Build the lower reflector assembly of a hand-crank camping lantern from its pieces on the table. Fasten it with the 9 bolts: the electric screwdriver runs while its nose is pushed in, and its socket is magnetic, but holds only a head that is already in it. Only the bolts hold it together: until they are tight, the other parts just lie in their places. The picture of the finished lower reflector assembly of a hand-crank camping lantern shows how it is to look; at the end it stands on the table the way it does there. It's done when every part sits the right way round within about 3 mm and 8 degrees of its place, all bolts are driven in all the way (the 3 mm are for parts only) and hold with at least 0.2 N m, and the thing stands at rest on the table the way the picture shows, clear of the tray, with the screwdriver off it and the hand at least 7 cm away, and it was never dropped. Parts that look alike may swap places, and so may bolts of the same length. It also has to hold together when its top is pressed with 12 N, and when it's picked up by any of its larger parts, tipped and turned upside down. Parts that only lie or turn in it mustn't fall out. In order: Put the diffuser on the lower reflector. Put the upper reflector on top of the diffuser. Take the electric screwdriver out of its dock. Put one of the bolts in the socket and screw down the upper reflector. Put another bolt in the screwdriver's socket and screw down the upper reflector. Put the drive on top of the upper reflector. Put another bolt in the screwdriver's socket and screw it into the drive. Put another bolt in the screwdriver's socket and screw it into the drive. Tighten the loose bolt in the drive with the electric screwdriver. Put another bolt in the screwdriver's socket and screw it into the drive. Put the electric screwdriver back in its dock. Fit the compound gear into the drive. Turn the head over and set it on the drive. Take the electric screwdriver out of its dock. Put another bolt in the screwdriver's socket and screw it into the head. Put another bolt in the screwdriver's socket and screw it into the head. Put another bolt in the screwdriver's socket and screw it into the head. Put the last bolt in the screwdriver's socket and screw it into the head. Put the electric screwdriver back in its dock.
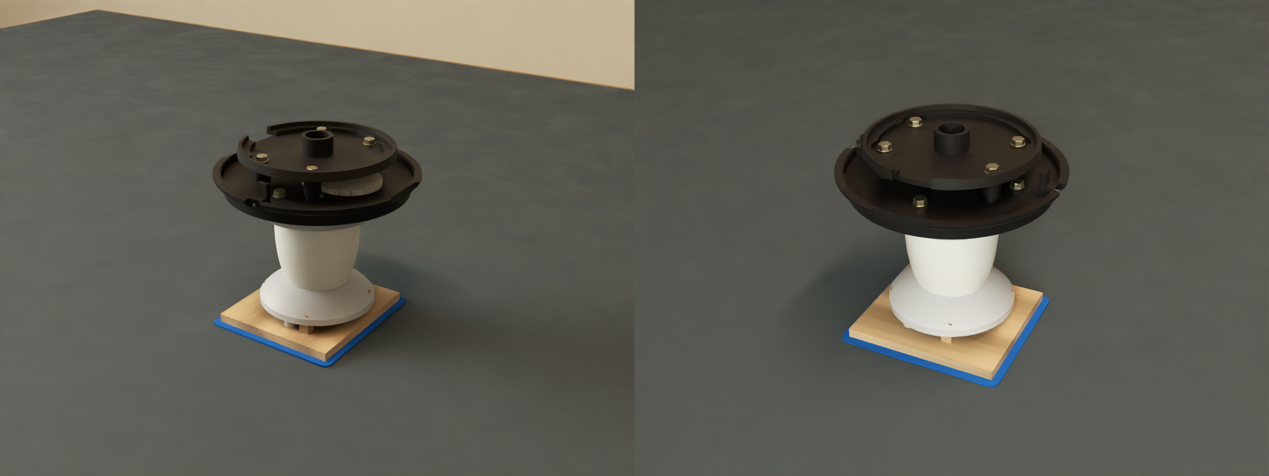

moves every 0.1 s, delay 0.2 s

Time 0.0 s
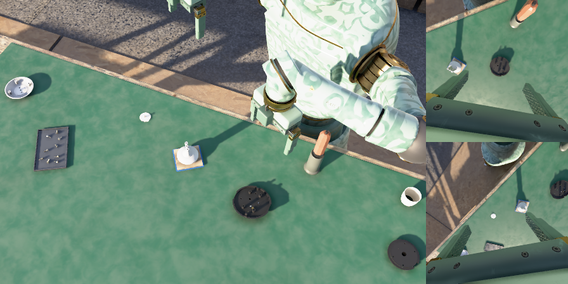C558 R487700462500600499561500421110e482667531 L541721392500600499559499419110e606681363

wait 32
B501497503
B503489509
R500500501 L500499501 B506479517
B509470525
B511461532
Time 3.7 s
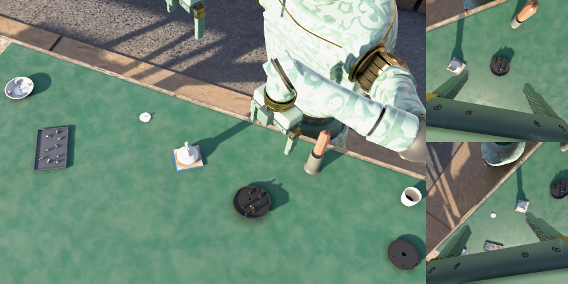C558 R486700462499600500562500422110e480667530 L540721393500600500560500420110e606681365

B514453539
B517446545
B519440550
B520436553
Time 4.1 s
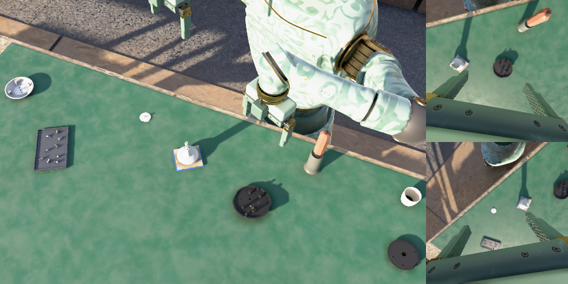C558 R475700461499600499570500428110e465667529 L537721398500600499568500427110e605681375

B522433555
L500500500 B522432556
B522433556
B521435554
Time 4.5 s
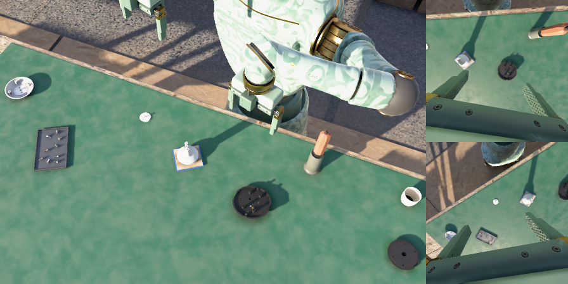C558 R459700457500600499580500440110e439667523 L529721404500600499578499438110e601681392

R501499500 B520438551
B517444547
B515450542
B513457535
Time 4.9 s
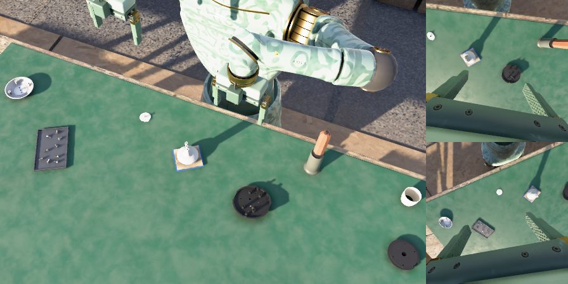C558 R443700451500600499588500453110e414667512 L521721409500600500587499451110e594681408

B510466528
B507475520
B504485512
hold
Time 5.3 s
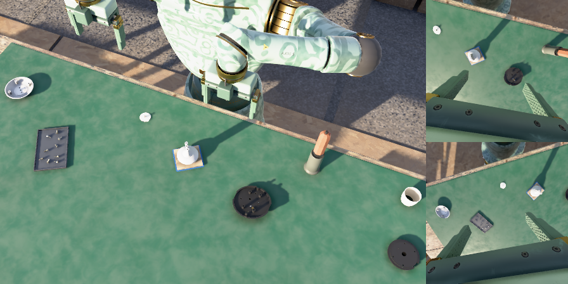C558 R434700446500600499592500461110e398667503 L516721412501600500591499459110e588681419

hold
hold
hold
hold
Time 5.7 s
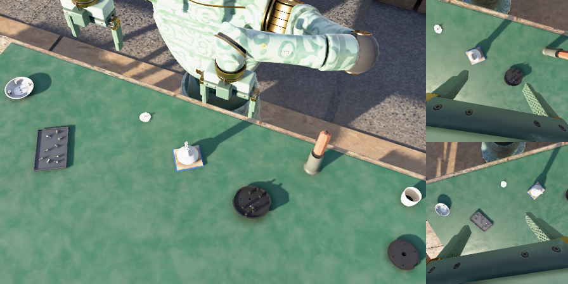C558 R434700445500600499593500463110e395667501 L516721412500600500592499461110e586681421

hold
hold
hold
hold
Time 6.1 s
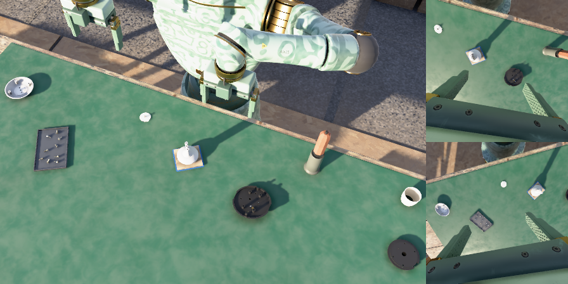C558 R433700445500600499593500463110e395667501 L515721412501600500592499460110e586681421

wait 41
L499500500500499501500
L497500498499498502500
L496500497498497503500
L494500496498495505500e503500501
L492501494497494507500
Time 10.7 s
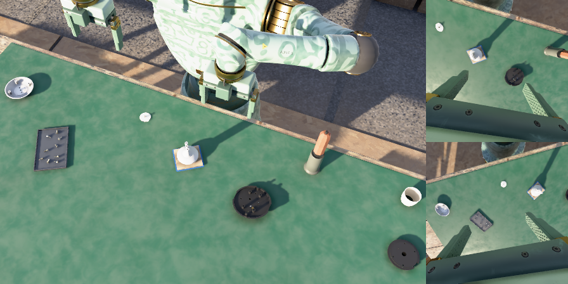C558 R433700445500600499593500463110e395667501 L515721411499600499593501462110e586681421

L490501492496494508500e505500502
L488500490495493509500
L486498487495492511500e506501502
L485497485494491513500
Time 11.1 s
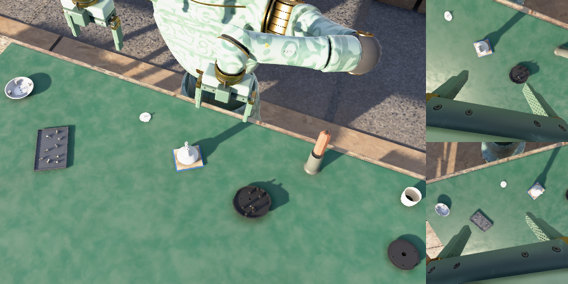C558 R433700445500600499593500463110e395667502 L511722408489599494595508470110e588682421

L483496483493492515500e508502503
L481493480492492517500
L479489478491493519500e509503503
L478486477490493520500e510502504
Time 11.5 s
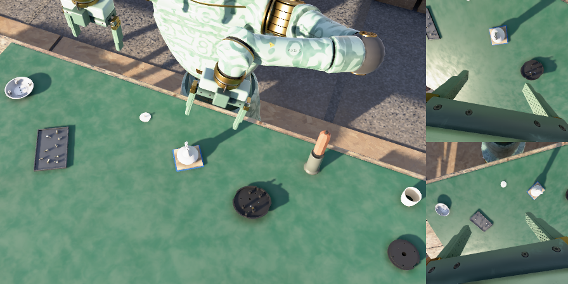C558 R433700445500600499593500463110e395667501 L504720402472595483595524480110e590682422

L478481477488495522500e510502504
L478476477487497523500e511505503
L478470478486499524500e511505504
L479467482485501525500e511506504
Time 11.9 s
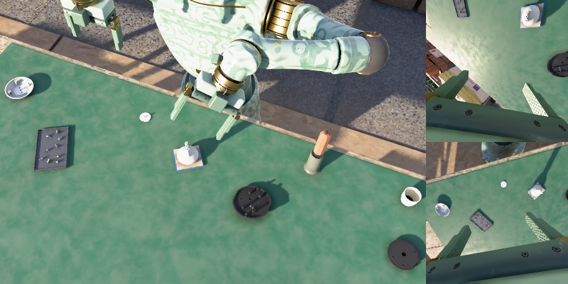C558 R433700445500600499593500463110e395667501 L495714392448579467586548482110e593683423

L480462486483504526500e512507504
L483456493482507526500e513506505
L486454501482510525500e512507505
L488454510481513524500e512507505
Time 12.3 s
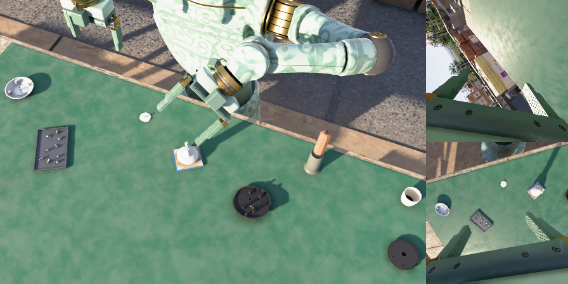C558 R433700445500600499593500463110e395667501 L487700385424548456564570467110e597685424

L491456519480516523500e512507505
L496458530479519521500e512507505
L500462539477522518500
L504469545473524515500e510508504
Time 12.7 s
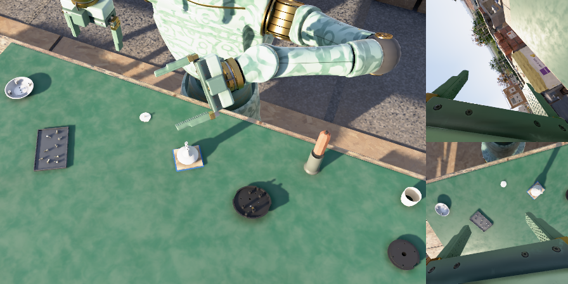C558 R433700445500600499593500463110e395667501 L482682390407509465530573438110e602688426

L507476548468524511500
L509485548462522507500e505506502
L510494545458520504500
L511507539457519501500e501505498
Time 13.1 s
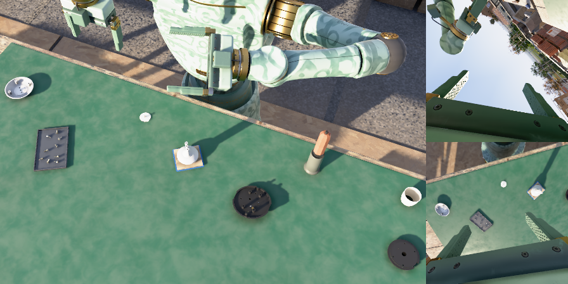C558 R433700445500600499593500463110e395667502 L484670409401484500493543410110e606690428

L513516535457519498500
L516527530458518495500e500502499
L517536523459517493500
L519542513461516490500e500503499
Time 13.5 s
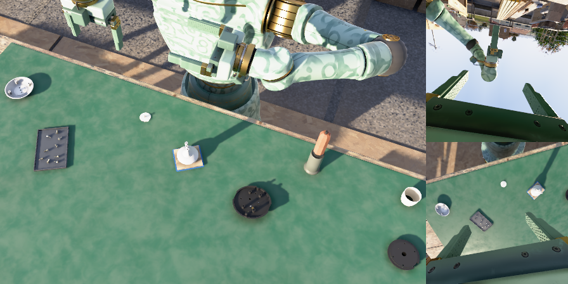C558 R434700445500600499593500463110e395666502 L489674425406494534467485407110e607691428

L523545506464516488500
L527547499466515485500e500502499
L529547491469513483500
L530545483471511482500e500501500
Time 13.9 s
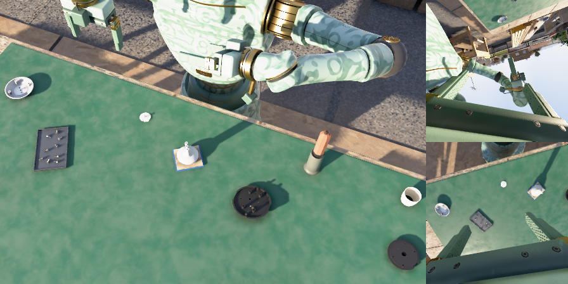C558 R433700445500600499593500463110e395667501 L498692429418529549443448436110e608693428

L533541478474509481500
L535537475476507480500e500501499
L536531473479505479500
L537526472482503480500e499501499
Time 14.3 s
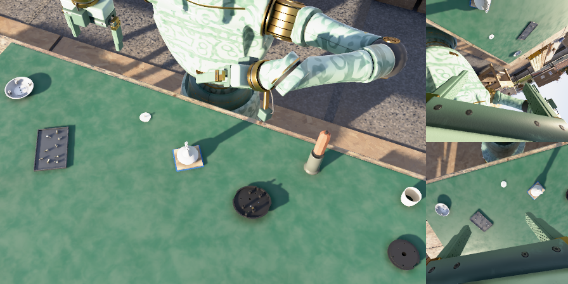C558 R433700445500600499593500463110e395667501 L511710422437566541422446468110e608693429

L536522472484501480500
L535517471486500481500e499502499
L534511475488499482500
L533508479490497483500e499501499
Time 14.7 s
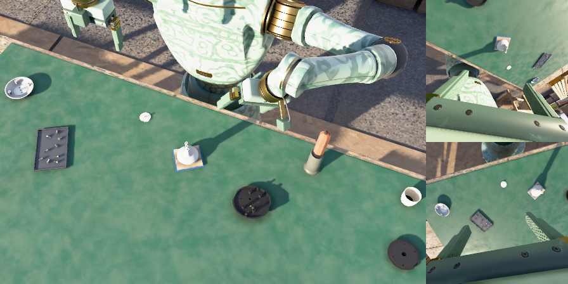C558 R433700445500600500593500463110e395667501 L526720410460588524409463483110e609694429

L530505481491497485500
L527504482493496487500e499502498
L524501485494496488500
L522500488495495489500e499501499
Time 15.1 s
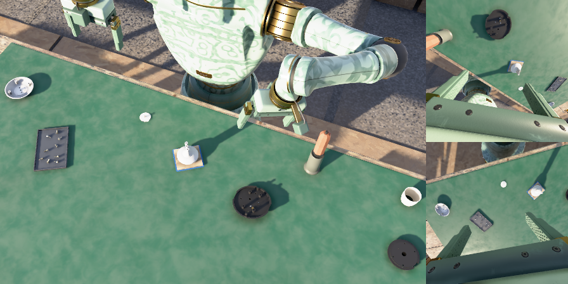C558 R433700445500600499593500463110e395667501 L539724401480597510403482483110e609694429

L519500489496495491500
L515500490497496493500e500502499
L513498493497497494500
L511498496498497495500
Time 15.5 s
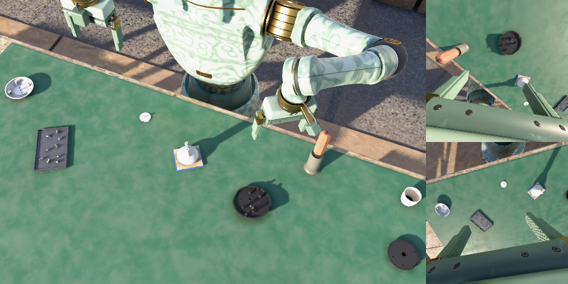C558 R433700445500600499593500463110e395668501 L547724396493600503403494477110e609695429

L508499497498497496500e499501499
L505500497499498497500
L504500499499499498500
L502498500
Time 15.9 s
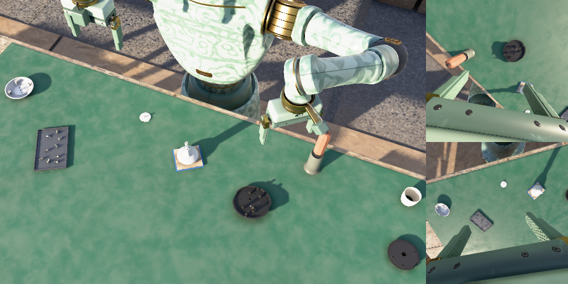C558 R433700445500600499593500463110e395667501 L551724394499600500404499473110e609695429

hold
hold
hold
hold
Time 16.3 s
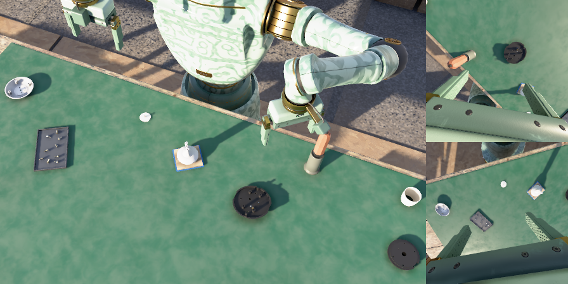C558 R433700445500600499593500463110e395667501 L552723393500600499404500472110e609695429

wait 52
L502500501
L507503500
L516506499
L527510498
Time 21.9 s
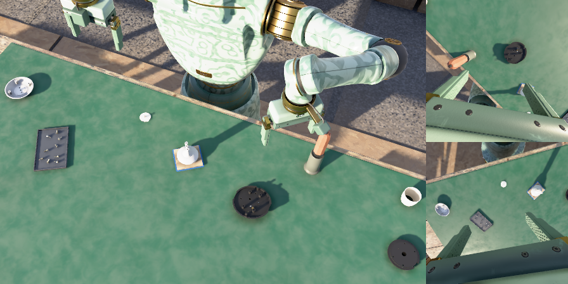C558 R433700445500600499593500463110e395667501 L552724394500600499404500472110e609695429

L536514498500500500493
L544518498
L548520497500500500488
L548521496
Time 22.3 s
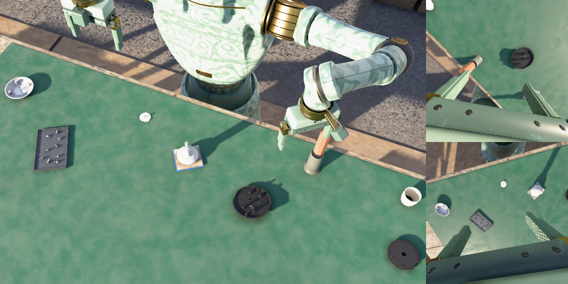C558 R433700445500600499593500463110e395667501 L564729392500600500404500472103e615699433

L548522495500500499494
L549522495
L550523495500500499493
L550523494
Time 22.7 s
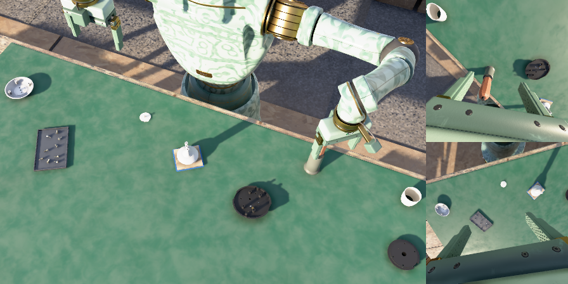C558 R433700445500600499593500463110e395667501 L584738390500600500404500473090e625708443

L549524494500499500493
L548525494
L548526494499500499492
L549526494
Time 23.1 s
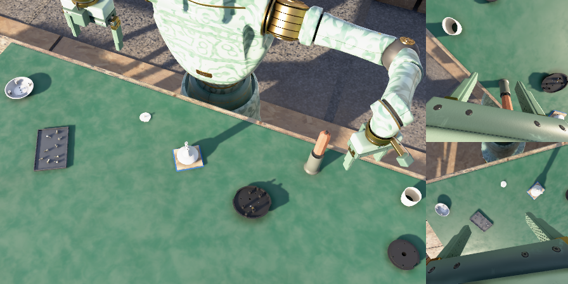C558 R433700445500600499593500463110e395667501 L605748388499600501404499472076e630715450

L551527494
L552527494
L551527495
L548527495
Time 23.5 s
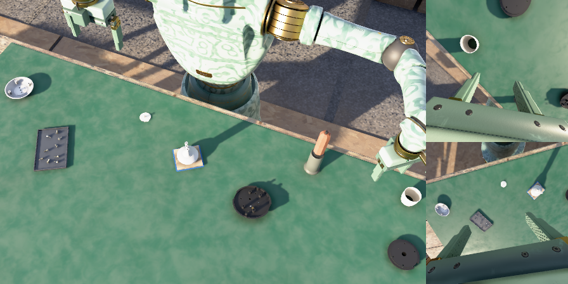C558 R433700445500600499593500463110e395667501 L625759385500600501404500472068e632719455

L543526496
L534523496
L524519497
L513513498
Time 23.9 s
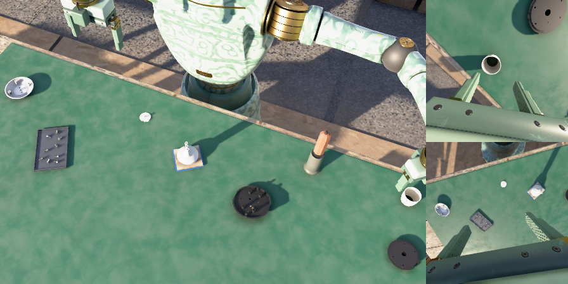C558 R434700445500600499593500463110e395667501 L644771384500600501404500472068e631719454

L505507499
hold
hold
hold
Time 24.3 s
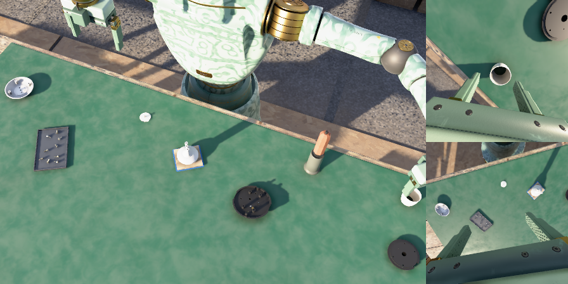C558 R433700445500600499593500463110e395667501 L649776383500600500404500472068e631718452

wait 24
L499500500
L498502499
L497506498499500500500
L497510497
L497512498
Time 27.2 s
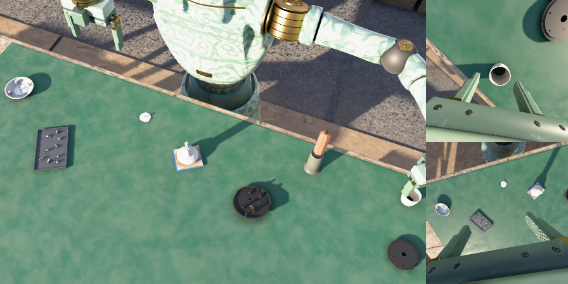C558 R434700445500600499593500463110e395667501 L648776383500600500404500472068e631718452

L499513499
L500514500
L500514500
L500512500
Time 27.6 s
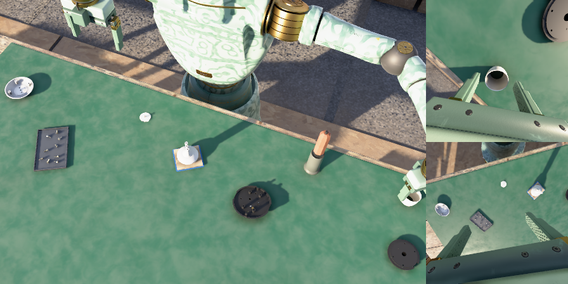C558 R433700445500600499593500463110e395667501 L647781382500600500404500472068e630718452

L500508500
L500504500
hold
hold
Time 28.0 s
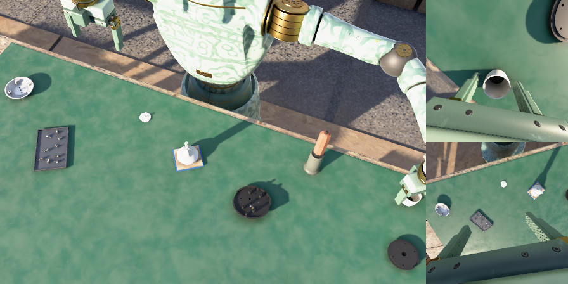C558 R433700445500600499593500463110e395667501 L647786382500600499404500472068e630718450

L500499501499500500493
hold
L500499501500500500493
hold
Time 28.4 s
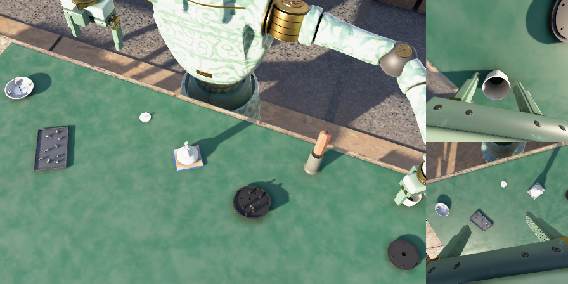C558 R433700445500600499593500463110e395667501 L647787382500600499404500472061e630718451

L500500500500500500493
hold
L500499500500500500493
hold
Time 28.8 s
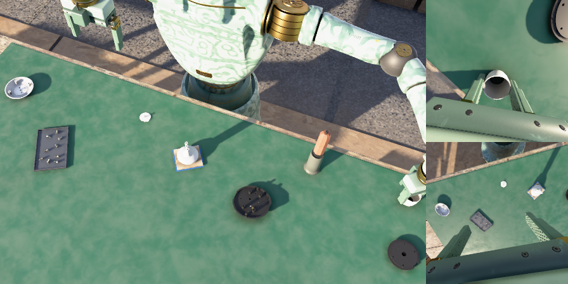C558 R433700445500600499593500463110e395667501 L647787382500600499404500472047e630719451

hold
L500500501
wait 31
R497502502500504500500 L500497501
R493505504500509500500 L499493501
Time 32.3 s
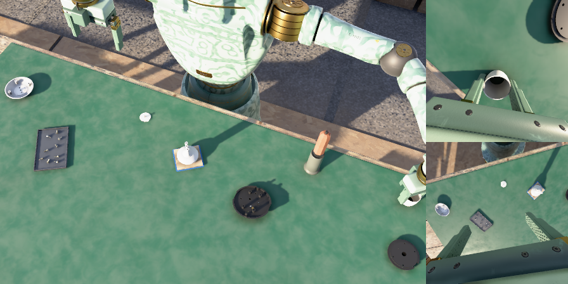C558 R433700445500600499593500463110e395667501 L647787382500600499404500472046e630719451

R486511507500518500500 L495488501500501500500
R479517511500527500500 L489484501500503500500
R471523514500536500500 L478481501500506500500
R464528517500542500496 L466479502500510500500
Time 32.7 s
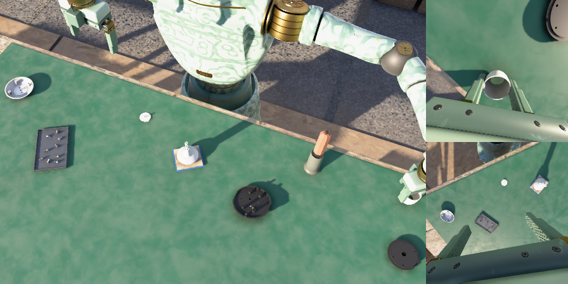C558 R429703448500600499584500446110e392669503 L646784382500600499404500473046e630719452

R462530518500545500500 L455479502501513500500
R462530517500547500500 L447480502501515501500
R462529516500547500500 L443481501501516501500
R462530516501547500500 L442482502501516501500
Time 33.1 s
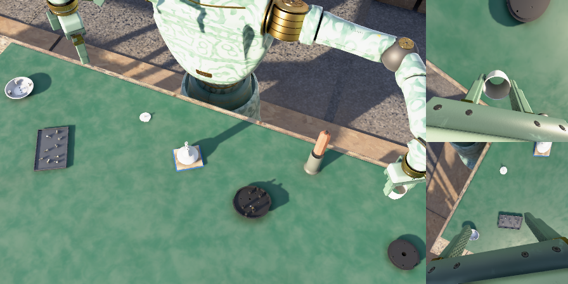C558 R415715456499600499538499408106e382679512 L631775382501600499401501488046e632719455

R462532516501546501500 L443483503500516500500
R462533515500546501500 L444485503500516500500
R462532516500546501500 L445487504501516501500
R461531517500547500500 L444489505501516501500
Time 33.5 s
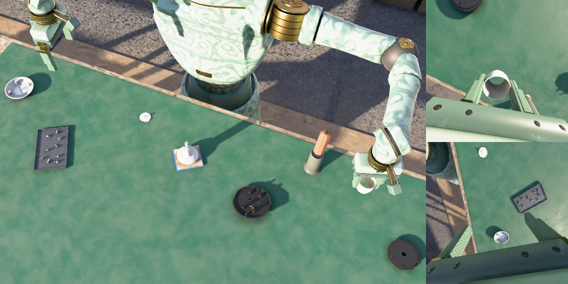C558 R400728464499600500472500404106e374691524 L607768383501600498401501511046e631717453

R462531516500547500500 L446490507501516501500
R463532515500546501500 L448491508501516500500e488489480
R464533516500546501500 L449492509501517500500
R463534517500547501500 L449493510500517501500
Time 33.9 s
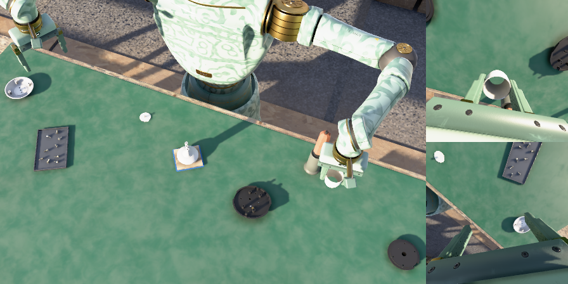C558 R385742471499600501418500443106e371702536 L585763385500600499406501534046e627715445

R463536517500547500500 L449495512500516501500e483488479
R463534516500546500500e502517519 L449495513500516501500
R463533516500546501500 L449495515500516501500e478487477
R462535515500547501500 L449497516501516500500
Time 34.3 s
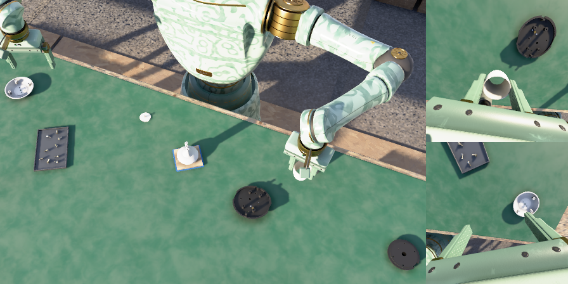C558 R372757477500600502400500507106e371710546 L564761390501600499416501555046e620710437

R464533514500545501500 L449495516501516500500
R466534515500542501500 L450498518501516501500
R472531512499535501500 L451500518500516501500
R479526509499527501500 L452500519500516501500
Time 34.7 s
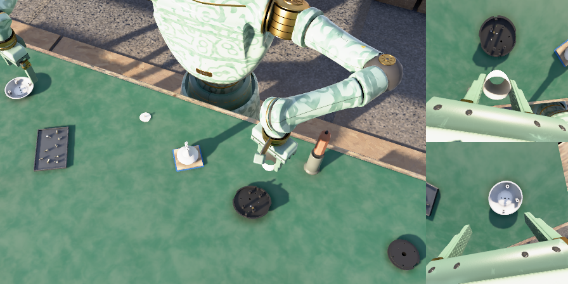C558 R357771482500600503426498567106e372714551 L543759396501600500432501573046e610705426

R487518506499516501500 L453501521500516501500e464492480
R494511503500507500500 L453502523500516501500
R498506502500502500500 L453503523501516501500
L453503523501516501500
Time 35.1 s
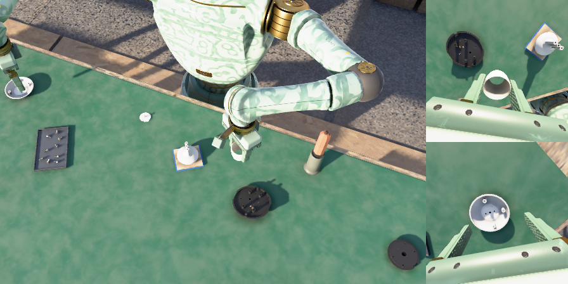C558 R349781485500600502453498588106e372716552 L523760404501600499450501587046e595702417

L455505522500515501500
L459507522500514501500
L466508519500511501500
L475509514500508501500
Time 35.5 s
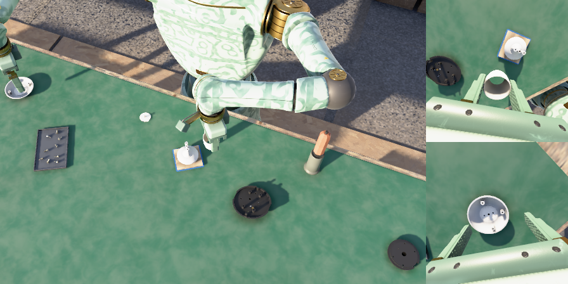C558 R349782485500600502453498588106e372717552 L504762414501600500471500596046e577701411

R501499500 L486509508500505500500
L494507503
L498504501
L500501500500500501500
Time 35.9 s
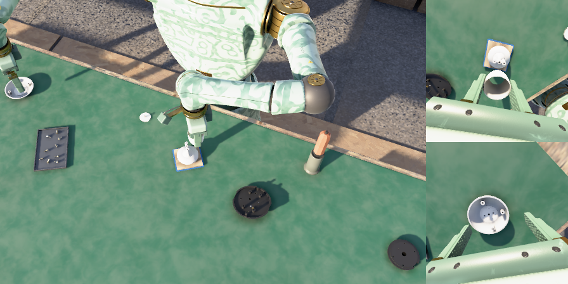C558 R349782485500600502453498588106e372717552 L495766419501600500481500598046e566703408

hold
hold
hold
hold
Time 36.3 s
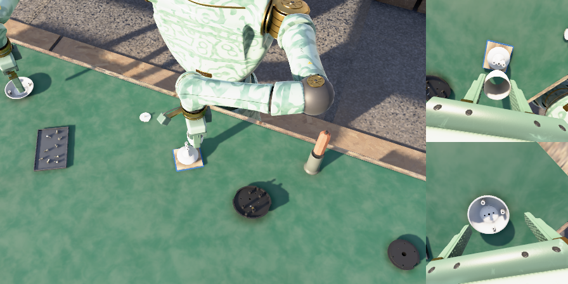C558 R349782485500600502453498588106e372717552 L495766419500600500481500598046e565703408

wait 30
L500500501
L497501500
L493502499
L489503498
L487504497
L489505497
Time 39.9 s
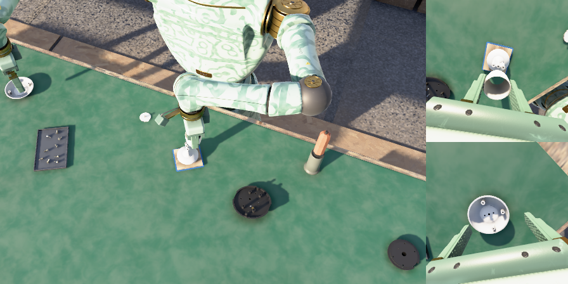C558 R349782485500600502453498588106e372717552 L493767418500600500481500598046e564704408

L492505498
L496505499
L499503500
L500502501
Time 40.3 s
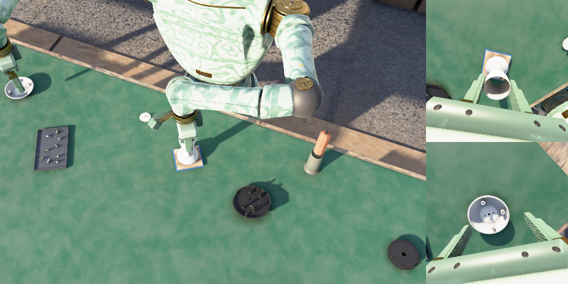C558 R349782485500600502453498588106e372717552 L489769417500600500481500598046e559705408

hold
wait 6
L501500499
L501501499
L500502500
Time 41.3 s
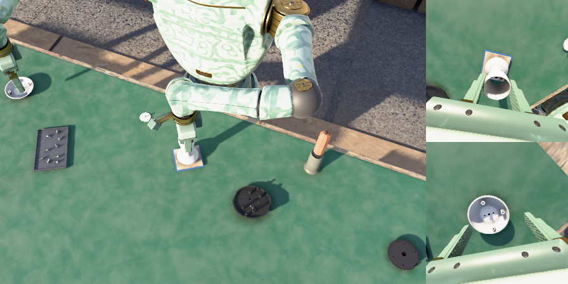C558 R349782485500600502453498588106e372717552 L488770417500600500481500598046e559706408

L500504501
L500504501
L501504501
L500505501
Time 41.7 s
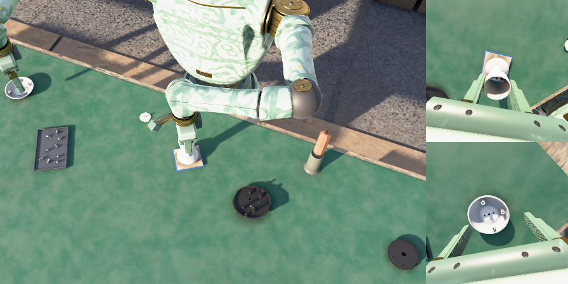C558 R349782485500600502453498588106e372717552 L488771417500600500481500598046e559706408

L500505500
L500504500
L501504500
L501504501
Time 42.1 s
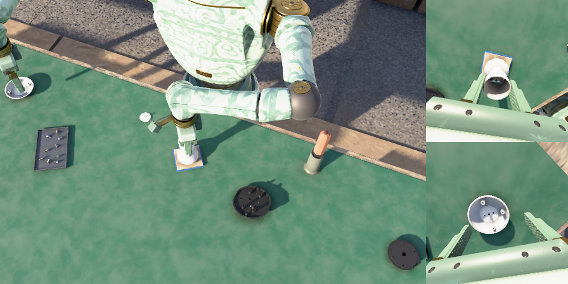C558 R349782485500600502453498588106e372717552 L488773417500600500481500598046e559708408

L501504501
L500504501
L500504500
L500504500
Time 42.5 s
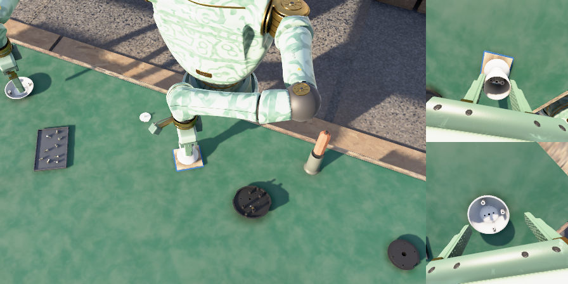C558 R349782485500600502453498588106e372717552 L489775417500600500481500598046e559709407

L500504500
L500505500
L501505500
L501504500
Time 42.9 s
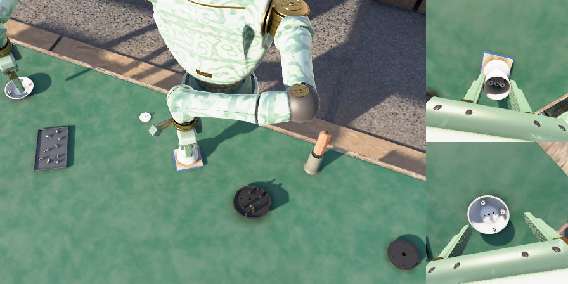C558 R349782485500600502453498588106e372717552 L488777417500600500481500598046e558710407

L501504501
L500504501
L500504501
L500504500
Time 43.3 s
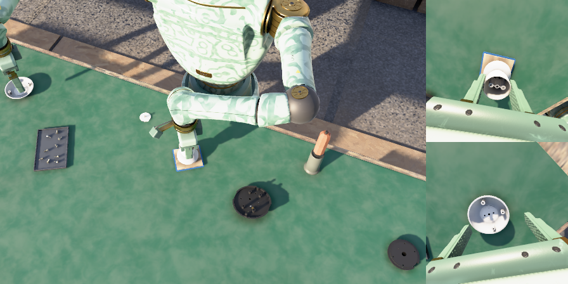C558 R349782485500600502453498588106e372717552 L489779417500600500481500598046e558711407

L500504500
L500499500
hold
hold
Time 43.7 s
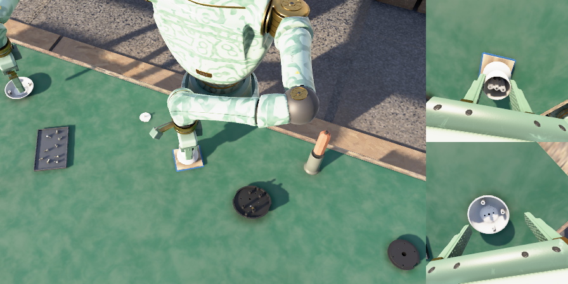C558 R349782485500600502453498588106e372717552 L488781417500600500481500598046e558712407

L501500501
hold
hold
hold
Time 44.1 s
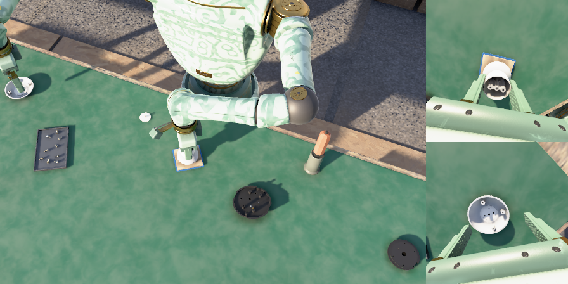C558 R349782485500600502453498588106e372717552 L488780417500600500481500598046e558712407

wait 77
R501500498
R501502495
R501504492
R500507490
R500509491
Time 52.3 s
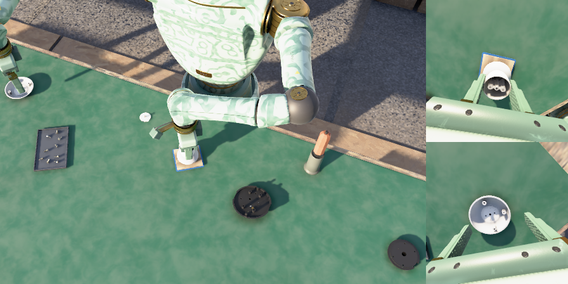C558 R349783484500600502453498588106e372717551 L488780417500600500481500598046e558712407

R500511495
R500511498
R500510499
R500507500
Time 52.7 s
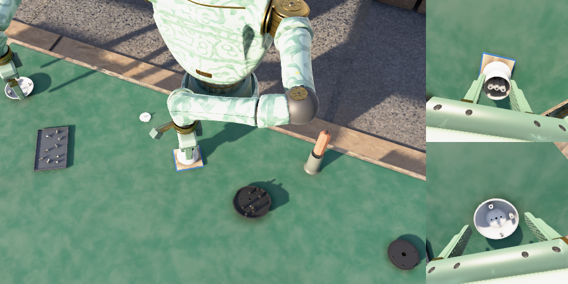C558 R349787481500600502453498588106e371717548 L488781417500600500481500598046e558712407

R500504500
R500502500
hold
hold
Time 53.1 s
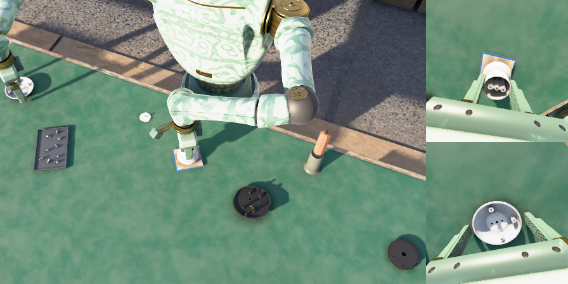C558 R349790480500600502453498588106e371717547 L488781417500600500481500598046e558712407

R501499501499500500493
hold
R500499501500500500500
R500499500500500500493
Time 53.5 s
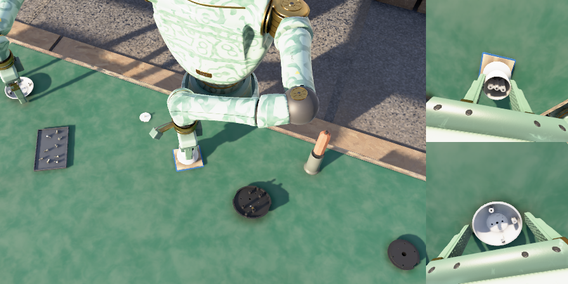C558 R349790480500600502453499588104e371717547 L488781417500600500481500598046e558712407

hold
R500500500500500500493
hold
hold
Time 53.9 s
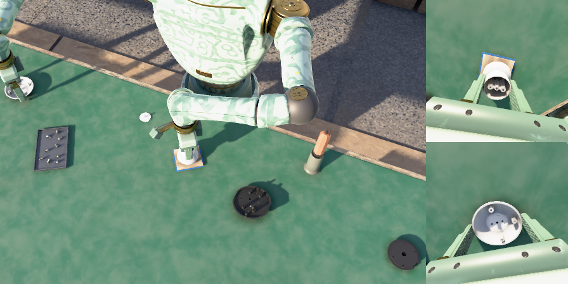C558 R349790480500600501453499588092e371717547 L488781417500600500481500598046e558712407

hold
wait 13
R501498500 L501499501500500500515
R501495500 L501499501500500500513
R502491499500499500500 L500499500
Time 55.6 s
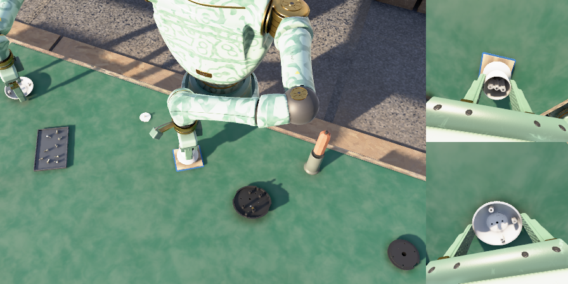C558 R349790480500600501453499588091e371717547 L488781417500600500481500598047e558712407

R506487498500496500500
R512484494500492500500
R522483489500486500500
R532484483500480500500 L501498500
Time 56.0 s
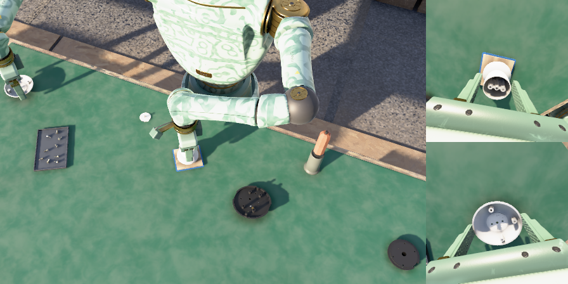C558 R350786480500600501450499587091e371717547 L488780417500600500481500598059e558712407

R541486479500475500500 L501494500
R546488477500472500500 L501488501
R548489477500471500500 L503480501499499500500
R547489477500471500500e498492476 L508474500500497500500
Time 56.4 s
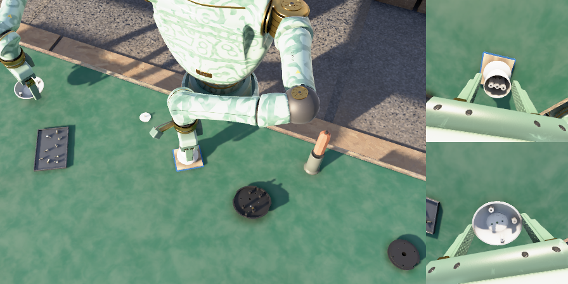C558 R365780473499600501426499567091e371716545 L489779417500600500481500598059e558711407

R548489478500471499500 L517470498500492500500
R548490478500471499500 L528468497500486500500
R548491478500471500500 L538468497500481500500
R548491477500471500500e502490464 L544467496500478500506
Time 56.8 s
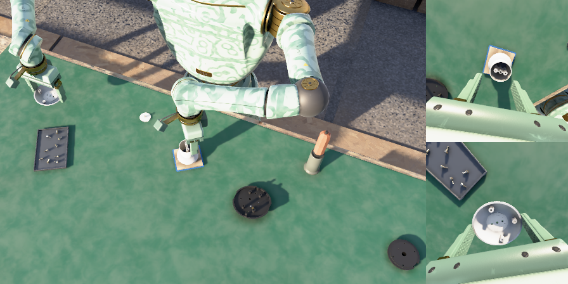C558 R384776464499600501405498531091e370713535 L494768417500600499473500596059e563705408

R548490478500471500500 L550467496500476499500
R547490478500471499500 L552468497501474499500
R547491477500471499500 L550469497501474499500
R547493477500471500500 L548472497500475499505
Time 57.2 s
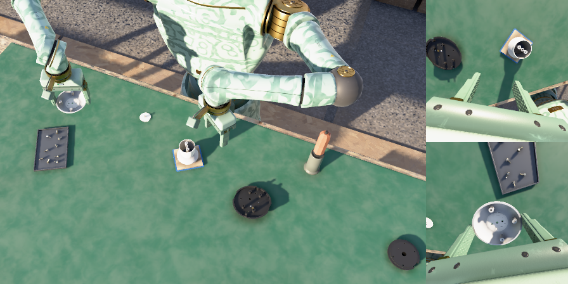C558 R403772455498600501401498489091e371710520 L512754415499600499444501583065e582700412

R547493476500471500500 L547475496500475499500
R548493476499471499500 L549478496500474499500
R548492476499471499500 L551481496500474499500
R548492477500471500500 L551483495500475499500
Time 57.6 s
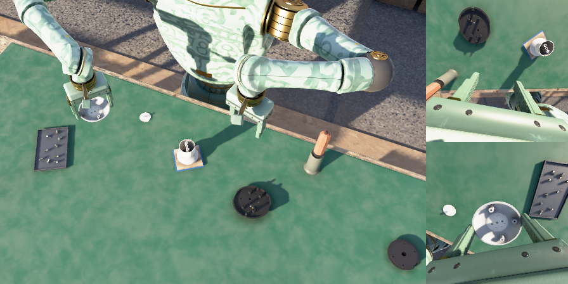C558 R421769445497600501414498449091e376706502 L532743413500600499418500557070e601698421

R546493477500471500500 L551485496501475499500
R546495477500471499500 L550488496501475499500
R546495477499471499500 L550491496500475499500
R547494477499471500500 L550493496500475499500
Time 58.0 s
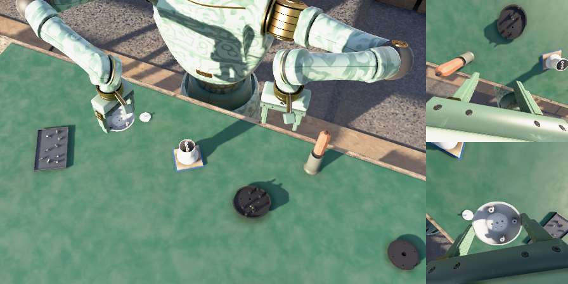C558 R440767435497600500443499418091e387703484 L553737412500600500403500524070e616701434

R548494476499471500500 L549497496500475499500
R547495477500472500500 L545500497500477499500
R542497479500474499500 L536503497500481499500
R534499482499478499500 L526504498500487499500
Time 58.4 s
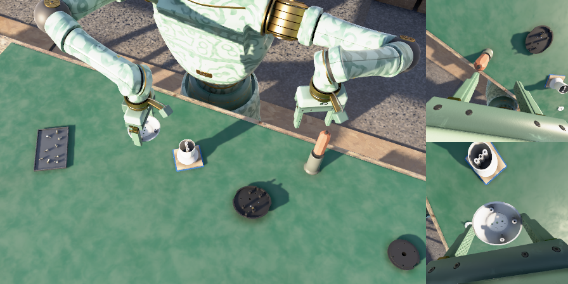C558 R459765425498600500482499402091e403700469 L573735410500600499401500489070e626709445

R523503487499484500500 L515504499500492499500
R514505492499490500500 L506503500
R506504497500495500500 L502502500
R501503499
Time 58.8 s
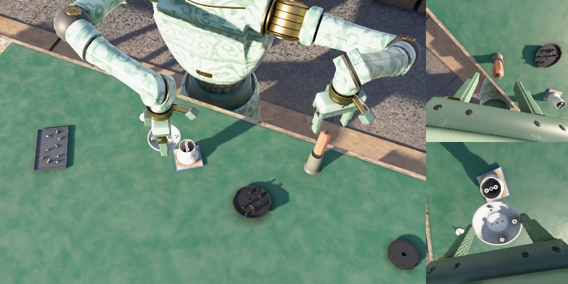C558 R471765417498600499511500401091e417700461 L582736409500600499404500473070e630714451

hold
hold
R500499501
hold
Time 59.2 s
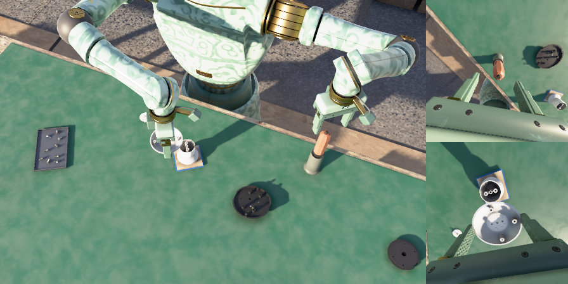C558 R472766416498600499514500401091e419701460 L582737409501600499404500473070e630715452

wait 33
R501500500
R505501501
R511502501
R517503502
R522505502500500499500
R524507503
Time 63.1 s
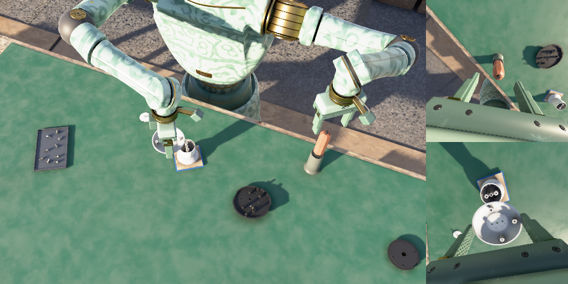C558 R474767417498600499514500401091e421701460 L582737409501600499404500473070e630715452

R522508504
R517508504
R511507503
R505506502500500500500
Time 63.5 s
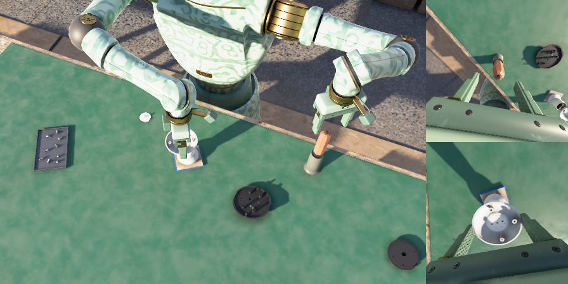C558 R483770418498600500514500401091e427703457 L582737409501600499404500473070e630715452

R502504501
hold
hold
hold
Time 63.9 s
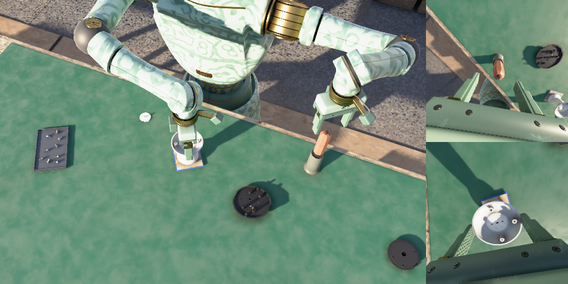C558 R486773418498600500514500401091e429705456 L582737409501600499404500473070e630715452

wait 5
R499500501
R498501502501500500500
R499502502
R500503501
R500504500
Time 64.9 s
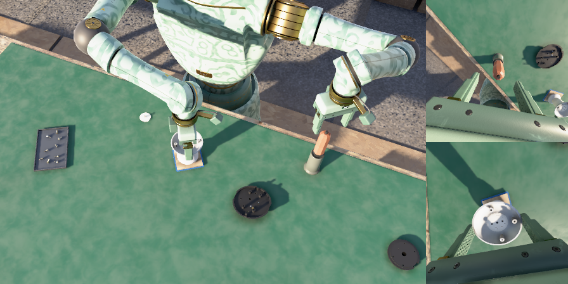C558 R486773419499600500514501401091e429705456 L582737409501600499404500473070e630715452

R500504500
hold
R500499501
hold
hold
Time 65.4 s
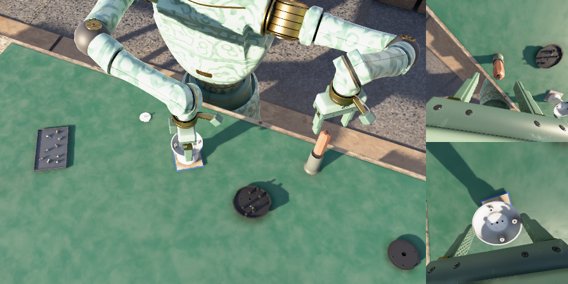C558 R486774419499600501514501401091e429706456 L582736409501600499404500473070e630715452

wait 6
R500500500
R500500499499500500500
hold
hold
hold
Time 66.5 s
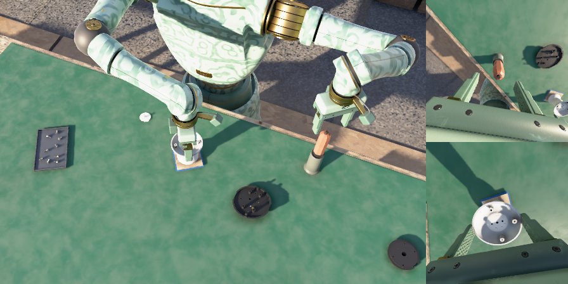C558 R486774418498600500514500401091e429706456 L582737409501600499404500473070e630715452

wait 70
L500503500500497500500
L499507500500492500489
L498516500500489501500
L498524500500488501497
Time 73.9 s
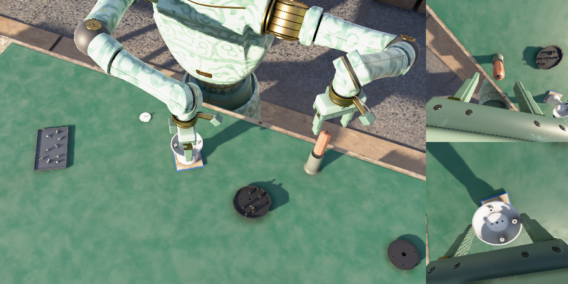C558 R486774418498600500514500401091e429706456 L582737409501600499405500470064e630715452

L499531500500491501500
L499534500500495500500
L499532501
L499527501
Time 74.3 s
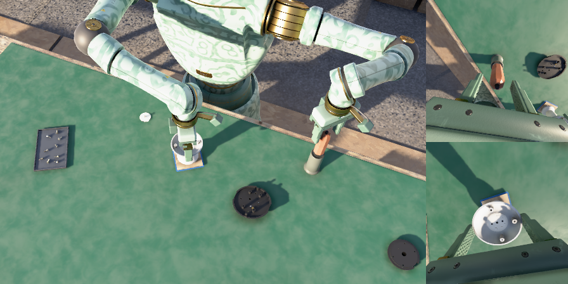C558 R486774418498600500514500401091e429706456 L581748408500600500410500456056e631718454

L499519501
L500511501
L500505501
hold
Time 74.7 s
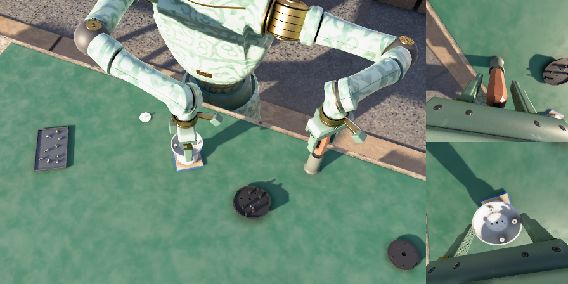C558 R486774418498600500514500401091e429706456 L581759409500600500410500456056e632720457

hold
L500499500500500500460
L500499500500500500460
L500499500500500500462
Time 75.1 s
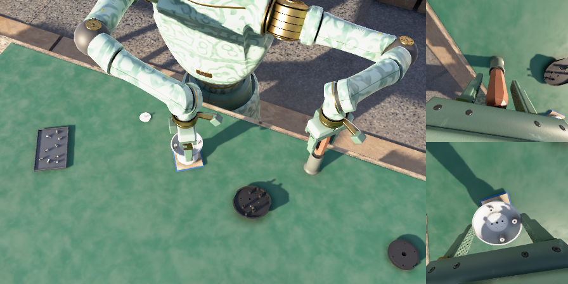C558 R486774418498600500514500401091e429706456 L581760409500600500410500456053e632720457

hold
hold
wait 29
R500500500500500500514 L500498500
L499494500
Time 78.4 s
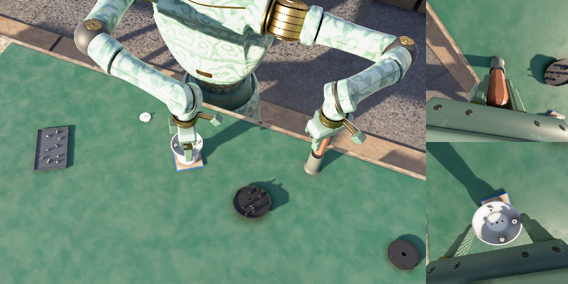C558 R486774418498600500514500401091e429706456 L581759409500600500410500456028e632720457

L499486500
R500499501 L499477501
L499468501
L500462501
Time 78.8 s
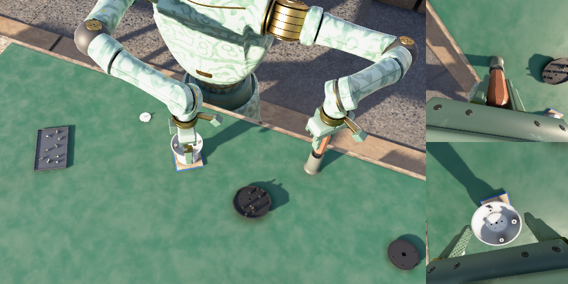C558 R486774418498600500514500401105e429706456 L581756409500600500410500456028e632720456

R499498501 L497460501500501500500
R499494501 L489463502
R497490501500502500500 L479469503500502500500
R492486501500505500500 L468477504500504500500
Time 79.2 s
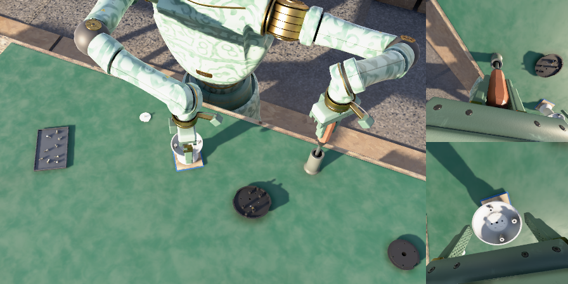C558 R486774418498600500514500401105e429706456 L580741409500600500410499456028e631716453

R484485502500510500500 L459485505500505500500e483476476
R472486503500517500500 L453490506500505500500
R461490505500524500500 L450492507500506500500
R452494508500530501500 L449494508500506500500e471478470
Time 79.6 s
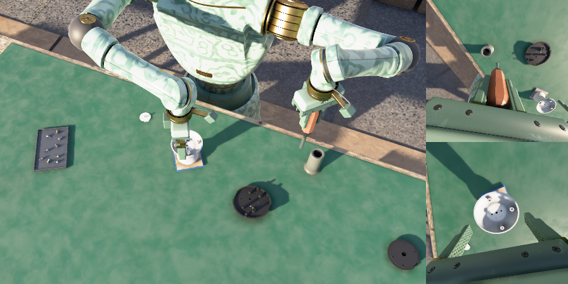C558 R481768419498600500503500400105e426703458 L566733410500600499408499461028e625708444

R448497509500533501500 L448495508500506500500
R447498509500533500500e458504522 L448493507500506501500
R446500508500533500493 L447494506500506501500e460483472
R446499506500534501500 L447495505500506501500
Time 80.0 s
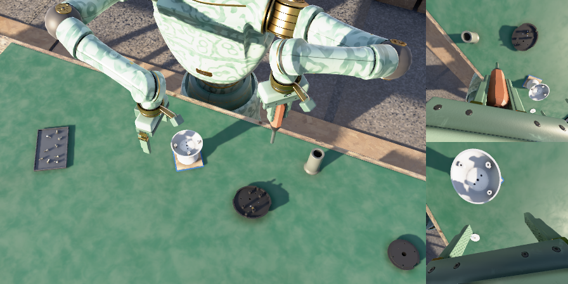C558 R462766423498600500460499408105e411700465 L545730413501600499405500469028e614698432

R446498506500534501493 L447495506500506500500
R447499507500534501500 L447496507500506501500
R446501508500534500493 L447498506500506501500
R446501507500533500500 L447499505500506501500
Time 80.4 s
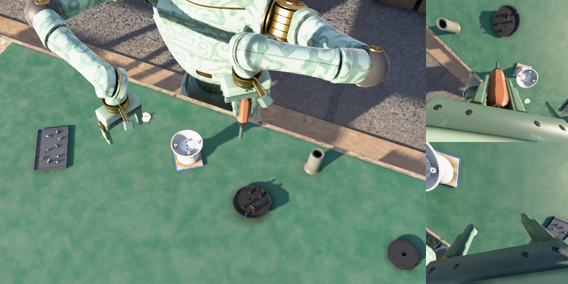C558 R441766426498600500422499438093e395703475 L523729416501600500402501478028e596692420

R446501506500533501493 L447498506500506500500
R446501506500533501500 L447498508500506500500
R446503507500534500493 L447498509499506501500
R446504508500534500500 L447499508499506501500
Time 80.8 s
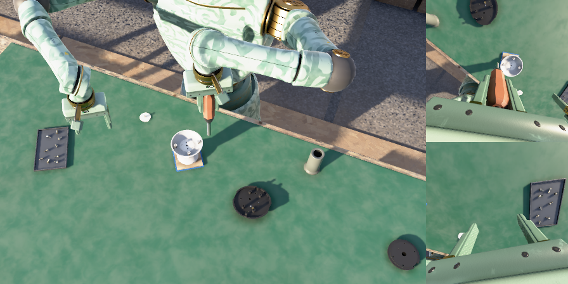C558 R420767428498600501402499482079e384705487 L501728418501600500401501486028e574688414

R448505509500532501493 L449499507500506501500
R453506509500529501500 L455500505500505501500
R462505507500524501493 L463500504499504501500
R474503505500517501500 L474500502499503501500
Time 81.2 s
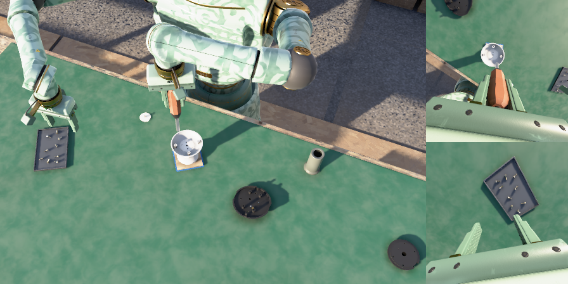C558 R398769431499600502404499529065e378708498 L480728421501600500400501495028e553686413

R484501503500510500493 L485499501
R493500502500504500500 L494499500
R499499501500501501493
hold
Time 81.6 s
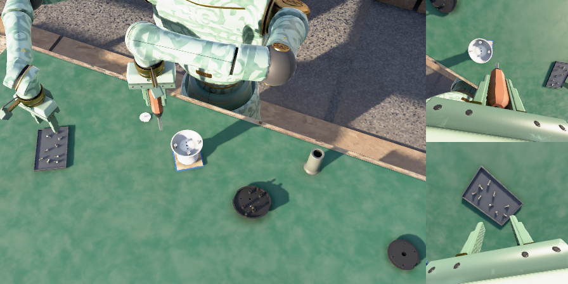C558 R388770432500600502413499550051e375710502 L470728422500600499400500498028e541686416

R501499500500499500493
hold
R501499501500500500493
R501499501
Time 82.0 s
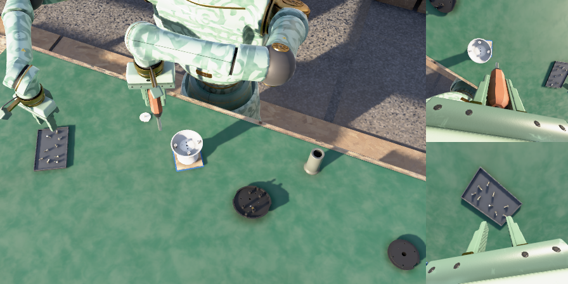C558 R388770432499600502413498550037e375709502 L470728422500600499400500498028e541686416

R500499501500500500493
hold
R501500501500500500493
hold
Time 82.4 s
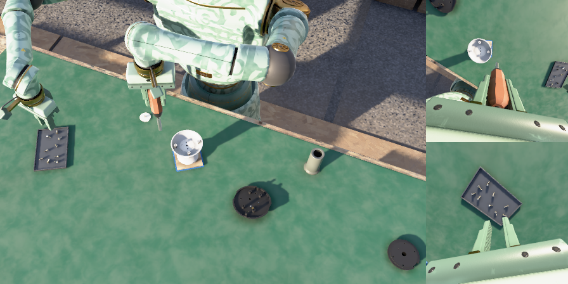C558 R388770432499600502413498550023e375709502 L470728422500600499400500498028e541686416

hold
R500499500
hold
hold
R500499501500500500503
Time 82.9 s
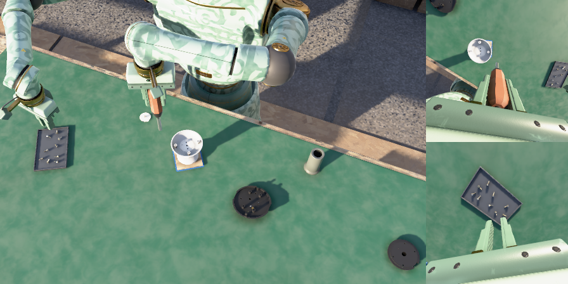C558 R388770432499600502413498550016e375710502 L470728422500600499400500498028e541686416

hold
R500499501500500500495
hold
hold
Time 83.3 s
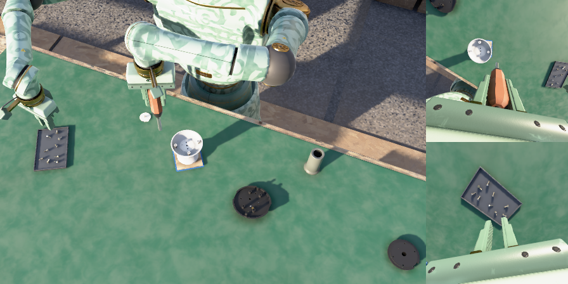C558 R388770432499600502413498550019e375709502 L470728422500600499400500498028e541686416

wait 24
R501499500500498500500
R500500499500493500500
R499501498500486500500
R497502497499475500500
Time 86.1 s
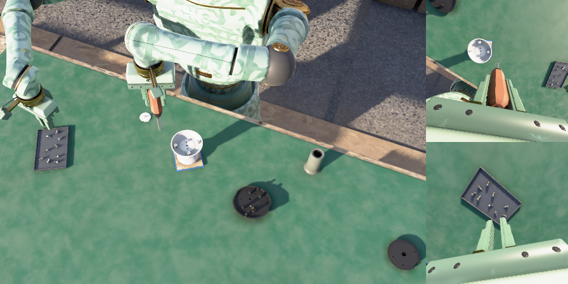C558 R388770432499600502413498549014e375709502 L470728422500600499400500498028e541686416

R496504496499465500500
R495506495500457500500
R496507494500452500500
R495507493500451500500
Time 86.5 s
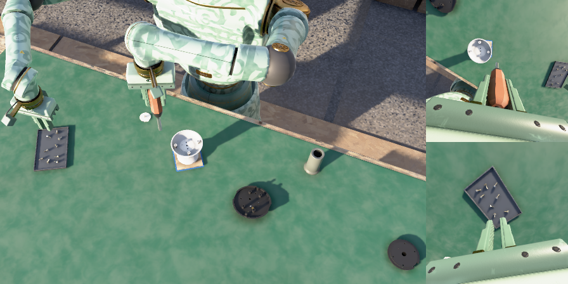C558 R387772431499600502402499518014e376709501 L470728422500600499400500498028e541686416

R495508493500450500500
R495509493499450500500
R496511493499450500500
R496512493500450500500
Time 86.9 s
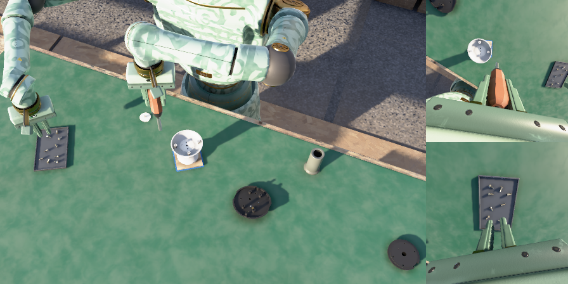C558 R383775429498600502413499450014e377709498 L470728422500600499400500498028e541686416

R495513494500451500500
R495513494500451500500
R495513494499452500500
R496513495499457500500
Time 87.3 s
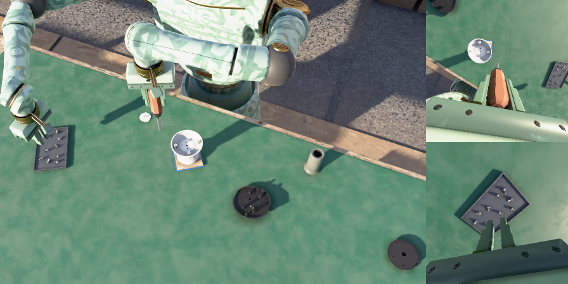C558 R379780426499600501468500405014e379711494 L470728422500600499400500498028e541686416

R497511496500464500500
R497507496500475500500
R498504498500486500500
R500502500500494500500
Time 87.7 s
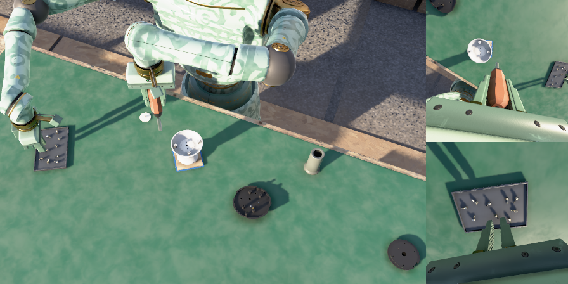C558 R376786422499600500529500404014e380713491 L470728422500600499400500498028e541686416

hold
hold
hold
hold
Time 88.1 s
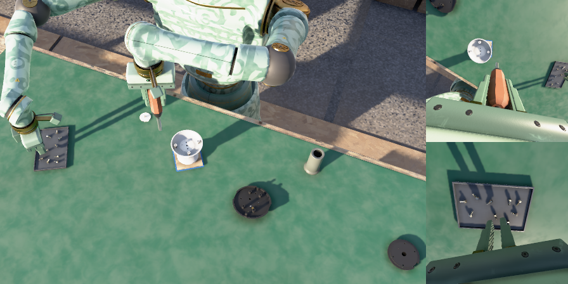C558 R376787421499600500541500409014e381713490 L470728422500600499400500498028e541686416

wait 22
R500500501499500500496
R500501501
R500503501
R500504500500500501500
R500505500
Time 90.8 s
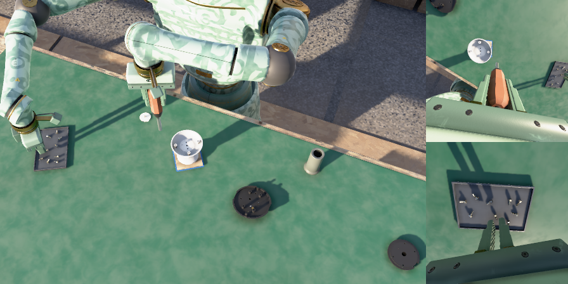C558 R376788422499600499541500409010e381714491 L470728422500600499400500498028e541686416

R500504500
R501504501
R501504500
R500504500
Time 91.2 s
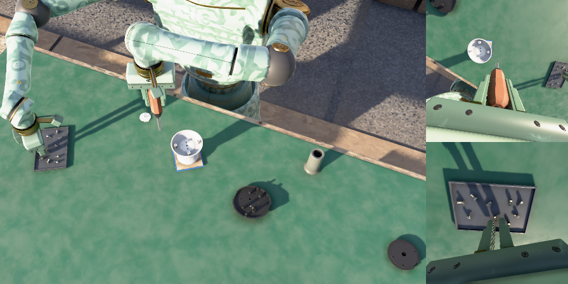C558 R375790421498600500541500409010e381715490 L470728422500600499400500498028e541686416

R500503500
R500502501
R500499501
hold
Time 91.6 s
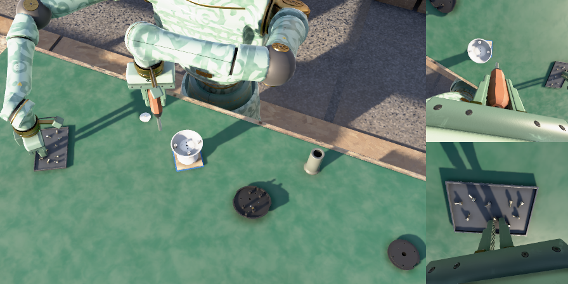C558 R376791421499600499541500409010e381716490 L470728422500600499400500498028e541686416

hold
hold
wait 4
R501499501500500500497
hold
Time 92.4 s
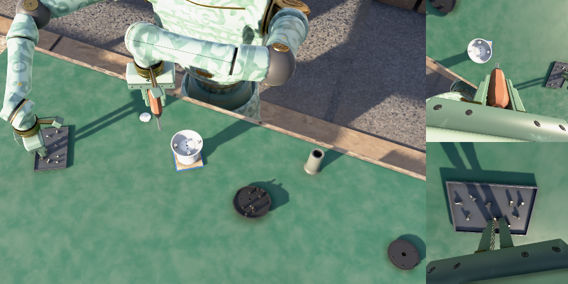C558 R375791421499600499541500409010e381716490 L470728422500600499400500498028e541686416

hold
R500499500500500500497
hold
hold
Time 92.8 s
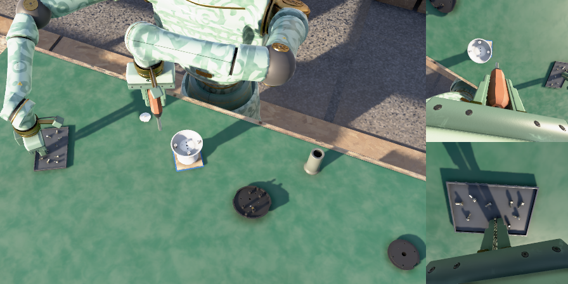C558 R376791421499600500541500409002e381716490 L470728422500600499400500498028e541686416

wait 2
R500499501499500500508
hold
R500499501500500500500
hold
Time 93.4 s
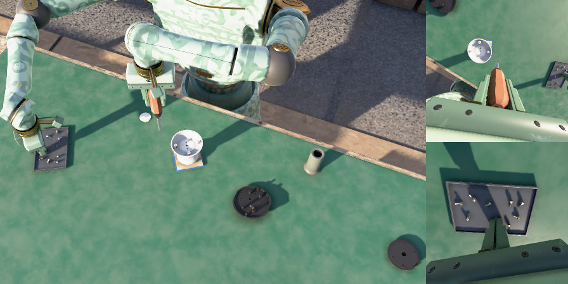C558 R375791421499600499541500409002e381716490 L470728422500600499400500498028e541686416

R501500500500500500508
hold
hold
hold
hold
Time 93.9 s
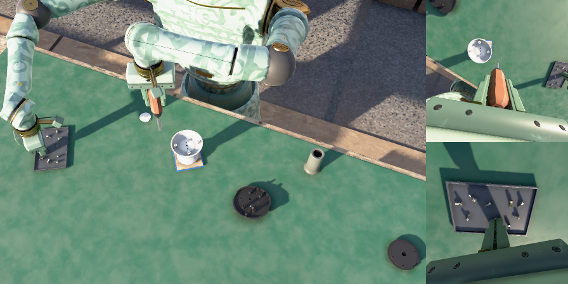C558 R376791421499600499541500409002e381716490 L470728422500600499400500498028e541686416

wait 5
R500498501500500500490
R500494501
R503489501500500499500
R509483501499502496500
R519480501498504492500
R532479502498507485500
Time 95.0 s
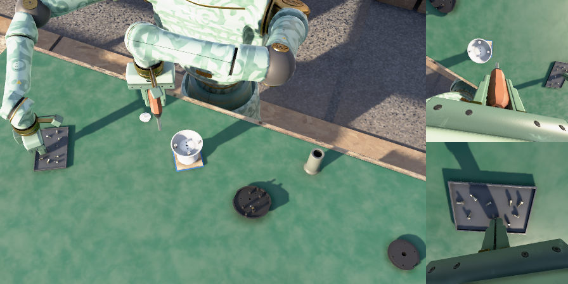C558 R376789421499600499541500409001e381715491 L470728422500600499400500498028e541686416

R544482503498509479500
R555485502498511474500
R561487502498512472500
R563487502499512470500
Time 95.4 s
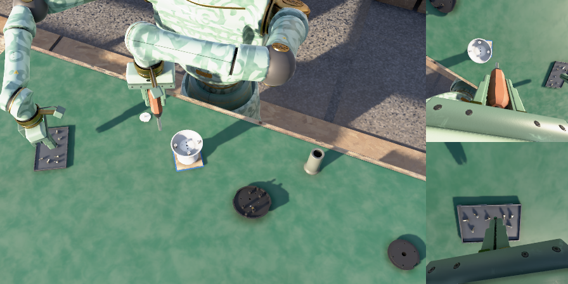C558 R388782422518598495532490406001e379713495 L470728422500600499400500498028e541686416

R563487502499511470500
R562488502501510469500
R561489502502510469500
R560489503503509469500
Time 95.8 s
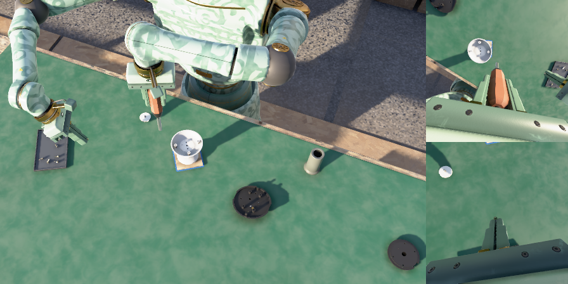C558 R415778423553584487509480403001e376721499 L470728422500600499400500498028e541686416

R559489503503508469500e504529505
R558490503504507469500
R555490502505506470500
R551491502504504473500
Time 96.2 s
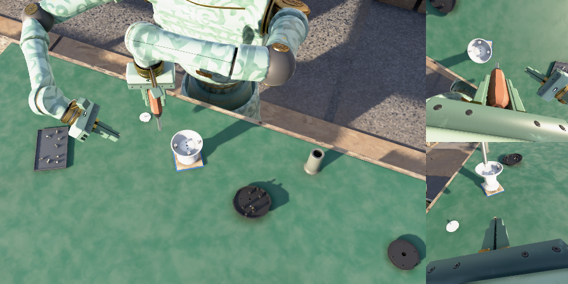C558 R441774423582555482489484402001e377732501 L470728422500600499400500498028e541686416

R545491501503503479500
R536492499502502487500
R526493499501501493500
R515495499
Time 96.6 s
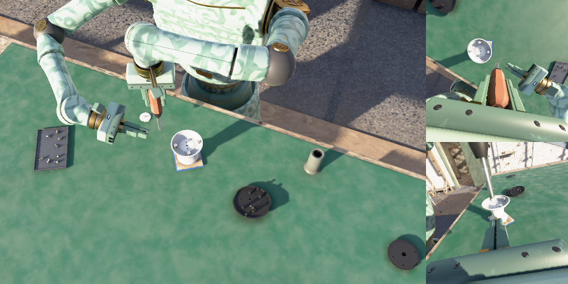C558 R463770424595523479479496402001e382746500 L470729422500600499400500498028e541686416

R508497499
hold
hold
hold
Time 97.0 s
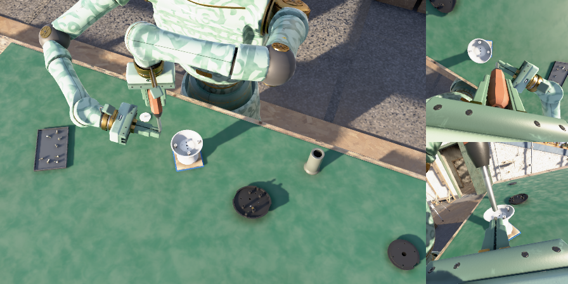C558 R470768423596517478478498403001e385748498 L470728422500600499400500498028e541686416

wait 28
R501497500
R501494498
R502492498
R501493499
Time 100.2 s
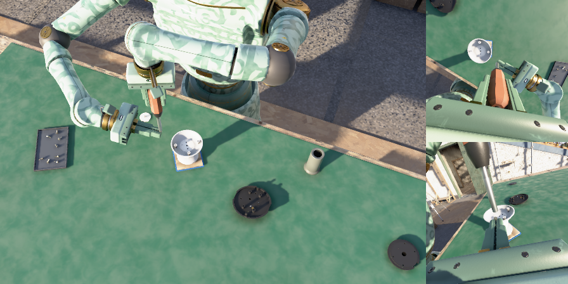C558 R471767423596517478478498403001e385748498 L470728422500600499400500498028e541686416

R500494500
R500494500
R501493500500500498500
R502489500499500495500
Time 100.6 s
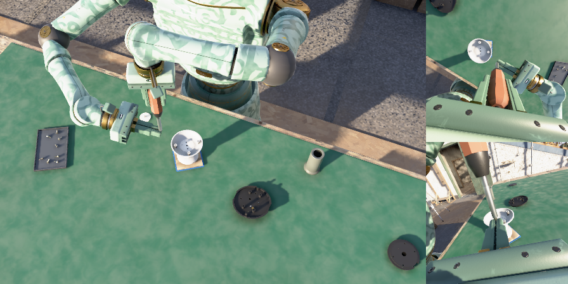C558 R471765422596518478478498403001e384747497 L470728422500600499400500498028e541686416

R502489500499500493500
R502491501498500493500
R502495501498500493500
R502496501498500494500
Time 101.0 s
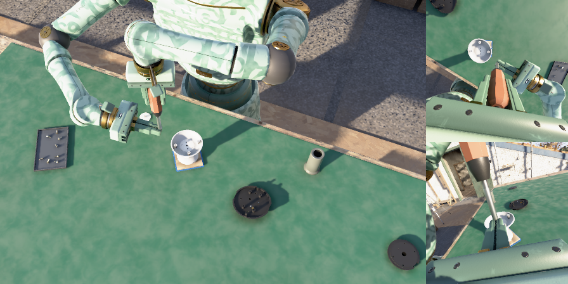C558 R471762422597513478478499403002e385748497 L470727422500600499400500498028e541685416

R502498500499500495500
R502501500e501503499
R501503501
hold
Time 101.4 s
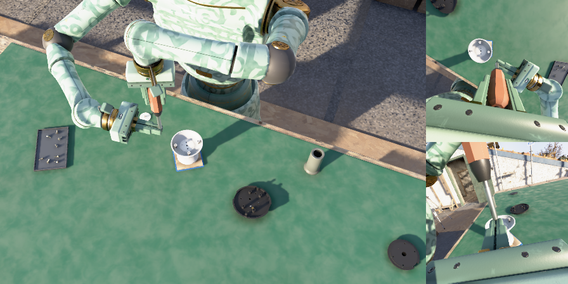C558 R472762422597506477477498403001e386752498 L470727422500600499400500498028e541685416

R501499501
hold
hold
hold
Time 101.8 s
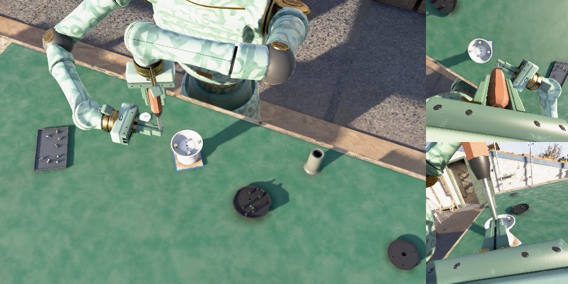C558 R472763422597505477477499403001e386752498 L470728422500600499400500498028e541685416

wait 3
R500496501
R500494501
R501493501
hold
hold
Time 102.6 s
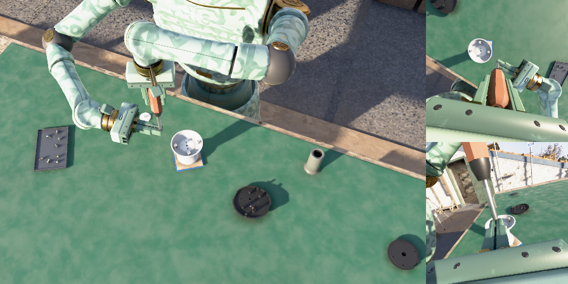C558 R472763422597506477477499403001e386752498 L470728422500600499400500498028e541685416

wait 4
R501498500
R500502500
R500504501
hold
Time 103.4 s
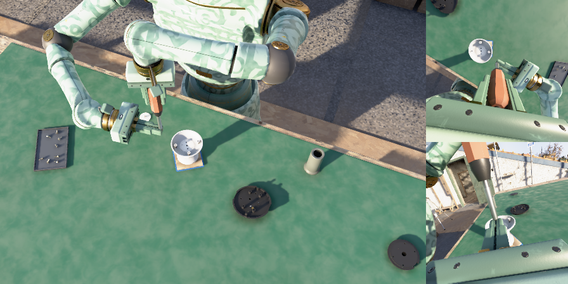C558 R472762422597506477477499403001e386751498 L470727422501600499400500498028e541685416

hold
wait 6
R501499500
R501500500
R500502500501500500500
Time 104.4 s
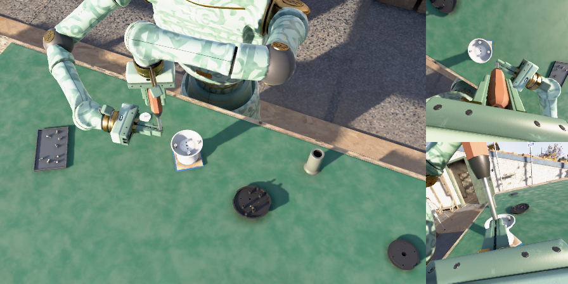C558 R472764422597505477477499403001e386752498 L470728422500600499400500498028e541685416

R498505501502500501500
R493508501506501502500
R486509501513502505500
R478509501521503508500
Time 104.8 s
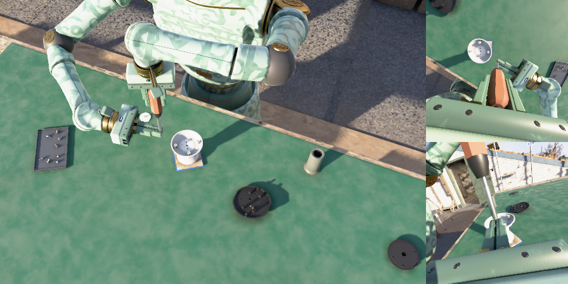C558 R472765422597506478478501403001e387752498 L470729422500600499400500498028e541686416

R471508501528505510500
R465507502532507512500
R461506502534509513500
R460507502535511513500
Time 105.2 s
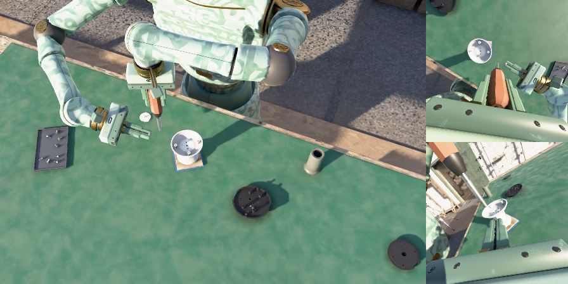C558 R461769423594524477470529409001e382744499 L470729422500600499400500498028e541686416

R460508501534513514500
R460508501533516514500
R460506501531518515500e497465499
R458506502530520515500
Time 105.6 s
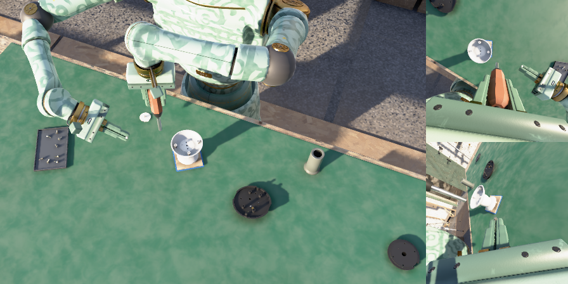C558 R444771424583552480448560439001e377729500 L470729422500600499400500498028e541686416

R458507502529522515500
R458509502527524515500
R459510502525525516500
R459510503523527517500
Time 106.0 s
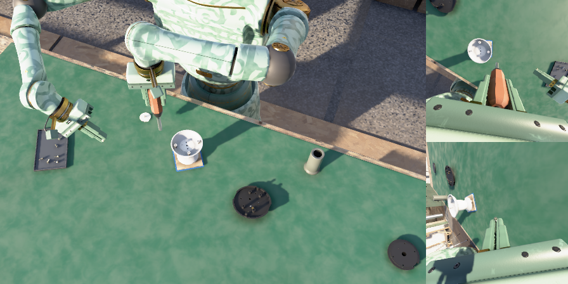C558 R427773424565575485424563487001e376717500 L470729422500600499400500498028e541686416

R459510502521528517500
R459509502519529517500
R458509501517530518500e508482489
R459509501514531518500
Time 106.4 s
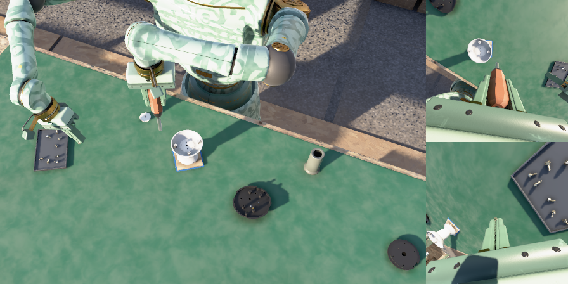C558 R410778424540591491416541537001e377709498 L470728422500600499400500498028e541686416

R459510501512531518500
R462511502509528517500e506499490
R471512502507523515500
R480513501504517511500
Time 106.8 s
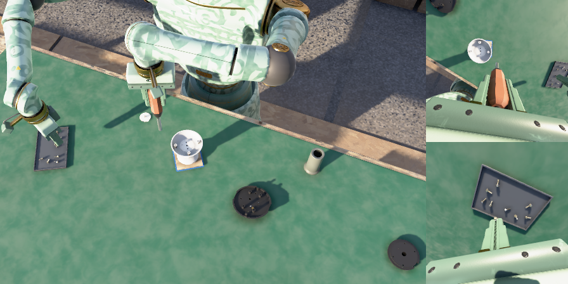C558 R393782424514599498436511576001e380703494 L470728422500600499400500498028e541686416

R490514500502509507500
R496514500501504503500e499511497
R499510500
R501505500
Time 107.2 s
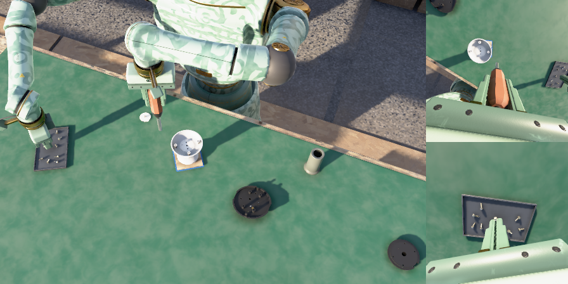C558 R385788423500600502452498588001e382704491 L470729422500600499400500498028e541685416

hold
hold
hold
hold
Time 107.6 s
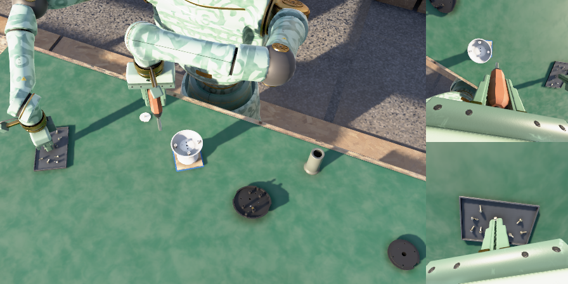C558 R385790423500600502453498588001e381707491 L470728422500600499400500498028e541686416

hold
R500499501
hold
R500500501
R501501500
R501502500
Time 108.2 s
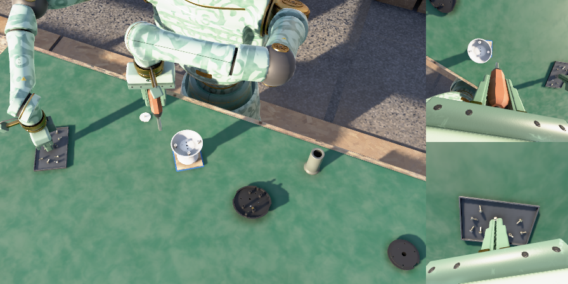C558 R385790423500600502453498588001e381707491 L470728422500600499400500498028e541686416

R500503500
R500503501
R500502501
R500499501
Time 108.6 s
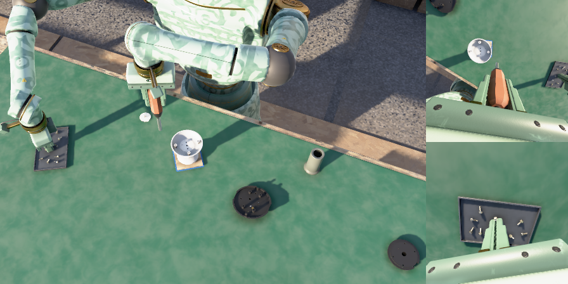C558 R385791423500600502453498588001e382707490 L470728422500600499400500498028e541686416

hold
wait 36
R501499500500500500515
R501499500500500500512
hold
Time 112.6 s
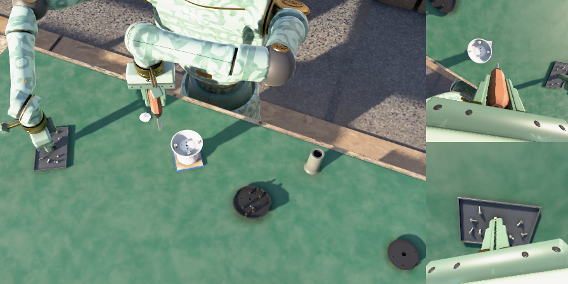C558 R385791423500600502453498588001e381708490 L470728422500600499400500498028e541686416

hold
hold
hold
R500499501
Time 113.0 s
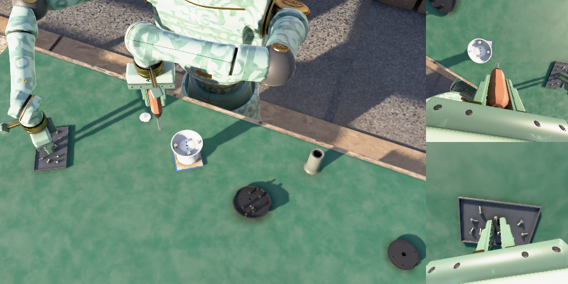C558 R385791423500600502453498588013e382708490 L470728422500600499400500498028e541686416

R500497501
R500494501
R500488501
R500482501
R500480501
R501483501
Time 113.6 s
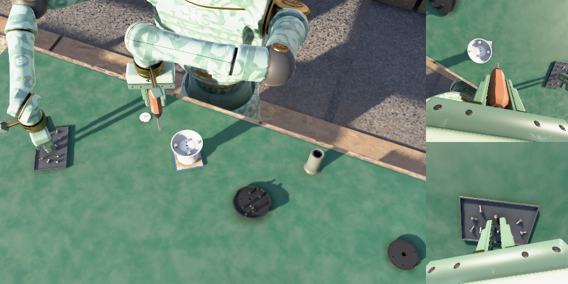C558 R385789423500600502453498588013e381706491 L470729422500600499400500498028e541686416

R502492501
R503503502
R503510502
R502511502
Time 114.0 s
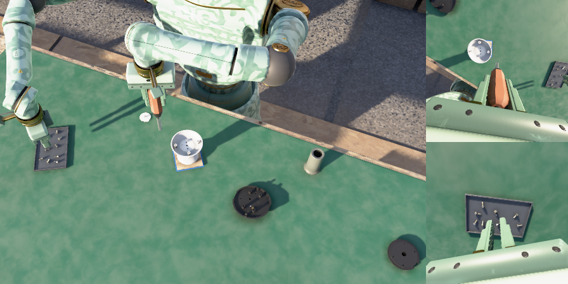C558 R385783423500600502453498588013e381703492 L470728422500600499400500498028e541686416

R502507501
hold
hold
hold
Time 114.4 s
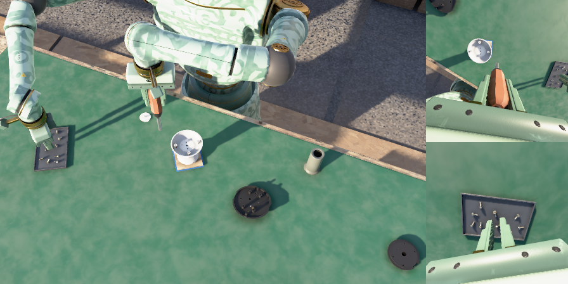C558 R386787424500600502453498588013e381705492 L470729422500600499400500498028e541686416

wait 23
R500500500500501500496
R499503500
R498504499500501500500
R498505499499501500500
R499504499
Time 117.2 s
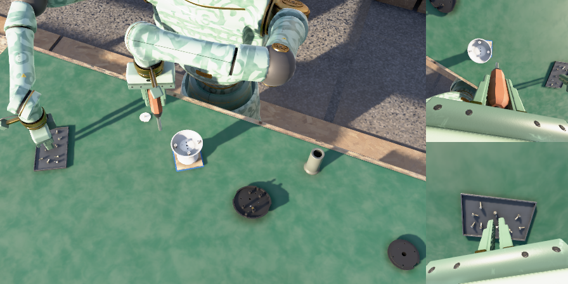C558 R386788424500600502454498589009e381706491 L470728422500600499400500498028e541686416

R500505500
R500504501
R500504501
R500504501
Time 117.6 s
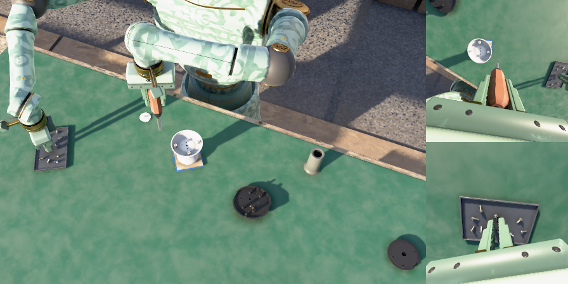C558 R385790423500600501455499589009e381707491 L470728422500600499400500498028e541686416

R500504501
R500503500
R500499501
hold
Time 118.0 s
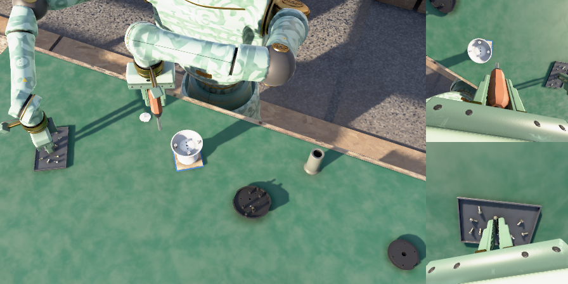C558 R385791423500600501454499589009e381708491 L470728422500600499400500498028e541686416

hold
hold
hold
hold
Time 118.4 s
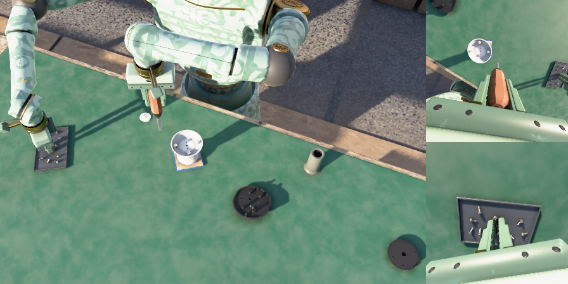C558 R385791423500600501454499589009e381708491 L470728422500600499400500498028e541686416

hold
hold
R500499500
hold
R499499500
hold
hold
R501499501500500500497
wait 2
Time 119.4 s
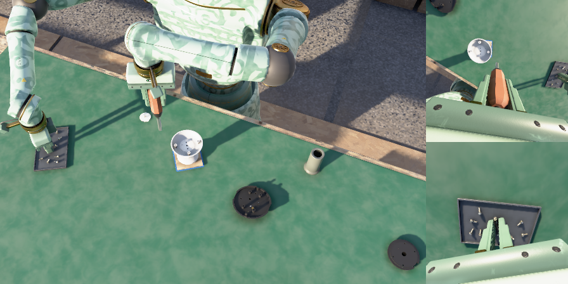C558 R385791423500600501455499589009e381708491 L470728422500600499400500498028e541686416

R500499500500500501497
hold
R500499500500500500500
R500499501500500500508
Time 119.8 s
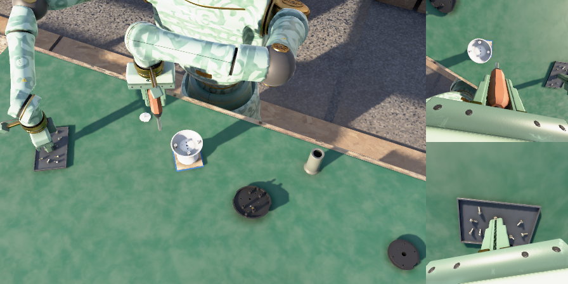C558 R385791423499600501455499589002e381708491 L470728422500600499400500498028e541686416

hold
hold
hold
R500499500500500500508
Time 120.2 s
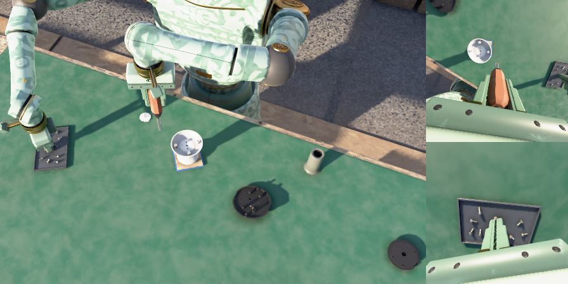C558 R385791423499600501454498589002e381708491 L470728422500600499400500498028e541686416

hold
hold
hold
hold
R501499501
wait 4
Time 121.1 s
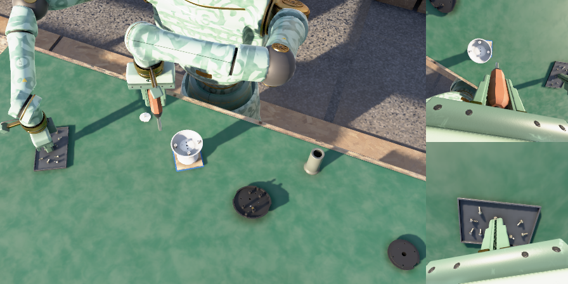C558 R385791423499600502454498589002e381708491 L470728422500600499400500498028e541686416

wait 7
R500498500500500500490
R500494500
R502489499499498499500
R506484500499495497500
R513482500498489494500
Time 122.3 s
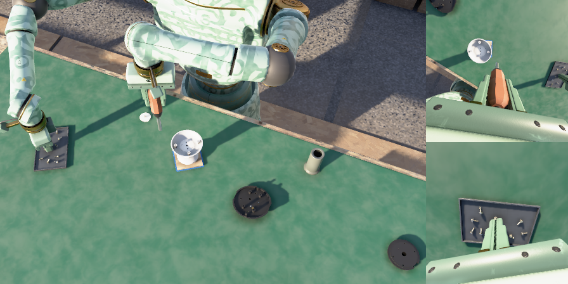C558 R385790423499600501454498589001e381707491 L470729422500600499400500498028e541686416

R522482500496482490500
R531485499494475486500
R537488499491470484500
R541490500488467483500
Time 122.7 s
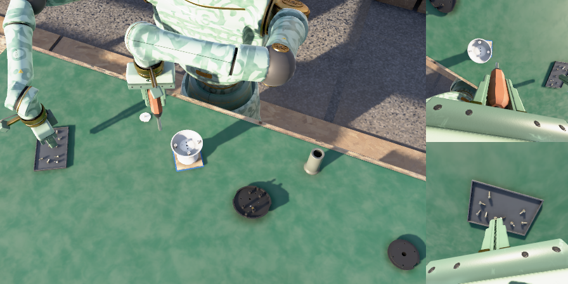C558 R391783423510599498438508578001e380705493 L470728422500600499400500498028e541686416

R542489500486467483500
R542489501483467483500
R541490501481468483500
R541491501479469484500
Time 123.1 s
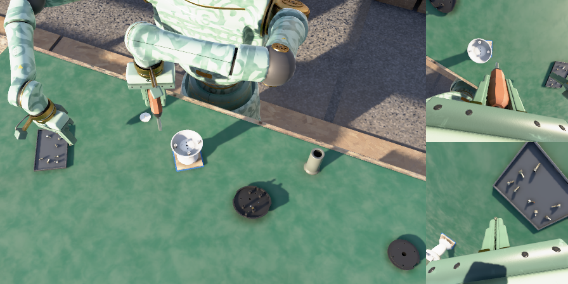C558 R408778424535593492415535539001e378709497 L470728422500600499400500498028e541686416

R541491500477471484500
R542491500474473484500
R542492500472474485500
R541493501471476486500
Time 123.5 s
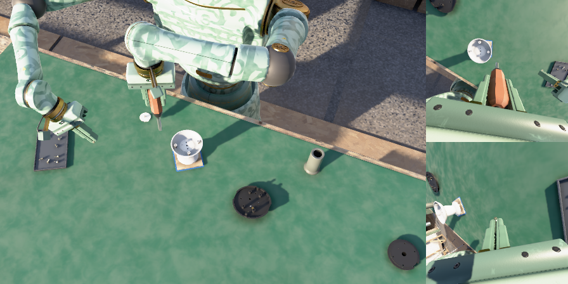C558 R424774424560579487420558486001e376716500 L470728422500600499400500498028e541686416

R541494501469478486500
R540493502467480486500e502526502
R539492502466482487500
R540492501465484487500
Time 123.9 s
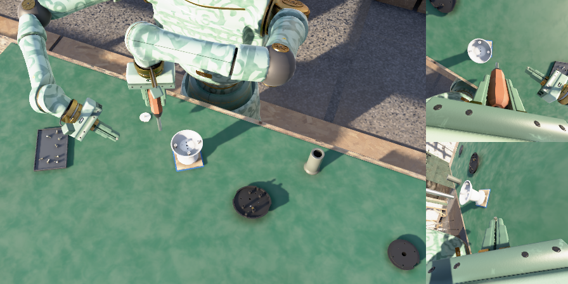C558 R441773425579558481445555437001e376726501 L470728422500600499400500498028e541686416

R539494501465486487500
R538494501467489488500
R535494500472493490500
R531493499479496493500
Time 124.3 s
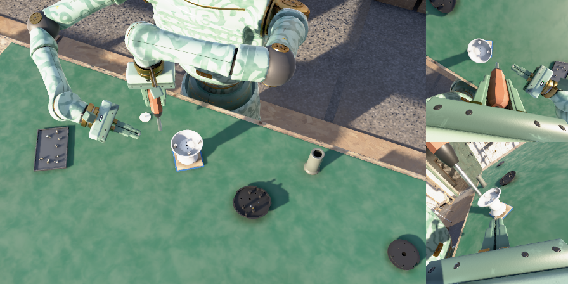C558 R457771424592532479470523407001e378738501 L470728422500600499400500498028e541686416

R525493499487497495500
R518494499494498498500
R512496499498500499500
R507498500
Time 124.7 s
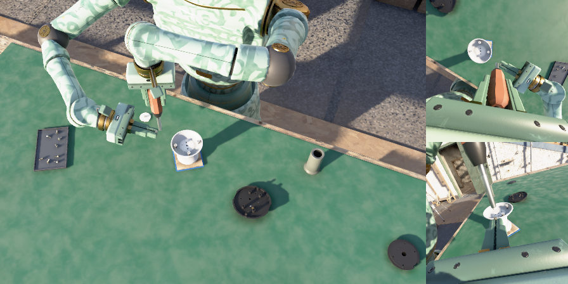C558 R469768423596518478478500402001e383748499 L470728422500600499400500498028e541686416

hold
hold
hold
hold
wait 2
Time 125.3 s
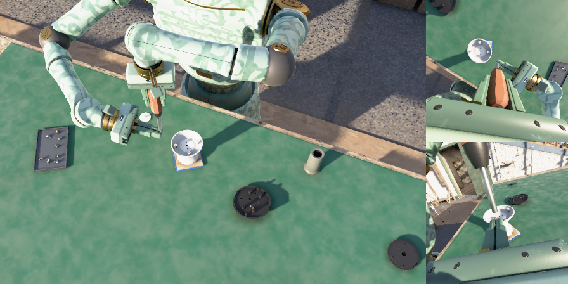C558 R471768423596517478478499403001e384749498 L470728422500600499400500498028e541686416

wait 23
R500498500
R501494499
R501491498
R501492499
R500494500
R500494501
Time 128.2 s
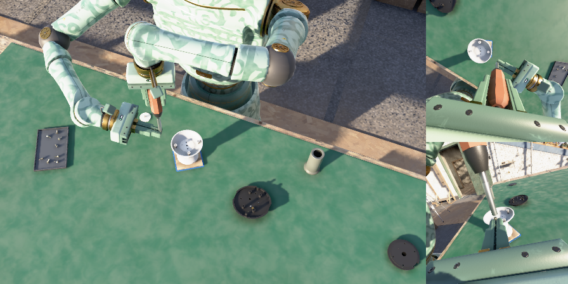C558 R471766422596517478478499403001e384749497 L470728422500600499400500498028e541686416

R500493501
R501492500499500497500
R502490500498500494500
R502492500498500492500
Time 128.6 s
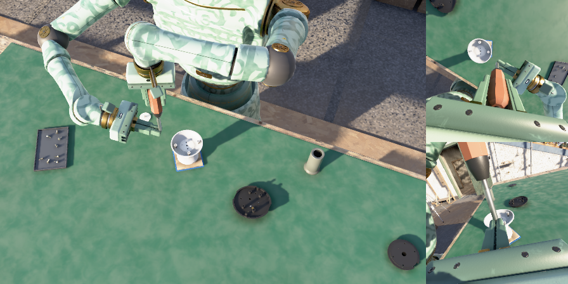C558 R471764422596518478477499403001e384747497 L470728422500600499400500498028e541686416

R502494500498500492500
R502496500498500494500
R501497500499500496500
R501501501
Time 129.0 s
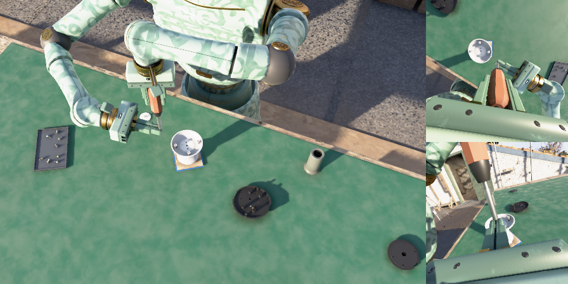C558 R472762422597509477477499403001e385751498 L470727422500600499400500498028e541685416

R501503501500499498500
hold
hold
hold
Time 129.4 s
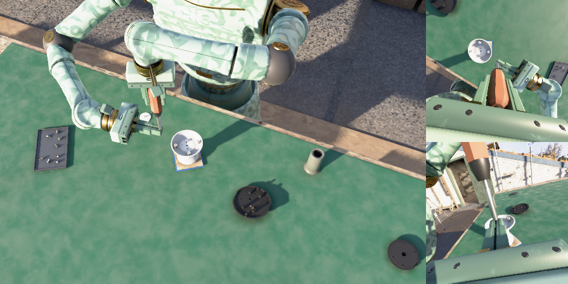C558 R472763422597506478478499403001e386753498 L470728422500600499400500498028e541685416

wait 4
R501499500500500500514
R501499500500500500506
hold
R500500501
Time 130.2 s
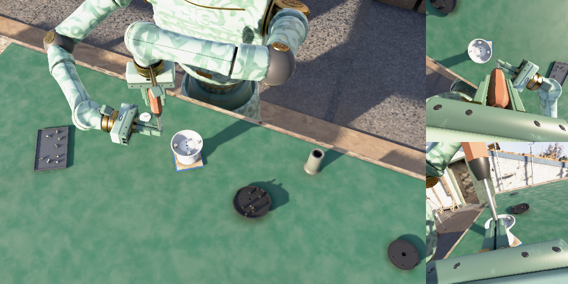C558 R472763422597506478478499402004e387753498 L470728422500600499400500498028e541685416

R500501501500500499505
R499503500
R499505501500500500530
R498510502500500501500
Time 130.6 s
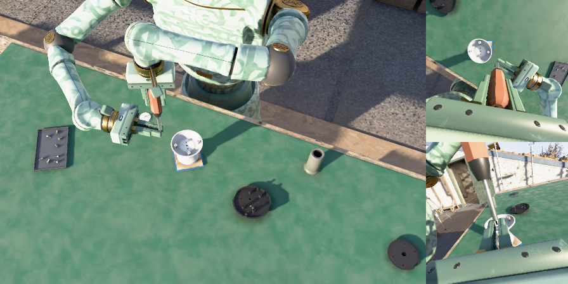C558 R472763422597505478478499402011e387754498 L470728422500600499400500498028e541686416

R496517502500501503519
R497528501501501507500
R500536502502501510500e500497498
R510533501502500511500 L505498500
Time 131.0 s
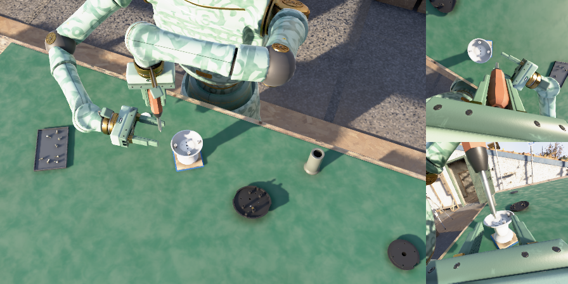C558 R471768422597506478478499403060e387755499 L470729422500600499400500498028e541686416

R519525498501500509500 L511499500
R528514495501500505500 L521499499
R533506493 L529500497501500500500
R535501493500500501500 L532502497
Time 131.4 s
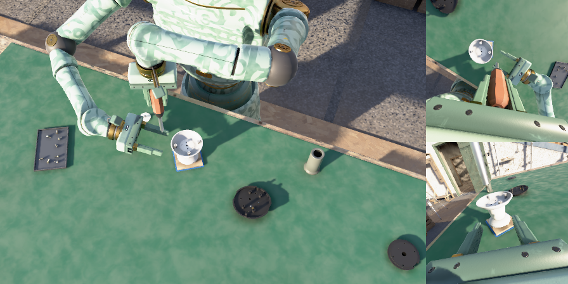C558 R474781422595520477477498403060e389754496 L472728422500600499400500498028e543686415

R533500494 L531506498
R526500495 L522512500
R517500497 L513517501
R508499498 L505520502501500499500
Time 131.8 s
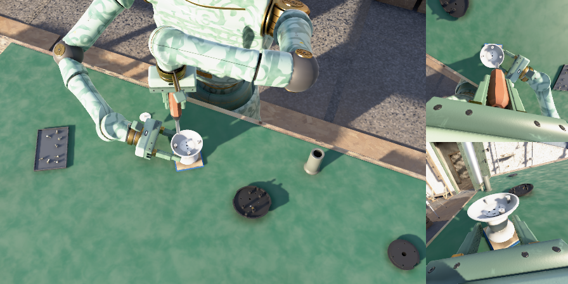C558 R488783419595522478478498403060e395757489 L484730420499600500400499498028e555688413

L501518502
L500512501
L500506501
L501502501
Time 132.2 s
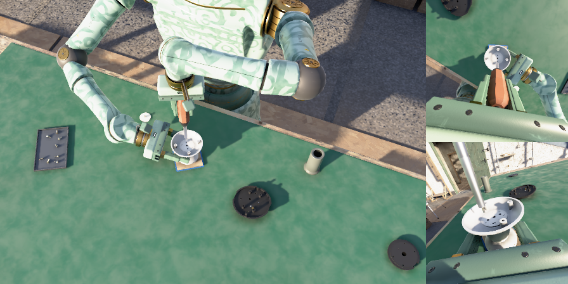C558 R492783418595522478478498403060e397757486 L487738421500600501400500498028e558693411

R501500501
hold
hold
hold
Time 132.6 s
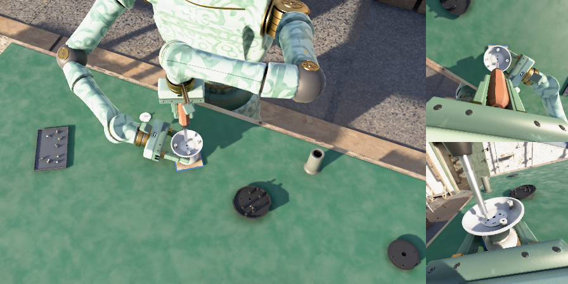C558 R492783418595522477477498403060e398757486 L488740421500600501400500498028e558694410

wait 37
L500499500
hold
L500499500
L500500500
L500502500
L500502500
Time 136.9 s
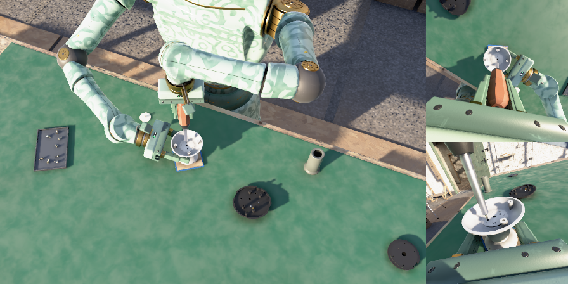C558 R493783418595522478477498403060e398757486 L487740420500600501400500498028e558694410

L500501501
L500500501
hold
hold
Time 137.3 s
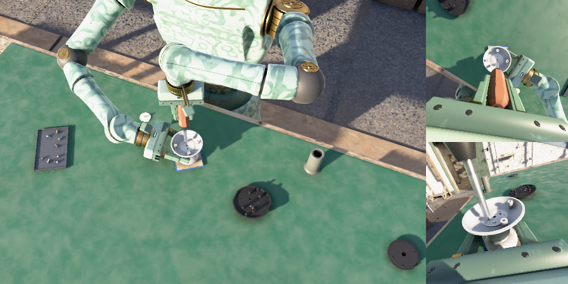C558 R493783418595522478477498403060e398757486 L487742420500600501400500498028e558695410

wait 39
L501499501
L501500501
L500501501
L500501500
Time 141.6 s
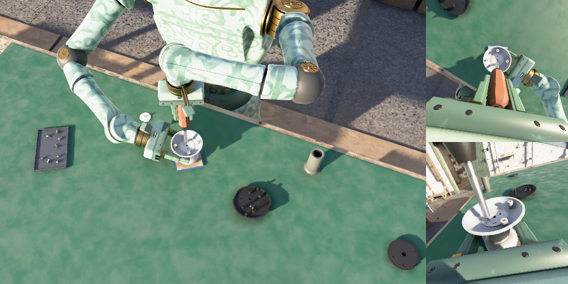C558 R493783418595522478477498403060e398757486 L487742420500600501400500498028e558695410

hold
L500500500
hold
L500500501
hold
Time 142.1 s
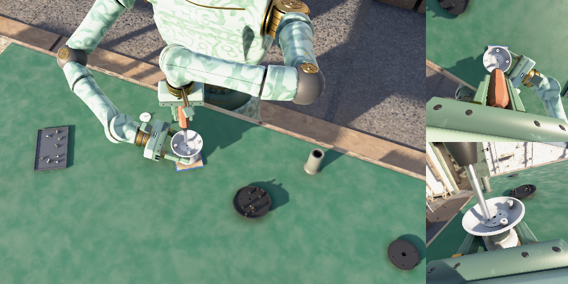C558 R493783418595522478477498403060e398757486 L487743420500600501400500498028e558695410

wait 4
L500501500
L500503500
R500499500 L500504500
L501504500
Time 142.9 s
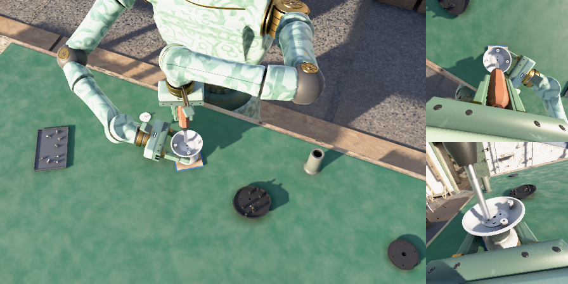C558 R493783418595522478477498403060e398757486 L487743420500600501400500498028e558695410

L501504500
hold
L500503500
hold
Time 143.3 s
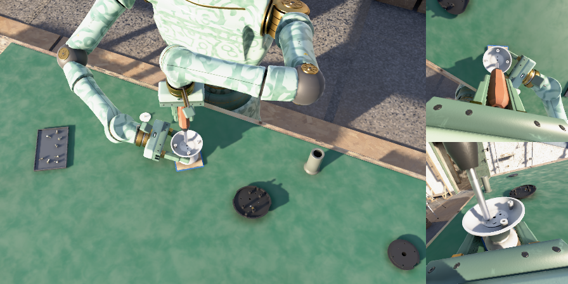C558 R493783418595522478477498403060e398757486 L487743420500600501400500498028e558696410

hold
hold
hold
hold
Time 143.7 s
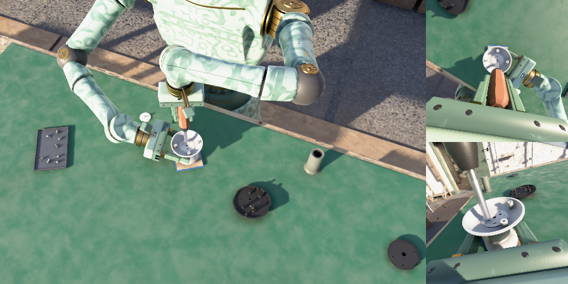C558 R493783418595522478477498403060e398757486 L487743420500600501400500498028e558696410

hold
hold
hold
hold
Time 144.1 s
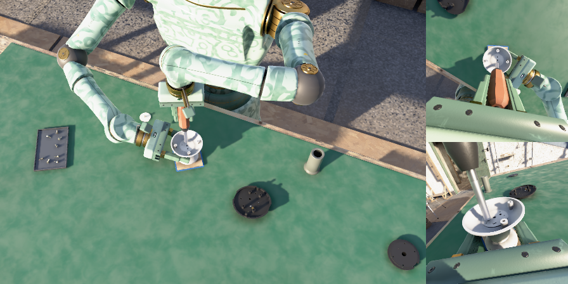C558 R493783418595522478477498403060e398757486 L487743420500600501400500498028e558696410

hold
hold
L500501500
L500499500
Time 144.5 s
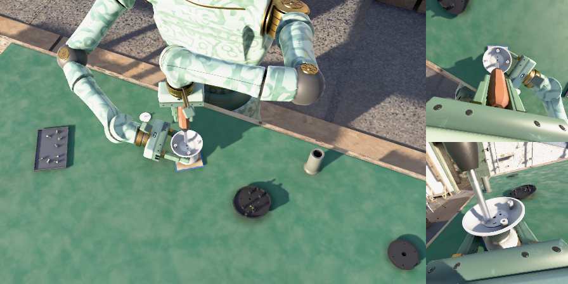C558 R493783418595522478477498403060e398757486 L487744420500600501400500498028e558696410

hold
hold
hold
hold
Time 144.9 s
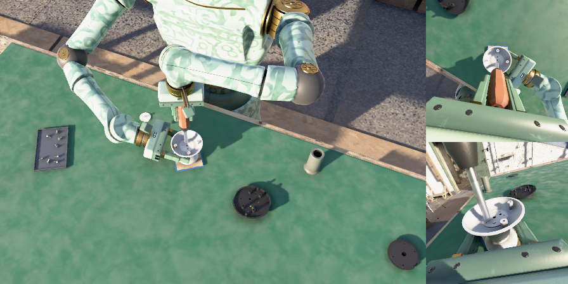C558 R493783418595522478477498403060e398757486 L487743420500600501400501498028e558696410

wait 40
L500502500
L500503500
L500503500
L501503500
L501504500
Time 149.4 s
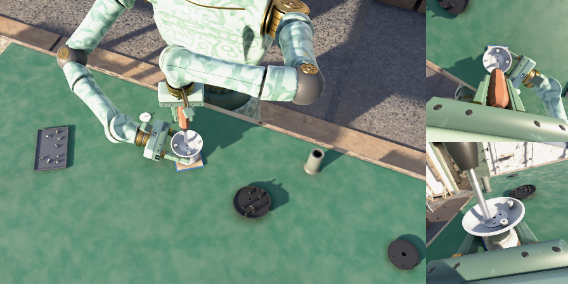C558 R493783418595522478477498403060e398757486 L487743420500600501400501498028e558696410

hold
L500503500
L500503500
L500504500
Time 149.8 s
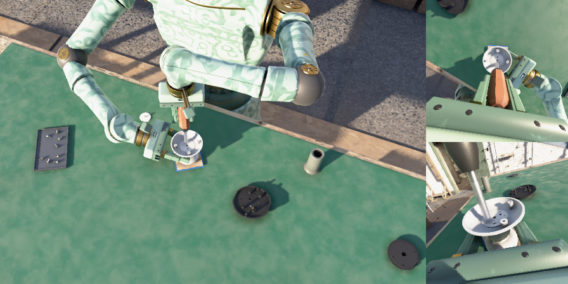C558 R493783418595522478477498403060e398757486 L487744420500600501400500498028e558696410

hold
hold
L500504500
hold
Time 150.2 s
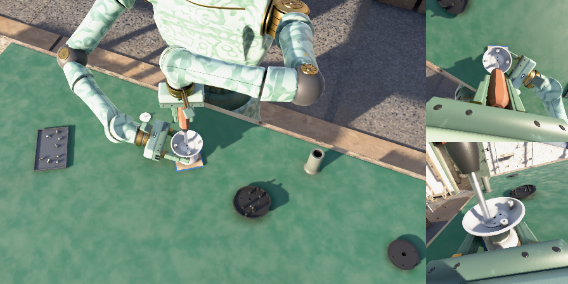C558 R493783418595522478477498403060e398757486 L487744420500600501400500498028e558696410

hold
hold
L500504500
hold
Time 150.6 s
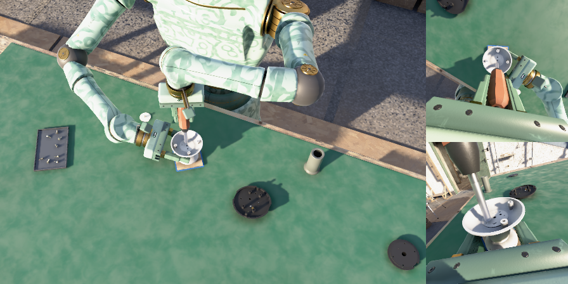C558 R493783418595522478477498403060e398757486 L487744420500600501400500498028e558696410

hold
L500504500
hold
hold
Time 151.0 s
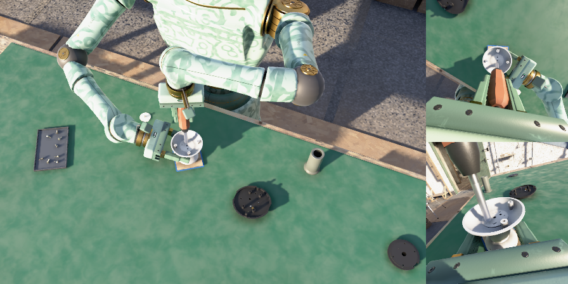C558 R493783418595522478477498403060e398757486 L487744420500600501400501498028e558696410

L500504500
hold
hold
hold
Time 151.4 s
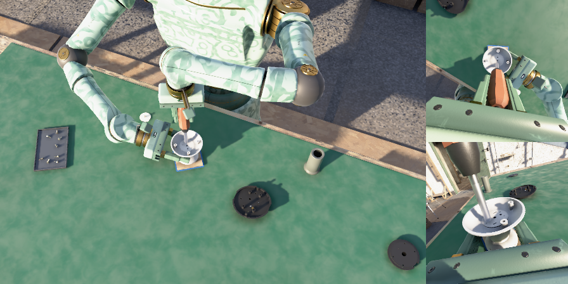C558 R493783418595522478477498403060e398757486 L487745420500600501400500497028e558697410

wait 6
R500500500500500500480
hold
hold
hold
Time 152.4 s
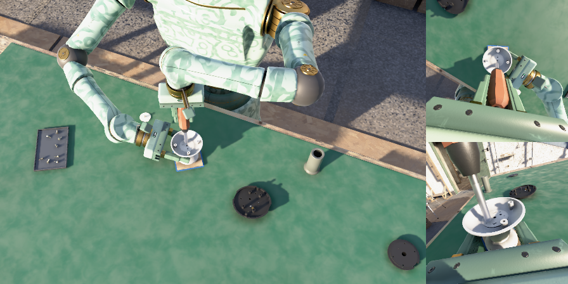C558 R493783418595522478477498403060e398757486 L487745420501600501400501498028e558696410

hold
R500500500500500500493
R500500500500500500504
L501503500
R500501500 L501502500
R500502501 L500500500
L500498500
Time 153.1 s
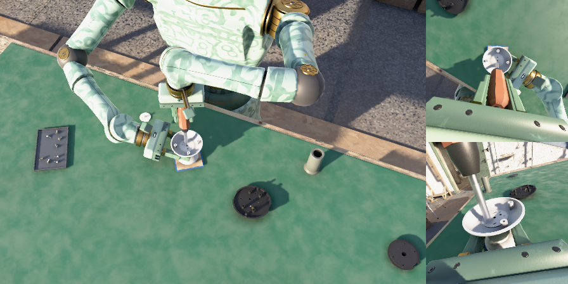C558 R493783418595522477477498403045e398757486 L487744420500600501400500498028e558697410

L500496500
L500495500
L500492500
L500487501
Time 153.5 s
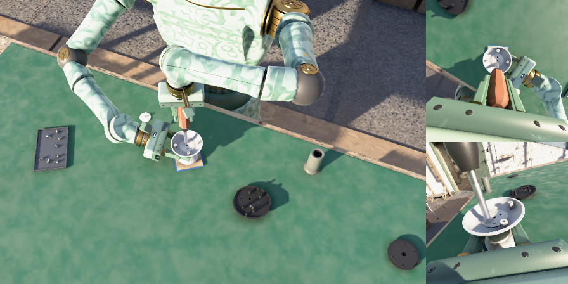C558 R493783418595521477477498403045e398758487 L487744420500600501400500498028e558696410

L500486501
L500487501
L501491501
hold
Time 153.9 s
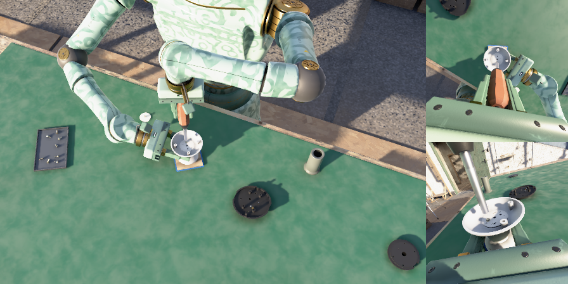C558 R493783418595521477477498403045e398758487 L487739420500600501400500498028e558694410

hold
L500499500
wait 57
R500502501500500501517
hold
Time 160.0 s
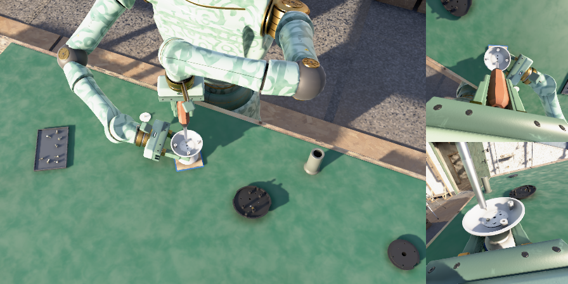C558 R493783418595521477477498403045e398758487 L487738420500600501400500498028e558692411

hold
R500499500500500500500
hold
R498499501
R495499502
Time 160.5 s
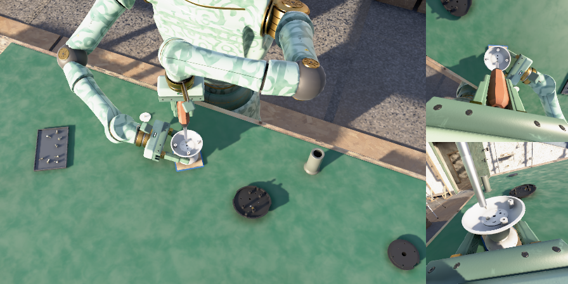C558 R492784418595522477477498403062e398757487 L487738420500600501400500498028e558692411

R487499502
R480498503
R471497506
R466497508502500500500
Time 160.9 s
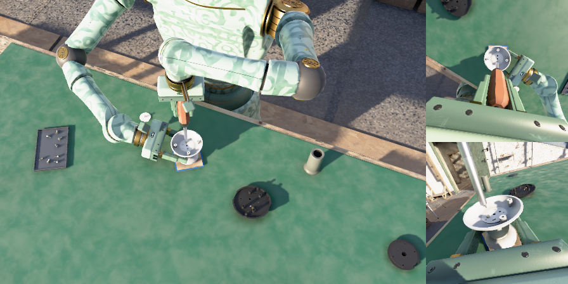C558 R490783418595522477477498403062e396757488 L487738420500600501400500498028e558692411

R464497508506501501500
R464497508512503502500
R464498508521506504500e478472511
R464499508529508505500
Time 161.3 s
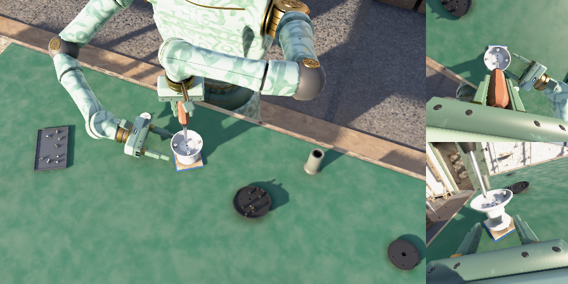C558 R476782421595523477476501403062e390754494 L487738420500600501400500498028e558692411

R464498507535511507500
R464499507538514508500
R464498506539517508500
R464498506538520508494
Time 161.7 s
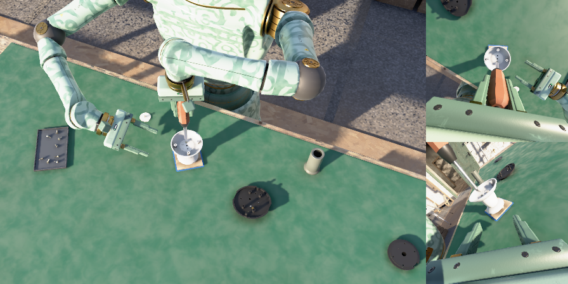C558 R461781424590538478464535414062e381742498 L487738420500600501400500498028e558692411

R464498505537522509500
R463499505536523509489
R463499505534525509500
R462500505532527510490
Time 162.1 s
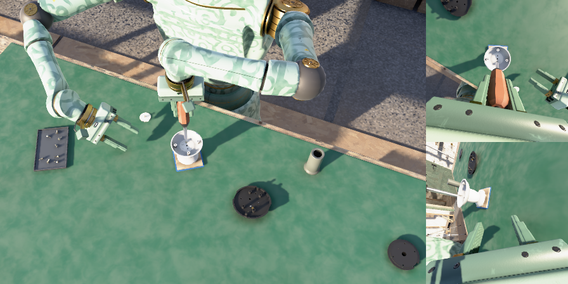C558 R446780427578559481439567457056e376727500 L487738420500600501400500498028e558692411

R461500505531529511500e499470501
R461500505529530511490
R462500505527532511500
R462500505525534511489
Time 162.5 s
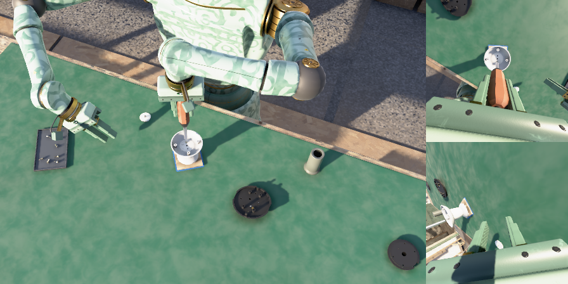C558 R431779428563577486425564517035e375715502 L487738420500600501400500498028e558692411

R461500506523535512500
R462501506522535513497
R462502506519536513500e503488498
R461502506517538514500e501495501
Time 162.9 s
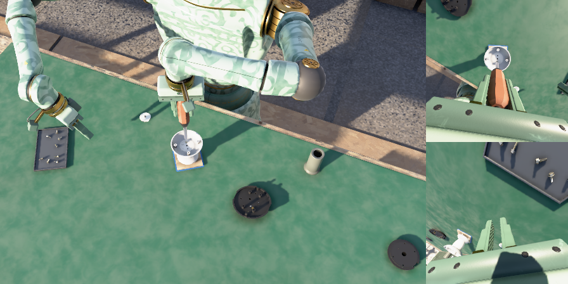C558 R415779429544589490439537570014e376706502 L487738420500600501400500498028e558693411

R461502507514539514500
R462503506512538514500e500500500
R465505505510535514500
R470508503507531513500
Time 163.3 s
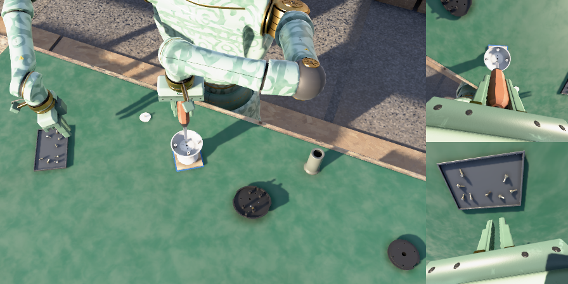C558 R398780431522597495483509598011e376703503 L487738420500600501400500498028e558692411

R478511502504523510500
R486513502502515506500
R493512501501507503500
R498509500
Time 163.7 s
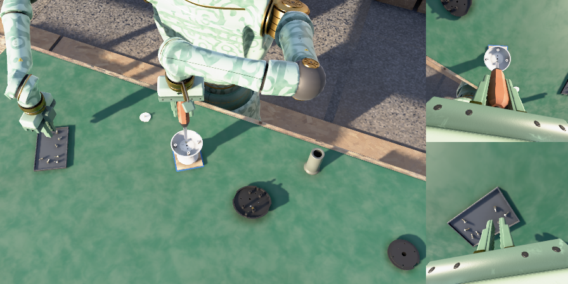C558 R385784431504600500526499597011e377703501 L487738420500600501400500498028e558692411

R501505500500500501500
hold
hold
R500499501
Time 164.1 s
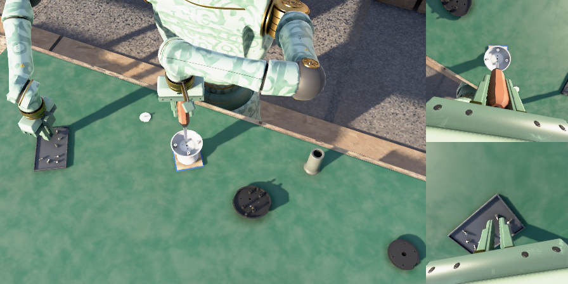C558 R382788431501600501532499595011e377705500 L487738420500600501400500498028e558692411

hold
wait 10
R500499500500500500503
R501500501
R501502501500500500496
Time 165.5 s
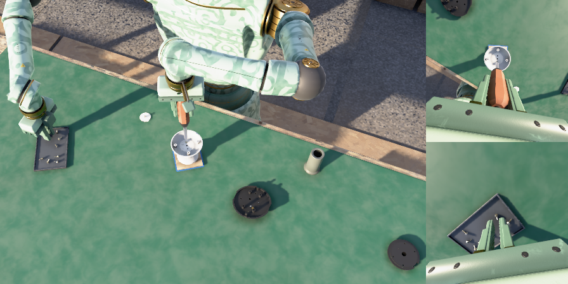C558 R382788431501600501532499595011e377705500 L487738420500600501400500498028e558692411

R501504501
R501505501
R501505501
R501505501500500500504
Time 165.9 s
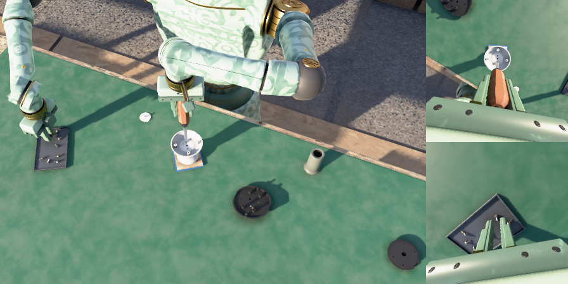C558 R383790431501600501532499595014e377705500 L487738420500600501400500498028e558692411

R501504500
R501503500
R500499501
hold
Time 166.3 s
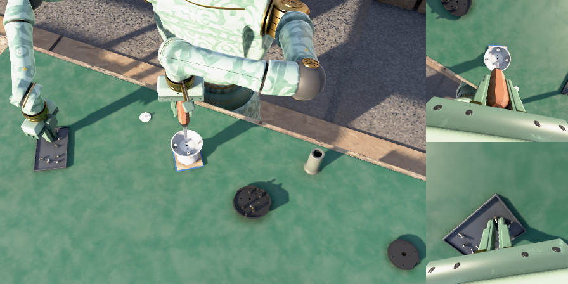C558 R383791431501600501532499595008e377706500 L487738420500600501400500498028e558692411

hold
hold
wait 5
R500499500500500500497
hold
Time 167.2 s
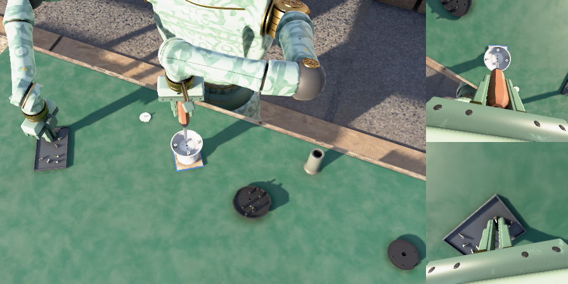C558 R383791432501600501532499595008e377706500 L487738420500600501400500498028e558692411

R501500500500500500497
hold
hold
R500499501500500500508
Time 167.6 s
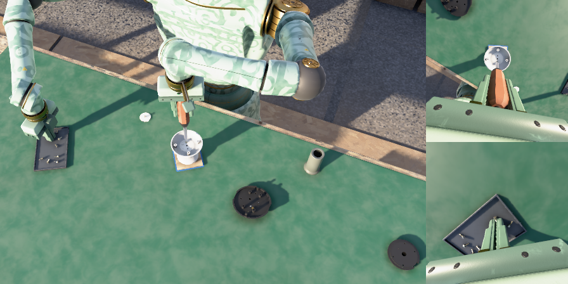C558 R383791431501600501532499595002e377706499 L487738420500600501400500498028e558692411

hold
hold
hold
R500499500500500501508
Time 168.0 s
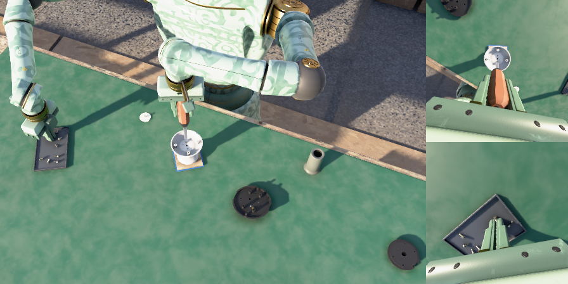C558 R383791431501600501532499595002e377706500 L487738420500600501400500498028e558692411

hold
hold
hold
hold
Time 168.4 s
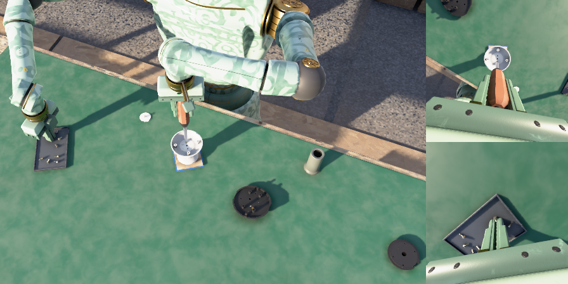C558 R383791431500600501532499595002e377706499 L487738420500600501400500498028e558692411

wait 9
R500499501500500500490 L500498501
R501495500 L497495501
R501490500500499499500e498500503 L493492502
R504485500499496498500 L487488502
R508484500499491496500 L481485503
R515482498497483493500 L476482503
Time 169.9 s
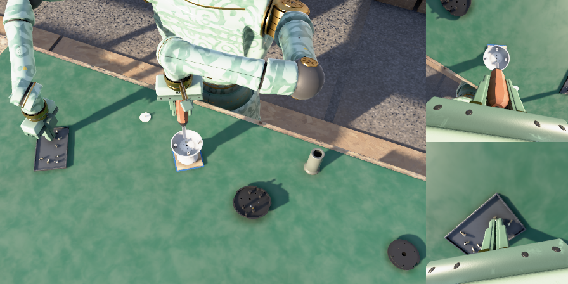C558 R383789431501600501532499595001e377706500 L486736420500600501400500498028e557692411

R522484498495475490500 L475484504
R529488497493469488500 L476488504499500501500
R533491497491465486500 L479491503
R535492497488463486500 L485495502
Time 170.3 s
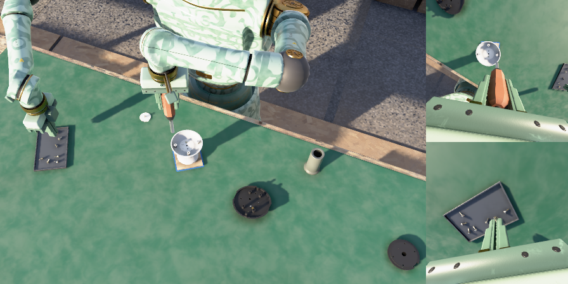C558 R389783431510600498509501600001e376705502 L477730421501600501400501498028e547688414

R535492497485463486500 L492498502
R535492496483464486500 L497499502
R535492495482464487500
R535492496480465488500
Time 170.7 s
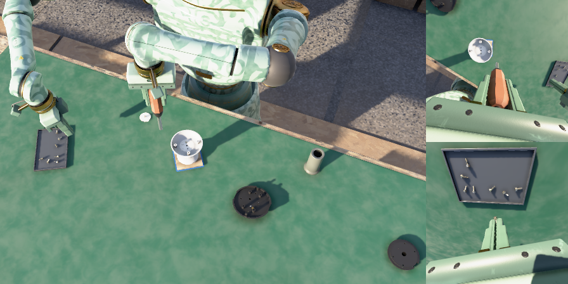C558 R404779430531595494460519590001e374708504 L470728422500600500400500498028e541686416

R536491496477467488500
R535491496475468488500
R535492496473469488500
R535492496472471489500
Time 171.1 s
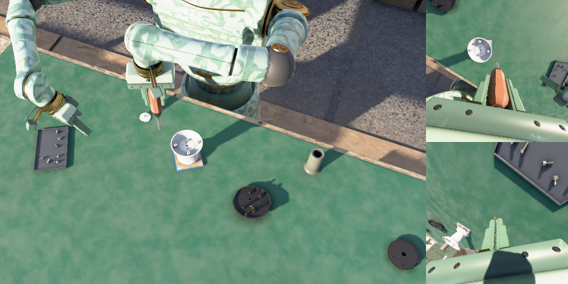C558 R419775429552585489429549551001e374714505 L470728422500600500400500498028e541686416

R534493496470473489500
R534493497468474490500
R534494497467476490500
R533493496466478490500
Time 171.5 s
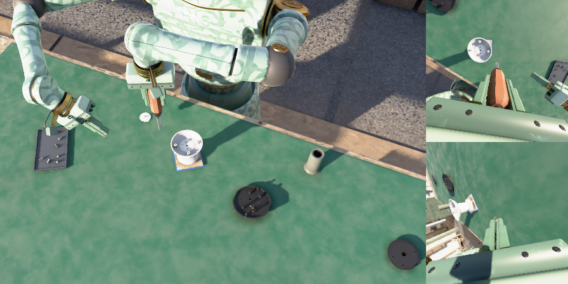C558 R432772429570570485429570494001e374721505 L470728422500600500400500498028e541686416

R532493496464480490500
R532493496463482491500e508525497
R532494497462484492500
R532495497461486492500
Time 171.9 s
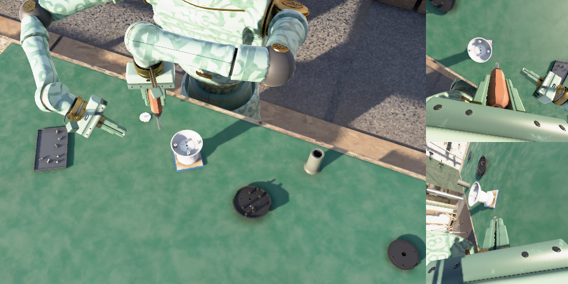C558 R446771427584551481449562440001e375731504 L470728422500600500400500498028e541686416

R531496498463488492500
R530495497468491493500
R528494497474494495500
R524493497483497496500
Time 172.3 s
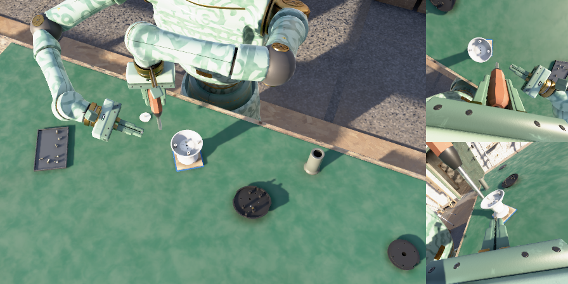C558 R459770425593529478471523407001e380743502 L470729422500600500400500498028e541686416

R519494498491498498500
R513496499
R509496500499500500500
hold
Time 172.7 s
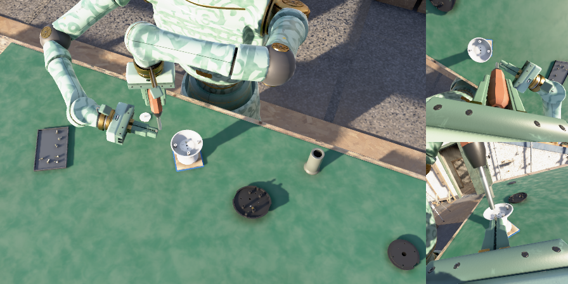C558 R469768423596518478478499403001e385750499 L470728422500600500400500498028e541686416

hold
hold
hold
R500499500
hold
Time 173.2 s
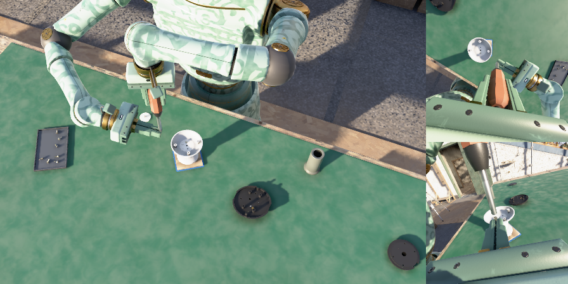C558 R471767423596517478478498403001e385751498 L470728422500600500400500498028e541686416

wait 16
R501497501
R501494501
R501492500
R500492500
R501491500499500497500
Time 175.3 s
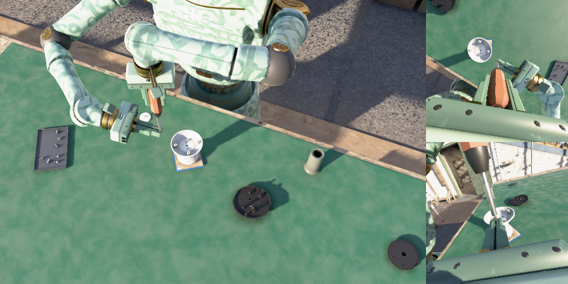C558 R471766423596517478478498403001e385750498 L470728422500600500400500498028e541686416

R502488500498500495500
R502490500498500493500
R502493500498500492500
R503495500499500493500
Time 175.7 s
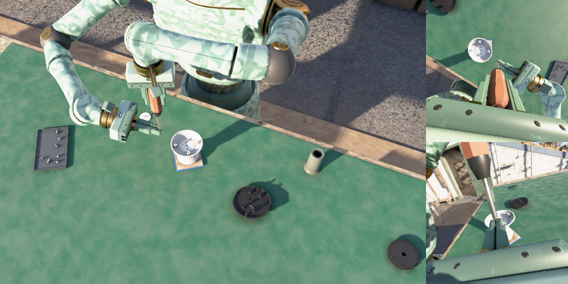C558 R471763423596515478478498403001e385750498 L470728422500600500400500498028e541685416

R502496500499500495500
R502500501
R502504501499500498500
R501504501
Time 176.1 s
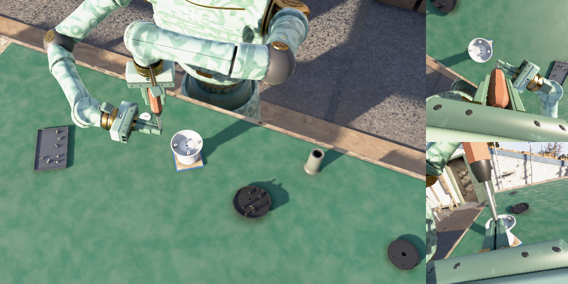C558 R472762422597507477477498403001e387754499 L470727422500600500400500498028e541685416

L500502500500500500500
hold
R501499501
hold
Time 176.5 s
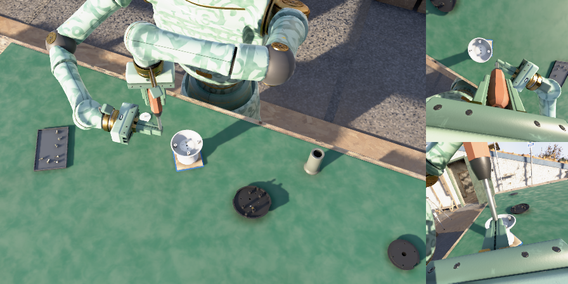C558 R472764422597505477477498403001e387755499 L470728422500600500400500498028e541685416

L500499501
hold
hold
hold
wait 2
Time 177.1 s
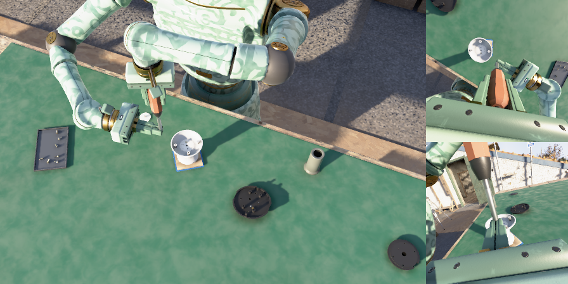C558 R472764423597505477477498403000e387755499 L470728422501600500400501498028e540685416

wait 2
R500499501500500500514
R500499501500500500507
R500500500
R501501500500500500497 L500500500
R501502501500500500504 L500499501
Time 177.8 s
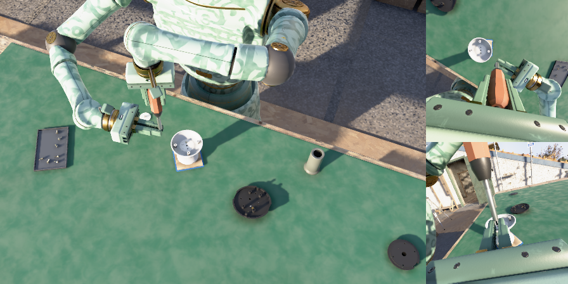C558 R472763423597505477477498403006e387755499 L470728422500600500400500498028e541685416

R500503501 L500498501
R499506501500500500535e500499499
R497512501500499501500
R496519502500500503520
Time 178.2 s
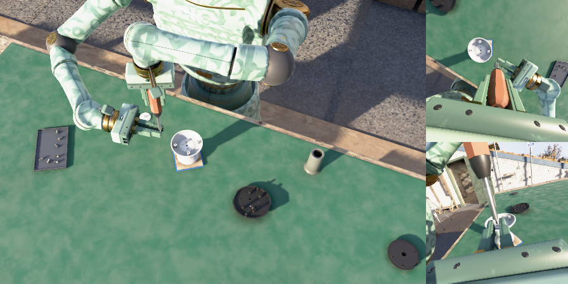C558 R472765423597505477477498403025e387756499 L470728422500600500400500498028e540686416

R497529502502500507500
R501534502503500511500 L503499500
R511530499503500511500 L509499497
R521522497502500508500 L517499494
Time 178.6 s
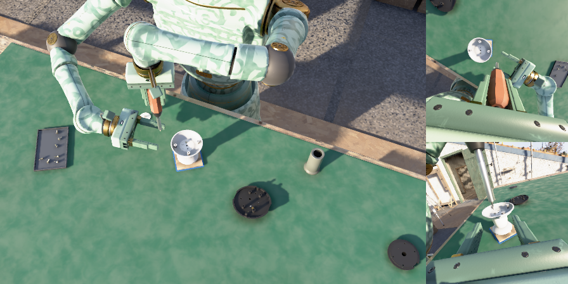C558 R471774423597512478478499403060e388756500 L470728422500600500400500498028e541686416

R530512494 L525500492501500500500
R534505493500500502500 L531500490
R535501493 L533502489
R532501494 L530505490
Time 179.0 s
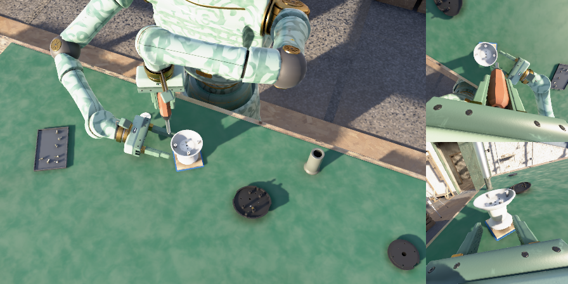C558 R480783421595521479478499402060e391757495 L478729419500600501400500498028e547686414

R524500495 L521513493
R515500497 L512519496501500500500
R506500499 L505521499
L502518500
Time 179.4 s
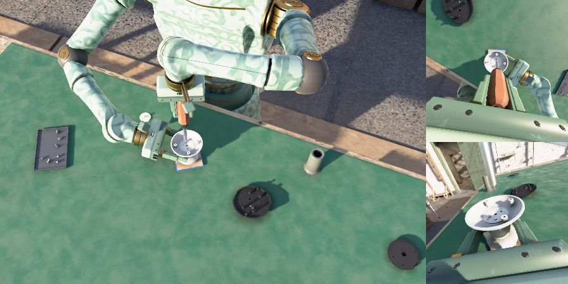C558 R492783419595522479478499402060e397759488 L488733415500600501400500498028e559689412

R500499500 L500512501
L500506501
hold
hold
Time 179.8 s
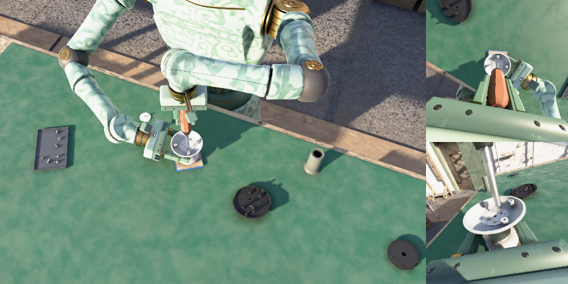C558 R492783418595522478478498402060e398759487 L489740415500600502400500498028e561694410

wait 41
L500498499
L499498499
L499499499
L500500500
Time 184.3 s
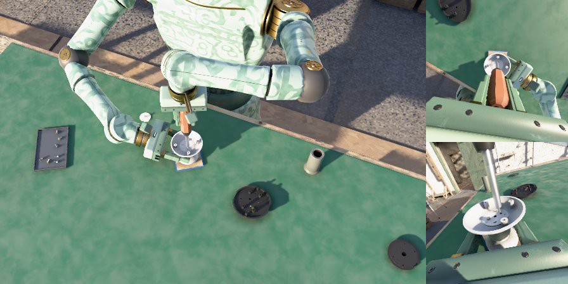C558 R492783418595522478478498402060e398759487 L489740415500600502400500498028e561694410

L500502501
L501502501
L500501501
hold
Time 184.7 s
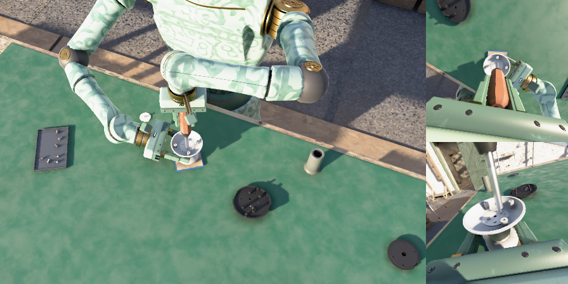C558 R492783418595522478478498402060e398759487 L489741415500600502400500498028e560694410

hold
hold
hold
hold
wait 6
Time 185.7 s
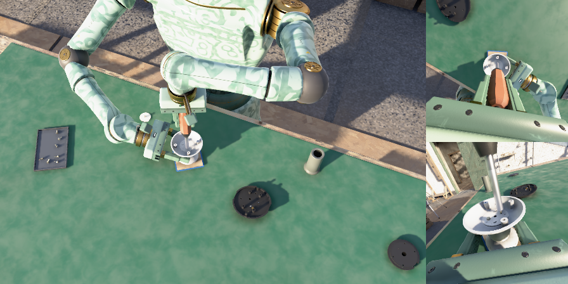C558 R492783418595522478478498402060e398759487 L489742415500600502400500498028e560695410

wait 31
L501500501
L501502501
L500504500
L500505500
L500506500
hold
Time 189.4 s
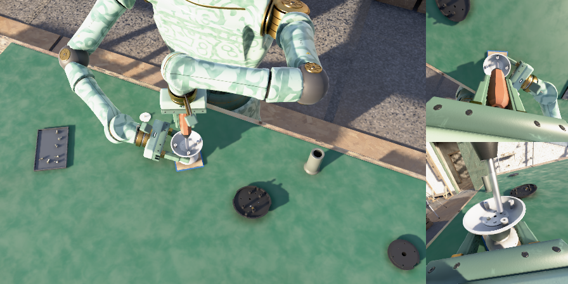C558 R492783418595522478478498402060e398759487 L489743415500600502400500498028e560695410

hold
hold
L500504501499500500500
hold
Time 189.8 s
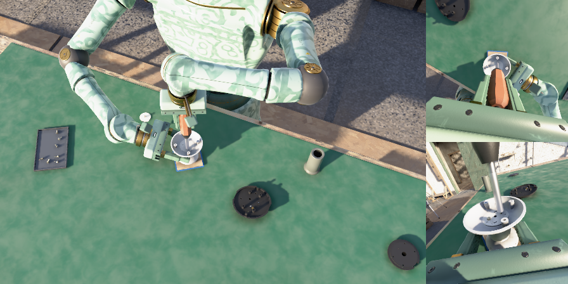C558 R492783418595522478478498402060e398759487 L489743415500600502400500498028e560696410

hold
hold
L501504500
hold
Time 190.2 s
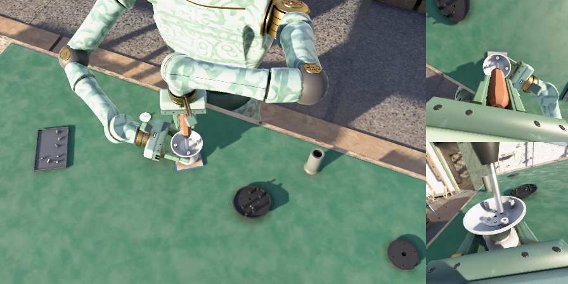C558 R492783418595522478478498402060e398759487 L489744415500600501400500498028e560696410

L500504500
L500504500
hold
hold
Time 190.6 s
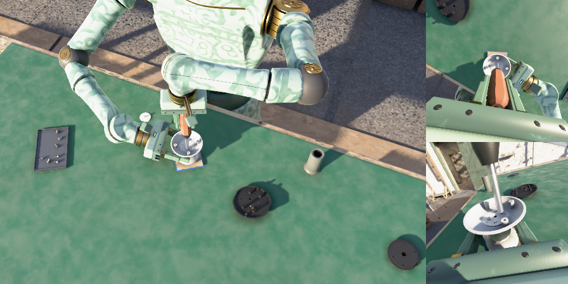C558 R492783418595522478478498402060e398759487 L489744415500600501400500498028e560696410

L500505500
hold
hold
hold
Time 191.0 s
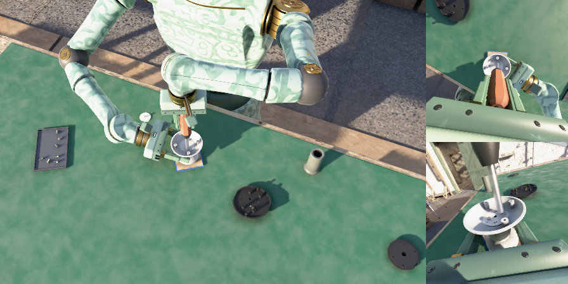C558 R492783418595522478478498402060e398759487 L489744415500600501400500498028e560696410

hold
hold
hold
hold
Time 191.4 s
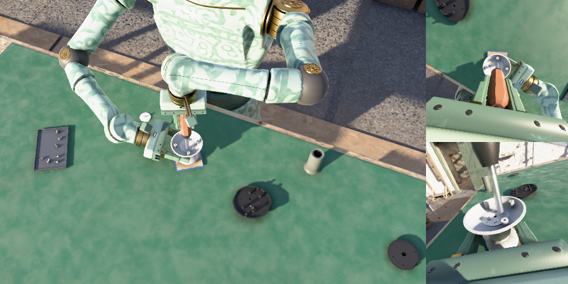C558 R492783418595522478478498402060e398759487 L489744415500600501400500498028e560696410

hold
L500505500
hold
hold
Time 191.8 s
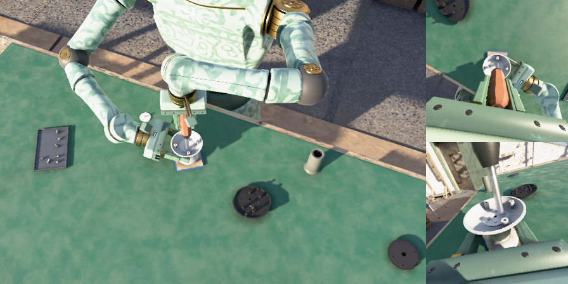C558 R492783418595522478478498402060e398759487 L489744415500600501400500498028e560696410

hold
hold
hold
hold
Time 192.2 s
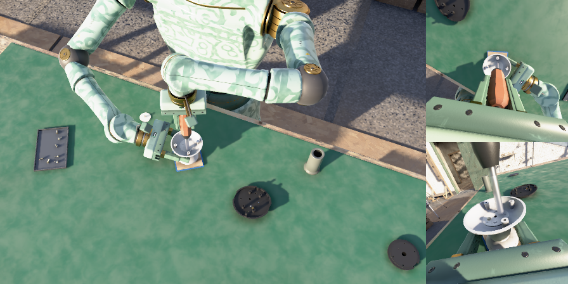C558 R492783418595522478478498402060e398759487 L489744415500600501400500498028e560696410

hold
hold
L501505500
hold
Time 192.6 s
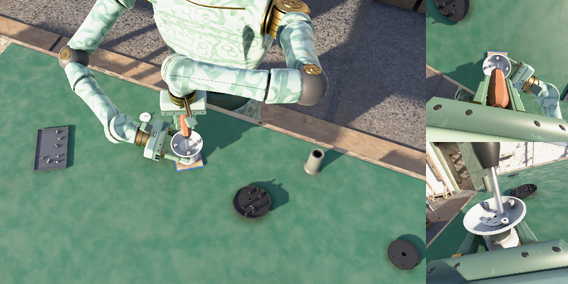C558 R492783418595522478478498402060e398759487 L489744415500600501400500498028e560696410

hold
hold
hold
hold
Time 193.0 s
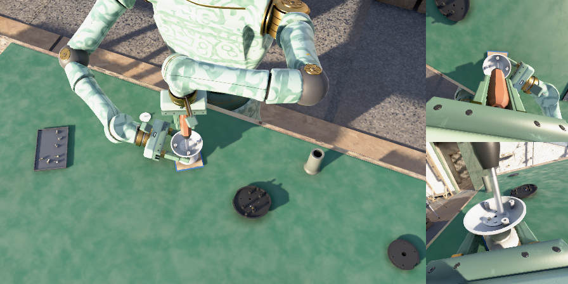C558 R492783418595522478478498402060e398759487 L489745415500600501400500497028e561696410

hold
hold
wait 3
R500500500500500500480
hold
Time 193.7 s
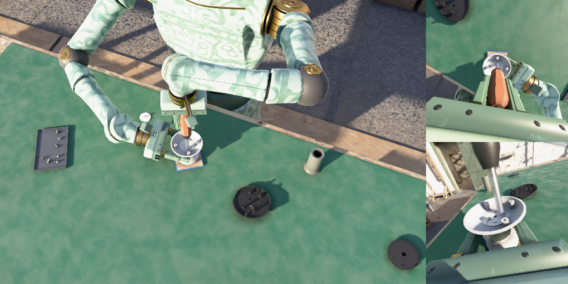C558 R492783418595522478478498402060e398759487 L489745415500600501400500498028e561696410

hold
R501500502
hold
R501500502501500500493
R501500502501500500504 L500504500
R501501502 L500503500
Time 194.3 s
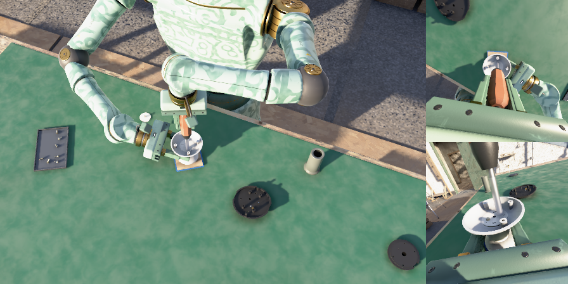C558 R492783418595522478478498403045e398759487 L489745415500600502400500498028e561696410

R501501502500499500500 L500501500
L500499500
L500498500
L500496500
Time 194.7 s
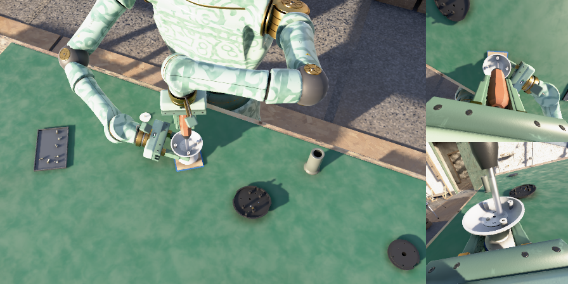C558 R492783418595522478478498403045e398759487 L489744415500600502400500498028e560696410

L500494500
L500490500
L500486501
L500487501
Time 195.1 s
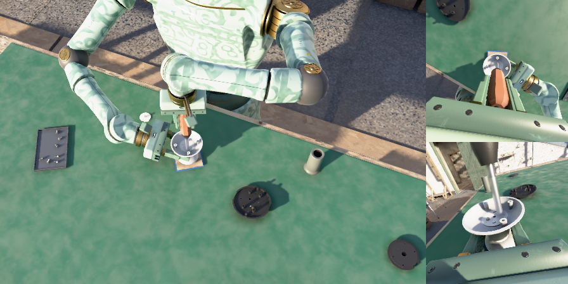C558 R492783418595522478478498402045e398759487 L489743415500600502400500498028e560695410

L500489501
L501493501
L501497501
hold
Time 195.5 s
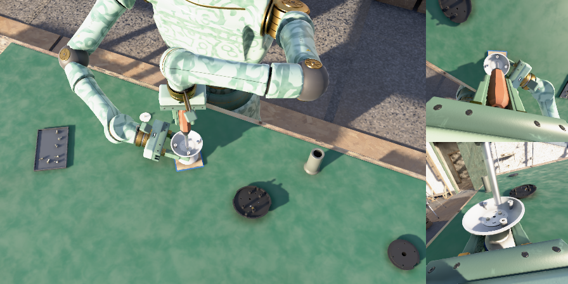C558 R492783418595522478478498402045e398759487 L488738415500600501400500498028e560692411

hold
hold
hold
hold
hold
hold
hold
hold
hold
L500498501
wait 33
R501501502501500500517
hold
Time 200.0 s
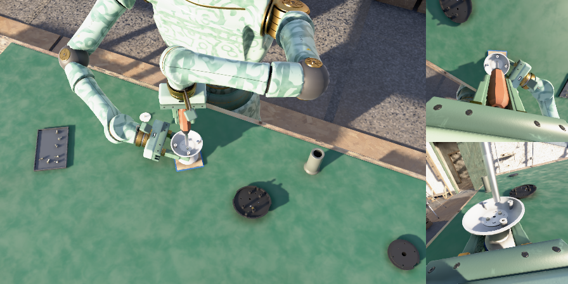C558 R492783418595522478478498402045e398759487 L489738415500600501400500498028e560692411

hold
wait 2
R498499501
R493499501
R486499503
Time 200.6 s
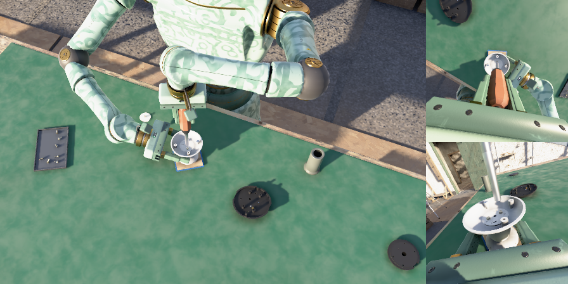C558 R492784418595522478478499402062e398759487 L489738415500600501400500498028e560692411

R478499506
R470498509
R466496511501500500500e480490517
R464493512506501502500
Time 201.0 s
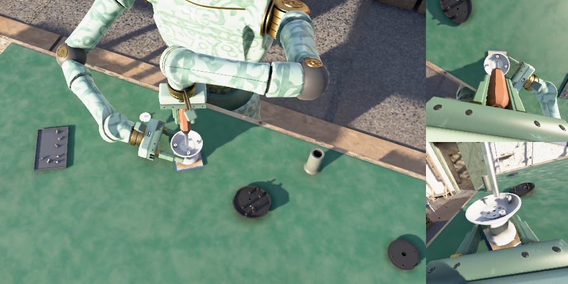C558 R487783419595522478478499403062e395758490 L489738415500600501400500498028e560692411

R464490512513503504500
R465484515522506507500
R466480519529509509500
R466476521534513511500
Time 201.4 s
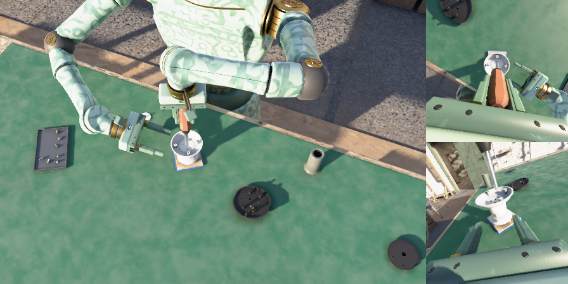C558 R472781424594527478475507403062e386752497 L489738415500600501400500498028e560692411

R466475522536515512500
R466475522536518513500
R466476522535520513500
R466476521533522513500
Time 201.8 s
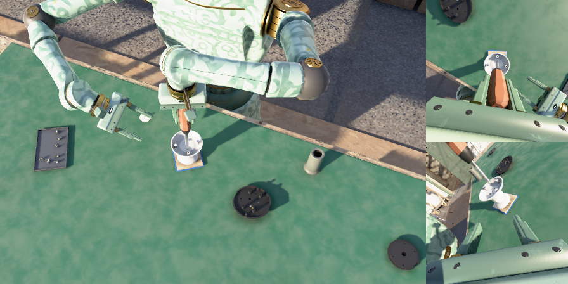C558 R458771433584550480456543421062e375732505 L489738415500600501400500498028e560692411

R465476521531524514500
R464477521529527515500
R464478520528529516500
R463478520526530516500e501470514
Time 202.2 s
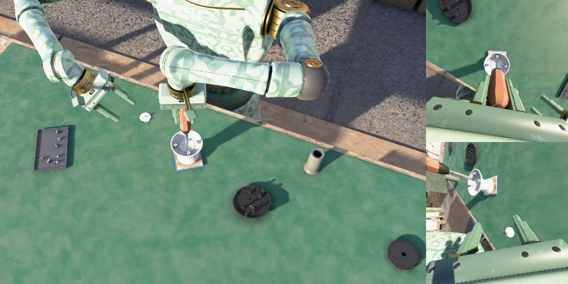C558 R444760442567572484427560466062e372715513 L489738415500600501400500498028e560692411

R463478520523531516500
R462477521521533517500
R462479522519534517500
R462479521516535518500
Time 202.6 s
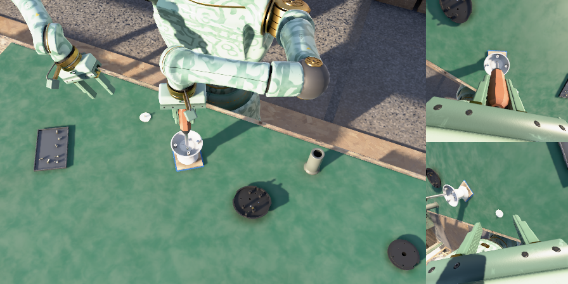C558 R429751449544589489413545522062e372703520 L489738415500600501400500498028e560691411

R463480521513534518500
R466481520510532517500
R472484517508527515500
R480488512505519511500
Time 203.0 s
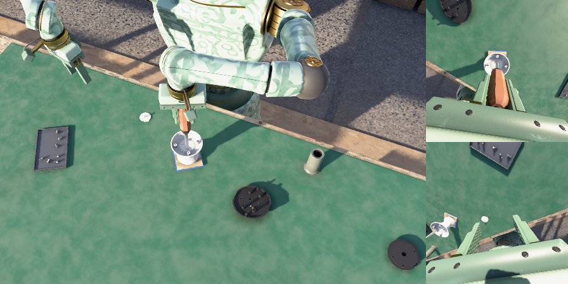C558 R413743457517598496430515570062e372696525 L489738415500600501400500498028e560692411

R488492507503512507500e504490502
R495496504502506504500
hold
hold
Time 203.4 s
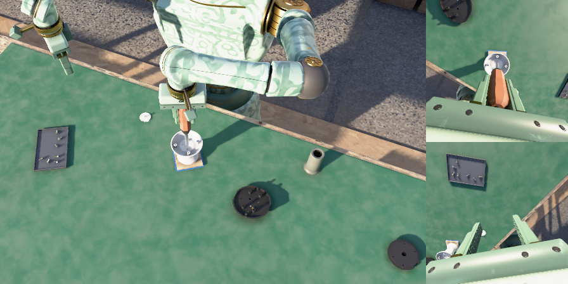C558 R404738461502600500452500588062e373693528 L489738415500600501400500498028e560692411

hold
R500500500
hold
hold
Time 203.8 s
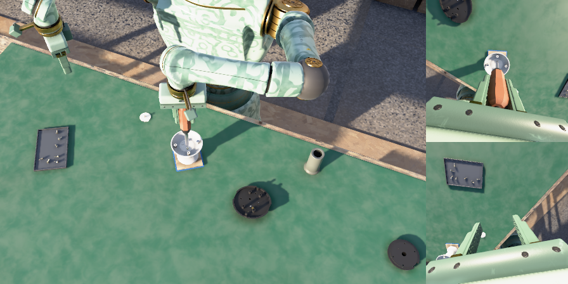C558 R404738462500600502454499589062e374692528 L489738415500600501400500498028e560692411

hold
B500505500
B500515500
B500527500
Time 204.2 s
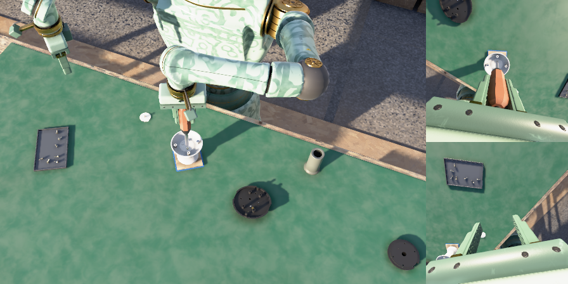C558 R404738462500600502454499589062e374692528 L489738415500600501400500498028e560692411

B500539500
B501549499
B501558499
B501563499
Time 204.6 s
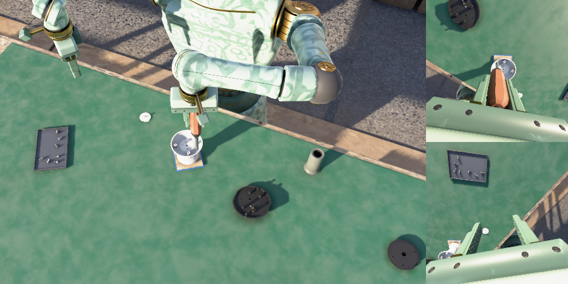C558 R413738458500600502454499589062e383692524 L498738411500600501400500498028e570692407

B500566499
B500566499
B501564500
B501559500
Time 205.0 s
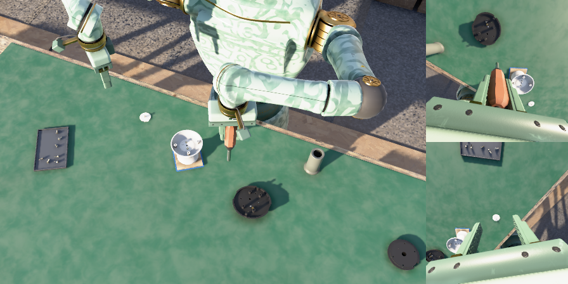C558 R437738448500600502454499589062e406692514 L521738401500600501400500498028e593692397

B500552499
B500542499
L499498502 B500530500
B500517500
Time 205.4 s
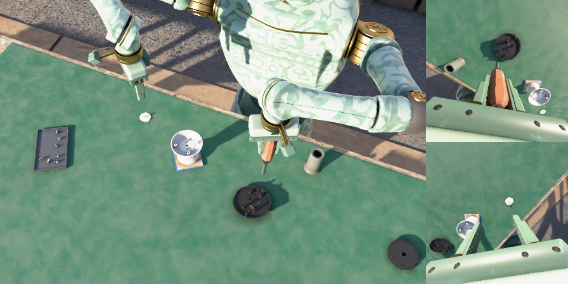C558 R460738438500600502454498589062e429692505 L544738391500600502400500499028e615692387

hold
hold
hold
hold
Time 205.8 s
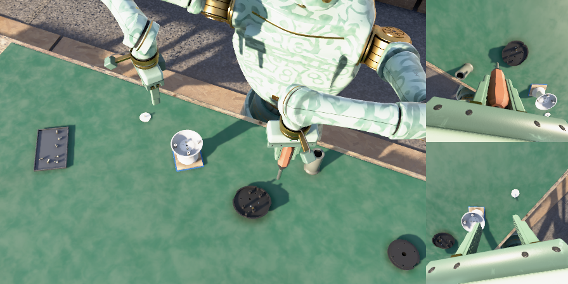C558 R467738435500600502454498589062e437692502 L551738388500600502400500499028e623692384

hold
hold
hold
hold
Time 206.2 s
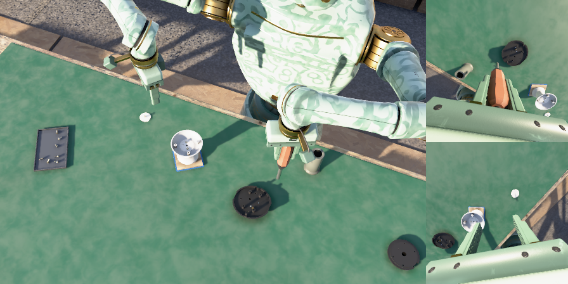C558 R467738435500600502454499589062e437692502 L551738388500600501400500499028e623692384

hold
hold
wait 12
R503500499500500500508 L503496500
R507502495 L507492499500499500500
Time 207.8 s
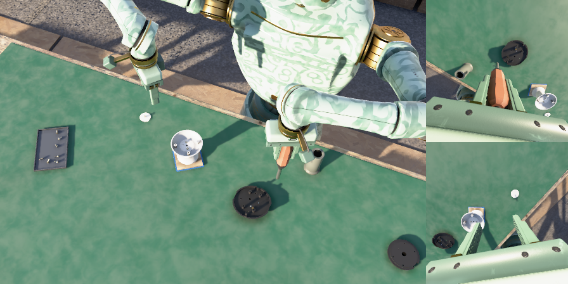C558 R467738435500600502454499589062e437692502 L551738388500600501400500499028e623692384

R515506489500500500509 L515485498500498500500
R524510483 L523478495500497500500
R533513477500500500508 L532471493499495500500
R539515473 L539467492499494500500
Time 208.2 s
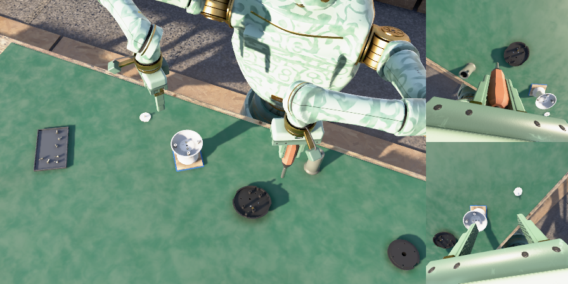C558 R471740432500600502454498589079e437691499 L555734387500600501400500497028e625691384

R542516470499500500509 L542465492500494500500
R543517468 L542466492500494499500
R543518467499499499508e522500451 L542467492500494499500
R542519467 L542468491499494500500
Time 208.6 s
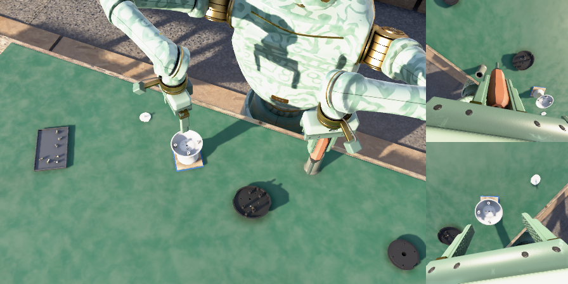C558 R487746420499600502454498589096e441689481 L571721384499600501401499488028e639685389

R542519467499500500506 L543468491499494500500
R542521467 L542470492499494499500
R541522468 L539472493500494499500
R541521469 L535476494500495499500
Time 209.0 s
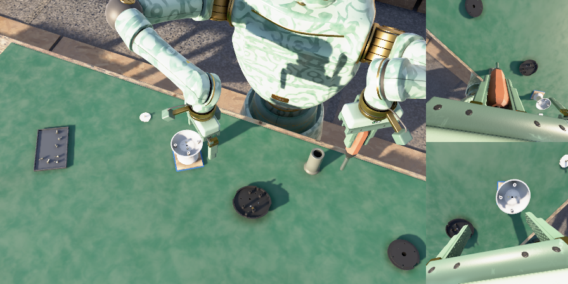C558 R504755406499600502454498589110e451691461 L589708380500600500402500480028e652679396

R542521469 L527481496499496500500
R542523468 L519486498499497500500
R541524469 L511492499
R538525470
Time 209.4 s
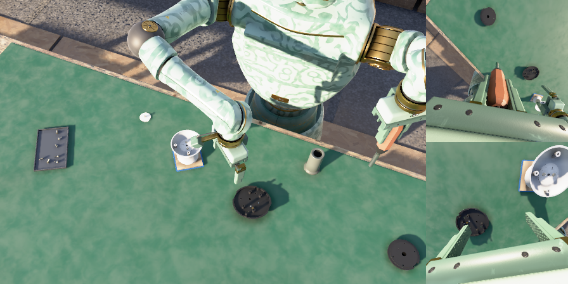C558 R521764393499600502454498589110e466696444 L601700377500600500404500473028e661676404

R533524475 L501498501
R526522480
R517518487499499500500
R508512493
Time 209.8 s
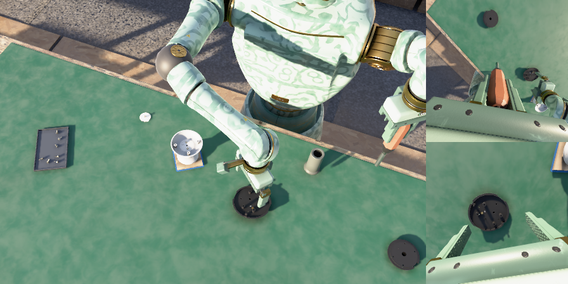C558 R536774382499600502454498589110e483704433 L603698377500600500404500473028e662675405

R502506497
R500502499
hold
hold
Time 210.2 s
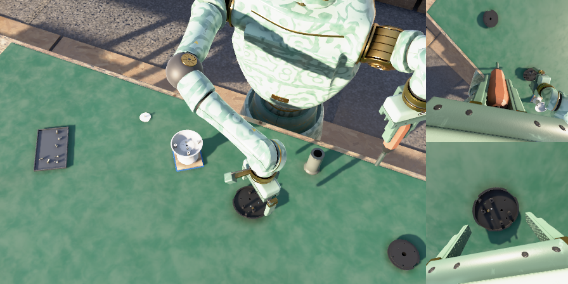C558 R539779379499600502453498588110e489708430 L603698377500600500404500473028e662675405

hold
R500499501
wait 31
R500499501499497500500
R499499501498492499500
R498499501497484499500
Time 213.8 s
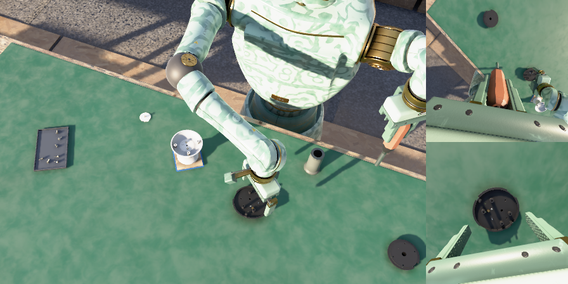C558 R539779379499600501453498588110e489709430 L603698377500600500404500473028e662675405

R497500501495477500500
R497503500494471500500
R496506500493468501500
R496509501494471501500
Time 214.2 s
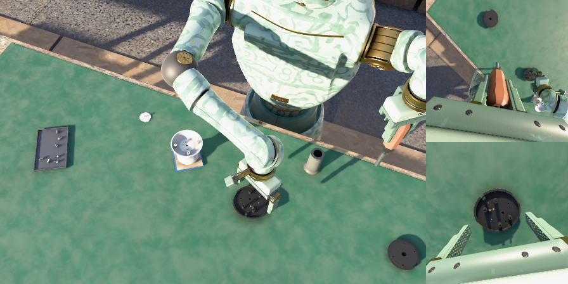C558 R539779379500600496432503573110e486708431 L603698377500600500404500473028e662675405

R496510501495478501500
R498508501497486500500
R499505501498493500500
hold
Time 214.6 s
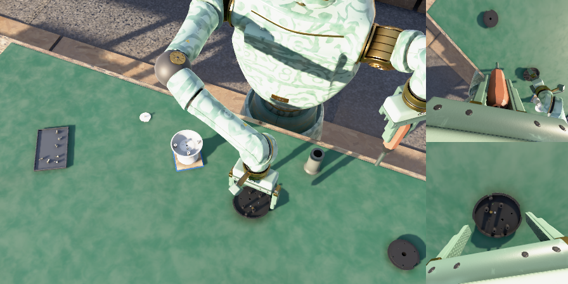C558 R537783380502599489409506542110e482709433 L603698377500600500404500473028e662675405

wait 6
R500500500
hold
hold
hold
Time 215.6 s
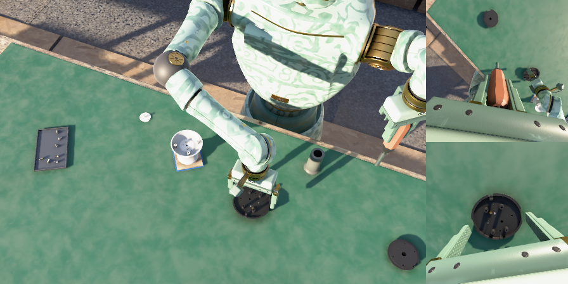C558 R537784380502599488408507538110e481710433 L603698377500600500404500473028e662675405

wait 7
R500500501
R500502500
R500505500
R501508500
R501510499
R500510499
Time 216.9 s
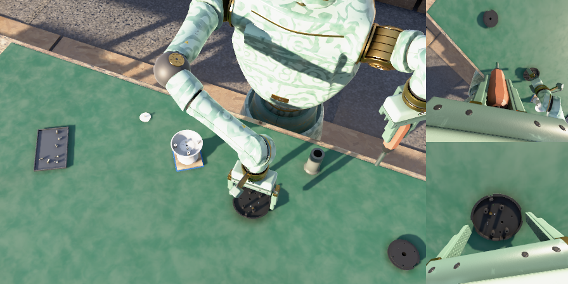C558 R537786380502599488408507538110e481711433 L603698377500600500404500473028e662675405

R500507500
R500504500
R500502500
hold
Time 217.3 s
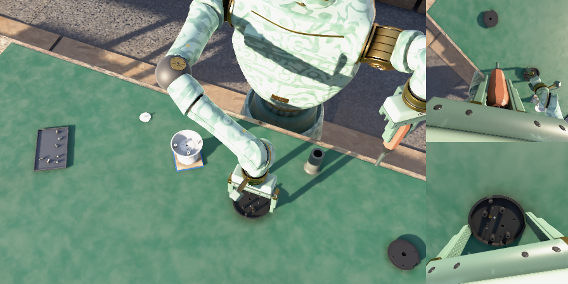C558 R537790379502599488408507538110e482713432 L603698377500600500404500473028e662675405

hold
R500499501500500500493
hold
R500499501500500500493
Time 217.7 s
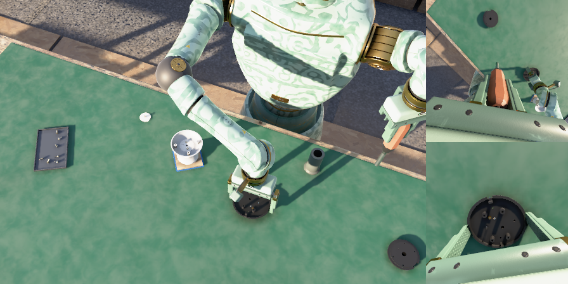C558 R537790379502599488408507538110e482714432 L603698377500600500404500473028e662675405

hold
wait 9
R500498501
R500495501
R499491502500499501500
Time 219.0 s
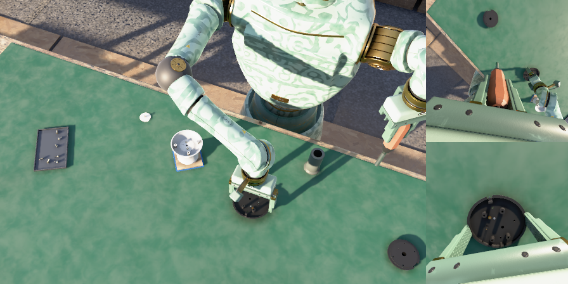C558 R537790379502599488408507538103e482714432 L603698377500600500404500473028e662675405

R496485503500496501500
R491479506500490501500
R482472511501481502500
R475469516501473504500
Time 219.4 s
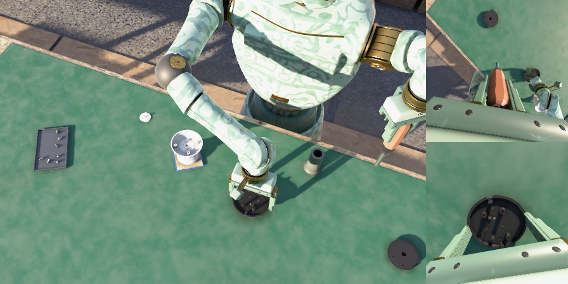C558 R536787380502599488407506536103e481711433 L603698377500600500404500473028e662675405

R469466521501465505500
R465466525502460505500
R461469526502458505500
R459474526502457505500
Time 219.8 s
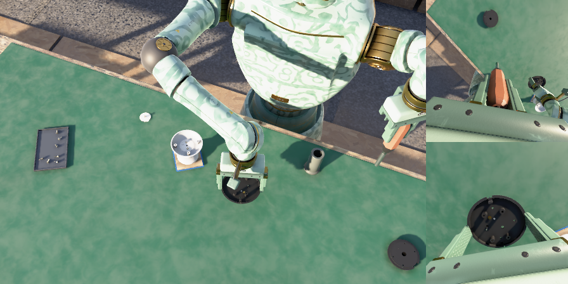C558 R526775387501599489400501500103e472701439 L603698377500600500404500473028e662675405

R459478525502456504500
R459482525503457504500
R459487526503457504500
R460491526502457504500
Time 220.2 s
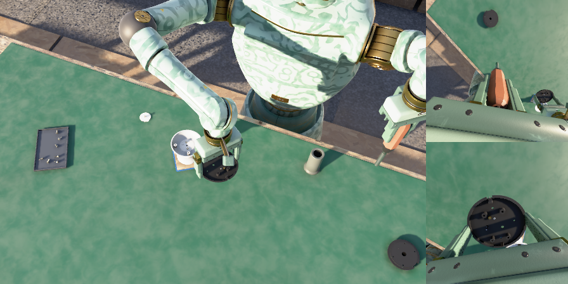C558 R508764397500600492418496442103e459692452 L603698377500600500404500473028e662675405

R460495526502457503500
R461498525503458502500
R464502523503461502500
R468505520502466502500
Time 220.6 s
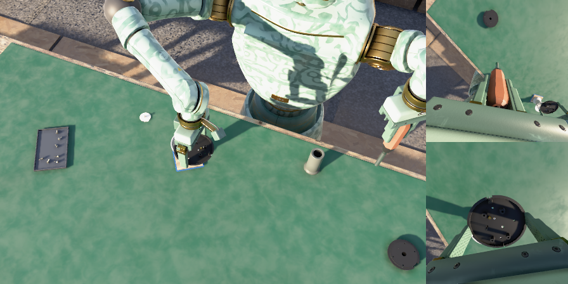C558 R490760408500600495467495406103e449689465 L603698377500600500404500473028e662675405

R476507515502475501500
R485507510501484501500
R493505505
R498503503500498500500
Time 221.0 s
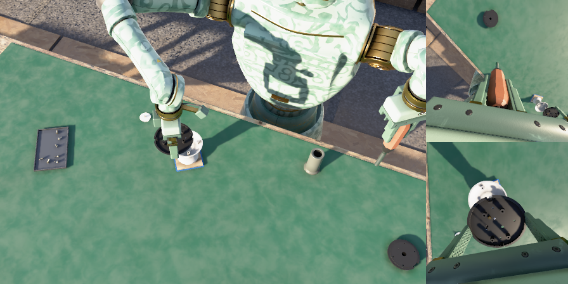C558 R476762415500600498515498401103e443690476 L603698377500600500404500473028e662675405

R500502501
hold
hold
R500499501
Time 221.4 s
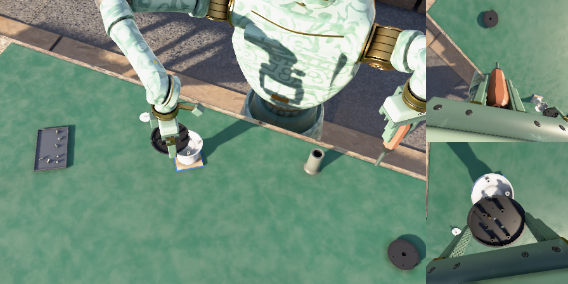C558 R474763416500600499521499402103e442691477 L603698377500600500404500473028e662675405

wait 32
R501499501
R503500501
R507501502
R512503503
R517504504
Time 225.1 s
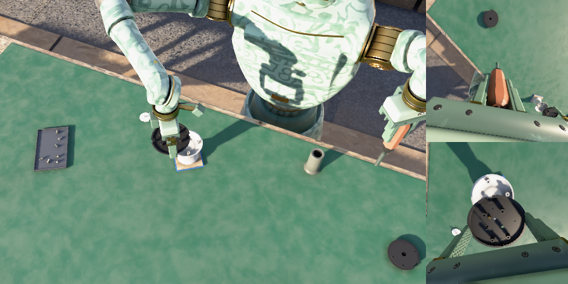C558 R475764416500600499521499402103e442691477 L603698377500600500404500473028e662675405

R520505504501499500500
R520505504e506497490
R515506503500500500500
R510506502
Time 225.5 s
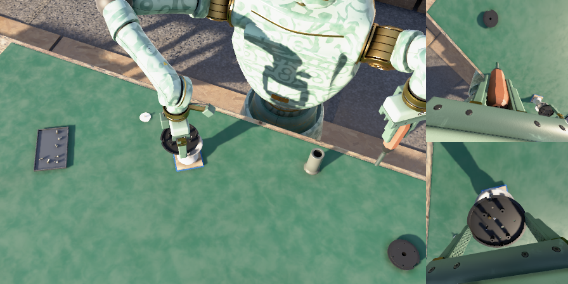C558 R482766417499600500522500402103e444691474 L603698377500600500404500473028e662675405

R505505502
R502504502
hold
hold
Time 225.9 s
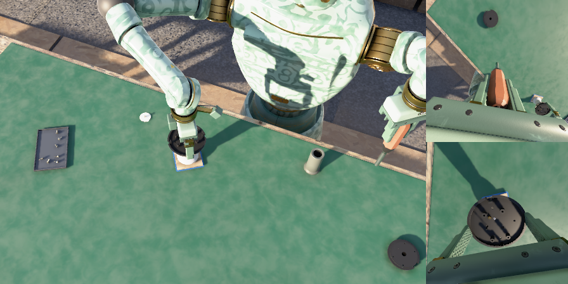C558 R486769418499600499522499402103e445691471 L603698377500600500404500473028e662675405

hold
hold
R500499500
hold
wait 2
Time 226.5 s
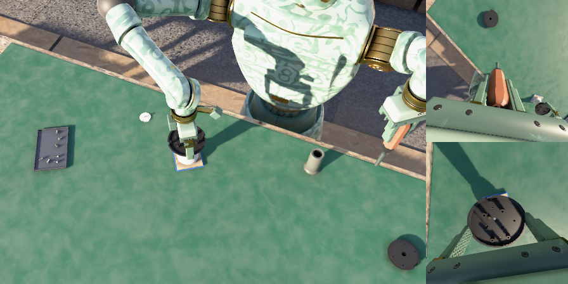C558 R486769418499600499522499402103e445691471 L603698377500600500404500473028e662675405

R499500501
R499501501
R500503501
R501504501
R501504502
R501504502
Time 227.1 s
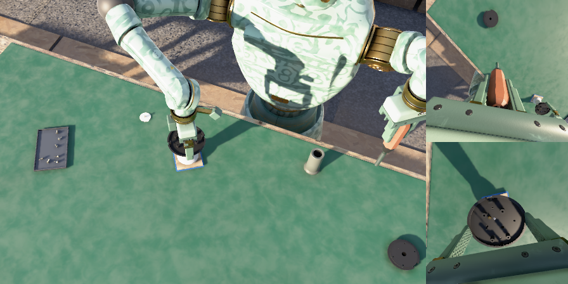C558 R486770418499600499522499402103e445692471 L603698377500600500404500473028e662675405

R500504501
R500504500
R500499501
R500498501
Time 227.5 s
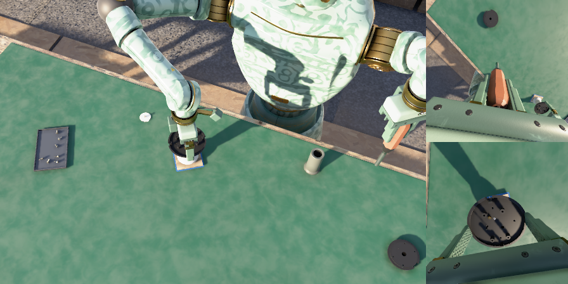C558 R486772418499600499522500402103e445693470 L603698377500600500404500473028e662675405

hold
hold
R500499500
hold
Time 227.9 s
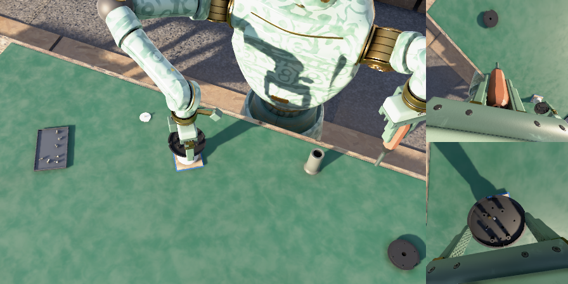C558 R486772418499600499522500402103e445693471 L603698377500600500404500473028e662675405

hold
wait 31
R499499500
hold
R499500500
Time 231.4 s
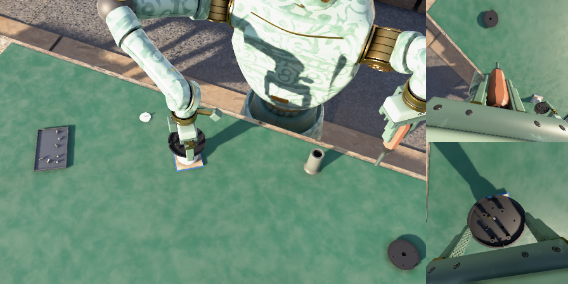C558 R486772418499600499522499402103e445693470 L603698377500600500404500473028e662675405

R499500499
hold
hold
R500499500
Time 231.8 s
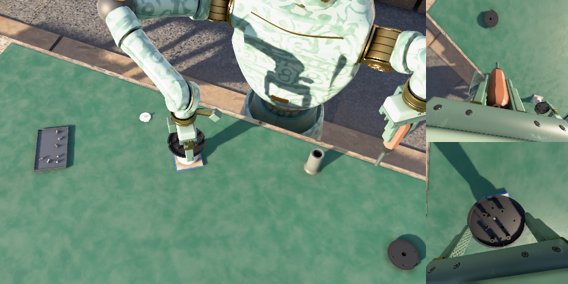C558 R485772418499600500522500402103e445693470 L603698377500600500404500473028e662675405

hold
R500499501
hold
hold
R499499501
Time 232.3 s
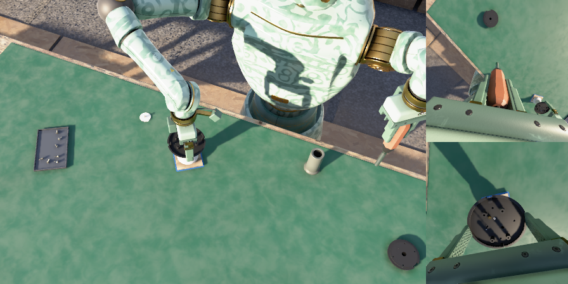C558 R485772418499600499522500402103e445693470 L603698377500600500404500473028e662675405

R499499500
hold
hold
R499500499
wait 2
R500499500
hold
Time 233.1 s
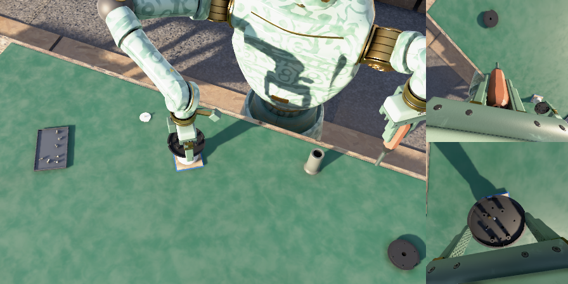C558 R485772418500600500522500402103e445693470 L603698377500600500404500473028e662675405

hold
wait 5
R500500500500500498500
R500501500500501496500
R500502500499501497500
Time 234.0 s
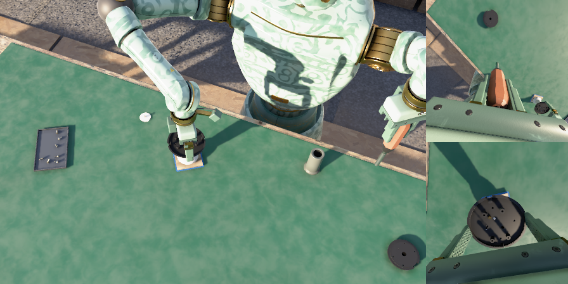C558 R485772418499600499522500402103e445693470 L603698377500600500404500473028e662675405

R500503500
R500504500
R500499500
hold
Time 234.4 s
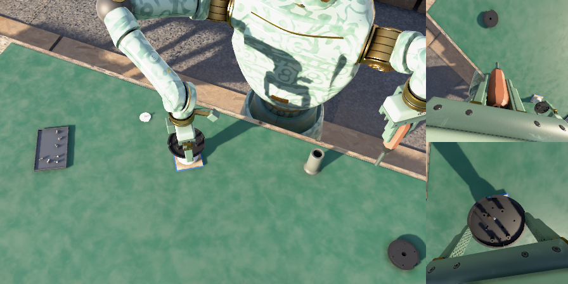C558 R485773418503600499521498402103e443695472 L603698377500600500404500473028e662675405

hold
hold
hold
hold
hold
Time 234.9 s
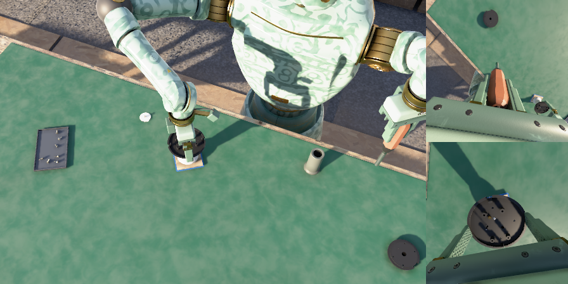C558 R485773418503600499521498402103e443695472 L603698377500600500404500473028e662675405

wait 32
R500499500500500500514
hold
hold
R500500501
hold
hold
hold
R500497501
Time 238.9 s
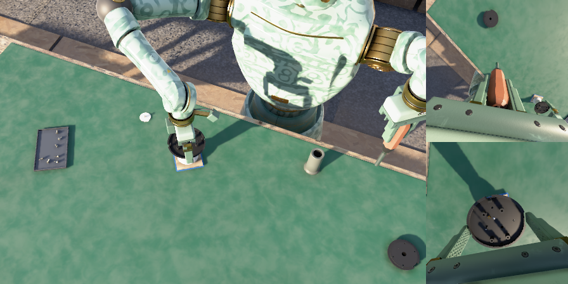C558 R485773418503600499521498402110e443695471 L603698377500600500404500473028e662675405

R501492501
R501487501
R500484501
R500484500
R500488501
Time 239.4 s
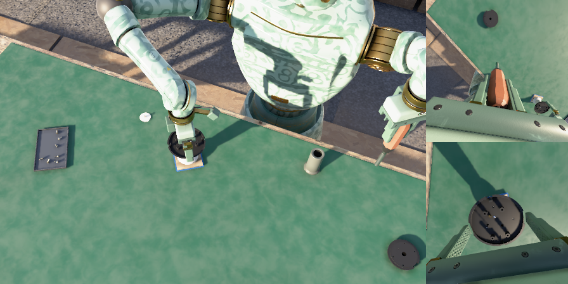C558 R486770418503600499521498402110e444693472 L603698377500600500404500473028e662675405

R500493501
hold
hold
hold
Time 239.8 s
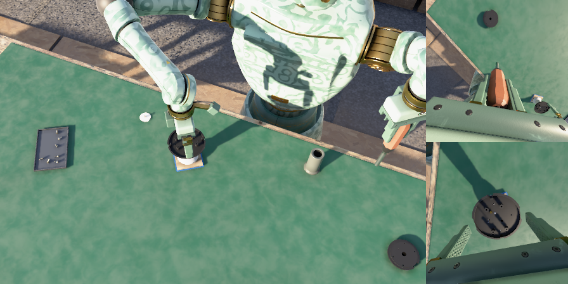C558 R486765418503600499521498402110e444691473 L603698377500600500404500473028e662675405

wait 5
B500495500
B500484500
B499470500
B499458499
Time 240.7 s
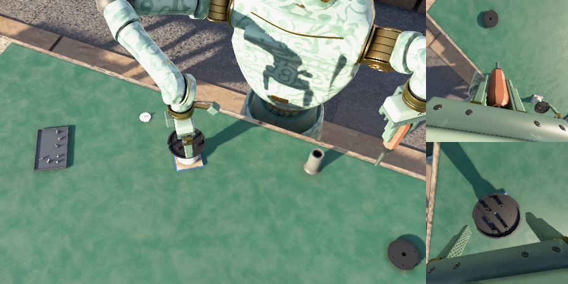C558 R485765418503600499521499402110e443691474 L603699377500600500404500473028e661675406

B499449499
B499444500
B499441500
B499442499
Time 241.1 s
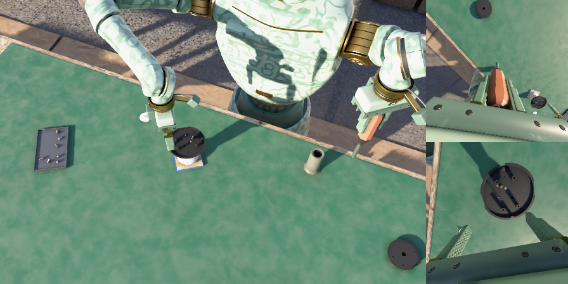C558 R470765425503600499521498402110e429691480 L588698384500600500404500473028e646675412

B499446499
B499454500
B500465500
B500478500
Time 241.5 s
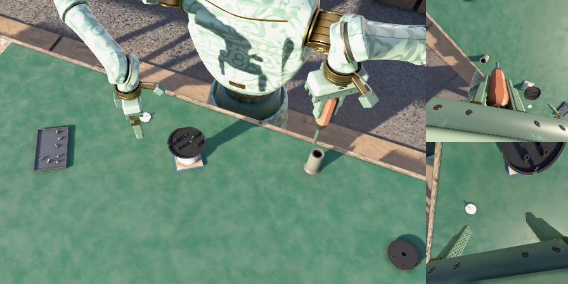C558 R448765435503600499521498402110e407691490 L566698394500600500404500473028e625675421

hold
hold
hold
hold
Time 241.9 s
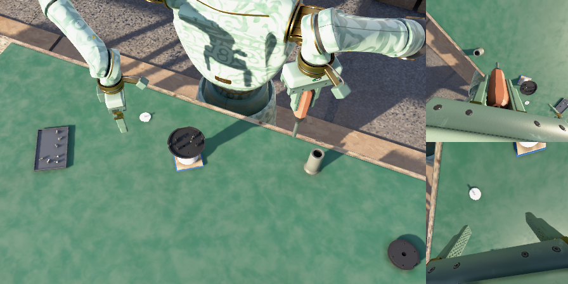C558 R438765439503600499521498402110e397691494 L556698398501600500404500473028e615675425

hold
hold
hold
hold
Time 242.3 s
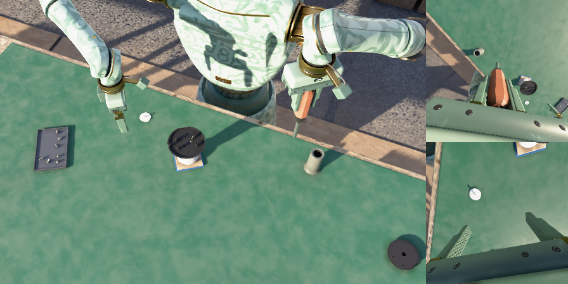C558 R439765439503600499521498402110e397691494 L557698398500600500404500473028e615675425

hold
hold
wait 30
R497500500500501500500 L498499502
R492501499500504500500 L493500503500501500500
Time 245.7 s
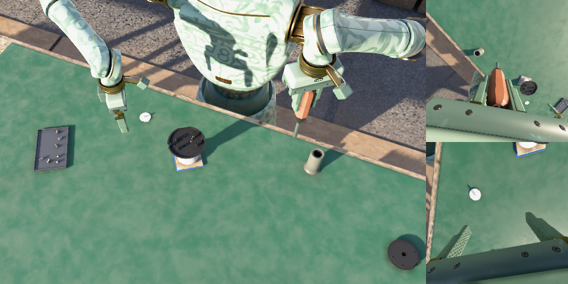C558 R439765439503600499521498402110e398691494 L557698397500600500404500473028e616675425

R482503497500508500500 L485503506500502500500
R471505495501513501500 L476505508500504500500
R461507493501518501470 L467508511500505500500
R453509491500522501500 L459509513500506500500
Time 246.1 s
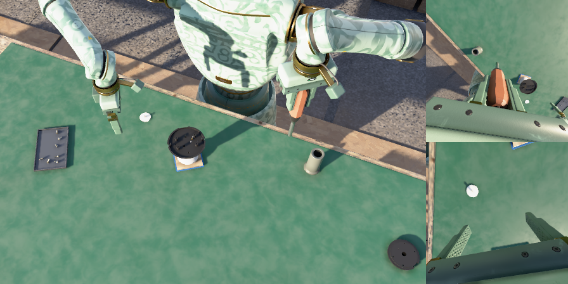C558 R434766438503600499513499401110e397692495 L553700399500600500403500475028e614675424

R449511491500523501460 L455510515500506500500
R447513491501523502500 L454511515500507501500
R447515491501523502472 L454512516500507501500
R447516490500523502500 L454513516500507500500
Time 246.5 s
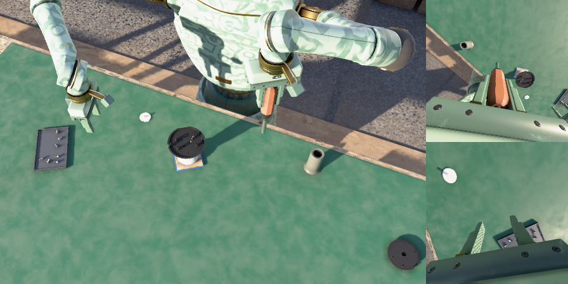C558 R415770435502600500482500402052e394696499 L536704404501600499401501483028e603675418

R448518491500522502489 L453515517500506500500
R453520492500521502500 L454516517501506501500
R463521494500517502500 L454517516501507501500
R475521496499512502500 L454517515500507501500
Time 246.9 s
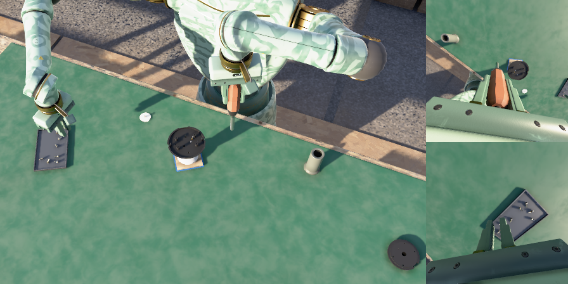C558 R394778432500600501451501413013e393701499 L516710411501600499400501493028e587676412

R486518498499507501500 L453517516500507500500
R495513499 L453516517500506500500
R500507499 L453517517500506501500
L454518516500507501500
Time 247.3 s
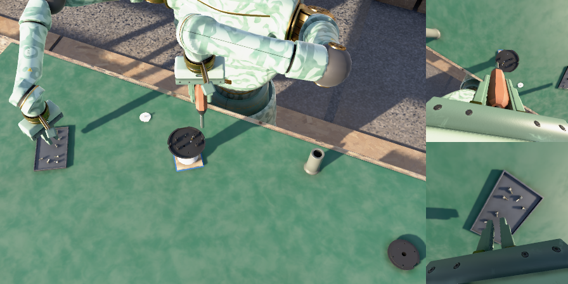C558 R384786430499600501438500421013e393707496 L497718417501600500400501503028e569679410

L458518514499507501500
L462516512499505501500
L470512509500504501500
L480508506500503500500
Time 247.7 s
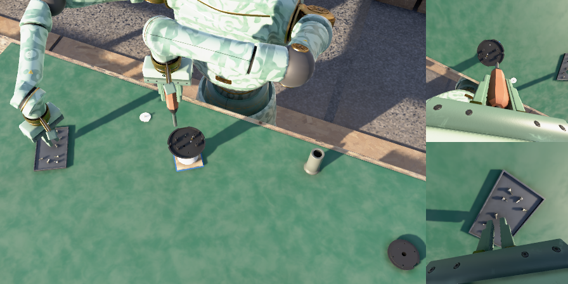C558 R384787430498600501438500421013e393708495 L479726423501600500401501512028e551683413

L490504503
hold
L500499501
hold
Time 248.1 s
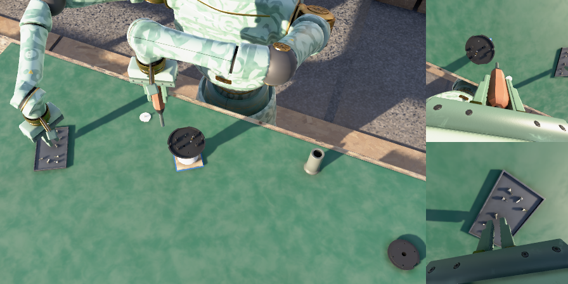C558 R385787430498600501438499421013e393708495 L471729426501600500401501515028e542685416

R500500501
hold
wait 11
R501499500500500500497
R500500500500499500507
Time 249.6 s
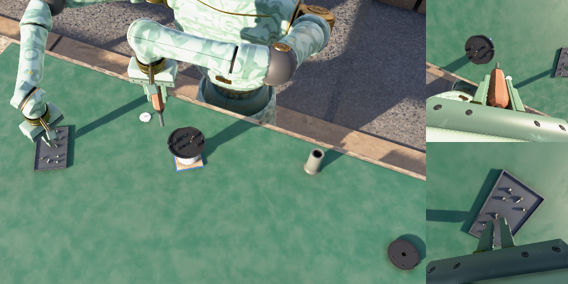C558 R384787430498600501438499421013e393708496 L471729426501600500401501515028e541685416

R500502500500497500500
R500504500500497500500
R500505500500497500500
R500505500
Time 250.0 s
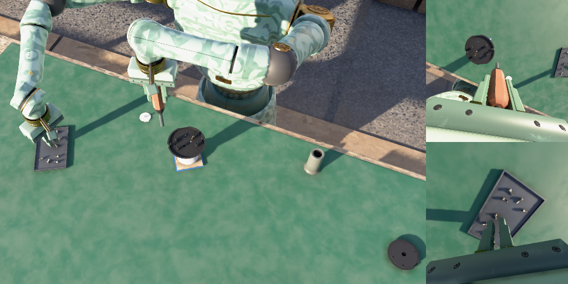C558 R384788430498600501440500420010e393708495 L471729426501600500401501515028e541685416

R501504500
R501504500
R500503501
R500503501
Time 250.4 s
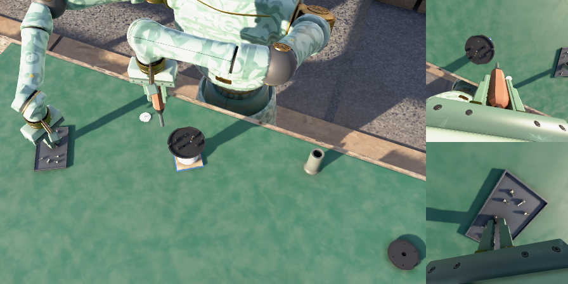C558 R384790430498600501442500419010e393710494 L471729426501600500401501515028e541685416

R500503501
R500499501
hold
hold
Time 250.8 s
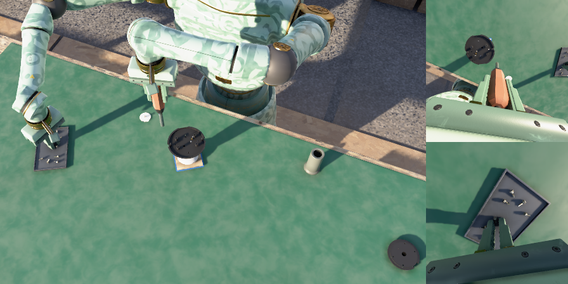C558 R384791430498600501442499419010e393710494 L471729426501600500401501515028e541685416

hold
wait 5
R501499501500500500497
hold
R501499501500500500497
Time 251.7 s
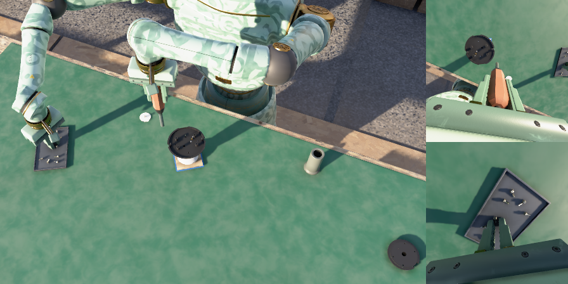C558 R384791430498600501442500419010e393710494 L471729426501600500401501515028e541685416

R500499500
hold
hold
hold
R501499501500500500508
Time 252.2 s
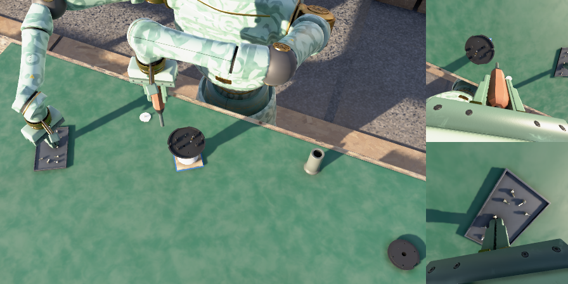C558 R384791430499600501442500419001e393710494 L471729426501600500401501515028e541685416

hold
hold
hold
R500499500500500500508
hold
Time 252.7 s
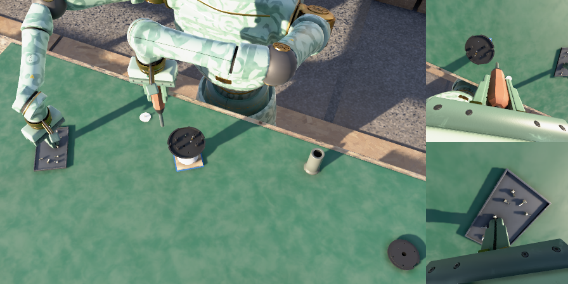C558 R384791430499600501442500419002e393710494 L471729426501600500401501515028e541685416

hold
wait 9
R500500501499500500514
R500500501499500501506
R501499501499500501497
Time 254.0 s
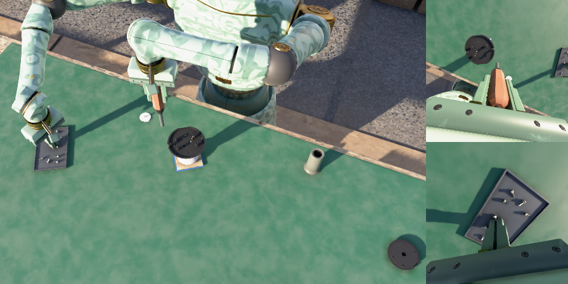C558 R384791430499600501442500419002e393710494 L471729426501600500401501515028e541685416

R501499500
R500500500500500500497
R501499499500500500497
R503499498
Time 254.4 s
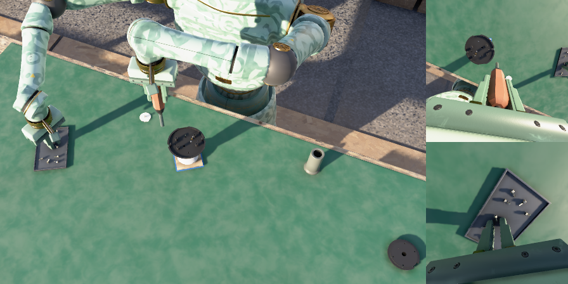C558 R384791430498600500442499419013e393710495 L471729426501600500401501515028e541685416

R503499499500500500497
hold
R500499501
R500499500500500500497
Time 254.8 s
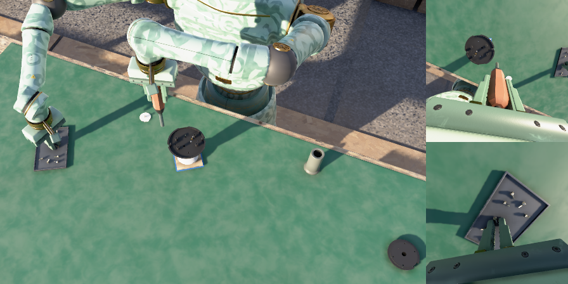C558 R385791429498600500442499418010e393710494 L471729426501600500401501515028e541685416

hold
hold
hold
hold
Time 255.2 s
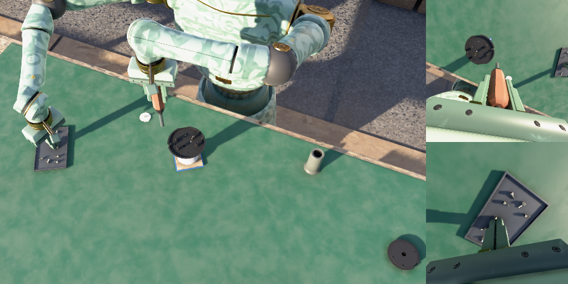C558 R385791429498600500442499418001e393710494 L471729426501600500401501515028e541685416

R500499501500500500508
hold
hold
hold
R501500501500500500508
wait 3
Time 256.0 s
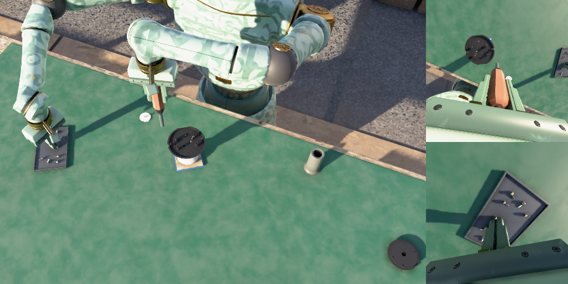C558 R385791429498600500442499418002e393710494 L471729426501600500401501515028e541685416

R500499500
hold
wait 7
R501499501500500500490
R501496501
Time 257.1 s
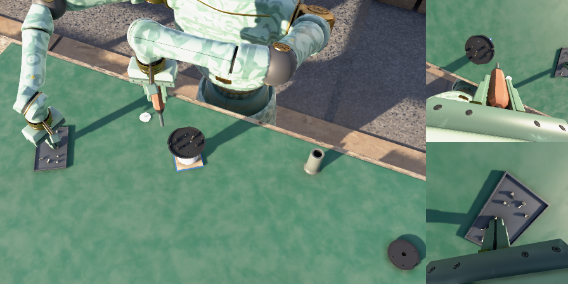C558 R385791429498600500442499418002e393710494 L471729426501600500401501515028e541685416

R502491501
R506486500498499498500
R513482499497499494500
R525480500495498489500
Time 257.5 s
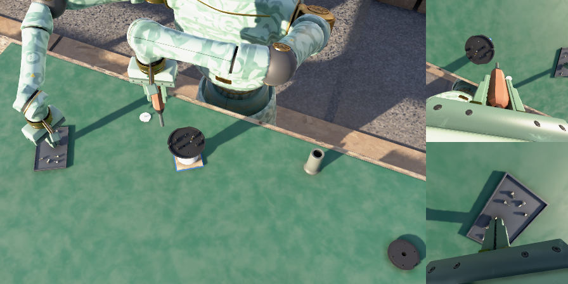C558 R385789429498600500442499418001e393709495 L471729426501600500401501515028e541685416

R536480500493497483500
R548482500490496478500
R556485500488496475500
R560486500487496473500
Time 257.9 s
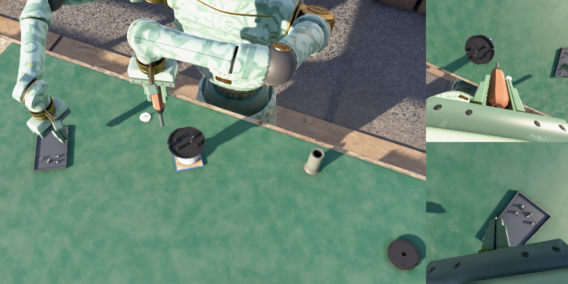C558 R397782429516598492445502417001e391708500 L471729426501600500401501515028e541685416

R561485500487495472500
R559486500486495473500
R558488501485496473500e497519515
R556489502485497473500
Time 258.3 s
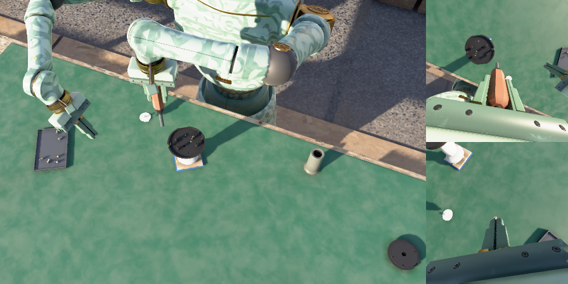C558 R422777428551583478452506412001e388714508 L471729426501600500401501515028e541685416

R556488502485498473500
R555489501485498473500
R552489501485498474500
R548490500486499478500
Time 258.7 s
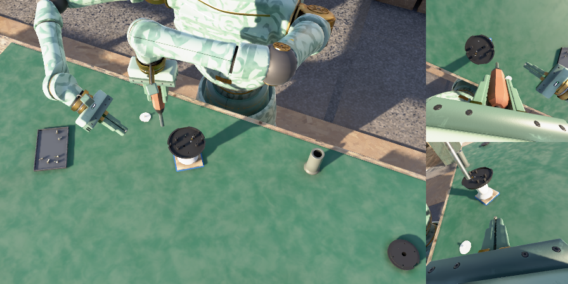C558 R446773428578552466458504409001e388723513 L471729426501600500401501515028e541685416

R544491500489499482500
R536493498493500488500
R526494497496500493500e504511491
R516495497
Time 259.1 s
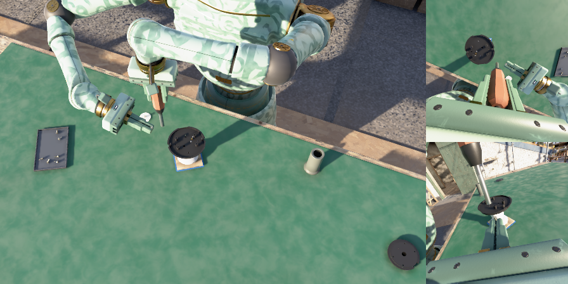C558 R466769427590521462461499408001e390735512 L471729426501600500401501515028e541685416

R509497498
R505498499
hold
hold
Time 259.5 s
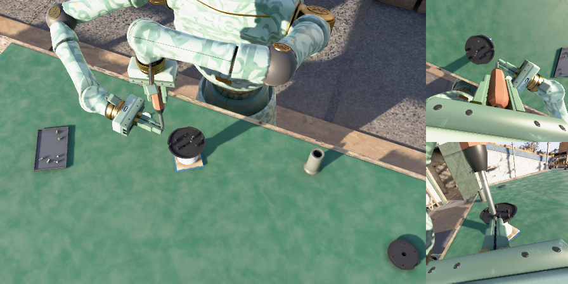C558 R472767426591517461461499408001e391738509 L471729426501600500401501515028e541685416

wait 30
R501497501
R502496501
R502496501
R501496500
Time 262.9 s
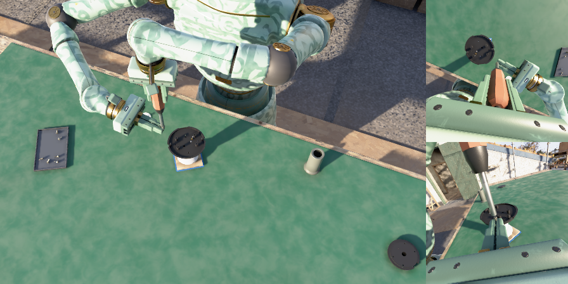C558 R472767426591517461461499408001e391738509 L471729426501600500401501515028e541685416

R500494500
R500492500499500499500
R501489501498500496500
R501488500497500494500
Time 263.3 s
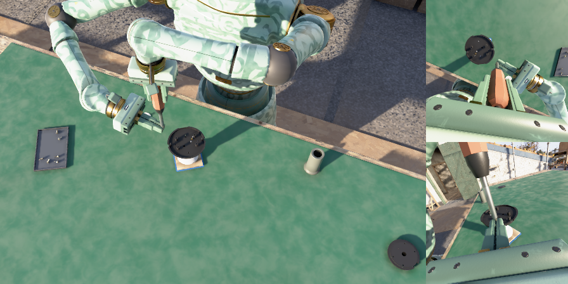C558 R473765426590517461461499408001e391738509 L471729426500600500401500515028e541685416

R502491500497500493500
R503493501497500493500
R503494501497500494500
R502495500498500495500
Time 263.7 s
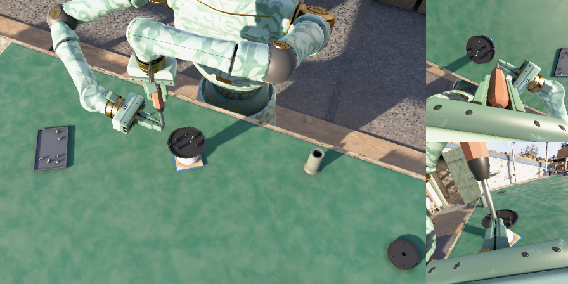C558 R473763425591510460460499408001e391739510 L471728426501600500401501515028e541684416

hold
R501499500
R501502501
R501504501
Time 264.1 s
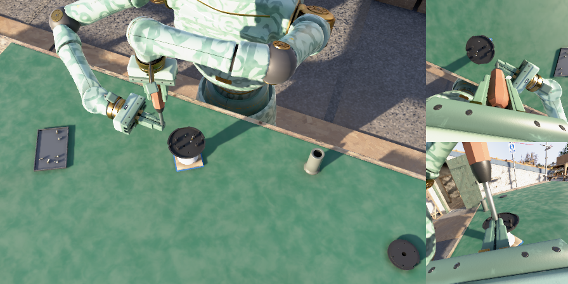C558 R473762425592505460460499408002e392742510 L471728426501600500401501515028e541685416

hold
hold
hold
hold
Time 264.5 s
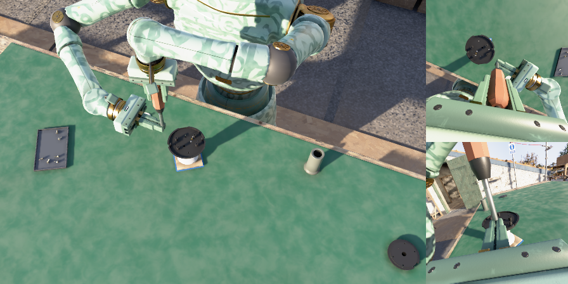C558 R474764425592505460460499408001e392743510 L471729426501600500401501515028e541685416

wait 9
R501499500499500500514
R501499500499500500506
hold
R500501501
R500502501500500500503
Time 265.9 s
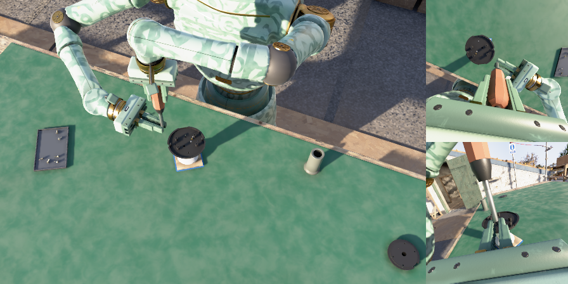C558 R474764425592505460460498408008e392743510 L471729426501600500401501515028e541685416

R499504501
R499505501500499500530
R498510502500499501500
R497517503501500502519
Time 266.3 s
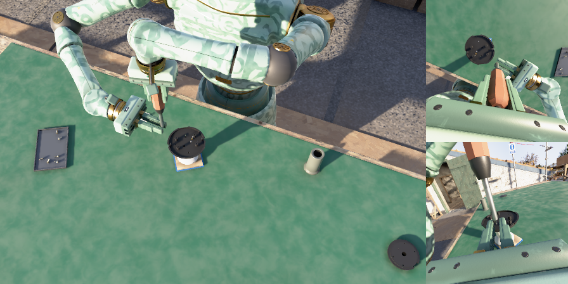C558 R473765425592505460460498408026e392744510 L471729426501600500401501515028e541685416

R498527503503500506500
R500535502504500510500
R508533498504499511500e502498488 L503499498
R516525494503499509500 L507499495
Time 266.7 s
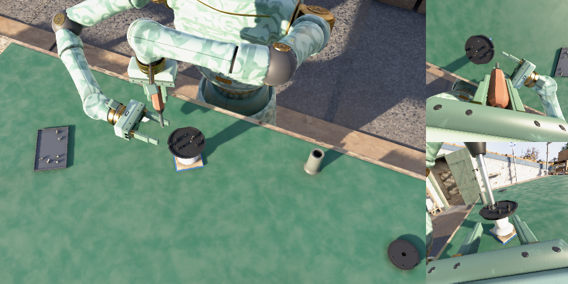C558 R472774426591511461461498408060e393745510 L471729426501600500401501515028e541685416

R525514490502500505500 L513500488501500500500
R531507488 L518501482
R534503487 L519504481501500501500
R533501487500500501500 L516508484
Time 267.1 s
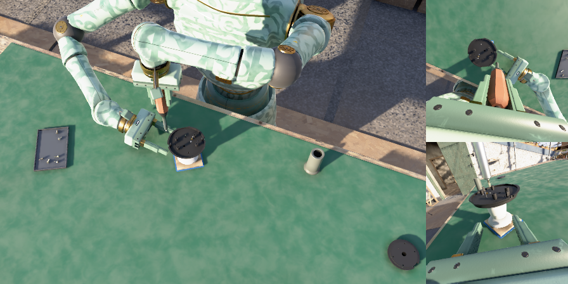C558 R480783423590521462462498408060e395746504 L475729422501600501401500515028e544686414

R526500490 L510511491
R517500494 L505513496
R508500498 L501511500
L500506501
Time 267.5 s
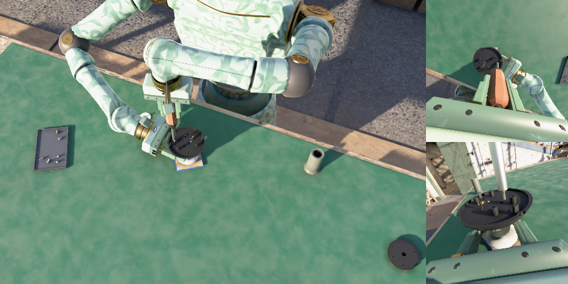C558 R492784418590522463462498407060e400749494 L480734416500600501401499515028e551688410

L500502501
hold
hold
hold
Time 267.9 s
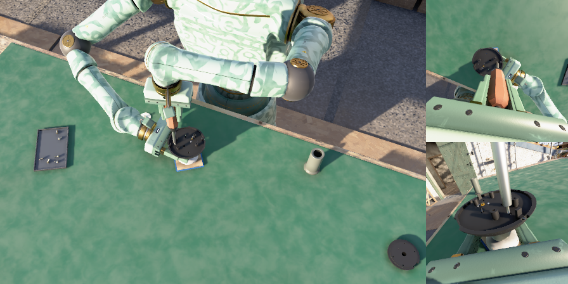C558 R493784418590522462462498408060e401750493 L480737416500600501401500515028e552690409

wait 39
L501498500
L501499499
L500500499
L500501500
L500502501
L501503501
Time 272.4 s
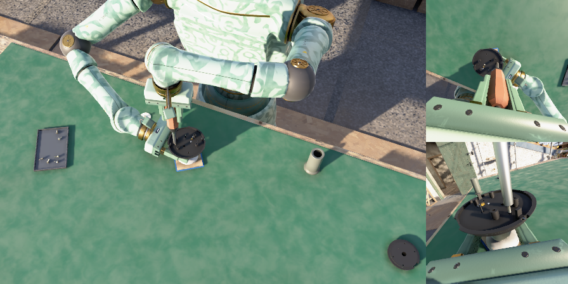C558 R493784418590522462462498408060e401750493 L480737415500600501401499515028e552691409

hold
R500499500
hold
hold
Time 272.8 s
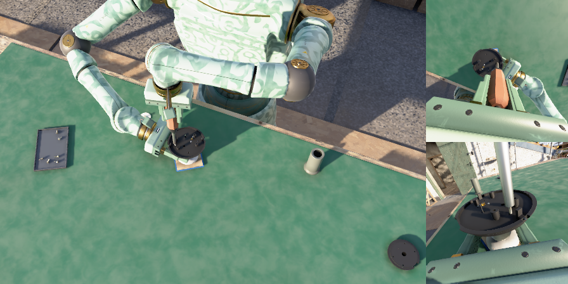C558 R493784418590522462462498408060e401750493 L480737416499600501401499515028e552691409

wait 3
L501501501
L501499500
L501498500501500499500
hold
L501500501
L501502501
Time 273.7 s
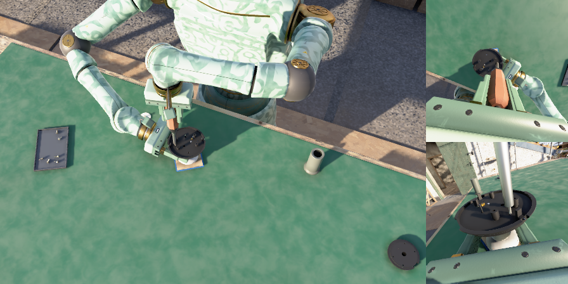C558 R493784418590522462462498408060e401749493 L480737415500600502401499515028e552691409

L501503501
hold
hold
hold
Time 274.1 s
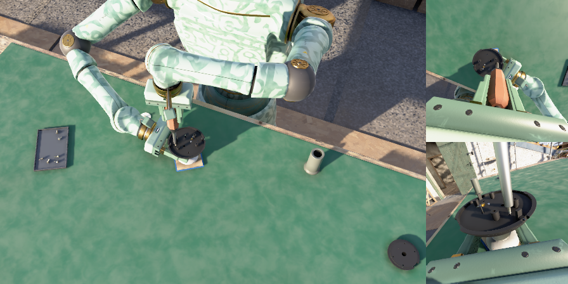C558 R493784418590522462462498408060e401749493 L480737415500600502401499515028e552691409

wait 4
L501500500
L501498500
L501497500
hold
L500498501
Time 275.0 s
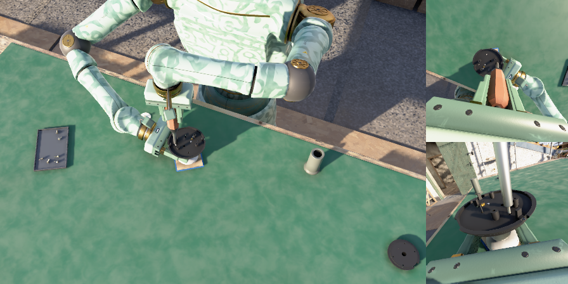C558 R493784418590522462462498408060e401749493 L481737415500600502401500515028e552691409

hold
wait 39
L499499501
hold
hold
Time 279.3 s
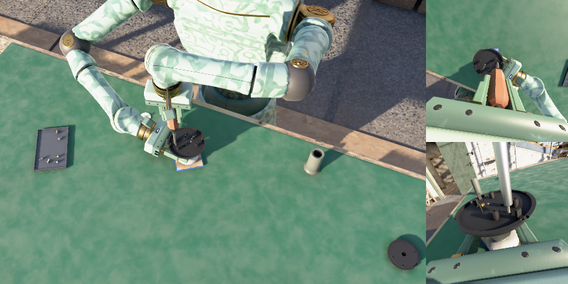C558 R493784418590522462462498408060e401749493 L481737415500600502401500515028e552690409

L500500501
L500501501
L500502501
hold
hold
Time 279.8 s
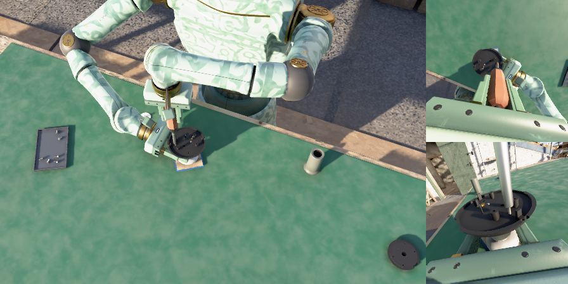C558 R493784418590522462462498408060e401749493 L480737415500600502401500515028e551690409

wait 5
L501499501
L501498500
hold
L500499500
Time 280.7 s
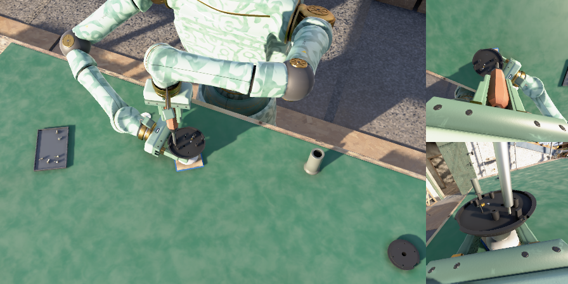C558 R493784418590522462462498408060e401749493 L480737415500600502401500515028e551690409

L500501501
L500502501
hold
L500502500
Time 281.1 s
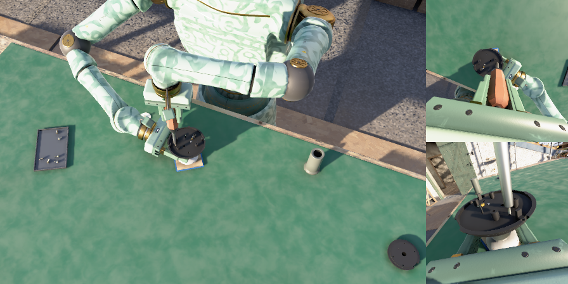C558 R493784418590522462462498408060e401749493 L480737415500600502401500515028e551690409

hold
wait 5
L500499501
L500497501
hold
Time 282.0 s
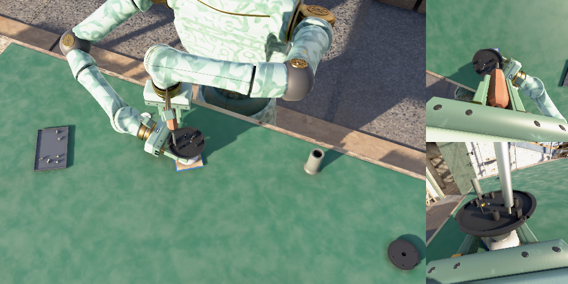C558 R493784418590522462462498408060e401749493 L480737415500600502401500515028e551691409

hold
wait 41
L501499502
hold
L501500501
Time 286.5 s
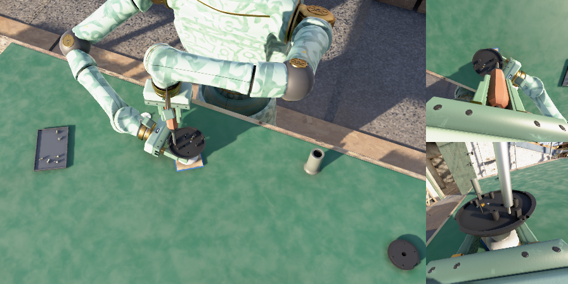C558 R493784418590522462462498408060e401749493 L480737415500600502401500515028e551690409

L500501500
L500502501
hold
hold
hold
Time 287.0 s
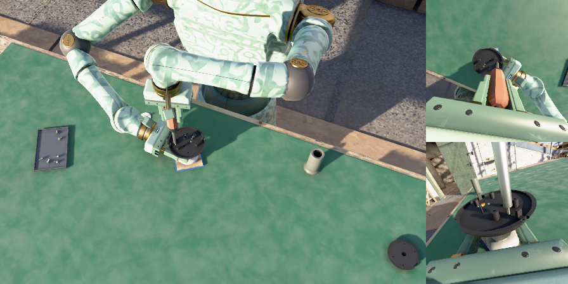C558 R493784418590522462462498408060e401749493 L480737416500600502401500515028e551691409

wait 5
L500500499
L499498498
hold
hold
L500501500
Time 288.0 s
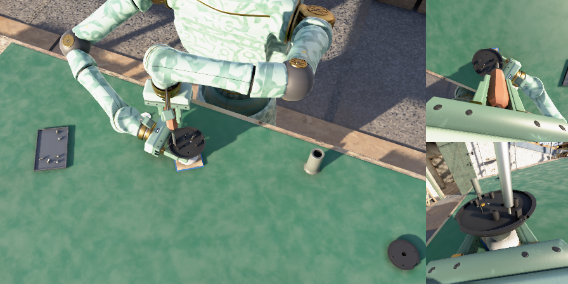C558 R493784418590522462462498408060e401749493 L480737415500600502401500515028e551691409

L500502500
L500503500
hold
hold
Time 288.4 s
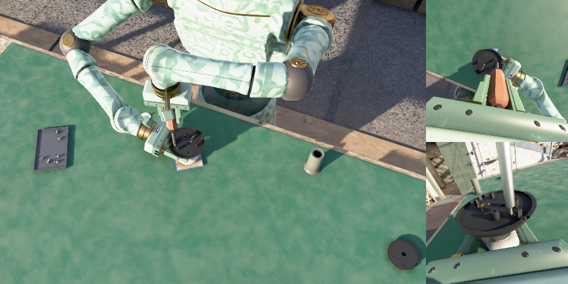C558 R493784418590522462462498408060e401749493 L480737415500600502401500515028e551691409

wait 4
L500501500
L500498500
L500497500
L500498500
hold
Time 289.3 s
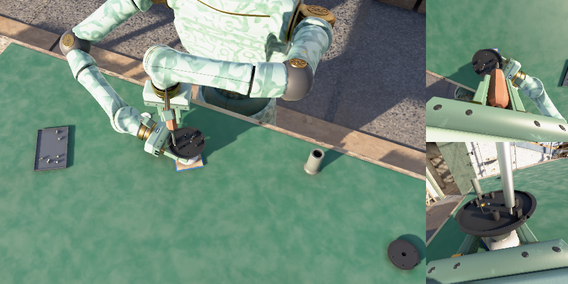C558 R493784418590522462462498408060e401749493 L480737415500600502401500515028e551690409

hold
hold
hold
hold
hold
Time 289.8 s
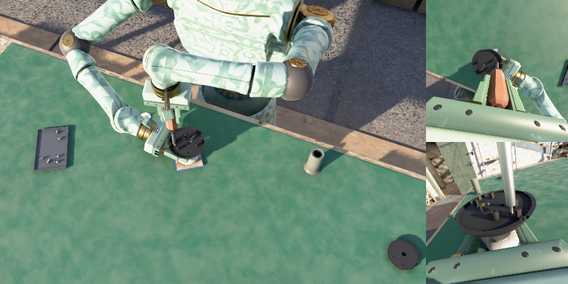C558 R493784418590522462462498408060e401749493 L480737415500600502401500515028e551690409

hold
hold
hold
hold
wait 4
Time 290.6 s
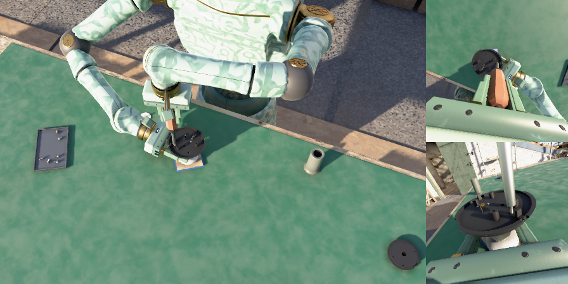C558 R493784418590522462462498408060e401749493 L480737415500600502401500515028e551690409

hold
hold
hold
hold
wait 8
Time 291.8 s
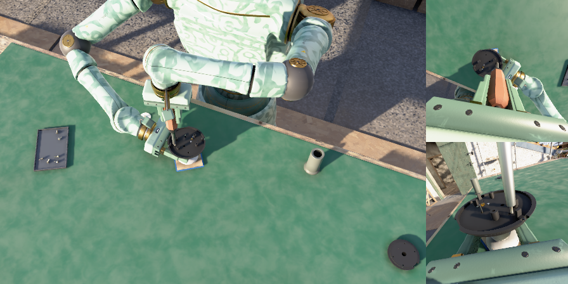C558 R493784418590522462462498408060e401749493 L480737415500600502401500515028e551690409

hold
hold
hold
hold
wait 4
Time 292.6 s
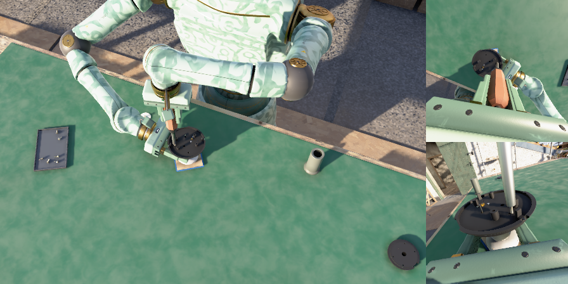C558 R493784418590522462462498408060e401749493 L480737415500600502401500515028e551690409

hold
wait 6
L501498501
L502498502
hold
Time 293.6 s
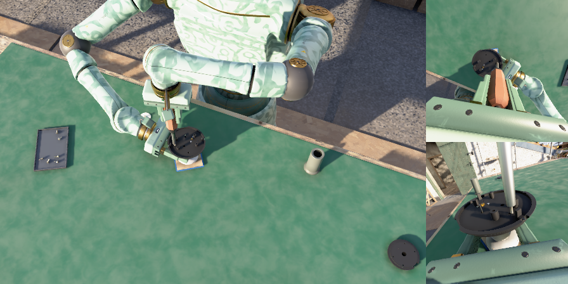C558 R493784418590522462462498408060e401749493 L480737415500600502401500515028e551690409

L502499501
L501501500
L501502501
L500502501
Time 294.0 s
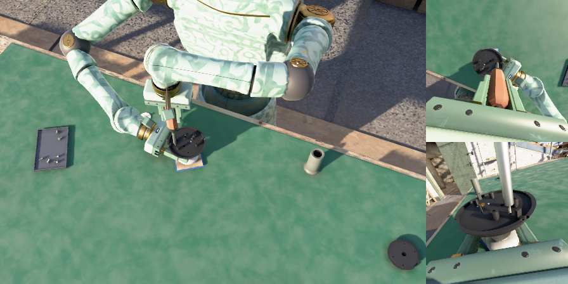C558 R493784418590522462462498408060e401749493 L480737415500600502401500515028e552690409

hold
hold
hold
hold
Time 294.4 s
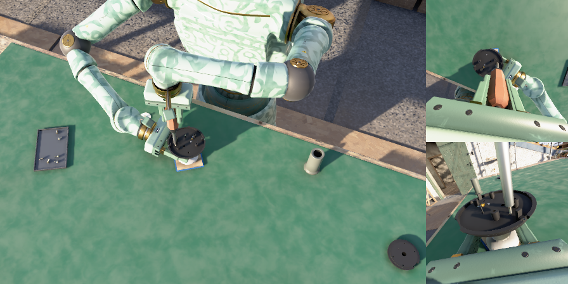C558 R493784418590522462462498408060e401749493 L480737415500600502401500515028e552691409

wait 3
L500499501
L499497502
hold
L500499502
L500501501
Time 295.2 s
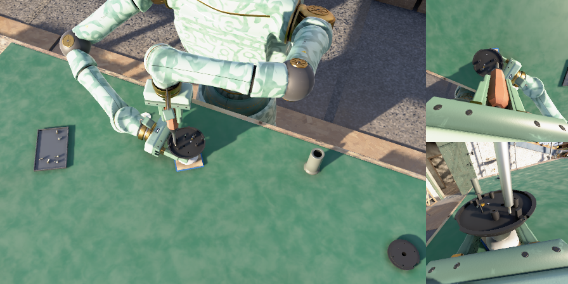C558 R493784418590522462462498408060e401749493 L480737415500600502401500515028e551690409

L500502500
hold
L501500501
hold
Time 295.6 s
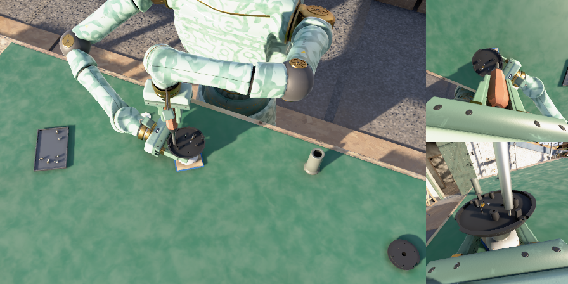C558 R493784418590522462462498408060e401749493 L480738415500600502401500515028e551691409

hold
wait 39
L500500501
hold
L500501501
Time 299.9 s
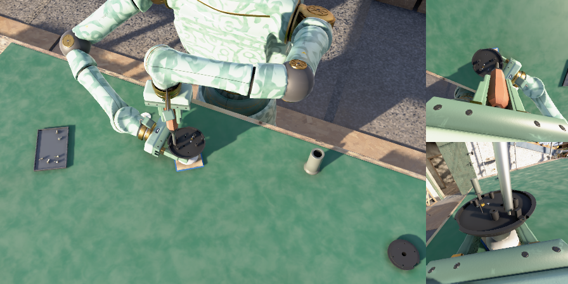C558 R493784418590522462462498408060e401749493 L480738416500600502401500515028e551691409

hold
L501501501
hold
hold
hold
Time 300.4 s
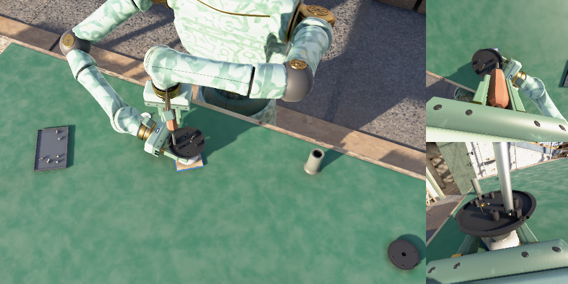C558 R493784418590522462462498408060e401749493 L480738416500600502401500515028e551691409

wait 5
L500502500
L500503501
L500504501
L500505501
hold
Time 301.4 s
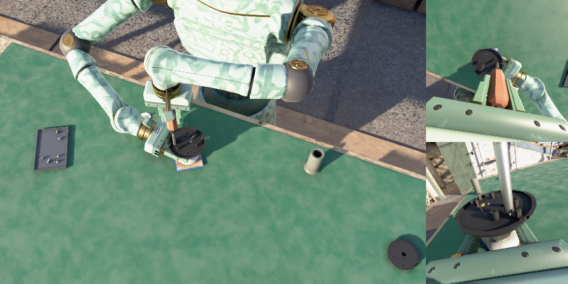C558 R493784418590522462462498408060e401749493 L480739416500600502401500515028e551692409

hold
hold
hold
hold
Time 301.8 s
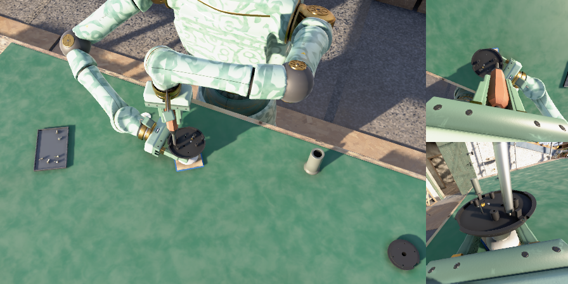C558 R493784418590522462462498408060e401749493 L480739416500600502401500515028e551692408

hold
hold
hold
hold
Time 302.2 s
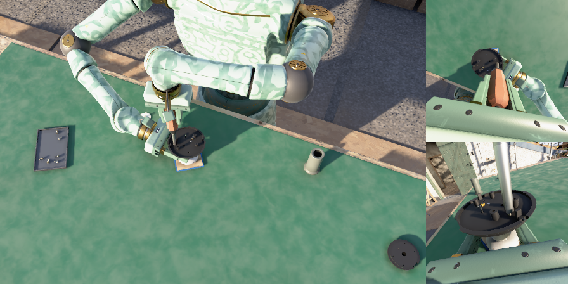C558 R493784418590522462462498408060e401749493 L480739416500600502401500515028e551692408

hold
hold
hold
hold
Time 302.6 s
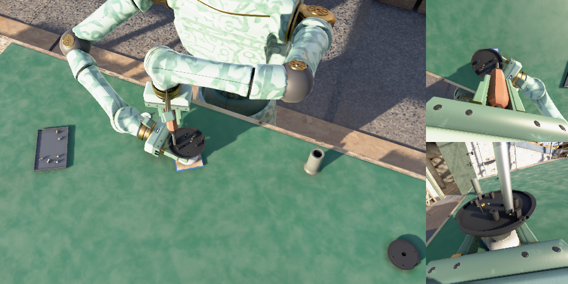C558 R493784418590522462462498408060e401749493 L480739416500600502401500515028e551692408

hold
L501501500
L501499500
hold
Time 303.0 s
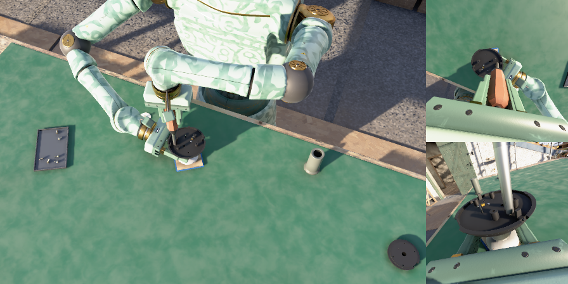C558 R493784418590522462462498408060e401749493 L480739416500600502401500515028e551692408

hold
hold
hold
hold
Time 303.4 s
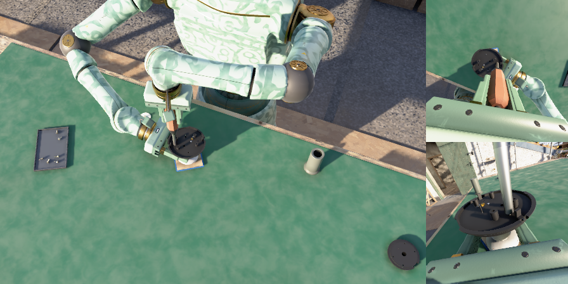C558 R493784418590522462462498408060e401749493 L480739416500600502401500515028e551692408

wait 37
R500500500500500500480
hold
hold
hold
hold
hold
hold
hold
R502500503500499500495
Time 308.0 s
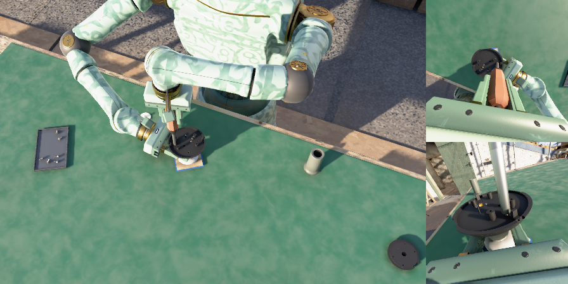C558 R493784417590522462461498408044e401750493 L480739416500600503401500515028e551692408

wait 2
L500499501
R503501503 L500497501
L501495501
L501493501
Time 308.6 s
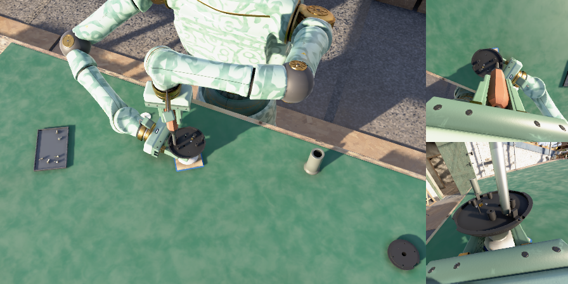C558 R493784417590522462461497408044e401750493 L480739416500600502401500515028e551692408

L501491501
L500491501
L500490500
L500488500
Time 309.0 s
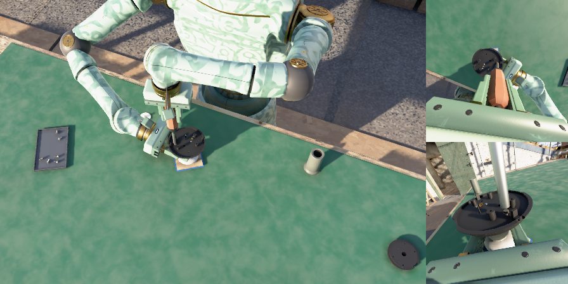C558 R493784417590522462461497408044e401750493 L480737416500600502401500515028e551690409

L501487501
L501487501
hold
L500496501
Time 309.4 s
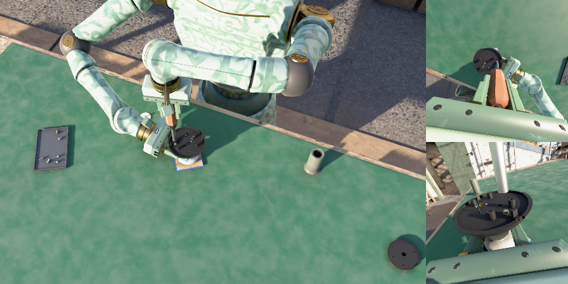C558 R493784417590522462461497408044e401750493 L480732416500600502401500515028e551688410

hold
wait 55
R502501503501499500518
hold
hold
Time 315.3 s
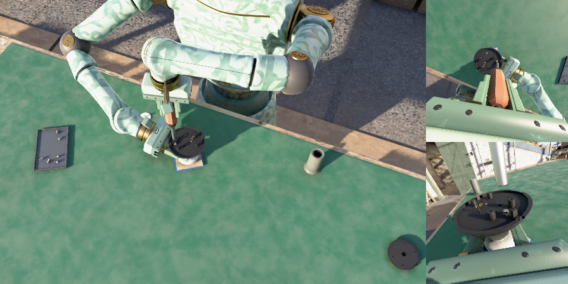C558 R493784417590522462461497408044e401750493 L480731416500600502401500515028e551687411

R501499501
R500499501
R498499501
R495499501e497495502
R488498504
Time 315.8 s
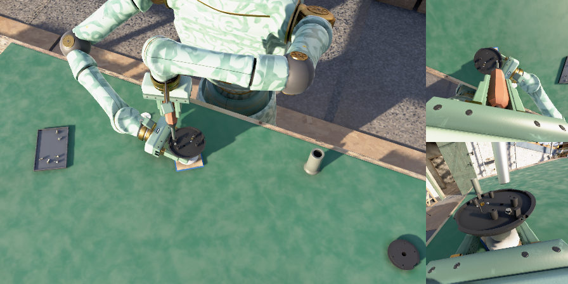C558 R493784418590522463462498407062e401750493 L480731416500600502401500515028e551687411

R480497508
R472497513
R467497515501500501500
R463497513504501502500
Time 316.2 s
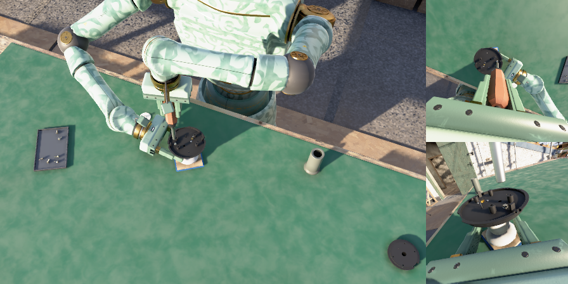C558 R488784419590522463462498408062e399748496 L480731416500600502401500515028e551687411

R460497509508502505500
R455497506515504508500
R449497503521505512500
R444497499525508515500e490452500
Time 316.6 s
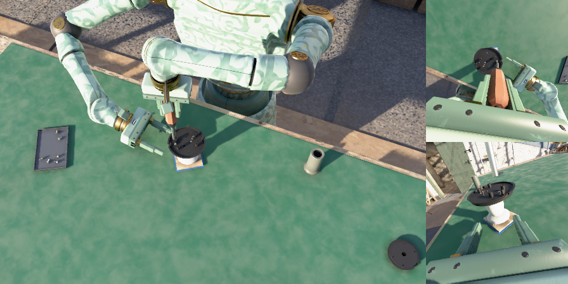C558 R473783424589527462460502408062e393742505 L480731416500600502401500515028e551687411

R442498496527510516500
R443498495527512517500
R443498495526513518486
R443498496525515519500
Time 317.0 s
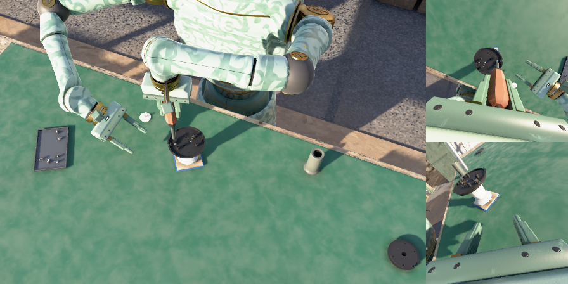C558 R450782425577555467448523418062e389724507 L480731416500600502401500515028e551687411

R442499497524517520478e507466484
R441501496522518521500
R440501495520519521485
R439501495519520522500e510488479
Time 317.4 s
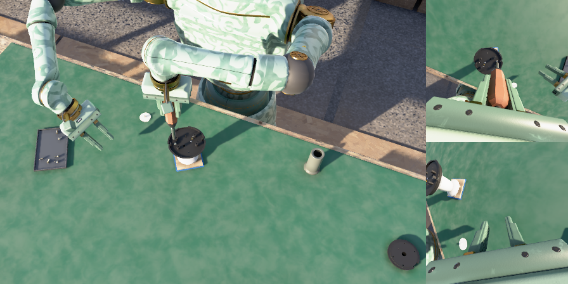C558 R426781424553582478426533442026e390711502 L480731416500600502401500515028e551687411

R440500496517520522500e510495479
R444503497514519521500
R452506498511517519500e510503479
R465511499508513516500
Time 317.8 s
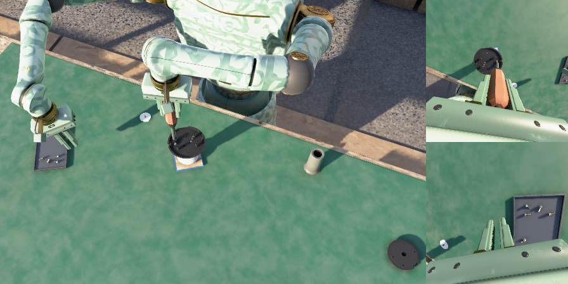C558 R401781423523597492406520473011e394705494 L480731416500600502401500515028e551687411

R478513498505508511500
R489512499502504506500
R496509500
R499504501500500501500
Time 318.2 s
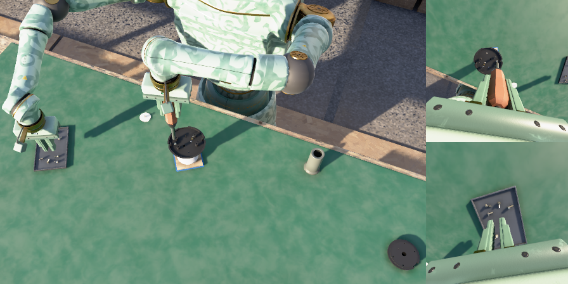C558 R386785422501600501400501493011e397707487 L480731416500600502401500515028e551687411

R500501500
hold
hold
hold
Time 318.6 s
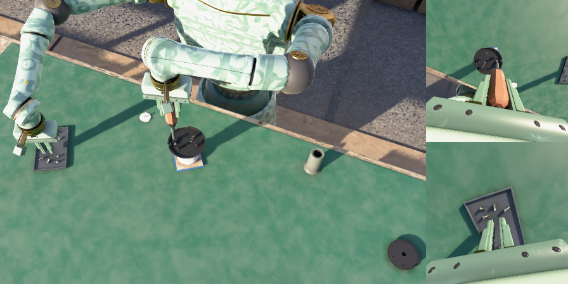C558 R385788422499600502400499495011e398708486 L480731416500600502401500515028e551687411

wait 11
R501499501500500500503
R500500501
R500502500500500500495
R500504500
R500504500499500501500
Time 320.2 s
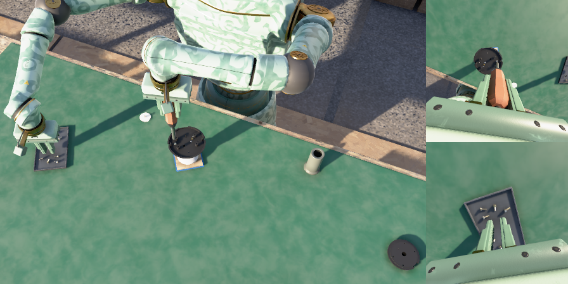C558 R385788422499600502400499495014e398708486 L480731416500600502401500515028e551687411

R500504500
R500504501
R500504501
R500504501
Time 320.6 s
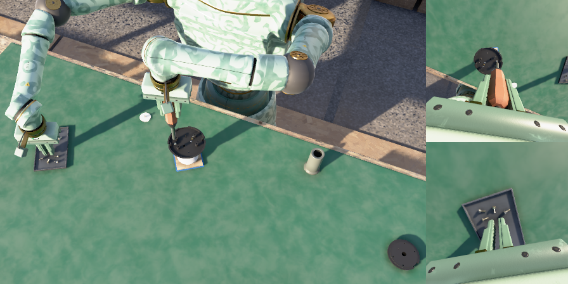C558 R385790421498600501400498495008e398709486 L480731416500600502401500515028e551687411

R500504501
R501503500
R500499501
hold
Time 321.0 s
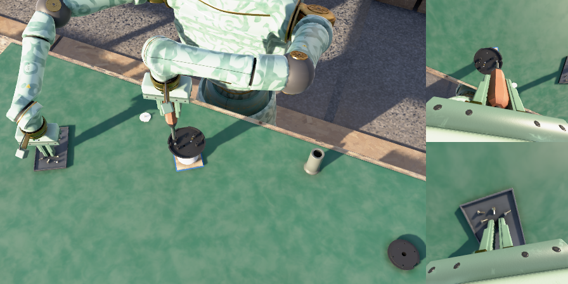C558 R385791422498600501400498495008e398710486 L480731416500600502401500515028e551687411

hold
R501499500
hold
hold
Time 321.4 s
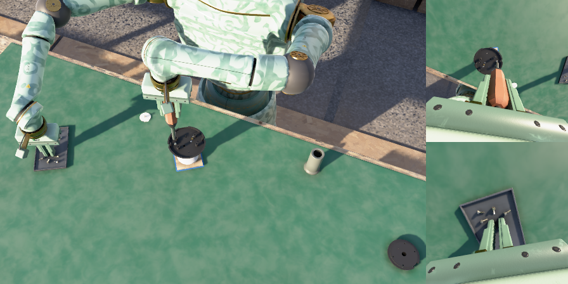C558 R385791422498600501400499495008e397710486 L480731416500600502401500515028e551687411

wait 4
R500499499
R500499498
R500499496
R501499494500501500500
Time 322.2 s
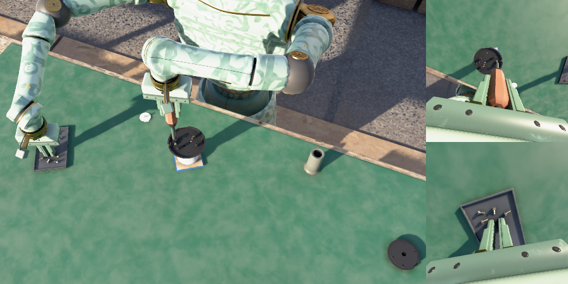C558 R385791421498600501400498495008e398710485 L480731416500600502401500515028e551687411

R501500493
R501500493
R500499494
R501499496
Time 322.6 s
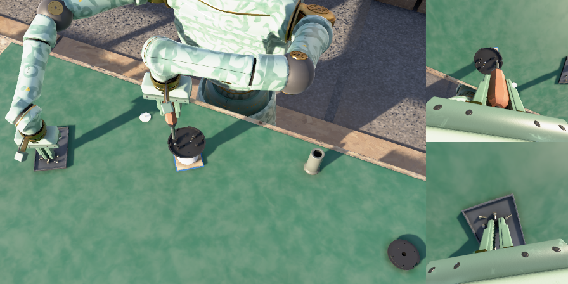C558 R385791419499600501400499496008e399711483 L480731416500600502401500515028e551687411

hold
R500499500500500500500
R500499500
R500499500500500500497
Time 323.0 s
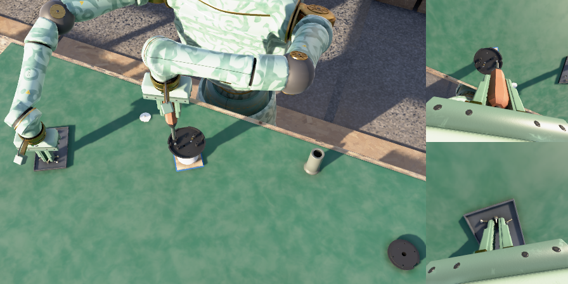C558 R385791417499600502400499495008e400712481 L480731416500600502401500515028e551687411

hold
R500499501500500500497
hold
hold
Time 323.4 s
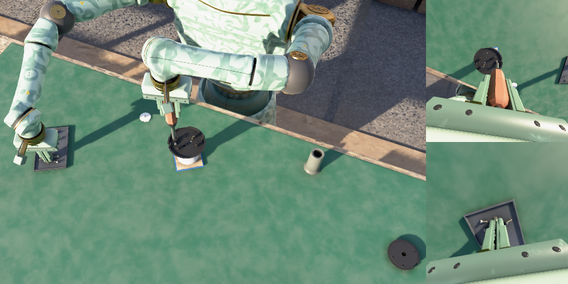C558 R385791417499600502400499495002e401712481 L480731416500600502401500515028e551687411

R501499500500500500508
hold
hold
R500499501
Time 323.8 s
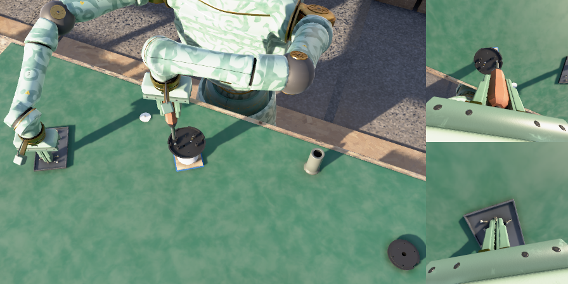C558 R385791417499600502400499495002e401712481 L480731416500600502401500515028e551687411

R500499501500500500508
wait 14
R500498501500500500490 L499497502
R501495501 L497495504
R503490501499499499500 L494493508499500500500
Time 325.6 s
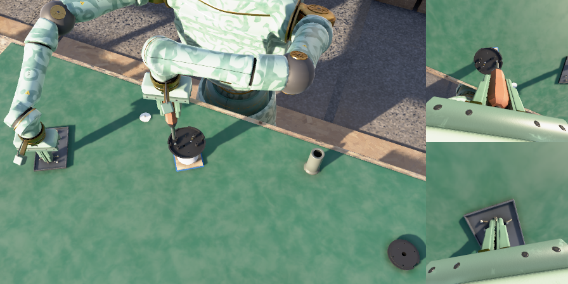C558 R385791417499600502400499495002e401712481 L480731416500600502401500515028e551687411

R507484501498498498500 L490492513
R515481502497495494500 L487492517499500500500
R526481504495490489500 L485494518499500500500
R536483506491486484500 L486496516499500500500
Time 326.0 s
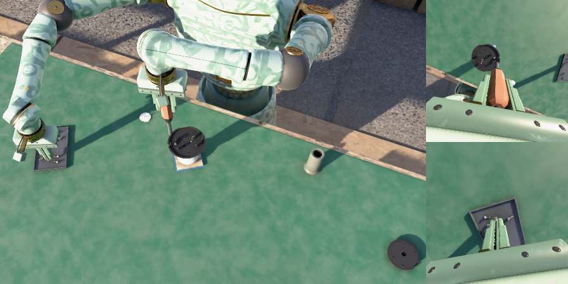C558 R387787417501600500400501493001e400710482 L476729419500600501401500515028e548685412

R546485507488483481500 L490498511499500500500
R552486508485481479500 L495499507
R555486509483480478500
R554485509482481479500
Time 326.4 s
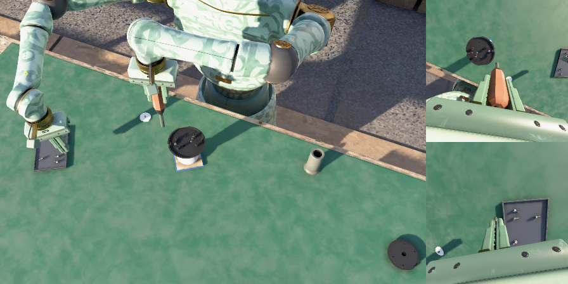C558 R402781419524596489406520471001e395708491 L471728425501600500401501515028e542684416

R553487509480482479500 L500499501
R553489509478483480500
R552490509477485480500
R552490509476486481500e496522517
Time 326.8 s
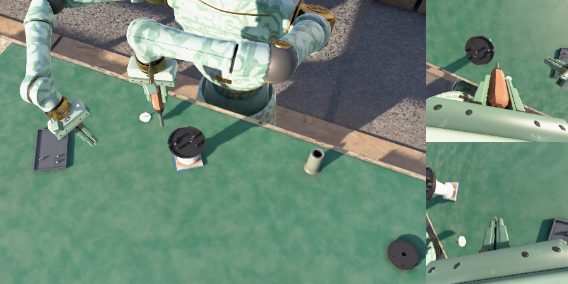C558 R424776422555580476427533441001e390714503 L471728425501600500401501515028e542684416

R552491509474487482500
R552491508473489482500
R550490508473491483500
R547490508475493484500
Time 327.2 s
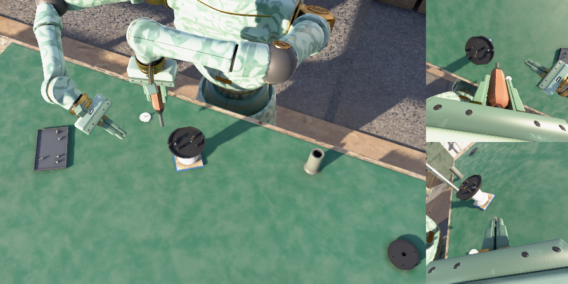C558 R446773425578553466449523417001e388723510 L471728425501600500401501515028e541684416

R542491506479495487500
R536493502484497490500
R528494499490498494500
R519495497495499497500
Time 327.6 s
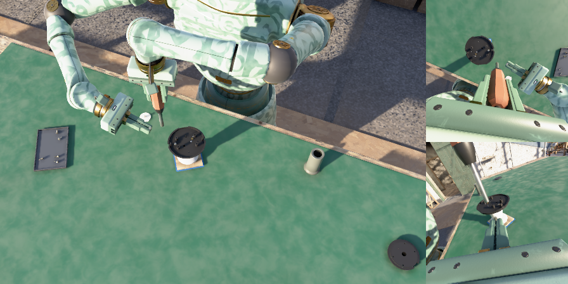C558 R465769427589523462460503408001e389735513 L471728425501600500401501515028e541684416

R512496498498500499500
R507498499
hold
hold
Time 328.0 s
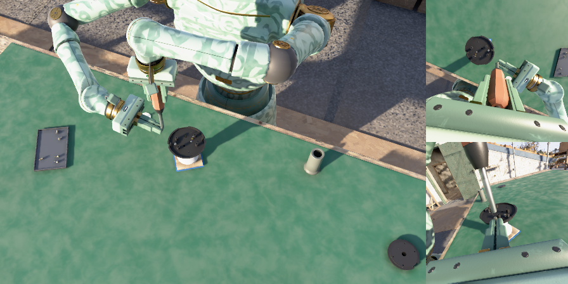C558 R472767426591517461461499408001e391740510 L471728425501600500401501515028e541684416

hold
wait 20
R501497500
R501494499
R501494499
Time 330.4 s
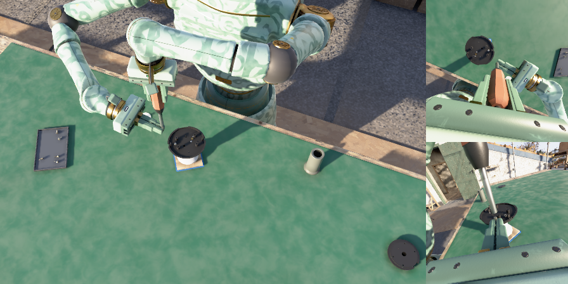C558 R472767426591517461461499408001e391741510 L471728425501600500401501515028e541684416

R501495500
R501495501
R501494501e499494500
R501492501499500498500
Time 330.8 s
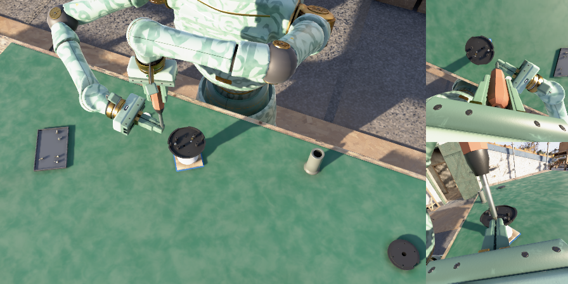C558 R473765425591517461461499408001e391740509 L471728425501600500401501515028e541684416

R501488500498500495500
R501489500497500493500
R502492499497500493500
R502495500497500494500
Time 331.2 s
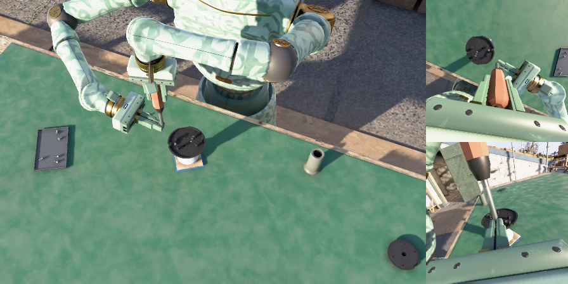C558 R473763425591514461461499408001e391739510 L471727425501600500401501515028e541684417

R502496500498500495500
R502499500498500496500
R502503500
R502504501
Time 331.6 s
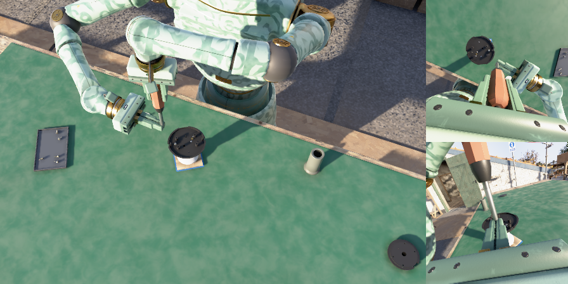C558 R473762425592506460460499408001e392743510 L471727425501600500401501515028e541683417

hold
hold
hold
hold
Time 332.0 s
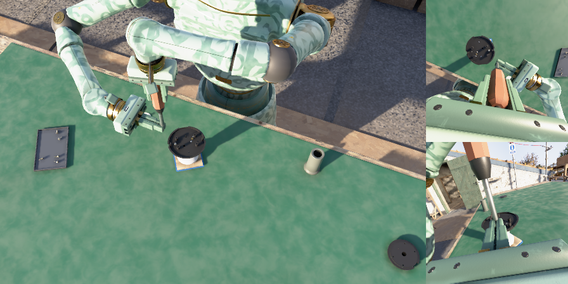C558 R474763425592504460460499408001e393745510 L471728425501600500401501515028e541684417

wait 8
R500499500500500500515
R501499500500500500506
hold
hold
R500500501
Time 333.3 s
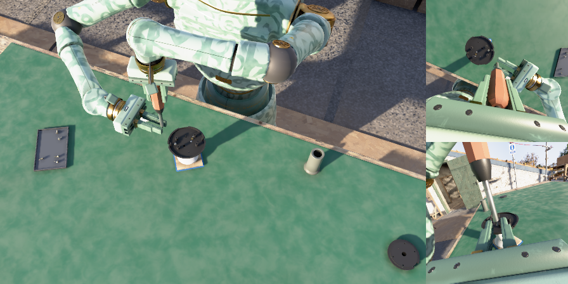C558 R474763425592504460460499408009e393744510 L471728425501600500401501515027e541684416

R500500501500500500497
R500501501500500500505
R500503501
R499505501500500500532
R498509502500500501500
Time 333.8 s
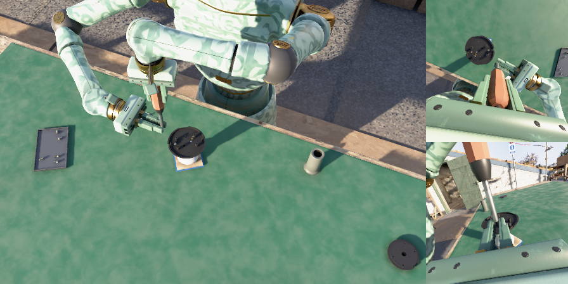C558 R474764425592505460460499408014e393745510 L471728425501600500401501515028e541684416

R496515503500500502519
R496524502502499505500 L501498501
R498533501504499509500
R506534498504500511500 L507499499
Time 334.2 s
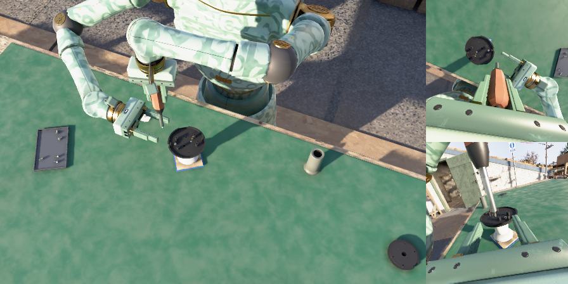C558 R472769426592506460460498408060e393746511 L471728425501600500401501515028e541684416

R516527495504500510500e504498483 L514499498
R525517491503500506500 L524500496
R531509488501500503500 L533500493
R533504487 L538500492
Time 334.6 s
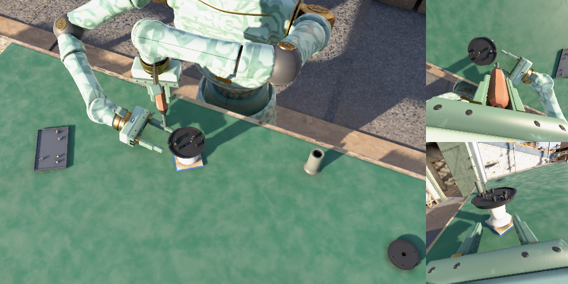C558 R476782424590521462462499408060e395746507 L475728424500600500401501515028e544684415

R533500487 L539500492
R527499490 L534503493500501500500
R519499493 L527508495
R510499497 L517512497501500500500
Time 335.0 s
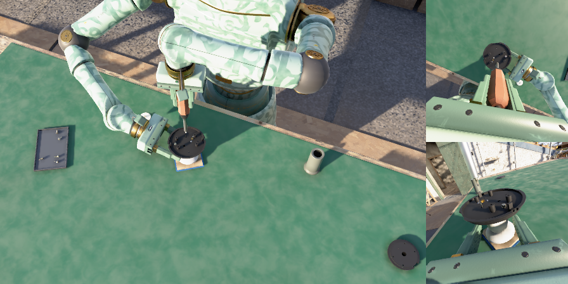C558 R489783419590522462462498408060e399749497 L490729421500600500401500515028e558684409

R504499499 L509515499
L504513500
L501508500
L501503501
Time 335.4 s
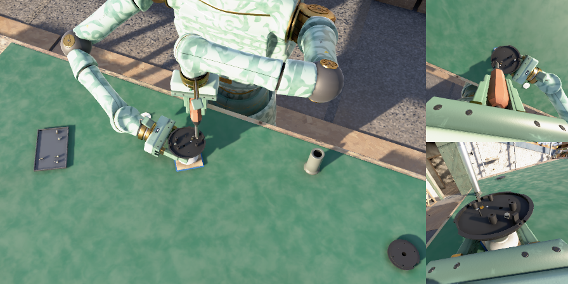C558 R493783417590522462462498408060e402750493 L496735419500600501401500516028e566688406

hold
L500499501
hold
hold
hold
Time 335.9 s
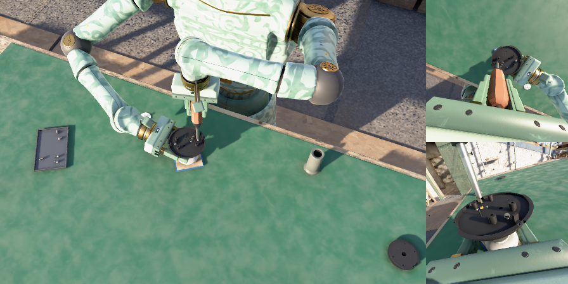C558 R493783417590522462461498408060e402750493 L496737419500600501401500516028e567690406

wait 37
L501499501
hold
hold
L501499501
L501501501
L500502500
L500501500
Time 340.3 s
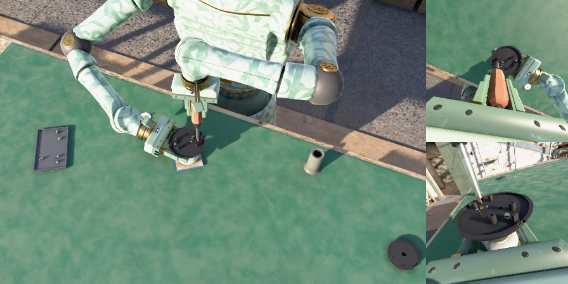C558 R493783417590522462461498408060e402750493 L497737420500600501401500516028e567690405

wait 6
L500500500
L500498500
L500497501
L500498501
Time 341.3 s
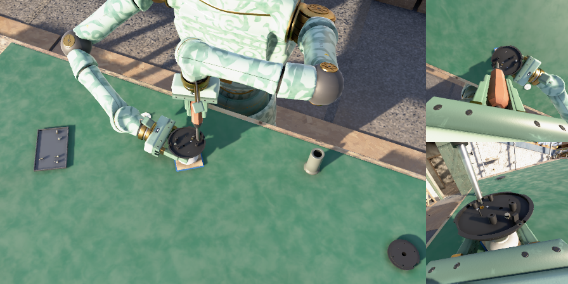C558 R493783417590522462461498408060e402750493 L496737420500600501401500516028e567690405

L500500501
L500502500
hold
L501501501
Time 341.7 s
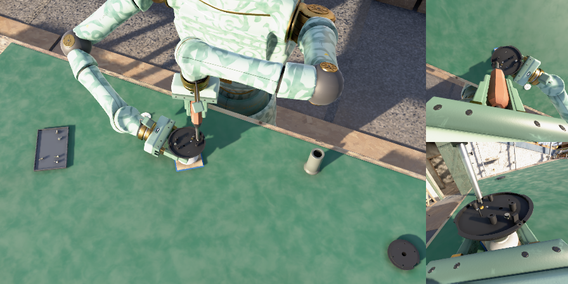C558 R493783417590522462461498408060e402750493 L496737419500600501401500516028e567690405

L501499501
hold
hold
hold
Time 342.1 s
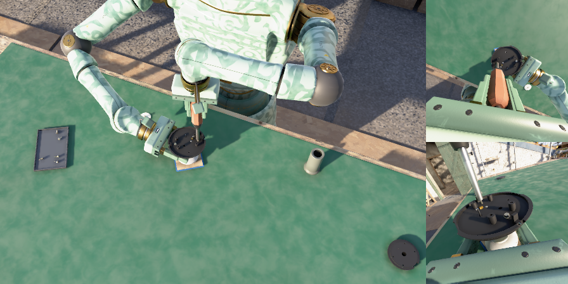C558 R493783417590522462461498408060e402750493 L496738419500600501401500516028e567690405

hold
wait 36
L500500501
hold
L500501501
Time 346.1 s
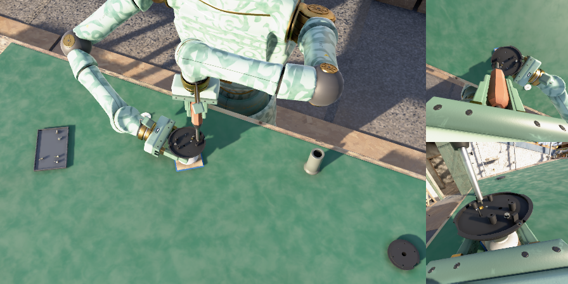C558 R493783417590522462461498408060e402750493 L496738419500600501401500516028e567690405

hold
L501500501
L501500501
hold
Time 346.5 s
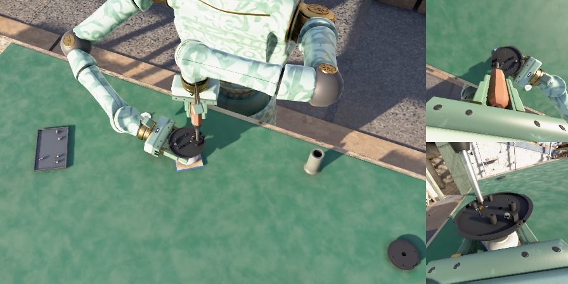C558 R493783417590522462461498408060e402750493 L496738419500600501401500516028e567691405

L500500500500500500500
hold
hold
hold
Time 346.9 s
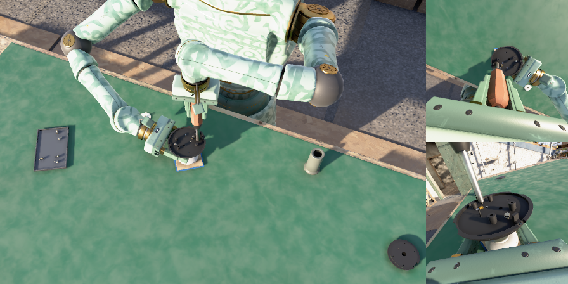C558 R493783417590522462461498408060e402750493 L496738419500600501401500516028e567691405

hold
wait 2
L501502501
L501503501
L500504500
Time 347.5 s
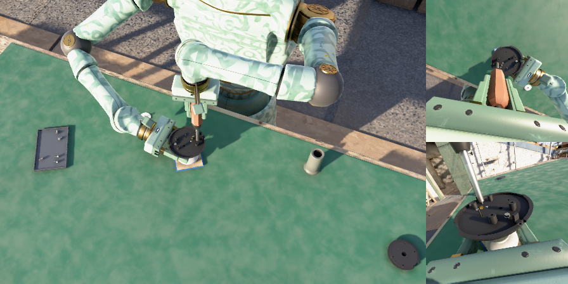C558 R493783417590522462461498408060e402750493 L496738419500600501401500516028e567691405

L500504500
hold
hold
hold
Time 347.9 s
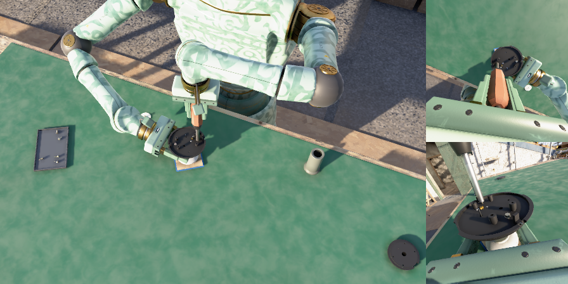C558 R493783417590522462461498408060e402750493 L496739419500600501401500516028e567691405

hold
hold
hold
hold
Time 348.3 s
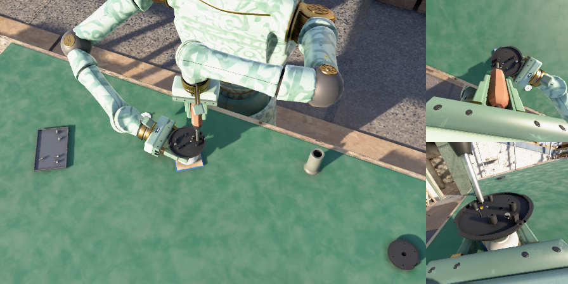C558 R493783417590522462461498408060e402750493 L496739419500600500401500516028e567691405

hold
hold
hold
hold
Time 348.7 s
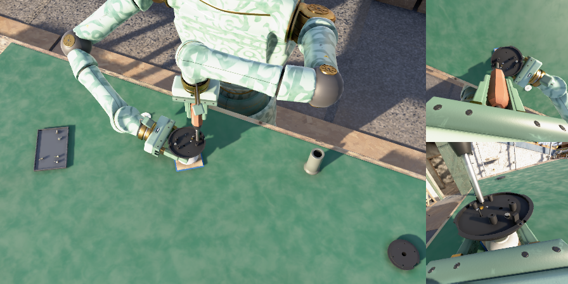C558 R493783417590522462461498408060e402750493 L496739419500600500401500516028e567691405

hold
hold
hold
L500500500
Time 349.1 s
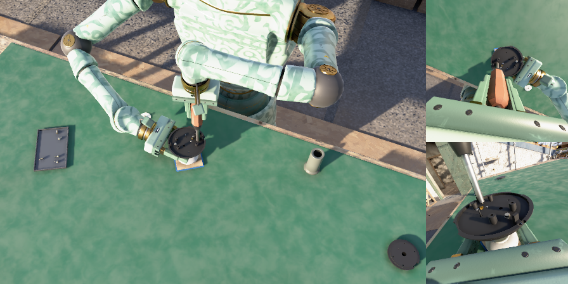C558 R493783417590522462461498408060e402750493 L496739419500600500401500516028e567691405

L500499500
hold
hold
hold
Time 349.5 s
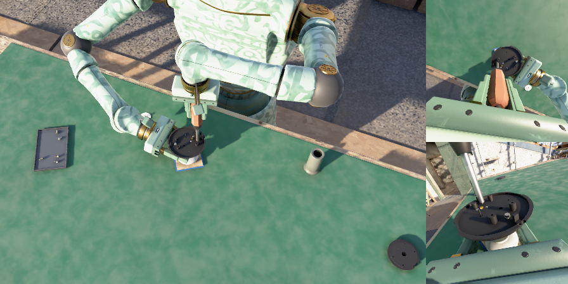C558 R493783417590522462461498408060e402750493 L496739419500600501401500516028e567691405

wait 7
L500503501
hold
L500503500
L500503500
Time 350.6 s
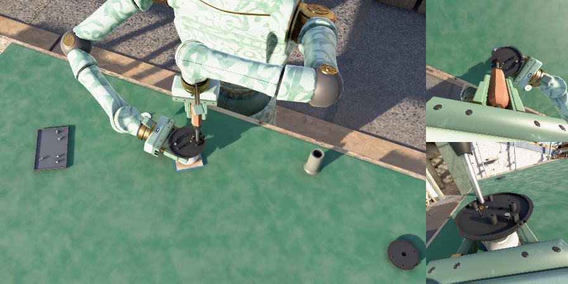C558 R493783417590522462461498408060e402750493 L496739420500600500401500516028e567691405

hold
L500503500
L500503500
L500504500
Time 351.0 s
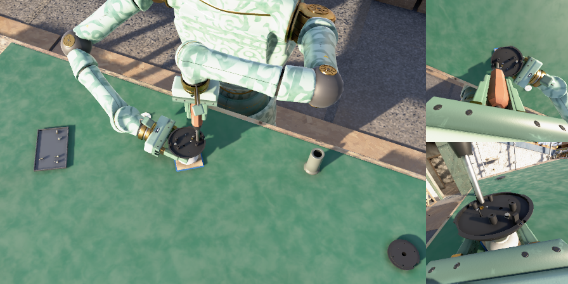C558 R493783417590522462461498408060e402750493 L496740419500600500401500516028e567691405

hold
hold
hold
L500504500
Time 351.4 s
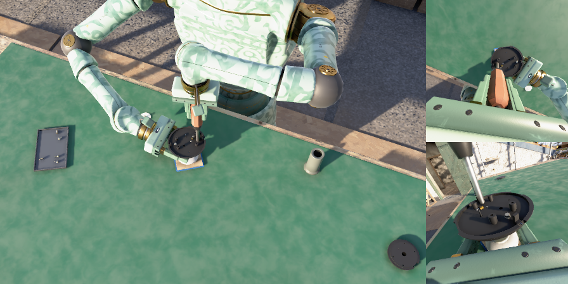C558 R493783417590522462461498408060e402750493 L496740419500600501401500516028e567692405

hold
hold
hold
hold
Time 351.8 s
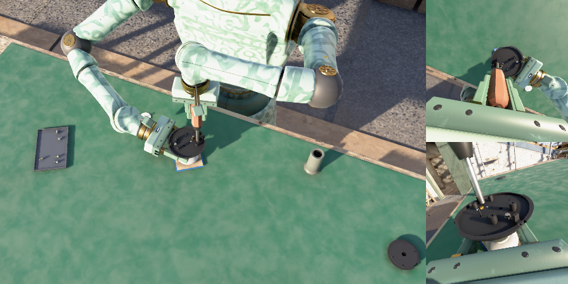C558 R493783417590522462461498408060e402750493 L496740419500600501401500516028e567692405

L500504500
hold
hold
hold
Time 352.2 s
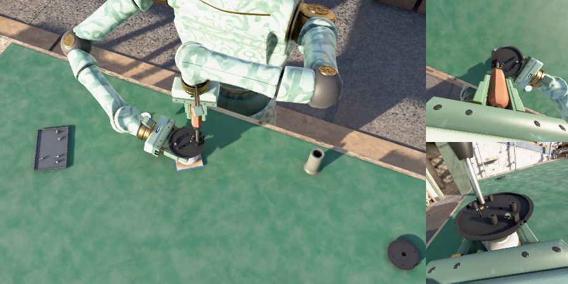C558 R493783417590522462461498408060e402750493 L496740419500600500401500516028e567692405

hold
L500504501
hold
hold
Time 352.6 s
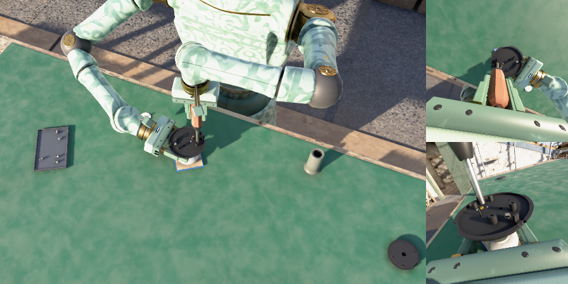C558 R493783417590522462461498408060e402750493 L496740419500600501401500515028e567692405

L500504500
hold
hold
R500500500 Le501499500
hold
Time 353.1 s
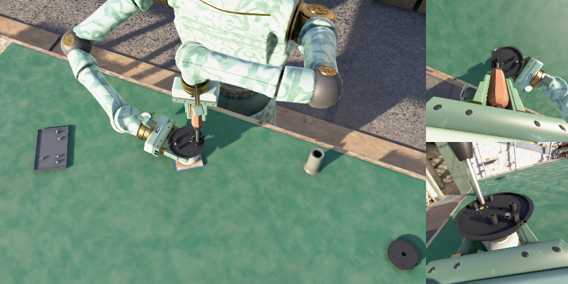C558 R493783417590522462461498408060e402750493 L496741420500600500401500516028e567692405

hold
R500499500500500500480
hold
hold
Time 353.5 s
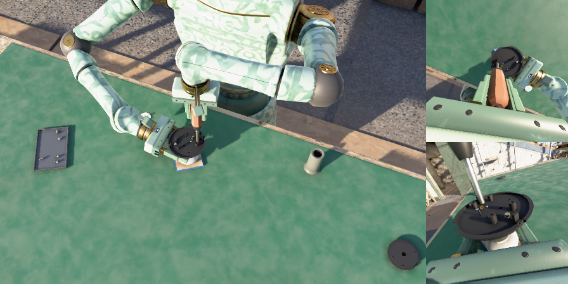C558 R493783417590522462461498408060e401750493 L496741420500600500401500516028e567691405

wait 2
R500500501500500500494
R501501501 L500503500
R501502501 L501502500
L501500500
L500498500
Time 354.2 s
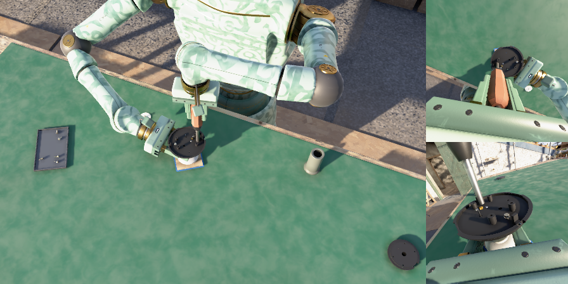C558 R493783417590522462461498408045e401750493 L496740420500600500401500516028e567691405

L500497500
L500495500
L500492500
L500487501
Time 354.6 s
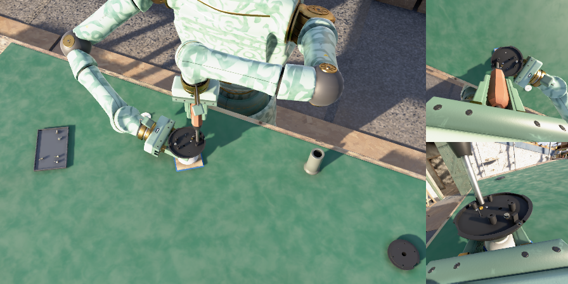C558 R493783417590522462461498408045e401750493 L496740419500600500401500516028e567690405

L500486501
L500487501
L501489500
hold
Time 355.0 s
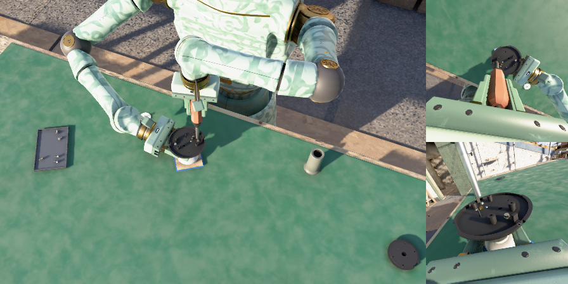C558 R493783417590522462461498408045e401750493 L496735419500600500401500516028e567688406

hold
L500499501
hold
hold
hold
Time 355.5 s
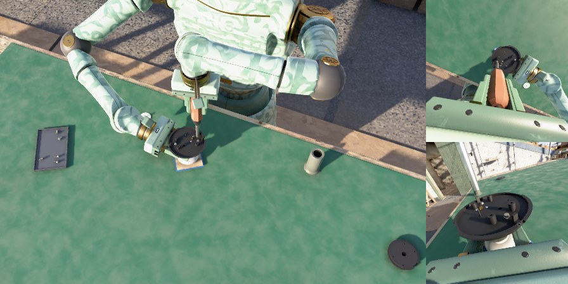C558 R493783417590522462461498408045e401750493 L496733419500600500401500516028e567687407

hold
L497499500
L492499498
L484499497
L478500496499500500500
L474501495
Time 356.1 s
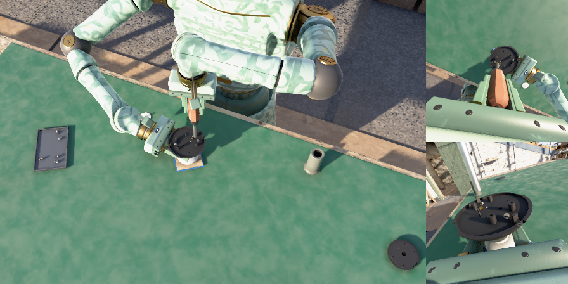C558 R493783417590522462461498408045e401750493 L494733419500600501401500516028e566687407

L474502495
L479504496
L485506497
L492506498
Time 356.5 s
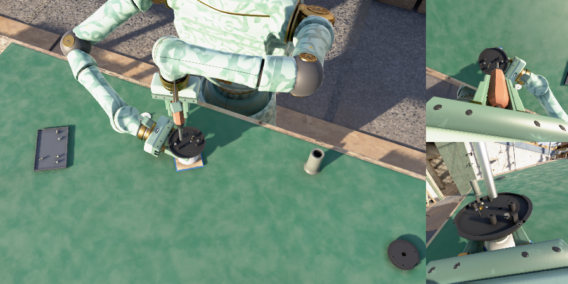C558 R493783417590522462461498408045e401750493 L483734417500600500401500516028e556687409

L497506500
hold
hold
hold
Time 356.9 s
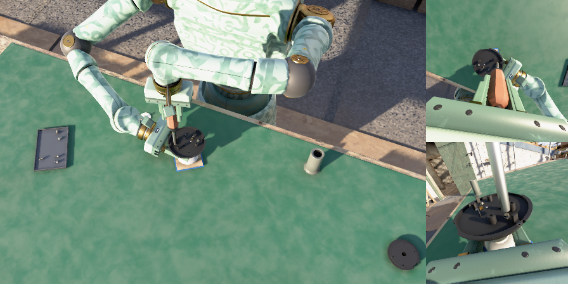C558 R493783417590522462461498408045e401750493 L480737416500600500401500516028e552688410

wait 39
L500501501
L500504501
L500505501
L501505500
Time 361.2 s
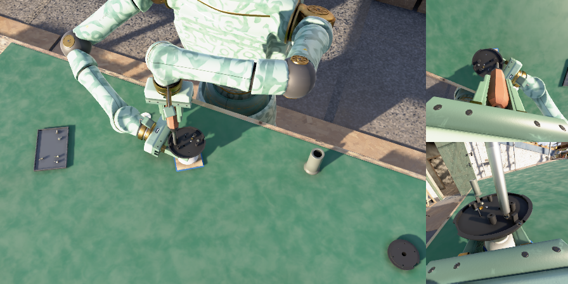C558 R493783417590522462461498408045e401750493 L480738416500600500401500516028e552689409

L501505500500500499500
hold
L500503501
L501504501
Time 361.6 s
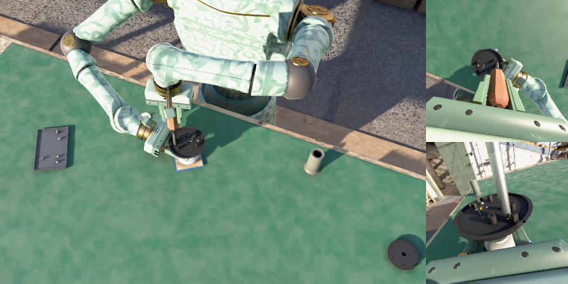C558 R493783417590522462461498408045e401750493 L480739416500600499401500515028e552690409

hold
hold
L500504501
hold
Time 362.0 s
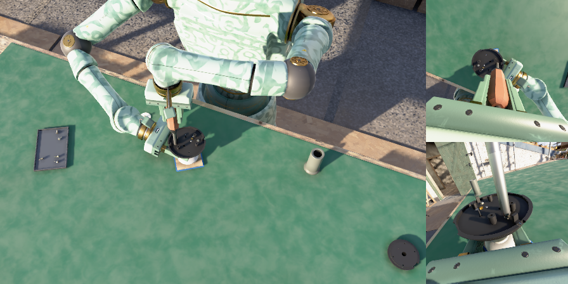C558 R493783417590522462461498408045e401750493 L480739416500600499401500515028e552690409

hold
L502504500
hold
L500505500
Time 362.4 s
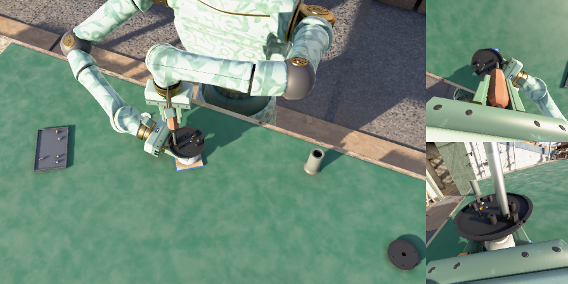C558 R493783417590522462461498408045e401750493 L480739417501600500401501515028e552690409

hold
L501504501
hold
hold
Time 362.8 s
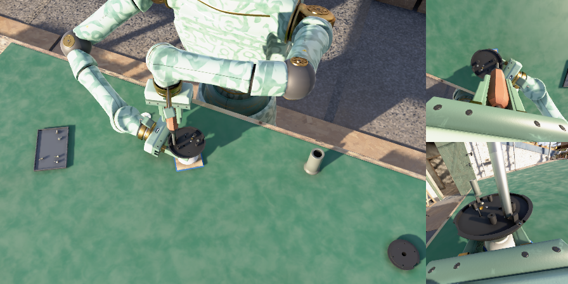C558 R493783417590522462461498408045e401750493 L480739417499600499401499516028e552690409

hold
L501505501
hold
hold
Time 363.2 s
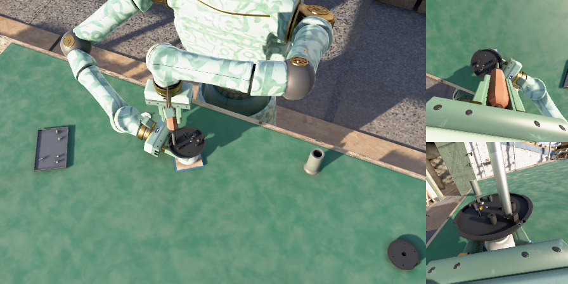C558 R493783417590522462461498408045e401750493 L480739417499600499401499516028e552690409

L501504501
L501503500
L501504500
hold
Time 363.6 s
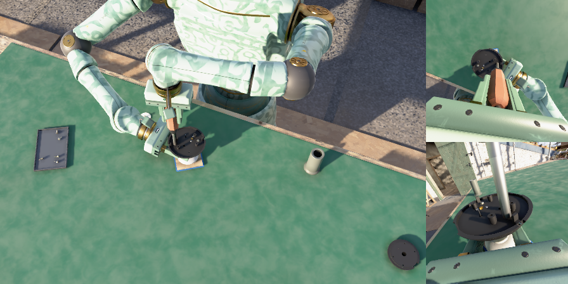C558 R493783417590522462461498408045e401750493 L480740417500600499401500515028e552690409

L501504501
hold
L501505500
hold
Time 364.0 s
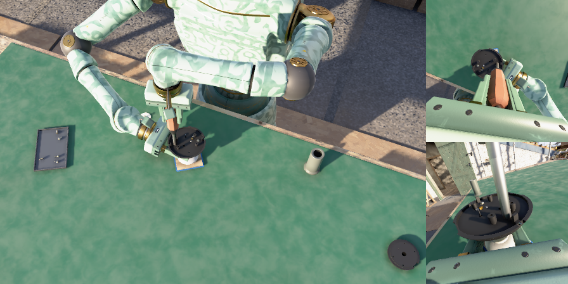C558 R493783417590522462461498408045e401750493 L480740417500600499401500515028e552690409

L501504500
hold
hold
L501505500
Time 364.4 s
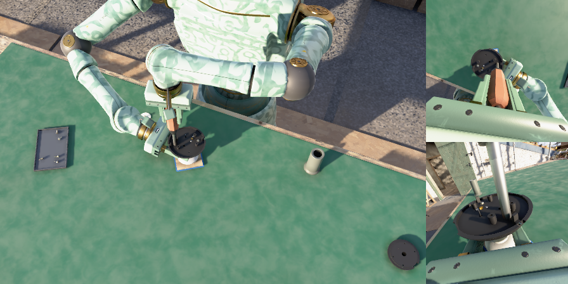C558 R493783417590522462461498408045e401750493 L480740416500600499401500515028e552690409

hold
hold
hold
hold
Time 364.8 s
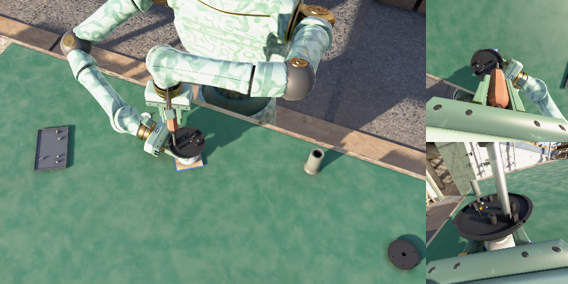C558 R493783417590522462461498408045e401750493 L480740417500600499401500516028e552690409

Le501490504
hold
hold
hold
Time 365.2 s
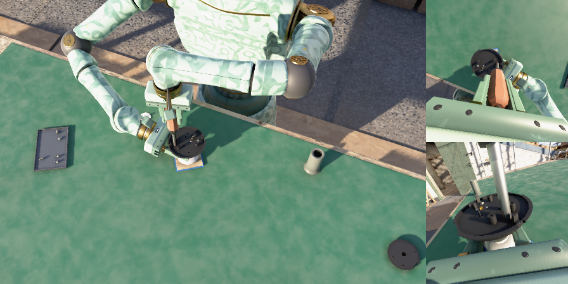C558 R493783417590522462461498408045e402750493 L480740416500600500401500515028e552689409

L501505501
hold
hold
L501505500
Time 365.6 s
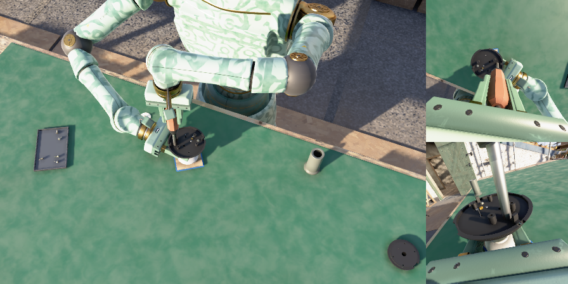C558 R493783417590522462461498408045e402750493 L480740417500600499401500515029e552687410

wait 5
L501504500
hold
L501505500
hold
hold
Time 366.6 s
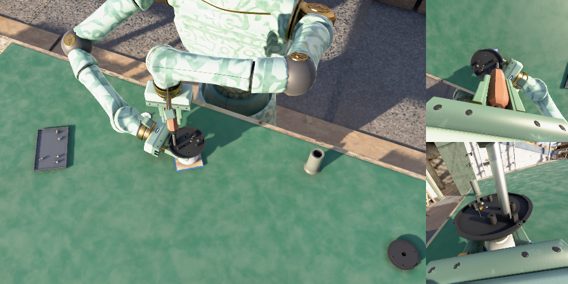C558 R493783417590522462461498408045e402750493 L480740417500600499401500516029e552687410

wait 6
Le500499500
hold
hold
L501504501
L501503501
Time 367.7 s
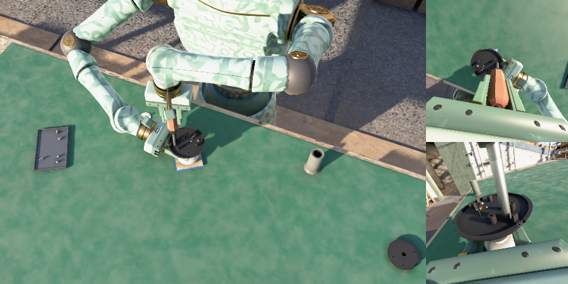C558 R493783417590522461461498408045e401750493 L480740416500600499401500515029e552687410

L501501500
L501499500
L501497500
L501496500
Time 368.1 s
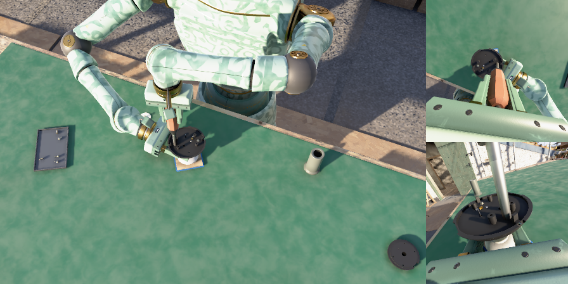C558 R493783417590522461461498408045e401750493 L480740416500600499401500516029e552686410

L501493500
L501489500
L501488501
L500488501
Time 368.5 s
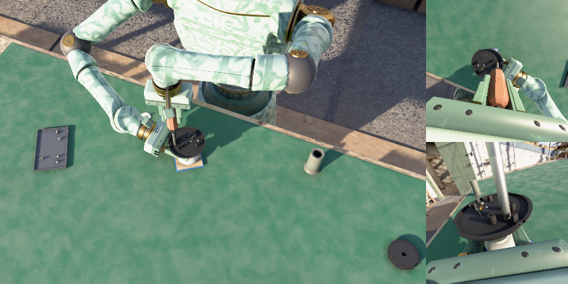C558 R493783417590522462461498408045e401750493 L480738416500600500401500516029e552686411

L500489501
hold
hold
hold
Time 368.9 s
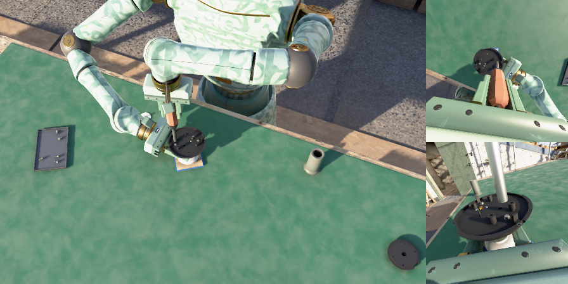C558 R493783417590522462461498408045e401750493 L480734417501600500401501515029e552683412

hold
hold
hold
hold
hold
hold
hold
hold
hold
hold
hold
hold
hold
hold
hold
hold
hold
hold
hold
L501498501
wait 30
R501502501500499501517
hold
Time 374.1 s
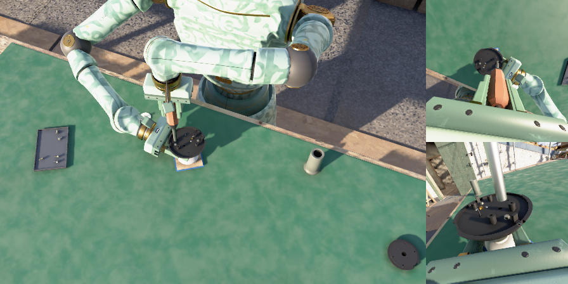C558 R493783417590522462461498408045e401750493 L480734417501600500401501516029e552683412

R500500501500500500500
R500500501
hold
R498499501
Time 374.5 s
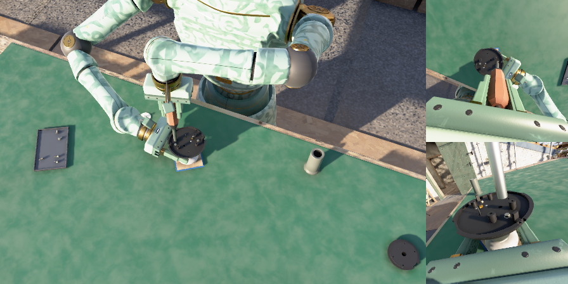C558 R493784417590522462462498408062e401750493 L480734417501600500401501516029e552683412

R494499503
R488498506e494494508
R481498509
R473497511
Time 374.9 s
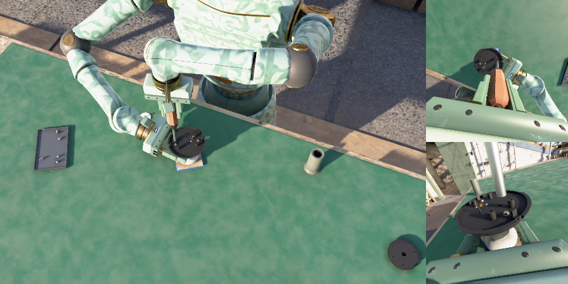C558 R491784418590522462461498408062e401750494 L480734417501600500401501516029e552683412

R467498513500500501500
R462498512500499504500
R459498509501499508500
R454497504501498515500
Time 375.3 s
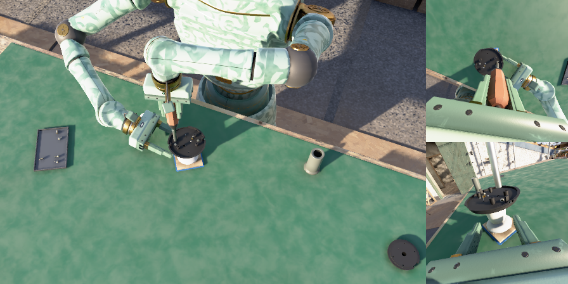C558 R479783422589523462461498408062e397747501 L480734417501600500401501516029e552683412

R450498500501497521500
R446498496501495525500e491460498
R444498494502495527500
R442498493502494528500
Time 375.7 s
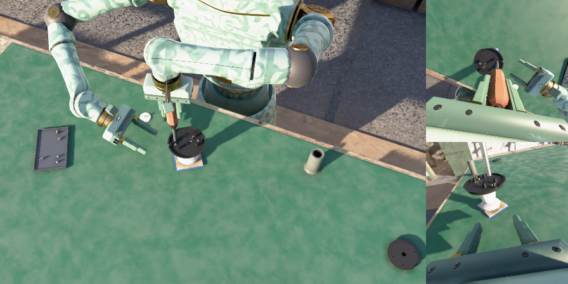C558 R459783424583544465466491407062e391736507 L480734417501600500401501516029e552682412

R441499493503493528486
R440499493504492528500
R440499494504492528475
R441499494505492527500e507474479
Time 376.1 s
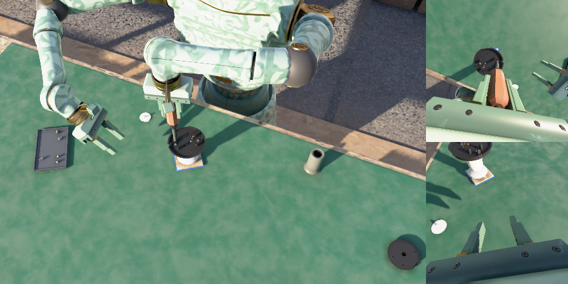C558 R433782421563573474480483404048e390723504 L480734417501600500401501516029e552682412

R440500493506491527485
R440501494506490527500
R440503495507490527500
R445505496507491525500
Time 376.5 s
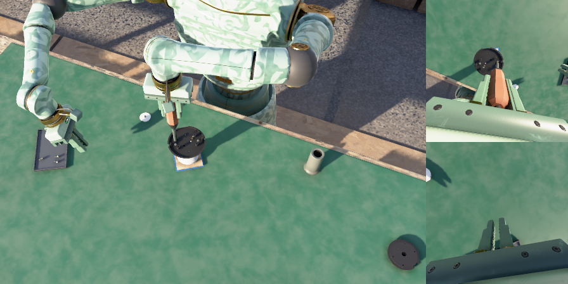C558 R408782419534593486498486401010e392713497 L480734417501600500401501516029e552682412

R453507496507492521500
R465511497505494516500
R477513498504496511500
R489511499502498506500
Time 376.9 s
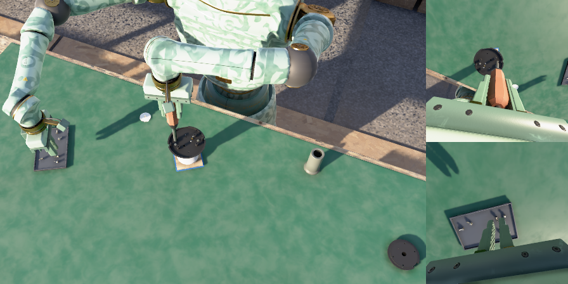C558 R386784418506600498513497401010e397709487 L480734417501600500401501516029e552682412

R497508500
R499504500
hold
hold
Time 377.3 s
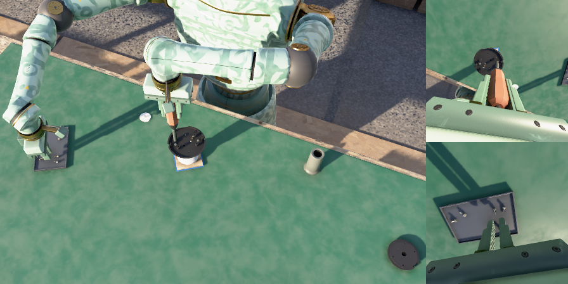C558 R381788417499600501515501401010e399711483 L480734417501600500401501516029e552682412

hold
hold
hold
hold
hold
hold
hold
hold
R501499501
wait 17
R500499501500501500503
R500501501499504500500
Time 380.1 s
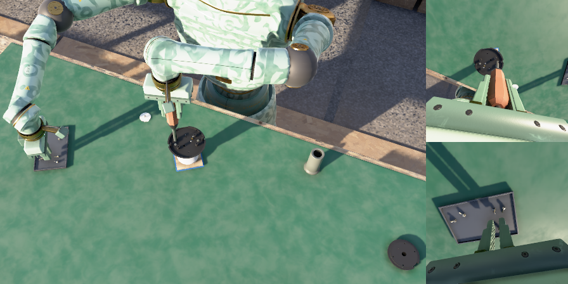C558 R381788417498600501515501401010e399711483 L480734417501600500401501516029e552682412

R500503502499507500495
R501504502500507500500
R501504502500506500500
R501504501
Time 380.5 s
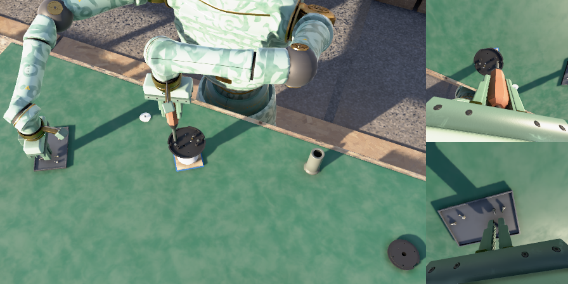C558 R381789418498600500509500400006e399712484 L480734417501600500401501516029e552682412

R500504501
R500504500
R501503500
R500499501
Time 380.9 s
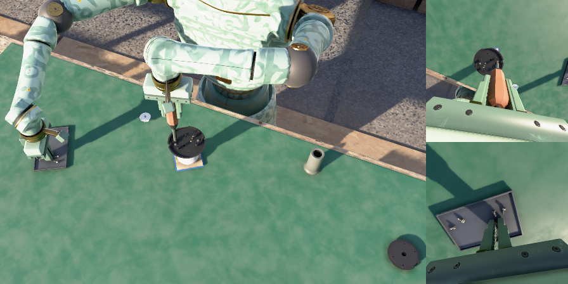C558 R381791418498600500505500400006e399713484 L480734417501600500401501516029e552682412

hold
R500499500
R501499500
hold
hold
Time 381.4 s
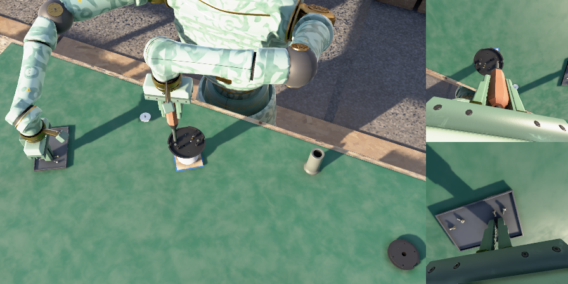C558 R381791418498600500505500400006e399713483 L480734417501600500401501516029e552682412

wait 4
R502499501500501500500
R504499501
R507499501
R508499501
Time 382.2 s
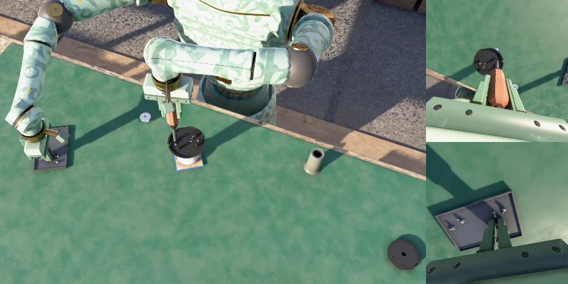C558 R382791418498600500505500400006e399713483 L480734417501600500401501516029e552682412

R507499501
R505499501500501500500
hold
hold
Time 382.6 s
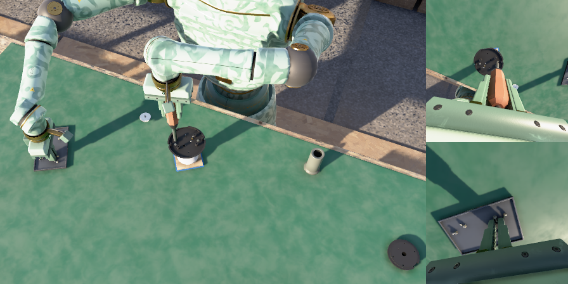C558 R384791418498600500504500400006e398712484 L480734417501600500401501516029e552682412

hold
R501500500500500500497
hold
hold
hold
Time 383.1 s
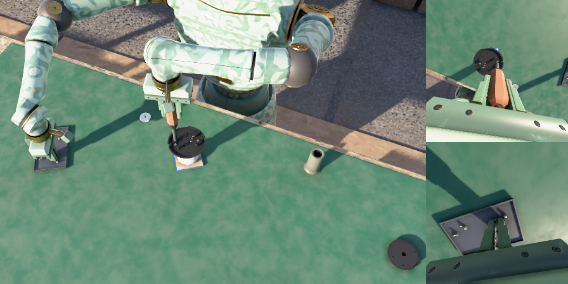C558 R385791418498600500503500400006e398712484 L480734417501600500401501516029e552682412

R500499501
hold
hold
hold
hold
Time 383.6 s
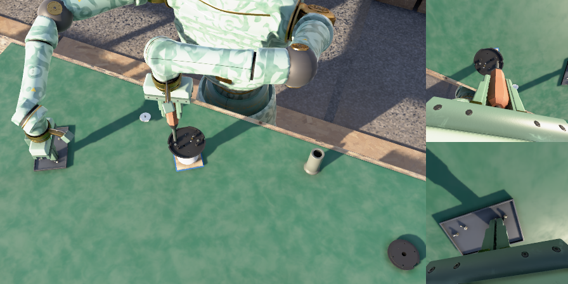C558 R385791418498600500503500400002e398712484 L480734417501600500401501516029e552682412

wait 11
L500498501
R501495500 L498495503
R502490501499500499500 L494492507
R507484501498501497500 L490488511
R514481502498502494500 L487487515
R526479503496504488500 L485489516
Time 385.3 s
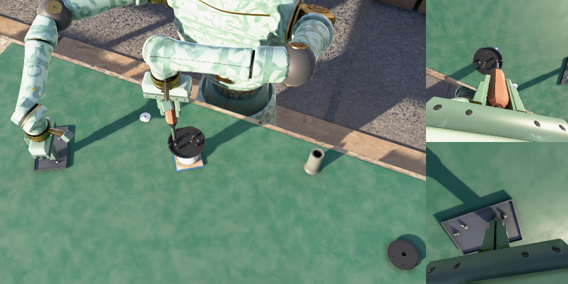C558 R385790418499600500503500400002e398711485 L479733418501600500401501516029e551682413

R538480506494505482500 L485492514
R548483507492507477500 L488495511500500501500
R554485508491508473500 L493497508
R557487508492508471500 L497499504
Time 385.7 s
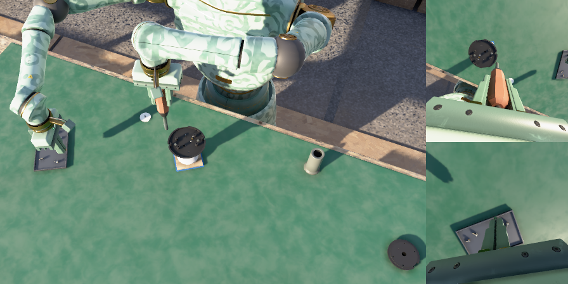C558 R396782419514599493498494400002e395709491 L473729423501600500401501515029e544679417

R556487508493507470500
R557487508493507470500
R558486508493507469500
R558487509494506469500e496521519
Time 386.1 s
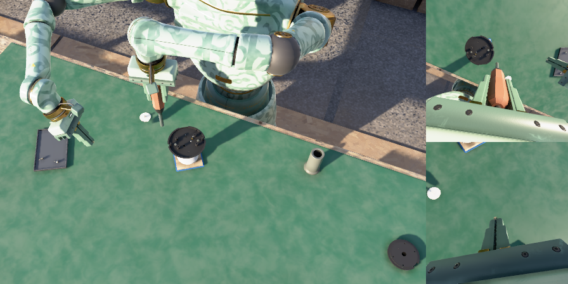C558 R419778422549585479483486402002e390715502 L471728425500600500401500516029e543680418

R556488509495506469500
R556489509496505469500
R553489509496504470500
R548489507497503474500
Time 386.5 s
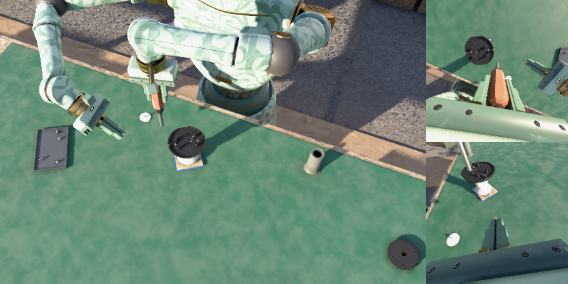C558 R444773425577556467468488406002e388724510 L471728425500600500401500516029e543680418

R541489503497502479500
R533491499498501486500
R525493497499501492500
R516495498
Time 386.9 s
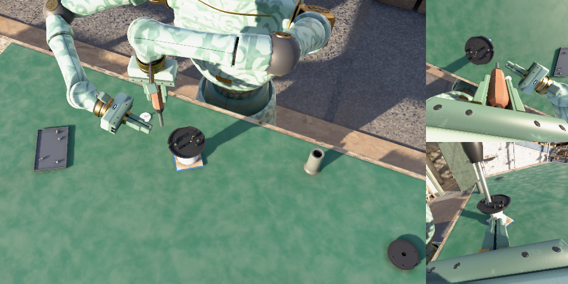C558 R465768427590523462462497408002e390736512 L471728425500600500401500516029e543680418

R509497498
hold
R501498500
hold
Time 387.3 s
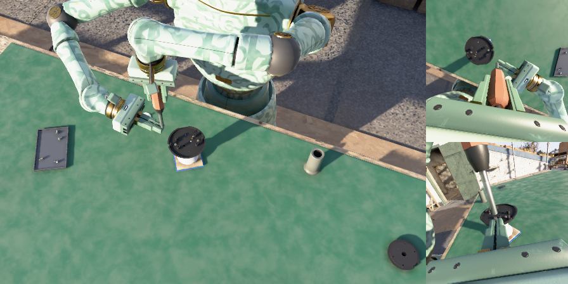C558 R472767426591517461461499408002e391739509 L471728425500600500401500516029e543680418

hold
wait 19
R501498500
R501496500
R501494501
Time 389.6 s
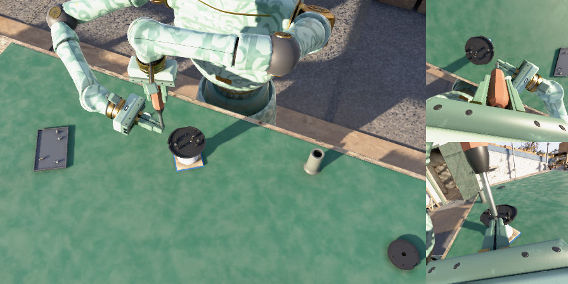C558 R473766426591517461461499408002e391739509 L471728425500600500401500516029e543680418

R500493501
R501492500499500498500
R501490500497500495500
R502491500497500494500
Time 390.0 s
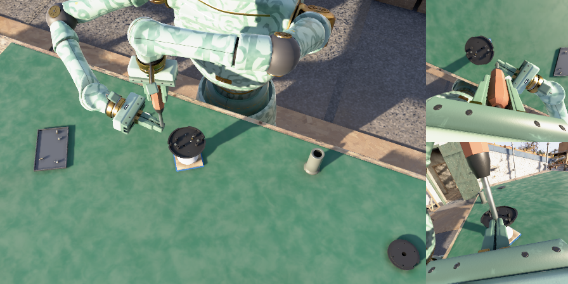C558 R473765426591517461461499408002e391738509 L471728425500600500401500516029e543680418

R502494500497500493500e503507500
R503496500497500494500
R502497500498500495500
R501500501 L501503500
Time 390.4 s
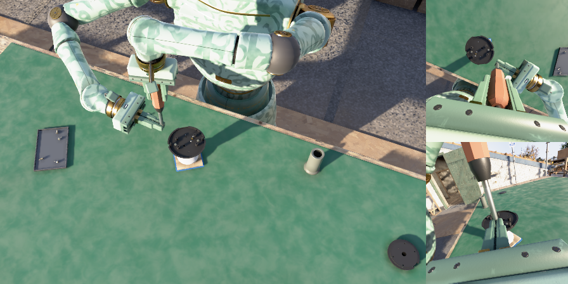C558 R473762425591510461460499408001e392740510 L471727425500600500401500516029e543679419

R501504501
R501504501
hold
hold
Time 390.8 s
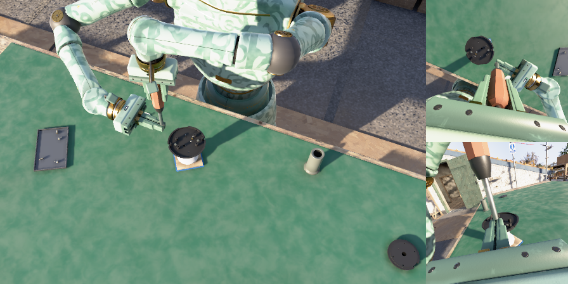C558 R474763425592505460460499408002e393743510 L471727425500600500401500515029e543679418

R500499501
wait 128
R501501501
R501504501
R501507501
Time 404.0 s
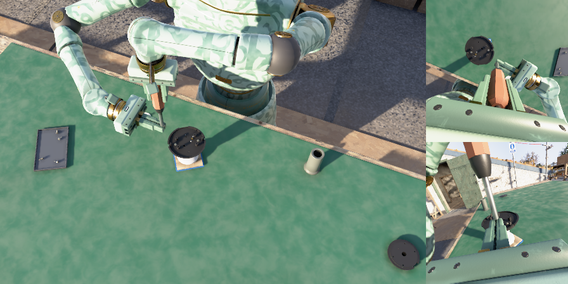C558 R474764425592505460460499408002e393743510 L471728425500600500401500516029e543679418

R501507501
R501505501
hold
hold
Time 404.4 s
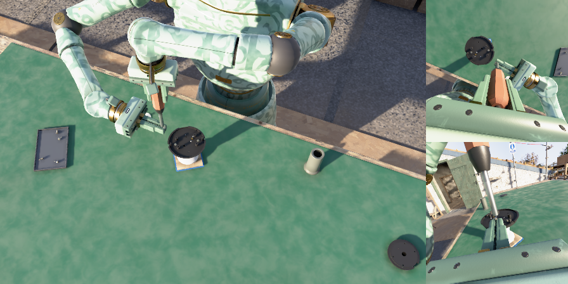C558 R474767425592505460460499408002e393744510 L471728425500600500401500516029e543680418

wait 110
R499498500
R497496500
R496495501
R498496501
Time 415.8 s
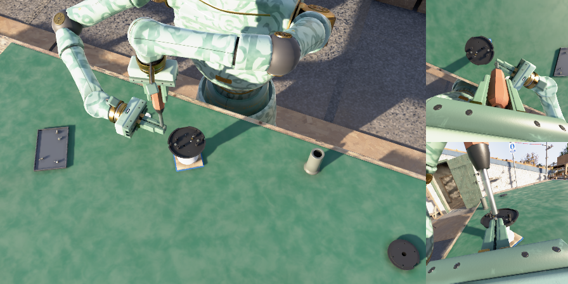C558 R474767425592505460460499408002e393745510 L471728425500600500401500516029e543680418

hold
hold
hold
hold
hold
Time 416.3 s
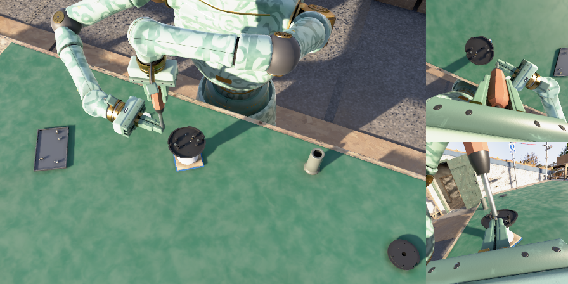C558 R473766425592505460460499408002e393744510 L471728425500600500401500516029e543680418

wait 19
R500498500
R500496500
R500494500
R501493500
R501492500
R501491500
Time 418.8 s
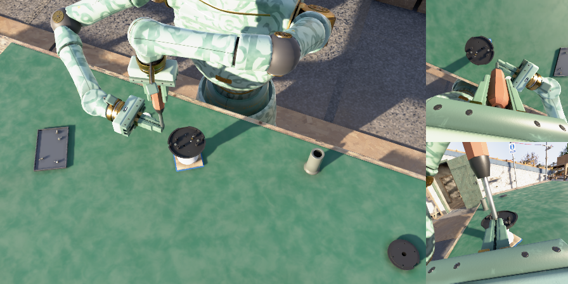C558 R473764425592505460460499408002e393743510 L471728425500600500401500516029e543680418

R501491500
hold
hold
hold
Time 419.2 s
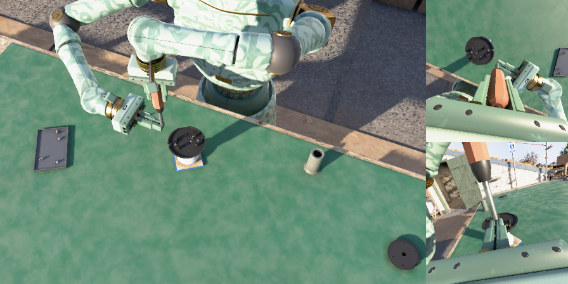C558 R473762425592506460460499408002e392742510 L471727425500600499401500515029e543679418

R501498501
R501502501499499499490
R501503500
R501501500
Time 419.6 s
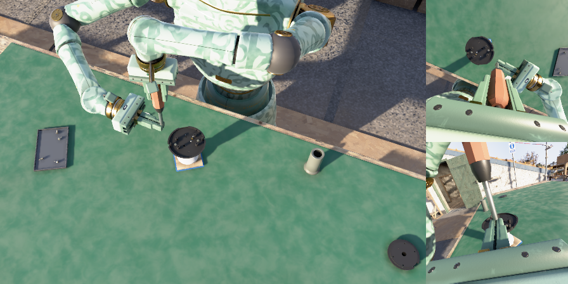C558 R473762425592506460460499408002e392742510 L471727425500600500401500515029e543679418

hold
hold
hold
hold
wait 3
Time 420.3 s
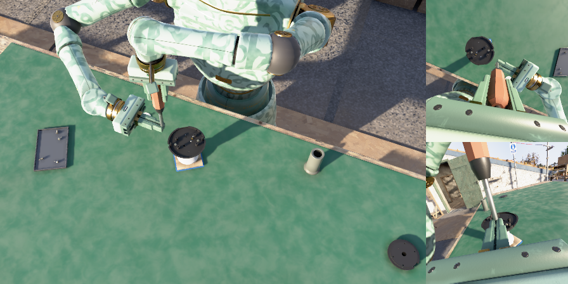C558 R473763425592505461461498408001e393743510 L471728425500600499401500516029e543679418

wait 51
R501499501500500499515
R501499501500500499506
hold
R500502500
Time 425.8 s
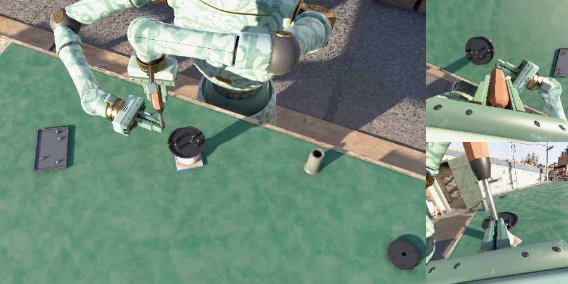C558 R473763425592504461461499408016e393743510 L471728425500600500401500516029e543679418

R500503501
R499505501
R498509501500501501532
R497516501501501502500
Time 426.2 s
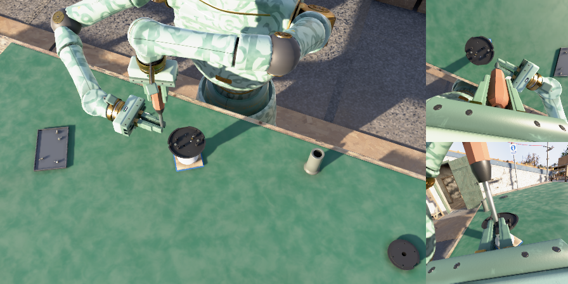C558 R473763425592504461461499408009e393743510 L471729425500600500401500516029e543680418

R497524502502500505540
R498533502503500509519
R503535500504500511500 L503499498
R513529496504500509500e503498485 L508500494
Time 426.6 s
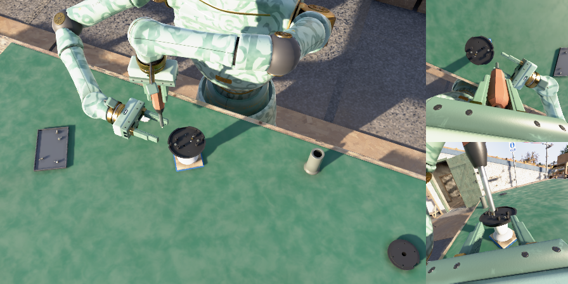C558 R472769425592507461461499408055e393745510 L471728425500600500401500516029e543680418

R524519491503500507500 L515500489
R531509487 L524500483
R534503486 L529500479501500500500
R533501487 L531500477
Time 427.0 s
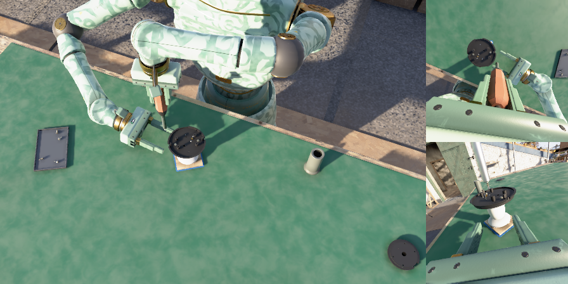C558 R477782424590520462461498408060e395745504 L474729423500600500401500516029e546680416

R528501489 L529502479
R520500492 L523506483
R512499496 L515510488
L507514493
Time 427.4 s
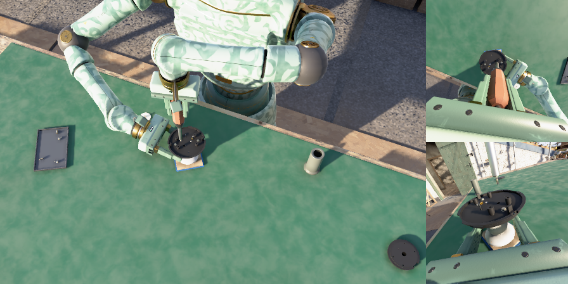C558 R490783418590522462461498408060e400748495 L486730413500600501401500516029e558680411

R501499500 L502514498
L500509500
L500503501
hold
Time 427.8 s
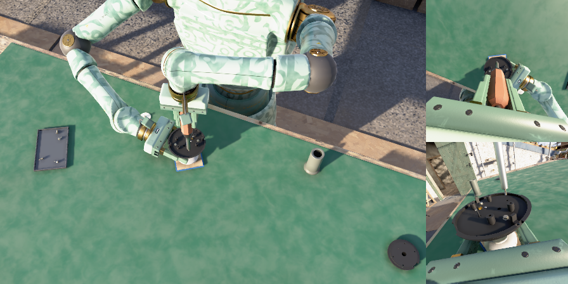C558 R493783417590522462461498408060e401749492 L490735410500600501401500516029e562684409

hold
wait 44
L500499501
L500500501
hold
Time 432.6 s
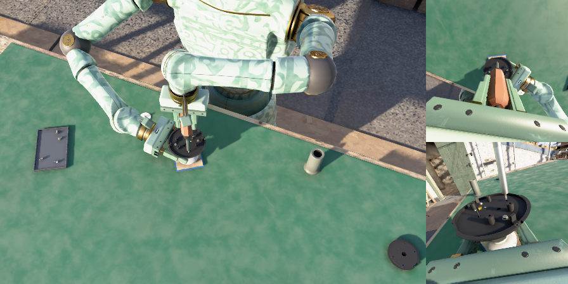C558 R493783416590522462461498408060e401749492 L490736410500600501401500516029e562684409

L501501501
L501502501
hold
hold
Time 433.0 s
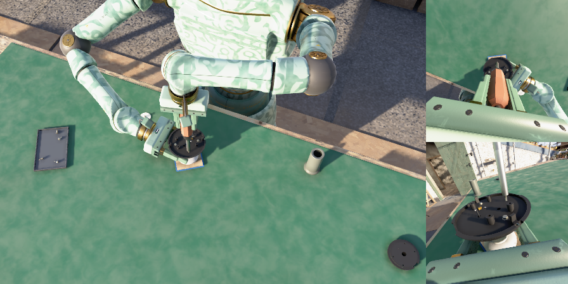C558 R493783416590522462461498408060e401749492 L490737410500600501401500516029e562685408

hold
hold
hold
hold
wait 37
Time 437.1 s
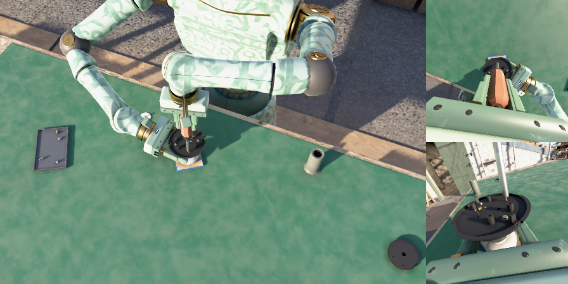C558 R493783416590522462461498408060e401749492 L490738410500600500401500516029e562685408

L501501501
L501504501
L500505501
L500505501
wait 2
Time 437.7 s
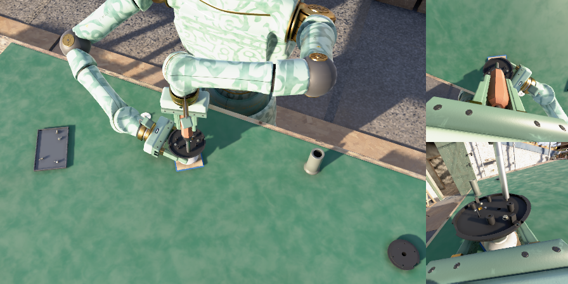C558 R493783417590522462461498408060e401749492 L490739410500600500401500516029e562685408

L501504501
hold
hold
hold
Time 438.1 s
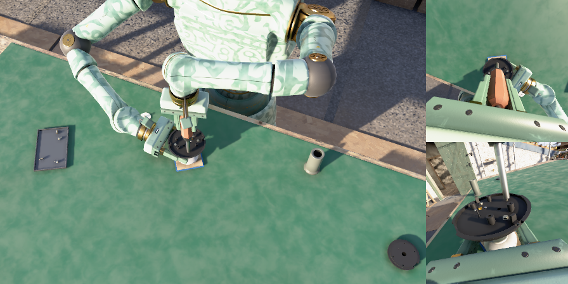C558 R493783417590522462461498408060e401749492 L490739410500600500401500516029e562686408

L500504501
hold
hold
L500504501
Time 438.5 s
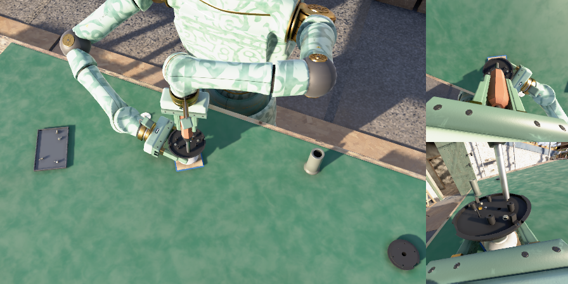C558 R493783417590522462461498408060e401749492 L490739410500600500401500515029e562686408

hold
L501505501
hold
hold
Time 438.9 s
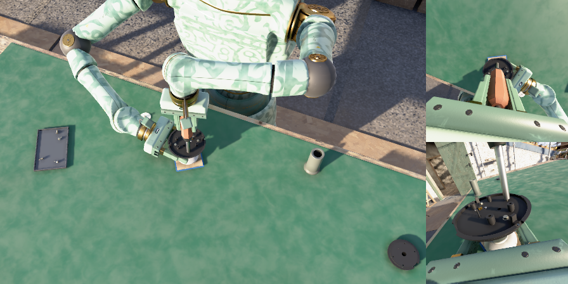C558 R493783417590522462461498408060e401749492 L490740410500600500401500515029e562686408

L500504501501500499500
hold
hold
L501505501
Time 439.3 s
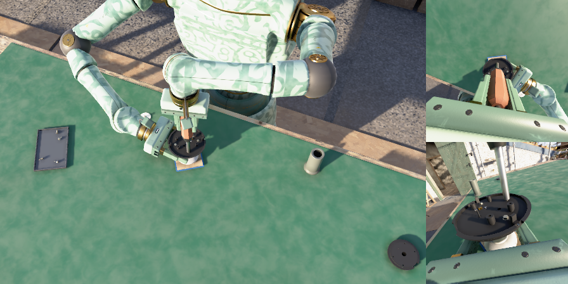C558 R493783417590522462461498408060e401749492 L490740410500600500401500515029e562686408

hold
hold
hold
hold
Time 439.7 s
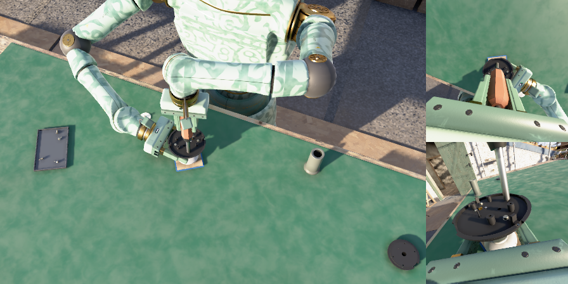C558 R493783417590522462461498408060e401749492 L490740410500600500401500515029e562686408

hold
hold
hold
L501505501
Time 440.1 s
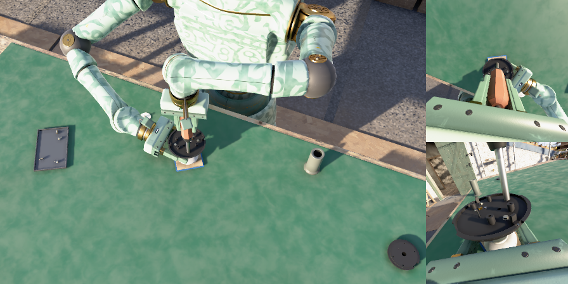C558 R493783417590522462461498408060e401749492 L490740410500600500401500515029e562686408

hold
hold
hold
hold
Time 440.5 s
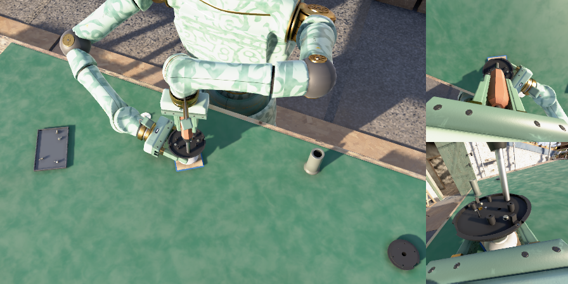C558 R493783417590522462461498408060e401749492 L490740410500600500401500515029e562686408

hold
L500505501
hold
hold
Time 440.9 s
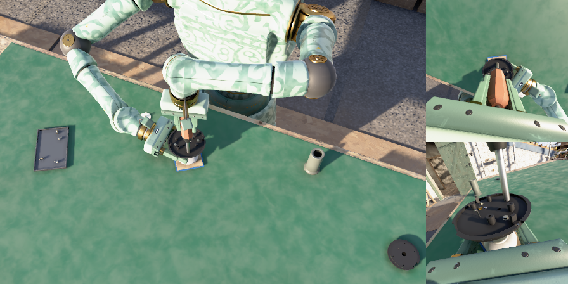C558 R493783417590522462461498408060e401749492 L490740410500600500401500515029e562686408

hold
hold
hold
hold
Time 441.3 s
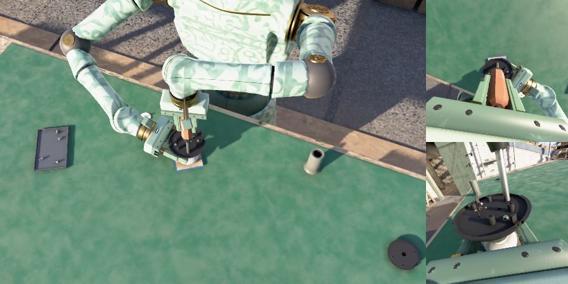C558 R493783417590522462461498408060e401749492 L490740410500600500401500515029e562686408

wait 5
R500500500500500500480
hold
hold
hold
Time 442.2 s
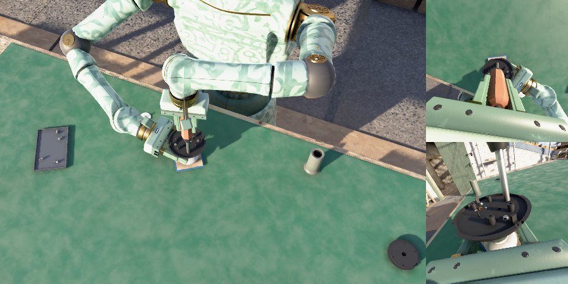C558 R493783417590522462461498408051e401749492 L490740410500600500401500515029e562686408

hold
R500500500500500500494
hold
R500501500 L501503501
R500502500 L501501501
L500499501
L500498501
L501497501
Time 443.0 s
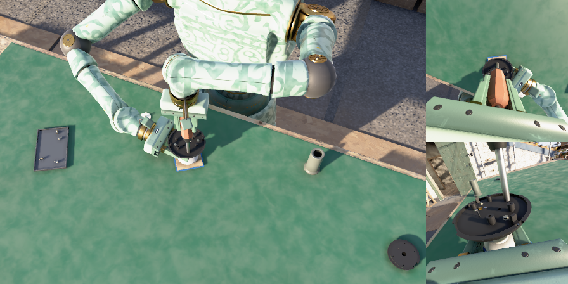C558 R493783417590521462461498408045e401749492 L490740410500600500401500515029e562686408

L501494501
L501489501
L500486501
L500487500
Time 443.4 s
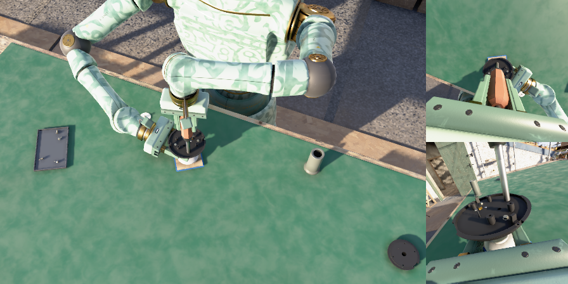C558 R493783417590521462461498408045e401749493 L490739410500600500401500515029e562686408

L500489500
hold
hold
hold
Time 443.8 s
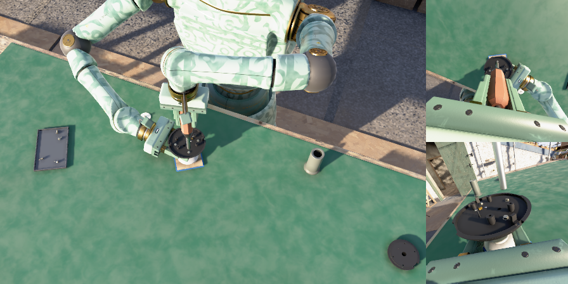C558 R493783417590521462461498408045e401749492 L490734410500600501401500515029e562683409

hold
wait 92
R500502500501500501517
hold
R501501500500500500500
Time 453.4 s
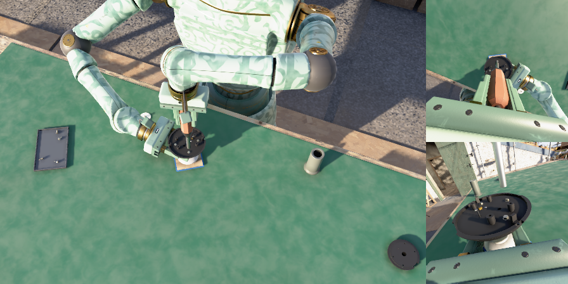C558 R493783417590521462461498408045e401749492 L490734410500600501401500515029e562683409

hold
R500499501
R497499502
R493499504
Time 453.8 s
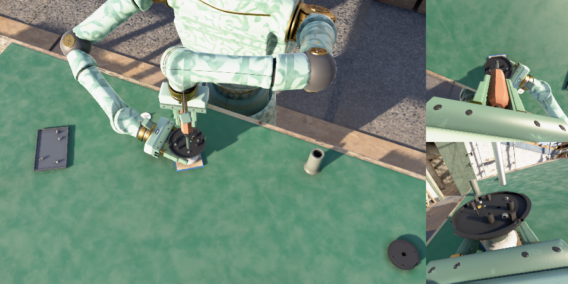C558 R493784416590522462461498408062e402749492 L490734410500600501401500515029e562683409

R486498507
R479497510
R470497513
R467494515503501500500
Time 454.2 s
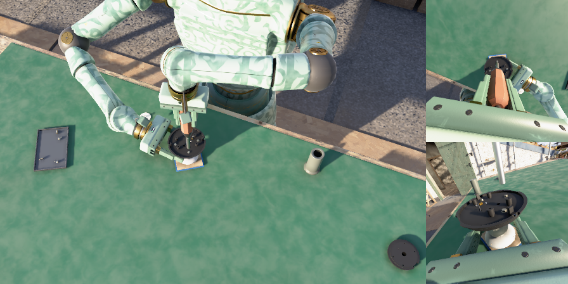C558 R489783418590522462461498408062e400748495 L490734410500600501401500515029e562683409

R469486516508502501500
R476477516516504503500e482459515
R483466517525506504500
R488458517531510505500
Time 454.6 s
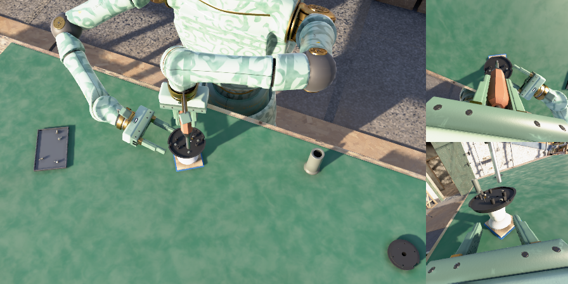C558 R476779425589526461459505409062e394743504 L490734410500600501401500515029e562683409

R491458517535513507500
R492461518537515507500e500424503
R492466518537518508500
R491472519535521509491e511439506
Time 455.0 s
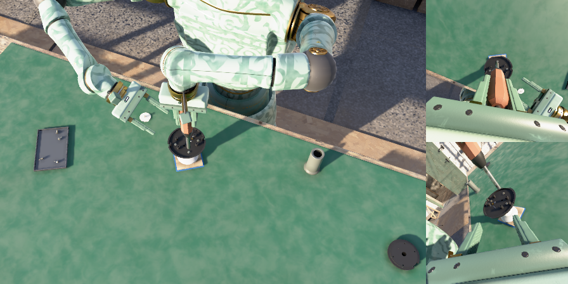C558 R470763432580549465444539427062e388717508 L490734410501600501401500515029e562683409

R490480519534523510500e510457507
R490489519533525511488e508473503
R490498518531527511500e506484498
R490505518528529512489e506488494
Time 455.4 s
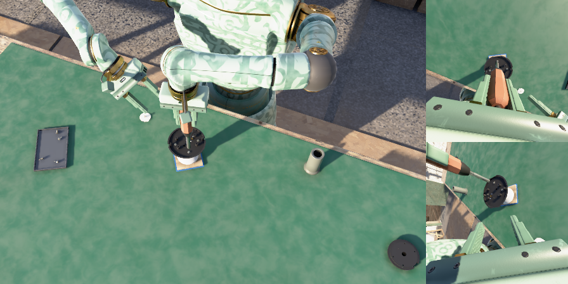C558 R467751440562573473422557474041e391693511 L490734410500600501401500515029e562683409

R491515520526531513500e506491489
R490525520524532514494e507493484
R489533519522533515500e508494478
R490538520519534516500
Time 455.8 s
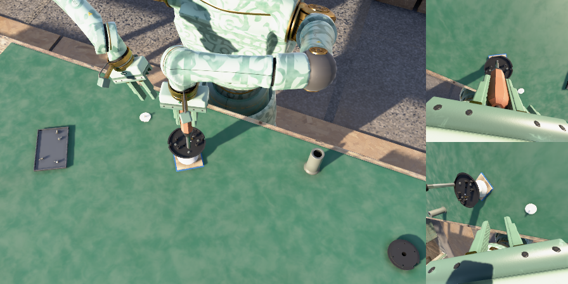C558 R463755447539591484415542530024e394688510 L490734410500600501401500515029e562683409

R490543520516534517500e511503468
R491544517513532516500
R492540512509526513500e508516468
R495531509505518510500e505519475
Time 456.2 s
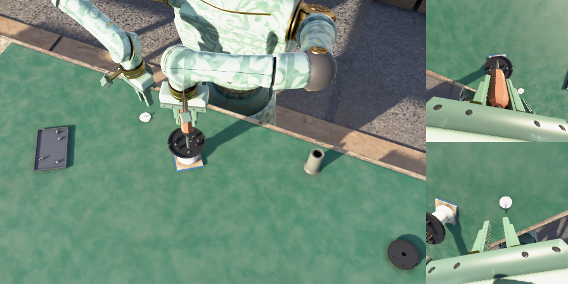C558 R459772454512599496435511575024e397687499 L490734410500600501401500515029e562683409

R499521508502510506500
R499514503
hold
R500500501500500500500
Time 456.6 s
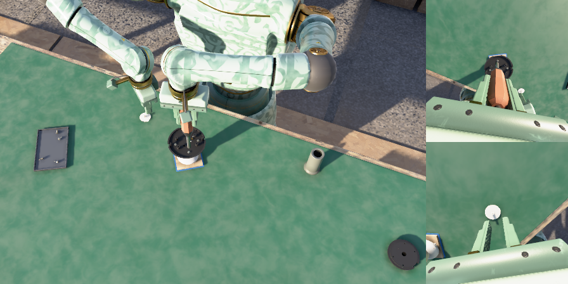C558 R457784456500600501453499588024e400694489 L490734410500600501401500515029e562683409

hold
hold
hold
hold
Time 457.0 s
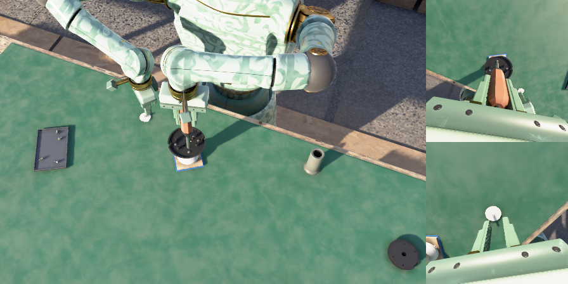C558 R457785456500600501453499588024e400694488 L490734410500600501401500515029e562683409

hold
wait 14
R500500500
R499501498500500499500
R498503497
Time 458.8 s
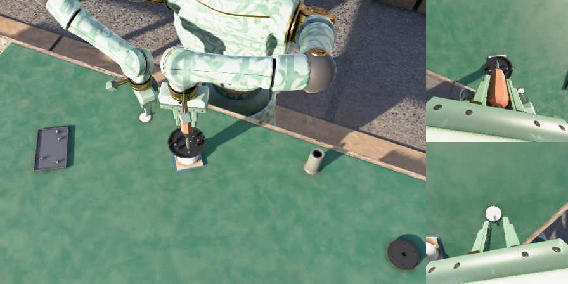C558 R457785456500600502453499588024e400694488 L490734410500600501401500515029e562683409

R497506496500500498500
R497508496
R498510497
R499509499e497512499
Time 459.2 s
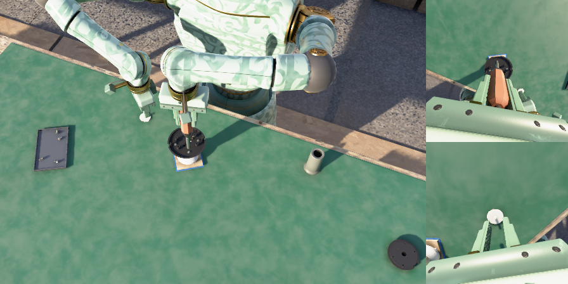C558 R456787454502600502453499588024e399696488 L490734410500600501401500515029e562683409

R500506500
R500503500e496509502
hold
hold
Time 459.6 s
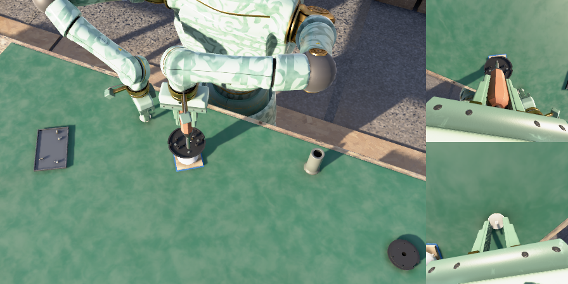C558 R455790454502600502453500588024e398700488 L490734410500600501401500515029e562683409

hold
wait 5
R501500500499500500500
hold
R500501501
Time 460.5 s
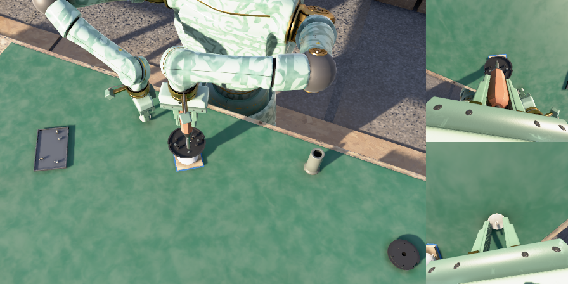C558 R455791454502600501453500588024e397701488 L490734410500600501401500515029e562683409

R500502501
R500502501
R500502500
R500502500
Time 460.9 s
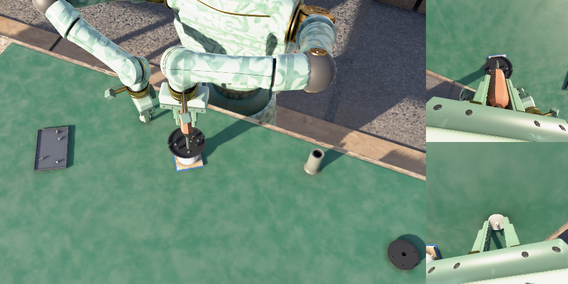C558 R455791454502600501453500588024e397702488 L490734410500600501401500515029e562683409

R500499501
hold
hold
R501500500
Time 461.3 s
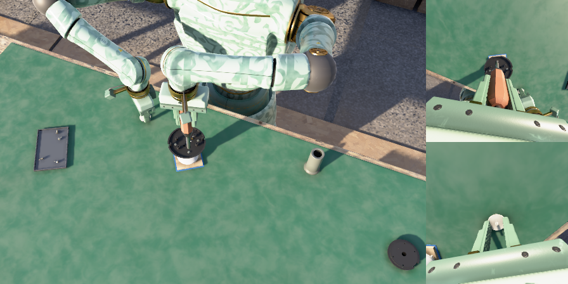C558 R455791454502600501453500588024e397702488 L490734410500600501401500515029e562683409

hold
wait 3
R500499501500500500497
R500500500
R500500500500500500497
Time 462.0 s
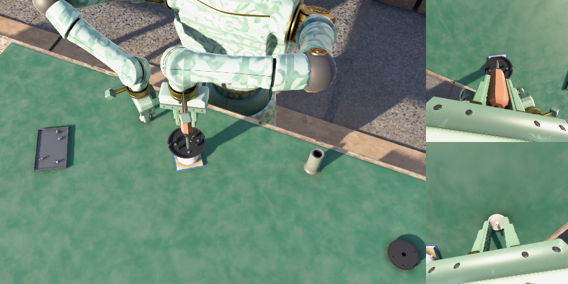C558 R455791454502600501453500588023e397702488 L490734410500600501401500515029e562683409

hold
R501500501500500500497
hold
R501500501500500499497
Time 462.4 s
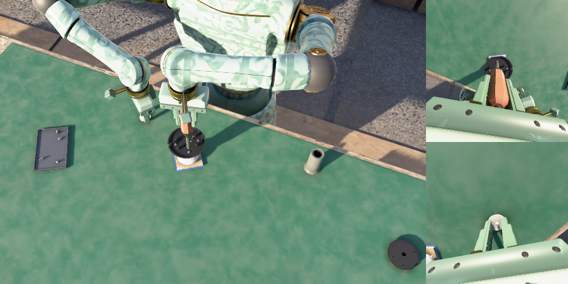C558 R455791453502600501453500588015e397702488 L490734410500600501401500515029e562683409

hold
R500500500500500500497
hold
R500500501500500500497
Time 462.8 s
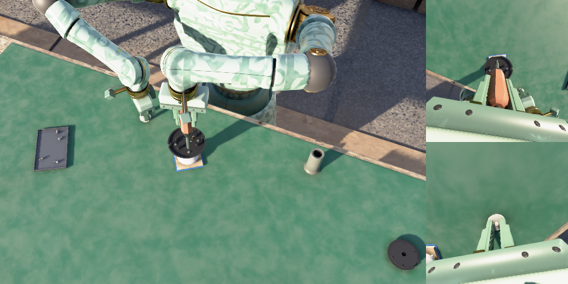C558 R455791454503600501453500588008e397702488 L490734410500600501401500515029e562683409

R500500501
hold
hold
hold
R500500501500500500508
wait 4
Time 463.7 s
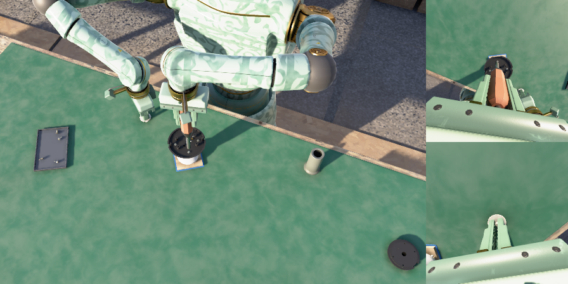C558 R455791453503600501453500588005e397702488 L490734410500600501401500515029e562683409

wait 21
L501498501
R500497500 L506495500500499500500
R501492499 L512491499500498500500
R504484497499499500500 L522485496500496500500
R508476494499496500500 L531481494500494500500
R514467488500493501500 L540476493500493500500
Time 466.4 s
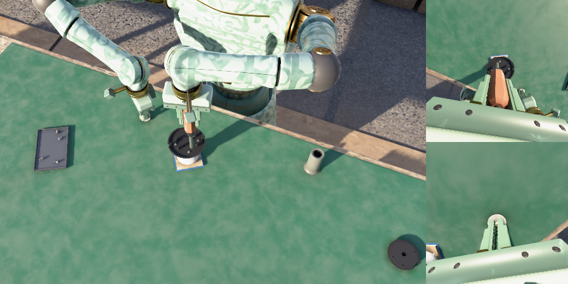C558 R455789453503600501453500588005e397701489 L493732409500600501401500514029e564682409

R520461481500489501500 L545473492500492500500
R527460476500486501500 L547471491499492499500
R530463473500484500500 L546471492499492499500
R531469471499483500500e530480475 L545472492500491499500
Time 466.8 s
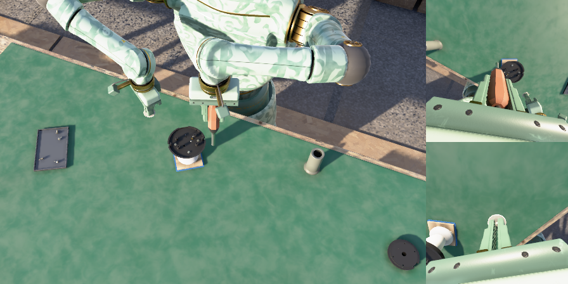C558 R462775447502600501443500582005e401694486 L510722406500600501400500503029e579678410

R532475470499483500500 L546474491500491500500
R534484470499483500500 L547475491500491500500
R534493471499483500500 L548478491500491499500
R530499473499484500500 L547477489500492499500
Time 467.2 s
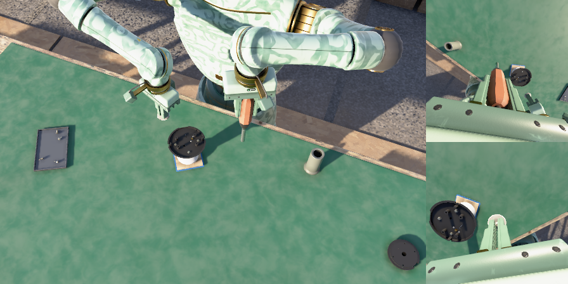C558 R475763436501600501424500566005e413685475 L529711402500600500400500490029e595673416

R526503476499486500500 L546477490499492499500
R520507482499490500500 L542479493499492500500
R513510488499493500500 L536483496500493500500
R505509494 L526488497500495499500
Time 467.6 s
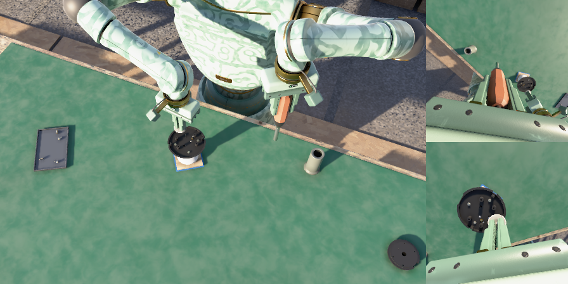C558 R487763425500600501412500547005e426686464 L548703398500600500402500478029e609672423

R501506499499499500500 L516492498e506503506
R500503501e500501499 L507495500
L502497500500499500500
hold
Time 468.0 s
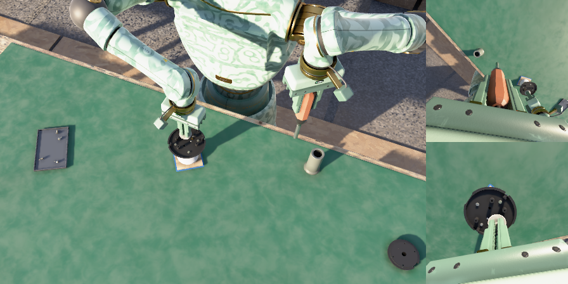C558 R489767423500600500410500543005e430689461 L557699397500600500404500473029e616672427

hold
hold
hold
hold
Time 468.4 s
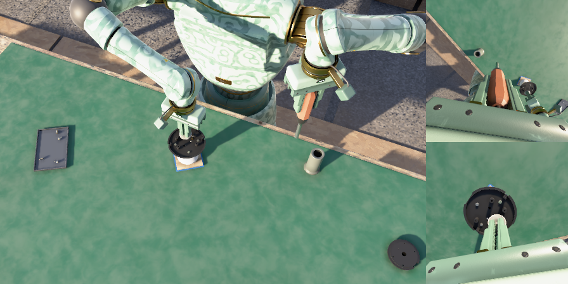C558 R489767423500600500410500543005e430688461 L558698396500600500404500472029e616673428

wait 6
L500499501
hold
hold
hold
hold
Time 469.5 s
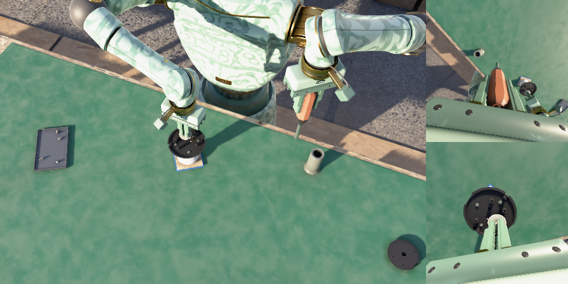C558 R489767423500600500410500543005e430689461 L558698396500600500404500472029e616673428

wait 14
R500500501500500500504
hold
R499500501500499500500
hold
R500501501
hold
R501501500
hold
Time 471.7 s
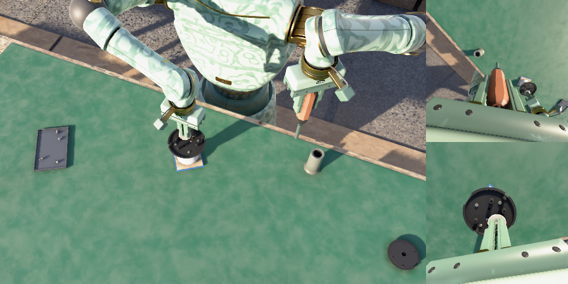C558 R489767423500600501410500543005e430689461 L558698396500600500404500472029e616673428

R501500501
hold
R500500501
hold
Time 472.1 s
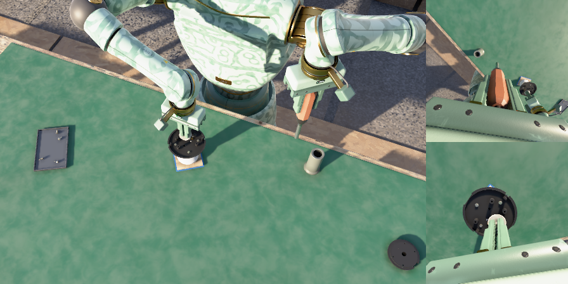C558 R489768423500600501410500543005e430689461 L558698396500600500404500472029e616673428

R499500501
hold
R500500500
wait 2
R500499500500500500500
hold
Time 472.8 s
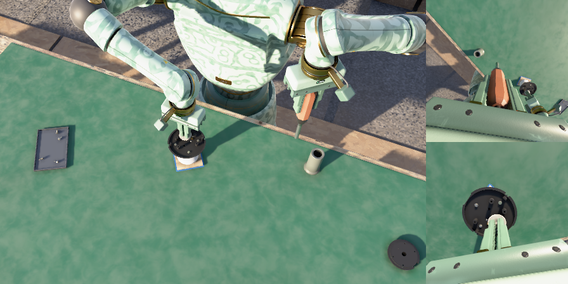C558 R489768423500600501410500543005e430689461 L558698396500600500404500472029e616673428

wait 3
R500500500
R500501500500498500500
R500503501500496500500
R500504501500495500500
R500504501500495500500
R500502501500495500500
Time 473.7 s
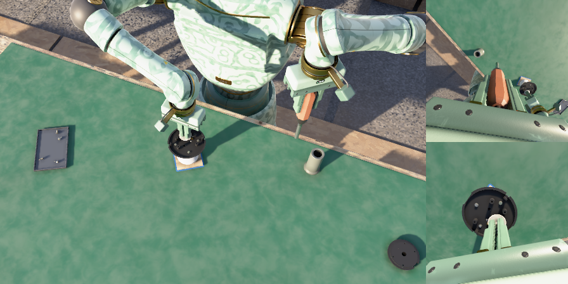C558 R489769423500600501408500540005e430690461 L558698396500600500404500472029e616673428

R500501501500495500500
R500500501500495500500
R500500501500496500500
R500500501500496500500
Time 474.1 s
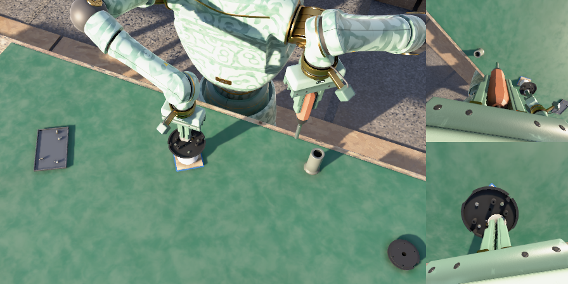C558 R489770423500600501406500533005e430690460 L558698396500600500404500472029e616673428

R500500501500495500500
R500500501500495500500
R500500500500495500500
R500500500500495501500
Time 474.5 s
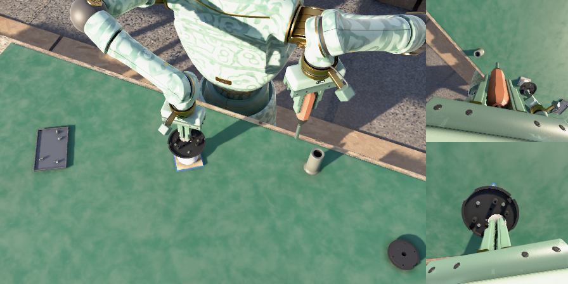C558 R489770423500600501404500527005e430690460 L558698396500600500404500472029e616673428

R500500501500496501500
hold
R500500501500499500500
hold
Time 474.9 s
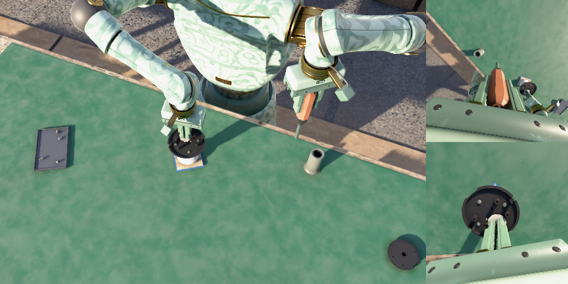C558 R489770423499600501402499521005e430690460 L558698396500600500404500472029e616673428

hold
Re496509499
hold
hold
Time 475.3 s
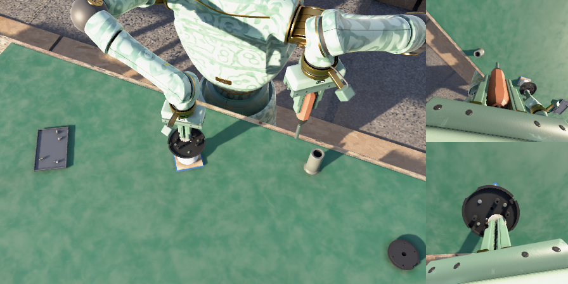C558 R489770423499600501402499520005e430690460 L558698396500600500404500472029e616673428

hold
hold
hold
hold
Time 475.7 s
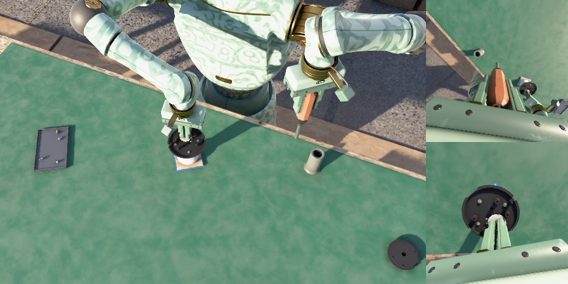C558 R489770424499600501402499520005e429692460 L558699396500600500404500472029e616672427

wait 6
R500500500500496500500
R500500500500492500500
R500500501500490500500
R500500501500489500500
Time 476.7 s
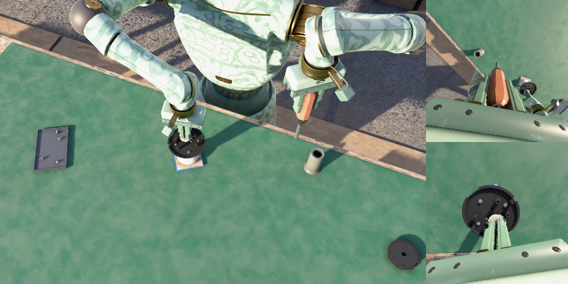C558 R489770423499600501401499516005e429692460 L558698396500600500404500472029e616672427

R500500501500489500500
R500500501500489500500
R500500501500489500500
R500500500500489500500
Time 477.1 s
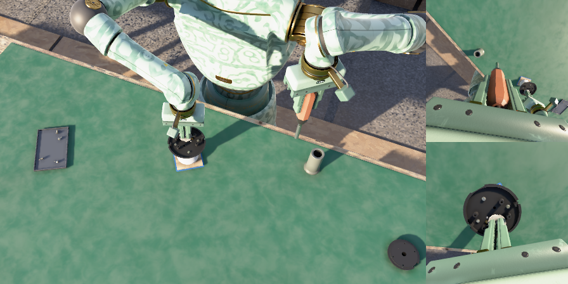C558 R489770424499600501400499501005e429692460 L558698396500600500404500472029e616672428

R500500500500489500500
R500500501500489500500
R500500501500489500500
R500500501500489500500
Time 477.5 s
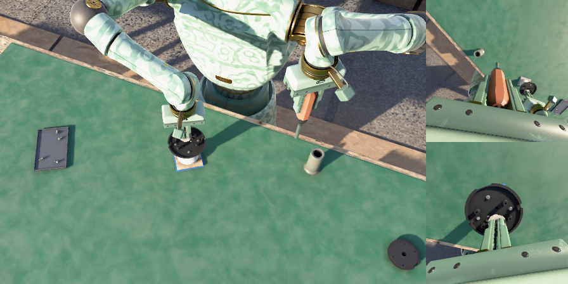C558 R488770424499600502401499484005e430692460 L558698396500600500404500472029e616672428

R500500501500489500500
R500500501500489500500
R500500501500493500500
hold
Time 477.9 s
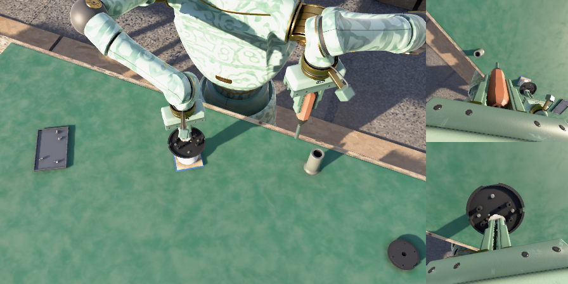C558 R488770424499600502405499469005e430692460 L558698396500600500404500472029e616672428

hold
hold
Re497506499
hold
hold
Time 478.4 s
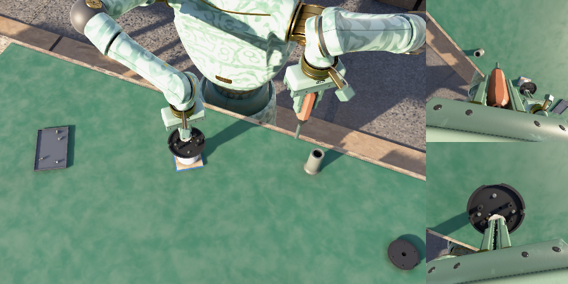C558 R488770424499600501406500465005e430692460 L558698396500600500404500472029e616672428

hold
hold
R500501500
hold
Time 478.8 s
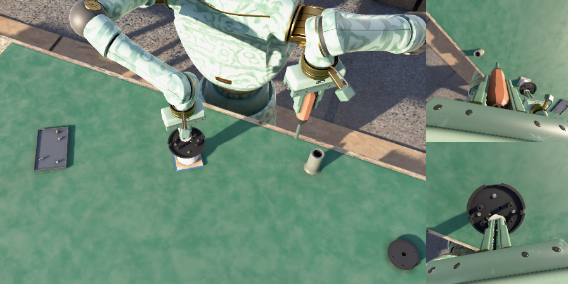C558 R488770424499600502406500465005e429693460 L558698396500600500404500472029e616673428

R500499501
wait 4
R500500500
hold
hold
R500499501500500500514
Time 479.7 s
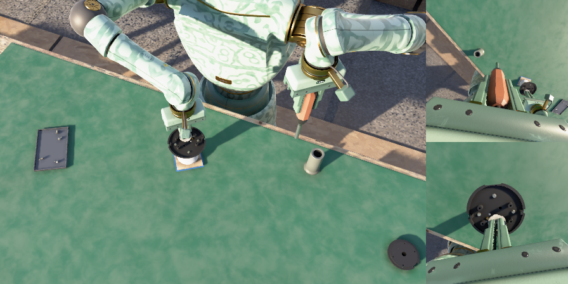C558 R488770424499600502406500465005e429693460 L558698396500600500404500472029e616673428

R500499501500500500507
hold
hold
R500500500
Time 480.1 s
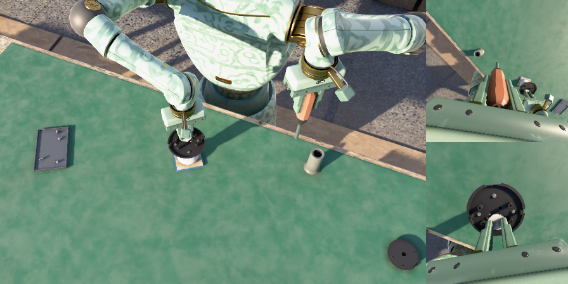C558 R488770424499600502406500465012e429693460 L558698396500600500404500472029e616673428

R500499500499513500500
R500498501499531500500
R500498501500543500500
R500499501500546500500
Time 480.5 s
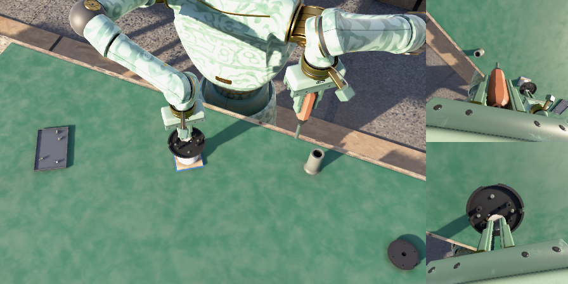C558 R488770424499600501403499477012e429693460 L558698396500600500404500472029e616673428

R501500501500547500500
R501500501500546500500
R501499501500533500500
R500499500500515500500
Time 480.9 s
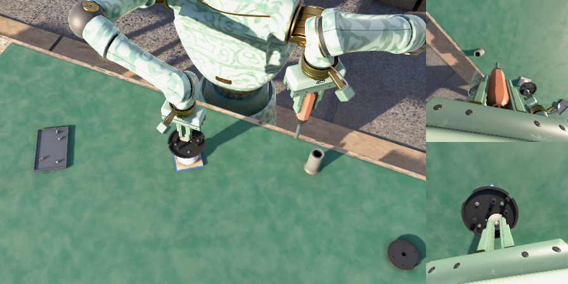C558 R489769423500600501409500542012e428694460 L558698396500600500404500472029e616673428

hold
hold
hold
hold
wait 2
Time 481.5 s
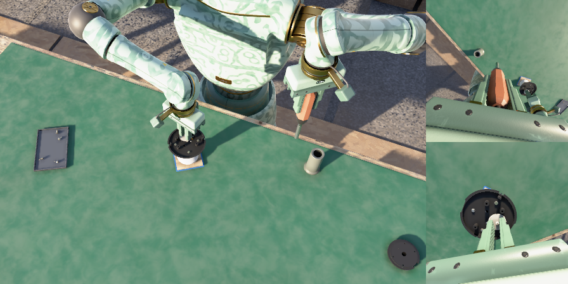C558 R490769422500600501420500560012e428695460 L558698396500600500404500472029e616673428

R500500501
hold
R500501501
R500501501
R500501501
R500501501
R500502501
R500499501
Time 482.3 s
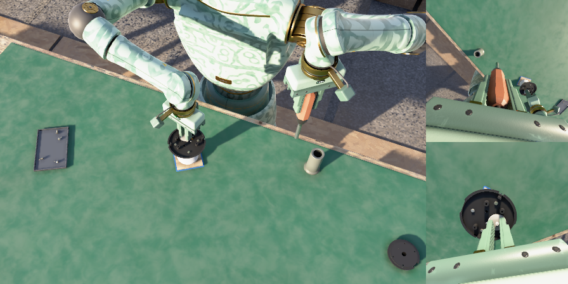C558 R490770422500600501420500560012e428695460 L558698396500600500404500472029e616673428

hold
hold
hold
hold
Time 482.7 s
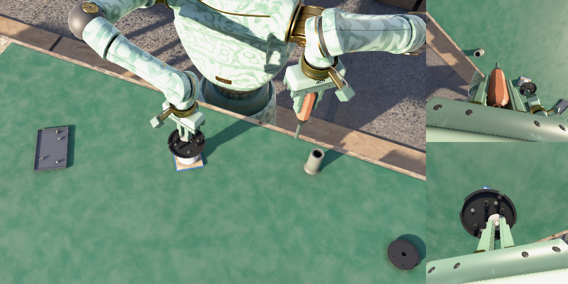C558 R490770423500600501420500560012e428695460 L558698396500600500404500472029e616673427

R500500500
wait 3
R500500500500500500497
hold
R500500501500500500497
hold
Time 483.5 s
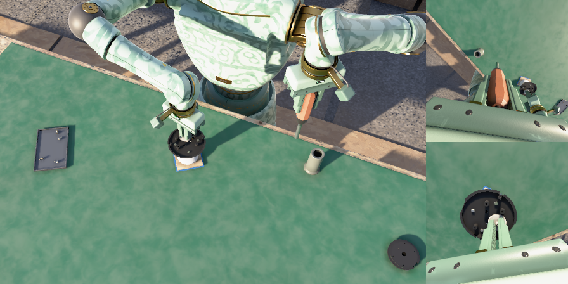C558 R490770422500600501420500560007e428695460 L558698396500600500404500472029e616673428

hold
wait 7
R500500501500498500500
R500500501500494500500
R500500501500490500500
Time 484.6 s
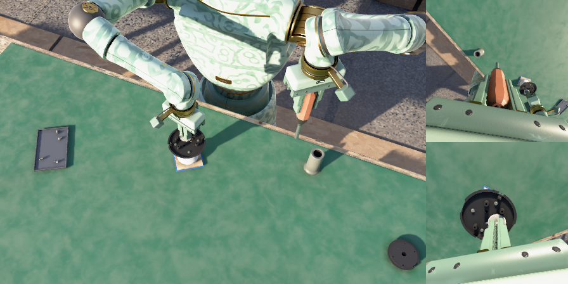C558 R490770422500600501420500560004e428695460 L558698396500600500404500472029e616673428

R500500501500489500500
R500500501500489500500
R500500500500489501500
R500500500500489501500
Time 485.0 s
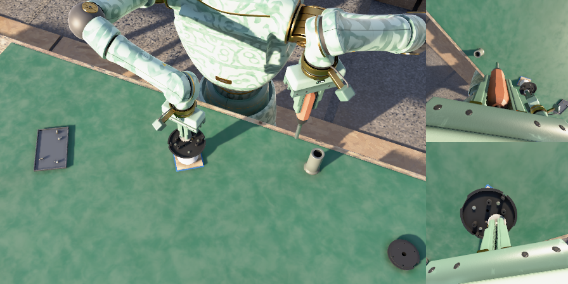C558 R489770423500600501413500549004e428695460 L558698396500600500404500472029e616673428

R500501501500489500500
R500500501500489500500
R500500501500489500500
R500500501500489500500
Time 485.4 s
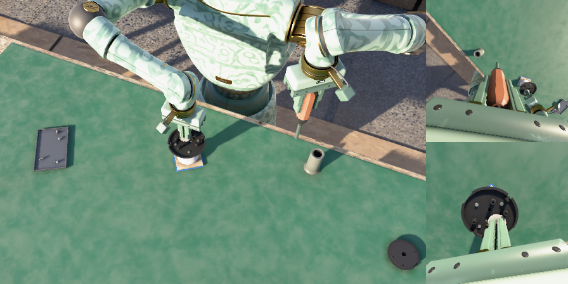C558 R489770423500600501406500534004e428695460 L558698396500600500404500472029e616673428

R500500501500489500500
R500500501500489500500
R501500500500489500500
R500500500500492500500
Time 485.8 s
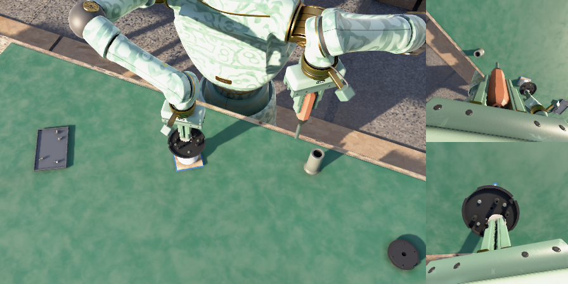C558 R489770424500600501402499518004e428694460 L558698396500600500404500472029e616673428

R500500501500496500500
hold
hold
hold
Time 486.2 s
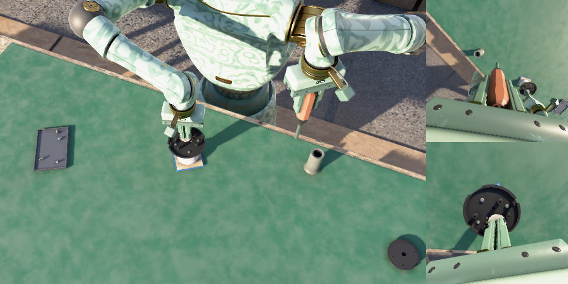C558 R489770424500600501400500509004e428694460 L558698396500600500404500472029e616673428

Re498506499
hold
hold
hold
R500501501
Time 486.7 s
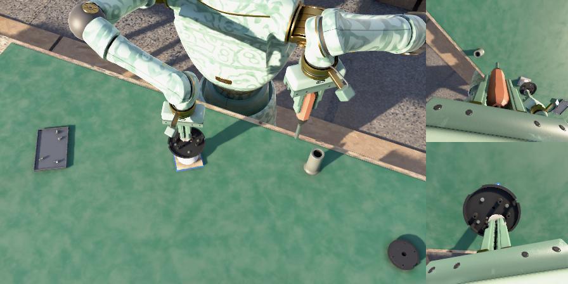C558 R489770424500600501400500509004e428696460 L558698396500600500404500472029e616673428

R501502501
R501503501
R500499501
hold
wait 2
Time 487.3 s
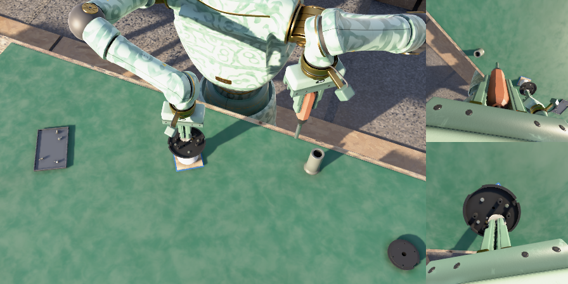C558 R489770424500600501400500509004e428696460 L558698396500600500404500472029e616673427

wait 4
R501500501
R501500501500496500500
R501500501500492500500
R501501501500489500500
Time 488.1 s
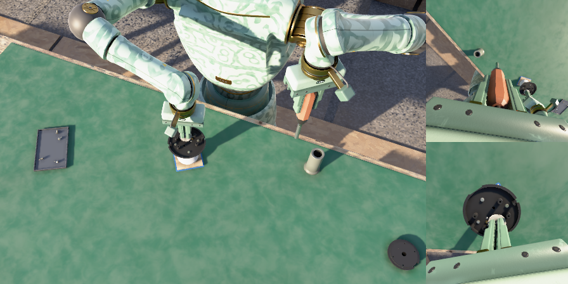C558 R489770424500600501400499509004e428696460 L558698396500600500404500472029e616673428

R500500501500489500500
R500500501500489500500
R500500501500489500500
R501500501500489500500
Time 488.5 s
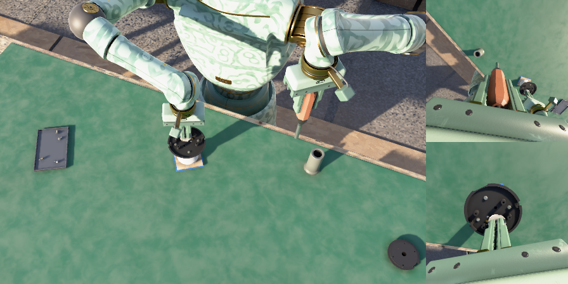C558 R489770424499600501400499494004e428695460 L558698396500600500404500472029e616673428

R501500501500489500500
R501500501500489500500
R501500501500489500500
R501500501500489500500
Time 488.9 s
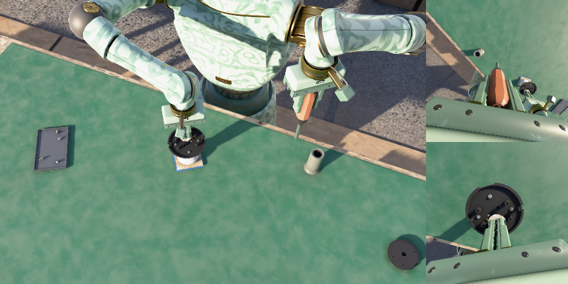C558 R488770424499600501403499478004e428695460 L558698396500600500404500472029e616673428

R501500501500489500500
R501500501500489500500
R501500501500489500500
R501500501501493500500
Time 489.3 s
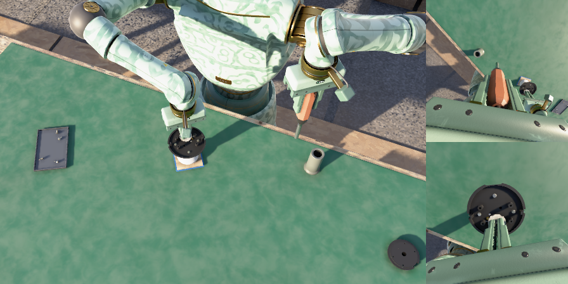C558 R488770424499600501407499463004e428695459 L558698396500600500404500472029e616673428

hold
hold
hold
Re497505500
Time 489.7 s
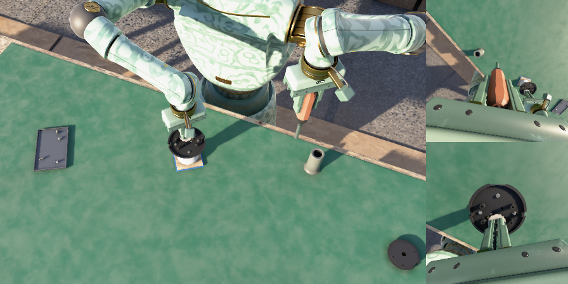C558 R488770424498600502411499455004e429694459 L558698396500600500404500472029e616673428

hold
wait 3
R500501501
hold
R500502501
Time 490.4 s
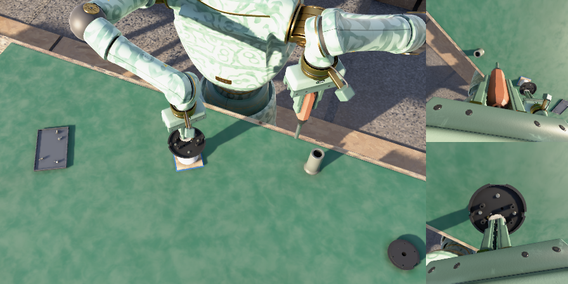C558 R488770424498600501411499455004e428696459 L558698396500600500404500472029e616673428

R501502501500500500500
R500499501
hold
hold
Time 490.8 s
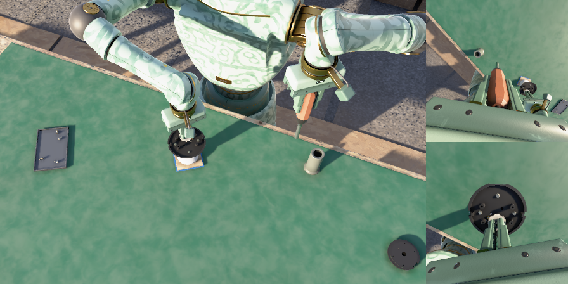C558 R488770424499600501411499455004e428696459 L558698396500600500404500472029e616673428

hold
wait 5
R501500501500500500514
R501500501500500500507
hold
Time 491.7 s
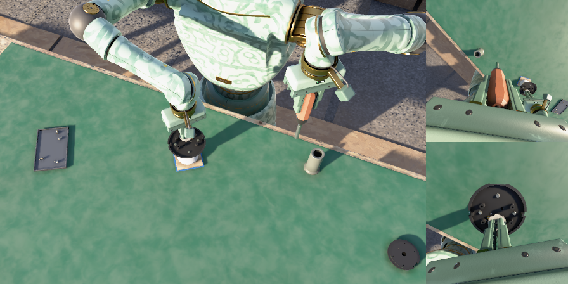C558 R488770424499600502411499455004e428696459 L558698396500600500404500472029e616673428

hold
R500499500500505500500
R500499500500523500500
R500498501499541500500
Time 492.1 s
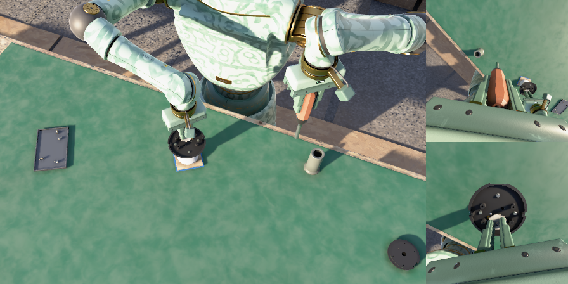C558 R488770424499600502411499455011e428696459 L558698396500600500404500472029e616673428

R500498501499550500500
R500499501500551500500
R500500501500552500500
R500500501500547500500
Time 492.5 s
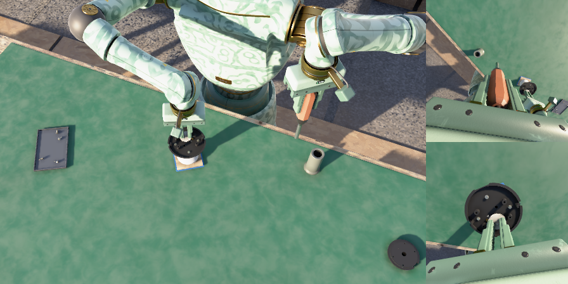C558 R489769424499600501400499502011e427697459 L558698396500600500404500472029e616673428

R500499500500529500500
hold
hold
hold
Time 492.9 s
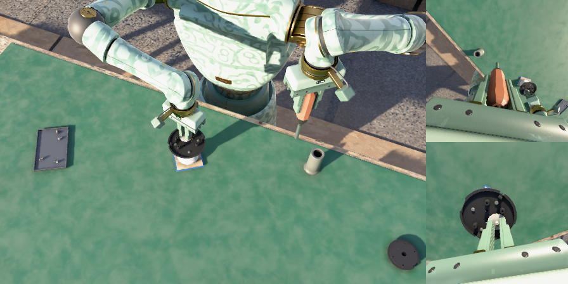C558 R490769423500600501420500560011e427699459 L558698396500600500404500472029e616673428

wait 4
R500500501
R500501501
hold
R500501500
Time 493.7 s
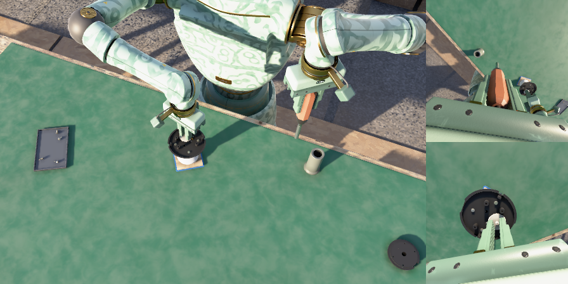C558 R490770423500600501420499561011e427699459 L558698396500600500404500472029e616673428

R500502501
R500499501
hold
hold
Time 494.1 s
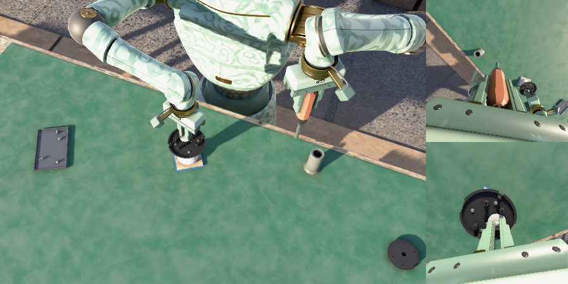C558 R490770423500600501420500561012e427699459 L558698396500600500404500472029e616673428

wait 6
R500500500500500500497
R500500500500500500497
R500500501500500500497
hold
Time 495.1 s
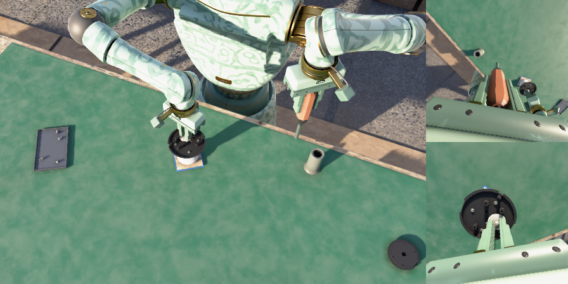C558 R490770423500600501420499561009e427699459 L558698396500600500404500472029e616673428

R500500501500500500497
hold
hold
R500500501500500500504
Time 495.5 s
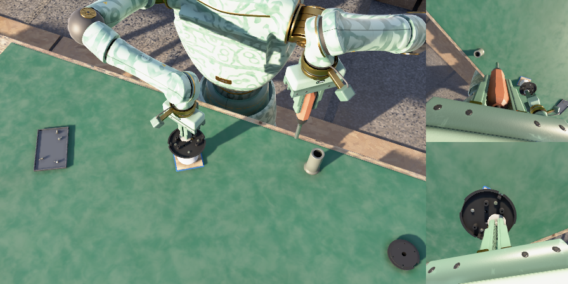C558 R490770423500600501420499561004e426699459 L558698396500600500404500472029e616673428

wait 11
R500500501500498500500
R500500501500493500500
R500500501500490500500
R500500500500489500500
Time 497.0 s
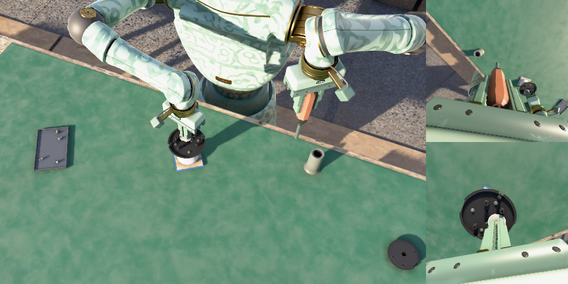C558 R490770423500600501419500559004e426699459 L558698396500600500404500472028e616673428

R500500500500489500500
R500500500500489500500
R500500500500489500500
R500499501499489500500
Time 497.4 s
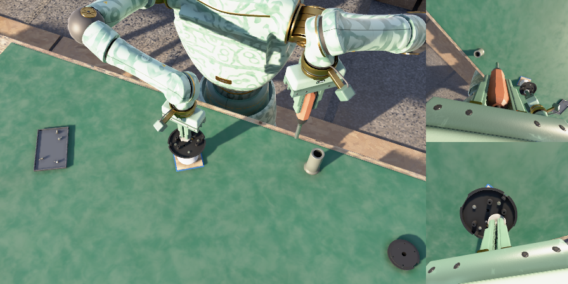C558 R489770423500600501411499545004e427699459 L558698396500600500404500472028e616673428

R500499501499489500500
R500500501500489500500
R501500501500489500500
R501501500500489500500
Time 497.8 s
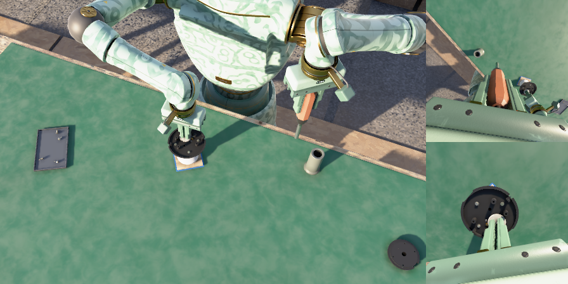C558 R489770423500600501405500530004e427698459 L558698396500600500404500472028e616673428

R500500500500489500500
R500500500500489500500
R500500500500492500500
hold
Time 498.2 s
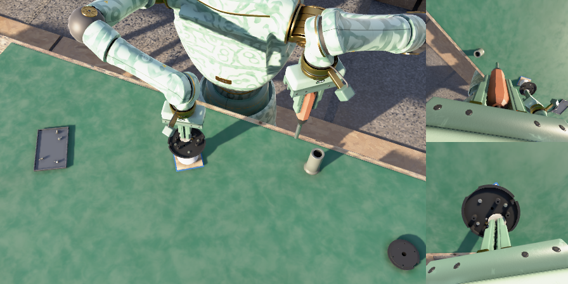C558 R489770424499600501401499515004e427698459 L558698396500600500404500472028e616673428

hold
hold
hold
Re498504500
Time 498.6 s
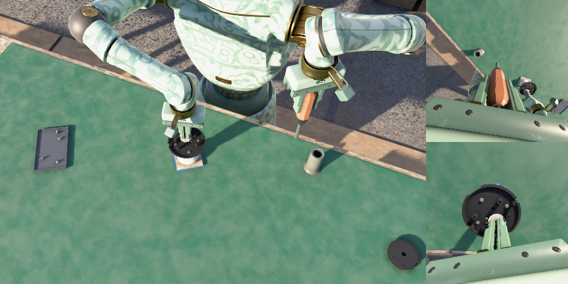C558 R489770424499600502400499510004e427698459 L558698396500600500404500472028e616673428

hold
hold
hold
R500500501
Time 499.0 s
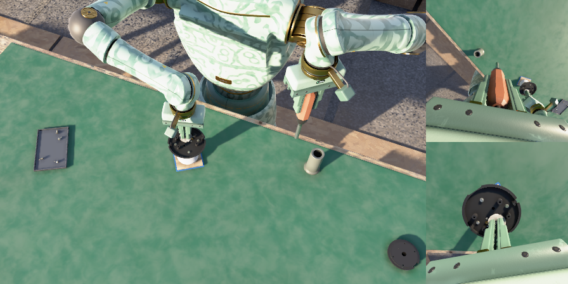C558 R489770424499600502400499510004e427699459 L558698396500600500404500472028e616673428

hold
R500501501
R501501500
R501502500
R500499501
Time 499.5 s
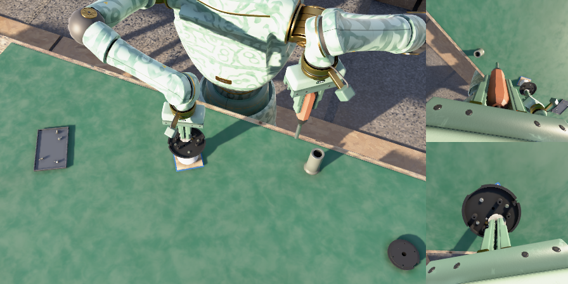C558 R489770424499600501400499510004e427699459 L558698396500600500404500472028e616673428

hold
hold
hold
hold
hold
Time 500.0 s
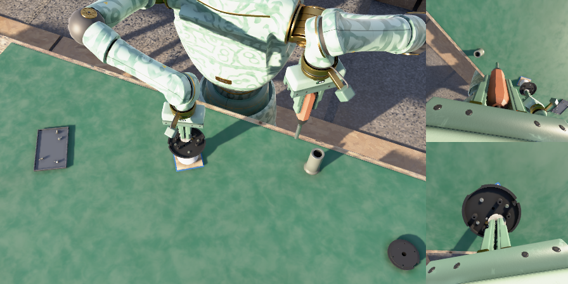C558 R489770424499600502400499510004e427699459 L558698396500600500404500472028e616673428

hold
hold
hold
hold
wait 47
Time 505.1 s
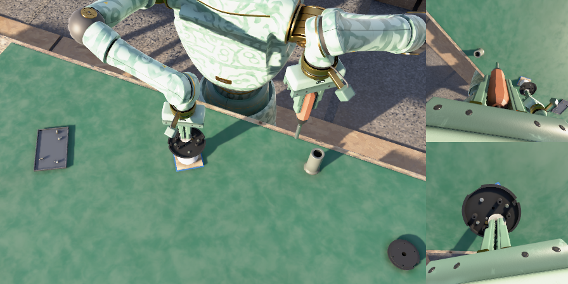C558 R489770424499600502400499510004e427699459 L558698396500600500404500472028e616673428

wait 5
R500500500500500500515
R500500500500500500508 L502501502
L505504503
L511510506
L516516510e519519500
R501499501 L522523513
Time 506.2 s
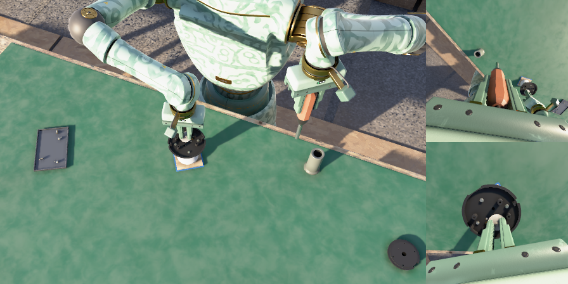C558 R489771424499600502400499510012e427699459 L558699397500600500404500472028e617674428

L527529515
R500497501 L529534516e530538508
R500493501 L528537517
R500489500 L526539515
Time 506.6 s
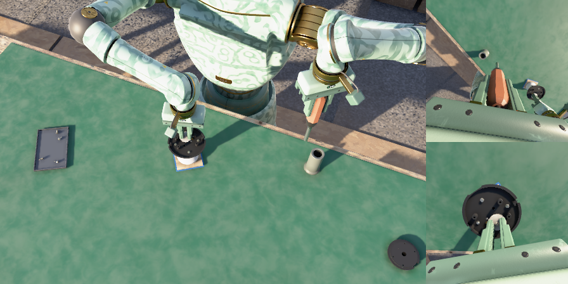C558 R489770424499600502400499510012e427699459 L567709401500600499404500472028e627684429

R500485500 L523538513
R500486501 L518534510
R500489500 L512528507
R500494500 L506520504
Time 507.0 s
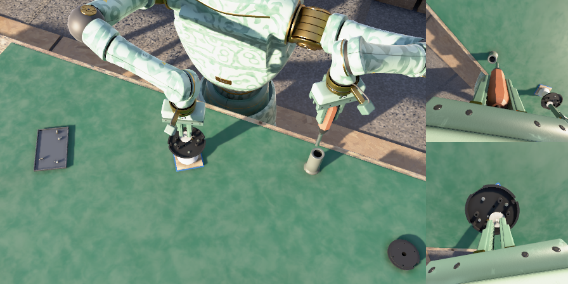C558 R489766424499600502400499510012e427697460 L578726407500600499404500472028e638700434

L502511502
R500499501 L500504502
L499500501500501500500
hold
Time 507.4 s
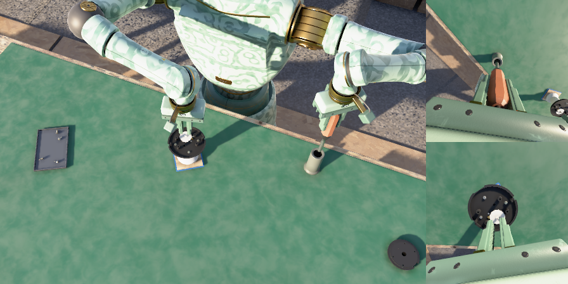C558 R489764423499600502401499510012e427695460 L581735409500600500404500472028e642707437

hold
L500499501
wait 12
L500500501
L500502500
L500507500
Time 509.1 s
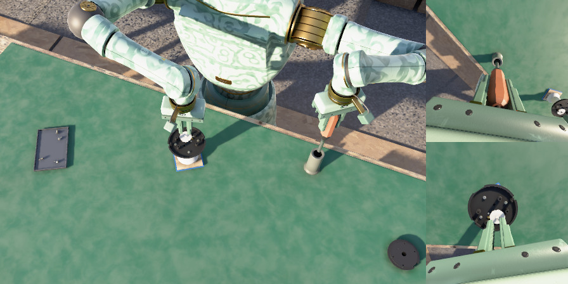C558 R489764424499600502400499510012e427695460 L581736409500600500404500473028e642708437

L500513500501499500500
L500520500
L500524501
L500526501
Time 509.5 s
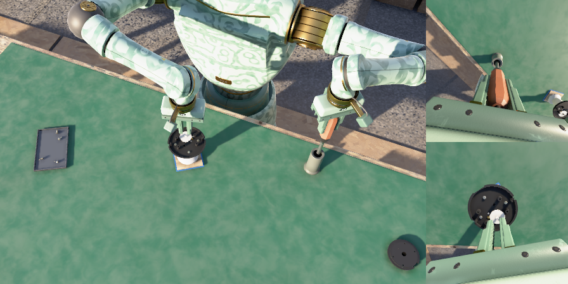C558 R489764424499600502400499510012e427695460 L581739409500600500404500472028e642709438

L500527501
L500524501
L500519502
L500513502
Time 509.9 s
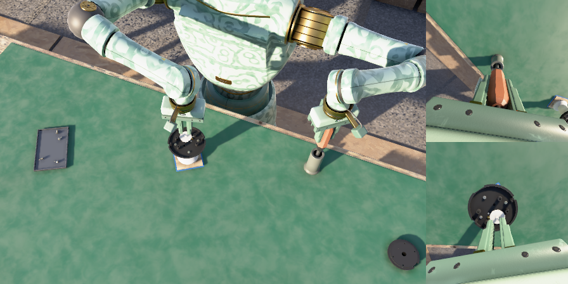C558 R489764424499600502400499510012e427695460 L581751409500600501404501472028e644713439

L500509501
L500506501
L500503500
hold
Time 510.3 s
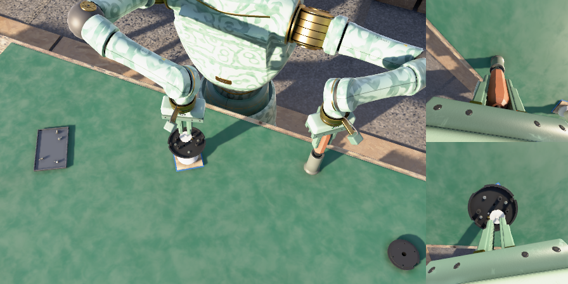C558 R489764424499600502400499510012e427695460 L581757409500600501404500472028e645715440

L500499500
hold
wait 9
L500499501500500500523
hold
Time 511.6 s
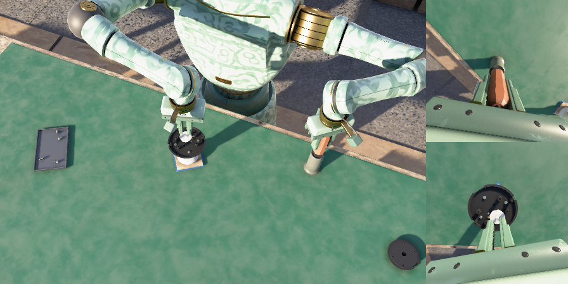C558 R489764424499600502400499510012e427695460 L581759409500600501404500472028e645716440

hold
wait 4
L500498500
L500495500
L500487501
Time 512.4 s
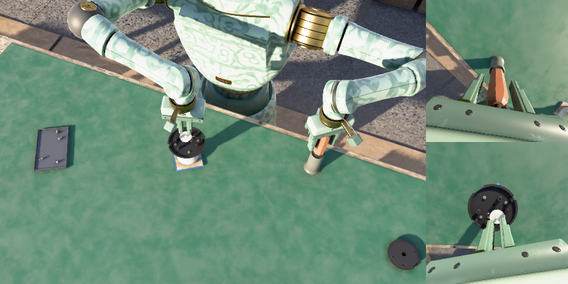C558 R489764424499600502400499510012e427695460 L581759409500600501404500472051e645716440

L500479501
L500471501
L500465501
L500464501
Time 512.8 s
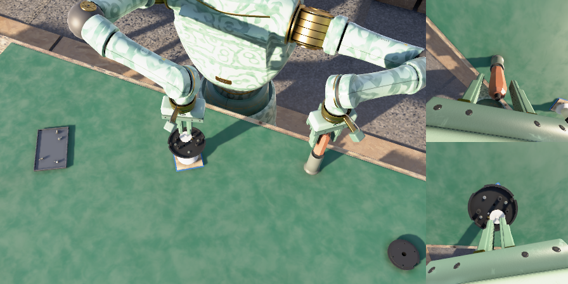C558 R489764424499600502400499510012e427695460 L581752409500600501404500472051e644714440

L500468501
L500476500500500500500
L500485500
L500492500
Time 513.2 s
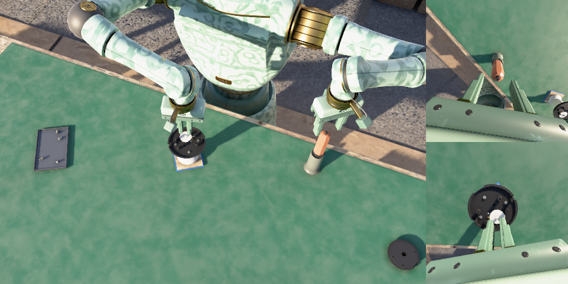C558 R489764424499600502400499510012e427695460 L581738409500600501404500472051e643710438

hold
hold
hold
hold
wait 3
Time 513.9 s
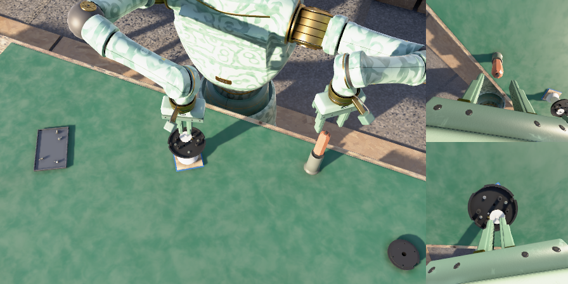C558 R489764424499600502400499510012e427695460 L581736409500600501404500472051e642708437

B500505500
B500512500
B500521500
B500529500
B501537500
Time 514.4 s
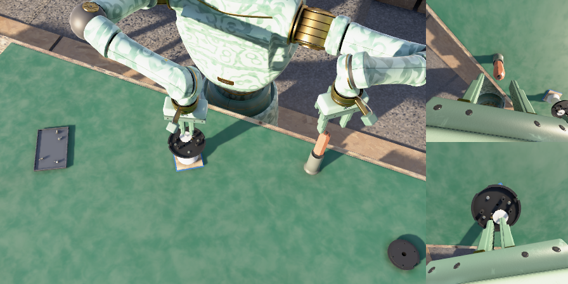C558 R492764422500600502401499510012e429695459 L584736408500600501404500472051e644708436

B501543500
B500549500
L501500501 B500553500
B501557500
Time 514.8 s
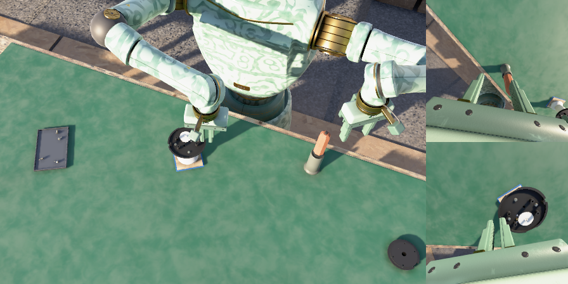C558 R507764416500600502400499510012e442695453 L599736401500600501404500472051e657708430

B501559500
B500561500
B500560501
B501558501
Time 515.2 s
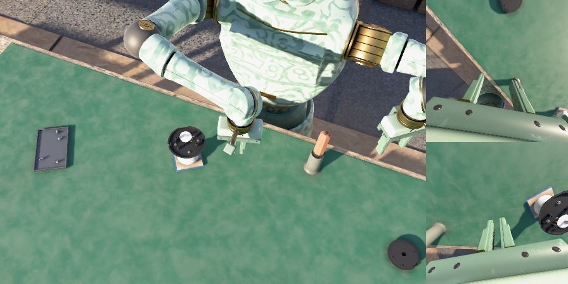C558 R529764406499600502400499510012e464695444 L621736392500600501404500472051e678708421

B501555500
B500551500
B500545500
B500539500
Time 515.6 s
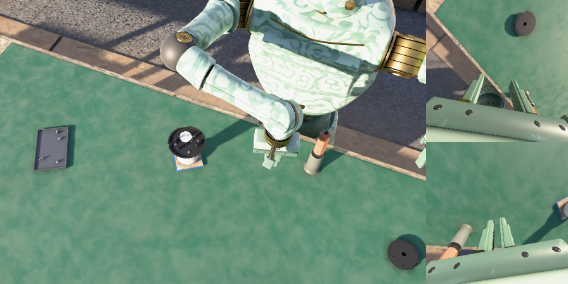C558 R551764397499600502400499510012e486695434 L643736382500600501404500472051e701708411

B501532500
B501524500
B500516500
hold
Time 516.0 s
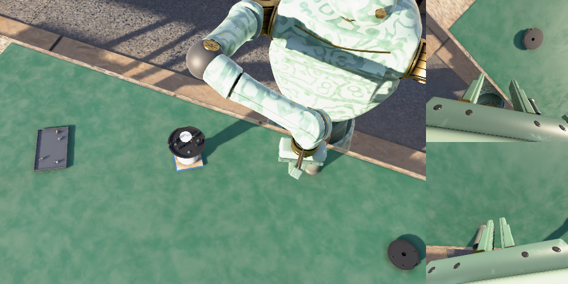C558 R565764391499600502400499510012e502695428 L657736376500600501404500472051e716708405

hold
hold
hold
hold
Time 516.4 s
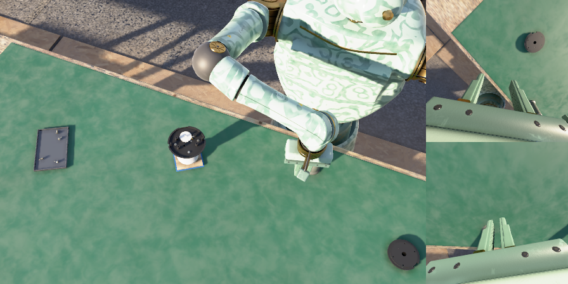C558 R567763390499600502400499510012e505695426 L659736375500600501404500472051e720708403

hold
hold
hold
hold
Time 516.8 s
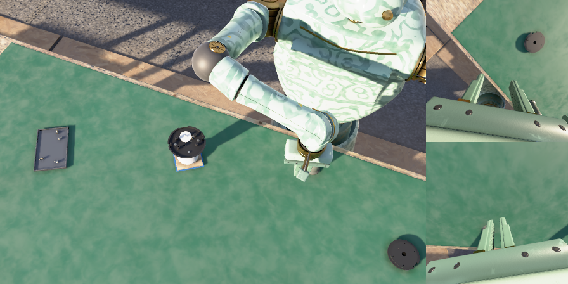C558 R567764390499600502400499510012e505695426 L659736375500600501404500472051e720708403

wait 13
L500500501500500500514
L498502498
L496505495500500500514
L492512490
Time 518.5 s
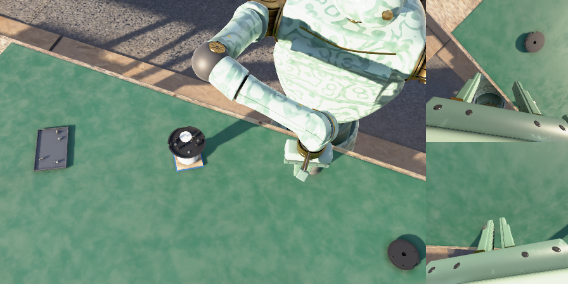C558 R567764390499600502400499510012e505695426 L659736375500600501404500472065e720708403

L487519485500500500513
L483526478
L480530474499500500508
L478534471
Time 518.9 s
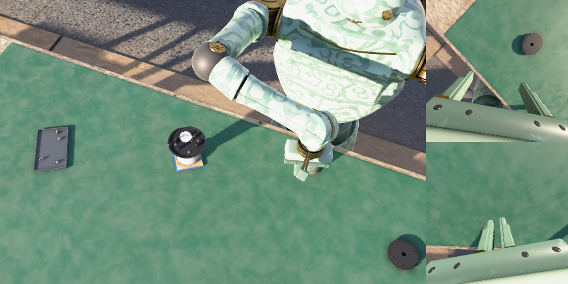C558 R567763390499600502400499510012e505695426 L655742370500600501404501472092e718707401

L477536471
L477539471
L478540470
L479541471e477505478
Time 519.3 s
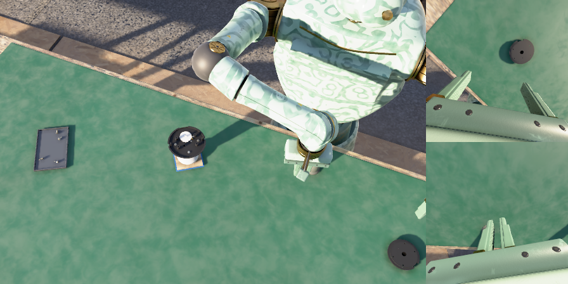C558 R567764390499600502400499510012e505695426 L646757358501600501404501472100e711707392

L481540472
L484536477
L488531483
L493522490
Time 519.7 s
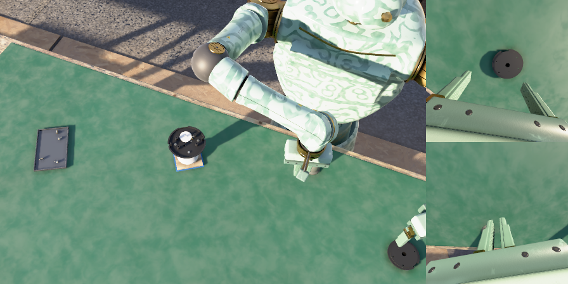C558 R567764390499600502400499510012e505696426 L638774346501600501404501472100e701709382

L496513495
L498506499
hold
L500499501499501500500
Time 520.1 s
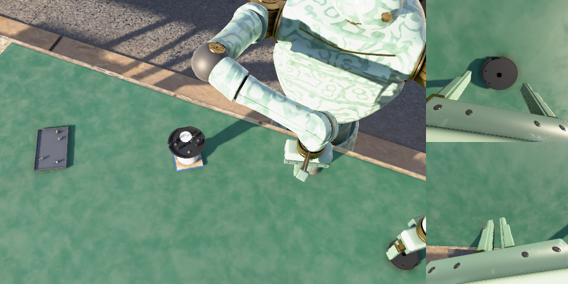C558 R567764390499600502400499510012e505695426 L635782343500600501404501472100e695713378

hold
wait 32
L500500500500501500500
L500501500500505500500
L499502499499511500500
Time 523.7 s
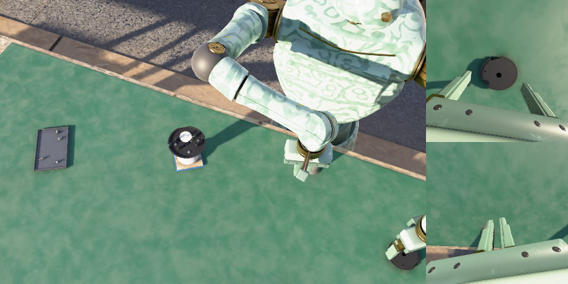C558 R567764390499600502400499510012e505695426 L635782343500600500404500473100e696713378

L499503498499519500500
L499506498499522500500
L499509499500518500500
L499510500500512500500
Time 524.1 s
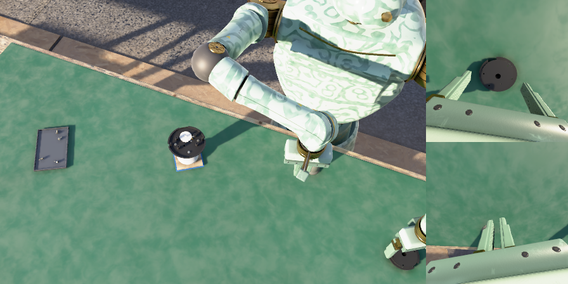C558 R567764390499600502400499510012e505695426 L635783342500600499401500488100e695713378

L499510500
L500509501
L501507500
L501504500
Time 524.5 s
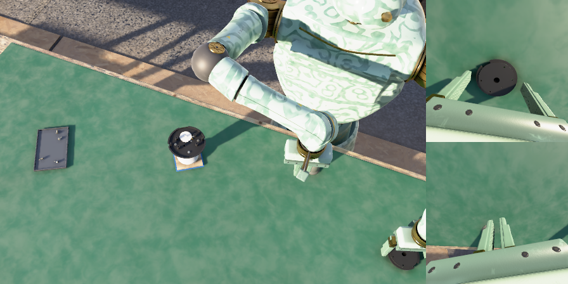C558 R567764390499600502400499510012e505695426 L634788342500600499400500507100e694714377

hold
L500500501500500500493
hold
L500499501500500500493
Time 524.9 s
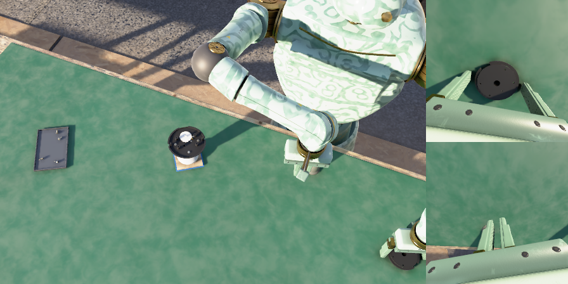C558 R567764390499600502400499510012e505695426 L634790342500600499400500507100e694715377

hold
L500499501500500500493
hold
L500499500500500500493
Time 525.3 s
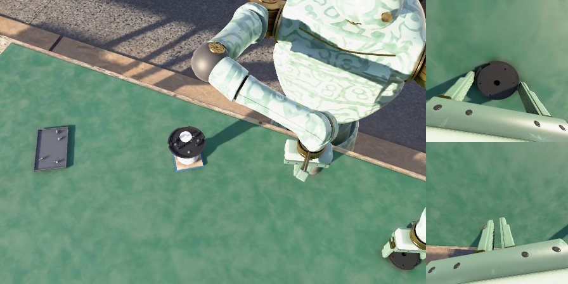C558 R567764390499600502400499510012e505695426 L634790342500600499400500507088e694715377

hold
hold
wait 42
R500499501500500499517
R499496500499502497500 L500496501
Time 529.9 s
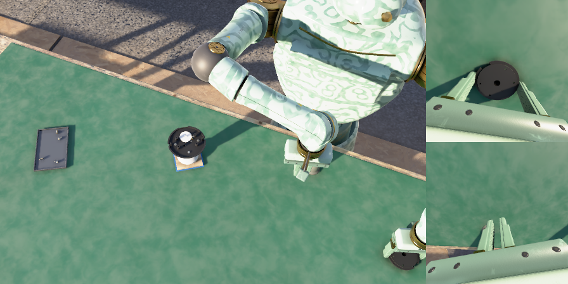C558 R567764390499600502400499510012e505695426 L634790342500600499400500507082e694715377

R497492499497504494528 L499492501500501501500
R495486499496507488500 L496485503500502503500
R494480498495509482517 L490479505501505505500
R493474497494512477500 L481471509503509510500
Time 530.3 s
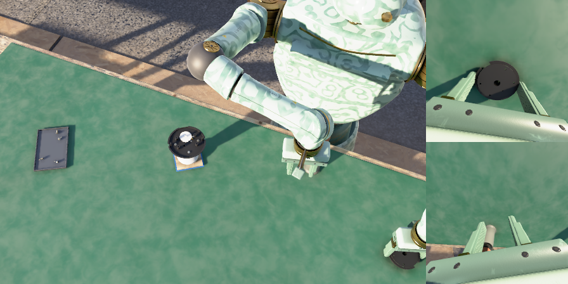C558 R566761389506600499401506514046e502696428 L634788342499600499400499508082e694715377

R492471496493513474518 L473467513505513514500
R491469496494513473500 L466464516505517519500
R491469495496513472519 L461463518504520523500e503497503
R490470495497512471500 L458462520503521526500
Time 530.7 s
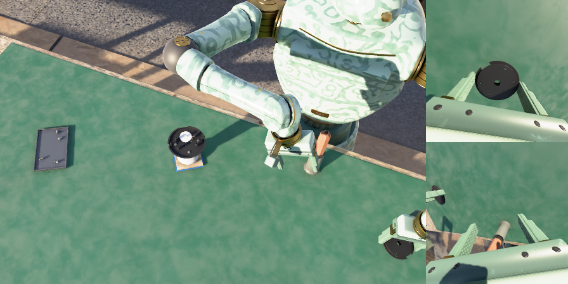C558 R564750387537592486412539528081e487703438 L626776346484599505404483522082e696713378

R489470496498511470500 L457462521502520527500
R488472497499510470500 L458463520500519527500
R488471496500509470500 L458463519499518528500
R488471497500508469500 L459462519497517529500
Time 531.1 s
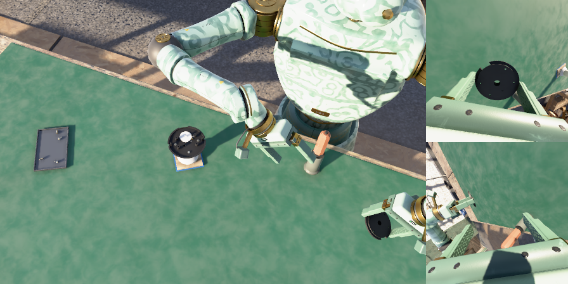C558 R560737385567569474441571538100e475714451 L609761354454587518426451546082e696712379

R487471497501507469500 L459461519496516529500
R486473497501506469500 L459462520495514529500
R487474496502504470500 L460464520494513530500e492513495
R493478496501502473500 L461465519492511531500
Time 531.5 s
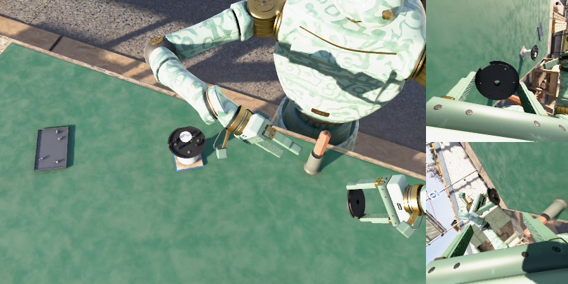C558 R554724383587536465481588543100e471726462 L592745361429565529463432563082e695716378

R500483495501501479500 L461465519491510531500
R507489494501501486500 L461466518491508531500
R511494494500500492500 L462466517491506531500
R511497495 L466469515492504528500
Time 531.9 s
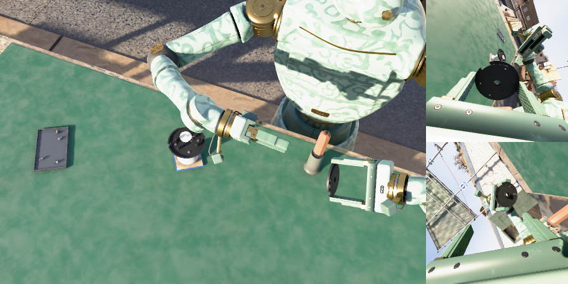C558 R551715381592506462513588545100e471737465 L575731369414535536504433574082e690722375

R508499497500500499500 L472474513493502524500
L480481509495501518500
L488487506497500511500
L494494503499500505500
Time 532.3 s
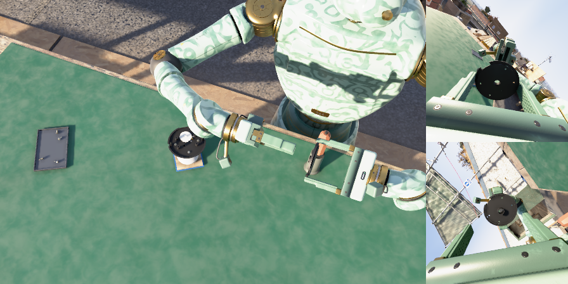C558 R555714379593501462517587546100e473740462 L562720375408506539531448580082e681733372

L498498502
hold
hold
hold
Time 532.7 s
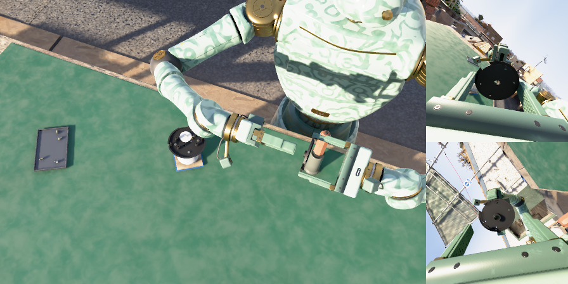C558 R555714379593501462517587545100e473740462 L560717376408500539535452580082e677737372

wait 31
R502500500
R503500499
R506500498500501500500
R510500497500502499500
R514500496
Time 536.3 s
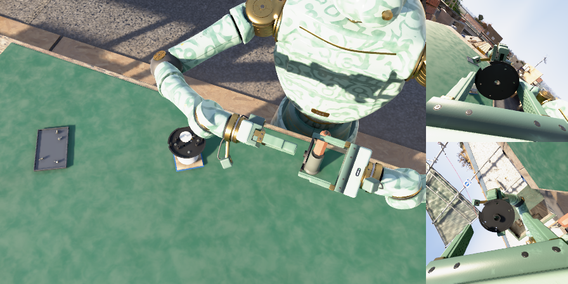C558 R555714379593501462517587545100e473740462 L560718376408500539535452580082e677737372

R515500495501501500500
R513499495501501500500
R509500497500501500500
R505499499
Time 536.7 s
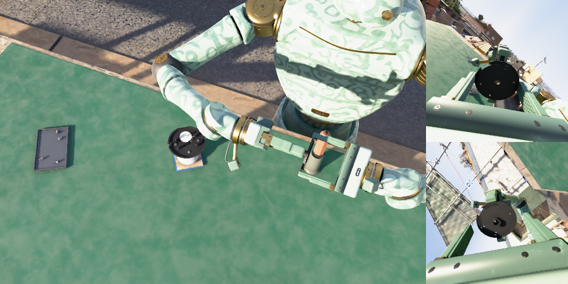C558 R560715377592501461519587545100e475740459 L560718376408500539535452580082e677737372

hold
hold
R500500501500500500493
hold
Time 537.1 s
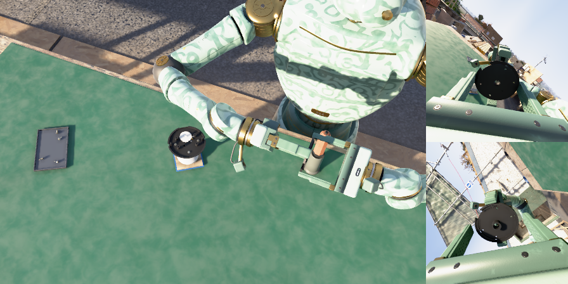C558 R563714376592501460519587545100e476739457 L560718376408500539535452580082e677737372

hold
R500499501500500500493
hold
R500499501500500500493
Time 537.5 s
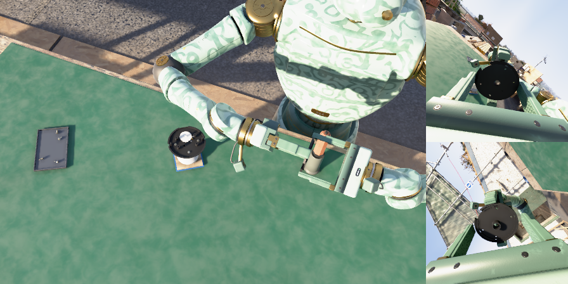C558 R563715376592501460519587545093e476739457 L560718376408500539535452580082e677737372

hold
R501500501500500500493
hold
hold
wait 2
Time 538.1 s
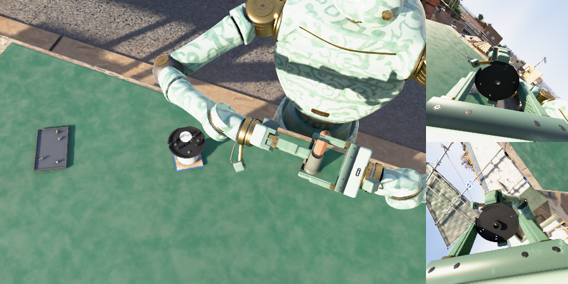C558 R563715376591500459520587545082e475739457 L560718376408500540535451580082e677737372

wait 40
L500499500500500501514
hold
R500499500
hold
hold
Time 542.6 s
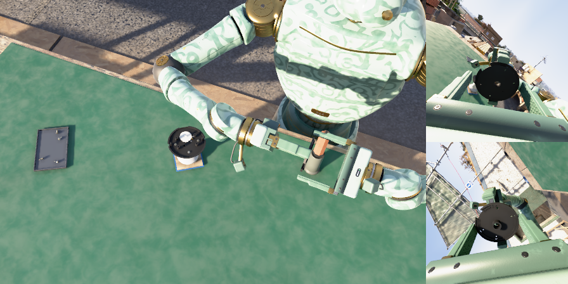C558 R563715376592501460519587546082e475739457 L560718376408499540535452580096e677737372

hold
L501499501
L503499500
L506499499
R498500502 L510500497500500498500
R494500504500500501500 L514500496501500496500
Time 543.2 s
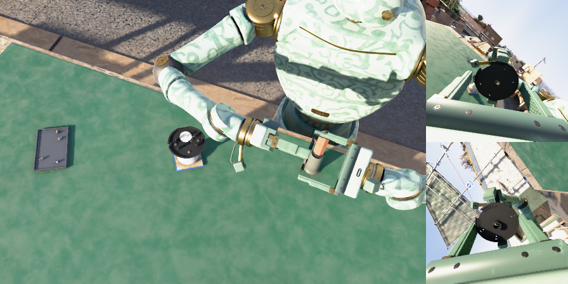C558 R563715376591501460520587545082e476739457 L560717376408499540535452580096e677737372

R488502508501500504500 L517501500504499491500
R482506513501500508500 L516502506507498485500
R475511519502499514500 L512503512510497478500
R468516524504499520500 L508505517513496473500
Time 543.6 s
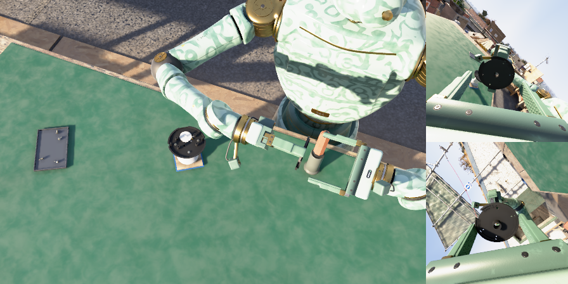C558 R559716378591504459516587546082e474739459 L566718375408506539529446579096e682734373

R464520528506498526500 L506507520514494470500
R461522531506497529500 L505508521514492468500
R459523532507496531500 L506508520513489468500
R459524532507496531500 L507508520512487468493e491452503
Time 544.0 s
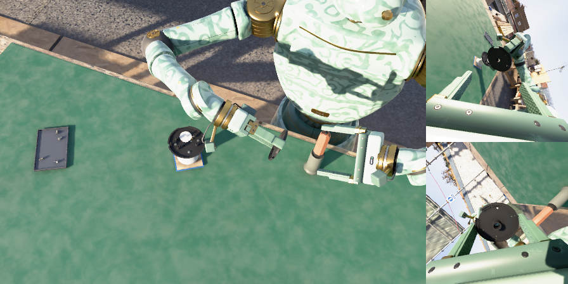C558 R546723388586533462490585551082e468729471 L570720382413535536499426568096e687718373

R459525533507495530500 L508508520511485469500
R459526534508495530500 L509508521510483470493
R458528534509495530500 L508509520508481470500
R458528533509494530500 L508508519507480471493
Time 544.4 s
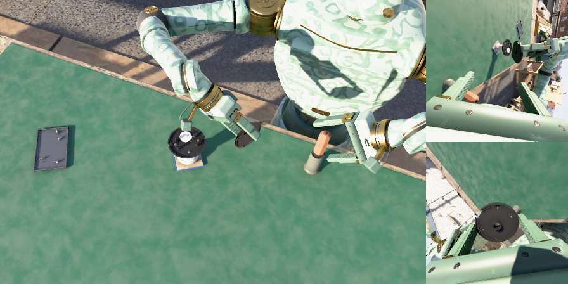C558 R530734402566569471453568557082e465718481 L573724390429565529453427550082e683699374

R457527534510493530500 L508508520505479472500
R458526533511493530500 L508509520503477473495e468459513
R460526530511493527500 L508510519501476473500
R463525527510494524500 L508510519500476474500
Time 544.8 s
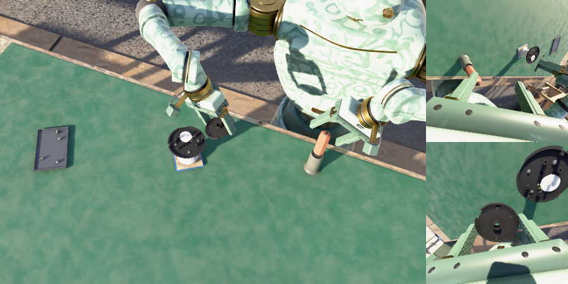C558 R512747416534593487427535558082e464713488 L576727398454587518416451524070e674683377

R471521521507495519500 L508510519498476476500
R480517515505496513500 L509511518496476478500
R490512507503498507500 L508511514496480482500
R496507502 L506510510497486487500
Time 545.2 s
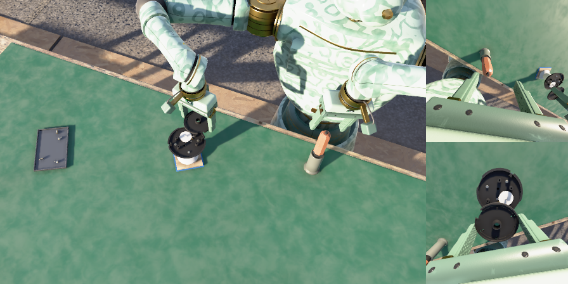C558 R498757426505600500416504555082e464712492 L579731406484599505402484491070e659668384

R500503500 L504508506498492493500
R500500501500500501500 L502506504499496497500
L501503502
hold
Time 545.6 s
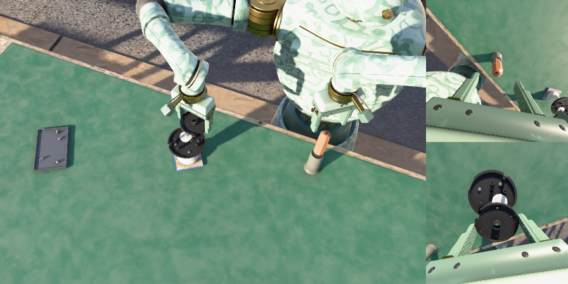C558 R496760427501600502416500554082e464713492 L581735409500600499404499473070e648662389

R501500500
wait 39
R500500500
R498501498
R496502495
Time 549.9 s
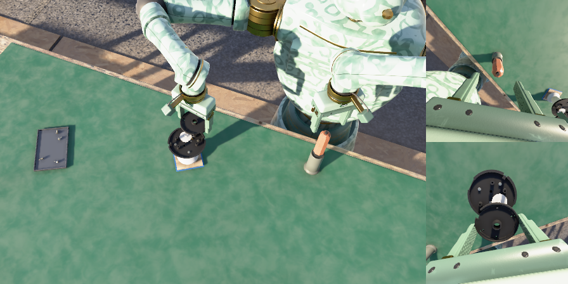C558 R496760427500600502416499554082e464713492 L581736410500600499404500473070e648663389

R494505491
R492507487500500501500
R490509485
R490509484
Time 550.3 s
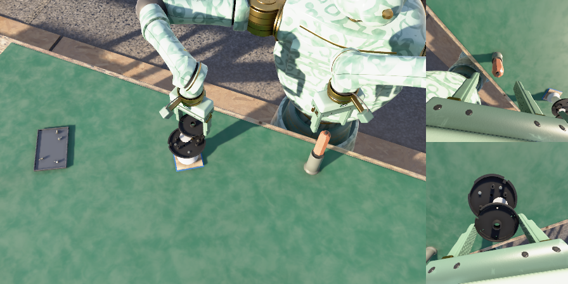C558 R495761425500600502416499554082e464713490 L581736410500600499404500473070e648663389

R493509487499500501500
R495508491
R498506496
R499504499
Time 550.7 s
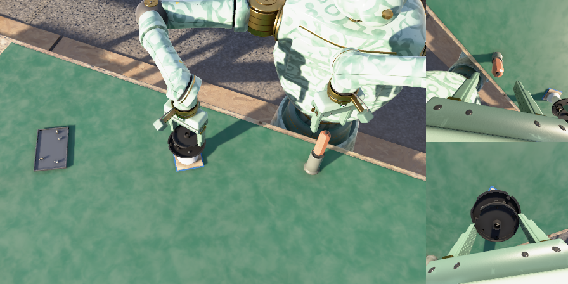C558 R491765419499600502416498554082e465714486 L581736410500600499404500473070e648663389

hold
hold
hold
hold
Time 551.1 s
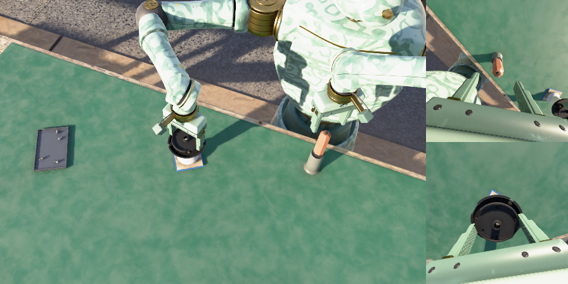C558 R490767418499600502416498554082e465715485 L581736410500600499404500473070e648663389

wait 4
R501500501
R501501501500501500500
R501503501
R501504501
R501504501e500498500
R500499500
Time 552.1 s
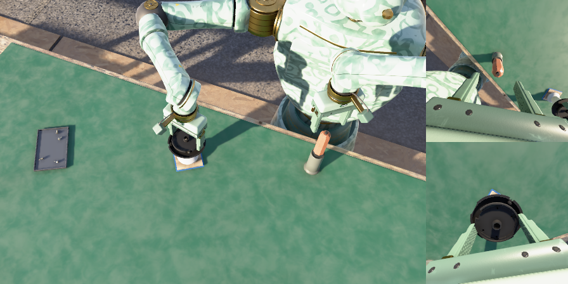C558 R490768418499600502416498554082e465715485 L581736410500600499404500473070e648663389

R500499500
hold
hold
hold
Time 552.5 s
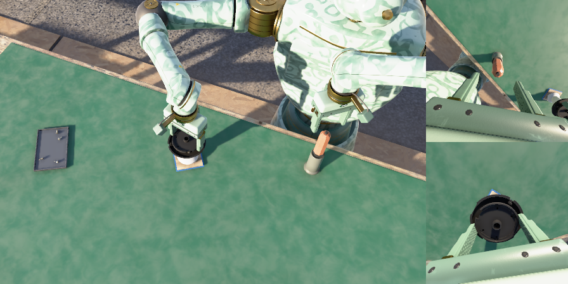C558 R490769418499600502416498554082e465714485 L581736410500600499404500473070e648663389

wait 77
R501500501
hold
hold
hold
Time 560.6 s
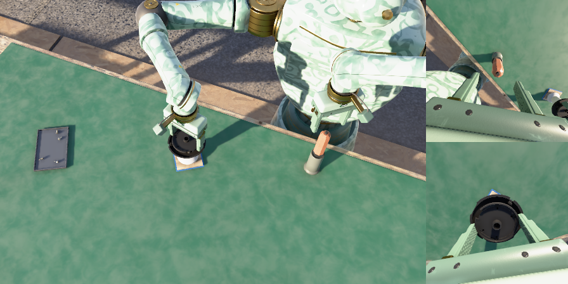C558 R490769418499600502416498554082e465714485 L581736410500600499404500473070e648663389

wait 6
R501500501
R501501501
hold
R501502501
R500499501
hold
hold
hold
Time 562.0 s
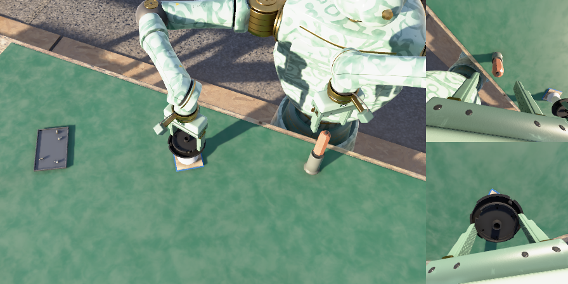C558 R491769418499600502416498554082e465714485 L581736410500600499404500473070e648663389

hold
hold
hold
hold
R501500500
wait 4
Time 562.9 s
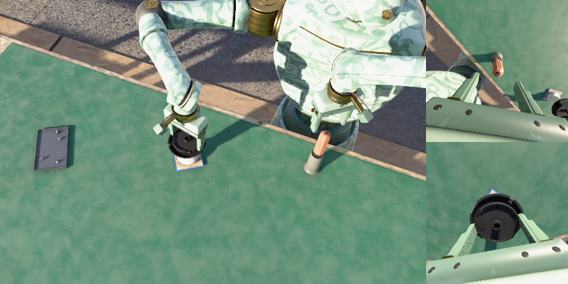C558 R491769418499600502416498554082e465714485 L581736410500600499404500473070e648663389

hold
hold
hold
hold
hold
hold
hold
hold
hold
hold
hold
hold
hold
hold
hold
hold
hold
hold
hold
hold
hold
hold
hold
hold
hold
hold
hold
hold
hold
hold
hold
hold
hold
hold
hold
hold
hold
R500499501
hold
R500499500
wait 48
R499499500
R499499500500499500500
hold
hold
hold
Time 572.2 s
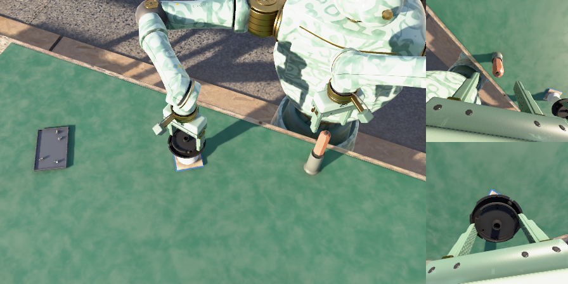C558 R490768418499600502416498554082e465714485 L581736410500600499404500473070e648663389

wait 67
L501502500
L501505498500499500495
L501512497
L501519497501499500491
L501526498501499500500
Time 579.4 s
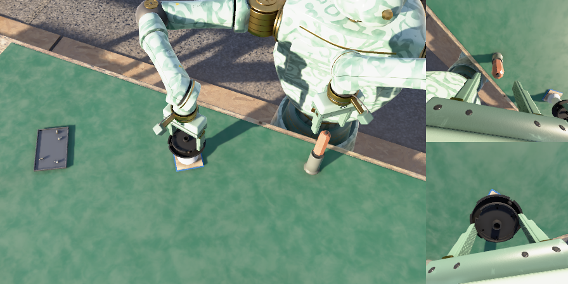C558 R490768418499600502416498554082e465714485 L581738409500600499404500472065e648663388

L501530499
L501531500500499500500
L500528501
L500524501
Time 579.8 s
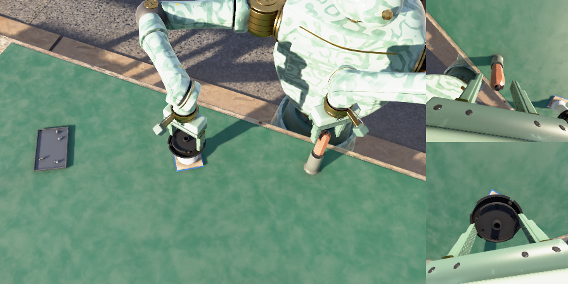C558 R490768418499600502416498554082e465714485 L581749408500600500404500471056e645668385

L500519500
L500513500
L500507501
hold
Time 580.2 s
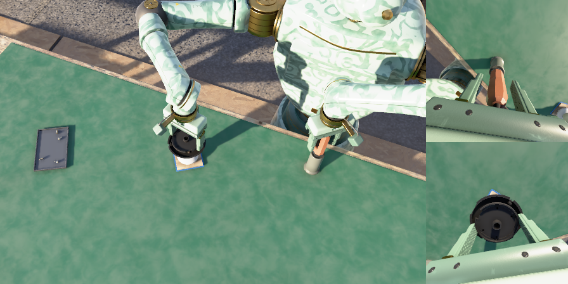C558 R490768418499600502416498554082e465714485 L581759408500600501405500470056e641672382

hold
L501500500500500500460
L501500500500500500460
L500500500500500500460
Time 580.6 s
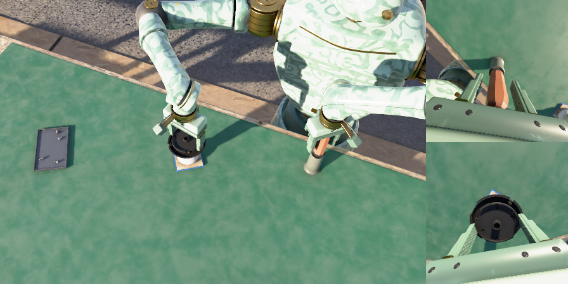C558 R490768418499600502416498554082e465714485 L581760408500600500405500470056e640673382

L500499500500500500490
L500499500500500500490
L500499500500500501490
hold
hold
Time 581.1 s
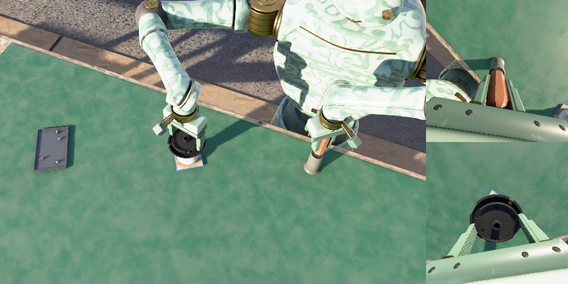C558 R490768418499600502416498554082e464714485 L581760408500600501405501470029e640673381

R500500500 L500499501499500500500
hold
hold
hold
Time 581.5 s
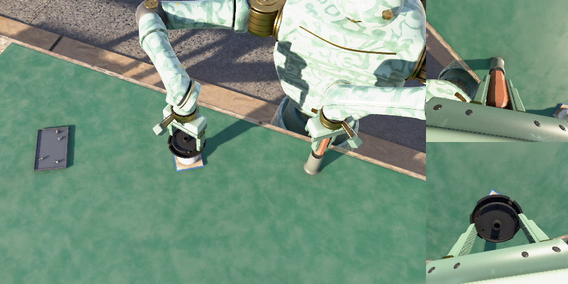C558 R490768418499600502416498554082e465714485 L581760408500600500405500470029e641673381

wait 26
R501499501500500500515
L500496501
L500491501
L500482500
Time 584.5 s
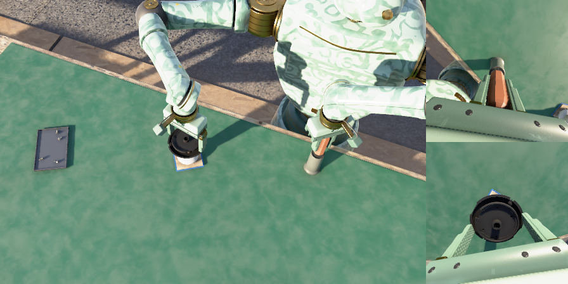C558 R490768418499600502416498554097e465714485 L581760408500600500405500470029e640673382

L501473500
L501466500
R500499500 L500462500
R500497500 L500463501
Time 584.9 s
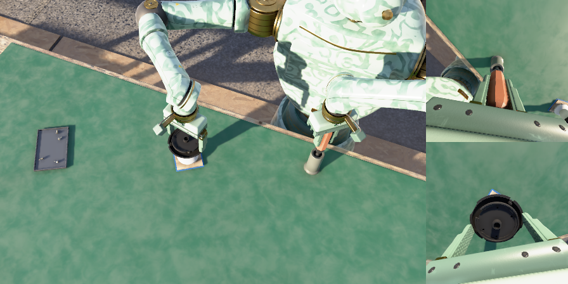C558 R490768418499600502416498554097e465714485 L582752408500600500405500470029e643670383

R500494500 L500467501
R501489501 L501475501
R501485501 L500484501e504492507
R501486501 L500492501
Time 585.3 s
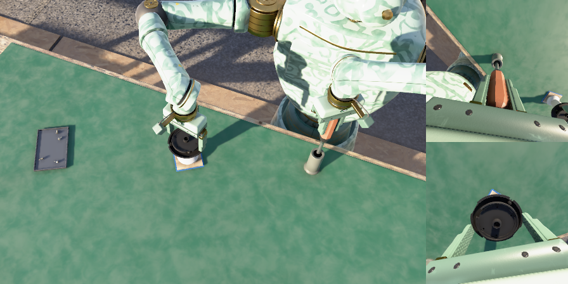C558 R490767418499600502416498554097e465714485 L581737408500600500405500470029e648665387

R501490501 L500496501
R501494501
hold
R500499500
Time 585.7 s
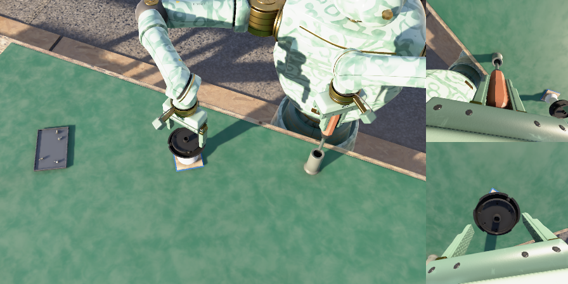C558 R491762418499600502416498554097e465712485 L581735408500600500405500470029e649663389

hold
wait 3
B500499500
B500494500
B500486500
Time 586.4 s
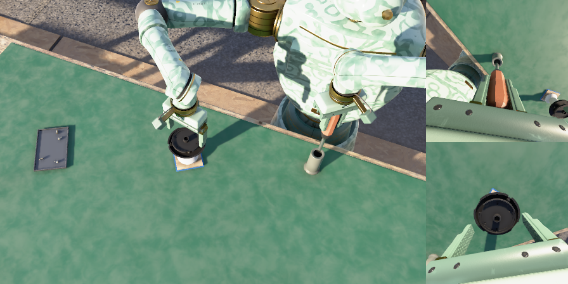C558 R491762418499600502416498554097e465712485 L582735408500600500405500470029e649663389

B500477500
B500468500
B500460500
B500454500
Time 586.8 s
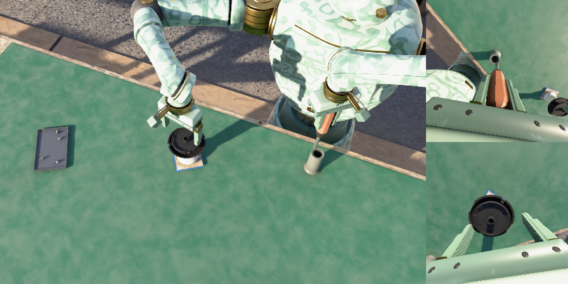C558 R486762420499600502416498554097e460712487 L577735410500600500405500470029e644663391

B501448500
B501443500
B500441500
B500439500
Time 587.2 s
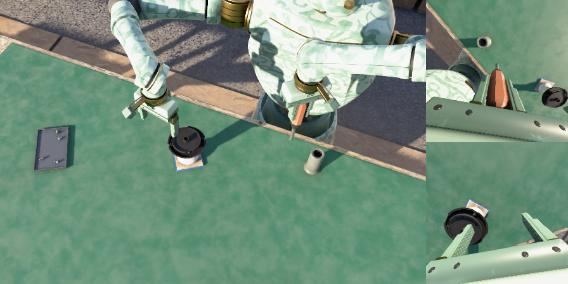C558 R469762427499600502416498554097e442712494 L560735418500600500405500470029e627663398

B501440500
B501441500
B500444500
B500449500
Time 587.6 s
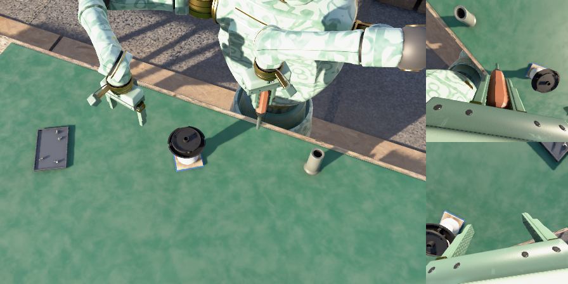C558 R445762437499600502416498554097e419712504 L536735427500600500405500470029e604663407

B500455500
B500462500
B500469500
B500478500
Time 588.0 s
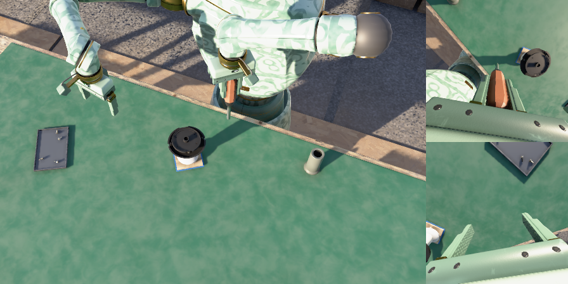C558 R425762445499600502416498554097e400712512 L516735436500600500405500470029e584663416

B500488500
hold
hold
hold
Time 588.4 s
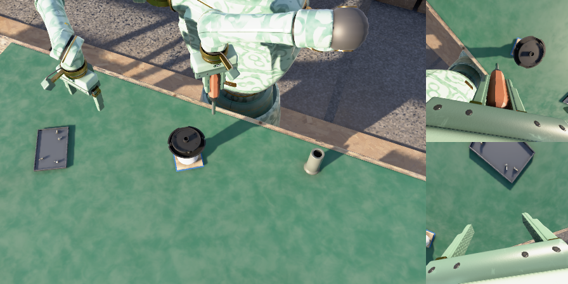C558 R416762449499600502416499554097e391712516 L507735439500600500405500470029e575663419

hold
hold
hold
hold
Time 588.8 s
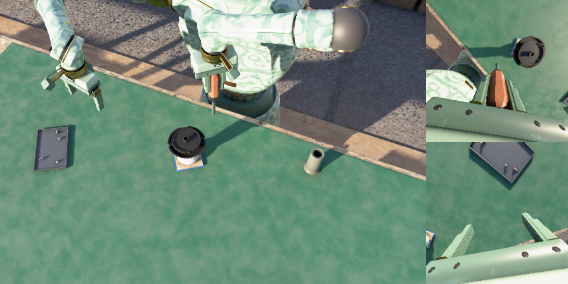C558 R416762449499600502416498554097e390712516 L507735439500600500405500470029e575663419

hold
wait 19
R499500499500498500500
R496501496500492500500
R492503489500483500500
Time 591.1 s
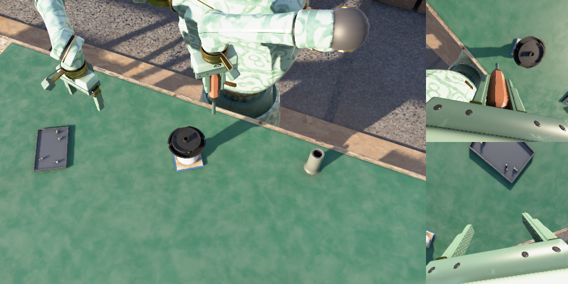C558 R416762449499600502416498554097e391712516 L507735439500600500405500470029e575663419

R486505482500473500500
R481507475500463500473
R477510470500456500500
R476513468499452500467
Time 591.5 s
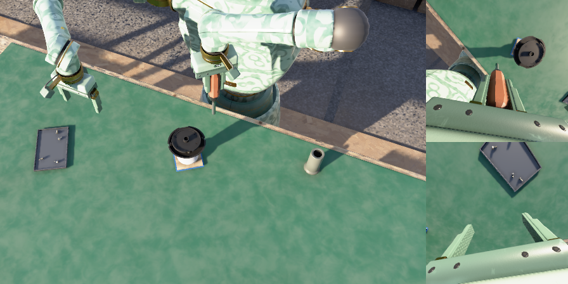C558 R413763445499600502406498533097e391712512 L507735439500600500405500470029e575663419

R477515468499451500500
R477518469499450500476
R476521468499450500500
R476523469499452500491
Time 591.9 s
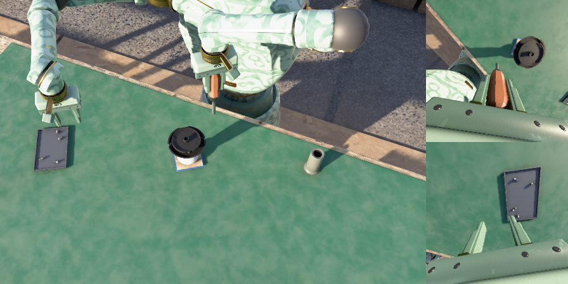C558 R402768433499600502405500468046e393711502 L507735439500600500405500470029e575663419

R477524471499455501500
R481524476499462501500
R487523483499473501500
R493519490499484500500
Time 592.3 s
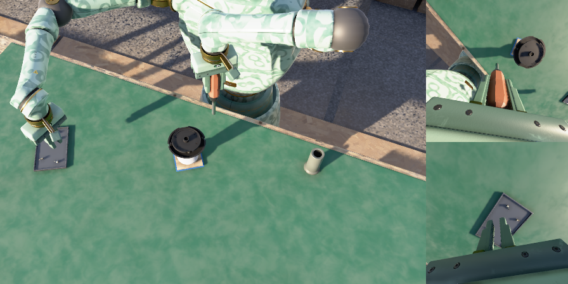C558 R390778420499600501448501415013e398714489 L507735439500600500405500470029e575663420

R497514496499493500500
R499508499
R500503500499500501500
hold
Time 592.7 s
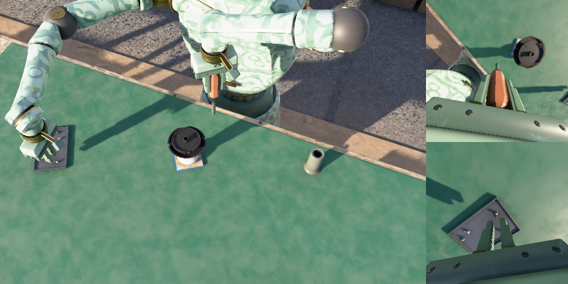C558 R386786415499600501473501404013e401718482 L507735439500600500405500470029e575663419

hold
R500499501500500500500
hold
hold
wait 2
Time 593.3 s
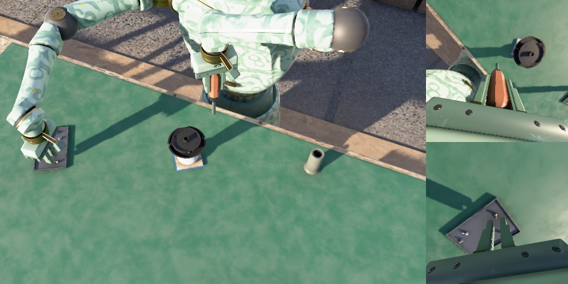C558 R385787415499600500473500404013e401719483 L507735439500600500405500470029e575663419

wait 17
R500500501500500500497
R501502500500502500507
R501504500500503500500
R501504501
R500504501500502500500
R500504500
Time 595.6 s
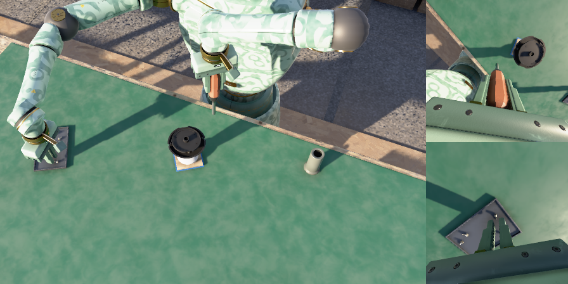C558 R386788415499600500471500404010e401719482 L507735439500600500405500470029e575663419

R501504500
R501504500
R500504501
R500504501
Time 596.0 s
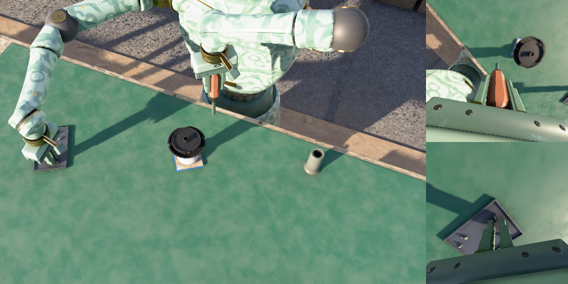C558 R386790415499600501470500405010e401720482 L507735439500600500405500470029e575663419

R501503501
R500499501
hold
hold
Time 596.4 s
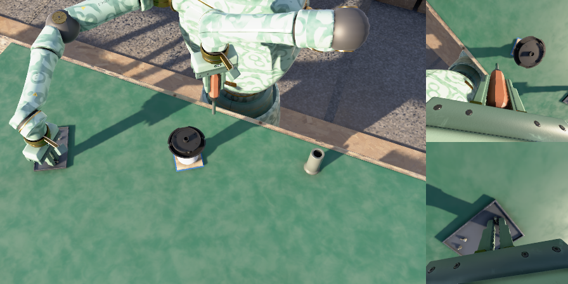C558 R386791415499600500470500405010e401721482 L508735439500600500405500470029e575663419

hold
hold
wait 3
R501499500500500500497
hold
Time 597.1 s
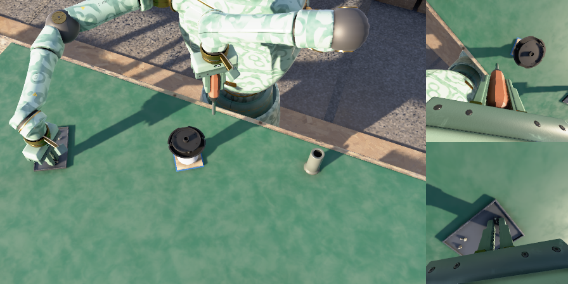C558 R386791415499600501470500405010e401721482 L507735439500600500405500470029e575663419

hold
R500499501500500500497
hold
hold
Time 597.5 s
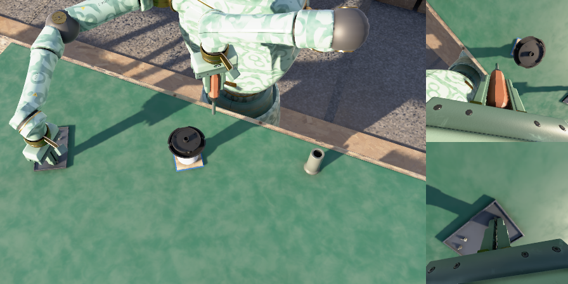C558 R386791415499600501470500405002e401721482 L507735439500600500405500470029e575663419

hold
hold
R500500500499500500508
hold
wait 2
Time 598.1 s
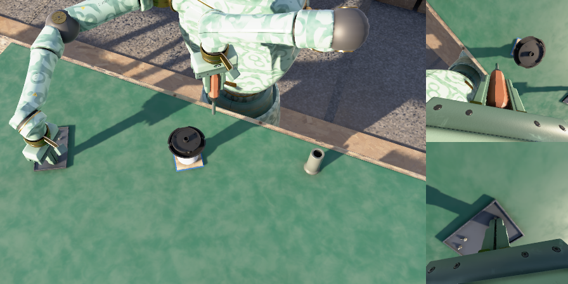C558 R386791415499600500470500405002e401721482 L507735439500600500405500470029e575663419

R501499501500500501508
hold
hold
hold
hold
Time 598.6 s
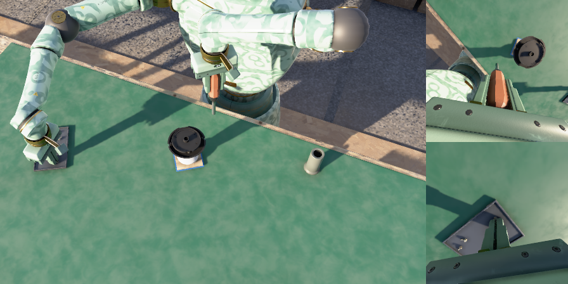C558 R386791415498600500470499405002e401721483 L507735439500600500405500470029e575663419

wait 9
R500499500500500500490
R500496501 L497497499500501500500
R501492501 L493496497500503500500
R505487502499500497500 L486494494500506500500
R511483503498500494500 L479492491499508500500
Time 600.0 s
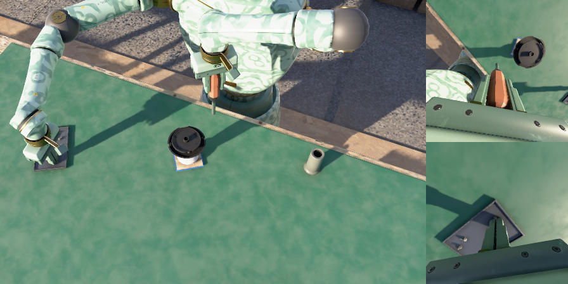C558 R386791415498600500470499405001e401720483 L507734439500600500404500471029e575663419

R523480505496500489500 L471490489499510500500
R535480507494501484500 L467490488499511501500
R546482509492501478500 L465492488500512501500
R553485509490501474500 L465494488500513501500
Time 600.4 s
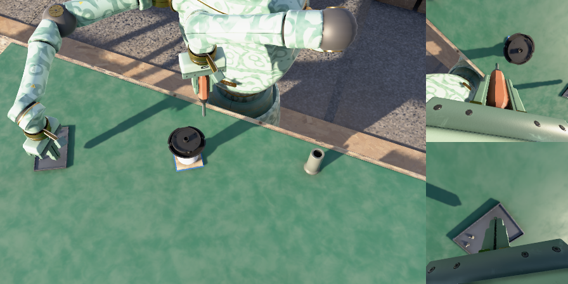C558 R391785416506600497470499405001e399718486 L499732435501600500402501481029e568663420

R557486509489501472500 L465496487499513500500
R558485510489501471500 L466497488499512501500
R558485511490501471500 L469498489499511501500
R558487511490502471500 L474499489499510501500
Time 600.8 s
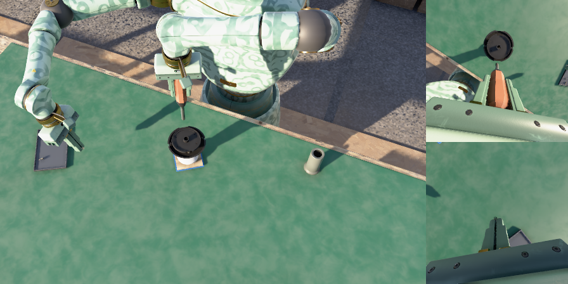C558 R412779419538591483467496406001e394722498 L484729430501600500400501499029e555666422

R557489511490501470500 L481500492499508500500
R556490511489501470500 L488500495499505500500
R555490511489501471500 L495499498
R554489512490501472500 L499499499
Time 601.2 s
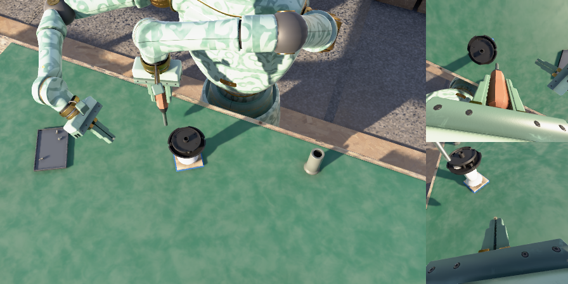C558 R437775423569566471464497407001e392730509 L473729425500600499401500514029e545670424

R550489510492501476500e505522509 L500499500500500501500
R544491506493501480500
R535492502495500486500 L501498501
R526494499497500492500
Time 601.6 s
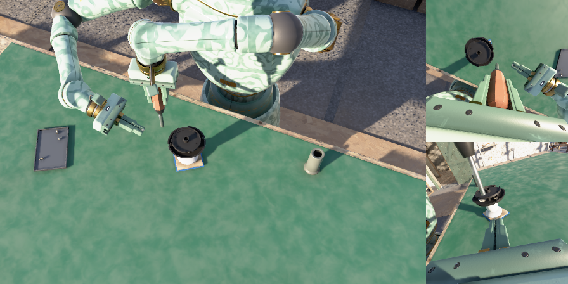C558 R459771427588531463462498408001e394740515 L471730425500600499401500515029e543670425

R517494497
R510496498
R505497499
R502499500
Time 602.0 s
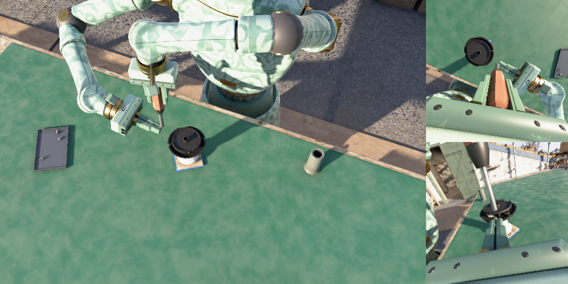C558 R471768426591517462461498408001e396746513 L471730425500600499401500515029e543670425

hold
hold
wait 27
R501497499
R501494499
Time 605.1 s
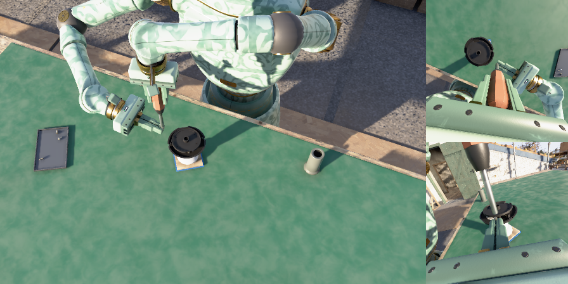C558 R472767426591517462461498408001e396746513 L471730425500600499401500515029e543670425

R501494499
R501495500
R501494500
R501493500500500499500
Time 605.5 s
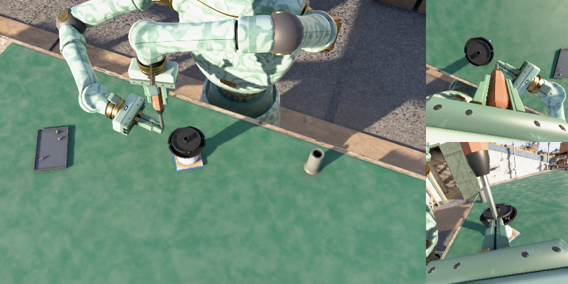C558 R472766425591517462461498408001e396745512 L471730425500600499401500515029e543670425

R501489499498500496500
R502488499497500494500
R502491499497500493500
R502494500497500493500
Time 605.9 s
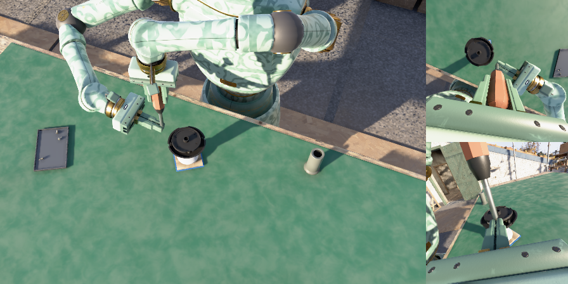C558 R473763425591515461461498408001e396745512 L471729425500600499401500515029e543670425

R502495500497500494500
R502497500498500495500
R502500500
R501503501
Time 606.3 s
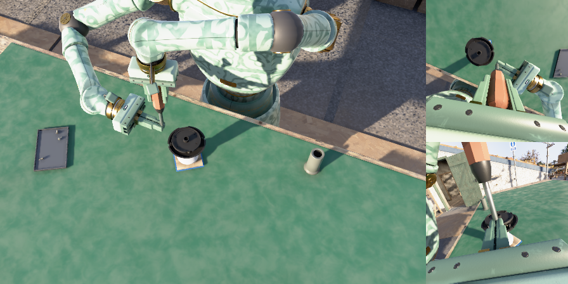C558 R473762425592507461461498408001e397749513 L471728425500600499401500515029e543670425

R500502501
hold
hold
R501499501
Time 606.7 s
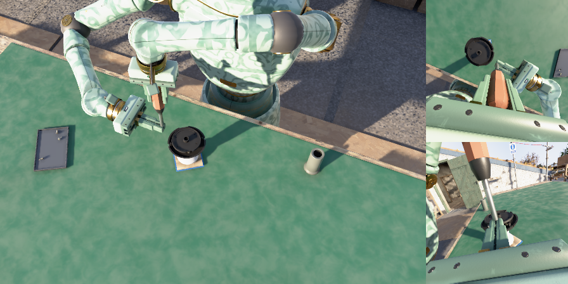C558 R473763425592505461461498408001e398750513 L471729425500600499401500515029e543670425

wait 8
R500499501500500500514
R500499501500500500506
hold
hold
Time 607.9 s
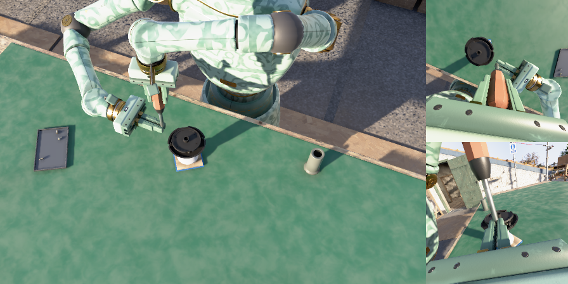C558 R473763425592505461461498408016e398750513 L471729425500600499401500515029e543670425

hold
R501500500500500500497
R501502500500500500514
R500504500
R499504501500499500518
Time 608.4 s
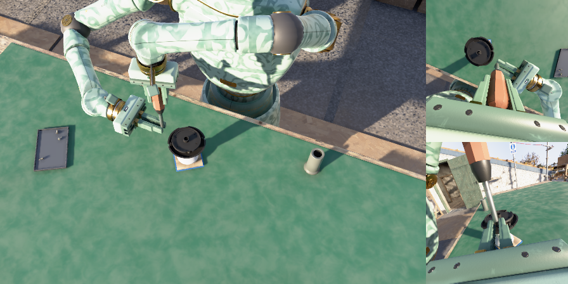C558 R474764425592505461461498408010e398750513 L471730425500600499401500515029e543670424

R498508502
R497516503501500502519
R497526503502500505500
R499534502504500509500e499497497
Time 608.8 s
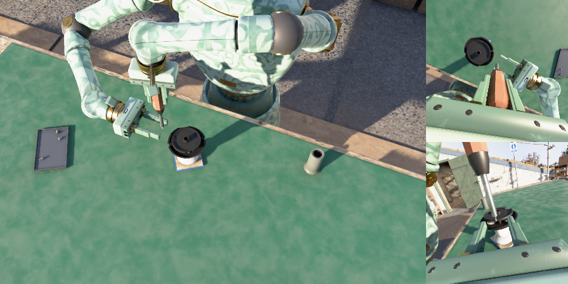C558 R473767425592505462462498408056e398751513 L471730425500600499401500515029e543670425

R507534498504500510500 L503499500
R516526494503500509500 L506499500
R525516490502500506500 L514499499
R531508488 L523498499501500499500
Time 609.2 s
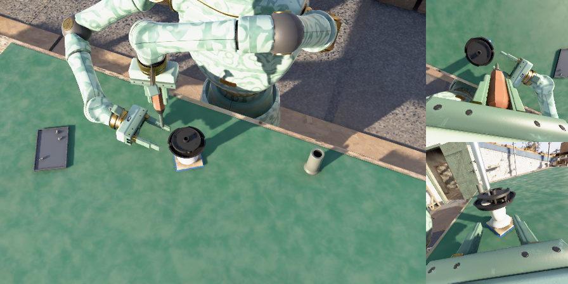C558 R474780425591517462462498408060e399751511 L472730425500600499401500515029e544670424

R534503487 L531498498
R533502487 L535498497
R526501489 L534499497
R518499493 L530502498
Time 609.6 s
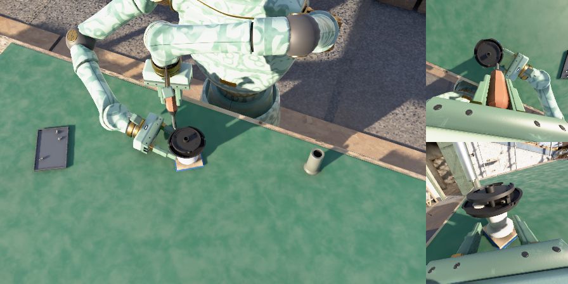C558 R486784420590521463462498407060e402755503 L482730424500600500401500516029e551668421

R509498497 L522505499
L513508500501500499500
R501500500 L506507501
L502505501
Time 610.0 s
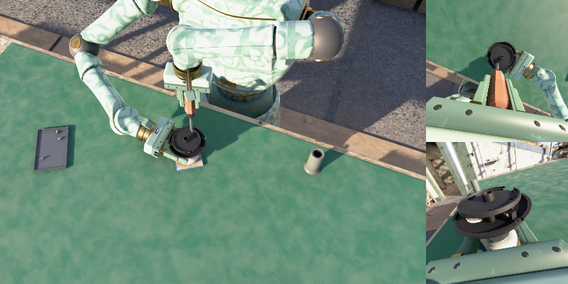C558 R493784417590521462462498408060e405757497 L493731423500600500401500516029e563667418

hold
R500499501
hold
hold
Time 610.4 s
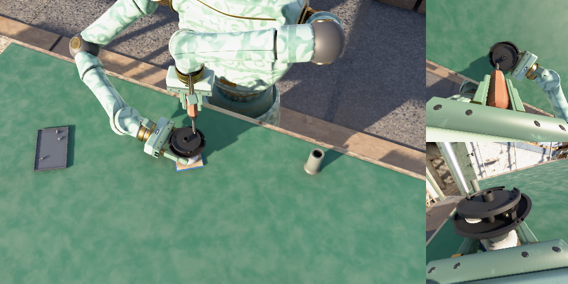C558 R493784417590521462462498408060e406757497 L494734423501600501401501516029e564668416

hold
hold
hold
hold
L500499500
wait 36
L500500500
L501501500
L501502501
L501502501
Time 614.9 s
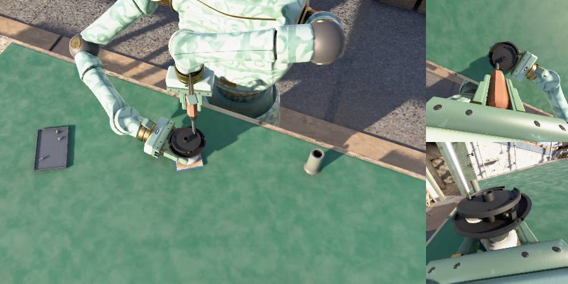C558 R493784417590521462462498408060e406757497 L493734422501600501401501516029e564668416

hold
hold
hold
hold
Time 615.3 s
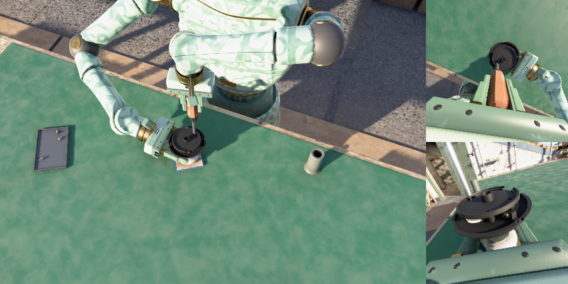C558 R493784417590521462462498408060e406757497 L494735422501600501401501516029e564669416

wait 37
L500499501
L500500501
hold
L500501500
hold
L500501501
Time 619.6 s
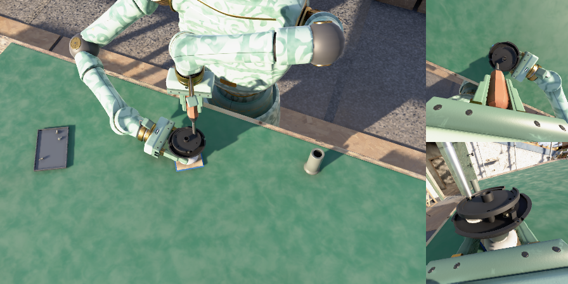C558 R493784417590521462462498408060e406757497 L494735422501600501401501516029e564669416

hold
hold
hold
hold
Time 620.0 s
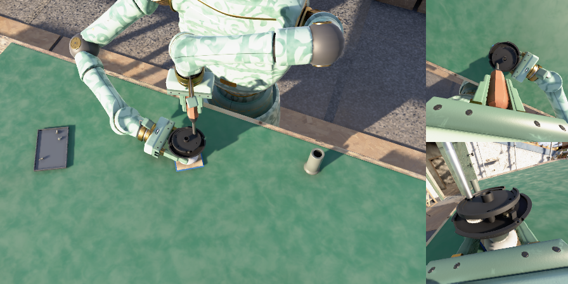C558 R493784417590521462462498408060e406757497 L494736422501600501401501516029e563669416

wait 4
L500501500
L500503501
L500504501
L500504500
L500504500
hold
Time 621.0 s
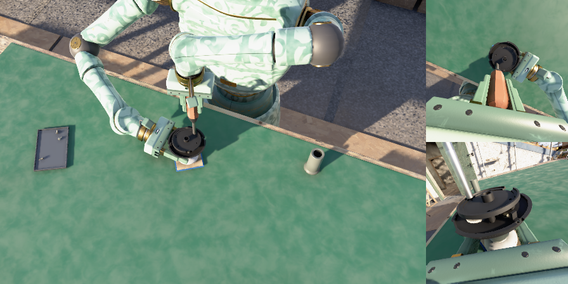C558 R493784417590521462462498408060e406757497 L494737423501600500401501516029e563669416

hold
hold
hold
hold
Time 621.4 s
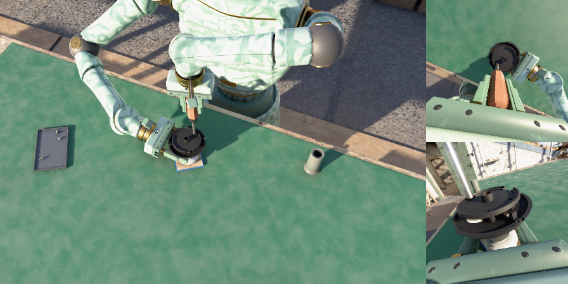C558 R493784417590521462462498408060e406757497 L494737422501600501401501516029e563670415

hold
hold
hold
hold
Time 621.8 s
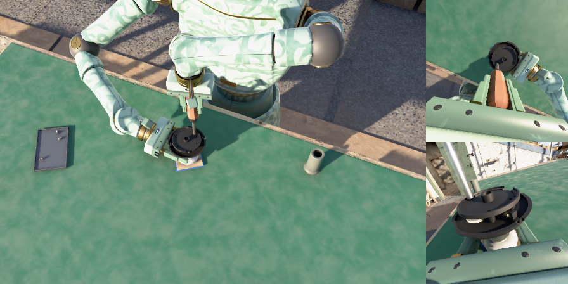C558 R493784417590521462462498408060e406757497 L494737422501600501401501516029e563670415

hold
hold
hold
hold
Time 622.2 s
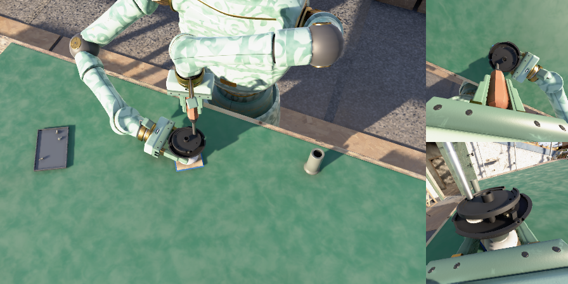C558 R493784417590521462462498408060e406757497 L494737422501600501401501516029e563670415

L500500501
L500498501
hold
hold
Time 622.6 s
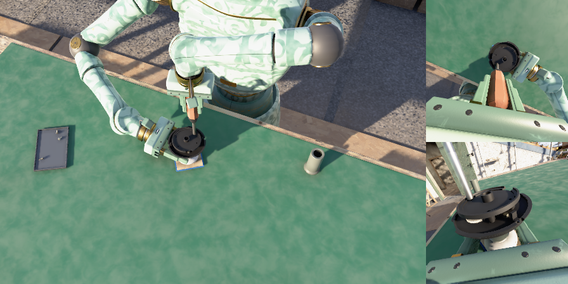C558 R493784417590521462462498408060e406757497 L494737423501600500401501516029e563670415

hold
hold
hold
hold
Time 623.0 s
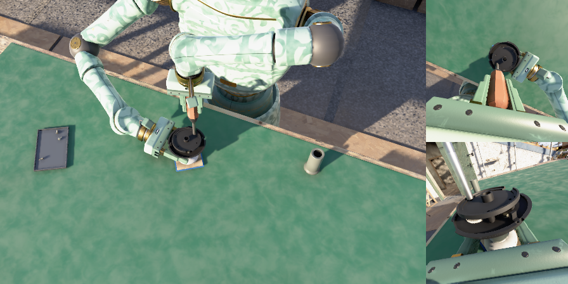C558 R493784417590521462462498408060e406757497 L494736423501600500401501516029e563669416

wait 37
L500502500
L500503500
hold
L500503501
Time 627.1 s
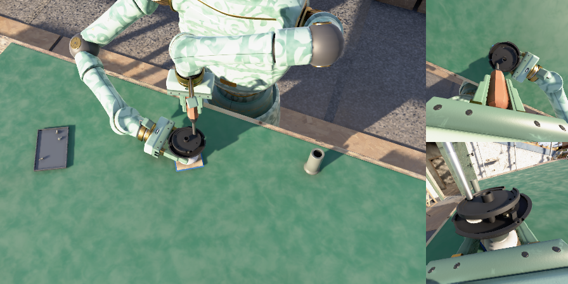C558 R493784417590521462462498408060e406757497 L494737423501600501401501516029e563670416

hold
L500503500
L500503500
hold
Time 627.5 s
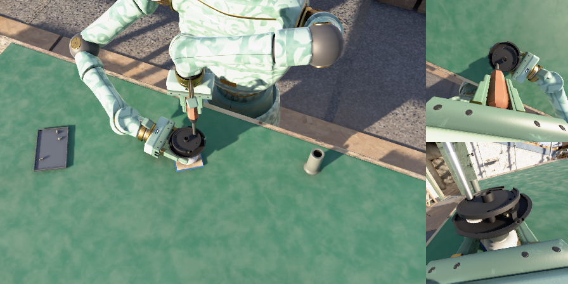C558 R493784417590521462462498408060e406757497 L494737423501600500401501516028e563670415

L500503501
L500504501
hold
L500503500
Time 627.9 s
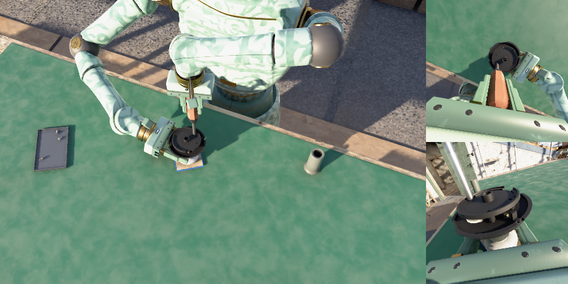C558 R493784417590521462462498408060e406757497 L494737423501600500401501516028e563670415

L500503500
hold
L500504500
hold
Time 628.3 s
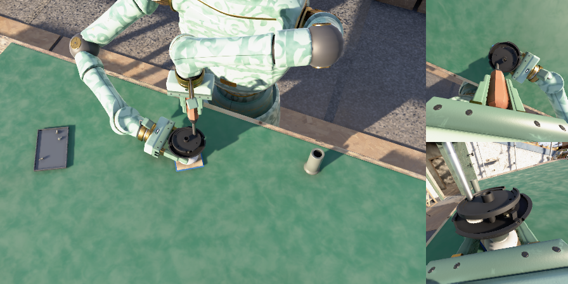C558 R493784417590521462462498408060e406757497 L494738423501600500401501516028e563670415

hold
hold
hold
L500504501
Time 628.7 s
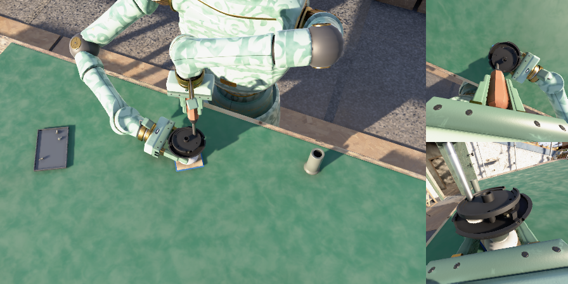C558 R493784417590521462462498408060e406757497 L494738422501600501401501516028e563670415

hold
hold
hold
hold
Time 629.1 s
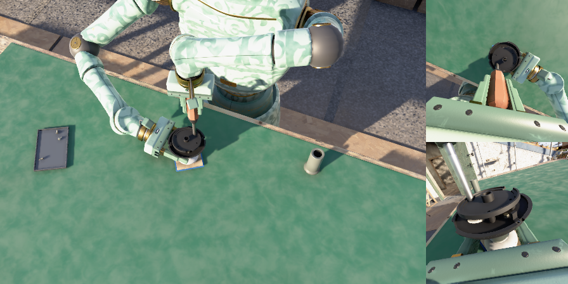C558 R493784417590521462462498408060e406757497 L494738423501600500401501515029e563670415

hold
hold
hold
hold
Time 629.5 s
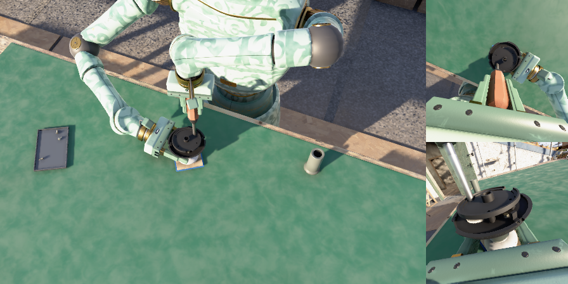C558 R493784417590521462462498408060e406757497 L494738423501600500401501515029e563670415

Le501521484
hold
hold
hold
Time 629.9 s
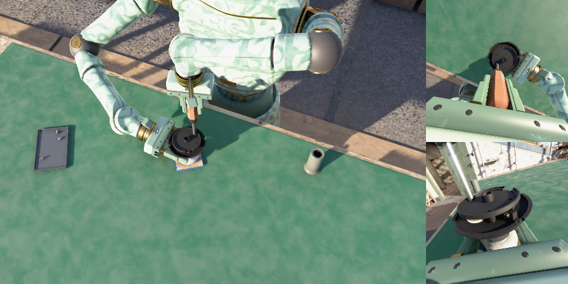C558 R493784417590521462462498408060e406757497 L493738423502600499401502516029e563672413

R500499500500500500480
hold
hold
hold
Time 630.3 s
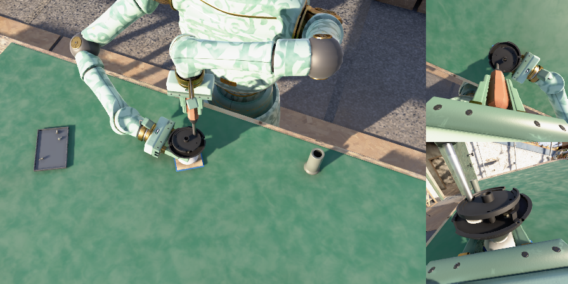C558 R493784417590521462462498408045e406756497 L494738423501600500401501516029e563675412

R500500500500500500494
hold
L500503500
R500501500 L500501500
R500502500 L500500500
L500498500
L500496500
L499495500
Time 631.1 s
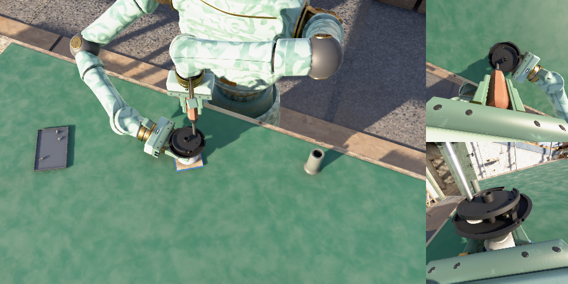C558 R493784417590521462462498408045e406756497 L494738423501600500401501516029e564675412

L499492500
L500488501
L500488500
L500488500
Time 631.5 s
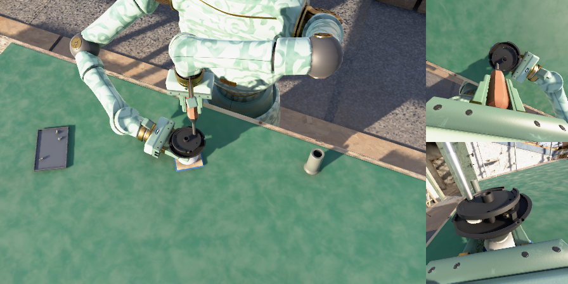C558 R493784417590521462462498408045e406757497 L493736423501600501401501516029e563674412

L500489501
hold
hold
hold
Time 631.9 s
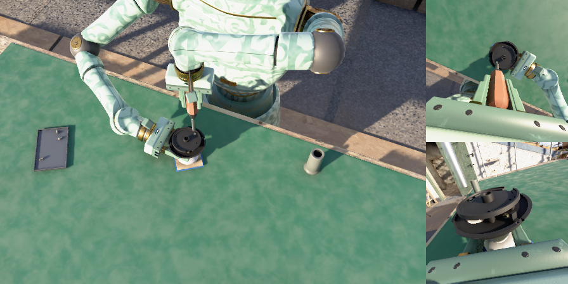C558 R493784417590521462462498408045e406757497 L493731423501600501401501516029e564672413

L500499500
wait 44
R500502500500500501517
hold
hold
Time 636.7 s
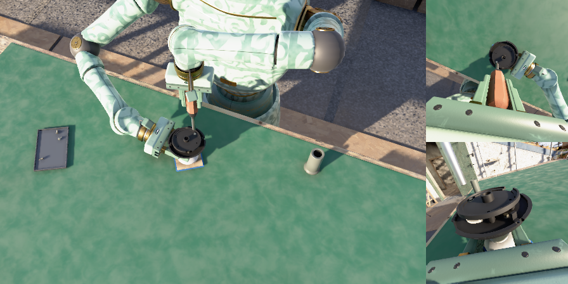C558 R493784417590521462462498408045e406757497 L493731423501600501401501516029e564672413

hold
R500499501
R498499502
R494498504
R487498507
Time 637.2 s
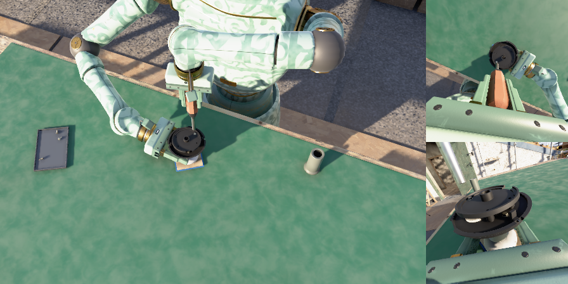C558 R493784417590522462462498408062e406756497 L493731423501600501401501516029e564672413

R480498510
R472498513
R466498515502500501500
R461497514505501503500
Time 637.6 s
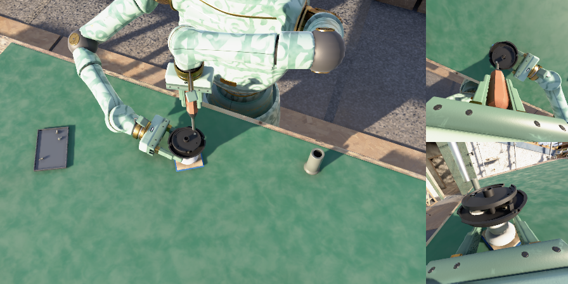C558 R488784419590522462462498408062e404755501 L493731423501600501401501516029e564672413

R457496513508502506500
R454497513513503510500
R450499513519504514500
R447499511522506517500
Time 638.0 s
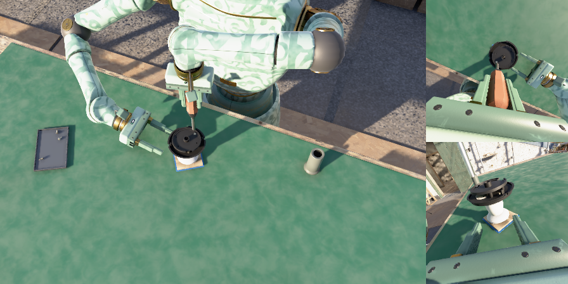C558 R472783425588528462460502408062e398748510 L493731423501600501401501516029e564672413

R445499510523508519500
R443498509523510519500
R441498509522511520488
R440499509522512521500e496475499
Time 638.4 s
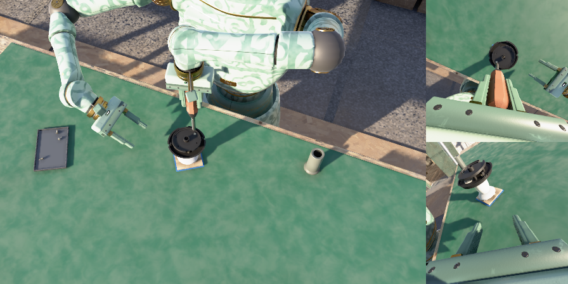C558 R450782430576557468450518415062e392734516 L493731423501600501401501516029e564672413

R441501510521513521469
R440502511519514521500
R439502511517514522487
R439501511516515523500
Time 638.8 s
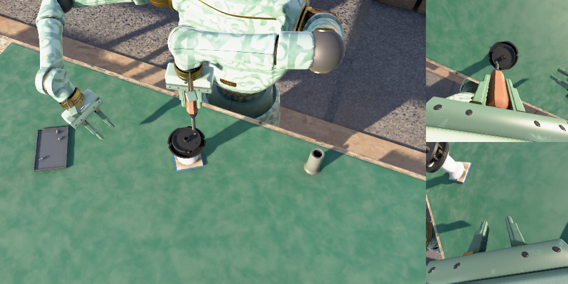C558 R425781435551583478430525433028e391724516 L493731423501600501401501516029e564672413

R442502511515516523500
R446504510513515522500
R455507509511512519500
R468510506507509514500
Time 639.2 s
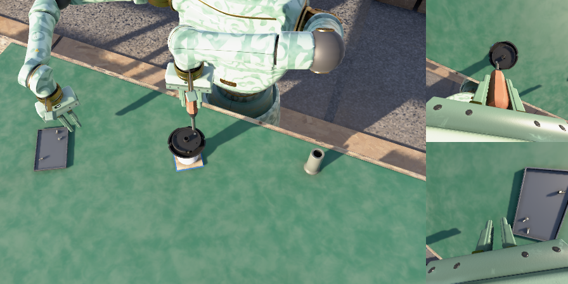C558 R400782440520598492412514455015e391719514 L493731423501600501401501516029e564672413

R480512504504506509500
R491511502502503505500
R498507501
R501503501
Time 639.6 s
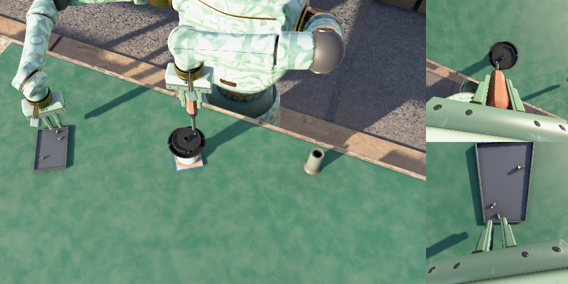C558 R386786443500600501405500469015e391718511 L493731423501600501401501516029e564672413

hold
hold
hold
hold
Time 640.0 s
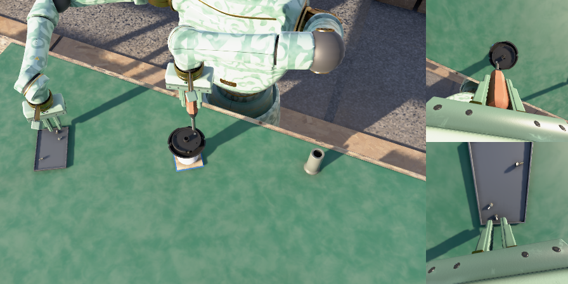C558 R385788443498600502405499469015e391719511 L493731423501600501401501516029e564672413

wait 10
R500499500500500500496
R501500499
R502500498
R502501497
R501502496499500500500e500497495
R501502496
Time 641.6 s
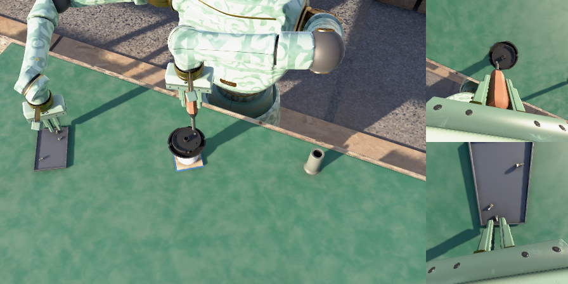C558 R386788442498600502405499469011e391719510 L493731423501600501401501516029e564672413

R501501496
R501501498
R501502500
R501503501
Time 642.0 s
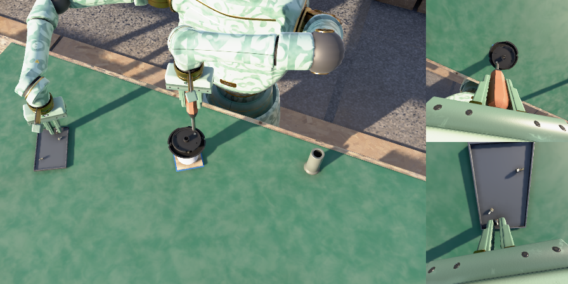C558 R386789441498600501405499469011e391718509 L493731423501600501401501516029e564672413

R501504501
R500504501
R500503500
R501503500
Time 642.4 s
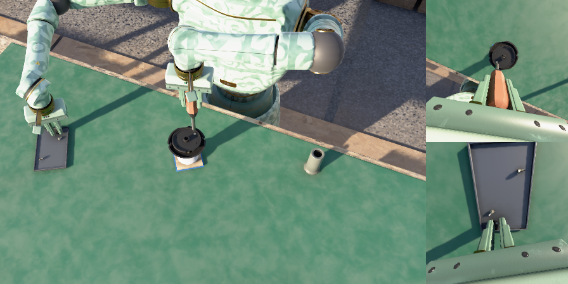C558 R386791440498600501405499469011e391719508 L493731423501600501401501516029e564672413

R501503501
R500499501
hold
hold
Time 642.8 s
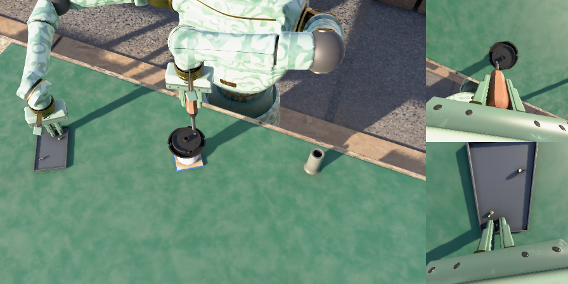C558 R386791440498600501405499469011e391719508 L493731423501600501401501516029e564672413

hold
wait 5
R501499500500500500497
hold
R500499500500500500497
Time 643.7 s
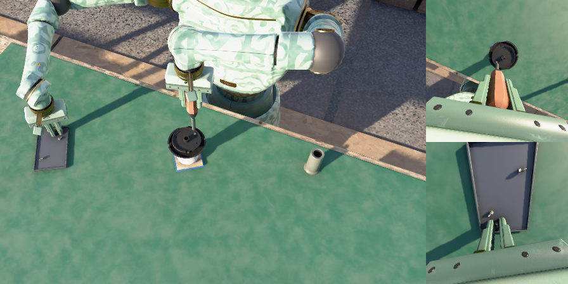C558 R386791440498600501405499469011e391719508 L493731423501600501401501516029e564672413

R500500501
hold
hold
hold
hold
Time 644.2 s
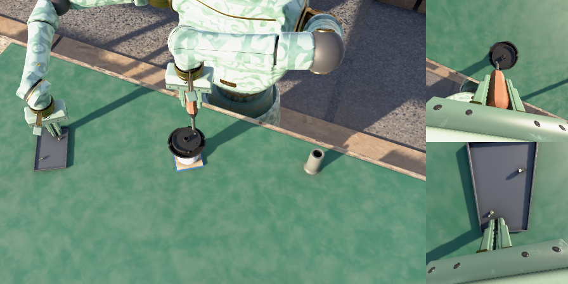C558 R386791440498600501405499469006e391719508 L493731423501600501401501516029e564672413

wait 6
R500498500
R499497500
R497495498
R495494495
R493496493
R493501492
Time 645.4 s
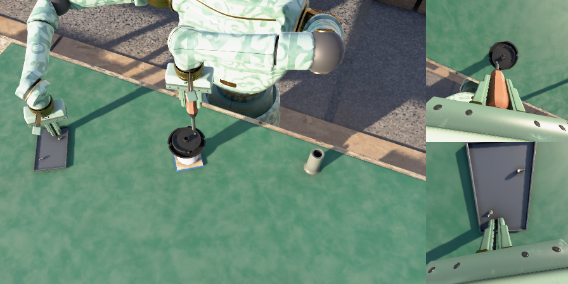C558 R385791440498600501405499469006e391719508 L493731423501600501401501516029e564672413

R494504493
R496505496
R498504498
hold
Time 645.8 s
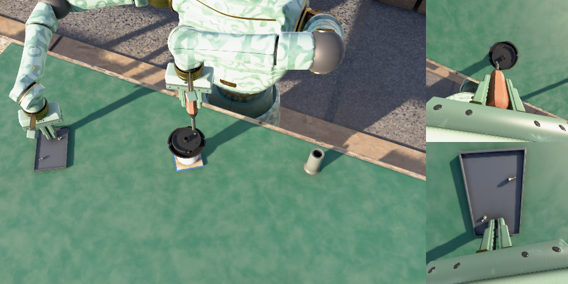C558 R383791437499600502405499469006e392719504 L493731423501600501401501516029e564672413

R500501500500500500504
hold
R500501501500501500500
hold
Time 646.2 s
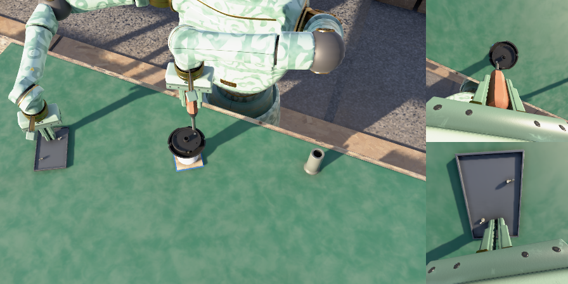C558 R382791436498600502405499469008e392720503 L493731423501600501401501516029e564672413

R499501504
R498501509
R497501511
R498501508
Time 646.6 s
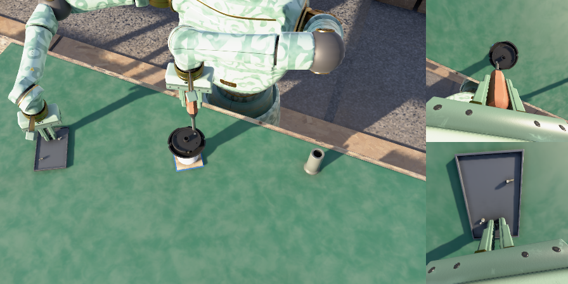C558 R382791437499600501405499470010e392720504 L493731423501600501401501516029e564672413

hold
hold
R500501502501500500497
hold
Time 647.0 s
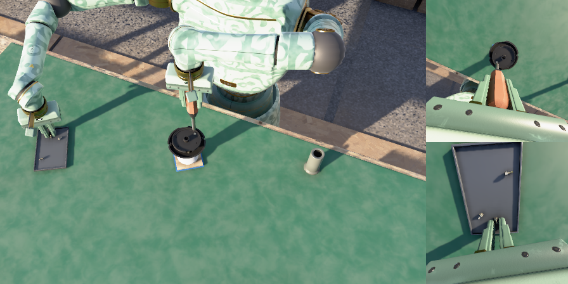C558 R381791439499600501405499470010e392720506 L493731423501600501401501516029e564672413

hold
R500501501500500501497
hold
hold
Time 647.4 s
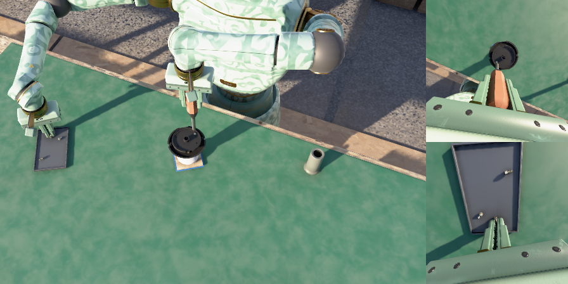C558 R381791439499600501405499470002e392720506 L493731423501600501401501516029e564672413

hold
hold
R501501500500499500508
hold
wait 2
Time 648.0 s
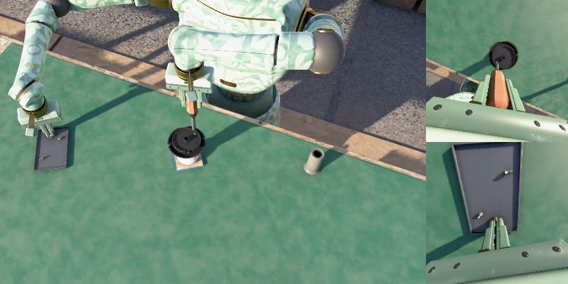C558 R381791439498600501405499470002e392720507 L493731423501600501401501516029e564672413

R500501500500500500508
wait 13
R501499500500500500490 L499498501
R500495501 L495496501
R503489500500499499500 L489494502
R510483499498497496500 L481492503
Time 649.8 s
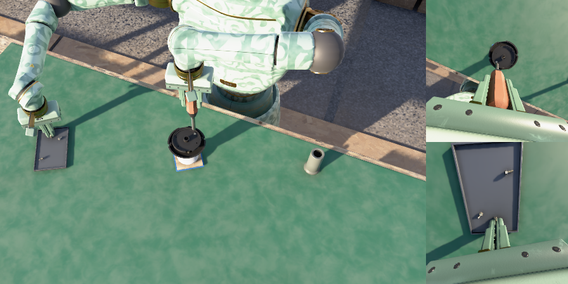C558 R381791439498600501405499470002e392720507 L493731423501600501401501516029e564672413

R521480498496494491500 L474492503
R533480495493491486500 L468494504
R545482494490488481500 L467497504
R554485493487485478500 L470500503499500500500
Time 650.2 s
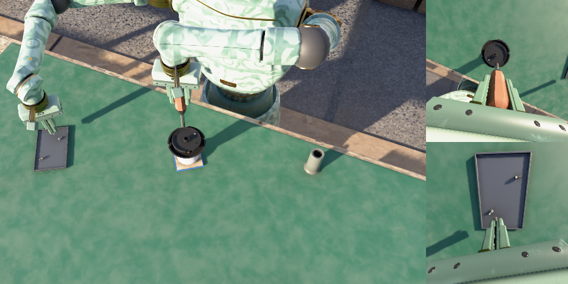C558 R387785439507600497407505464002e391718509 L484728424501600501401501516029e557672416

R559486493484483476500 L477502502
R560487493482483476500 L485502502
R561486493480485476500 L491501501
R562486493479486476500
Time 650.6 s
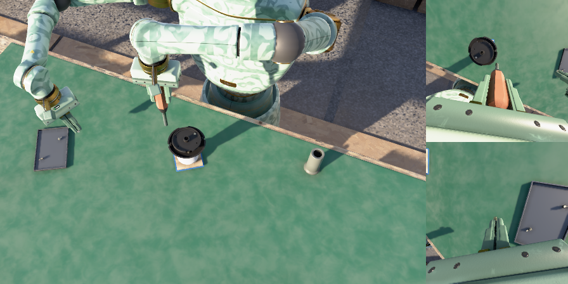C558 R409779435538591484422523442002e391720513 L473729425502600500401502516029e544673421

R561487494478487477500e501513508
R561487495476488478500 L501499500
R560487495475490478500
R558489495474491478500
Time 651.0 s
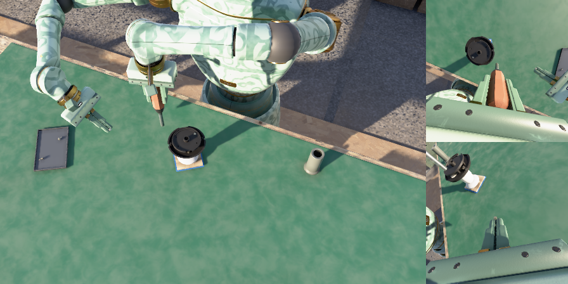C558 R434774432569567471443524421001e391726517 L471729425502600500401502516029e542674422

R555490494475493480500
R551491493478495483500
R544491493483497487500e507524488
R534493493489499491500
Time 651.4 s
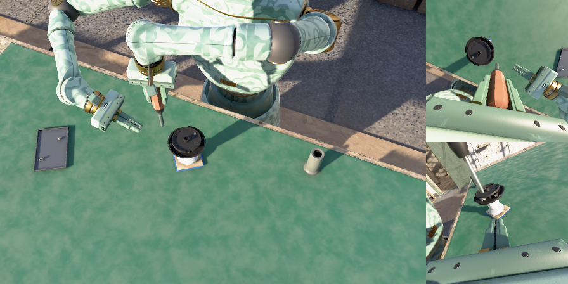C558 R458770429587532463459507409001e392735517 L471729425502600500401502516029e542674422

R524494494494500495500
R515496496
R508497498
hold
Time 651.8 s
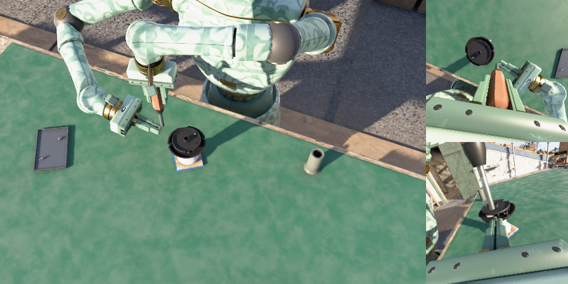C558 R471768426591517461461499408001e395743513 L471729425502600500401502516029e542674422

hold
hold
hold
R501500501
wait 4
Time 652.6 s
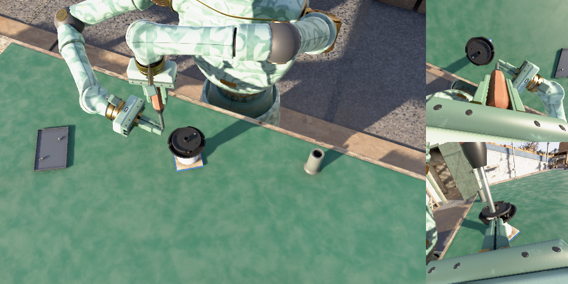C558 R472768425591517461461499408001e395744512 L471729425502600500401502516029e542674422

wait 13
R501498500
R502494500
R502492500
R501493501
R501495501
R500495501
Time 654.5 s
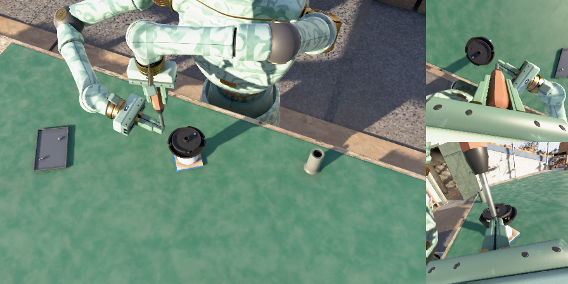C558 R473766425591517461461499408001e395743511 L471729425502600500401502516029e542674422

R500493500500500499500
R501490500499500497500
R502488499497500494500
R502491500496500493500 L501502501500500500500
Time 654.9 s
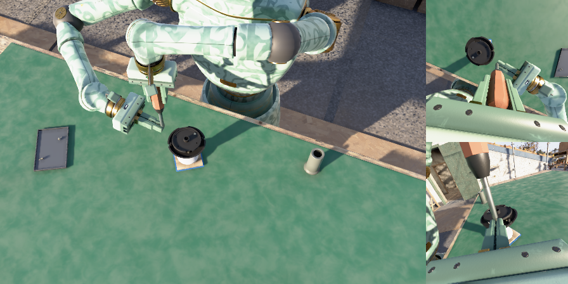C558 R473764425591517461461499408001e395742512 L471729425501600500401501515029e542674422

R502495500497500493500
R502496500498499494500
R502498500498499496500 L500503501
R501502501
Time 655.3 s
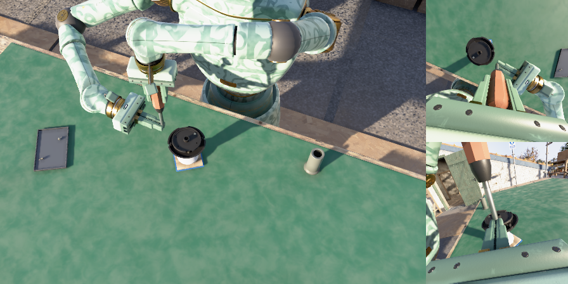C558 R473762425592508461461499408001e396745512 L471728425501600500401502515029e542674422

R501504501
hold
hold
hold
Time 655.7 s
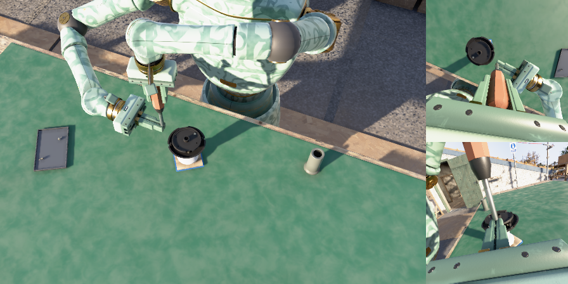C558 R474763425592505461461499408001e396747512 L471729425502600500401502515029e542674422

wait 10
R501499501500500499514
R501499501500500499506
hold
R500501500
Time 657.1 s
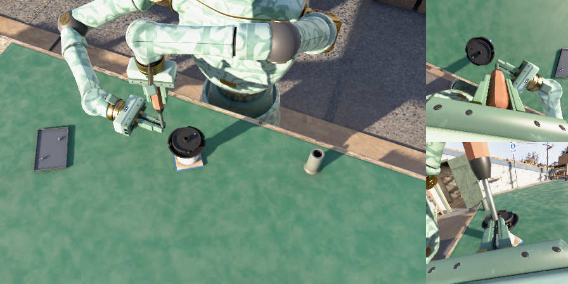C558 R474763425592505461461499408016e397747512 L471729425502600500401502515029e542674422

R500503500500500500503
R499505500
R498509501500501501533
R496515502500501502500
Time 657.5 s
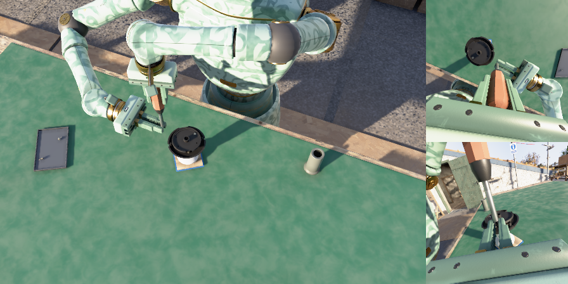C558 R474764425592504462462499408008e397748512 L471730425501600500401501516029e542674422

R496523503501500505540
R499533502504500508540
R505536500504500510531e501499492 L502499499
R513530496504500509500 L504500496
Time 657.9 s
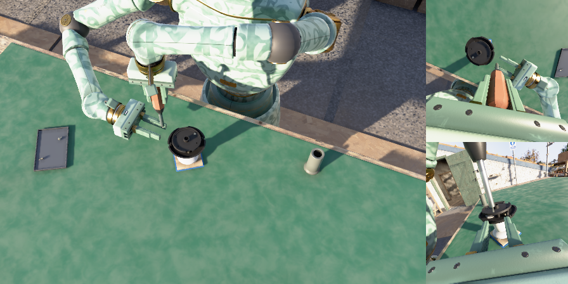C558 R472772425592509461461498408043e397749512 L471729425501600500401501515029e542674422

R522519492503500507500 L509500491
R530509488 L515500484
R533503487 L520500479500500501500
R533500487 L522502478
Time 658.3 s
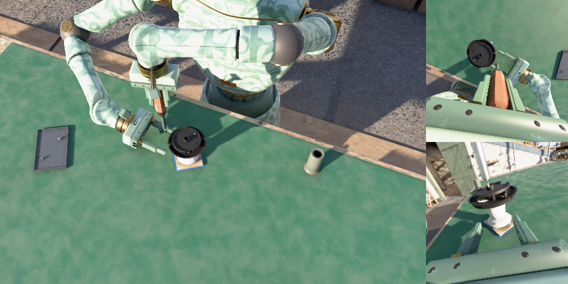C558 R478783423590521462461499408060e399750507 L473730422501600500401501515029e544674421

R528500489 L519504482
R521499492 L513507489
R512499496 L506508495501500500500
R506499498 L502506499
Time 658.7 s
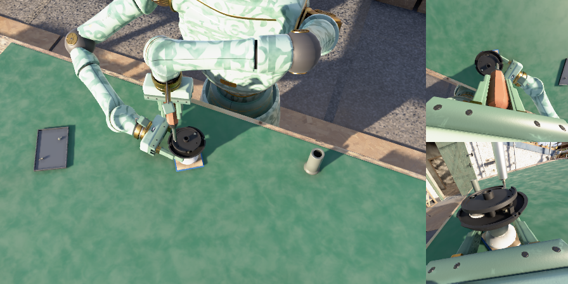C558 R491783418590521462461499408060e403753498 L481731413500600500401500515029e552675416

L501503500
hold
hold
hold
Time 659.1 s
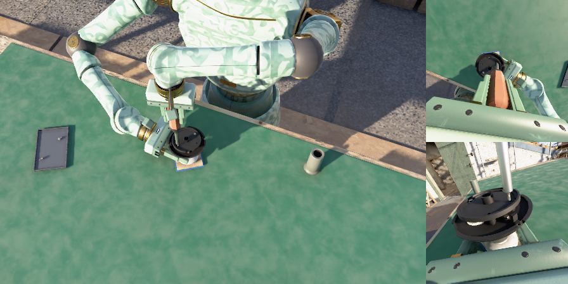C558 R493783417590521462461499408060e404754496 L482734412500600501401500515029e554676414

hold
R500499501
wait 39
L501499500
L501499499
hold
L500501500
L500502501
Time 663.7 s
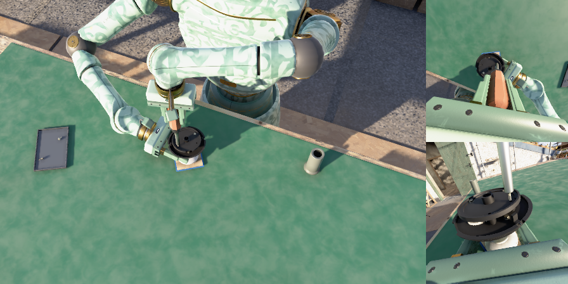C558 R493783417590521462461499408060e404754496 L482734412500600501401500515029e554677414

L501502501
hold
hold
hold
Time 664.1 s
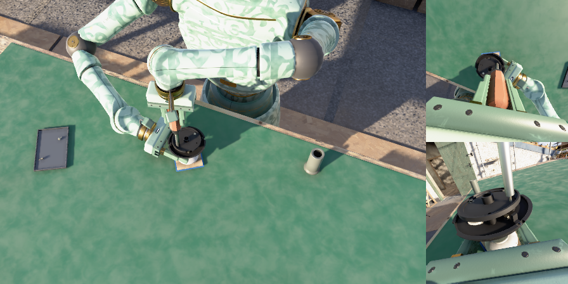C558 R493783417590521462461499408060e404754496 L482735412500600501401500515029e554677413

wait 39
L500500501
L500503501
L500505500499500500500
L501505500
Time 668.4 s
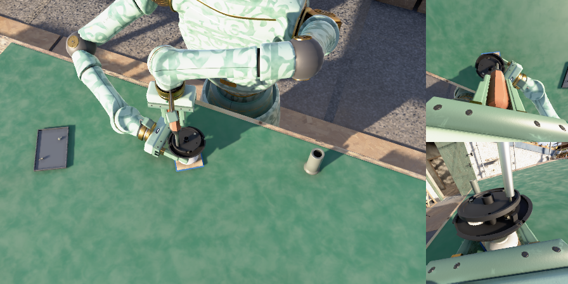C558 R493783417590521462461499408060e404754496 L482736412500600501401500515029e554677413

L501505500
R500500500
L500503500
L500504500
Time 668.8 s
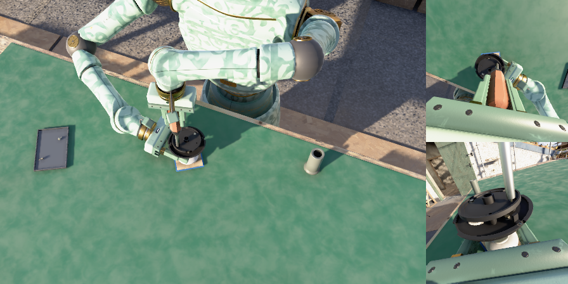C558 R493783417590521462461499408060e404754496 L482737412500600500401500515029e554678413

hold
hold
hold
L501504499
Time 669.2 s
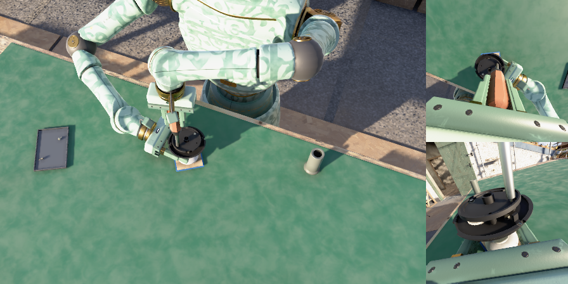C558 R493783417590521462461499408060e404754496 L482737412500600500401500515029e554678413

L501504500500500500500
L500504500
L500504500
hold
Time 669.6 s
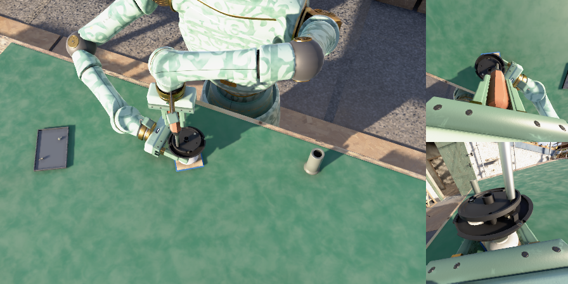C558 R493783417590521462461499408060e404754496 L482737412500600500401500515029e554678413

hold
L501504500
hold
L500504500
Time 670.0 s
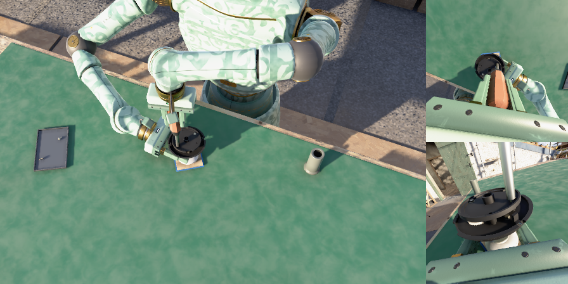C558 R493783417590521462461499408060e404754496 L482737412500600500401500515029e554678413

L500505500
hold
L501504500
hold
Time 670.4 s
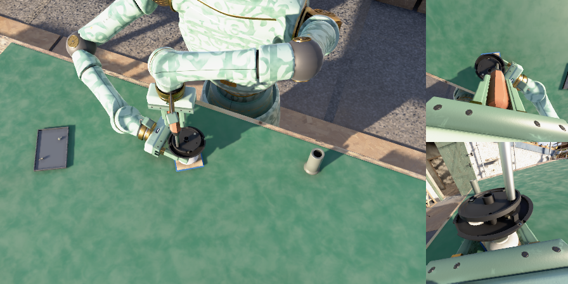C558 R493783417590521462461499408060e404754496 L482738412500600500401500515029e554678413

hold
L500504500
L500505500
hold
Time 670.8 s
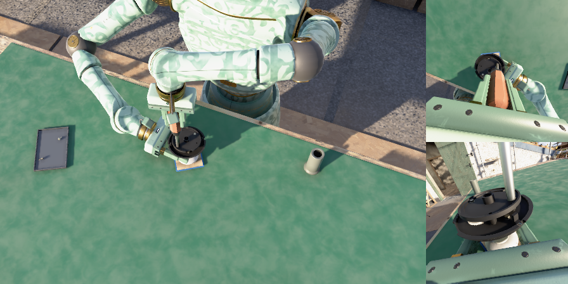C558 R493783417590521462461499408060e404754496 L482738412500600500401500515029e554678413

hold
hold
hold
hold
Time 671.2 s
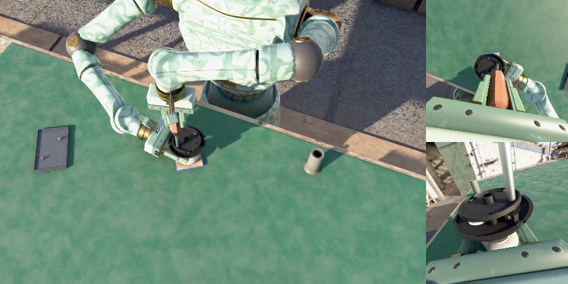C558 R493783417590521462461499408060e404754496 L482738412500600500401500515029e554678413

hold
hold
hold
L501505500
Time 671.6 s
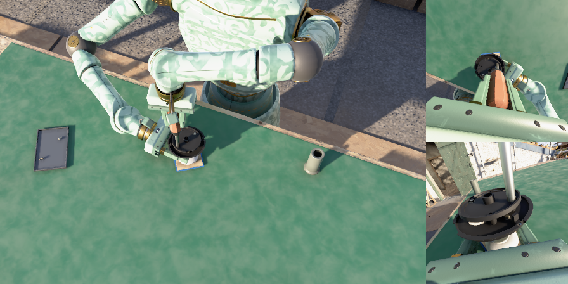C558 R493783417590521462461499408060e404754496 L482738412500600500401500515029e554678413

hold
hold
L500504500
hold
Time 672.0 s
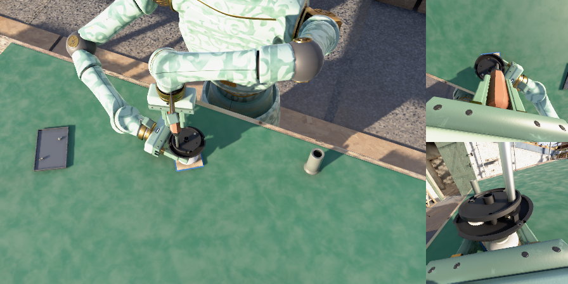C558 R493783417590521462461499408060e404754496 L482738412500600500401500515029e554678412

hold
hold
hold
hold
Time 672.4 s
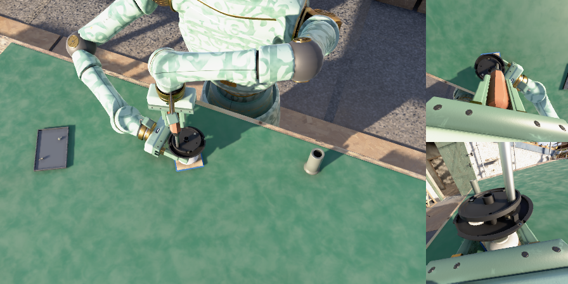C558 R493783417590521462461499408060e404754496 L482738412500600500401500515029e554678413

hold
Le501512493
hold
hold
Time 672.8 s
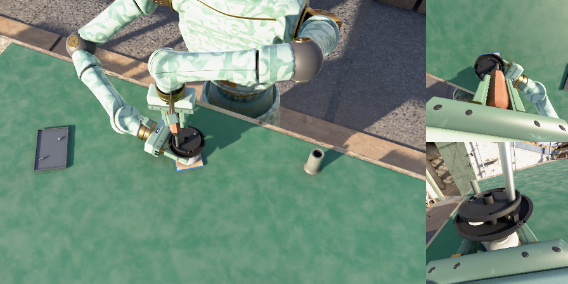C558 R493783417590521462461499408060e404754496 L482738412500600500401500515029e554678413

R500499500499500500480
hold
hold
hold
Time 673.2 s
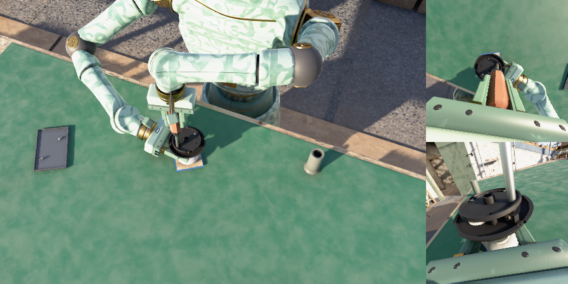C558 R493783417590521462461498408045e404754496 L482738412500600500401500515029e554681411

hold
R500500500501500500494
hold
R500501500
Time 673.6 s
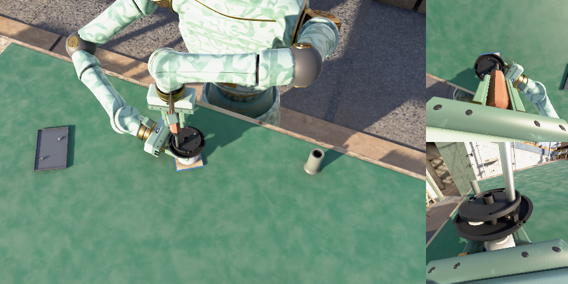C558 R493783417590521462461498408045e404754496 L482738412500600500401500515029e554681411

R500502501 L501502500
L501500500
L501498500
L501496500
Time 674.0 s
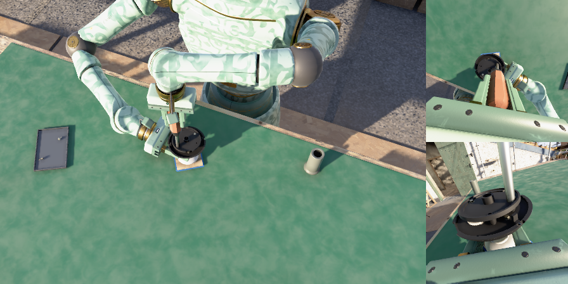C558 R493783417590521462461498408045e404754496 L482738412500600500401500515029e554681411

L501495500
R501502501500500501500 L501492500
L501487500
L501487501
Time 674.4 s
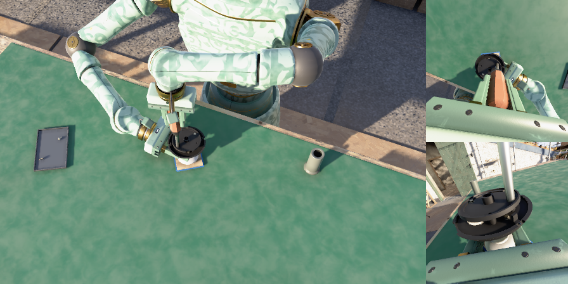C558 R493783417590521462461499408045e404754496 L482737412500600501401500515029e554680411

L501487501
L500490500
hold
hold
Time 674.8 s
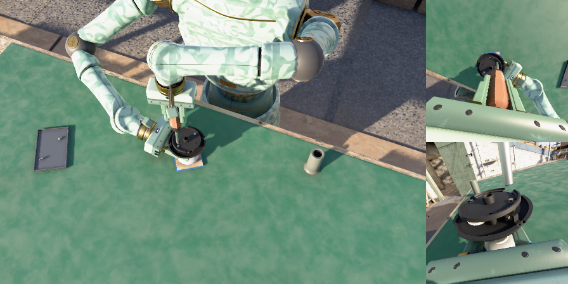C558 R493783417590521461461498408045e404754496 L483731412500600500401500515029e555678413

L501499501
hold
hold
hold
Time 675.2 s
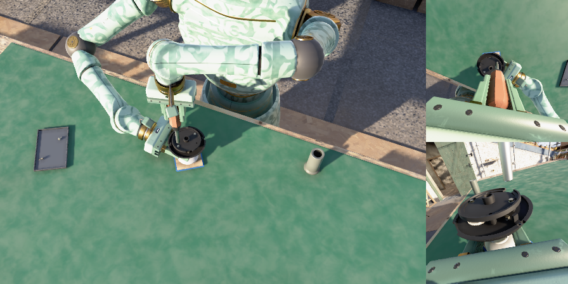C558 R493783417590521461461498408045e404754496 L483731412500600500401500515029e554677413

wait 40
R500502501500500500517
hold
hold
hold
hold
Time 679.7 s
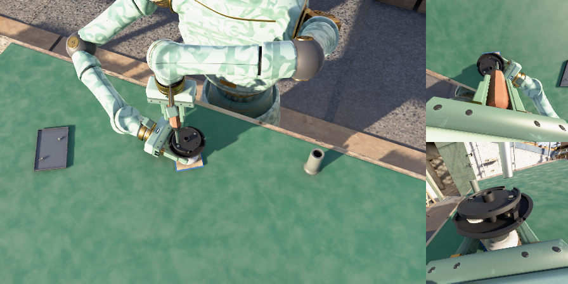C558 R493784417590521461461498408062e404755496 L483731412500600500401500515029e554677413

R499499501
R497499501
R492499504
R485498507
R477497511e491491517
R470497513
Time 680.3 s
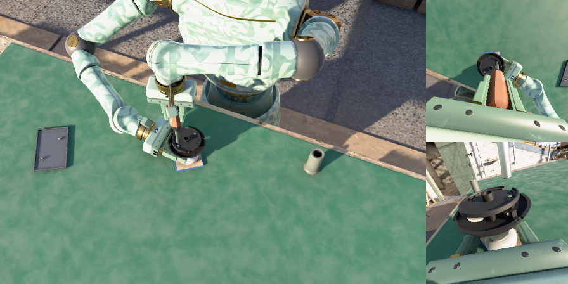C558 R491784417590521461461498408062e403754497 L483731412500600500401500515029e554677413

R465497514503501501500
R463499514508501502500
R461498511514503504500
R459498509521506507500
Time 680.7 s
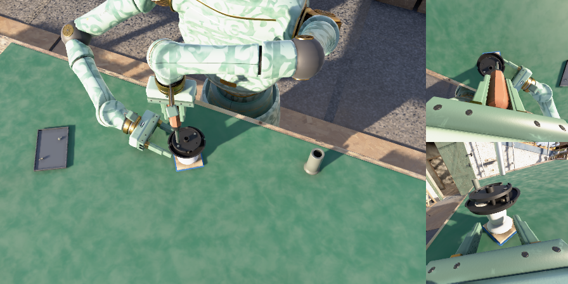C558 R480783423589522461460499408062e399750506 L483731412500600500401500515029e555677413

R457497507527509509500
R455498507531511510500
R454498507533513511500
R453498507532516513493
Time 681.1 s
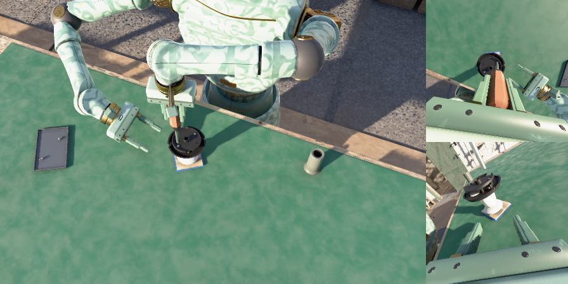C558 R462782427583541463452521415062e393737512 L483731412500600500401500515029e555677413

R452498507530518513500
R451500507529520514483e498474499
R450501507528522515500
R450500506526523515483
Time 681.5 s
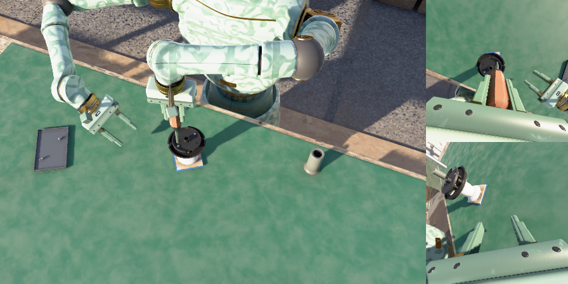C558 R443780430567568470430544443055e391725514 L483731412500600500401500515029e554677413

R450501506524524516500
R450501506522525517494
R450501507520527518500
R450501507518528519500
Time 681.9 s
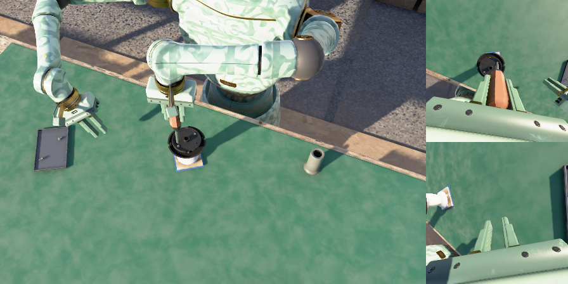C558 R422780433543588482410541487021e391717512 L483731412500600500401500515029e554677413

R453503507515526519500
R458506506512523517500e503490488
R468510505508518514500
R479513503505512510500
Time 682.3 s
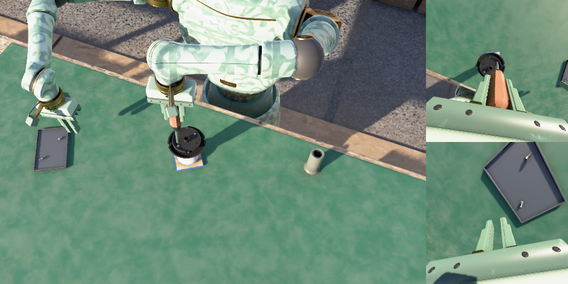C558 R402781435515599495406516531015e391713509 L483731412500600500401500515029e554677413

R489513502503506506500
R495510501
R499506500
hold
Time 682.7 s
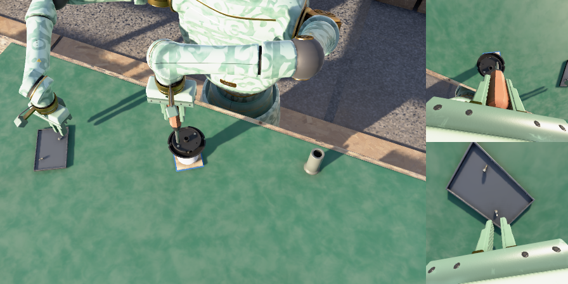C558 R392786437500600502413499549015e392712505 L483731412500600500401500515029e554677413

hold
hold
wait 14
R500500500500501500497
R499501498500501500507
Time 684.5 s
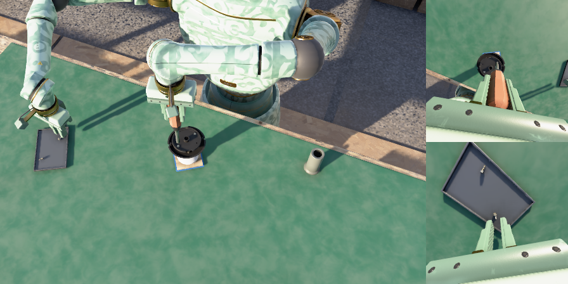C558 R392788437499600502413498549015e392713505 L483731412500600500401500515029e554677413

R499501496500501500500
R498501495499501500500
R498501496
R498502497500501501500
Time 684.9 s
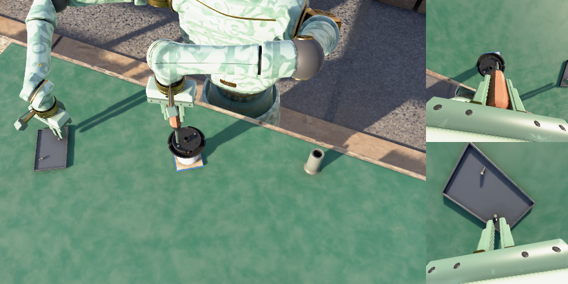C558 R392788436500600502413498550012e392713504 L483731412500600500401500515029e554677413

R499502497500501501500
R500503498
R500503500
R500503501
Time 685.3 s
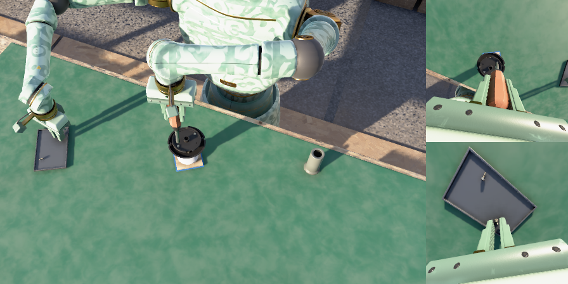C558 R391789434499600502414498551012e393713502 L483731412500600500401500515029e554677413

R500503501
R500503500
R500504500
R500499501
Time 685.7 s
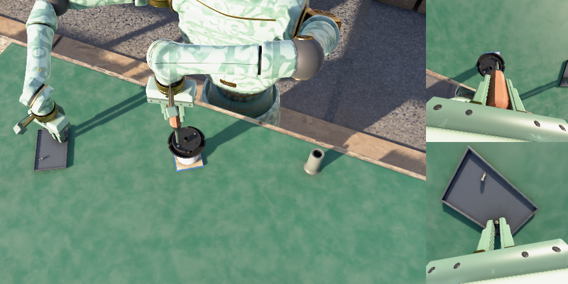C558 R391791434499600502414498551012e393714502 L483731412500600500401500515029e554677413

R500499500
hold
R501499500
hold
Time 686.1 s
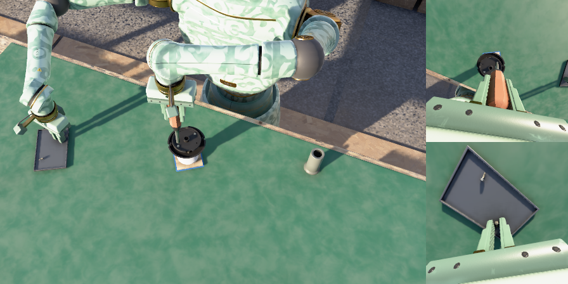C558 R391791434499600502414498551012e393714502 L483731412500600500401500515029e554677413

hold
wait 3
R500499501500500500497
hold
R500499500500500500497
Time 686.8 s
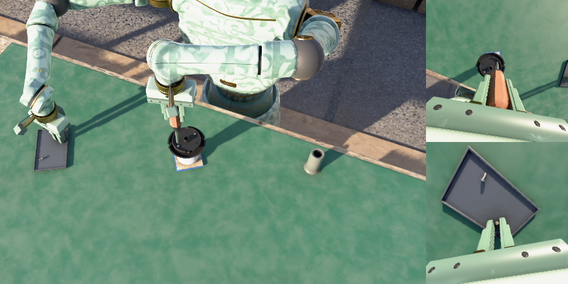C558 R391791433499600502414498551012e393714502 L483731412500600500401500515029e554677413

hold
hold
hold
hold
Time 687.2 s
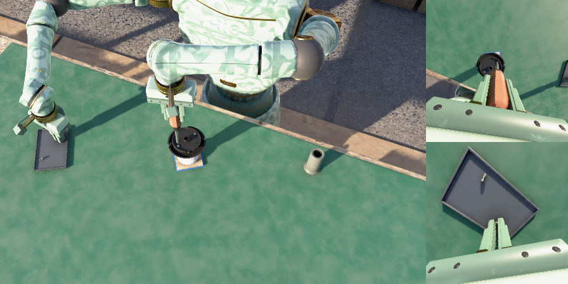C558 R391791433499600502414498551006e393714501 L483731412500600500401500515029e554677413

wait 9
R498499501
R497499501
R496500500
R497500500
hold
R500499501500500500504
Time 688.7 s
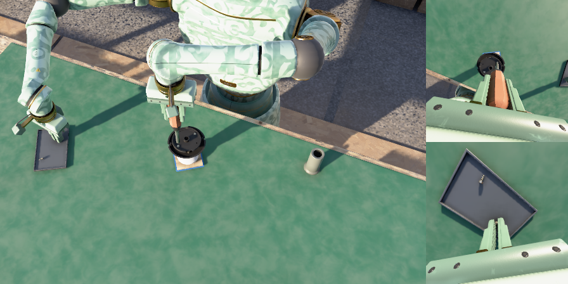C558 R389791433499600502414498551006e393714501 L483731412500600500401500515029e554677413

hold
hold
hold
R501499501
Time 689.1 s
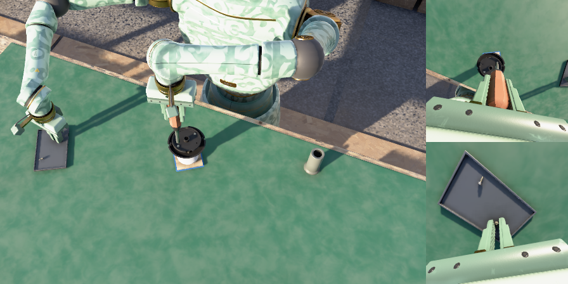C558 R389791433499600502414498551010e393714501 L483731412500600500401500515029e554677413

R502499504
R503499506
R504499506
R504499505
hold
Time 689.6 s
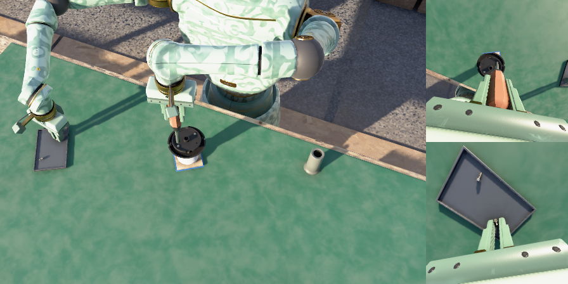C558 R390791435499600502414498551010e393714503 L483731412500600500401500515029e554677413

hold
R500500500500500499497
R500500500500500499508
R500499501500500500497
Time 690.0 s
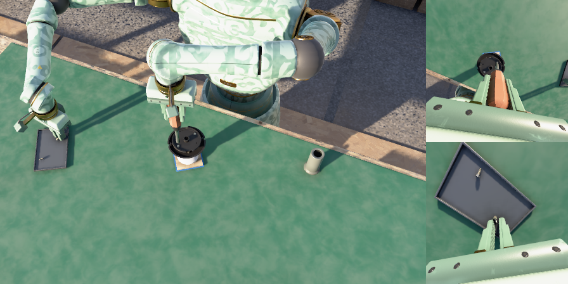C558 R390791436499600502414498551010e392714504 L483731412500600500401500515029e554677413

R500499501500500501497
hold
hold
hold
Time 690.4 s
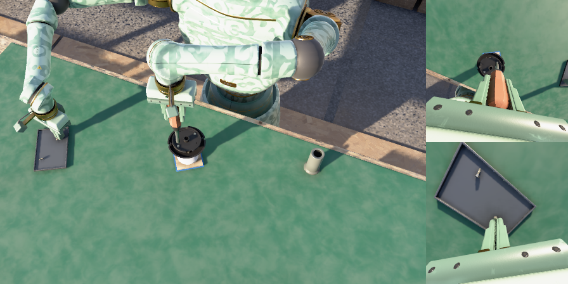C558 R390791436499600502414498551002e392714504 L483731412500600500401500515029e554677413

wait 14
R501497500 L499497502
R501493500 L497496504
R504487500499498498500 L494494508
R509482500497494496500 L491493512
R519480498495489492500 L487493517
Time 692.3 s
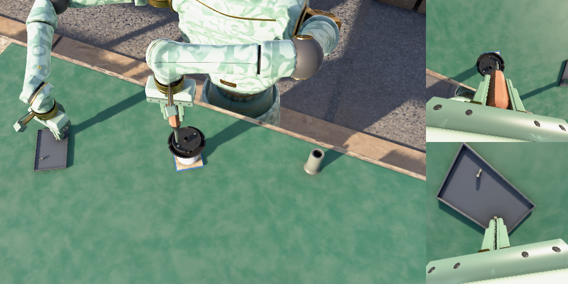C558 R390790436499600502414498551002e392714504 L482731413500600500401500515029e554677414

R529481496493482487500 L483494521499500500500
R538484495489477483500 L482496520
R545486496485473481500 L484499518
R548487496482472481500 L489501513500500500500
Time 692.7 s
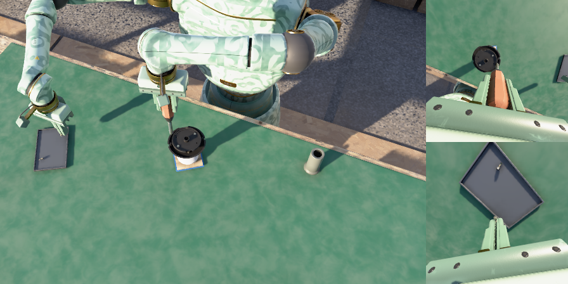C558 R398783435510599496408511537002e392713507 L477729419501600500401501515029e548676417

R549487496480472482500 L493501509
R548488496477473482500 L496500505
R548488496475474483500
R549489496473476484500 L501499501
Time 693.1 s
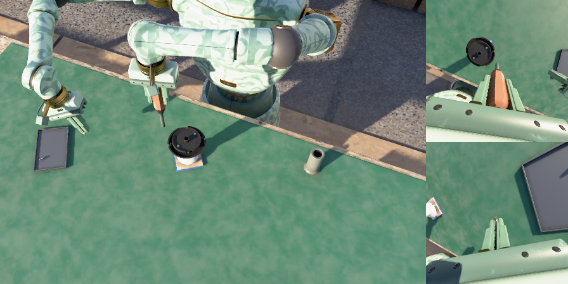C558 R416777433540590483408539494002e391716513 L471729425501600500401501515029e543676420

R549490495471478484500e500513505
R548491496469480485500
R547491496468482486500
R546491497467484487500
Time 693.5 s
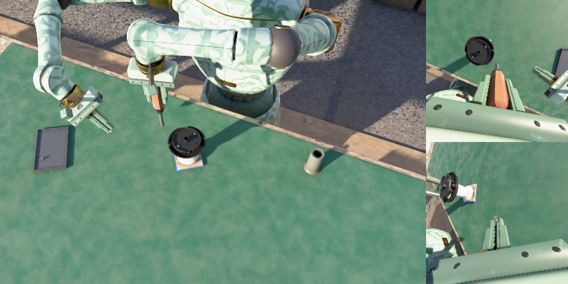C558 R436773432566570472429547447002e390722516 L471729425501600500401501515029e542676420

R547491497465487487500
R545492497467490488500
R541492497471492490500
R534493495478495492500
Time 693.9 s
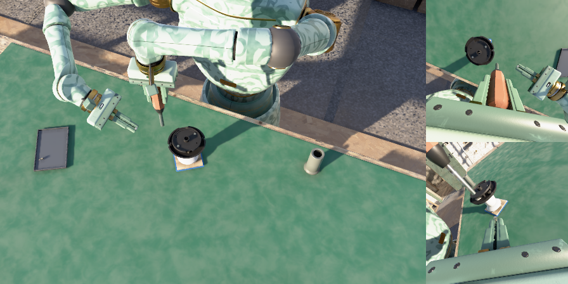C558 R455771429584540464453524415002e391730516 L471729425501600500401501515029e543676420

R528494494487498495500
R519495495494499497500
R512495497
R506497499499500500500
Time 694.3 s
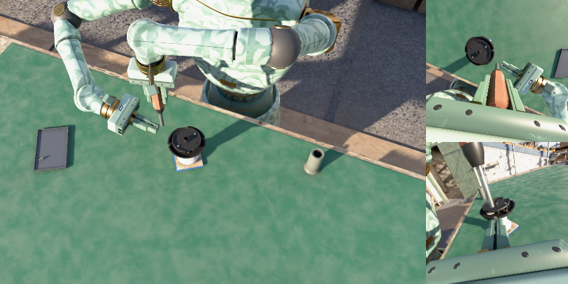C558 R469768427591519462461500408002e394740512 L471729425501600500401501515029e543676420

R503498500
hold
hold
hold
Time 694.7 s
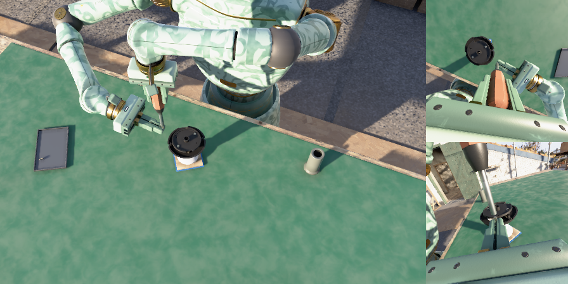C558 R473767426591517462462498408002e395741511 L471729425501600500401501515029e542676420

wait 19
R500498501
R500495501
R500493501
R500493501
R501493500500500499500e499496500
R501491500499500496500
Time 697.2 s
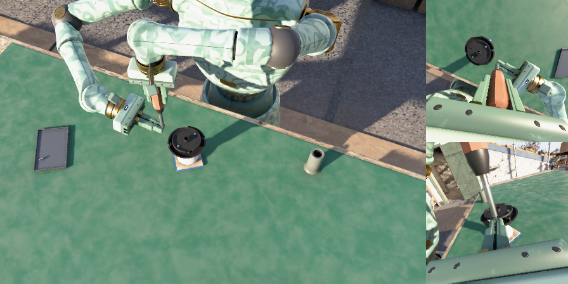C558 R473765426591517462462498408002e394741511 L471729425501600500401501515029e543676420

R501491500497500494500
R501493500497500494500
R502495499497500494500
R502496500498500495500
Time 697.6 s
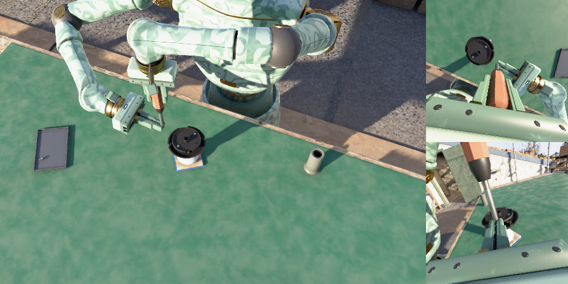C558 R473763426592513462462499408002e394741511 L471729425501600500401501515029e543676420

R502497500498500496500 L500502501500501500500
hold
R501499501
R501502501
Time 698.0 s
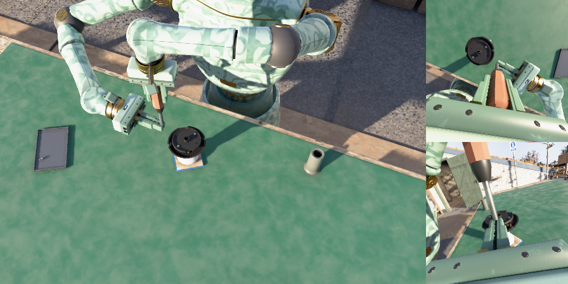C558 R473762425592506461461498408003e395744511 L471728425501600499401501515029e542676421

R501504501500500499495 L501502501500500499500
hold
hold
hold
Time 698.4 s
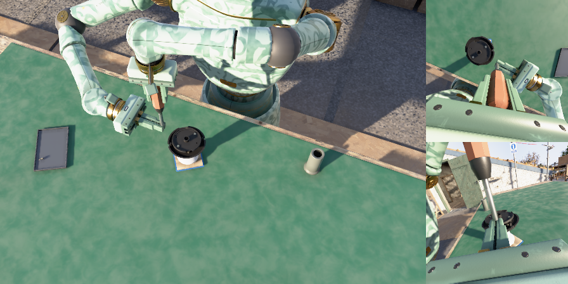C558 R474763425592505461461498408001e396745511 L471729425501600500401501516029e542676421

hold
hold
hold
hold
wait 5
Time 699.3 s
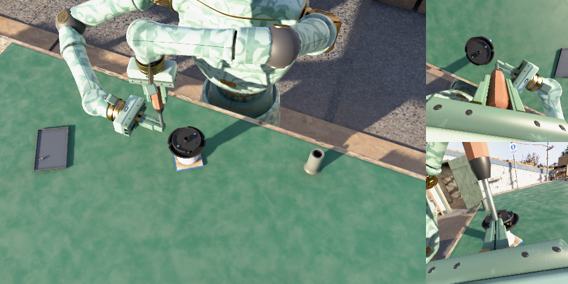C558 R474764425592504461461499408000e396745511 L471729425501600499401501515029e542676421

hold
hold
hold
hold
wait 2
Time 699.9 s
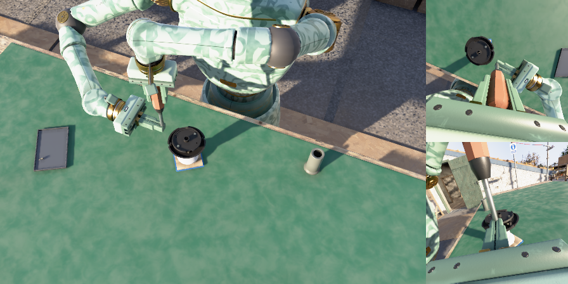C558 R474764425592504461461499408000e396745511 L471729425501600499401501515029e542676421

R500500500500500500514
R500500500500500500507
hold
hold
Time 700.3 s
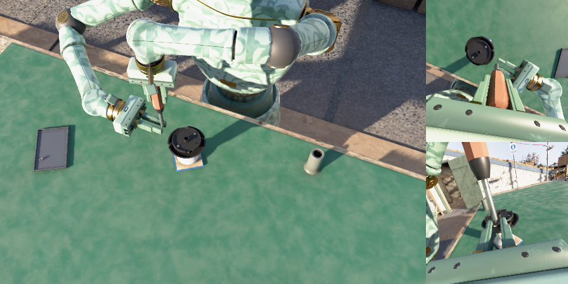C558 R473764425592504461461499408012e396745511 L471729425501600499401501515029e542676421

hold
R501500501
R501501501500500500505
R500503501
R499504501500500500533
R498508502500500501500
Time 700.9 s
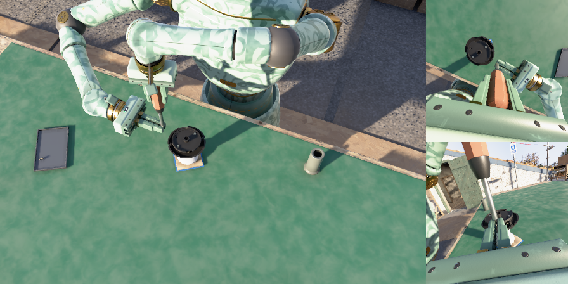C558 R474764425592504461461499408009e396745511 L471729425501600499401502515029e542676421

R496514502500500502520
R496525502502500505500 L501499500
R499534501504500509500e500499494
R507533497504500511500 L504499498
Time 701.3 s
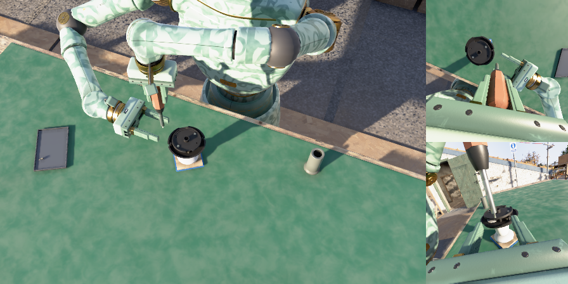C558 R472768426592506461461498408060e396746512 L471729425501600499401502515029e542676421

R515527493504500510500 L510499495
R524517490503500506500 L517500491
R531507487501500503500 L523502489501500501500
R533502486 L521505491
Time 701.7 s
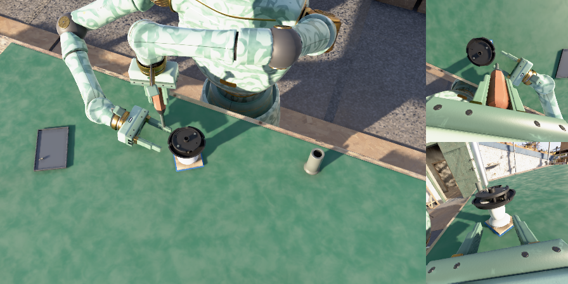C558 R474781425591519462462499408060e397747508 L473729424501600499401502515029e544676419

R533501486 L514508494
R527501490 L506508498
R518501494 L502506500
R509500498
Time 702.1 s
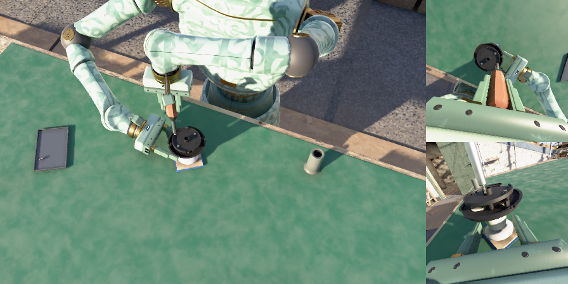C558 R488784419590522463462498407060e401750498 L480732420500600500401500515029e552677414

hold
R501499500
hold
hold
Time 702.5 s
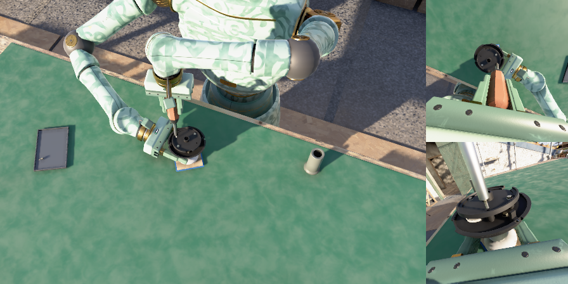C558 R493784417590522462462498408060e403751494 L481734420501600500401501516029e552678414

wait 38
L500499501
L500500501
L500502501
L500503501
L500503501
L500502501
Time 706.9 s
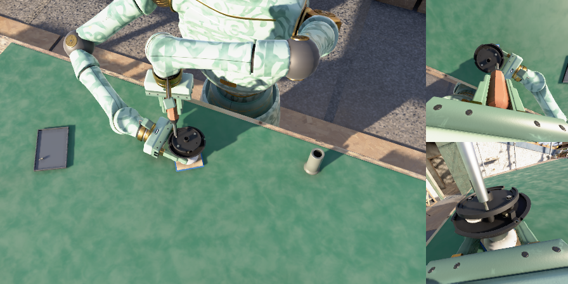C558 R493784417590522462462498408060e403751494 L481734420501600500401501515029e552678414

L500500501500501500500
hold
hold
hold
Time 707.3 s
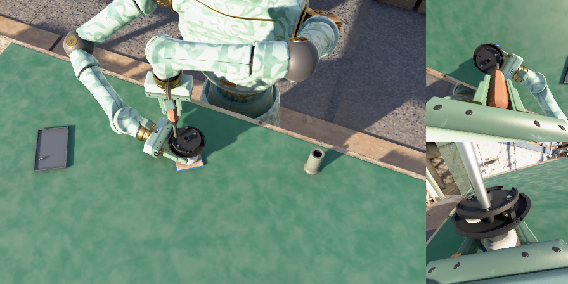C558 R493784417590522462462498408060e403751494 L480736420501600500401501516029e552679413

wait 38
L501500501
L501503501
L501505500
L500506501
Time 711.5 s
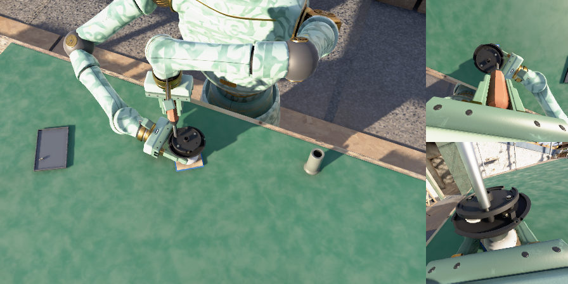C558 R493784417590522462462498408060e403751494 L480736420501600500401501516029e552679413

hold
hold
hold
L500504500
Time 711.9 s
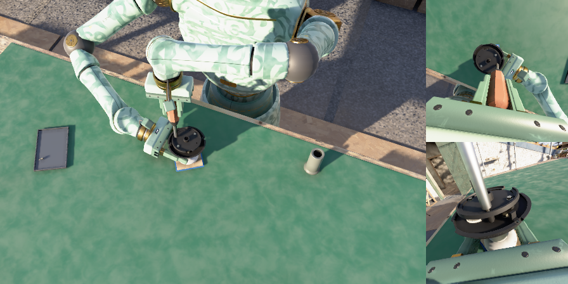C558 R493784417590522462462498408060e403751494 L481737420501600500401501516029e552679413

hold
hold
L500504501
hold
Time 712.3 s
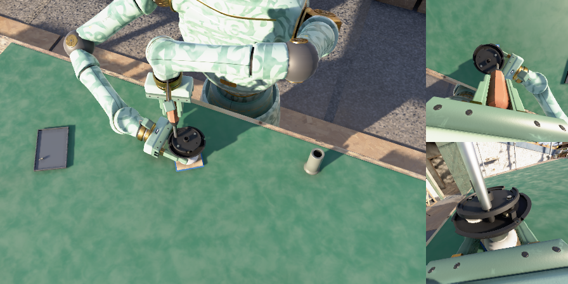C558 R493784417590522462462498408060e403751494 L481737420501600500401501516029e552679413

hold
L500504500
hold
hold
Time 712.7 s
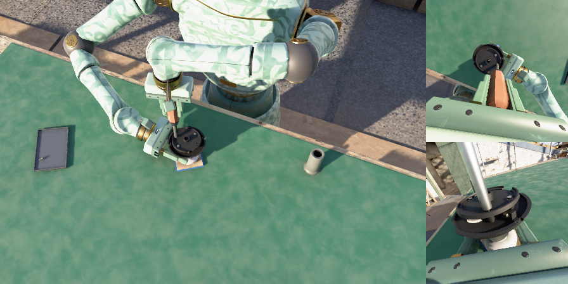C558 R493784417590522462462498408060e403751494 L481737420501600500401501516029e552679413

L500504501
hold
hold
L500504500
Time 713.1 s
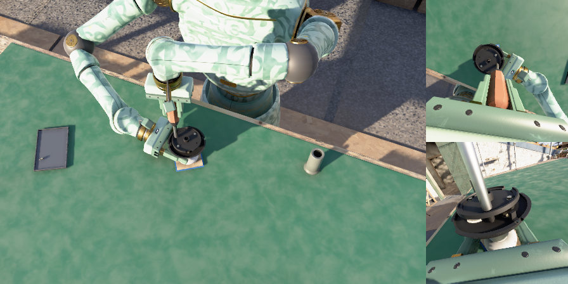C558 R493784417590522462462498408060e403751494 L481737420501600500401501516029e552679413

hold
hold
L500504501
hold
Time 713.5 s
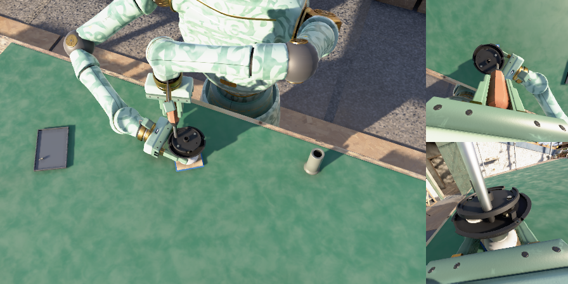C558 R493784417590522462462498408060e403751494 L481738420501600500401501516029e552680413

L500505501
hold
L500504500
hold
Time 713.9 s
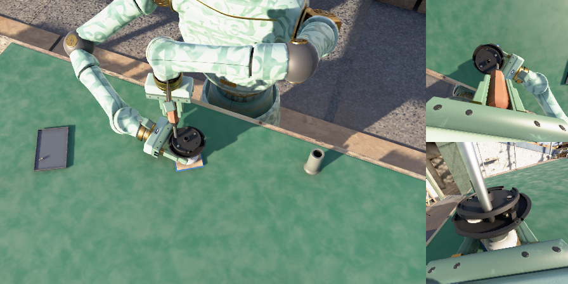C558 R493784417590522462462498408060e403751494 L481738420501600500401501516029e552680413

hold
hold
L500504501
hold
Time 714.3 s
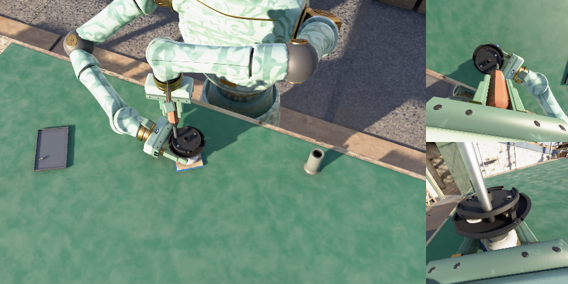C558 R493784417590522462462498408060e403751494 L481738420501600500401501516029e552680413

hold
L500504500
hold
L500505500
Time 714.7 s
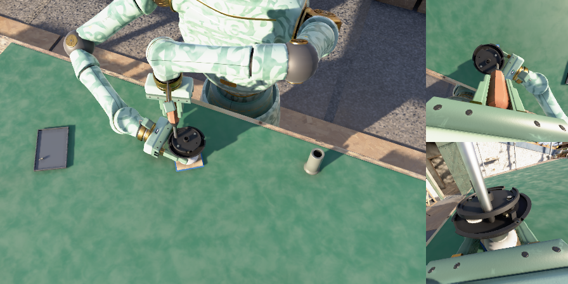C558 R493784417590522462462498408060e403751494 L481738420501600500401501516029e552680413

hold
L500504501
hold
hold
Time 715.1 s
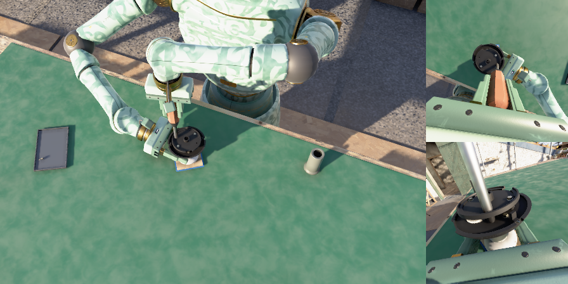C558 R493784417590522462462498408060e403751494 L481738420501600500401501516029e552680413

hold
hold
L500504500501500500500
hold
hold
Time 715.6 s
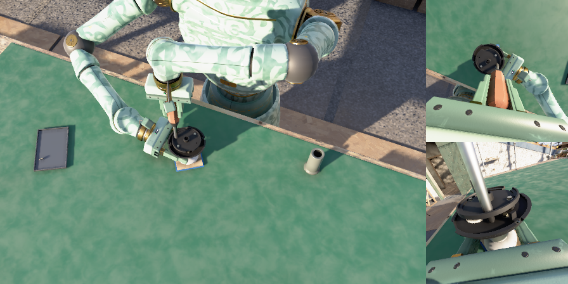C558 R493784417590522462462498408060e403751494 L481738420501600500401501516029e552680413

Le500507496
hold
hold
R500499500500500500480
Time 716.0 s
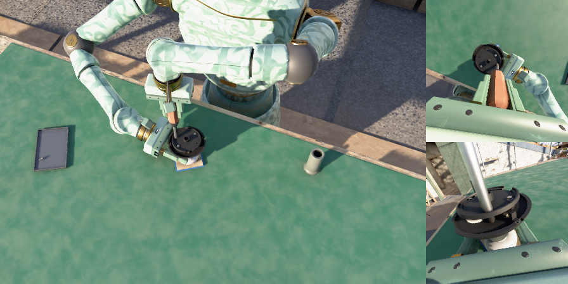C558 R493784417590522462462498408060e403751494 L481738420501600500401501516029e552680412

hold
hold
hold
R500500500500500500494
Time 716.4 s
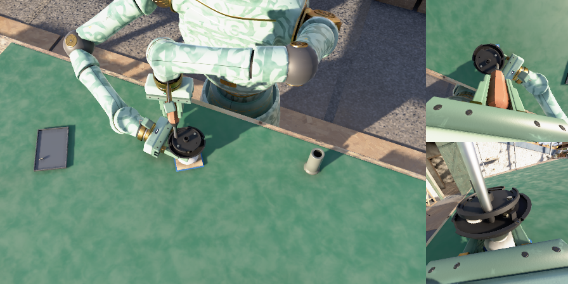C558 R493784417590522462462498408045e403751494 L481738420501600500401501516029e552681412

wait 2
L500503501
R500501500 L500502501
L500500501
L500498501
L500496500
L500495500
L500492500
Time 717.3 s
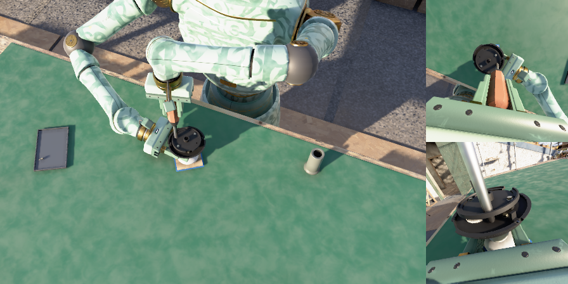C558 R493784417590522462462498408045e403751494 L481737420501600500401501516029e552680412

L500487501
L501486501
L501488500
L500491500
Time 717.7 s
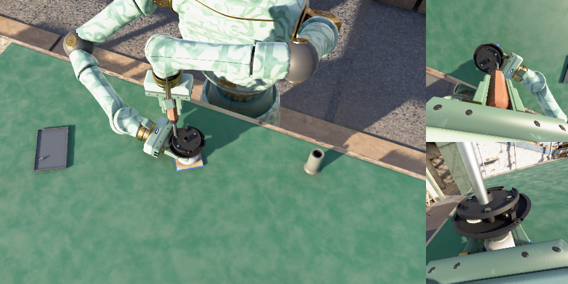C558 R493784417590522462462498408045e403751494 L480734420501600501401501516029e552679413

hold
hold
hold
hold
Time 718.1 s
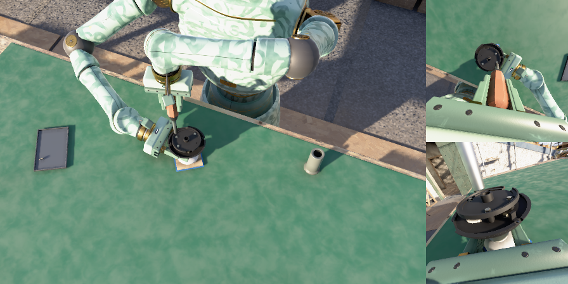C558 R493784417590522462462498408045e403751494 L480731420501600501401501516029e552678414

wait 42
R500501500500500500517
hold
hold
R501500501 L501498501
hold
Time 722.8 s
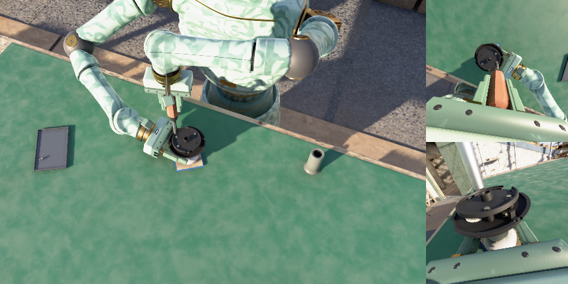C558 R492784417590522462462499408062e403752494 L480731420501600501401501516029e552678414

R499499501
R497499502
R492499504
R486499507
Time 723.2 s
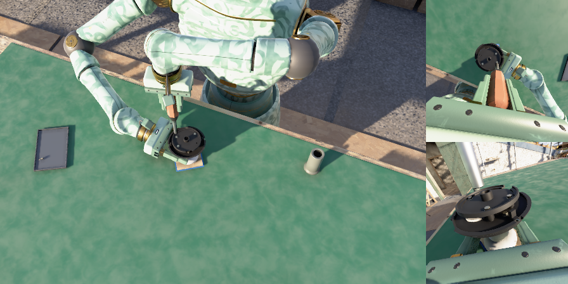C558 R492784417590522462462498408062e403752494 L481731420501600501401501516029e552678414

R477498510e491491516
R470498513
R465497513500500502500
R463498511500499505500
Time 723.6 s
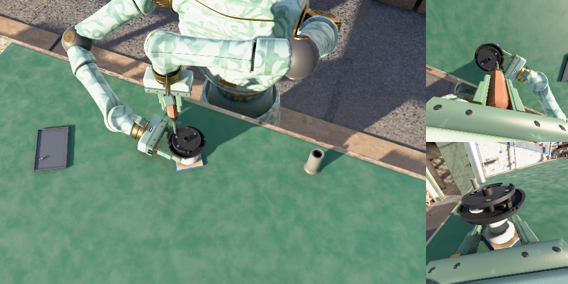C558 R487784419590522462462498408062e401750499 L481731420501600501401501516029e552677414

R459497507499498510500
R455497503499497515500
R451497498499496520500
R448498495499495524500
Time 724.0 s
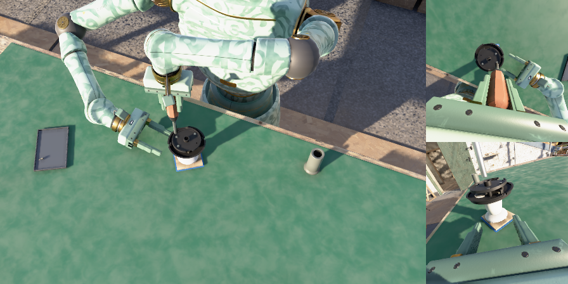C558 R471783424589528463463495407062e396743507 L481731420501600501401501516029e552677414

R445497494499495526500
R444496495499494526493
R443497495500492526500e498473490
R442499494501491526482
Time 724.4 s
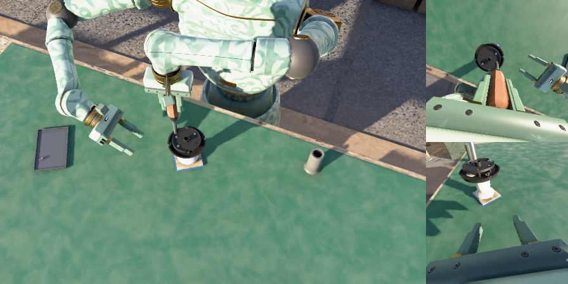C558 R448782422578554468472483405062e393732508 L481731420501600501401501516029e552677414

R442500492501491526500
R443500493502490526483
R443500494503490525500
R442500494504489525494
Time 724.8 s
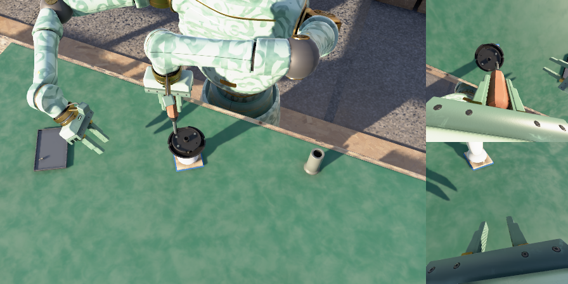C558 R423782420557578476491477403038e392723503 L481731420501600501401501516029e552677414

R442501494505489525500
R443502494505488525500
R446504494505489523500
R450505493506489520500
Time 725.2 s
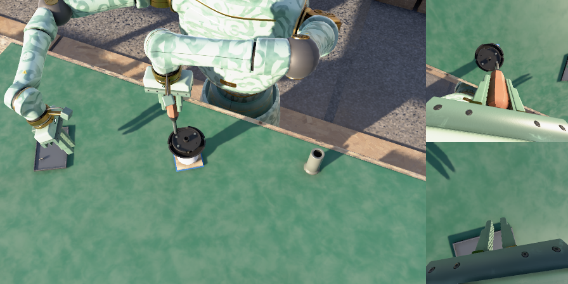C558 R398782418530594487513483402015e395716494 L481731420501600501401501516029e552677414

R460508495505491516500
R473511496504494512500
R485511498502497508500
R494509498
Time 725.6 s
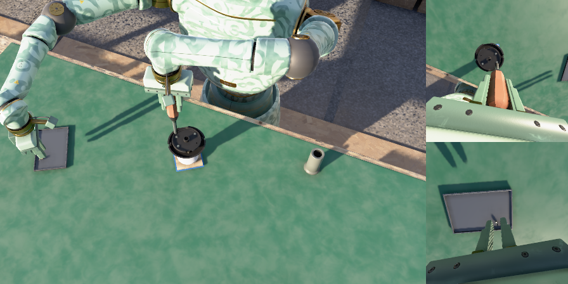C558 R377784416506600497530496405015e401715483 L481731420501600501401501516029e552677414

R498506499
hold
hold
hold
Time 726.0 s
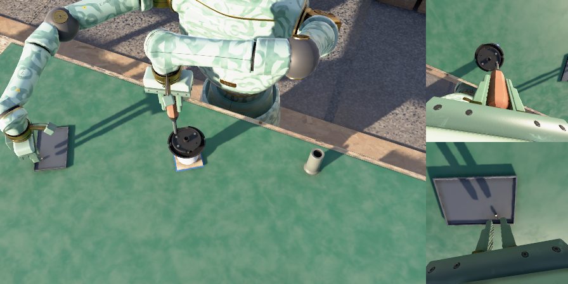C558 R373788415499600500533500406015e402717480 L481731420501600501401501516029e552677414

hold
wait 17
R501499501500500500497
R502500501
R502501501500501500500
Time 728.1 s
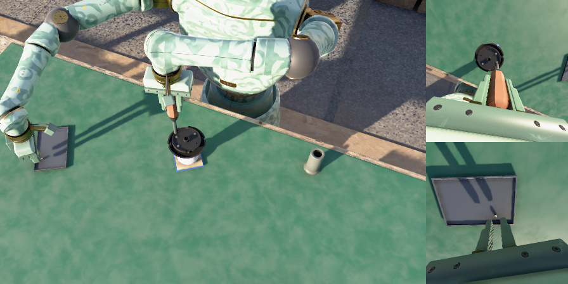C558 R373788415499600499533500406015e402717480 L481731420501600501401501516029e552677414

R503502502
R504501502500502500500
R504501501
R503501501
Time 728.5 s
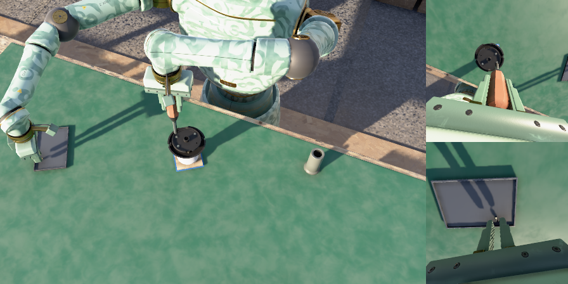C558 R374789415499600500532500405012e402717480 L481731420501600501401501516029e552677414

R501502501
R500502501
R500503500
R501503500
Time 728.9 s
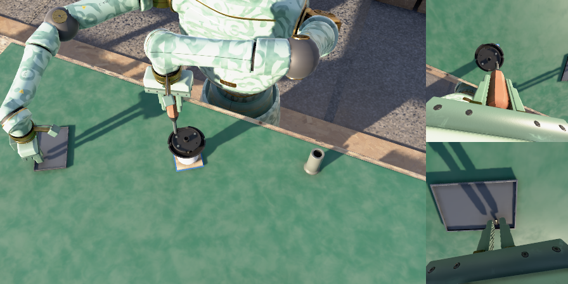C558 R375790415499600500531500405012e402717481 L481731420501600501401501516029e552677414

R501503500
R501504501
R501504501
R500503501
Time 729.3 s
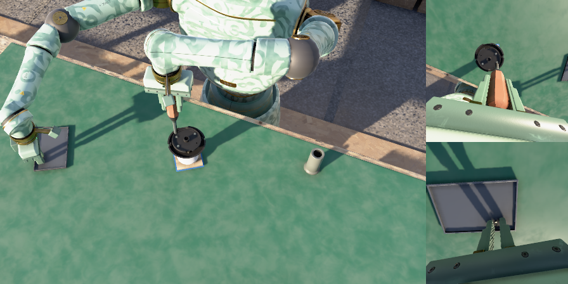C558 R375791415499600500531500405012e402718480 L481731420501600501401501516029e552677414

R500499501
hold
hold
hold
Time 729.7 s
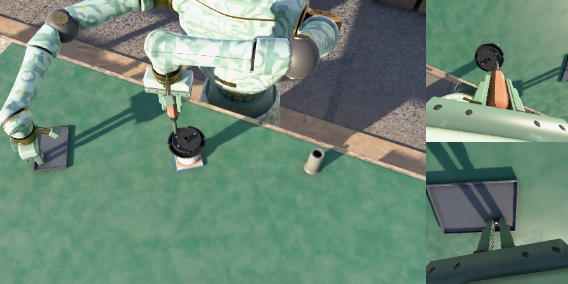C558 R375791415499600499531500405012e402719480 L481731420501600501401501516029e552677414

hold
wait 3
R501499500500500500497
hold
R500499501500500500497
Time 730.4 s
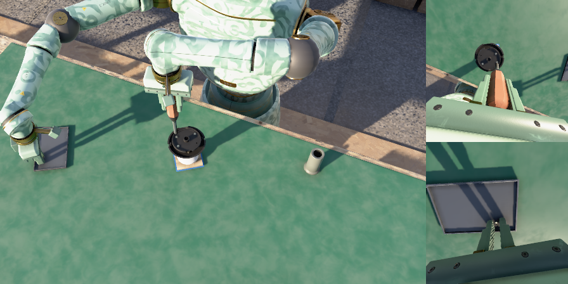C558 R375791415499600500531500405009e402719480 L481731420501600501401501516029e552677414

hold
hold
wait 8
R503499500
R505499500
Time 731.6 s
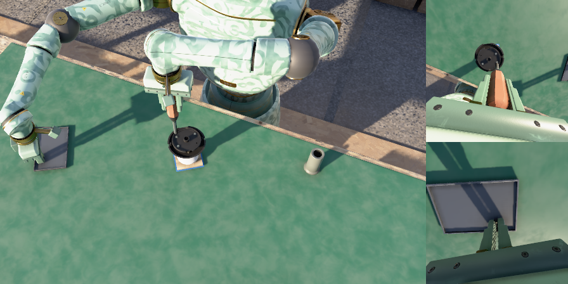C558 R375791415499600500531500405006e402719480 L481731420501600501401501516029e552677414

R506499500
R505499501
R504500501
R502499500500501500504
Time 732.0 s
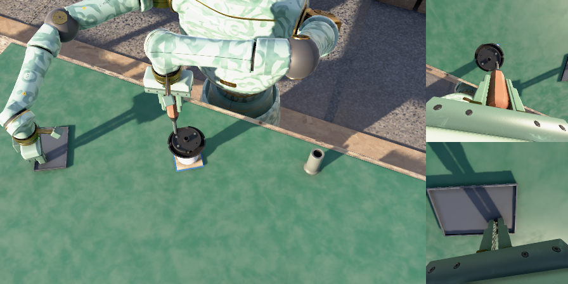C558 R377791415499600500531500405006e402718481 L481731420501600501401501516029e552677414

hold
hold
hold
R500499501
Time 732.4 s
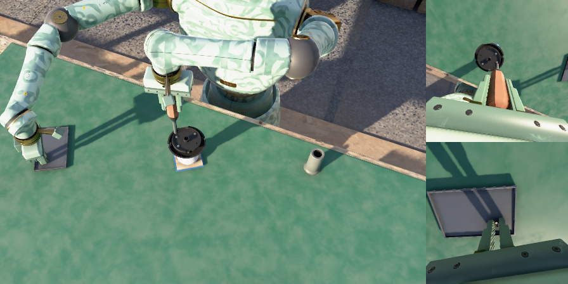C558 R377791415499600500530500405010e402718481 L481731420501600501401501516029e552677414

R498499500
R495499499
R495499499
hold
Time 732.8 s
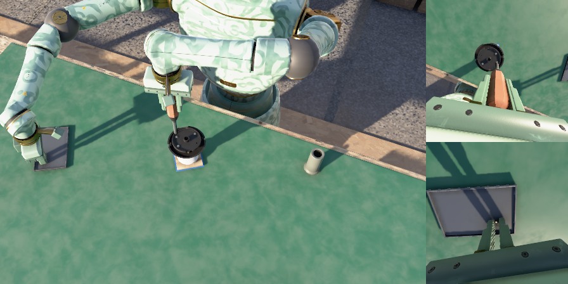C558 R377791415499600500530500405010e402718481 L481731420501600501401501516029e552677414

hold
R501500501500500501497
R501500500500500501508
R500499501500500500497
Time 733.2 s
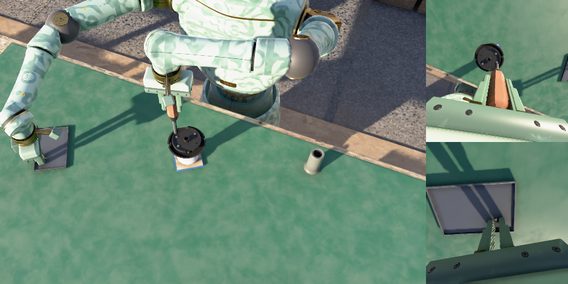C558 R376791415499600500530500405010e402719480 L481731420501600501401501516029e552677414

R500500500500500500497
hold
R501499500500500500500
hold
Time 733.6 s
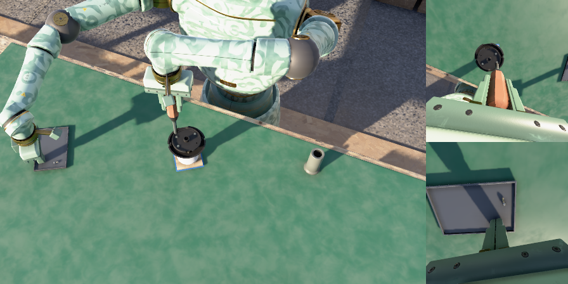C558 R376791415498600500530501405000e402719480 L481731420501600501401501516029e552677414

hold
hold
hold
hold
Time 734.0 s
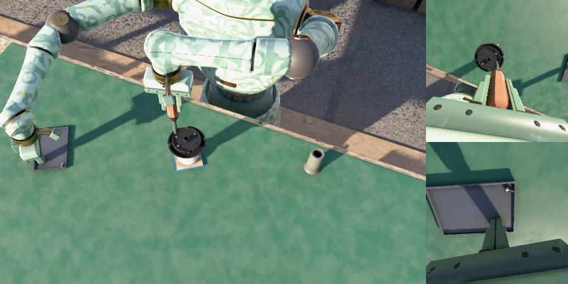C558 R376791414498600500530501405000e403719479 L481731420501600501401501516029e552677414

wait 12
R500499501500500500514
hold
hold
hold
hold
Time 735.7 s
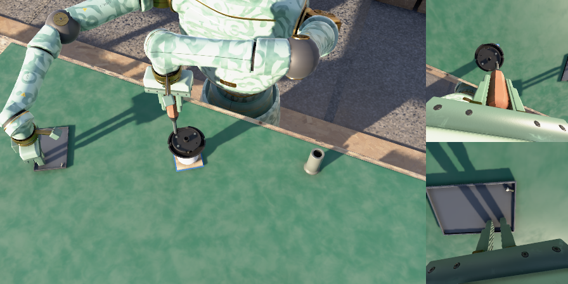C558 R376791415498600500530501405014e403719480 L481731420501600501401501516029e552677414

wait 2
R501497501500501500500
R501494501500504500500
R502489503500511500500
R503485505500519500500
R504483507499530500500
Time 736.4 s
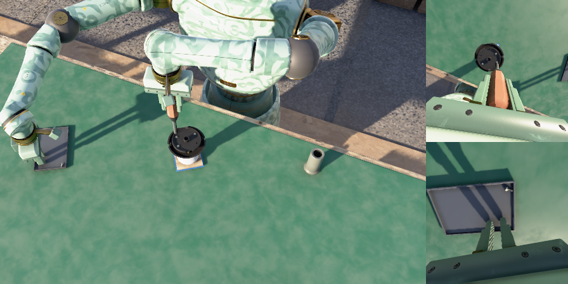C558 R376790415498600500526501403014e402718480 L481731420501600501401501516029e552677414

R505483509500539500500
R507483510500544500500
R508484511500546500500
R507484511500548500500
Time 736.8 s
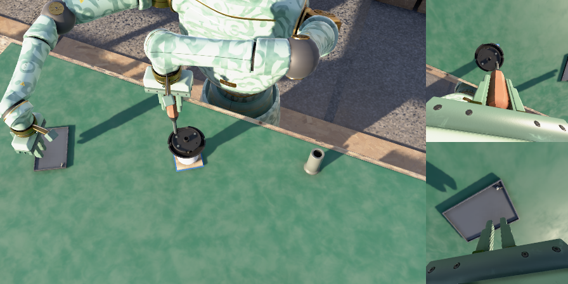C558 R378783419498600501480500402014e400714484 L481731420501600501401501516029e552677414

R507485510499548500500
R507486510499547500500
R507488511500548499500
R507488511500548499500
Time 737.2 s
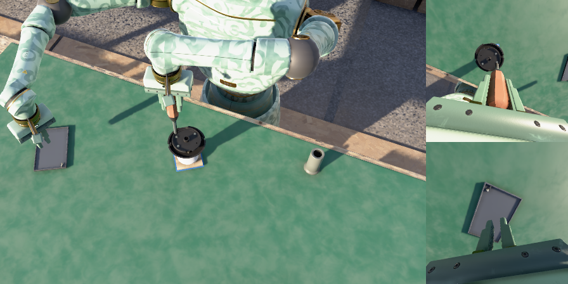C558 R383777423498600501423498437014e397711490 L481731420501600501401501516029e552677414

R506489511500547500500
R506490512500548500500
R506491512500546500500
R506493511500541499500
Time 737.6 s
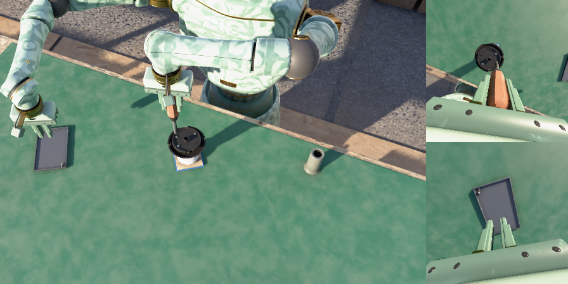C558 R387773427498600501400498500014e395710496 L481731420501600501401501516029e552677414

R505494509500534499500
R504497506501524500500
R503498503501514500500
R502499502500506500500
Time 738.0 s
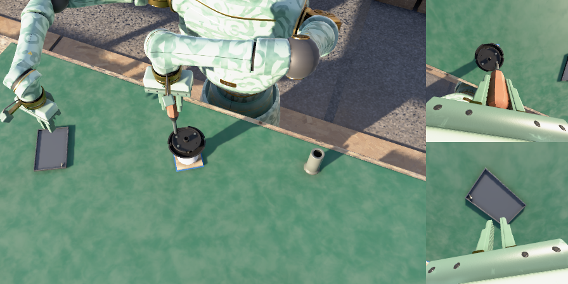C558 R390770430499600501415499553014e393710501 L481731420501600501401501516029e552677414

hold
hold
hold
hold
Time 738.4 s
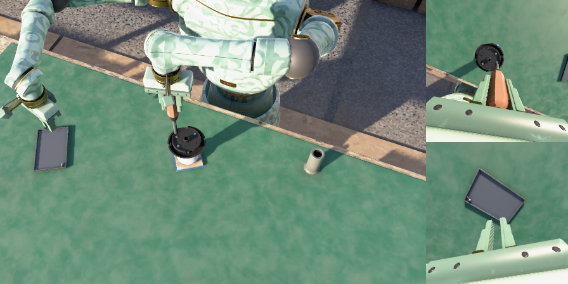C558 R390770430499600502420498560014e393711502 L481731420501600501401501516029e552677414

hold
R500499500
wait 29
R501499500500502500500
R502500497500507500500
R504501493500515500500
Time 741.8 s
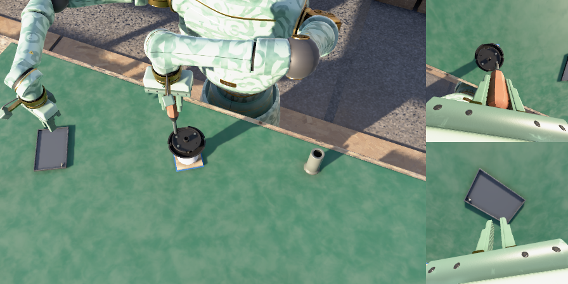C558 R390770430499600502420498560014e393711502 L481731420501600501401501516029e552677414

R506503488500524500500
R508504483500533500500
R509507479500541500500
R510510477500545500500
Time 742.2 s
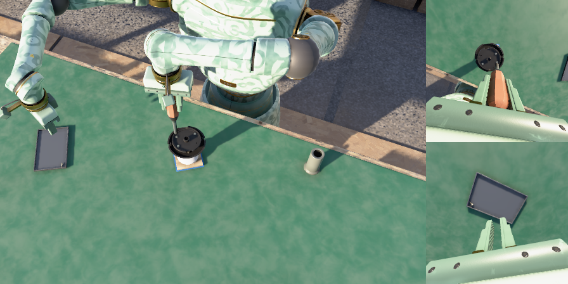C558 R392771427500600502434498575014e394711498 L481731420501600501401501516029e552677414

R510512477500546500500e510508477
R510515478499544500500
R508518479499540501500
R507520483500532500500
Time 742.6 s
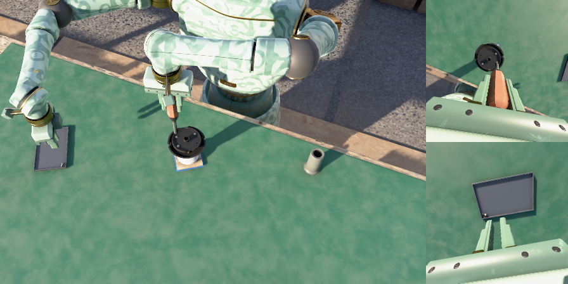C558 R395775416501600502490498599014e397715489 L481731420501600501401501516029e552677414

R505520488500522500500
R503517494500513500500
R501512498499506500500
R500507500
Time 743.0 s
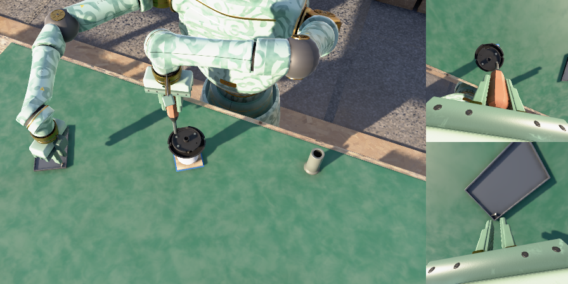C558 R397784408501600502536498593014e402720481 L481731420501600501401501516029e552677414

R500503501
hold
hold
hold
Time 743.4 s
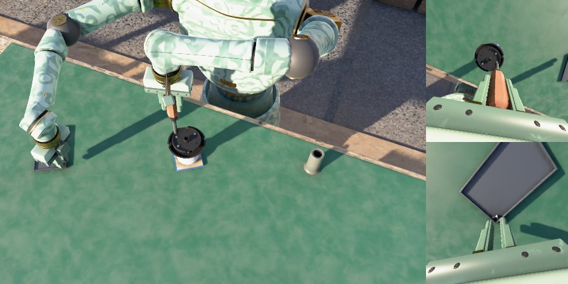C558 R397787407501600501541499591014e402722481 L481731420501600501401501516029e552677414

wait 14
R500500501500500501500
R500501501500501501486
R499502501
R499502501
R500502501
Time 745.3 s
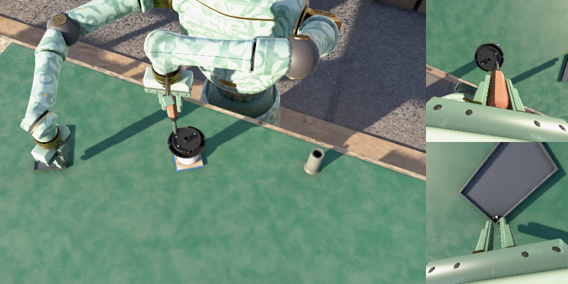C558 R397788407500600501542499591000e402723481 L481731420501600501401501516029e552677414

R500502501
R500502501
R500502501
R500502500
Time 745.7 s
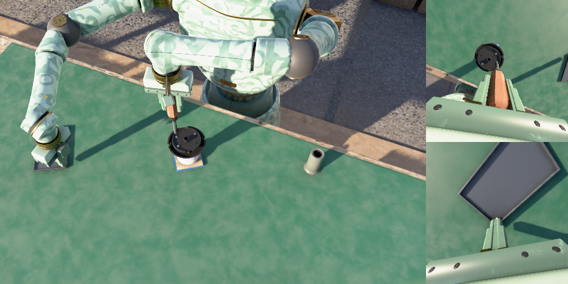C558 R397789407500600501542499591000e402723481 L481731420501600501401501516029e552677414

R500502500
R501499501
hold
hold
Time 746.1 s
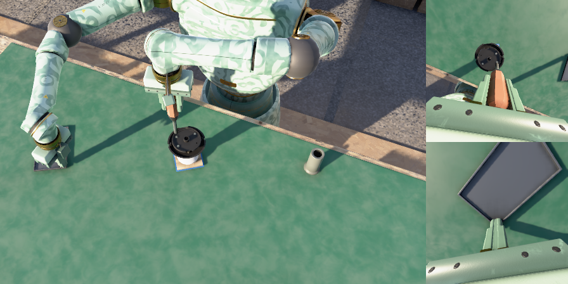C558 R397790407500600501542499591000e402724481 L481731420501600501401501516029e552677414

hold
R500499500
hold
hold
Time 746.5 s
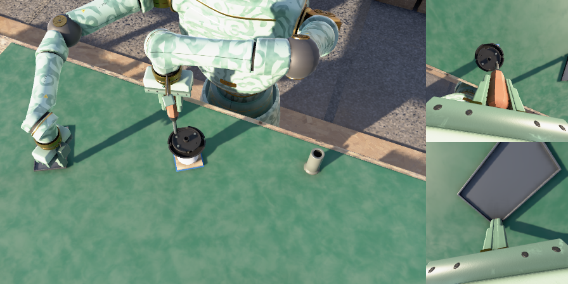C558 R397790407500600501542499591000e402724481 L481731420501600501401501516029e552677414

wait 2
R499499501
R498500502
R496500503
R496500503
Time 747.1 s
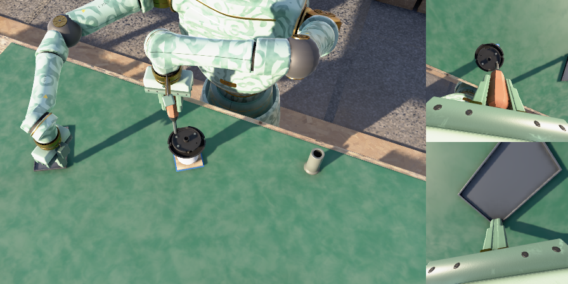C558 R396790407500600501542499591000e402724481 L481731420501600501401501516029e552677414

R495501503
R495500503
R496500503
R496500503
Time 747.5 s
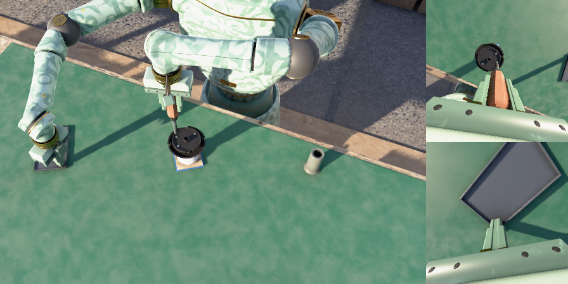C558 R394790408500600501542499591000e402724482 L481731420501600501401501516029e552677414

R496500503
R495500503
R495500503
R495500502
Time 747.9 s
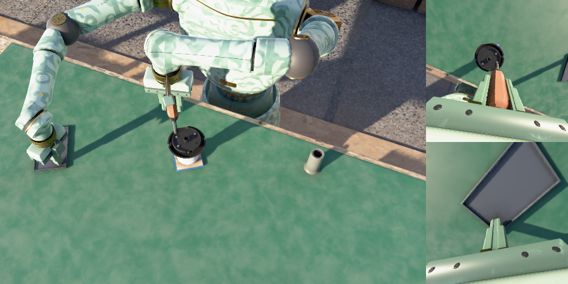C558 R393790409500600501542499591000e401724482 L481731420501600501401501516029e552677414

R497500502
hold
hold
hold
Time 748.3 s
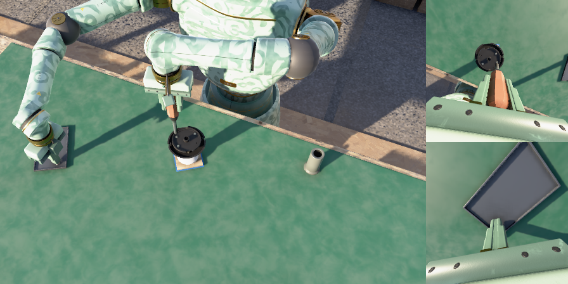C558 R391790410501600501542499591000e401724483 L481731420501600501401501516029e552677414

hold
hold
hold
hold
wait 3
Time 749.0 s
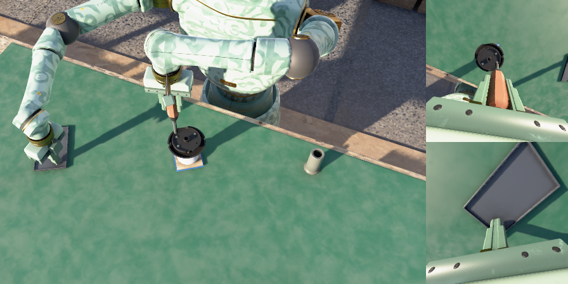C558 R391790410500600501542499591000e401724483 L481731420501600501401501516029e552677414

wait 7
R500499501500501501500
R500497501
R500494500500506500500
R500491499500512500500
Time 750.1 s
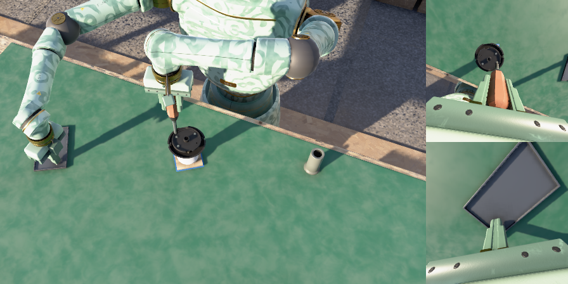C558 R391790410500600501542499591000e401724483 L481731420501600501401501516029e552677414

R501490498500521500500
R502491498500529500514
R502493497500535500508
R502496497500539500515
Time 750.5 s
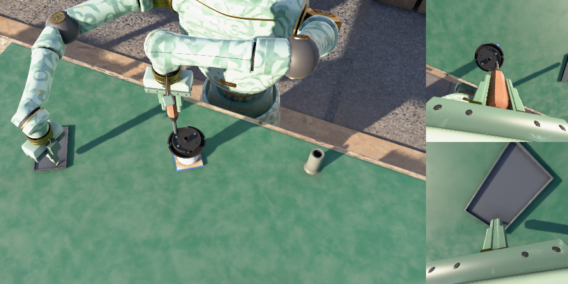C558 R390787409500600501557499582000e401722483 L481731420501600501401501516029e552677414

R502499496500540500500
R502502496500540500500
R502503497500536500500
R502504498500531500500
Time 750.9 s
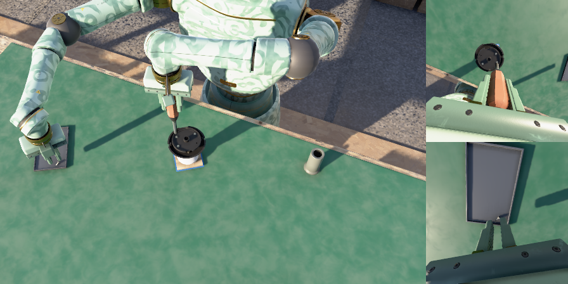C558 R390785408500600501591500541015e402723481 L481731420501600501401501516029e552677414

R502503499500522500500
R501502499500514500500
R500501500500507500500
hold
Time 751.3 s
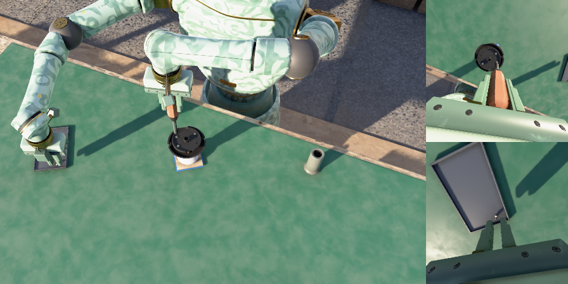C558 R389787407500600501600500497015e403725480 L481731420501600501401501516029e552677414

hold
hold
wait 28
R500499501500498500500
R500498501500493500500
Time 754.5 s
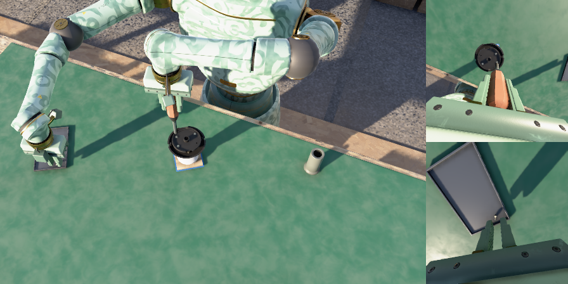C558 R389788407500600501600500491015e403726479 L481731420501600501401501516029e552677414

R501497501500484500500
R501497502500475500500
R501496503499466499500
R501495503499458499500
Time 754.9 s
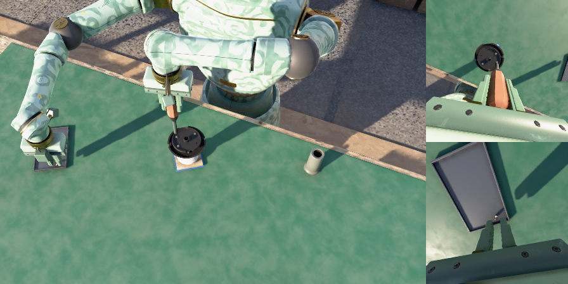C558 R390787407500600501600500507015e403725479 L481731420501600501401501516029e552677414

R501495504500454500500
R501496504500453500500
R501497503500453500500
R501497503500453500500
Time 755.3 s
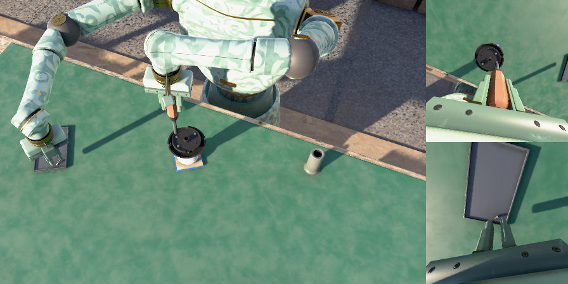C558 R391786408501600501578499563015e402723481 L481731420501600501401501516029e552677414

R501498504500453500500
R502499504500453500500
R502500504500453500500
R502501505500453499500
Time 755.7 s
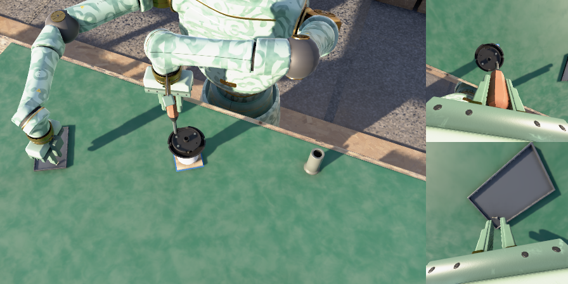C558 R393785410500600502521498598015e401721482 L481731420501600501401501516029e552677414

R501501504500453499500
R501502504499453500500
R502503504499457500500
R501503504500462500500
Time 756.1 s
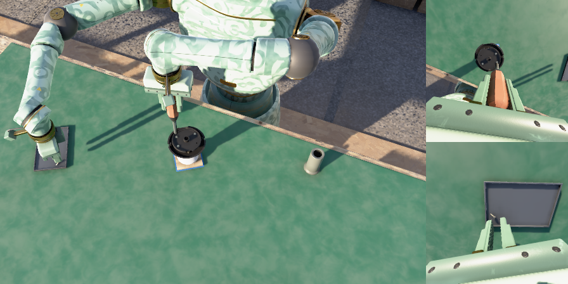C558 R394786413500600503454498589015e400720484 L481731420501600501401501516029e552677414

R501502502500471500500
R501500501500482500500
R501500501500490500500
hold
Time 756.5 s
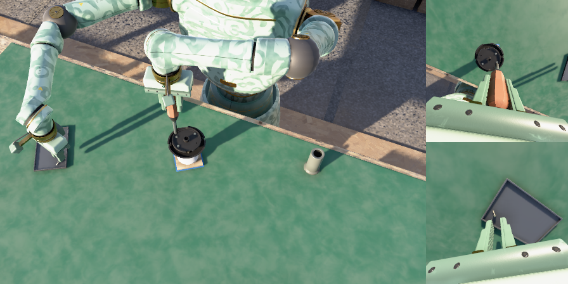C558 R395787415499600502418498557015e400719485 L481731420501600501401501516029e552677414

hold
R500499501
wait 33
R500499500500503500500
R500498500500509500500
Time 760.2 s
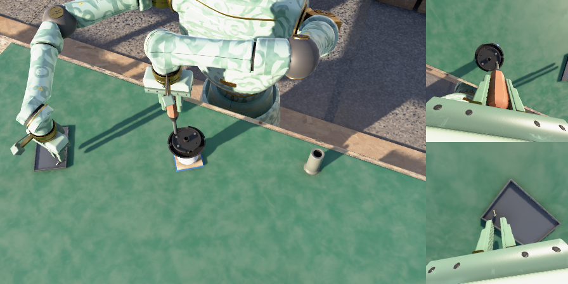C558 R395787415499600502415498552015e399719485 L481731420501600501401501516029e552677414

R500497499500519500500
R500496498500529500500
R500496498500539500500
R499496498500545500500
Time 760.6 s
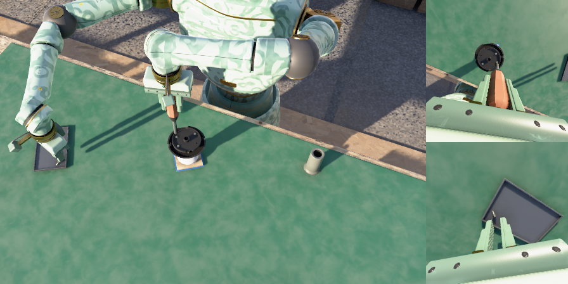C558 R395787414500600502426498567015e400719485 L481731420501600501401501516029e552677414

R498496497500548501500
R499495497500549501500
R500496497500550500500
R500498498499550500500
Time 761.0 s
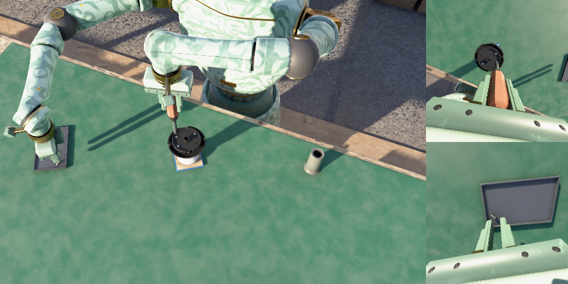C558 R394785411500600502482498598015e400720484 L481731420501600501401501516029e552677414

R499499498500550500500
R498499497500549500500
R498500497500549500500
R499502498500550500500
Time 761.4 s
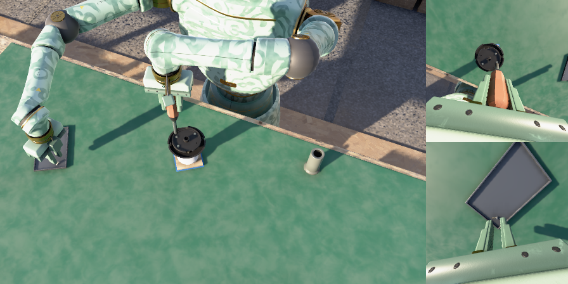C558 R392785409501600501552499586015e401722483 L481731420501600501401501516029e552677414

R499502497500550500500
R499503496500549500500
R499503497500546501500
R499502498500540500500
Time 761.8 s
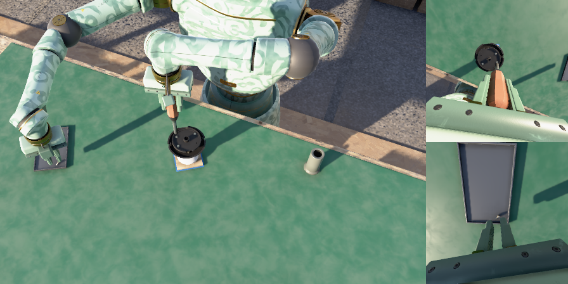C558 R390786407501600500595499531015e402724481 L481731420501600501401501516029e552677414

R499502499500531500500
R500501500500520500500
R500500500500510500500
hold
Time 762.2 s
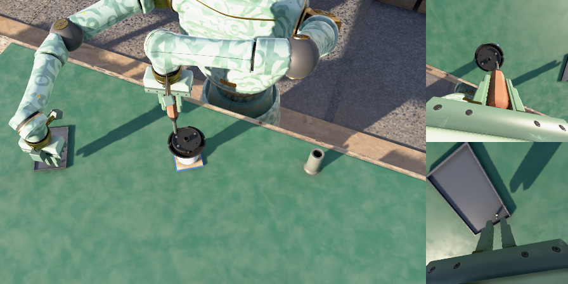C558 R388787407500600500598500479015e403726479 L481731420501600501401501516029e552677414

hold
hold
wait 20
R501499501500501501497
R501500502500502501507
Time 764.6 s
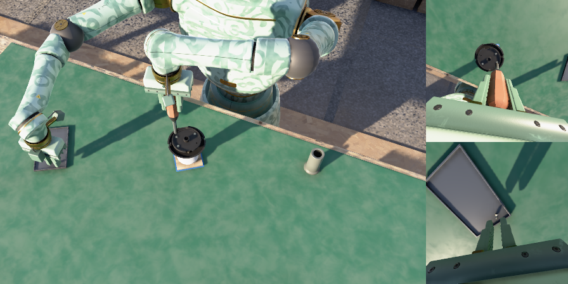C558 R388787407500600500596500474015e403727479 L481731420501600501401501516029e552677414

R502501504500504500500
R503501505499506500500
R503501506499506500500
R502501506500505500500
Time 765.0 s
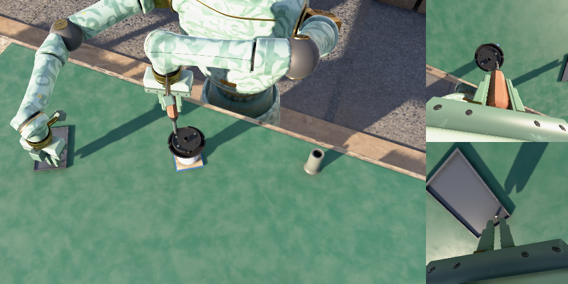C558 R388788408500600500595500470012e403727480 L481731420501600501401501516029e552677414

R502501505500505500500
R502501504500504500500
R501502502
R500503501
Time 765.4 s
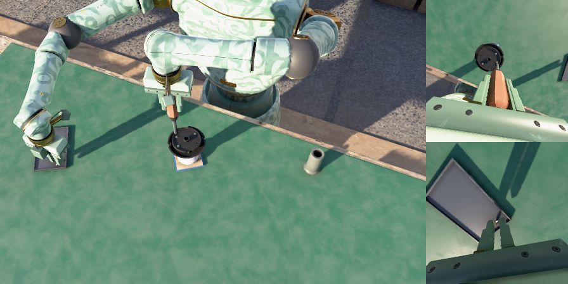C558 R389788410499600499593500462012e401728483 L481731420501600501401501516029e552677414

R500504500
R500504501
R501504501
R501503501
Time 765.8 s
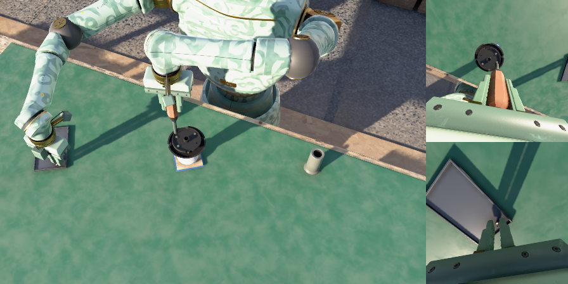C558 R389790410500600499592500461012e401729483 L481731420501600501401501516029e552677414

R500503501
R500503501
R500504501
R500499500
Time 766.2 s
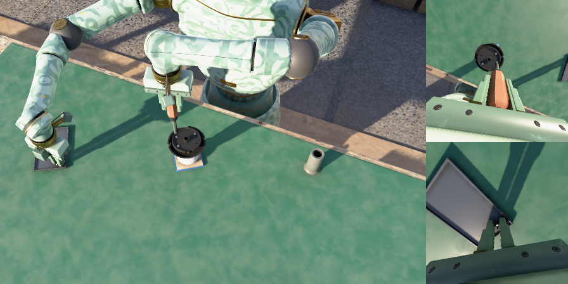C558 R389791411500600499592500462012e401729483 L481731420501600501401501516029e552677414

hold
hold
hold
hold
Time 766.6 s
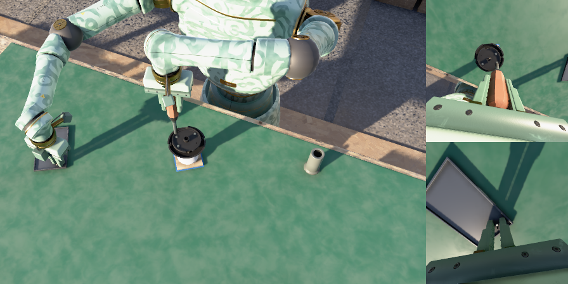C558 R389791410500600499592500461012e401729483 L481731420501600501401501516029e552677414

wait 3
R500499501500500500497
hold
R500499501500500500497
hold
hold
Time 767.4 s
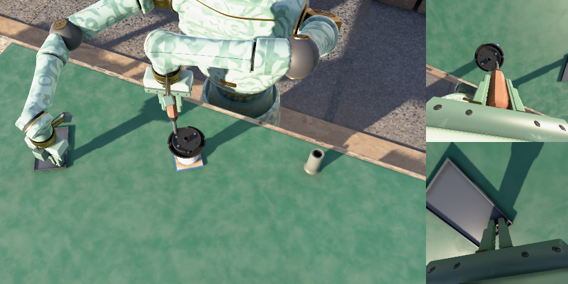C558 R389791411500600500592500462008e401729483 L481731420501600501401501516029e552677414

hold
hold
R501499500500500500508
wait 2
R500500501
hold
R500499501
hold
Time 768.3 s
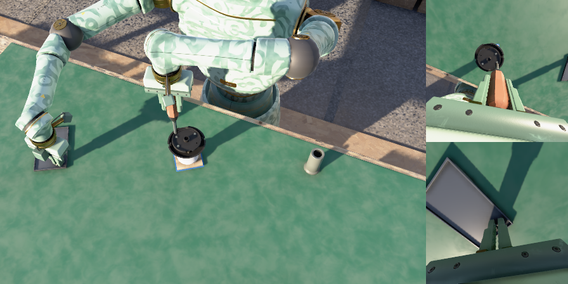C558 R389791411500600500592500462006e401729483 L481731420501600501401501516029e552677414

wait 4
R500499502
R499499504
R497499507
R496499508
R497499507
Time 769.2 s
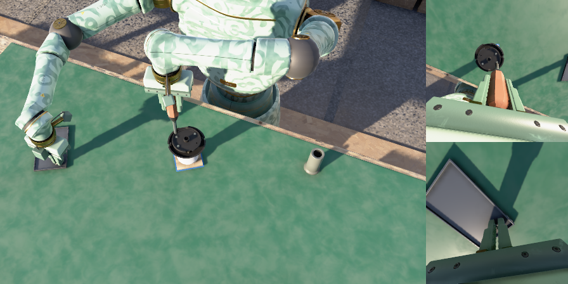C558 R388791412500600500592500462006e401729484 L481731420501600501401501516029e552677414

hold
R500499502500500500514
R500499501500500500504
R500499501500500500497
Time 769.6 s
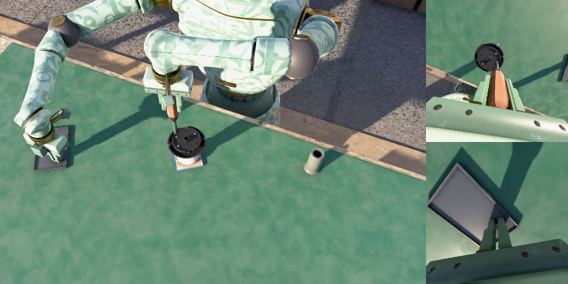C558 R387791414500600500592500462009e400729486 L481731420501600501401501516029e552677414

hold
R500499499500500500497
R499500496500500500497
R498500494500500500497
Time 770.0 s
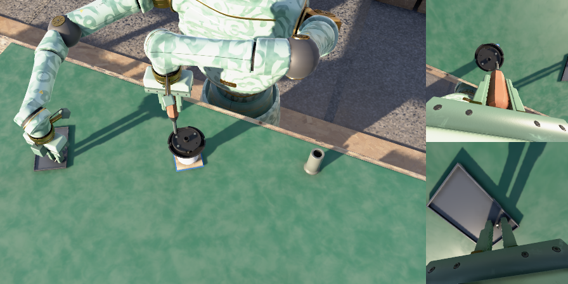C558 R387791414500600500592500462017e400729486 L481731420501600501401501516029e552677414

R497499493
R498499493
hold
hold
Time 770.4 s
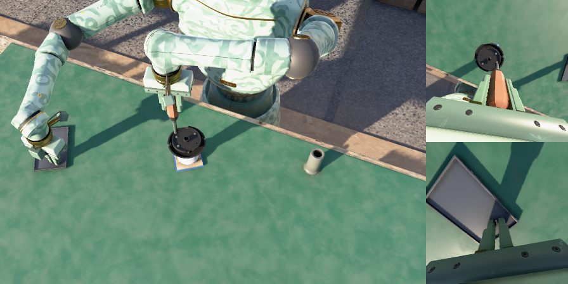C558 R386791411500600500592500462009e401729484 L481731420501600501401501516029e552677414

R500499501500500501497
hold
R500499500500500500497
hold
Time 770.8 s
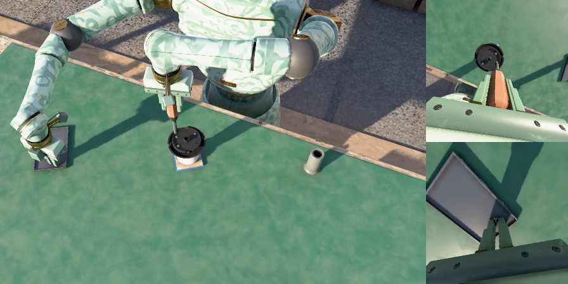C558 R386791411499600500592501461008e402729482 L481731420501600501401501516029e552677414

hold
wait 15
R501497501 L499497502
R501493500 L496495503
R503487500499497499500 L491493505
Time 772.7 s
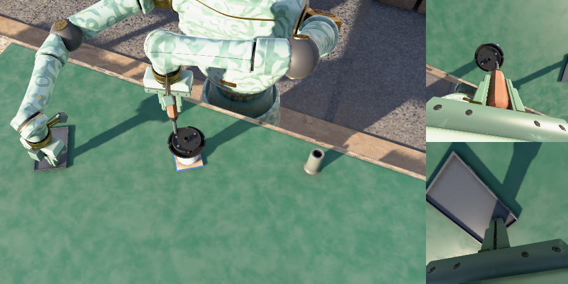C558 R386791410500600500592500461002e402729482 L481731420501600501401501516029e552677414

R505483500499492498500 L486492507499500500500
R510482501497483496500 L484494509
R516484503495474493500 L484496509
R521487505493466492500 L488499507
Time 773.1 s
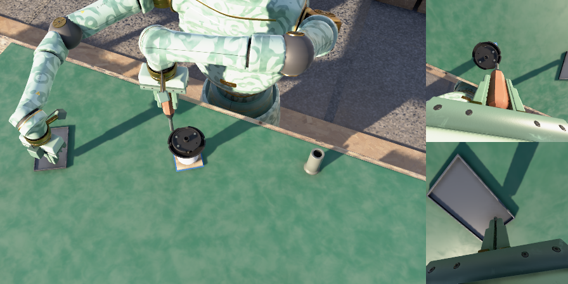C558 R387787410501600499594499466002e401727483 L477729422501600500401501516029e548677416

R524490505491460491500 L492500505499499500500
R525493505489457491500 L496500503
R526494506487457491500
R526493506485458492500
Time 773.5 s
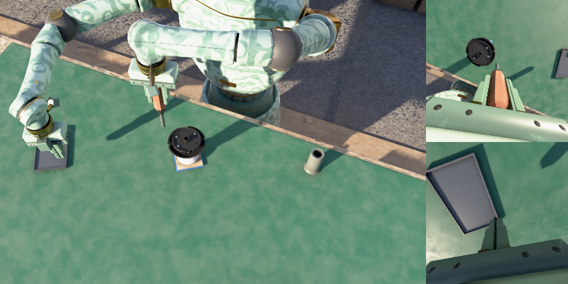C558 R396782411514599493598487512002e398726488 L472729424501600500401501516029e543677420

R526493506483458493500
R525493506481458494500
R525493506479459494500
R525492505478461495500
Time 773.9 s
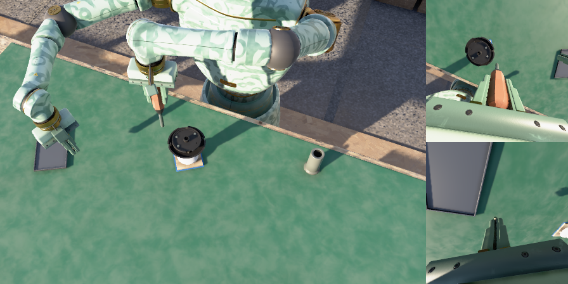C558 R408779412531594487570486570002e396727494 L471729425501600499401501515029e542677420

R526493505476462496500
R527494506474462497500
R527494506472464497500
R526493505471465498500
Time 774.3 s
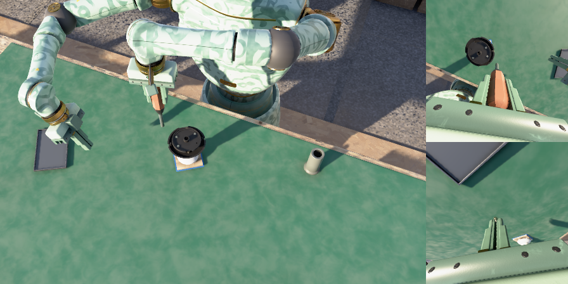C558 R420776415547586481520510597002e394730500 L471729425501600499401501515029e542677420

R525493505469466499500
R524494505468467499500
R524495506466469500500
R524494506465471500500
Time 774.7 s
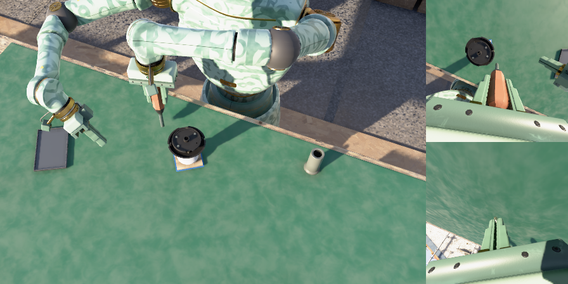C558 R432773418561576475472549582002e393734505 L471729425501600499401501515029e542677420

R524494506464472501500
R524495506463473502500
R524495506461475502500
R524495506460477502500
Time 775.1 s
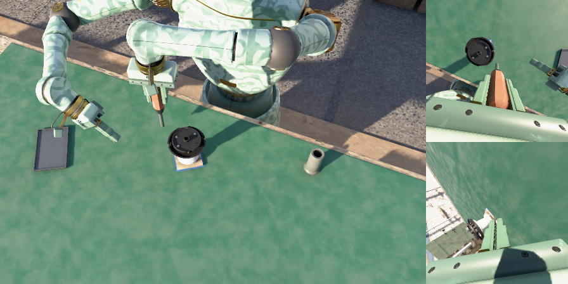C558 R442771422572562470446578531002e394738510 L471729425501600499401501515029e542677420

R525495506459479503500
R525495506459481503500
R525495505458483503500
R525495505457485504500
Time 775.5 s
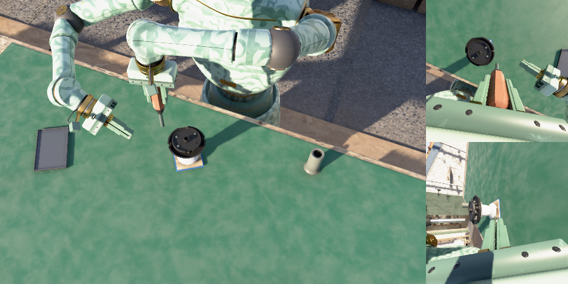C558 R451770425581547466443574466002e395744514 L471729425501600499401501515029e542677420

R525495506457486504500
R524495505461489504500e508518504
R523495503466492503500
R521495500476495502500
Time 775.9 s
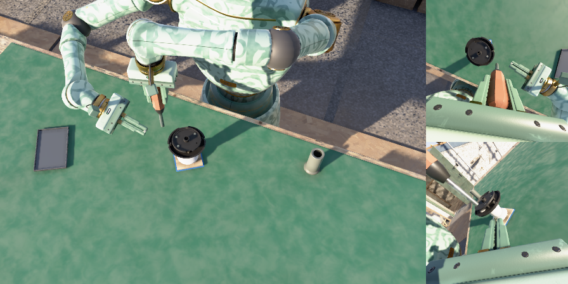C558 R461769427588529462453535419002e398752517 L471729425501600499401501515029e542677420

R519494498485497501500
R515495497
R510496498498499500500
R505498499
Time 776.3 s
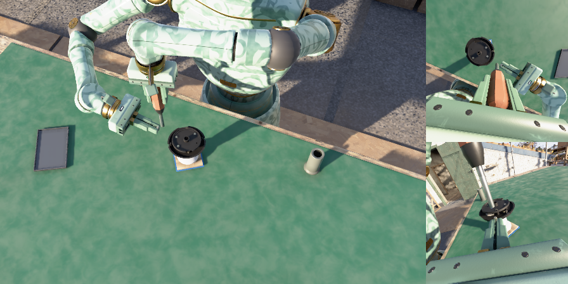C558 R470768426590518461460500408002e402759517 L471729425501600499401501515029e542677420

R502499500
hold
hold
hold
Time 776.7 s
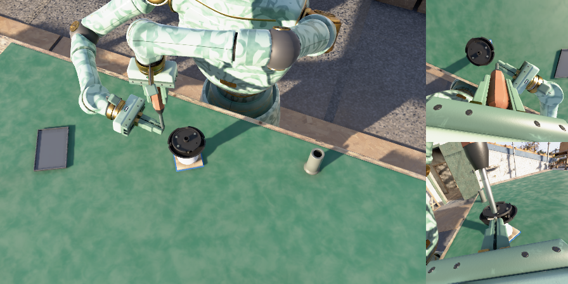C558 R472767425591517462461499408002e402759515 L471729425501600499401501515029e542677420

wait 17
R500499500
R501497499
R502495499
R502494499
R501495500
R501495500
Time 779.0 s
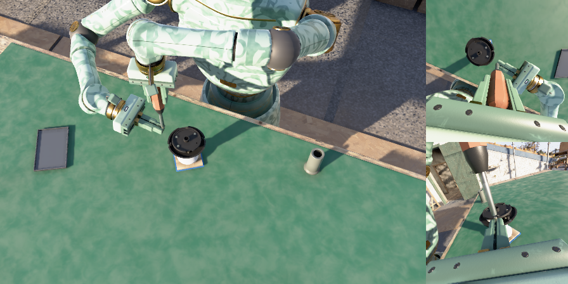C558 R473766425591517462461499408002e402759514 L471729425501600499401501515029e542677420

R501494501
R501491501499500498500
R501489501498500495500
R502491500497500494500
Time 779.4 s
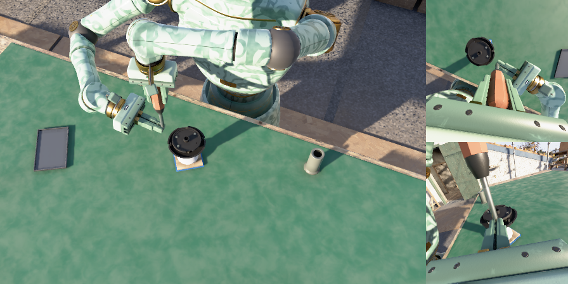C558 R473764425591517461461499408003e402759514 L471729425501600499401501515029e542677420

R502494500497500493500
R502496500497500494500
R502497500498500495500
R502500501498500497495
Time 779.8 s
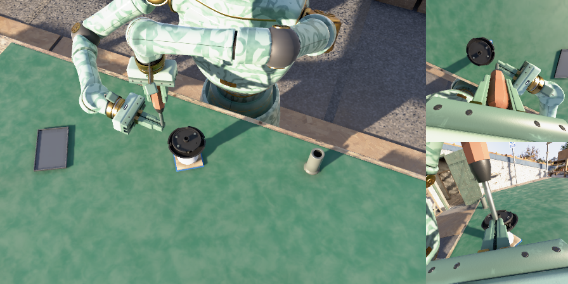C558 R473762425592509461461499408003e403761515 L471728425502600499401502515029e542676420

R501503501499500499500
hold
hold
R501499501
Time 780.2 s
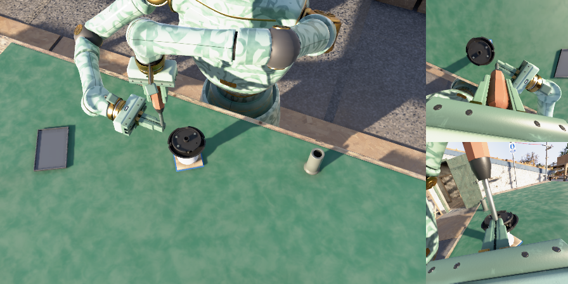C558 R474763425592505460460498408001e405763515 L471728425501600499401502515029e542677420

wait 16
R500499500500500499514
R500499500500500499506
hold
R501500501
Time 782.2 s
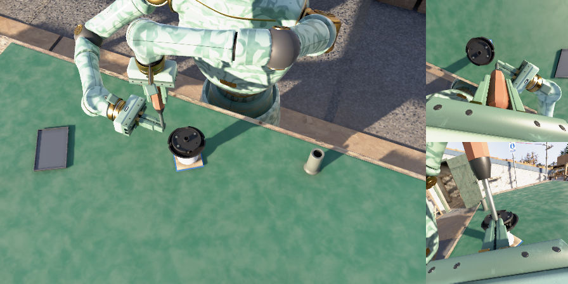C558 R474763425592505461461499408010e405763515 L471729425501600499401502515029e542677420

hold
R501501501500500500497 L500499500
R500502500500500501514
R500503501500500501503 L500498500
R500505501500500500533
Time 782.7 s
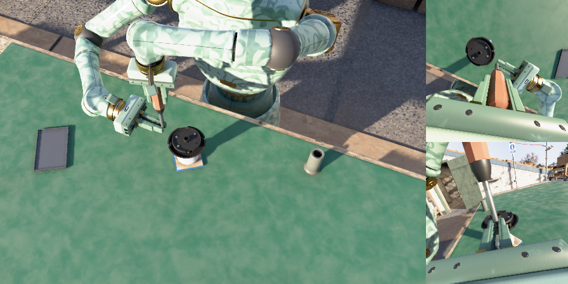C558 R474763425592505460460499408008e405764515 L471729425502600499401502515029e542677420

R499510502500500501500
R497518503501500502540
R497527503502499505540
R499534501504499509522
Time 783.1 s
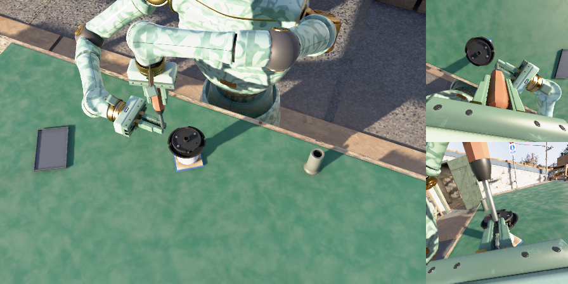C558 R473765425592505460460499408006e405764516 L471730425501600500401501515028e542677420

R506534497504500511500 L504499500
R514528493503500509500 L509499498
R523517491502500506500 L517499494
R530507489 L526500490501501500500
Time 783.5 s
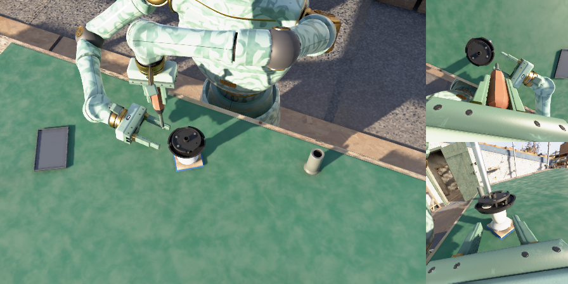C558 R473778425591516462461499408060e406765515 L471729424501600499401501515028e543677420

R533501488 L532500488
R533501488 L535499488501500500500
R527501491 L534500489
R519500494 L531503490
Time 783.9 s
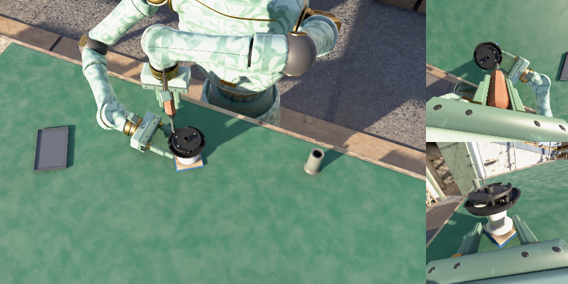C558 R484783420590521462462498408060e409768508 L481730420501600500401501516028e552676415

R511499497 L524506492500500500500
L515508496
L507508499
L502505500
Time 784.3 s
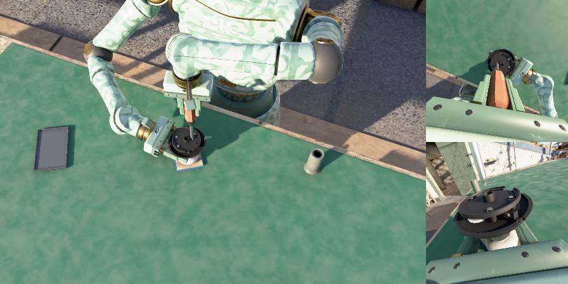C558 R493783417590521462462498408060e413770503 L493731416500600500401500516028e565677410

L501502500
hold
hold
hold
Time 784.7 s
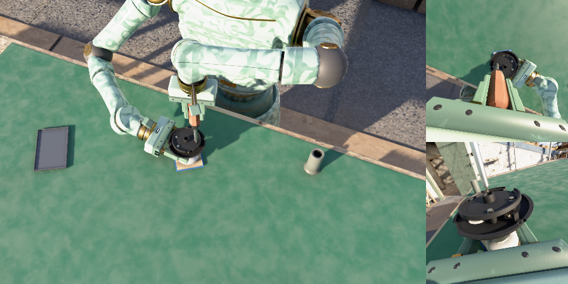C558 R493783417590521462461498408060e413770503 L495734415500600500401500516028e567678409

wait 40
L500499500
hold
L500500500
L501501501
L501502501
hold
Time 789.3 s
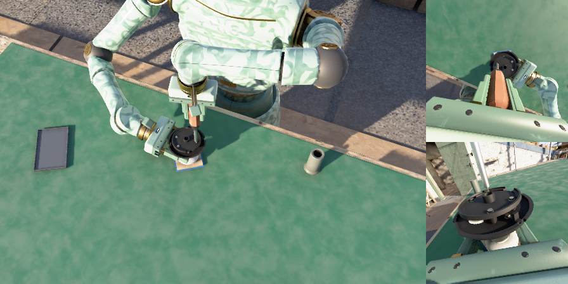C558 R493783417590521462461498408060e413770503 L495734415500600500401500516028e567679409

hold
hold
hold
hold
hold
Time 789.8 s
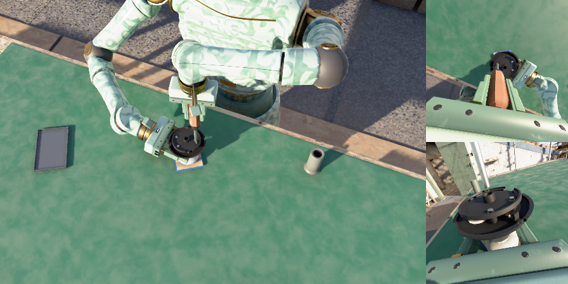C558 R493783417590521462461498408060e413770503 L495735415500600500401500516028e567679409

hold
L500500500
L501498500
L501498500
L501498501
L500500501
L500502501
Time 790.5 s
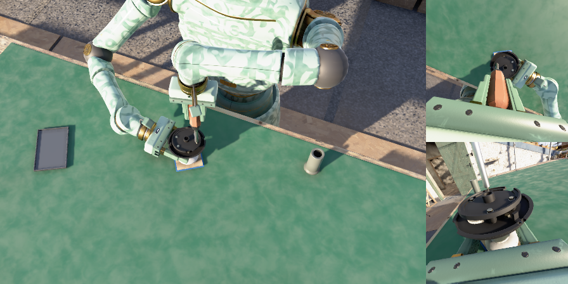C558 R493783417590521462461498408060e413770503 L495734415501600500401500516028e567679409

hold
hold
hold
hold
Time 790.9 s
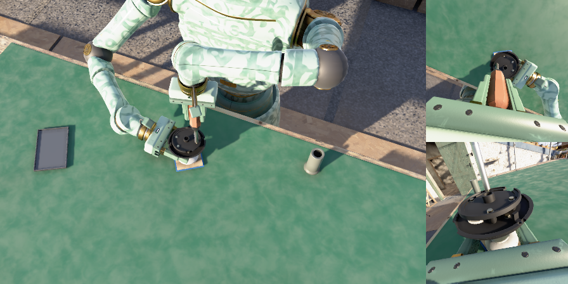C558 R493783417590521462461498408060e413770503 L495735415501600500401500516028e567679408

L500499500501500500500
hold
hold
hold
hold
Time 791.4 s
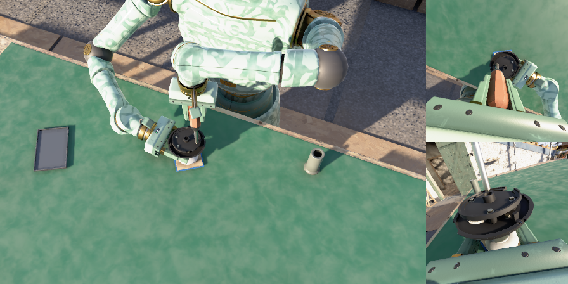C558 R493783417590521462461498408060e413770503 L495735415501600501401500516028e567679408

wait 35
L500499501
L500501501
L500504501
L501505501
L501505501
L500504501
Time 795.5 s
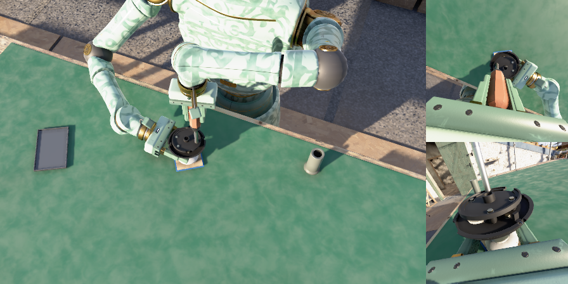C558 R493783417590521462461498408060e413770503 L495736415501600501401501516028e567679408

L500504501
hold
hold
L500504501
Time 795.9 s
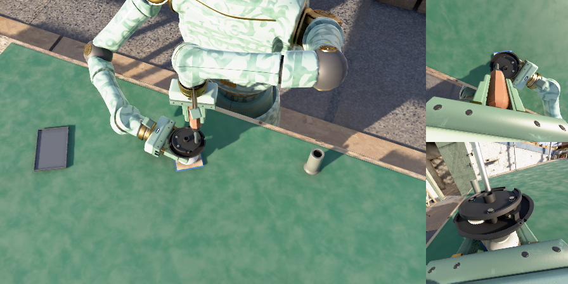C558 R493783417590521462461498408060e413770503 L495737415501600500401501516028e567680408

hold
hold
hold
L500504501
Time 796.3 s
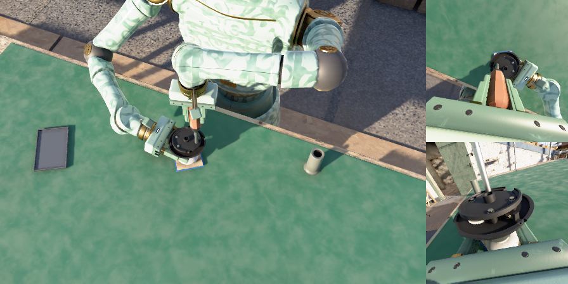C558 R493783417590521462461498408060e413770503 L495737415501600500401501516028e567680408

hold
L500504501
L500504501
hold
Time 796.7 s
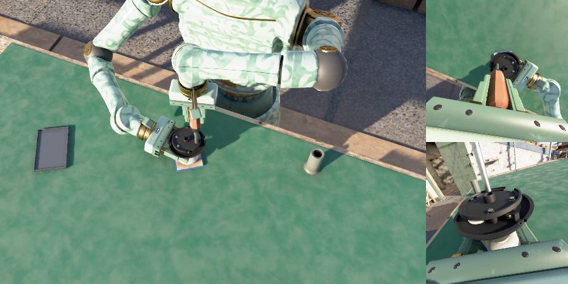C558 R493783417590521462461498408060e413770503 L495737415501600500401501516028e566680408

L500504501
L500505501
hold
L500504501
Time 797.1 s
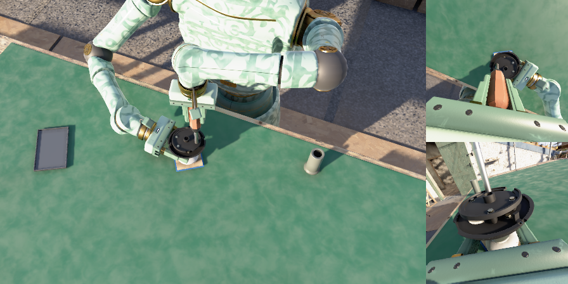C558 R493783417590521462461498408060e413770503 L495737415501600500401501516028e566680408

hold
hold
L500504501
hold
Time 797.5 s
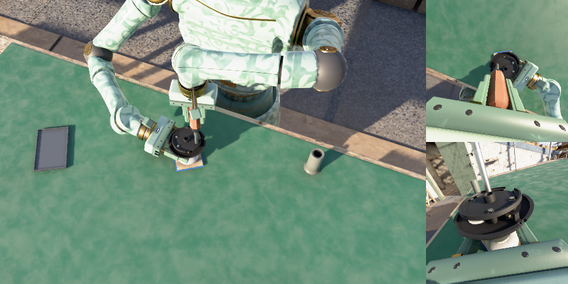C558 R493783417590521462461498408060e413770503 L495738415501600500401501516028e566680408

L500505501
hold
L500504501
hold
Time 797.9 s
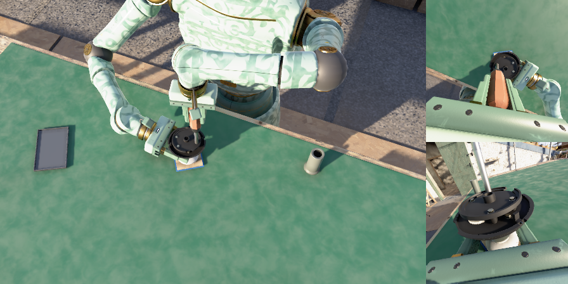C558 R493783417590521462461498408060e413770503 L495738415501600500401501516028e566680408

hold
L500504501
hold
L500505501
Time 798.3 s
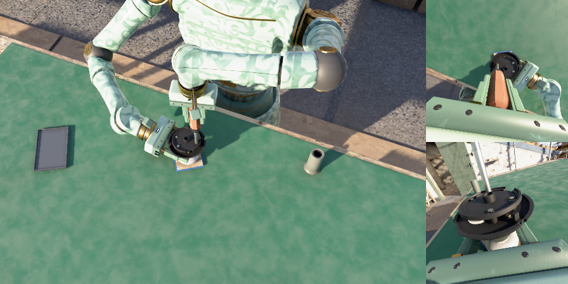C558 R493783417590521462461498408060e413770503 L495738415501600500401501516028e566680408

hold
hold
L500504501
hold
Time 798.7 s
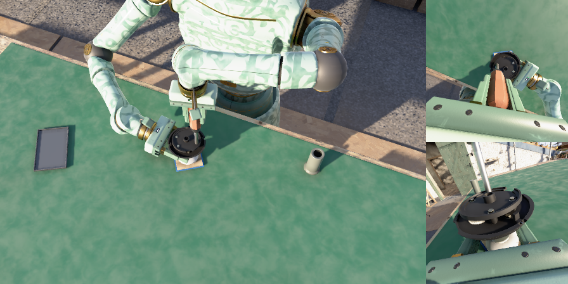C558 R493783417590521462461498408060e413770503 L495738415501600500401501516028e566680408

hold
hold
L500505501
hold
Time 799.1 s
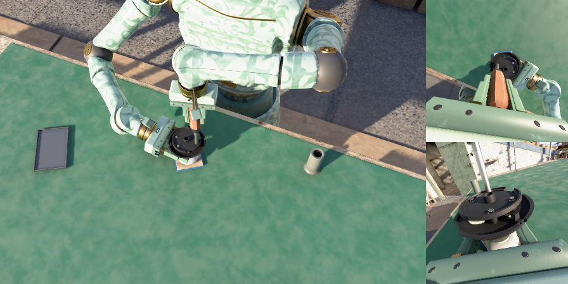C558 R493783417590521462461498408060e413770503 L495738415501600500401501515028e567680408

hold
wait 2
Le500514493
Re499497499
hold
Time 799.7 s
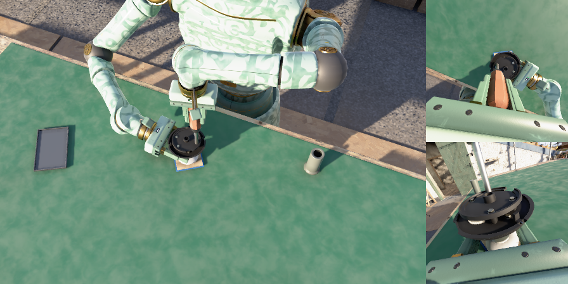C558 R493783417590521462461498408060e413770503 L495738415501600500401501516028e566680408

hold
R500501501501500500480
hold
hold
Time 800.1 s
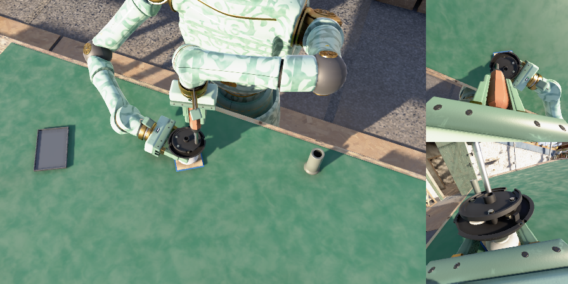C558 R493783417590522462462498408060e413769503 L495738415500600500401500516028e567682407

hold
hold
R501500501500500500494
L500504501
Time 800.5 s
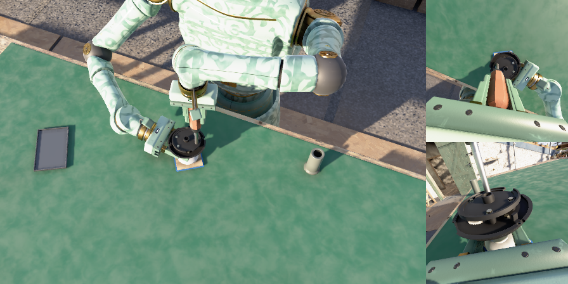C558 R493783417590522462461498408045e412769502 L495738415501600500401501516028e566682407

R501501501 L500503501
L500501501
L500499501
L500497501
L500495501
L500493501
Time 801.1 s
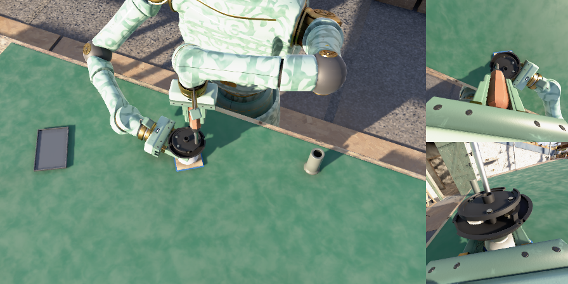C558 R493783417590522462461498408045e413769502 L495737415501600500401501516028e567682407

L500488501
L500487501
L500487501
L500489500
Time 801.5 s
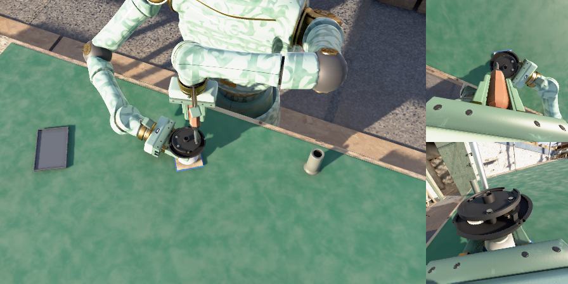C558 R493783417590522462461498408045e412769503 L495734415501600501401500516028e567681407

hold
hold
L501499501
hold
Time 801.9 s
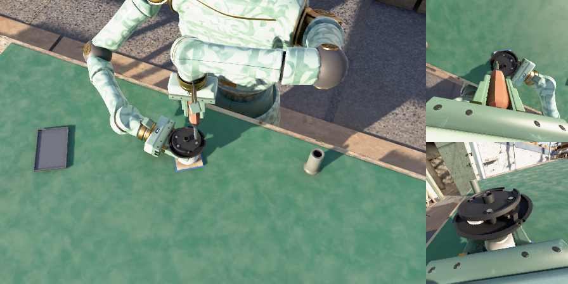C558 R493783417590522462461498408045e413769502 L495731415501600501401500516028e567679408

hold
hold
L500499500
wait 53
R501502501500500500517
hold
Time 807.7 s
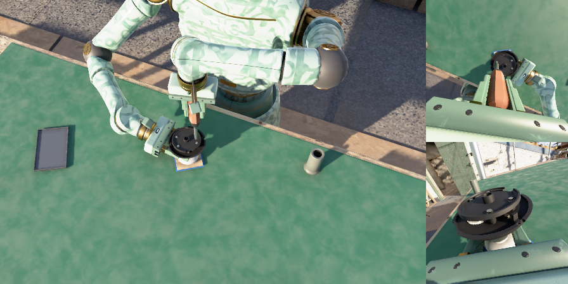C558 R493783417590522462461498408045e413769503 L495731415501600501401500516028e567679408

R500500501
hold
hold
R498499501
R495499502
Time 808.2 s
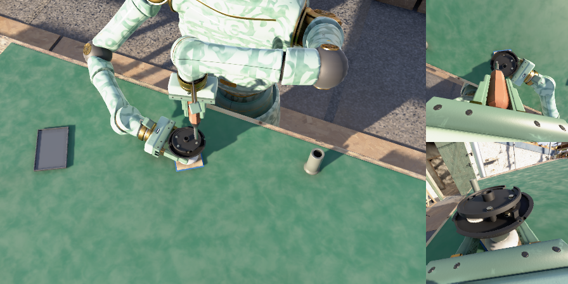C558 R493784417590522462461498408062e413769503 L495731415501600501401500516028e567679408

R488498506
R481497509
R474497512
R471497514
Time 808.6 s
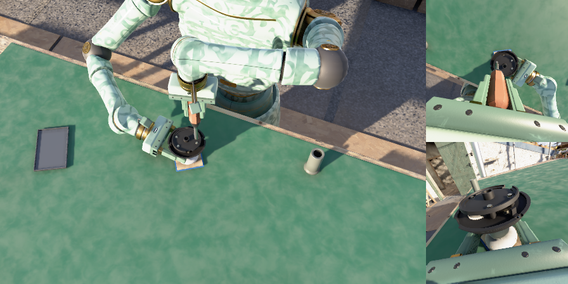C558 R491784418590522462461498408062e412769504 L495731415501600501401500516028e567679408

R472497513
R476498510
R483499507
R490499505
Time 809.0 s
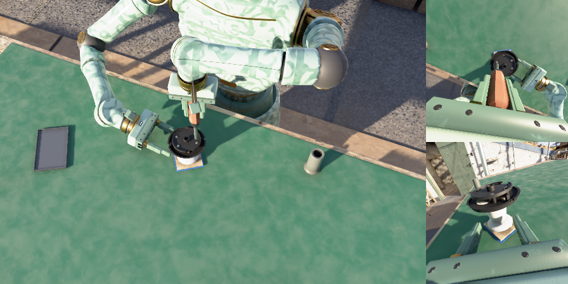C558 R479782423590522462461498408062e407765512 L495731415501600501401500516028e567679408

R496499503
hold
hold
R500499500
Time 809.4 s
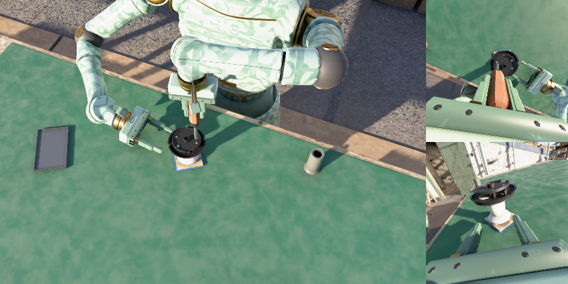C558 R474782425590522462461498408062e405764515 L495731415501600501401500516028e567679408

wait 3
B500497500
B499487500
B498474499
B497462499
L498498502499500499500 B497456499
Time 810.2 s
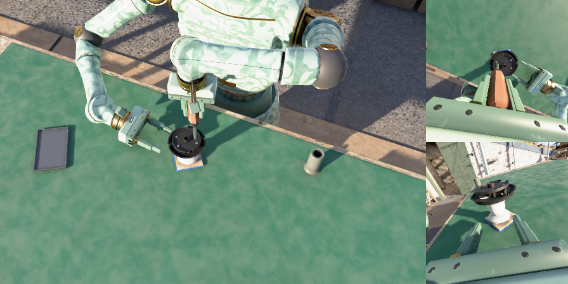C558 R473782426590522462461499408062e403764516 L494731415500600501401500516028e565679409

B497457499
B498464499
B499476499
B499489500
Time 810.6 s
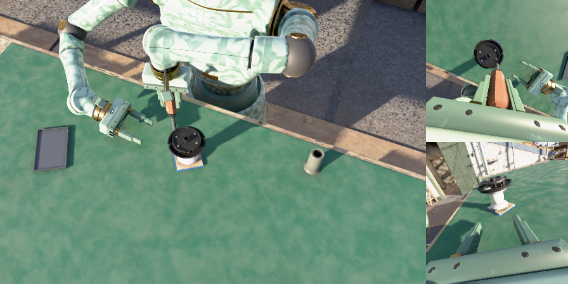C558 R456782434590521461461499408062e388763524 L478731424501600501401501516028e549679417

hold
hold
hold
hold
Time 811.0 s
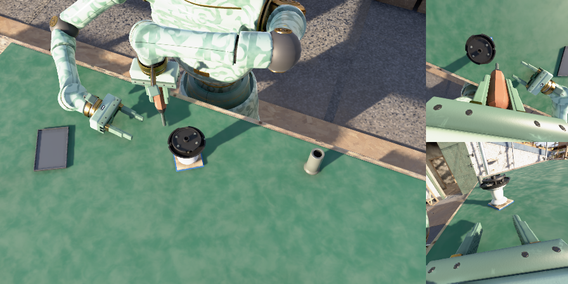C558 R451782437590522461461499408062e383764527 L473731426501600501401501516028e544679420

hold
hold
L500499501
hold
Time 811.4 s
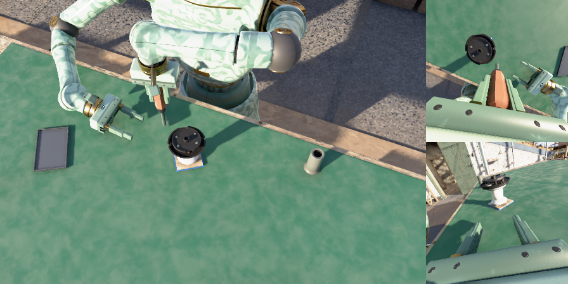C558 R451782437590522461461499408062e383764527 L472731426501600501401501516028e544679420

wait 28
R499498501501500500500 L502498500
R497496503505501501500 L507498499500499500500
R494492505512503502500 L516498498500498500500
R488486508520506503500 L527497496500497500500
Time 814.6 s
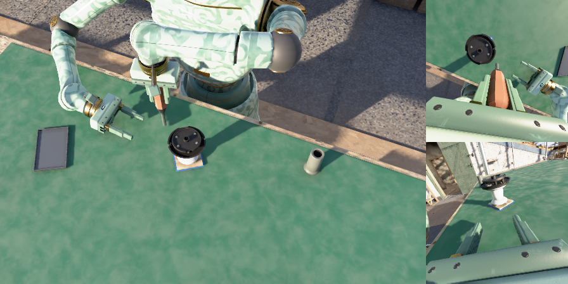C558 R451782437590522461461499408062e383763527 L472731426501600501401501516028e544679420

R483481510527508505500 L537497494500496500500
R479477512532511506500 L546496493500495500500
R477476513535514506500 L551495492500494500500
R475475514536517507500 L552495492500494499500
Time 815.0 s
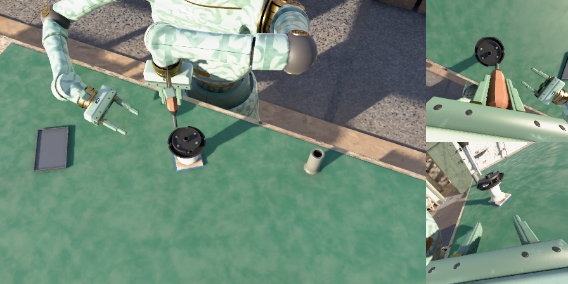C558 R446777440585536462453521414062e377754528 L483731425501600501401501512028e554679418

R475475514535519508500 L552496493500494499500
R475476515534521508500 L551498493500494499500
R475477515532523508500 L552498494500494499500
R474477515530525509500 L552497493500494499500
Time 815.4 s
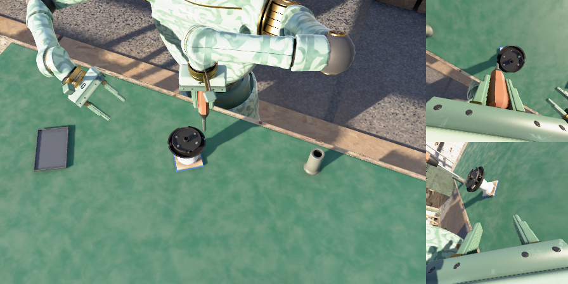C558 R436766446572562468432551447062e370738530 L504729421500600500400500504028e575680420

R474477515528526511500 L552497493500494499500
R473477515527528512500 L553498493500494499500
R473477515525530512500 L553500494500494499500
R473478515523531513500 L552501494500494499500
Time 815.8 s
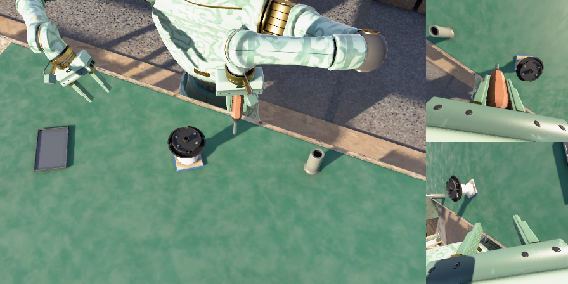C558 R425756452552582476416554499062e368727529 L525729418501600500400501495028e595685426

R473478515521532514500 L552501493500494499500e535529521
R474478515518533515500 L552501492500494500500
R475478514516532515500 L553501491500494500500
R477480513513529514500 L553500492500494499490
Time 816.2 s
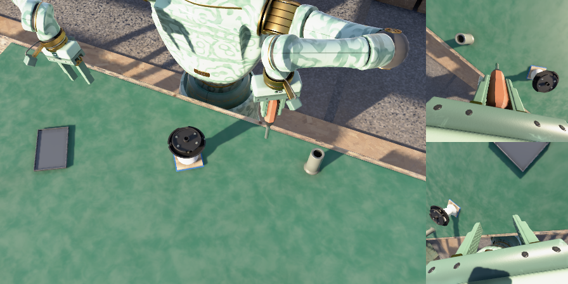C558 R414746457528595487420530551062e368719526 L546730415501600500401501486028e612694436

R481484511510524512500 L551501493500494499490
R486489508507517509500 L547504493500494499490
R492493505504510506500 L539507495500495499490
R497497503 L528510497500496499500
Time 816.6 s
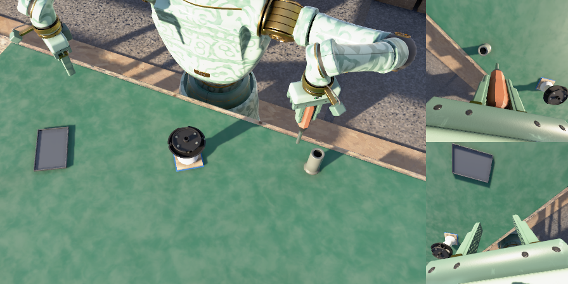C558 R405739461506600498446505584062e369711523 L568731411500600500403500478028e623707446

L517510498
L508508499
L502506499
hold
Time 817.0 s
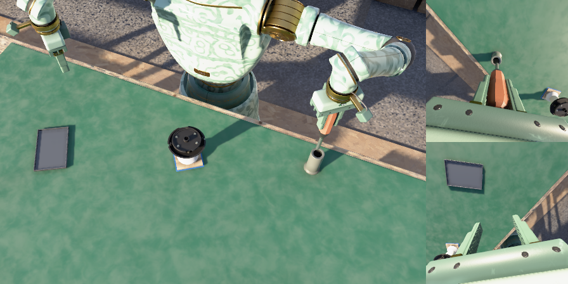C558 R403737462500600501454499589062e369707523 L581735409501600500404501472028e627715451

hold
R500499501
hold
hold
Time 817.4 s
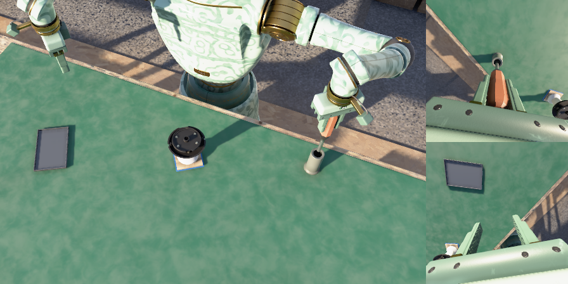C558 R403737462500600501453499588062e369708523 L581737409501600500404501472028e627716452

hold
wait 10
L501501500
L501503500
L500509500
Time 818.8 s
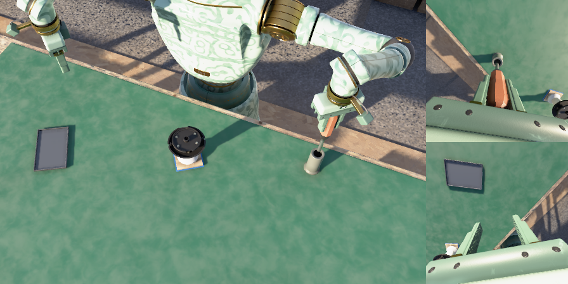C558 R403737462500600501453499588062e369708523 L581737409501600500404501472028e627716452

L500515500
L499522500
L499525501e503508508
L500527501
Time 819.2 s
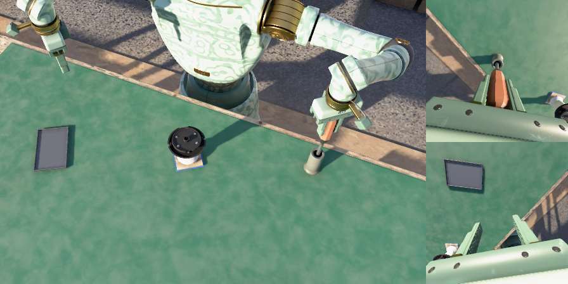C558 R402737462500600501453499588062e369708523 L581742409501600500404501472028e628718453

L501527502e504507510
L501524501
L500518500
L500512501e502500504
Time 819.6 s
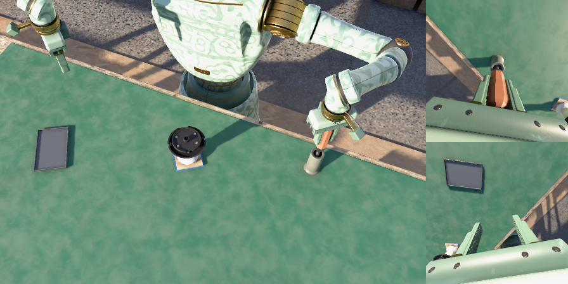C558 R403737462500600501453499588062e369707523 L581754409501600500404501472028e629722456

L500508501
L500505501
L500502500
hold
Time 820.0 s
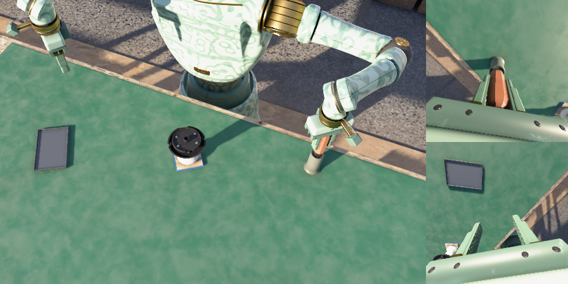C558 R403737462500600501453499588062e369707523 L581759409501600500404501472028e630723458

L500499501
L500499501501500500500
hold
hold
hold
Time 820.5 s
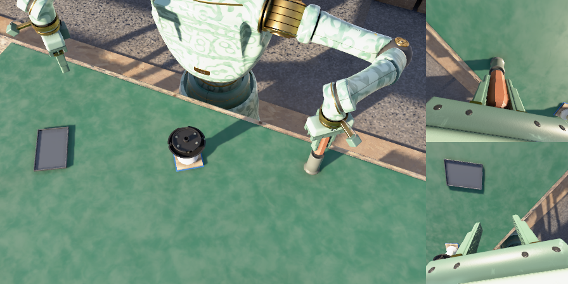C558 R403737462500600501453499588062e369707523 L581760409501600500404501472028e630723458

hold
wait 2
L500500501500500500523
hold
hold
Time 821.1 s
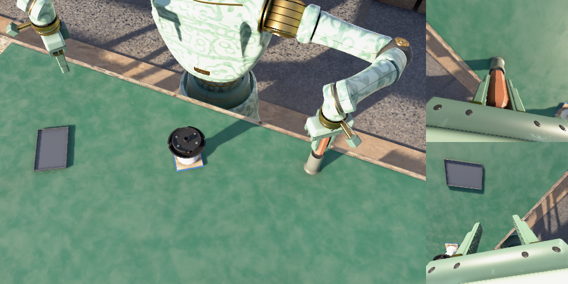C558 R403737462500600501453499588062e369707523 L581760409501600500404501472034e630723458

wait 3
L500499501
L500497501
L500493500
L501485500
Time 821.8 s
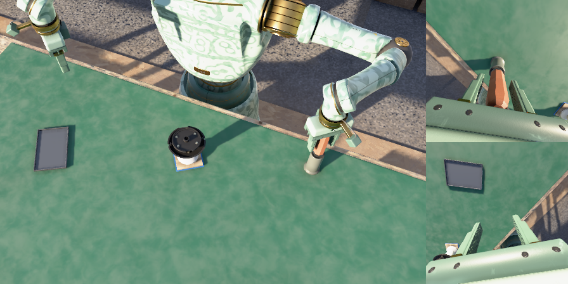C558 R403737462500600501453499588062e369707523 L581760409501600501404501472051e630723458

L501477501
L501469501
L500464501
L499466500
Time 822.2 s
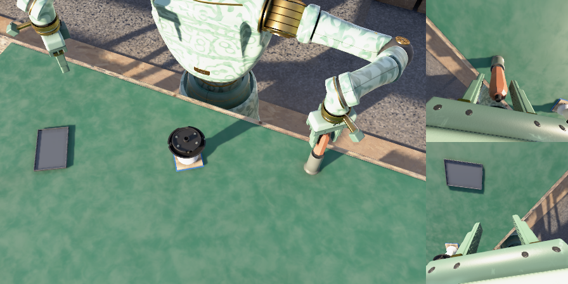C558 R403737462500600501453499588062e369707523 L582752409501600500404501472051e630721457

L499471500
L500480500
L500487501
hold
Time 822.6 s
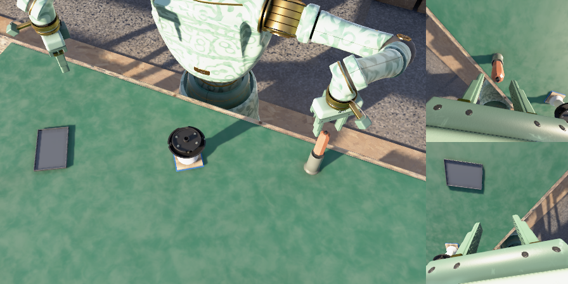C558 R402737462500600501453499588062e369707523 L581739409501600500404501472051e628716454

hold
L500500500
hold
hold
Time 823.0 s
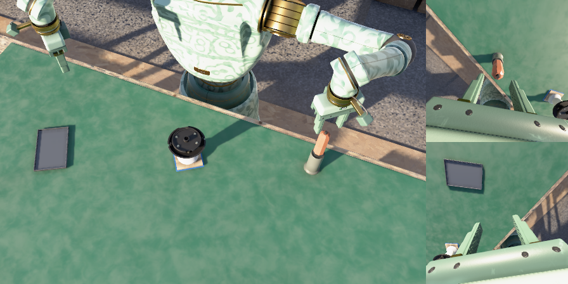C558 R402737462500600501453499588062e369707523 L581737409501600500404501472051e628714453

hold
hold
hold
hold
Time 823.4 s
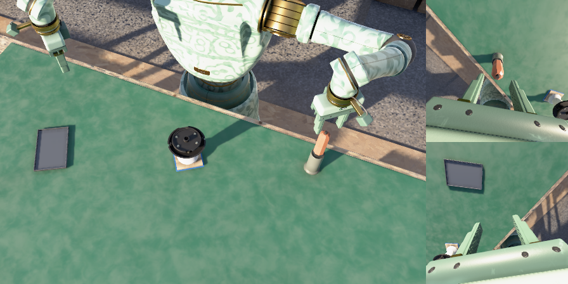C558 R403737462500600501453499588062e369707523 L581737409501600500404501472051e628714453

hold
hold
hold
hold
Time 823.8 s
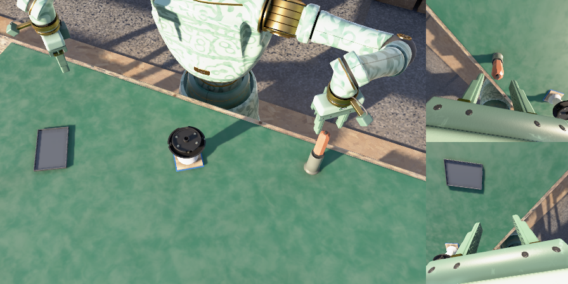C558 R403737462500600501453499588062e369707523 L581737409501600500404501472051e628714453

done
